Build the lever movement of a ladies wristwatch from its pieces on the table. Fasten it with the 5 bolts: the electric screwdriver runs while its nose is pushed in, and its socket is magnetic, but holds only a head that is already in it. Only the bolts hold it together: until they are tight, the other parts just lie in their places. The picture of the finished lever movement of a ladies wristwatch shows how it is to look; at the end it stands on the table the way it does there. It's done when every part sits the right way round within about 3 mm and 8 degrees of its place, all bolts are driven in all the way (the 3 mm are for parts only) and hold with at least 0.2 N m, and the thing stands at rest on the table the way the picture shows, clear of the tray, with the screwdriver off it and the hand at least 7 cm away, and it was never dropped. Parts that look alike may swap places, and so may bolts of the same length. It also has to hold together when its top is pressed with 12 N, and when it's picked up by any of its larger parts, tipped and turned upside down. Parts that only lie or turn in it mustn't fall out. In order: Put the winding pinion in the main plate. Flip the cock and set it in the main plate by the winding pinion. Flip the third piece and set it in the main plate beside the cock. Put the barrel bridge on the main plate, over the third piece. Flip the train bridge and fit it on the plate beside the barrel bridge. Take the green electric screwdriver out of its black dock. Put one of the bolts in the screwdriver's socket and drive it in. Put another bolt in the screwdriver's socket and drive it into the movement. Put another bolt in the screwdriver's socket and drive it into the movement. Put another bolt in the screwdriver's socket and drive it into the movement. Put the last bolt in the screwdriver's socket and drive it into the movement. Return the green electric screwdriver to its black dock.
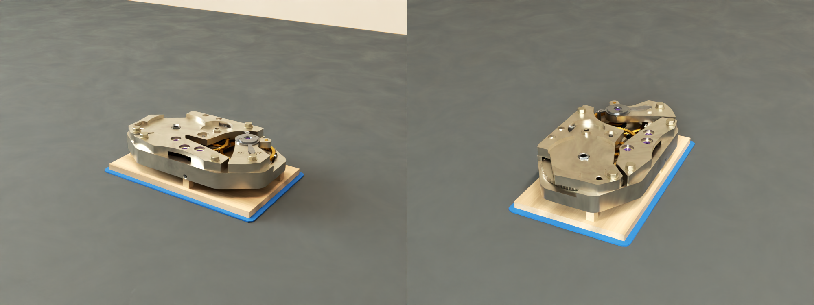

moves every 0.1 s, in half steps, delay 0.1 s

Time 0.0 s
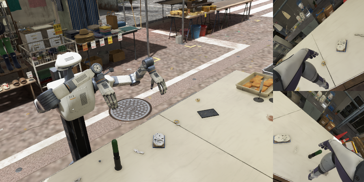C528 R445672543500600500563501422096t515488623i521606624m504606625r487607622l472604602e369639507 L523699620500600500437500578096t515512623i521394624m504394625r487393622l472396602e478706691

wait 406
Li499500500m500507500r500502500
Li497500500m500533494r500520501l501508504
Li495500500m501555473r501551487l503537506
Lm502549457r502561457l507560486
Li497500500m502525462r502539448l506551460
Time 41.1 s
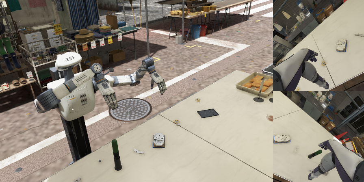C528 R445672543500600500563501422096t515488623i521606624m504606625r487607622l472604602e369639507 L523699620500600500437500578078t515512623i517395624m504442607r488435615l473424609e478706691

Lm501507480r502513465l506523456
Lm500502493r501501486l501503473
Lm500500495r500500495l500500492
Ll500500498
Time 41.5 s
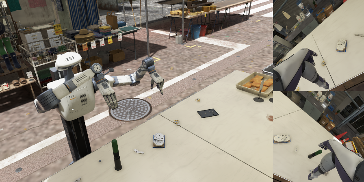C528 R445672543500600500563501422096t515488623i521606624m504606625r487607622l472604602e369639507 L523698620500600500437500578071t515512623i515395624m506457577r490461568l479461562e478706691

Ll500500498
hold
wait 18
L500498500t500497501i500506501
L500484500t500488502i500516500
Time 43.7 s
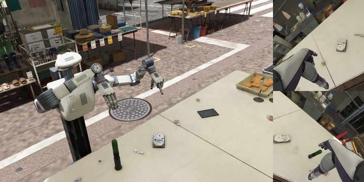C528 R445672543500600500563501422096t515488623i521606624m504606625r487607622l472604602e369639507 L523698620500600500437500578070t515512623i515397624m506456574r490460566l479461560e478706691

L500468500t500489501i500515497
L500464500t500489499i500513489
L500470500t500492496i501512484
L500474500t500490490i501511488
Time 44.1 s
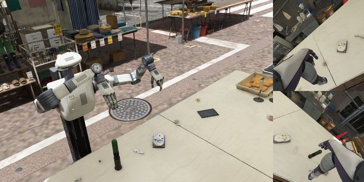C528 R445672543500600500563501422096t515488623i521606624m504606625r487607622l472604602e369639507 L523692620500600500437500578043t515496623i515419614m506456574r490460566l479461560e480701690

L502476500t500488484i501510494
L500482500t500489486i501510498
L500488500t501489492i501506500
L500492500t501491497i500503500
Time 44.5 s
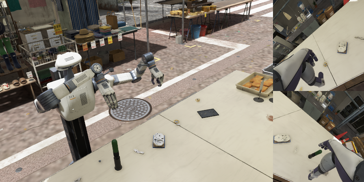C528 R445672543500600500563501422096t515488623i521606624m504606625r487607622l472604602e369639507 L523688620500600500437500578022t516481607i517431608m506456574r490460566l479461560e481697690

Lt500497499i501505499m500500499r500500499l500500499
Lt500491497i502513494m500500497r500500497l500500498
Lt502483494i504519490m500500497r500500497l501500497
Lt500503501i499495502m500501500r500500499l501500500
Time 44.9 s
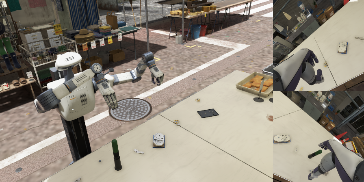C528 R445672543500600500563501422096t515488623i521606624m504606625r487607622l472604602e369639507 L523687620500600500437500578003t517469604i520444602m506456572r490460564l479461558e481697690

Lt500505503m500500502r500500502l500500502
Lm500500503l500500502
hold
hold
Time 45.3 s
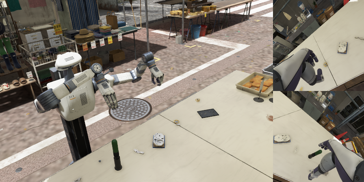C528 R445672543500600500563501422096t515488623i521606624m504606625r487607622l472604602e369639507 L523687620500600500437500578014t517474607i517432608m506457575r490460566l479461560e481697690

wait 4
L500502498
L499506492498500502500
L500512486495500505500
L499516478493500507500e503514492
L498518470489500509500
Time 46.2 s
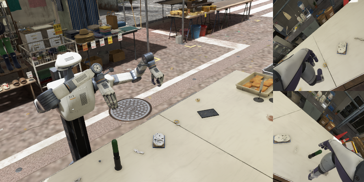C528 R445672543500600500563501422096t515488623i521606624m504606625r487607622l472604602e369639507 L523689618498600498437500578014t517474607i517432608m506457575r490460566l479461560e481698689

L495520460487500512500e506520483
L492526453487502514500e508524479
L489526443486502514500e511526475
L484526433484504514500e511526473
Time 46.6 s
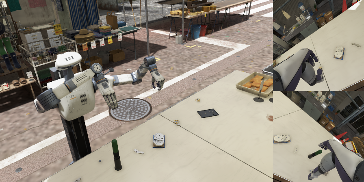C528 R445672543500600500563500422096t515488623i521606624m504606625r487607622l472604602e369639507 L521694609489599489438502578014t517474607i517432608m506457575r490460566l479461560e483703685

L481524426484504516500e512526468
L475522420484506518500e516524462
L470520413484506518500e517524458
L463516408484508520500
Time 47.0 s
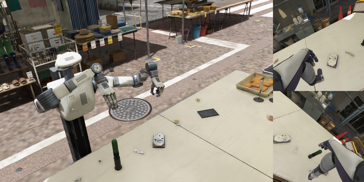C528 R445673543500600500563500422096t515488623i521606624m504606625r487607622l472604602e369639507 L516699592477595479440503580014t517474607i517432608m506457575r490460566l479461560e486707678

L457510404484508520500
L451506405486510518500
L445502406486510518500e520510445
L441500408490510517500e520498449
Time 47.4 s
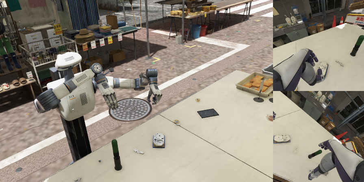C528 R445672543500600500563500422096t515488623i521606624m504606625r487607622l472604602e369639507 L506701572462588472446504584014t517474607i517432608m506457575r490460566l479461560e490710667

L440496414492512515500e518492450
L440494420493512513500e517490452
L441494428493510511500e515486456
L442494438495508511500e513486460
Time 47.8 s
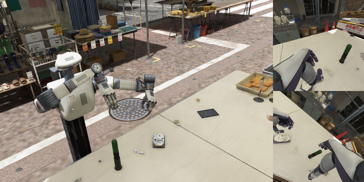C528 R445672543500600500563500422096t515488623i521606624m504606625r487607622l472604602e369639507 L493700554451582471453503588014t517474607i517432608m506457575r490460566l479461560e494707656

L447494446497508508500e512482462
L452496453499508506500e510482467
L459496462501506506500e509482473
L466496472500504504500
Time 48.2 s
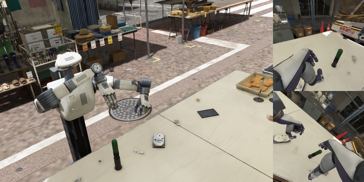C528 R445672543500600500563501422096t515488623i521606624m504606625r487607622l472604602e369639507 L481698542445579473458501591014t517474607i517432608m506457575r490460566l479461560e497703648

L476498481500502502500e504490485
L482500488500502502500
L491498493
hold
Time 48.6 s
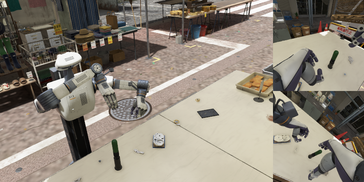C528 R445672543500600500563501422096t515488623i521606624m504606625r487607622l472604602e369639507 L476698539443578475460500592014t517474607i517432608m506457575r490460566l479461560e497702645

hold
hold
hold
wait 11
L493498495500502500500e502492498
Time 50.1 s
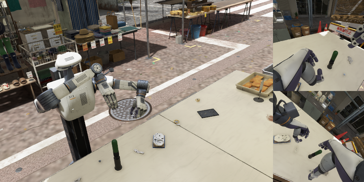C528 R445672543500600500563501422096t515488623i521606624m504606625r487607622l472604602e369639507 L476698538443578475460500592014t517474607i517432608m506457575r490460566l479461560e497702645

L478494482498504500500e505482487
L460488470498508500500e507474475
L445486462500510500500e510466463
L437484459502512500500e509456457
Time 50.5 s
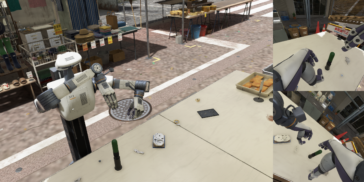C528 R445673543500600500563501422096t515488623i521606624m504606625r487607622l472604602e369639507 L469696533441578477465501594014t517474607i517432608m506457575r490460566l479461560e499697640

L435486459502512498500e507450455
L441488465502510496500e504446461
L451492476502506498500e503454471
Re500500500 L468494486502504498500e500466482
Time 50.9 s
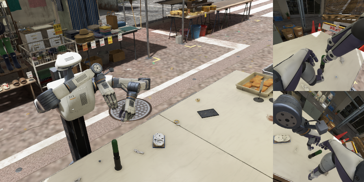C528 R445672543500600500563500422096t515488623i521606624m504606625r487607622l472604602e369640508 L456694526441579483472500596014t517474607i517432608m506457575r490460566l479461560e500686632

L485498492
hold
hold
hold
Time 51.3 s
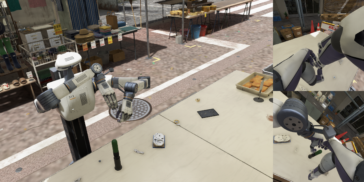C528 R445673543500600500563501422096t515488623i521606624m504606625r487607622l472604602e369639507 L454693525442580484472499596014t517474607i517432608m506457575r490460566l479461560e500685630

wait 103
R500502502502500500500
R498506504508500499500
R495512509518502498500
R490518515528502499500e490520481
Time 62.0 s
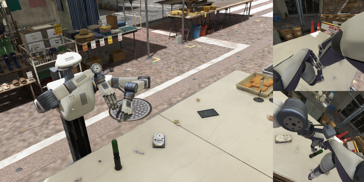C528 R445674544500600507562505422096t515488623i521606624m504606625r487607622l472604602e368641506 L454693525442580484472499596014t517474607i517432608m506457575r490460566l479461560e500685630

R487524524536504500500
R483524530546506499500e482536468
R480522535556510499500
R472518539566514500500e469552457
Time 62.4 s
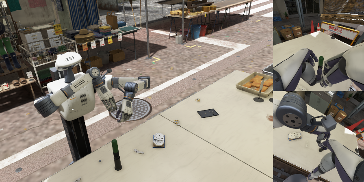C528 R442678552502592539559530425096t515488623i521606624m504606625r487607622l472604602e365649499 L454693525442580484472499596014t517474607i517432608m506457575r490460566l479461560e500684630

R469510544575518503500
R465494546585520504500e455568457
R463478545593526507500
R462456535602532514500e439580461
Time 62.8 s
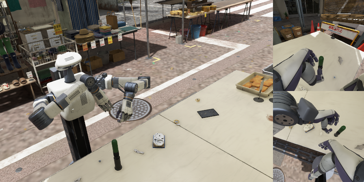C528 R435676563510555583547571448096t515488623i521606624m504606625r487607622l472604602e356663490 L454693525442580484472499596014t517474607i517432608m506457575r490460566l479461560e500685630

R462436519611536519500
R465416496620538524500e422588469
R470402467624540530500
R474396433629542533500
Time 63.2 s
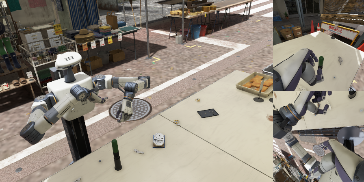C528 R428656564534479592525596513096t515488623i521606624m504606625r487607622l472604602e340680484 L454693525442580484472499596014t517474607i517432608m506457575r490460566l479461560e500683631

R478402400629540537500
R482410367631538539500e402570503
R482430345629536537500
R478456329627534535500
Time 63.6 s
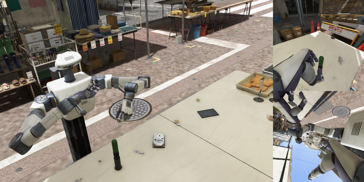C528 R426636536568433530517553583096t515488623i521606624m504606625r487607622l472604602e320695484 L454694525442580484472499596014t517474607i517432608m506457575r490460566l479461560e500684631

R471480318627532531500
R464508311626532530500
R457532320622532526500
R448554329619532522500
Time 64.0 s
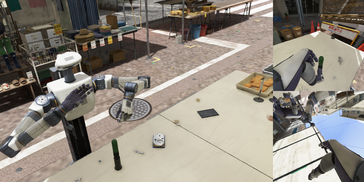C528 R419637494580458457535474590096t515488623i521606624m504606625r487607622l472604602e300702490 L454693525442580484472499596014t517474607i517432608m506457575r490460566l479461560e500684631

R440574346613532519500
R432588367607534518500
R426594388603534516500
R423600410596536513500
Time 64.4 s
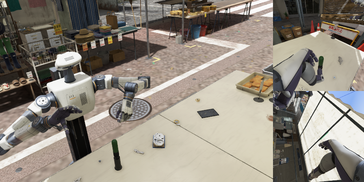C528 R405657464568517429557427537096t515488623i521606624m504606625r487607622l472604602e283700497 L454693525442580484472499596014t517474607i517432608m506457575r490460566l479461560e500684631

R421600431590538512500e447480530
R422598449582538511500
R426590466574536511500e459472527
R427582482566534510500
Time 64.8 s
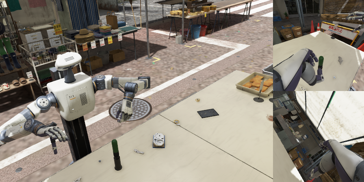C528 R388679453546563438564428475096t515488623i521606624m504606625r487607622l472604602e273695504 L454693525442580484472499596014t517474607i517432608m506457575r490460566l479461560e500684631

R433572496555532510500e470470520
R440562501548532511500 Le500502498
R448550506542528511500e485480512
R455540509533524508500
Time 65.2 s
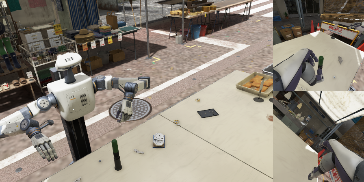C528 R374693453530585457559448438096t515488623i521606624m504606625r487607622l472604602e267688508 L454693525442580484472499596014t517474607i517432608m506457575r490460566l479461560e500684631

R461538511527520509500e491488509
R471524507521516506500
R481516506515510504500
R488508503508506503500
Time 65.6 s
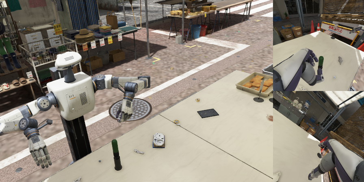C528 R367700456521592468552462424096t515488623i521606624m504606625r487607622l472604602e265684510 L454693525442580484472499596014t517474607i517432608m506457575r490460566l479461560e500684631

hold
hold
hold
hold
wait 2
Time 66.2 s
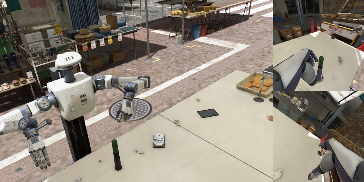C528 R367700456520593470552463423096t515488623i521606624m504606625r487607622l472604602e265685510 L454693525442580484472499596014t517474607i517432608m506457575r490460566l479461560e500684631

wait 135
L494510501500496500500
L488522501500492500500
L480536502500486498500
L474548503502478498500
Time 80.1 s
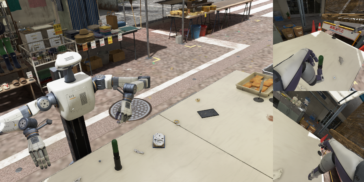C528 R367700456520593470552463423096t515488623i521606624m504606625r487607622l472604602e265685510 L452697525443580481467500594014t517474607i517432608m506457575r490460566l479461560e500685632

L466566502502472498500
L460580501502468498500
L456584501502466498500
L454586501502464498500
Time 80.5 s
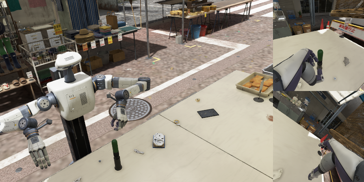C528 R367700456520593470552463423096t515488623i521606624m504606625r487607622l472604602e265685510 L444713525450581470447499585014t517474607i517432608m506457575r490460566l479461560e499690630

L452586502500464496500
L454586501500464496500e481556444
L456584503502464498500
L454588503502462498500
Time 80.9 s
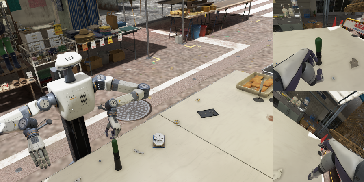C528 R367700456520593470552464423096t515488623i521606624m504606625r487607622l472604602e266686509 L435732525461582458427500568014t517474607i517432608m506457575r490460566l479461560e495702619

L454584501502462498500
L452582502502464498500e447570430
L456580499504464498500
L459578497504466498500
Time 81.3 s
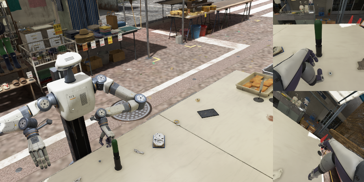C528 R367700456520593470552463423096t515488623i521606624m504606625r487607622l472604602e266686509 L426749525475583451411500546014t517474607i517432608m506457575r490460566l479461560e485717605

L469558494502476498500e451546459
L485532490
R500500502 L493520489
L492520487
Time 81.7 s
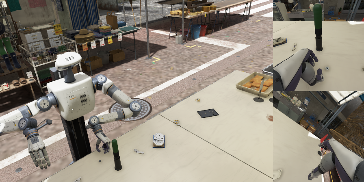C528 R367700456520593470552463423096t515488623i521606624m504606625r487607622l472604602e265685509 L421758523481584449407500536014t517474607i517432608m506457575r490460566l479461560e477724599

L493514489
L495510493
L500506496
hold
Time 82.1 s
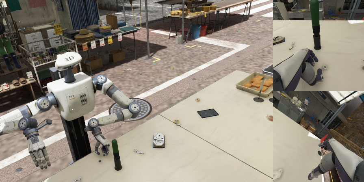C528 R367700456520593470552463423096t515488623i521606624m504606625r487607622l472604602e265685510 L420761521481584449407500536014t517474607i517432608m506457575r490460566l479461560e476725598

hold
hold
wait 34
L498502496
L490514485
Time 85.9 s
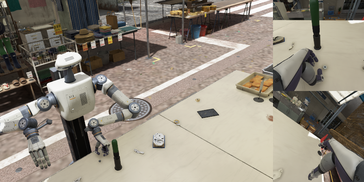C528 R367700456520593470552463423096t515488623i521606624m504606625r487607622l472604602e265685510 L420761521481584449407500536014t517474607i517432608m506457575r490460566l479461560e476725598

L483524476
L485524478e484508482
L492518485
L495514491
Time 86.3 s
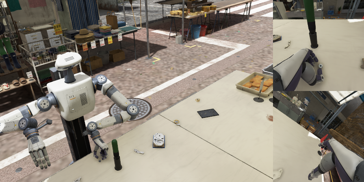C528 R367700456520593470552464423096t515488623i521606624m504606625r487607622l472604602e265686509 L418765517481584449407500536014t517474607i517432608m506457575r490460566l479461560e473727595

L497510494
L500506496
L500504496
hold
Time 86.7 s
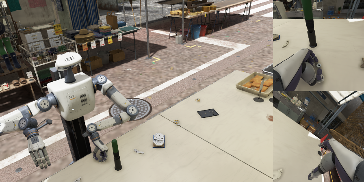C528 R367700456520593470552463423096t515488623i521606624m504606625r487607622l472604602e265686509 L417767516481584449407500536014t517474607i517432608m506457575r490460566l479461560e472728595

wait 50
L500502500
Lt500499499i500501499
L502502500t501496499i501504499m500500498r500499498l500500498
Lm500500497r500500497l501500497
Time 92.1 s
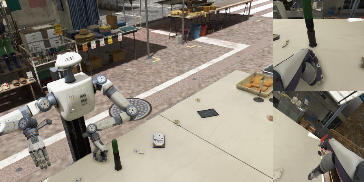C528 R367700456520593470552463423096t515488623i521606624m504606625r487607622l472604602e265686509 L417767515481584449407500536013t517473606i517433607m506457574r490460566l479461560e472728595

Lm500500497r500500497
Lt500497499i500502499m500500497r500500497l501500497
Lm500500497r500500497
Lt500498500i500502500m500500497r500500497l500500498
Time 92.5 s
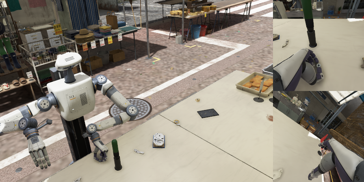C528 R367700456520593470552463423096t515488623i521606624m504606625r487607622l472604602e265686509 L417767515481584449407500536006t517468605i518437606m506457570r490460561l479461555e472728595

Lt500498500i500502500m500500497r500499498l500499498
Lt500499500m500500497r500499498
Lt500498500i500502500r500499499l500499499
Lm500499498r500499499l500499499
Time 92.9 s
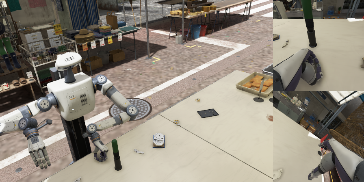C528 R367700456520593470552463423096t515488623i521606624m504606625r487607622l472604602e265686509 L417767515481584449407500536003t517466605i518439606m506457566r490459559l479460553e472728595

Lt500498500i500502500
Lr499499499
Lt500497499i500503499
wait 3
Lr500499499
hold
hold
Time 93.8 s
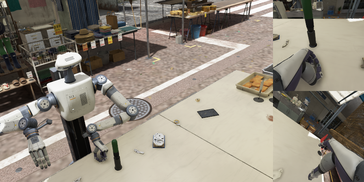C528 R367700456520593470552463423096t515488623i521606624m504606625r487607622l472604602e265686509 L417767515481584449407500536003t517466606i518439607m506456565r490458557l478459553e472728595

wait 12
L500500500
L500492500
L500484500
L502482498503508494500
L502488498506520485500e513470490
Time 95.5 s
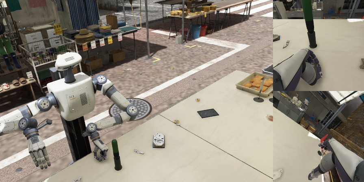C528 R367700456520593470552463423096t515488623i521606624m504606625r487607622l472604602e265686509 L417765515481585450408501538003t517466606i518439607m506456565r490458557l478459553e472727594

L502494498508526481500
L502498498510528479500
L502500498509528477500
L502498496507528477500
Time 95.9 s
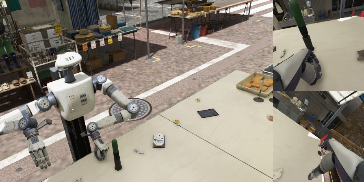C528 R367700456520593470552463423096t515488623i521606624m504606625r487607622l472604602e265685509 L418764515485590459418512556003t517466606i518439607m506456565r490458557l478459553e475720592

L502498498507528477500e511466487
L502498498509526477500
L500498498509526477500
L500500498507526477500
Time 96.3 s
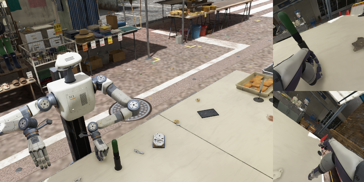C528 R367700456520593470552463423096t515488623i521606624m504606625r487607622l472604602e265686509 L419764515494594467434521572003t517466606i518439607m506456565r490458557l478459553e477714589

L502498498507526475500
L500498498507524475500e500466482
L500498498507524473500
L500500498509524473500
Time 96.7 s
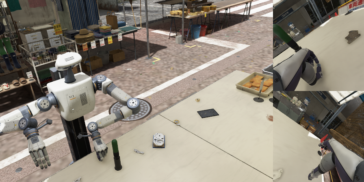C528 R367700456520593470552463423096t515488623i521606624m504606625r487607622l472604602e265685509 L419764515507596472453528584003t517466606i518439607m506456565r490458557l478459553e477707586

L500500500509524473500
L500500500507522473500
L500500498507522473500
L500500498509522473500e489468479
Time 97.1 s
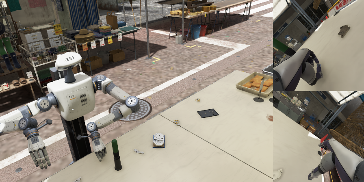C528 R367700456520593470552463423096t515488623i521606624m504606625r487607622l472604602e265685509 L420764515522594475474530592003t517466606i518439607m506456565r490458557l478459553e476702583

L500500498509522471500
L500500498507520471500
L500502498507520471500e488486483
L500500498509520471500e491498491
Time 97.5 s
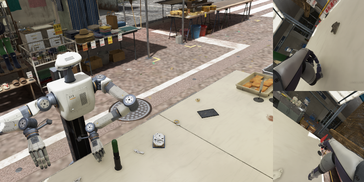C528 R367700456520593470552463423096t515488623i521606624m504606625r487607622l472604602e265685509 L420764514538589476495528596003t517466606i518439607m506456565r490458557l478459553e473697578

L500502498509520471500
L500502498509520471500e491500489
Re502506498 L500502500509518471500e491508493
L500502500511518471500e492516497
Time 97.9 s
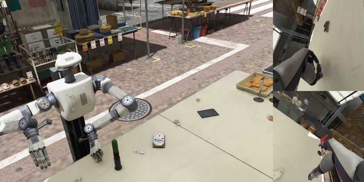C528 R367701456520593470552464423096t515488623i521606624m504606625r487607622l472604602e266686509 L421764514553581475514521597003t517466606i518439607m506456565r490458557l478459553e472697577

L500500500508518469500e490514497
L500504500508516469500e489518495
L500502500510516469500e489516495
L498504500511516471500
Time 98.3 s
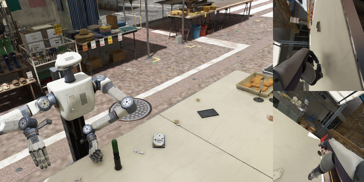C528 R367700456520593470552463423096t515488623i521606624m504606625r487607622l472604602e265685510 L422764514567569473529508595003t517466606i518439607m506456565r490458557l478459553e469701576

L500504500508512479500e491502493
L500508500503506488500e496512500
L500510500501504494500e499520506
L500510500502502496500e501520506
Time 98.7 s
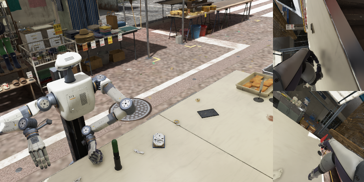C528 R367700456520593470552463423096t515488623i521606624m504606625r487607622l472604602e265684510 L422765514573562471536501593003t517466606i518439607m506456565r490458557l478459553e468703575

hold
L500502498
hold
hold
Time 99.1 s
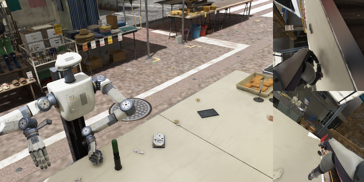C528 R367700456520593470552463423096t515488623i521606624m504606625r487607622l472604602e265685509 L422766513574561471536501593003t517466606i518439607m506456565r490458557l478459553e468704576

hold
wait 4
L496502502
L494502503
L492504503
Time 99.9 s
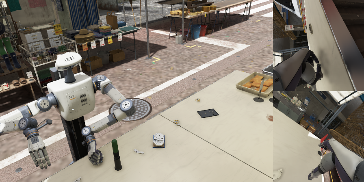C528 R367700456520593470552463423096t515488623i521606624m504606625r487607622l472604602e265685509 L421766514573562471536501593003t517466606i518439607m506456565r490458557l478459553e468705575

L492504503
L493504505
L492502503
L492502503
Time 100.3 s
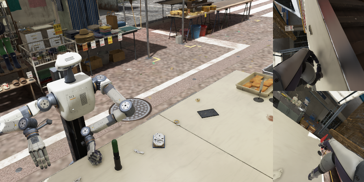C528 R367700456520593470552463423096t515488623i521606624m504606625r487607622l472604602e265685509 L419767514573562471536501593003t517466606i518439607m506456565r490458557l478459553e467706575

L492504503t501497498
L494506503
L494506503
L494504503t500498500i500503500
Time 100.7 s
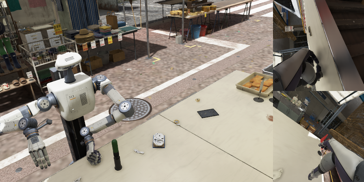C528 R367700456520593470552463423096t515488623i521606624m504606625r487607622l472604602e265685509 L418767515574561471536501593001t518465605i518440607m506456565r490458557l478459553e466707575

L494504503
L492506503
L500500500t501497499
L502502500i501504498
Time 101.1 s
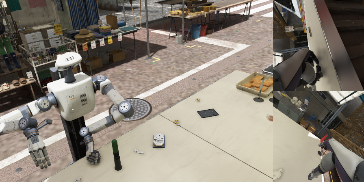C528 R367700456520593470552463423096t515488623i521606624m504606625r487607622l472604602e265685509 L417767515573562471536501593001t517465606i518441608m506456565r490458557l478459553e465707574

hold
L502502500
hold
hold
hold
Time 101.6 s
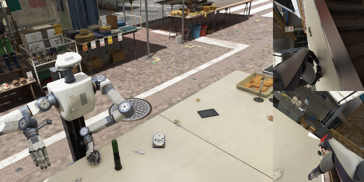C528 R367700456520593470552463423096t515488623i521606624m504606625r487607622l472604602e265685509 L418767515573562471536501593001t517465606i519441607m506456565r490458557l478459553e465707574

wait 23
Li500503499
Lt500499500i500501500
Lt500501500i500499500
Lt500504500i500497500
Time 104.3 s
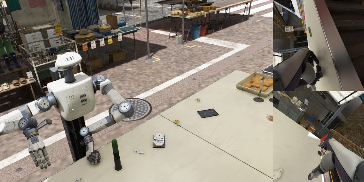C528 R367700456520593470552463423096t515488623i521606624m504606625r487607622l472604602e265685509 L418767515573562471536501593001t517465606i518441608m506456565r490458557l478459553e465707575

Lt500506500i500494500
Lt500509501i499491501m500501504r500500503l500501502
Lt500509501i499491501m500500506r500500504l501502503
Lt500507501i498493500m500500506r500500504l501502503
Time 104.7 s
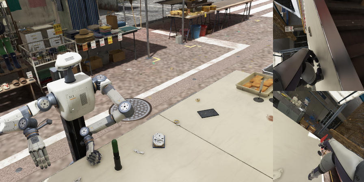C528 R367700456520593470552463423096t515488623i521606624m504606625r487607622l472604602e265685509 L418767515573562471536501593014t517474606i518433608m506456569r490458560l478460554e465707575

Li499495500m500500505r500500503l501502503
Li499498500m500500504r500502505l500500504
Lt501498500i501503500m500500501r500502503
Lt501496499i501506499m500500497r500501499l500499499
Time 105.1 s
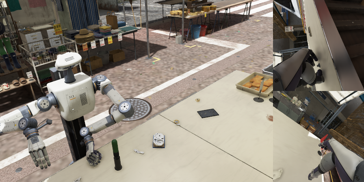C528 R367700456520593470552463423096t515488623i521606624m504606625r487607622l472604602e265685509 L418768515573562472536500593018t516476606i517429608m506456574r490460565l479461559e465707575

Lr500500497
Lm500500497r500500497l501499497
Lt500497500i500502500m500500497r500500497l501499498
Lm500500497l501499498
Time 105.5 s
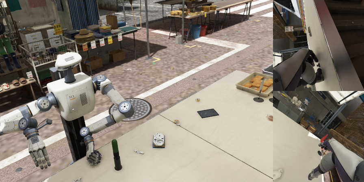C528 R367700456520593470552463423096t515488623i521606624m504606625r487607622l472604602e265685509 L418768515573562471536501593011t517472605i518435607m506456569r490460561l479460556e465707575

Li500502500m500500497r500500497l500500498
Li500499500m500500497r500499498l500499498
Lt501501500m500500499r500499499
Lm500500502r500499501l500500501
Lm500500503r500500503l500501502
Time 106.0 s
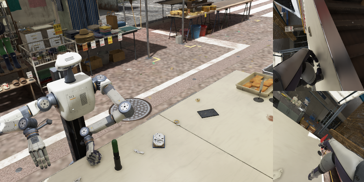C528 R367700456520593470552463423096t515488623i521606624m504606625r487607622l472604602e265685509 L418768515573562471536501593010t517471605i518435607m506456566r490459559l479459553e465707575

Lt500503501i499498501m500501507r500501506l500501505
Lm500500506l500501504
Lt500503502i500499501r500501503l500501504
Lr500500502l500500502
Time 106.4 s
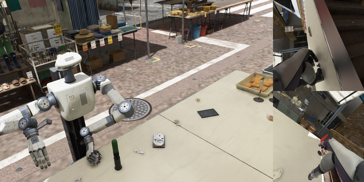C528 R367700456520593470552463423096t515488623i521606624m504606625r487607622l472604602e265685509 L418768515573562471536501593013t517473606i517433608m506457573r490460565l478461558e465707575

Lt501502501m500500501
hold
hold
hold
Lt501501501i500499500
hold
hold
hold
hold
Li500501500
Lt502501501
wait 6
Lt502500501
hold
hold
hold
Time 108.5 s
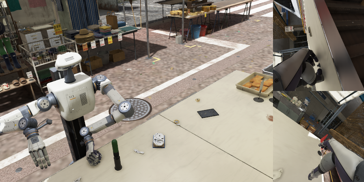C528 R367700456520593470552463423096t515488623i521606624m504606625r487607622l472604602e265685509 L418767515574562472536500593014t517474606i517433608m506456574r490460566l478461560e465707574

Lt502501500
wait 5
Lt502500501
hold
L500494500500502502500
L502480500503502506500
L504474498506500515500
L506480497511498527500t499500500
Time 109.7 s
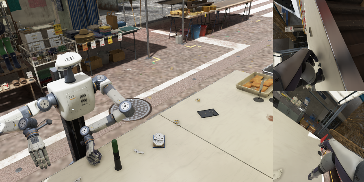C528 R367700456520593470552463423096t515488623i521606624m504606625r487607622l472604602e265685509 L418765515571564472537500593014t519474607i517433608m506456574r490460566l478461560e468705576

L506490497514500533500
L508494497512500535500
L508494497512500535500e536488532
L508494497514500535500
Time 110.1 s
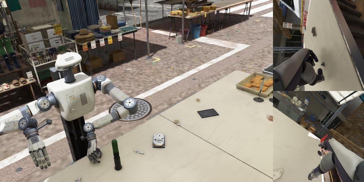C528 R367700456520593470552463423096t515488623i521606624m504606625r487607622l472604602e265686509 L419764515554581479536500593014t518474607i517433608m506456574r490460566l478461560e476703583

L508494497514500535500
L508496497512500535500
L508496497512500535500
L508496497514500535500
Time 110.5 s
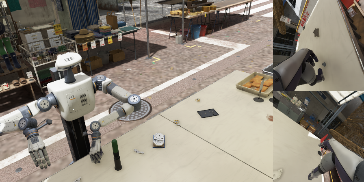C528 R367700456520593470552463423096t515488623i521606624m504606625r487607622l472604602e265686509 L419763515532594487536500593014t518474607i517433608m506456574r490460566l478461560e482702590

L508496497514500535500
L508496497514500535500
L508496497512500535500e517492522
Re500496500 L510498497512500535500
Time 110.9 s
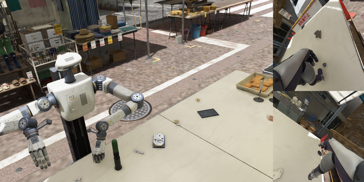C528 R367700456520593470552463423096t515488623i521606624m504606625r487607622l472604602e265686509 L420762514507600498536500593014t518474607i517433608m506456574r490460566l478461560e486701595

L510498497511500529500
L506500497509500521500
L504502500506500515500
L504500498506500515500
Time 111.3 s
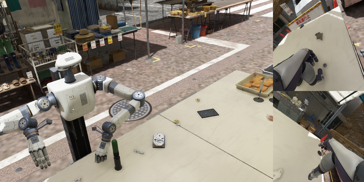C528 R367700456520593470552463423096t515488623i521606624m504606625r487607622l472604602e265685509 L421762514488599505536500593014t518474607i517433608m506456574r490460566l478461560e487701598

L504498498506500513500
L502500500503500510500
L500500500503500506500
L500500500
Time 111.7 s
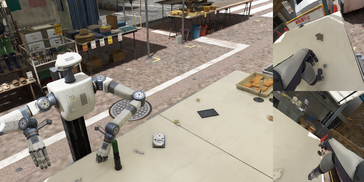C528 R367700456520593470552463423096t515488623i521606624m504606625r487607622l472604602e265685509 L421762514480598508536500593014t518474607i517433608m506456574r490460566l478461560e488702599

L500500500500500500500
hold
hold
hold
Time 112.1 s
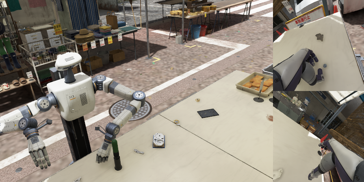C528 R367700456520593470552463423096t515488623i521606624m504606625r487607622l472604602e265685509 L421762514479598508536500593014t518474607i517433608m506456574r490460566l478461560e488702599

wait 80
L492508503
L477520507
L473526509
L485522506
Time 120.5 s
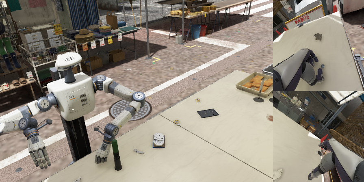C528 R367700456520593470552463423096t515488623i521606624m504606625r487607622l472604602e265685509 L417765515479598508536500593014t518474607i517433608m506456574r490460566l478461560e486705598

L496516502
L500512500
L500508500
L500506500
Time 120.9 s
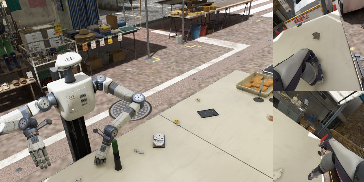C528 R367700456520593470552463423096t515488623i521606624m504606625r487607622l472604602e265685509 L417768515479598508536500593014t518474607i517433608m506456574r490460566l478461560e486706598

L500504500
hold
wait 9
L500502500
L500506500
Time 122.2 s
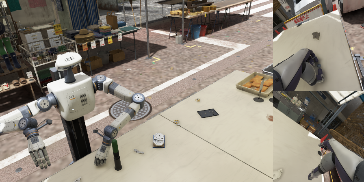C528 R367700456520593470552463423096t515488623i521606624m504606625r487607622l472604602e265685509 L417769515479598508536500593014t518474607i517433608m506456574r490460566l478461560e486707598

L500508500
L500508500
L500500500t499500500
Lt499500500
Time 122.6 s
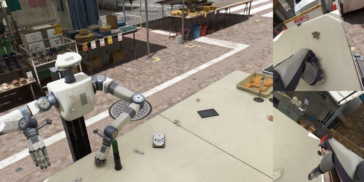C528 R367700456520593470552463423096t515488623i521606624m504606625r487607622l472604602e265685509 L417769516479598508536500593014t518474607i517433608m506456574r490460566l478461560e486707598

hold
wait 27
Lt500497500i500502500
Lt500497499i500503499m500500499r500500499l501500499
Lt500496498i500504498m500500497r500500497l501500497
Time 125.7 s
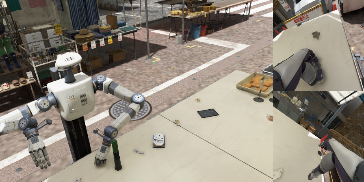C528 R367700456520593470552463423096t515488623i521606624m504606625r487607622l472604602e265685509 L417769515479598508536500593012t517473607i517434608m506457574r490460566l478461560e486707598

L500502500t500497499m500500497
Lm500500497r500500497l500500497
Lt500498500i500502500m500500497r500500497l500500498
Li500502500m500500497r500500497l500500498
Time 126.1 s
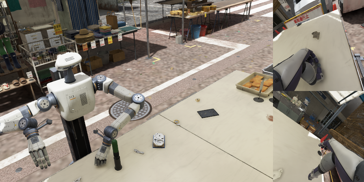C528 R367700456520593470552463423096t515488623i521606624m504606625r487607622l472604602e265685509 L417769515479598508536500593007t517469605i518437606m506456570r490460562l479461556e486707598

L500502500t500498500i500502500m500500497r500500497l500499498
Lm500500497l500499498
Lt500498500i500502500r500499498l500499498
L500502500i500502500m500499498
Lt500498500i500502500
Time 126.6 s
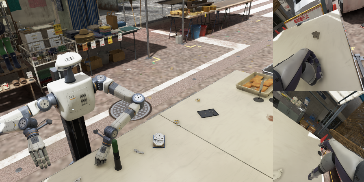C528 R367700456520593470552463423096t515488623i521606624m504606625r487607622l472604602e265685509 L417770516479598508536500593004t517467605i518440607m506456565r490459558l478459553e486707598

Lt501497499i501503499r499499499
hold
hold
Li500503499
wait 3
Lt500497499
hold
Le479586529
hold
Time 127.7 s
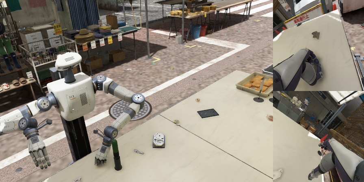C528 R367700456520593470552463423096t515488623i521606624m504606625r487607622l472604602e265685509 L417769515480598508536500593003t518466606i518440607m506455565r490458558l478459553e484713600

hold
hold
L500502500i501504499
hold
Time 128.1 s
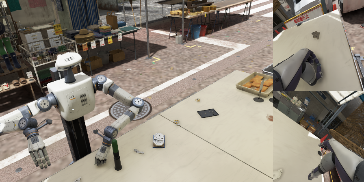C528 R367700456520593470552463423096t515488623i521606624m504606625r487607622l472604602e265686509 L417770516479598508536500593003t518466606i518440607m506455565r490458558l478459553e483718602

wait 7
Lt500497499
hold
hold
hold
L500496500
L500488502
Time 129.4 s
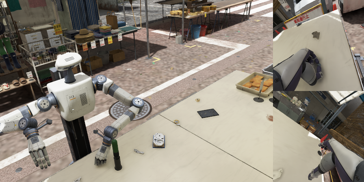C528 R367700456520593470552463423096t515488623i521606624m504606625r487607622l472604602e265686509 L417769515479598508536500593003t518466606i519440607m506455565r490458558l478459553e483718602

L500478500t500496499i500504498
L500468500
L500448500
L500422500
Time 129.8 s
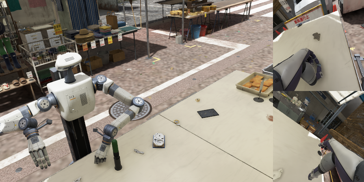C528 R367700456520593470552463423096t515488623i521606624m504606625r487607622l472604602e265686509 L417764516479598508536500593003t517466607i518440608m506455565r490458558l478459553e484715601

L500408500
L498404498
L498402496e508446483
L498400496
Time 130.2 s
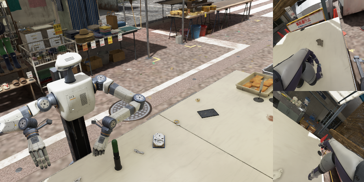C528 R367700456520593470552463423096t515488623i521606624m504606625r487607622l472604602e265685509 L417745515479598508536500593003t517466607i518440608m506455565r490458558l478459553e487705599

L500402498
L498402500
L498402500
L498400500
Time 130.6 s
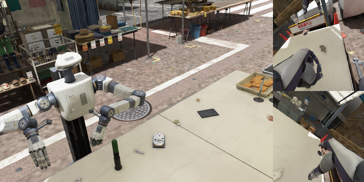C528 R367700456520593470552463423096t515488623i521606624m504606625r487607622l472604602e265685510 L416724515479598508536500593003t517466607i518440608m506455565r490458558l478459553e487694595

L500402500e498440486
Re500504500 L502400500
L504408500
L504424500
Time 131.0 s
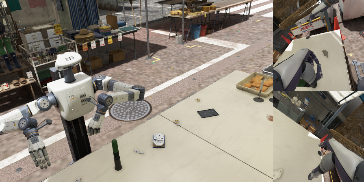C528 R367700456520593470552463423096t515488623i521606624m504606625r487607622l472604602e265685509 L416703515479598508536500593003t517466607i518440608m506455565r490458558l478459553e487683593

L502442500
L500462500
L500478500
L500486500
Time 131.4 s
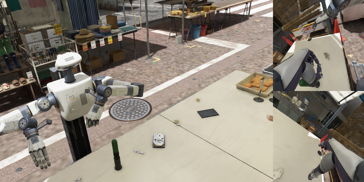C528 R367700456520593470552463423096t515488623i521606624m504606625r487607622l472604602e265685509 L417691515479598508536500593003t517466607i518440608m506455565r490458558l478459553e486677591

hold
L500498500
hold
hold
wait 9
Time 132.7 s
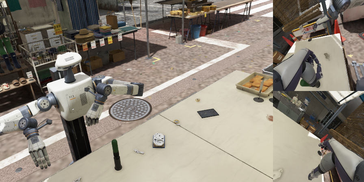C528 R367700456520593470552463423096t515488623i521606624m504606625r487607622l472604602e265685509 L417690515479598508536500593003t517466607i518440608m506455565r490458558l478459553e485677591

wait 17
Lt500496498
hold
hold
L508498501500500498500
L536498498497498492500
L582496496494496485500e517506526
L633498499489496473500e527516543
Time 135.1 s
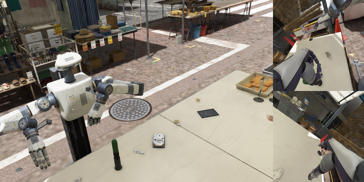C528 R367700456521593470552463423096t515488623i521606624m504606625r487607622l472604602e265685509 L425690515485599506535500594003t517466607i518440608m506455565r490458558l478459553e487677594

Re500500500 L676500510485494461500e535524562
L707502528484490453500e540530580
Re502506498 L715506549484490450500e539538594
L711506568484488448500e535542607
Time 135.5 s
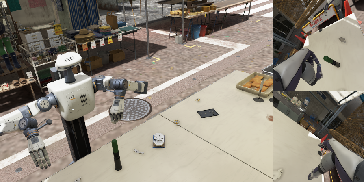C528 R367701456520593470552463423096t515488623i521606624m504606625r487607622l472604602e265686509 L467690520516599495529500596003t517466606i518440608m506455565r490458558l478459553e495684610

L701504585486486449500e527542614
L683502597490486453500e517540615
Re500500500 L659498600493486459500e509532610
L634496597494486464500e502524602
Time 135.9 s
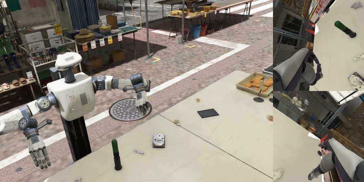C528 R367700456521593469552463423096t515488623i521606624m504606625r487607622l472604602e265684510 L507690539548587490520500598003t517466606i518441607m506455565r490458558l478459553e499692634

L605492588495486470500e496518587
Re500502500 L577490570497490478500
L546494545498494486500
L523496522499496494500
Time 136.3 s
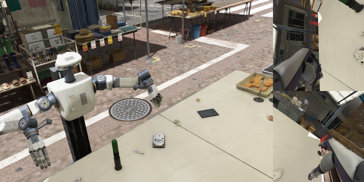C528 R367700456520593470552463423096t515488623i521606624m504606625r487607622l472604602e265685510 L525688555562578492512500599003t517466606i518441607m506455565r490458558l478459553e498694649

L507498505
hold
hold
hold
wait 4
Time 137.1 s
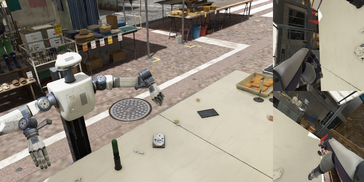C528 R367700456520593470552463423096t515488623i521606624m504606625r487607622l472604602e265685509 L526688555562578492512500599003t517466606i518441607m506455565r490458558l478459553e498694650

L500502500
L500512500
L500528502
L500544502
L500558502
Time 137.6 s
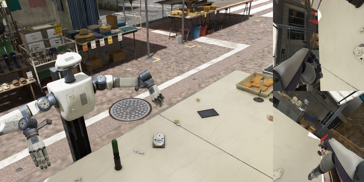C528 R367700456520593470552463423096t515488623i521606624m504606625r487607622l472604602e265685509 L526693556563578493511500599003t517466606i518441607m506455565r490458558l478459553e498696653

L500576502
L500590502
L498598500
L498600500
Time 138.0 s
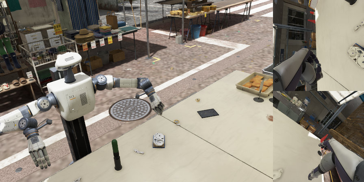C528 R367700456520593470552463423096t515488623i521606624m504606625r487607622l472604602e265685509 L526711556562578493511500599003t517466606i518441607m506455565r490458558l478459553e495701659

L498600500
L500600500
L502602500
L502600496
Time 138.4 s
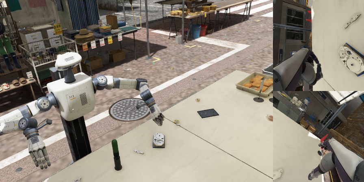C528 R367700456520593470552463423096t515488623i521606624m504606625r487607622l472604602e265685509 L526733556562578493511500599003t517466606i518441607m506455565r490458558l478459553e493706663

L500598496
L498594498
L498570500
L498542500
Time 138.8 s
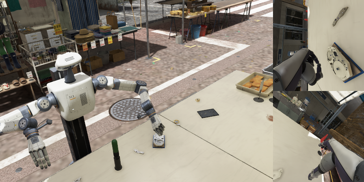C528 R367700456520593470552463423096t515488623i521606624m504606625r487607622l472604602e265685509 L526752555562578493512500599003t517466606i518441607m506455565r490458558l478459553e490713664

L500524500
L500524500
L500520498
L500514500
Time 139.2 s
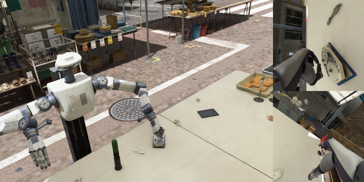C528 R367700456520593470552463423096t515488623i521606624m504606625r487607622l472604602e265685509 L526757555563578492512500599003t517466606i518441607m506455565r490458558l478459553e489715664

hold
hold
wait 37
L502502500
L506508503
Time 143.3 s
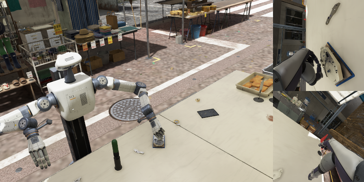C528 R367700456520593470552463423096t515488623i521606624m504606625r487607622l472604602e265685509 L526757555563578492512500599003t517466606i518441607m506455565r490458558l478459553e489715664

L509512505502498498500
L506512503
L502510500500500500500
L502508500
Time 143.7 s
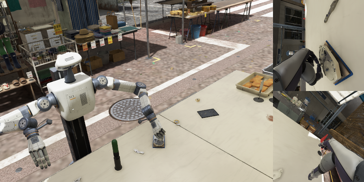C528 R367700456520593470552463423096t515488623i521606624m504606625r487607622l472604602e265685509 L528760556563577494511499599003t517466606i518441607m506455565r490458558l478459553e489716664

L502504502
L502502502
L502502500
hold
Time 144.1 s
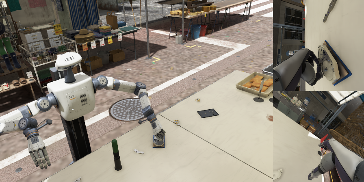C528 R367700456520593470552463423096t515488623i521606624m504606625r487607622l472604602e265685509 L528761556563577493511500599003t517466606i518441607m506455565r490458558l478459553e489716664

hold
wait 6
L500502500
L500504500
hold
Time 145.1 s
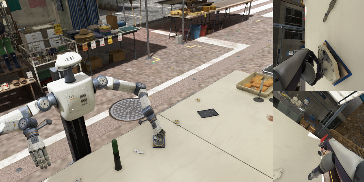C528 R367700456520593470552463423096t515488623i521606624m504606625r487607622l472604602e265685509 L528761556563577493511500599003t517466606i518441607m506455565r490458558l478459553e489716663

L498504500
L498506500
L500500500
hold
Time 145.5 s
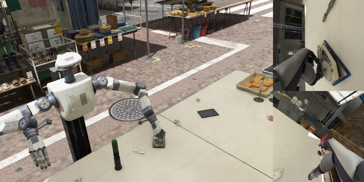C528 R367700456520593470552463423096t515488623i521606624m504606625r487607622l472604602e265685509 L528761556563577493511500599003t517466606i518441607m506455565r490458558l478459553e489716663

hold
hold
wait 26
Lt500498499i500502499
Lt500501500i500499500
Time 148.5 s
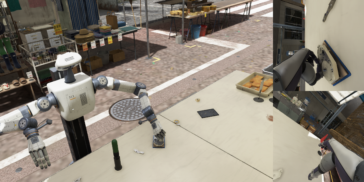C528 R367700456520593470552463423096t515488623i521606624m504606625r487607622l472604602e265685509 L528761556563577493511500599003t517466606i518441607m506455565r490458558l478459553e489716663

Lt500503500i500497500
hold
Li499497500m500501503r500501503l500501503
hold
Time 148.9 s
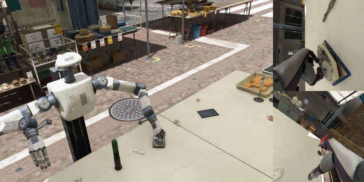C528 R367700456520593470552463423096t515488623i521606624m504606625r487607622l472604602e265685509 L528761556563577493511500599007t517469606i518438607m506456566r489458558l478460553e489716663

Lt500502500i499497500m500500503
Li500498500m500500503r500500502l500500502
hold
Lm500500502r500500502
hold
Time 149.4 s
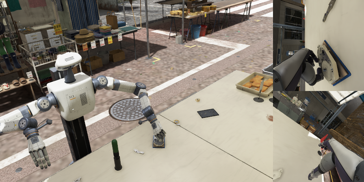C528 R367700456520593470552463423096t515488623i521606624m504606625r487607622l472604602e265685509 L528761556563577493511500599010t517471606i518435607m506456571r490459563l478460557e489716663

hold
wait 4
L500496500
L500484500
L500476500t500495500i500505500m500500504r500501503l501501503
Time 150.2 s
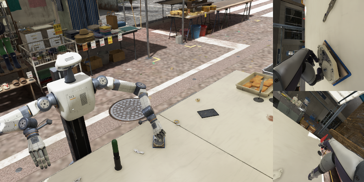C528 R367700456520593470552463423096t515488623i521606624m504606625r487607622l472604602e265685509 L528760556563577493511500599010t517471606i518435607m506456571r490459563l478460557e489716664

L500482500
Li501505500
Li501505500
Li501505500
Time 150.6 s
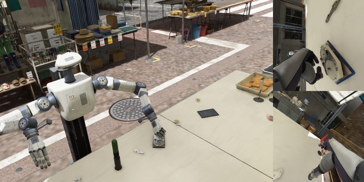C528 R367700456520593470552463423096t515488623i521606624m504606625r487607622l472604602e265685509 L528758556563577493511500599002t517466606i519441608m506456575r490460566l479461560e489715664

Lt500499500i500505500
L498500500t500497500i500505500
Li500505500
Lt501497500
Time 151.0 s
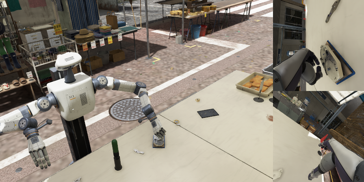C528 R367700456520593470552463423096t515488623i521606624m504606625r487607622l472604602e265685509 L528758556563577493511500599000t517463606i519447608m506456575r490460566l479461560e489715664

Lt500497500
Lt500496500
L500502500t500496500
L500506500t500500499i500502499
L500508500t501497498i501504498m500500498r500500499l500500498
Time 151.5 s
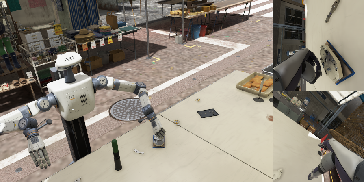C528 R367700456520593470552463423096t515488623i521606624m504606625r487607622l472604602e265685509 L528758556563577493511500599000t517460607i519448608m506456575r490460566l479461560e489715664

L500506500i501505497m500500497r500500497l500500497
L500504500t501496498m500500497
L500506500m500500497r500500497l500500497
Lm500500497r500500497
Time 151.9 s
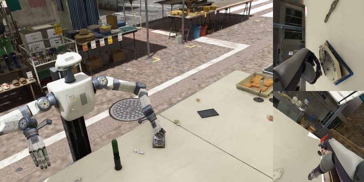C528 R367700456520593470552463423096t515488623i521606624m504606625r487607622l472604602e265685509 L528759556563577493511500599000t517460606i519450608m507456571r490460563l479461556e489716664

Lm500500497l501499498
Lm500500497r500499497l500499498
Lm500500497
Lm500500497r500499498l500499498
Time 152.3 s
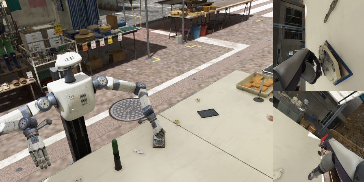C528 R367700456520593470552463423096t515488623i521606624m504606625r487607622l472604602e265685509 L528760556563577493511500599000t517460606i519450608m507456567r490459559l479460554e489716664

Lr500499498
Lm500499498r500499499l500499499
Lr500499499
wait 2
L500502500
hold
L498504500
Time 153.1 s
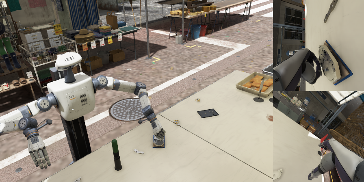C528 R367700456520593470552463423096t515488623i521606624m504606625r487607622l472604602e265685509 L528760556563577493511500599000t517460606i519450608m507455564r490458557l479459552e489716664

hold
L496502500
hold
L498502502
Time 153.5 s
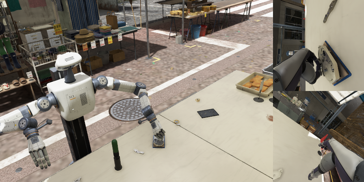C528 R367700456520593470552463423096t515488623i521606624m504606625r487607622l472604602e265685509 L527760556563577493511500599000t517460606i519450608m507455564r490458557l479459552e489716664

L498502502
L498502500
L498502500
hold
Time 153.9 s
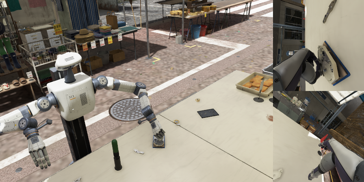C528 R367700456520593470552463423096t515488623i521606624m504606625r487607622l472604602e265685509 L527761556563577493511500599000t517460606i519450608m507455564r490458557l479459552e489716664

L500502500
hold
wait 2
Le496512498
hold
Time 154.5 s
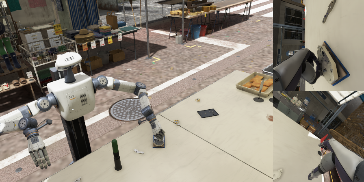C528 R367700456520593470552463423096t515488623i521606624m504606625r487607622l472604602e265686509 L527761556563577493511500599000t517460606i519450608m507455564r490458557l479459552e488717664

hold
hold
hold
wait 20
L500496500t500497498i500502498m500500501
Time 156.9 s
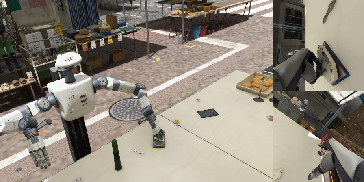C528 R367700456520593470552463423096t515488623i521606624m504606625r487607622l472604602e265686509 L527761556563577493511500599000t517460606i519450608m507455564r490458557l479459552e488718664

L500486500t500505500i499493500m500500502r500500502l500500502
L500476502t499515501i497482501m500502505r500501504l500501503
L502470500t499517500i497478500m500501508r500502507l501502506
L502470500i498484500l500502505
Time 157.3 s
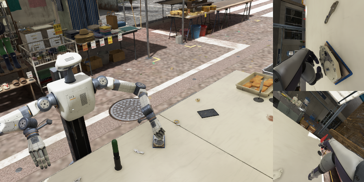C528 R367700456520593470552463423096t515488623i521606624m504606625r487607622l472604602e265686509 L527757556563577493511500599013t517473607i517433608m507457570r490459562l479460556e489716664

L500478500t500508500m499500505r500501504l500501504
L500488500r500500502
Lm500500501
hold
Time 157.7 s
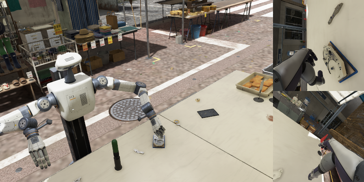C528 R367700456520593470552463423096t515488623i521606624m504606625r487607622l472604602e265686509 L527754556563577493511500599024t517481607i516425608m506457574r490460566l479461560e489715664

hold
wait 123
B500502500
B500508500
B500515500
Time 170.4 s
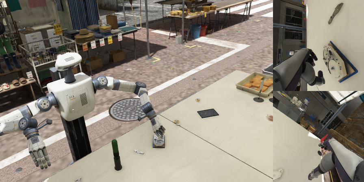C528 R367701457521593470552463423096t515488623i521606624m504606625r487607622l472604602e267686510 L528753557563577493511499599024t517481607i516425608m506457574r490460566l479461560e490715665

B500523500
B500531500
B499538500
B499544500
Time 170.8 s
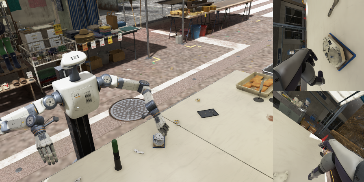C528 R378701465520593470552463423096t515488623i521606624m504606625r487607622l472604602e276686518 L538754565563577493511499599024t517481607i516425608m506457574r490460566l479461560e500715673

B500549501
B500554501
B499559500
B499563500
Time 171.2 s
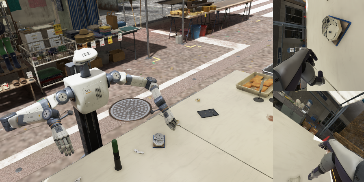C528 R396701480520593470552464423096t515488623i521606624m504606625r487607622l472604602e295686533 L556754580563577493511499599024t517481607i516425608m506457574r490460566l479461560e519715689

B500566500
B500567500
B499569500
B499570501
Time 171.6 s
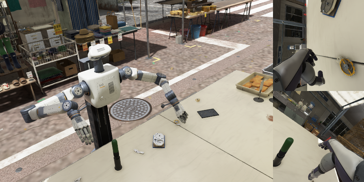C528 R420701499520593470552464423096t515488623i521606624m504606625r487607622l472604602e318686552 L580754600563577493511500599024t517481607i516425608m506457574r490460566l479461560e542715708

B500569501
B499568500
B499567500
B500565500
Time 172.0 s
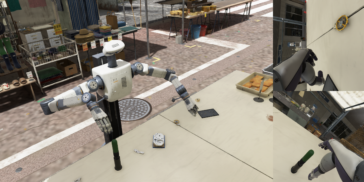C528 R444700519520593470552463423096t515488623i521606624m504606625r487607622l472604602e342686572 L604754619563577493511500599024t517481607i516425608m506457574r490460566l479461560e566715727

B500561501
B500556501
B499551500
B499545500
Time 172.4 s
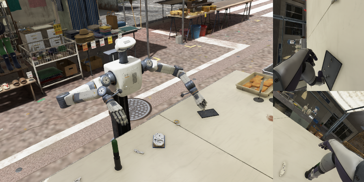C528 R464700535520593470552463423096t515488623i521606624m504606625r487607622l472604602e362686588 L624754636563577493511500599024t517481607i516425608m506457574r490460566l479461560e585715744

B500539500
B500534500
B500526500
B500519500
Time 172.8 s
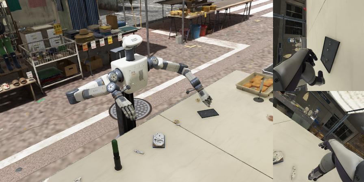C528 R476700545520593470552463423096t515488623i521606624m504606625r487607622l472604602e374686597 L636754645563577493511500599024t517481607i516425608m506457574r490460566l479461560e597715753

B500511500
hold
hold
hold
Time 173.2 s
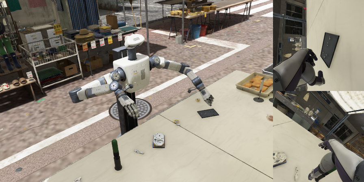C528 R478700546520593470552463423096t515488623i521606624m504606625r487607622l472604602e376686599 L637754647563577493511500599024t517481607i516425608m506457574r490460566l479461560e599715755

hold
hold
hold
hold
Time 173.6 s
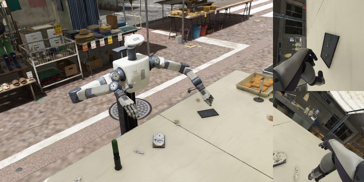C528 R478700546521593470552463423096t515488623i521606624m504606625r487607622l472604602e376686599 L637754647563577494511500599024t517481607i516425608m506457574r490460566l479461560e599715755

hold
hold
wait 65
L498500498t499504501i499496500
L489500493500498504500
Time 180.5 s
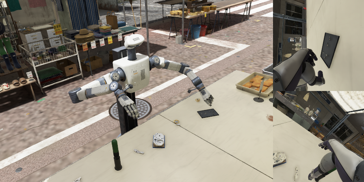C528 R478700546521593470552463423096t515488623i521606624m504606625r487607622l472604602e376686599 L637754647563577494511500599026t516482607i516424608m506457574r490460566l479461560e599715755

L476498487501496510500i500497500
L461498478502494514500t500501500
L448500472504492518500
L435500461503490524500
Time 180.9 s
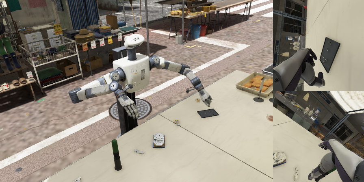C528 R478700546520593470552463423096t515488623i521606624m504606625r487607622l472604602e376686599 L629754643555583497506499600030t516485607i516422608m506457574r490460566l479461560e599718749

L426498454503488528500
L422498453503488530500
L420496455502488532500
L420496457502488532500
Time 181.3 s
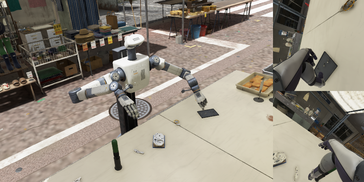C528 R478700546520593470552463423096t515488623i521606624m504606625r487607622l472604602e376686599 L613754634536593503498498600030t516485607i516422608m506457574r490460566l479461560e599724737

L416498455502486532500
L416500453500486530500
L418502453500488530500
L418502453498488530500
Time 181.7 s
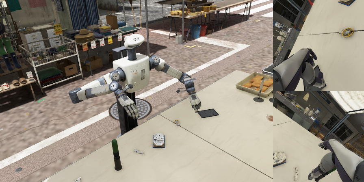C528 R478700546520593470552463423096t515488623i521606624m504606625r487607622l472604602e376686599 L594754624514599505489496599030t516485607i516422608m506457574r490460566l479461560e595730723

L420502455498488530500
L420504457498488530500
L421504459496488531500
L419504459496486531500
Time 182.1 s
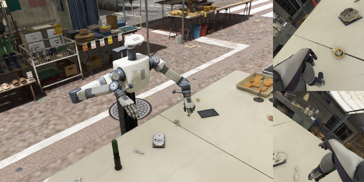C528 R478700546520593470552463423096t515488623i521606624m504606625r487607622l472604602e376686599 L576755614491600503481495598030t516485607i516422608m506457574r490460566l479461560e589736713

L425506462495488529500
L449510476496492519500
L475512489
L487516495
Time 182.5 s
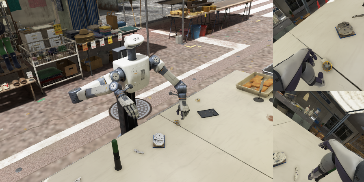C528 R478700546521593470552463423096t515488623i521606624m504606625r487607622l472604602e376686599 L564756609477597500475494597030t516485607i516422608m506457574r490460566l479461560e584740708

L487518495500500502500
L487514495
L492508497
hold
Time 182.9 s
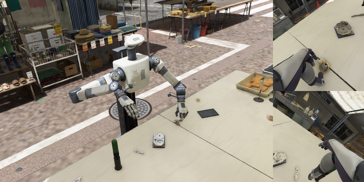C528 R478700546521593470552463423096t515488623i521606624m504606625r487607622l472604602e376686599 L562759608476597500475494597030t516485607i516422608m506457574r490460566l479461560e582742707

hold
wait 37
L500502500
L494512501
L488526503500498500500
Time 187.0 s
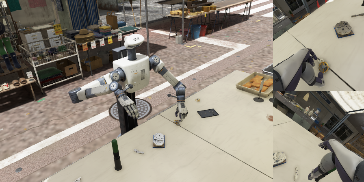C528 R478700546521593470552463423096t515488623i521606624m504606625r487607622l472604602e376686599 L561760608476597500475494597030t516485607i516422608m506457574r490460566l479461560e582742708

L488528503
L494518501
L498510500
L498510500
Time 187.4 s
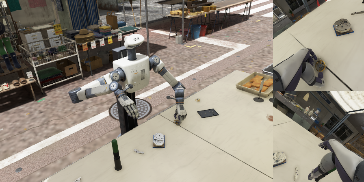C528 R478700546521593470552463423096t515488623i521606624m504606625r487607622l472604602e376686599 L560765608476597500475494597030t516485607i516422608m506457574r490460566l479461560e580744709

L500508500
L500506500
hold
L500502500
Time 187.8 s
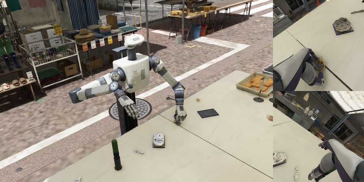C528 R478700546521593470552463423096t515488623i521606624m504606625r487607622l472604602e376686599 L559766608476597500475494597030t516485607i516422608m506457574r490460566l479461560e580745709

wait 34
L500502500
L500506500
L500508500
L500508500
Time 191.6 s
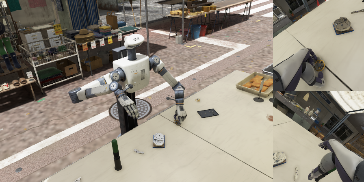C528 R478700546521593470552463423096t515488623i521606624m504606625r487607622l472604602e376686599 L559767608476597500475494597030t516485607i516422608m506457574r490460566l479461560e580745710

L500500500
hold
hold
hold
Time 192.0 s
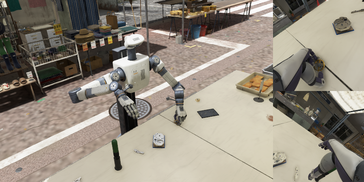C528 R478700546521593470552463423096t515488623i521606624m504606625r487607622l472604602e376686599 L559767608476597500475494597030t516485607i516422608m506457574r490460566l479461560e580745710

hold
hold
Li499500500
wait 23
Lt500499500i500501500
Lt500496500i501504499m500500498r500500499l500500499
Lt500494499i501506498m500500497r500500497l501500497
Lt500493498i501507498m500500497
Lm500500497r500500497l501500497
Lt500498499i500502500m500500497r500500497
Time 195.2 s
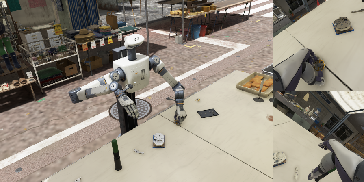C528 R478700546521593470552463423096t515488623i521606624m504606625r487607622l472604602e376686599 L559767608476597500475494597023t516480606i517426606m506456571r490460563l479461557e580745710

Lm500500497l500499498
Li500503500r500499498
Lt500497499i500504500
Ll500499500
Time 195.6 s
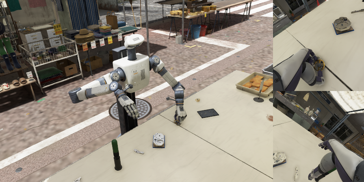C528 R478700546521593470552463423096t515488623i521606624m504606625r487607622l472604602e376686599 L559767608476597499475494597023t516480606i517426607m506456568r490459560l479460554e580745710

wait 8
Li501504499
hold
Lt501497500
Ri499500500m500496500 Lt500497500
Ri498500500m500476497r500484501l500495503
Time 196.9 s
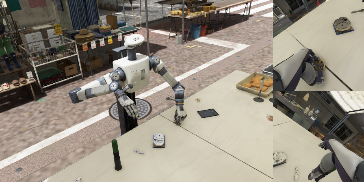C528 R478700546521593470552463423096t515488623i521606624m504606625r487607622l472604602e376686599 L560767608476597499475494597023t517480606i517427607m506456568r490459560l479459554e580745710

Ri496500500m501450480r500456492l502471507
Ri495500500m502447457r502439465l507442491
Rm502468458r503455448l507443462 Li500504499
Rm501489476r502481461l503470453
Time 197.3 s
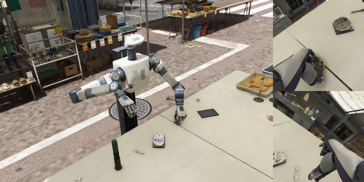C528 R478700546521593470552463423074t515488623i516605624m505548592r489548598l477555602e376686599 L559767608476597500475494597023t516480607i517427607m506456568r490459560l479459554e580745710

Rl501495470
Rm500499495l500501492
Rr500501495l500501497
hold
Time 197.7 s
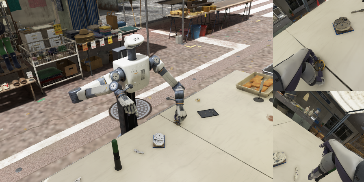C528 R478700546521593470552463423071t515488623i515604624m506543576r490539570l478538562e376686599 L559767608476597500475494597023t516480607i517427607m506456568r490459560l479459554e580745710

Rr500500498l501500498
Rr500500499
hold
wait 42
L500498500
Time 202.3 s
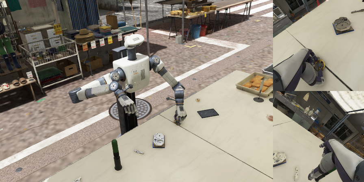C528 R478700546521593470552463423071t515488623i515604624m506543575r490540566l479539560e376686599 L559767608476597500475494597023t516480607i517427607m506456568r490459560l479459554e580745710

L500486500
L500474498
L500468496498498504500t500495499i501505498
L499470494501496510500i501506498m500500499r500499499l500500499
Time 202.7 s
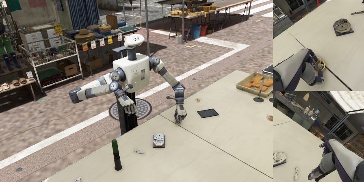C528 R478700546521593470552463423071t515488623i515604624m506543575r490540566l479539560e376686599 L559763608475597499474494596023t516480607i517427607m506456568r490459560l479459554e580744708

L503476490502490520500t500494499i501507498m500499498
L506480485503486528500t500493499m500499498r500499498l500500498
L506482485504484532500i501508497m500499498r500499498l500499498
L506482483504482534500t501492498m500500498r500499498
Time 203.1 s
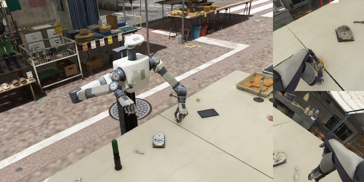C528 R478700546520593470552463423071t515488623i515604624m506543575r490540566l479539560e376686599 L560758605458591498467487594023t516480607i517427607m506455565r490458558l479459552e580743705

L506484483504482534500m500500498r500499498
L506484485506484532500m500500498l500500499
L502484486506484532500
L502484484506484532500
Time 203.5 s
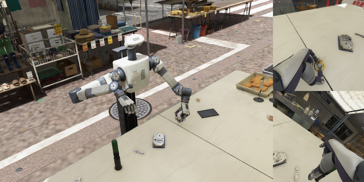C528 R478700546520593470552463423071t515488623i515604624m506543575r490540566l479539560e376686599 L560754602438578495461475588023t516480607i517428607m506455563r490457556l478458551e578744702

L504484483506484534500
L504484483506484534500
L504484485506484532500
L502484486506484534500
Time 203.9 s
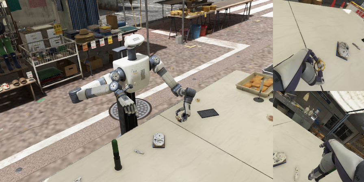C528 R478700546520593470552463423071t515488623i515604624m506543575r490540566l479539560e376686599 L560750598422561490458461582023t516480607i517428607m506455563r490457556l478458551e575744699

L502486486508484533500
R502500502t500508501i500492501 L502486484508486533500
R510504503504500496500t500512501i500488501 L502486484508486533500
R519508506509498491500t500513500i500490500 L502486486508486533500
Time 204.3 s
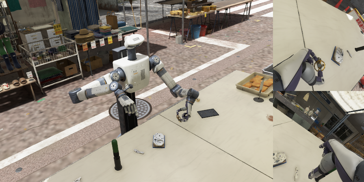C528 R479700547522593470552463423059t515495624i515595627m506543575r490540566l479539560e377688598 L560746595410541483461446575023t516480607i517428607m506455563r490457556l478458551e573745696

R527512509513498486500t500511496i500494497 L500486486508486533500e502496496
R536514512516498482500t500511490i500492488 L500486486508486531500e510494501
R548518515519498476500t501512484i501488483 L503486488508486531500
R558522517523498473500t501510487i501490486 L503486488508488533500e504496498
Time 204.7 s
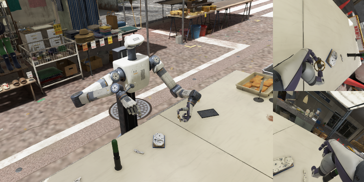C528 R487703549534592482548466419035t516512614i516581614m506543575r490540566l479539560e381696595 L560742592405520476468434568023t516480607i517428607m506455563r490457556l478458551e573744695

R561524519525498473500t501510492i501491493 L500486486510488535500e506492499
R560524517525496471500t499504498i499498501m500500499r500500499l500501499 L502486486510488535500
R556524516525496471500t501514496i502488496m500500497r500500497l500500498 L500488486510488533500
R556526516527498473500t502521493i504482491m500500497l500500497 L498486486510490533500e500500496
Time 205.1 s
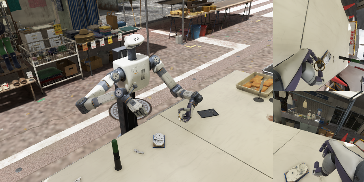C528 R500708554553585499544472415020t516523606i517571608m506543573r490540565l479539559e389708593 L560738588405498468481423561023t516480607i517428607m506455563r490457556l478458551e572744694

R556526518525498473500t502519493i503484491m500500497r500500497l501500497 L500486486508490533500e506496501
R560526517525496473500t499491503i498508504m500500502r500500502l500500502 L502486486508490535500
R561526519525496473500i497514506m500500502r500500502l500500502 L498488486510490535500e500500498
R560526517527498473500i498512505m500500502 L496486484510490535500e504500500
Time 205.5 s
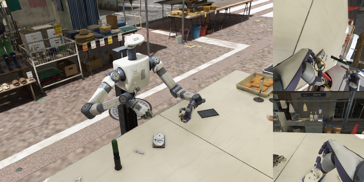C528 R513713558568572516541480411013t517527606i517568607m506543573r490540565l479539559e397720593 L560735585411476460498416554023t516480607i517428607m506455563r490457556l478458551e573744694

R560526517527498473500t500495501m500500501r500501501l500500501 L498486486510492535500
R560528517525498473500 L498484486510492535500e498500498
R559530519525498473500 L496486486510492535500e500498500
R557528520525498473500 L496488486510494531500
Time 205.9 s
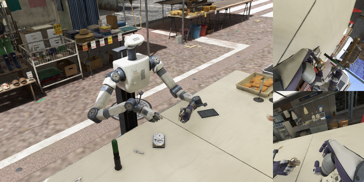C528 R527718563580553529540490409020t517522607i517572608m506543574r490540566l478539560e407732596 L560731581422458453517414548023t516480607i517428607m506455563r490457556l478458551e573743694

R558530517527498475500 L497492490507496523500
R558530517525496477500 L497492492504498518500
R557530520520498482500 L497492494504498516500
R551528520513500486500 L499494494504498514500
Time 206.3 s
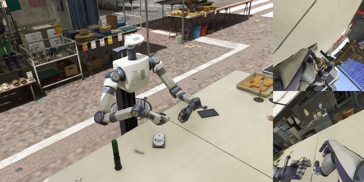C528 R539724567586532539541500409020t517522607i517572608m506543574r490540566l478539560e417742601 L559728579431449449529416545023t516480607i517428607m506455563r490457556l478458551e570744692

R547528521 L500496496503498510500
R542526517 L498496498501498508500
R532518512
R521512510 L500498500500500500500
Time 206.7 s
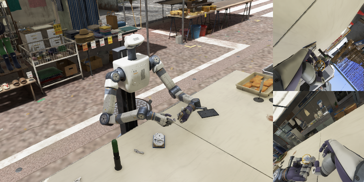C528 R548729571587529539541501409020t517522607i517572608m506543574r490540566l478539560e425747604 L560728579434446448533417545023t516480607i517428607m506455563r490457556l478458551e569745692

R517510508
R517510508
R515508506
R509506505
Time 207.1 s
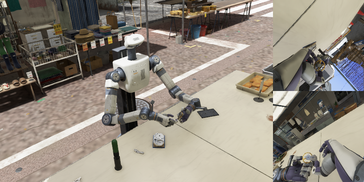C528 R552731572587529539541501409020t517522607i517572608m506543574r490540566l478539560e428749605 L560728579434446448533417544023t516480607i517428607m506455563r490457556l478458551e570745692

R502502502
hold
hold
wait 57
R504504504498506496500
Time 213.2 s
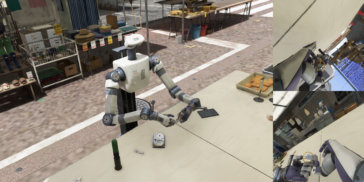C528 R552731572587529539541501409020t517522607i517572608m506543574r490540566l478539560e428749606 L560728579434446448533417544023t516480607i517428607m506455563r490457556l478458551e570745692

R513506509493516489500
R518510514490520485500
R518510514490520487500
R515508508495514491500
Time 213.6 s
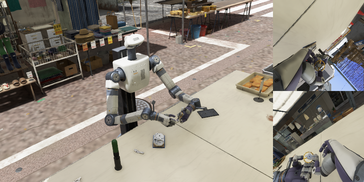C528 R555733574593524528530493405020t517522607i517572608m506543574r490540566l478539560e434757618 L560728579434446448533417544023t516480607i517428607m506455563r490457556l478458551e570745692

R510506503
R508504501
R508504503
R508504503
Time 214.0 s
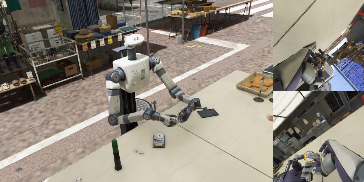C528 R557734574595522524526491404020t517522607i517572608m506543574r490540566l478539560e437759621 L560728579434446448533417544023t516480607i517428607m506455563r490457556l478458551e570745692

R506504501
R504502502
hold
hold
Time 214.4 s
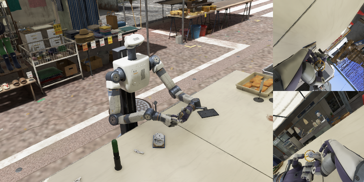C528 R558734575595522524526491404020t517522607i517572608m506543574r490540566l478539560e438759621 L560728579434446448533417544023t516480607i517428607m506455563r490457556l478458551e570745692

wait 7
Rt500501500i500499500
Rt500502499i500498499
Rt500506498i501494498m500500498r500500498l501500498
Rt501510497i502490497m500500497r500500497l501500497
Rt501512497i502490497m500500497r500500497
Rt501506499i501494499m500500497r500500497l501500497
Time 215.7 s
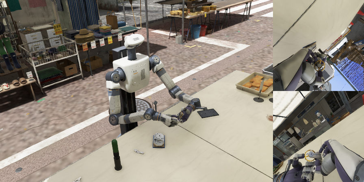C528 R558734575595522524526491404009t517530604i518565606m506543571r490540564l479539557e438759621 L560728579434446448533417544023t516480607i517428607m506455563r490457556l478458551e570745692

Rt501507498i501492497m500500497r500500497
Rm500500497r500500497l500500498
Rt501510496i502489495m500500497r500500497l500500498 Lt500492499
Rt501511496i502488495m500500497l500501498
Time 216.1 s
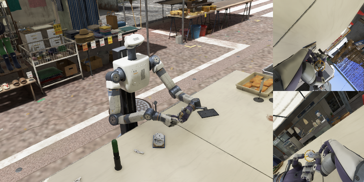C528 R558734575595522524526491404009t517531605i518565607m506543568r490540560l479539554e438759621 L560728579434446448533417544023t516480607i517428607m506455563r490457556l478458551e570745692

Rm500500497r500501497l500501498
hold
Rt501512495i502488495m500501498l500501499 Lt500495498i500504499m500500501
Rr499501499l500501499 Lm500500502r500501502l500501502
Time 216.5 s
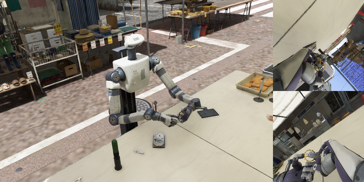C528 R558734575595522524526491404008t517531606i518564607m506543564r490541557l479540552e438759621 L560728579434446448533417544023t516480608i517428606m506455563r490457556l478458551e570745692

Rm500501499 Lm500501503r500501503
Rr500501499l500501499 Lm500501503l501501502
Rr500502499 Ll501500502
Lr500501501
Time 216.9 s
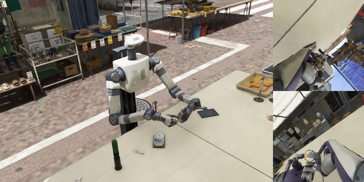C528 R558734575595522524526491404009t517531606i518564607m506545563r490542556l478542551e438759621 L560728579434446448533417544023t516481608i517428606m506456567r490458559l479460554e570745692

Lm500500501
hold
Li500503500
hold
Lt500498499i500502500
Lt500501500i500500499
Lt500503500i500498500
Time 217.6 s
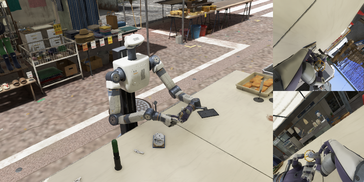C528 R558734575595522524526491404009t517531606i518564608m506545563r490543556l478542551e438759621 L560728579434446448533417544023t516481607i517428606m506456567r490459560l479459554e570745692

Lt499503500
hold
Lt500501500i500499500
Lt500502500i499497500
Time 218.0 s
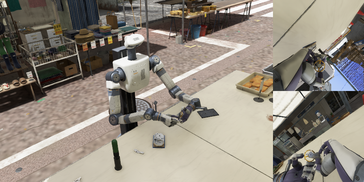C528 R558734575595522524526491404009t517531607i518564608m506545563r490543556l478542551e438759621 L560728579434446448533417544027t516484607i517426606m506456567r490459560l479459554e570745692

R500500500
hold
Li500499500
hold
L502502502
L504504502
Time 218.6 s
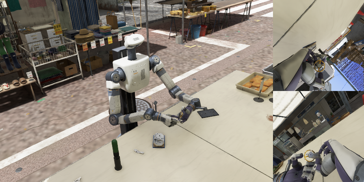C528 R558734575595522524526491404009t517531607i518564608m506545563r490543556l478542551e438759621 L560728579434446448533417544030t516486607i516424606m506456567r490459560l479459554e570745692

L508504503m500500501r500500501l500500501
Lt500499500i500500501m500500504r500501503l500501502
Li500499501m500500505r500502503l500502503
Lm500500504r500501503
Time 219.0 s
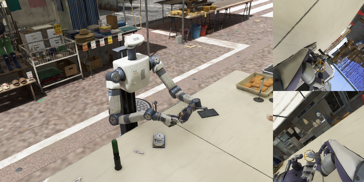C528 R558734575595522524526491404009t517531607i518564608m506545563r490543556l478542551e438759621 L561728579434446448533417544030t515485607i516423607m506456571r490460562l479461556e570745692

Lm500500503r500500502l500500502
Lr500499503l500500502
Rt501512493
Lt501499499
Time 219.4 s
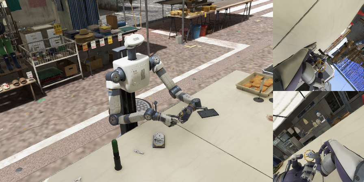C528 R558734575595522524526491404009t517531607i518564608m506545563r490543556l478542551e438759621 L561728579434446448533417544030t515485607i516423607m506456574r490460566l479461559e570745692

hold
hold
hold
Lt499500500
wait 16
L502502500
L508504503
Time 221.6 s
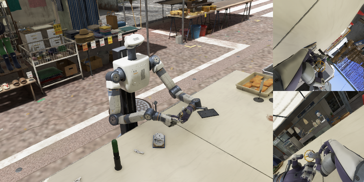C528 R558734575595522524526491404008t517531606i518564608m506545563r490543556l478542551e438759621 L561728579434446448533417544029t516483607i516423607m506456574r490459566l479461559e570745692

L517508504
L527514505
L535516508
L540512515500500496500
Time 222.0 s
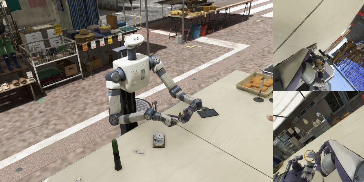C528 R558734575595522524526491404008t517531606i518564608m506545563r490543556l478542551e438759621 L565730580434446448533417544029t516483607i516423607m506456574r490459566l479461559e571744692

R498500498498500502500 L543506521497498490500
R491502495499502506500 L542496531493494479500
R485504490497502510500 L537488538492492469500
R474506483496502517500 L531482543492492465500
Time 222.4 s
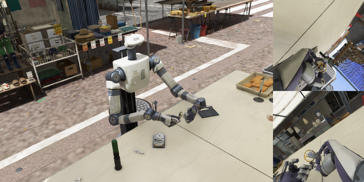C528 R557735574594525523526491404008t517531606i518564608m506545563r490543556l478542551e437759621 L574731585430452447522415548029t516483607i516423607m506456574r490459566l479461559e576743698

R465508478495504523500 L529480543492494465500
R459512473496504531500e472480463 L529480543492494465500
R454514469494504535500 L531482545492494463500
R450514468494504537500 L531482545494496462500
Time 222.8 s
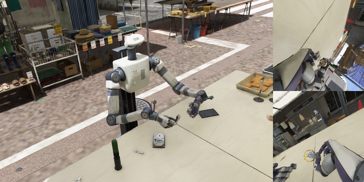C528 R549738569588543519525492403008t517531606i518564608m506545563r490543556l478542551e431755614 L580728594422469446497415553029t516483607i516423607m506456574r490459566l479461559e582742708

R450516468494506537500 L531478545494496462500
R450516466494506539500 L529478543494496462500
R452516467494504539500 L527478541496496462500
R450516468494504537500 L529480539498498464500
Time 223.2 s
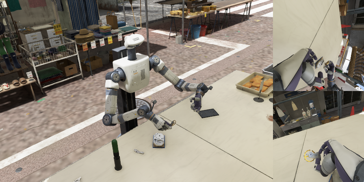C528 R538742561574566513523494403008t517531606i518564608m506545563r490543556l478542551e426749606 L586724604418490444472422556029t516483607i516423607m506456574r490459566l479461559e588739718

R448516468494504537500 L527480539498498464500
R450514468496506539500 L527478541498498462500e527472545
R450512468496506539500 L527478543498498462500
R452514467496506539500t501512494e492464465 L525478543500500462500
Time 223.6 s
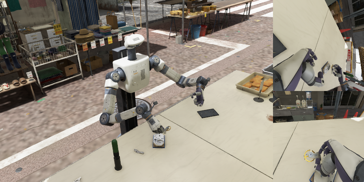C528 R526746555553584509520497402008t517531606i518564608m506545563r490543556l478542551e424742599 L592721612419512442450434556029t516483607i516423607m506456574r490459566l479461559e593733727

R452518465496504539500 L525478541502500462500
R454522465498504538500 L525476541502500462500
R460522470498504534500 L527478541502500464500
R476518481498504520500 L527480541502500464500
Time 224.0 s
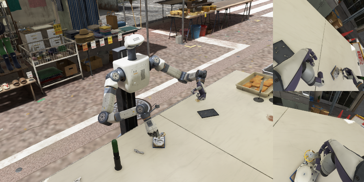C528 R515751547529596505518500402008t517531606i518564608m506545563r490543556l478542551e423736593 L598717621426534442434450556029t516483607i516423607m506456574r490459566l479461559e597727735

R491516493499502508500 L525480539504502463500
R496522498 L523480540506502461500
R498522498 L525480537506502463500
R498518498 L523482538506502463500
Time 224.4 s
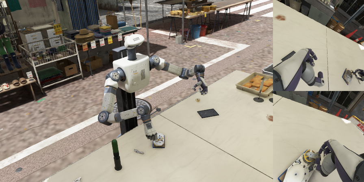C528 R512755545522597504516501401008t517531606i518564608m506545563r490543556l478542551e423737594 L604713630438555444423469555029t516483607i516423607m506456574r490459566l479461559e600720742

R500510500 L523482540506502463500
L525482541506502463500
L523484540508502463500
R500500500 L521484538510504463500
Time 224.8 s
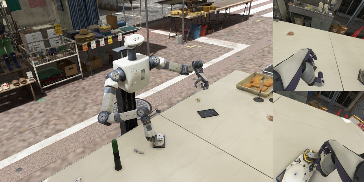C528 R512757545522597504516501401008t517531606i518564608m506545563r490543556l478542551e423737594 L609710639454572448418488555029t516483607i516423607m506456574r490459566l479461559e601714750

L521484538510504463500
L523484538510502465500
L522484536510502465500
L523482538510504465500
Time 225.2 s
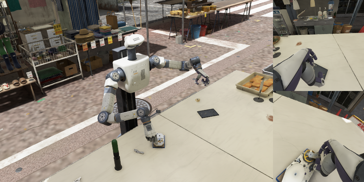C528 R512757545522597504516501401008t517531606i518564608m506545563r490543556l478542551e423737594 L615707647475586455418506557029t516483607i516423607m506456574r490459566l479461559e601707757

L521482538512504464500
L521484538512504462500
L522486536512504464500
L522486536512504464500
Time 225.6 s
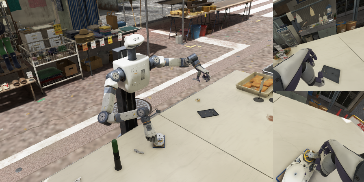C528 R512757545522597504516501401008t517531606i518564608m506545563r490543556l478542551e422737594 L620704655498593462424523560029t516483607i516423607m506456574r490459566l479461559e600700765

L520488532512504466500
L513490525511504475500
L510492519508502483500
L508496515506502485500
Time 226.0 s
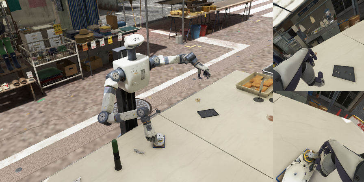C528 R512757545522597504516501401008t517531606i518564608m506545563r490543556l478542551e422737594 L625702662517594470431533565029t516483607i516423607m506456574r490459566l479461559e598694770

L508496513504502485500
L505494511503500490500
L503496508503500494500
hold
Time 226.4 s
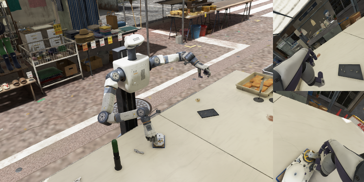C528 R512757545522597504516501401008t517531606i518564608m506545563r490543556l478542551e423737594 L626700664525593473435537566029t516483607i516423607m506456574r490459566l479461559e597690773

hold
hold
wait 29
Ri502488493
hold
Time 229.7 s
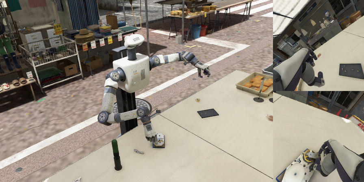C528 R512757545522597504516501401008t517531606i518564608m506545563r490543556l478542551e423737594 L626700664526593474435537567029t516483607i516423607m506456574r490459566l479461559e597690773

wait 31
Ri502488494
hold
hold
hold
R500502500500500504500
R504506496507502511500
R505510493512504515500
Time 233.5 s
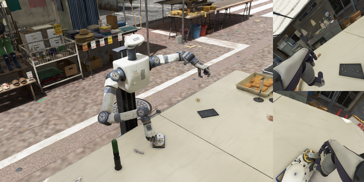C528 R512758545520598505516502401008t517531606i518564608m506545563r490543556l478542551e424737593 L626700664526593474435537567029t516483607i516423607m506456574r490459566l479461559e597690773

R505510495507502511500
R502510500
R498508500
hold
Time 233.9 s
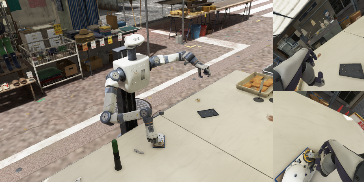C528 R513760545514599509515507401008t517531606i518564608m506545563r490543556l478542551e427736593 L627700664526593474435537567029t516483607i516423607m506456574r490459566l479461559e597690773

R500502500
R502502500
hold
hold
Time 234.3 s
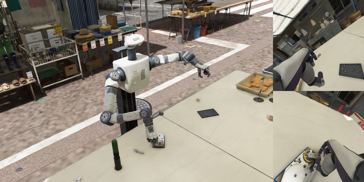C528 R513761545514599509515507401008t517531606i518564608m506545563r490543556l478542551e428736593 L627700664526593474435537567029t516483607i516423607m506456574r490459566l479461559e597690773

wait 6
R500500500
R500504500
R500506500
R500500500
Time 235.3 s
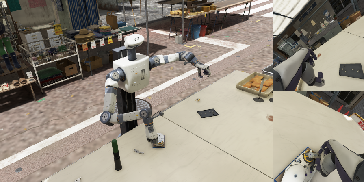C528 R513761544514599509515507401008t517531606i518564608m506545563r490543556l478542551e427736593 L626700665526593474435537567029t516483607i516423607m506456574r490459566l479461559e597690773

hold
hold
hold
hold
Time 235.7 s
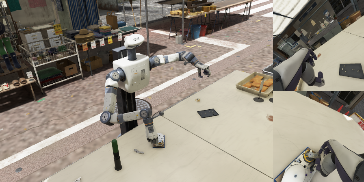C528 R513761544514599509515507401008t517531606i518564608m506545563r490543556l478542551e428736593 L626700665526593474435537567029t516483607i516423607m506456574r490459566l479461559e597690773

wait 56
R500502502500502500500
hold
R498502502
R498504502502502500500
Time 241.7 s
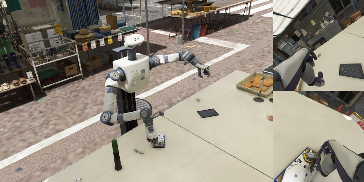C528 R513761545514599509514507401008t517531606i518564608m506545563r490543556l478542551e428737593 L626700665526593474435537567029t516483607i516423607m506456574r490459566l479461559e597690773

hold
R500502502
hold
hold
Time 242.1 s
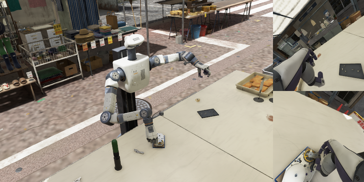C528 R513761545514599509513508401008t517531606i518564608m506545563r490543556l478542551e428737593 L626700665526593474435537567029t516483607i516423607m506456574r490459566l479461559e597690773

R502502502
hold
R500500502
R498500500
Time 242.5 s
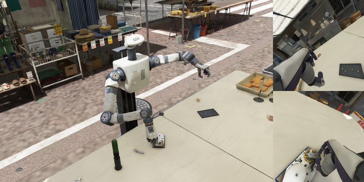C528 R513761545514599509513508401008t517531606i518564608m506545563r490543556l478542551e428737593 L626700664526593474435537567029t516483607i516423607m506456574r490459566l479461559e597690773

hold
R498502498
hold
R500504500
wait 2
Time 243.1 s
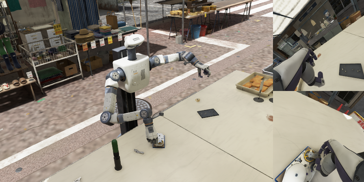C528 R513762545514599509513508401008t517531606i518564608m506545563r490543556l478542551e428737593 L627700665526593474435537567029t516483607i516423607m506456574r490459566l479461559e597690773

hold
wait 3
Re532544536
hold
hold
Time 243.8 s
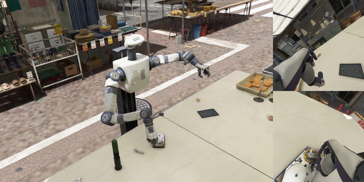C528 R513762545515598510513508401008t517531606i518564608m506545563r490543556l478542551e432743598 L626700664526593474435537567029t516483607i516423607m506456574r490459566l479461559e597690773

hold
hold
hold
hold
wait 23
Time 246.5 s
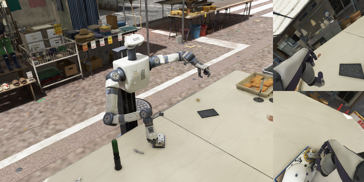C528 R513762545514599509513508401008t517531606i518564608m506545563r490543556l478542551e432743598 L626700664526593474435537567029t516483607i516423607m506456574r490459566l479461559e597690773

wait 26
Rt501507497i502493497
Rt500501500i500499500
Rt500498500i500502500
Rt499495502i499504500
Rt499492502i499507500m500499502r500499502l500499501
Rt500494500i499505500m500499506r500498504l500498504
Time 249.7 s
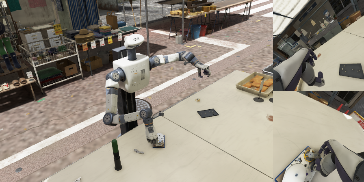C528 R513762545514599509513508401013t516527608i517567608m506545563r490543556l478542551e432743598 L626700665526593474435537567029t516483607i516423607m506456574r490459566l479461559e597690773

Rm500499507r500497505l501497504
Rm500500506r500499505l501499505
Rt500500499m500500505r500500504
Rr500501503l500500503
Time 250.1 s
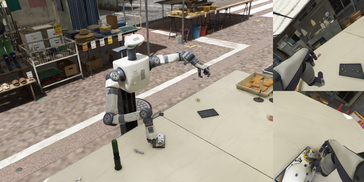C528 R513762545514599509513508401019t517523607i517571608m506543571r490541562l479539556e432743598 L626700664526593474435537567029t516483607i516423607m506456574r490459566l479461559e597690773

Rm500500502r500500502
Rr500500502l500500502
Rm500500501
Rr500499501
Rr500499501
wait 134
R500492500
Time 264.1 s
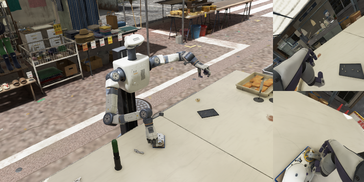C528 R513762545514599509513508401019t517523606i517571608m506543574r490540566l478539559e432743598 L626700664526593474435537567029t516483607i516423607m506456574r490459566l479461559e597690773

R502476500
R502464500
R500464500
R500468500
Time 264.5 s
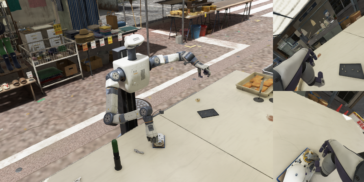C528 R513756545514599509513507401019t517523606i517571608m506543574r490540566l478539559e433741596 L626700665526593474435537567029t516483607i516423607m506456574r490459566l479461559e597690773

R500472500
R500478500
R500484500
R500492500
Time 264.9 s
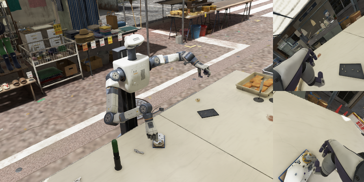C528 R513751545514599509513508401019t517523606i517571608m506543574r490540566l478539559e434739595 L626700664526593474435537567029t516483607i516423607m506456574r490459566l479461559e597690773

hold
hold
R500500500
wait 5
B500503500
B500510500
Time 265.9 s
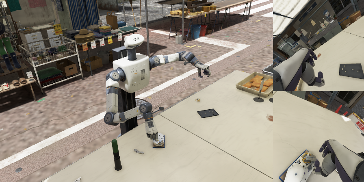C528 R513750545514598510513508401019t517523606i517571608m506543574r490540566l478539559e435739595 L627700665526593474435537567029t516483607i516423607m506456574r490459566l479461559e597690774

B500520500
B500529500
B500537500
B500544500
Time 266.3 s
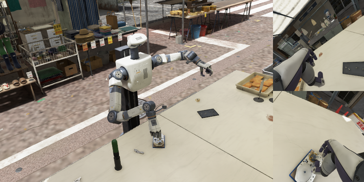C528 R522750553514598510513508401019t517523606i517571608m506543574r490540566l478539559e444739602 L636700672526593474435537567029t516483607i516423607m506456574r490459566l479461559e606690781

B499550500
B499555500
B500560500
B500564500
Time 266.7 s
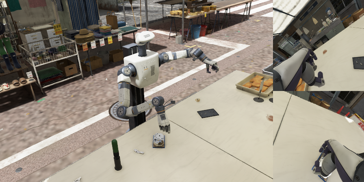C528 R541750568515598510513508401019t517523606i517571608m506543574r490540566l478539559e462739617 L654700687526593474435537567029t516483607i516423607m506456574r490459566l479461559e625690796

B500567500
B500568500
B499568500
B499567501
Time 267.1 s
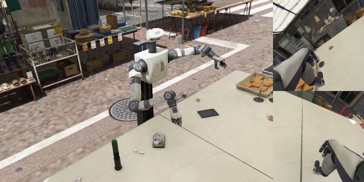C528 R565750587514599509513508401019t517523606i517571608m506543574r490540566l478539559e486739637 L678700707526593474435537567029t516483607i516423607m506456574r490459566l479461559e649690816

B500565501
B500562500
B500558500
B500553500
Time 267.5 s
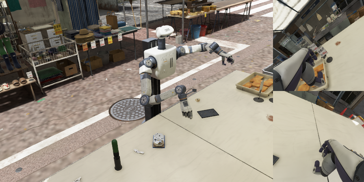C528 R587750605514599509513508401019t517523606i517571608m506543574r490540566l478539559e508739654 L700701725526593474435537567029t516483607i516423607m506456574r490459566l479461559e670690833

B500548500
B500541500
B500533500
B500525500
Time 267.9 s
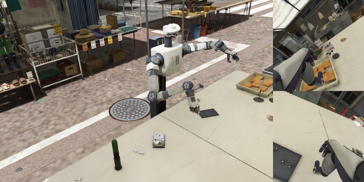C528 R601750617514599509513507401019t517523606i517571608m506543574r490540566l478539559e522739666 L715701736526593473435537566029t516483607i516423607m506456574r490459566l479461559e684690845

B500516500
B500508500
hold
hold
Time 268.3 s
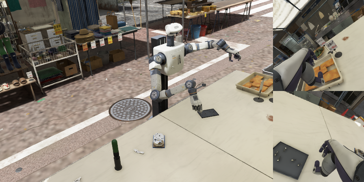C528 R604750620514599509513508401019t517523606i517571608m506543574r490540566l478539559e526739669 L718701739526593473435537567029t516483607i516423607m506456574r490459566l479461559e688690848

hold
hold
hold
hold
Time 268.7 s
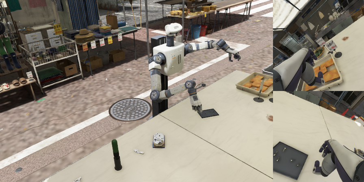C528 R604750620514599509513508401019t517523606i517571608m506543574r490540566l478539559e526739669 L718700739526593474435537567029t516483607i516423607m506456574r490459566l479461559e688690848

hold
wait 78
L496502498502502500500t502488500i501511501
L489506493506506501500
L480512488510510503500i501512500
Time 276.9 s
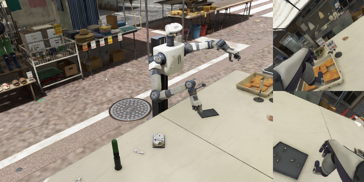C528 R604750620514599509513508401019t517523606i517571608m506543574r490540566l478539559e526739669 L717701739526593474436536568019t517477607i517429608m506456574r490459566l479461559e689692846

L474516483515514504500t501495500i501505500
L463520476519520506500i500504500
L454524471521526506500t499501500i500501500
L450526472521530506500t499503499i500504499m500500499r500500499l500500499
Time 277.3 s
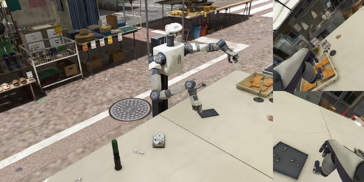C528 R604750620514599509513508401019t517523606i517571608m506543574r490540566l478539559e526739669 L710705735520596482444526579008t518470607i518437608m506456574r490459566l479461559e692700837

L451526474521530506500t500499498i501506498m500500497r500500497l500500498
L453526473521532506500t500495498i501507497m500500497l501500497
L455526473519534504500t501495498m500500497r500500497
L457524473517536504500t500499501i499495502m500500502r500500502l500500502
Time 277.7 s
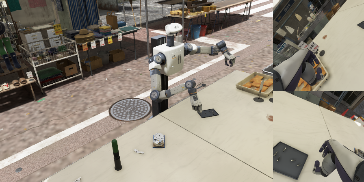C528 R604750620514599509513508401019t517523606i517571608m506543574r490540566l478539559e526739669 L700710729513599493463511592003t517468605i519443606m507457571r490459563l479461557e695704826

L457524475515536504500m500500502r500500502l500500502
L457524475512536503500m500500502
L457522477512536503500m500500502r500500501l500500501
L459522477510536503500t500501500
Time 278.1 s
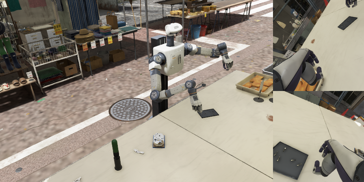C528 R604750620514599509513508401019t517523606i517571608m506543574r490540566l478539559e526739669 L690715724511599501489500599006t517468606i518438608m507457573r490460565l479461558e696708817

L459520477510536501500
L459520479508538501500
L459520479508538501500
L461520478506536501500
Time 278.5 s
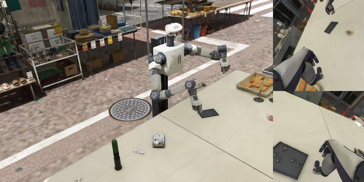C528 R604750620514599509513508401019t517523606i517571608m506543574r490540566l478539559e526739669 L682720720511599505516493598006t517469606i518437608m507457574r490460566l479461559e696711809

L459522479504538502500
L461522478504538502500
L459522479504538500500
L461520478502538500500
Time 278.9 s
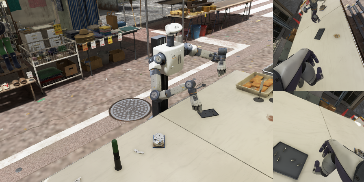C528 R604750620514599509513508401019t517523606i517571608m506543574r490540566l478539559e526739669 L673724715512599506543490590006t517469606i518437608m507457574r490460566l479461559e695714801

L461520480502538500500
L463520480502538500500
L463520480500538500500
L461518480500538502500
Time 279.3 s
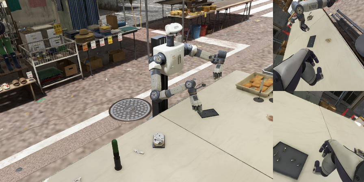C528 R604750620514599509513508401019t517523606i517571608m506543574r490540566l478539559e526739669 L665729710514599504566488574006t517469606i518437608m507457574r490460566l479461559e693716793

L462518482500538502500
L462518482498538500500
L464518482496538500500
L464518482496538500500
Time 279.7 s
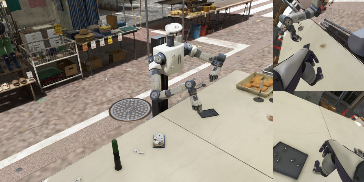C528 R604750620514599509513508401019t517523606i517571608m506543574r490540566l478539559e526739669 L657733706514599499584489553006t517469606i518437608m507457574r490460566l479461559e691719785

L464518484498538502500
L464518484498538502500
L464518484496538500500
L464518482496538500500
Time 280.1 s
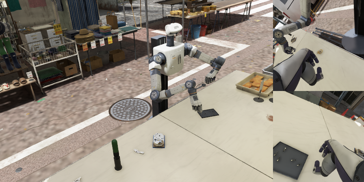C528 R604750620514599509513508401019t517523606i517571608m506543574r490540566l478539559e526739669 L649737702511599494596491527006t517469606i518437608m507457574r490460566l479461559e688721778

L464518482496538502500
L464520482494538503500
L466520482494538503500
L466522482494538503500
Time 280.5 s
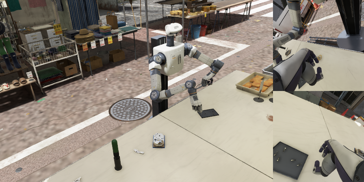C528 R604750620514599509513508401019t517523606i517571608m506543574r490540566l478539559e526739669 L641741698508599487600492499006t517469606i518437608m507457574r490460566l479461559e684723770

L468520482494536503500
L466520482494538503500
L466518484494538503500
L464520484495538505500
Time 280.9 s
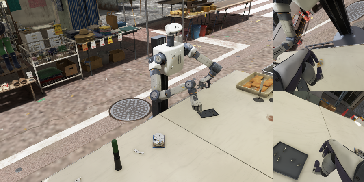C528 R604750620514599509513508401019t517523606i517571608m506543574r490540566l478539559e526739669 L634745694501598482596494472006t517469606i518437608m507457574r490460566l479461559e679724763

L464520482495538505500
L463520480495538505500e480492464
L465518480495536505500e490474465
L465518480495536505500e496462466
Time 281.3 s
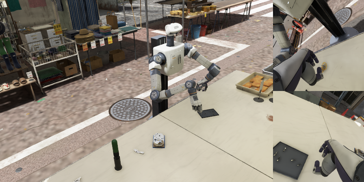C528 R604750620514599509513508401019t517523606i517571608m506543574r490540566l478539559e526739669 L626749690492598479584495447006t517469606i518437608m507457574r490460566l479461559e675722755

L466520482493538505500e494460464
L470524483495532505500e488472469
L480530486496518504500
L487528489498510502500
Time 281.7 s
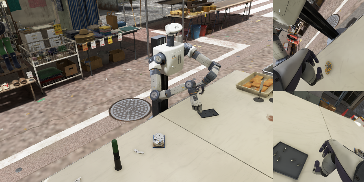C528 R604750619514599509513508401019t517523606i517571608m506543574r490540566l478539559e526739669 L619754686484596478569495428006t517469606i518437608m507457574r490460566l479461559e672716749

L491520495
L496508496500502500500
hold
hold
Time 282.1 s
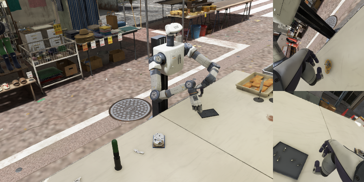C528 R604750620514599509513508401019t517523606i517571608m506543574r490540566l478539559e526739669 L617757685483596478567495426006t517469606i518437608m507457574r490460566l479461559e671717748

hold
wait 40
L500500500498500502500
L500502502495500505500
L502504504489502509500
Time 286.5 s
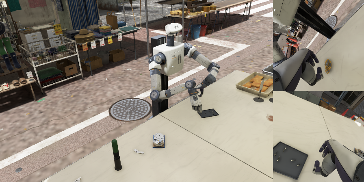C528 R604750619514599509513508401019t517523606i517571608m506543574r490540566l478539559e526739669 L617757685481595477567495426006t517469606i518437608m507457574r490460566l479461559e671718749

L505506505486502514500
L507508507480502518500
L507508507477504523500
L507510507473504525500
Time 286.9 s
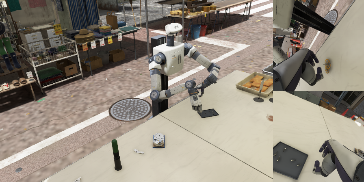C528 R604750620514599510513508401019t517523606i517571608m506543574r490540566l478539559e526739669 L618758686469588464566493425006t517469606i518437608m507457574r490460566l479461559e675723757

L509512507471504528500
L509512509471504528500e514532555
L507512509473504527500
L507512507473504525500
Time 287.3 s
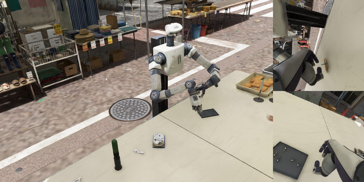C528 R604750620514599510513508401019t517523606i517571608m506543574r490540566l478539559e526739669 L619760687452571449566491425006t517469606i518437608m507457574r490460566l479461559e677730768

L505514507473504525500
L504514504475502523500
L500514498482502518500
L495514495489502511500
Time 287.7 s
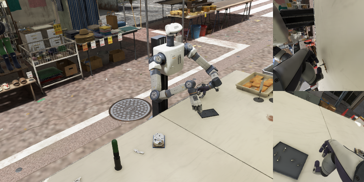C528 R604750620514599509513508401019t517523606i517571608m506543574r490540566l478539559e526739669 L619762687441552439566488426006t517469606i518437608m507457574r490460566l479461559e675737776

L491514493
L491512493
L493508495
hold
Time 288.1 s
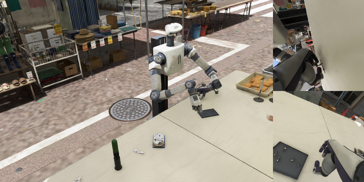C528 R604750620514599509513508401019t517523606i517571608m506543574r490540566l478539559e526739669 L618765686439550438566488425006t517469606i518437608m507457574r490460566l479461559e674739775

hold
L498502500
hold
L500500500
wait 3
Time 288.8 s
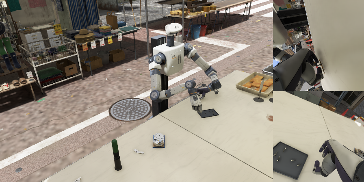C528 R604750620514599509513508401019t517523606i517571608m506543574r490540566l478539559e526739669 L618765686439550438566488426006t517469606i518437608m507457574r490460566l479461559e673739775

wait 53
Lt500499500i500502499
L500498498t501497499i501504498m500500498r500500498l500499499
L500496498m500500497r500500497l500500497
Lt500497499i500503499m500500497
Li500502500m500500497r500500497l500500497
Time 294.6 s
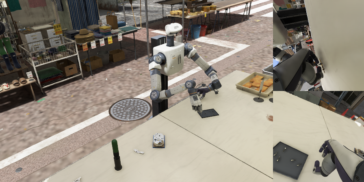C528 R604750620514599509513508401019t517523606i517571608m506543574r490540566l478539559e526739669 L618764686439550438566488425002t518466605i518441606m507457571r490460563l479461557e674739775

Lt500498500m500500497r500500497
Lt500498500i500502500m500500497r500500497l501499498
Lt500498500m500500497r500500497l501499498
Li500502500m500500497r499499498l500499498
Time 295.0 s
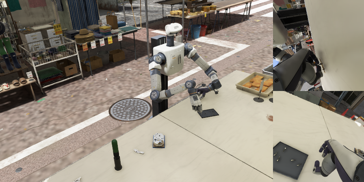C528 R604750620514599509513508401019t517523606i517571608m506543574r490540566l478539559e526739669 L618764686439550438566488425000t518463605i519443606m507457567r490460559l479460554e674739775

Lt500498500m500499498
Li500502500r500499499l500499499
Lt500498499m500499499r500499499
Li500502500
Lt500498499
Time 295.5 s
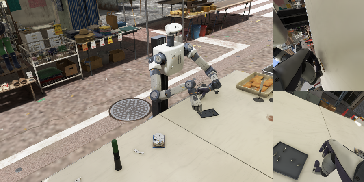C528 R604750620514599509513508401019t517523606i517571608m506543574r490540566l478539559e526739669 L618764686439550438566488426000t518461605i519446607m507455565r490458558l479459552e674739775

Lt500498500i500502499
hold
Lt500498500
hold
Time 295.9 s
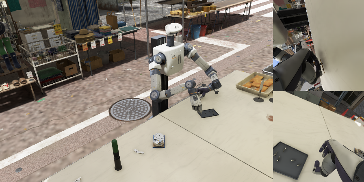C528 R604750620514599509513508401019t517523606i517571608m506543574r490540566l478539559e526739669 L618764686439550438566488426000t518460605i519446606m507455565r490458558l479459552e674738775

Li500502500
hold
Lt500498499
Lt500497499i500502499
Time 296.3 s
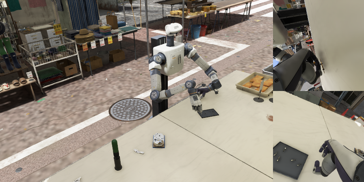C528 R604750620514599509513508401019t517523606i517571608m506543574r490540566l478539559e526739669 L618764686439550438566488426000t518460605i519447607m507455565r490458558l479459552e674738775

hold
hold
Li500503499
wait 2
Lt501495497i501505497
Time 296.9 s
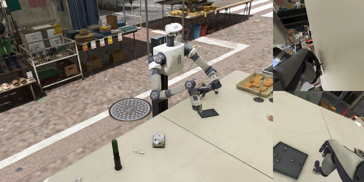C528 R604750620514599509513508401019t517523606i517571608m506543574r490540566l478539559e526739669 L618764686439550438566488425000t518460605i519447607m507455565r490458558l479459552e674738775

Lt501493497i501506497m500500499r500499499l500500499
Lt501493496
Lm500500499r500499499
Lt501492496
Lr500500499
Ll500499500
L498502500
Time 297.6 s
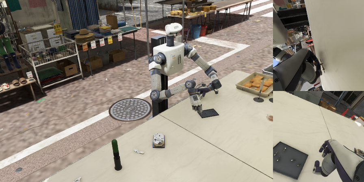C528 R604750620514599509513508401019t517523606i517571608m506543574r490540566l478539559e526739669 L618764686439550438566488425000t518459606i519447607m507455563r490457556l478458551e674738775

Lm500499499
hold
hold
hold
hold
hold
hold
hold
Lt501492495
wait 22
Li501505498
hold
hold
hold
hold
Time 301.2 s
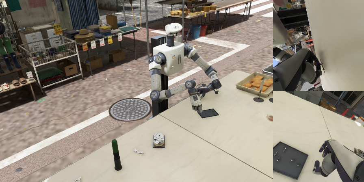C528 R604750620514599509513508401019t517523606i517571608m506543574r490540566l478539559e526739669 L618764686439550438566488426000t518459606i519447608m507454562r490457556l478458551e674738775

hold
hold
Lt502492494
hold
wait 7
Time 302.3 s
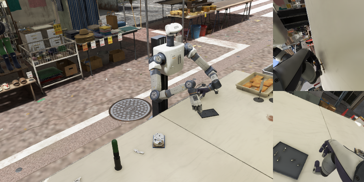C528 R604750620514599509513508401019t517523606i517571608m506543574r490540566l478539559e526739669 L618764686439550438566488426000t518459606i519447607m507454562r490457556l478458551e674738775

L500496500
L500484498
L500474498502498500500
L502472498504496502500t501492495
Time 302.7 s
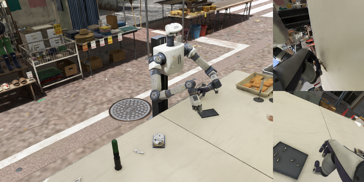C528 R604750620514599509513508401019t517523606i517571608m506543574r490540566l478539559e526739669 L617761686440551439566489426000t519459605i519447608m507454562r490457556l478458551e674738774

L504476498510492503500
L508482497521486504500
L511486495527480505500
L513490492529478505500
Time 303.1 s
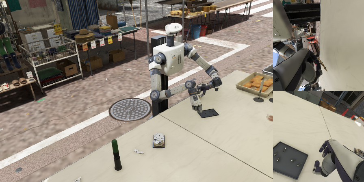C528 R604750620514599509513508401019t517523606i517571608m506543574r490540566l478539559e526739669 L619757685444557440573500432000t519459605i519447608m507454562r490457556l478458551e675736774

L511492493531476506500e510488499
L511492495531476506500
L513492494529478507500
L513490492529480507500
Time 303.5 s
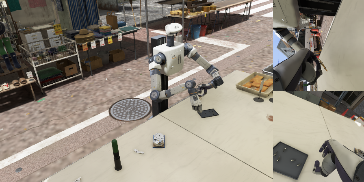C528 R604750620514599509513508401019t517523606i517571608m506543574r490540566l478539559e526739669 L622756684451568445583517447000t519459605i519447608m507454562r490457556l478458551e677734773

L513490492531478508500
L513492492531478508500t500492495
L513494494529478509500
L513492492529478509500i501506497
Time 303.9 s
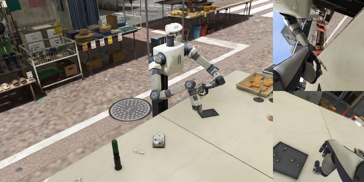C528 R604750620514599509513508401019t517523606i517571608m506543574r490540566l478539559e526739669 L625755683455576454589532466000t519459605i519447608m507454562r490457556l478458551e678732772

L515492492531480508500
L515492492531480508500
R502500502500498500500t499494500i499506500 L513492492529480511500
R505496505498492500500 L513494492529478511500
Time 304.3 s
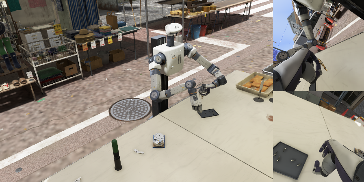C528 R604750620514599510513508401021t516522606i517572608m506543574r490540566l478539559e526739669 L628753681455583466589544489000t518459605i519447608m507454562r490457556l478458551e679731771

R509494511496486500500 L513494490529480511500e507488495
R512490517496482500500 L515494492531480510500
R517488524496476500500 L515494492532480512500
R524482529494468503500 L515494492530480513500
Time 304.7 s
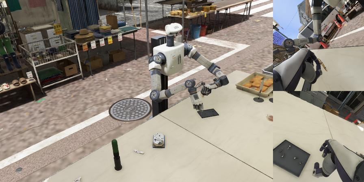C528 R607748623513599508526505404028t516517606i516577608m506543574r490540566l478539559e525739668 L631752680453585478585551513000t518459605i519447608m507454562r490457556l478458551e680729771

R526480533492464503500 L515494492530482513500
R528480533492462501500 L515494492530482513500
R528482533492462499500 L515496492530482513500
R528480531492462499500 L515494492530482515500
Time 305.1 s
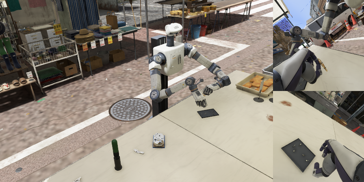C528 R613744630509599505551500414028t516517606i516577608m506543574r490540566l478539559e525738667 L634751679447584490577553535000t518459605i519447608m507454562r490457556l478458551e680728770

R528478531492462499500 L515494494532482514500
R526480533492462497500 L515494494530482515500
R526480535494462497500 L515494492530482515500e506490499
R524480533494462497500 L515496492530482515500
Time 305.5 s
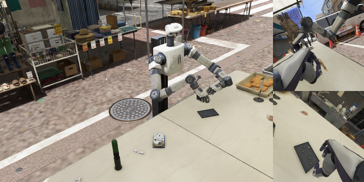C528 R618740637510600502573494432028t516517606i516577608m506543574r490540566l478539559e526736666 L637749678438578501565551557000t518459605i519447608m507454562r490457556l478458551e681727769

R524480531494462497500 L515498492530482517500
R524482531493464495500 L515498492530484517500
R526480531493464495500 L515496492530484517500
R526480531493462495500 L515496494530484517500
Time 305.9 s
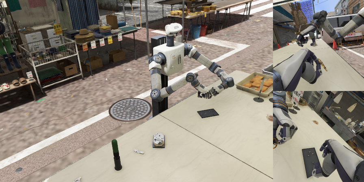C528 R624736644512599500589489455028t516517606i516577608m506543574r490540566l478539559e527735665 L640748677428569509551543575000t518459605i519447608m507454562r490457556l478458551e681726769

R526480531493462495500 L515498494530484517500
R526480531495462495500 L515498494530484519500
R526480531495462493500 L515496494528484519500e504494502
R524480533495462493500 L517498494530484519500
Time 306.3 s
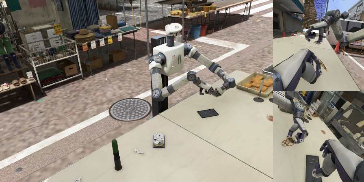C528 R629731650516599499597484482028t516517606i516577608m506543574r490540566l478539559e530733663 L643747676418556514536531588000t518459605i519447608m507454562r490457556l478458551e681725769

R524480533495462493500 L517496494530484519500
R524480533497462492500 L513498494531486521500
R524480531497464492500 L515500494528486519500
R524480531497462492500 L515500494529486521500i501505498
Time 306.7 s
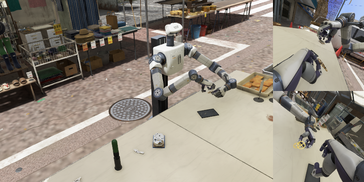C528 R635727658522598501597478510028t516517606i516577608m506543574r490540566l478539559e534731662 L646746675410540516523514596000t518459605i519447608m507454562r490457556l478458551e682725769

R522480532497462492500 L515498494529486521500
R524482533499462492500 L514498496529488521500
R526482531499462492500 L512498497526488519500e507496505
R526486529501462492500 L510500499520492514500
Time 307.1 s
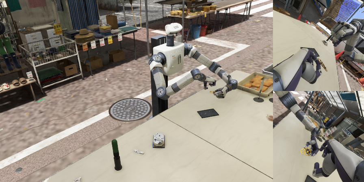C528 R640723665526596507589473537028t516517606i516577608m506543574r490540566l478539559e541729662 L648745674404523513513497599000t518459605i519447608m507454562r490457556l478458551e682725770

R523492525501466492500 L508498499513494511500
R523502522499474494500 L506498497513494509500
R522516518500482496500 L506498497511494509500
R522534514 L506500499509496507500
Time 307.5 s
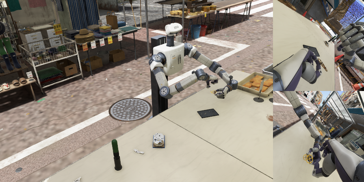C528 R645723670529595512578469554028t516517606i516577608m506543574r490540566l478539559e547729663 L650744673402515511509488599000t518459605i519447608m507454562r490457556l478458551e682725771

R519542510 L504502502
R513534505500500500500
R506524501 L498500500500500500500
R504522502
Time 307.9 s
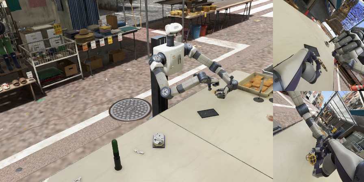C528 R648730671528595513578469555028t516517606i516577608m506543574r490540566l478539559e548732665 L650745673401513510508486599000t518459605i519447608m507454562r490457556l478458551e682725771

R506522503 L500500500
R504516504
R502510502
hold
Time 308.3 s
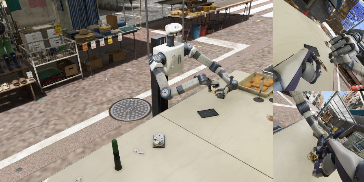C528 R649734672529595513578469555028t516517606i516577608m506543574r490540566l478539559e548733666 L650745673401513510508486599000t518459605i519447608m507454562r490457556l478458551e682725771

hold
hold
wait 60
R502502500502498502500
R508514499509496509500
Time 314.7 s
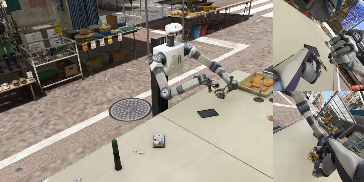C528 R649734672528595513578469555028t516517606i516577608m506543574r490540566l478539559e548733666 L650745673401513510508486599000t518459605i519447608m507454562r490457556l478458551e682725771

R514526498516494514500
R514530500513494511500
R510524503
R504516504
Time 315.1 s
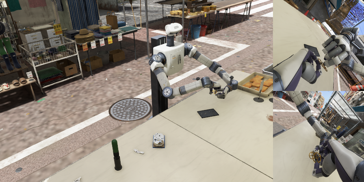C528 R651740672521595522578470555028t516517606i516577608m506543574r490540566l478539559e552733667 L650745673401513510508486599000t518459605i519447608m507454562r490457556l478458551e682725771

R502512502
R502508502
R502506502
R500504502
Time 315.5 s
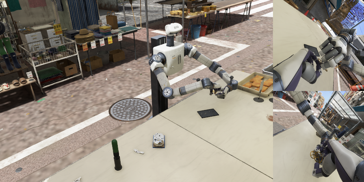C528 R652741672521595522578470555028t516517606i516577608m506543574r490540566l478539559e552733668 L650745673401513510508486599000t518459605i519447608m507454562r490457556l478458551e682725771

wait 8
Ri500499500
Rt500501500i500498499
Rt500502500i500497499m500500498r500500498l501500498
Rm500500497r500500497
Rt501502500m500500497r500500497l500500497
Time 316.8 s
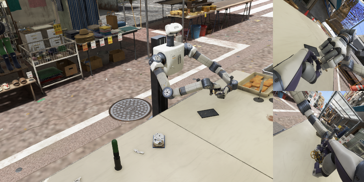C528 R652742673521595522578470555025t516519606i516574607m506543573r490540564l479539558e552733668 L650745673401513510508486599000t518459605i519447608m507454562r490457556l478458551e682725771

Rt501502500i500499500m500500497r500501498
Ri500499500r500501498
Ri500499500l500501499
Rt500501500i500499500m500500499
hold
Rt500502500i500498500
hold
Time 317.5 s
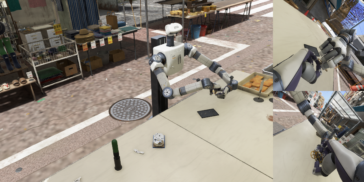C528 R652742673521595522578470555021t516521606i517572607m506543569r490541562l478540555e552733668 L650745673401513510508486599000t518459605i519447608m507454562r490457556l478458551e682725771

hold
Ri500499500 Lt501492494
Rt500502500i500499500
hold
R500502500
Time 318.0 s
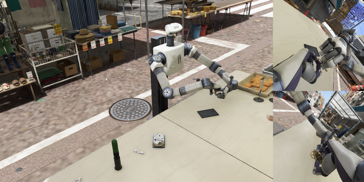C528 R652742673521595522578470555020t516522607i517571607m506543569r490541562l478540555e552733668 L650745673401513510508486599000t518459605i519447608m507454562r490457556l478458551e682725771

Ri500498500
Lt500494496i500503499m500501501
Lt500496497m500501502r500500501l501501501
Lt500496498i500502500m500501503r500501502l501501502
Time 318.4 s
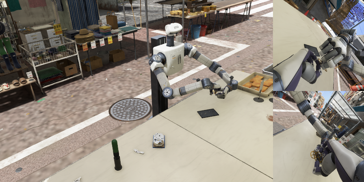C528 R652742673521595522578470555020t516522607i517571607m506543569r490541562l478540555e552734668 L650745673401513510508486599000t518458605i519448608m507455563r490457556l478458551e682725771

Lm500501503r500501503l501501502
Lm500500503l500501502
Lr500500502
hold
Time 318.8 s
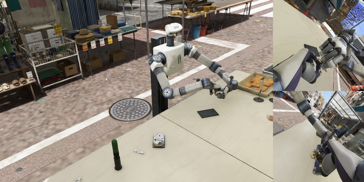C528 R652742673521595522578470555020t516522607i517571607m506543569r490541562l478540555e552734668 L650745673401513510508486599000t518458606i519448608m507456567r490458559l479460554e682725771

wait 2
Rt500503499 Ll500500501
Rt501504499i501497499m500500499r500500499l500500499
Rm500501498r500501498
hold
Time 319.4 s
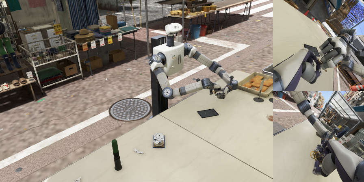C528 R652742673521595522578470555020t517522607i517571607m506544568r490541561l478540555e552734668 L650745673401513510508486599000t518458606i519448608m507456567r490458560l478460555e682725771

Ri500497499
hold
hold
Rl500500499 Lt501496497
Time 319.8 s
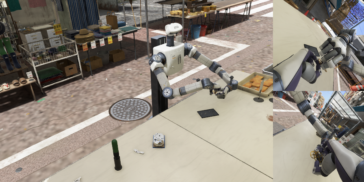C528 R652742673521595522578470555020t517523607i517570607m506544567r490542560l478540554e552734668 L650745673401513510508486599000t518458606i519448608m507456567r490458560l478460555e682725771

Rt500504499
hold
Rm500500499
hold
Rr500500499
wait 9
Li500502499
hold
hold
hold
hold
hold
Rt499504499
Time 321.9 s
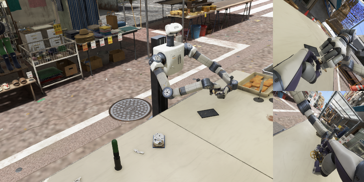C528 R652742673521595522578470555020t517523607i517570607m506544566r490542559l478540553e552734668 L650745673401513510508486599000t518458605i519448608m507456567r490458560l478460555e682725771

hold
hold
hold
hold
hold
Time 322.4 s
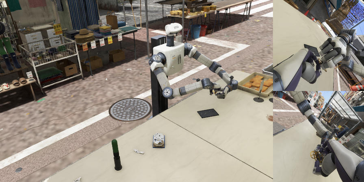C528 R652742673521595522578470555020t516523607i517570607m506544566r490542559l478540553e552734668 L650745673401513510508486599000t518458605i519448608m507456567r490458560l478460555e682725771

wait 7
Lt501497498
Rt501504499 Lt500499499i500501500
Lt500501500i500499500
Lt500503500i500497500
Lt500505500i499495500
Lt500506501i499494500m500500502r500500502l500500502
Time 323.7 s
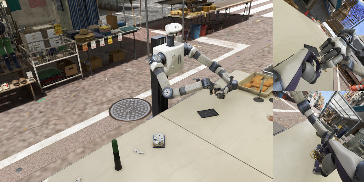C528 R652742673521595522578470555020t517523607i517570607m506544566r490542559l478540553e552734668 L650744673401513510508486599000t518461605i519445608m507456567r490458560l478460555e682725771

Lr500502503l501501503
Lm499500502r500502503
Lt500503500i500497500m499500502r500501503l500501502
Lt500504500i500496500m500500502l500500502
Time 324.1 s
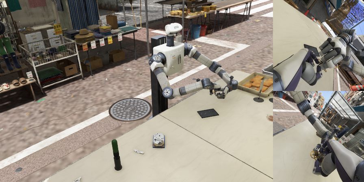C528 R652742673521595522578470555020t517523607i517570607m506544566r490542559l478540553e552734668 L650744673401513510508486599002t518466606i518440608m506456570r490460564l479461558e682725771

Lm500500502r500500502
Lm500500502
Lm500501503
Lm500500502
Lm500500501
L504504502
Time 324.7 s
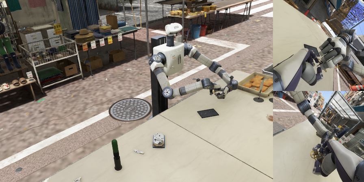C528 R652742673521595522578470555020t517523607i517570607m506544566r490542559l478540553e552734668 L650745673401513510508486599007t518469606i518437608m506456574r490460566l479461560e682725771

L506508501
L508512501
L510514503
L515518504
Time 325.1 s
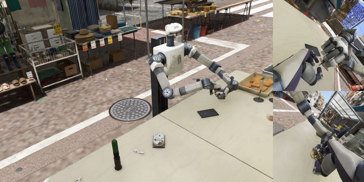C528 R652742673521595522578470555020t517523607i517570607m506544566r490542559l478540553e552734668 L652747674401513510508486599007t518469606i518437608m506456574r490460566l479461560e682726771

L515518504
L508512501
L502504500
L500500500
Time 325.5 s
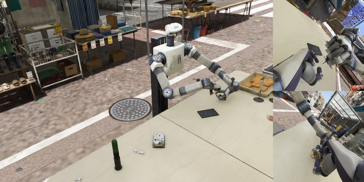C528 R652742673521595522578470555020t517523607i517570607m506544566r490542559l478540553e552734668 L654749674401513510508486599007t518469606i518437608m506456574r490460566l479461560e681726770

hold
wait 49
L513510505
L527524511
L539514522497492492500
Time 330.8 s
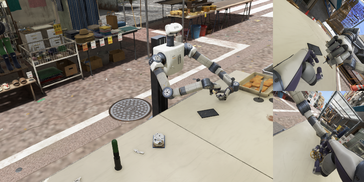C528 R652742673521595522578470555020t517523607i517570607m506544566r490542559l478540553e552734668 L656751675401513510508486599007t518469606i518437608m506456574r490460566l479461560e681727770

L544488533492484481500e539488572
L546466545489480473500
L544456551489478471500
L542454551488478469500
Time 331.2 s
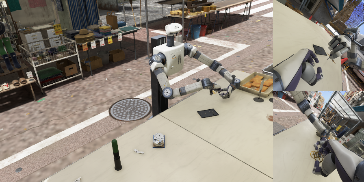C528 R652742673521595522578470555020t517523607i517570607m506544566r490542559l478540553e552734668 L665748682404527498495491600007t518469606i518437608m506456574r490460566l479461560e689723788

R500500498 L542456549490478469500
L542456547493478471500e527452592
L540456548493478471500
L540456550495478470500
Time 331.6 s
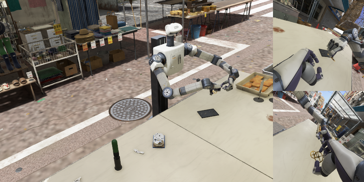C528 R652742672521595522578470555020t517523607i517570607m506544566r490542559l478540553e552734668 L675739692414548480478501598007t518469606i518437608m506456574r490460566l479461560e695713807

L538460548497478470500
L540460548496478468500
L540460548498480468500
L542458547500480470500
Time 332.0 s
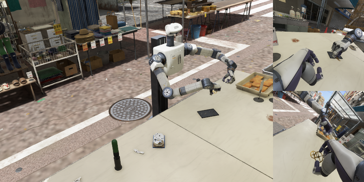C528 R652742672521595522578470555020t517523607i517570607m506544566r490542559l478540553e552734668 L684731701432565466464511593007t518469606i518437608m506456574r490460566l479461560e696702824

L540458548500478470500
Rt500504498 L540460548502478470500
L538458548504478469500
L538460546504478469500
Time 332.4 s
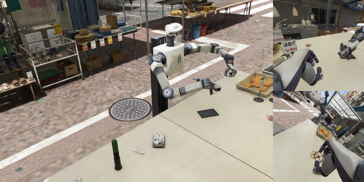C528 R652742672521595522578470555019t517523606i517571607m506544566r490542559l478540553e552734668 L693723711455578457453519586007t518469606i518437608m506456574r490460566l479461560e694692836

Rt500503499 L538460546506478469500
L537462544508478469500
L537462542508478469500
L537462542509478471500
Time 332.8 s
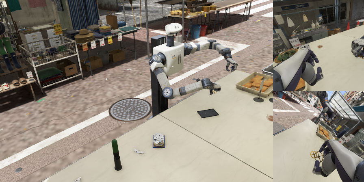C528 R652742672521595522578470555019t517523606i517571607m506544566r490542559l478540553e552734668 L702715721481588456444527578007t518469606i518437608m506456574r490460566l479461560e690686845

L537460542511478471500
L537460542513478472500
L539460544515480472500
L533468538513482476500
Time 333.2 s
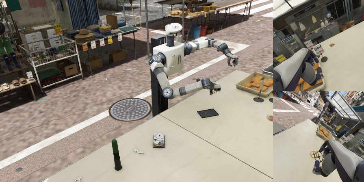C528 R652742672521595522578470555019t517523606i517571607m506544566r490542559l478540553e552734668 L711707731507592462438534571007t518469606i518437608m506456574r490460566l479461560e688683849

L524476529510486481500
L518482520509488487500
L516484516507490489500
L511488511505494491500
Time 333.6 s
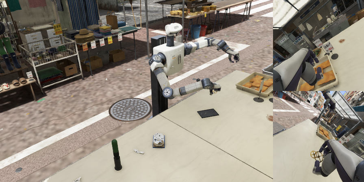C528 R652742672521595522578470555019t517523606i517571607m506544566r490542559l478540553e552734668 L717701737522593471436537567007t518469606i518437608m506456574r490460566l479461560e687683849

L507494509504496496500
L504496504502498498500
hold
hold
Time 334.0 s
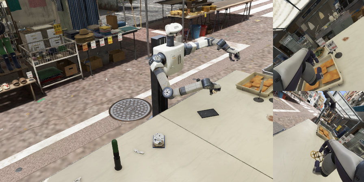C528 R652742672521595522578470555019t517523606i517571607m506544566r490542559l478540553e552734668 L718700738526593473435538566007t518469606i518437608m506456574r490460566l479461560e687683849

hold
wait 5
B500497500
B500490500
B500483500
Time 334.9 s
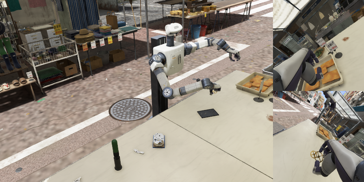C528 R651742672521595522578470555019t517523606i517571607m506544566r490542559l478540553e551734667 L718700738526593473435538566007t518469606i518437608m506456574r490460566l479461560e686683848

B500476500
B500468500
B500462500
B500457500
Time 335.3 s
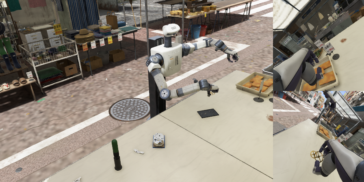C528 R642742665521595522578470555019t517523606i517571607m506544566r490542559l478540553e541734659 L709700730526593473435538566007t518469606i518437608m506456574r490460566l479461560e676683840

B500451500
B500445500
B500441500
B500438500
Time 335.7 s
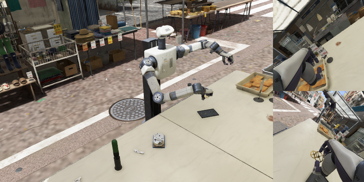C528 R624742650521595522578470555019t517523606i517571607m506544566r490542559l478540553e522734644 L691700716526593473435538566007t518469606i518437608m506456574r490460566l479461560e657683825

B501436499
B501433499
B500430500
B500429500
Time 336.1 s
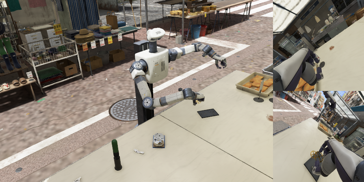C528 R602742631521595522578470555019t517523606i517571607m506544566r490542559l478540553e499734625 L669700697526593473435537566007t518469606i518437608m506456574r490460566l479461560e634683806

B500429500
B500429500
B501432500
B501434500
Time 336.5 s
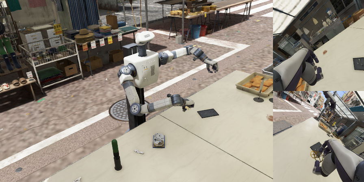C528 R577742612521595522578470555019t517523606i517571607m506544566r490542559l478540553e475734605 L644700677526593473435538566007t518469606i518437608m506456574r490460566l479461560e610683786

L502502502 B500436500
B500440500
Ri501496498 B500445500
B500449500
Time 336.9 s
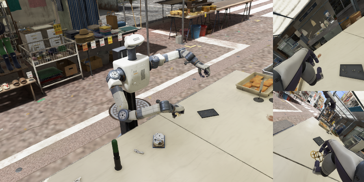C528 R556742594521595522578470555019t517523606i517571607m506544566r490542559l478540553e454734588 L622700660526593473436538567007t518469606i518437608m506456574r490460566l479461560e589683769

B501455500
Rt499503500 B500461500
Rm500500501r500500501l501500501 B499468500
L502500504500500500500 B501475499
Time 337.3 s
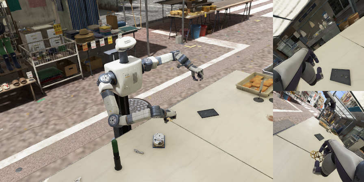C528 R541742582521595522578470555020t516523607i517571607m506544566r490542559l478540553e440734577 L607700648526593473435537567007t518469606i518437608m506456574r490460566l479461560e575683758

Rt501504499 B501482500
Ri500496499 B499489500
B500495500
hold
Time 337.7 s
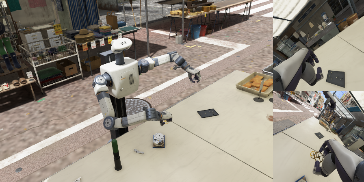C528 R535742577521595522578470555020t516523607i517570607m506544567r490542560l479540554e436734573 L602700643526593473436537567007t518469606i518437608m506456574r490460566l479461560e571683754

hold
hold
hold
Rr500500499
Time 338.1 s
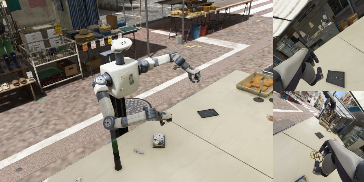C528 R536742578521595522578470555020t516523607i517570607m506544567r490542560l479540554e436734573 L603700643526593473436537567007t518469606i518437608m506456574r490460566l479461560e572683754

Rm500500499l500500499
hold
hold
hold
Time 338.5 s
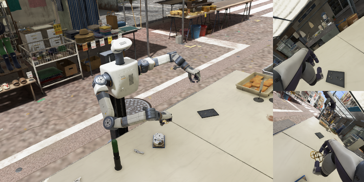C528 R535742577521595522578470555020t516523607i517570607m506544566r490542559l479540553e436734573 L602700643526593473436537567007t518469606i518437608m506456574r490460566l479461560e571683754

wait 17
Ri501497499
hold
hold
hold
hold
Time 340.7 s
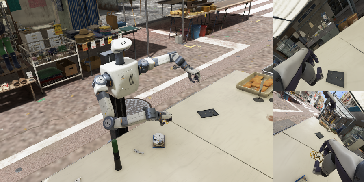C528 R535742577521595522578470555020t516523607i518570607m506544566r490542559l479540553e436734573 L602700643526593473436537567007t518469606i518437608m506456574r490460566l479461560e571683754

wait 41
R498502496
R491506489496498504500
R483512478493496509500
R476518467491494511500
R467522458487492514500
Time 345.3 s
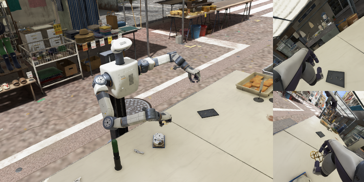C528 R533744574517597519578475557019t516523607i518570607m506544566r490542559l479540553e435732572 L602700643526593473436537567007t518469606i518437608m506456574r490460566l479461560e571683754

R460526448484490518500
R455530441482488520500
R455532441480488520500
R464534452484490518500
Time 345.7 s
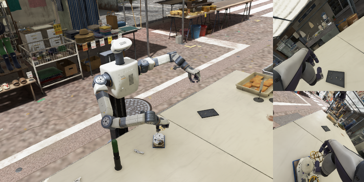C528 R524750562503600508575492565019t516523607i518570607m506544566r490542559l479540553e433727568 L602700643526593473436537567007t518469606i518437608m506456574r490460566l479461560e571683754

R478534470491494511500
R491530489
R498522498498500500500
R500512500
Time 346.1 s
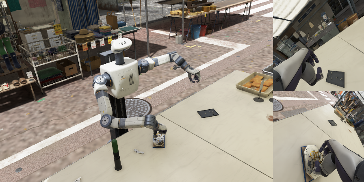C528 R519756557497600503573501568019t516523607i518570607m506544566r490542559l479540553e433726567 L602700643526593473436537567007t518469606i518437608m506456574r490460566l479461560e571683754

R500504500
hold
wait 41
R498502500
R498506500502502502500
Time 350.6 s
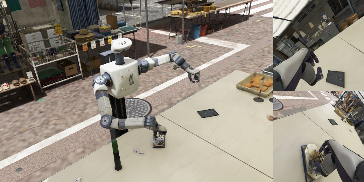C528 R519758557497600502573501568019t516523607i518570607m506544566r490542559l479540553e432727567 L602700643526593473436537567007t518469606i518437608m506456574r490460566l479461560e571683754

R498506500504504502500
R498504502
R498504502502502500500
hold
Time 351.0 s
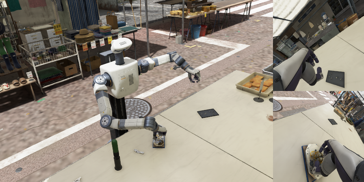C528 R519759557496600504574500567019t516523607i518570607m506544566r490542559l479540553e432727568 L602700643526593473436537567007t518469606i518437608m506456574r490460566l479461560e571683754

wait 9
R500502500
R500504500
R500506500
R500506500
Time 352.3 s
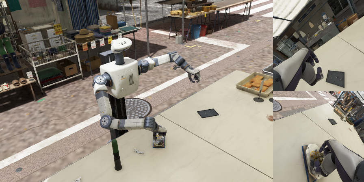C528 R519759557496600505575500567019t516523607i518570607m506544566r490542559l479540553e432728568 L602700643526593473436537567007t518469606i518437608m506456574r490460566l479461560e571683754

R500508498
R500508498
R500508500
R500508502
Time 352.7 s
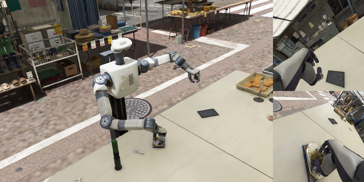C528 R519761557496600505575500567019t516523607i518570607m506544566r490542559l479540553e432728568 L602700643526593473436537567007t518469606i518437608m506456574r490460566l479461560e571683754

R500508502
R500506500
R500506500
R500506500
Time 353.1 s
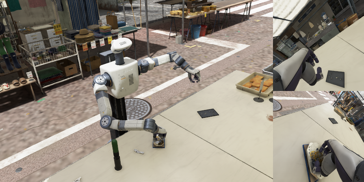C528 R518762557496600504575500567019t516523607i518570607m506544566r490542559l479540553e432729569 L602700643526593473436537567007t518469606i518437608m506456574r490460566l479461560e571683754

R500500500
hold
hold
hold
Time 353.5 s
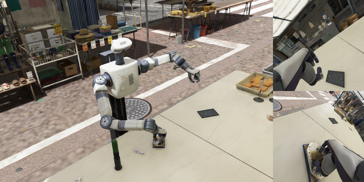C528 R519762557496600504575500567019t516523607i518570607m506544566r490542559l479540553e432729568 L602700643526593473436537567007t518469606i518437608m506456574r490460566l479461560e571683754

hold
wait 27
R500500502t501503499i500498500m500499502r500500501l500500501
Rt500499499i499501500m500499505r500500502l501499502
Rt500496500i499504500m500499507r500497504l500499505
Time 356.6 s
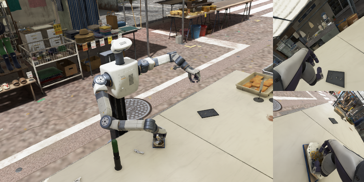C528 R518762557496600504575500567019t516523607i517570607m506544567r490542560l479540554e432729569 L602700643526593473436537567007t518469606i518437608m506456574r490460566l479461560e571683754

Ri499505500m500500506r500497504
Rt500497500r500499503l500500503
Rt500497500i500504500l500500502
Rt499496500r500501501
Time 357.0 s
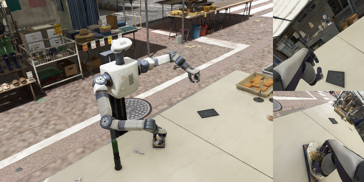C528 R519762557496600505575500567025t516519606i516575607m506543574r490539564l479539559e432729569 L602700643526593473436537567007t518469606i518437608m506456574r490460566l479461560e571683754

R500498500r500501501
Rt500497500r500501501
Rt500499500
R500496498t501500500
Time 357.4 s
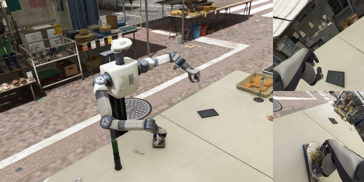C528 R519762557496600505575500567030t516515607i516578607m506543574r490540565l479539560e432729569 L602700643526593473436537567007t518469606i518437608m506456574r490460566l479461560e571683754

R498494498t500501500
Rt500501500
hold
hold
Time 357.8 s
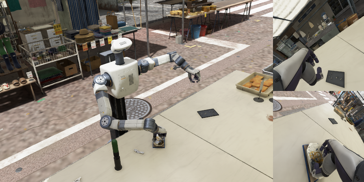C528 R518761557496600505575500567029t516516607i516578607m506543574r490541566l479539560e432728568 L602700643526593473436537567007t518469606i518437608m506456574r490460566l479461560e571683754

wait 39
R500496502t501506499i500495500
R496488504
R491484507i500495501
R483490512i500495500
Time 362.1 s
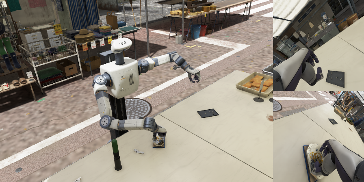C528 R518759558496600504575500567021t516522606i517573608m506543574r490541566l479539560e431728568 L602700643526593473436537567007t518469606i518437608m506456574r490460566l479461560e571683754

R484498514t500501500i500495500
R489504509i500495500
R496506502t500496500i501495500
R498510502i501495500
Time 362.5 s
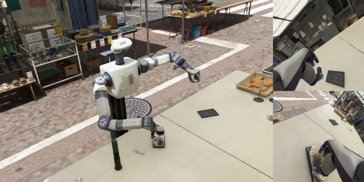C528 R515759560496600504575500567018t517522606i517567608m506543574r490541566l479539560e428730568 L602700643526593473436537567007t518469606i518437608m506456574r490460566l479461560e571683754

R498510502i501495500
Ri500495500
Ri500495500
Ri500495500
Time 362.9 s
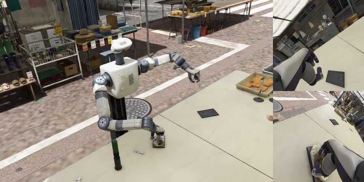C528 R515761560496600505575500567018t517519606i518560608m506543574r490541566l479539560e427730569 L602700643526593473436537567007t518469606i518437608m506456574r490460566l479461560e571683754

Ri501495500
Ri501495500
Ri501495500
hold
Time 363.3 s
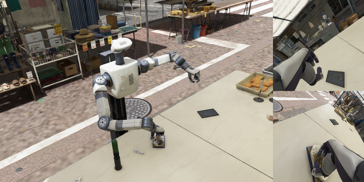C528 R515761560496600505575500567015t517519606i519554608m506543574r490541566l479539560e427730569 L602700643526593473436537567007t518469606i518437608m506456574r490460566l479461560e571683754

Rt500503500i500498499m500500499l500500499
R500502500t500506499i500496497m500500497r500500497l500500497
R500504500t500507499i501495497l501500497
R500508500t500506499i501495498m500500497r500500497l501501497
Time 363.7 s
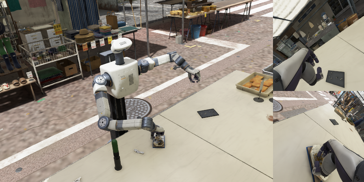C528 R515761560496600505575500567007t517525605i520550606m506543572r491541563l479539557e427730569 L602700643526593473436537567007t518469606i518437608m506456574r490460566l479461560e571683754

R500508500t501505499i501496498m500500497r500500497l501501498
R500506500t501505499i500497499m500500497l500500498
R500506500t501505500m500500497r499500497l500500498
R500506502t500504499m500500497l500500498
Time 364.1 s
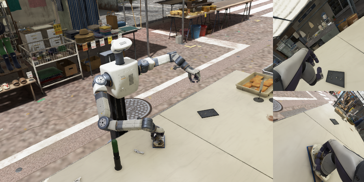C528 R515763560496600505575500567000t518531605i520546604m506543568r490540560l479540554e427731569 L602700643526593473436537567007t518469606i518437608m506456574r490460566l479461560e571683754

Rt500504499m500500497r500501497l500501498
R500500500m500500497l500501498
Rr500501498l500501498
Rt500502499m500501498r500501499
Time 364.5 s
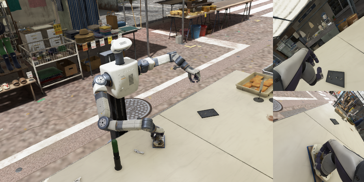C528 R515763560496600505575500567000t518534605i520546604m507543564r490541557l478541551e427731569 L602700643526593473436537567007t518469606i518437608m506456574r490460566l479461560e571683754

Rt500502499r499501499l500501499
Rm500501499r499501499
Rt500502499r500501499
hold
hold
Rt500502499
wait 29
R504500504
hold
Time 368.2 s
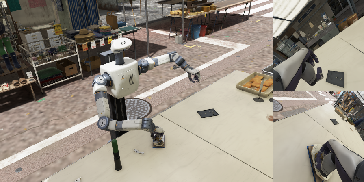C528 R515763560496600505575500567000t518535605i520547605m507545563r490543556l478542551e427731569 L602700643526593473436538567007t518469606i518437608m506456574r490460566l479461560e571683754

R502502504
R502502502t500502499
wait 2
R502500500
R500502500
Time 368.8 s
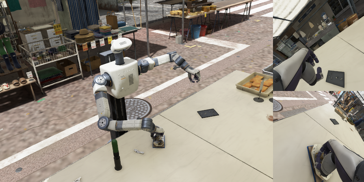C528 R515762560496600505575500567000t518536605i520547605m507545563r490543556l478542551e427731569 L602700643526593473436538567007t518469606i518437608m506456574r490460566l479461560e571683754

R500502500
hold
R500500498
hold
hold
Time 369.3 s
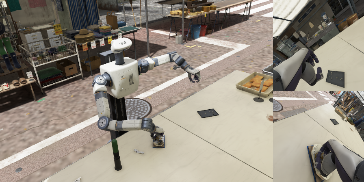C528 R514762560496600505575500567000t518536605i520547605m507545563r490543556l478542551e427731569 L602700643526593473436537567007t518469606i518437608m506456574r490460566l479461560e571683754

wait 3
Re509512511
hold
hold
R500502500
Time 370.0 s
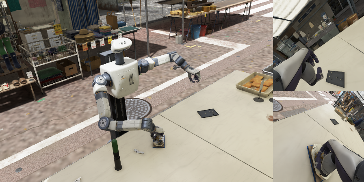C528 R514762560496600505575500567000t518536605i520547605m507545563r490543556l478542551e428732570 L602700643526593473436537567007t518469606i518437608m506456574r490460566l479461560e571682754

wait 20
Rt500502500
Rt500501500i500499500m500500501r500500501l500499501
Ri499505501m500501504r500499502l500500503
Rt500500501i498510502m500499508r500498506l501498506
Ri498511503m500499509r500498508
Ri498511504r500499507l500499503
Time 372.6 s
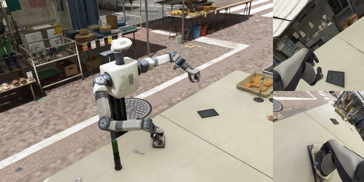C528 R514763559496600504575500567000t518536606i520551604m507544571r490541562l479540556e428732570 L602700643526593473436538567007t518469606i518437608m506456574r490460566l479461560e571682754

Ri498511504m500500503l500500502
Ri498512505
Ri498513506l500500502
Ri497514506
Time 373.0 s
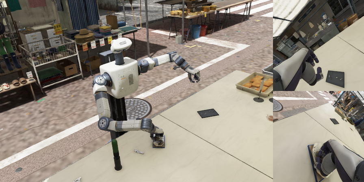C528 R513763559496600504575500566000t518536606i520553604m507544574r490540566l478540558e427732570 L602700643526593473436538567007t518469606i518437608m506456574r490460566l479461560e571682754

Ri497515507
R509496505i497515507l501499501
R509488507t500499500i497517507
R509480507t499487500i495530504
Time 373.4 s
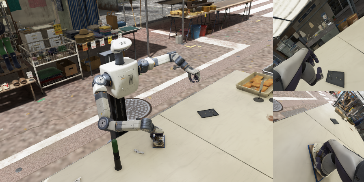C528 R513762559496600505575500566001t518535606i518559608m507544574r490540566l479539560e427732570 L602700643526593473436538567007t518469606i518437608m506456574r490460566l479461560e571683754

R509474505t499485501i496530500
R502476500t499488500i500507497
R498482498t499494500i501493498
hold
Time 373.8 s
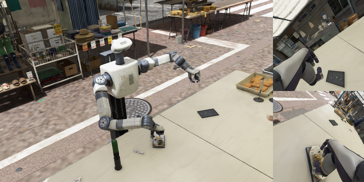C528 R514757560496600504575500567026t516520607i516580608m507544574r490540566l479539560e429731569 L602700643526593473436537567007t518469606i518437608m506456574r490460566l479461560e571682754

R500496500i501495500
Ri500498500
hold
hold
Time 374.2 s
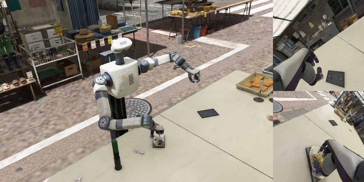C528 R514757560496600504575500567025t516519607i516575608m507544574r490540566l479539560e428731569 L602700643526593473436537567007t518469606i518437608m506456574r490460566l479461560e571682754

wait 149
B500493500
B500479500
B500463500
B500452501
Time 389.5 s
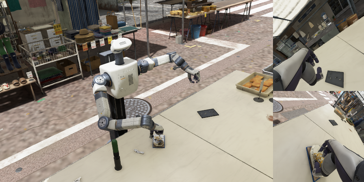C528 R511756557496600504575501567025t516519607i516575608m507544574r490540566l479539560e422731564 L599701640526593473435537566007t518469606i518437608m506456574r490460566l479461560e565682749

B500448501
B500451500
B500461500
B500475500
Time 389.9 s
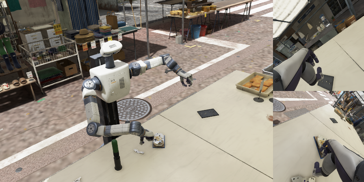C528 R492757542496600505575500567025t516519607i516575608m507544574r490540566l479539560e405731550 L580700626526593473436537567007t518469606i518437608m506456574r490460566l479461560e548682736

hold
R504500504
hold
hold
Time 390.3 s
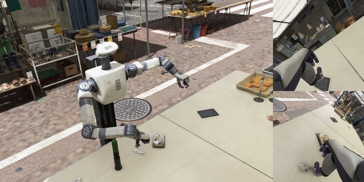C528 R490757540496600505575500567025t516519607i516575608m507544574r490540566l479539560e404731549 L578700623526593473435537566007t518469606i518437608m506456574r490460566l479461560e547683734

hold
hold
hold
hold
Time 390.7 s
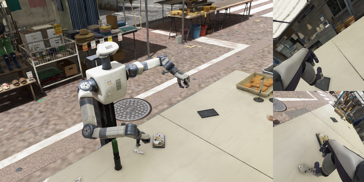C528 R489757540496600505575500567025t516519607i516575608m507544574r490540566l479539560e404731549 L577700623526593473435537567007t518469606i518437608m506456574r490460566l479461560e547682734

hold
hold
hold
hold
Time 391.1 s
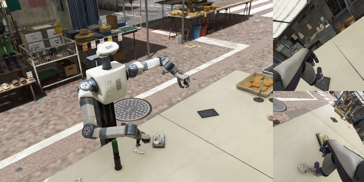C528 R489757540496600505574500567025t516519607i516575608m507544574r490540566l479539560e404731549 L577700623526593473435537567007t518469606i518437608m506456574r490460566l479461560e546682734

hold
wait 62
Rt500497500i500503500
R495490495500502500500
R489476491500504500500
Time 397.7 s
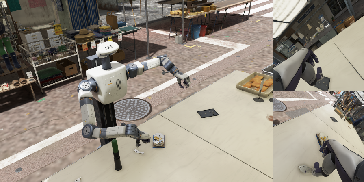C528 R489757540496600505575500567027t516518607i516576608m507544574r490540566l479539560e403730549 L578700623526593473435537567007t518469606i518437608m506456574r490460566l479461560e546682734

R480460486500508500500
R472450481502510502500
R463436476502514502500
R459422473502516502500
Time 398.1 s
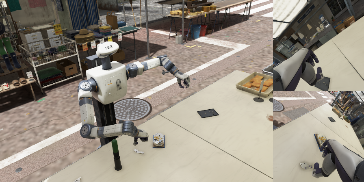C528 R485747536496600505579500562029t516516607i516578608m507544574r490540566l479539560e399727546 L578700623526593473435538567007t518469606i518437608m506456574r490460566l479461560e546682734

R452418471502516502500
R450420470502518502500
R450424466502520502500
R451428463502520502500
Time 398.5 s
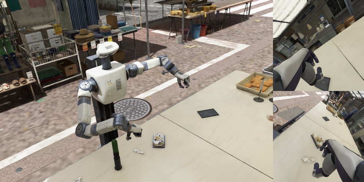C528 R475730530496600507586500551029t516516607i516578608m507544574r490540566l479539560e393721541 L578700623526593473435538567007t518469606i518437608m506456574r490460566l479461560e546682734

R447430462502520502500e459458479
R441430459502522502500e447448478
R436434455502524502500
R434438453504524502500
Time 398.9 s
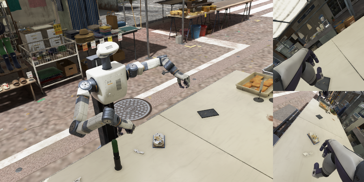C528 R463715522496600509593500537029t516516607i516578608m507544574r490540566l479539560e383711537 L578700623526593473435538567007t518469606i518437608m506456574r490460566l479461560e546682734

R434448453504526502500e449462492
R432454452504526502500e437454493
R428462450502528502500
R425468448502530500500
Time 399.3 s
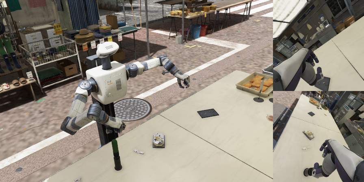C528 R448705511497599512598500518029t516516607i516578608m507544574r490540566l479539560e371703536 L578700623526593473435537567007t518469606i518437608m506456574r490460566l479461560e547683734

R423480447504530500500
R419494445504530500500
R419508445504530502500
R417520445504532502500
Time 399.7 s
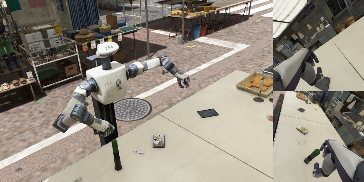C528 R432701500501599515600500496029t516516607i516578608m507544574r490540566l479539560e360701539 L578700623526593473435538567007t518469606i518437608m506456574r490460566l479461560e547683734

R423532449502530500500
R428540452502528500500
R430550454502526500500
R432556456502524500500
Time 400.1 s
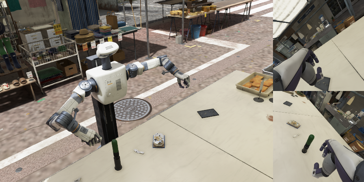C528 R416708489504598517597500474029t516516607i516578608m507544574r490540566l479539560e349701544 L578700623526593473435538567007t518469606i518437608m506456574r490460566l479461560e547683734

R437562457502524500500
R439568459502524500500
R443572460502522500500
R445574460502520500500
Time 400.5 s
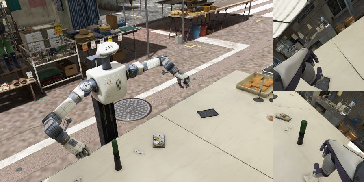C528 R403722480508598518591500458029t516516607i516578608m507544574r490540566l479539560e342703548 L578700623526593473435538567007t518469606i518437608m506456574r490460566l479461560e547683734

R447576464500520500500
R450576470500520500500
R450578472502518500500
R452580469502518498500
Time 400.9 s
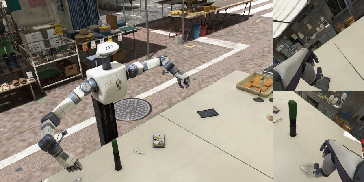C528 R392738473511598518584501445029t516516607i516578608m507544574r490540566l479539560e339706551 L578700623526593473435537567007t518469606i518437608m506456574r490460566l479461560e547683734

R461580474500516498500
R470576483500514500500
R485552496
R498528504
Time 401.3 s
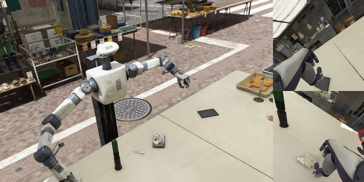C528 R384754468514597518577500436029t516516607i516578608m507544574r490540566l479539560e340711553 L577700623526593473435537567007t518469606i518437608m506456574r490460566l479461560e547683734

R507516507
R509518511
R507516507
R504512504
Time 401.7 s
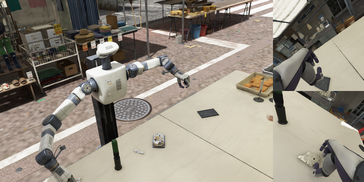C528 R385759470514597518577500436029t516516607i516578608m507544574r490540566l479539560e339712554 L578700623526593473435537567007t518469606i518437608m506456574r490460566l479461560e547683734

hold
hold
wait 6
R500500500500502500500
hold
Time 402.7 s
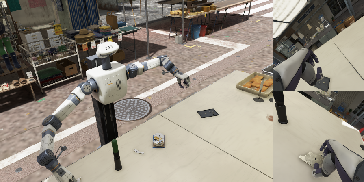C528 R386759470514597518577500436029t516516607i516578608m507544574r490540566l479539560e339713554 L578700623526593473435537567007t518469606i518437608m506456574r490460566l479461560e547683734

hold
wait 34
R500502504
R503508510
R508516515
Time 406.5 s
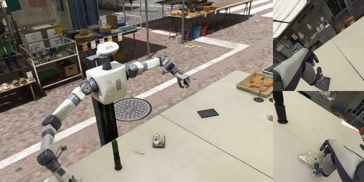C528 R386760471514597518577500436029t516516607i516578608m507544574r490540566l479539560e338713555 L578700623526593473435537567007t518469606i518437608m506456574r490460566l479461560e547683734

R510522519
R511524521500502500500
R508522515
R503518508
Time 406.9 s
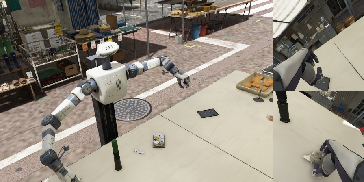C528 R388764475514597517576501435029t516516607i516578608m507544574r490540566l479539560e335714558 L578700623526593473435537567007t518469606i518437608m506456574r490460566l479461560e547683734

R502514504
R502510502
R500506502
R500504502
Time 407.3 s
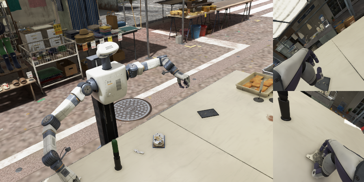C528 R388767475514597517576500435029t516516607i516578608m507544574r490540566l479539560e335715558 L578700623526593473435537567007t518469606i518437608m506456574r490460566l479461560e547683734

R500504502
hold
hold
hold
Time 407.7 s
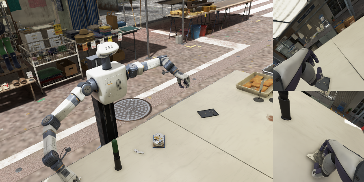C528 R388768476514597517576500435029t516516607i516578608m507544574r490540566l479539560e335715558 L578700623526593473435537567007t518469606i518437608m506456574r490460566l479461560e547683734

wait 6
R500502500
R500506500
R500508500
R500508500
R500506500
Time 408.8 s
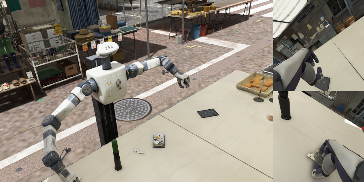C528 R388769476514597517576500435029t516516607i516578608m507544574r490540566l479539560e336716558 L578700623526593473435537567007t518469606i518437608m506456574r490460566l479461560e547683734

R500506500
R500500500
hold
hold
hold
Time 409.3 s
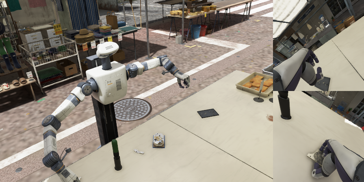C528 R388769476514597517576500435029t516516607i516578608m507544574r490540566l479539560e336716558 L578700623526593473435537567007t518469606i518437608m506456574r490460566l479461560e547683734

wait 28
Rt500501500i500499500
Rt500503500i500496499m500500499r500500499l500500499
Rt501506499i501494498m500500497r500500497l500500497
Rt501510498i501490497
R500498500t501511497i502489497m500500497r500500497l501500497
Rm500500497r500500497l501501497
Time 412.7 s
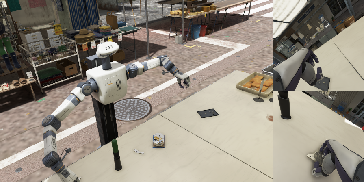C528 R388769476514597517576500435024t516520606i516575607m507544571r490540563l479539557e336716558 L578700623526593473435537567007t518469606i518437608m506456574r490460566l479461560e547683734

Rt501511497i502488496m500500497r500500497
Rm500500497r500500497l500500498
Rm500500497r500500497l500500498
Rm500500497l500500498
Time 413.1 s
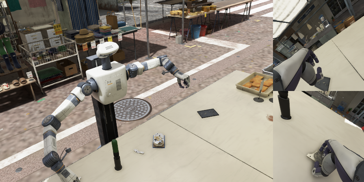C528 R388769476514597517576500435024t517520607i517574607m507544567r490540559l479540554e336716558 L578700623526593473435537567007t518469606i518437608m506456574r490460566l479461560e547683734

Rm500500497r500501498l500501498
Rm500501498
Rm500501498
Rr499501499l500501499
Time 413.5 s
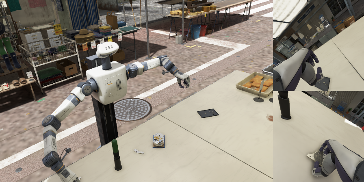C528 R388769476514597517576500435025t517520607i517574607m507545563r490542556l479541551e336716558 L578700623526593473435537567007t518469606i518437608m506456574r490460566l479461560e547683734

hold
Rr499501499l499501499
Rr500501499
R500500500
Rr500501500
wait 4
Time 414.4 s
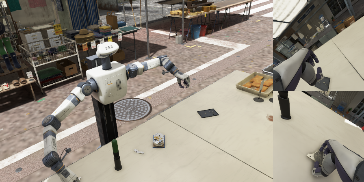C528 R388769476514597517576500435025t517520607i517574607m507545563r490543556l478542550e336716558 L578700623526593473435537567007t518469606i518437608m506456574r490460566l479461560e547683734

hold
R500496500
R500488500
R500474500
R500458500t501512496
R502450500
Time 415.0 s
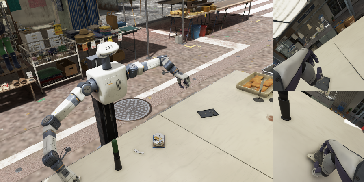C528 R388765476514597517576500435024t516520607i517574607m507545563r490543556l478542550e335713558 L578700623526593473435537567007t518469606i518437608m506456574r490460566l479461560e547683734

R500456500
R500466502
R500472500
R498476500
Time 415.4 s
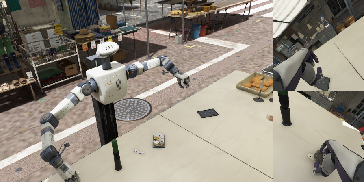C528 R388757476514597517576500435024t516520607i517574607m507545563r490543556l478542550e333710558 L578700623526593473435537567007t518469606i518437608m506456574r490460566l479461560e547683734

R498482502
R500488502
hold
hold
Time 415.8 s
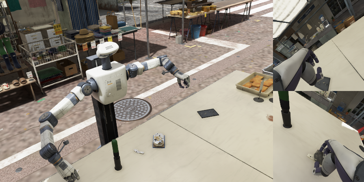C528 R388754476514597517576500435024t516520607i517574607m507545563r490543556l478542550e332709558 L578700623526593473435537567007t518469606i518437608m506456574r490460566l479461560e547683734

hold
hold
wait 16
R500494500
R500482498
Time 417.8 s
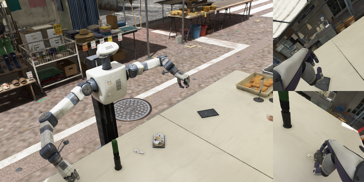C528 R388753476514597518576501435024t516520607i517574607m507545563r490543556l478542550e332708558 L578700623526593473435537567007t518469606i518437608m506456574r490460566l479461560e547683734

R500468498
R498454500
R500440502
R502420500
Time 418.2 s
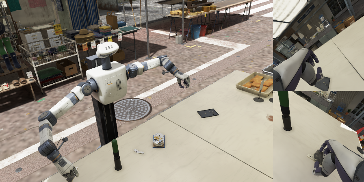C528 R388744476514597517576500435024t516520607i517574607m507545563r490543556l478542550e332705557 L578700623526593473435537567007t518469606i518437608m506456574r490460566l479461560e547683734

R502408498
R500404500
R498404502
R498406502
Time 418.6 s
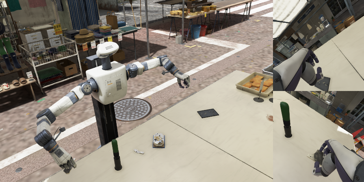C528 R388725476514597517576501435024t516520607i517574607m507545563r490543556l478542550e332699555 L578700623526593473435537567007t518469606i518437608m506456574r490460566l479461560e547683734

R498410502
R498424502
R500438502
R500456500
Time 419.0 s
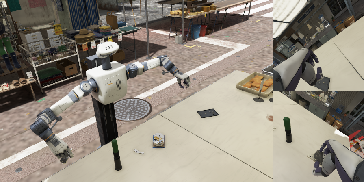C528 R388708476514597517576500435024t516520607i517574607m507545563r490543556l478542550e336696551 L578700623526593473435537567007t518469606i518437608m506456574r490460566l479461560e547683734

R500470500
R502482500
R502490500
hold
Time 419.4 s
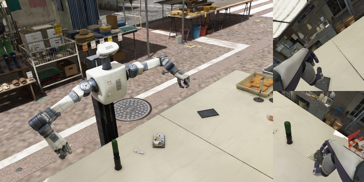C528 R388704476514597517576501435024t516520607i517574607m507545563r490543556l478542550e338695549 L578700623526593473435537567007t518469606i518437608m506456574r490460566l479461560e547683734

R500498500t501513496i502488496
hold
hold
hold
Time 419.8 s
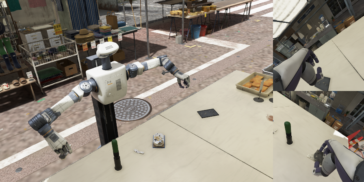C528 R388704476514597517576501435024t516520607i517573607m507545563r490543556l478542550e338695549 L578700623526593473435537567007t518469606i518437608m506456574r490460566l479461560e547683734

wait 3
B500501500
B500506500
B500513500
B500522500
B500530499
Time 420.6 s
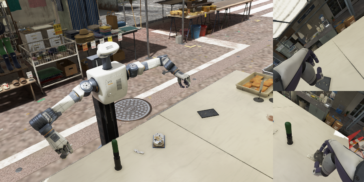C528 R391704478514597518576501435024t516520607i517573607m507545563r490543556l478542550e342695553 L580700625526593473435537567007t518469606i518437608m506456574r490460566l479461560e551683737

B500538499
B500545499
Rt502513496 B500552499
B500556499
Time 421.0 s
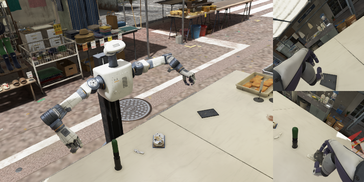C528 R404704489514597518576500435024t516520607i517573607m507545563r490543556l478542550e357695565 L594700636526593473436537567007t518469606i518437608m506456574r490460566l479461560e566683749

B499561499
B499564499
B500567499
B499568499
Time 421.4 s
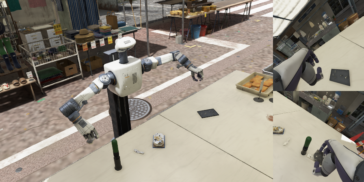C528 R425704507514597517576500435024t517520607i517573607m507545563r490543556l478542550e378695583 L615700654526593473436538567007t518469606i518437608m506456574r490460566l479461560e588683767

B499569499
B500568499
B499567499
B499564499
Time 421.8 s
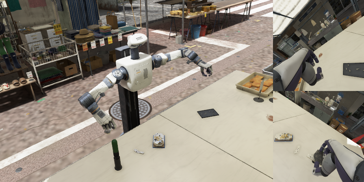C528 R448704527514597517575501434024t517520607i517573607m507545563r490543556l478542550e401695603 L639700672526593473436537567007t518469606i518437608m506456574r490460566l479461560e612683786

B499561499
B499556499
B499551499
B499545499
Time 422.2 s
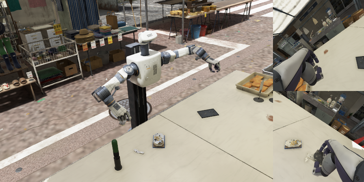C528 R468704544514597517575501434024t517520607i517573607m507545563r490543556l478542550e420695619 L660700689526593473436537567007t518469606i518437608m506456574r490460566l479461560e632683801

B500538499
B500530499
B499522500
B499514500
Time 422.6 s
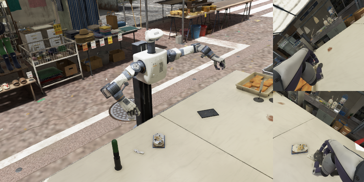C528 R480704554514598517575501434024t517520607i517573607m507545563r490543556l478542550e431695628 L672700698526593473436537567007t518469606i518437608m506456574r490460566l479461560e643683810

hold
hold
hold
hold
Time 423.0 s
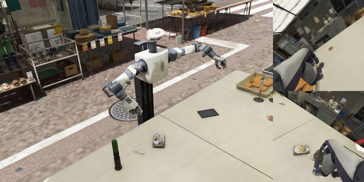C528 R481704555514597517575501434024t517520607i517573607m507545563r490543556l478542550e432695629 L673700699526593473436537568007t518469606i518437608m506456574r490460566l479461560e644683811

hold
hold
hold
hold
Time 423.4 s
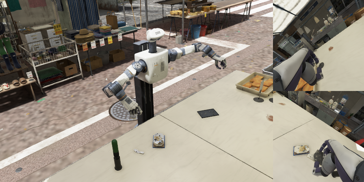C528 R482704555514597517575501434024t517520607i517573607m507545563r490543556l478542550e432695629 L673700700526593473436537567007t518469606i518437608m506456574r490460566l479461560e644683811

hold
hold
hold
hold
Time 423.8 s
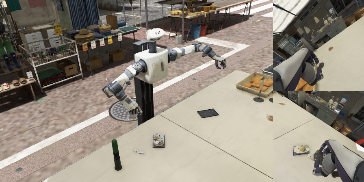C528 R481704555514597517575501434024t517520607i517573607m507545563r490543556l478542550e432695629 L673700700526593473436537567007t518469606i518437608m506456574r490460566l479461560e644683811

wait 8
Ri501488497
hold
hold
Ri502488496
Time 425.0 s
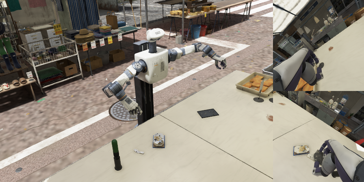C528 R481704555514597517575501434024t517520607i516573608m507545563r490543556l478542550e432695629 L673700700526593473436537568007t518469606i518437608m506456574r490460566l479461560e644683811

hold
hold
hold
hold
hold
hold
hold
hold
hold
hold
hold
hold
hold
hold
hold
Rt501513496
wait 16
Rt500513496
hold
hold
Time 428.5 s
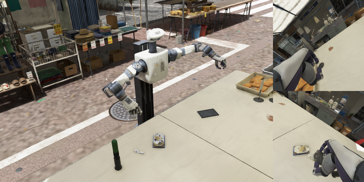C528 R481704555514597517575501434024t516520607i517573608m507545563r490543556l478542550e432695629 L673700700526593473436537568007t518469606i518437608m506456574r490460566l479461560e644683811

hold
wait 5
Rt502513496
hold
hold
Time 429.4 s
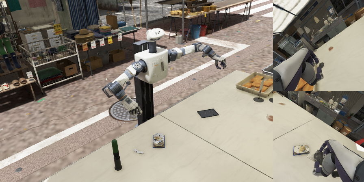C528 R481704555514597517575501434024t516520607i517573608m507545563r490543556l478542550e432695629 L673700700526593473436537568007t518469606i518437608m506456574r490460566l479461560e644683811

hold
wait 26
R502500500
R504504496500504500500
R507510493500508500500e504512500
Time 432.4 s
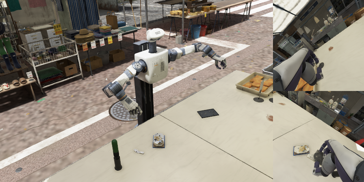C528 R482704555515597517574501433024t516520607i517573608m507545563r490543556l478542550e432696629 L673700700526593473436537568007t518469606i518437608m506456574r490460566l479461560e644683811

R511518489500512500500
R516524484500518500500e514528496
R520528480500524500500e520536496
R522532477500526500500e524540495
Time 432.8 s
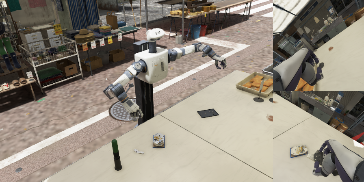C528 R485709551517597515565501424024t516520607i517573608m507545563r490543556l478542550e435701628 L673700700526593473436538567007t518469606i518437608m506456574r490460566l479461560e644683811

R523532477500528500500e528542495
R525532477500532500500e532548494
R527534477498536502500e538550494
R529534476498538502500e546552495
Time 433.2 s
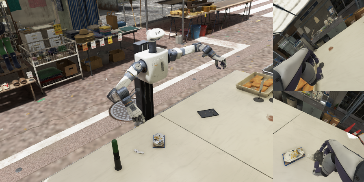C528 R490716546520597511546501411024t516520607i517573608m507545563r490543556l478542550e442711627 L673700700526593473436537568007t518469606i518437608m506456574r490460566l479461560e644683811

R531534476500540500500e552552496
R532534478500542500500e558550497
R532534482500546502500e562550499
R534532484500550502500e568548498
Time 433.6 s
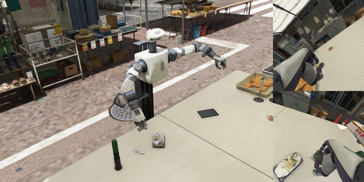C528 R497724541522597504516501401024t516520607i517573608m507545563r490543556l478542550e454722626 L673700699526593473436538568007t518469606i518437608m506456574r490460566l479461560e644683811

R535532486500550500500e572546500
R535530488498552500500e579540503
R533528492498554502500e581534505
R534526498500556502500e585528506
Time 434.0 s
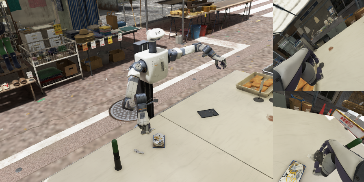C528 R504730538523597495478500403024t516520607i517573608m507545563r490543556l478542550e470730627 L673700699526593473436537567007t518469606i518437608m506456574r490460566l479461560e644683811

R535526504500556502500e587524506
R533524506500556502500e588520510
R534522512500558502500e590514512
R530520517500558502500e588506514
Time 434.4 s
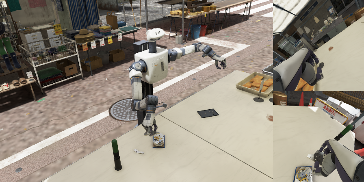C528 R510736539519597487440501420024t516520607i517573608m507545563r490543556l478542550e488735629 L673700699526593473436537568007t518469606i518437608m506456574r490460566l479461560e644683811

R529518523500556502500e586502516
R529516527500556502500e584498516
R528512531500552502500e580494517
R526510533500550502500e577490519
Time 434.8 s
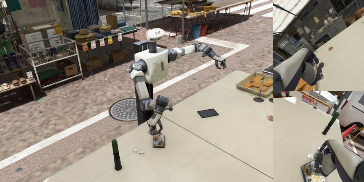C528 R516739544512597480413500451024t516520607i517573608m507545563r490543556l478542550e506735633 L673700700526593473436537568007t518469606i518437608m506456574r490460566l479461560e644683811

R522506536500546500500e569486518
R520502536502544500500e563484519
R518500536502540502500e556482518
R518500534502534502500e548484517
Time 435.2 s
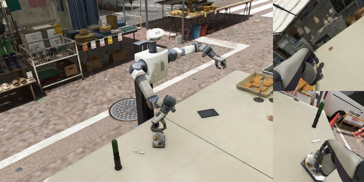C528 R520740552505597477402501481024t516520607i517573608m507545563r490543556l478542550e519733637 L673700700526593473436537568007t518469606i518437608m506456574r490460566l479461560e644683811

R516498530500528502500e540486515
R511498527500522500500
R509498521502516500500e523490509
R506498513502512500500
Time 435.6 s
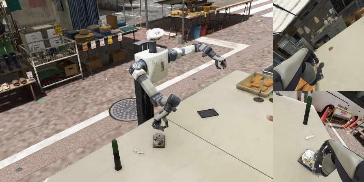C528 R522740557501597477400500498024t516520607i517573608m507545563r490543556l478542550e526731640 L673700700526593473436537568007t518469606i518437608m506456574r490460566l479461560e644683811

hold
R500498502
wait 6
R500500500
R500510500
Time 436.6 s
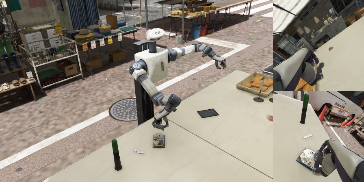C528 R522740558500597478400500500024t516520607i517573608m507545563r490543556l478542550e527730641 L673700700526593473436537568007t518469606i518437608m506456574r490460566l479461560e644683811

R500522500
R502538500
R502550500
R500544500e489520507
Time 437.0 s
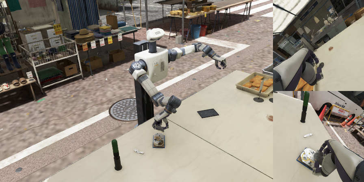C528 R523746558500597478400500500024t516520607i517573608m507545563r490543556l478542550e526733642 L673700700526593473436537567007t518469606i518437608m506456574r490460566l479461560e644683811

R500530500
R500522500
R500522502
R500520502
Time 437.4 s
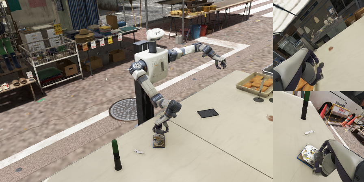C528 R523753558500597478400500500024t516520607i517573608m507545563r490543556l478542550e525735643 L673700700526593473436537567007t518469606i518437608m506456574r490460566l479461560e644683811

R500514500
hold
hold
hold
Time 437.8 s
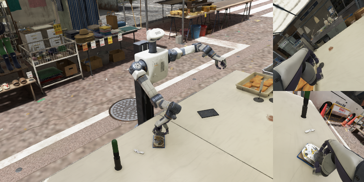C528 R523755558500597478400500500024t516520607i517573608m507545563r490543556l478542550e524736644 L673700700526593473436537567007t518469606i518437608m506456574r490460566l479461560e644683811

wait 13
Rt502513496
hold
hold
hold
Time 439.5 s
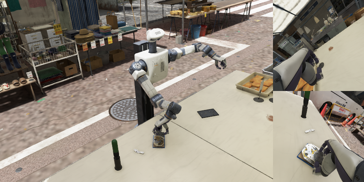C528 R523755558500597478400500500024t517520607i517573608m507545563r490543556l478542550e524736644 L673700700526593473436537568007t518469606i518437608m506456574r490460566l479461560e644683811

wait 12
Ri502488495
hold
hold
hold
hold
hold
hold
hold
hold
hold
hold
hold
Rt501513496
hold
hold
hold
hold
R500502500506504501500
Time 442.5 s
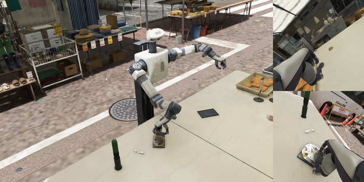C528 R523755558500597478400500500024t517520607i517573607m507545563r490543556l478542550e524736644 L673700700526593473436537568007t518469606i518437608m506456574r490460566l479461560e644683811

R500506500515508506500
R500510498519510508500
R500512498519508506500
R500512500512506503500
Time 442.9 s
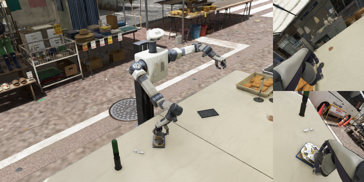C528 R522757558495599488400496506024t517520607i517573607m507545563r490543556l478542550e525730639 L673700700526593473436537567007t518469606i518437608m506456574r490460566l479461560e644683811

R500510500
R498506500
R498504502
hold
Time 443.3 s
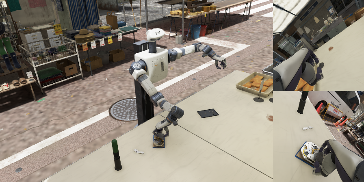C528 R522759558495600492400495508024t517520607i517573607m507545563r490543556l478542550e525729638 L673700700526593473436537567007t518469606i518437608m506456574r490460566l479461560e644683811

R500502500
hold
hold
hold
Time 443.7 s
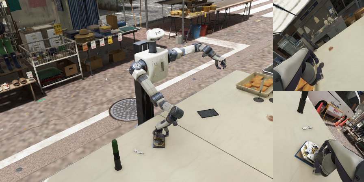C528 R522760559495600492400495507024t517520607i517573607m507545563r490543556l478542550e525729638 L673700700526593473436537568007t518469606i518437608m506456574r490460566l479461560e644683811

hold
Rt500513495
hold
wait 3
R500502500
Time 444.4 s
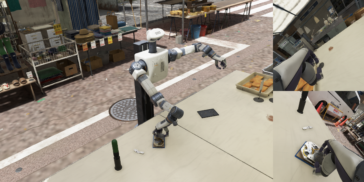C528 R522760559495600492400495507024t516520607i517573607m507545563r490543556l478542550e525729638 L673700700526593473436537568007t518469606i518437608m506456574r490460566l479461560e644683811

R500504500
R500506500
R500506500
R500506500
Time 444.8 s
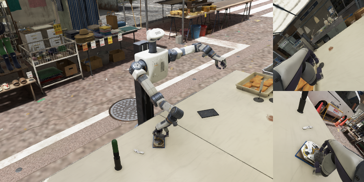C528 R522761558495599491400495507024t516520607i517573607m507545563r490543556l478542550e525729638 L673700700526593473436537567007t518469606i518437608m506456574r490460566l479461560e644683811

R500500500t501510497i501491497l501500501
Rt501507498i501494498m500500502r500499501
Rt500504499i500496499m500499503r500499503l501499502
Rm500499504r500499503l501499503
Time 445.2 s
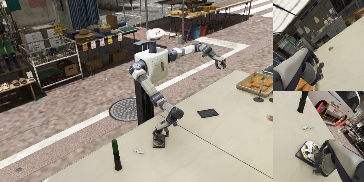C528 R522761558495600492400495507024t516520607i517573607m507544564r490542557l479541552e525729638 L673700700526593473436537568007t518469606i518437608m506456574r490460566l479461560e644683811

Rm500499504r500499503l500499503
Rr500499502
Rm500500502r500499502l500499502
Rt501504499
hold
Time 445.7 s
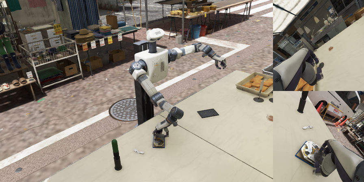C528 R522761558495600492400495507023t516520607i516573608m507544569r490541561l479540555e525729638 L673700700526593473436537567007t518469606i518437608m506456574r490460566l479461560e644683811

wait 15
Rt500504499
hold
hold
hold
hold
hold
hold
hold
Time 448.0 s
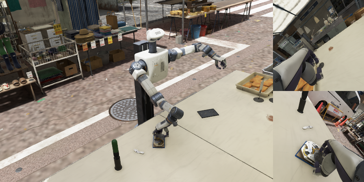C528 R522761558495600492400495507023t516520607i516573608m507544569r490541561l479540556e525729638 L673700700526593473436537567007t518469606i518437608m506456574r490460566l479461560e644683811

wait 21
Rt499504499
hold
Ri501496498
hold
Rt500504499
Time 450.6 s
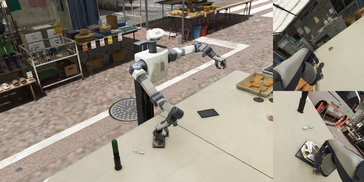C528 R522761558495600492400495507023t516520607i517573607m507544569r490541561l479540556e525729638 L673700700526593473436537567007t518469606i518437608m506456574r490460566l479461560e644683811

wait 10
R502500500500498500500t501504499
hold
R502502500500498502500
Ri500496499
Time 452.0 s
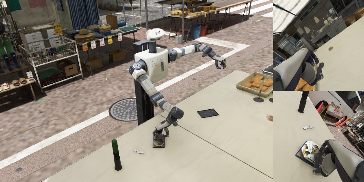C528 R522761558495599492400495506023t516520607i517573607m507544569r490541561l479540556e525729638 L673700700526593473436537567007t518469606i518437608m506456574r490460566l479461560e644683811

R502500498
R500500500
R500502502
hold
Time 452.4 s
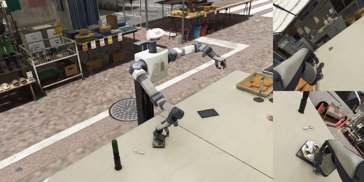C528 R523761558494599492400494506023t516520607i517573607m507544569r490541561l479540556e525730638 L673700700526593473436537568007t518469606i518437608m506456574r490460566l479461560e644683811

R498500500
hold
hold
R500500500
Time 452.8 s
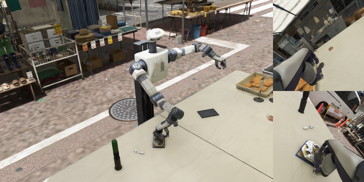C528 R522761558494599492400494506023t517520607i517573607m507544569r490541561l479540556e525730638 L673700700526593473436537567007t518469606i518437608m506456574r490460566l479461560e644683811

R500502500
hold
hold
hold
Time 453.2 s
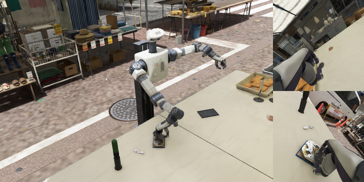C528 R522761558494599492400494506023t517520607i517573607m507544569r490541561l479540556e525730638 L673700700526593473436537567007t518469606i518437608m506456574r490460566l479461560e644683811

Rt500504499
hold
hold
hold
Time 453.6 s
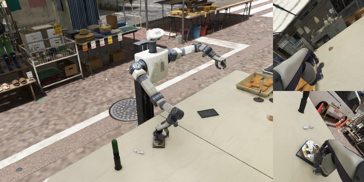C528 R522762558494599492400494506023t516520607i517573607m507544569r490541561l479540556e525730638 L673700700526593473436537568007t518469606i518437608m506456574r490460566l479461560e644683811

hold
hold
hold
hold
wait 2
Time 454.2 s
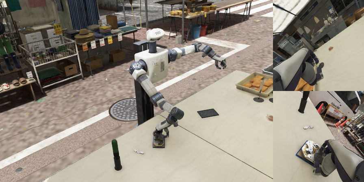C528 R522762558494599492400494506023t516520607i517573607m507544569r490541561l479540556e525729638 L673700700526593473436537568007t518469606i518437608m506456574r490460566l479461560e644683811

hold
hold
hold
hold
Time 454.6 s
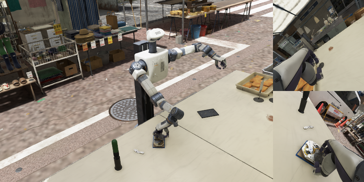C528 R522762558494599492400494506023t516520607i517573607m507544569r490541561l479540556e525730638 L673700700526593473436537568007t518469606i518437608m506456574r490460566l479461560e644683811

hold
hold
hold
hold
hold
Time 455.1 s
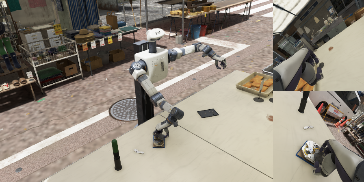C528 R522762558494599492400494506023t516520607i517573607m507544569r490541561l479540556e525729638 L673700700526593473436537568007t518469606i518437608m506456574r490460566l479461560e644683811

hold
hold
hold
hold
hold
hold
hold
Rt499504499
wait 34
Rt500502500i501498500
Rt500499500i500501500
Rt499497500i500502500
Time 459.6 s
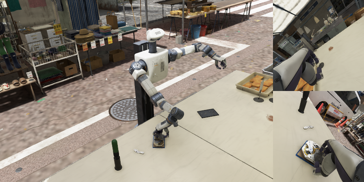C528 R522761558494599492400494506023t516520607i517573608m507544569r490541561l479540556e525729638 L673700700526593473436537568007t518469606i518437608m506456574r490460566l479461560e644683811

Rt499496500i499504500
Rt500497500
Rm500500501r500500501l500500501
Rm500500503r500500503l500500502
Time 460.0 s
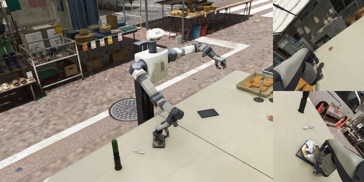C528 R522761558494599492400494506029t516516607i516577608m507544569r490541562l479540556e525730638 L673700700526593473436537567007t518469606i518437608m506456574r490460566l479461560e644683811

Rm500500504r500499503l500500503
Rr500500503
Rm500500502r500500502
hold
hold
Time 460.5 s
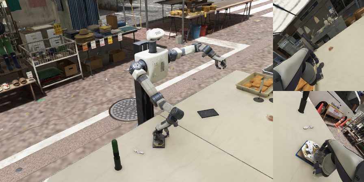C528 R522761558494599492400494506029t516516607i516577608m507544574r490540566l479539560e525730638 L673700700526593473436537567007t518469606i518437608m506456574r490460566l479461560e644683811

Rl500499501
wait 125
R500488502500496500500
R501468506500492500500
R501452512498484502500
R500448520498474504500
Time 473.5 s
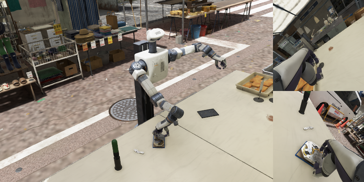C528 R522757559494599491400494502029t516516607i516577608m507544574r490540566l479539560e525731640 L673700699526593473436537568007t518469606i518437608m506456574r490460566l479461560e644683811

R501450528499468506500
R502450530497466506500
R501448528497466506500
R501448526497464506500e482528516
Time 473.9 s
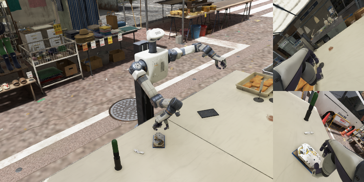C528 R523746565493599487403490479029t516516607i516577608m507544574r490540566l479539560e523739646 L673700700526593473436537568007t518469606i518437608m506456574r490460566l479461560e644683811

R501448526496464504500
R499450528496464504500
R499450528496466504500
R501448528496466504500
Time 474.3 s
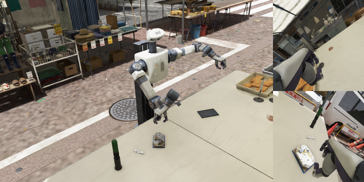C528 R523735570493598483412486454029t516516607i516577608m507544574r490540566l479539560e520743649 L673700700526593473436537568007t518469606i518437608m506456574r490460566l479461560e644683811

R501450528495466505500
R501450528495466505500
R501450528495466505500
R499448528494464503500
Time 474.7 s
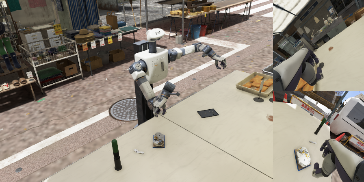C528 R523724576495597477427481434029t516516607i516577608m507544574r490540566l479539560e518745650 L673700700526593473436537568007t518469606i518437608m506456574r490460566l479461560e644683811

R499456524496470502500
R498470518496478502500
R499478512498484500500
R501480512498486500500
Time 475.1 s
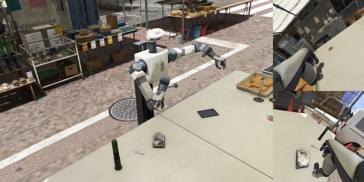C528 R523716581498596473442477421029t516516607i516577608m507544574r490540566l479539560e516746649 L673700700526593473436537567007t518469606i518437608m506456574r490460566l479461560e644683811

R501482510498488500500
R501486508498490500500
R498490504
R498496500500498500500
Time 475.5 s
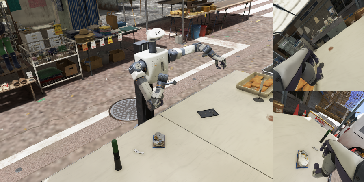C528 R523712582500596472449476417029t516516607i516577608m507544574r490540566l479539560e516745648 L673700700526593473436537567007t518469606i518437608m506456574r490460566l479461560e644683811

hold
hold
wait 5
B500497500
B500491500
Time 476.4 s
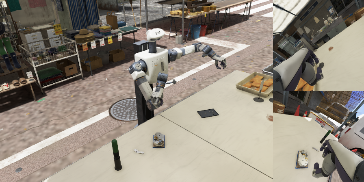C528 R523712582500596472449476417029t516516607i516577608m507544574r490540566l479539560e516745648 L673700700526593473436537567007t518469606i518437608m506456574r490460566l479461560e644683810

B501484500
B501476500
B500467500
B501461500
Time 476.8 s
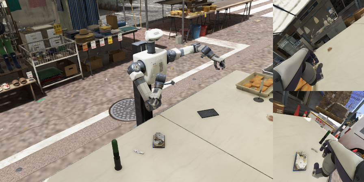C528 R517712577500596472449476417029t516516607i516577608m507544574r490540566l479539560e508745642 L667700694526593473436537567007t518469606i518437608m506456574r490460566l479461560e636683804

B501455500
R500502498 B501449500
B501443500
B501440500
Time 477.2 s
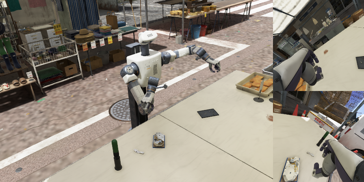C528 R501712564500596472449476417029t516516607i516577608m507544574r490540566l479539560e491745628 L651700681526593473436537567007t518469606i518437608m506456574r490460566l479461560e619683790

B502435500
B501433500
B501431500
B502430500
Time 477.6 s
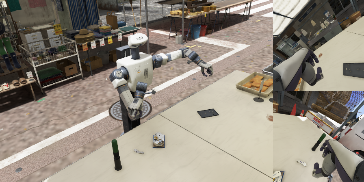C528 R478712546500596472449476417029t516516607i516577608m507544574r490540566l479539560e468745609 L628700663526593473436537568007t518469606i518437608m506456574r490460566l479461560e596683771

B501430500
B501431500
B502433500
B501436501
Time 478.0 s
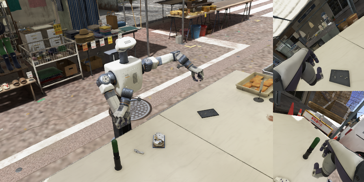C528 R454712526500596472449476417029t516516607i516577608m507544574r490540566l479539560e445745589 L604700643526593473436538567007t518469606i518437608m506456574r490460566l479461560e572683752

B501440500
B501443500
B501448500
B501455500
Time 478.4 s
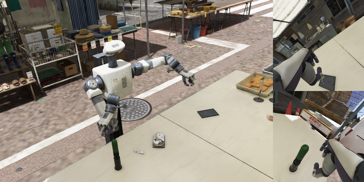C528 R434712509500596472449476417029t516516607i516577608m507544574r490540566l479539560e425745574 L584700627526593473436537567007t518469606i518437608m506456574r490460566l479461560e552683736

B500461500
B501468500
B501475500
B500482500
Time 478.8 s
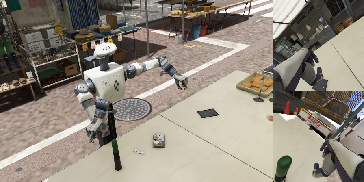C528 R421712499500596472449476417029t516516607i516577608m507544574r490540566l479539560e414745564 L571700616526593473436538567007t518469606i518437608m506456574r490460566l479461560e541683727

B500490500
hold
hold
hold
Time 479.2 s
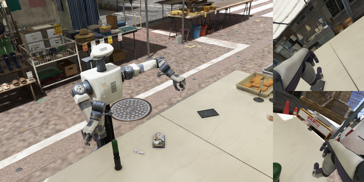C528 R418712497500596472449476417029t516516607i516577608m507544574r490540566l479539560e412745563 L568700614526593473436538567007t518469606i518437608m506456574r490460566l479461560e539683725

hold
hold
hold
hold
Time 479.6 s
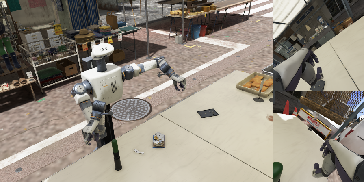C528 R418712497500596472449476417029t516516607i516577608m507544574r490540566l479539560e412745563 L568700614526593473436537567007t518469606i518437608m506456574r490460566l479461560e539683725

hold
hold
hold
hold
hold
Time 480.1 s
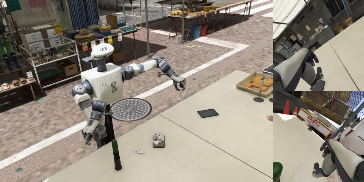C528 R418712497500596472449476417029t516516607i516577608m507544574r490540566l479539560e412745563 L568700614526593473436537567007t518469606i518437608m506456574r490460566l479461560e539683725

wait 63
L496502496500502500500t500505501i499496500
L488508487500506502500
L479518474500510504500
L470526463503514506500t500501500
L458532453503520506500i500499500
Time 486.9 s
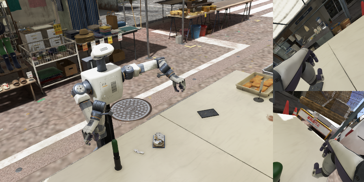C528 R418712497500596472449476417029t516516607i516577608m507544574r490540566l479539560e412745563 L565703610523593472439536571013t518473607i517433608m506456574r490460566l479461560e541685722

L449538442503524508500
L444544434503528510500
L444546434505528509500
L444544434505528507500
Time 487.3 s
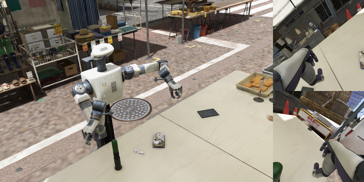C528 R418712497500596472449476417029t516516607i516577608m507544574r490540566l479539560e412745563 L554711598512595471451531582014t518473607i517432608m506456574r490460566l479461560e546690711

L440544433505530507500
L440542435505528507500e516524434
L438542433507528507500
L440542433507528507500
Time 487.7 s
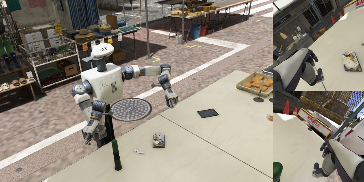C528 R418712497500596472449476417029t516516607i516577608m507544574r490540566l479539560e412745563 L541720584501597474468525591014t518473607i517432608m506456574r490460566l479461560e549695697

L442548432507528507500
L442550432507528507500
L440548431507528507500
L442544430507528505500e494520416
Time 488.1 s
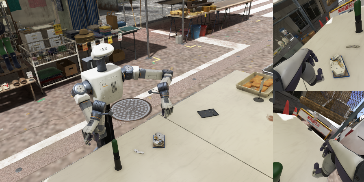C528 R418712497500596472449476417029t516516607i516577608m507544574r490540566l479539560e412745563 L528731569491598481487518598014t518473607i517432608m506456574r490460566l479461560e550702679

L442544432507528505500
L442544432509528505500
L442544432509528505500
L442544430508528503500
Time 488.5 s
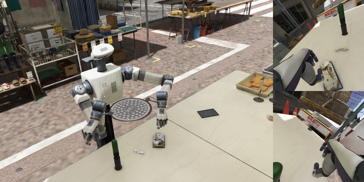C528 R418712497500596472449476417029t516516607i516577608m507544574r490540566l479539560e412745562 L515740555484598490507511599014t518473607i517432608m506456574r490460566l479461560e546706660

L440544431508528503500
L440544431508528503500
L440546433508528503500
L440546435508528501500
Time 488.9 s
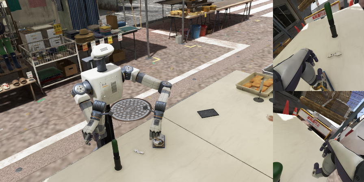C528 R418712497500596472449476417029t516516607i516577608m507544574r490540566l479539560e412745562 L502750540480598501528505596014t518473607i517432608m506456574r490460566l479461560e537711640

L440544437508528501500e433504409
L450538449506522499500
L469526475504510500500
L481520496
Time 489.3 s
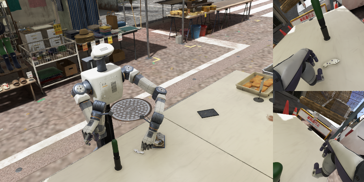C528 R418712497500596472449476417029t516516607i516577608m507544574r490540566l479539560e412745563 L491758529480597510545500589014t518473607i517432608m506456574r490460566l479461560e525712625

L484518504498500500500
L484518502
L488514499
L492506499
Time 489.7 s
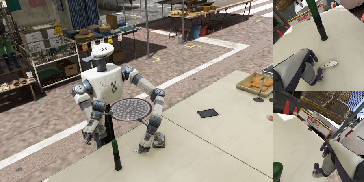C528 R418712497500596472449476417029t516516607i516577608m507544574r490540566l479539560e412745563 L487762529480597510545500589014t518473607i517432608m506456574r490460566l479461560e524714625

hold
hold
hold
hold
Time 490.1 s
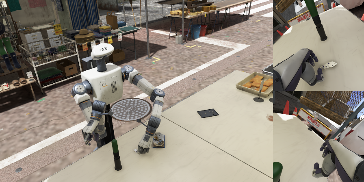C528 R418712497500596472449476417029t516516607i516577608m507544574r490540566l479539560e412745563 L487763529480598510545500589014t518473607i517432608m506456574r490460566l479461560e524714625

hold
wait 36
L493508507502502500500
L478518517
L476522519500502500500
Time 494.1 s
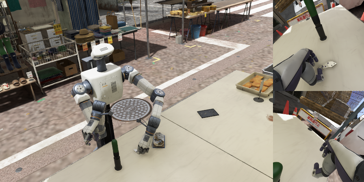C528 R418712497500596472449476417029t516516607i516577608m507544574r490540566l479539560e412745563 L485764531480597511546499589014t518473607i517432608m506456574r490460566l479461560e524715626

L487518512
L496512504
L498512502
L498510502
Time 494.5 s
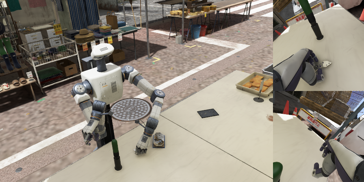C528 R418712497500596472449476417029t516516607i516577608m507544574r490540566l479539560e412745563 L483767532480597510546500589014t518473607i517432608m506456574r490460566l479461560e524717627

L498506500
L498502500
L498502500
hold
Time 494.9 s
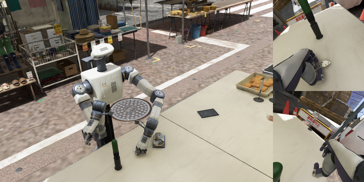C528 R418712497500596472449476417029t516516607i516577608m507544574r490540566l479539560e412745563 L483768532480597510546500589014t518473607i517432608m506456574r490460566l479461560e524718627

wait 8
L500502500
L500506500
L500508500
L500508500
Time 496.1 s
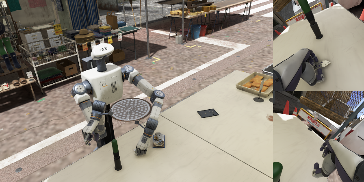C528 R418712497500596472449476417029t516516607i516577608m507544574r490540566l479539560e412745563 L483769532480597510546500589014t518473607i517432608m506456574r490460566l479461560e523718627

L500500500
hold
L500500500t499501500
hold
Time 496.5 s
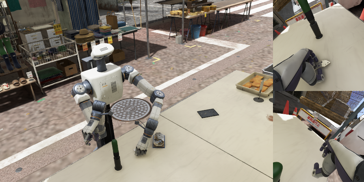C528 R418712497500596472449476417029t516516607i516577608m507544574r490540566l479539560e412745563 L483769532480597510546500589015t517474606i517432608m506456574r490460566l479461560e523718627

hold
hold
hold
hold
hold
Lt501499500
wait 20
Li500501500
Lt500497499i501503499m500500499r500500499l500500499
Lt500495498i501505498m500500497r500500497l500500497
Ll501500497
Lt500498500m500500497r500500497l501500497
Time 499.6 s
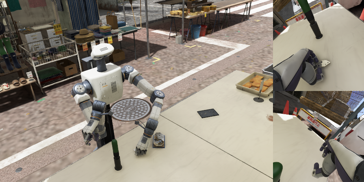C528 R418712497500596472449476417029t516516607i516577608m507544574r490540566l479539560e412745563 L483769532480597510546500589007t518469605i518437606m506456571r490460563l479461557e523718627

Lt500498500i500502500m500500497r500500497l500500498
Lt500498500i500502500m500500497r500500497l500500498
Lt500498499i500502500m500500497r500500497l500500498
Lt500498500i500502500m500500497r500500497l500499498
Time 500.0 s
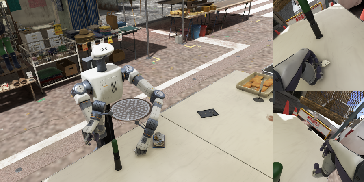C528 R418712497500596472449476417029t516516607i516577608m507544574r490540566l479539560e412745563 L483769532480597510546500589004t518467605i518438606m506456568r490460560l479461554e523718627

Lt500498500i500503500m500500497r500499498l500499498
Lm500500497r500499498
Lt500497499i500504499m500499498l500499499
Li501504499m500499498r499499499l500499499
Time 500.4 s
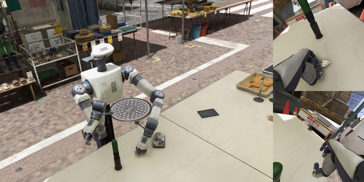C528 R418712497500596472449476417029t516516607i516577608m507544574r490540566l479539560e412745563 L483769532480597510546500589004t518467606i518439607m506455563r490459557l479459552e523718627

Lt501496499r499499499l500499499
hold
Lr500499499
hold
Lr500498499
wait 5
L500498502t500496499
L500488502
L500472500i500505498
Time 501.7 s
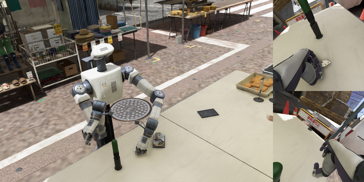C528 R418712497500596472449476417029t516516607i516577608m507544574r490540566l479539560e412745563 L483769533480597511546500589004t518466606i518439608m506455563r490457556l478458551e524718627

L500454500t500496498
L500450500
L502456500
L500468500t500498499i500502500
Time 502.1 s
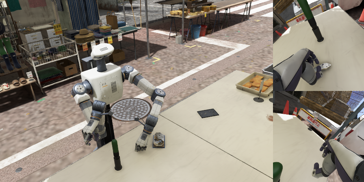C528 R418712497500596472449476417029t516516607i516577608m507544574r490540566l479539560e412745563 L483760533480598510546500589000t518463605i519443606m506455563r490457556l478458551e526714627

L500500500t500498500
hold
Lt500498500i500502500
hold
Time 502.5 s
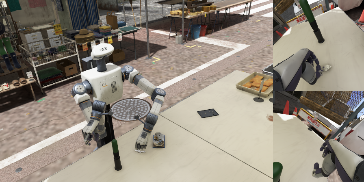C528 R418712497500596472449476417029t516516607i516577608m507544574r490540566l479539560e412745563 L483759533480597510546500589000t518461605i519445606m506455563r490457556l478458551e526714627

Lt500498499i500502499
Lt500498499i500502499
Lt500498500
Li500502500
Lt500498500
L500496500
L500488498t500497499i500503499
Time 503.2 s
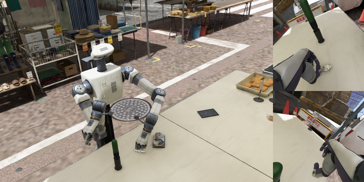C528 R418712497500596472449476417029t516516607i516577608m507544574r490540566l479539560e412745563 L483759533480597510546500589000t518459605i519447607m506455563r490457556l478458551e526714627

L498480498
L496480498
L498484500
L500488500
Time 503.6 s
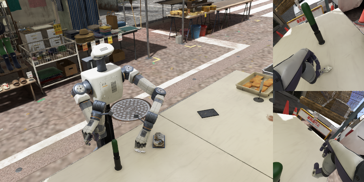C528 R418712497500596472449476417029t516516607i516577608m507544574r490540566l479539560e412745563 L482755532480597510546500589000t518459605i519447607m506455563r490457556l478458551e526712627

L500492500
L500496500
hold
hold
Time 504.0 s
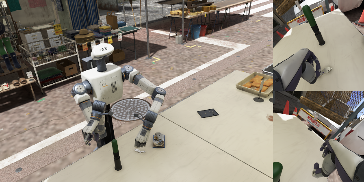C528 R418712497500596472449476417029t516516607i516577608m507544574r490540566l479539560e412745563 L482754532480597510546500589000t518459605i519447607m506455563r490457556l478458551e526712626

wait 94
L504508500500496500500t500498499i500502499m500500501r500500501
L516522500500488500500t500505502i499496500m500502503r500500503l501501503
L524534499500482500500t500512502i499489501m500500506r500504506
L526536499500482500500t500514501i498487501m500501506r500503508l501502507
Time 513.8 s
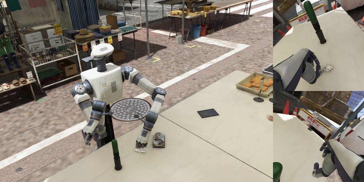C528 R418712497500596472449476417029t516516607i516577608m507544574r490540566l479539560e412745563 L485758532480597509539500592000t517464606i518442607m506456566r490458559l479459554e527714628

L520528500500486500500l500501505
L512518501500490500500m500500506r500499503l500501504
L504508502r500500502
L500504500i500499500
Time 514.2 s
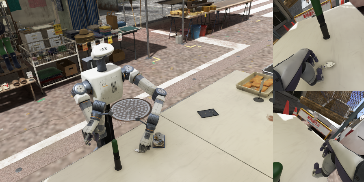C528 R418712497500596472449476417029t516516607i516577608m507544574r490540566l479539560e412745563 L488762532479597507532500595013t518473606i517433608m506456573r490459565l479461559e528716630

L500502500
hold
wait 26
L494506503
L481520508
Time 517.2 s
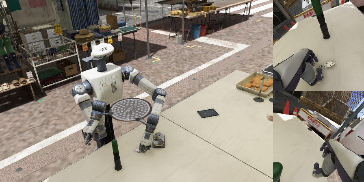C528 R418712497500596472449476417029t516516607i516577608m507544574r490540566l479539560e412745563 L488762532479597507532500595014t518473606i517432608m506456574r490460566l479461559e528716630

L477526509
L485520506
L494512501
L496510500
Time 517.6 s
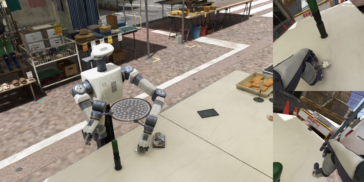C528 R418712497500596472449476417029t516516607i516577608m507544574r490540566l479539560e412745563 L484767534479597507532500595014t518473606i517432608m506456574r490460566l479461559e527718631

L498508500
L498506500
L500504500
L500504502
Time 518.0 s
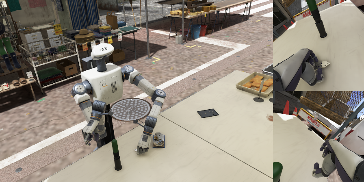C528 R418712497500596472449476417029t516516607i516577608m507544574r490540566l479539560e412745563 L484768534479597507533500595014t518473606i517432608m506456574r490460566l479461559e526719631

hold
hold
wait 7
L500502498e502494498
L500506498
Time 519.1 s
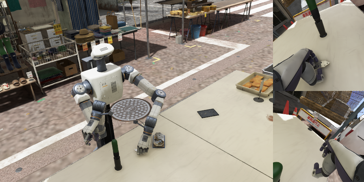C528 R418712497500596472449476417029t516516607i516577608m507544574r490540566l479539560e412745563 L484768534479597507532500595014t518473606i517432608m506456574r490460566l479461559e526719631

L500508500
L500508500
L500500500
hold
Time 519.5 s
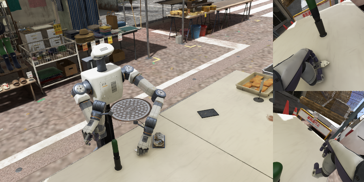C528 R418712497500596472449476417029t516516607i516577608m507544574r490540566l479539560e412745563 L484769534479597507533500595014t518473606i517432608m506456574r490460566l479461559e526719631

hold
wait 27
Lt500498499i500502499
Lt500496499i501504499m500500498r500500498l500500499
Lt500495498i501505498m500500497r500500497l500500497
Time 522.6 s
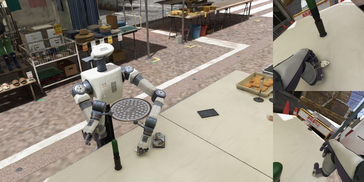C528 R418712497500596472449476417029t516516607i516577608m507544574r490540566l479539560e412745563 L484769534479597507532500595011t518472606i518434607m506456574r490460566l479461559e526719631

Lt500496499m500500497r500500497
Lm500500497r500500497l501500497
Lt500498500i500502500m500500497r500500497
Lt500498500i500502500m500500497r500500497l501499498
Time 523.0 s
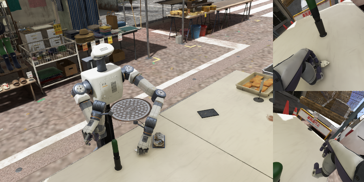C528 R418712497500596472449476417029t516516607i516577608m507544574r490540566l479539560e412745563 L484769534479597507532500595005t518468605i518438606m506456569r490460562l480461555e526719631

Lt500497500i500503500m500500497r500500497l500500498
Lm500500497l500500498
Lt501496499i501504499m500500497r500499497l500500498
Lm500500497
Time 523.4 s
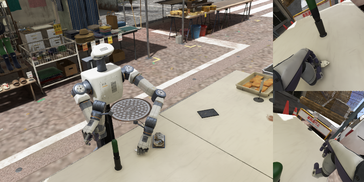C528 R418712497500596472449476417029t516516607i516577608m507544574r490540566l479539560e412745563 L484769534479597507533500595004t517467606i518438607m506456565r490460558l479461553e526719631

Lm500499498l500499499
Lt500496498m500499498r500499499
Li500504499l500499499
Lr499499499l500499499
Lr499499499
Lt501495498l500499500
Lr500499499
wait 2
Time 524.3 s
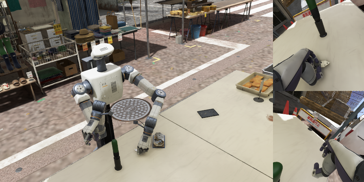C528 R418712497500596472449476417029t516516607i516577608m507544574r490540566l479539560e412745563 L484769534479597507533500595005t517467606i518439607m506455562r490457556l478458551e526719631

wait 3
L500496500
L500486500
L502466500i501505498
L500448500
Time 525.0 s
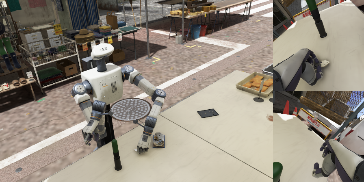C528 R418712497500596472449476417029t516516607i516577608m507544574r490540566l479539560e412745563 L484766534479597507532500595004t518467606i518439607m506455562r490457556l478458551e527717631

L500450500
L500462498
L500470498
L498474500t500495498
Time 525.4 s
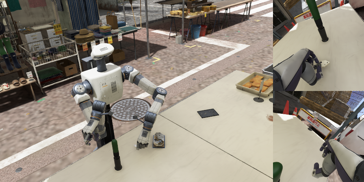C528 R418712497500596472449476417029t516516607i516577608m507544574r490540566l479539560e412745563 L484757534479597507532500595004t518467606i518439608m506455562r490457556l478458551e529714630

L500478502
L500484502
L500492500
hold
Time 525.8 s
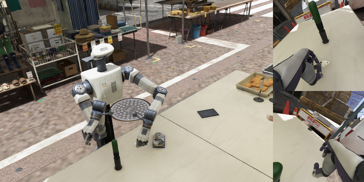C528 R418712497500596472449476417029t516516607i516577608m507544574r490540566l479539560e412745563 L484754534479597507532500595004t518467606i518439607m506455562r490457556l478458551e529712630

hold
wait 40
Li501505497
hold
hold
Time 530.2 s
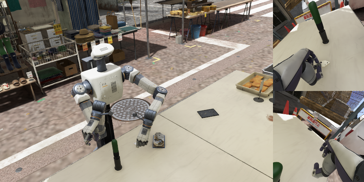C528 R418712497500596472449476417029t516516607i516577608m507544574r490540566l479539560e412745563 L484754534479597507532500595004t518467606i518439607m506455562r490457556l478458551e529712630

Lt500495498
Li501505498
hold
hold
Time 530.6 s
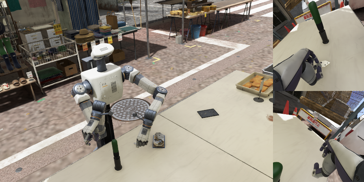C528 R418712497500596472449476417029t516516607i516577608m507544574r490540566l479539560e412745563 L484754534479597507532500595004t518467607i518439607m506455562r490457556l478458551e529712630

hold
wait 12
B500501500
B500508500
Lt500494497 B500520500
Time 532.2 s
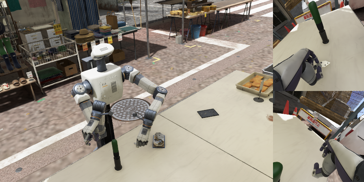C528 R419712497501596472449476417029t516516607i516577608m507544574r490540566l479539560e413745563 L484754534479597508532500595004t518467607i518439607m506455562r490457556l478458551e530712631

B499533500
B499544500
B499552501
B499558501
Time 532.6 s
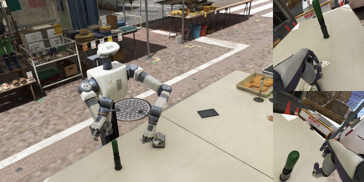C528 R434712509500596472450476417029t516516607i516577608m507544574r490540566l479539560e427745575 L499754546479597507532500595004t517467607i518439607m506455562r490457556l478458551e544712643

B499561500
B499561500
L500498502i500504498 B499558500
B499552500
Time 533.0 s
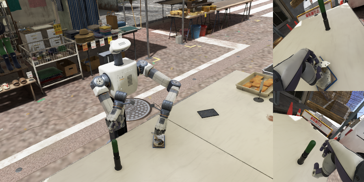C528 R455712526500596472450476417029t516516607i516577608m507544574r490540566l479539560e448745592 L520754563479597507532500595004t517467607i518439607m506455562r490457556l478458551e565712660

B500543500
B499531500
B499519500
hold
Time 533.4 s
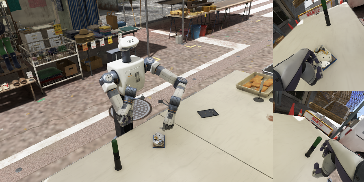C528 R467712536500596472450476417029t516516607i516577608m507544574r490540566l479539560e459745601 L532754573479597507532500595004t517467607i518439607m506455562r490457556l478458551e577712669

hold
hold
hold
hold
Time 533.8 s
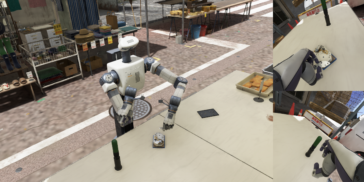C528 R466712535500596472450476417029t516516607i516577608m507544574r490540566l479539560e459745601 L531754572479597507532500595004t517467607i518439607m506455562r490457556l478458551e576712669

hold
hold
hold
hold
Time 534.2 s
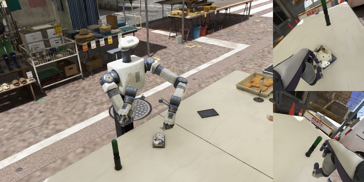C528 R466712535500596472450476417029t516516607i516577608m507544574r490540566l479539560e459745601 L531754572479597507532500595004t517467607i518439607m506455562r490457556l478458551e577712669

hold
hold
Li501504499
hold
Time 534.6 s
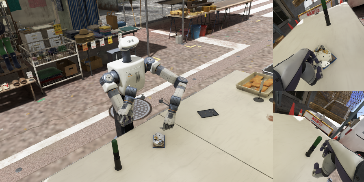C528 R466712535500596472450476417029t516516607i516577608m507544574r490540566l479539560e459745601 L531754573479597507532500595004t517467607i518439607m506455562r490457556l478458551e577712669

hold
Li501505498
hold
hold
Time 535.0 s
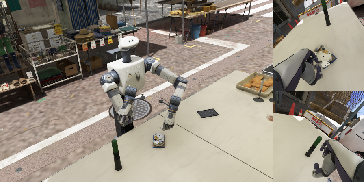C528 R466712535500596472450476417029t516516607i516577608m507544574r490540566l479539560e459745601 L531754573479597507532500595004t517466606i518439608m506455562r490457556l478458551e577712669

hold
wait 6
Li501506497
hold
hold
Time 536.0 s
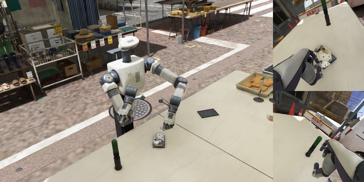C528 R466712535500596472450476417029t516516607i516577608m507544574r490540566l479539560e459745601 L531754573479597507532500595004t517466606i519439608m506455562r490457556l478458551e577712669

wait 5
Lt501495497
hold
hold
Li500505497
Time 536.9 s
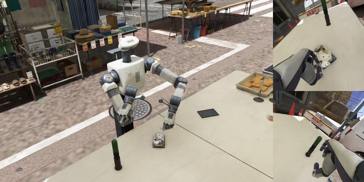C528 R466712535500596472450476417029t516516607i516577608m507544574r490540566l479539560e459745601 L531754573479597507532500595004t518467606i519439608m506455562r490457556l478458551e577712669

hold
hold
hold
hold
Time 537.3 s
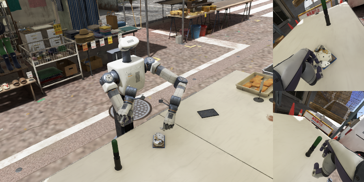C528 R466712535500596472450476417029t516516607i516577608m507544574r490540566l479539560e459745601 L531754573479597507532500595004t518467606i518439608m506455562r490457556l478458551e577712669

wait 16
Lt500495498
hold
hold
Li501505497
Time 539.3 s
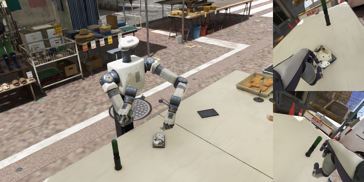C528 R466712535500596472450476417029t516516607i516577608m507544574r490540566l479539560e459745601 L531754573479597507532500595004t517467607i518439608m506455562r490457556l478458551e577712669

hold
hold
Lt501494497
hold
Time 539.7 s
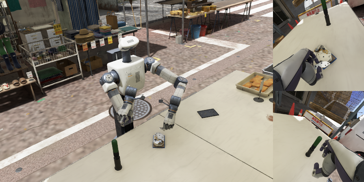C528 R466712535500596472450476417029t516516607i516577608m507544574r490540566l479539560e459745601 L531754573479597507532500595004t517467607i518440607m506455562r490457556l478458551e577712669

hold
hold
Lt500494497
hold
hold
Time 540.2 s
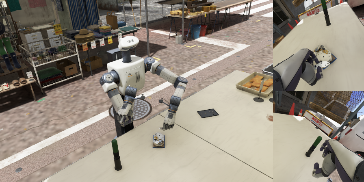C528 R466712535500596472450476417029t516516607i516577608m507544574r490540566l479539560e459745601 L531754573479597507532500595004t517467607i518440607m506455562r490457556l478458551e577712669

hold
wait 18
Li501504498
hold
hold
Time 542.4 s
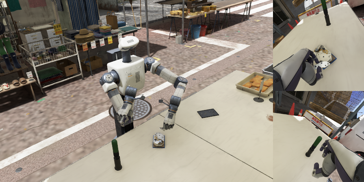C528 R466712535500596472450476417029t516516607i516577608m507544574r490540566l479539560e459745601 L531754573479597507532500595004t517467607i518440607m506455562r490457556l478458551e577712669

hold
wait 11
Lt501493496
hold
hold
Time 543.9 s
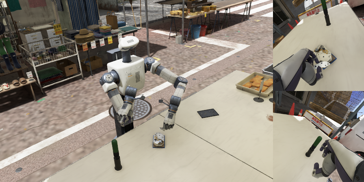C528 R466712535500596472450476417029t516516607i516577608m507544574r490540566l479539560e459745601 L531754573479597507532500595004t517467606i518439607m506455562r490457556l478458551e577712669

Lt501494497
hold
hold
hold
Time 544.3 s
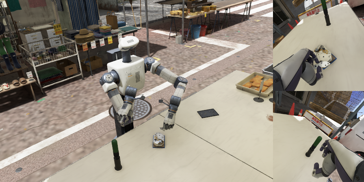C528 R466712535500596472450476417029t516516607i516577608m507544574r490540566l479539560e459745601 L531754573479597507532500595004t518466606i518439608m506455562r490457556l478458551e577712669

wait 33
Li501505498
hold
hold
hold
hold
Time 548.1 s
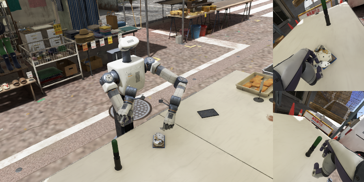C528 R466712535500596472450476417029t516516607i516577608m507544574r490540566l479539560e459745601 L531754573479597507532500595004t518466606i519439608m506455562r490457556l478458551e577712669

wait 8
Lt501495498
hold
hold
hold
hold
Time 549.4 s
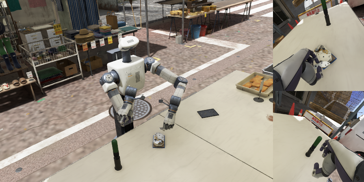C528 R466712535500596472450476417029t516516607i516577608m507544574r490540566l479539560e459745601 L531754573479597507532500595004t518466607i519439608m506455562r490457556l478458551e577712669

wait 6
L502498502500500502500
L504496504501496506500
L511494505499494512500
L513492509500490518500
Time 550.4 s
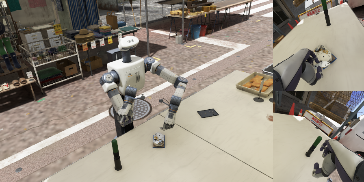C528 R466712535500596472450476417029t516516607i516577608m507544574r490540566l479539560e459745601 L532753573476597507531501595004t518466607i519439608m506455562r490457556l478458551e577713671

L520488512501488522500
L524486515501486528500
L528484515502484532500
L528486517502482534500
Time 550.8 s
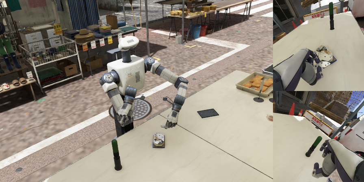C528 R466712535500596472450476417029t516516607i516577608m507544574r490540566l479539560e459745601 L536750576458591504521505598004t518466607i519439608m506455562r490457556l478458551e580717677

L526486517502480534500i500505497
L524486517502482534500
L524486515502482534500
L526486515504482534500
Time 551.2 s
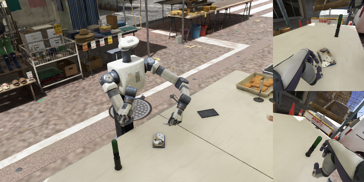C528 R466712535500596472450476417029t516516607i516577608m507544574r490540566l479539560e459745601 L540747579437578498506507600004t518467607i518439607m506455562r490457556l478458551e582722686

L524486515504482532500
L524486517504482534500t500494497
L522486518504482534500
L524486517506482534500
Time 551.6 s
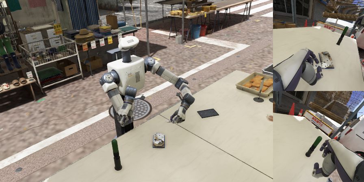C528 R466712535500596472450476417029t516516607i516577608m507544574r490540566l479539560e459745601 L545743582421560490491504600004t518467607i518439607m506455562r490457556l478458551e583727693

L524488517506482534500
L524488517504482534500e502514536
L524486517504482534500
L524486517504482534500
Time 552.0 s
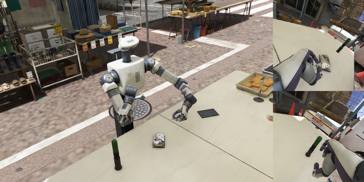C528 R466712535500596472450476417029t516516607i516577608m507544574r490540566l479539560e459745601 L549739585410540481478497597004t518466607i518439607m506455562r490457556l478458551e583730701

L522488516506482534500
L520488516506482534500
L520486518504482534500i500502500
L520488518504482532500
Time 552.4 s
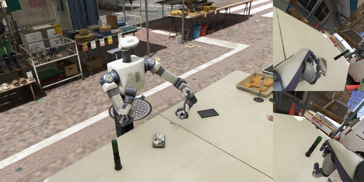C528 R466712535500596472450476417029t516516607i516577608m507544574r490540566l479539560e459745601 L554736588407518469467486593000t518461604i519444605m506455562r490457556l478458551e582733709

L491504493499508488500t500499500
Lt500499500i500502500
Lt500498500
Li500502500
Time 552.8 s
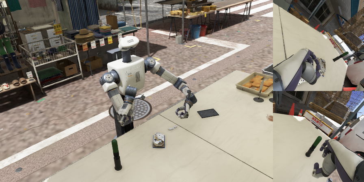C528 R466712535500596472450476417029t516516607i516577608m507544574r490540566l479539560e459745601 L553736588406520471468487594000t518460604i519445606m506455562r490457556l478458551e582733707

Lt500498500i500502500
Lt500498500
Lt500498500i500502500
Lt500497499i500503499
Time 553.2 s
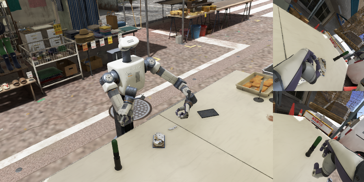C528 R466712535500596472450476417029t516516607i516577608m507544574r490540566l479539560e459745601 L553736588406520471468487594000t518459604i519446606m506455562r490457556l478458551e582733707

Lt500497499
hold
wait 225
Rt500502500i500498500
R509504505500496500500t501510499i500495500 L507496505500498496500
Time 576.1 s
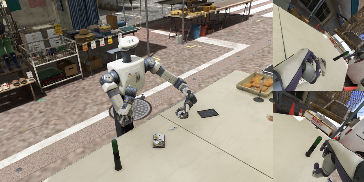C528 R466712535500596472450476417029t516516607i516577608m507544574r490540566l479539560e459745601 L553736588406520471468487594000t518458605i519447607m506455562r490457556l478458551e582733707

R520510512502492498500t501507500i501495500 L514492514499496490500
R531520521502484498500t501503500i501495500 L523484525498492484500
R539526528502480498500i500495500 L528480533500490480500
R552532534504474498500i500496500e494524531 L537474542501488474500
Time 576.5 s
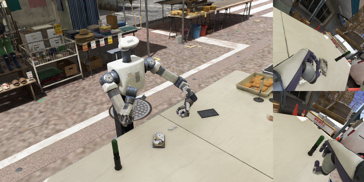C528 R471715538503596473456477413019t517523607i517571608m507544574r490540566l479539560e460748606 L557734592410527467463491592000t518458605i519447607m506455562r490457556l478458551e586728713

R565538543505468495500t500502500e483526528 L546468551500486470500
R568542546505464495500t499500500e479526529 L551464556500486466500
R570544546505464495500t500504499i501496499m500500499r500500499l500501499e475526525 L549464559502486464500
R572544544507464495500t500508497i501492497m500500497r500500497l501500497 L549464559502486466500
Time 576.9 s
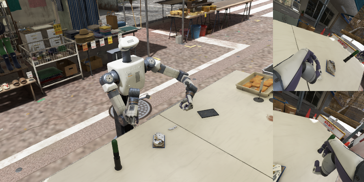C528 R485723548512597478478481404017t517524607i517568607m507544574r490540566l479539560e456754612 L567728602422547458453500588000t518458605i519447607m506455562r490457556l478458551e592716728

R571544542508464497500t501510496i502490496l501500497e489518529 L549466557504486465500
R574542544508464497500t500499501i499504502m499500502r500500501l500500501e480516516 L549466557504484465500
R570542544508464497500i499507503m499500502l500500502 L547468557506484465500
R570542544508464497500m500500502e486514520 L547466557506486467500
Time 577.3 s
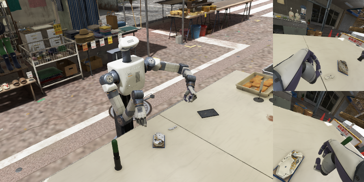C528 R500732557518598487503487401009t517530605i518563607m506543573r490540565l479539558e453757617 L578722615442566452444511582000t518458605i519447607m506455562r490457556l478458551e593704741

R572542546506464497500m500500501r500500501l500500501e473508497 L549466557508486467500
R572542544506464499500e459502473 L549468557510484465500
R571544542508464499500e457494459 L547468555510484467500
R574544544508464499500e462486452 L547466555510484467500
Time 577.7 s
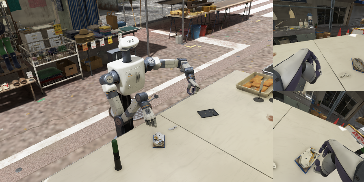C528 R516741568520598497529491405014t517526606i518567608m506543574r490540566l479539560e446758613 L590715627467581451439521576000t518458605i519447607m506455562r490457556l478458551e592695752

R574542548508464499500e470480449 L547466557512484466500
R574540548508464499500e478474446 L547468555514486466500
R572544546508464499500e488474453 L546470553514486468500
R571544542508464501500 L546470551514484468500
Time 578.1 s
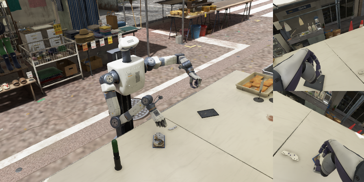C528 R532751578519598508553496415014t517526606i518567608m506543574r490540566l479539560e442753603 L601708639493590457437530572000t518458605i519447607m506455562r490457556l478458551e588688760

R569542542506464501500e516480478 L546468551514484468500
R554534534504474500500e512480479 L544472545515486472500
R530524517502488500500 L535480538514490478500
R517516508 L526486529510492485500
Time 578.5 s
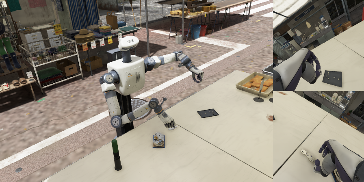C528 R544759587515598516570501428014t517526606i518567608m506543574r490540566l479539560e445750600 L611702649517593467437536568000t518458605i519447607m506455562r490457556l478458551e586684764

R515514508 L516488520507494489500
R513514509 L512492513505496491500
R509510505e499496494 L507496509503498494500
R504504502
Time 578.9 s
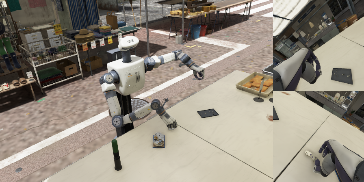C528 R547762589515597516570501429014t517526606i518567608m506543574r490540566l479539560e446750601 L615700654526593472437538568000t518458605i519447607m506455562r490457556l478458551e585683765

L500500502
hold
R500500500
hold
hold
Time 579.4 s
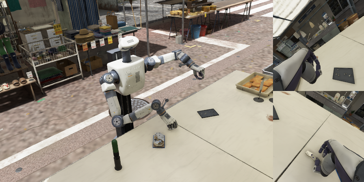C528 R547762589516597516570501429014t517526606i518567608m506543574r490540566l479539560e446750600 L615700654526592472437538568000t518458605i519447607m506455562r490457556l478458551e585683766

hold
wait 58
R507502505500502500500e503494494
R513506511500504500500
R520510516500506500500e513490492
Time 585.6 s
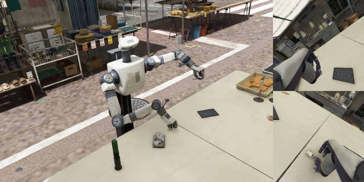C528 R548763590516597516569501428014t517526606i518567608m506543574r490540566l479539560e447749600 L615700654526592472437538568000t518458605i519447607m506455562r490457556l478458551e585683766

R525514521500506500500
R520516514500506500500
R511516509
R507514505
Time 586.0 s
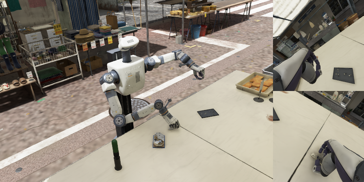C528 R552766593516597515566501425014t517526606i518567608m506543574r490540566l479539560e450749601 L615700654526592472437538568000t518458605i519447607m506455562r490457556l478458551e585683766

R504512504
R502508502
R502506502500502500500
hold
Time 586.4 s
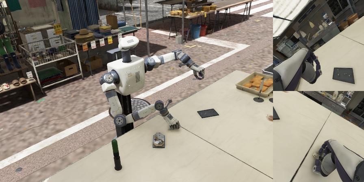C528 R553768593516597515566501425014t517526606i518567608m506543574r490540566l479539560e450749602 L615700654526592472437538568000t518458605i519447607m506455562r490457556l478458551e585683766

hold
R500500500
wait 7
R500502500
R500504500
R500508500
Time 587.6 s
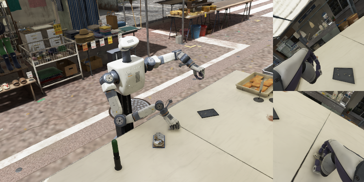C528 R553769593517597515566501425014t517526606i518567608m506543574r490540566l479539560e450749602 L615700654526592472437538568000t518458605i519447607m506455562r490457556l478458551e585683766

R500508500
R500508500
R500500500
hold
hold
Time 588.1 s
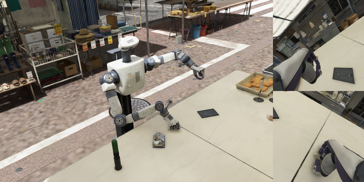C528 R553769593516597515566501425014t517526606i518567608m506543574r490540566l479539560e450750602 L615700654526592472437538568000t518458605i519447607m506455562r490457556l478458551e585683766

hold
hold
hold
hold
hold
hold
hold
hold
hold
hold
Rt501500500
hold
hold
hold
Rt499500500
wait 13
Rt500502500i500498500
Rt501506498i501495498m500500498r500500498l500500498
Rt501510497i501491496m500500497r500500497
Rt501511496i502490495m500500497r500500497l501500497
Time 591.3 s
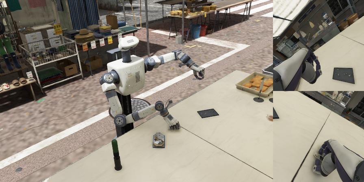C528 R553769593516597515566501425008t517530605i518564607m506543573r490540565l479539559e450750602 L615700654526592472437538568000t518458605i519447607m506455562r490457556l478458551e585683766

Rt501506498i501494498m500500497r500500497l501501497
Rt501508497i501493497m500500497r500500497
Rm500500497r500500497l500500498
Rt501510496i502490496m500500497r500500497l500500498
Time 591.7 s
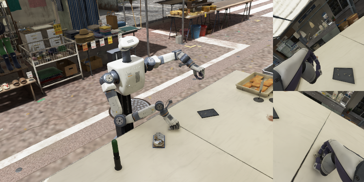C528 R553769593517597515566501425003t518534605i518561606m506543569r490540561l479540555e450750602 L615700654526592472437538568000t518458605i519447607m506455562r490457556l478458551e585683766

Ri502489496m500500497l500500498
Rm500500497r500501497l500501498
Rt500511495m500500497l500501498
Ri502489495m500501498
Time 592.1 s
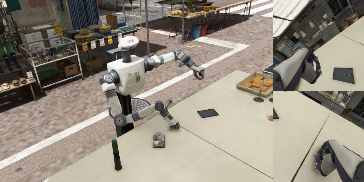C528 R553769593517597515566501425003t518534606i519560607m506543565r490541558l479540552e450750602 L615700654526592472437538568000t518458605i519447607m506455562r490457556l478458551e585683766

Rr500501499l500501499
Rt501511494m500501499
Ri501489494r500501499
Rr499501499
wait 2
Rr500501500
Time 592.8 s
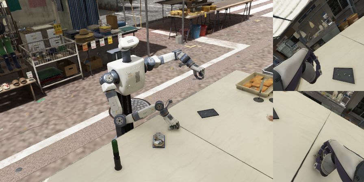C528 R553769593517597515566501425003t518534606i518560607m506545563r490543556l478542551e450750602 L615700654526592472437538568000t518458605i519447607m506455562r490457556l478458551e585683766

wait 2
R500496500
R500484500
R500472500
R500466500
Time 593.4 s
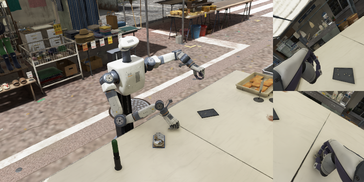C528 R553766593517597515566501425003t518534606i518560607m506545563r490543556l478542551e451749601 L615700654526592472437538568000t518458605i519447607m506455562r490457556l478458551e585683766

R500468500
R500470500
R500478502
R500486502
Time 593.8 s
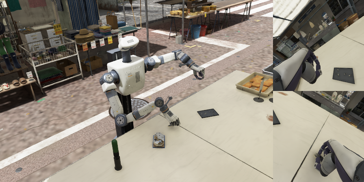C528 R553760593517597515566501425003t518534606i518560607m506545563r490543556l478542551e453747600 L615700654526592472437538568000t518458605i519447607m506455562r490457556l478458551e585683766

hold
hold
hold
hold
hold
R500498500
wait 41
Rt500511495
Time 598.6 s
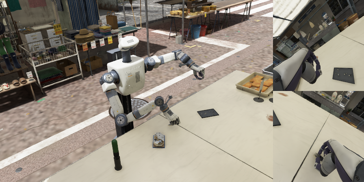C528 R553759593516597515566501425003t518534606i518560607m506545563r490543556l478542551e453747600 L615700654526592472437538568000t518458605i519447607m506455562r490457556l478458551e585683766

hold
hold
Rt501511494
hold
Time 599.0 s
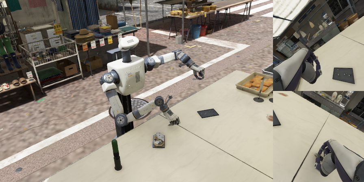C528 R553759593516597515566501425003t518534606i518560607m506545563r490543556l478542551e453747600 L615700654526592472437538568000t518458605i519447607m506455562r490457556l478458551e585683766

hold
hold
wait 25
R502498496504502500500e499494492
R501494494510504497500e498488484
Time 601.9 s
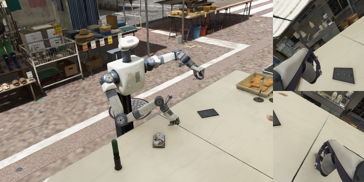C528 R553759593517597516565501424003t518534606i518560607m506545563r490543556l478542551e453747600 L615700654526592472437538568000t518458605i519447607m506455562r490457556l478458551e585683766

R503488490516506496500e497484478
R503484488522508495500
R504480485528512495500e497480476
R504476483534514494500e494468462
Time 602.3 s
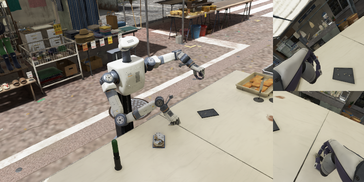C528 R554756591521593530561511421003t518534607i518560607m506545563r490543556l478542551e453743595 L615700654526592472437538568000t518458605i519447607m506455562r490457556l478458551e585683766

R504474481534514494500e492470465
R506474483533514492500
R506476485536516494500
R506480485536516494500e506498501
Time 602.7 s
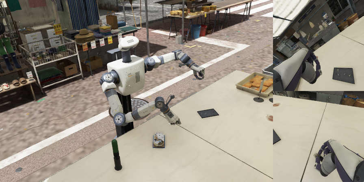C528 R556750589530582549553529420003t518534607i518560607m506545563r490543556l478542551e453740591 L615700654526592472437538568000t518458605i519447607m506455562r490457556l478458551e585683766

R506480483534516494500e498486486
R506478483534516494500e496484482 L500500498
R506478483534516494500 L495500493496504500500t500502501i500499500m500500502r500501502l500501501
R506478483534516496500 L490502485492510501500t500510502i499491501m500501507r500502506l501501503
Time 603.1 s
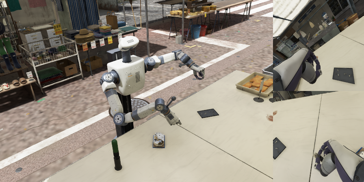C528 R557745586540566564545546424003t518534607i518560607m506545563r490543556l478542551e452737589 L615700653526592471438539568000t518459605i519446607m506455563r490458556l478458551e585683766

R506480485534516496500t501512493 L485504478490514503500t499515502i498485501m500500507l501503506
R506478485534516496500e502494496 L482504470486518504500t499514502m500501508l501502507
R504480485534516496500e492488487 L477502460483524506500m500500506r500500502
R502480486536516496500 L473502455479528507500t500503499r500500502
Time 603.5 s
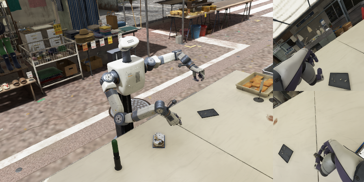C528 R559740583550548573538563433003t518534606i518560607m506545563r490543556l478542551e453736589 L611701647519590460446544572015t517474607i517432608m506456573r490459562l479461558e585684766

R503480490536516496500 L470504451477530509500t500501499i500499500r500500502l500500501
R505480489534516498500 L470504451477530509500r500500502
R507480489534516498500e497492492 L468506449479532511500r500500502
R507482489534514498500 L470506449479532512500
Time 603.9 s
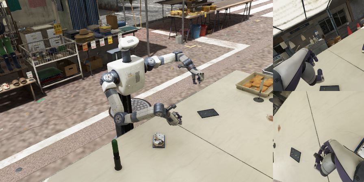C528 R561735581559527576532578447003t518534606i518560607m506545563r490543556l478542551e453736589 L603701636502583444459552575016t517475606i517431608m506456574r490459565l479461559e587686763

R505480487536514496500e498496496 L470504447480530514500r500500501
R507482489536514496500 L472506449482530514500
R507482489534514498500 L474506449482530514500
R507480491534514498500e495496495 L474506449482530516500
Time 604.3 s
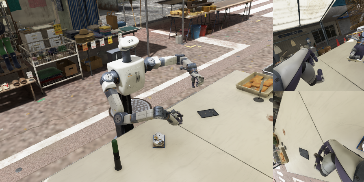C528 R562730579567506574529589465003t518534606i518560607m506545563r490543556l478542551e454736589 L596702624480573435471559575016t517475606i517431608m506456574r490459566l479461559e591693754

R505480491536514498500 L472506447484530518500
R505480489536514498500 L469508445484530518500
R507480491536512498500e502504502 L471508445484530518500
R507482491536512498500e493496493 L471508445486530520500
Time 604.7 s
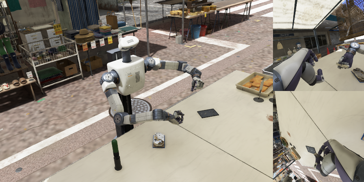C528 R564725577574487566528595487003t518534606i518560607m506545563r490543556l478542551e453736589 L590703612457561434479565573016t517475606i517431608m506456574r490459566l479461559e593708740

R507482489536512498500 L471504443488530520500
R505480491536512498500 L471502441488530520500
R505482493536512498500 L471504443490532521500
R505482493534510498500e498504502 L473506445492530521500
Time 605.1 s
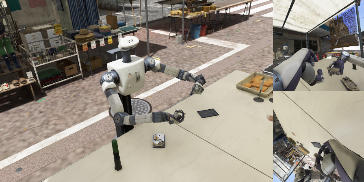C528 R565720574579470553529595510003t518534606i518560607m506545563r490543556l478542551e453737589 L583704601434548442486568572016t517475606i517431608m506456574r490459566l479461559e590721720

R505486493528506499500 L473504445493530523500
R501490494520504498500e493498493 L470508447494528521500
R502492498516504498500 L466512450496524517500
R502492496514504500500 L462516454497516512500e479508438
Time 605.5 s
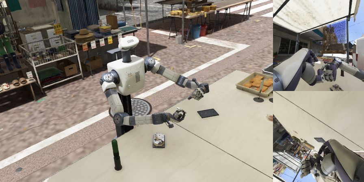C528 R566718573581461544531592525003t518534606i518560607m506545563r490543556l478542551e452737589 L576705590417534456490569572016t517475606i517431608m506456574r490459566l479461559e585726700

R502492500512504499500 L459518460499508508500
R500494500508502499500 L462522468
L469520477500500500500
L480514484
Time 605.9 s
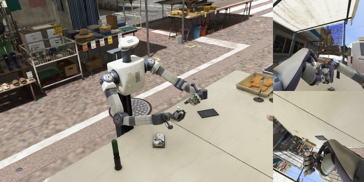C528 R566716572582458540532590530003t518534606i518560607m506545563r490543556l478542551e452737589 L568709583414531459491569571016t517475606i517431608m506456574r490459566l479461559e581728693

L484512488
L485512490
L487508491
L491504493
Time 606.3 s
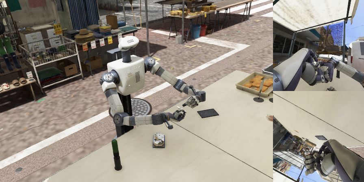C528 R566716572582458540532590530003t518534606i518560607m506545563r490543556l478542551e452737589 L565711580414531459490569571016t517475606i517431608m506456574r490459566l479461559e580730692

L496502496
hold
hold
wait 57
L494504497498494498500
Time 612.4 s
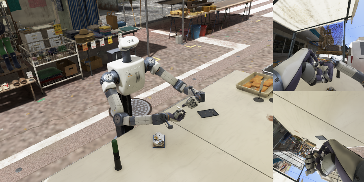C528 R566716572582458540532590530003t518534606i518560607m506545563r490543556l478542551e452737589 L564711580415531458491569571016t517475606i517431608m506456574r490459566l479461559e580730691

L483512492493484495500
L477516491491478493500e489528523
L477514489491480495500
L480512488494488497500
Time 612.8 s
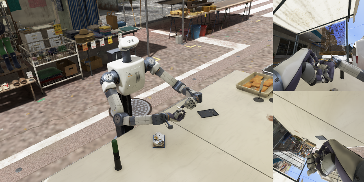C528 R566716572582458540532590530003t518534606i518560607m506545563r490543556l478542551e452737589 L561714578421532448485573567016t517475606i517431608m506456574r490459566l479461559e577735695

L484510488
L491506491500498500500
L495506495
L498504496
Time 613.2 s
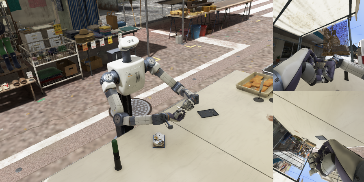C528 R566716572582458540532590530003t518534606i518560607m506545563r490543556l478542551e452737589 L558716576423532444483574565016t517475606i517431608m506456574r490459566l479461559e576737694

hold
hold
L500500500
hold
Ri502490495
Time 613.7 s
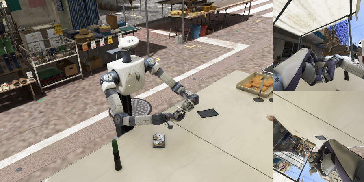C528 R566716572582458540532590530003t518534606i518560607m506545563r490543556l478542551e452737589 L558716575423532444483574565016t517475606i517431608m506456574r490459566l479461559e575737694

hold
hold
hold
Ri501489494
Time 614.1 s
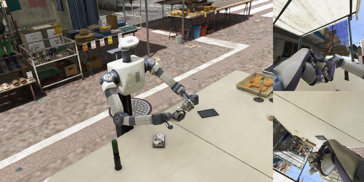C528 R566716572582458540532590530003t518534606i519560608m506545563r490543556l478542551e452737589 L558716575423532444483574565016t517475606i517431608m506456574r490459566l479461559e575737694

Lt500499500i500501500
Lt500497499i500503499m500501499
Lt501494498i501506498m500500497r500500497l500500498
Lt501491497i502508497m500500497l501500497
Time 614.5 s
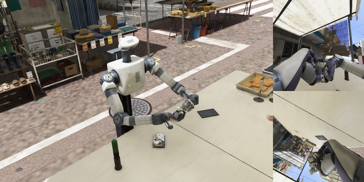C528 R566716572582458540532590530003t518534606i518560608m506545563r490543556l478542551e452737589 L558716575423532444483574565012t517472606i517434607m507456573r490459565l479461559e575737694

Lt501495498i501505498m500500497r500500497
Lt500495499i500503499m500500497r500500497l501499497
Li500503499m500500497
Rt501511494 Lt501493498i501506499m500500497r500500497l500500498
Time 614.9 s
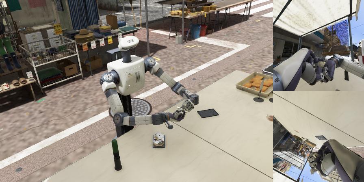C528 R566716572582458540532590530003t518534606i518560608m506545563r490543556l478542551e452737589 L558716575423532444483574565008t518469606i518437606m507456569r490459561l479460555e575737694

Lt501492497i501507498m500500497r500499497l500500498
Lm500500497l500500498
Ri502489493 Lt500491496i501508497m500500497r500499498l500499498
Lm500500497r500499498
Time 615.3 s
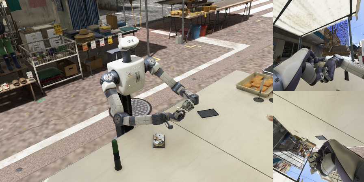C528 R566716572582458540532590530003t518534606i518560608m506545563r490543556l478542551e452737589 L558716575423532444483574565007t518469606i518437607m507456565r490459558l479460553e575737694

Lm500499498l500499499
Lr499499499l500499499
Lr499499499
Ll500499499
hold
hold
Rt500511494
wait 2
Rt500507497i501493496
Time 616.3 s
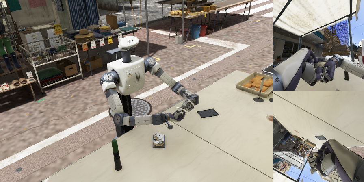C528 R566716572582458540532590530003t518534606i518560607m506545563r490543556l478542551e452737589 L558716575423532444483574565007t518469606i518437607m507455563r490457556l478458551e575737694

Rt500501499i500499499
Rt500498500i500502500
Rt500497501i500503500
Rt500497500
Rm500500501
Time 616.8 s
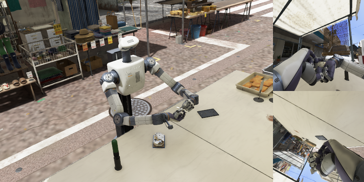C528 R566716572582458540532590530007t518532606i518562607m506545563r490543556l478542551e452737589 L558716575423532444483574565007t518469606i518437607m507455563r490457556l478458551e575737694

Rt500498500i500502500m500499505r500500503l500499504
Rt499498500i499502500m500498507r500498506l500499503
Rm500499507r500496505l500498506
R498502498m500500506r500498505
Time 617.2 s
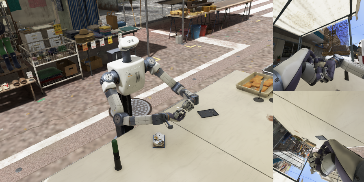C528 R566716572582458540532590530009t518530606i518565608m506543569r490542561l478540554e452737589 L558716575423532444483574565007t517469606i518437607m507455563r490457556l478458551e575737694

R498502496r500500504l501499504
R495504495
R495502495m500500501r500500502
R498502496m500500501
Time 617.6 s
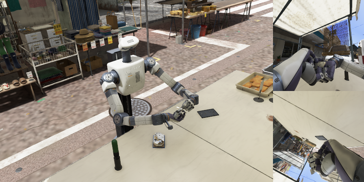C528 R566717572582458540532590530010t517529606i517565608m506543573r490541565l479539559e452737589 L558716575423532444483574565007t517469606i518437607m507455563r490457556l478458551e575737694

hold
hold
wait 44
R496502496
R491506491
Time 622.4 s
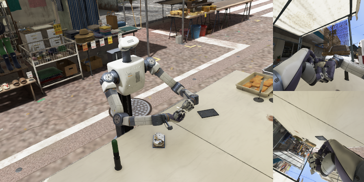C528 R566717571582458540532590530010t517529606i517565608m506543574r490540566l479539559e452737589 L558716575423532444483574565007t517469606i518437607m507455563r490457556l478458551e575737694

R486512484
R481516478
R473516473498502500500
R464514470494502499500
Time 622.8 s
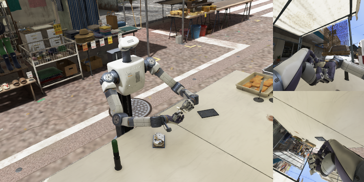C528 R562719567582458540532590530010t517529606i517565608m506543574r490540566l479539559e449738588 L558716575423532444483574565007t517469606i518437607m507455563r490457556l478458551e575737694

R459508473484502500500
R457500477472506499500
R455492481466508498500
R452488483464506498500
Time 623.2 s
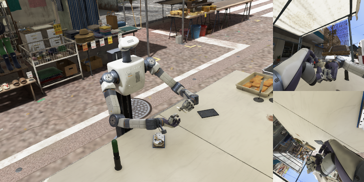C528 R554721562583464543533593515010t517529606i517565608m506543574r490540566l479539559e441738586 L558716575423532444483574565007t517469606i518437607m507455563r490457556l478458551e575737694

R452488485462506498500
R454486485462504500500
R454486487462504502500
R452486487462504502500
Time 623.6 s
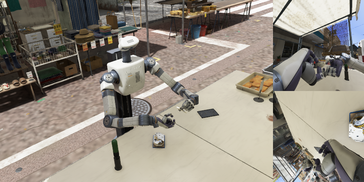C528 R544719559584476548533593488010t517529606i517565608m506543574r490540566l479539559e430737584 L558716575423532444483574565007t517469606i518437607m507455563r490457556l478458551e575737694

R452486487462502502500
R454486485462502502500
R456486487462502504500
R456486487462500506500
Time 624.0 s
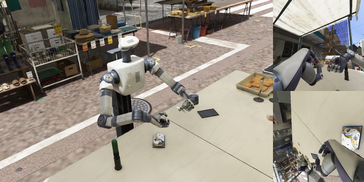C528 R534717556586492551531587461010t517529606i517565608m506543574r490540566l479539559e420735582 L558716575423532444483574565007t517469606i518437607m507455563r490457556l478458551e575737694

R454486487462500506500
R454486487462500506500
R456486487463498508500
R456484489463498510500
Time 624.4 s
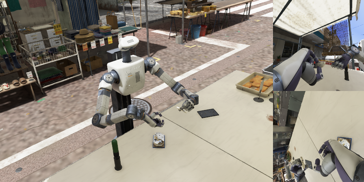C528 R524714553586511550527574438010t517529606i517565608m506543574r490540566l479539559e411731580 L558716575423532444483574565007t517469606i518437607m507455563r490457556l478458551e575737694

R458484489465498510500
R458484489465498510500
R458484489465496512500
R456486489463496512500
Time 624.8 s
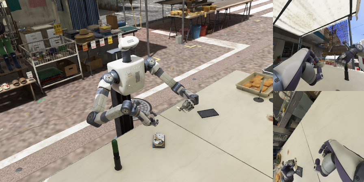C528 R515712551583530546523557421010t517529606i517565608m506543574r490540566l479539559e403725579 L558716575423532444483574565007t517469606i518437607m507455563r490457556l478458551e575737694

R458486489463496512500
R461486491465496514500
R461486491466494516500
R461488491466494516500
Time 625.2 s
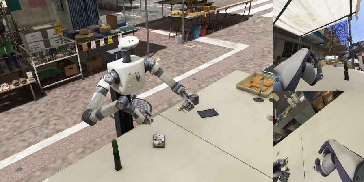C528 R506709548578550538521537409010t517529606i517565608m506543574r490540566l479539559e396719578 L558716575423532444483574565007t517469606i518437607m507455563r490457556l478458551e575737694

R458488489466494516500
R459488491468494516500
R457488491468494518500
R459486491468494518500 Lt500492496
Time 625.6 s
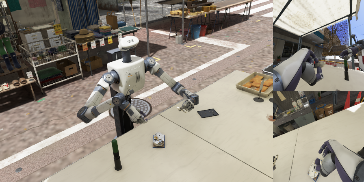C528 R497708545569567527522516404010t517529606i517565608m506543574r490540566l479539559e388713579 L558716575423532444483574565007t517469606i518437607m507455563r490457556l478458551e575737694

R459486491468492520500
R459488491468492520500
R461488491468492520500
R463490492468492520500
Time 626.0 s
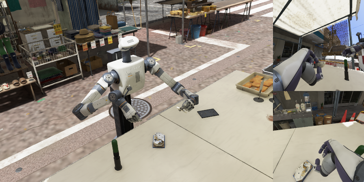C528 R488705543558581513527496404010t517529606i517565608m506543574r490540566l479539559e381707581 L558716575423532444483574565007t517469606i518437607m507455563r490457556l478458551e575737694

R461490494470492522500
R461490493470492522500
R461490493470492522500
R463490490471492524500
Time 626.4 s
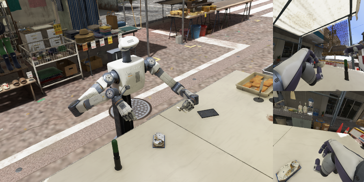C528 R479704540544590497534480408010t517529606i517565608m506543574r490540566l479539559e374700584 L558716575423532444483574565007t517469606i518437607m507455563r490457556l478458551e575737694

R463490490473492523500
R463492490473492523500
R469492494476492521500
R477494497484494516500
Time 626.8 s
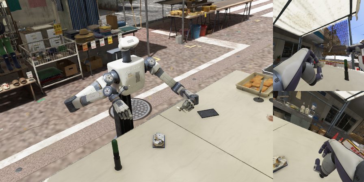C528 R470702538529593480544468416010t517529606i517565608m506543574r490540566l479539559e368693587 L558716575423532444483574565007t517469606i518437607m507455563r490457556l478458551e575737694

R483496494487496512500
R485496494487496510500
R488496497489496509500
R492498499493498507500
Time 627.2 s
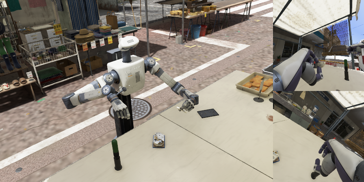C528 R466701536522593471550464421010t517529606i517565608m506543574r490540566l479539559e366689589 L558716575423532444483574565007t517469606i518437607m507455563r490457556l478458551e575737694

R496498498
R498500498
hold
hold
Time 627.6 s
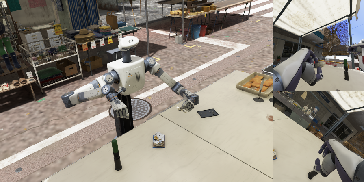C528 R466700536520593469551463422010t517529606i517565608m506543574r490540566l479539559e365688590 L558716575423532444483574565007t517469606i518437607m507455563r490457556l478458551e575737694

hold
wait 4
B500500495
B500500484
B500500471
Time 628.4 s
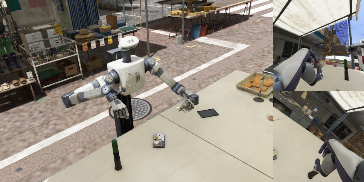C528 R464700536520593469550464422010t517529606i517565608m506543574r490540566l479539559e363688591 L557716574423532445484574565007t517469606i518437607m507455563r490457556l478458551e575737692

R498500500 B500500459
B500500448
B500500439
B500500432
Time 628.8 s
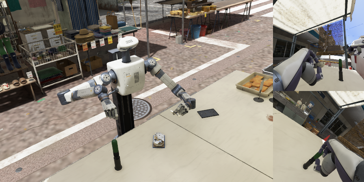C528 R442700537515593467539463415010t517529606i517565608m506543574r490540566l479539559e348688607 L539716562416532456493574567007t517469606i518437607m507455563r490457556l478458551e573737674

B500500428
B500500426
B500500427
B500500430
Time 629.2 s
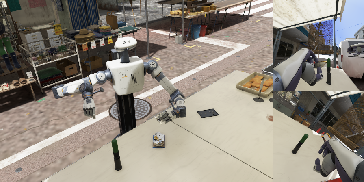C528 R406700545508593464519463409010t517529606i517565608m506543574r490540566l479539559e330688635 L507716547408532476508574567007t517469606i518437607m507455563r490457556l478458551e565737649

B500500436
B500500443
B500500452
B500500463
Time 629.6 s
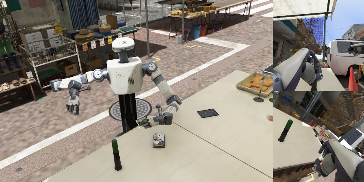C528 R378700558501593463501463407010t517529606i517565608m506543574r490540566l479539559e321688659 L477716541405532494521574564007t517469606i518437607m507455563r490457556l478458551e554737631

B500500475
B500500488
hold
hold
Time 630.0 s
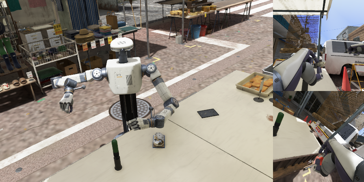C528 R369700563499593463495463407010t517529606i517565608m506543574r490540566l479539559e319688665 L467716540405532500525574562007t517469606i518437607m507455563r490457556l478458551e551737626

hold
hold
hold
hold
hold
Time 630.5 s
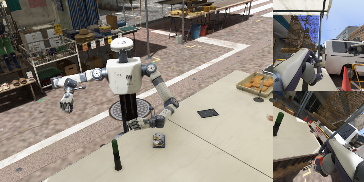C528 R369700563498593464496463407010t517529606i517565608m506543574r490540566l479539559e320688665 L467716540405532500525574562007t517469606i518437607m507455563r490457556l478458551e551737627

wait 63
L502500500
L508504503497502494500
L515510506497504490500
L521516510494508485500
L526522513491510479500
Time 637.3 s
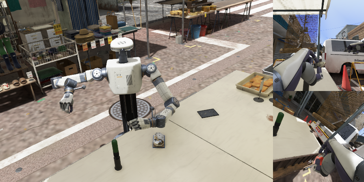C528 R369700563498593463496463407010t517529606i517565608m506543574r490540566l479539559e320688665 L469718541407536501529574561007t517469606i518437607m507455563r490457556l478458551e554735627

L536526516491514473500
L541530519490516469500
L545528519490516469500
L545532519492516467500
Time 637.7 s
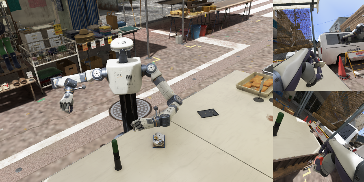C528 R369700563498593463496463407010t517529606i517565608m506543574r490540566l479539559e320688665 L477724545416554507550570552007t517469606i518437607m507455563r490457556l478458551e560729626

L543532519492514467500t501492497
L543534521494514464500e532462498
L545532521496514464500
L545532519496514464500
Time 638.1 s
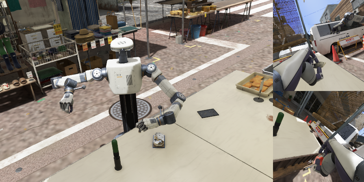C528 R369700563498593463496463407010t517529606i517565608m506543574r490540566l479539559e320688665 L487732549433574511570557542007t517469607i518437607m507455563r490457556l478458551e567722626

L543534521498514464500
L543532521498514466500
L543534521500514466500
L543536523500512464500
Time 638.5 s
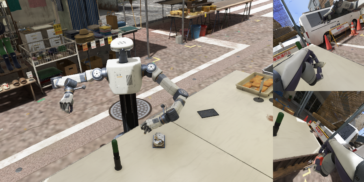C528 R369700563498593464496463407010t517529606i517565608m506543574r490540566l479539559e320688665 L498740554455588515586538533007t517469607i518438607m507455563r490457556l478458551e570717626

L543534523502512464500
L545534521504510463500
L540534517504510463500
L536534516504508467500e507478495
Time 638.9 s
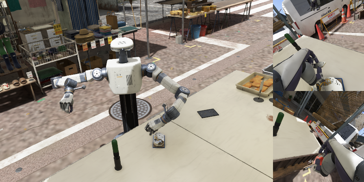C528 R369700563498593463496463407010t517529606i517565608m506543574r490540566l479539559e320688665 L508748559481596520596513527007t517469607i518438607m507455563r490457556l478458551e573712626

L521526510502506480500
L509522505501502492500
L502522502
L502522502
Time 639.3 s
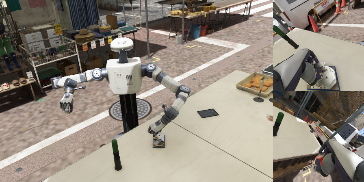C528 R369700563498593464496463407010t517529606i517565608m506543574r490540566l479539559e320688665 L513754561495597522597500523007t517469607i518438607m507455563r490457556l478458551e573711626

L502518502
L502512500
hold
L500500500
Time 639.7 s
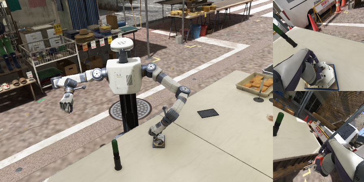C528 R369700563498593463496463407010t517529606i517565608m506543574r490540566l479539559e320688665 L513757561495597522597500523007t517469607i518438607m507455563r490457556l478458551e573712627

L500500500500500498500
L500500500
hold
hold
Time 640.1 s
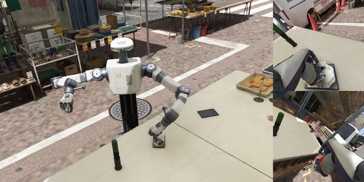C528 R369700563498593464496463407010t517529606i517565608m506543574r490540566l479539559e320688665 L513757561495598522597499523007t517469607i518438607m507455563r490457556l478458551e573712627

hold
hold
hold
hold
hold
hold
hold
Lt501491496
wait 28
L500504500496502496500
L498512500489502493500
L498514500491502493500
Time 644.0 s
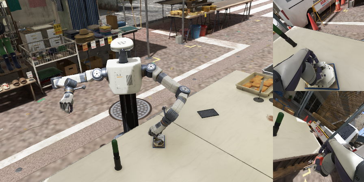C528 R369700563498593464496463407010t517529606i517565608m506543574r490540566l479539559e320688665 L513758561498598518597498523007t517469607i518438607m507455563r490457556l478458551e574712627

L500512500
L500508500
L500506500
L500502500498500500500
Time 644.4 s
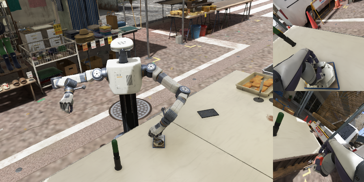C528 R369700563498593464496463407010t517529606i517565608m506543574r490540566l479539559e320688665 L513760561500599517597497522007t517469607i518438607m507455563r490457556l478458551e573713627

hold
L500500500
hold
Lt500491496
hold
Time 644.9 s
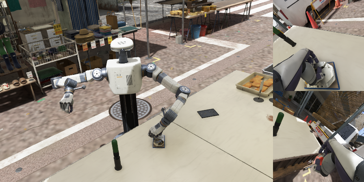C528 R369700563498593464496463407010t517529606i517565608m506543574r490540566l479539559e320688665 L513760561500599516597497522007t517469607i518437607m507455563r490457556l478458551e574713628

L500500500
hold
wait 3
L500502500
hold
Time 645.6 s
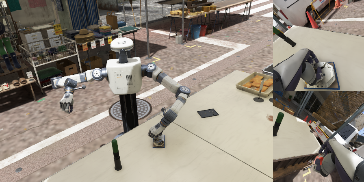C528 R369700563498593464496463407010t517529606i517565608m506543574r490540566l479539559e320688665 L513761561500599516597497522007t517469607i518437607m507455563r490457556l478458551e574713628

L500504500
L500506500
L500506500
L500506500
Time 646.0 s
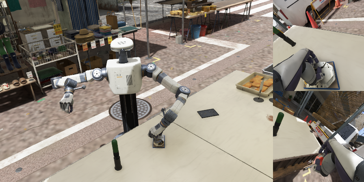C528 R369700563498593464496463407010t517529606i517565608m506543574r490540566l479539559e320688665 L513762561500599516597497522007t517469607i518437607m507455563r490457556l478458551e573714628

L500506500
L500500500
hold
hold
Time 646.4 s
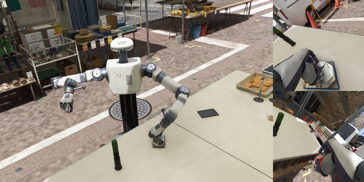C528 R369700563498593463496463407010t517529606i517565608m506543574r490540566l479539559e320688665 L513762561500599516597497522007t517469607i518437607m507455563r490457556l478458551e573714628

hold
hold
hold
hold
hold
hold
hold
hold
hold
Lt501491496
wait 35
Lt502491496
hold
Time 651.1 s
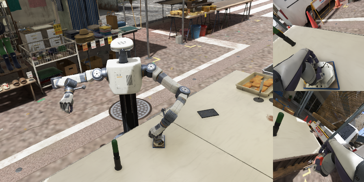C528 R369700563498593464496463407010t517529606i517565608m506543574r490540566l479539559e320688665 L513762561500599516597497522007t517469607i518437607m507455563r490457556l478458551e573714628

hold
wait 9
L500500500500498500500t500491496
hold
L500502498500496500500
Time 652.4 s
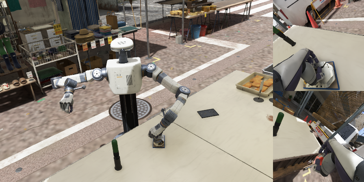C528 R369700563498593463496463407010t517529606i517565608m506543574r490540566l479539559e320688665 L513762561499599516597497523007t517469607i518437607m507455563r490457556l478458551e574714628

L500502498500496500500
hold
L502504498
L502502498
L502502500
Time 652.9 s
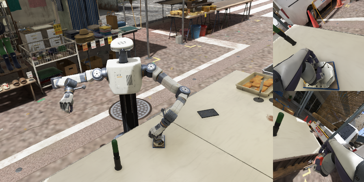C528 R369700563498593463496463407010t517529606i517565608m506543574r490540566l479539559e320688665 L513762561499599516597497524007t517469606i518437607m507455563r490457556l478458551e574714628

L500502500
L498502500
hold
L498502498
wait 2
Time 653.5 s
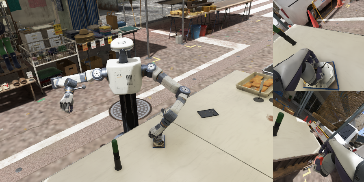C528 R369700563498593463496463407010t517529606i517565608m506543574r490540566l479539559e320688665 L513762561499599516597497525007t517469606i518438607m507455563r490457556l478458551e574714628

L500502498
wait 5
Le473556509
hold
L500502500t501490495
hold
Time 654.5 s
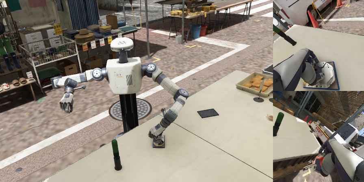C528 R369700563498593463496463407010t517529606i517565608m506543574r490540566l479539559e320688665 L513762560499599516597497525007t517469606i518438607m507455563r490457556l478458551e570721629

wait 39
Li501507497
hold
hold
hold
hold
hold
hold
hold
hold
hold
hold
hold
Lt501495498i501503499
Lt500501500i500499500
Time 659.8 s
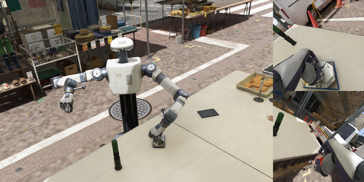C528 R369700563498593463496463407010t517529606i517565608m506543574r490540566l479539559e320688665 L513762560499599516597497525007t517469606i518438607m507455563r489457556l478458551e570721629

Lt500503500i500498500
Lt499505500i499495500
Li499496500
hold
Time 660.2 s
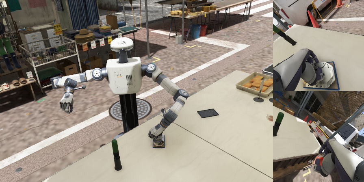C528 R369700563498593464496463407010t517529606i517565608m506543574r490540566l479539559e320688665 L513762560499599516597497525012t517472606i518434607m507455563r489457556l478458551e570721629

hold
hold
hold
hold
Lt501501501
hold
hold
hold
hold
hold
Lt500501500
hold
hold
hold
Lt499500501
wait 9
Lt499500500
hold
hold
hold
hold
Lt500501500
hold
hold
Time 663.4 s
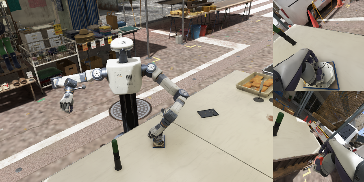C528 R369700563498593464496463407010t517529606i517565608m506543574r490540566l479539559e320688665 L513762560499599516597497525014t517474606i517433607m507455563r489457556l478458551e570721629

hold
Lt501500500
hold
hold
hold
hold
Lt500500501
hold
hold
Lt499500500
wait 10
Lt500500501
hold
hold
hold
Lt500501500i500499500
L500496500500498500500t500505500i499495500m500501505r500502504l500502504
L500486500t500506500m500501506r500501505
L502482498500488502500t500504500m500500506r500501505l500501504
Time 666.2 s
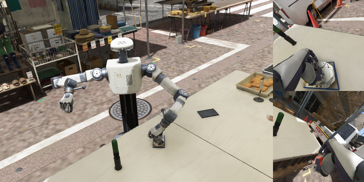C528 R369700563498593464496463407010t517529606i517565608m506543574r490540566l479539559e320688665 L513761560499599516597497525018t517476607i517430607m507456566r489458558l479459553e571721629

L500486496500474502500t500501500m500500506r501501505l500501505
L500494496500466502500t500499500m500500505r501501505
L500496498500464502500l500501503
L502496496500464502500
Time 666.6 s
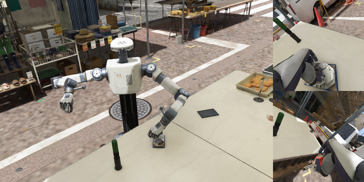C528 R369700563498593463496463407010t517529606i517565608m506543574r490540566l479539559e320688665 L513759560495599516590498543021t517478607i517429607m507456573r490460565l478461558e574721633

L500496498500464504500
L500496498500464504500m500500501
L500496498500466502500
L500496496500466502500
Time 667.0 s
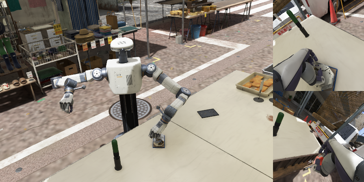C528 R369700563498593463496463407010t517529606i517565608m506543574r490540566l479539559e320688665 L513758559489598514576499565020t517478607i517428607m507456574r490460566l478461559e577721638

L500494496500464502500
L502496496500464502500
L502496498500464502500
L500496498500464502500
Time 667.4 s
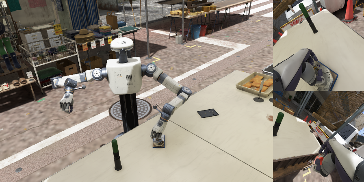C528 R369700563498593463496463407010t517529606i517565608m506543574r490540566l479539559e320688665 L513757558484598511556500583020t517478607i517428607m507456574r490460566l478461559e579721641

L500496498500464502500
L500498498502464502500
L500496496502464502500
L500496496500470502500e502500502
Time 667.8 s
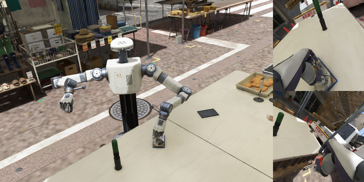C528 R369700563498593463496463407010t517529606i517565608m506543574r490540566l479539559e320688665 L513756558481598507533500595020t517478607i517428607m507456574r490460566l478461559e580722642

L500498498500480502500
L500500500500484500500
L500498500500484500500
L500498500500486502500
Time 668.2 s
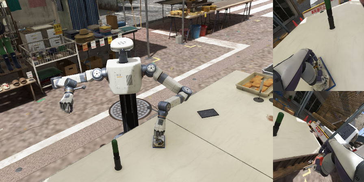C528 R369700563498593464496463407010t517529606i517565608m506543574r490540566l479539559e320688665 L513756557479598504517500599020t517478607i517428607m507456574r490460566l478461559e580723643

L500500498500492502500
L500502498500496500500
L500500500
hold
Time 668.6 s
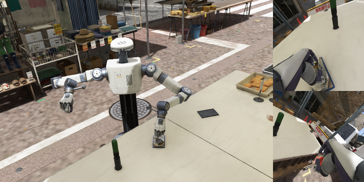C528 R369700563498593463496463407010t517529606i517565608m506543574r490540566l479539559e320688665 L513756557478597502511500599020t517478607i517428607m507456574r490460566l478461559e580723643

hold
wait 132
Rt502500501
Rt517508503i501504500m500502506r500500502l500500501
Rt538525499i502509499m499508518r499502510l499501506
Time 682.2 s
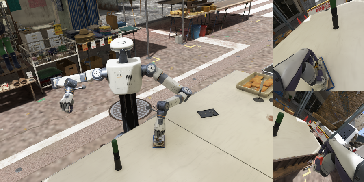C528 R369700563498593464496463407009t523531608i518566608m506543576r490540567l479539559e320688665 L513755557478597502511500599020t517478607i517428607m507456574r490460566l478461559e580723643

Rt544542487i504511498m498526530r498515528l496505515
Rt531552473i503508498m499535527r497529533l491519526
Rt509543473i503507498m500526516r498529523l492525522
Rt497525483i502504499m501514506r499519510l493519513
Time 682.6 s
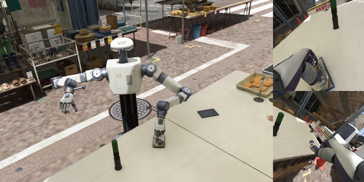C528 R369700563498593464496464407000t571585586i522578605m505576609r487566602l472556586e320688665 L513755557478597502511500599020t517478607i517428607m507456574r490460566l478461559e580723643

Rt495509494m500508502r500512504l496511504
Rt497503499r500508502l498506502
hold
hold
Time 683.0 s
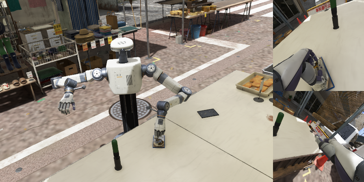C528 R369700563498593463496463407000t565595580i523580605m505584611r487579605l468569591e320688665 L513755557478597502511500599020t517478607i517428607m507456574r490460566l478461559e580723643

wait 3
R498500500500500502500
R492504497499500506500
R481508492498498516500
R466512488497498527500
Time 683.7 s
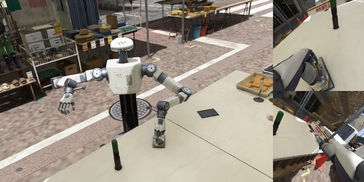C528 R367701562493593463498463407000t565595580i523580605m505584611r487579605l468569591e319688665 L513755557478597502511500599020t517478607i517428607m507456574r490460566l478461559e580723643

R452514485498498536500
R440516483498496549500
R429518482499494559500
R418518483502494570500
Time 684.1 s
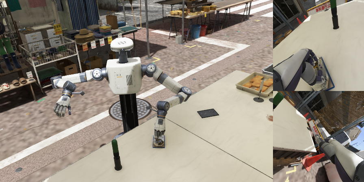C528 R354704558464585461514463408000t565595580i523580605m505584611r487579605l468569591e319687666 L513755557478597502511500599020t517478607i517428607m507456574r490460566l478461559e580723643

R410514484505494580500
R402510487508494590500
R402506491513492595500
R403500497518492605500
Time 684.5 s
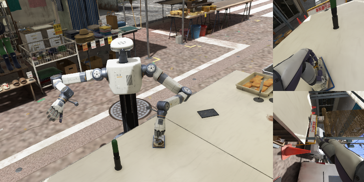C528 R332705556422549462536486408000t565595580i523580605m505584611r487579605l468569591e319685668 L513755557478597502511500599020t517478607i517428607m507456574r490460566l478461559e580723643

R407492501523492610500
R416488504530492615500
R430484504534492619500
R442482507539494624500e499488512
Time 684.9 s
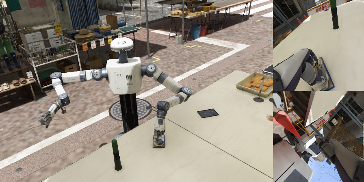C528 R314700556410483459532537413000t565595580i523580605m505584611r487579605l468569591e319682671 L513755557478597502511500599020t517478607i517428607m507456574r490460566l478461559e580723643

R459484507541494626500 Le500500498
R475490507543494626500e499488512
R491498507543494624500
R503516510542496620500
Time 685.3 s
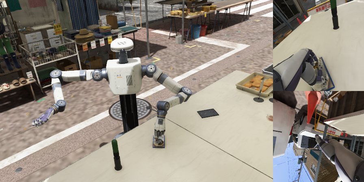C528 R309696557455432442483570431000t565595580i523580605m505584611r487579605l468569591e319679673 L513756557478597503511500599020t517478607i517428607m507456574r490460566l478461559e580724642

R513530511544496620500e499488510
R518546512543494612500
R520554514541492606500
R520568518538490598500e501492508
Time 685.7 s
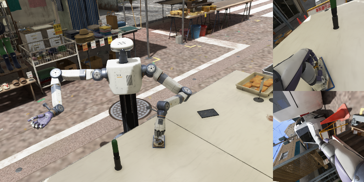C528 R315705559515442420431552449000t565595580i523580605m505584611r487579605l468569591e319676675 L513755557478598502511500599020t517478607i517428607m507456574r490460566l478461559e580723642

R518568520535488589500
R513566525529488579500
R511560525524488568500
R509554523521490556500e499496506
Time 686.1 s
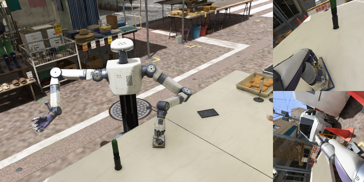C528 R319721563547480414415516450000t565595580i523580605m505584611r487579605l468569591e319674675 L513755557478597502511500599020t517478607i517428607m507456574r490460566l478461559e580724642

R506542519515492543500
R504530514511494529500
R501520510508496515500
R500504502
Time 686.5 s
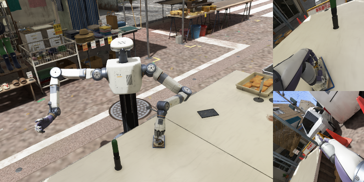C528 R320729567553499415415500447000t565595580i523580605m505584611r487579605l468569591e319674676 L513756557478598502511500599020t517478607i517428607m507456574r490460566l478461559e580723643

R500500500500500502500
R500500500
hold
hold
hold
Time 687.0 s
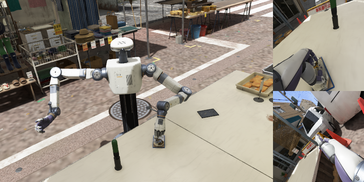C528 R320729567553500415415500447000t565595580i523580605m505584611r487579605l468569591e319674676 L513755557478597502511500599020t517478607i517428607m507456574r490460566l478461559e580723643

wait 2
R500496500 L500498500
R500488500 L500488500
R500474500e500474500 L500474500e500476498
R500460500 L500460500e498458500
R500450500e500448498 L500450500e498444500
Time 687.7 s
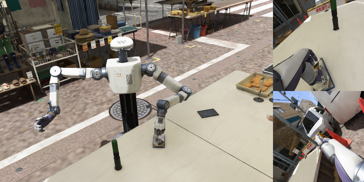C528 R320723567553500415415500447000t565595580i523580605m505584611r487579605l468569591e319668677 L513750557478597502511500599020t517478607i517428607m507456574r490460566l478461559e580718642

R500444500e500444500 L500444500e498440500
R500436500e500436500 L500436500e498434502
R500432500e498430500 L500432500e495428505
R500430500e498430498 L500432500e493426505
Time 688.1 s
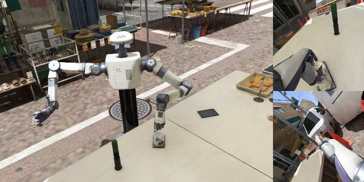C528 R320710567553500415415500447000t565595580i523580605m505584611r487579605l468569591e319655677 L513737557478598502511500599020t517478607i517428607m507456574r490460566l478461559e581705641

R500434500e496432498 L500432500e489428507
R500440500e494440499 L500440500e487432512
R500448500e492448501 L500448500e486438514
R500460500e492458499 L500460500e484448514
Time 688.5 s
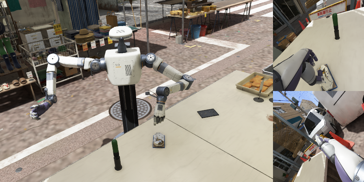C528 R320697567553500415415500447000t565595580i523580605m505584611r487579605l468569591e320642677 L513724557478597502511500599020t517478607i517428607m507456574r490460566l478461559e582693641

R500472500e492470499 L500470500e482462514
R498484500 L500486500e484476514
Le485488512
Re496504502
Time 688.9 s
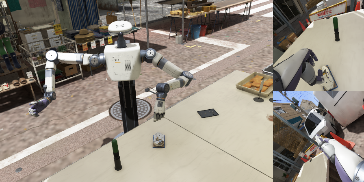C528 R320693567553500415415500447000t565595580i523580605m505584611r487579605l468569591e319637676 L513720557478597503511500599020t517478607i517428607m507456574r490460566l478461559e580688642

hold
R502500500
hold
hold
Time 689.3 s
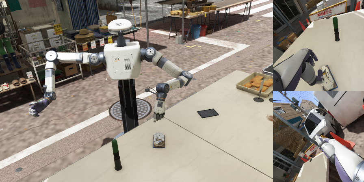C528 R320693567553500415415500447000t565595580i523580605m505584611r487579605l468569591e319638677 L513720557478597502511500599020t517478607i517428607m507456574r490460566l478461559e580688642

hold
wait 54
B500500501
B500500507
B500500518
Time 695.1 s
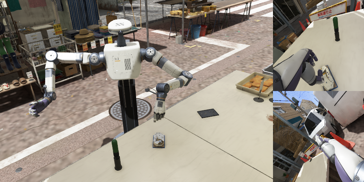C528 R321693566554500416416500446000t565595580i523580605m505584611r487579605l468569591e319638675 L514720558478598502511500599020t517478607i517428607m507456574r490460566l478461559e580688643

B500500531
B500500543
B500500553
B500500562
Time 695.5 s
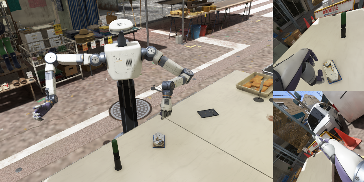C528 R339693549564500423423500436000t565595580i523580605m505584611r487579605l468569591e323638658 L531720565478598499498500600020t517478607i517428607m507456574r490460566l478461559e586688659

B500500569
B500500573
L500500500 B500500573
B500500573
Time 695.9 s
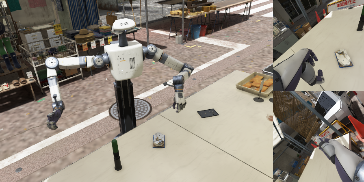C528 R374693527579500439439500421000t565595580i523580605m505584611r487579605l468569591e335638629 L558720584478597495476500597020t517478607i517428607m507456574r490459566l478461559e591688688

B500500571
B500500565
B500500557
B500500547
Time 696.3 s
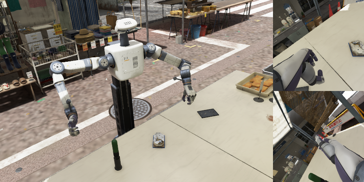C528 R411693513590500456456500410000t565595580i523580605m505584611r487579605l468569591e351638606 L579720607480597490457500590020t517478607i517428607m507456574r490460566l478461559e591688715

B500500537
B500500524
B500500511
hold
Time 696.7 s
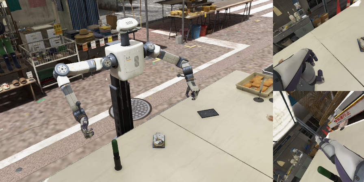C528 R426693510593500464464500407000t565595580i523580605m505584611r487579605l468569591e359638597 L586720617481597489450500587020t517478607i517428607m507456574r490460566l478461559e589688725

hold
hold
hold
hold
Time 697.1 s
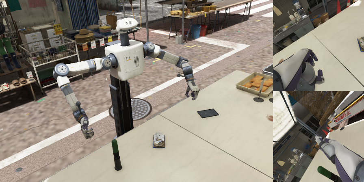C528 R425693510593500464464500407000t565595580i523580605m505584611r487579605l468569591e359638598 L586720616481598489450500587020t517478607i517428607m507456574r490460566l478461559e589688725

hold
hold
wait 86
R504500500i500496498m500496498r500496498l501497498
R516500496i500498499m500497499r500497500l500498499
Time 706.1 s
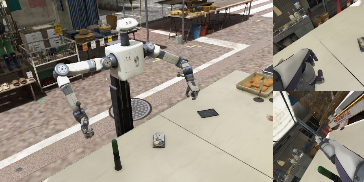C528 R425693510593500464464500407000t565595580i523580605m505584611r487579605l468569591e359638597 L586720616481597489450500587020t517478607i517428607m507456574r490460566l478461559e589688725

R533500492l500499500
R549500486
R562498483
R578498479
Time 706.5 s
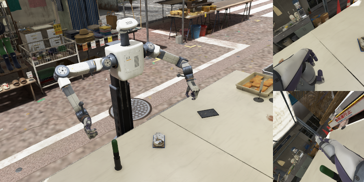C528 R433693508593500464464500407000t565595580i523578604m505581610r487576605l468567590e360644595 L586720616481598489450500587020t517478607i517428607m507456574r490460566l478461559e589688725

R590498477
R594500475
R590504473
R576512479
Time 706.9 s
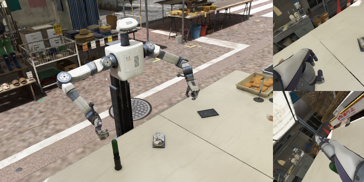C528 R452693503593500464464500407000t565595580i523578604m505581610r487576605l468567590e365657590 L586720616481598489450500587020t517478607i517428607m507456574r490460566l478461559e589688725

R557522485
R531536492
R512546497
R502550500
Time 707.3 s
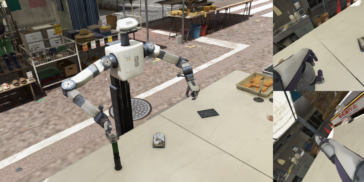C528 R462699500593500464464500407000t565595580i523578604m505581610r487576605l468567590e371667587 L586720616481598489450500587020t517478607i517428607m507456574r490460566l478461559e589688725

R500548500
R498544500
R500540502
R500540502
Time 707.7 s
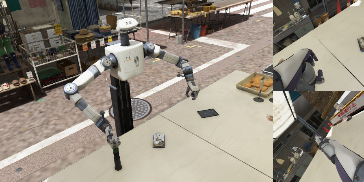C528 R462708500593500464464500407000t565595580i523578604m505581610r487576605l468567590e373672587 L586720616481598489450500587020t517478607i517428607m507456574r490460566l478461559e589688725

R500542502
R500538500
R500530500
R500520500
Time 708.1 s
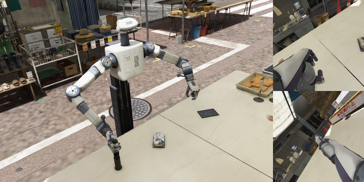C528 R462716500593500464464500407000t565595580i523578604m505581610r487576605l469567590e376677587 L586720616481598489450500587020t517478607i517428607m507456574r490460566l478461559e589688725

R502512502
hold
R500502500
hold
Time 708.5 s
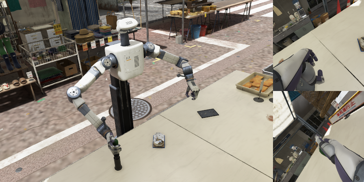C528 R462718500593500464464499407000t565595580i523578604m505581610r487576605l469567590e376678587 L586720616481597489450500587020t517478607i517428607m507456574r490460566l478461559e589688725

hold
Rl500499500
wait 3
Ri500488493m500486492r501488492
hold
Ri499483485m500481483r501482483l500498498
Rt499501500i499497498m500497498r500497498l500496496
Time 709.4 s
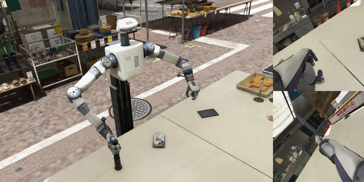C528 R462718500593500464464500407000t565595580i523567597m505568602r488564597l469566590e376678587 L586720616481597489450500587020t517478607i517428607m507456574r490460566l478461559e589688725

Rt498501500i500497497m500497497r499497497l500496497
Ri500497497m500497497r499497497l501496498
Rt500499500i500496496m500496496r500496496l501496497
Rt501500500i500496495m500496495r500496496l501496497
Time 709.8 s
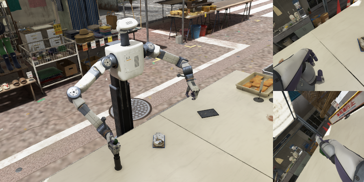C528 R462718500593500464464499407000t563596580i522560591m505561595r487557590l469563588e376678587 L586720616481597489450500587020t517478607i517428607m507456574r490460566l478461559e589688725

Rt501500500i500496495m500496495r500497496l500496497
hold
Rm501497496r501498497
Ri501497496m501497496r501498497
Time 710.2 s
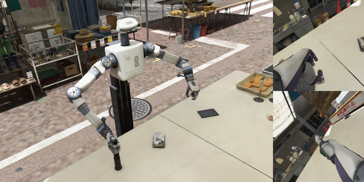C528 R463718500593500464464499407000t566595580i522557588m505556590r487554588l469561587e377678587 L586720616481597489450500587020t517478607i517428607m507456574r490459566l478461559e589688725

Rm500498496r500498497
Rm500498496r500498497
Ri501497496m500498496r500498497
Rr500498497
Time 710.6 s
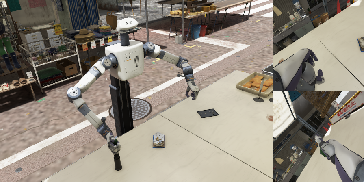C528 R463718500593499464464499407000t566595579i522555587m505554588r488552587l469561586e377678587 L586720616481597489450500587020t517478607i517428607m507456574r490460566l478461559e589688725

Rm500498496r500498497
Rm500498496
Ri500497496r500498497
Rm500498496
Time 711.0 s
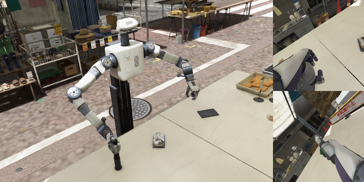C528 R463718500593499464464499407000t566595579i522554587m505553587r488552586l469560586e377678587 L586720616481597489450500587020t517478607i517428607m507456574r490460566l478461559e589688725

hold
Rm500498496r500498497
hold
R498490502
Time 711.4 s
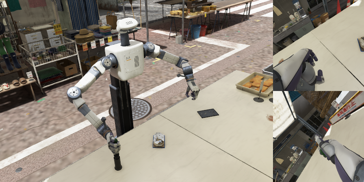C528 R463718500593499464464499407000t566595579i522553587m505552587r488551586l469560586e377678587 L586720616481597489450500587020t517478607i517428607m507456574r490459566l478461559e589688725

R500476504m500498496r500498496
R500458502i500498496l501498499
R498444500i500498496m500498495r500498496
R498434500i500498496l500498499
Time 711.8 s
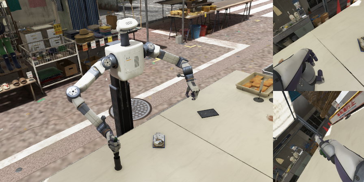C528 R463713500593499464464500407000t566595579i522553586m505551586r488549585l470559585e374674587 L586720616481598489450500587020t517478607i517428607m507456574r490460566l478461559e589688725

R498432500i500498496m500498496r500498496l500498499
R500432500502500502500i500498496m500498496
R500432502i500498496m500498495l500498499
R500440502i500498496r500498496
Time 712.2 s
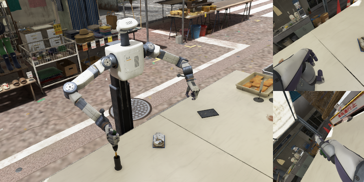C528 R463699500593499464464500407000t567595579i522552586m505550585r488548584l470557585e370666587 L586720616481598489450500587020t517478607i517428607m507456574r490459566l478461559e589688725

R500456502m500498495
R500466500500500502500i500498496r500498496l501498499
R500472498m500498495
R498480498i500498496l501498499
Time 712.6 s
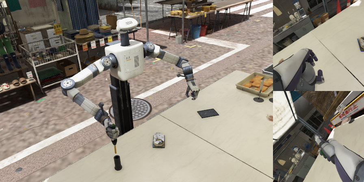C528 R463690500593500464464500407000t567595579i522551585m505549584r488546583l470555584e369662588 L586720616481598489450500587020t517478607i517428607m507456574r490460566l478461559e589688725

R498486500r500498496l500498499
Rm500498495
Ri500498495l500498499
hold
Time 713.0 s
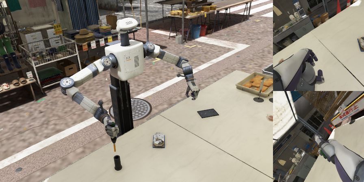C528 R463688500593500464464500407000t567594579i522550585m505547584r488545582l470554583e368661588 L586720616481598489450500587020t517478607i517428607m507456574r490459566l478461559e589688725

Rr500498496l500498498
Ri500498495m500499495
hold
Rr500499496
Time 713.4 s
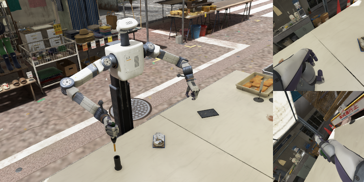C528 R463688500593500464464500407000t567594579i522549585m505547584r488544582l470552582e368661588 L586720616481598489450500587020t517478607i517428607m507456574r490460566l478461559e589688725

Ri500498495m500499495l501499498
hold
Rr500499496
Rm500499494
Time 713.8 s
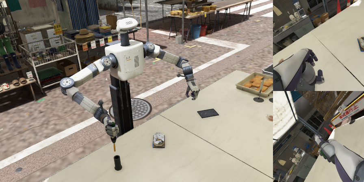C528 R463688500593500464464500407000t568594579i522549585m505546583r488543581l471552581e368661588 L586720616481598489450500587020t517478607i517428607m507456574r490460566l478461559e589688725

Rl500499498
Ri500498495r500499496
Rm500499494
hold
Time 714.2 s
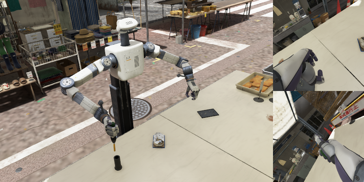C528 R463688500593500464464500407000t568594579i522548585m505546583r488543581l471552581e368661588 L586720616481598489450500587020t517478607i517428607m507456574r490460566l478461559e589688725

Rr500499496l500499498
Rm500499494
hold
Rr500499496l500499498
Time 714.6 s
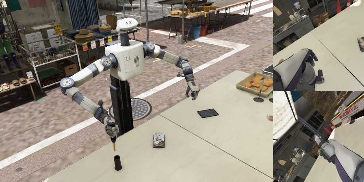C528 R463688500593500464464500407000t568594579i522548584m505545583r488542581l471551581e368661588 L586720616481598489450500587020t517478607i517428607m507456574r490460566l478461559e589688725

hold
Ri500498495
hold
Rm500499494r500499496l500499498
hold
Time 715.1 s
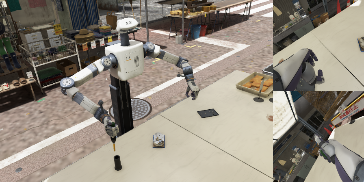C528 R463688500593500464464500407000t568594579i522548584m505545583r488542580l471551580e368661588 L586720616481598489450500587020t517478607i517428607m507456574r490460566l478461559e589688725

hold
Rr500499495l500499498
hold
hold
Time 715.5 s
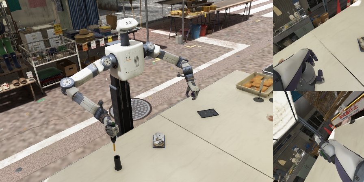C528 R463688500593500464464500407000t568594579i522547584m505545582r488541580l471550580e368661588 L586720616481598489450500587020t517478607i517428607m507456574r490460566l478461559e589688725

Ri500498494l500499498
hold
hold
Rm500499494l500499498
hold
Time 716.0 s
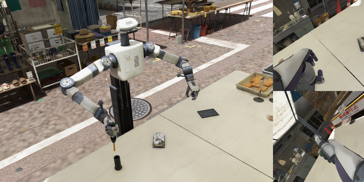C528 R463688500593500464464500407000t568594579i522547584m505544582r488541580l471550580e368661588 L586720616481598489450500587020t517478607i517428607m507456574r490460566l478461559e589688725

hold
Rr500499495l500499498
hold
hold
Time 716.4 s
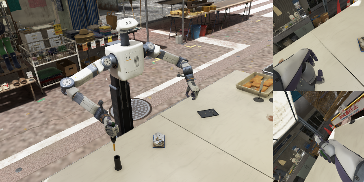C528 R463688500593500464464500407000t568594579i522547584m505544582r488541579l471550580e368661588 L586720616481598489450500587020t517478607i517428607m507456574r490460566l478461559e589688725

Rl500499498
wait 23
R500498502 Lt500495500i500504501
R509498507500500500500 L506504503500496500500i500501500
R522500516502498496500 L513510507500490500500t500497499i500503499m500500499r500500499
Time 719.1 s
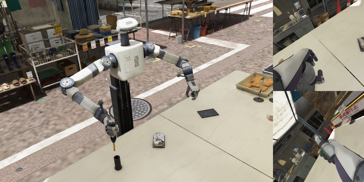C528 R463688500593500464464500407000t568594579i522547584m505544582r488541579l471549580e368661588 L586720616481598489450500587017t517475607i517430608m507456574r490460566l478461559e589688725

R537504526503498494500 L521516510500484500500t501495498i501506498m500500497r500500497l501499498
R548506533505498489500 L530522513500478500500t501493497i502508497l501499497
R559506539504498485500 L538528516500472500500i501507498m500500497r500500497
R570508548506498483500l500499498e530538484 L545532519500466500500t500495499i500505499m500500497r500500497l500500498
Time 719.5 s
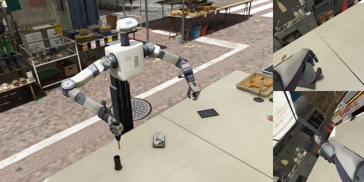C528 R471689506593494465465505406000t568594579i522547584m505544582r488541579l471549580e372667586 L591724618482597486439500579006t518468604i518437605m507456572r490459563l479460557e588690727

R577508553506496483500 L549534520500464500500t500496500i500504500m500500497l500500498
R579506553506496483500 L548534518500464500500t501496500i501504500m500500497r500500497l500500498
R578508551506496481500 L546532517500464498500t501496499i501504499m500500497l500499498
R578508551506496481500m500499494 L544534517500464498500t499504503i499496503m500500506r500500505l500501504
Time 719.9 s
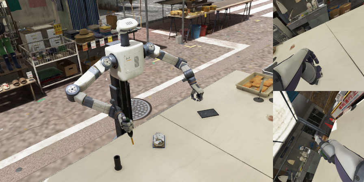C528 R487690517593483466468513406000t568594579i522547584m505544582r488541579l471549580e380677583 L601731622486597482421500561000t518463604i519443605m507456568r491459559l479460554e586693729

R578510551508496481500 L546534517500464500500t499506503m500500506
R578510549508496483500r500499495 L546536517500464500500m500500506
R580512551506496483500l500499498 L548536518500464500500r500500502l500500502
R580510551506498481500 L549536522500464500500e491510491
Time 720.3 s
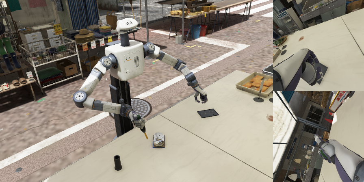C528 R504693527590472468474522406000t568594579i521546584m505543582r488540579l471549580e392690582 L611738625491597479407500538005t517468606i518438608m507456574r491460565l479461558e584697728

R583512553508496481500m500499494 L551536522500462500500
R581512553508496481500 L548534518500464498500
R578512551508496483500l500499498 L548534518502464498500
R577508551508498483500m500499493r500499495 L548532517502464500500
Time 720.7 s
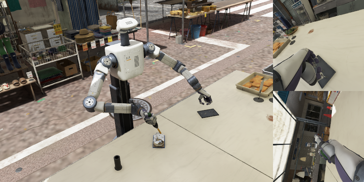C528 R521695539586460468480530407000t568594579i521546584m505543582r488540579l471549579e408702585 L622746630497597478401500512005t517468607i518438608m507457574r491460565l479461559e582699725

R566504545506498485500 L546532517500464500500
R555502538507498487500 L544534515500466498500
R537500526505498491500l500499498 L534534512500474498500
R526502519503498494500 L521532506500484500500
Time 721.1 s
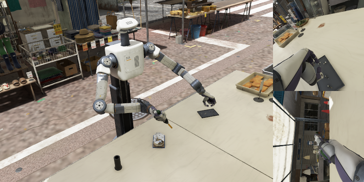C528 R534696547582453467484536408000t568594579i521546584m505542581r488540578l471548579e421708589 L632753633503597478401500486005t517468607i518438608m507457574r491460565l479461559e579702720

R517500510i500499494 L510524503500492500500
R511500507502500498500l500499498 L504514502500496498500
L500506502
hold
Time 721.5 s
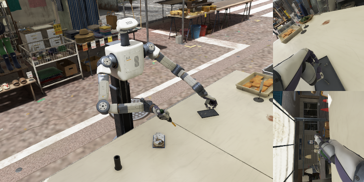C528 R537696549581450467486537408000t568594579i521546583m505542581r488539578l471548579e424710590 L634758634504597478402500481005t517468607i518438608m507457574r491460565l479461559e578704718

R500498500
hold
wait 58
L502502500500498500500
L505514491500492500500
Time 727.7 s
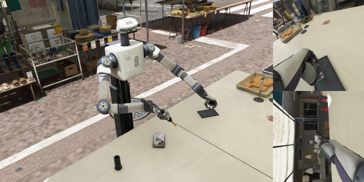C528 R537696549581451467486537408000t568594579i521546583m505542581r488539578l471548579e424710590 L634758634505597478402500481005t517468607i518438608m507457574r491460565l479461559e578704718

L508526483500486500500e495504460
L510532479500482500500
L510532483500482500500
L505522489
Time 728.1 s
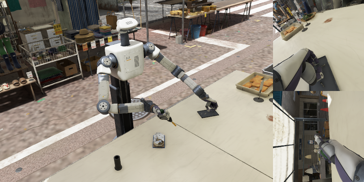C528 R537696549581451467486537408000t568594579i521546583m505542581r488539578l471548579e424710590 L636764630506597478404500470005t517468607i518438608m507457574r491460565l479461559e576705709

L502512498
L500508500
L500508500500498500500
L502508500
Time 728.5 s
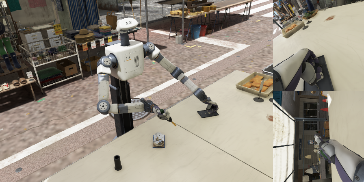C528 R537696549581451467486537408000t568594579i521546583m505542581r488539578l471548579e424710590 L636767629507597479405500468005t517468607i518438608m507457574r491460565l479461559e576705707

hold
L500502500
L498500500
hold
hold
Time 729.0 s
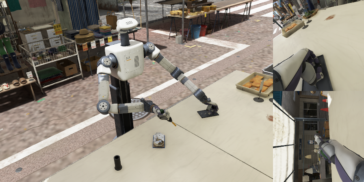C528 R537696549581451467486537408000t568594579i521546583m505542581r488539578l471548579e424710590 L636768629507597479406500467005t517468607i518438608m507457574r491460565l479461559e575706706

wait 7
L500502500
hold
L500502500
L500502502
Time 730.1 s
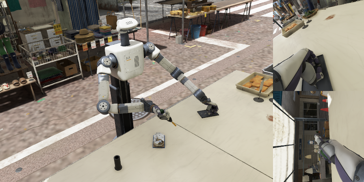C528 R537696549581451467486537408000t568594579i521546583m505542581r488539578l471548579e424710590 L637768629507597479406500467005t517468607i518438608m507457574r491460565l479461559e575706706

L500504502
L500504502
L500504500
hold
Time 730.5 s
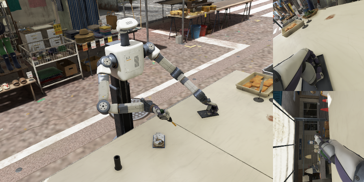C528 R537696549581451467486537408000t568594579i521546583m505542581r488539578l471548579e424710590 L637769629507597479406500467005t517468606i518438608m507457574r491460565l479461559e575706706

hold
Li500501500
Lt500497499i500503499m500500499l500500499
Lt501495498i501505498m500500497r500500497l500500497
Ll501500497
L498502500t500497499m500500497r500500497
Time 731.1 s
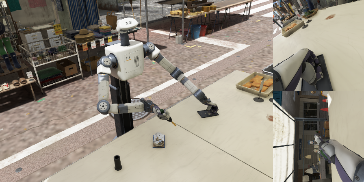C528 R537696549581451467486537408000t568594579i521546583m505542581r488539578l471548579e424710590 L637769629507597479406500467000t518464605i519442606m507456572r491460564l479461557e575706706

L498502500t500498500m500500497r499500497l501499498
Li500501500m500500497l500500498
L500502500t500499500i500502500m500500497r500500497l500500498
Lm500500497r500499497l500500498
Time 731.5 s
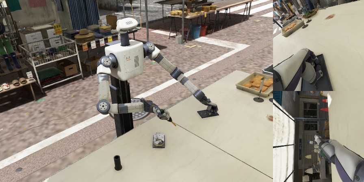C528 R537696549581451467486537408000t568594579i521546583m505542581r488539578l471548579e424710590 L636769629507597479406500467000t518462604i519443606m507456568r490460560l479461555e575706706

Lt500500501i500500501m500500497l500499498
Lt500499501i500501501m500499498l500499499
L500504500t500498500i500501500r500499499l500499499
Lt500498500i500502500m500499499l500499499
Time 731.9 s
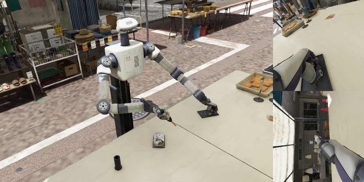C528 R537696549581450467486537408000t568594579i521546583m505542581r488539578l471548579e424710590 L636769629507597479406500467000t518461605i519445606m507456565r490459558l479460553e575706706

L500502500t500498500i500502500m500499498r500499499
Ll500499499
Lm499500500l500499500
L500504500m500501502l500500501
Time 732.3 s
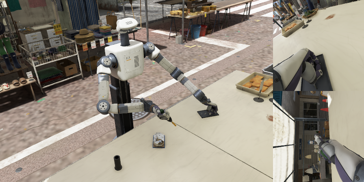C528 R537696549581451467486537408000t568594579i521546583m505542581r488539578l471548579e424710590 L636769629507597479406500467000t518460605i519446606m506455564r490458557l478458552e575706706

Lm500501502r500500501
hold
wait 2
Le413568466
hold
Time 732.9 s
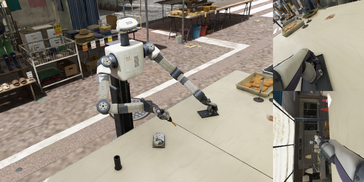C528 R537696550581451467486537408000t568594579i521546583m505542581r488539578l471548579e424710590 L637768628507597478405500468000t518459605i519446606m507456565r490458558l478459552e571709704

Lt500497499i501502499
Li501503499m500500499r500499499
Lm500500501r500500501l501501501
Li500503499m500500502r500501502l501501502
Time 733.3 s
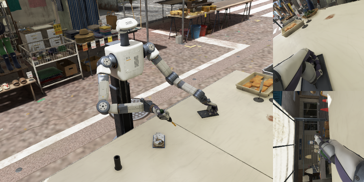C528 R537696549581450467486537408000t568594579i521546583m505542581r488539578l471548579e424710590 L636769629507597479406500467000t519459605i520446606m507456565r490458558l478459553e564714701

Lt500496498m500500503
Li500503498r500501502
Ll500500501
Lm500500501
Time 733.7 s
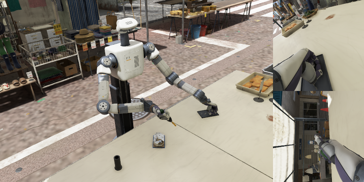C528 R537696549581450467486537408000t568594579i521546583m505542581r488539578l471548579e424710590 L636769629507597479406500467000t518459605i519446606m507456568r490459561l479460555e564714701

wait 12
L500504502
L500494502
L500480502
L498470500i501504498
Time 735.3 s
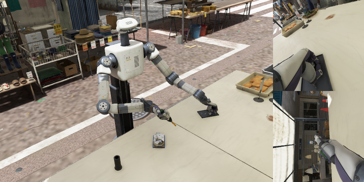C528 R537696549581451467486537408000t568594579i521546583m505542581r488539578l471548579e424710590 L636768629507598479406500467000t518459605i519446606m507456568r490459561l479460555e564714702

L494468497t500495498i501505498
L480474488494510499500
L465482478488520499500t500494497i501506497
L450490472484528500500t500493496i501507496m500500499r499499499l500500499
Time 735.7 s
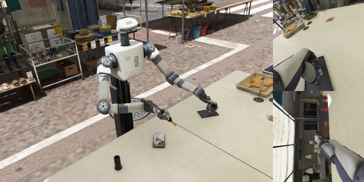C528 R537696549581451467486537408000t568594579i521546583m505542581r488539578l471548579e424710590 L634762627507597476404499471000t518459606i519446607m507456568r490459561l479460555e564716705

L441492465480532500500t500492496i501508496
L437496461478534501500t501491495i502508495
L439496459480532500500i502509495m500500499r500500499e490510533
R500498500 L439496459480534502500t501490494i502509494
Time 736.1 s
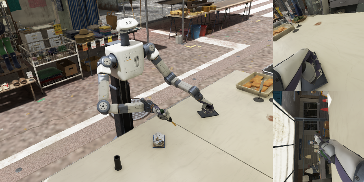C528 R537696549581451467486537408000t568594579i521546583m505542581r488539578l471548579e424710590 L621761619499592462400497494000t518459606i520446607m507456567r490458560l478460554e560719712

L441494461480534504500i500510494m500500499l501500499
L439494461479532507500t501489493i500510493m500500499r500499499
L441494461479532507500t502488493i502511493l500499499
L441496463481532508500t503488492i503512492m500500499r500499499
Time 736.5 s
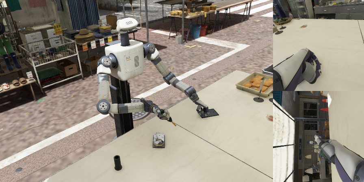C528 R537696549581451467486537408000t568594579i521546583m505542581r488539578l471548579e424710590 L608759610486586451402495519000t517459606i519446608m507456566r490458559l479460553e559720716

L439498463481534510500r500500499
L441496461481534510500t502487491i502513491m500499499r500500499l500500499
L441496461483532510500t503486491m500499499r500500499
L441496459483532512500t503486490m500500499
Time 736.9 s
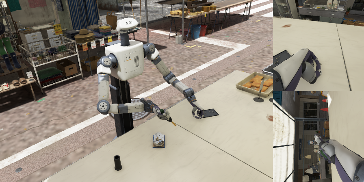C528 R537696549581451467486537408000t568594579i521546583m505542581r488539578l471548579e424710590 L595759601468577445410493543000t518459606i519446608m507455565r490458558l478459552e561719717

L441498457484534514500t503485490i503514490m500500499r500499499
L445496458486534514500t503485489m500500499l500499499
L445496460487532514500r500499499
L443496458488532516500m500500499
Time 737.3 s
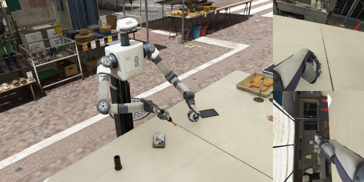C528 R537696549581451467486537408000t568594579i521546583m505542581r488539578l471548579e424710590 L581758592448567448424491564000t518459606i519446608m507455564r490457557l478458551e565716712

L443496458488532518500r500500499
L441496457488534518500
L440496455490534517500
L442494454490532517500
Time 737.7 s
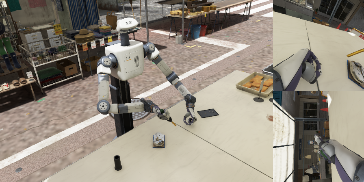C528 R537696549581451467486537408000t568594579i521546583m505542581r488539578l471548579e424710590 L568757583429556457443489581000t518459606i519446607m507455563r490457556l478458551e563715699

L443492456492530517500
L454484465493522513500
Rr500499495 L467474476
L480478488
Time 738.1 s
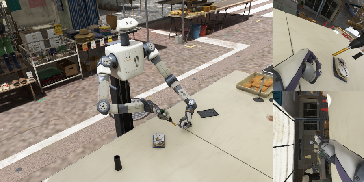C528 R537696549581451467486538408000t568594579i521546583m505542581r488539578l471548579e424710590 L557754575416545469460488591000t518459606i519447607m507455563r490457556l478458551e559713687

Rl500499498 L487484495
L494492499
L498496498
L498496498
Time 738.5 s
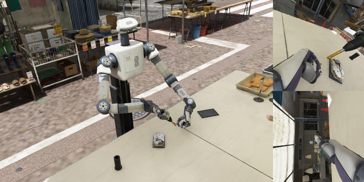C528 R537696549581451467486537408000t568594579i521546583m505542581r488539578l471548579e424710590 L555751574417545469460488591000t518459606i519447607m507455563r490457556l478458551e559713687

hold
hold
hold
hold
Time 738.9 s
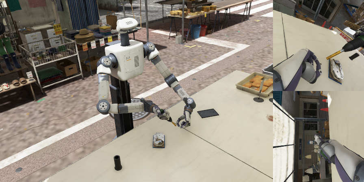C528 R537696549581451467486537408000t568594579i521546583m505542581r488539578l471548579e424710590 L554751574417545469460489591000t518459606i519447607m507455563r490457556l478458551e559713688

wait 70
Lt502485490
hold
hold
hold
hold
hold
hold
L498498498
L495496491498502502500
L492496483496506504500
L490494481495506505500
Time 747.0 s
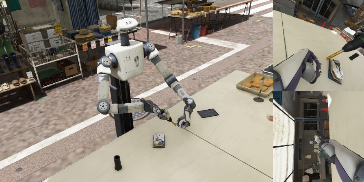C528 R537696549581451467486537408000t568594579i521546583m505542581r488539578l471548579e424710590 L554750572416544469461489591000t518459606i519447607m507455563r490457556l478458551e558712685

L488492481495506505500
L490494487496504502500
L491494491
L496496496498502500500
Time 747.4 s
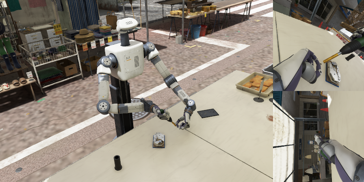C528 R537696549581451467486537408000t568594579i521546583m505542581r488539578l471548579e424710590 L551749569413541471465491593000t518459606i519447607m507455563r490457556l478458551e557711680

L498496498
L498498498
L498500500500500502500
hold
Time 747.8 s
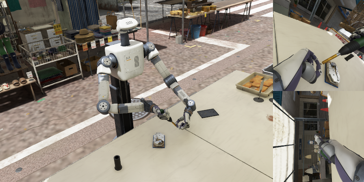C528 R537696549581451467486537408000t568594579i521546583m505542581r488539578l471548579e424710590 L551748568413541472466491593000t518459606i519447607m507455563r490457556l478458551e556710679

hold
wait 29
L498496498
L494488497
L489484495
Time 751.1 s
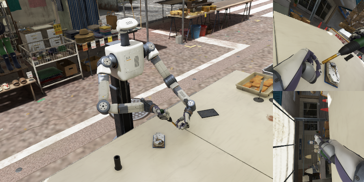C528 R537696549581451467486537408000t568594579i521546583m505542581r488539578l471548579e424710590 L551748568413540472466491593000t518459606i519447607m507455563r490457556l478458551e556710680

L489484495
Rl500499498 L487480493
L487480493i503515489
Lt504485490
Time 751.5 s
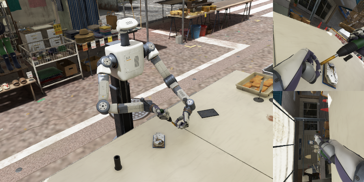C528 R537696549581451467486537408000t568594579i521546583m505542581r488539578l471547579e423709589 L549745568413540472465491593000t517459606i519446608m507455563r490457556l478458551e557711680

L493486495
Rl500499498
L493486495
L493486495
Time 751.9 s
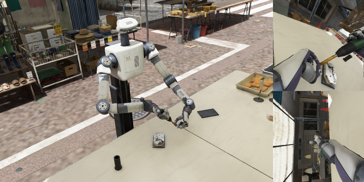C528 R537695549581451468486537408000t569594579i521546583m505542581r488539578l471547579e423709589 L548745567413540472465490593000t518459606i519446608m507455563r490457556l478458551e557711680

hold
hold
hold
Ri501499494 L493486495
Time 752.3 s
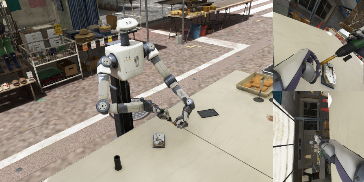C528 R537695549581452468486537408000t569594579i521546583m505542581r488539578l471547579e423709589 L548744567413540472465490593000t518459606i519447608m507455563r490457556l478458551e557711680

hold
L495488495
Rl500499498 L495488495
hold
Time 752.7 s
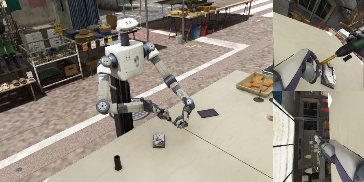C528 R537695549581452468486537408000t569594579i522546583m505542581r488539578l471547579e423709589 L548744567413540472465490593000t518459606i519447607m507455563r490457556l478458551e557711680

hold
hold
hold
hold
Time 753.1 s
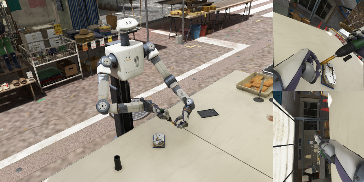C528 R537695549581452468486537408000t569594579i522546583m505542581r488539578l471547578e423709589 L548744567413540472465490593000t518459606i519447607m507455563r490457556l478458551e557711680

Le460516487
hold
hold
Ri500499494 Li503514490
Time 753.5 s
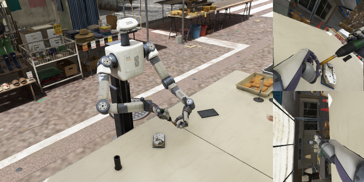C528 R537695549581452468486537408000t569594579i522546583m505542581r488539578l471547578e423709589 L548744567413540472465490593000t518459606i519447607m507455563r490457556l478458551e552713679

L500494498t503489493i502511493
L504500500t503492495i502508495
L508508501t503494496i501506496
L508510503t502496498i500505497
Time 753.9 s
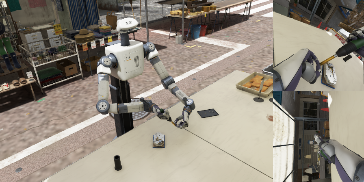C528 R537695549581451468486537408000t569594579i522545583m505542581r488539578l471547578e423709589 L549745568413540472465490593000t519459606i522447608m507455563r490457556l478458551e552713679

Rr500499495 L509512505t501497498i499504497
L511518507t501497498i500502498
L513518507t500498499m500500501r500500501l501501501
L511516505t499498499i500501499m500500502r500501502
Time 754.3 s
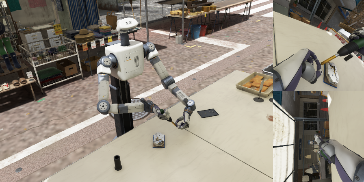C528 R537696549581450467486537408000t569594579i522545583m505542581r488538578l471547578e424710590 L551748569413540472466491593000t520459606i519447607m507455563r490457556l478458551e552712678

L506510503m500500503l501501502
L502508502t499499499m500501503r500501502
Rl500499498 L502506502l500500502
L498496500m500500502r500501502
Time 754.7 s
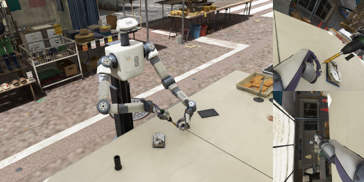C528 R537696549581450467486537408000t569594579i522545583m505542581r488538578l471547578e424710590 L552751569413540472466491593000t519458605i520447606m507456566r490458559l479459553e552711677

L498494500t499499500l500501501
hold
hold
Li500501500
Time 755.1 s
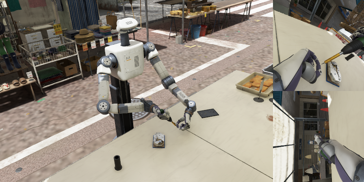C528 R537696549581451467486537408000t569594579i522545583m505542581r488538577l471546578e424710590 L552750569413540472466491593000t518458606i519447607m507456568r490459560l479460555e552712678

hold
Ll501500501
Li500501500r500500501
Lm500501501
L502502502
L504506502
L506506501
L506506503
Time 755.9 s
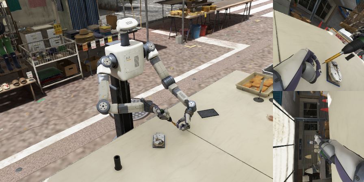C528 R537696549581451467486537408000t569594579i522545583m505542581r488538577l471546578e424710590 L553751569413540472466491593000t518458606i519447607m507457569r490459561l479460555e552711677

hold
L502502502
hold
hold
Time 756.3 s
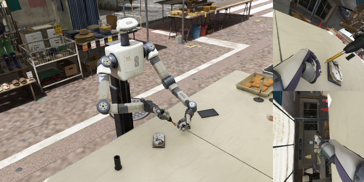C528 R537696549581451467486537408000t569594579i522545583m505542581r488538577l471546578e424710590 L554752570413540472466491593000t518458606i519447607m507457569r490459561l479460555e552711677

L500498500
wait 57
R496494502500498502500 L504500502500500496500t500500499i499500500m499500501
R488486503496494504500 L510498503499500488500t499503500i499497500m499500502r500500502l500500502
R483484510493488511500 L512498503499500478500t500507501i499493501m500500504l500501503
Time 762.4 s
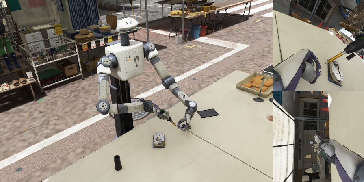C528 R536695550582451469487536408000t569594579i522545583m505542581r488538577l471546578e422709589 L555752570414543472465493593000t518459606i519446607m506457570r490459562l479460556e553711677

R484492522490482517500 L504498500498500468500t500508501i499492501m500500505r500500502
R486500532486478520500 L498500496498500464500m500500502r500500502l500500502
R484504536484476520500 L495500495500500464500t500503500m500500501r500500502
R484504534484476520500r500500495 L497498492500500464500l500500501
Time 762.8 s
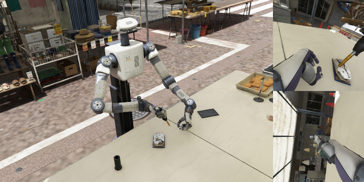C528 R533695556591461486497526404000t569594579i522545583m505542581r488538577l471546578e412703586 L556753569428563471465502594004t518467606i518439608m506457574r490459565l479461559e554713682

R486504536484476520500 L497498492500500462500r500501501
R488502536482476518500 L493500493500502462500r500501501
R488502534482476518500 L493500493498502464500
R488500532482476518500 L495502493498500464500
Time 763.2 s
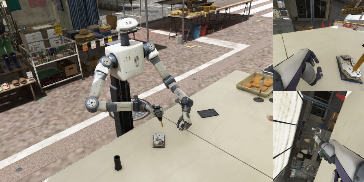C528 R531697564596473507511514402000t568594579i522545583m505542581r488538577l471546578e403697583 L556753567447580471467512594004t518467606i518439608m506457574r490460566l479461559e555714684

R488500534480476516500l500499498 L495502493500500462500
R490502533478476515500 L493502495500500462500
R490506533478476515500 L493500493498500462500
R491510527483480512500 L493502493498502464500
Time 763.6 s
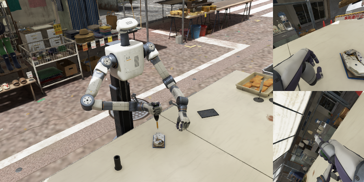C528 R528698572595486527527501404000t568594579i522545583m505542581r488538577l471546578e397691581 L556754566471591471472521594004t518467606i518438608m506457574r490460566l479461559e554715685

R494516515491490507500 L493500493498502464500
R496520504496496504500 L495502495500500462500
R500518502 L493504495500500462500
R500510502 L493504493498500464500
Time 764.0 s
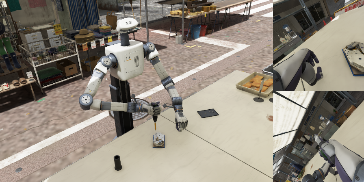C528 R528702574594490532532498405000t568594579i522545583m505542581r488538577l471546578e396691582 L555755564497595470480528594004t518467606i518438608m506457574r490460566l479461559e550716684

R498506500498500502500 L493504493498500464500
L493504493500500462500
L493506495500500462500
R500500500 L495504495498500466500
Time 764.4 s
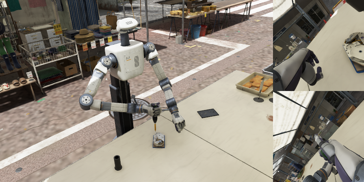C528 R527703574594490532532498405000t568594579i522545583m505542581r488538577l471546578e396691582 L555755563522593469488534593004t518467606i518438608m506457574r490460566l479461559e544719683

L498502496497500476500
L498502498498500484500
L498502498500500484500
L498502498500500484500
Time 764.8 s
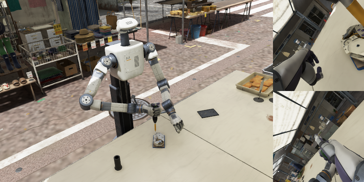C528 R528703574594490532532498405000t568594579i522545583m505542581r488538577l471546578e396692582 L555756562536588468494536593004t518467606i518438608m506457574r490460566l479461559e541720682

L500502498501500488500
L500502500499500494500
L498500500
hold
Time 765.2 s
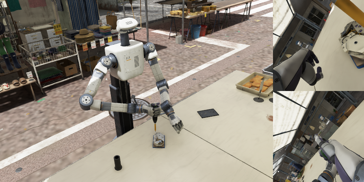C528 R528703574594490532532498405000t568594579i522545583m505542581r488538577l471546578e396692582 L555756562541586468496536593004t518467606i518438608m506457574r490460566l479461559e539720682

hold
L500500500
hold
hold
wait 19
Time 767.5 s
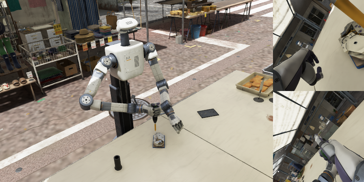C528 R528703574594490532532498405000t568594579i522545583m505542581r488538577l471546578e396692582 L555756562541586468496536593004t518467606i518438608m506457574r490460566l479461559e539720682

hold
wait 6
R500502498
R502508496
R501510494
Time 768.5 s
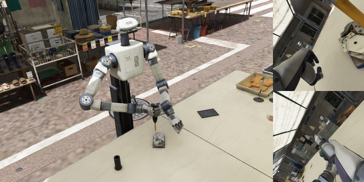C528 R528704574594490532532498405000t568594579i522545583m505542581r488538577l471546578e396692582 L555756562541586468496536593004t518467606i518438608m506457574r490460566l479461559e539720682

R502508496
R500504496
R498502498
R498502498
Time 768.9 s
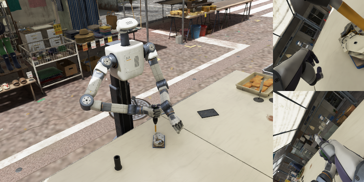C528 R528705573594490532532498405000t568594579i522545583m505542581r488538577l471546578e397692582 L555756562541586468496536593004t518467606i518438608m506457574r490460566l479461559e539720682

hold
hold
hold
hold
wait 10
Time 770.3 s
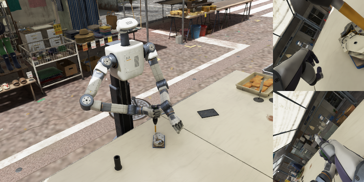C528 R528705573594490532532498405000t568594579i522545583m505542581r488538577l471546578e397693583 L555756562541586468496536593004t518467606i518438608m506457574r490460566l479461559e539720682

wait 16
R500500500
R500502502
R500504502
R500504500
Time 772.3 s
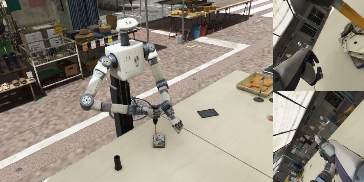C528 R528706573594490532532498405000t568594579i522545583m505542581r488538577l471546578e397693583 L555756562541586468496536593004t518467606i518438608m506457574r490460566l479461559e539720682

R500504500m501500493
R500504500
R500504500
R500504498i500499494m500500493
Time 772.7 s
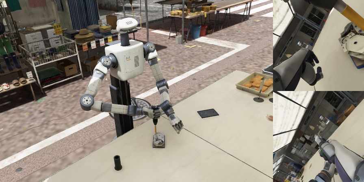C528 R528707573594490532532498405000t568594579i522545583m505541580r488538577l471546578e397693583 L555756562541586468496536593004t518467606i518438608m506457574r490460566l479461559e539720682

R500506500
R500506500
R500506500
R500504500l500499498
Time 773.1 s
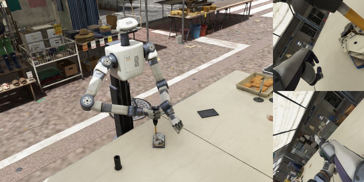C528 R528708573594490532532498405000t568594579i521545583m505541580r488538577l471546578e397694583 L555756562541586468496536593004t518467606i518438608m506457574r490460566l479461559e539720682

R500498500
R500498500
hold
hold
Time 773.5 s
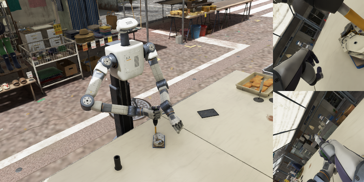C528 R528708573594491532532498405000t568594579i521545583m505541580r488538577l471546578e397694583 L555756562541586468496536593004t518467606i518438608m506457574r490460566l479461559e539720682

hold
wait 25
R498500500
R498504500
R500508500
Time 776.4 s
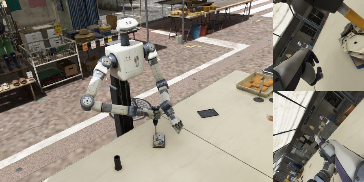C528 R528708573594490532532498405000t568594579i521545583m505541580r488538577l471546578e397694583 L555756562541586468496536593004t518467606i518438608m506457574r490460566l479461559e539720682

R500512500
R500512500
hold
hold
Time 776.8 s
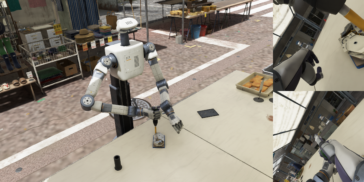C528 R528709573594491532532498405000t568594579i521545583m505541580r488538577l471546578e397694583 L555756562541586468496537593004t518467606i518438608m506457574r490460566l479461559e539720682

hold
R498508500
hold
hold
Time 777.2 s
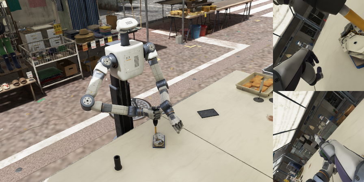C528 R528709573594491532532498405000t568594579i521545583m505541580r488538577l471546578e397694583 L555756562541586468496537593004t518467606i518438608m506457574r490460566l479461559e539720682

R498510498
hold
hold
hold
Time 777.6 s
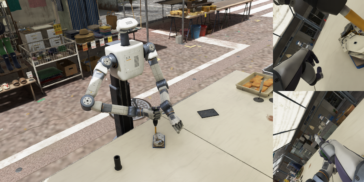C528 R528709573594491532532498405000t568594579i521545583m505541580r488538577l471546578e397694583 L555756562541586468496537593004t518467606i518438608m506457574r490460566l479461559e539720682

hold
hold
hold
R500510500
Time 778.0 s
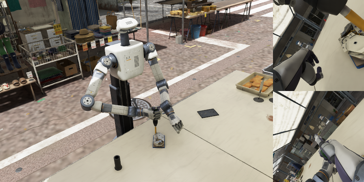C528 R528709573594491532532498405000t568594579i521545583m505541580r488538577l471546578e397694583 L555756562541586468496537593004t518467606i518438608m506457574r490460566l479461559e539720682

hold
hold
hold
hold
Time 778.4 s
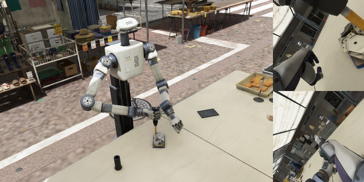C528 R528710573594491532532498405000t569594579i521545583m505541580r488538577l471546578e398694583 L555756562541586468496537593004t518467606i518438608m506457574r490460566l479461559e539720682

hold
R498510498
hold
hold
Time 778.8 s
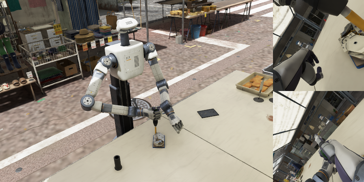C528 R528710573594491532532498405000t569594579i521545583m505541580r488538577l471546578e398694583 L555756562541586468496537593004t518467606i518438608m506457574r490460566l479461559e539720682

hold
hold
hold
hold
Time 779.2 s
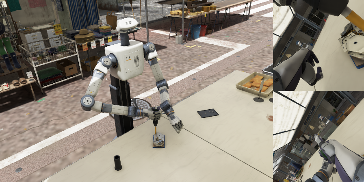C528 R528710573594491532532498405000t569594579i521545583m505541580r488538577l471546578e398694583 L555756562541586468496537593004t518467606i518438608m506457574r490460566l479461559e539720682

R498510500
hold
hold
hold
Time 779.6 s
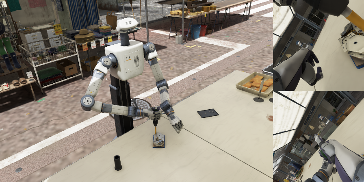C528 R528710573594491532532498405000t569594579i521545583m505541580r488538577l471546578e398694583 L555756562541586468496537593004t518467606i518438608m506457574r490460566l479461559e539720682

hold
hold
hold
R500510498
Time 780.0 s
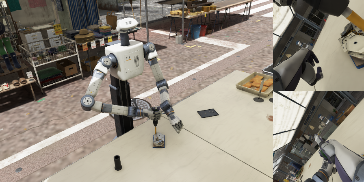C528 R528710573594491532532498405000t569594579i521545583m505541580r488538577l471546578e398694583 L555756562541586468496537593004t518467606i518438608m506457574r490460566l479461559e539720682

hold
hold
R498508500
hold
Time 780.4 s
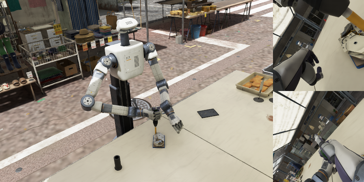C528 R528710573594491532532498405000t569594579i521545583m505541580r488538577l471546578e398695583 L555756562541586468496537593004t518467606i518438608m506457574r490460566l479461559e539720682

R498510500
hold
hold
hold
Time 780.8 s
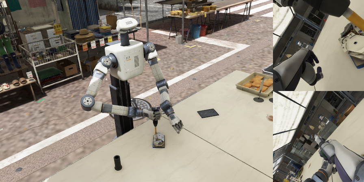C528 R528710573594491532532497405000t569594579i521545583m505541580r488538577l471546578e398695583 L555756562541586468496537593004t518467606i518438608m506457574r490460566l479461559e539720682

hold
Ri500499494m500500493r500500495l500499498
hold
R498510498
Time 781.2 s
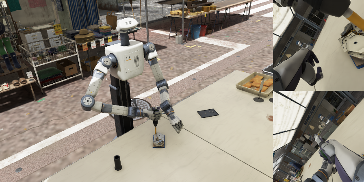C528 R528710573594491532532497405000t569594579i521545583m505541580r488537577l471546578e398695583 L555756562541586468496537593004t518467606i518438608m506457574r490460566l479461559e539720682

hold
hold
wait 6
Re486610606
hold
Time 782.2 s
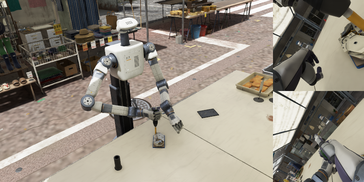C528 R528710573594491533533497405000t569594579i521545583m505541580r489537577l471545578e397699587 L555756562541586468496537593004t518467606i518438608m506457574r490460566l479461559e539720682

Rr500500495l500499498
hold
Ri501499494m500500493
Rr500500494
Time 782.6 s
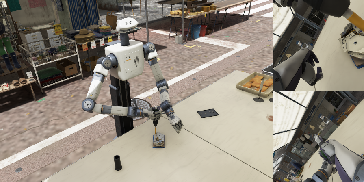C528 R528710573594491533533497406000t569594579i521544583m505540580r489537577l472545578e396708597 L555756562541586468496537593004t518467606i518438608m506457574r490460566l479461559e539720682

hold
hold
hold
hold
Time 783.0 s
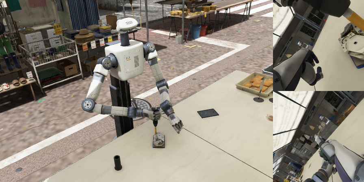C528 R528710573594491532532497405000t569594579i522544583m505540580r489537576l472545578e396708597 L555756562541586468496537593004t518467606i518438608m506457574r490460566l479461559e539720682

hold
hold
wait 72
R498500500 L500488500
R498488502 L498470500
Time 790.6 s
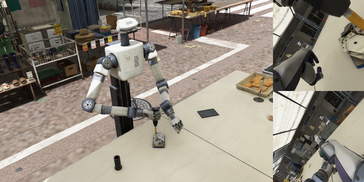C528 R528710573594491532532497405000t569594579i522544583m505540580r489537576l472545578e396709597 L555755562541586468496536593004t518467606i518438608m506457574r490460566l479461559e540720682

R500472502 L498458500
R500452500 L498454500
R498442500 L500452502
R498436502 L500450500
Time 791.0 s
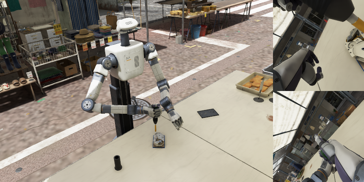C528 R528702573594490532532498405000t568594579i522544583m505540580r489536576l472545578e395706594 L555746562541586468496537593004t518467606i518438608m506457574r490460566l479461559e542720682

R500432500e493430440 L502456498
R500432500l500499498e497422440 L500460498
R498440500e498426448 L502468500
R498454500e500438462 L500480500
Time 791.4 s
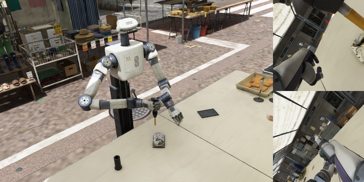C528 R528688573594490532532498405000t568594579i522544583m505540580r489536576l472544578e394691583 L555737562541586468496537593004t518467606i518438608m506457574r490460566l479461559e544718681

R498464500m501500493 L500492500
R500470498
R500478498e501478488
R498482500e501478488
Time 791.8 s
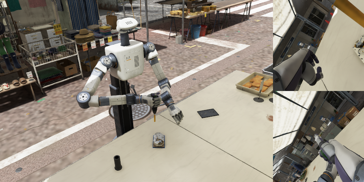C528 R528682573594490532532498405000t568594579i522544583m505540579r489536576l472544578e394684579 L555736562541586468496536593004t518467606i518438608m506457574r490460566l479461559e544718680

R498490502
L500498502
hold
hold
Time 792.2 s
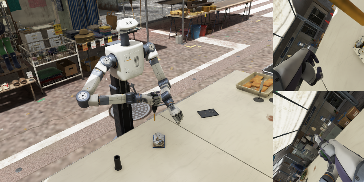C528 R528681573594491532532498405000t568594579i522544583m505539579r489536576l472544578e394683578 L555736562541586468496536593004t518467606i518438608m506457574r490460566l479461559e544718680

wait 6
R500502500 L498504500
R500516500e502510498 L498516500e502514500
R500532500e502528496 L500532500e504532500
R500546500e500544496 L502546500e502548500
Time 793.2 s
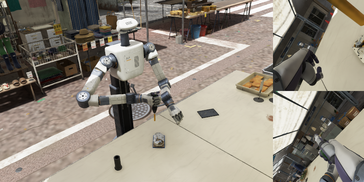C528 R528683573594491532532498405000t568594579i522544583m505539579r489536576l472544578e394686578 L555738562541586468496537593004t518467606i518438608m506457574r490460566l479461559e544721680

R500548498e500546498 L500550500e500552500
R498544500e500544498 L498546500e500548500
R498532502 L498532500e502536500
L500514500
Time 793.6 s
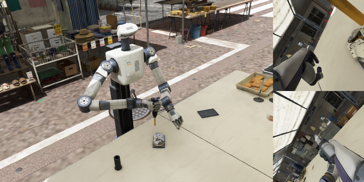C528 R528693573594490532532498405000t568594579i522544583m505539579r489536576l472544578e394696578 L555749562541586468496536593004t518467606i518438608m506457574r490460566l479461559e544731680

R500502500
hold
hold
hold
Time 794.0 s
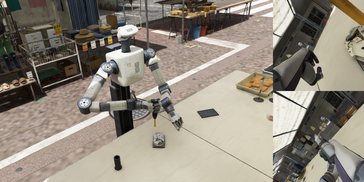C528 R528694573594490532532498405000t568594579i522544583m505539579r489536576l472544578e394696578 L555750562541586468496536593004t518467606i518438608m506457574r490460566l479461559e544731680

hold
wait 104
R500500498500502500500 L503500506500498502500
R501502494504506498500 L510498513500494504500
R505502489509510495500 L521500524503488506500
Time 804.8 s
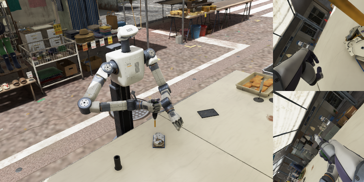C528 R528694572595489530530499405000t568594579i522544583m505539579r489536576l472544578e394697578 L556750563540586469493536593004t518467606i518438608m506457574r490460566l479461559e544731681

R508502485513512494500 L530502533503484508500
R512504479517516492500 L541504543503478510500e523504523
R515506474523520487500 L553506554504472514500e536500528
R517506470524524485500 L560504561504470516500e544494533
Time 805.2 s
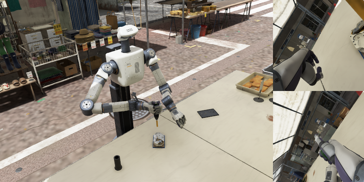C528 R530695567596479518520510402000t568594579i522544583m505539579r489536576l472544577e399703579 L564750572538590477476533591004t518467606i518438608m506457574r490460566l479461559e548732686

R516506468524524483500 L560502565504468518500e546490535
R516506468522524481500 L560502563504468518500
R516504468522524481500 L560504561502468518500
R516506468524524481500e552536512 L560504561502470516500e512506533
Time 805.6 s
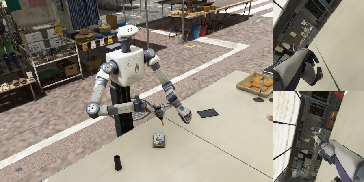C528 R534696560593465496505524403000t568594579i522544582m505539579r489536576l472544577e408711582 L576751586530595487452527583004t518467606i518438608m506457574r490460566l479461559e554732694

R518506468522524477500l500499498 L558504564500468516500
R517506474518522480500 L558504564498468516500
R512504482513516486500 L560506565498468516500
R509500489509512489500m500500493 L560502565498468516500
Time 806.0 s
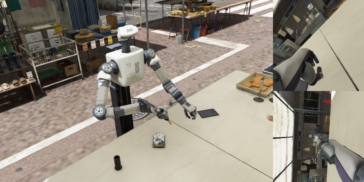C528 R537697553586454477495537407000t568594579i522544582m505539579r489536576l472544577e418718586 L589753600520598491431521569004t518467606i518438608m506457574r490460566l479461559e556733701

R509500489509510491500 L556502564496470517500e510500533
R509500489509510491500 L556502564496470517500
R505500491507508493500 L558504564494468515500
R504500496 L560504563494468515500
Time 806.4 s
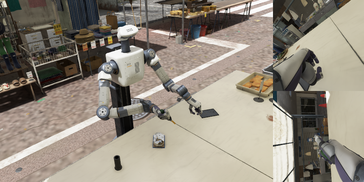C528 R538697551581449469492542410000t568594579i522544582m505539579r489536576l472544577e423721588 L600753613510599491415513551004t518467606i518438608m506457574r490460566l479461559e557734708

R500498496504502500500 L560504565492468515500
R500498500 L558502566491468513500
L558502566491468513500
L558500564489468513500e507498529
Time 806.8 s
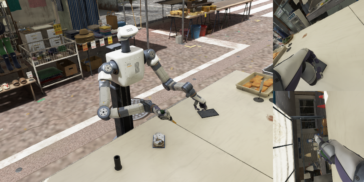C528 R538697550580449468491543410000t568594579i522544582m505539579r489536576l472544577e424721588 L613754627502599486404506529004t518467606i518438608m506457574r490460566l479461559e558734714

L558502566489468511500
L551508556491474509500
L533518538493482507500
L516520520496490502500
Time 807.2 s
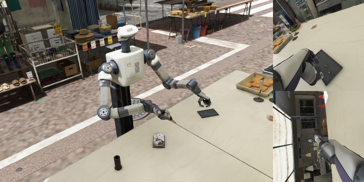C528 R538697550580450468491543410000t568594579i522544582m505539579r489536576l472544577e424721588 L623756638498598479401500510004t518467606i518438608m506457574r490460566l479461559e558734720

L507516509
L502508504500498500500
hold
L500500502
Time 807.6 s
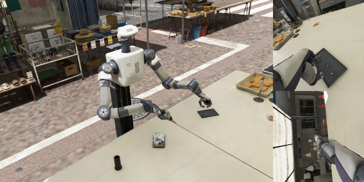C528 R538697550580450468491543410000t568594579i522544582m505539579r489536576l472544577e424721588 L624758640498598478400500508004t518467606i518438608m506457574r490460566l479461559e557735720

hold
R500498500
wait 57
L506504501500504500500t500495500i501506500
L523516505500512500500
L539524509500520500500i501506500
L546526511500524500500i501506499
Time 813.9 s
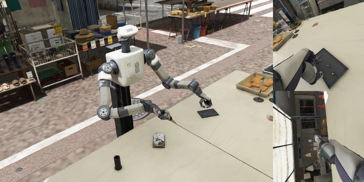C528 R538697550580449468491543410000t568594579i522544582m505539579r489536576l472544577e424721588 L627760640497598479401500514000t518463606i519444608m506457574r490460566l479461559e560733722

L539524509498520500500i500505499
L523522507498512500500t500499500
L510518503t500497500
L504514500500502498500t500496500
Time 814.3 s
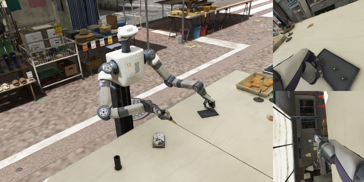C528 R538697550580450468491543410000t568594579i522544582m505539579r489536576l472544577e424721588 L634766642494597479403499526000t518462607i519449608m506457574r490460566l479461559e563731724

L502510500t500495500
Lt500498499i500502499
Lt500499498i500503498m500500498r500499498l500500498
Lt500499498m500500497r500500497
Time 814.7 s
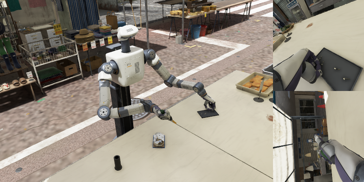C528 R538697550580450468491543410000t568594579i522544582m505539579r489536576l472544577e424721588 L634767642494598479403500526000t517460607i519448608m506457574r490460566l479461559e562731724

Lr500500497l500499498
Li500502499m500500498r500500498l500499498
hold
Lm500500499
Lr500499499
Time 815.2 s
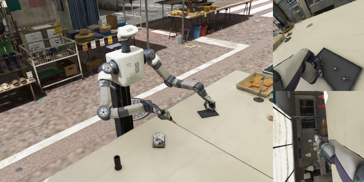C528 R538697550580450468491543410000t568594579i522544582m505539579r489536576l472544577e424721588 L634767642494598479403500526000t517460606i519449608m507457570r490459562l478460556e562731724

hold
L500502500m500500499
hold
L500502502
L500502502
hold
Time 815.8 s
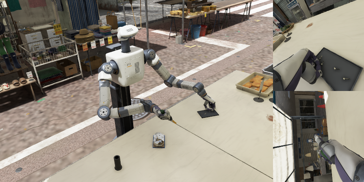C528 R538697550580450468491543410000t568594579i522544582m505539579r489536576l472544577e424721588 L634768642494598479403500526000t517460606i519449608m507457569r490459561l478460556e562732724

L500502500
hold
L500502500
L500502500
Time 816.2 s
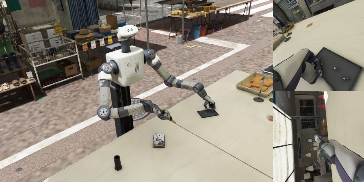C528 R538697550580450468491543410000t568594579i522544582m505539579r489536576l472544577e424721588 L634768642494598479403500526000t517460606i519449608m507457569r490459561l478460556e562732724

L498502500
hold
hold
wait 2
Le491508489
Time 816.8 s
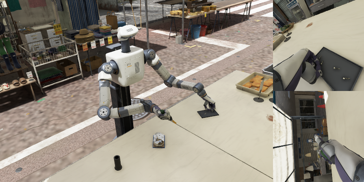C528 R538697550580450468491543410000t568594579i522544582m505539579r489536576l472544577e424721588 L634769642494598479403500526000t517460606i519449608m507457569r490459561l478460556e562732724

hold
hold
hold
hold
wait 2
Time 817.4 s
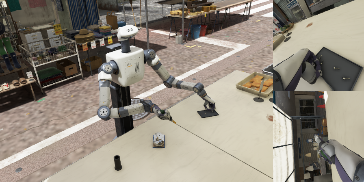C528 R538697550580450468491543410000t568594579i522544582m505539579r489536576l472544577e424721588 L634769642494598479403500526000t517460606i519449608m507457569r490459561l478460556e561733723

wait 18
L500498498
L497498492
L496500486
L496500484
L496498484
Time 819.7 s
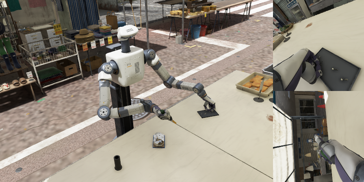C528 R538697550580450468491543410000t568594579i522544582m505539579r489536576l472544577e424721588 L634768639494598479403500526000t517460606i519449608m507457569r490459561l478460556e561733721

L496498484
L496500484
L496500484
L494498485
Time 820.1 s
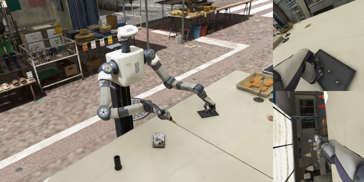C528 R538697550580450468491543410000t568594579i522544582m505539579r489536576l472544577e424721588 L633768636494598479403500526000t517460606i519449608m507457569r490459561l478460556e561733718

L494498485
L494498487
L494498487
L497496488
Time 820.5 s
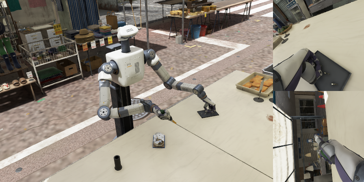C528 R538697550580450468491543410000t568594579i522544582m505539579r489536576l472544577e424721588 L632768633494598479403500526000t517460606i519449608m507457569r490459561l478460556e560733715

L499490494
L500484502
L498484504
L498490504
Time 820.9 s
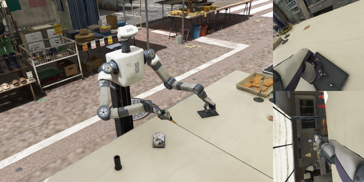C528 R538697550580449468491543410000t568594579i522544582m505539579r489536576l472544577e424721588 L631765632494598479403500526000t517460606i519449608m507457569r490459561l478460556e561733715

L500494502
hold
hold
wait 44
L500494500500504500500i500501499
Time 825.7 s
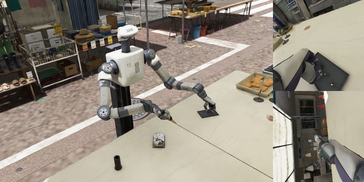C528 R538697550580450468491543410000t568594579i522544582m505539579r489536576l472544577e424721588 L631765633494598479403500526000t517460606i519449608m507457569r490459561l478460556e561732715

L502480500500510500500t501502500i500497500m500500502r500501502l501500501
L506472499500516500500t500506500i499492500m500500504r500501503l500500502
L508480501500526500500t500507500i499491500m499500505r500501503
L508492501500534502500m500500502l500500502
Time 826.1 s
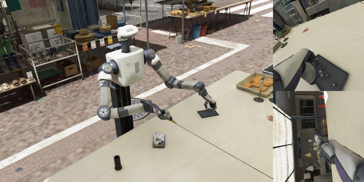C528 R538697550580449468491543410000t568594579i522544582m505539579r489536576l472544577e424721588 L632761632492598480407500538001t517465606i518442607m506457573r490460564l478460558e565730717

L510496503500538502500m500500501r500500502
L510494503500538500500l501501502
L510494503498538500500
L510494503498538500500
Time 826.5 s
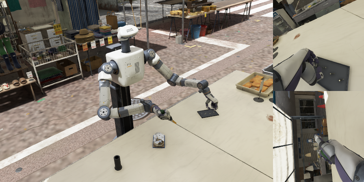C528 R538697550580450468491543410000t568594579i522544582m505539579r489536576l472544577e424721588 L634760633486598483421499562004t517468606i518439607m506457574r490460566l479461560e570725719

L510492503500538500500
L508494503500532500500
L506494501498522500500
L504496500498516500500
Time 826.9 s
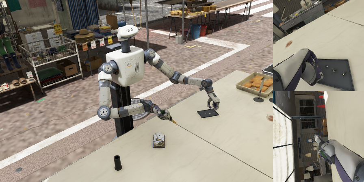C528 R538698550580450468491543410000t568594579i522544582m505539579r489536576l472544577e424721588 L636759633482598486438500578004t517468606i518439607m506457574r490460566l479461560e575721719

L504496500500516500500
L502498502500514500500
L502498502500510500500
L502500502500506500500
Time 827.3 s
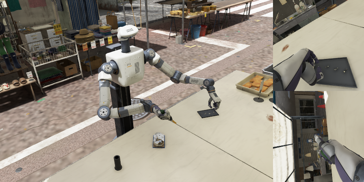C528 R538698550580450468491543410000t568594579i522544582m505539579r489536576l472544577e424721588 L637758633481597488446500584004t517468606i518439607m506457574r490460566l479461560e576719718

hold
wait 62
L496502498500502500500
L489514493
L483526490500502500500
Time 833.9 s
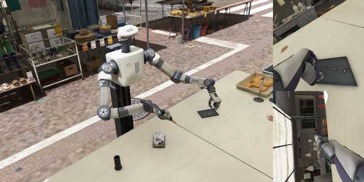C528 R538697550580450468491543410000t568594579i522544582m505539579r489536576l472544577e424721588 L636759633481597488447500585004t517468606i518439607m506457574r490460566l479461560e576720717

L479532490500504500500
L481528492
L487520495500502500500
L494512499
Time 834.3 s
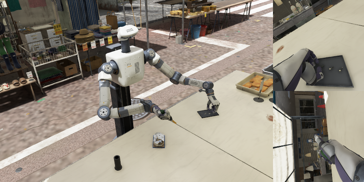C528 R538698550580450468491543410000t568594579i522544582m505539579r489536576l472544577e424721588 L633765631481597489449500586004t517468606i518439607m506457574r490460566l479461560e574722717

L496510500
L498508500
L498506498
L498504498
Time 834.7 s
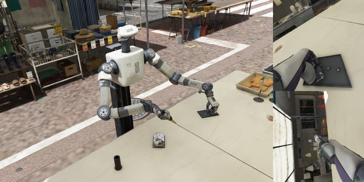C528 R538697550580450468491543410000t568594579i522544582m505539579r489536576l472544577e424721588 L632767631481597489449500586004t517468606i518439607m506457574r490460566l479461560e574722716

L498504500
hold
hold
hold
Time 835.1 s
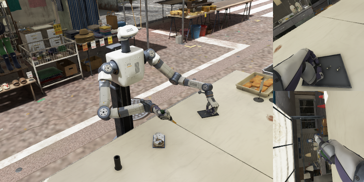C528 R538697550580450468491543410000t568594579i522544582m505539579r489536576l472544577e424721588 L632767631481597489449500586004t517468606i518439607m506457574r490460566l479461560e573723716

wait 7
L500502500
hold
L500504500
hold
L500502500
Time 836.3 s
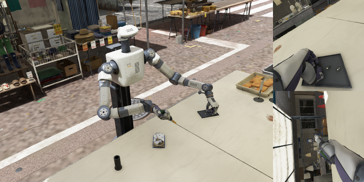C528 R538697550580450468491543410000t568594579i522544582m505539579r489536576l472544577e424721588 L632768631481597489449500586004t517468606i518439607m506457574r490460566l479461560e573723716

L500502500
L500504500
L500504502
hold
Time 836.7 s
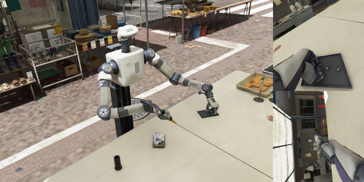C528 R538697550580449468491543410000t568594579i522544582m505539579r489536576l472544577e424721588 L632769631481597489449500586004t518467606i518439607m506457574r490460566l479461560e573723716

L500504502t500499500i500501500
Lt500497499i500503499m500500499r500500498l500500498
Lt500495498i500504498m500500497r500500497l500500497
Lt500496499m500500497
Li500502500m500500497r500500497l501500497
L498502500t500499500m500500497r500500497
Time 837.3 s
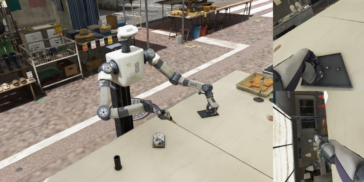C528 R538698550580450468491543410000t568594579i522544582m505539579r489536576l472544577e424721588 L632769631481597489449500586000t518463604i519443606m507457571r491460563l479461557e573723716

Lt500499500i500502500m500500497l500500498
Lt500498500i500502500m500500497r499500497l500500498
Li500502500m500500497l500500498
L500504500t500498500m500500497r500499497l500499498
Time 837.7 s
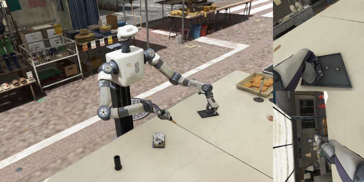C528 R538697550580449468491543410000t568594579i522544582m505539579r489536576l472544577e424721588 L632769631481597489449500586000t518461604i519445606m507457567r490460560l479461554e573723716

Lt500498500i500502500m500500497l500499498
L500502500m500499498r500499498
Lr500499499l500499499
Lt500498500i500502500m500499499
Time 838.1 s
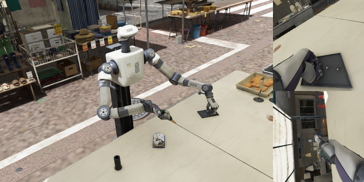C528 R538697550580449468491543410000t568594579i522544582m505539579r489536576l472544577e424721588 L632769631481597489449500586000t518460604i519446606m507456564r490459557l479460552e573723716

Lm500499499r499499499l500499499
Lr499499499
Lt500497499i500503499r500499499
Lr500499499
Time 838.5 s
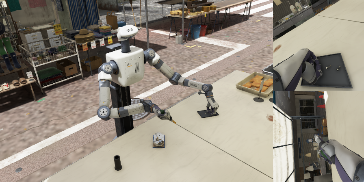C528 R538697550580449468491543410000t568594579i522544582m505539579r489536576l472544577e424721588 L632769631481597489449500586000t518460605i519446606m507455563r490458556l478459551e573723716

hold
hold
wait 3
Lt501493497i501506497m500500501r500500501l500500501
Lt501488493i502511493m500500502
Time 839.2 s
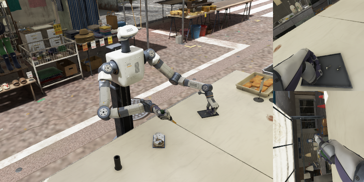C528 R538697550580449468491543410000t568594579i522544582m505539579r489536576l472544577e424721588 L632769631481597489449500586000t518460605i519446606m507455563r490457556l478459551e573723716

Lt502486491i503513491m500500501
Lt502486491i503514491
Lm500500499
Lt502486492r500499499l501500499
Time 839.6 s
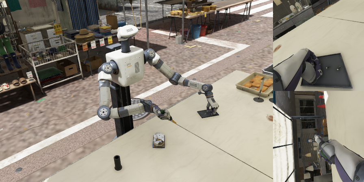C528 R538697550580449468491543410000t568594579i522544582m505539579r489536576l472544577e424721588 L632769631481597489449500586000t518459604i519446607m507455564r490457557l478458552e573723716

Lt501489494i502511493
Lt501492496i502509495m500500501r500500501l501500500
Lt501495498i501506497m500500502l500500502
Lm500501503r500501502l500501502
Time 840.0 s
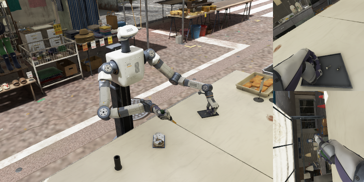C528 R538697550580449468491543410000t568594579i522544582m505539579r489536576l472544577e424721588 L632769631481597489449500586000t518459605i519446607m507455564r490457557l478459552e573723716

Lt500499500i500503499m500501503r500501503l500501502
Lm500501503r500501503l501501503
Lm500500503r500501503
Lt500498499
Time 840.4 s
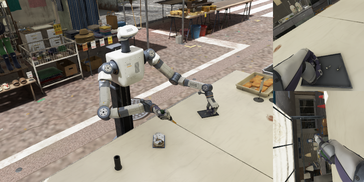C528 R538697550580449468491543410000t568594579i522544582m505539579r489536576l472544577e424721588 L632769631481597489449500586000t518459605i519446607m507456568r490459561l479460555e573723716

Lt501497499i501503498
Lt501496499i501504498
Lt501495498i501505497
Li501506497r500500499
Lm500500499
Lt500494497i501507496l500500499
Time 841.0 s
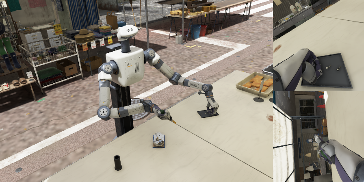C528 R538697550580449468491543410000t568594579i522544582m505539579r489536576l472544577e424721588 L632769631481597489449500586000t518459605i519446607m507456569r490459561l479460555e573723716

L498496500t500493497
L500484500i502508495m500500499r500499499
L500472498t501492496i502509495
L498466496t501491495i500510494m500500499r500499499l500500499
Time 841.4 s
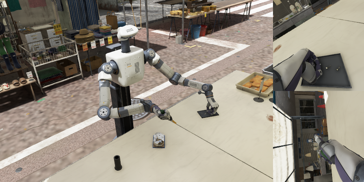C528 R538698550580450468491543410000t568594579i522544582m505539579r489536576l472544577e424721588 L632767631481597489449500586000t518459606i522447607m507456568r490458560l479460554e574722716

L478470486497500506500t502490494i497510494m500500499
L458478469494502515500t503489493i497510493m500500499r499500499l500499499
L440486455492502521500t504488493i498511492m500500499
L431492446491502523500t504487492i501512491m500500499r500500499
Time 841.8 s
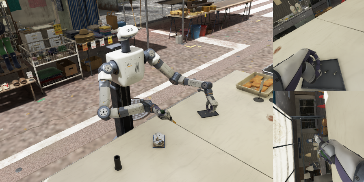C528 R538697550580449468491543410000t568594579i522544582m505539579r489536576l472544577e424721588 L625761626474596486450499586000t516459606i520447608m507456566r490458559l478459553e573723714

Rr500500494 L425496442491502525500i502513491m500500499r500500499l500500499
L423496443491502525500t504486491m500499499
L421494441489502525500t504485491i503514490m500499499r500499499
Rl500499498 L420494439489502525500m500500499r500499499
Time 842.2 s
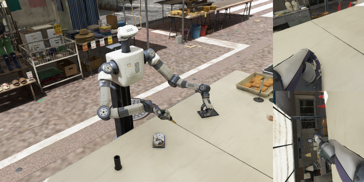C528 R538697550580449468491543410000t568594579i522544582m505539579r489536576l472544577e424721588 L609760614457588480451496587000t517459606i519447608m507455565r490458558l478459552e568727708

L423492441491502525500t504484490i503515489m500500499r500499499l500499499
L423490443491502525500t504484489m500500499r500500499
L421490443491502527500t504483489m500500499r500500499
L419492445491502525500r500500499
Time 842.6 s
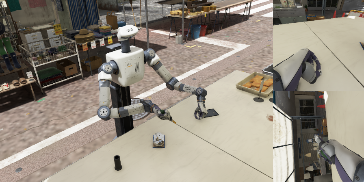C528 R538697550580449468491543410000t568594579i522544582m505539579r489536575l472544577e424721588 L592758601441577475454493588000t518459606i519447608m507455564r490457557l478458552e562729700

L419492445491502525500m500500499
L421492445491502525500
L423494445491502525500e485500478
L421494443491502525500e503494488
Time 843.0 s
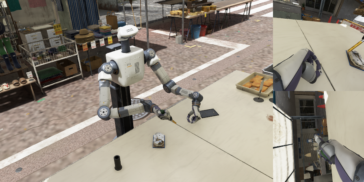C528 R538697550580449468491543410000t568594579i522544582m505539579r489536575l472544577e424721588 L574756589428563472457490590000t518459607i519447608m507455563r490457556l478458551e556731693

L425494446491500525500e502492486
L430492450491500525500
L443484460494500517500
L463476472497500506500e496498486
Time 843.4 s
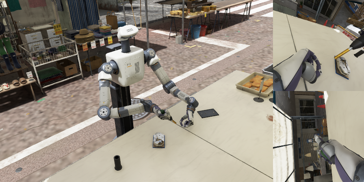C528 R538697550580449468491543410000t568594579i522544582m505539579r489536575l472544577e424721588 L558754577417547469460488591000t518459607i519447608m507455563r490457556l478458551e554730688

L480478484
L491486493e514492502
L494492497
L498494498
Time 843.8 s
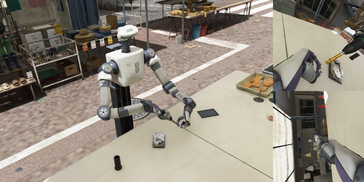C528 R538697550580449468491543410000t568594579i522544582m505539579r489536575l472544577e424721588 L554750574417546469460489591000t518459607i519447608m507455563r490457556l478458551e556729688

hold
L500498500
hold
hold
L500500500
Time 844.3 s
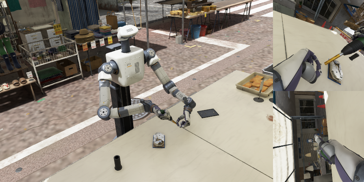C528 R538697550580450468491543410000t568594579i522544582m505539579r489536575l472544577e424721588 L554749573417546469459489591000t518459607i519447608m507455563r490457556l478458551e556729688

hold
hold
hold
hold
hold
hold
hold
hold
Lt503483488
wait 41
L496496504502498500500
L491492509502496502500e510502519
L491490509502496502500
L495492505500496500500
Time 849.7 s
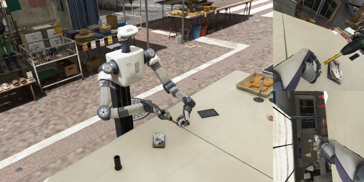C528 R538698550580449468491543410000t568594579i522544582m505539579r489536575l472544577e424721588 L553749574417546468458487590000t518459607i519447608m507455563r490457556l478458551e557729691

L498496500500498500500
L498496500
L498496500
hold
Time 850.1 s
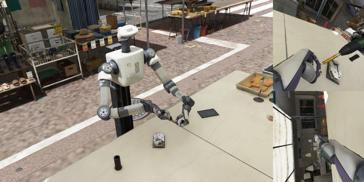C528 R538698550580450468491543410000t568594579i522544582m505539579r489536575l472544577e424721588 L552747575418546467457487589000t518459607i519447608m507455563r490457556l478458551e557729691

L498500502500498500500
hold
hold
L500498500
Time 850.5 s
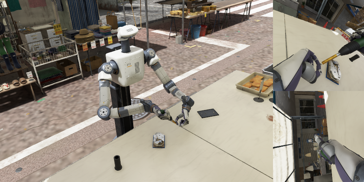C528 R538697550580450468491543410000t568594579i522544582m505539579r489536575l472544577e424721588 L552747575418546466456487589000t518459607i519447608m507455563r490457556l478458551e557730692

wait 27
L498496498
L493490495
L489484493
L487482493
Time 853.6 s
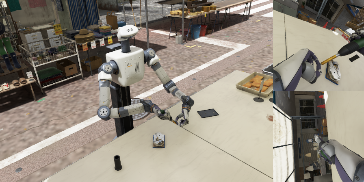C528 R538697550580449468491543410000t568594579i522544582m505539579r489536575l472544577e424721588 L551746574418546466456487589000t518459607i519447608m507455563r490457556l478458551e557729691

L487480491
L489482491
R502504504502500498500
L493488495
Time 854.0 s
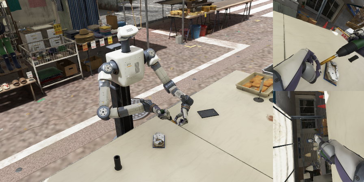C528 R538696550581450468491543410000t569594579i522544582m505539579r489536575l472544577e423721587 L550744573418546466456486589000t517459606i519447608m507455563r490457556l478458551e557729690

L493488495t504483488
L493488495
Rm500501493
L491488495
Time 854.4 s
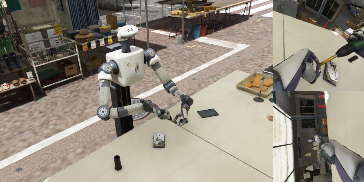C528 R538696550581450468491543410000t569594579i522544582m505539579r489536575l472544577e423720587 L550744573418546466456486589000t517459606i519447608m507455563r490457556l478458551e557729690

hold
hold
hold
L493488495
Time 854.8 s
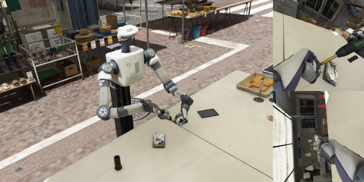C528 R538696550581450469491543410000t569594579i522544582m505539579r489536575l472544577e423720587 L549744573418546466456486589000t517459606i519447608m507455563r490457556l478458551e557729690

hold
hold
hold
hold
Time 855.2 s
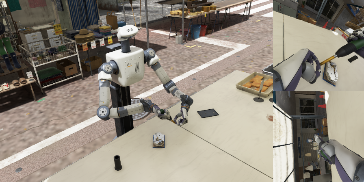C528 R538696549581450469491543410000t569594579i522544582m505539579r489536575l472544577e423720587 L549744573418546466456486589000t517459606i519447608m507455563r490457556l478458551e557729690

hold
hold
hold
Le483506490
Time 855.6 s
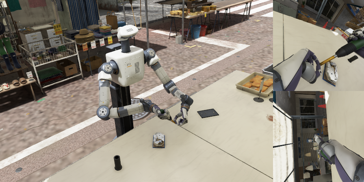C528 R538696549581450469491542410000t569594579i522544582m505539579r489536575l472544577e423720587 L549744573418546466456486589000t517459606i519447608m507455563r490457556l478458551e557729690

L496488496
hold
L496492496t504485490i503513492l500500499
L500498500t503489492i502510494r500499499e506498501
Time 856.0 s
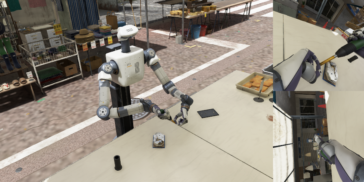C528 R538696549581450469491543410000t569594579i522544582m505539579r489536575l472544577e423720587 L550743573418546466456486589000t517459606i519447608m507455563r490457556l478458551e555730689

L504504504t503491494i502507495
L507508505t503493496i501506497e515494508
L509512507t502494496i500504497l501500500
L511516509t502495497i500504498
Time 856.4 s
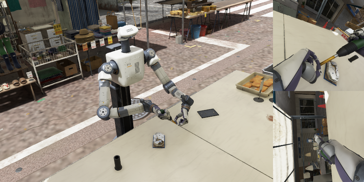C528 R538697550581450468491543410000t569594579i522544582m505539579r489536575l472544577e423721588 L551745574418546466456487589000t518459607i519447608m507455563r490456556l478458550e557729691

L511520509t501496497i501503498r500501501l501500501
L511518509m500500501
L507514507t499497498i500502499m500500502r500501502l500501502
L505510505t499498499m500500503r500501502l500501502
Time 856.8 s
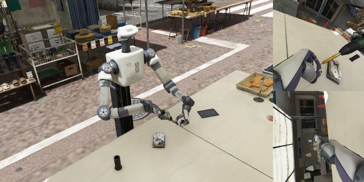C528 R538697550580449468491543410000t568594579i522544582m505539579r489536575l472544577e424721588 L553749575418546466456487589000t519458606i520448607m507455563r490457557l478458551e557730692

L504506504t499499499m500501503r500501502l501501502
L498498500r500501502l501501502
Lm500500502
hold
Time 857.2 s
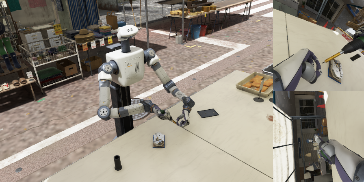C528 R538697550580449468492543410000t568594579i522544582m505539579r489536575l472544577e424721588 L553750576418546466456487589000t518459606i519448607m507456567r490459560l479460554e557730692

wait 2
Lr500500501
Ll500500501
hold
Lm499500501
L502500502
L504502502
L506504503
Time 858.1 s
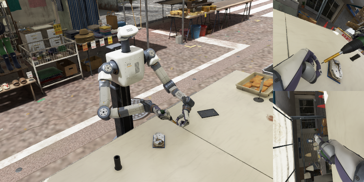C528 R538697550580449468492543410000t568594579i522544582m505539579r489536575l472544577e424721588 L553750576418546466456487589000t518459606i519448607m506456568r490459561l479460555e557730692

L506504503
L504504504
L502502504
hold
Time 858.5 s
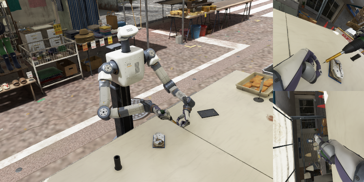C528 R538697550580449468492543410000t568594579i522544582m505539579r489536575l472544577e424721588 L554750576418546466456487589000t518459606i519448607m506456568r490459561l479460555e557730693

hold
hold
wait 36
R498496500500500502500 L502500500500500498500t499499500m500500501
R494488497496496504500 L510500501501500490500t499502500i499498500m500500502r500500502l500500502
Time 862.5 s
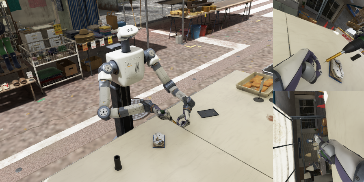C528 R538697550580449468491543410000t568594579i522544582m505539579r489536575l472544577e424721588 L555751577418546466456487589000t518459606i519448607m506456569r490459561l479460555e557730693

R492482497491490509500 L518500500502498482500t499506501i499493501m500500502l500501502
R494488501486486516500 L514502496503494473500t500509501i499491501m500500502r500500503l500501504
R498498504484482520500 L505506491504492467500t500507500m500500502
R502502504482480520500 L503506490506494463500m500500502r500500502
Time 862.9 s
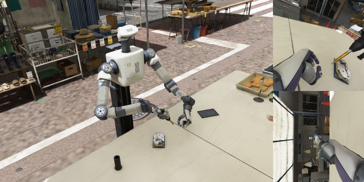C528 R537696551587455480496534406000t568594579i522544582m505539579r489536575l472544577e417716584 L558752576429561465451494587003t518467607i518439608m506456571r490459564l478461559e559729694

R505500505480478520500 L505504487506494463500m500500502
R505502505478478521500 L505506487506492463500m500500502r500501501
R505500505478478519500 L503506488506492463500r500501501
R502500504478480519500i500499494 L503504488506494465500m500500501
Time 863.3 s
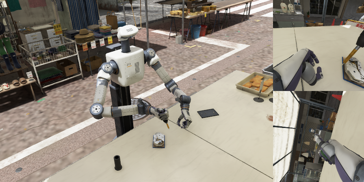C528 R539697553594466501508519402000t568594579i522544582m505539579r489536575l472544577e412710580 L560754573450579465446504584005t517468606i518438608m506456574r490460566l478461560e560728692

R502500504476480519500 L502506486506494465500
R505500505474478517500 L502506486508494465500
R505500505474478515500 L500508486508492463500
R505500505476480515500l500499498 L502508486508492463500
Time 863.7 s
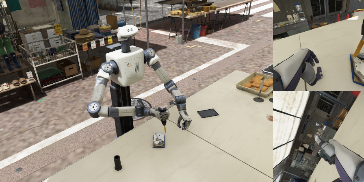C528 R540697554596479521522502402000t568594579i522544582m505539579r489536575l472543577e408705578 L561756570474591467445514582005t517468606i518438608m506456574r490460566l479461560e557728688

R503506506478482515500 L500510486510492463500
R502516504485488510500 L502508486510494465500
R500522502493494505500 L502508486510494465500
R500520502 L502510486510492465500
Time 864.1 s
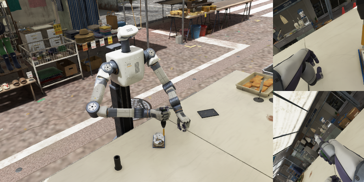C528 R540701556594489532531493405000t568594579i522544582m505539579r489535575l472543577e408707579 L563758567500596474446522581005t517468606i518438608m506456574r490460566l479461560e553728682

R500510500 L502510486510492465500
R500506500498500502500 L502510486510494465500
R500504500 L502508486510494469500
L501506490509494475500
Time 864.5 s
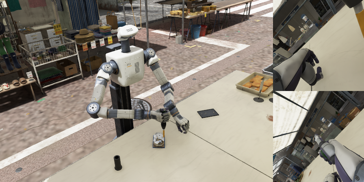C528 R540703556594489532531492405000t568594579i522544582m505539579r489535575l472543577e408708580 L565760564525595481448530580005t517468606i518438608m506456574r490460566l479461560e548726676

L499504494506496481500
R498500500 L499504494504498485500
L501504494504498485500
L502502496505498489500
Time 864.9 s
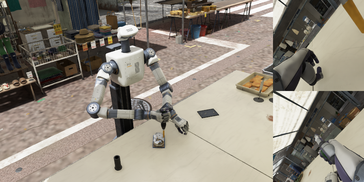C528 R540703556594489532531493405000t568594579i522544582m505539579r489535575l472543577e408708580 L565761563537592486450533580005t517468606i518438608m506456574r490460566l479461560e546725672

L500502498503498494500
hold
hold
hold
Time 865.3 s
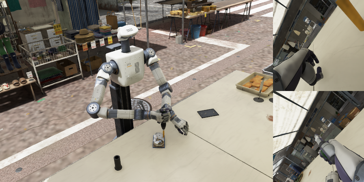C528 R540703556594489532531493405000t568594579i522544582m505539579r489535575l472543577e408708580 L565761563540591488450533580005t517468606i518438608m506456574r490460566l479461560e545724671

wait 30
R498502500
R498508502
R498508502
R498504500
R498502498
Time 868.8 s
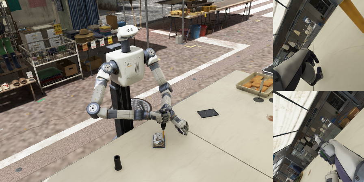C528 R540704556594489532531493405000t568594579i522544582m505539579r489535575l472543577e408709581 L565761563540591488450533580005t517468606i518438608m506456574r490460566l479461560e545724671

R500504498
R500504500
hold
hold
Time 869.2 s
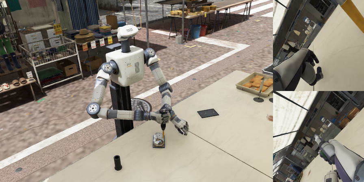C528 R540705556594489532531492405000t568594579i522544582m505539579r489535575l472543577e408710581 L565761563540591488450533580005t517468606i518438608m506456574r490460566l479461560e545724671

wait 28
R500502500
R500504500
R500506500
R500506500
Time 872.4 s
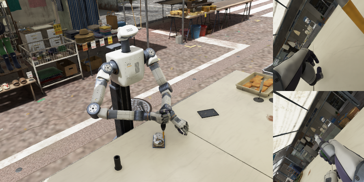C528 R540706556594489532531493405000t568594579i522544582m505539579r489535575l472543577e408710581 L565761563540591488450533580005t517468606i518438608m506456574r490460566l479461560e545724671

R500498500
Rl500499497
hold
hold
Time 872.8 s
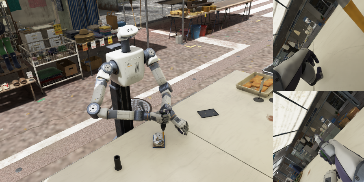C528 R540706556594490532531493405000t568594579i522544582m505539579r489535575l472543577e408710581 L565761563540591488450533580005t517468606i518438608m506456574r490460566l479461560e545725671

hold
hold
hold
hold
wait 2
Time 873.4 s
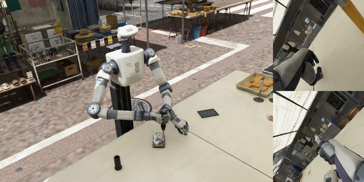C528 R540706556594489532531493405000t568594579i522544582m505539579r489535575l472543577e408710581 L565761563540591488450533580005t517468606i518438608m506456574r490460566l479461560e545724671

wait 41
R498500500
hold
R498502500
hold
hold
R500500498
R500500500
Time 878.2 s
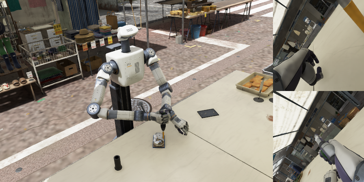C528 R540706556594489532531492405000t568594579i522544582m505539579r489535575l472543577e408710581 L565761563540591488450533580005t517468606i518438608m506456574r490460566l479461560e545724671

hold
R498500502
R498502500
R498502498
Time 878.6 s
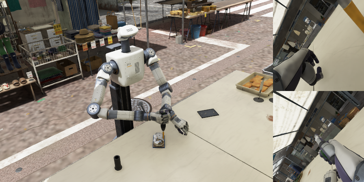C528 R540706556594489532531492405000t568594579i522543582m505539579r489535575l472543577e408711582 L565761563540591488450533580005t517468606i518438608m506456574r490460566l479461560e545724671

hold
R500500498
hold
R500502500
hold
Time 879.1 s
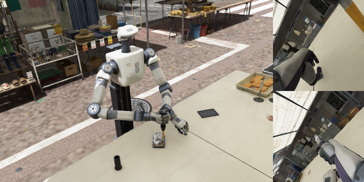C528 R540707556594489532531492405000t568594579i522544582m505539579r489535575l472543577e408711582 L565761563540591488450533580005t517468606i518438608m506456574r490460566l479461560e545724671

hold
hold
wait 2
Re502518514
hold
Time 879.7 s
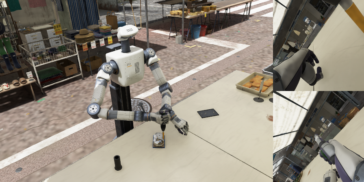C528 R540707556594489532531492405000t568594579i522544582m505539579r489535575l472543577e408712583 L565761563540591488450533580005t517468606i518438608m506456574r490460566l479461560e545724671

hold
hold
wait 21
R500502498
R500504498
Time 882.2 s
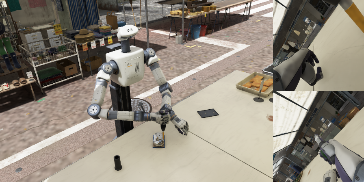C528 R540707556594489532531492405000t568594579i522543582m505539579r489535575l472543577e408714584 L565761563540591488450533580005t517468606i518438608m506456574r490460566l479461560e545724671

R500506500
R500506500
R500506498
R500504498
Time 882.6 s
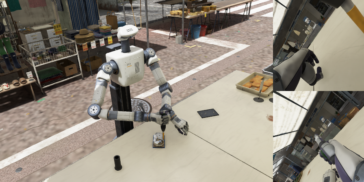C528 R540708556594489532531492405000t568594579i522543582m505539579r489535575l472543577e408714584 L565761563540591488450533580005t517468606i518438608m506456574r490460566l479461560e545724671

R500498500
Ri500499494
hold
hold
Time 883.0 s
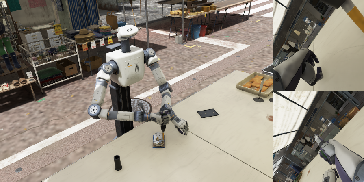C528 R540708556594490532531492405000t568594579i521543582m505539579r489535575l472543577e408714584 L565761563540591488450533580005t517468606i518438608m506456574r490460566l479461560e545724671

hold
hold
hold
hold
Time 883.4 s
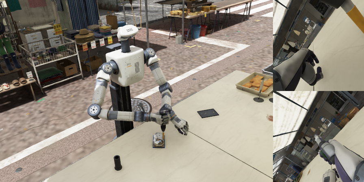C528 R540708556594490532531492405000t568594579i521543582m505539579r489535575l472543577e408714584 L565761563540591488450533580005t517468606i518438608m506456574r490460566l479461560e545724671

hold
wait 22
R498502498
R498506498
R500508498
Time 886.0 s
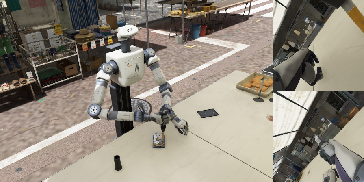C528 R540708556594489532531492405000t568594579i521543582m505539579r489535575l472543577e408714584 L565761563540591488450533580005t517468606i518438608m506456574r490460566l479461560e545724671

R500512500r500500494
R500512500
hold
hold
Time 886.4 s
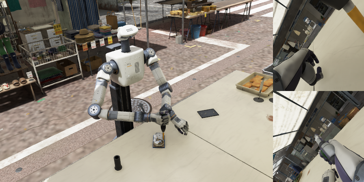C528 R540709556594490532531492405000t568594579i521543582m505539579r489535575l472543577e409714584 L565761563540591488450533580005t517468606i518438608m506456574r490460566l479461560e545724671

hold
R500510500
hold
hold
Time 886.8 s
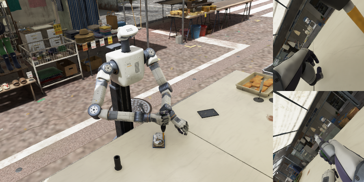C528 R540709556594490532531492405000t568594579i521543582m505539579r489535575l472543577e409714585 L565761563540591488450533580005t517468606i518438608m506456574r490460566l479461560e545724671

hold
hold
hold
hold
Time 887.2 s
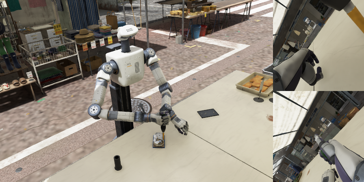C528 R540709556594490532531492405000t568594579i521543582m505539579r489535575l472543577e409714585 L565761563540591488450533580005t517468606i518438608m506456574r490460566l479461560e545724671

hold
hold
hold
R498508500
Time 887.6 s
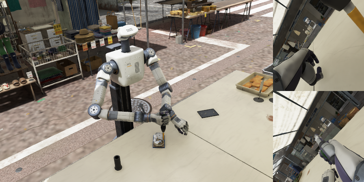C528 R540709556594490532531492405000t568594579i521543582m505539579r489535575l472543577e409715585 L565761563540591488450533580005t517468606i518438608m506456574r490460566l479461560e545724671

R498510500
hold
hold
hold
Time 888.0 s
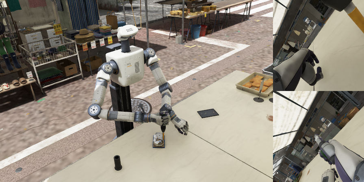C528 R540709556594490532531492405000t568594579i521543582m505539579r489535575l472543577e409714585 L565761563540591488450533580005t517468606i518438608m506456574r490460566l479461560e545724671

hold
hold
hold
hold
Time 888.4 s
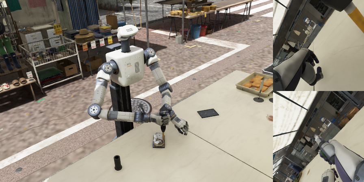C528 R540709556594490532531492405000t568594579i521543582m505539579r489535575l472543577e409714585 L565761563540591488450533580005t517468606i518438608m506456574r490460566l479461560e545724671

R500510500
hold
hold
hold
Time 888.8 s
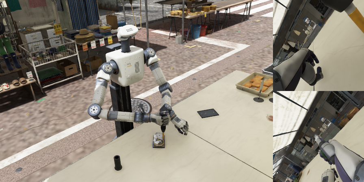C528 R540709556594490532531492405000t568594579i521543582m505539579r489535575l472543577e409715585 L565761563540591488450533580005t517468606i518438608m506456574r490460566l479461560e545724671

hold
hold
hold
hold
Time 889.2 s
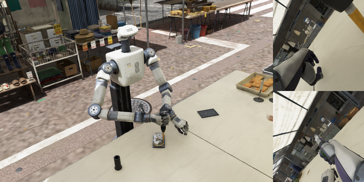C528 R540709556594490532531492405000t568594579i521543582m505539579r489535575l472543577e409715585 L565761563540591488450533580005t517468606i518438608m506456574r490460566l479461560e545724671

hold
R498510500
hold
hold
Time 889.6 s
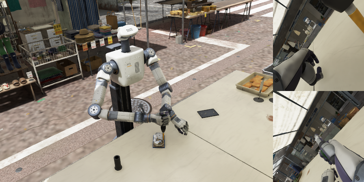C528 R540710556594490532531492405000t568594579i521543582m505539579r489535575l472543577e409714585 L565761563540591488450533580005t517468606i518438608m506456574r490460566l479461560e545724671

hold
hold
hold
hold
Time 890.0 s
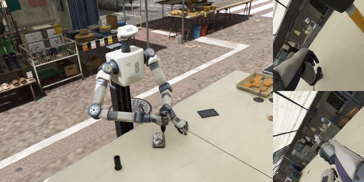C528 R540710556594490532531492405000t568594579i521543582m505539579r489535575l472543577e409714585 L565761563540591488450533580005t517468606i518438608m506456574r490460566l479461560e545724671

R500510500
hold
hold
hold
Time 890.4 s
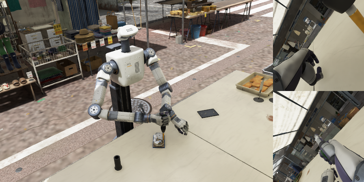C528 R540710556594490532531492405000t568594579i521543582m505539579r489535575l472543577e409715585 L565761563540591488450533580005t517468606i518438608m506456574r490460566l479461560e545724671

hold
hold
hold
R498510498i500499494m500501493
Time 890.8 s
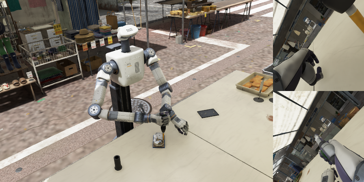C528 R540710556594490532532492405000t568594579i521543582m505539578r489535575l472543576e409714584 L565761563540591488450533580005t517468606i518438608m506456574r490460566l479461560e545724671

Rr500500494
hold
hold
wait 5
Re509548541
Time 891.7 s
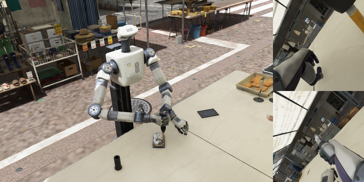C528 R540710556594490532531492405000t568594579i521543582m505539578r489535575l472543577e409714584 L565761563540591488450533580005t517468606i518438608m506456574r490460566l479461560e545724671

Re509548541
R498514500e502518516
Re498498498
Re498500500
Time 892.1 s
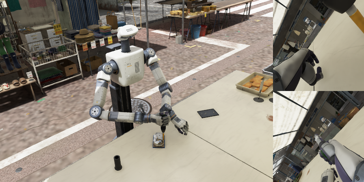C528 R540710556594490532531492405000t568594579i521543582m505538578r489535574l472543576e410720590 L565761563540591488450533580005t517468606i518438608m506456574r490460566l479461560e545724671

Re498500500
Re498498500
Re498498498
Re498498498
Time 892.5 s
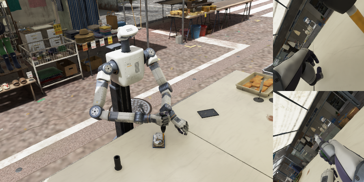C528 R540710556594490532531492405000t568594579i521543582m505538578r489535574l472543576e410720590 L565761563540591488450533580005t517468606i518438608m506456574r490460566l479461560e545724671

Re498500500
Re498498500
Re498498498
Re498498498
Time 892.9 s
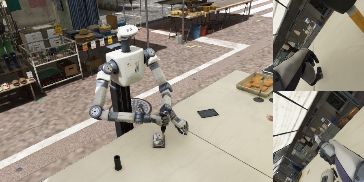C528 R540710556594490532531492405000t568594579i521543582m505538578r489535574l472543576e410720590 L565761563540591488450533580005t517468606i518438608m506456574r490460566l479461560e545724671

Re498500500
Re498500500
Re498498498
Re498498498
Re498498500
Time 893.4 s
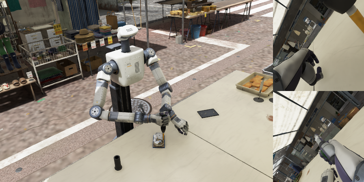C528 R540710556594490532531492405000t568594579i521543582m505538578r489535574l472543576e410720590 L565761563540591488450533580005t517468606i518438608m506456574r490460566l479461560e545724671

Re498500500
Re498498498
Re498498498
Re498498500
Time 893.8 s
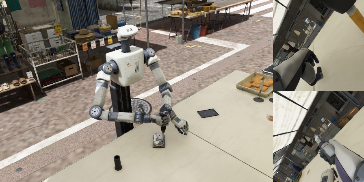C528 R540710556594490532531492405000t568594579i521543582m505538578r489535574l472543576e410720590 L565761563540591488450533580005t517468606i518438608m506456574r490460566l479461560e545724671

Re498500500
Re498500500
Re498498498
Re498498498
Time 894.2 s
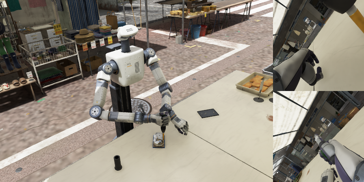C528 R540710556594490532531492405000t568594579i521543582m505538578r489535574l472543576e410720590 L565761563540591488450533580005t517468606i518438608m506456574r490460566l479461560e545724671

Re498498500
Re498500500
Re498500498
Re498500498
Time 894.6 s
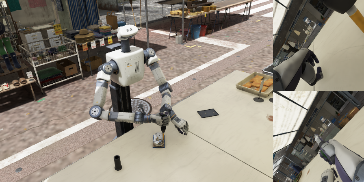C528 R540710556594490532531492405000t568594579i521543582m505538578r489535574l472543576e410721590 L565761563540591488450533580005t517468606i518438608m506456574r490460566l479461560e545725671

Re498498500
Re498498500
Re498498500
Re498498498
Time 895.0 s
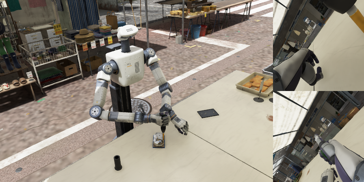C528 R540710556594490532531492405000t568594579i521543582m505538578r489535574l472543576e410720590 L565761563540591488450533580005t517468606i518438608m506456574r490460566l479461560e545724671

Re498498498
Re498500500
Re498500500
Re498498500
Re498498498
Re498500498
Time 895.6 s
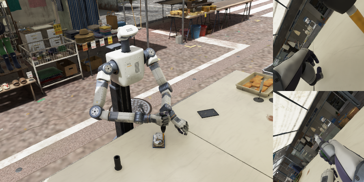C528 R540710556594490532531492405000t568594579i521543582m505538578r489535574l472543576e410720590 L565761563540591488450533580005t517468606i518438608m506456574r490460566l479461560e545724671

Re498500500
Re498498500
Re498498500
Re498500498
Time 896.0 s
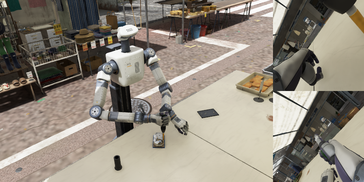C528 R540710556594490532531492405000t568594579i521543582m505538578r489535574l472543576e410720590 L565761563540591488450533580005t517468606i518438608m506456574r490460566l479461560e545724671

Re498500500
Re498498500
Re498498500
Re498498498
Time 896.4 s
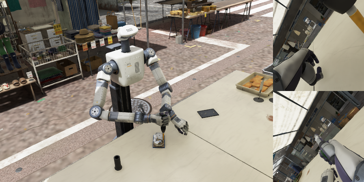C528 R540710556594490532531492405000t568594579i521543582m505538578r489535574l472543576e410720590 L565761563540591488450533580005t517468606i518438608m506456574r490460566l479461560e545724671

Re498500498
Re498500500
Re498500500
Re498498500
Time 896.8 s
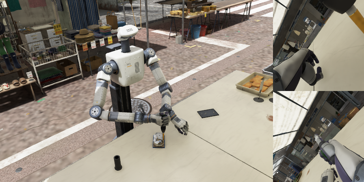C528 R540710556594490532531492405000t568594579i521543582m505538578r489534574l472543576e410721590 L565761563540591488450533580005t517468606i518438608m506456574r490460566l479461560e545724671

Re498498500
Re498500500
Re498500500
Re498500500
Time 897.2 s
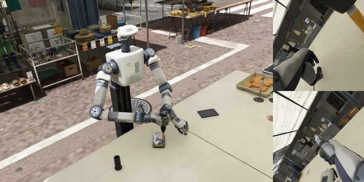C528 R540710556594490532531492405000t568594579i521543582m505538578r489534574l472543576e410721590 L565761563540591488450533580005t517468606i518438608m506456574r490460566l479461560e545724671

Re498498498
Re498498498
Re498500500
Re498500500
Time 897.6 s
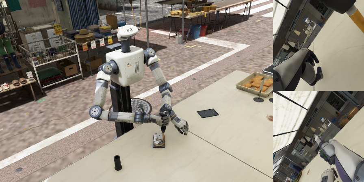C528 R540710556594490532531492405000t568594579i521543582m505538578r489534574l472543576e410720590 L565761563540591488450533580005t517468606i518438608m506456574r490460566l479461560e545724671

Re498500500
Re498498500
Re498498500
Re498500500
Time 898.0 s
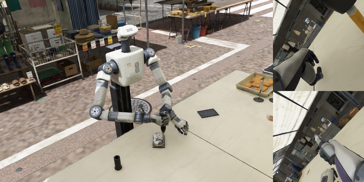C528 R540710556594490532531492405000t568594579i521543582m505538578r489534574l472543576e410720590 L565761563540591488450533580005t517468606i518438608m506456574r490460566l479461560e545724671

Re498500500
Re498500500
Re498498498
Re498500498
Re498500500
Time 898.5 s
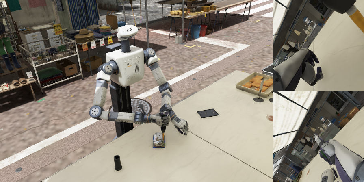C528 R540710556594490532531492405000t568594579i521543582m505538578r489534574l472543576e410720589 L565761563540591488450533580005t517468606i518438608m506456574r490460566l479461560e545725671

Re498500500
Re498498500
Re498498500
Re498500500
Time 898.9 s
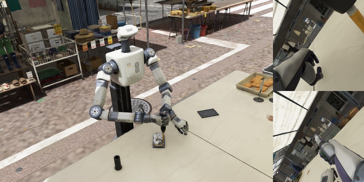C528 R540710556594490532531492405000t568594579i521543582m505538578r489534574l472543576e410720590 L565761563540591488450533580005t517468606i518438608m506456574r490460566l479461560e545724671

Re498500500
hold
Re494480483
Re492464469
Re492460467
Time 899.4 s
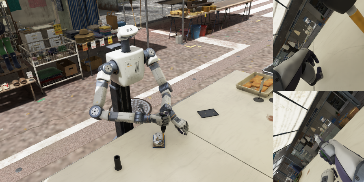C528 R540710556594490532531492405000t568594579i521543582m505538578r489534574l472543576e409717586 L565761563540591488450533580005t517468606i518438608m506456574r490460566l479461560e545724671

Re494460468
Re498458468
Re500456470
R498508500e503458471
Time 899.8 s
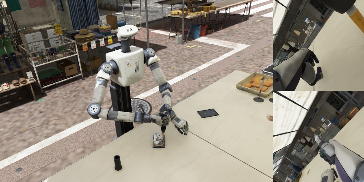C528 R540710556594490532531492405000t568594579i521543582m505538578r489534574l472543576e409708580 L565761563540591488450533580005t517468606i518438608m506456574r490460566l479461560e545724671

R498500500 L507490507500498502500
R500490500e499484490 L516476518500494504500
R500480500 L533478538499488510500
R498470500 L545490557500482514500
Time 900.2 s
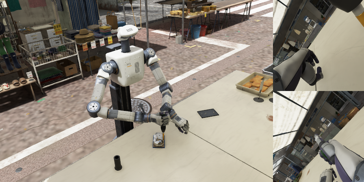C528 R540709556594490532531492405000t568594579i521543582m505538578r489534574l472543576e408704577 L567758565539592489447532579005t517468606i518438608m506456574r490460566l479461560e548725674

R498466500504504498500 L557494572498480516500
R498476500511510495500 L559492576498480516500
R498484498517516492500e504498498 L561494575498480516500e533512557
R498490496523520489500 L561496577498478516500
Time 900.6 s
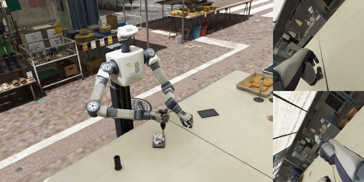C528 R540703556595485527526497404000t568594579i521543582m505538578r489534574l472542576e408703577 L579756580529595492433526570005t517468606i518438608m506456574r490460566l479461560e553729686

R497492494524522485500 L563496577496478517500
R497494494524522485500e517516506 L561496575496480517500
R497494494522522485500 L563498575496480515500
R499494494522522483500 L563496573494478515500
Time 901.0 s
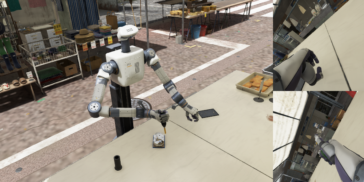C528 R539701553596472507511512401000t568595579i521543582m505538578r489534574l472542576e411706578 L591755597518598492420519558005t517468606i518438608m506456574r490460566l479461560e558731698

R499494494522522481500m501501493 L563498575494478515500e522500554
R499492494522522481500 L561496575494480515500
R500492496520522480500 L559496576492480515500
R500490496520522480500 L559496578492478515500
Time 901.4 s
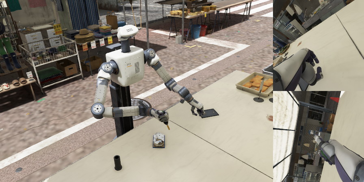C528 R538700551590459487498527404000t568595579i521543582m505538578r489534574l472542576e417712581 L604755612508599489411512544005t517468606i518438608m506456574r490460566l479461560e562731709

R502492496516516484500 L559496578492480515500
R502492496511512489500 L560496580491480513500
R500496498507510491500 L559500578491478513500
R498496500509510489500 L559500574489480513500e512490551
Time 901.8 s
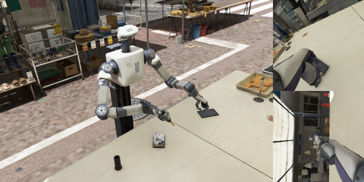C528 R538698550583452473491537407000t568595579i521543582m505538578r489534574l472542576e422716584 L616754629500599483404505529005t517468606i518438608m506456574r490460566l479461560e564730721

R500496500509508491500 L545508557491484509500
R502496500505506495500 L526520535496490504500
L510522517498496502500
R500500498502500498500 L505512507
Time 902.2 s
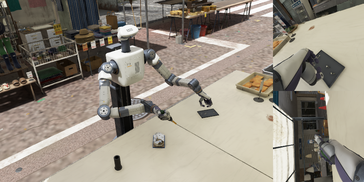C528 R538698550579449466488541410000t568594579i521543582m505538578r489534574l472542576e425718585 L624757639496597478402500519005t517468606i518438608m506456574r490460566l479461560e564730727

L502504504500498500500
hold
hold
hold
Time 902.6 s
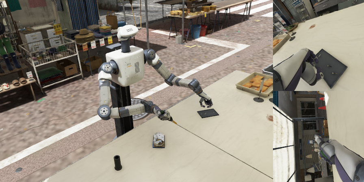C528 R538698549578448467489542410000t568594579i521543582m505538578r489534574l472542576e425718585 L625758640496597478402500518005t517468606i518438608m506456574r490460566l479461560e564730727

hold
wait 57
L500504498t500495500i500506499
L497516492
L494528487i501505500
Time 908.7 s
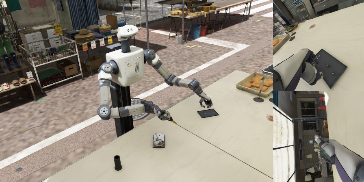C528 R538698549578448467489542410000t568594579i521543582m505538578r489534574l472542576e425718585 L625759639496597478402500518000t517464606i518443608m506456574r490460566l479461560e564730726

L494534485i501505500
L494532487i501505500
L497524492t500499500
L498516498t500498500i500502500
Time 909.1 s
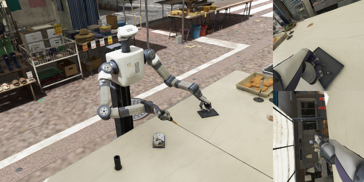C528 R538698549578448466489542410000t568594579i521543582m505538578r489534574l472542576e425718585 L624766636496597478402500518000t517462606i519448608m506456574r490460566l479461560e562732724

L500512500t500496500
L500508500t500496500
L500504500t500498500
Lt500499499i500503498m500500499r500500499l500500499
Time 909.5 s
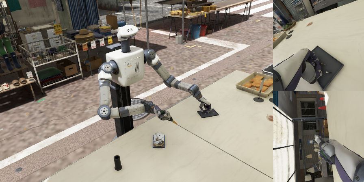C528 R538698549579448467489542410000t568594579i521543582m505538578r489534574l472542576e425718585 L624768636496597478402500518000t517460607i519448609m506456574r490460566l479461560e561732724

Lm500500497r500500497l501499498
Ll501500498
Lm500500497r500500498l500499498
Lr500499498l500500498
hold
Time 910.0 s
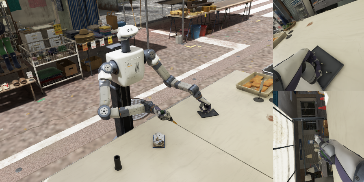C528 R538698549579448467489542410000t568594579i521543582m505538578r489534574l472542576e425718585 L624768636496597478402500518000t517461606i519449608m506456570r490459562l479461556e561732724

Ll500500499
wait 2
L498502500
hold
L500502500
L500502500
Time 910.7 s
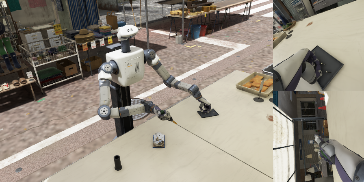C528 R538698549579448467489542410000t568594579i521543582m505538578r489534574l472542576e425718585 L624768636496597478402500518000t517461606i519449608m506456570r490459562l479460556e561732724

L500502500
hold
L500502502
L500504502
hold
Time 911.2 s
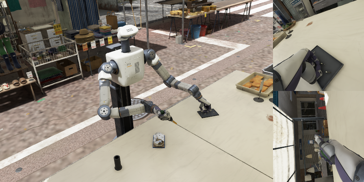C528 R538698549578448467489542410000t568594579i521543582m505538578r489534574l472542576e425718585 L624769636496597478402500518000t517460606i519449608m506456570r490459562l479460556e561732724

hold
hold
L500502500
hold
Le474518481
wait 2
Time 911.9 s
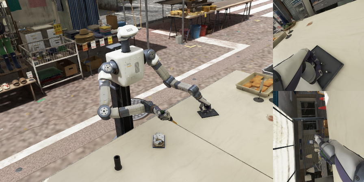C528 R538698549579448467489542410000t568594579i521543582m505538578r489534574l472542576e425718585 L624769636496597478402500518000t517460606i519449608m506456570r490459562l479460556e558734722

L500496502
hold
L500502500
L500504498
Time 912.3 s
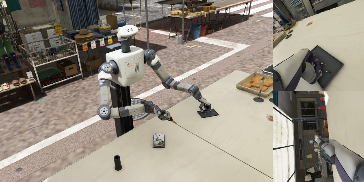C528 R538698549579448467489542410000t568594579i521543582m505538578r489534574l472542576e425718585 L624769636496597478402500518000t517461606i519449608m506456570r490459562l479460556e558734722

hold
L500496500
hold
L500504500
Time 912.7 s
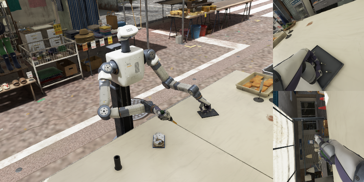C528 R538698549579448467489542410000t568594579i521543582m505538578r489534574l472542576e425718585 L624768636496597478402500518000t517461606i519449608m506456570r490459562l479460556e558734722

hold
hold
L500496500
hold
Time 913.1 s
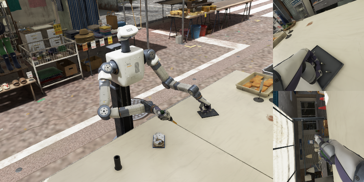C528 R538698549578448467489542410000t568594579i521543582m505538578r489534574l472542576e425718585 L624769636496597478402500518000t517460606i519449608m506456570r490459562l479460556e558735721

L500504500
hold
hold
L500496502
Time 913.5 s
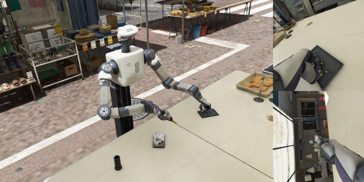C528 R538698549578448467489542410000t568594579i521543582m505538578r489534574l472542576e425718585 L624769636496597478402500518000t517460606i519449608m506456570r490459562l479460556e558735721

hold
L500504500
hold
L500502500
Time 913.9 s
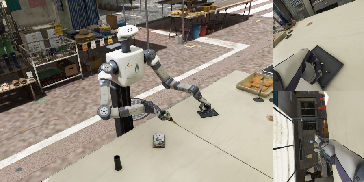C528 R538698549578448467489542410000t568594579i521543582m505538578r489534574l472542576e425718585 L624769636496597478402500518000t517460606i519449608m506456570r490459562l479460556e558735722

L500496500
hold
L500502498
L500502496
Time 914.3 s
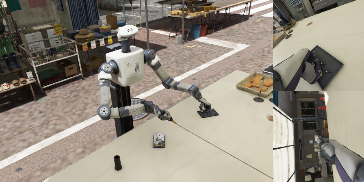C528 R538698549579448467489542410000t568594579i521543582m505538578r489534574l472542576e425718585 L624768636496597478402500518000t517461606i519449608m506456570r490459562l479460556e558735721

L497500492
L497500488
L496500484t501498499
L498500484
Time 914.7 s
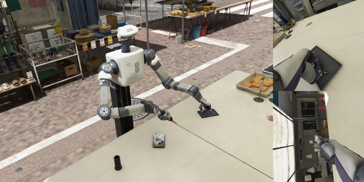C528 R538698549579448467489542410000t568594579i521543582m505538578r489534574l472542576e425718585 L623769634496597478402500518000t517460606i519449608m506456570r490459562l479460556e558735719

L498500484
L498500484
L496500484
L496500484
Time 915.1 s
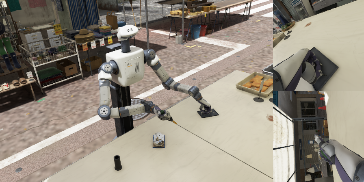C528 R538698549578448466489542410000t568594579i521543582m505538578r489534574l472542576e425718585 L623769630496597478402500518000t517460606i519449608m506456570r490459562l479460556e558735716

L498500484
L498498484
L496496484
L497494488
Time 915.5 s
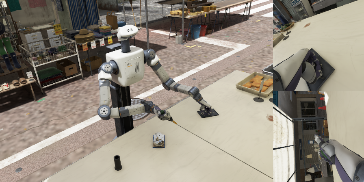C528 R538698549578448466489542410000t568595579i521543582m505538578r489534574l472542576e425718585 L622768627496597478402500518000t517460606i519449608m506456570r490459562l479460556e558734713

L500488496
L500482502
L500484504
L500490502
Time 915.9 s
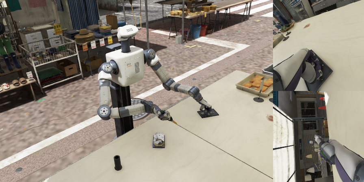C528 R538698549578448467489542410000t568594579i521543582m505538578r489534574l472542576e425718585 L622766626496597478402500518000t517460606i519449608m506456570r490459562l479460556e558734713

hold
hold
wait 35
L498490502500496500500t500499500i500501500
L496476502500490500500t500503500i499496500m500500502r500500502l500500502
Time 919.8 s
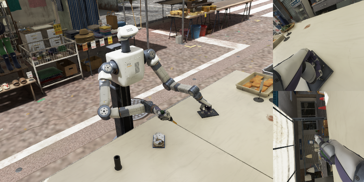C528 R538698549579448467489542410000t568594579i521543582m505538578r489534574l472542576e425718585 L622765626496597478402500518000t517460606i519449608m506456570r490459562l479460556e558734712

L494474503500480500500t500506500i499491500m500501503
L493484505500470500500t500507501i499490500m500501503
L493492505500464500500t500505500m500500502r500500502l500500502e485504476
L493494505500462500500t500502500m500499502
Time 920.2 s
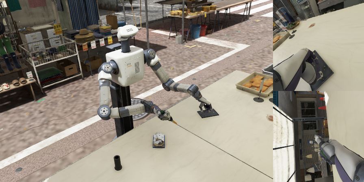C528 R538698549578448467489542410000t568594579i521543582m505538578r489534574l472542576e425718585 L621761627500597477400500501003t517467607i518440608m506457573r490459564l479460558e556735708

L491496505500462500500
L491496505500462500500r500501501l500501501
L491494505502464500500
L493494505502464500500e497496470
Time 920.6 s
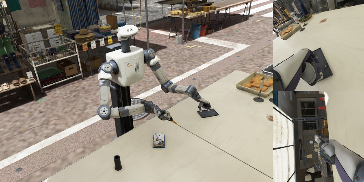C528 R538698549578448467489542410000t568594579i521543582m505538578r489534574l472542576e425718585 L619760628506597478404500473005t517468606i518438608m506456574r490459566l478461560e552735702

L492496503500470500500e506492481
L494496503500478500500
L496496502500484500500e507494489
L494498503500484500500
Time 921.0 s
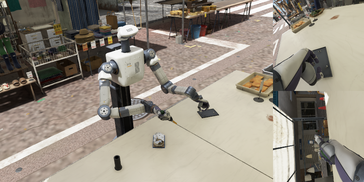C528 R538698549578448467489542410000t568594579i521543582m505538578r489534574l472542576e425718585 L618759629511597479411500455005t517468606i518438608m506456574r490460566l478461560e553734698

L496498502500486500500
L498498500500490502500
L500498502
L500498502500498500500
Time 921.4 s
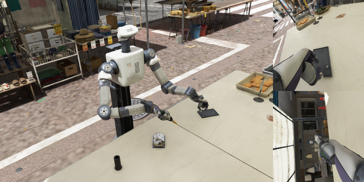C528 R538698549578448466489542410000t568594579i521543582m505538578r489534574l472542576e425718585 L618758629512597480415500447005t517468606i518438608m506456574r490460566l478461560e553734696

hold
hold
hold
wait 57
L500504498500498500500
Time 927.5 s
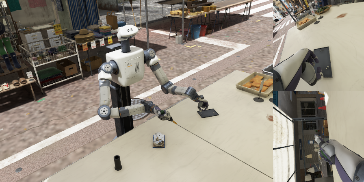C528 R538698549579448467489542410000t568595579i521543582m505538578r489534574l472542576e425718585 L618758629512597480416500447005t517468606i518438608m506456574r490460566l478461560e552734696

L501516490500492500500
L504526479500488500500
L503532475500484500500
L504528479500486500500
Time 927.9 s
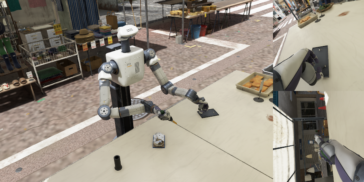C528 R538698549578448466489542410000t568595579i521543582m505538578r489534574l472542576e425718585 L618763626513597482420500440005t517468606i518438608m506456574r490460566l478461560e551733691

L501520488500490500500
L500510496
L500508500
L500508500
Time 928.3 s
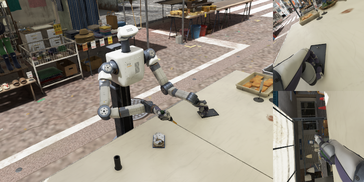C528 R538698549578448467489542410000t568595579i521543582m505538578r489534574l472542576e425718585 L618766624514597482423500436005t517468606i518438608m506456574r490460566l478461560e551732688

L500506500
L500504498
L500502500
hold
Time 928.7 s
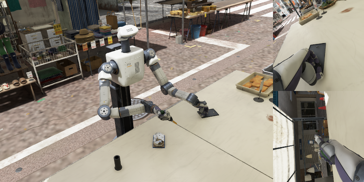C528 R538698549579448467489542410000t568595579i521543582m505538578r489534574l472542576e425718585 L618768624514597482423500437005t517468606i518438608m506456574r490460566l478461560e551732688

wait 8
L500502500
hold
L498502500
L498502500
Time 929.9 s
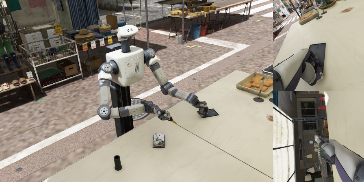C528 R538698549579448467489542410000t568595579i521543582m505538578r489534574l472542576e425718585 L619768624514597482423500437005t517468606i518438608m506456574r490460566l478461560e551732688

L500504500
hold
L500502502
L498504502
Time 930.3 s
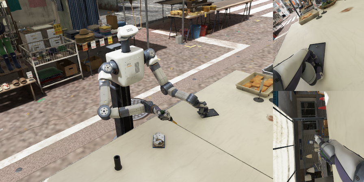C528 R538698549579448467489542410000t568595579i521543582m505538578r489534574l472542576e425718585 L619769624514597482423500437005t517468606i518438608m506456574r490460566l478461560e550732688

hold
L500504500
Li500501500
Lt500497499i500503499m500500499r500500499l501499499
Lt500495498i500505498m500500497r500500497l501500497
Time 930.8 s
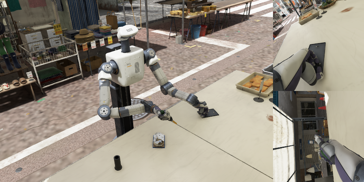C528 R538698549578448467489542410000t568595579i521543582m505538578r489534574l472542576e425718585 L618769624514597482423500437005t518468606i518438608m506456574r490460566l478461560e550732688

Ll501500497
Lt500497499m500500497r500500497l501500497
Lt500498500i500502500m500500497r500500497l501500497
L500502502t500498500m500500497r500500497
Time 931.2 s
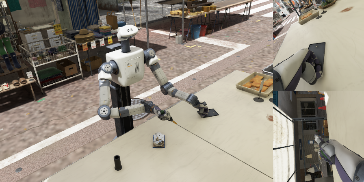C528 R538698549578448467489542410000t568595579i521543582m505538578r489534574l472542576e425718585 L618769624514597482423499437000t518463604i519443606m507456570r490460562l480461556e550732688

L500500500t500498500i500502500m500500497r500500497l500500498
Lt500497500i500502500m500500497r500500497l500500498
Lm500500497
Lt500497500i500502500m500500497r499499498l500499498
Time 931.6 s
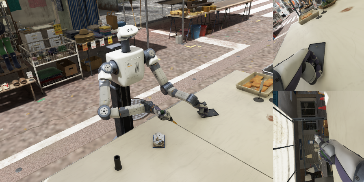C528 R538698549578448467489542410000t568595579i521543582m505538578r489534574l472542576e425718585 L618769624514597482423500437000t518461605i519445606m507456566r491460558l479461553e550732688

Lt500497499m500500497l500499499
Lt500501501i500499501m500499498r499498499
Lm500500502r500499502l500499502
Lm500500505r500500504l500500503
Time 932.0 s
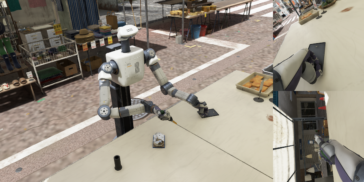C528 R538698549578448467489542410000t568595579i521543582m505538578r489534574l472542576e425718585 L618769624514597482423500437000t518460605i519446607m507456563r490459557l479460552e550732688

Lm500501507r500501505l500501504
Lt500498499i500502499m500500504
L500502500t500497499i500503499m500500499r500499499l500499499
Lm500500497r500500497l501499498
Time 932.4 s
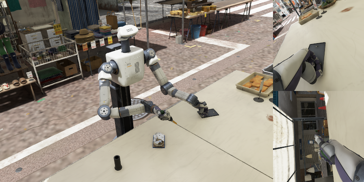C528 R538698549578448467489542410000t568595579i521543582m505538578r489534574l472542576e425718585 L618769624514597482423500437000t518460605i519446607m507456570r490460562l478461556e550732688

Lt500497499m500500497r500500497l501499498
L500504500i501503499m500500497r500499497l500499498
Lm500500497l500500498
Lr500499498l500499498
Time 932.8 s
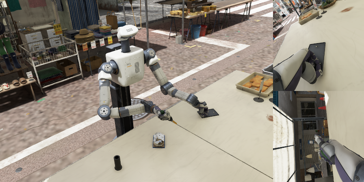C528 R538698549578448467489542410000t568595579i521543582m505538578r489534574l472542576e425718585 L618769624514597482423500436000t518459605i519446607m507456565r490458558l478459553e550732688

L500502500m500499498r500499499
hold
L500504500r500499499
hold
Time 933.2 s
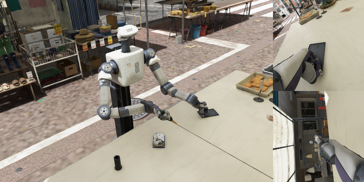C528 R538698549578448467489542410000t568594579i521543582m505538578r489534574l472542576e425718585 L618769624514597482423500436000t518459605i520446607m507455563r490457556l478458551e550732688

hold
hold
hold
Le468508482
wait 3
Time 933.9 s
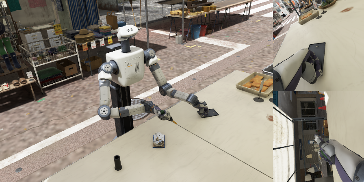C528 R538698549578448466489542410000t568595579i521543582m505538578r489534574l472542576e425718585 L618769624514597482423500437000t518459605i520446607m507455563r490457556l478458551e547733686

Lt500494497i500505497m500500501
Lt501490494i501509494r500501501l500501501
Lt501489494i502510494
Lm500500501
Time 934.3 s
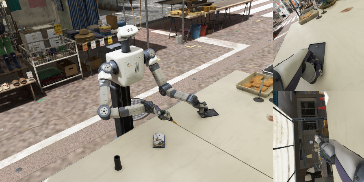C528 R538698549578448467489542410000t568595579i521543582m505538578r489534574l472542576e425718585 L618769624514597482423500437000t518459605i521446607m507455564r490458557l478459552e546733686

Lt501489493i500511493
Lt502488493
Li502512493
Lt502487492i502513492m500500499r499499500
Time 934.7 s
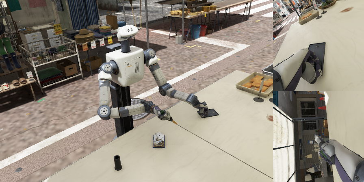C528 R538698549578448467489542410000t568595579i521543582m505538578r489534574l472542576e425718585 L618769624514597482423500437000t518459605i520446607m507455565r490458557l478459552e546733686

Ll501499499
Lt502486491i502514491r500499499
Lt503486491
Lm500500499
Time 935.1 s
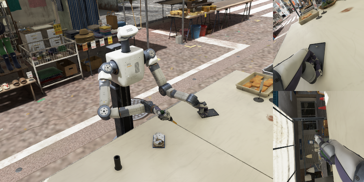C528 R538698549578448467489542410000t568595579i521543582m505538578r489534574l472542576e425718585 L618769624515597482423500437000t518459605i519446607m507455564r490457557l479458551e546733686

hold
Li502513491
Lt502489494i502511493
Lt501492496i501508495m500500501r500500501l500501501
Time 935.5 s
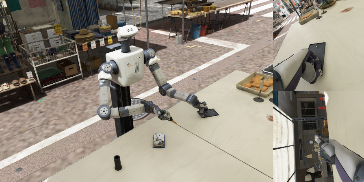C528 R538698549578448467489542410000t568595579i521543582m505538578r489534574l472542576e425718585 L618769624515597482423500437000t518459605i519446607m507455563r490457556l479458551e546733686

Lt502493496m500500502r500501501
Lt501495498i501505497m500500503r500501502l500501502
Lt501498500i500502499m500501503r500501502l500501502
L500496502m500501504r500501503l501501503
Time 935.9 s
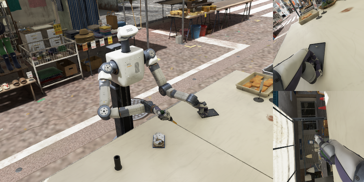C528 R538698549578448467489542410000t568595579i521543582m505538578r489534574l472542576e425718585 L618769624515597482423500437000t518459605i519446607m507456565r490458558l478459553e546733686

L500484502t501497499i501503498
L500472500t501496498i501504497
L498468496i501505497
L489474493498506498500t501495497i501506497
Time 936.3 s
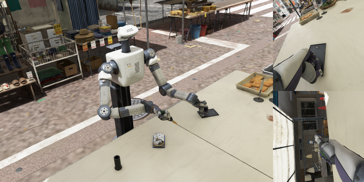C528 R538698549579448467489542410000t568595579i521543582m505538578r489534574l472542576e425718585 L618765624514597482423500437000t519459606i519446607m507457569r490459561l479460555e547732685

L482478486494516497500t500494497e496510521
L474486481489524495500i501507496l500500499e502514538
L467492476485530496500t500493496m500500499e508516549
L463496474485532496500t501492496i502508495r500500499e510514553
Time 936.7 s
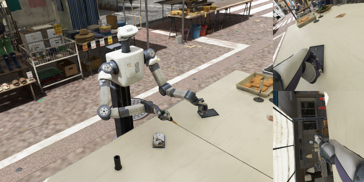C528 R538698549578448467489542410000t568595579i521543582m505538578r489534574l472542576e425718585 L614761620514596475415499447000t519459606i519446608m507457569r490459561l479460555e547735692

L463494472483534496500t501492495l500499499e514510553
L463494472483534496500t501491495i502509494m499499499e512508549
L463496474484534498500i501510493r499499499
L461496472484534500500t501490494m500500499
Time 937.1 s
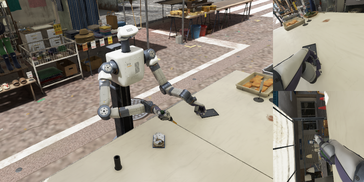C528 R538698549579448467489542410000t568595579i521543582m505538578r489534574l472542576e425718585 L606760613509592461405497470000t519459606i520446608m506456567r490459560l479459554e549737701

L463494472484532500500m500500499r500499499l500500499
L460496470482532500500t502489493i503511492r500500499
L461494472482534500500i503512492m500500499
L463496474482534502500t502488493m500500499r500500499
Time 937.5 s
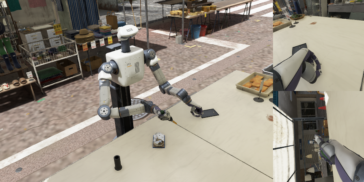C528 R538698549579448467489542410000t568595579i521543582m505538578r489534574l472542576e425718585 L597759607499586450400495494000t518459606i519446608m506456566r490458559l478459553e548739707

L465496474484532504500t502487492i503513491m500500499
L463498472485532506500m500500499r500499499l500499499e515496522
L462496470484534504500t502486491i503514490r500499499
L464498472485534506500m500499499r500499499
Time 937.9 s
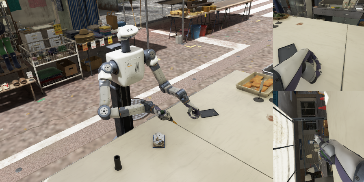C528 R538698549579448467489542410000t568595579i521543582m505538578r489534574l472542576e425718585 L589758601483580442402493519000t518459606i519446608m506456565r490458558l478459552e550738712

L464498472485532508500t502485490i503515489m500499499r500500499l500500499
L464496472485532508500m500500499r500500499
L464494470485534508500m500500499
L466496472487534510500
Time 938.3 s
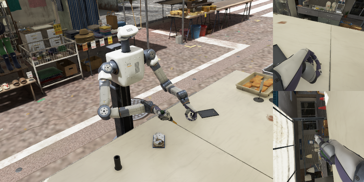C528 R538698549578448467489542410000t568595579i521543582m505538578r489534574l472542576e425718585 L580757594465572440410492543000t519459606i519446608m506455564r490457557l478458551e555736713

L466496470487532512500
L466496470487532512500r500500499
L464496468487534512500
L466496468489534513500
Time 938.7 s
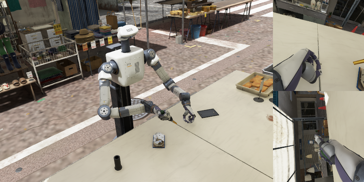C528 R538698549578448466489542410000t568595579i521543582m505538578r489534574l472542576e425718585 L572756587446563445424490564000t519459606i519446608m506455563r490457556l478458551e561732710

L466496466491532513500
L466498466491532513500
L464498466491532513500
L466496468492532515500
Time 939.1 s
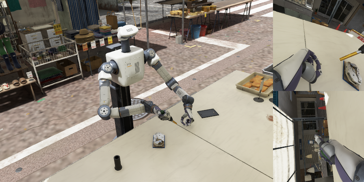C528 R538698549578448466489542410000t568595579i521543582m505538578r489534574l472542576e425718585 L564755581428554456442489581000t518459606i519446608m506455563r490457556l478458551e563728700

L466492470494530515500
L469484473495522511500i503515489
L474476481
L483478490
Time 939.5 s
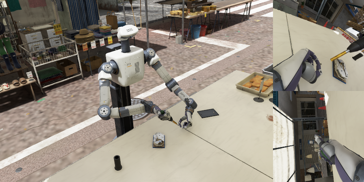C528 R538698549578448466489542410000t568595579i521543582m505538578r489534574l472542576e425718585 L557753575417545468459488590000t518459606i519446608m506455563r490457556l478458551e562726690

L489484495
L494492497500502500500
L496494496
hold
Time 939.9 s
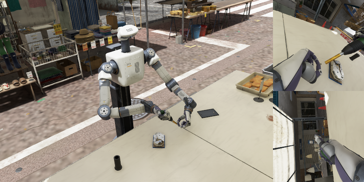C528 R538698549579448467489542410000t568595579i521543582m505538578r489534574l472542576e425718585 L555750574417546469460488591000t518459606i519446608m506455563r490457556l478458551e562725689

L498496500
hold
hold
hold
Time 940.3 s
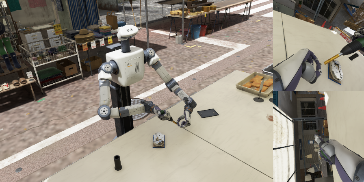C528 R538698549579448467489542410000t568595579i521543582m505538578r489534574l472542576e425718585 L554749573416546469460488591000t518459606i519446608m506455563r490457556l478458551e562725689

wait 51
L498498500500498498500
L494494503500496498500e509500511
L495492505502496500500
L496494504502498500500t502485491
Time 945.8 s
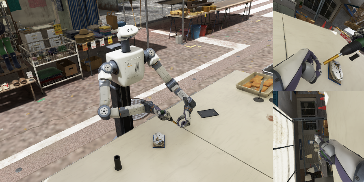C528 R538698549579448467489542410000t568595579i521543582m505538578r489534574l472542576e425718585 L554749574417546468458488590000t518459606i519446608m506455563r490457556l478458551e563725691

L498496500
L498496498
L498496500
L498496500
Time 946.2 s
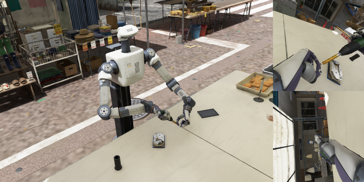C528 R538698549578448467489542410000t568595579i521543582m505538578r489534574l472542576e425718585 L553748574418547468458488590000t518458606i519446608m506455563r490457556l478458551e563725691

hold
hold
hold
hold
hold
hold
hold
hold
hold
hold
hold
Li504515488
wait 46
L498500502
hold
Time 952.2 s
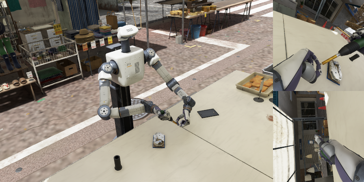C528 R538698549579448467489542410000t568595579i521543582m505538578r489534574l472542576e425718585 L553747574418547468458488590000t518458606i519446608m506455563r490457556l478458551e563725691

L498500502
L498500500
hold
L498500500
hold
Lt502486491
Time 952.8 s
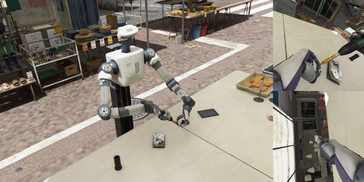C528 R538698549579448467489542410000t568595579i521543582m505538578r489534574l472542576e425718585 L553748574418547468458488590000t518458606i519446608m506455563r490457556l478458551e563725692

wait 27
L498496498
L494490497
L489484493
L487482491
L487480491i504516488
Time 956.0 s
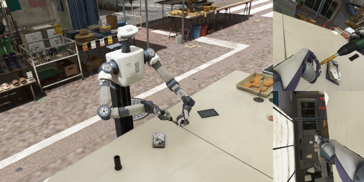C528 R538697549579448467489541410000t568594579i521543582m505538578r489534574l472542576e424718585 L552746573418547468458487590000t518458606i519446608m506455563r490457556l478458551e563725691

L489482493
hold
L493486495
L491486493
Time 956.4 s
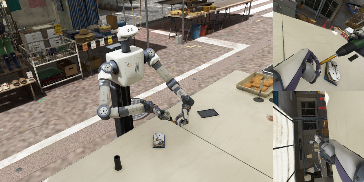C528 R538697549579449467489541410000t568594579i521543582m505538578r489534574l472542576e424718585 L551745573418547468458487590000t517458606i519446608m506455563r490457556l478458551e563725691

hold
L493488495
L493488495
L493488495
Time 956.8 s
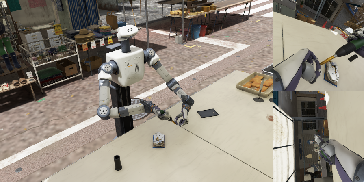C528 R538697549579449467489541409000t568594579i521543582m505538578r489534574l472542576e424717585 L550744572418547468458487590000t517458606i519446608m506455563r490457556l478458551e563725690

hold
L493488495
hold
L491488495
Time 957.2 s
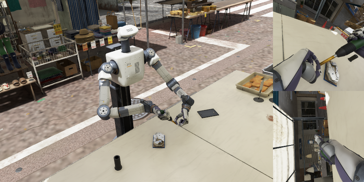C528 R538697549579449467489541409000t568594579i521543582m505538578r489534574l472542576e424717585 L550744572418547468458487590000t517458606i519446608m506455563r490457556l478458551e563725690

hold
hold
hold
hold
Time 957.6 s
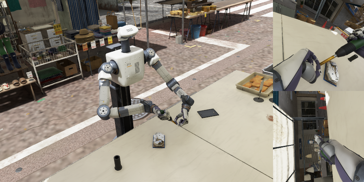C528 R538697549579449467489541409000t568594579i521543582m505538578r489534574l472542576e424717584 L550744572418547468458487590000t517458606i519446608m506455563r490457556l478458551e563725690

hold
hold
Le466518488
hold
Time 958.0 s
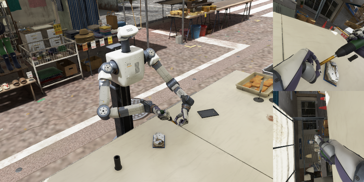C528 R538697549579449467489541409000t568594579i521543582m505538578r489534574l472542576e424717584 L550744572418547468458487590000t517458606i519446608m506455563r490457556l478458551e561726690

hold
Li504515488
L500494498t503490494i503512491m500500499
L504500502t502493496i502509493
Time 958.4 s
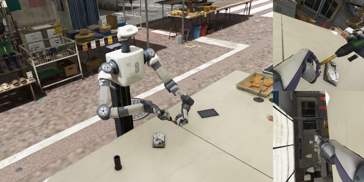C528 R538697549579449467489541409000t568594579i521543582m505538578r489534574l472542576e424717585 L550744572418547468458487590000t517458606i519446608m506455563r490457556l478458551e559727689

L507506505t502495498i502507495
L507508505t502497498i501506495
L509512505t501498499i500505497
L511516507t500497498i499502500m500500501
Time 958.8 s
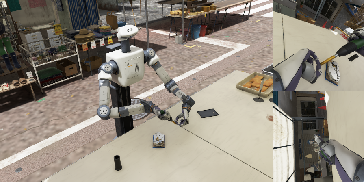C528 R538698549579449467489541410000t568594579i521543581m505538578r489534574l472542576e424718585 L552746573418546468458488590000t518459606i520448606m506455562r490457556l478458551e559727690

L511518509i500501500r500500501
L507514507m500500502l501500501
L505510505t500498499i500501500m500501503r500501502l501501502
Rr500500494 L505510505i500501500m500501503r500501502l501501502
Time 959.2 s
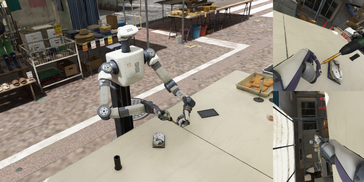C528 R538698549579448467489541410000t568594579i521543581m505538578r489534574l472542576e425718585 L554749574418547468458488590000t518458606i520448607m506455564r490458557l478459552e559728691

L504508504m500501503r500501502l500501502
L500498500m500500502r500500502
Rm500501493 Ll500500501
Lm500500501
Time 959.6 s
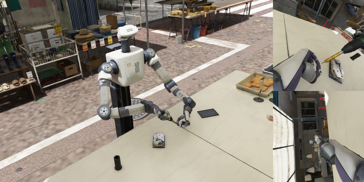C528 R538698549579448467489542410000t568594579i521543581m505538578r489534574l472542576e425718585 L554750575418546468458488590000t518458606i519448607m506456567r490458560l478460554e559728691

Ll501500501
Rl500499498
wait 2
Lr500501501
Lm500500501
hold
L502504502
L504508502
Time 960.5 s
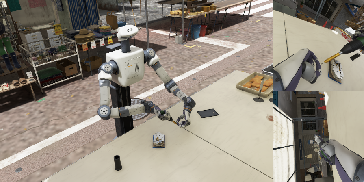C528 R538698549579448467489542410000t568594579i521543581m505538577r489534573l472542576e425718585 L554750575418547468458488590000t518458606i519448607m506456569r490459561l479460555e559728691

L504508504
L504504502
L502502502
hold
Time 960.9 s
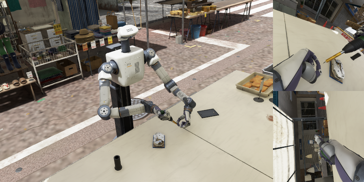C528 R538698549579448467489542410000t568594579i521543581m505538577r489534573l472542576e425718585 L555751575418547468458488590000t518458606i519448607m506456569r490459561l479460555e559728691

Ll500500501
hold
hold
hold
hold
hold
hold
hold
hold
L500500500
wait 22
R496494502498498502500 L502498502500498496500t500499499i499500500
R488486503495494507500 L509498505499496490500t499503500i499497501m500500502r500500502l500501501
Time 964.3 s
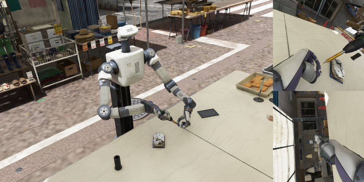C528 R538698549579448467489541410000t568594579i521543581m505538577r489534573l472542576e424718585 L555751575418547468458488590000t518458606i519448607m506456569r490459561l479460556e559728691

R481484508491490511500 L509500505498494482500t500507501i499493501r500501503l500501503
R480488518486484518500 L502502502497492472500t500508501i499492501m500500502r500501503l500501503
R481496526484480520500 L494502499494492466500t500506500i499494500m500500502r500500502
R481500528480478522500 L492502497496490464500m500500502r500500502l500500501
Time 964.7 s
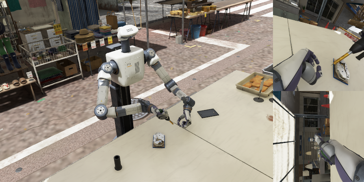C528 R535696552586454478494533406000t568594579i521543581m505538577r489534573l472542576e415713582 L557752575428558463452497588002t518466607i518440608m507457571r490460564l479461559e560729695

R483502530480478520500 L490502497496490466500m500500502
R483500530478478521500 L491500495496490466500m500500502
R485500530478478519500 L491502495498490466500
R485500528476478519500m500501493 L489502495498490466500
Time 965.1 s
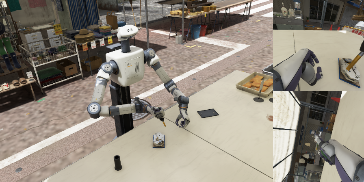C528 R531697560594465499505518402000t568594579i521543581m505538577r489534573l472542576e405706579 L556753574448573457447512584004t517467606i518438608m507457574r490460566l479461559e557731697

R485502528476478519500 L489504495498490464500
R485500530476478517500i501499494 L489504495500490464500
R485498530476478515500 L489502495500490466500
R485502530474478515500 L491504495500490466500e475510495
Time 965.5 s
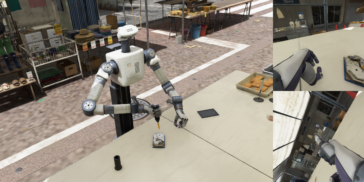C528 R528698566596478519520502402000t568595579i522543581m505538577r489534573l472542576e397700578 L555754573471583453446526580004t517467606i518438608m507457574r490460566l479461559e550735697

R489508525477480513500 L491506495502490464500e481506494
R494518515487488510500 L491504495502490464500
R496522504495496505500 L489506495502488466500
R496518502496498502500 L491506495504488465500
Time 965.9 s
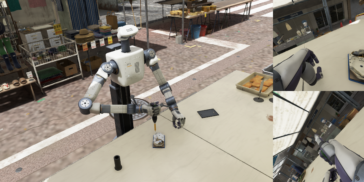C528 R526701571594488532531491405000t568595579i522542581m505538577r489534573l472542576e394698579 L554755572497588453449539576004t517467606i518438608m507457574r490460566l479461559e544737695

R498510502 L491506493504490465500
R498506500 L491506493504490465500e468506484
L489506493506490465500
R500502498 L491506493506490465500
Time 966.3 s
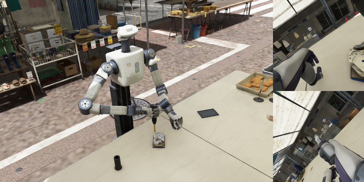C528 R526703572594489532531490406000t568595579i522542581m505538577r489534573l472542576e394699580 L553756571522587456454549574004t517467606i518438608m507457574r490460566l479461559e536739692

R500500500498500502500 L491506495506490469500
L492506497505492477500
L494502497502496484500
L498504498502496486500e501496492
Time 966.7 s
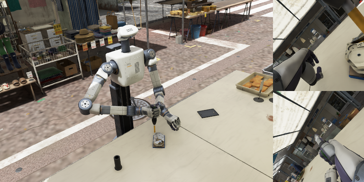C528 R526703571594489532531490406000t568595579i522542581m505538577r489534573l472542576e394699579 L552757570542582462460555574004t517467606i518438608m507457574r490460566l479461559e531739689

L498504498502496486500
L498502498503496490500e511494491
L498500498501498494500
hold
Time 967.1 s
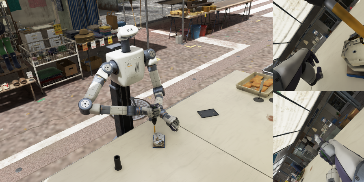C528 R526703571594489532531490406000t568595579i522542581m505538577r489534573l472542576e394699579 L552758569550579464463557573004t517467606i518438608m507457574r490460566l479461559e533738687

hold
hold
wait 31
R498500500
R500504498
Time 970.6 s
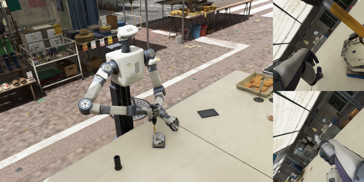C528 R526703571594489532531490406000t568595579i522542581m505538577r489534573l472542576e394699580 L552758569550579464463557573004t517467606i518438608m507457574r490460566l479461559e533738687

R500506498
R500506498
hold
R500502500
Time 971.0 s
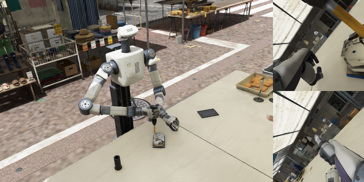C528 R526705571594489532531490406000t568595579i522542581m505538577r489534573l472542576e394700580 L552758569550579464463557573004t517467606i518438608m507457574r490460566l479461559e533738687

hold
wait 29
R500500500
R500504500
R500506502
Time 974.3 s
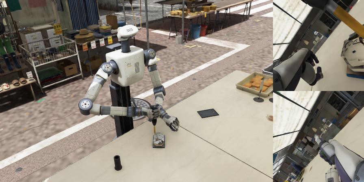C528 R526705571594489532531490406000t568595579i522542581m505538577r489534573l472542576e394700580 L552758569550579464463557573004t517467606i518438608m507457574r490460566l479461559e533738687

R498506500
R500498500
hold
R500498500i500499494
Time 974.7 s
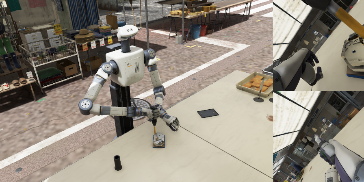C528 R526706571594490532531490406000t568595579i522542581m505538577r489533573l472542576e394700580 L552758569550579464463557573004t517467606i518438608m507457574r490460566l479461559e533738687

hold
hold
hold
hold
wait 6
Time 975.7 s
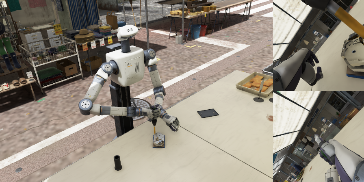C528 R526706571594489532531490406000t568595579i522542581m505538577r489533573l472542576e394700580 L552758569550579464463557573004t517467606i518438608m507457574r490460566l479461559e533738687

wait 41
R500500500
hold
R500502500
hold
R500502498
R500500500
hold
R498500502
R496498500
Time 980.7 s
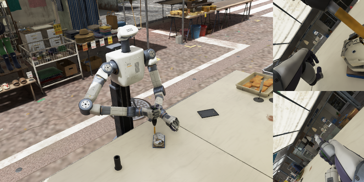C528 R526706571594490532531490406000t568594579i522542581m505538577r489533573l472542576e394700580 L552758569550579464463557573004t517467606i518438608m507457574r490460566l479461559e533738687

hold
R500498498
hold
hold
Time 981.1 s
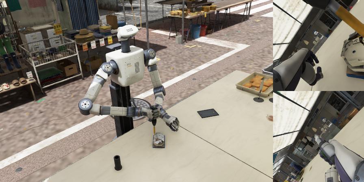C528 R526706571594489532531490406000t568595579i522542581m505538577r489533573l472542576e394700580 L552758569550579464463557573004t517467606i518438608m507457574r490460566l479461559e533738687

hold
hold
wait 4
R500500500e495538525
hold
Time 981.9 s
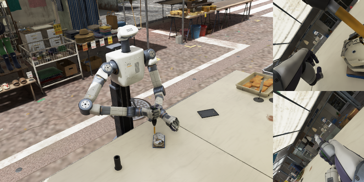C528 R526705571594489533532490406000t568595579i522542581m505538577r489533573l472542576e394703582 L552758569550579464463557573004t517467606i518438608m507457574r490460566l479461559e533738687

hold
hold
hold
hold
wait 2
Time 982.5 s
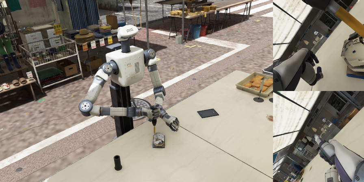C528 R526706571594490532531490406000t568594579i522542581m505538577r489533573l472542576e393705583 L552758569550579464463557573004t517467606i518438608m507457574r490460566l479461559e533738687

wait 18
R500504500
R500506500
R500498500
hold
hold
hold
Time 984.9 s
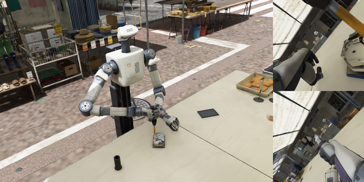C528 R526706571594490532531490406000t568594579i522542581m505538577r489533573l472542576e393705583 L552758569550579464463557573004t517467606i518438608m507457574r490460566l479461559e533738687

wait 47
R500500500
hold
R498502500
hold
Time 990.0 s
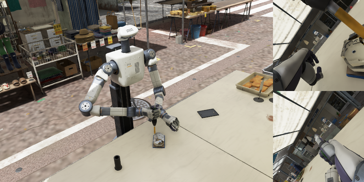C528 R526705571594489532531490406000t568594579i522542581m505538577r489533573l472542576e393705583 L552758569550579464463557573004t517467606i518438608m507457574r490460566l479461559e533738687

R500502498l500499497
R502502498
R502500500
R500500502
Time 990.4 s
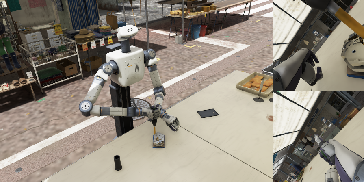C528 R526706571594490532531490406000t568594579i522542581m505538577r489533573l472541576e394705583 L552758569550579464463557573004t517467606i518438608m507457574r490460566l479461559e533738687

R498500502r500501494
R496498500
R496498498i500499494
Rm500501493
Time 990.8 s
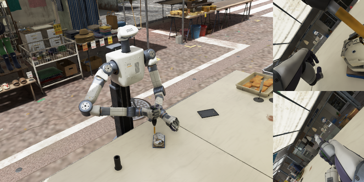C528 R526705571594489533532490406000t568594579i521542581m505538577r489533573l472541576e393705583 L552758569550579464463557573004t517467606i518438608m507457574r490460566l479461559e533738687

R500500498
R502500500
hold
hold
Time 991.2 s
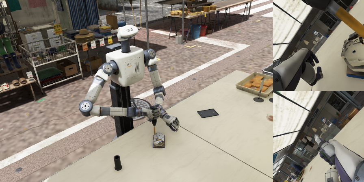C528 R526706571594489532531490406000t568594579i521542581m505537577r489533573l472541575e393705583 L552758569550579464463557573004t517467606i518438608m507457574r490460566l479461559e533738687

hold
hold
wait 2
Re496524519
hold
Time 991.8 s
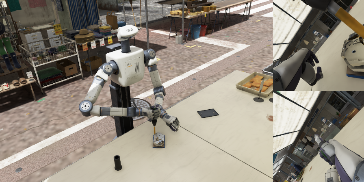C528 R526706571594489532532490406000t568594579i521542581m505537577r489533573l472541575e393707585 L552758569550579464463557573004t517467606i518438608m507457574r490460566l479461559e533738687

hold
hold
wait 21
R498500500
R498502500
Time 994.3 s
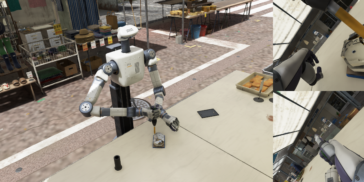C528 R526706571594489532531490406000t568594579i521542581m505537577r489533573l472541575e393709586 L552758569550579464463557573004t517467606i518438608m507457574r490460566l479461559e533738687

R500504500
R500506500
R498506500
R498506500
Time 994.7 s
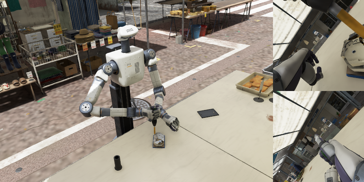C528 R526707571594489532531490406000t568594579i521542581m505537577r489533573l472541575e393709586 L552758569550579464463557573004t517467606i518438608m507457574r490460566l479461559e533738687

R500506500
R500506500
R500506500
R500498500
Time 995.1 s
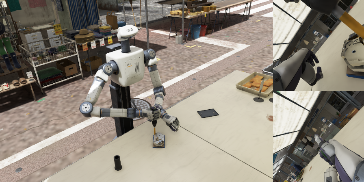C528 R526708571594489532531490406000t568594579i521542580m505537577r489533573l472541575e393710587 L552758569550579464463557573004t517467606i518438608m507457574r490460566l479461559e533738687

hold
hold
hold
hold
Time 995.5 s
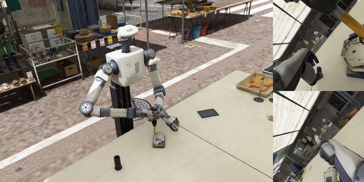C528 R526708571594489532531490406000t568594579i521542580m505537577r489533573l472541575e393710587 L552758569550579464463557574004t517467606i518438608m507457574r490460566l479461559e533738687

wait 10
R498500500
hold
hold
hold
hold
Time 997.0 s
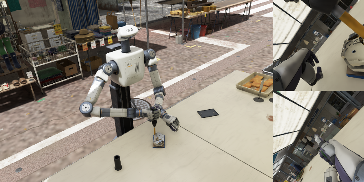C528 R526707571594489533532490406000t568594579i521542580m505537577r489533573l472541575e393710587 L552758569550579464463557573004t517467606i518438608m507457574r490460566l479461559e533738687

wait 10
R498502500
R498506500
R500510500
R500512500
hold
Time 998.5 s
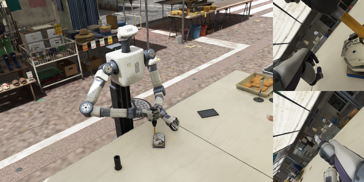C528 R526708571594489533531489406000t568594579i521542580m505537577r489533573l472541575e393710587 L552758569550579464463557573004t517467606i518438608m507457574r490460566l479461559e533738687

hold
hold
R498508498
hold
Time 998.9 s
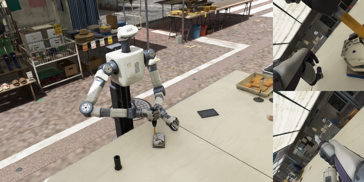C528 R526708571594490533532489406000t568594579i521542580m505537577r489533573l472541575e393710587 L552758569550579464463557573004t517467606i518438608m507457574r490460566l479461559e533738687

R500510498
hold
hold
hold
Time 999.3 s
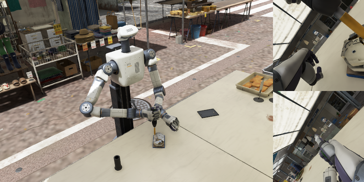C528 R526708571594490533531489406000t568594579i521542580m505537577r489533573l472541575e393710587 L552758569550579464463557573004t517467606i518438608m507457574r490460566l479461559e533738687

hold
hold
hold
R498510500
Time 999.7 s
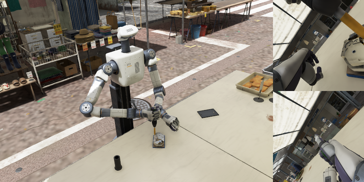C528 R526709571594490533532490406000t568594579i521542580m505537577r489533573l472541575e393710587 L552758569550579464463557573004t517467606i518438608m507457574r490460566l479461559e533738687

hold
R498508498
hold
R500508498
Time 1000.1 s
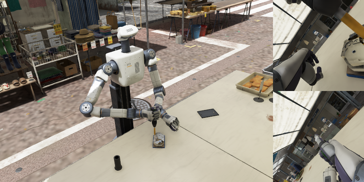C528 R526709571594490533532489406000t568594579i521542580m505537577r489533573l472541575e393710587 L552758569550579464463557573004t517467606i518438608m507457574r490460566l479461559e533738687

hold
R498510500
hold
hold
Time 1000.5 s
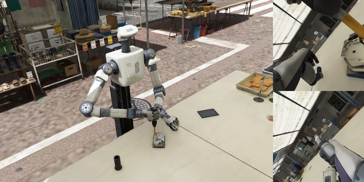C528 R526709571594490533532489406000t568594579i521542580m505537577r489533573l472541575e393710587 L552758569550579464463557573004t517467606i518438608m507457574r490460566l479461559e533738687

R500508498
hold
hold
R500510498
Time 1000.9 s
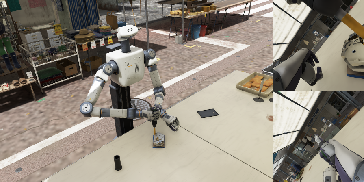C528 R526709571594490533532489406000t568594579i521542580m505537577r489533573l472541575e393710587 L552758569550579464463557573004t517467606i518438608m507457574r490460566l479461559e533738687

hold
hold
hold
hold
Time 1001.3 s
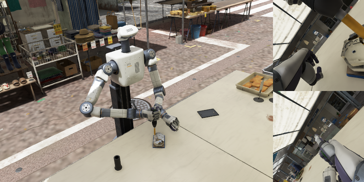C528 R526709571594490533532489406000t568594579i521542580m505537577r489533573l472541575e393710587 L552758569550579464463557573004t517467606i518438608m507457574r490460566l479461559e533738687

hold
hold
hold
R498510498
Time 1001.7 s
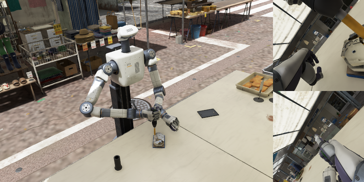C528 R526709571594490533532489406000t568594579i521542580m505537577r489533573l472541575e393710587 L552758569550579464463557573004t517467606i518438608m507457574r490460566l479461559e533738687

hold
hold
hold
hold
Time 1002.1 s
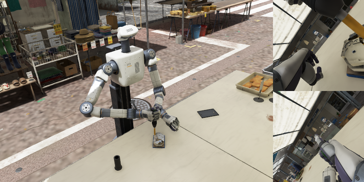C528 R526709571594490533532489406000t568594579i521542580m505537577r489533573l472541575e393711587 L552758569550579464463557573004t517467606i518438608m507457574r490460566l479461559e533738687

hold
hold
hold
R500510500
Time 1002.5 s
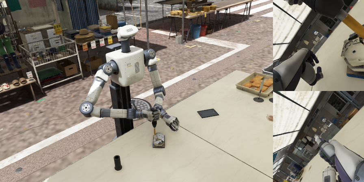C528 R526709571594490533532489406000t568594579i521542580m505537577r489533573l472541575e393711587 L552758569550579464463557573004t517467606i518438608m507457574r490460566l479461559e533738687

hold
hold
R498508498
hold
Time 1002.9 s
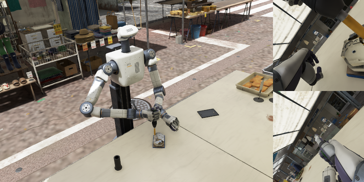C528 R526710571594490533532489406000t568594579i521542580m505537577r489533573l472541575e393711587 L552758569550579464463557573004t517467606i518438608m507457574r490460566l479461559e533738687

hold
R500510498i500499494m500501493r500501494
Rl500499497
hold
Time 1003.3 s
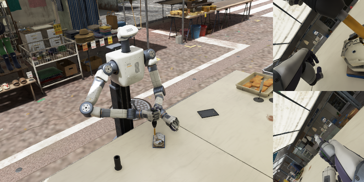C528 R526710571594490533532489406000t568594579i521541579m505537576r489533572l472541575e393711587 L552758569550579464463557573004t517467606i518438608m507457574r490460566l479461559e533738687

hold
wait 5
Re501564556
hold
hold
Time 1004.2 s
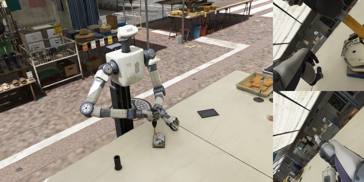C528 R526710571594490533532489406000t568594579i521541579m505537576r489533572l472540575e394718594 L552758569550579464463557573004t517467606i518438608m507457574r490460566l479461559e533738687

hold
Ri501499494
hold
hold
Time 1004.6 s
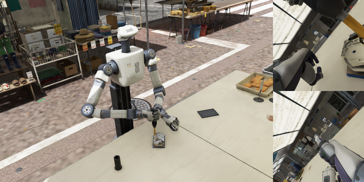C528 R526710571594490533532489406000t568594579i522540579m505537576r489533572l472540575e394718594 L552758569550579464463557573004t517467606i518438608m507457574r490460566l479461559e533738687

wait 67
R500504500 L502496502500498502500
R500492500 L509484511498494504500
R500480500 L521476522499488508500
R500474498 L537484538498478514500
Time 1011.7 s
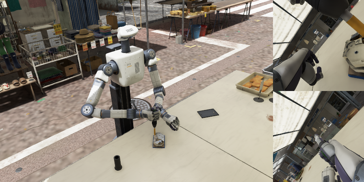C528 R526709571594490533532490406000t568594579i522540579m505537576r489533572l472540575e393717593 L553756571549580465460557572004t517467606i518438608m507457574r490460566l479461559e533739688

R500468496502502500500 L546494551496470519500e500506520
R503476494508506497500 L549498559494468521500e519502522
R509480487513512492500 L551496560494468521500e527500523
R514486480519518490500 L553498558494468521500e535496522
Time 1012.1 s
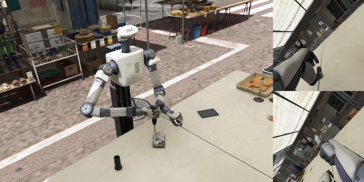C528 R527703570595486529529493404000t568594579i522540579m505537576r489532572l472540575e395714589 L562754582544585472438552559004t517467606i518438608m507457574r490460566l479461559e536740693

R515488476523522487500 L555500556494466521500e545492519
R517490474525522487500 L553500556494466519500e540492517
R517494472524522485500 L551502556496468519500e530494519
R515494472522522483500r500501494 L553500558494468521500
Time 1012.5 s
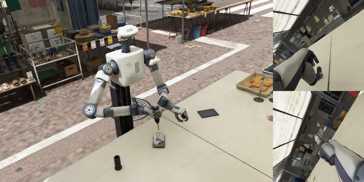C528 R530700564596473511514507401000t568594579i522540579m505537576r489532572l472540575e402718590 L573754595537590478419543540004t517467606i518438608m507457574r490460566l479461559e544738698

R515494474522522483500 L555500560494468519500
R517492476522522483500 L552502562494468519500e502504520
R519492476522524481500 L552502562494466519500
R519492474520524480500 L554500562494466519500
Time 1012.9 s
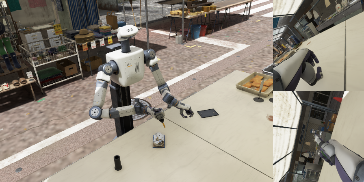C528 R533699557592461491500522403000t568594579i522540579m505537576r489532572l472540575e413726594 L584755608529594481407532517004t517467606i518438608m507457574r490460566l479461559e545739702

R517492474518520482500 L553500560494468519500
R512492482514516486500 L558498562494468517500e508500515
R509494489511512489500 L558500564494466517500
R509496489509510491500 L558500566492466517500
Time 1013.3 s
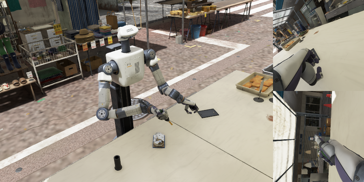C528 R536697552584452474490534406000t568594579i522540579m505537576r489532572l472540575e422730598 L596755621520596482402519493004t517467606i518438608m507457574r490460566l479461559e545740706

R509496489509508491500 L558500564492466517500
R505496491507508493500 L560500563492466517500e515496508
R504496496 L553502558494470517500
R502496498502502498500 L537510542495478511500
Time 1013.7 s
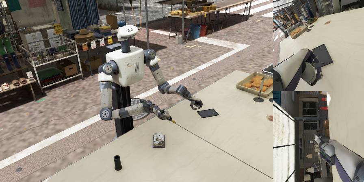C528 R537697549579448467487539409000t568594579i522540579m505537576r489532572l472540575e427732600 L608755634512597480405505468004t517467606i518438608m507457574r490460566l479461559e547739708

L521518526497488506500
L510516513498494502500
L507508505500496500500
L502504502
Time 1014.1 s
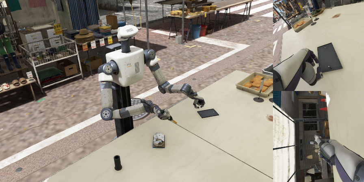C528 R538697549578448466487539409000t568594579i522540579m505537576r489532572l472540575e427732600 L612758639509597479408500460004t517467606i518438608m507457574r490460566l479461559e547739709

R500498502502500500500
hold
hold
R500498500
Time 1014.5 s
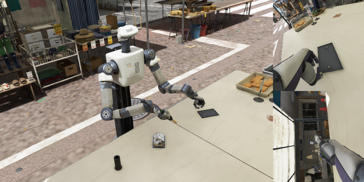C528 R538697549578448466487540409000t568594579i522540579m505537576r489532572l472540575e427732600 L612759639509597479409500459004t517467606i518438608m507457574r490460566l479461559e547739709

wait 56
L500502498500498500500t500495500i501505500
L497512488500488500500
L495522478500478500500i501505500e503494471
L495528476500474500500i500505500e511490473
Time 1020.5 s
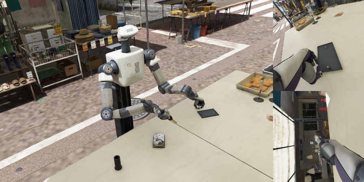C528 R538697549578448466487540409000t568594579i522540579m505537576r489532572l472540575e427732600 L612761637511597480412500452000t518463606i519443608m507457574r490460566l479461559e547739705

L498526482500478500500i500505500
L499522490500488500500t500499500i500504499
L500516496t500498500
L498512498t500496500i500502500
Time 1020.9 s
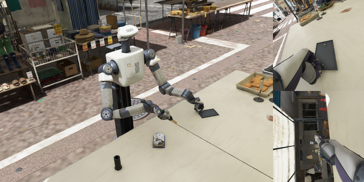C528 R538697549578448466487540409000t568594579i522540579m505537576r489532572l472540575e427732600 L611766634513597481418500443000t518462606i519448608m507457574r490460566l479461559e547738701

L498508498t500496500
L500504500t500500499i500501499
Lt501498499i501503498m500500498r500499498l500500499
L500500502m500500497l500499498
Lt500498499r500500497l500500498
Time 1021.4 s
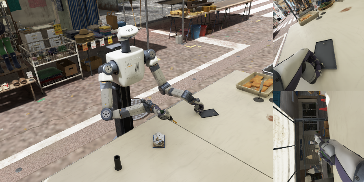C528 R538697549578448466487540409000t568594579i522540579m505537576r489532572l472540575e427732600 L611767634513597481418500443000t518460607i520449608m507457572r490459564l479460558e547738701

Lt500498499m500500498r500500498l500500498
Lm500500498r500500498
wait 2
L500500500
Ll501499499
L500502500
hold
L500502500
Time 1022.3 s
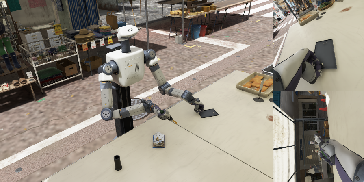C528 R538697549578448466487540409000t568594579i522540579m505537576r489532572l472540575e427732600 L611767634513597481418500443000t518460606i520449608m507457569r490459562l479460556e547738701

L500502500
L498502500
L498504500
hold
L500502502
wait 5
Le457510473
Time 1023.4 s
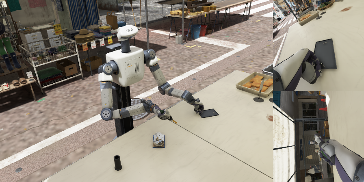C528 R538697549578448466487540409000t568594579i522540579m505537576r489532572l472540575e427732600 L611768634513597481418500443000t518460606i520448608m507457569r490459562l479460555e547738701

hold
hold
hold
hold
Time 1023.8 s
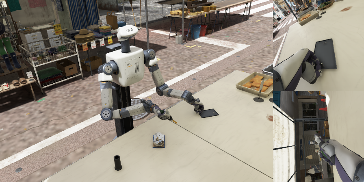C528 R537697549578448466487540409000t568594579i522540579m505537576r489532572l472540575e427732600 L611768634513597481418500443000t518460606i520448608m507457569r490459562l479460555e541740698

hold
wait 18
L500502500
L502500498e513496505
L504500496
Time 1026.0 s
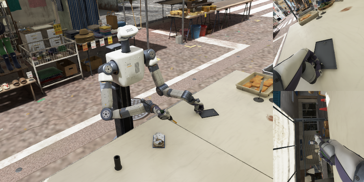C528 R538697549578448466487540409000t568594579i522540579m505537576r489532572l472540575e427732600 L611768634513597481418500443000t518460606i520448608m507457569r490459562l479460555e542739698

L507500491e520492500
L507500487
L509500487
L507498487
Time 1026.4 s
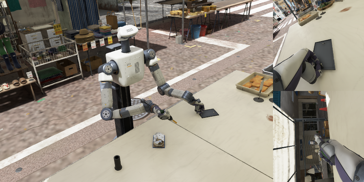C528 R538697549578448466487540409000t568594579i522540579m505537576r489532572l472540575e427732600 L613768632513597482418500443000t517460606i520448608m507457569r490459562l479460555e545738697

L505494489
L503490494
L500484500
L498482502
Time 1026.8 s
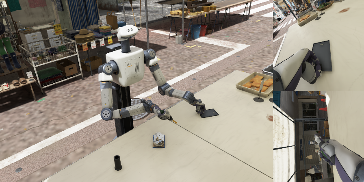C528 R538697549578448466487540409000t568594579i522540579m505537576r489532572l472540575e427732600 L614766630513597481418500443000t517460606i520449608m507457569r490459562l479460555e546737696

L498486504
hold
hold
hold
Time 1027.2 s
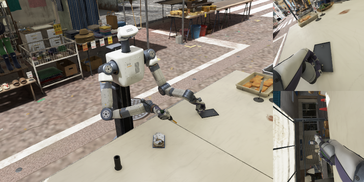C528 R538697549578448466487540409000t568594579i522540579m505537576r489532572l472540575e427732600 L613764631513597481418500443000t517460606i520449608m507457569r490459562l479460555e546737696

hold
hold
hold
hold
hold
hold
hold
hold
L500498500
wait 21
L498496500500498500500
L498486500500494500500t500501499i499499499m500500501r500500501l500501501
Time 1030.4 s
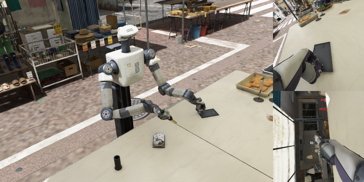C528 R538697549578448466487540409000t568594579i522540579m505537576r489532572l472540575e427732600 L613764631513597482418500443000t517460606i520449608m507457569r490459562l479460555e546737696

L498476498500488500500t500505500i499493500m500500503r500500502l500500502
L496480498500476500500t500507500i498490500m500500502r499500503l500500502e503490473
L494490497500468500500m500500502l500500502
L491498495500466500500m499500502r500500502
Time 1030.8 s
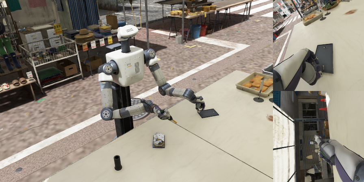C528 R538697549578448466487540409000t568594579i522540579m505537576r489532572l472540575e427732600 L613760630516597484428500431003t517466606i518439608m507457572r490460565l479460558e546735690

L491498493500464500500i500499500l500501501
L493498495500464500500m500500502l500501501
L494496497500464500500
L494496497500464500500
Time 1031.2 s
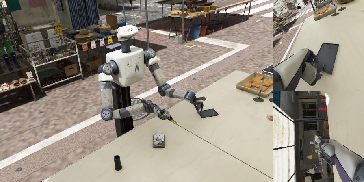C528 R538697549578448466487540409000t568594579i522540579m505537576r489532572l472540575e427732600 L611760629520597488448500415004t517467606i518438608m506457574r490460566l479461559e545732681

L493496495500464500500
L495496495500466500500e510474467
L495498495500466500500
L496498496500464500500e490470453
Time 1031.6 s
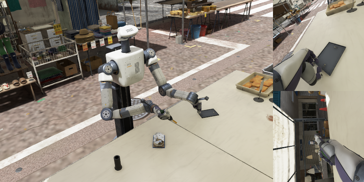C528 R538697549578448466487540409000t568594579i522540579m505537576r489532572l472540575e427732600 L610759628522597493472500404004t517467606i518438608m506457574r490460566l479461559e546726674

L493498495500466502500e477468444
L491498493500466500500e482462446
L493496493502468500500e491462455
L496498496500474500500
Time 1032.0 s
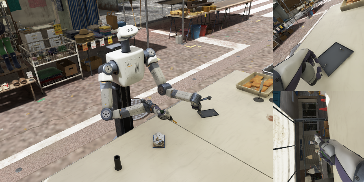C528 R537697549578448466487540409000t568594579i522540579m505537576r489532572l472540575e427732600 L609759627523597499497500400004t517467606i518438608m506457574r490460566l479461559e542719663

L498498498500484500500e500480480
L498498500500486500500
L496498498500486500500e498480482
L496498498500488500500
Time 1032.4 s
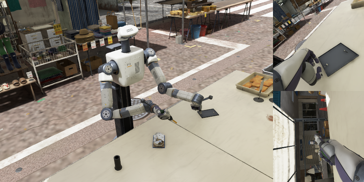C528 R538696549578448466487540409000t568594579i522540579m505537576r489532572l472540575e427732600 L608759627523597502509500400004t517467606i518438608m506457574r490460566l479461559e542715659

L498498496500492500500
hold
hold
hold
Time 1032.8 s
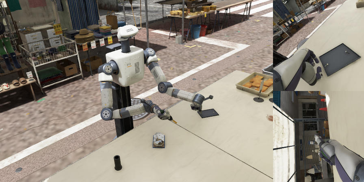C528 R538697549578448466487540409000t568594579i522540579m505537576r489532572l472540575e427732600 L608758626522597503512500401004t517467606i518438608m506457574r490460566l479461559e543713658

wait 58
L500502502
L508512503500502500500
L519522506500504500500e520504512
L525528509500506500500
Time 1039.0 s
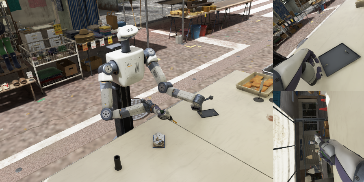C528 R537697549578448466487540409000t568594579i522540579m505537576r489532572l472540575e427732600 L610761627523597503511500401004t517467606i518438608m506457574r490460566l479461559e545713659

L523528511500508500500e527506521
L515520506
L506512503
L502508498e509502505
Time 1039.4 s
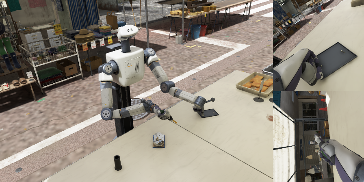C528 R538696549578448466487540409000t568594579i522540579m505537576r489532572l472540575e427731600 L613766628523597502507500400004t517467606i518438608m506457574r490460566l479461559e548714662

L502508500
L502506502
L500504502e509502507
hold
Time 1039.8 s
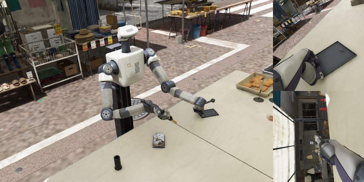C528 R538697549578448466487540409000t568594579i522540579m505537576r489532572l472540575e427732600 L614767628523597502507500400004t517467606i518438608m506457574r490460566l479461559e550714663

L500504502
L500502500
hold
hold
hold
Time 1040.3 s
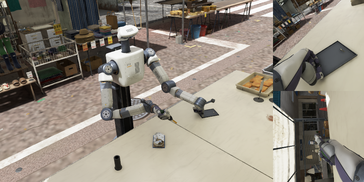C528 R538697549578448466487540409000t568594579i522540579m505537576r489532572l472540575e427732600 L614767628523597502507500400004t517467606i518438608m506457574r490460566l479461559e551714663

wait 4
L500500500
L500502500
L500502500
L500502500
L500502500
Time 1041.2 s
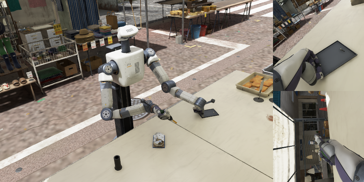C528 R538697549578448466487540409000t568594579i522540579m505537576r489532572l472540575e427732600 L614768628523597502507500400004t517467606i518438608m506457574r490460566l479461559e551714663

L500504502
L500504502
L498504502
L498502500
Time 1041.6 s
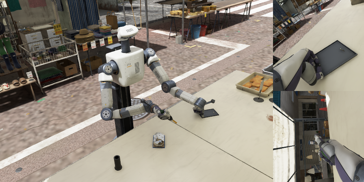C528 R538697549578448466487540409000t568594579i522540579m505537576r489532572l472540575e427732600 L614769628523597502507500400004t517467606i518438608m506457574r490460566l479461559e551714663

L500502500
L500504500t500499500i500501500
Lt500497499i500503499m500500498r500500499l500500499
Lt501496498i501505498m500500497r500500497l501500497
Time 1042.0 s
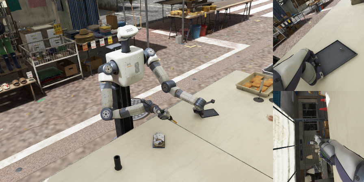C528 R537696549578448466487540409000t568594579i522540579m505537576r489532572l472540575e427732600 L614769628523597502507500400003t518466606i518439607m506457574r490460566l479461559e551714663

Lm500500497
Lt500497499m500500497r500500497l501499497
Lt500498500m500500497r500500497
Li500501500m500500497r500500497l500500498
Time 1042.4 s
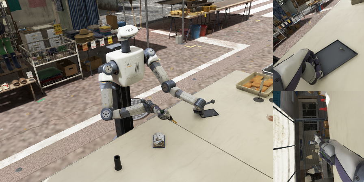C528 R538697549578448466487540409000t568594579i522540579m505537576r489532572l472540575e427732600 L614769628523597502507500400000t518462604i519443606m507457570r490460562l479460555e551714663

L500502500t500499500i500502500m500500497r500500497l500500498
Lt500499500m500500497l500500498
Lt500498500m500500497r500499497l500499498
Li500501500m500500497
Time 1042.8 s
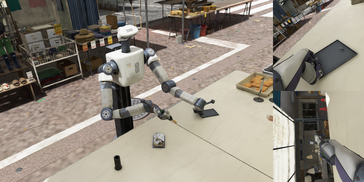C528 R538697549578448466487540409000t568594579i522540579m505537576r489532572l472540575e427732600 L614769628523597502507500400000t518461604i519445605m507457566r490459558l479460553e551714663

Lm500499498l500499499
L500504500t500499500i500501500m500499498r499499499l500499499
Lm500499499
L500502500m500499499r500499499l500499499
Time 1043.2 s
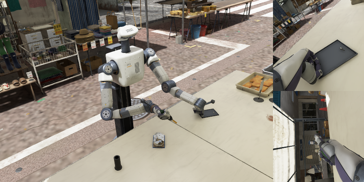C528 R537696549578448466487540409000t568594579i522540579m505537576r489532572l472540575e427732600 L614769628523597502507500400000t518460604i519445605m507456563r490458557l478459551e551714663

Lr500499499
Lt500499500i500502500
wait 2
Lt500498500
L500504500r500499500
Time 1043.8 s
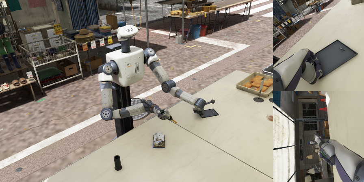C528 R537696549578448466487540409000t568594579i522540579m505537576r489532572l472540575e427732600 L614769628523597502507500400000t518460604i519446606m507455563r490457556l478458551e551714663

hold
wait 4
Lt500497499i501503499
Lt500496499i501504499m500501502r500501501l500501502
Lm500501503r500501502
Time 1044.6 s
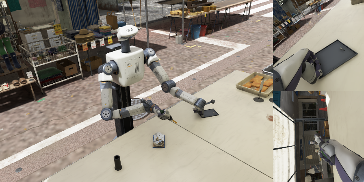C528 R537696549578448466487540409000t568594579i522540579m505537576r489532572l472540575e427732600 L614769628523597502507500400000t518459605i520446606m507455563r490457556l478458551e551714663

Lt500496498m500501504r500501503l501501503
Lt500495498i500505498
Lr500501502
Lm500500501
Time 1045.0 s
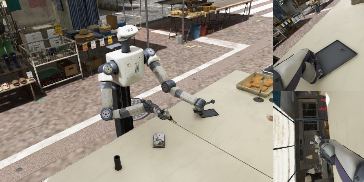C528 R537696549578448466487540409000t568594579i522540579m505537576r489532572l472540575e427732600 L614769628523597502507500400000t518459605i519446606m507456567r490458560l479459554e551714663

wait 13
L500500502
L498488502
L498476502
L498470498t500494497i501506497e505504507
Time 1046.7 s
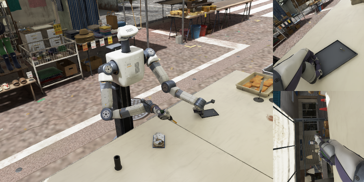C528 R538697549578448466487540409000t568594579i522540579m505537576r489532572l472540575e427732600 L613768628523597502507500400000t518459605i519446607m507456567r490459560l479459554e550715663

L496472496500504498500t501493496i502507496
L491480493500516496500
L482488486497526492500t501492495i501508495
L478492480497532490500t501491495i500509495m500500499r500499499e479538531
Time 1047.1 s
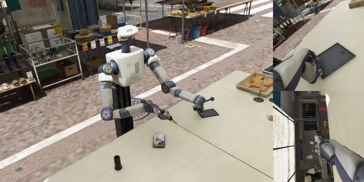C528 R538697549578448466487540409000t568594579i522540579m505537576r489532572l472540575e427732600 L612763627525597500500500400000t518459605i521446607m507456568r490459560l479459554e548719666

L473494479497534488500e488536538
L474496481497534488500t502490494i502510494l500500499e493536541
L471498479497536490500t502489493m500500499
L473498479495536491500i502511493r499500499e490532537
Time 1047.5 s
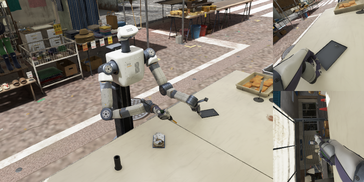C528 R538697549578448466487540409000t568594579i522540579m505537576r489532572l472540575e427732600 L607761622531594490475498403000t518459606i520447607m507456567r490458559l479459554e545727674

L471498477493536491500t502488492m500499499
L474498481493536491500t502487492i502512492m500499499r500500499
L474496481493536491500l500499499
L475496479493536491500t502486491i503513491m500500499r500499499
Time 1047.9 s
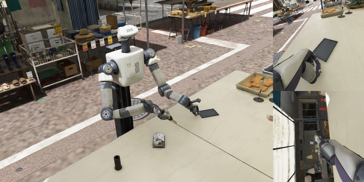C528 R538697549578448466487540409000t568594579i522540579m505537576r489532572l472540575e427732600 L601761617533591477450497413000t518459606i519447607m507455565r490458558l478459553e543733682

L475498479491536491500r500499498
L476498481491536493500t502485490i503514490m500500499l500500499
L474498481491534493500m500500499
L475496479489536493500e505514540
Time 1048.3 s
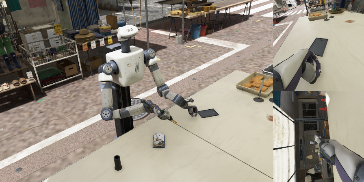C528 R538697549578448466487540409000t568594579i522540579m505537576r489532572l472540575e427732600 L596760612531588464429496430000t518459606i519446607m507455564r490457557l478459552e541737690

L475496479489536495500m500500499
L477496478489536495500t503485490e525504543
L475496479487536495500e536500546
L476496481488536497500
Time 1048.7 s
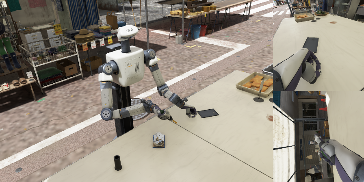C528 R538697549578448466487540409000t568594579i522540579m505537576r489532572l472540575e427732600 L590759607523583450413495451000t518459606i519447607m507455563r490457557l478459551e546738699

L474498481490536497500
L475496479490536497500e502504534
L477496478488536499500
L477496477486536502500
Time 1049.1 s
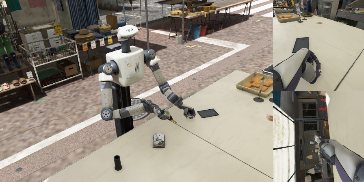C528 R538696549578448466487540409000t568594579i522540579m505537575r489532572l472540575e427731600 L585758602510579439403494476000t518459606i519447607m507455563r490457557l478459551e547739706

L477496478488536499500
L477496478488536499500
L477496478488536501500
L477496478488536503500
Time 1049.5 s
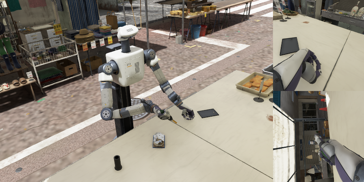C528 R538697549578448466487540409000t568594579i522540579m505537575r489532572l472540575e427732600 L579757596493573432400493503000t518459606i519447607m507455563r490457557l478459551e551738712

L477496478488536503500
L479498478489536505500e540480515
L479498478489536505500
L481496476491536505500
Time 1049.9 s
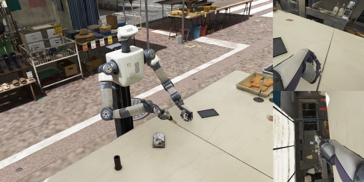C528 R538697549578448466487540409000t568594579i522540579m505537575r489532572l472540575e427732600 L574757592473567431405491529000t518459606i519447607m507455563r490457557l478459551e558734715

L479498474491536507500r500500499
L481496474491536507500
L481496474491536507500
L479496474491536507500
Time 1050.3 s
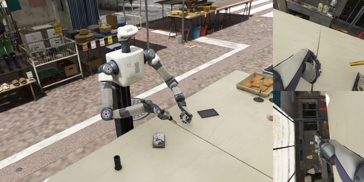C528 R538697549578448466487540409000t568594579i522540579m505537575r489532572l472540575e427732600 L568756586452561437416490554000t518459606i519447607m507455563r490457556l478459551e568727713

L479498474491536509500
L481498476493536509500
L485496476495534509500e533456458
L485496474495534509500
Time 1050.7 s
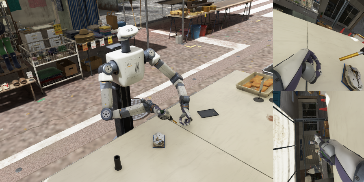C528 R538697549578448466487540409000t568594579i522540579m505537575r489532572l472540575e427732600 L563755581433554448434489574000t518459606i519447607m507455563r490457556l478459551e577717705

L479496472495534511500
L475490473495534511500
L473486475495530509500
L478478480496518504500
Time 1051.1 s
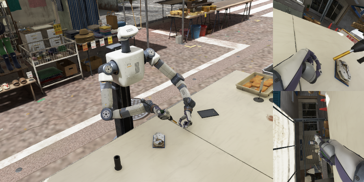C528 R538697549578448466487540409000t568594579i522540579m505537575r489532572l472540575e427732600 L558754576419547465455488588000t518459606i519447607m507455563r490457556l478459551e573718694

L480478486
L487482493
L492490497
L496494498
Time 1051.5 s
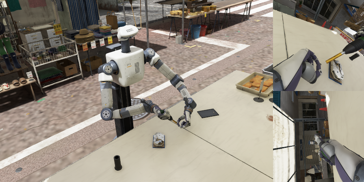C528 R538697549578448466487540409000t568594579i522540579m505537575r489532572l472540575e427732600 L554750574417545469460488591000t518459606i519447607m507455563r490457556l478459551e573717692

hold
L498498500
hold
hold
hold
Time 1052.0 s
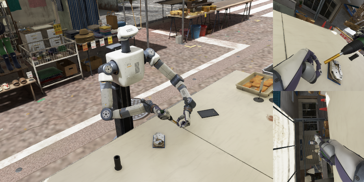C528 R538697549578448466487540409000t568594579i522540579m505537575r489532572l472540575e427732600 L554749573417545469459488591000t518459606i519447607m507455563r490457556l478459551e573717692

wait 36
Lt503484489
hold
hold
hold
hold
hold
hold
hold
hold
L500496500
L498490502502498498500
L499488506
L496488504502498498500
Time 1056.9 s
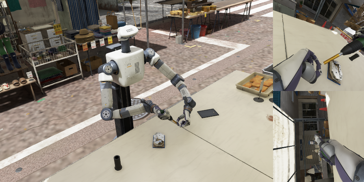C528 R538697549578448466487540409000t568594579i522540579m505537575r489532572l472540575e427732600 L554748574417546468458488590000t518459606i519447607m507455563r490457556l478459551e574716693

L496492502502498498500
L496494500
L498496502
hold
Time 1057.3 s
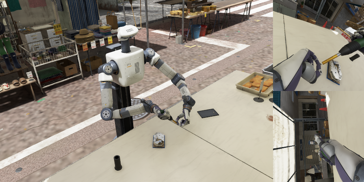C528 R538697549578448466487540409000t568594579i522540579m505537575r489532572l472540575e427732600 L553747574418547468457487590000t518459606i519447607m507455563r490457556l478459551e575715694

L500496502
hold
hold
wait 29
L496494496
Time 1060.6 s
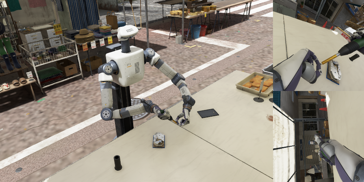C528 R538697549578448466487540409000t568594579i522540579m505537575r489532572l472540575e427732600 L553746574418547468457488590000t518459606i519447607m507455563r490457556l478459551e576715694

L491488493
L487484491
L487482491
L487480491500500500500
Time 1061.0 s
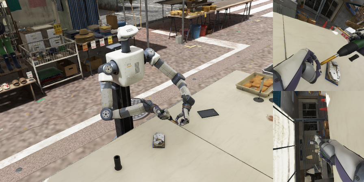C528 R537696549579448466487540409000t568594579i522540579m505537575r489532572l472540575e427731600 L552744573418548468457487589000t518459606i519447607m507455563r490457556l478459551e576714693

L489482493
L491486495
Ri500500494 L491488495
hold
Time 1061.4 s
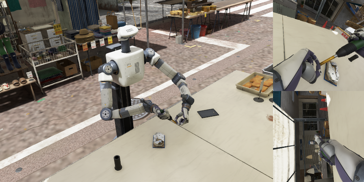C528 R537696549579448467487539409000t568594579i522540579m505537575r489532572l472540575e427731599 L551743573418548468457487589000t518459606i519446607m507455563r490457556l478459551e576713692

L491488495
L491488495
L493486495
hold
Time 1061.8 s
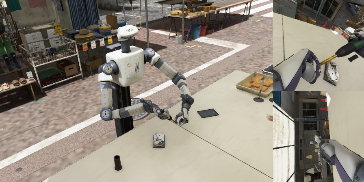C528 R537695549579449467487539409000t568594579i522540579m505537575r489532572l472540575e426731599 L550743572418548468457487589000t518459606i519446607m507455563r490457556l478459551e576713692

L493488495
hold
hold
L493488495
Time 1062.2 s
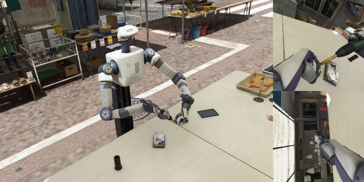C528 R537695549579449467487539409000t568594579i522540578m505537575r489532572l472540575e426731599 L550743572418548468457487589000t518459606i519446607m507455563r490457556l478459551e576713692

hold
hold
hold
hold
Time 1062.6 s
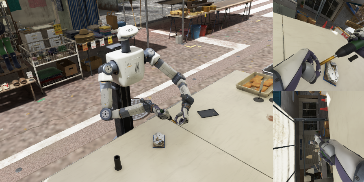C528 R537695549579449467487539409000t568594579i522540578m505537575r489532572l472540575e426731599 L550743572418548468457487589000t517459606i519446607m507455563r490457556l478459551e576713692

hold
Le449552494
hold
hold
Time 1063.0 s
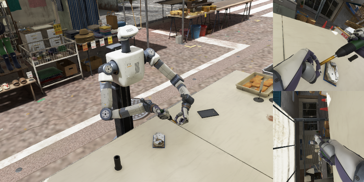C528 R537695549579449467487539409000t568594579i522540578m505537575r489532571l472540575e426731599 L550743572418548468457486589000t517459606i519446607m507455563r490457556l478459551e570720692

hold
L496492496t504487491i503512492l500499499
L500498500t504490493i502509494
L504504504t503492495i501506496
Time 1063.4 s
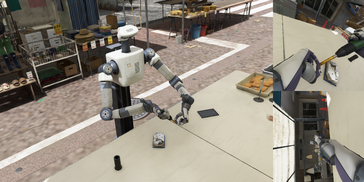C528 R537695549579449467487539409000t568594579i522540578m505537575r489532571l472540575e427731599 L551743573418548468457487589000t517459606i519447607m507455563r490457556l478458551e570720692

L507510505t503494496i501504497
L509512507t503496497i501503498
L511514509t502497498
L513516509i500502499r500500501l501501501
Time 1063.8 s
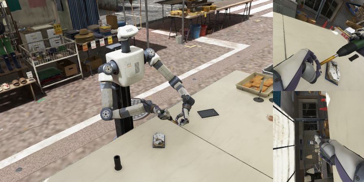C528 R538697549579448466487540409000t567594579i522540578m505537575r489532571l472540575e427732600 L553745574418547468457487590000t520459606i519446607m507455563r490457556l478458550e570721693

L511516507t499498498m500500501l501501502
L507514505t499498499m500500502r500500502
L505508505t498499500i500501500m500500503r500501502l501501502
Rr500501494 L505508505r500501502
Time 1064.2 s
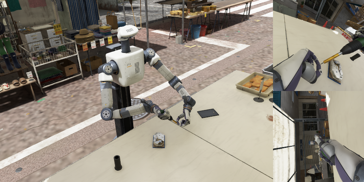C528 R538697549578448466487540409000t567594579i522540578m505537575r489532571l472540575e427732600 L554748575418548468457487590000t519458605i519447607m507456565r490458558l479459553e569721694

Lm500501502r500501502l500501502
L498496498m500501502
Rm501501493 Ll500500501
Lr500500501
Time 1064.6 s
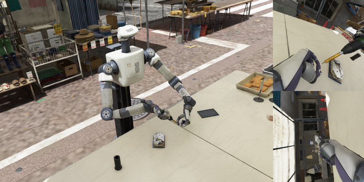C528 R538697549578448466487540409000t567594579i522540578m505536575r489532571l472540575e427732600 L555748575418548468457487590000t518458606i519447607m507457567r490459560l478460554e569721694

Ri500500494
Rm500501493
hold
Lm500500501
Ll500500501
hold
L500502502
L502502504
L505504505
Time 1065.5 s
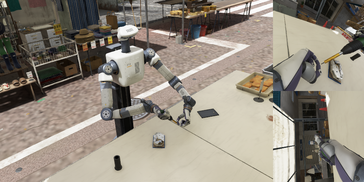C528 R538697549578448466487540409000t567594579i521540578m505536575r489532571l472540575e427732600 L555748575418548468457487590000t518458606i519447607m507457568r490459561l478460555e569722694

L505504505r500500501
L502504504
hold
hold
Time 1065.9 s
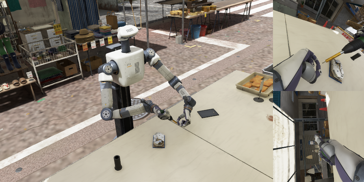C528 R538697549578448466487540409000t567594579i521540578m505536575r489532571l472540575e427732600 L555749576418548468457487590000t518458606i519447607m507457568r490459561l478460556e569722695

hold
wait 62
R496494498498498502500 L502500500497498494500t500500499i500499500m499500501
R485486496495494507500 L508498501497494488500t500504500i500496500m499500502r500500502l500500501
R478484499489488513500 L508500497494490481500t500508502i499493501l500500502
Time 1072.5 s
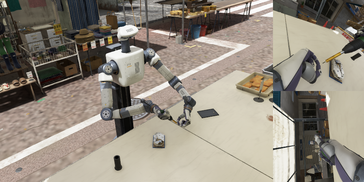C528 R537696549579448468488539409000t567594579i521540578m505536575r489532571l472540575e425731599 L556749576420550466456489589000t518459605i519447607m506457569r490459562l478460556e570722696

R476492503484482520500 L497500490491488475500t500508501i499493501m500500502
R477500507482480522500 L488502485491486471500m500500502r500501503l501501503
R479502507480478520500 L488502483490486467500m500500502
R481502506478478521500 L488502485492486467500t500501500m500500502
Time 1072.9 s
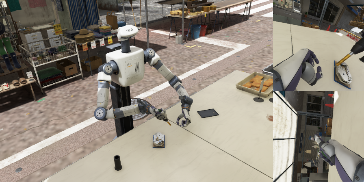C528 R532695550589457484495526404000t567594579i521540578m505536575r489532571l472540575e412724592 L556750573434561456447504585004t518467606i518439608m506457572r490459565l479461559e569723698

R481500506476478521500 L486500484492484469500m500500502
R479500509476478519500i500500494 L488500483492484469500
R479502509476478519500 L486502482494486466500
R479504507474478519500 L488502481494484466500
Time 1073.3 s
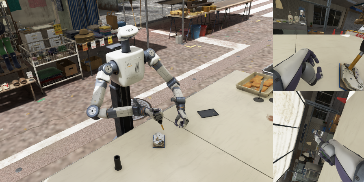C528 R529696553595468505509509401000t567594579i521540578m505536575r489532571l472540575e401716588 L554751569455572447441521578004t518467606i518439608m506457574r490460566l479461560e561729696

R481500506474478517500r500501494 L488502481494484466500
R485500508475480513500 L488504485497486470500
R489500507479482511500 L490502487499488474500
R497496510483484508500e516562552 L493502489499490476500
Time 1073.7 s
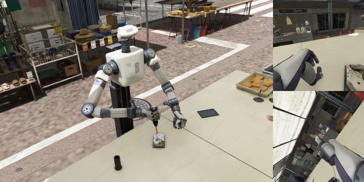C528 R525697555595481524523493403000t567595579i521539578m505536575r489532571l472540575e396715590 L553751565477578441440537571004t518467606i518439608m506457574r490460566l479461560e549735693

R492506503485490510500e538592582 L492502487499488476500
R488522497491494507500i501500494 L490504483499486474500
R489530493 L486506482500486470500
R496520498 L486506480502486466500e447506474
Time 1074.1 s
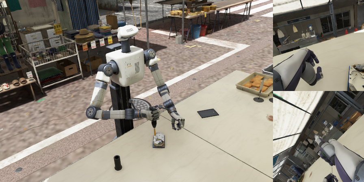C528 R524700556594488532531486406000t567595579i522539578m505536575r489532571l472540575e403731605 L552752562497580440442548566004t518467606i518439608m506457574r490460566l479461560e537738689

R500512500498500500500 L486504480502484466500e461498472
R500506500496500502500 L488504481504484467500e474492471
R500504502 L488504481504484467500e484488468
L488504479504484467500e492484465
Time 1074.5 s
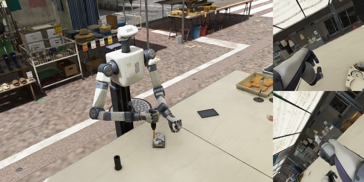C528 R523702556594489533531485406000t567595579i522539578m505536575r489532571l472540575e405733607 L550753558523579443448559561004t518467606i518439608m506457574r490460566l479461560e531737683

L488502481504486469500e498482464
L492500487503490477500
R500500500 L495500491504494483500e503486477
L495502491504494485500
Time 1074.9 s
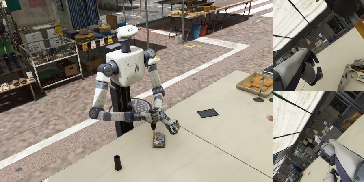C528 R523703556594489533531485406000t567595579i522539578m505536575r489532571l472540575e405733608 L549754555543574448455567559004t518467606i518439608m506457574r490460566l479461560e530734677

L495502491503494488500e503486477
L495500493501496492500
L500498496501498494500e509490487
hold
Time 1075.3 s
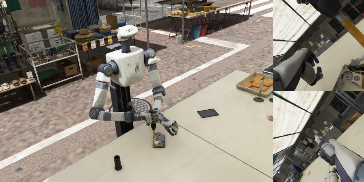C528 R523703556594489533531485406000t567595579i522539578m505536575r489532571l472540575e405733608 L548754553550571451459570559004t518467606i518439608m506457574r490460566l479461560e531731673

L500500500
hold
hold
hold
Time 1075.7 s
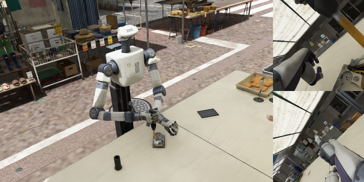C528 R523703556594489533531485406000t567595579i522539578m505536575r489532571l472540575e405733608 L548754553551571451459570559004t518467606i518439608m506457574r490460566l479461560e532731673

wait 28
R498504500
R496508502
R496508502
R498506500
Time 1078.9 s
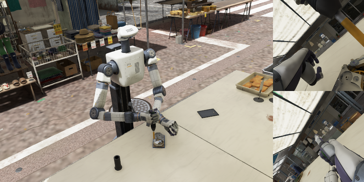C528 R523704556594489533531485406000t567595579i522539578m505536575r489532571l472540575e405734609 L548754553551571451459570559004t518467606i518439608m506457574r490460566l479461560e531731673

hold
R500502500
hold
hold
hold
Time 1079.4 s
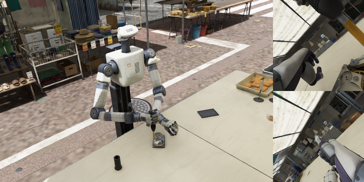C528 R523705556594489533531485406000t567595579i522539578m505536575r489532571l472540575e406735610 L548754553551571451459570559004t518467606i518439608m506457574r490460566l479461560e531731673

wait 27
R500500502
hold
R500502502
R500504502
R500506500
R500504500
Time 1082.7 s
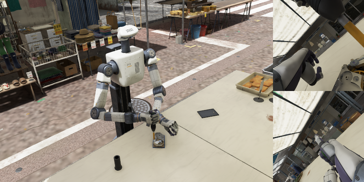C528 R523706556594489533531485406000t567595579i522539578m505536575r489532571l472540575e406735611 L548754553551571451459570559004t518467606i518439608m506457574r490460566l479461560e531731673

R500504500
R498504500
R498504502
R500504502
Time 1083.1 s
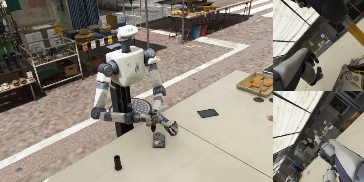C528 R523707556594489532531485406000t567595579i522539578m505536575r489532571l472540575e407736612 L548754553551571451459570559004t518467606i518439608m506457574r490460566l479461560e531731673

hold
R500504500
R500504500i500500494
R500504500
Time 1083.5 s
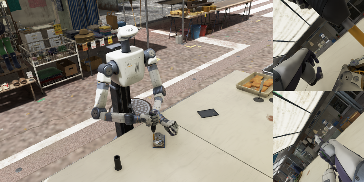C528 R523707556594489533531485406000t567595579i522539577m505536575r489532571l472540575e407737613 L548754553551571451459570559004t518467606i518439608m506457574r490460566l479461560e531731673

R500498500
hold
hold
hold
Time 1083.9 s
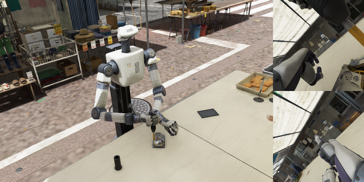C528 R523707556594489533531485406000t567595579i521539577m505536575r489532571l472540575e407737613 L548754553551571451459570559004t518467606i518439608m506457574r490460566l479461560e531731673

Rr500501494
hold
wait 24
R500500500
R500506500
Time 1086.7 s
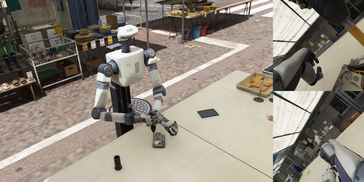C528 R523707556594489533531485406000t567595579i521539577m505536575r489532571l472540575e407737613 L548754553551571451459570559004t518467606i518439608m506457574r490460566l479461560e531731673

R500510500
R500514500
hold
hold
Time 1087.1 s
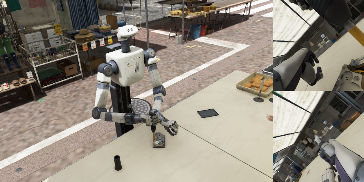C528 R523708556594490533531484406000t567595579i521539577m505536575r489532571l472540575e408737614 L548754553551571451459570559004t518467606i518439608m506457574r490460566l479461560e531731673

hold
hold
R500510498m500501493
hold
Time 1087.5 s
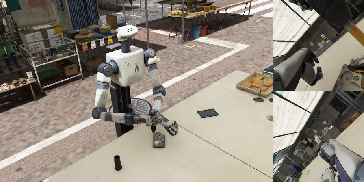C528 R523708556594490533531484406000t567595579i521539577m505536575r489532571l472540575e408737613 L548754553551571451459570559004t518467606i518439608m506457574r490460566l479461560e531731673

hold
hold
hold
hold
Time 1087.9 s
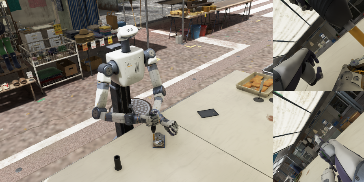C528 R523708556594490533531484406000t567595579i521539577m505536574r489532571l472540575e408737614 L548754553551571451459570559004t518467606i518439608m506457574r490460566l479461560e531731673

hold
hold
R498510498
hold
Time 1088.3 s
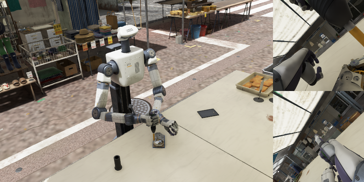C528 R523709556594490533531484406000t567595579i521539577m505536574r489532571l472540575e408737614 L548754553551571451459570559004t518467606i518439608m506457574r490460566l479461560e531731673

hold
hold
hold
R500510500
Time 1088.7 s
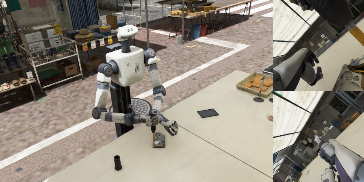C528 R523709556594490533531484406000t567595579i521539577m505536574r489532571l472540575e408737614 L548754553551571451459570559004t518467606i518439608m506457574r490460566l479461560e531731673

hold
hold
R500510498
hold
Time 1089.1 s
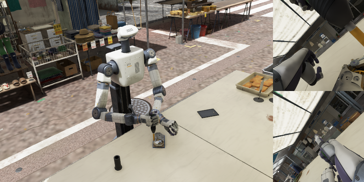C528 R523709556594490533531484406000t567595579i521539577m505536574r489532571l472540575e408738614 L548754553551571451459570559004t518467606i518439608m506457574r490460566l479461560e531731673

hold
hold
R500510498
hold
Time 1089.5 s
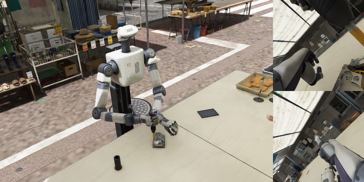C528 R523709556594490533531484406000t567595579i521539577m505536574r489532571l472540575e408738614 L548754553551571451459570559004t518467606i518439608m506457574r490460566l479461560e531731673

R500510500
hold
hold
hold
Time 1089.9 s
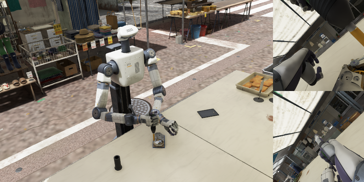C528 R523709556594490533531484406000t567595579i521539577m505536574r489532571l472540575e408738614 L548754553551571451459570559004t518467606i518439608m506457574r490460566l479461560e531731673

R500510498
hold
hold
hold
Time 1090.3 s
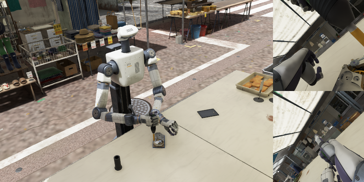C528 R523709556594490533531484406000t567595579i521539577m505536574r489532571l472540575e409738614 L548754553551571451459570559004t518467606i518439608m506457574r490460566l479461560e531731673

R500510500
hold
hold
Ri500500494
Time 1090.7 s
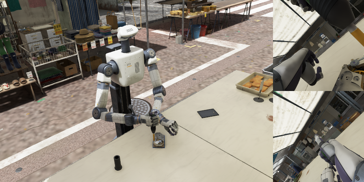C528 R523709556594490533531484406000t567595579i521539577m505536574r489532571l472540575e409738615 L548754553551571451459570559004t518467606i518439608m506457574r490460566l479461560e531731673

hold
R500510498
hold
hold
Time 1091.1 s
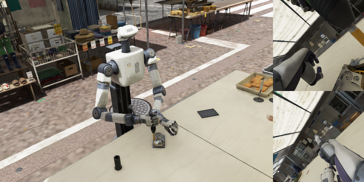C528 R523710556594490533531484406000t567595579i521539577m505536574r489531570l472540575e409738615 L548754553551571451459570559004t518467606i518439608m506457574r490460566l479461560e531731673

hold
Ri500500494m500501493r500501494l500500497
R500510500
hold
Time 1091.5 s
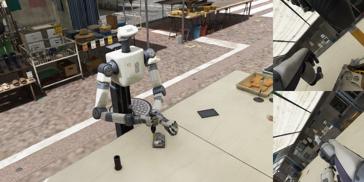C528 R523710556594490533531484406000t567595579i521538577m505535574r489531570l472540575e409738615 L548754553551571451459570559004t518467606i518439608m506457574r490460566l479461560e531731673

hold
hold
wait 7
Re530520533
hold
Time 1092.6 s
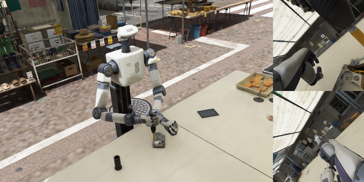C528 R523710556594490533531484406000t567595579i521538577m505535574r489531570l472540575e411739617 L548754553551571451459570559004t518467606i518439608m506457574r490460566l479461560e531731673

hold
R498510498
R498510498
hold
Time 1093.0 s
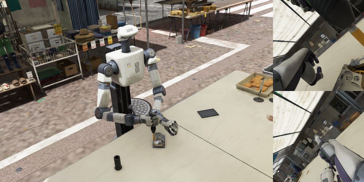C528 R523710556594490533531484406000t567595579i521538577m505535574r489531570l472540575e412740618 L548754553551571451459570559004t518467606i518439608m506457574r490460566l479461560e531731673

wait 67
L502500500
L504494504
L507486509e521498508
L510476513500500502500e535496510
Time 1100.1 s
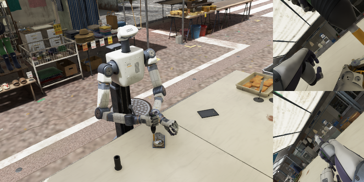C528 R523710556594490533531484406000t567595579i521538577m505535574r489531570l472540575e412740618 L548752554551571451459570559004t518467606i518439608m506457574r490460566l479461560e533731674

L517470522502500502500e548494515
L531466545505498505500e561500535
L546462567505498507500
L551462577505498507500
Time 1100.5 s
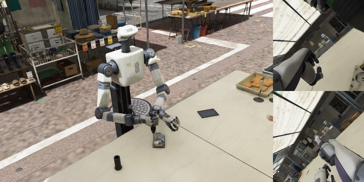C528 R523710556594490533531484406000t567595579i521538577m505535574r489531570l472540575e412740618 L553746561549573453457568560004t518467606i518439608m506457574r490460566l479461560e545731681

L553460574505498507500e556504564
L551460573507498507500
L553460572507498507500e539502562
L553462576507498507500
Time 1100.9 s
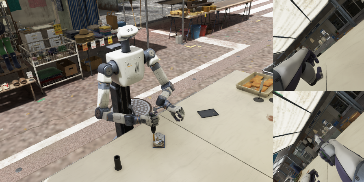C528 R523710556594490533531484406000t567595579i521538577m505535574r489531570l472540575e412740618 L564737578546577456453563562004t518467606i518439608m506457574r490460566l479461560e555732694

L553464576505498507500
L553464574505498507500
L553464574505498507500e547480561
L553462572505498505500
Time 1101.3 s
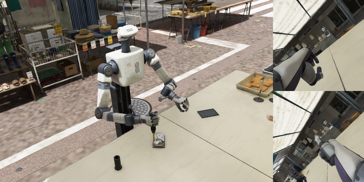C528 R523710556594490533531484406000t567595579i521538577m505535574r489531570l472540575e412740618 L575729594542581459448558563004t518467606i518439608m506457574r490460566l479461560e564730708

L555460574507498507500
L553462574507498507500
L553462574505498507500e544458567
L553464574505498507500
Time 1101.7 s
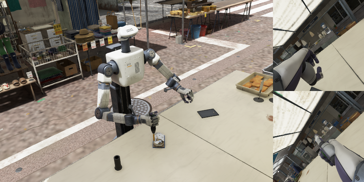C528 R523710556594490533531484406000t567595579i521538577m505535574r489531570l472540575e412740618 L586721611538585463445553565004t518467606i518439608m506457574r490460566l479461560e573723722

L555464574505498507500
L555464574507498507500
L553462574507498507500
L551462573505498507500e527430579
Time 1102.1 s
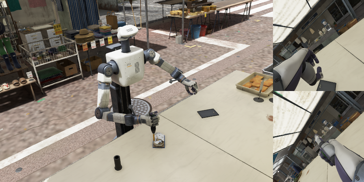C528 R523710556594490533531484406000t567595579i521538577m505535574r489531570l472540575e412740618 L597713627534588467441547566004t518467606i518439608m506457574r490460566l479461560e580711738

L549464573505498507500
L551466575505498507500
L549466571505498507500
L544468563505498507500
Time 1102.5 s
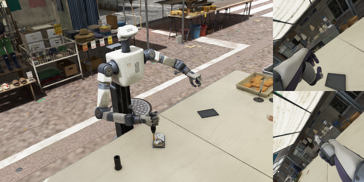C528 R523710556594490533531484406000t567595579i521538577m505535574r489531570l472540575e412740618 L608706643530591470438542566004t518467606i518439608m506457574r490460566l479461560e584694756

L536472552
L524480535502500504500
L517486522
L510494513
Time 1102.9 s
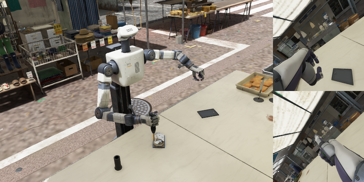C528 R523710557594490533531484406000t567594579i521538576m505535574r489531570l472540575e413740618 L614700654526592472437538567004t518467606i518439608m506457574r490460566l479461560e583679766

L507498507
hold
hold
hold
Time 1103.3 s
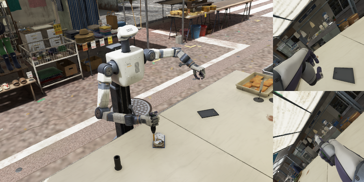C528 R523710556594490533531484406000t567594579i521538576m505535574r489531570l472540575e413740618 L615700655526592472436538567004t518467606i518439608m506457574r490460566l479461560e583677767

hold
hold
L500500500500500502500
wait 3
R500504498
R498484498
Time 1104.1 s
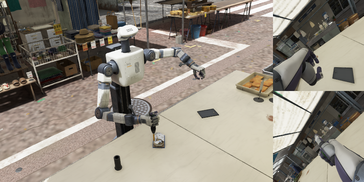C528 R523710556594490533531484406000t567594579i521538576m505535574r489531570l472540575e412740618 L615700655525593472436538567004t518467606i518439608m506457574r490460566l479461560e582676768

R498460498e474482467
R498432498e465468446
R500420500e464458434
R500424502
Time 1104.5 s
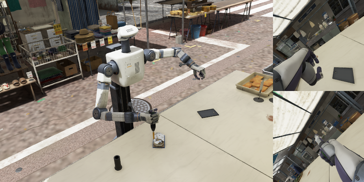C528 R523700556594489533531485406000t567595579i521538576m505535574r489531570l472539574e407734608 L615700655525593472436538567004t518467606i518439608m506457574r490460566l479461560e583676768

R500436502
R500456502 L500502500
R500470502
R498480500
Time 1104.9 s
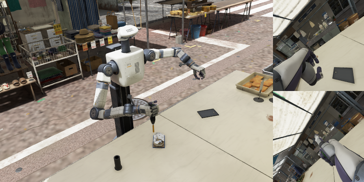C528 R523688556594489533531485406000t567595579i521538576m505535574r489531570l472539574e407732604 L615700655525593472436538567004t518467606i518439608m506457574r490460566l479461560e583676768

R498488500
hold
hold
hold
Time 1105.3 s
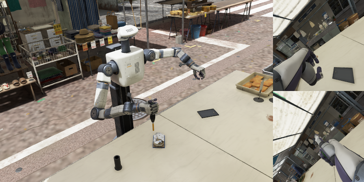C528 R523686556594489533531485406000t567595579i521538576m505535574r489531570l472539574e408732604 L615700655525593472436538567004t518467606i518439608m506457574r490460566l479461560e583676768

R500498500
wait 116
Re493494495
Re473474475
Re457456457
Re454450455
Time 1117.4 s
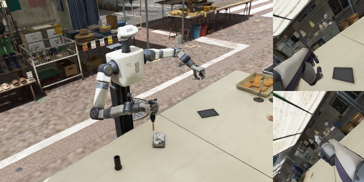C528 R523686556594489533531485406000t567595579i521538576m505535574r489531570l472539574e403727600 L615700655525593472436538567004t518467606i518439608m506457574r490460566l479461560e583676768

Re465454462
Re474464471
Re481470478
Re486476484
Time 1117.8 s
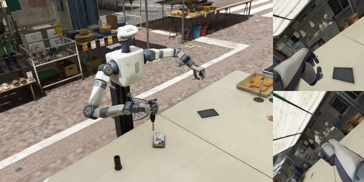C528 R523686556594489533531485406000t567595579i521538576m505535574r489531570l472539574e397720593 L615700655525593472436538567004t518467606i518439608m506457574r490460566l479461560e583676768

Re490480485
hold
Re493486491
hold
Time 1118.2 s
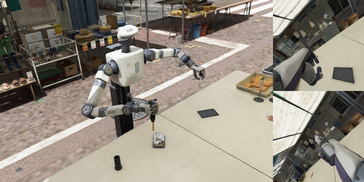C528 R523686556594489533531485406000t567595579i521538576m505535574r489531570l472539574e396717591 L615700655525593472436538567004t518467606i518439608m506457574r490460566l479461560e583676768

Re495488491
hold
hold
hold
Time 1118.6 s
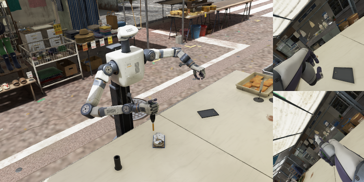C528 R523686556594489533531485406000t567595579i521538576m505535574r489531570l472539574e395716590 L615700655525593472436538567004t518467606i518439608m506457574r490460566l479461560e583676768

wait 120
R500498502
R503496508500498500500
R508494515502492498500
R515488526504488496500
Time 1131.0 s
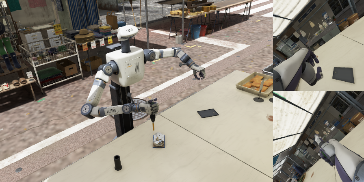C528 R524686558593488535533485407000t567595579i521538576m505535574r489531570l472539574e396715590 L615700655525593472436538567004t518467606i518439608m506457574r490460566l479461560e583676768

R520482534505484493500
R521478542509480491500
R521472546513480488500
R522468548514480486500
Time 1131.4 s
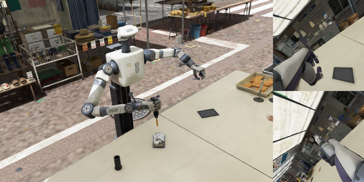C528 R528681567586478545544489411000t567595579i521538576m505535574r489531570l472539574e398713587 L615700655525593472436538567004t518467606i518439608m506457574r490460566l479461560e583676768

R519466546516480486500e521494488
R517466538516484486500e519494490
R511468527516490486500e519502494
R508474519516494486500e518508500
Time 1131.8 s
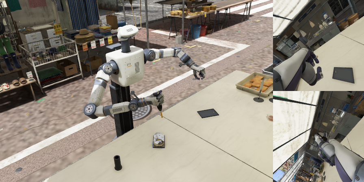C528 R531674575578463551553494415000t567595579i521538576m505535574r489531570l472539574e403713585 L615700655525593472436538567004t518467606i518439608m506457574r490460566l479461560e583676768

R507478511515498488500e518510500
R507482507513500490500e514500496
R506484503515502488500e510484485
R508484497516504486500r500501494e509464471
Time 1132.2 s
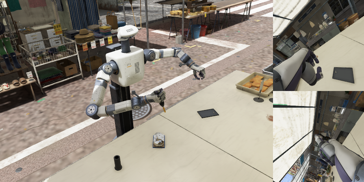C528 R532669576573450546553499415000t567595579i521538576m505535574r489531570l472539574e406713584 L615700655526593472436538567004t518467606i518439608m506457574r490460566l479461560e583676768

R509490489518508486500e512456464
R510496481518514486500l500499497e520458465
R511504475520518484500r500501494e529468470
R511510471518520484500e536476478
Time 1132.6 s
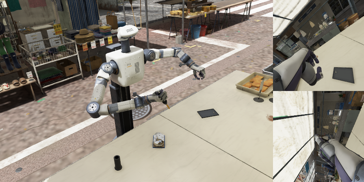C528 R534668572570436532545505411000t567595579i521538576m505535573r489530569l472539574e410705577 L615700655525593472436538567004t518467606i518439608m506457574r490460566l479461560e583677768

R511514473514518484500i501500494e536484484
R509514475513518486500r500501494e537490490
R507516477511516489500e533494492
R506514481509514491500m501501493e528496495
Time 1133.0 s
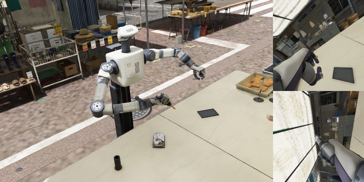C528 R536671565567427516534510406000t567595579i522538576m505535573r489530568l472539574e417703575 L615700655526593472436538567004t518467606i518439608m506457574r490460566l479461560e583676768

R504510485505510493500e522498497
R503504492504506496500i500500494
hold
hold
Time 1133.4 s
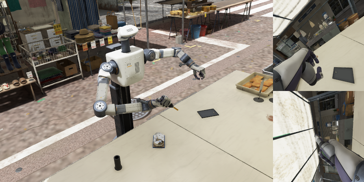C528 R536673563565425511529511405000t567595579i521537576m505535573r489530568l472539574e420703575 L615700655525593472436538567004t518467606i518439608m506457574r490460566l479461560e582676768

R498498502502500500500
hold
R500498500
hold
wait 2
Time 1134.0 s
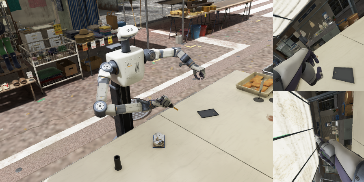C528 R536673563565424510529512405000t567595579i521537576m505535573r489530568l472539574e420703575 L615700655525593472436538567004t518467606i518439608m506457574r490460566l479461560e582676768

hold
R504502500502502502500e505490493
R509510495505504505500e511478487
R513522490507510511500e516468482
R516534484510516517500e524462481
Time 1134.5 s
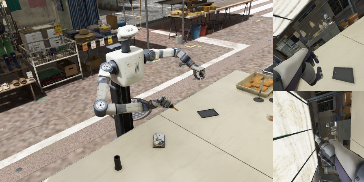C528 R538676562568427506525516405000t567595579i521537576m505535573r489530568l472539574e422699572 L615700655525593472436538567004t518467606i518439608m506457574r490460566l479461560e583676768

R518546478514520520500e532454480
R513554470519526522500e540450479
R502560468521532522500e544452483
R494558466518534520500r500501494e543456487
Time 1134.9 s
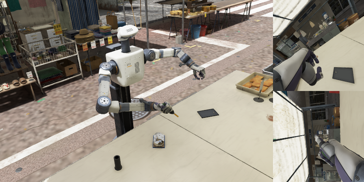C528 R540689555578439484504529405000t567595579i521537575m505534573r489530568l472539574e430689568 L615700655525593472436538567004t518467606i518439608m506457574r490460566l479461560e583676768

R488546469516530516500e537462492
R485530476513522511500e525474493
R490516485509514507500 Le502494500
R495504495
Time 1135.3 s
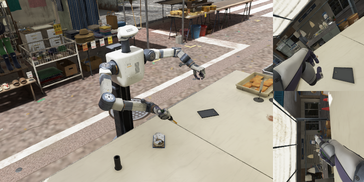C528 R538697549579448467485537408000t567595579i521537575m505534573r489529568l472539574e435684567 L615700655525593472436537567004t518467606i518439608m506457574r490460566l479461560e583676768

Rm500501493
R500498500502500500500
hold
hold
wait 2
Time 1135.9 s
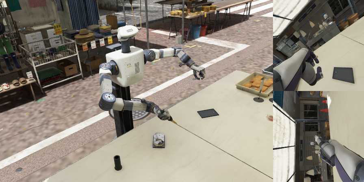C528 R538697549578448466485537408000t567595579i521537575m505534573r489529568l472539574e435684567 L615700655525593472436538567004t518467606i518439608m506457574r490460566l479461560e583676768

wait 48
L502504500500496500500
L506512497500492502500
L509520493500488504500e507534477
L513528490503482508500
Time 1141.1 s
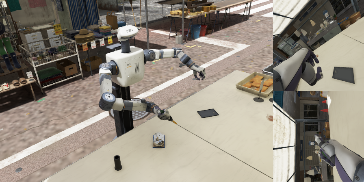C528 R538697549578448466485537408000t567595579i521537575m505534573r489529568l472539574e435684567 L616702654525593474432536564004t518467606i518439608m506457574r490460566l479461560e584680765

L519536488503476510500
L522546485501472510500
L524552483501468512500
L524554483499468512500
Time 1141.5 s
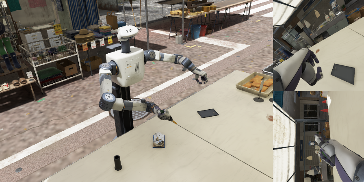C528 R538697549578448466485537409000t567595579i521537575m505534573r489529568l472539574e435684567 L621712652522595480418529549004t518467606i518439608m506457574r490460566l479461560e585695754

L522554483499468512500
L522554485499466512500
L522552483497466512500
L524556483497468512500
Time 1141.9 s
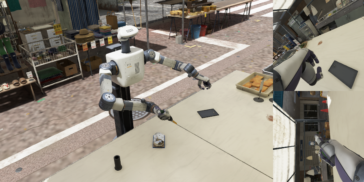C528 R538697549578448466485537409000t567595579i521537575m505534573r489529567l472539574e435684567 L625723648517597483406521527004t518467606i518439608m506457574r490460566l479461560e583706743

L526554483497468510500
L524554485497466510500
L522552485495466511500
L522554485493468511500e485522455
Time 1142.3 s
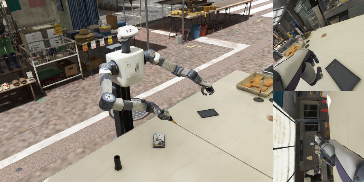C528 R538697549578448466485537409000t567595579i521537575m505534573r489529567l472539574e435684567 L630735645512598484401513503004t518467606i518439608m506457574r490460566l479461560e581714732

L523554487493468509500
L523552487493468509500
L523554487493466509500
L527554487491466509500
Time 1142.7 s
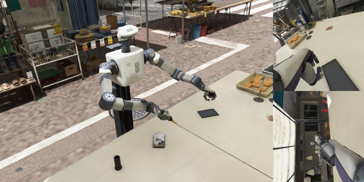C528 R538697549578448466485537408000t567595579i521537575m505534573r489529567l472539574e435684567 L635746642509598482402505479004t518467606i518439608m506457574r490460566l479461560e577718722

L521546491493474507500
L512532497496486502500
L504522498498494500500
L502522498498496500500
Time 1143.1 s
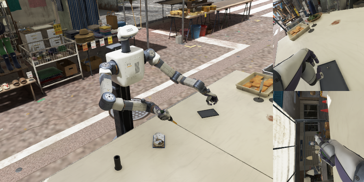C528 R538697549578448466485537408000t567595579i521537575m505534573r489529567l472539574e435684567 L638754640508597479406501466004t518467606i518439608m506457574r490460566l479461560e575720717

L502522498498496502500
L502516498
L502508500500498500500
hold
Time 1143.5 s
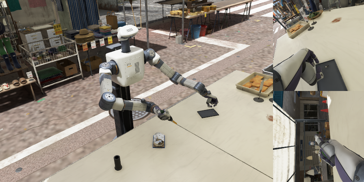C528 R538697549578448466485537408000t567595579i521537575m505534573r489529567l472539574e435684567 L639758639508597479407500464004t518467606i518439608m506457574r490460566l479461560e574721716

hold
hold
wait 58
L500510496
L503524488500498500500
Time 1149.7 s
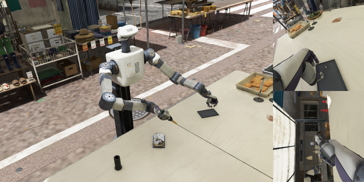C528 R538697549578448466485537408000t567595579i521537575m505534573r489529567l472539574e435684567 L639758640508597479407500464004t518467606i518439608m506457574r490460566l479461560e574721715

L504532483
L504534483
L505528489
L502516496e502500496
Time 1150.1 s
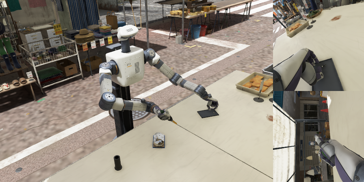C528 R538697548578448466485537409000t567595579i521537575m505534573r489529567l472539574e435684567 L640765636508597479407500463004t518467606i518439608m506457574r490460566l479461560e573723711

L500508500
L500508500
L500508498500498500500
L500508500
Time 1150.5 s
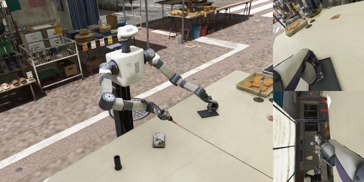C528 R538697549578448466485537408000t567595579i521537575m505534573r489529567l472539574e435684567 L640767636508597479407500463004t518467606i518439608m506457574r490460566l479461560e573723711

hold
L500502502
hold
hold
hold
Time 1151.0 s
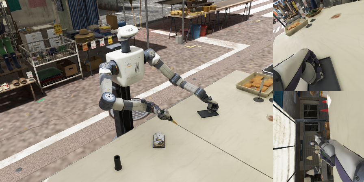C528 R538697549578448466485537408000t567595579i521537575m505534573r489529567l472539574e435684567 L640768636509597479407500463004t518467606i518439608m506457574r490460566l479461560e573723710

hold
L500500502
hold
hold
L500500500
hold
L500502500
Li500499500
L500504500
Li499499500
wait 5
Lt500499500i500500501
Lt500497499i500502500r500500499l500500499
Lt501495498i501504499m500500497r500500497l500500497
L500504500t500496498
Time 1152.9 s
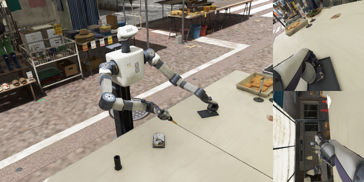C528 R538697549578448466485537408000t567595579i521537575m505534573r489529567l472539574e435684567 L640768636509597479407500463002t518466606i518440607m506457573r490460565l479461559e573723710

Lt500497499i500503499m500500497r500500497l501500497
Lm500500497r500500497l501499498
Lm500500497l500500498
Lt500499500i500501500m500500497r500500497l500500498
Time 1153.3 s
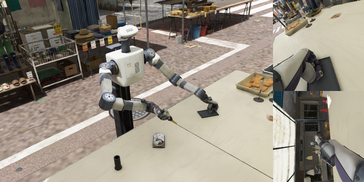C528 R538697549578448466485537408000t567595579i521537575m505534573r489529567l472539574e435684567 L640768636509597479407500463000t518462604i519443606m506457569r491460561l479460555e573723710

L500502500t500498500i500502500m500500497l500500498
Lm500500497r499499497l500499498
Lt500499500
L498504500t500498500i500502500m500499498l500499499
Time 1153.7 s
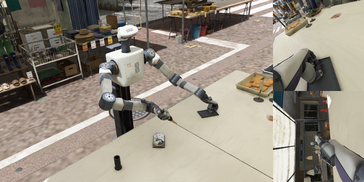C528 R538697549578448466485537408000t567595579i521537575m505534573r489529567l472539574e435684567 L640768636509597479407500463000t518460605i519444606m506457565r490459558l479460553e573723710

Li500503500r500499499l500499499
L500500500m500499499l500499499
Lt500498499m500499499r500499499
Li500503499r500499499
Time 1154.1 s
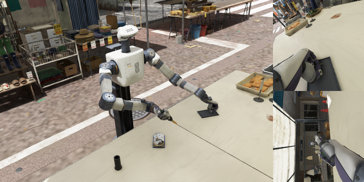C528 R538697549578448466485537408000t567595579i521537575m505534573r489529567l472539574e435684567 L640768636509597479407500463000t518459605i519446606m506456563r490458557l478458551e573723710

Lr500499499
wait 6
L500502500
hold
hold
hold
hold
Le494506497
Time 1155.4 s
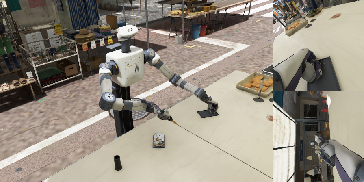C528 R538697549578448466485537408000t567595579i521537575m505534573r489529567l472539574e435684567 L640768636509597479407500463000t518458604i519446606m506455563r490457556l478458551e573723710

hold
Li500502499
hold
L500500500
L500496500
L500494500
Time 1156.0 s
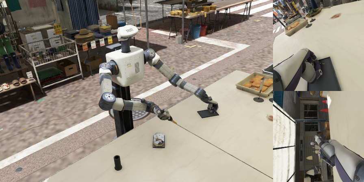C528 R538697549578448466485537408000t567595579i521537575m505534573r489529567l472539574e435684567 L640768636509597479407500463000t518458604i519446606m506455563r490457556l478458551e572723710

L500492500
L500492502
L500494502
L500496502
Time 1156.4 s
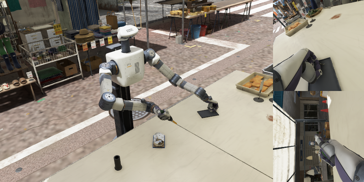C528 R538697549578448466485537408000t567595579i521537575m505534573r489529567l472539574e435684567 L640767636509597479407500463000t518458604i519446606m506455563r490457556l478458551e572723710

hold
L500498500
L500498500
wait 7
Lt500499500i500501500m500500501
Lt500503501i500498501m500500502r500501502l501501503
Lt500508502i499494501m500500506r500502507l501503505
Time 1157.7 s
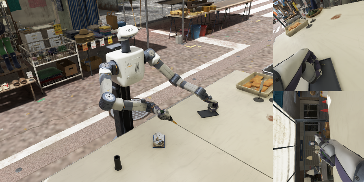C528 R538697549578448466485537408000t567595579i521537575m505534573r489529567l472539574e435684567 L640766636509597479407500463000t518459605i519446607m506455563r490457556l478458551e572723710

Lt500509502i499493501m500501506r500502508l500501504
Lr500501506l500501502
Lm500500502r500501503l500500502
Li500499500m500500502r500500502
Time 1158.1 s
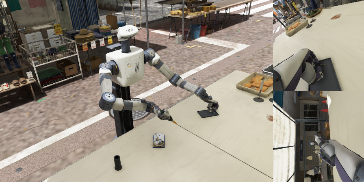C528 R538697549578448466485537408000t567595579i521537575m505534573r489529567l472539574e435684567 L640766636509597479407500463005t518468607i518439608m506456570r490460565l479461556e572723710

Lm500500502l500500502
Lm500500502l500500502
Lm500500502
Lm500500502
Lm500500502
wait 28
L500496502500498500500
L496480504500494500500
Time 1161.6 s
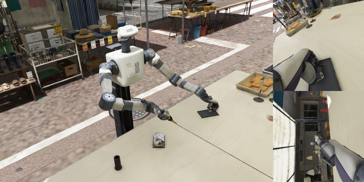C528 R538697549578448466485537408000t567595579i521537575m505534573r489529567l472539574e435684567 L640766636509597479407500462006t518468607i518438608m506456574r490460566l478461559e572723710

L495466505500490500500
L493470507500488500500
L493482509500488500500
L493486509500486500500
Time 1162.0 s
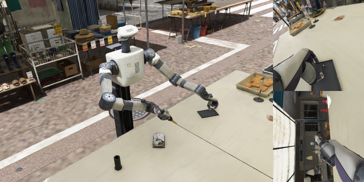C528 R538697549578448466485537408000t567595579i521537575m505534573r489529567l472539574e435684567 L639761637510597480410500456006t518468607i518438608m506456574r490460566l478461559e573723710

L493488509500484500500
L493490505500488500500
L495494505500494502500
L498496502
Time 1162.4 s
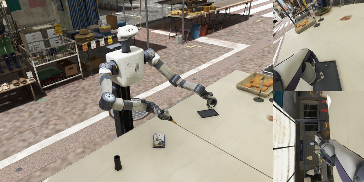C528 R538697549578448466485537408000t567595579i521537575m505534573r489529567l472539574e435684567 L638759639512597481415500448006t518468607i518438608m506456574r490460566l478461559e572723708

L500498502500498500500
hold
hold
hold
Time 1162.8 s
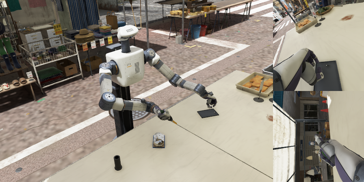C528 R538697549578448466485537408000t567595579i521537575m505534573r489529567l472539574e435684567 L638758639512597481415500447006t518468607i518438608m506456574r490460566l478461559e572723708

hold
hold
hold
hold
hold
hold
hold
hold
hold
hold
hold
hold
L500500500
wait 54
L500500500500504500500
L504498502500516500500
L508498501500530500500
L510498501500536500500
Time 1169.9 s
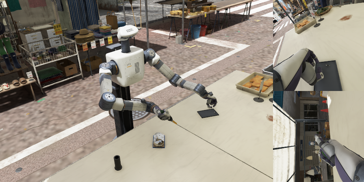C528 R538697548578448466485537408000t567595579i521537575m505534573r489529567l472539574e435684567 L638758639510597480412500453006t518468607i518438608m506456574r490460566l478461559e573723711

L510500499500538500500
L508500499500538500500
L508500501500536500500
L508498501498536500500e514484537
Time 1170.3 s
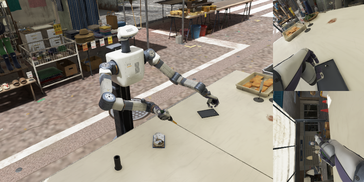C528 R538697549579448466485537408000t567595579i521537575m505534573r489529567l472539574e435684567 L640758639505598479402500479006t518468607i518438608m506456574r490460566l478461559e575721718

L508498499498538500500
L508500501500536500500
L510500501500536500500
L510500499500536500500
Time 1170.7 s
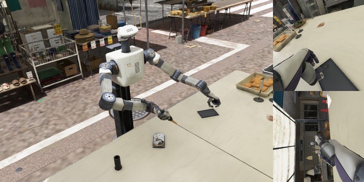C528 R538697549579448466485537408000t567595579i521537575m505534572r489529567l472539574e435684567 L642758639498598478400500506006t518468607i518438608m506456574r490460566l478461559e578718725

L510500499498538500500
L508500501498538500500
L508500501500536500500
L508500499500536500500
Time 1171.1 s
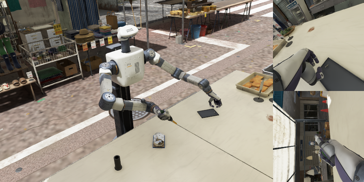C528 R538697549579448466485537408000t567595579i521537575m505534572r489529567l472539574e435684567 L644758638492598479406500533006t518468607i518438608m506456574r490460566l478461559e580714728

L508500499500536500500
L510498501500536500500
L508498501500536500500
L508498499498538500500
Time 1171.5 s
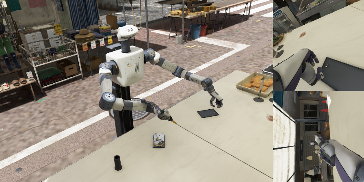C528 R538697549578448466485537408000t567595579i521537575m505534572r489529567l472539574e435684567 L645759638487598483418499557006t518468607i518438608m506456574r490460566l478461559e583711728

L508500501498538500500
L510498499500536500500
L508500499500534500500
L504498498500526500500
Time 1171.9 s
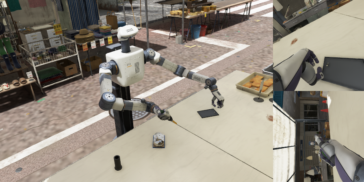C528 R538697549578448466485537408000t567595579i521537575m505534572r489529567l472539574e435684567 L647758638483598486436500577006t518468607i518438608m506456574r490460566l478461559e585708723

L504498500500518500500
L504500500500516500500
L504500500500516500500
L502500500500512500500
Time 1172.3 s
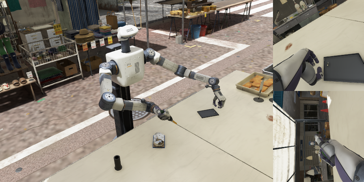C528 R538697549578448466485537408000t567595579i521537575m505534572r489529567l472539574e435684567 L648758638481597489448500585006t518468607i518438608m506456574r490460566l478461559e586707719

L502498500500508500500
hold
hold
hold
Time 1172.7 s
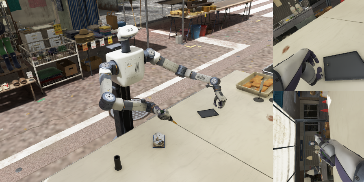C528 R538697549578448466485537408000t567595579i521537575m505534572r489529567l472539574e435684567 L648758638480597490452499588006t518468607i518438608m506456574r490460566l478461559e587706718

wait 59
L498502500t500495500i501505500
L493514495
L487526489500498500500i500505500
L484534488i500505500
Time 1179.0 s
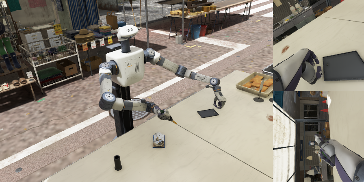C528 R538697549578448466485537408000t567595579i521537575m505534572r489529567l472539574e435684567 L647761637480597490452499588000t518464607i519443608m506456574r490460566l478461559e586707717

L487532489i500505500
L491524495t500498500i501505500
L496514498t500497499
L498510498t500496499
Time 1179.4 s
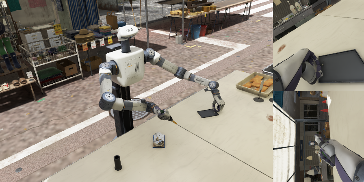C528 R538697549578448466485537408000t567595579i521537575m505534572r489529567l472539574e435684567 L645766635480597490452499588000t518462607i519448608m506456574r490460566l478461559e584709716

L498508498t500495499
Lt500500499i500502499
Lt500498498i500504497m500500499r500500498l500500499
L500500502t501496497i501505496m500500497r500500497l501500497
Lm500500497r500500497
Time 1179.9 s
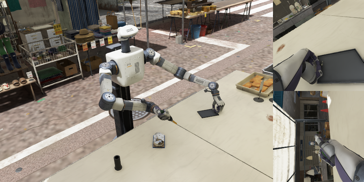C528 R538697549578448466485537408000t567595579i521537575m505534572r489529567l472539574e435684567 L645768635480597490452499588000t518461606i519449608m506456573r490460565l478461559e584710715

Li501504498m500500497r500500497l501499497
Lm500500497r500500497
Lm500500497r500500497l500500498
Lm500500497r500500497l500500498
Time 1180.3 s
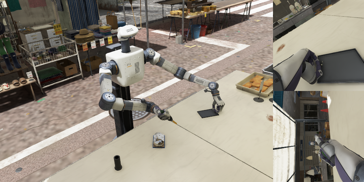C528 R538697549578448466485537408000t567595579i521537575m505534572r489529567l472539574e435684567 L645768635480597490452499588000t518460606i520450607m506456569r490460561l479460555e584710716

L500500500m500500497l500500498
L500502500m500500497r500499497l500499498
Lm500500497l500499498
L500502500
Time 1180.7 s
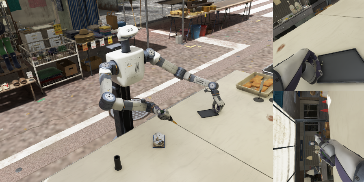C528 R538697549578448466485537408000t567595579i521537575m505534572r489529567l472539574e435684567 L645768635480597490452499587000t518460606i520450607m506456565r490459558l479459552e584710715

Lm500499498r499499499l500499499
hold
Lr500498499
hold
Lr500499499
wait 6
Le492512497
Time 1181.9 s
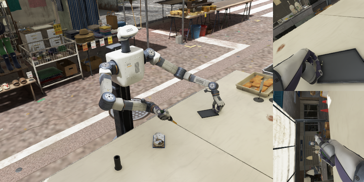C528 R538697549578448466485537408000t567595579i521537575m505534572r489529567l472539574e435684567 L645768635480597490452499588000t518460606i520450607m506455563r490457556l478458551e584710715

hold
hold
hold
hold
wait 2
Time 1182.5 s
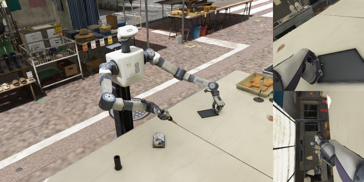C528 R538697549578448466485537408000t567595579i521537575m505534572r489529567l472539574e435684567 L645768635480597490452499587000t518460606i520450607m506455563r490457556l478458551e583711715

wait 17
L498502500
L496500498
L491500495
L489498493
L487498491
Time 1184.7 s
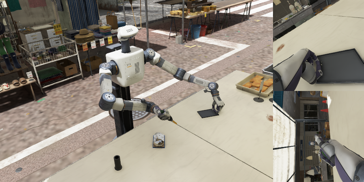C528 R538697549578448466485537408000t567595579i521537575m505534572r489529567l472539574e435684567 L644768635480597490452499588000t518460606i520450607m506455563r490457556l478458551e583712715

L485500492
L485502492
L485500492
L485498494
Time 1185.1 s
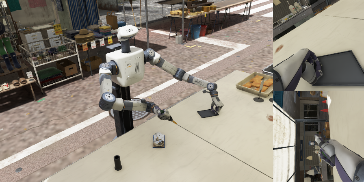C528 R538697549578448466485537408000t567595579i521537575m505534572r489529567l472539574e435684567 L641768633480597490452499587000t518460606i520450607m506455563r490457556l478458551e582713716

L487494495
L496488500
L502482502
L504482502
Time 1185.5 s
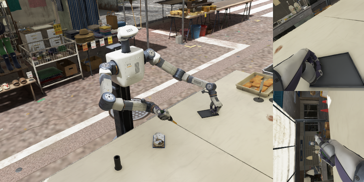C528 R538697549578448466485537408000t567595579i521537575m505534572r489529567l472539574e435684567 L639767632480597490452499587000t518460606i520450607m506455563r490457556l478458551e582713717

L502486502
hold
hold
hold
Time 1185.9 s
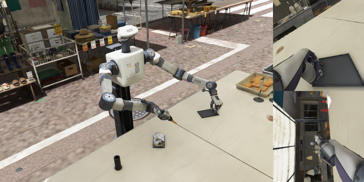C528 R538697549578448466485537408000t567595579i521537575m505534572r489529567l472539574e435684567 L639764632480597490452499587000t518460606i520450607m506455563r490457556l478458551e582713718

L500500500
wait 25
L500494500500496500500t500496498i500503498r500500501
L498482500500490500500t500500499i500498499m500501504r500501503l500501501
L498476500500482498500t500505501i499492501m500501508r500502508l501502505
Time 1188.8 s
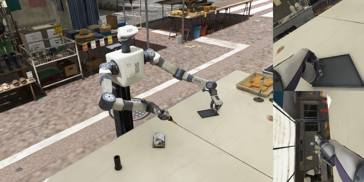C528 R538697549579448466485537408000t567595579i521537575m505534572r489529567l472539574e435684567 L639763632480597489449499586000t518460606i519449607m506455564r490458557l478458551e582713719

L496484502500474498500t500508502i498490501m500501509r500501505l501502508
L496494502500466500500t500506501m500500507
L496498500498462500500i499496500m500500502r500500502
L496498500498460500500m500500502
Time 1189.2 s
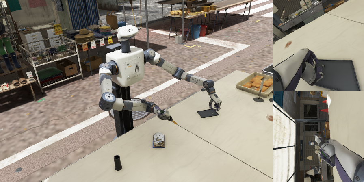C528 R538697549579448466485537408000t567595579i521537575m505534572r489529567l472539574e435684567 L639761632484598485430500572004t518467607i518439608m507456573r490459563l479460559e581714723

L494498503500462500500r500500502
L494498501500462500500r500500502
L494500501500460500500
L496500500500460500500r500501501
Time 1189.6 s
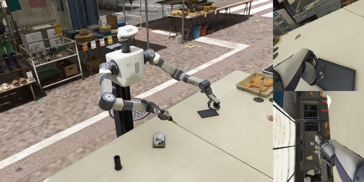C528 R538697549578448466485537408000t567595579i521537575m505534572r489529567l472539574e435684567 L638760632489597480413500549005t518468607i518438608m507457574r490459565l479460559e578718724

L496500500500462500500
L496498500500462500500
L496496500500462500500
L496498500502462500500
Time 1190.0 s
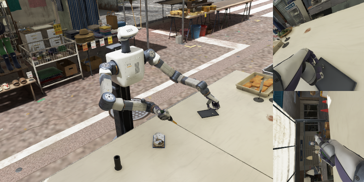C528 R538697549578448466485537408000t567595579i521537575m505534572r489529567l472539574e435684567 L637760632495597478403500522005t518468607i518438608m507457574r490460566l479460559e575722721

L494500499502462500500
L494498499500462500500
L494498499500462500500
L496496500500462500500
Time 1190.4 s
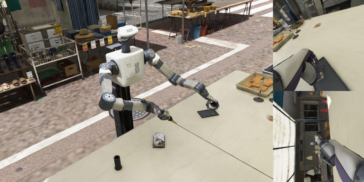C528 R538697549578448466485537408000t567595579i521537575m505534572r489529567l472539574e435684567 L636760632501597477400500494005t518468607i518438608m507456574r490460566l479460559e571725715

L496496500500462500500e492502465
L494498501502460500500
L494500499502462500500
L494498499500462500500
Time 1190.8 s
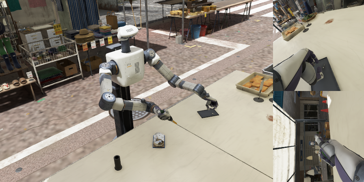C528 R538697549578448466485537408000t567595579i521537575m505534572r489529567l472539574e435684567 L636759632508597479406500466005t518468607i518438608m507456574r490460566l479460559e569726707

L496498500500462500500
L496498498500462500500
L496500498500462502500
L496498498500460500500
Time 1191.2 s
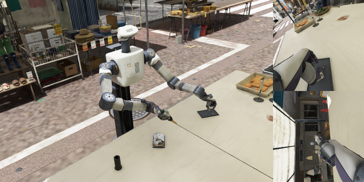C528 R538697549578448466485537408000t567595579i521537575m505534572r489529567l472539574e435684567 L635759632513597481419500441005t518468607i518438608m507456574r490460566l479460559e567725698

L496498500502462500500
L496498498502466500500
L496498498500474500500
L496498500500482500500
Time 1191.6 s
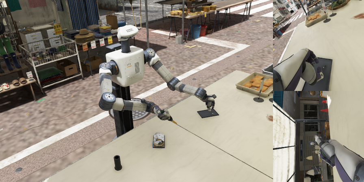C528 R538697548578448466485537409000t567595579i521537575m505534572r489529567l472539574e435684567 L634759632517597485436500423005t518468607i518438608m507456574r490460566l479460559e565723689

L498498500500484500500
L498498500500484500500
L498500500500488500500
L498498500500494500500
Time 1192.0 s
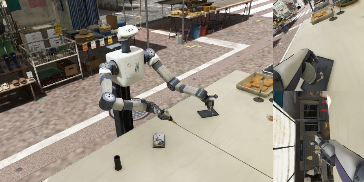C528 R538697549578448466485537408000t567595579i521537575m505534572r489529567l472539574e435684567 L634758632519597487444500417005t518468607i518438608m507456574r490460566l479460559e565721686

hold
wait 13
L500500500
hold
hold
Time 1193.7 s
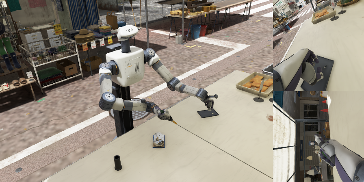C528 R538697549578448466485537408000t567595579i521537575m505534572r489529567l472539574e435684567 L634758632519597488445500416005t518468607i518438608m507456574r490460566l479460559e565721685

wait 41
L500502500500498500500
L508516497500488500500
L517534490500478500500
L515538490500480500500
L505528495500488500500
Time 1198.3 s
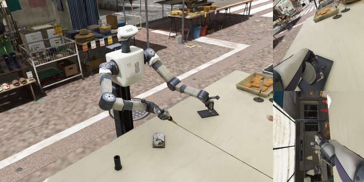C528 R538697549578448466485537408000t567595579i521537575m505534572r489529567l472539574e435684567 L636763630520597490454500411005t518468607i518438608m507456574r490460566l479460559e565717679

L502518500500492500500
L502512500
L502508500500498500500
L502506500
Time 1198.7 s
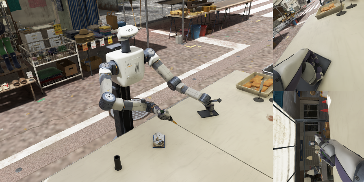C528 R538697549578448466485537408000t567595579i521537575m505534572r489529567l472539574e435684567 L637767630520598491458500409005t518468607i518438608m507456574r490460566l479460559e565715676

hold
L500502500
L498500500
hold
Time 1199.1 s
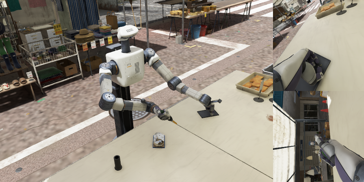C528 R538697549578448466485537408000t567595579i521537575m505534572r489529567l472539574e435684567 L637768630520598491459500409005t518468607i518438608m507456574r490460566l479460559e565715676

hold
L500500502500498500500
hold
hold
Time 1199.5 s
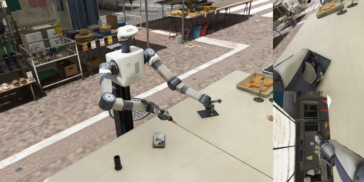C528 R538697549578448466485537408000t567595579i521537575m505534572r489529567l472539574e435684567 L637768630520598491459500409005t518468607i518438608m507456574r490460566l479460559e565715676

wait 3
L500500500
hold
L500502500
L500504500
hold
L500502500
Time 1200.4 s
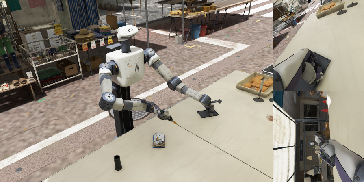C528 R538697549578448466485537408000t567595579i521537575m505534572r489529567l472539574e435684567 L637769630520597491459500409005t518468607i518438608m507456574r490460566l479460559e565714676

L500504500
hold
L498504502
hold
Li500501500
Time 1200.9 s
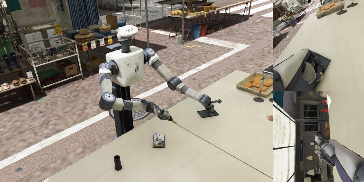C528 R538697549578448466485537408000t567595579i521537575m505534572r489529567l472539574e435684567 L637769630520597491459500409004t518467606i518439608m507456574r490460566l479460559e565714676

Lt500497499i501503499m500500499r500500499
Lt500495498i501505498m500500497r500500497l500500497
hold
Lm500500497r500500497
Lt500498500i500502500m500500497r500500497l501500498
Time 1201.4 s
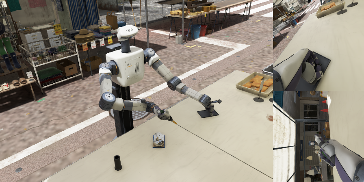C528 R538697549578448466485537408000t567595579i521537575m505534572r489529567l472539574e435684567 L637769630520598491459500409000t518463604i519443606m507456571r490460563l479460556e565715676

L500500500m500500497r500500497l501499498
Lm500500497r500500497l500500498
Lt500498500i500502500m500500497r500499498l500500498
Lt500497499m500500497r500499498l500500498
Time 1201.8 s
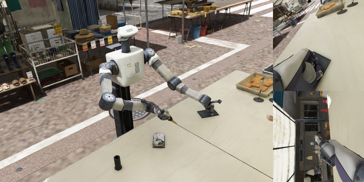C528 R538697549578448466485537408000t567595579i521537575m505534572r489529567l472539574e435684567 L637769630520598491459500409000t518462605i519444606m507456567r490460559l479460554e565714676

Li500503499m500500497r500499498l500499498
Lm500499498
Lt500498500r499499499l500499499
Li500501500r499498500
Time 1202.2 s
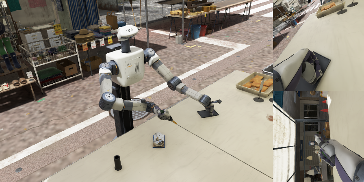C528 R538697549578448466485537408000t567595579i521537575m505534572r489529567l472539574e435684567 L637769630520598491459500409000t518460604i519446606m507456564r490459557l479459552e565714676

Lt500500501i500500501m500500501r500499501l500500501
Lt500501501i500499501m500501503r500500503l500501503
Lt500499500i500501500m500501504r500501503
L500502500t500498499i500502499m500500502r500500501
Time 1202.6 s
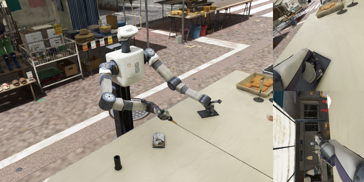C528 R538697549578448466485537408000t567595579i521537575m505534572r489529567l472539574e435684567 L637769630520598491459500409000t518460605i519446607m507457567r490458560l478460554e565714676

Lt500497499i500503499m500499499r500500499l501499499
L500504500r500499498
Lm500499498r500499498l500499498
Lt500497499m500500498r500499498
Lm500500498r500499498l500500498
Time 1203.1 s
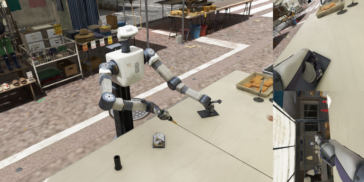C528 R538697549578448466485537408000t567595579i521537575m505534572r489529567l472539574e435684567 L637769630520597491459500409000t518459605i519446607m507455564r490457557l478458552e565714676

hold
L500502502m500500499
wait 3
Li500503498
hold
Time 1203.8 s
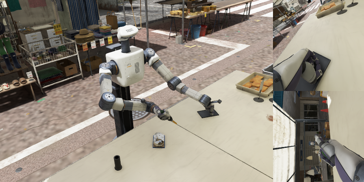C528 R538697549578448466485537408000t567595579i521537575m505534572r489529567l472539574e435684567 L637769630520597491459500409000t518459605i519446607m507455563r490457556l478459551e565714676

Le489504491
hold
Lr500500499
L500504500
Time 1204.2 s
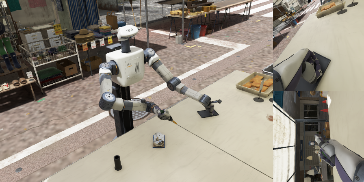C528 R538697549578448466485537408000t567595579i521537575m505534572r489529567l472539574e435684567 L637769630520598491459500409000t518459605i519446607m507455563r490457556l478459551e563715675

Lt501494497i501506497r499500500l500500501
Lt501489494i502511494m500500501r500501501
Lt502487492i503512492
Lt502486492i503513492
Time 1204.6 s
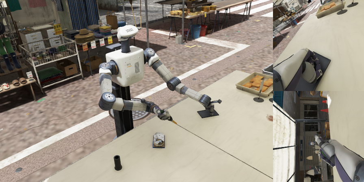C528 R538697549578448466485537408000t567595579i521537575m505534572r489529567l472539574e435684567 L637769630520597491459500409000t518459605i519447607m507455564r490458557l478459552e563715675

Lt502486491
Lt502485491i503514491m500500499r499499499
Ll500500499
hold
Lt502485490
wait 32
Lt503485490
hold
hold
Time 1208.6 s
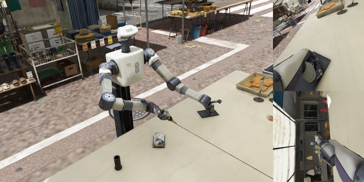C528 R538697549578448466485537408000t567595579i521537575m505534572r489529567l472539574e435684567 L637769630520597491459500409000t518459605i519446607m507455563r489457556l478459551e563715675

hold
hold
L500494500
L498480502
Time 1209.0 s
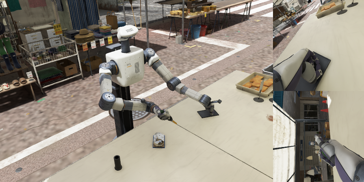C528 R538697549578448466485537408000t567595579i521537575m505534572r489529567l472539574e435684567 L637769630520598491459500409000t518459605i519447607m507455563r489457556l478459551e563715675

L493476513
L483480528
L470488550500498500500
L458496569500496500500
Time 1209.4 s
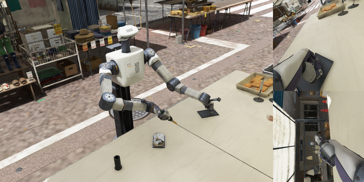C528 R538697548578448466485537408000t567595579i521537575m505534572r489529567l472539574e435684567 L634764634520597491459500409000t518459606i519447607m507456563r489457556l478459551e561722682

L453500580500496500500
L451500584500496500500
L451500582500496500500
Rr500501494 L449502584500496500500e469540582
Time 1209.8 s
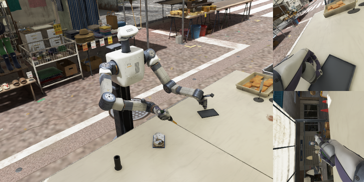C528 R538697549579448466485537408000t567595579i521537575m505534572r489529567l472539574e435684567 L624764651521597491462500408000t518459606i519447607m507456563r489457556l478459551e554734699

L461510565
L478518539
L490520517
L495514509502498500500
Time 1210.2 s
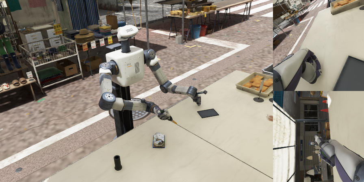C528 R538696549579448466485537408000t567595579i521537575m505534572r489529567l472539574e435684567 L617767662521597491463500407000t518459606i519447607m507456563r489457556l478459551e550738708

L496506504
L496504504
hold
hold
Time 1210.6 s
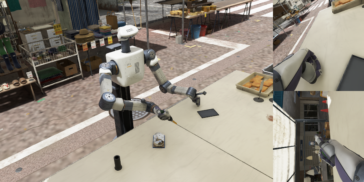C528 R538697549578448466485537408000t567595579i521537575m505534572r489529567l472539574e435684567 L617768663521597492464500407000t518459606i519447607m507456563r489457556l478459551e549739709

hold
L500500500
hold
hold
hold
L500500500t502485490
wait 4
L500502500
hold
L500502500
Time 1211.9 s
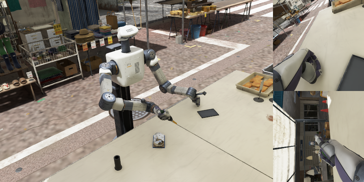C528 R538697549578448466485537408000t567595579i521537575m505534572r489529567l472539574e435684567 L617768663521597492464500407000t518459606i519447607m507456563r489457556l478459551e549739709

hold
L500502502
hold
L500502500
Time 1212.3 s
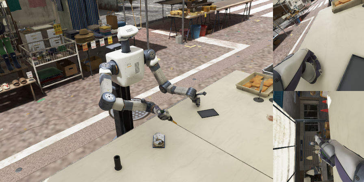C528 R538697549578448466485537408000t567595579i521537575m505534572r489529567l472539574e435684567 L617769663521597492464500407000t518459606i519447607m507456563r489457556l478459551e549739709

L500502500
hold
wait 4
Le458512467
hold
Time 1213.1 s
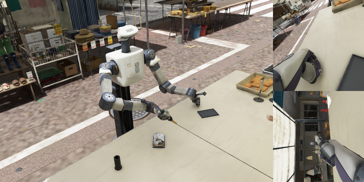C528 R538697549578448466485537408000t567595579i521537575m505534572r489529567l472539574e435684567 L617769663521597492464500407000t518459606i519447607m507456563r489457556l478459551e546740707

L496502500
hold
hold
hold
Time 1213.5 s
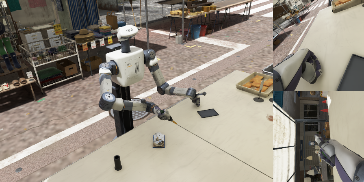C528 R538697549578448466485537408000t567595579i521537575m505534572r489529567l472539574e435684567 L617769663521597492464500407000t518459606i519447607m507456563r489457556l478459551e544740705

hold
hold
hold
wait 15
Lt501491494i502508495
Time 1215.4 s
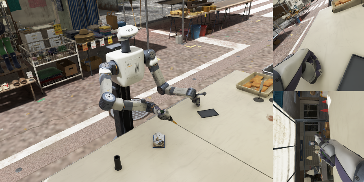C528 R538697549578448466485537408000t567595579i521537575m505534572r489529567l472539574e435684567 L617769663521597492464500407000t518459606i519447607m507456563r489457556l478459551e544740705

Lt500499500i500501500
Lt500502500i498498500
Lt500504500i496496500
Lt500508500i498492499m500501502r500501502l500500501
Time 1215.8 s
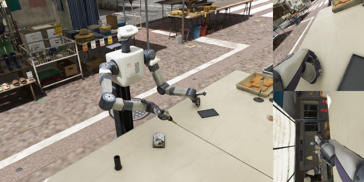C528 R538697549579448466485537408000t567595579i521537575m505534572r489529567l472539574e435684567 L617769663521597492464500407000t518461606i519445607m507456563r489457556l478459551e544740705

Li499494500m500501506r500502503l501501504
Lr501503504l501501503
Lm499500506r500501506l501502505
Lm499500505l500500503
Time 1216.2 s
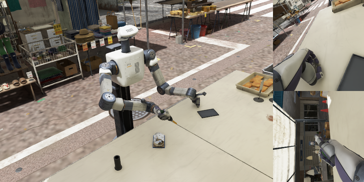C528 R538697549578448466485537408000t567595579i521537575m505534572r489529567l472539574e435684567 L617769663521597492464500407004t518467606i518439607m507457570r490460561l478460555e544740705

Lt499500501m500500504r500500504l500500503
hold
Lm500500502r500500502l501501502
Lt500501500
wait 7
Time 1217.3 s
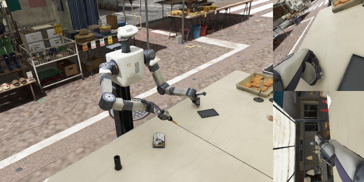C528 R538697549578448466485537408000t567595579i521537575m505534572r489529567l472539574e435684567 L617769663521597492464500407005t518468606i518439607m506457574r490460566l479461559e544740705

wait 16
L500496500498502500500
L500484500498506500500
L500474502500514500500
L502480502500526500500
L502492500500534500500
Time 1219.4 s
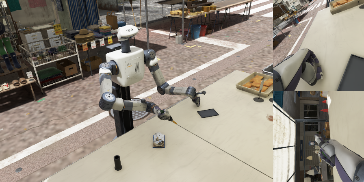C528 R538697549578448466485537408000t567595579i521537575m505534572r489529567l472539574e435684567 L617766663521597490457500410005t518468606i518439607m506457574r490460566l479461559e545741708

L502498500500536500500
L502498502500538500500
L502498502500538500500
L502496500500538500500e510498549
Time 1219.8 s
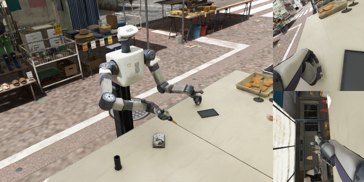C528 R538697549579448466485537408000t567595579i521537575m505534572r489529567l472539574e435684567 L617765663517597485434500425005t518468606i518439607m506457574r490460566l479461559e545741717

L504496500500538500500
L504496502500538500500
L504496502498538500500
L504496502498538500500
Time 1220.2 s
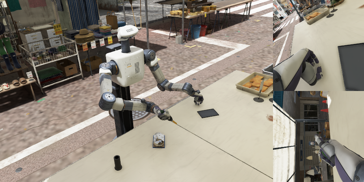C528 R538697549579448466485537408000t567595579i521537575m505534572r489529567l472539574e435684567 L618764663512598481416500446005t518468606i518439607m506457574r490460566l479461559e547740727

L502496502500536500500
L502496500500538500500
L504498500498538500500
L504498502498538500500e518480548
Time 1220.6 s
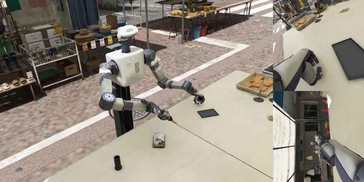C528 R538697549579448466485537408000t567595579i521537575m505534572r489529567l472539574e435684567 L618764663506598479404500472005t518468606i518439607m506457574r490460566l479461559e549738736

L504496502500538500500
L502496502500538500500
L504496500498536500500
L504498500498538500500
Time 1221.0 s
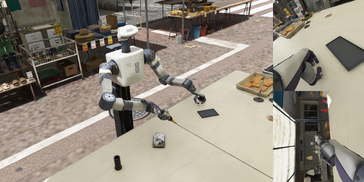C528 R538697549579448466485537408000t567595579i521537575m505534572r489529567l472539574e435684567 L619763663500598478400500499005t518468606i518439607m506457574r490460566l479461559e553733745

L504498500500538500500
L504496500500538500500
L502496500500538500500
L502496500498538500500
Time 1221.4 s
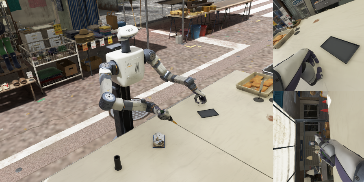C528 R538697549579448466485537408000t567595579i521537575m505534572r489529567l472539574e435684567 L620763663494598479404500527005t518468606i518439607m506457574r490460566l479461559e558727752

L504496500498536500500
L504496500500538500500
L504496500500538500500
L504496500498538500500
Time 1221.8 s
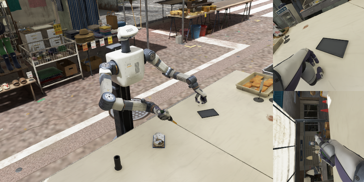C528 R538697549578448466485537408000t567595579i521537575m505534572r489529567l472539574e435684567 L620762662488598482415500553005t518468606i518439607m506457574r490460566l479461559e564720756

L504498500498536500500
L504496500500538500500
L502496500500538500500
L504496498500538500500
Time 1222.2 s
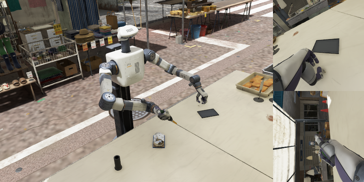C528 R538697549578448466485537408000t567595579i521537575m505534572r489529567l472539574e435684567 L621761662483598486433500574005t518468606i518439607m506457574r490460566l479461559e570714757

L502498498500538500500
L504496500500538500500
L502498500500538500500
L502496498500538500500
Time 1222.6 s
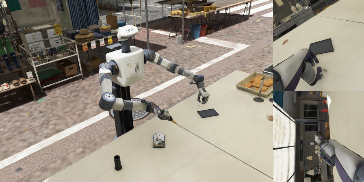C528 R538697549578448466485537408000t567595579i521537575m505534572r489529567l472539574e435684567 L621761662480598491456500590005t518468606i518439607m506457574r490460566l479461559e574711754

L502498498500538500500
L502498498500538502500
L502498498500538502500
L502496498500538500500
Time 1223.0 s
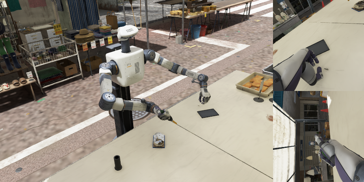C528 R538697549578448466485537409000t567595579i521537575m505534572r489529567l472539574e435684567 L622760662477597497483499598005t518468606i518439607m506457574r490460566l479461559e578711747

L502496500500538500500
L502496500500538500500
L502496500500538500500
L502496498500534500500
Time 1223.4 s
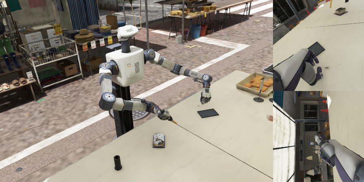C528 R538697549578448466485537408000t567595579i521537575m505534572r489529567l472539574e435684567 L622760662478597503511500599005t518468606i518439607m506457574r490460566l479461559e581710739

L500498498500528500500
L500498498500520500500
L502498500500516500500
L502498500500514500500
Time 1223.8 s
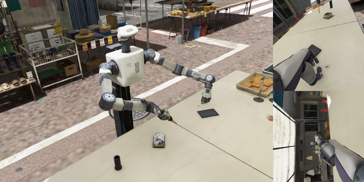C528 R538697549578448466485537408000t567595579i521537575m505534572r489529567l472539574e435684567 L622759661478597507529500596005t518468606i518439607m506457574r490460566l479461559e583709733

L500500500500512500500
L500500500500508500500
hold
hold
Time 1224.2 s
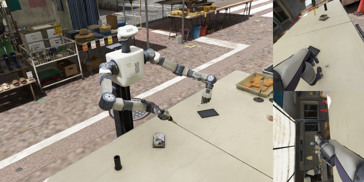C528 R538697549578448466485537408000t567595579i521537575m505534572r489529567l472539574e435684567 L623759661479597508536500593005t518468606i518439607m506457574r490460566l479461559e584709731

L500498500
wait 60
L492510503500502500500
L481524508500504500500
L475532511500506500500
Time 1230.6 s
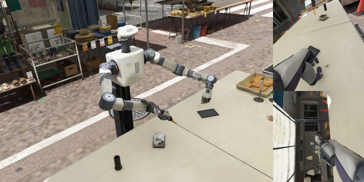C528 R538697549578448466485537408000t567595579i521537575m505534572r489529567l472539574e435684567 L622760661479597509537500593005t518468606i518439607m506457574r490460566l479461559e583710732

L477530511500506500500
L483522508
L490514503
L498510502
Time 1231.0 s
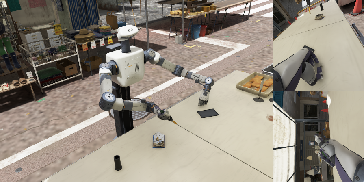C528 R538697549579448466485537408000t567595579i521537575m505534572r489529567l472539574e435684567 L617766663479597509540500592005t518468606i518439607m506457574r490460566l479461559e581712734

L500510502
L498508502
L498506500
hold
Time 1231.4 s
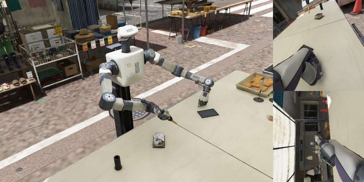C528 R538697549578448466485537408000t567595579i521537575m505534572r489529567l472539574e435684567 L617768663479597509540500592005t518468606i518439607m506457574r490460566l479461559e581712734

L500502500
hold
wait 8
L500502500
hold
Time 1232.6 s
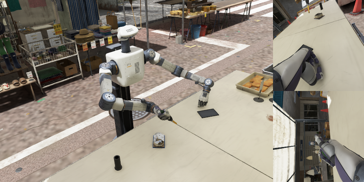C528 R538697549578448466485537408000t567595579i521537575m505534572r489529567l472539574e435684567 L617768663479597509540500592005t518468606i518439607m506457574r490460566l479461559e581712734

L500502500
L500502502
L500504502
L500504500
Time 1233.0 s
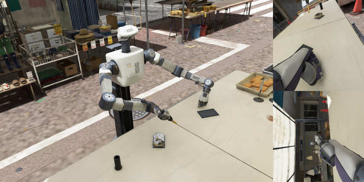C528 R538697549578448466485537408000t567595579i521537575m505534572r489529567l472539574e435684567 L617769663479597509540500592005t518468606i518439607m506457574r490460566l479461559e581713733

L500504500
L500504500
hold
Lt500499500
Lt500497499i501503499m500499498r500500499l500500499
Lt500495498i501504498m500500497r500500497l500500497
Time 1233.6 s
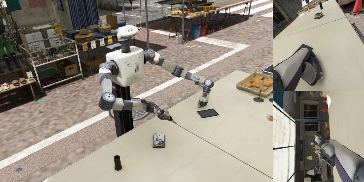C528 R538697549578448466485537408000t567595579i521537575m505534572r489529567l472539574e435684567 L617770663479597509540500592004t518467606i518439607m506457574r490460566l479461559e581713733

Lm500500497l501500497
Li500502499m500500497r500500497
Lt500498500m500500497r500500497l501499498
L500502500t500499501i500501501m500500497l500500498
Lt500499500i500502500m500500497r500500497l500500498
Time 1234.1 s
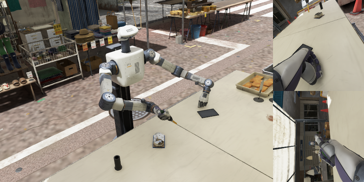C528 R538697549578448466485537408000t567595579i521537575m505534572r489529567l472539574e435684567 L617770663479597509540500592000t518462604i519443605m506457569r490460561l479460555e581713733

Lt500498500m500500497l500500498
Li500502500m500500497r500499497l500499498
Lt500498500m500500497
L498504502i500502500m500499498r500499498l500499499
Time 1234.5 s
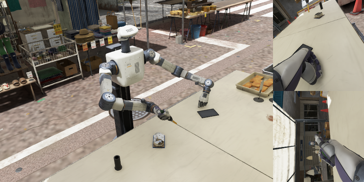C528 R538697549578448466485537408000t567595579i521537575m505534572r489529567l472539574e435684567 L617770663479597509540500592000t518461604i519445606m506457565r490459558l479460552e581713733

Lt499498500m500499498r500499498l500499499
L500502502t500498500m500499499
Li500502500r500499499l500499499
Lr500499499
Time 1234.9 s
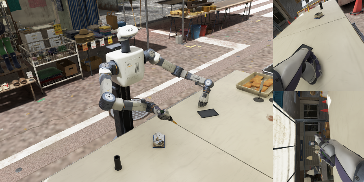C528 R538697549578448466485537408000t567595579i521537575m505534572r489529567l472539574e435684567 L617770663479597509540500592000t518460604i519446606m506455563r490458556l478459551e581713733

Lt500498500
hold
hold
Le484524484
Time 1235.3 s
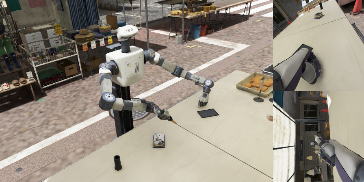C528 R538697549578448466485537408000t567595579i521537575m505534572r489529567l472539574e435684567 L617770663479597509540500592000t518460605i519446606m506455563r490457556l478458551e581713733

Li501503499
Lt500498499
Lt500496498i501504498
Lt500491496i501508496m500500501r500500501l500500501
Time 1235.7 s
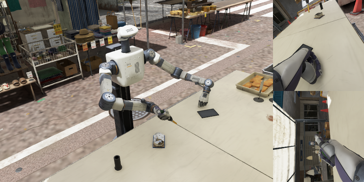C528 R538697549578448466485537408000t567595579i521537575m505534572r489529567l472539574e435684567 L617770663479597509540500592000t518460605i520446606m506455563r490457556l478458551e579716731

Lt501486492i502513492
Lt502486491
Lt502486491i503514491r499499499
Lm500500499
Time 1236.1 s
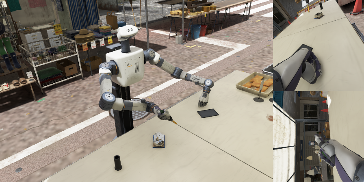C528 R538697549578448466485537408000t567595579i521537575m505534572r489529567l472539574e435684567 L617770663479597509540500592000t518459605i519446607m506455564r490457557l478458552e579716731

Ll501500499
hold
hold
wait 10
L498498502
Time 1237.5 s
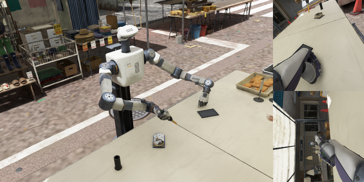C528 R538697549578448466485537408000t567595579i521537575m505534572r489529567l472539574e435684567 L617770663479597509540500592000t518459605i519446607m506455563r490457556l478458551e579716731

L500486502
L500472500
L498466496i503514490
L488470483502496504500
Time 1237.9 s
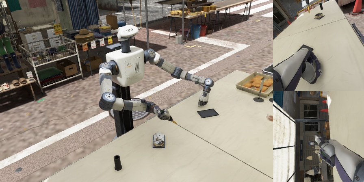C528 R538697549579448466485537408000t567595579i521537575m505534572r489529567l472539574e435684567 L617766663479597509540500592000t518459605i519447607m506455563r490457556l478458551e579715732

L471480459505488509500
L458488436508482517500
L451492423511478521500
L446492418511476521500
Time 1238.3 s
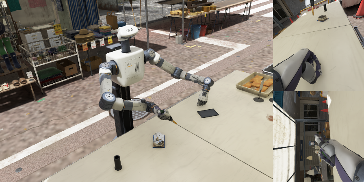C528 R538697549578448466485537408000t567595579i521537575m505534572r489529567l472539574e435684567 L610762654470595511531499595000t518459605i519447607m506455563r490457556l478458551e579717726

L444494418509476521500
L444494418507476523500t502486491
L444494418507476523500
L444494418507476523500
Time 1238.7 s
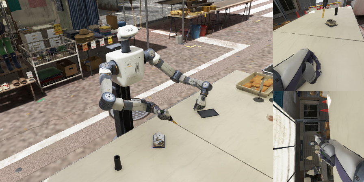C528 R538697549578448466485537408000t567595579i521537575m505534572r489529567l472539574e435684567 L598760636453587511514496599000t518459605i519447607m506455563r490457556l478458551e575721716

L444494420505474522500
L446492420503474522500
L444492420501476524500
L444494416501476524500
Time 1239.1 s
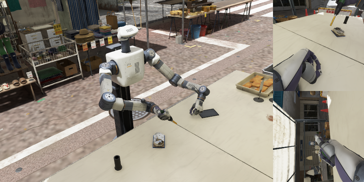C528 R538697549578448466485537408000t567595579i521537575m505534572r489529567l472539574e435684567 L586759618437578503497493600000t518459605i519447607m506455563r490457556l478458551e570724706

L446494414501476524500
L446492414499476524500
L444494418499474522500
L444494418497474523500
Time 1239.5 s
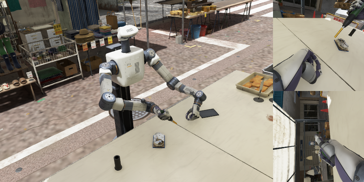C528 R538697548578448466485537409000t567595579i521537575m505534572r489529567l472539574e435684567 L573757599424565491481491598000t518459605i519447607m506455563r490457556l478458551e563728696

L442492418497476523500
L445490422495476523500e466510470
L445488428495476523500e476508481
L455488443494480519500
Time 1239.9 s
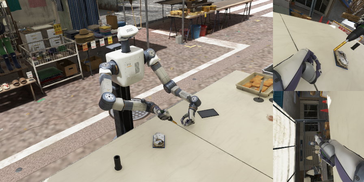C528 R538697548578448466485537409000t567595579i521537575m505534572r489529567l472539574e435684567 L561755581418551476466489593000t518459605i519447607m506455563r490457556l478458551e556730689

L472488469
L484488486498496502500
L489484491500498500500
L489486491
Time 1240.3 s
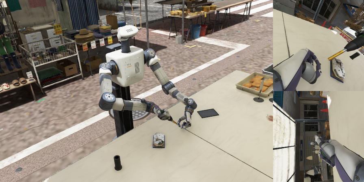C528 R538697549578448466485537408000t567595579i521537575m505534572r489529567l472539574e435684567 L555752575416545469460489591000t518459605i519447607m506455563r490457556l478458551e553730687

L491490493
L494492497
L496492498e508496503
hold
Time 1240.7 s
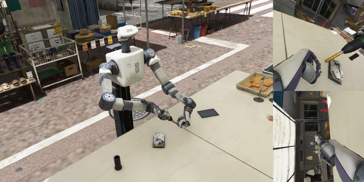C528 R538697549578448466485537408000t567595579i521537575m505534572r489529567l472539574e435684567 L554750573416545469460488591000t518459605i519447607m506455563r490457556l478458551e553730687

Le515494504
hold
hold
hold
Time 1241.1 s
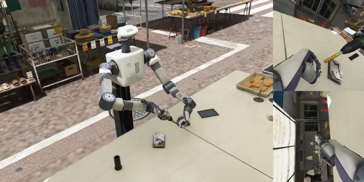C528 R538697549578448466485537408000t567595579i521537575m505534572r489529567l472539574e435684567 L554749573417545469460488591000t518459605i519447607m506455563r490457556l478458551e555729687

hold
hold
Lt502486492
hold
hold
hold
Lt502486491
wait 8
Li503514489
hold
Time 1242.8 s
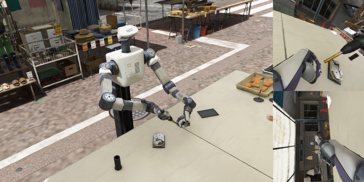C528 R538697549578448466485537408000t567595579i521537575m505534572r489529567l472539574e435684567 L554749573416545469460488591000t518459605i519447607m506455563r490457556l478458551e555729687

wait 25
Lt502486492
hold
hold
Li503515489
hold
hold
hold
hold
hold
hold
hold
hold
L498496500
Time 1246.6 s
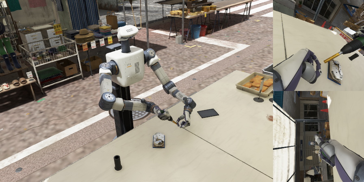C528 R538697549578448466485537408000t567595579i521537575m505534572r489529567l472539574e435684567 L554749573416545469460488591000t518459606i519446607m506455563r490457556l478458551e555729687

L496492500
L494490501502498498500
L494492499
L496492498
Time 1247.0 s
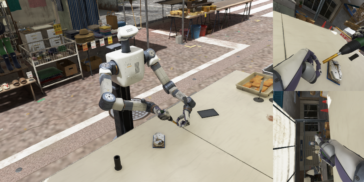C528 R538697549578448466485537408000t567595579i521537575m505534572r489529567l472539574e435684567 L553748573417546468459488590000t518459606i519446607m506455563r490457556l478458551e555729688

L498494500
L498494500
hold
Li503515488
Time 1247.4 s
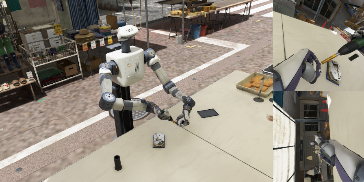C528 R538697549578448466485537408000t567595579i521537575m505534572r489529567l472539574e435684567 L552747573417546468459488590000t518459606i519446607m506455563r490457556l478458551e555729688

hold
hold
L500498502
hold
hold
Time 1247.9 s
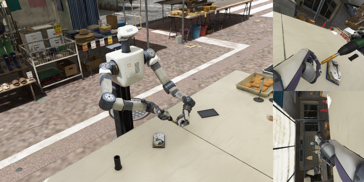C528 R538697549578448466485537408000t567595579i521537575m505534572r489529567l472539574e435684567 L552747573417546468459488590000t518459606i519446607m506455563r490457556l478458551e556729688

hold
hold
hold
hold
Lt502487492
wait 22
L498496498
L493490495
L489484493
L487482493
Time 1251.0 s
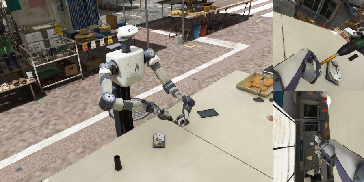C528 R538696548578448466485537408000t567595579i521537575m505534572r489529567l472539574e435684567 L552746572417546468459488590000t518459606i519446607m506455563r490457556l478458551e556729688

L485480492
L489484493t503487492
L491486495
L491488495
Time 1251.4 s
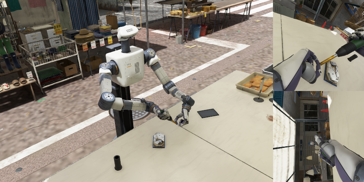C528 R537696548579449466485537408000t567595579i521537575m505534572r489529567l472539574e434683567 L551744572417547468459488590000t518459606i519446607m506455563r490457556l478458551e556729687

L491488495
L491488495
L491488495
L491488495
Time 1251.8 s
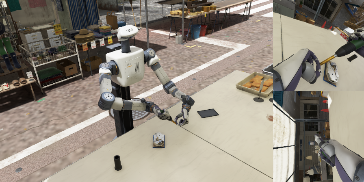C528 R537696548579449466485537408000t567595579i521537575m505534572r489529567l472539574e434683567 L550744571417547469459488590000t518459606i519446607m506455563r490457556l478458551e555729687

hold
Ri500500494 L493488495
hold
hold
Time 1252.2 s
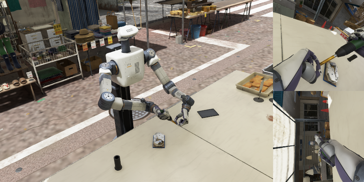C528 R537696548579449466485537408000t567595579i521537575m505534572r489529567l472539574e434683567 L550744571417547469459487590000t518459606i519446607m506455563r490457556l478458551e555729687

Rr500502494
hold
L491488495
hold
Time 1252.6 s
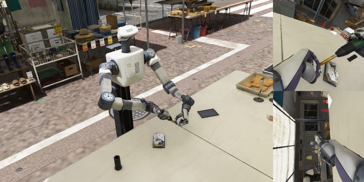C528 R537696548579449466485537408000t567595579i521537575m505534572r489529566l472539574e434683567 L550744571417547469459487590000t518459606i519446607m506455563r490457556l478458551e555729687

hold
hold
hold
Le485504492
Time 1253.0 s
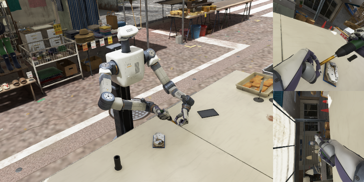C528 R537696548580449466485537408000t567595579i521537575m505534572r489529566l472539574e434683567 L550743571417547469459487590000t518459606i519446607m506455563r490457556l478458551e555729687

hold
hold
Lt504488492i503514489
L498494498t503492495i502510492
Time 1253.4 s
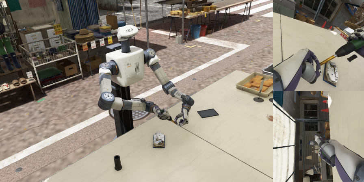C528 R537696548580450466485537408000t567595579i521537575m505534572r489529566l472539574e434682567 L550744571417547469459487590000t518459606i519447607m506455563r490457556l478458551e554729686

L504502502t503495497i502508494e511496507
L509508505t502496498i501506495
L509510507t501497499i499504497e515496510
L509514507t499497498i498501500
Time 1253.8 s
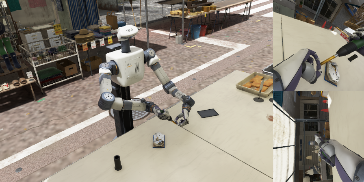C528 R538696548579449466485537408000t567595579i521537575m505534572r489529566l472539574e435683567 L551745572417546468459488590000t519459606i520448605m506455563r490457556l478458551e556729688

L511518509t499499500i499499502m500500501r500500501l500500501
L507516509i500499501m500500503r500501503l500501502
L505514507i500500501m500501504r500502503l501501503
L505510505m500501504r500501503l501501503
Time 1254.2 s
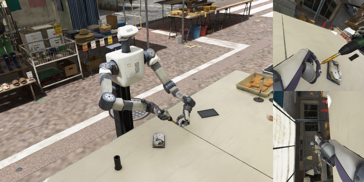C528 R538697549579449466485537408000t567595579i521537575m505534572r489529566l472539574e435684567 L553748574417546468459488590000t518459606i519447607m506456565r490458558l478459552e556729689

L500500500r500501502
Lm500500502r500500502
Ll500500501
hold
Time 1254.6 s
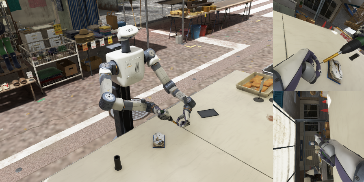C528 R538697549579448466485537408000t567595579i521537575m505534572r489529566l472539574e435684567 L553749574417546468459488590000t518459606i519447607m507457568r490459561l479460555e556729689

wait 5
L500500502
L504504504
L507508505
L507508505
L506506503
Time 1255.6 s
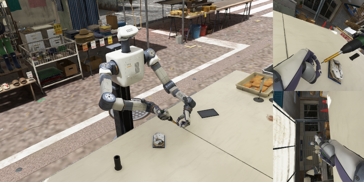C528 R538697549578448466485537408000t567595579i521537575m505534572r489529566l472539574e435684567 L554750574417546468459488590000t518459606i519447607m507457569r490458561l478460555e556729689

hold
hold
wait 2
R500498500500500502500
hold
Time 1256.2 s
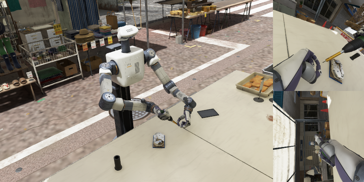C528 R538697549579449466485537408000t567595579i521537575m505534572r489529566l472539574e435684567 L555750575417546468459488590000t518459606i519447607m507457569r490458561l478460555e557729689

hold
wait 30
L500500502500498498500
R494492499498496504500 L506500499501500492500t500500499i500499500m500500501r500501501l501501501
R483486494495492509500 L511500495500500484500t500504500i499495500m500500502r500500502l501501502
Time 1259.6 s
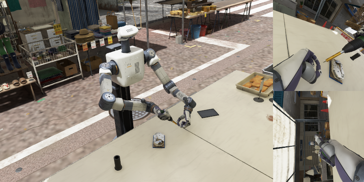C528 R537696549580449467485536408000t567595579i521537575m505534572r489529566l472539574e434683567 L556751575418548468458489590000t517459606i519447607m507457569r490459562l479460556e557729689

R479486492489486513500 L510500483499500476500t500508501i499492501m500501504r500500502l500501503
R481494494484480518500 L499504474498502470500t500508501r500500502
R484500498482478522500 L494504468498502466500t500505500i499496500m500500502r500500502l500500502
R484502500480478522500m500502493 L494504466500500464500m500499502
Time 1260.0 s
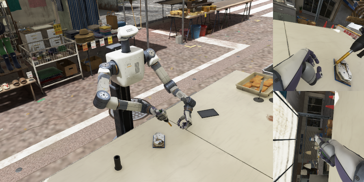C528 R534695548589457483493525403000t567595579i521537575m505534572r489529566l472539574e424677565 L557752570430564468458498591004t517467606i518439608m507457573r490459564l479461559e558727686

R486500500480476520500 L492504465500500464500r500501501
R486500498478476521500 L492504465498502464500r500501501
R484500498478478521500 L492506467498502464500
R484500498478478519500e464470502 L494506466498500464500
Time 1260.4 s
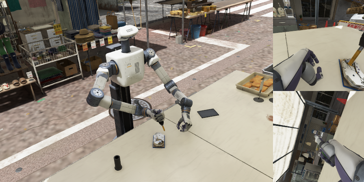C528 R531696548595469504507510401000t567595579i521536575m505534572r489529566l472539574e415672565 L556754562448580469460510591005t517468606i518438608m507457574r490460566l479461559e557724681

R486500500476476517500 L494506468498500464500
R486502500474476517500 L494506468498502464500
R486502500474478517500 L492506469498502464500
R486502498476480515500 L492508469498500466500
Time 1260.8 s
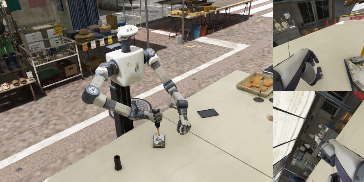C528 R528697549595483524524493403000t567595579i521536574m505534572r489529566l472539574e409667566 L556755555471590468465521591005t517468606i518438608m507457574r490460566l479461559e555722675

R490510499483484510500 L490508469498500466500
R494520501491492505500 L492506469498500464500
R498520502 L492508469498500464500
R498516502498500502500 L490510469498502464500e483492472
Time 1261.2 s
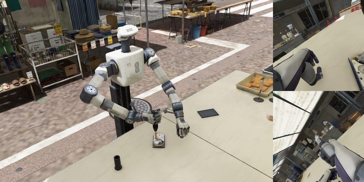C528 R526701549594489532531486406000t567595579i521536574m505534572r489529566l472539574e408667566 L555757548494594467472531591005t517468606i518438608m507457574r490460566l479461559e550720669

R500508502e504498500 L492510469498502466500e491486471
R500504500 L494508468496500466500e489480471
R502500500498498502500 L493506475497500472500
L494504485498502480500e492488483
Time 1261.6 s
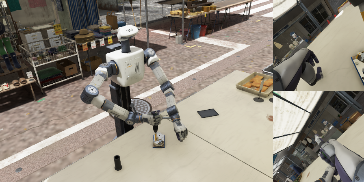C528 R527703549594490533532486406000t567595579i521536574m505534572r489529566l472539574e409667566 L555759542516592465481538591005t517468606i518438608m507457574r490460566l479461559e547717663

L495504489498502486500
L499504488498500486500e492488485
L497502488499500488500
L497502492499500490500e497490488
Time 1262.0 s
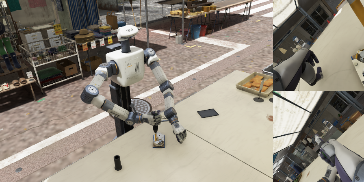C528 R527703549594490533532486406000t567595579i521536574m505534572r489529566l472539574e409667566 L554760539525590464486540590005t517468606i518438608m507457574r490460566l479461559e545714660

hold
hold
R500498502
hold
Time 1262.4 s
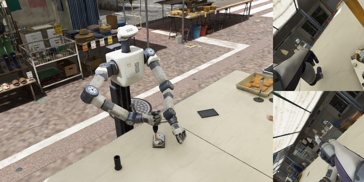C528 R527703549594490533532486406000t567595579i521536574m505534572r489529566l472539574e409667566 L554760539527589464486541590005t517468606i518438608m507457574r490460566l479461559e545714660

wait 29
R500500502
R500504504
R502506504
R502506502
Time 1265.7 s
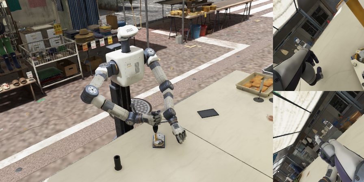C528 R527704550594490533532486406000t567595579i521536574m505534572r489529566l472539574e409668566 L554760539527589464486541590005t517468606i518438608m507457574r490460566l479461559e545714660

R500504502
hold
hold
R500498502
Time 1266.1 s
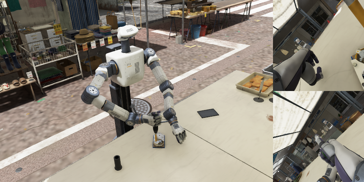C528 R527704550594490533532486406000t567595579i521536574m505534572r489529566l472539574e410668566 L554760539527589464486541590005t517468606i518438608m507457574r490460566l479461559e545714660

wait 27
R500500500
R502500500
R502502500
R500502500
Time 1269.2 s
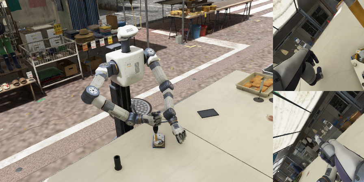C528 R527705550594490533532486406000t567595579i521536574m505534572r489529566l472539574e410669566 L554760539527589464486541590005t517468606i518438608m507457574r490460566l479461559e545714660

R500504502
R500504502
R500504500
R500504500
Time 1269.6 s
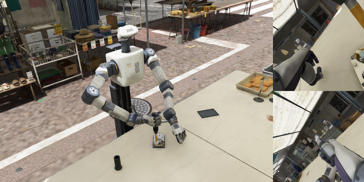C528 R527706550594490533532486406000t567595579i521536574m505534572r489529566l472539574e410669566 L554760539527589464486541590005t517468606i518438608m507457574r490460566l479461559e545714660

R500504500
R500504500
R500504500
R500504500
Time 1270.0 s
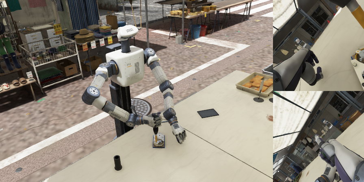C528 R527707550594490533532486406000t567595579i521536574m505534572r489529566l472539574e411670565 L554760539527589464486541590005t517468606i518438608m507457574r490460566l479461559e545714660

R500504500
R500506500
R500498500
hold
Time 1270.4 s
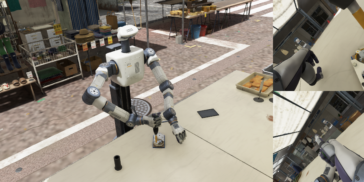C528 R527707550594491533532486406000t567595579i521536574m505534572r489529566l472539574e411670565 L554760539527589464486541590005t517468606i518438608m507457574r490460566l479461559e545714660

Ri501500494
hold
hold
hold
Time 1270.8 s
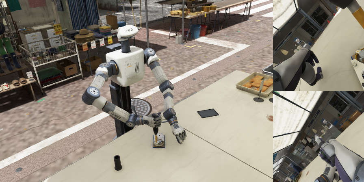C528 R527707550594490533532486406000t567595579i522536574m505534572r489529566l472539574e411670566 L554760539527589464486541590005t517468606i518438608m507457574r490460566l479461559e545714660

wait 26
R498500500
R498504500
R500508500
R500512500
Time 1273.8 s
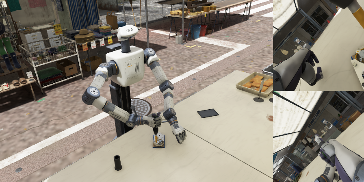C528 R527707550594490533532486406000t567595579i522536574m505534572r489529566l472539574e411670566 L554760539527589464486541590005t517468606i518438608m507457574r490460566l479461559e545714660

hold
hold
hold
R498508498
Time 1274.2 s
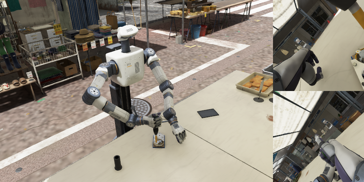C528 R527708550594491533532486406000t567595579i522536574m505534572r489529566l472539574e411670566 L554760539527589464486541590005t517468606i518438608m507457574r490460566l479461559e545714660

hold
R498510498
hold
hold
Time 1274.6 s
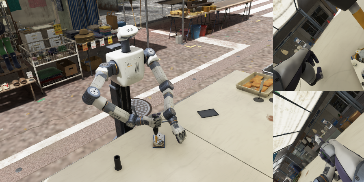C528 R527708550594491533532486406000t567595579i522536574m505534572r489529566l472539574e411670565 L554760539527589464486541590005t517468606i518438608m507457574r490460566l479461559e545714660

hold
hold
hold
R498510500
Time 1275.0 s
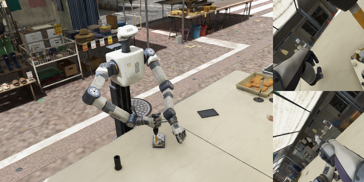C528 R527708550594491533532486406000t567595579i522536574m505534572r489529566l472539574e411671566 L554760539527589464486541590005t517468606i518438608m507457574r490460566l479461559e545714660

hold
hold
hold
hold
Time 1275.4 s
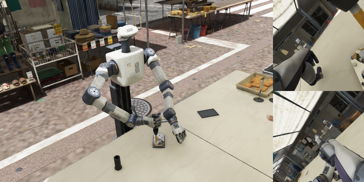C528 R527708550594491533532485406000t567595579i522536574m505534572r489529566l472539574e411671566 L554760539527589464486541590005t517468606i518438608m507457574r490460566l479461559e545714660

R500510498
hold
hold
hold
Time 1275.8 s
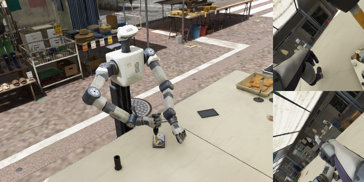C528 R527709550594491533532485406000t567595579i522536574m505534572r489529566l472539574e411671565 L554760539527589464486541590005t517468606i518438608m507457574r490460566l479461559e545714660

hold
hold
hold
R498510498
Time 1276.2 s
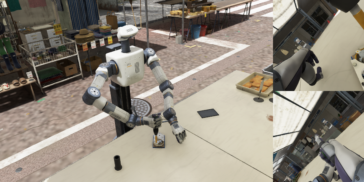C528 R527709550594491533532486406000t567595579i522536574m505534572r489529566l472539574e411671565 L554760539527589464486541590005t517468606i518438608m507457574r490460566l479461559e545714660

hold
hold
hold
hold
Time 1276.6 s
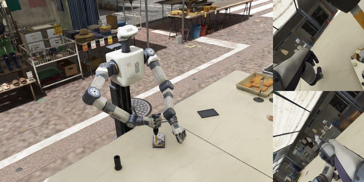C528 R527709550594491533532486406000t567595579i522536574m505534572r489529566l472539574e411671565 L554760539527589464486541590005t517468606i518438608m507457574r490460566l479461559e545714660

hold
R498510498
hold
hold
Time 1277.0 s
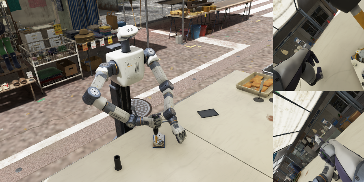C528 R527709550594491533532486406000t567595579i522536574m505534572r489529566l472539574e412671565 L554760539527589464486541590005t517468606i518438608m507457574r490460566l479461559e545714660

hold
hold
R498510500
hold
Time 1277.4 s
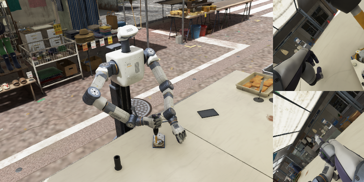C528 R527709550594491533532486406000t567595579i522536574m505534572r489529566l472539574e412671565 L554760539527589464486541590005t517468606i518438608m507457574r490460566l479461559e545714660

hold
hold
R498510498
hold
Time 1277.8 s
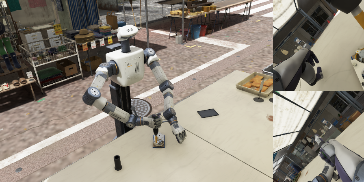C528 R527709550594491533532485406000t567595579i522536574m505534572r489529566l472539574e412671565 L554760539527589464486541590005t517468606i518438608m507457574r490460566l479461559e545714660

hold
hold
hold
R498510498
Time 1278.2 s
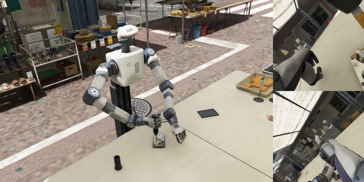C528 R527709550594491533532486406000t567595579i522536574m505534572r489529566l472538574e412671565 L554760539527589464486541590005t517468606i518438608m507457574r490460566l479461559e545714660

Ri500500494m500502493r499502494l500500497
hold
hold
hold
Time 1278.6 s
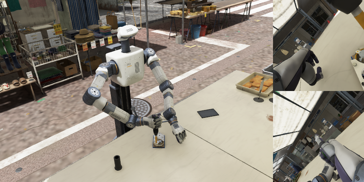C528 R527710550594491533532485406000t567595579i521536574m505534572r489528565l472538574e412671565 L554760539527589464486541590005t517468606i518438608m507457574r490460566l479461559e545714660

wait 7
Re401736600
hold
R482510484r500502494
R470508469l500500498
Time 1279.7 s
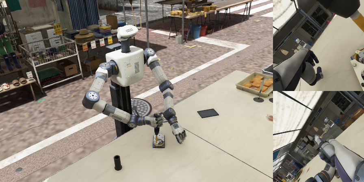C528 R531710554592494539538483409000t566595580i521535576m504532572r488528565l472538573e404688571 L554760538527589464487541590005t517468606i518438608m507457574r490460566l479461559e545714660

hold
Rr500502494
Rm500502493
Ri500501494m500502493l500500497
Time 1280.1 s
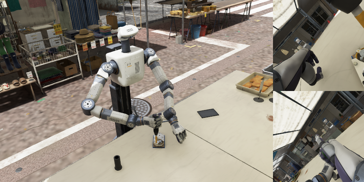C528 R528709551593492535533484407000t565596579i522535573m505532570r489528564l472537573e399700578 L555760539527589464486541590005t517468606i518438608m507457574r490460566l479461559e546714660

Rm500502493l500500497
hold
hold
hold
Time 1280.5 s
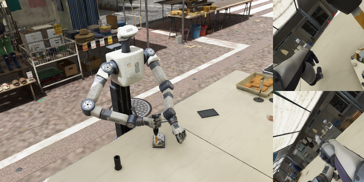C528 R527709550594490534532485406000t566595579i521535573m505532570r489528564l472537573e399701578 L554760539527589464486541590005t517468606i518438608m507457574r490460566l479461559e545714660

hold
hold
hold
hold
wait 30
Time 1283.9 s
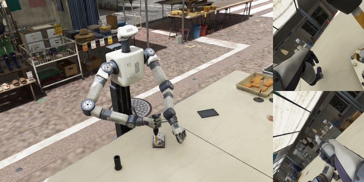C528 R527709550594490534532485406000t566595579i521535573m505532570r489528564l472537573e399701578 L554760539527589464486541590005t517468606i518438608m507457574r490460566l479461559e545714660

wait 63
R498502498
R498488500
R498478500
R498468498
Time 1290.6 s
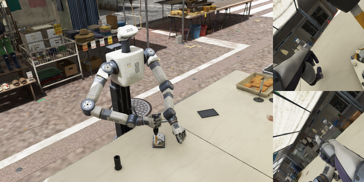C528 R527708550594490534532486406000t566595579i521535573m505532570r489528564l472537573e398700578 L554760539527589464486541590005t517468606i518438608m507457574r490460566l479461559e545714660

R489464491498504502500
R474468483498508502500
R452472465500514502500e461478507
R432476450500520502500m500502493
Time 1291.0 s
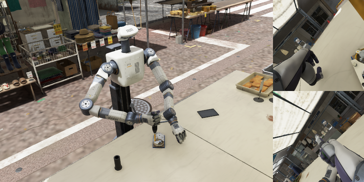C528 R524701547595490530528485405000t566595579i521535573m505532570r489528564l472537573e393697579 L554760539527589464486541590005t517468606i518438608m507457574r490460566l479461559e545714660

R423476441500524500500
R421476441500524500500
R423474443500524500500
R423472443498524502500
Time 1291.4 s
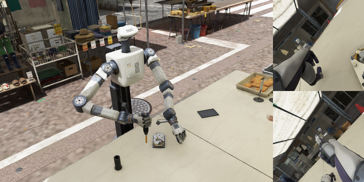C528 R507697534599490513512486402000t566595579i521535573m505532570r489528564l472537573e382691582 L554760539527589464486541590005t517468606i518438608m507457574r490460566l479461559e545714660

R423474443498524502500
R420476439500524500500
R425480440500524500500
R425478440500526500500
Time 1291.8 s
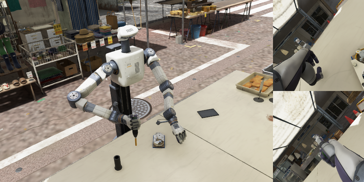C528 R491692521599490495494486401000t566595579i521535573m505532570r489528564l472537573e375683584 L554760539527589464486541590005t517468606i518438608m507457574r490460566l479461559e545714660

R427478442500524502500
R425476440500524502500
R422476437500524500500
R424478438500524500500
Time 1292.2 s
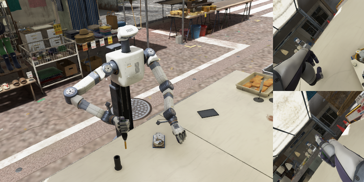C528 R475687507597490478477486404000t566595579i521535573m505532570r489528564l472537573e370676587 L554760539527589464486541590005t517468606i518438608m507457574r490460566l479461559e545714660

R442490452500520502500
R462506470500514502500
R480514484
R491510493500504502500
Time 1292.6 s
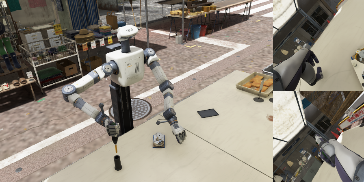C528 R463687498594490466465486407000t566595579i521535573m505532570r489528564l472537573e369675587 L554760539527589464486541590005t517468606i518438608m507457574r490460566l479461559e545714660

hold
hold
R500498502502500500500
hold
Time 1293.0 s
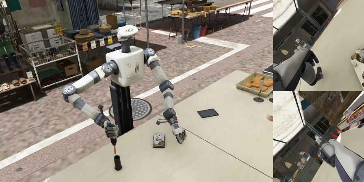C528 R463688497593490465464486408000t566595579i521535573m505532570r489528564l472537573e369675587 L554760539527589464486541590005t517468606i518438608m507457574r490460566l479461559e545714660

hold
R500498500
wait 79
L500494502
L505476507e523494507
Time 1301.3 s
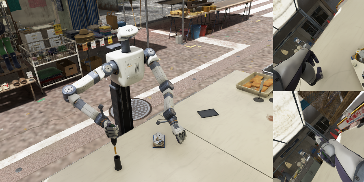C528 R463688497593490465464487408000t566595579i521535573m505532570r489528564l472537573e369675587 L554760539527589464486541590005t517468606i518438608m507457574r490460566l479461559e546714660

L511458521500498500500e545492519
L526454547500494502500
L538460570500490504500
L546462583501488506500e565518573
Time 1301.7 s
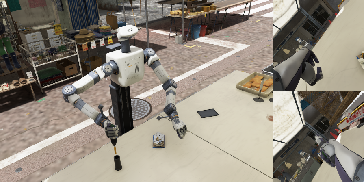C528 R463688497593490465464487408000t566595579i521535573m505532570r489528564l472537573e369675587 L559751548528589465482541590005t517468606i518438608m507457574r490460566l479461559e556715668

L544462585499490506500
L544462585500490504500
L546460583500488504500e539512572
L544458581500488504500
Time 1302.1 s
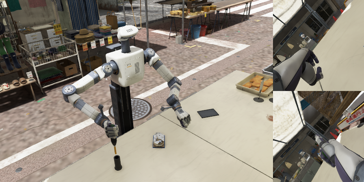C528 R463687497593490465464487408000t566595579i521535573m505532570r489528564l472537573e369675587 L568743565527590466474541588005t517468606i518438608m507457574r490460566l479461559e567718684

L544458581500488504500
L544460579500488504500
L544462581501488506500
L546460583499490506500
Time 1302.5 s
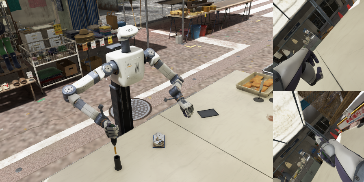C528 R463688497593490465464487408000t566595579i521535573m505532570r489528564l472537573e369675587 L577734583527591468465540585005t517468606i518438608m507457574r490460566l479461559e575718698

L550458583498490504500e537478572
L548460585500488504500
L544460585500488504500
L542460584500490504500
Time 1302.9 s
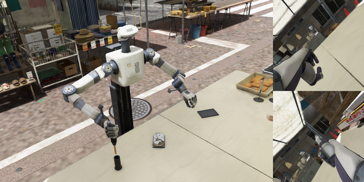C528 R463688497593490465464487408000t566595579i521535573m505532570r489528564l472537573e369675587 L587725601527591470457540581005t517468606i518438608m507457574r490460566l479461559e581713714

L544460583498490504500
L544462583498488504500
L544464583498488504500e521456578
L544462583500490504500
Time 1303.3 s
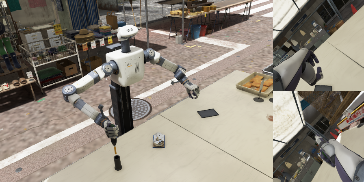C528 R463688497593490465464487408000t566595579i521535573m505532570r489528564l472537573e369675587 L596717618527592471450539577005t517468606i518438608m507457574r490460566l479461559e586706730

L546462583500490504500
L546460585498488504500
L546462585498488504500
L546462581498490504500
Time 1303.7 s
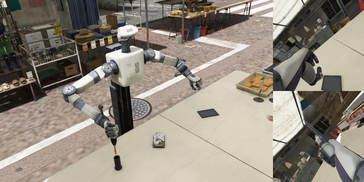C528 R463688497593490465464487408000t566595579i521535573m505532570r489528563l472537573e369675587 L605709636527592472443538572005t517468606i518438608m507457574r490460566l479461559e588693749

L545462577498490504500
L536464568498490504500
L527470557498492502500
L519480542
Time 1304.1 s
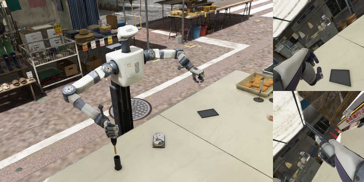C528 R463688497593490465464487408000t566595579i521535573m505532570r489527563l472537573e369675587 L613702651526592472437538568005t517468606i518438608m507457574r490460566l479461559e585673764

L513490527500496502500
L508494515
L505498509
L501498506
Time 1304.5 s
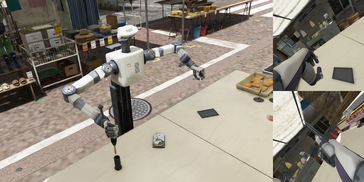C528 R463688497593490465464487408000t566595579i521535573m505532570r489527563l472537573e369675587 L615700655526593473436537567005t517468606i518438608m507457574r490460566l479461559e584664768

hold
L500500502
hold
hold
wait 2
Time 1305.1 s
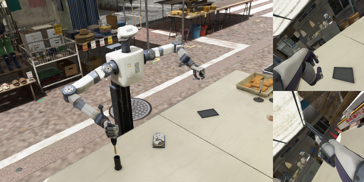C528 R463688497593490465464487408000t566595579i521535573m505532570r489527563l472537573e369675587 L615700655526593473436537567005t517468606i518438608m507457574r490460566l479461559e583664768

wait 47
R500500500
R500506500
R500510500
R500512500
R500510500l500500497
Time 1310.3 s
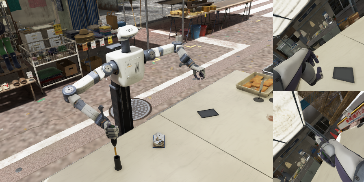C528 R463690497593490465464486408000t566595579i521535573m505532570r489527563l472537573e369676587 L615700655526593473436537567005t517468606i518438608m507457574r490460566l479461559e584664768

R500510502
R500508502
R500510500e504498498
R500510500
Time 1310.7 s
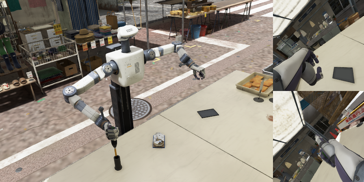C528 R463692497593490465464487408000t566595579i521535572m505532570r489527563l472537573e370677587 L615700655526593473436537567005t517468606i518438608m507457574r490460566l479461559e584663768

R500510500
R500512500
R500510500
R500510502
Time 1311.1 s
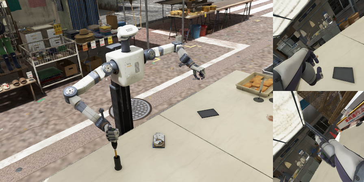C528 R463695496593490465464487408000t566595579i521535572m505532570r489527563l472537573e371678586 L615700655526593473436537567005t517468606i518438608m507457574r490460566l479461559e584663768

R500508502
R500508502
R500510500
R500510500
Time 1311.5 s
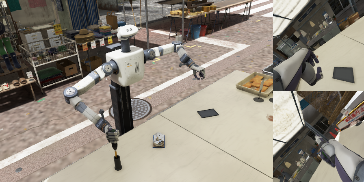C528 R463697497593490465464487408000t566595579i521535572m505532570r489527563l472537573e371679586 L615700655526593473436537567005t517468606i518438608m507457574r490460566l479461559e584663768

R500510502
R500508502
R500504502
hold
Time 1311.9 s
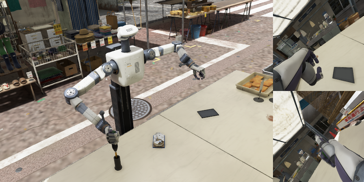C528 R463699497593490465464487408000t566595579i521535572m505532570r489527563l472537573e372680586 L615700655526593473436537567005t517468606i518438608m507457574r490460566l479461559e584663768

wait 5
R500500500
R500514500
R500532502
R502542500
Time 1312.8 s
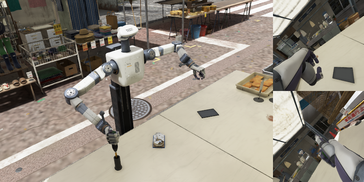C528 R463701497593490465464487408000t566595579i521535572m505532570r489527563l472537573e372682586 L615700655526593473436537567005t517468606i518438608m507457574r490460566l479461559e584663768

R502542498
R500536498
R500530502
R500520502
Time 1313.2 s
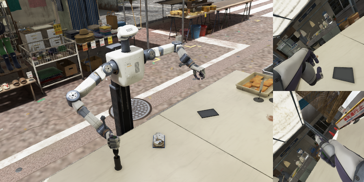C528 R463710496593490465464487408000t566595579i521535572m505532570r489527563l472537573e375686586 L615700655526593473436537567005t517468606i518438608m507457574r490460566l479461559e584663768

R500512502
hold
hold
R500498500
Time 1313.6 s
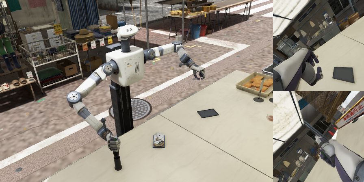C528 R463712497593490465464487408000t566595579i521535572m505532570r489527563l472537573e375687586 L615700655526593473436537567005t517468606i518438608m507457574r490460566l479461559e584663768

hold
R500498500500500502500
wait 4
R500502500
R498506500
R500510502
R500508502
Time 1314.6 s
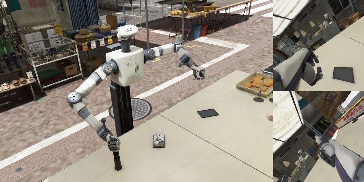C528 R463713496593490465464486408000t566595579i521535572m505532570r489527563l472537573e376688586 L615700655526593473436537567005t517468606i518438608m507457574r490460566l479461559e584663768

R500508500
R500508500
R500510502
R498510502
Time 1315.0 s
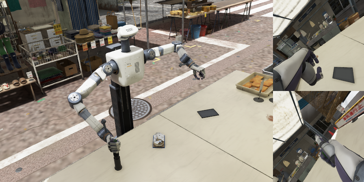C528 R463715497593490465464486408000t566595579i521535572m505532570r489527563l472537573e376689586 L615700655526593473436537567005t517468606i518438608m507457574r490460566l479461559e584663768

R500498500
R500498500
hold
hold
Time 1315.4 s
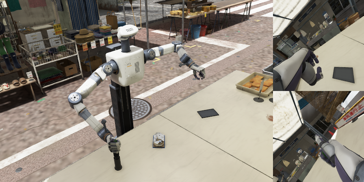C528 R463715496593490465464486408000t566595579i521535572m505532570r489527563l472537573e376689586 L615700655526593473436537567005t517468606i518438608m507457574r490460566l479461559e584663768

hold
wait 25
R498500500500500500500i500501495m500502494r500502496
Ri500507508m500507510r500507512l500504503
Ri501525525m500527531r499525532l498516512
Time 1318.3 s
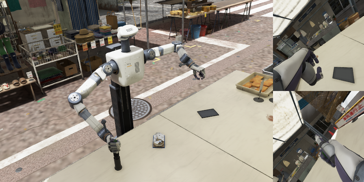C528 R463715497593489465464486408000t566595579i521535573m505532570r489528564l472537573e376689586 L615700655526593473436537567005t517468606i518438608m507457574r490460566l479461559e584663768

Ri502541529m500545536r498542537l496528516
Ri502537519m500542526r498540525l497523510
Ri501520507m500523509r499523510l498513505
Ri500506501m500508502r500510502l499505502
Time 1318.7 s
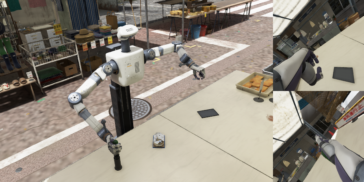C528 R463715497593490465464486408000t565596580i523576604m505578610r487570604l469564589e376689586 L615700655526593473436537567005t517468606i518438608m507457574r490460566l479461559e584663768

hold
hold
hold
hold
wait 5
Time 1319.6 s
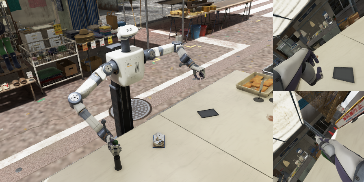C528 R463715497593490465464486408000t565596580i523579604m505581610r487576605l468567591e376689586 L615700655526593473436537567005t517468606i518438608m507457574r490460566l479461559e584663768

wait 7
R500492502
R498478502
R498464502
R500458500
R500452500
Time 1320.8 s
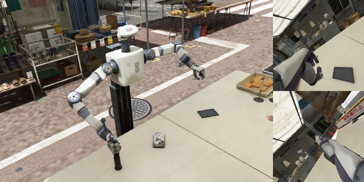C528 R463710497593490465464486408000t565596580i523579604m505581610r487576605l468567591e374686586 L615700655526593473436537567005t517468606i518438608m507457574r490460566l479461559e584663768

R500446500
R498440502
R498438502
R500436502
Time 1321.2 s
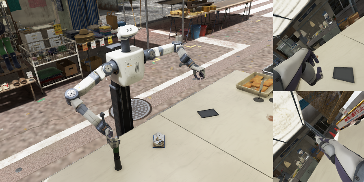C528 R463699497593490465464486408000t565596580i523579604m505581610r487576605l468567591e371679587 L615700655526593473436537567005t517468606i518438608m507457574r490460566l479461559e584663768

R500436502
R491444505
R473456509
R457470515
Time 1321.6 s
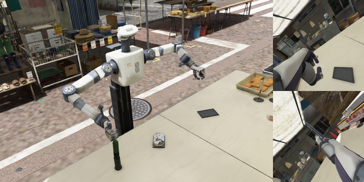C528 R461686498593490465464486408000t565596580i523579604m505581610r487576605l468567591e367671589 L615700655526593473436537567005t517468606i518438608m507457574r490460566l479461559e584663768

R450486518
R456496517
R465498510
R478500505
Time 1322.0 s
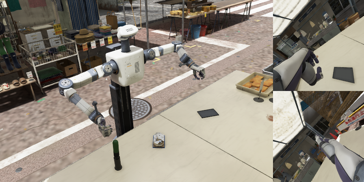C528 R452683501593490465464486408000t565596580i523579604m505581610r487576605l468567591e362662593 L615700655526593473436538567005t517468606i518438608m507457574r490460566l479461559e584663768

R486500504
R492500503
hold
hold
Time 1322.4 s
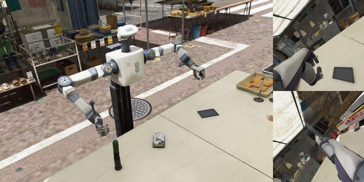C528 R449683502593490465464486408000t565596580i523579604m505581610r487576605l468567591e362660593 L615700655526593473436537567005t517468606i518438608m507457574r490460566l479461559e584663768

hold
hold
hold
hold
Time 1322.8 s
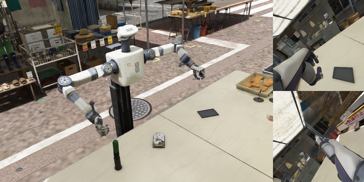C528 R449683502593490465464486408000t565596580i523579604m505581610r487576605l468567591e362660593 L615700655526593473436537567005t517468606i518438608m507457574r490460566l479461559e584663768

hold
hold
hold
hold
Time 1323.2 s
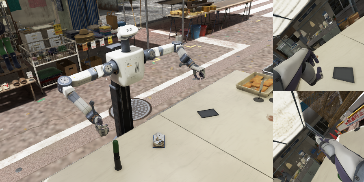C528 R449683502593490465464486408000t565596580i523579604m505581610r487576605l468567591e362660593 L615700655526593473436537567005t517468606i518438608m507457574r490460566l479461559e584663768

done
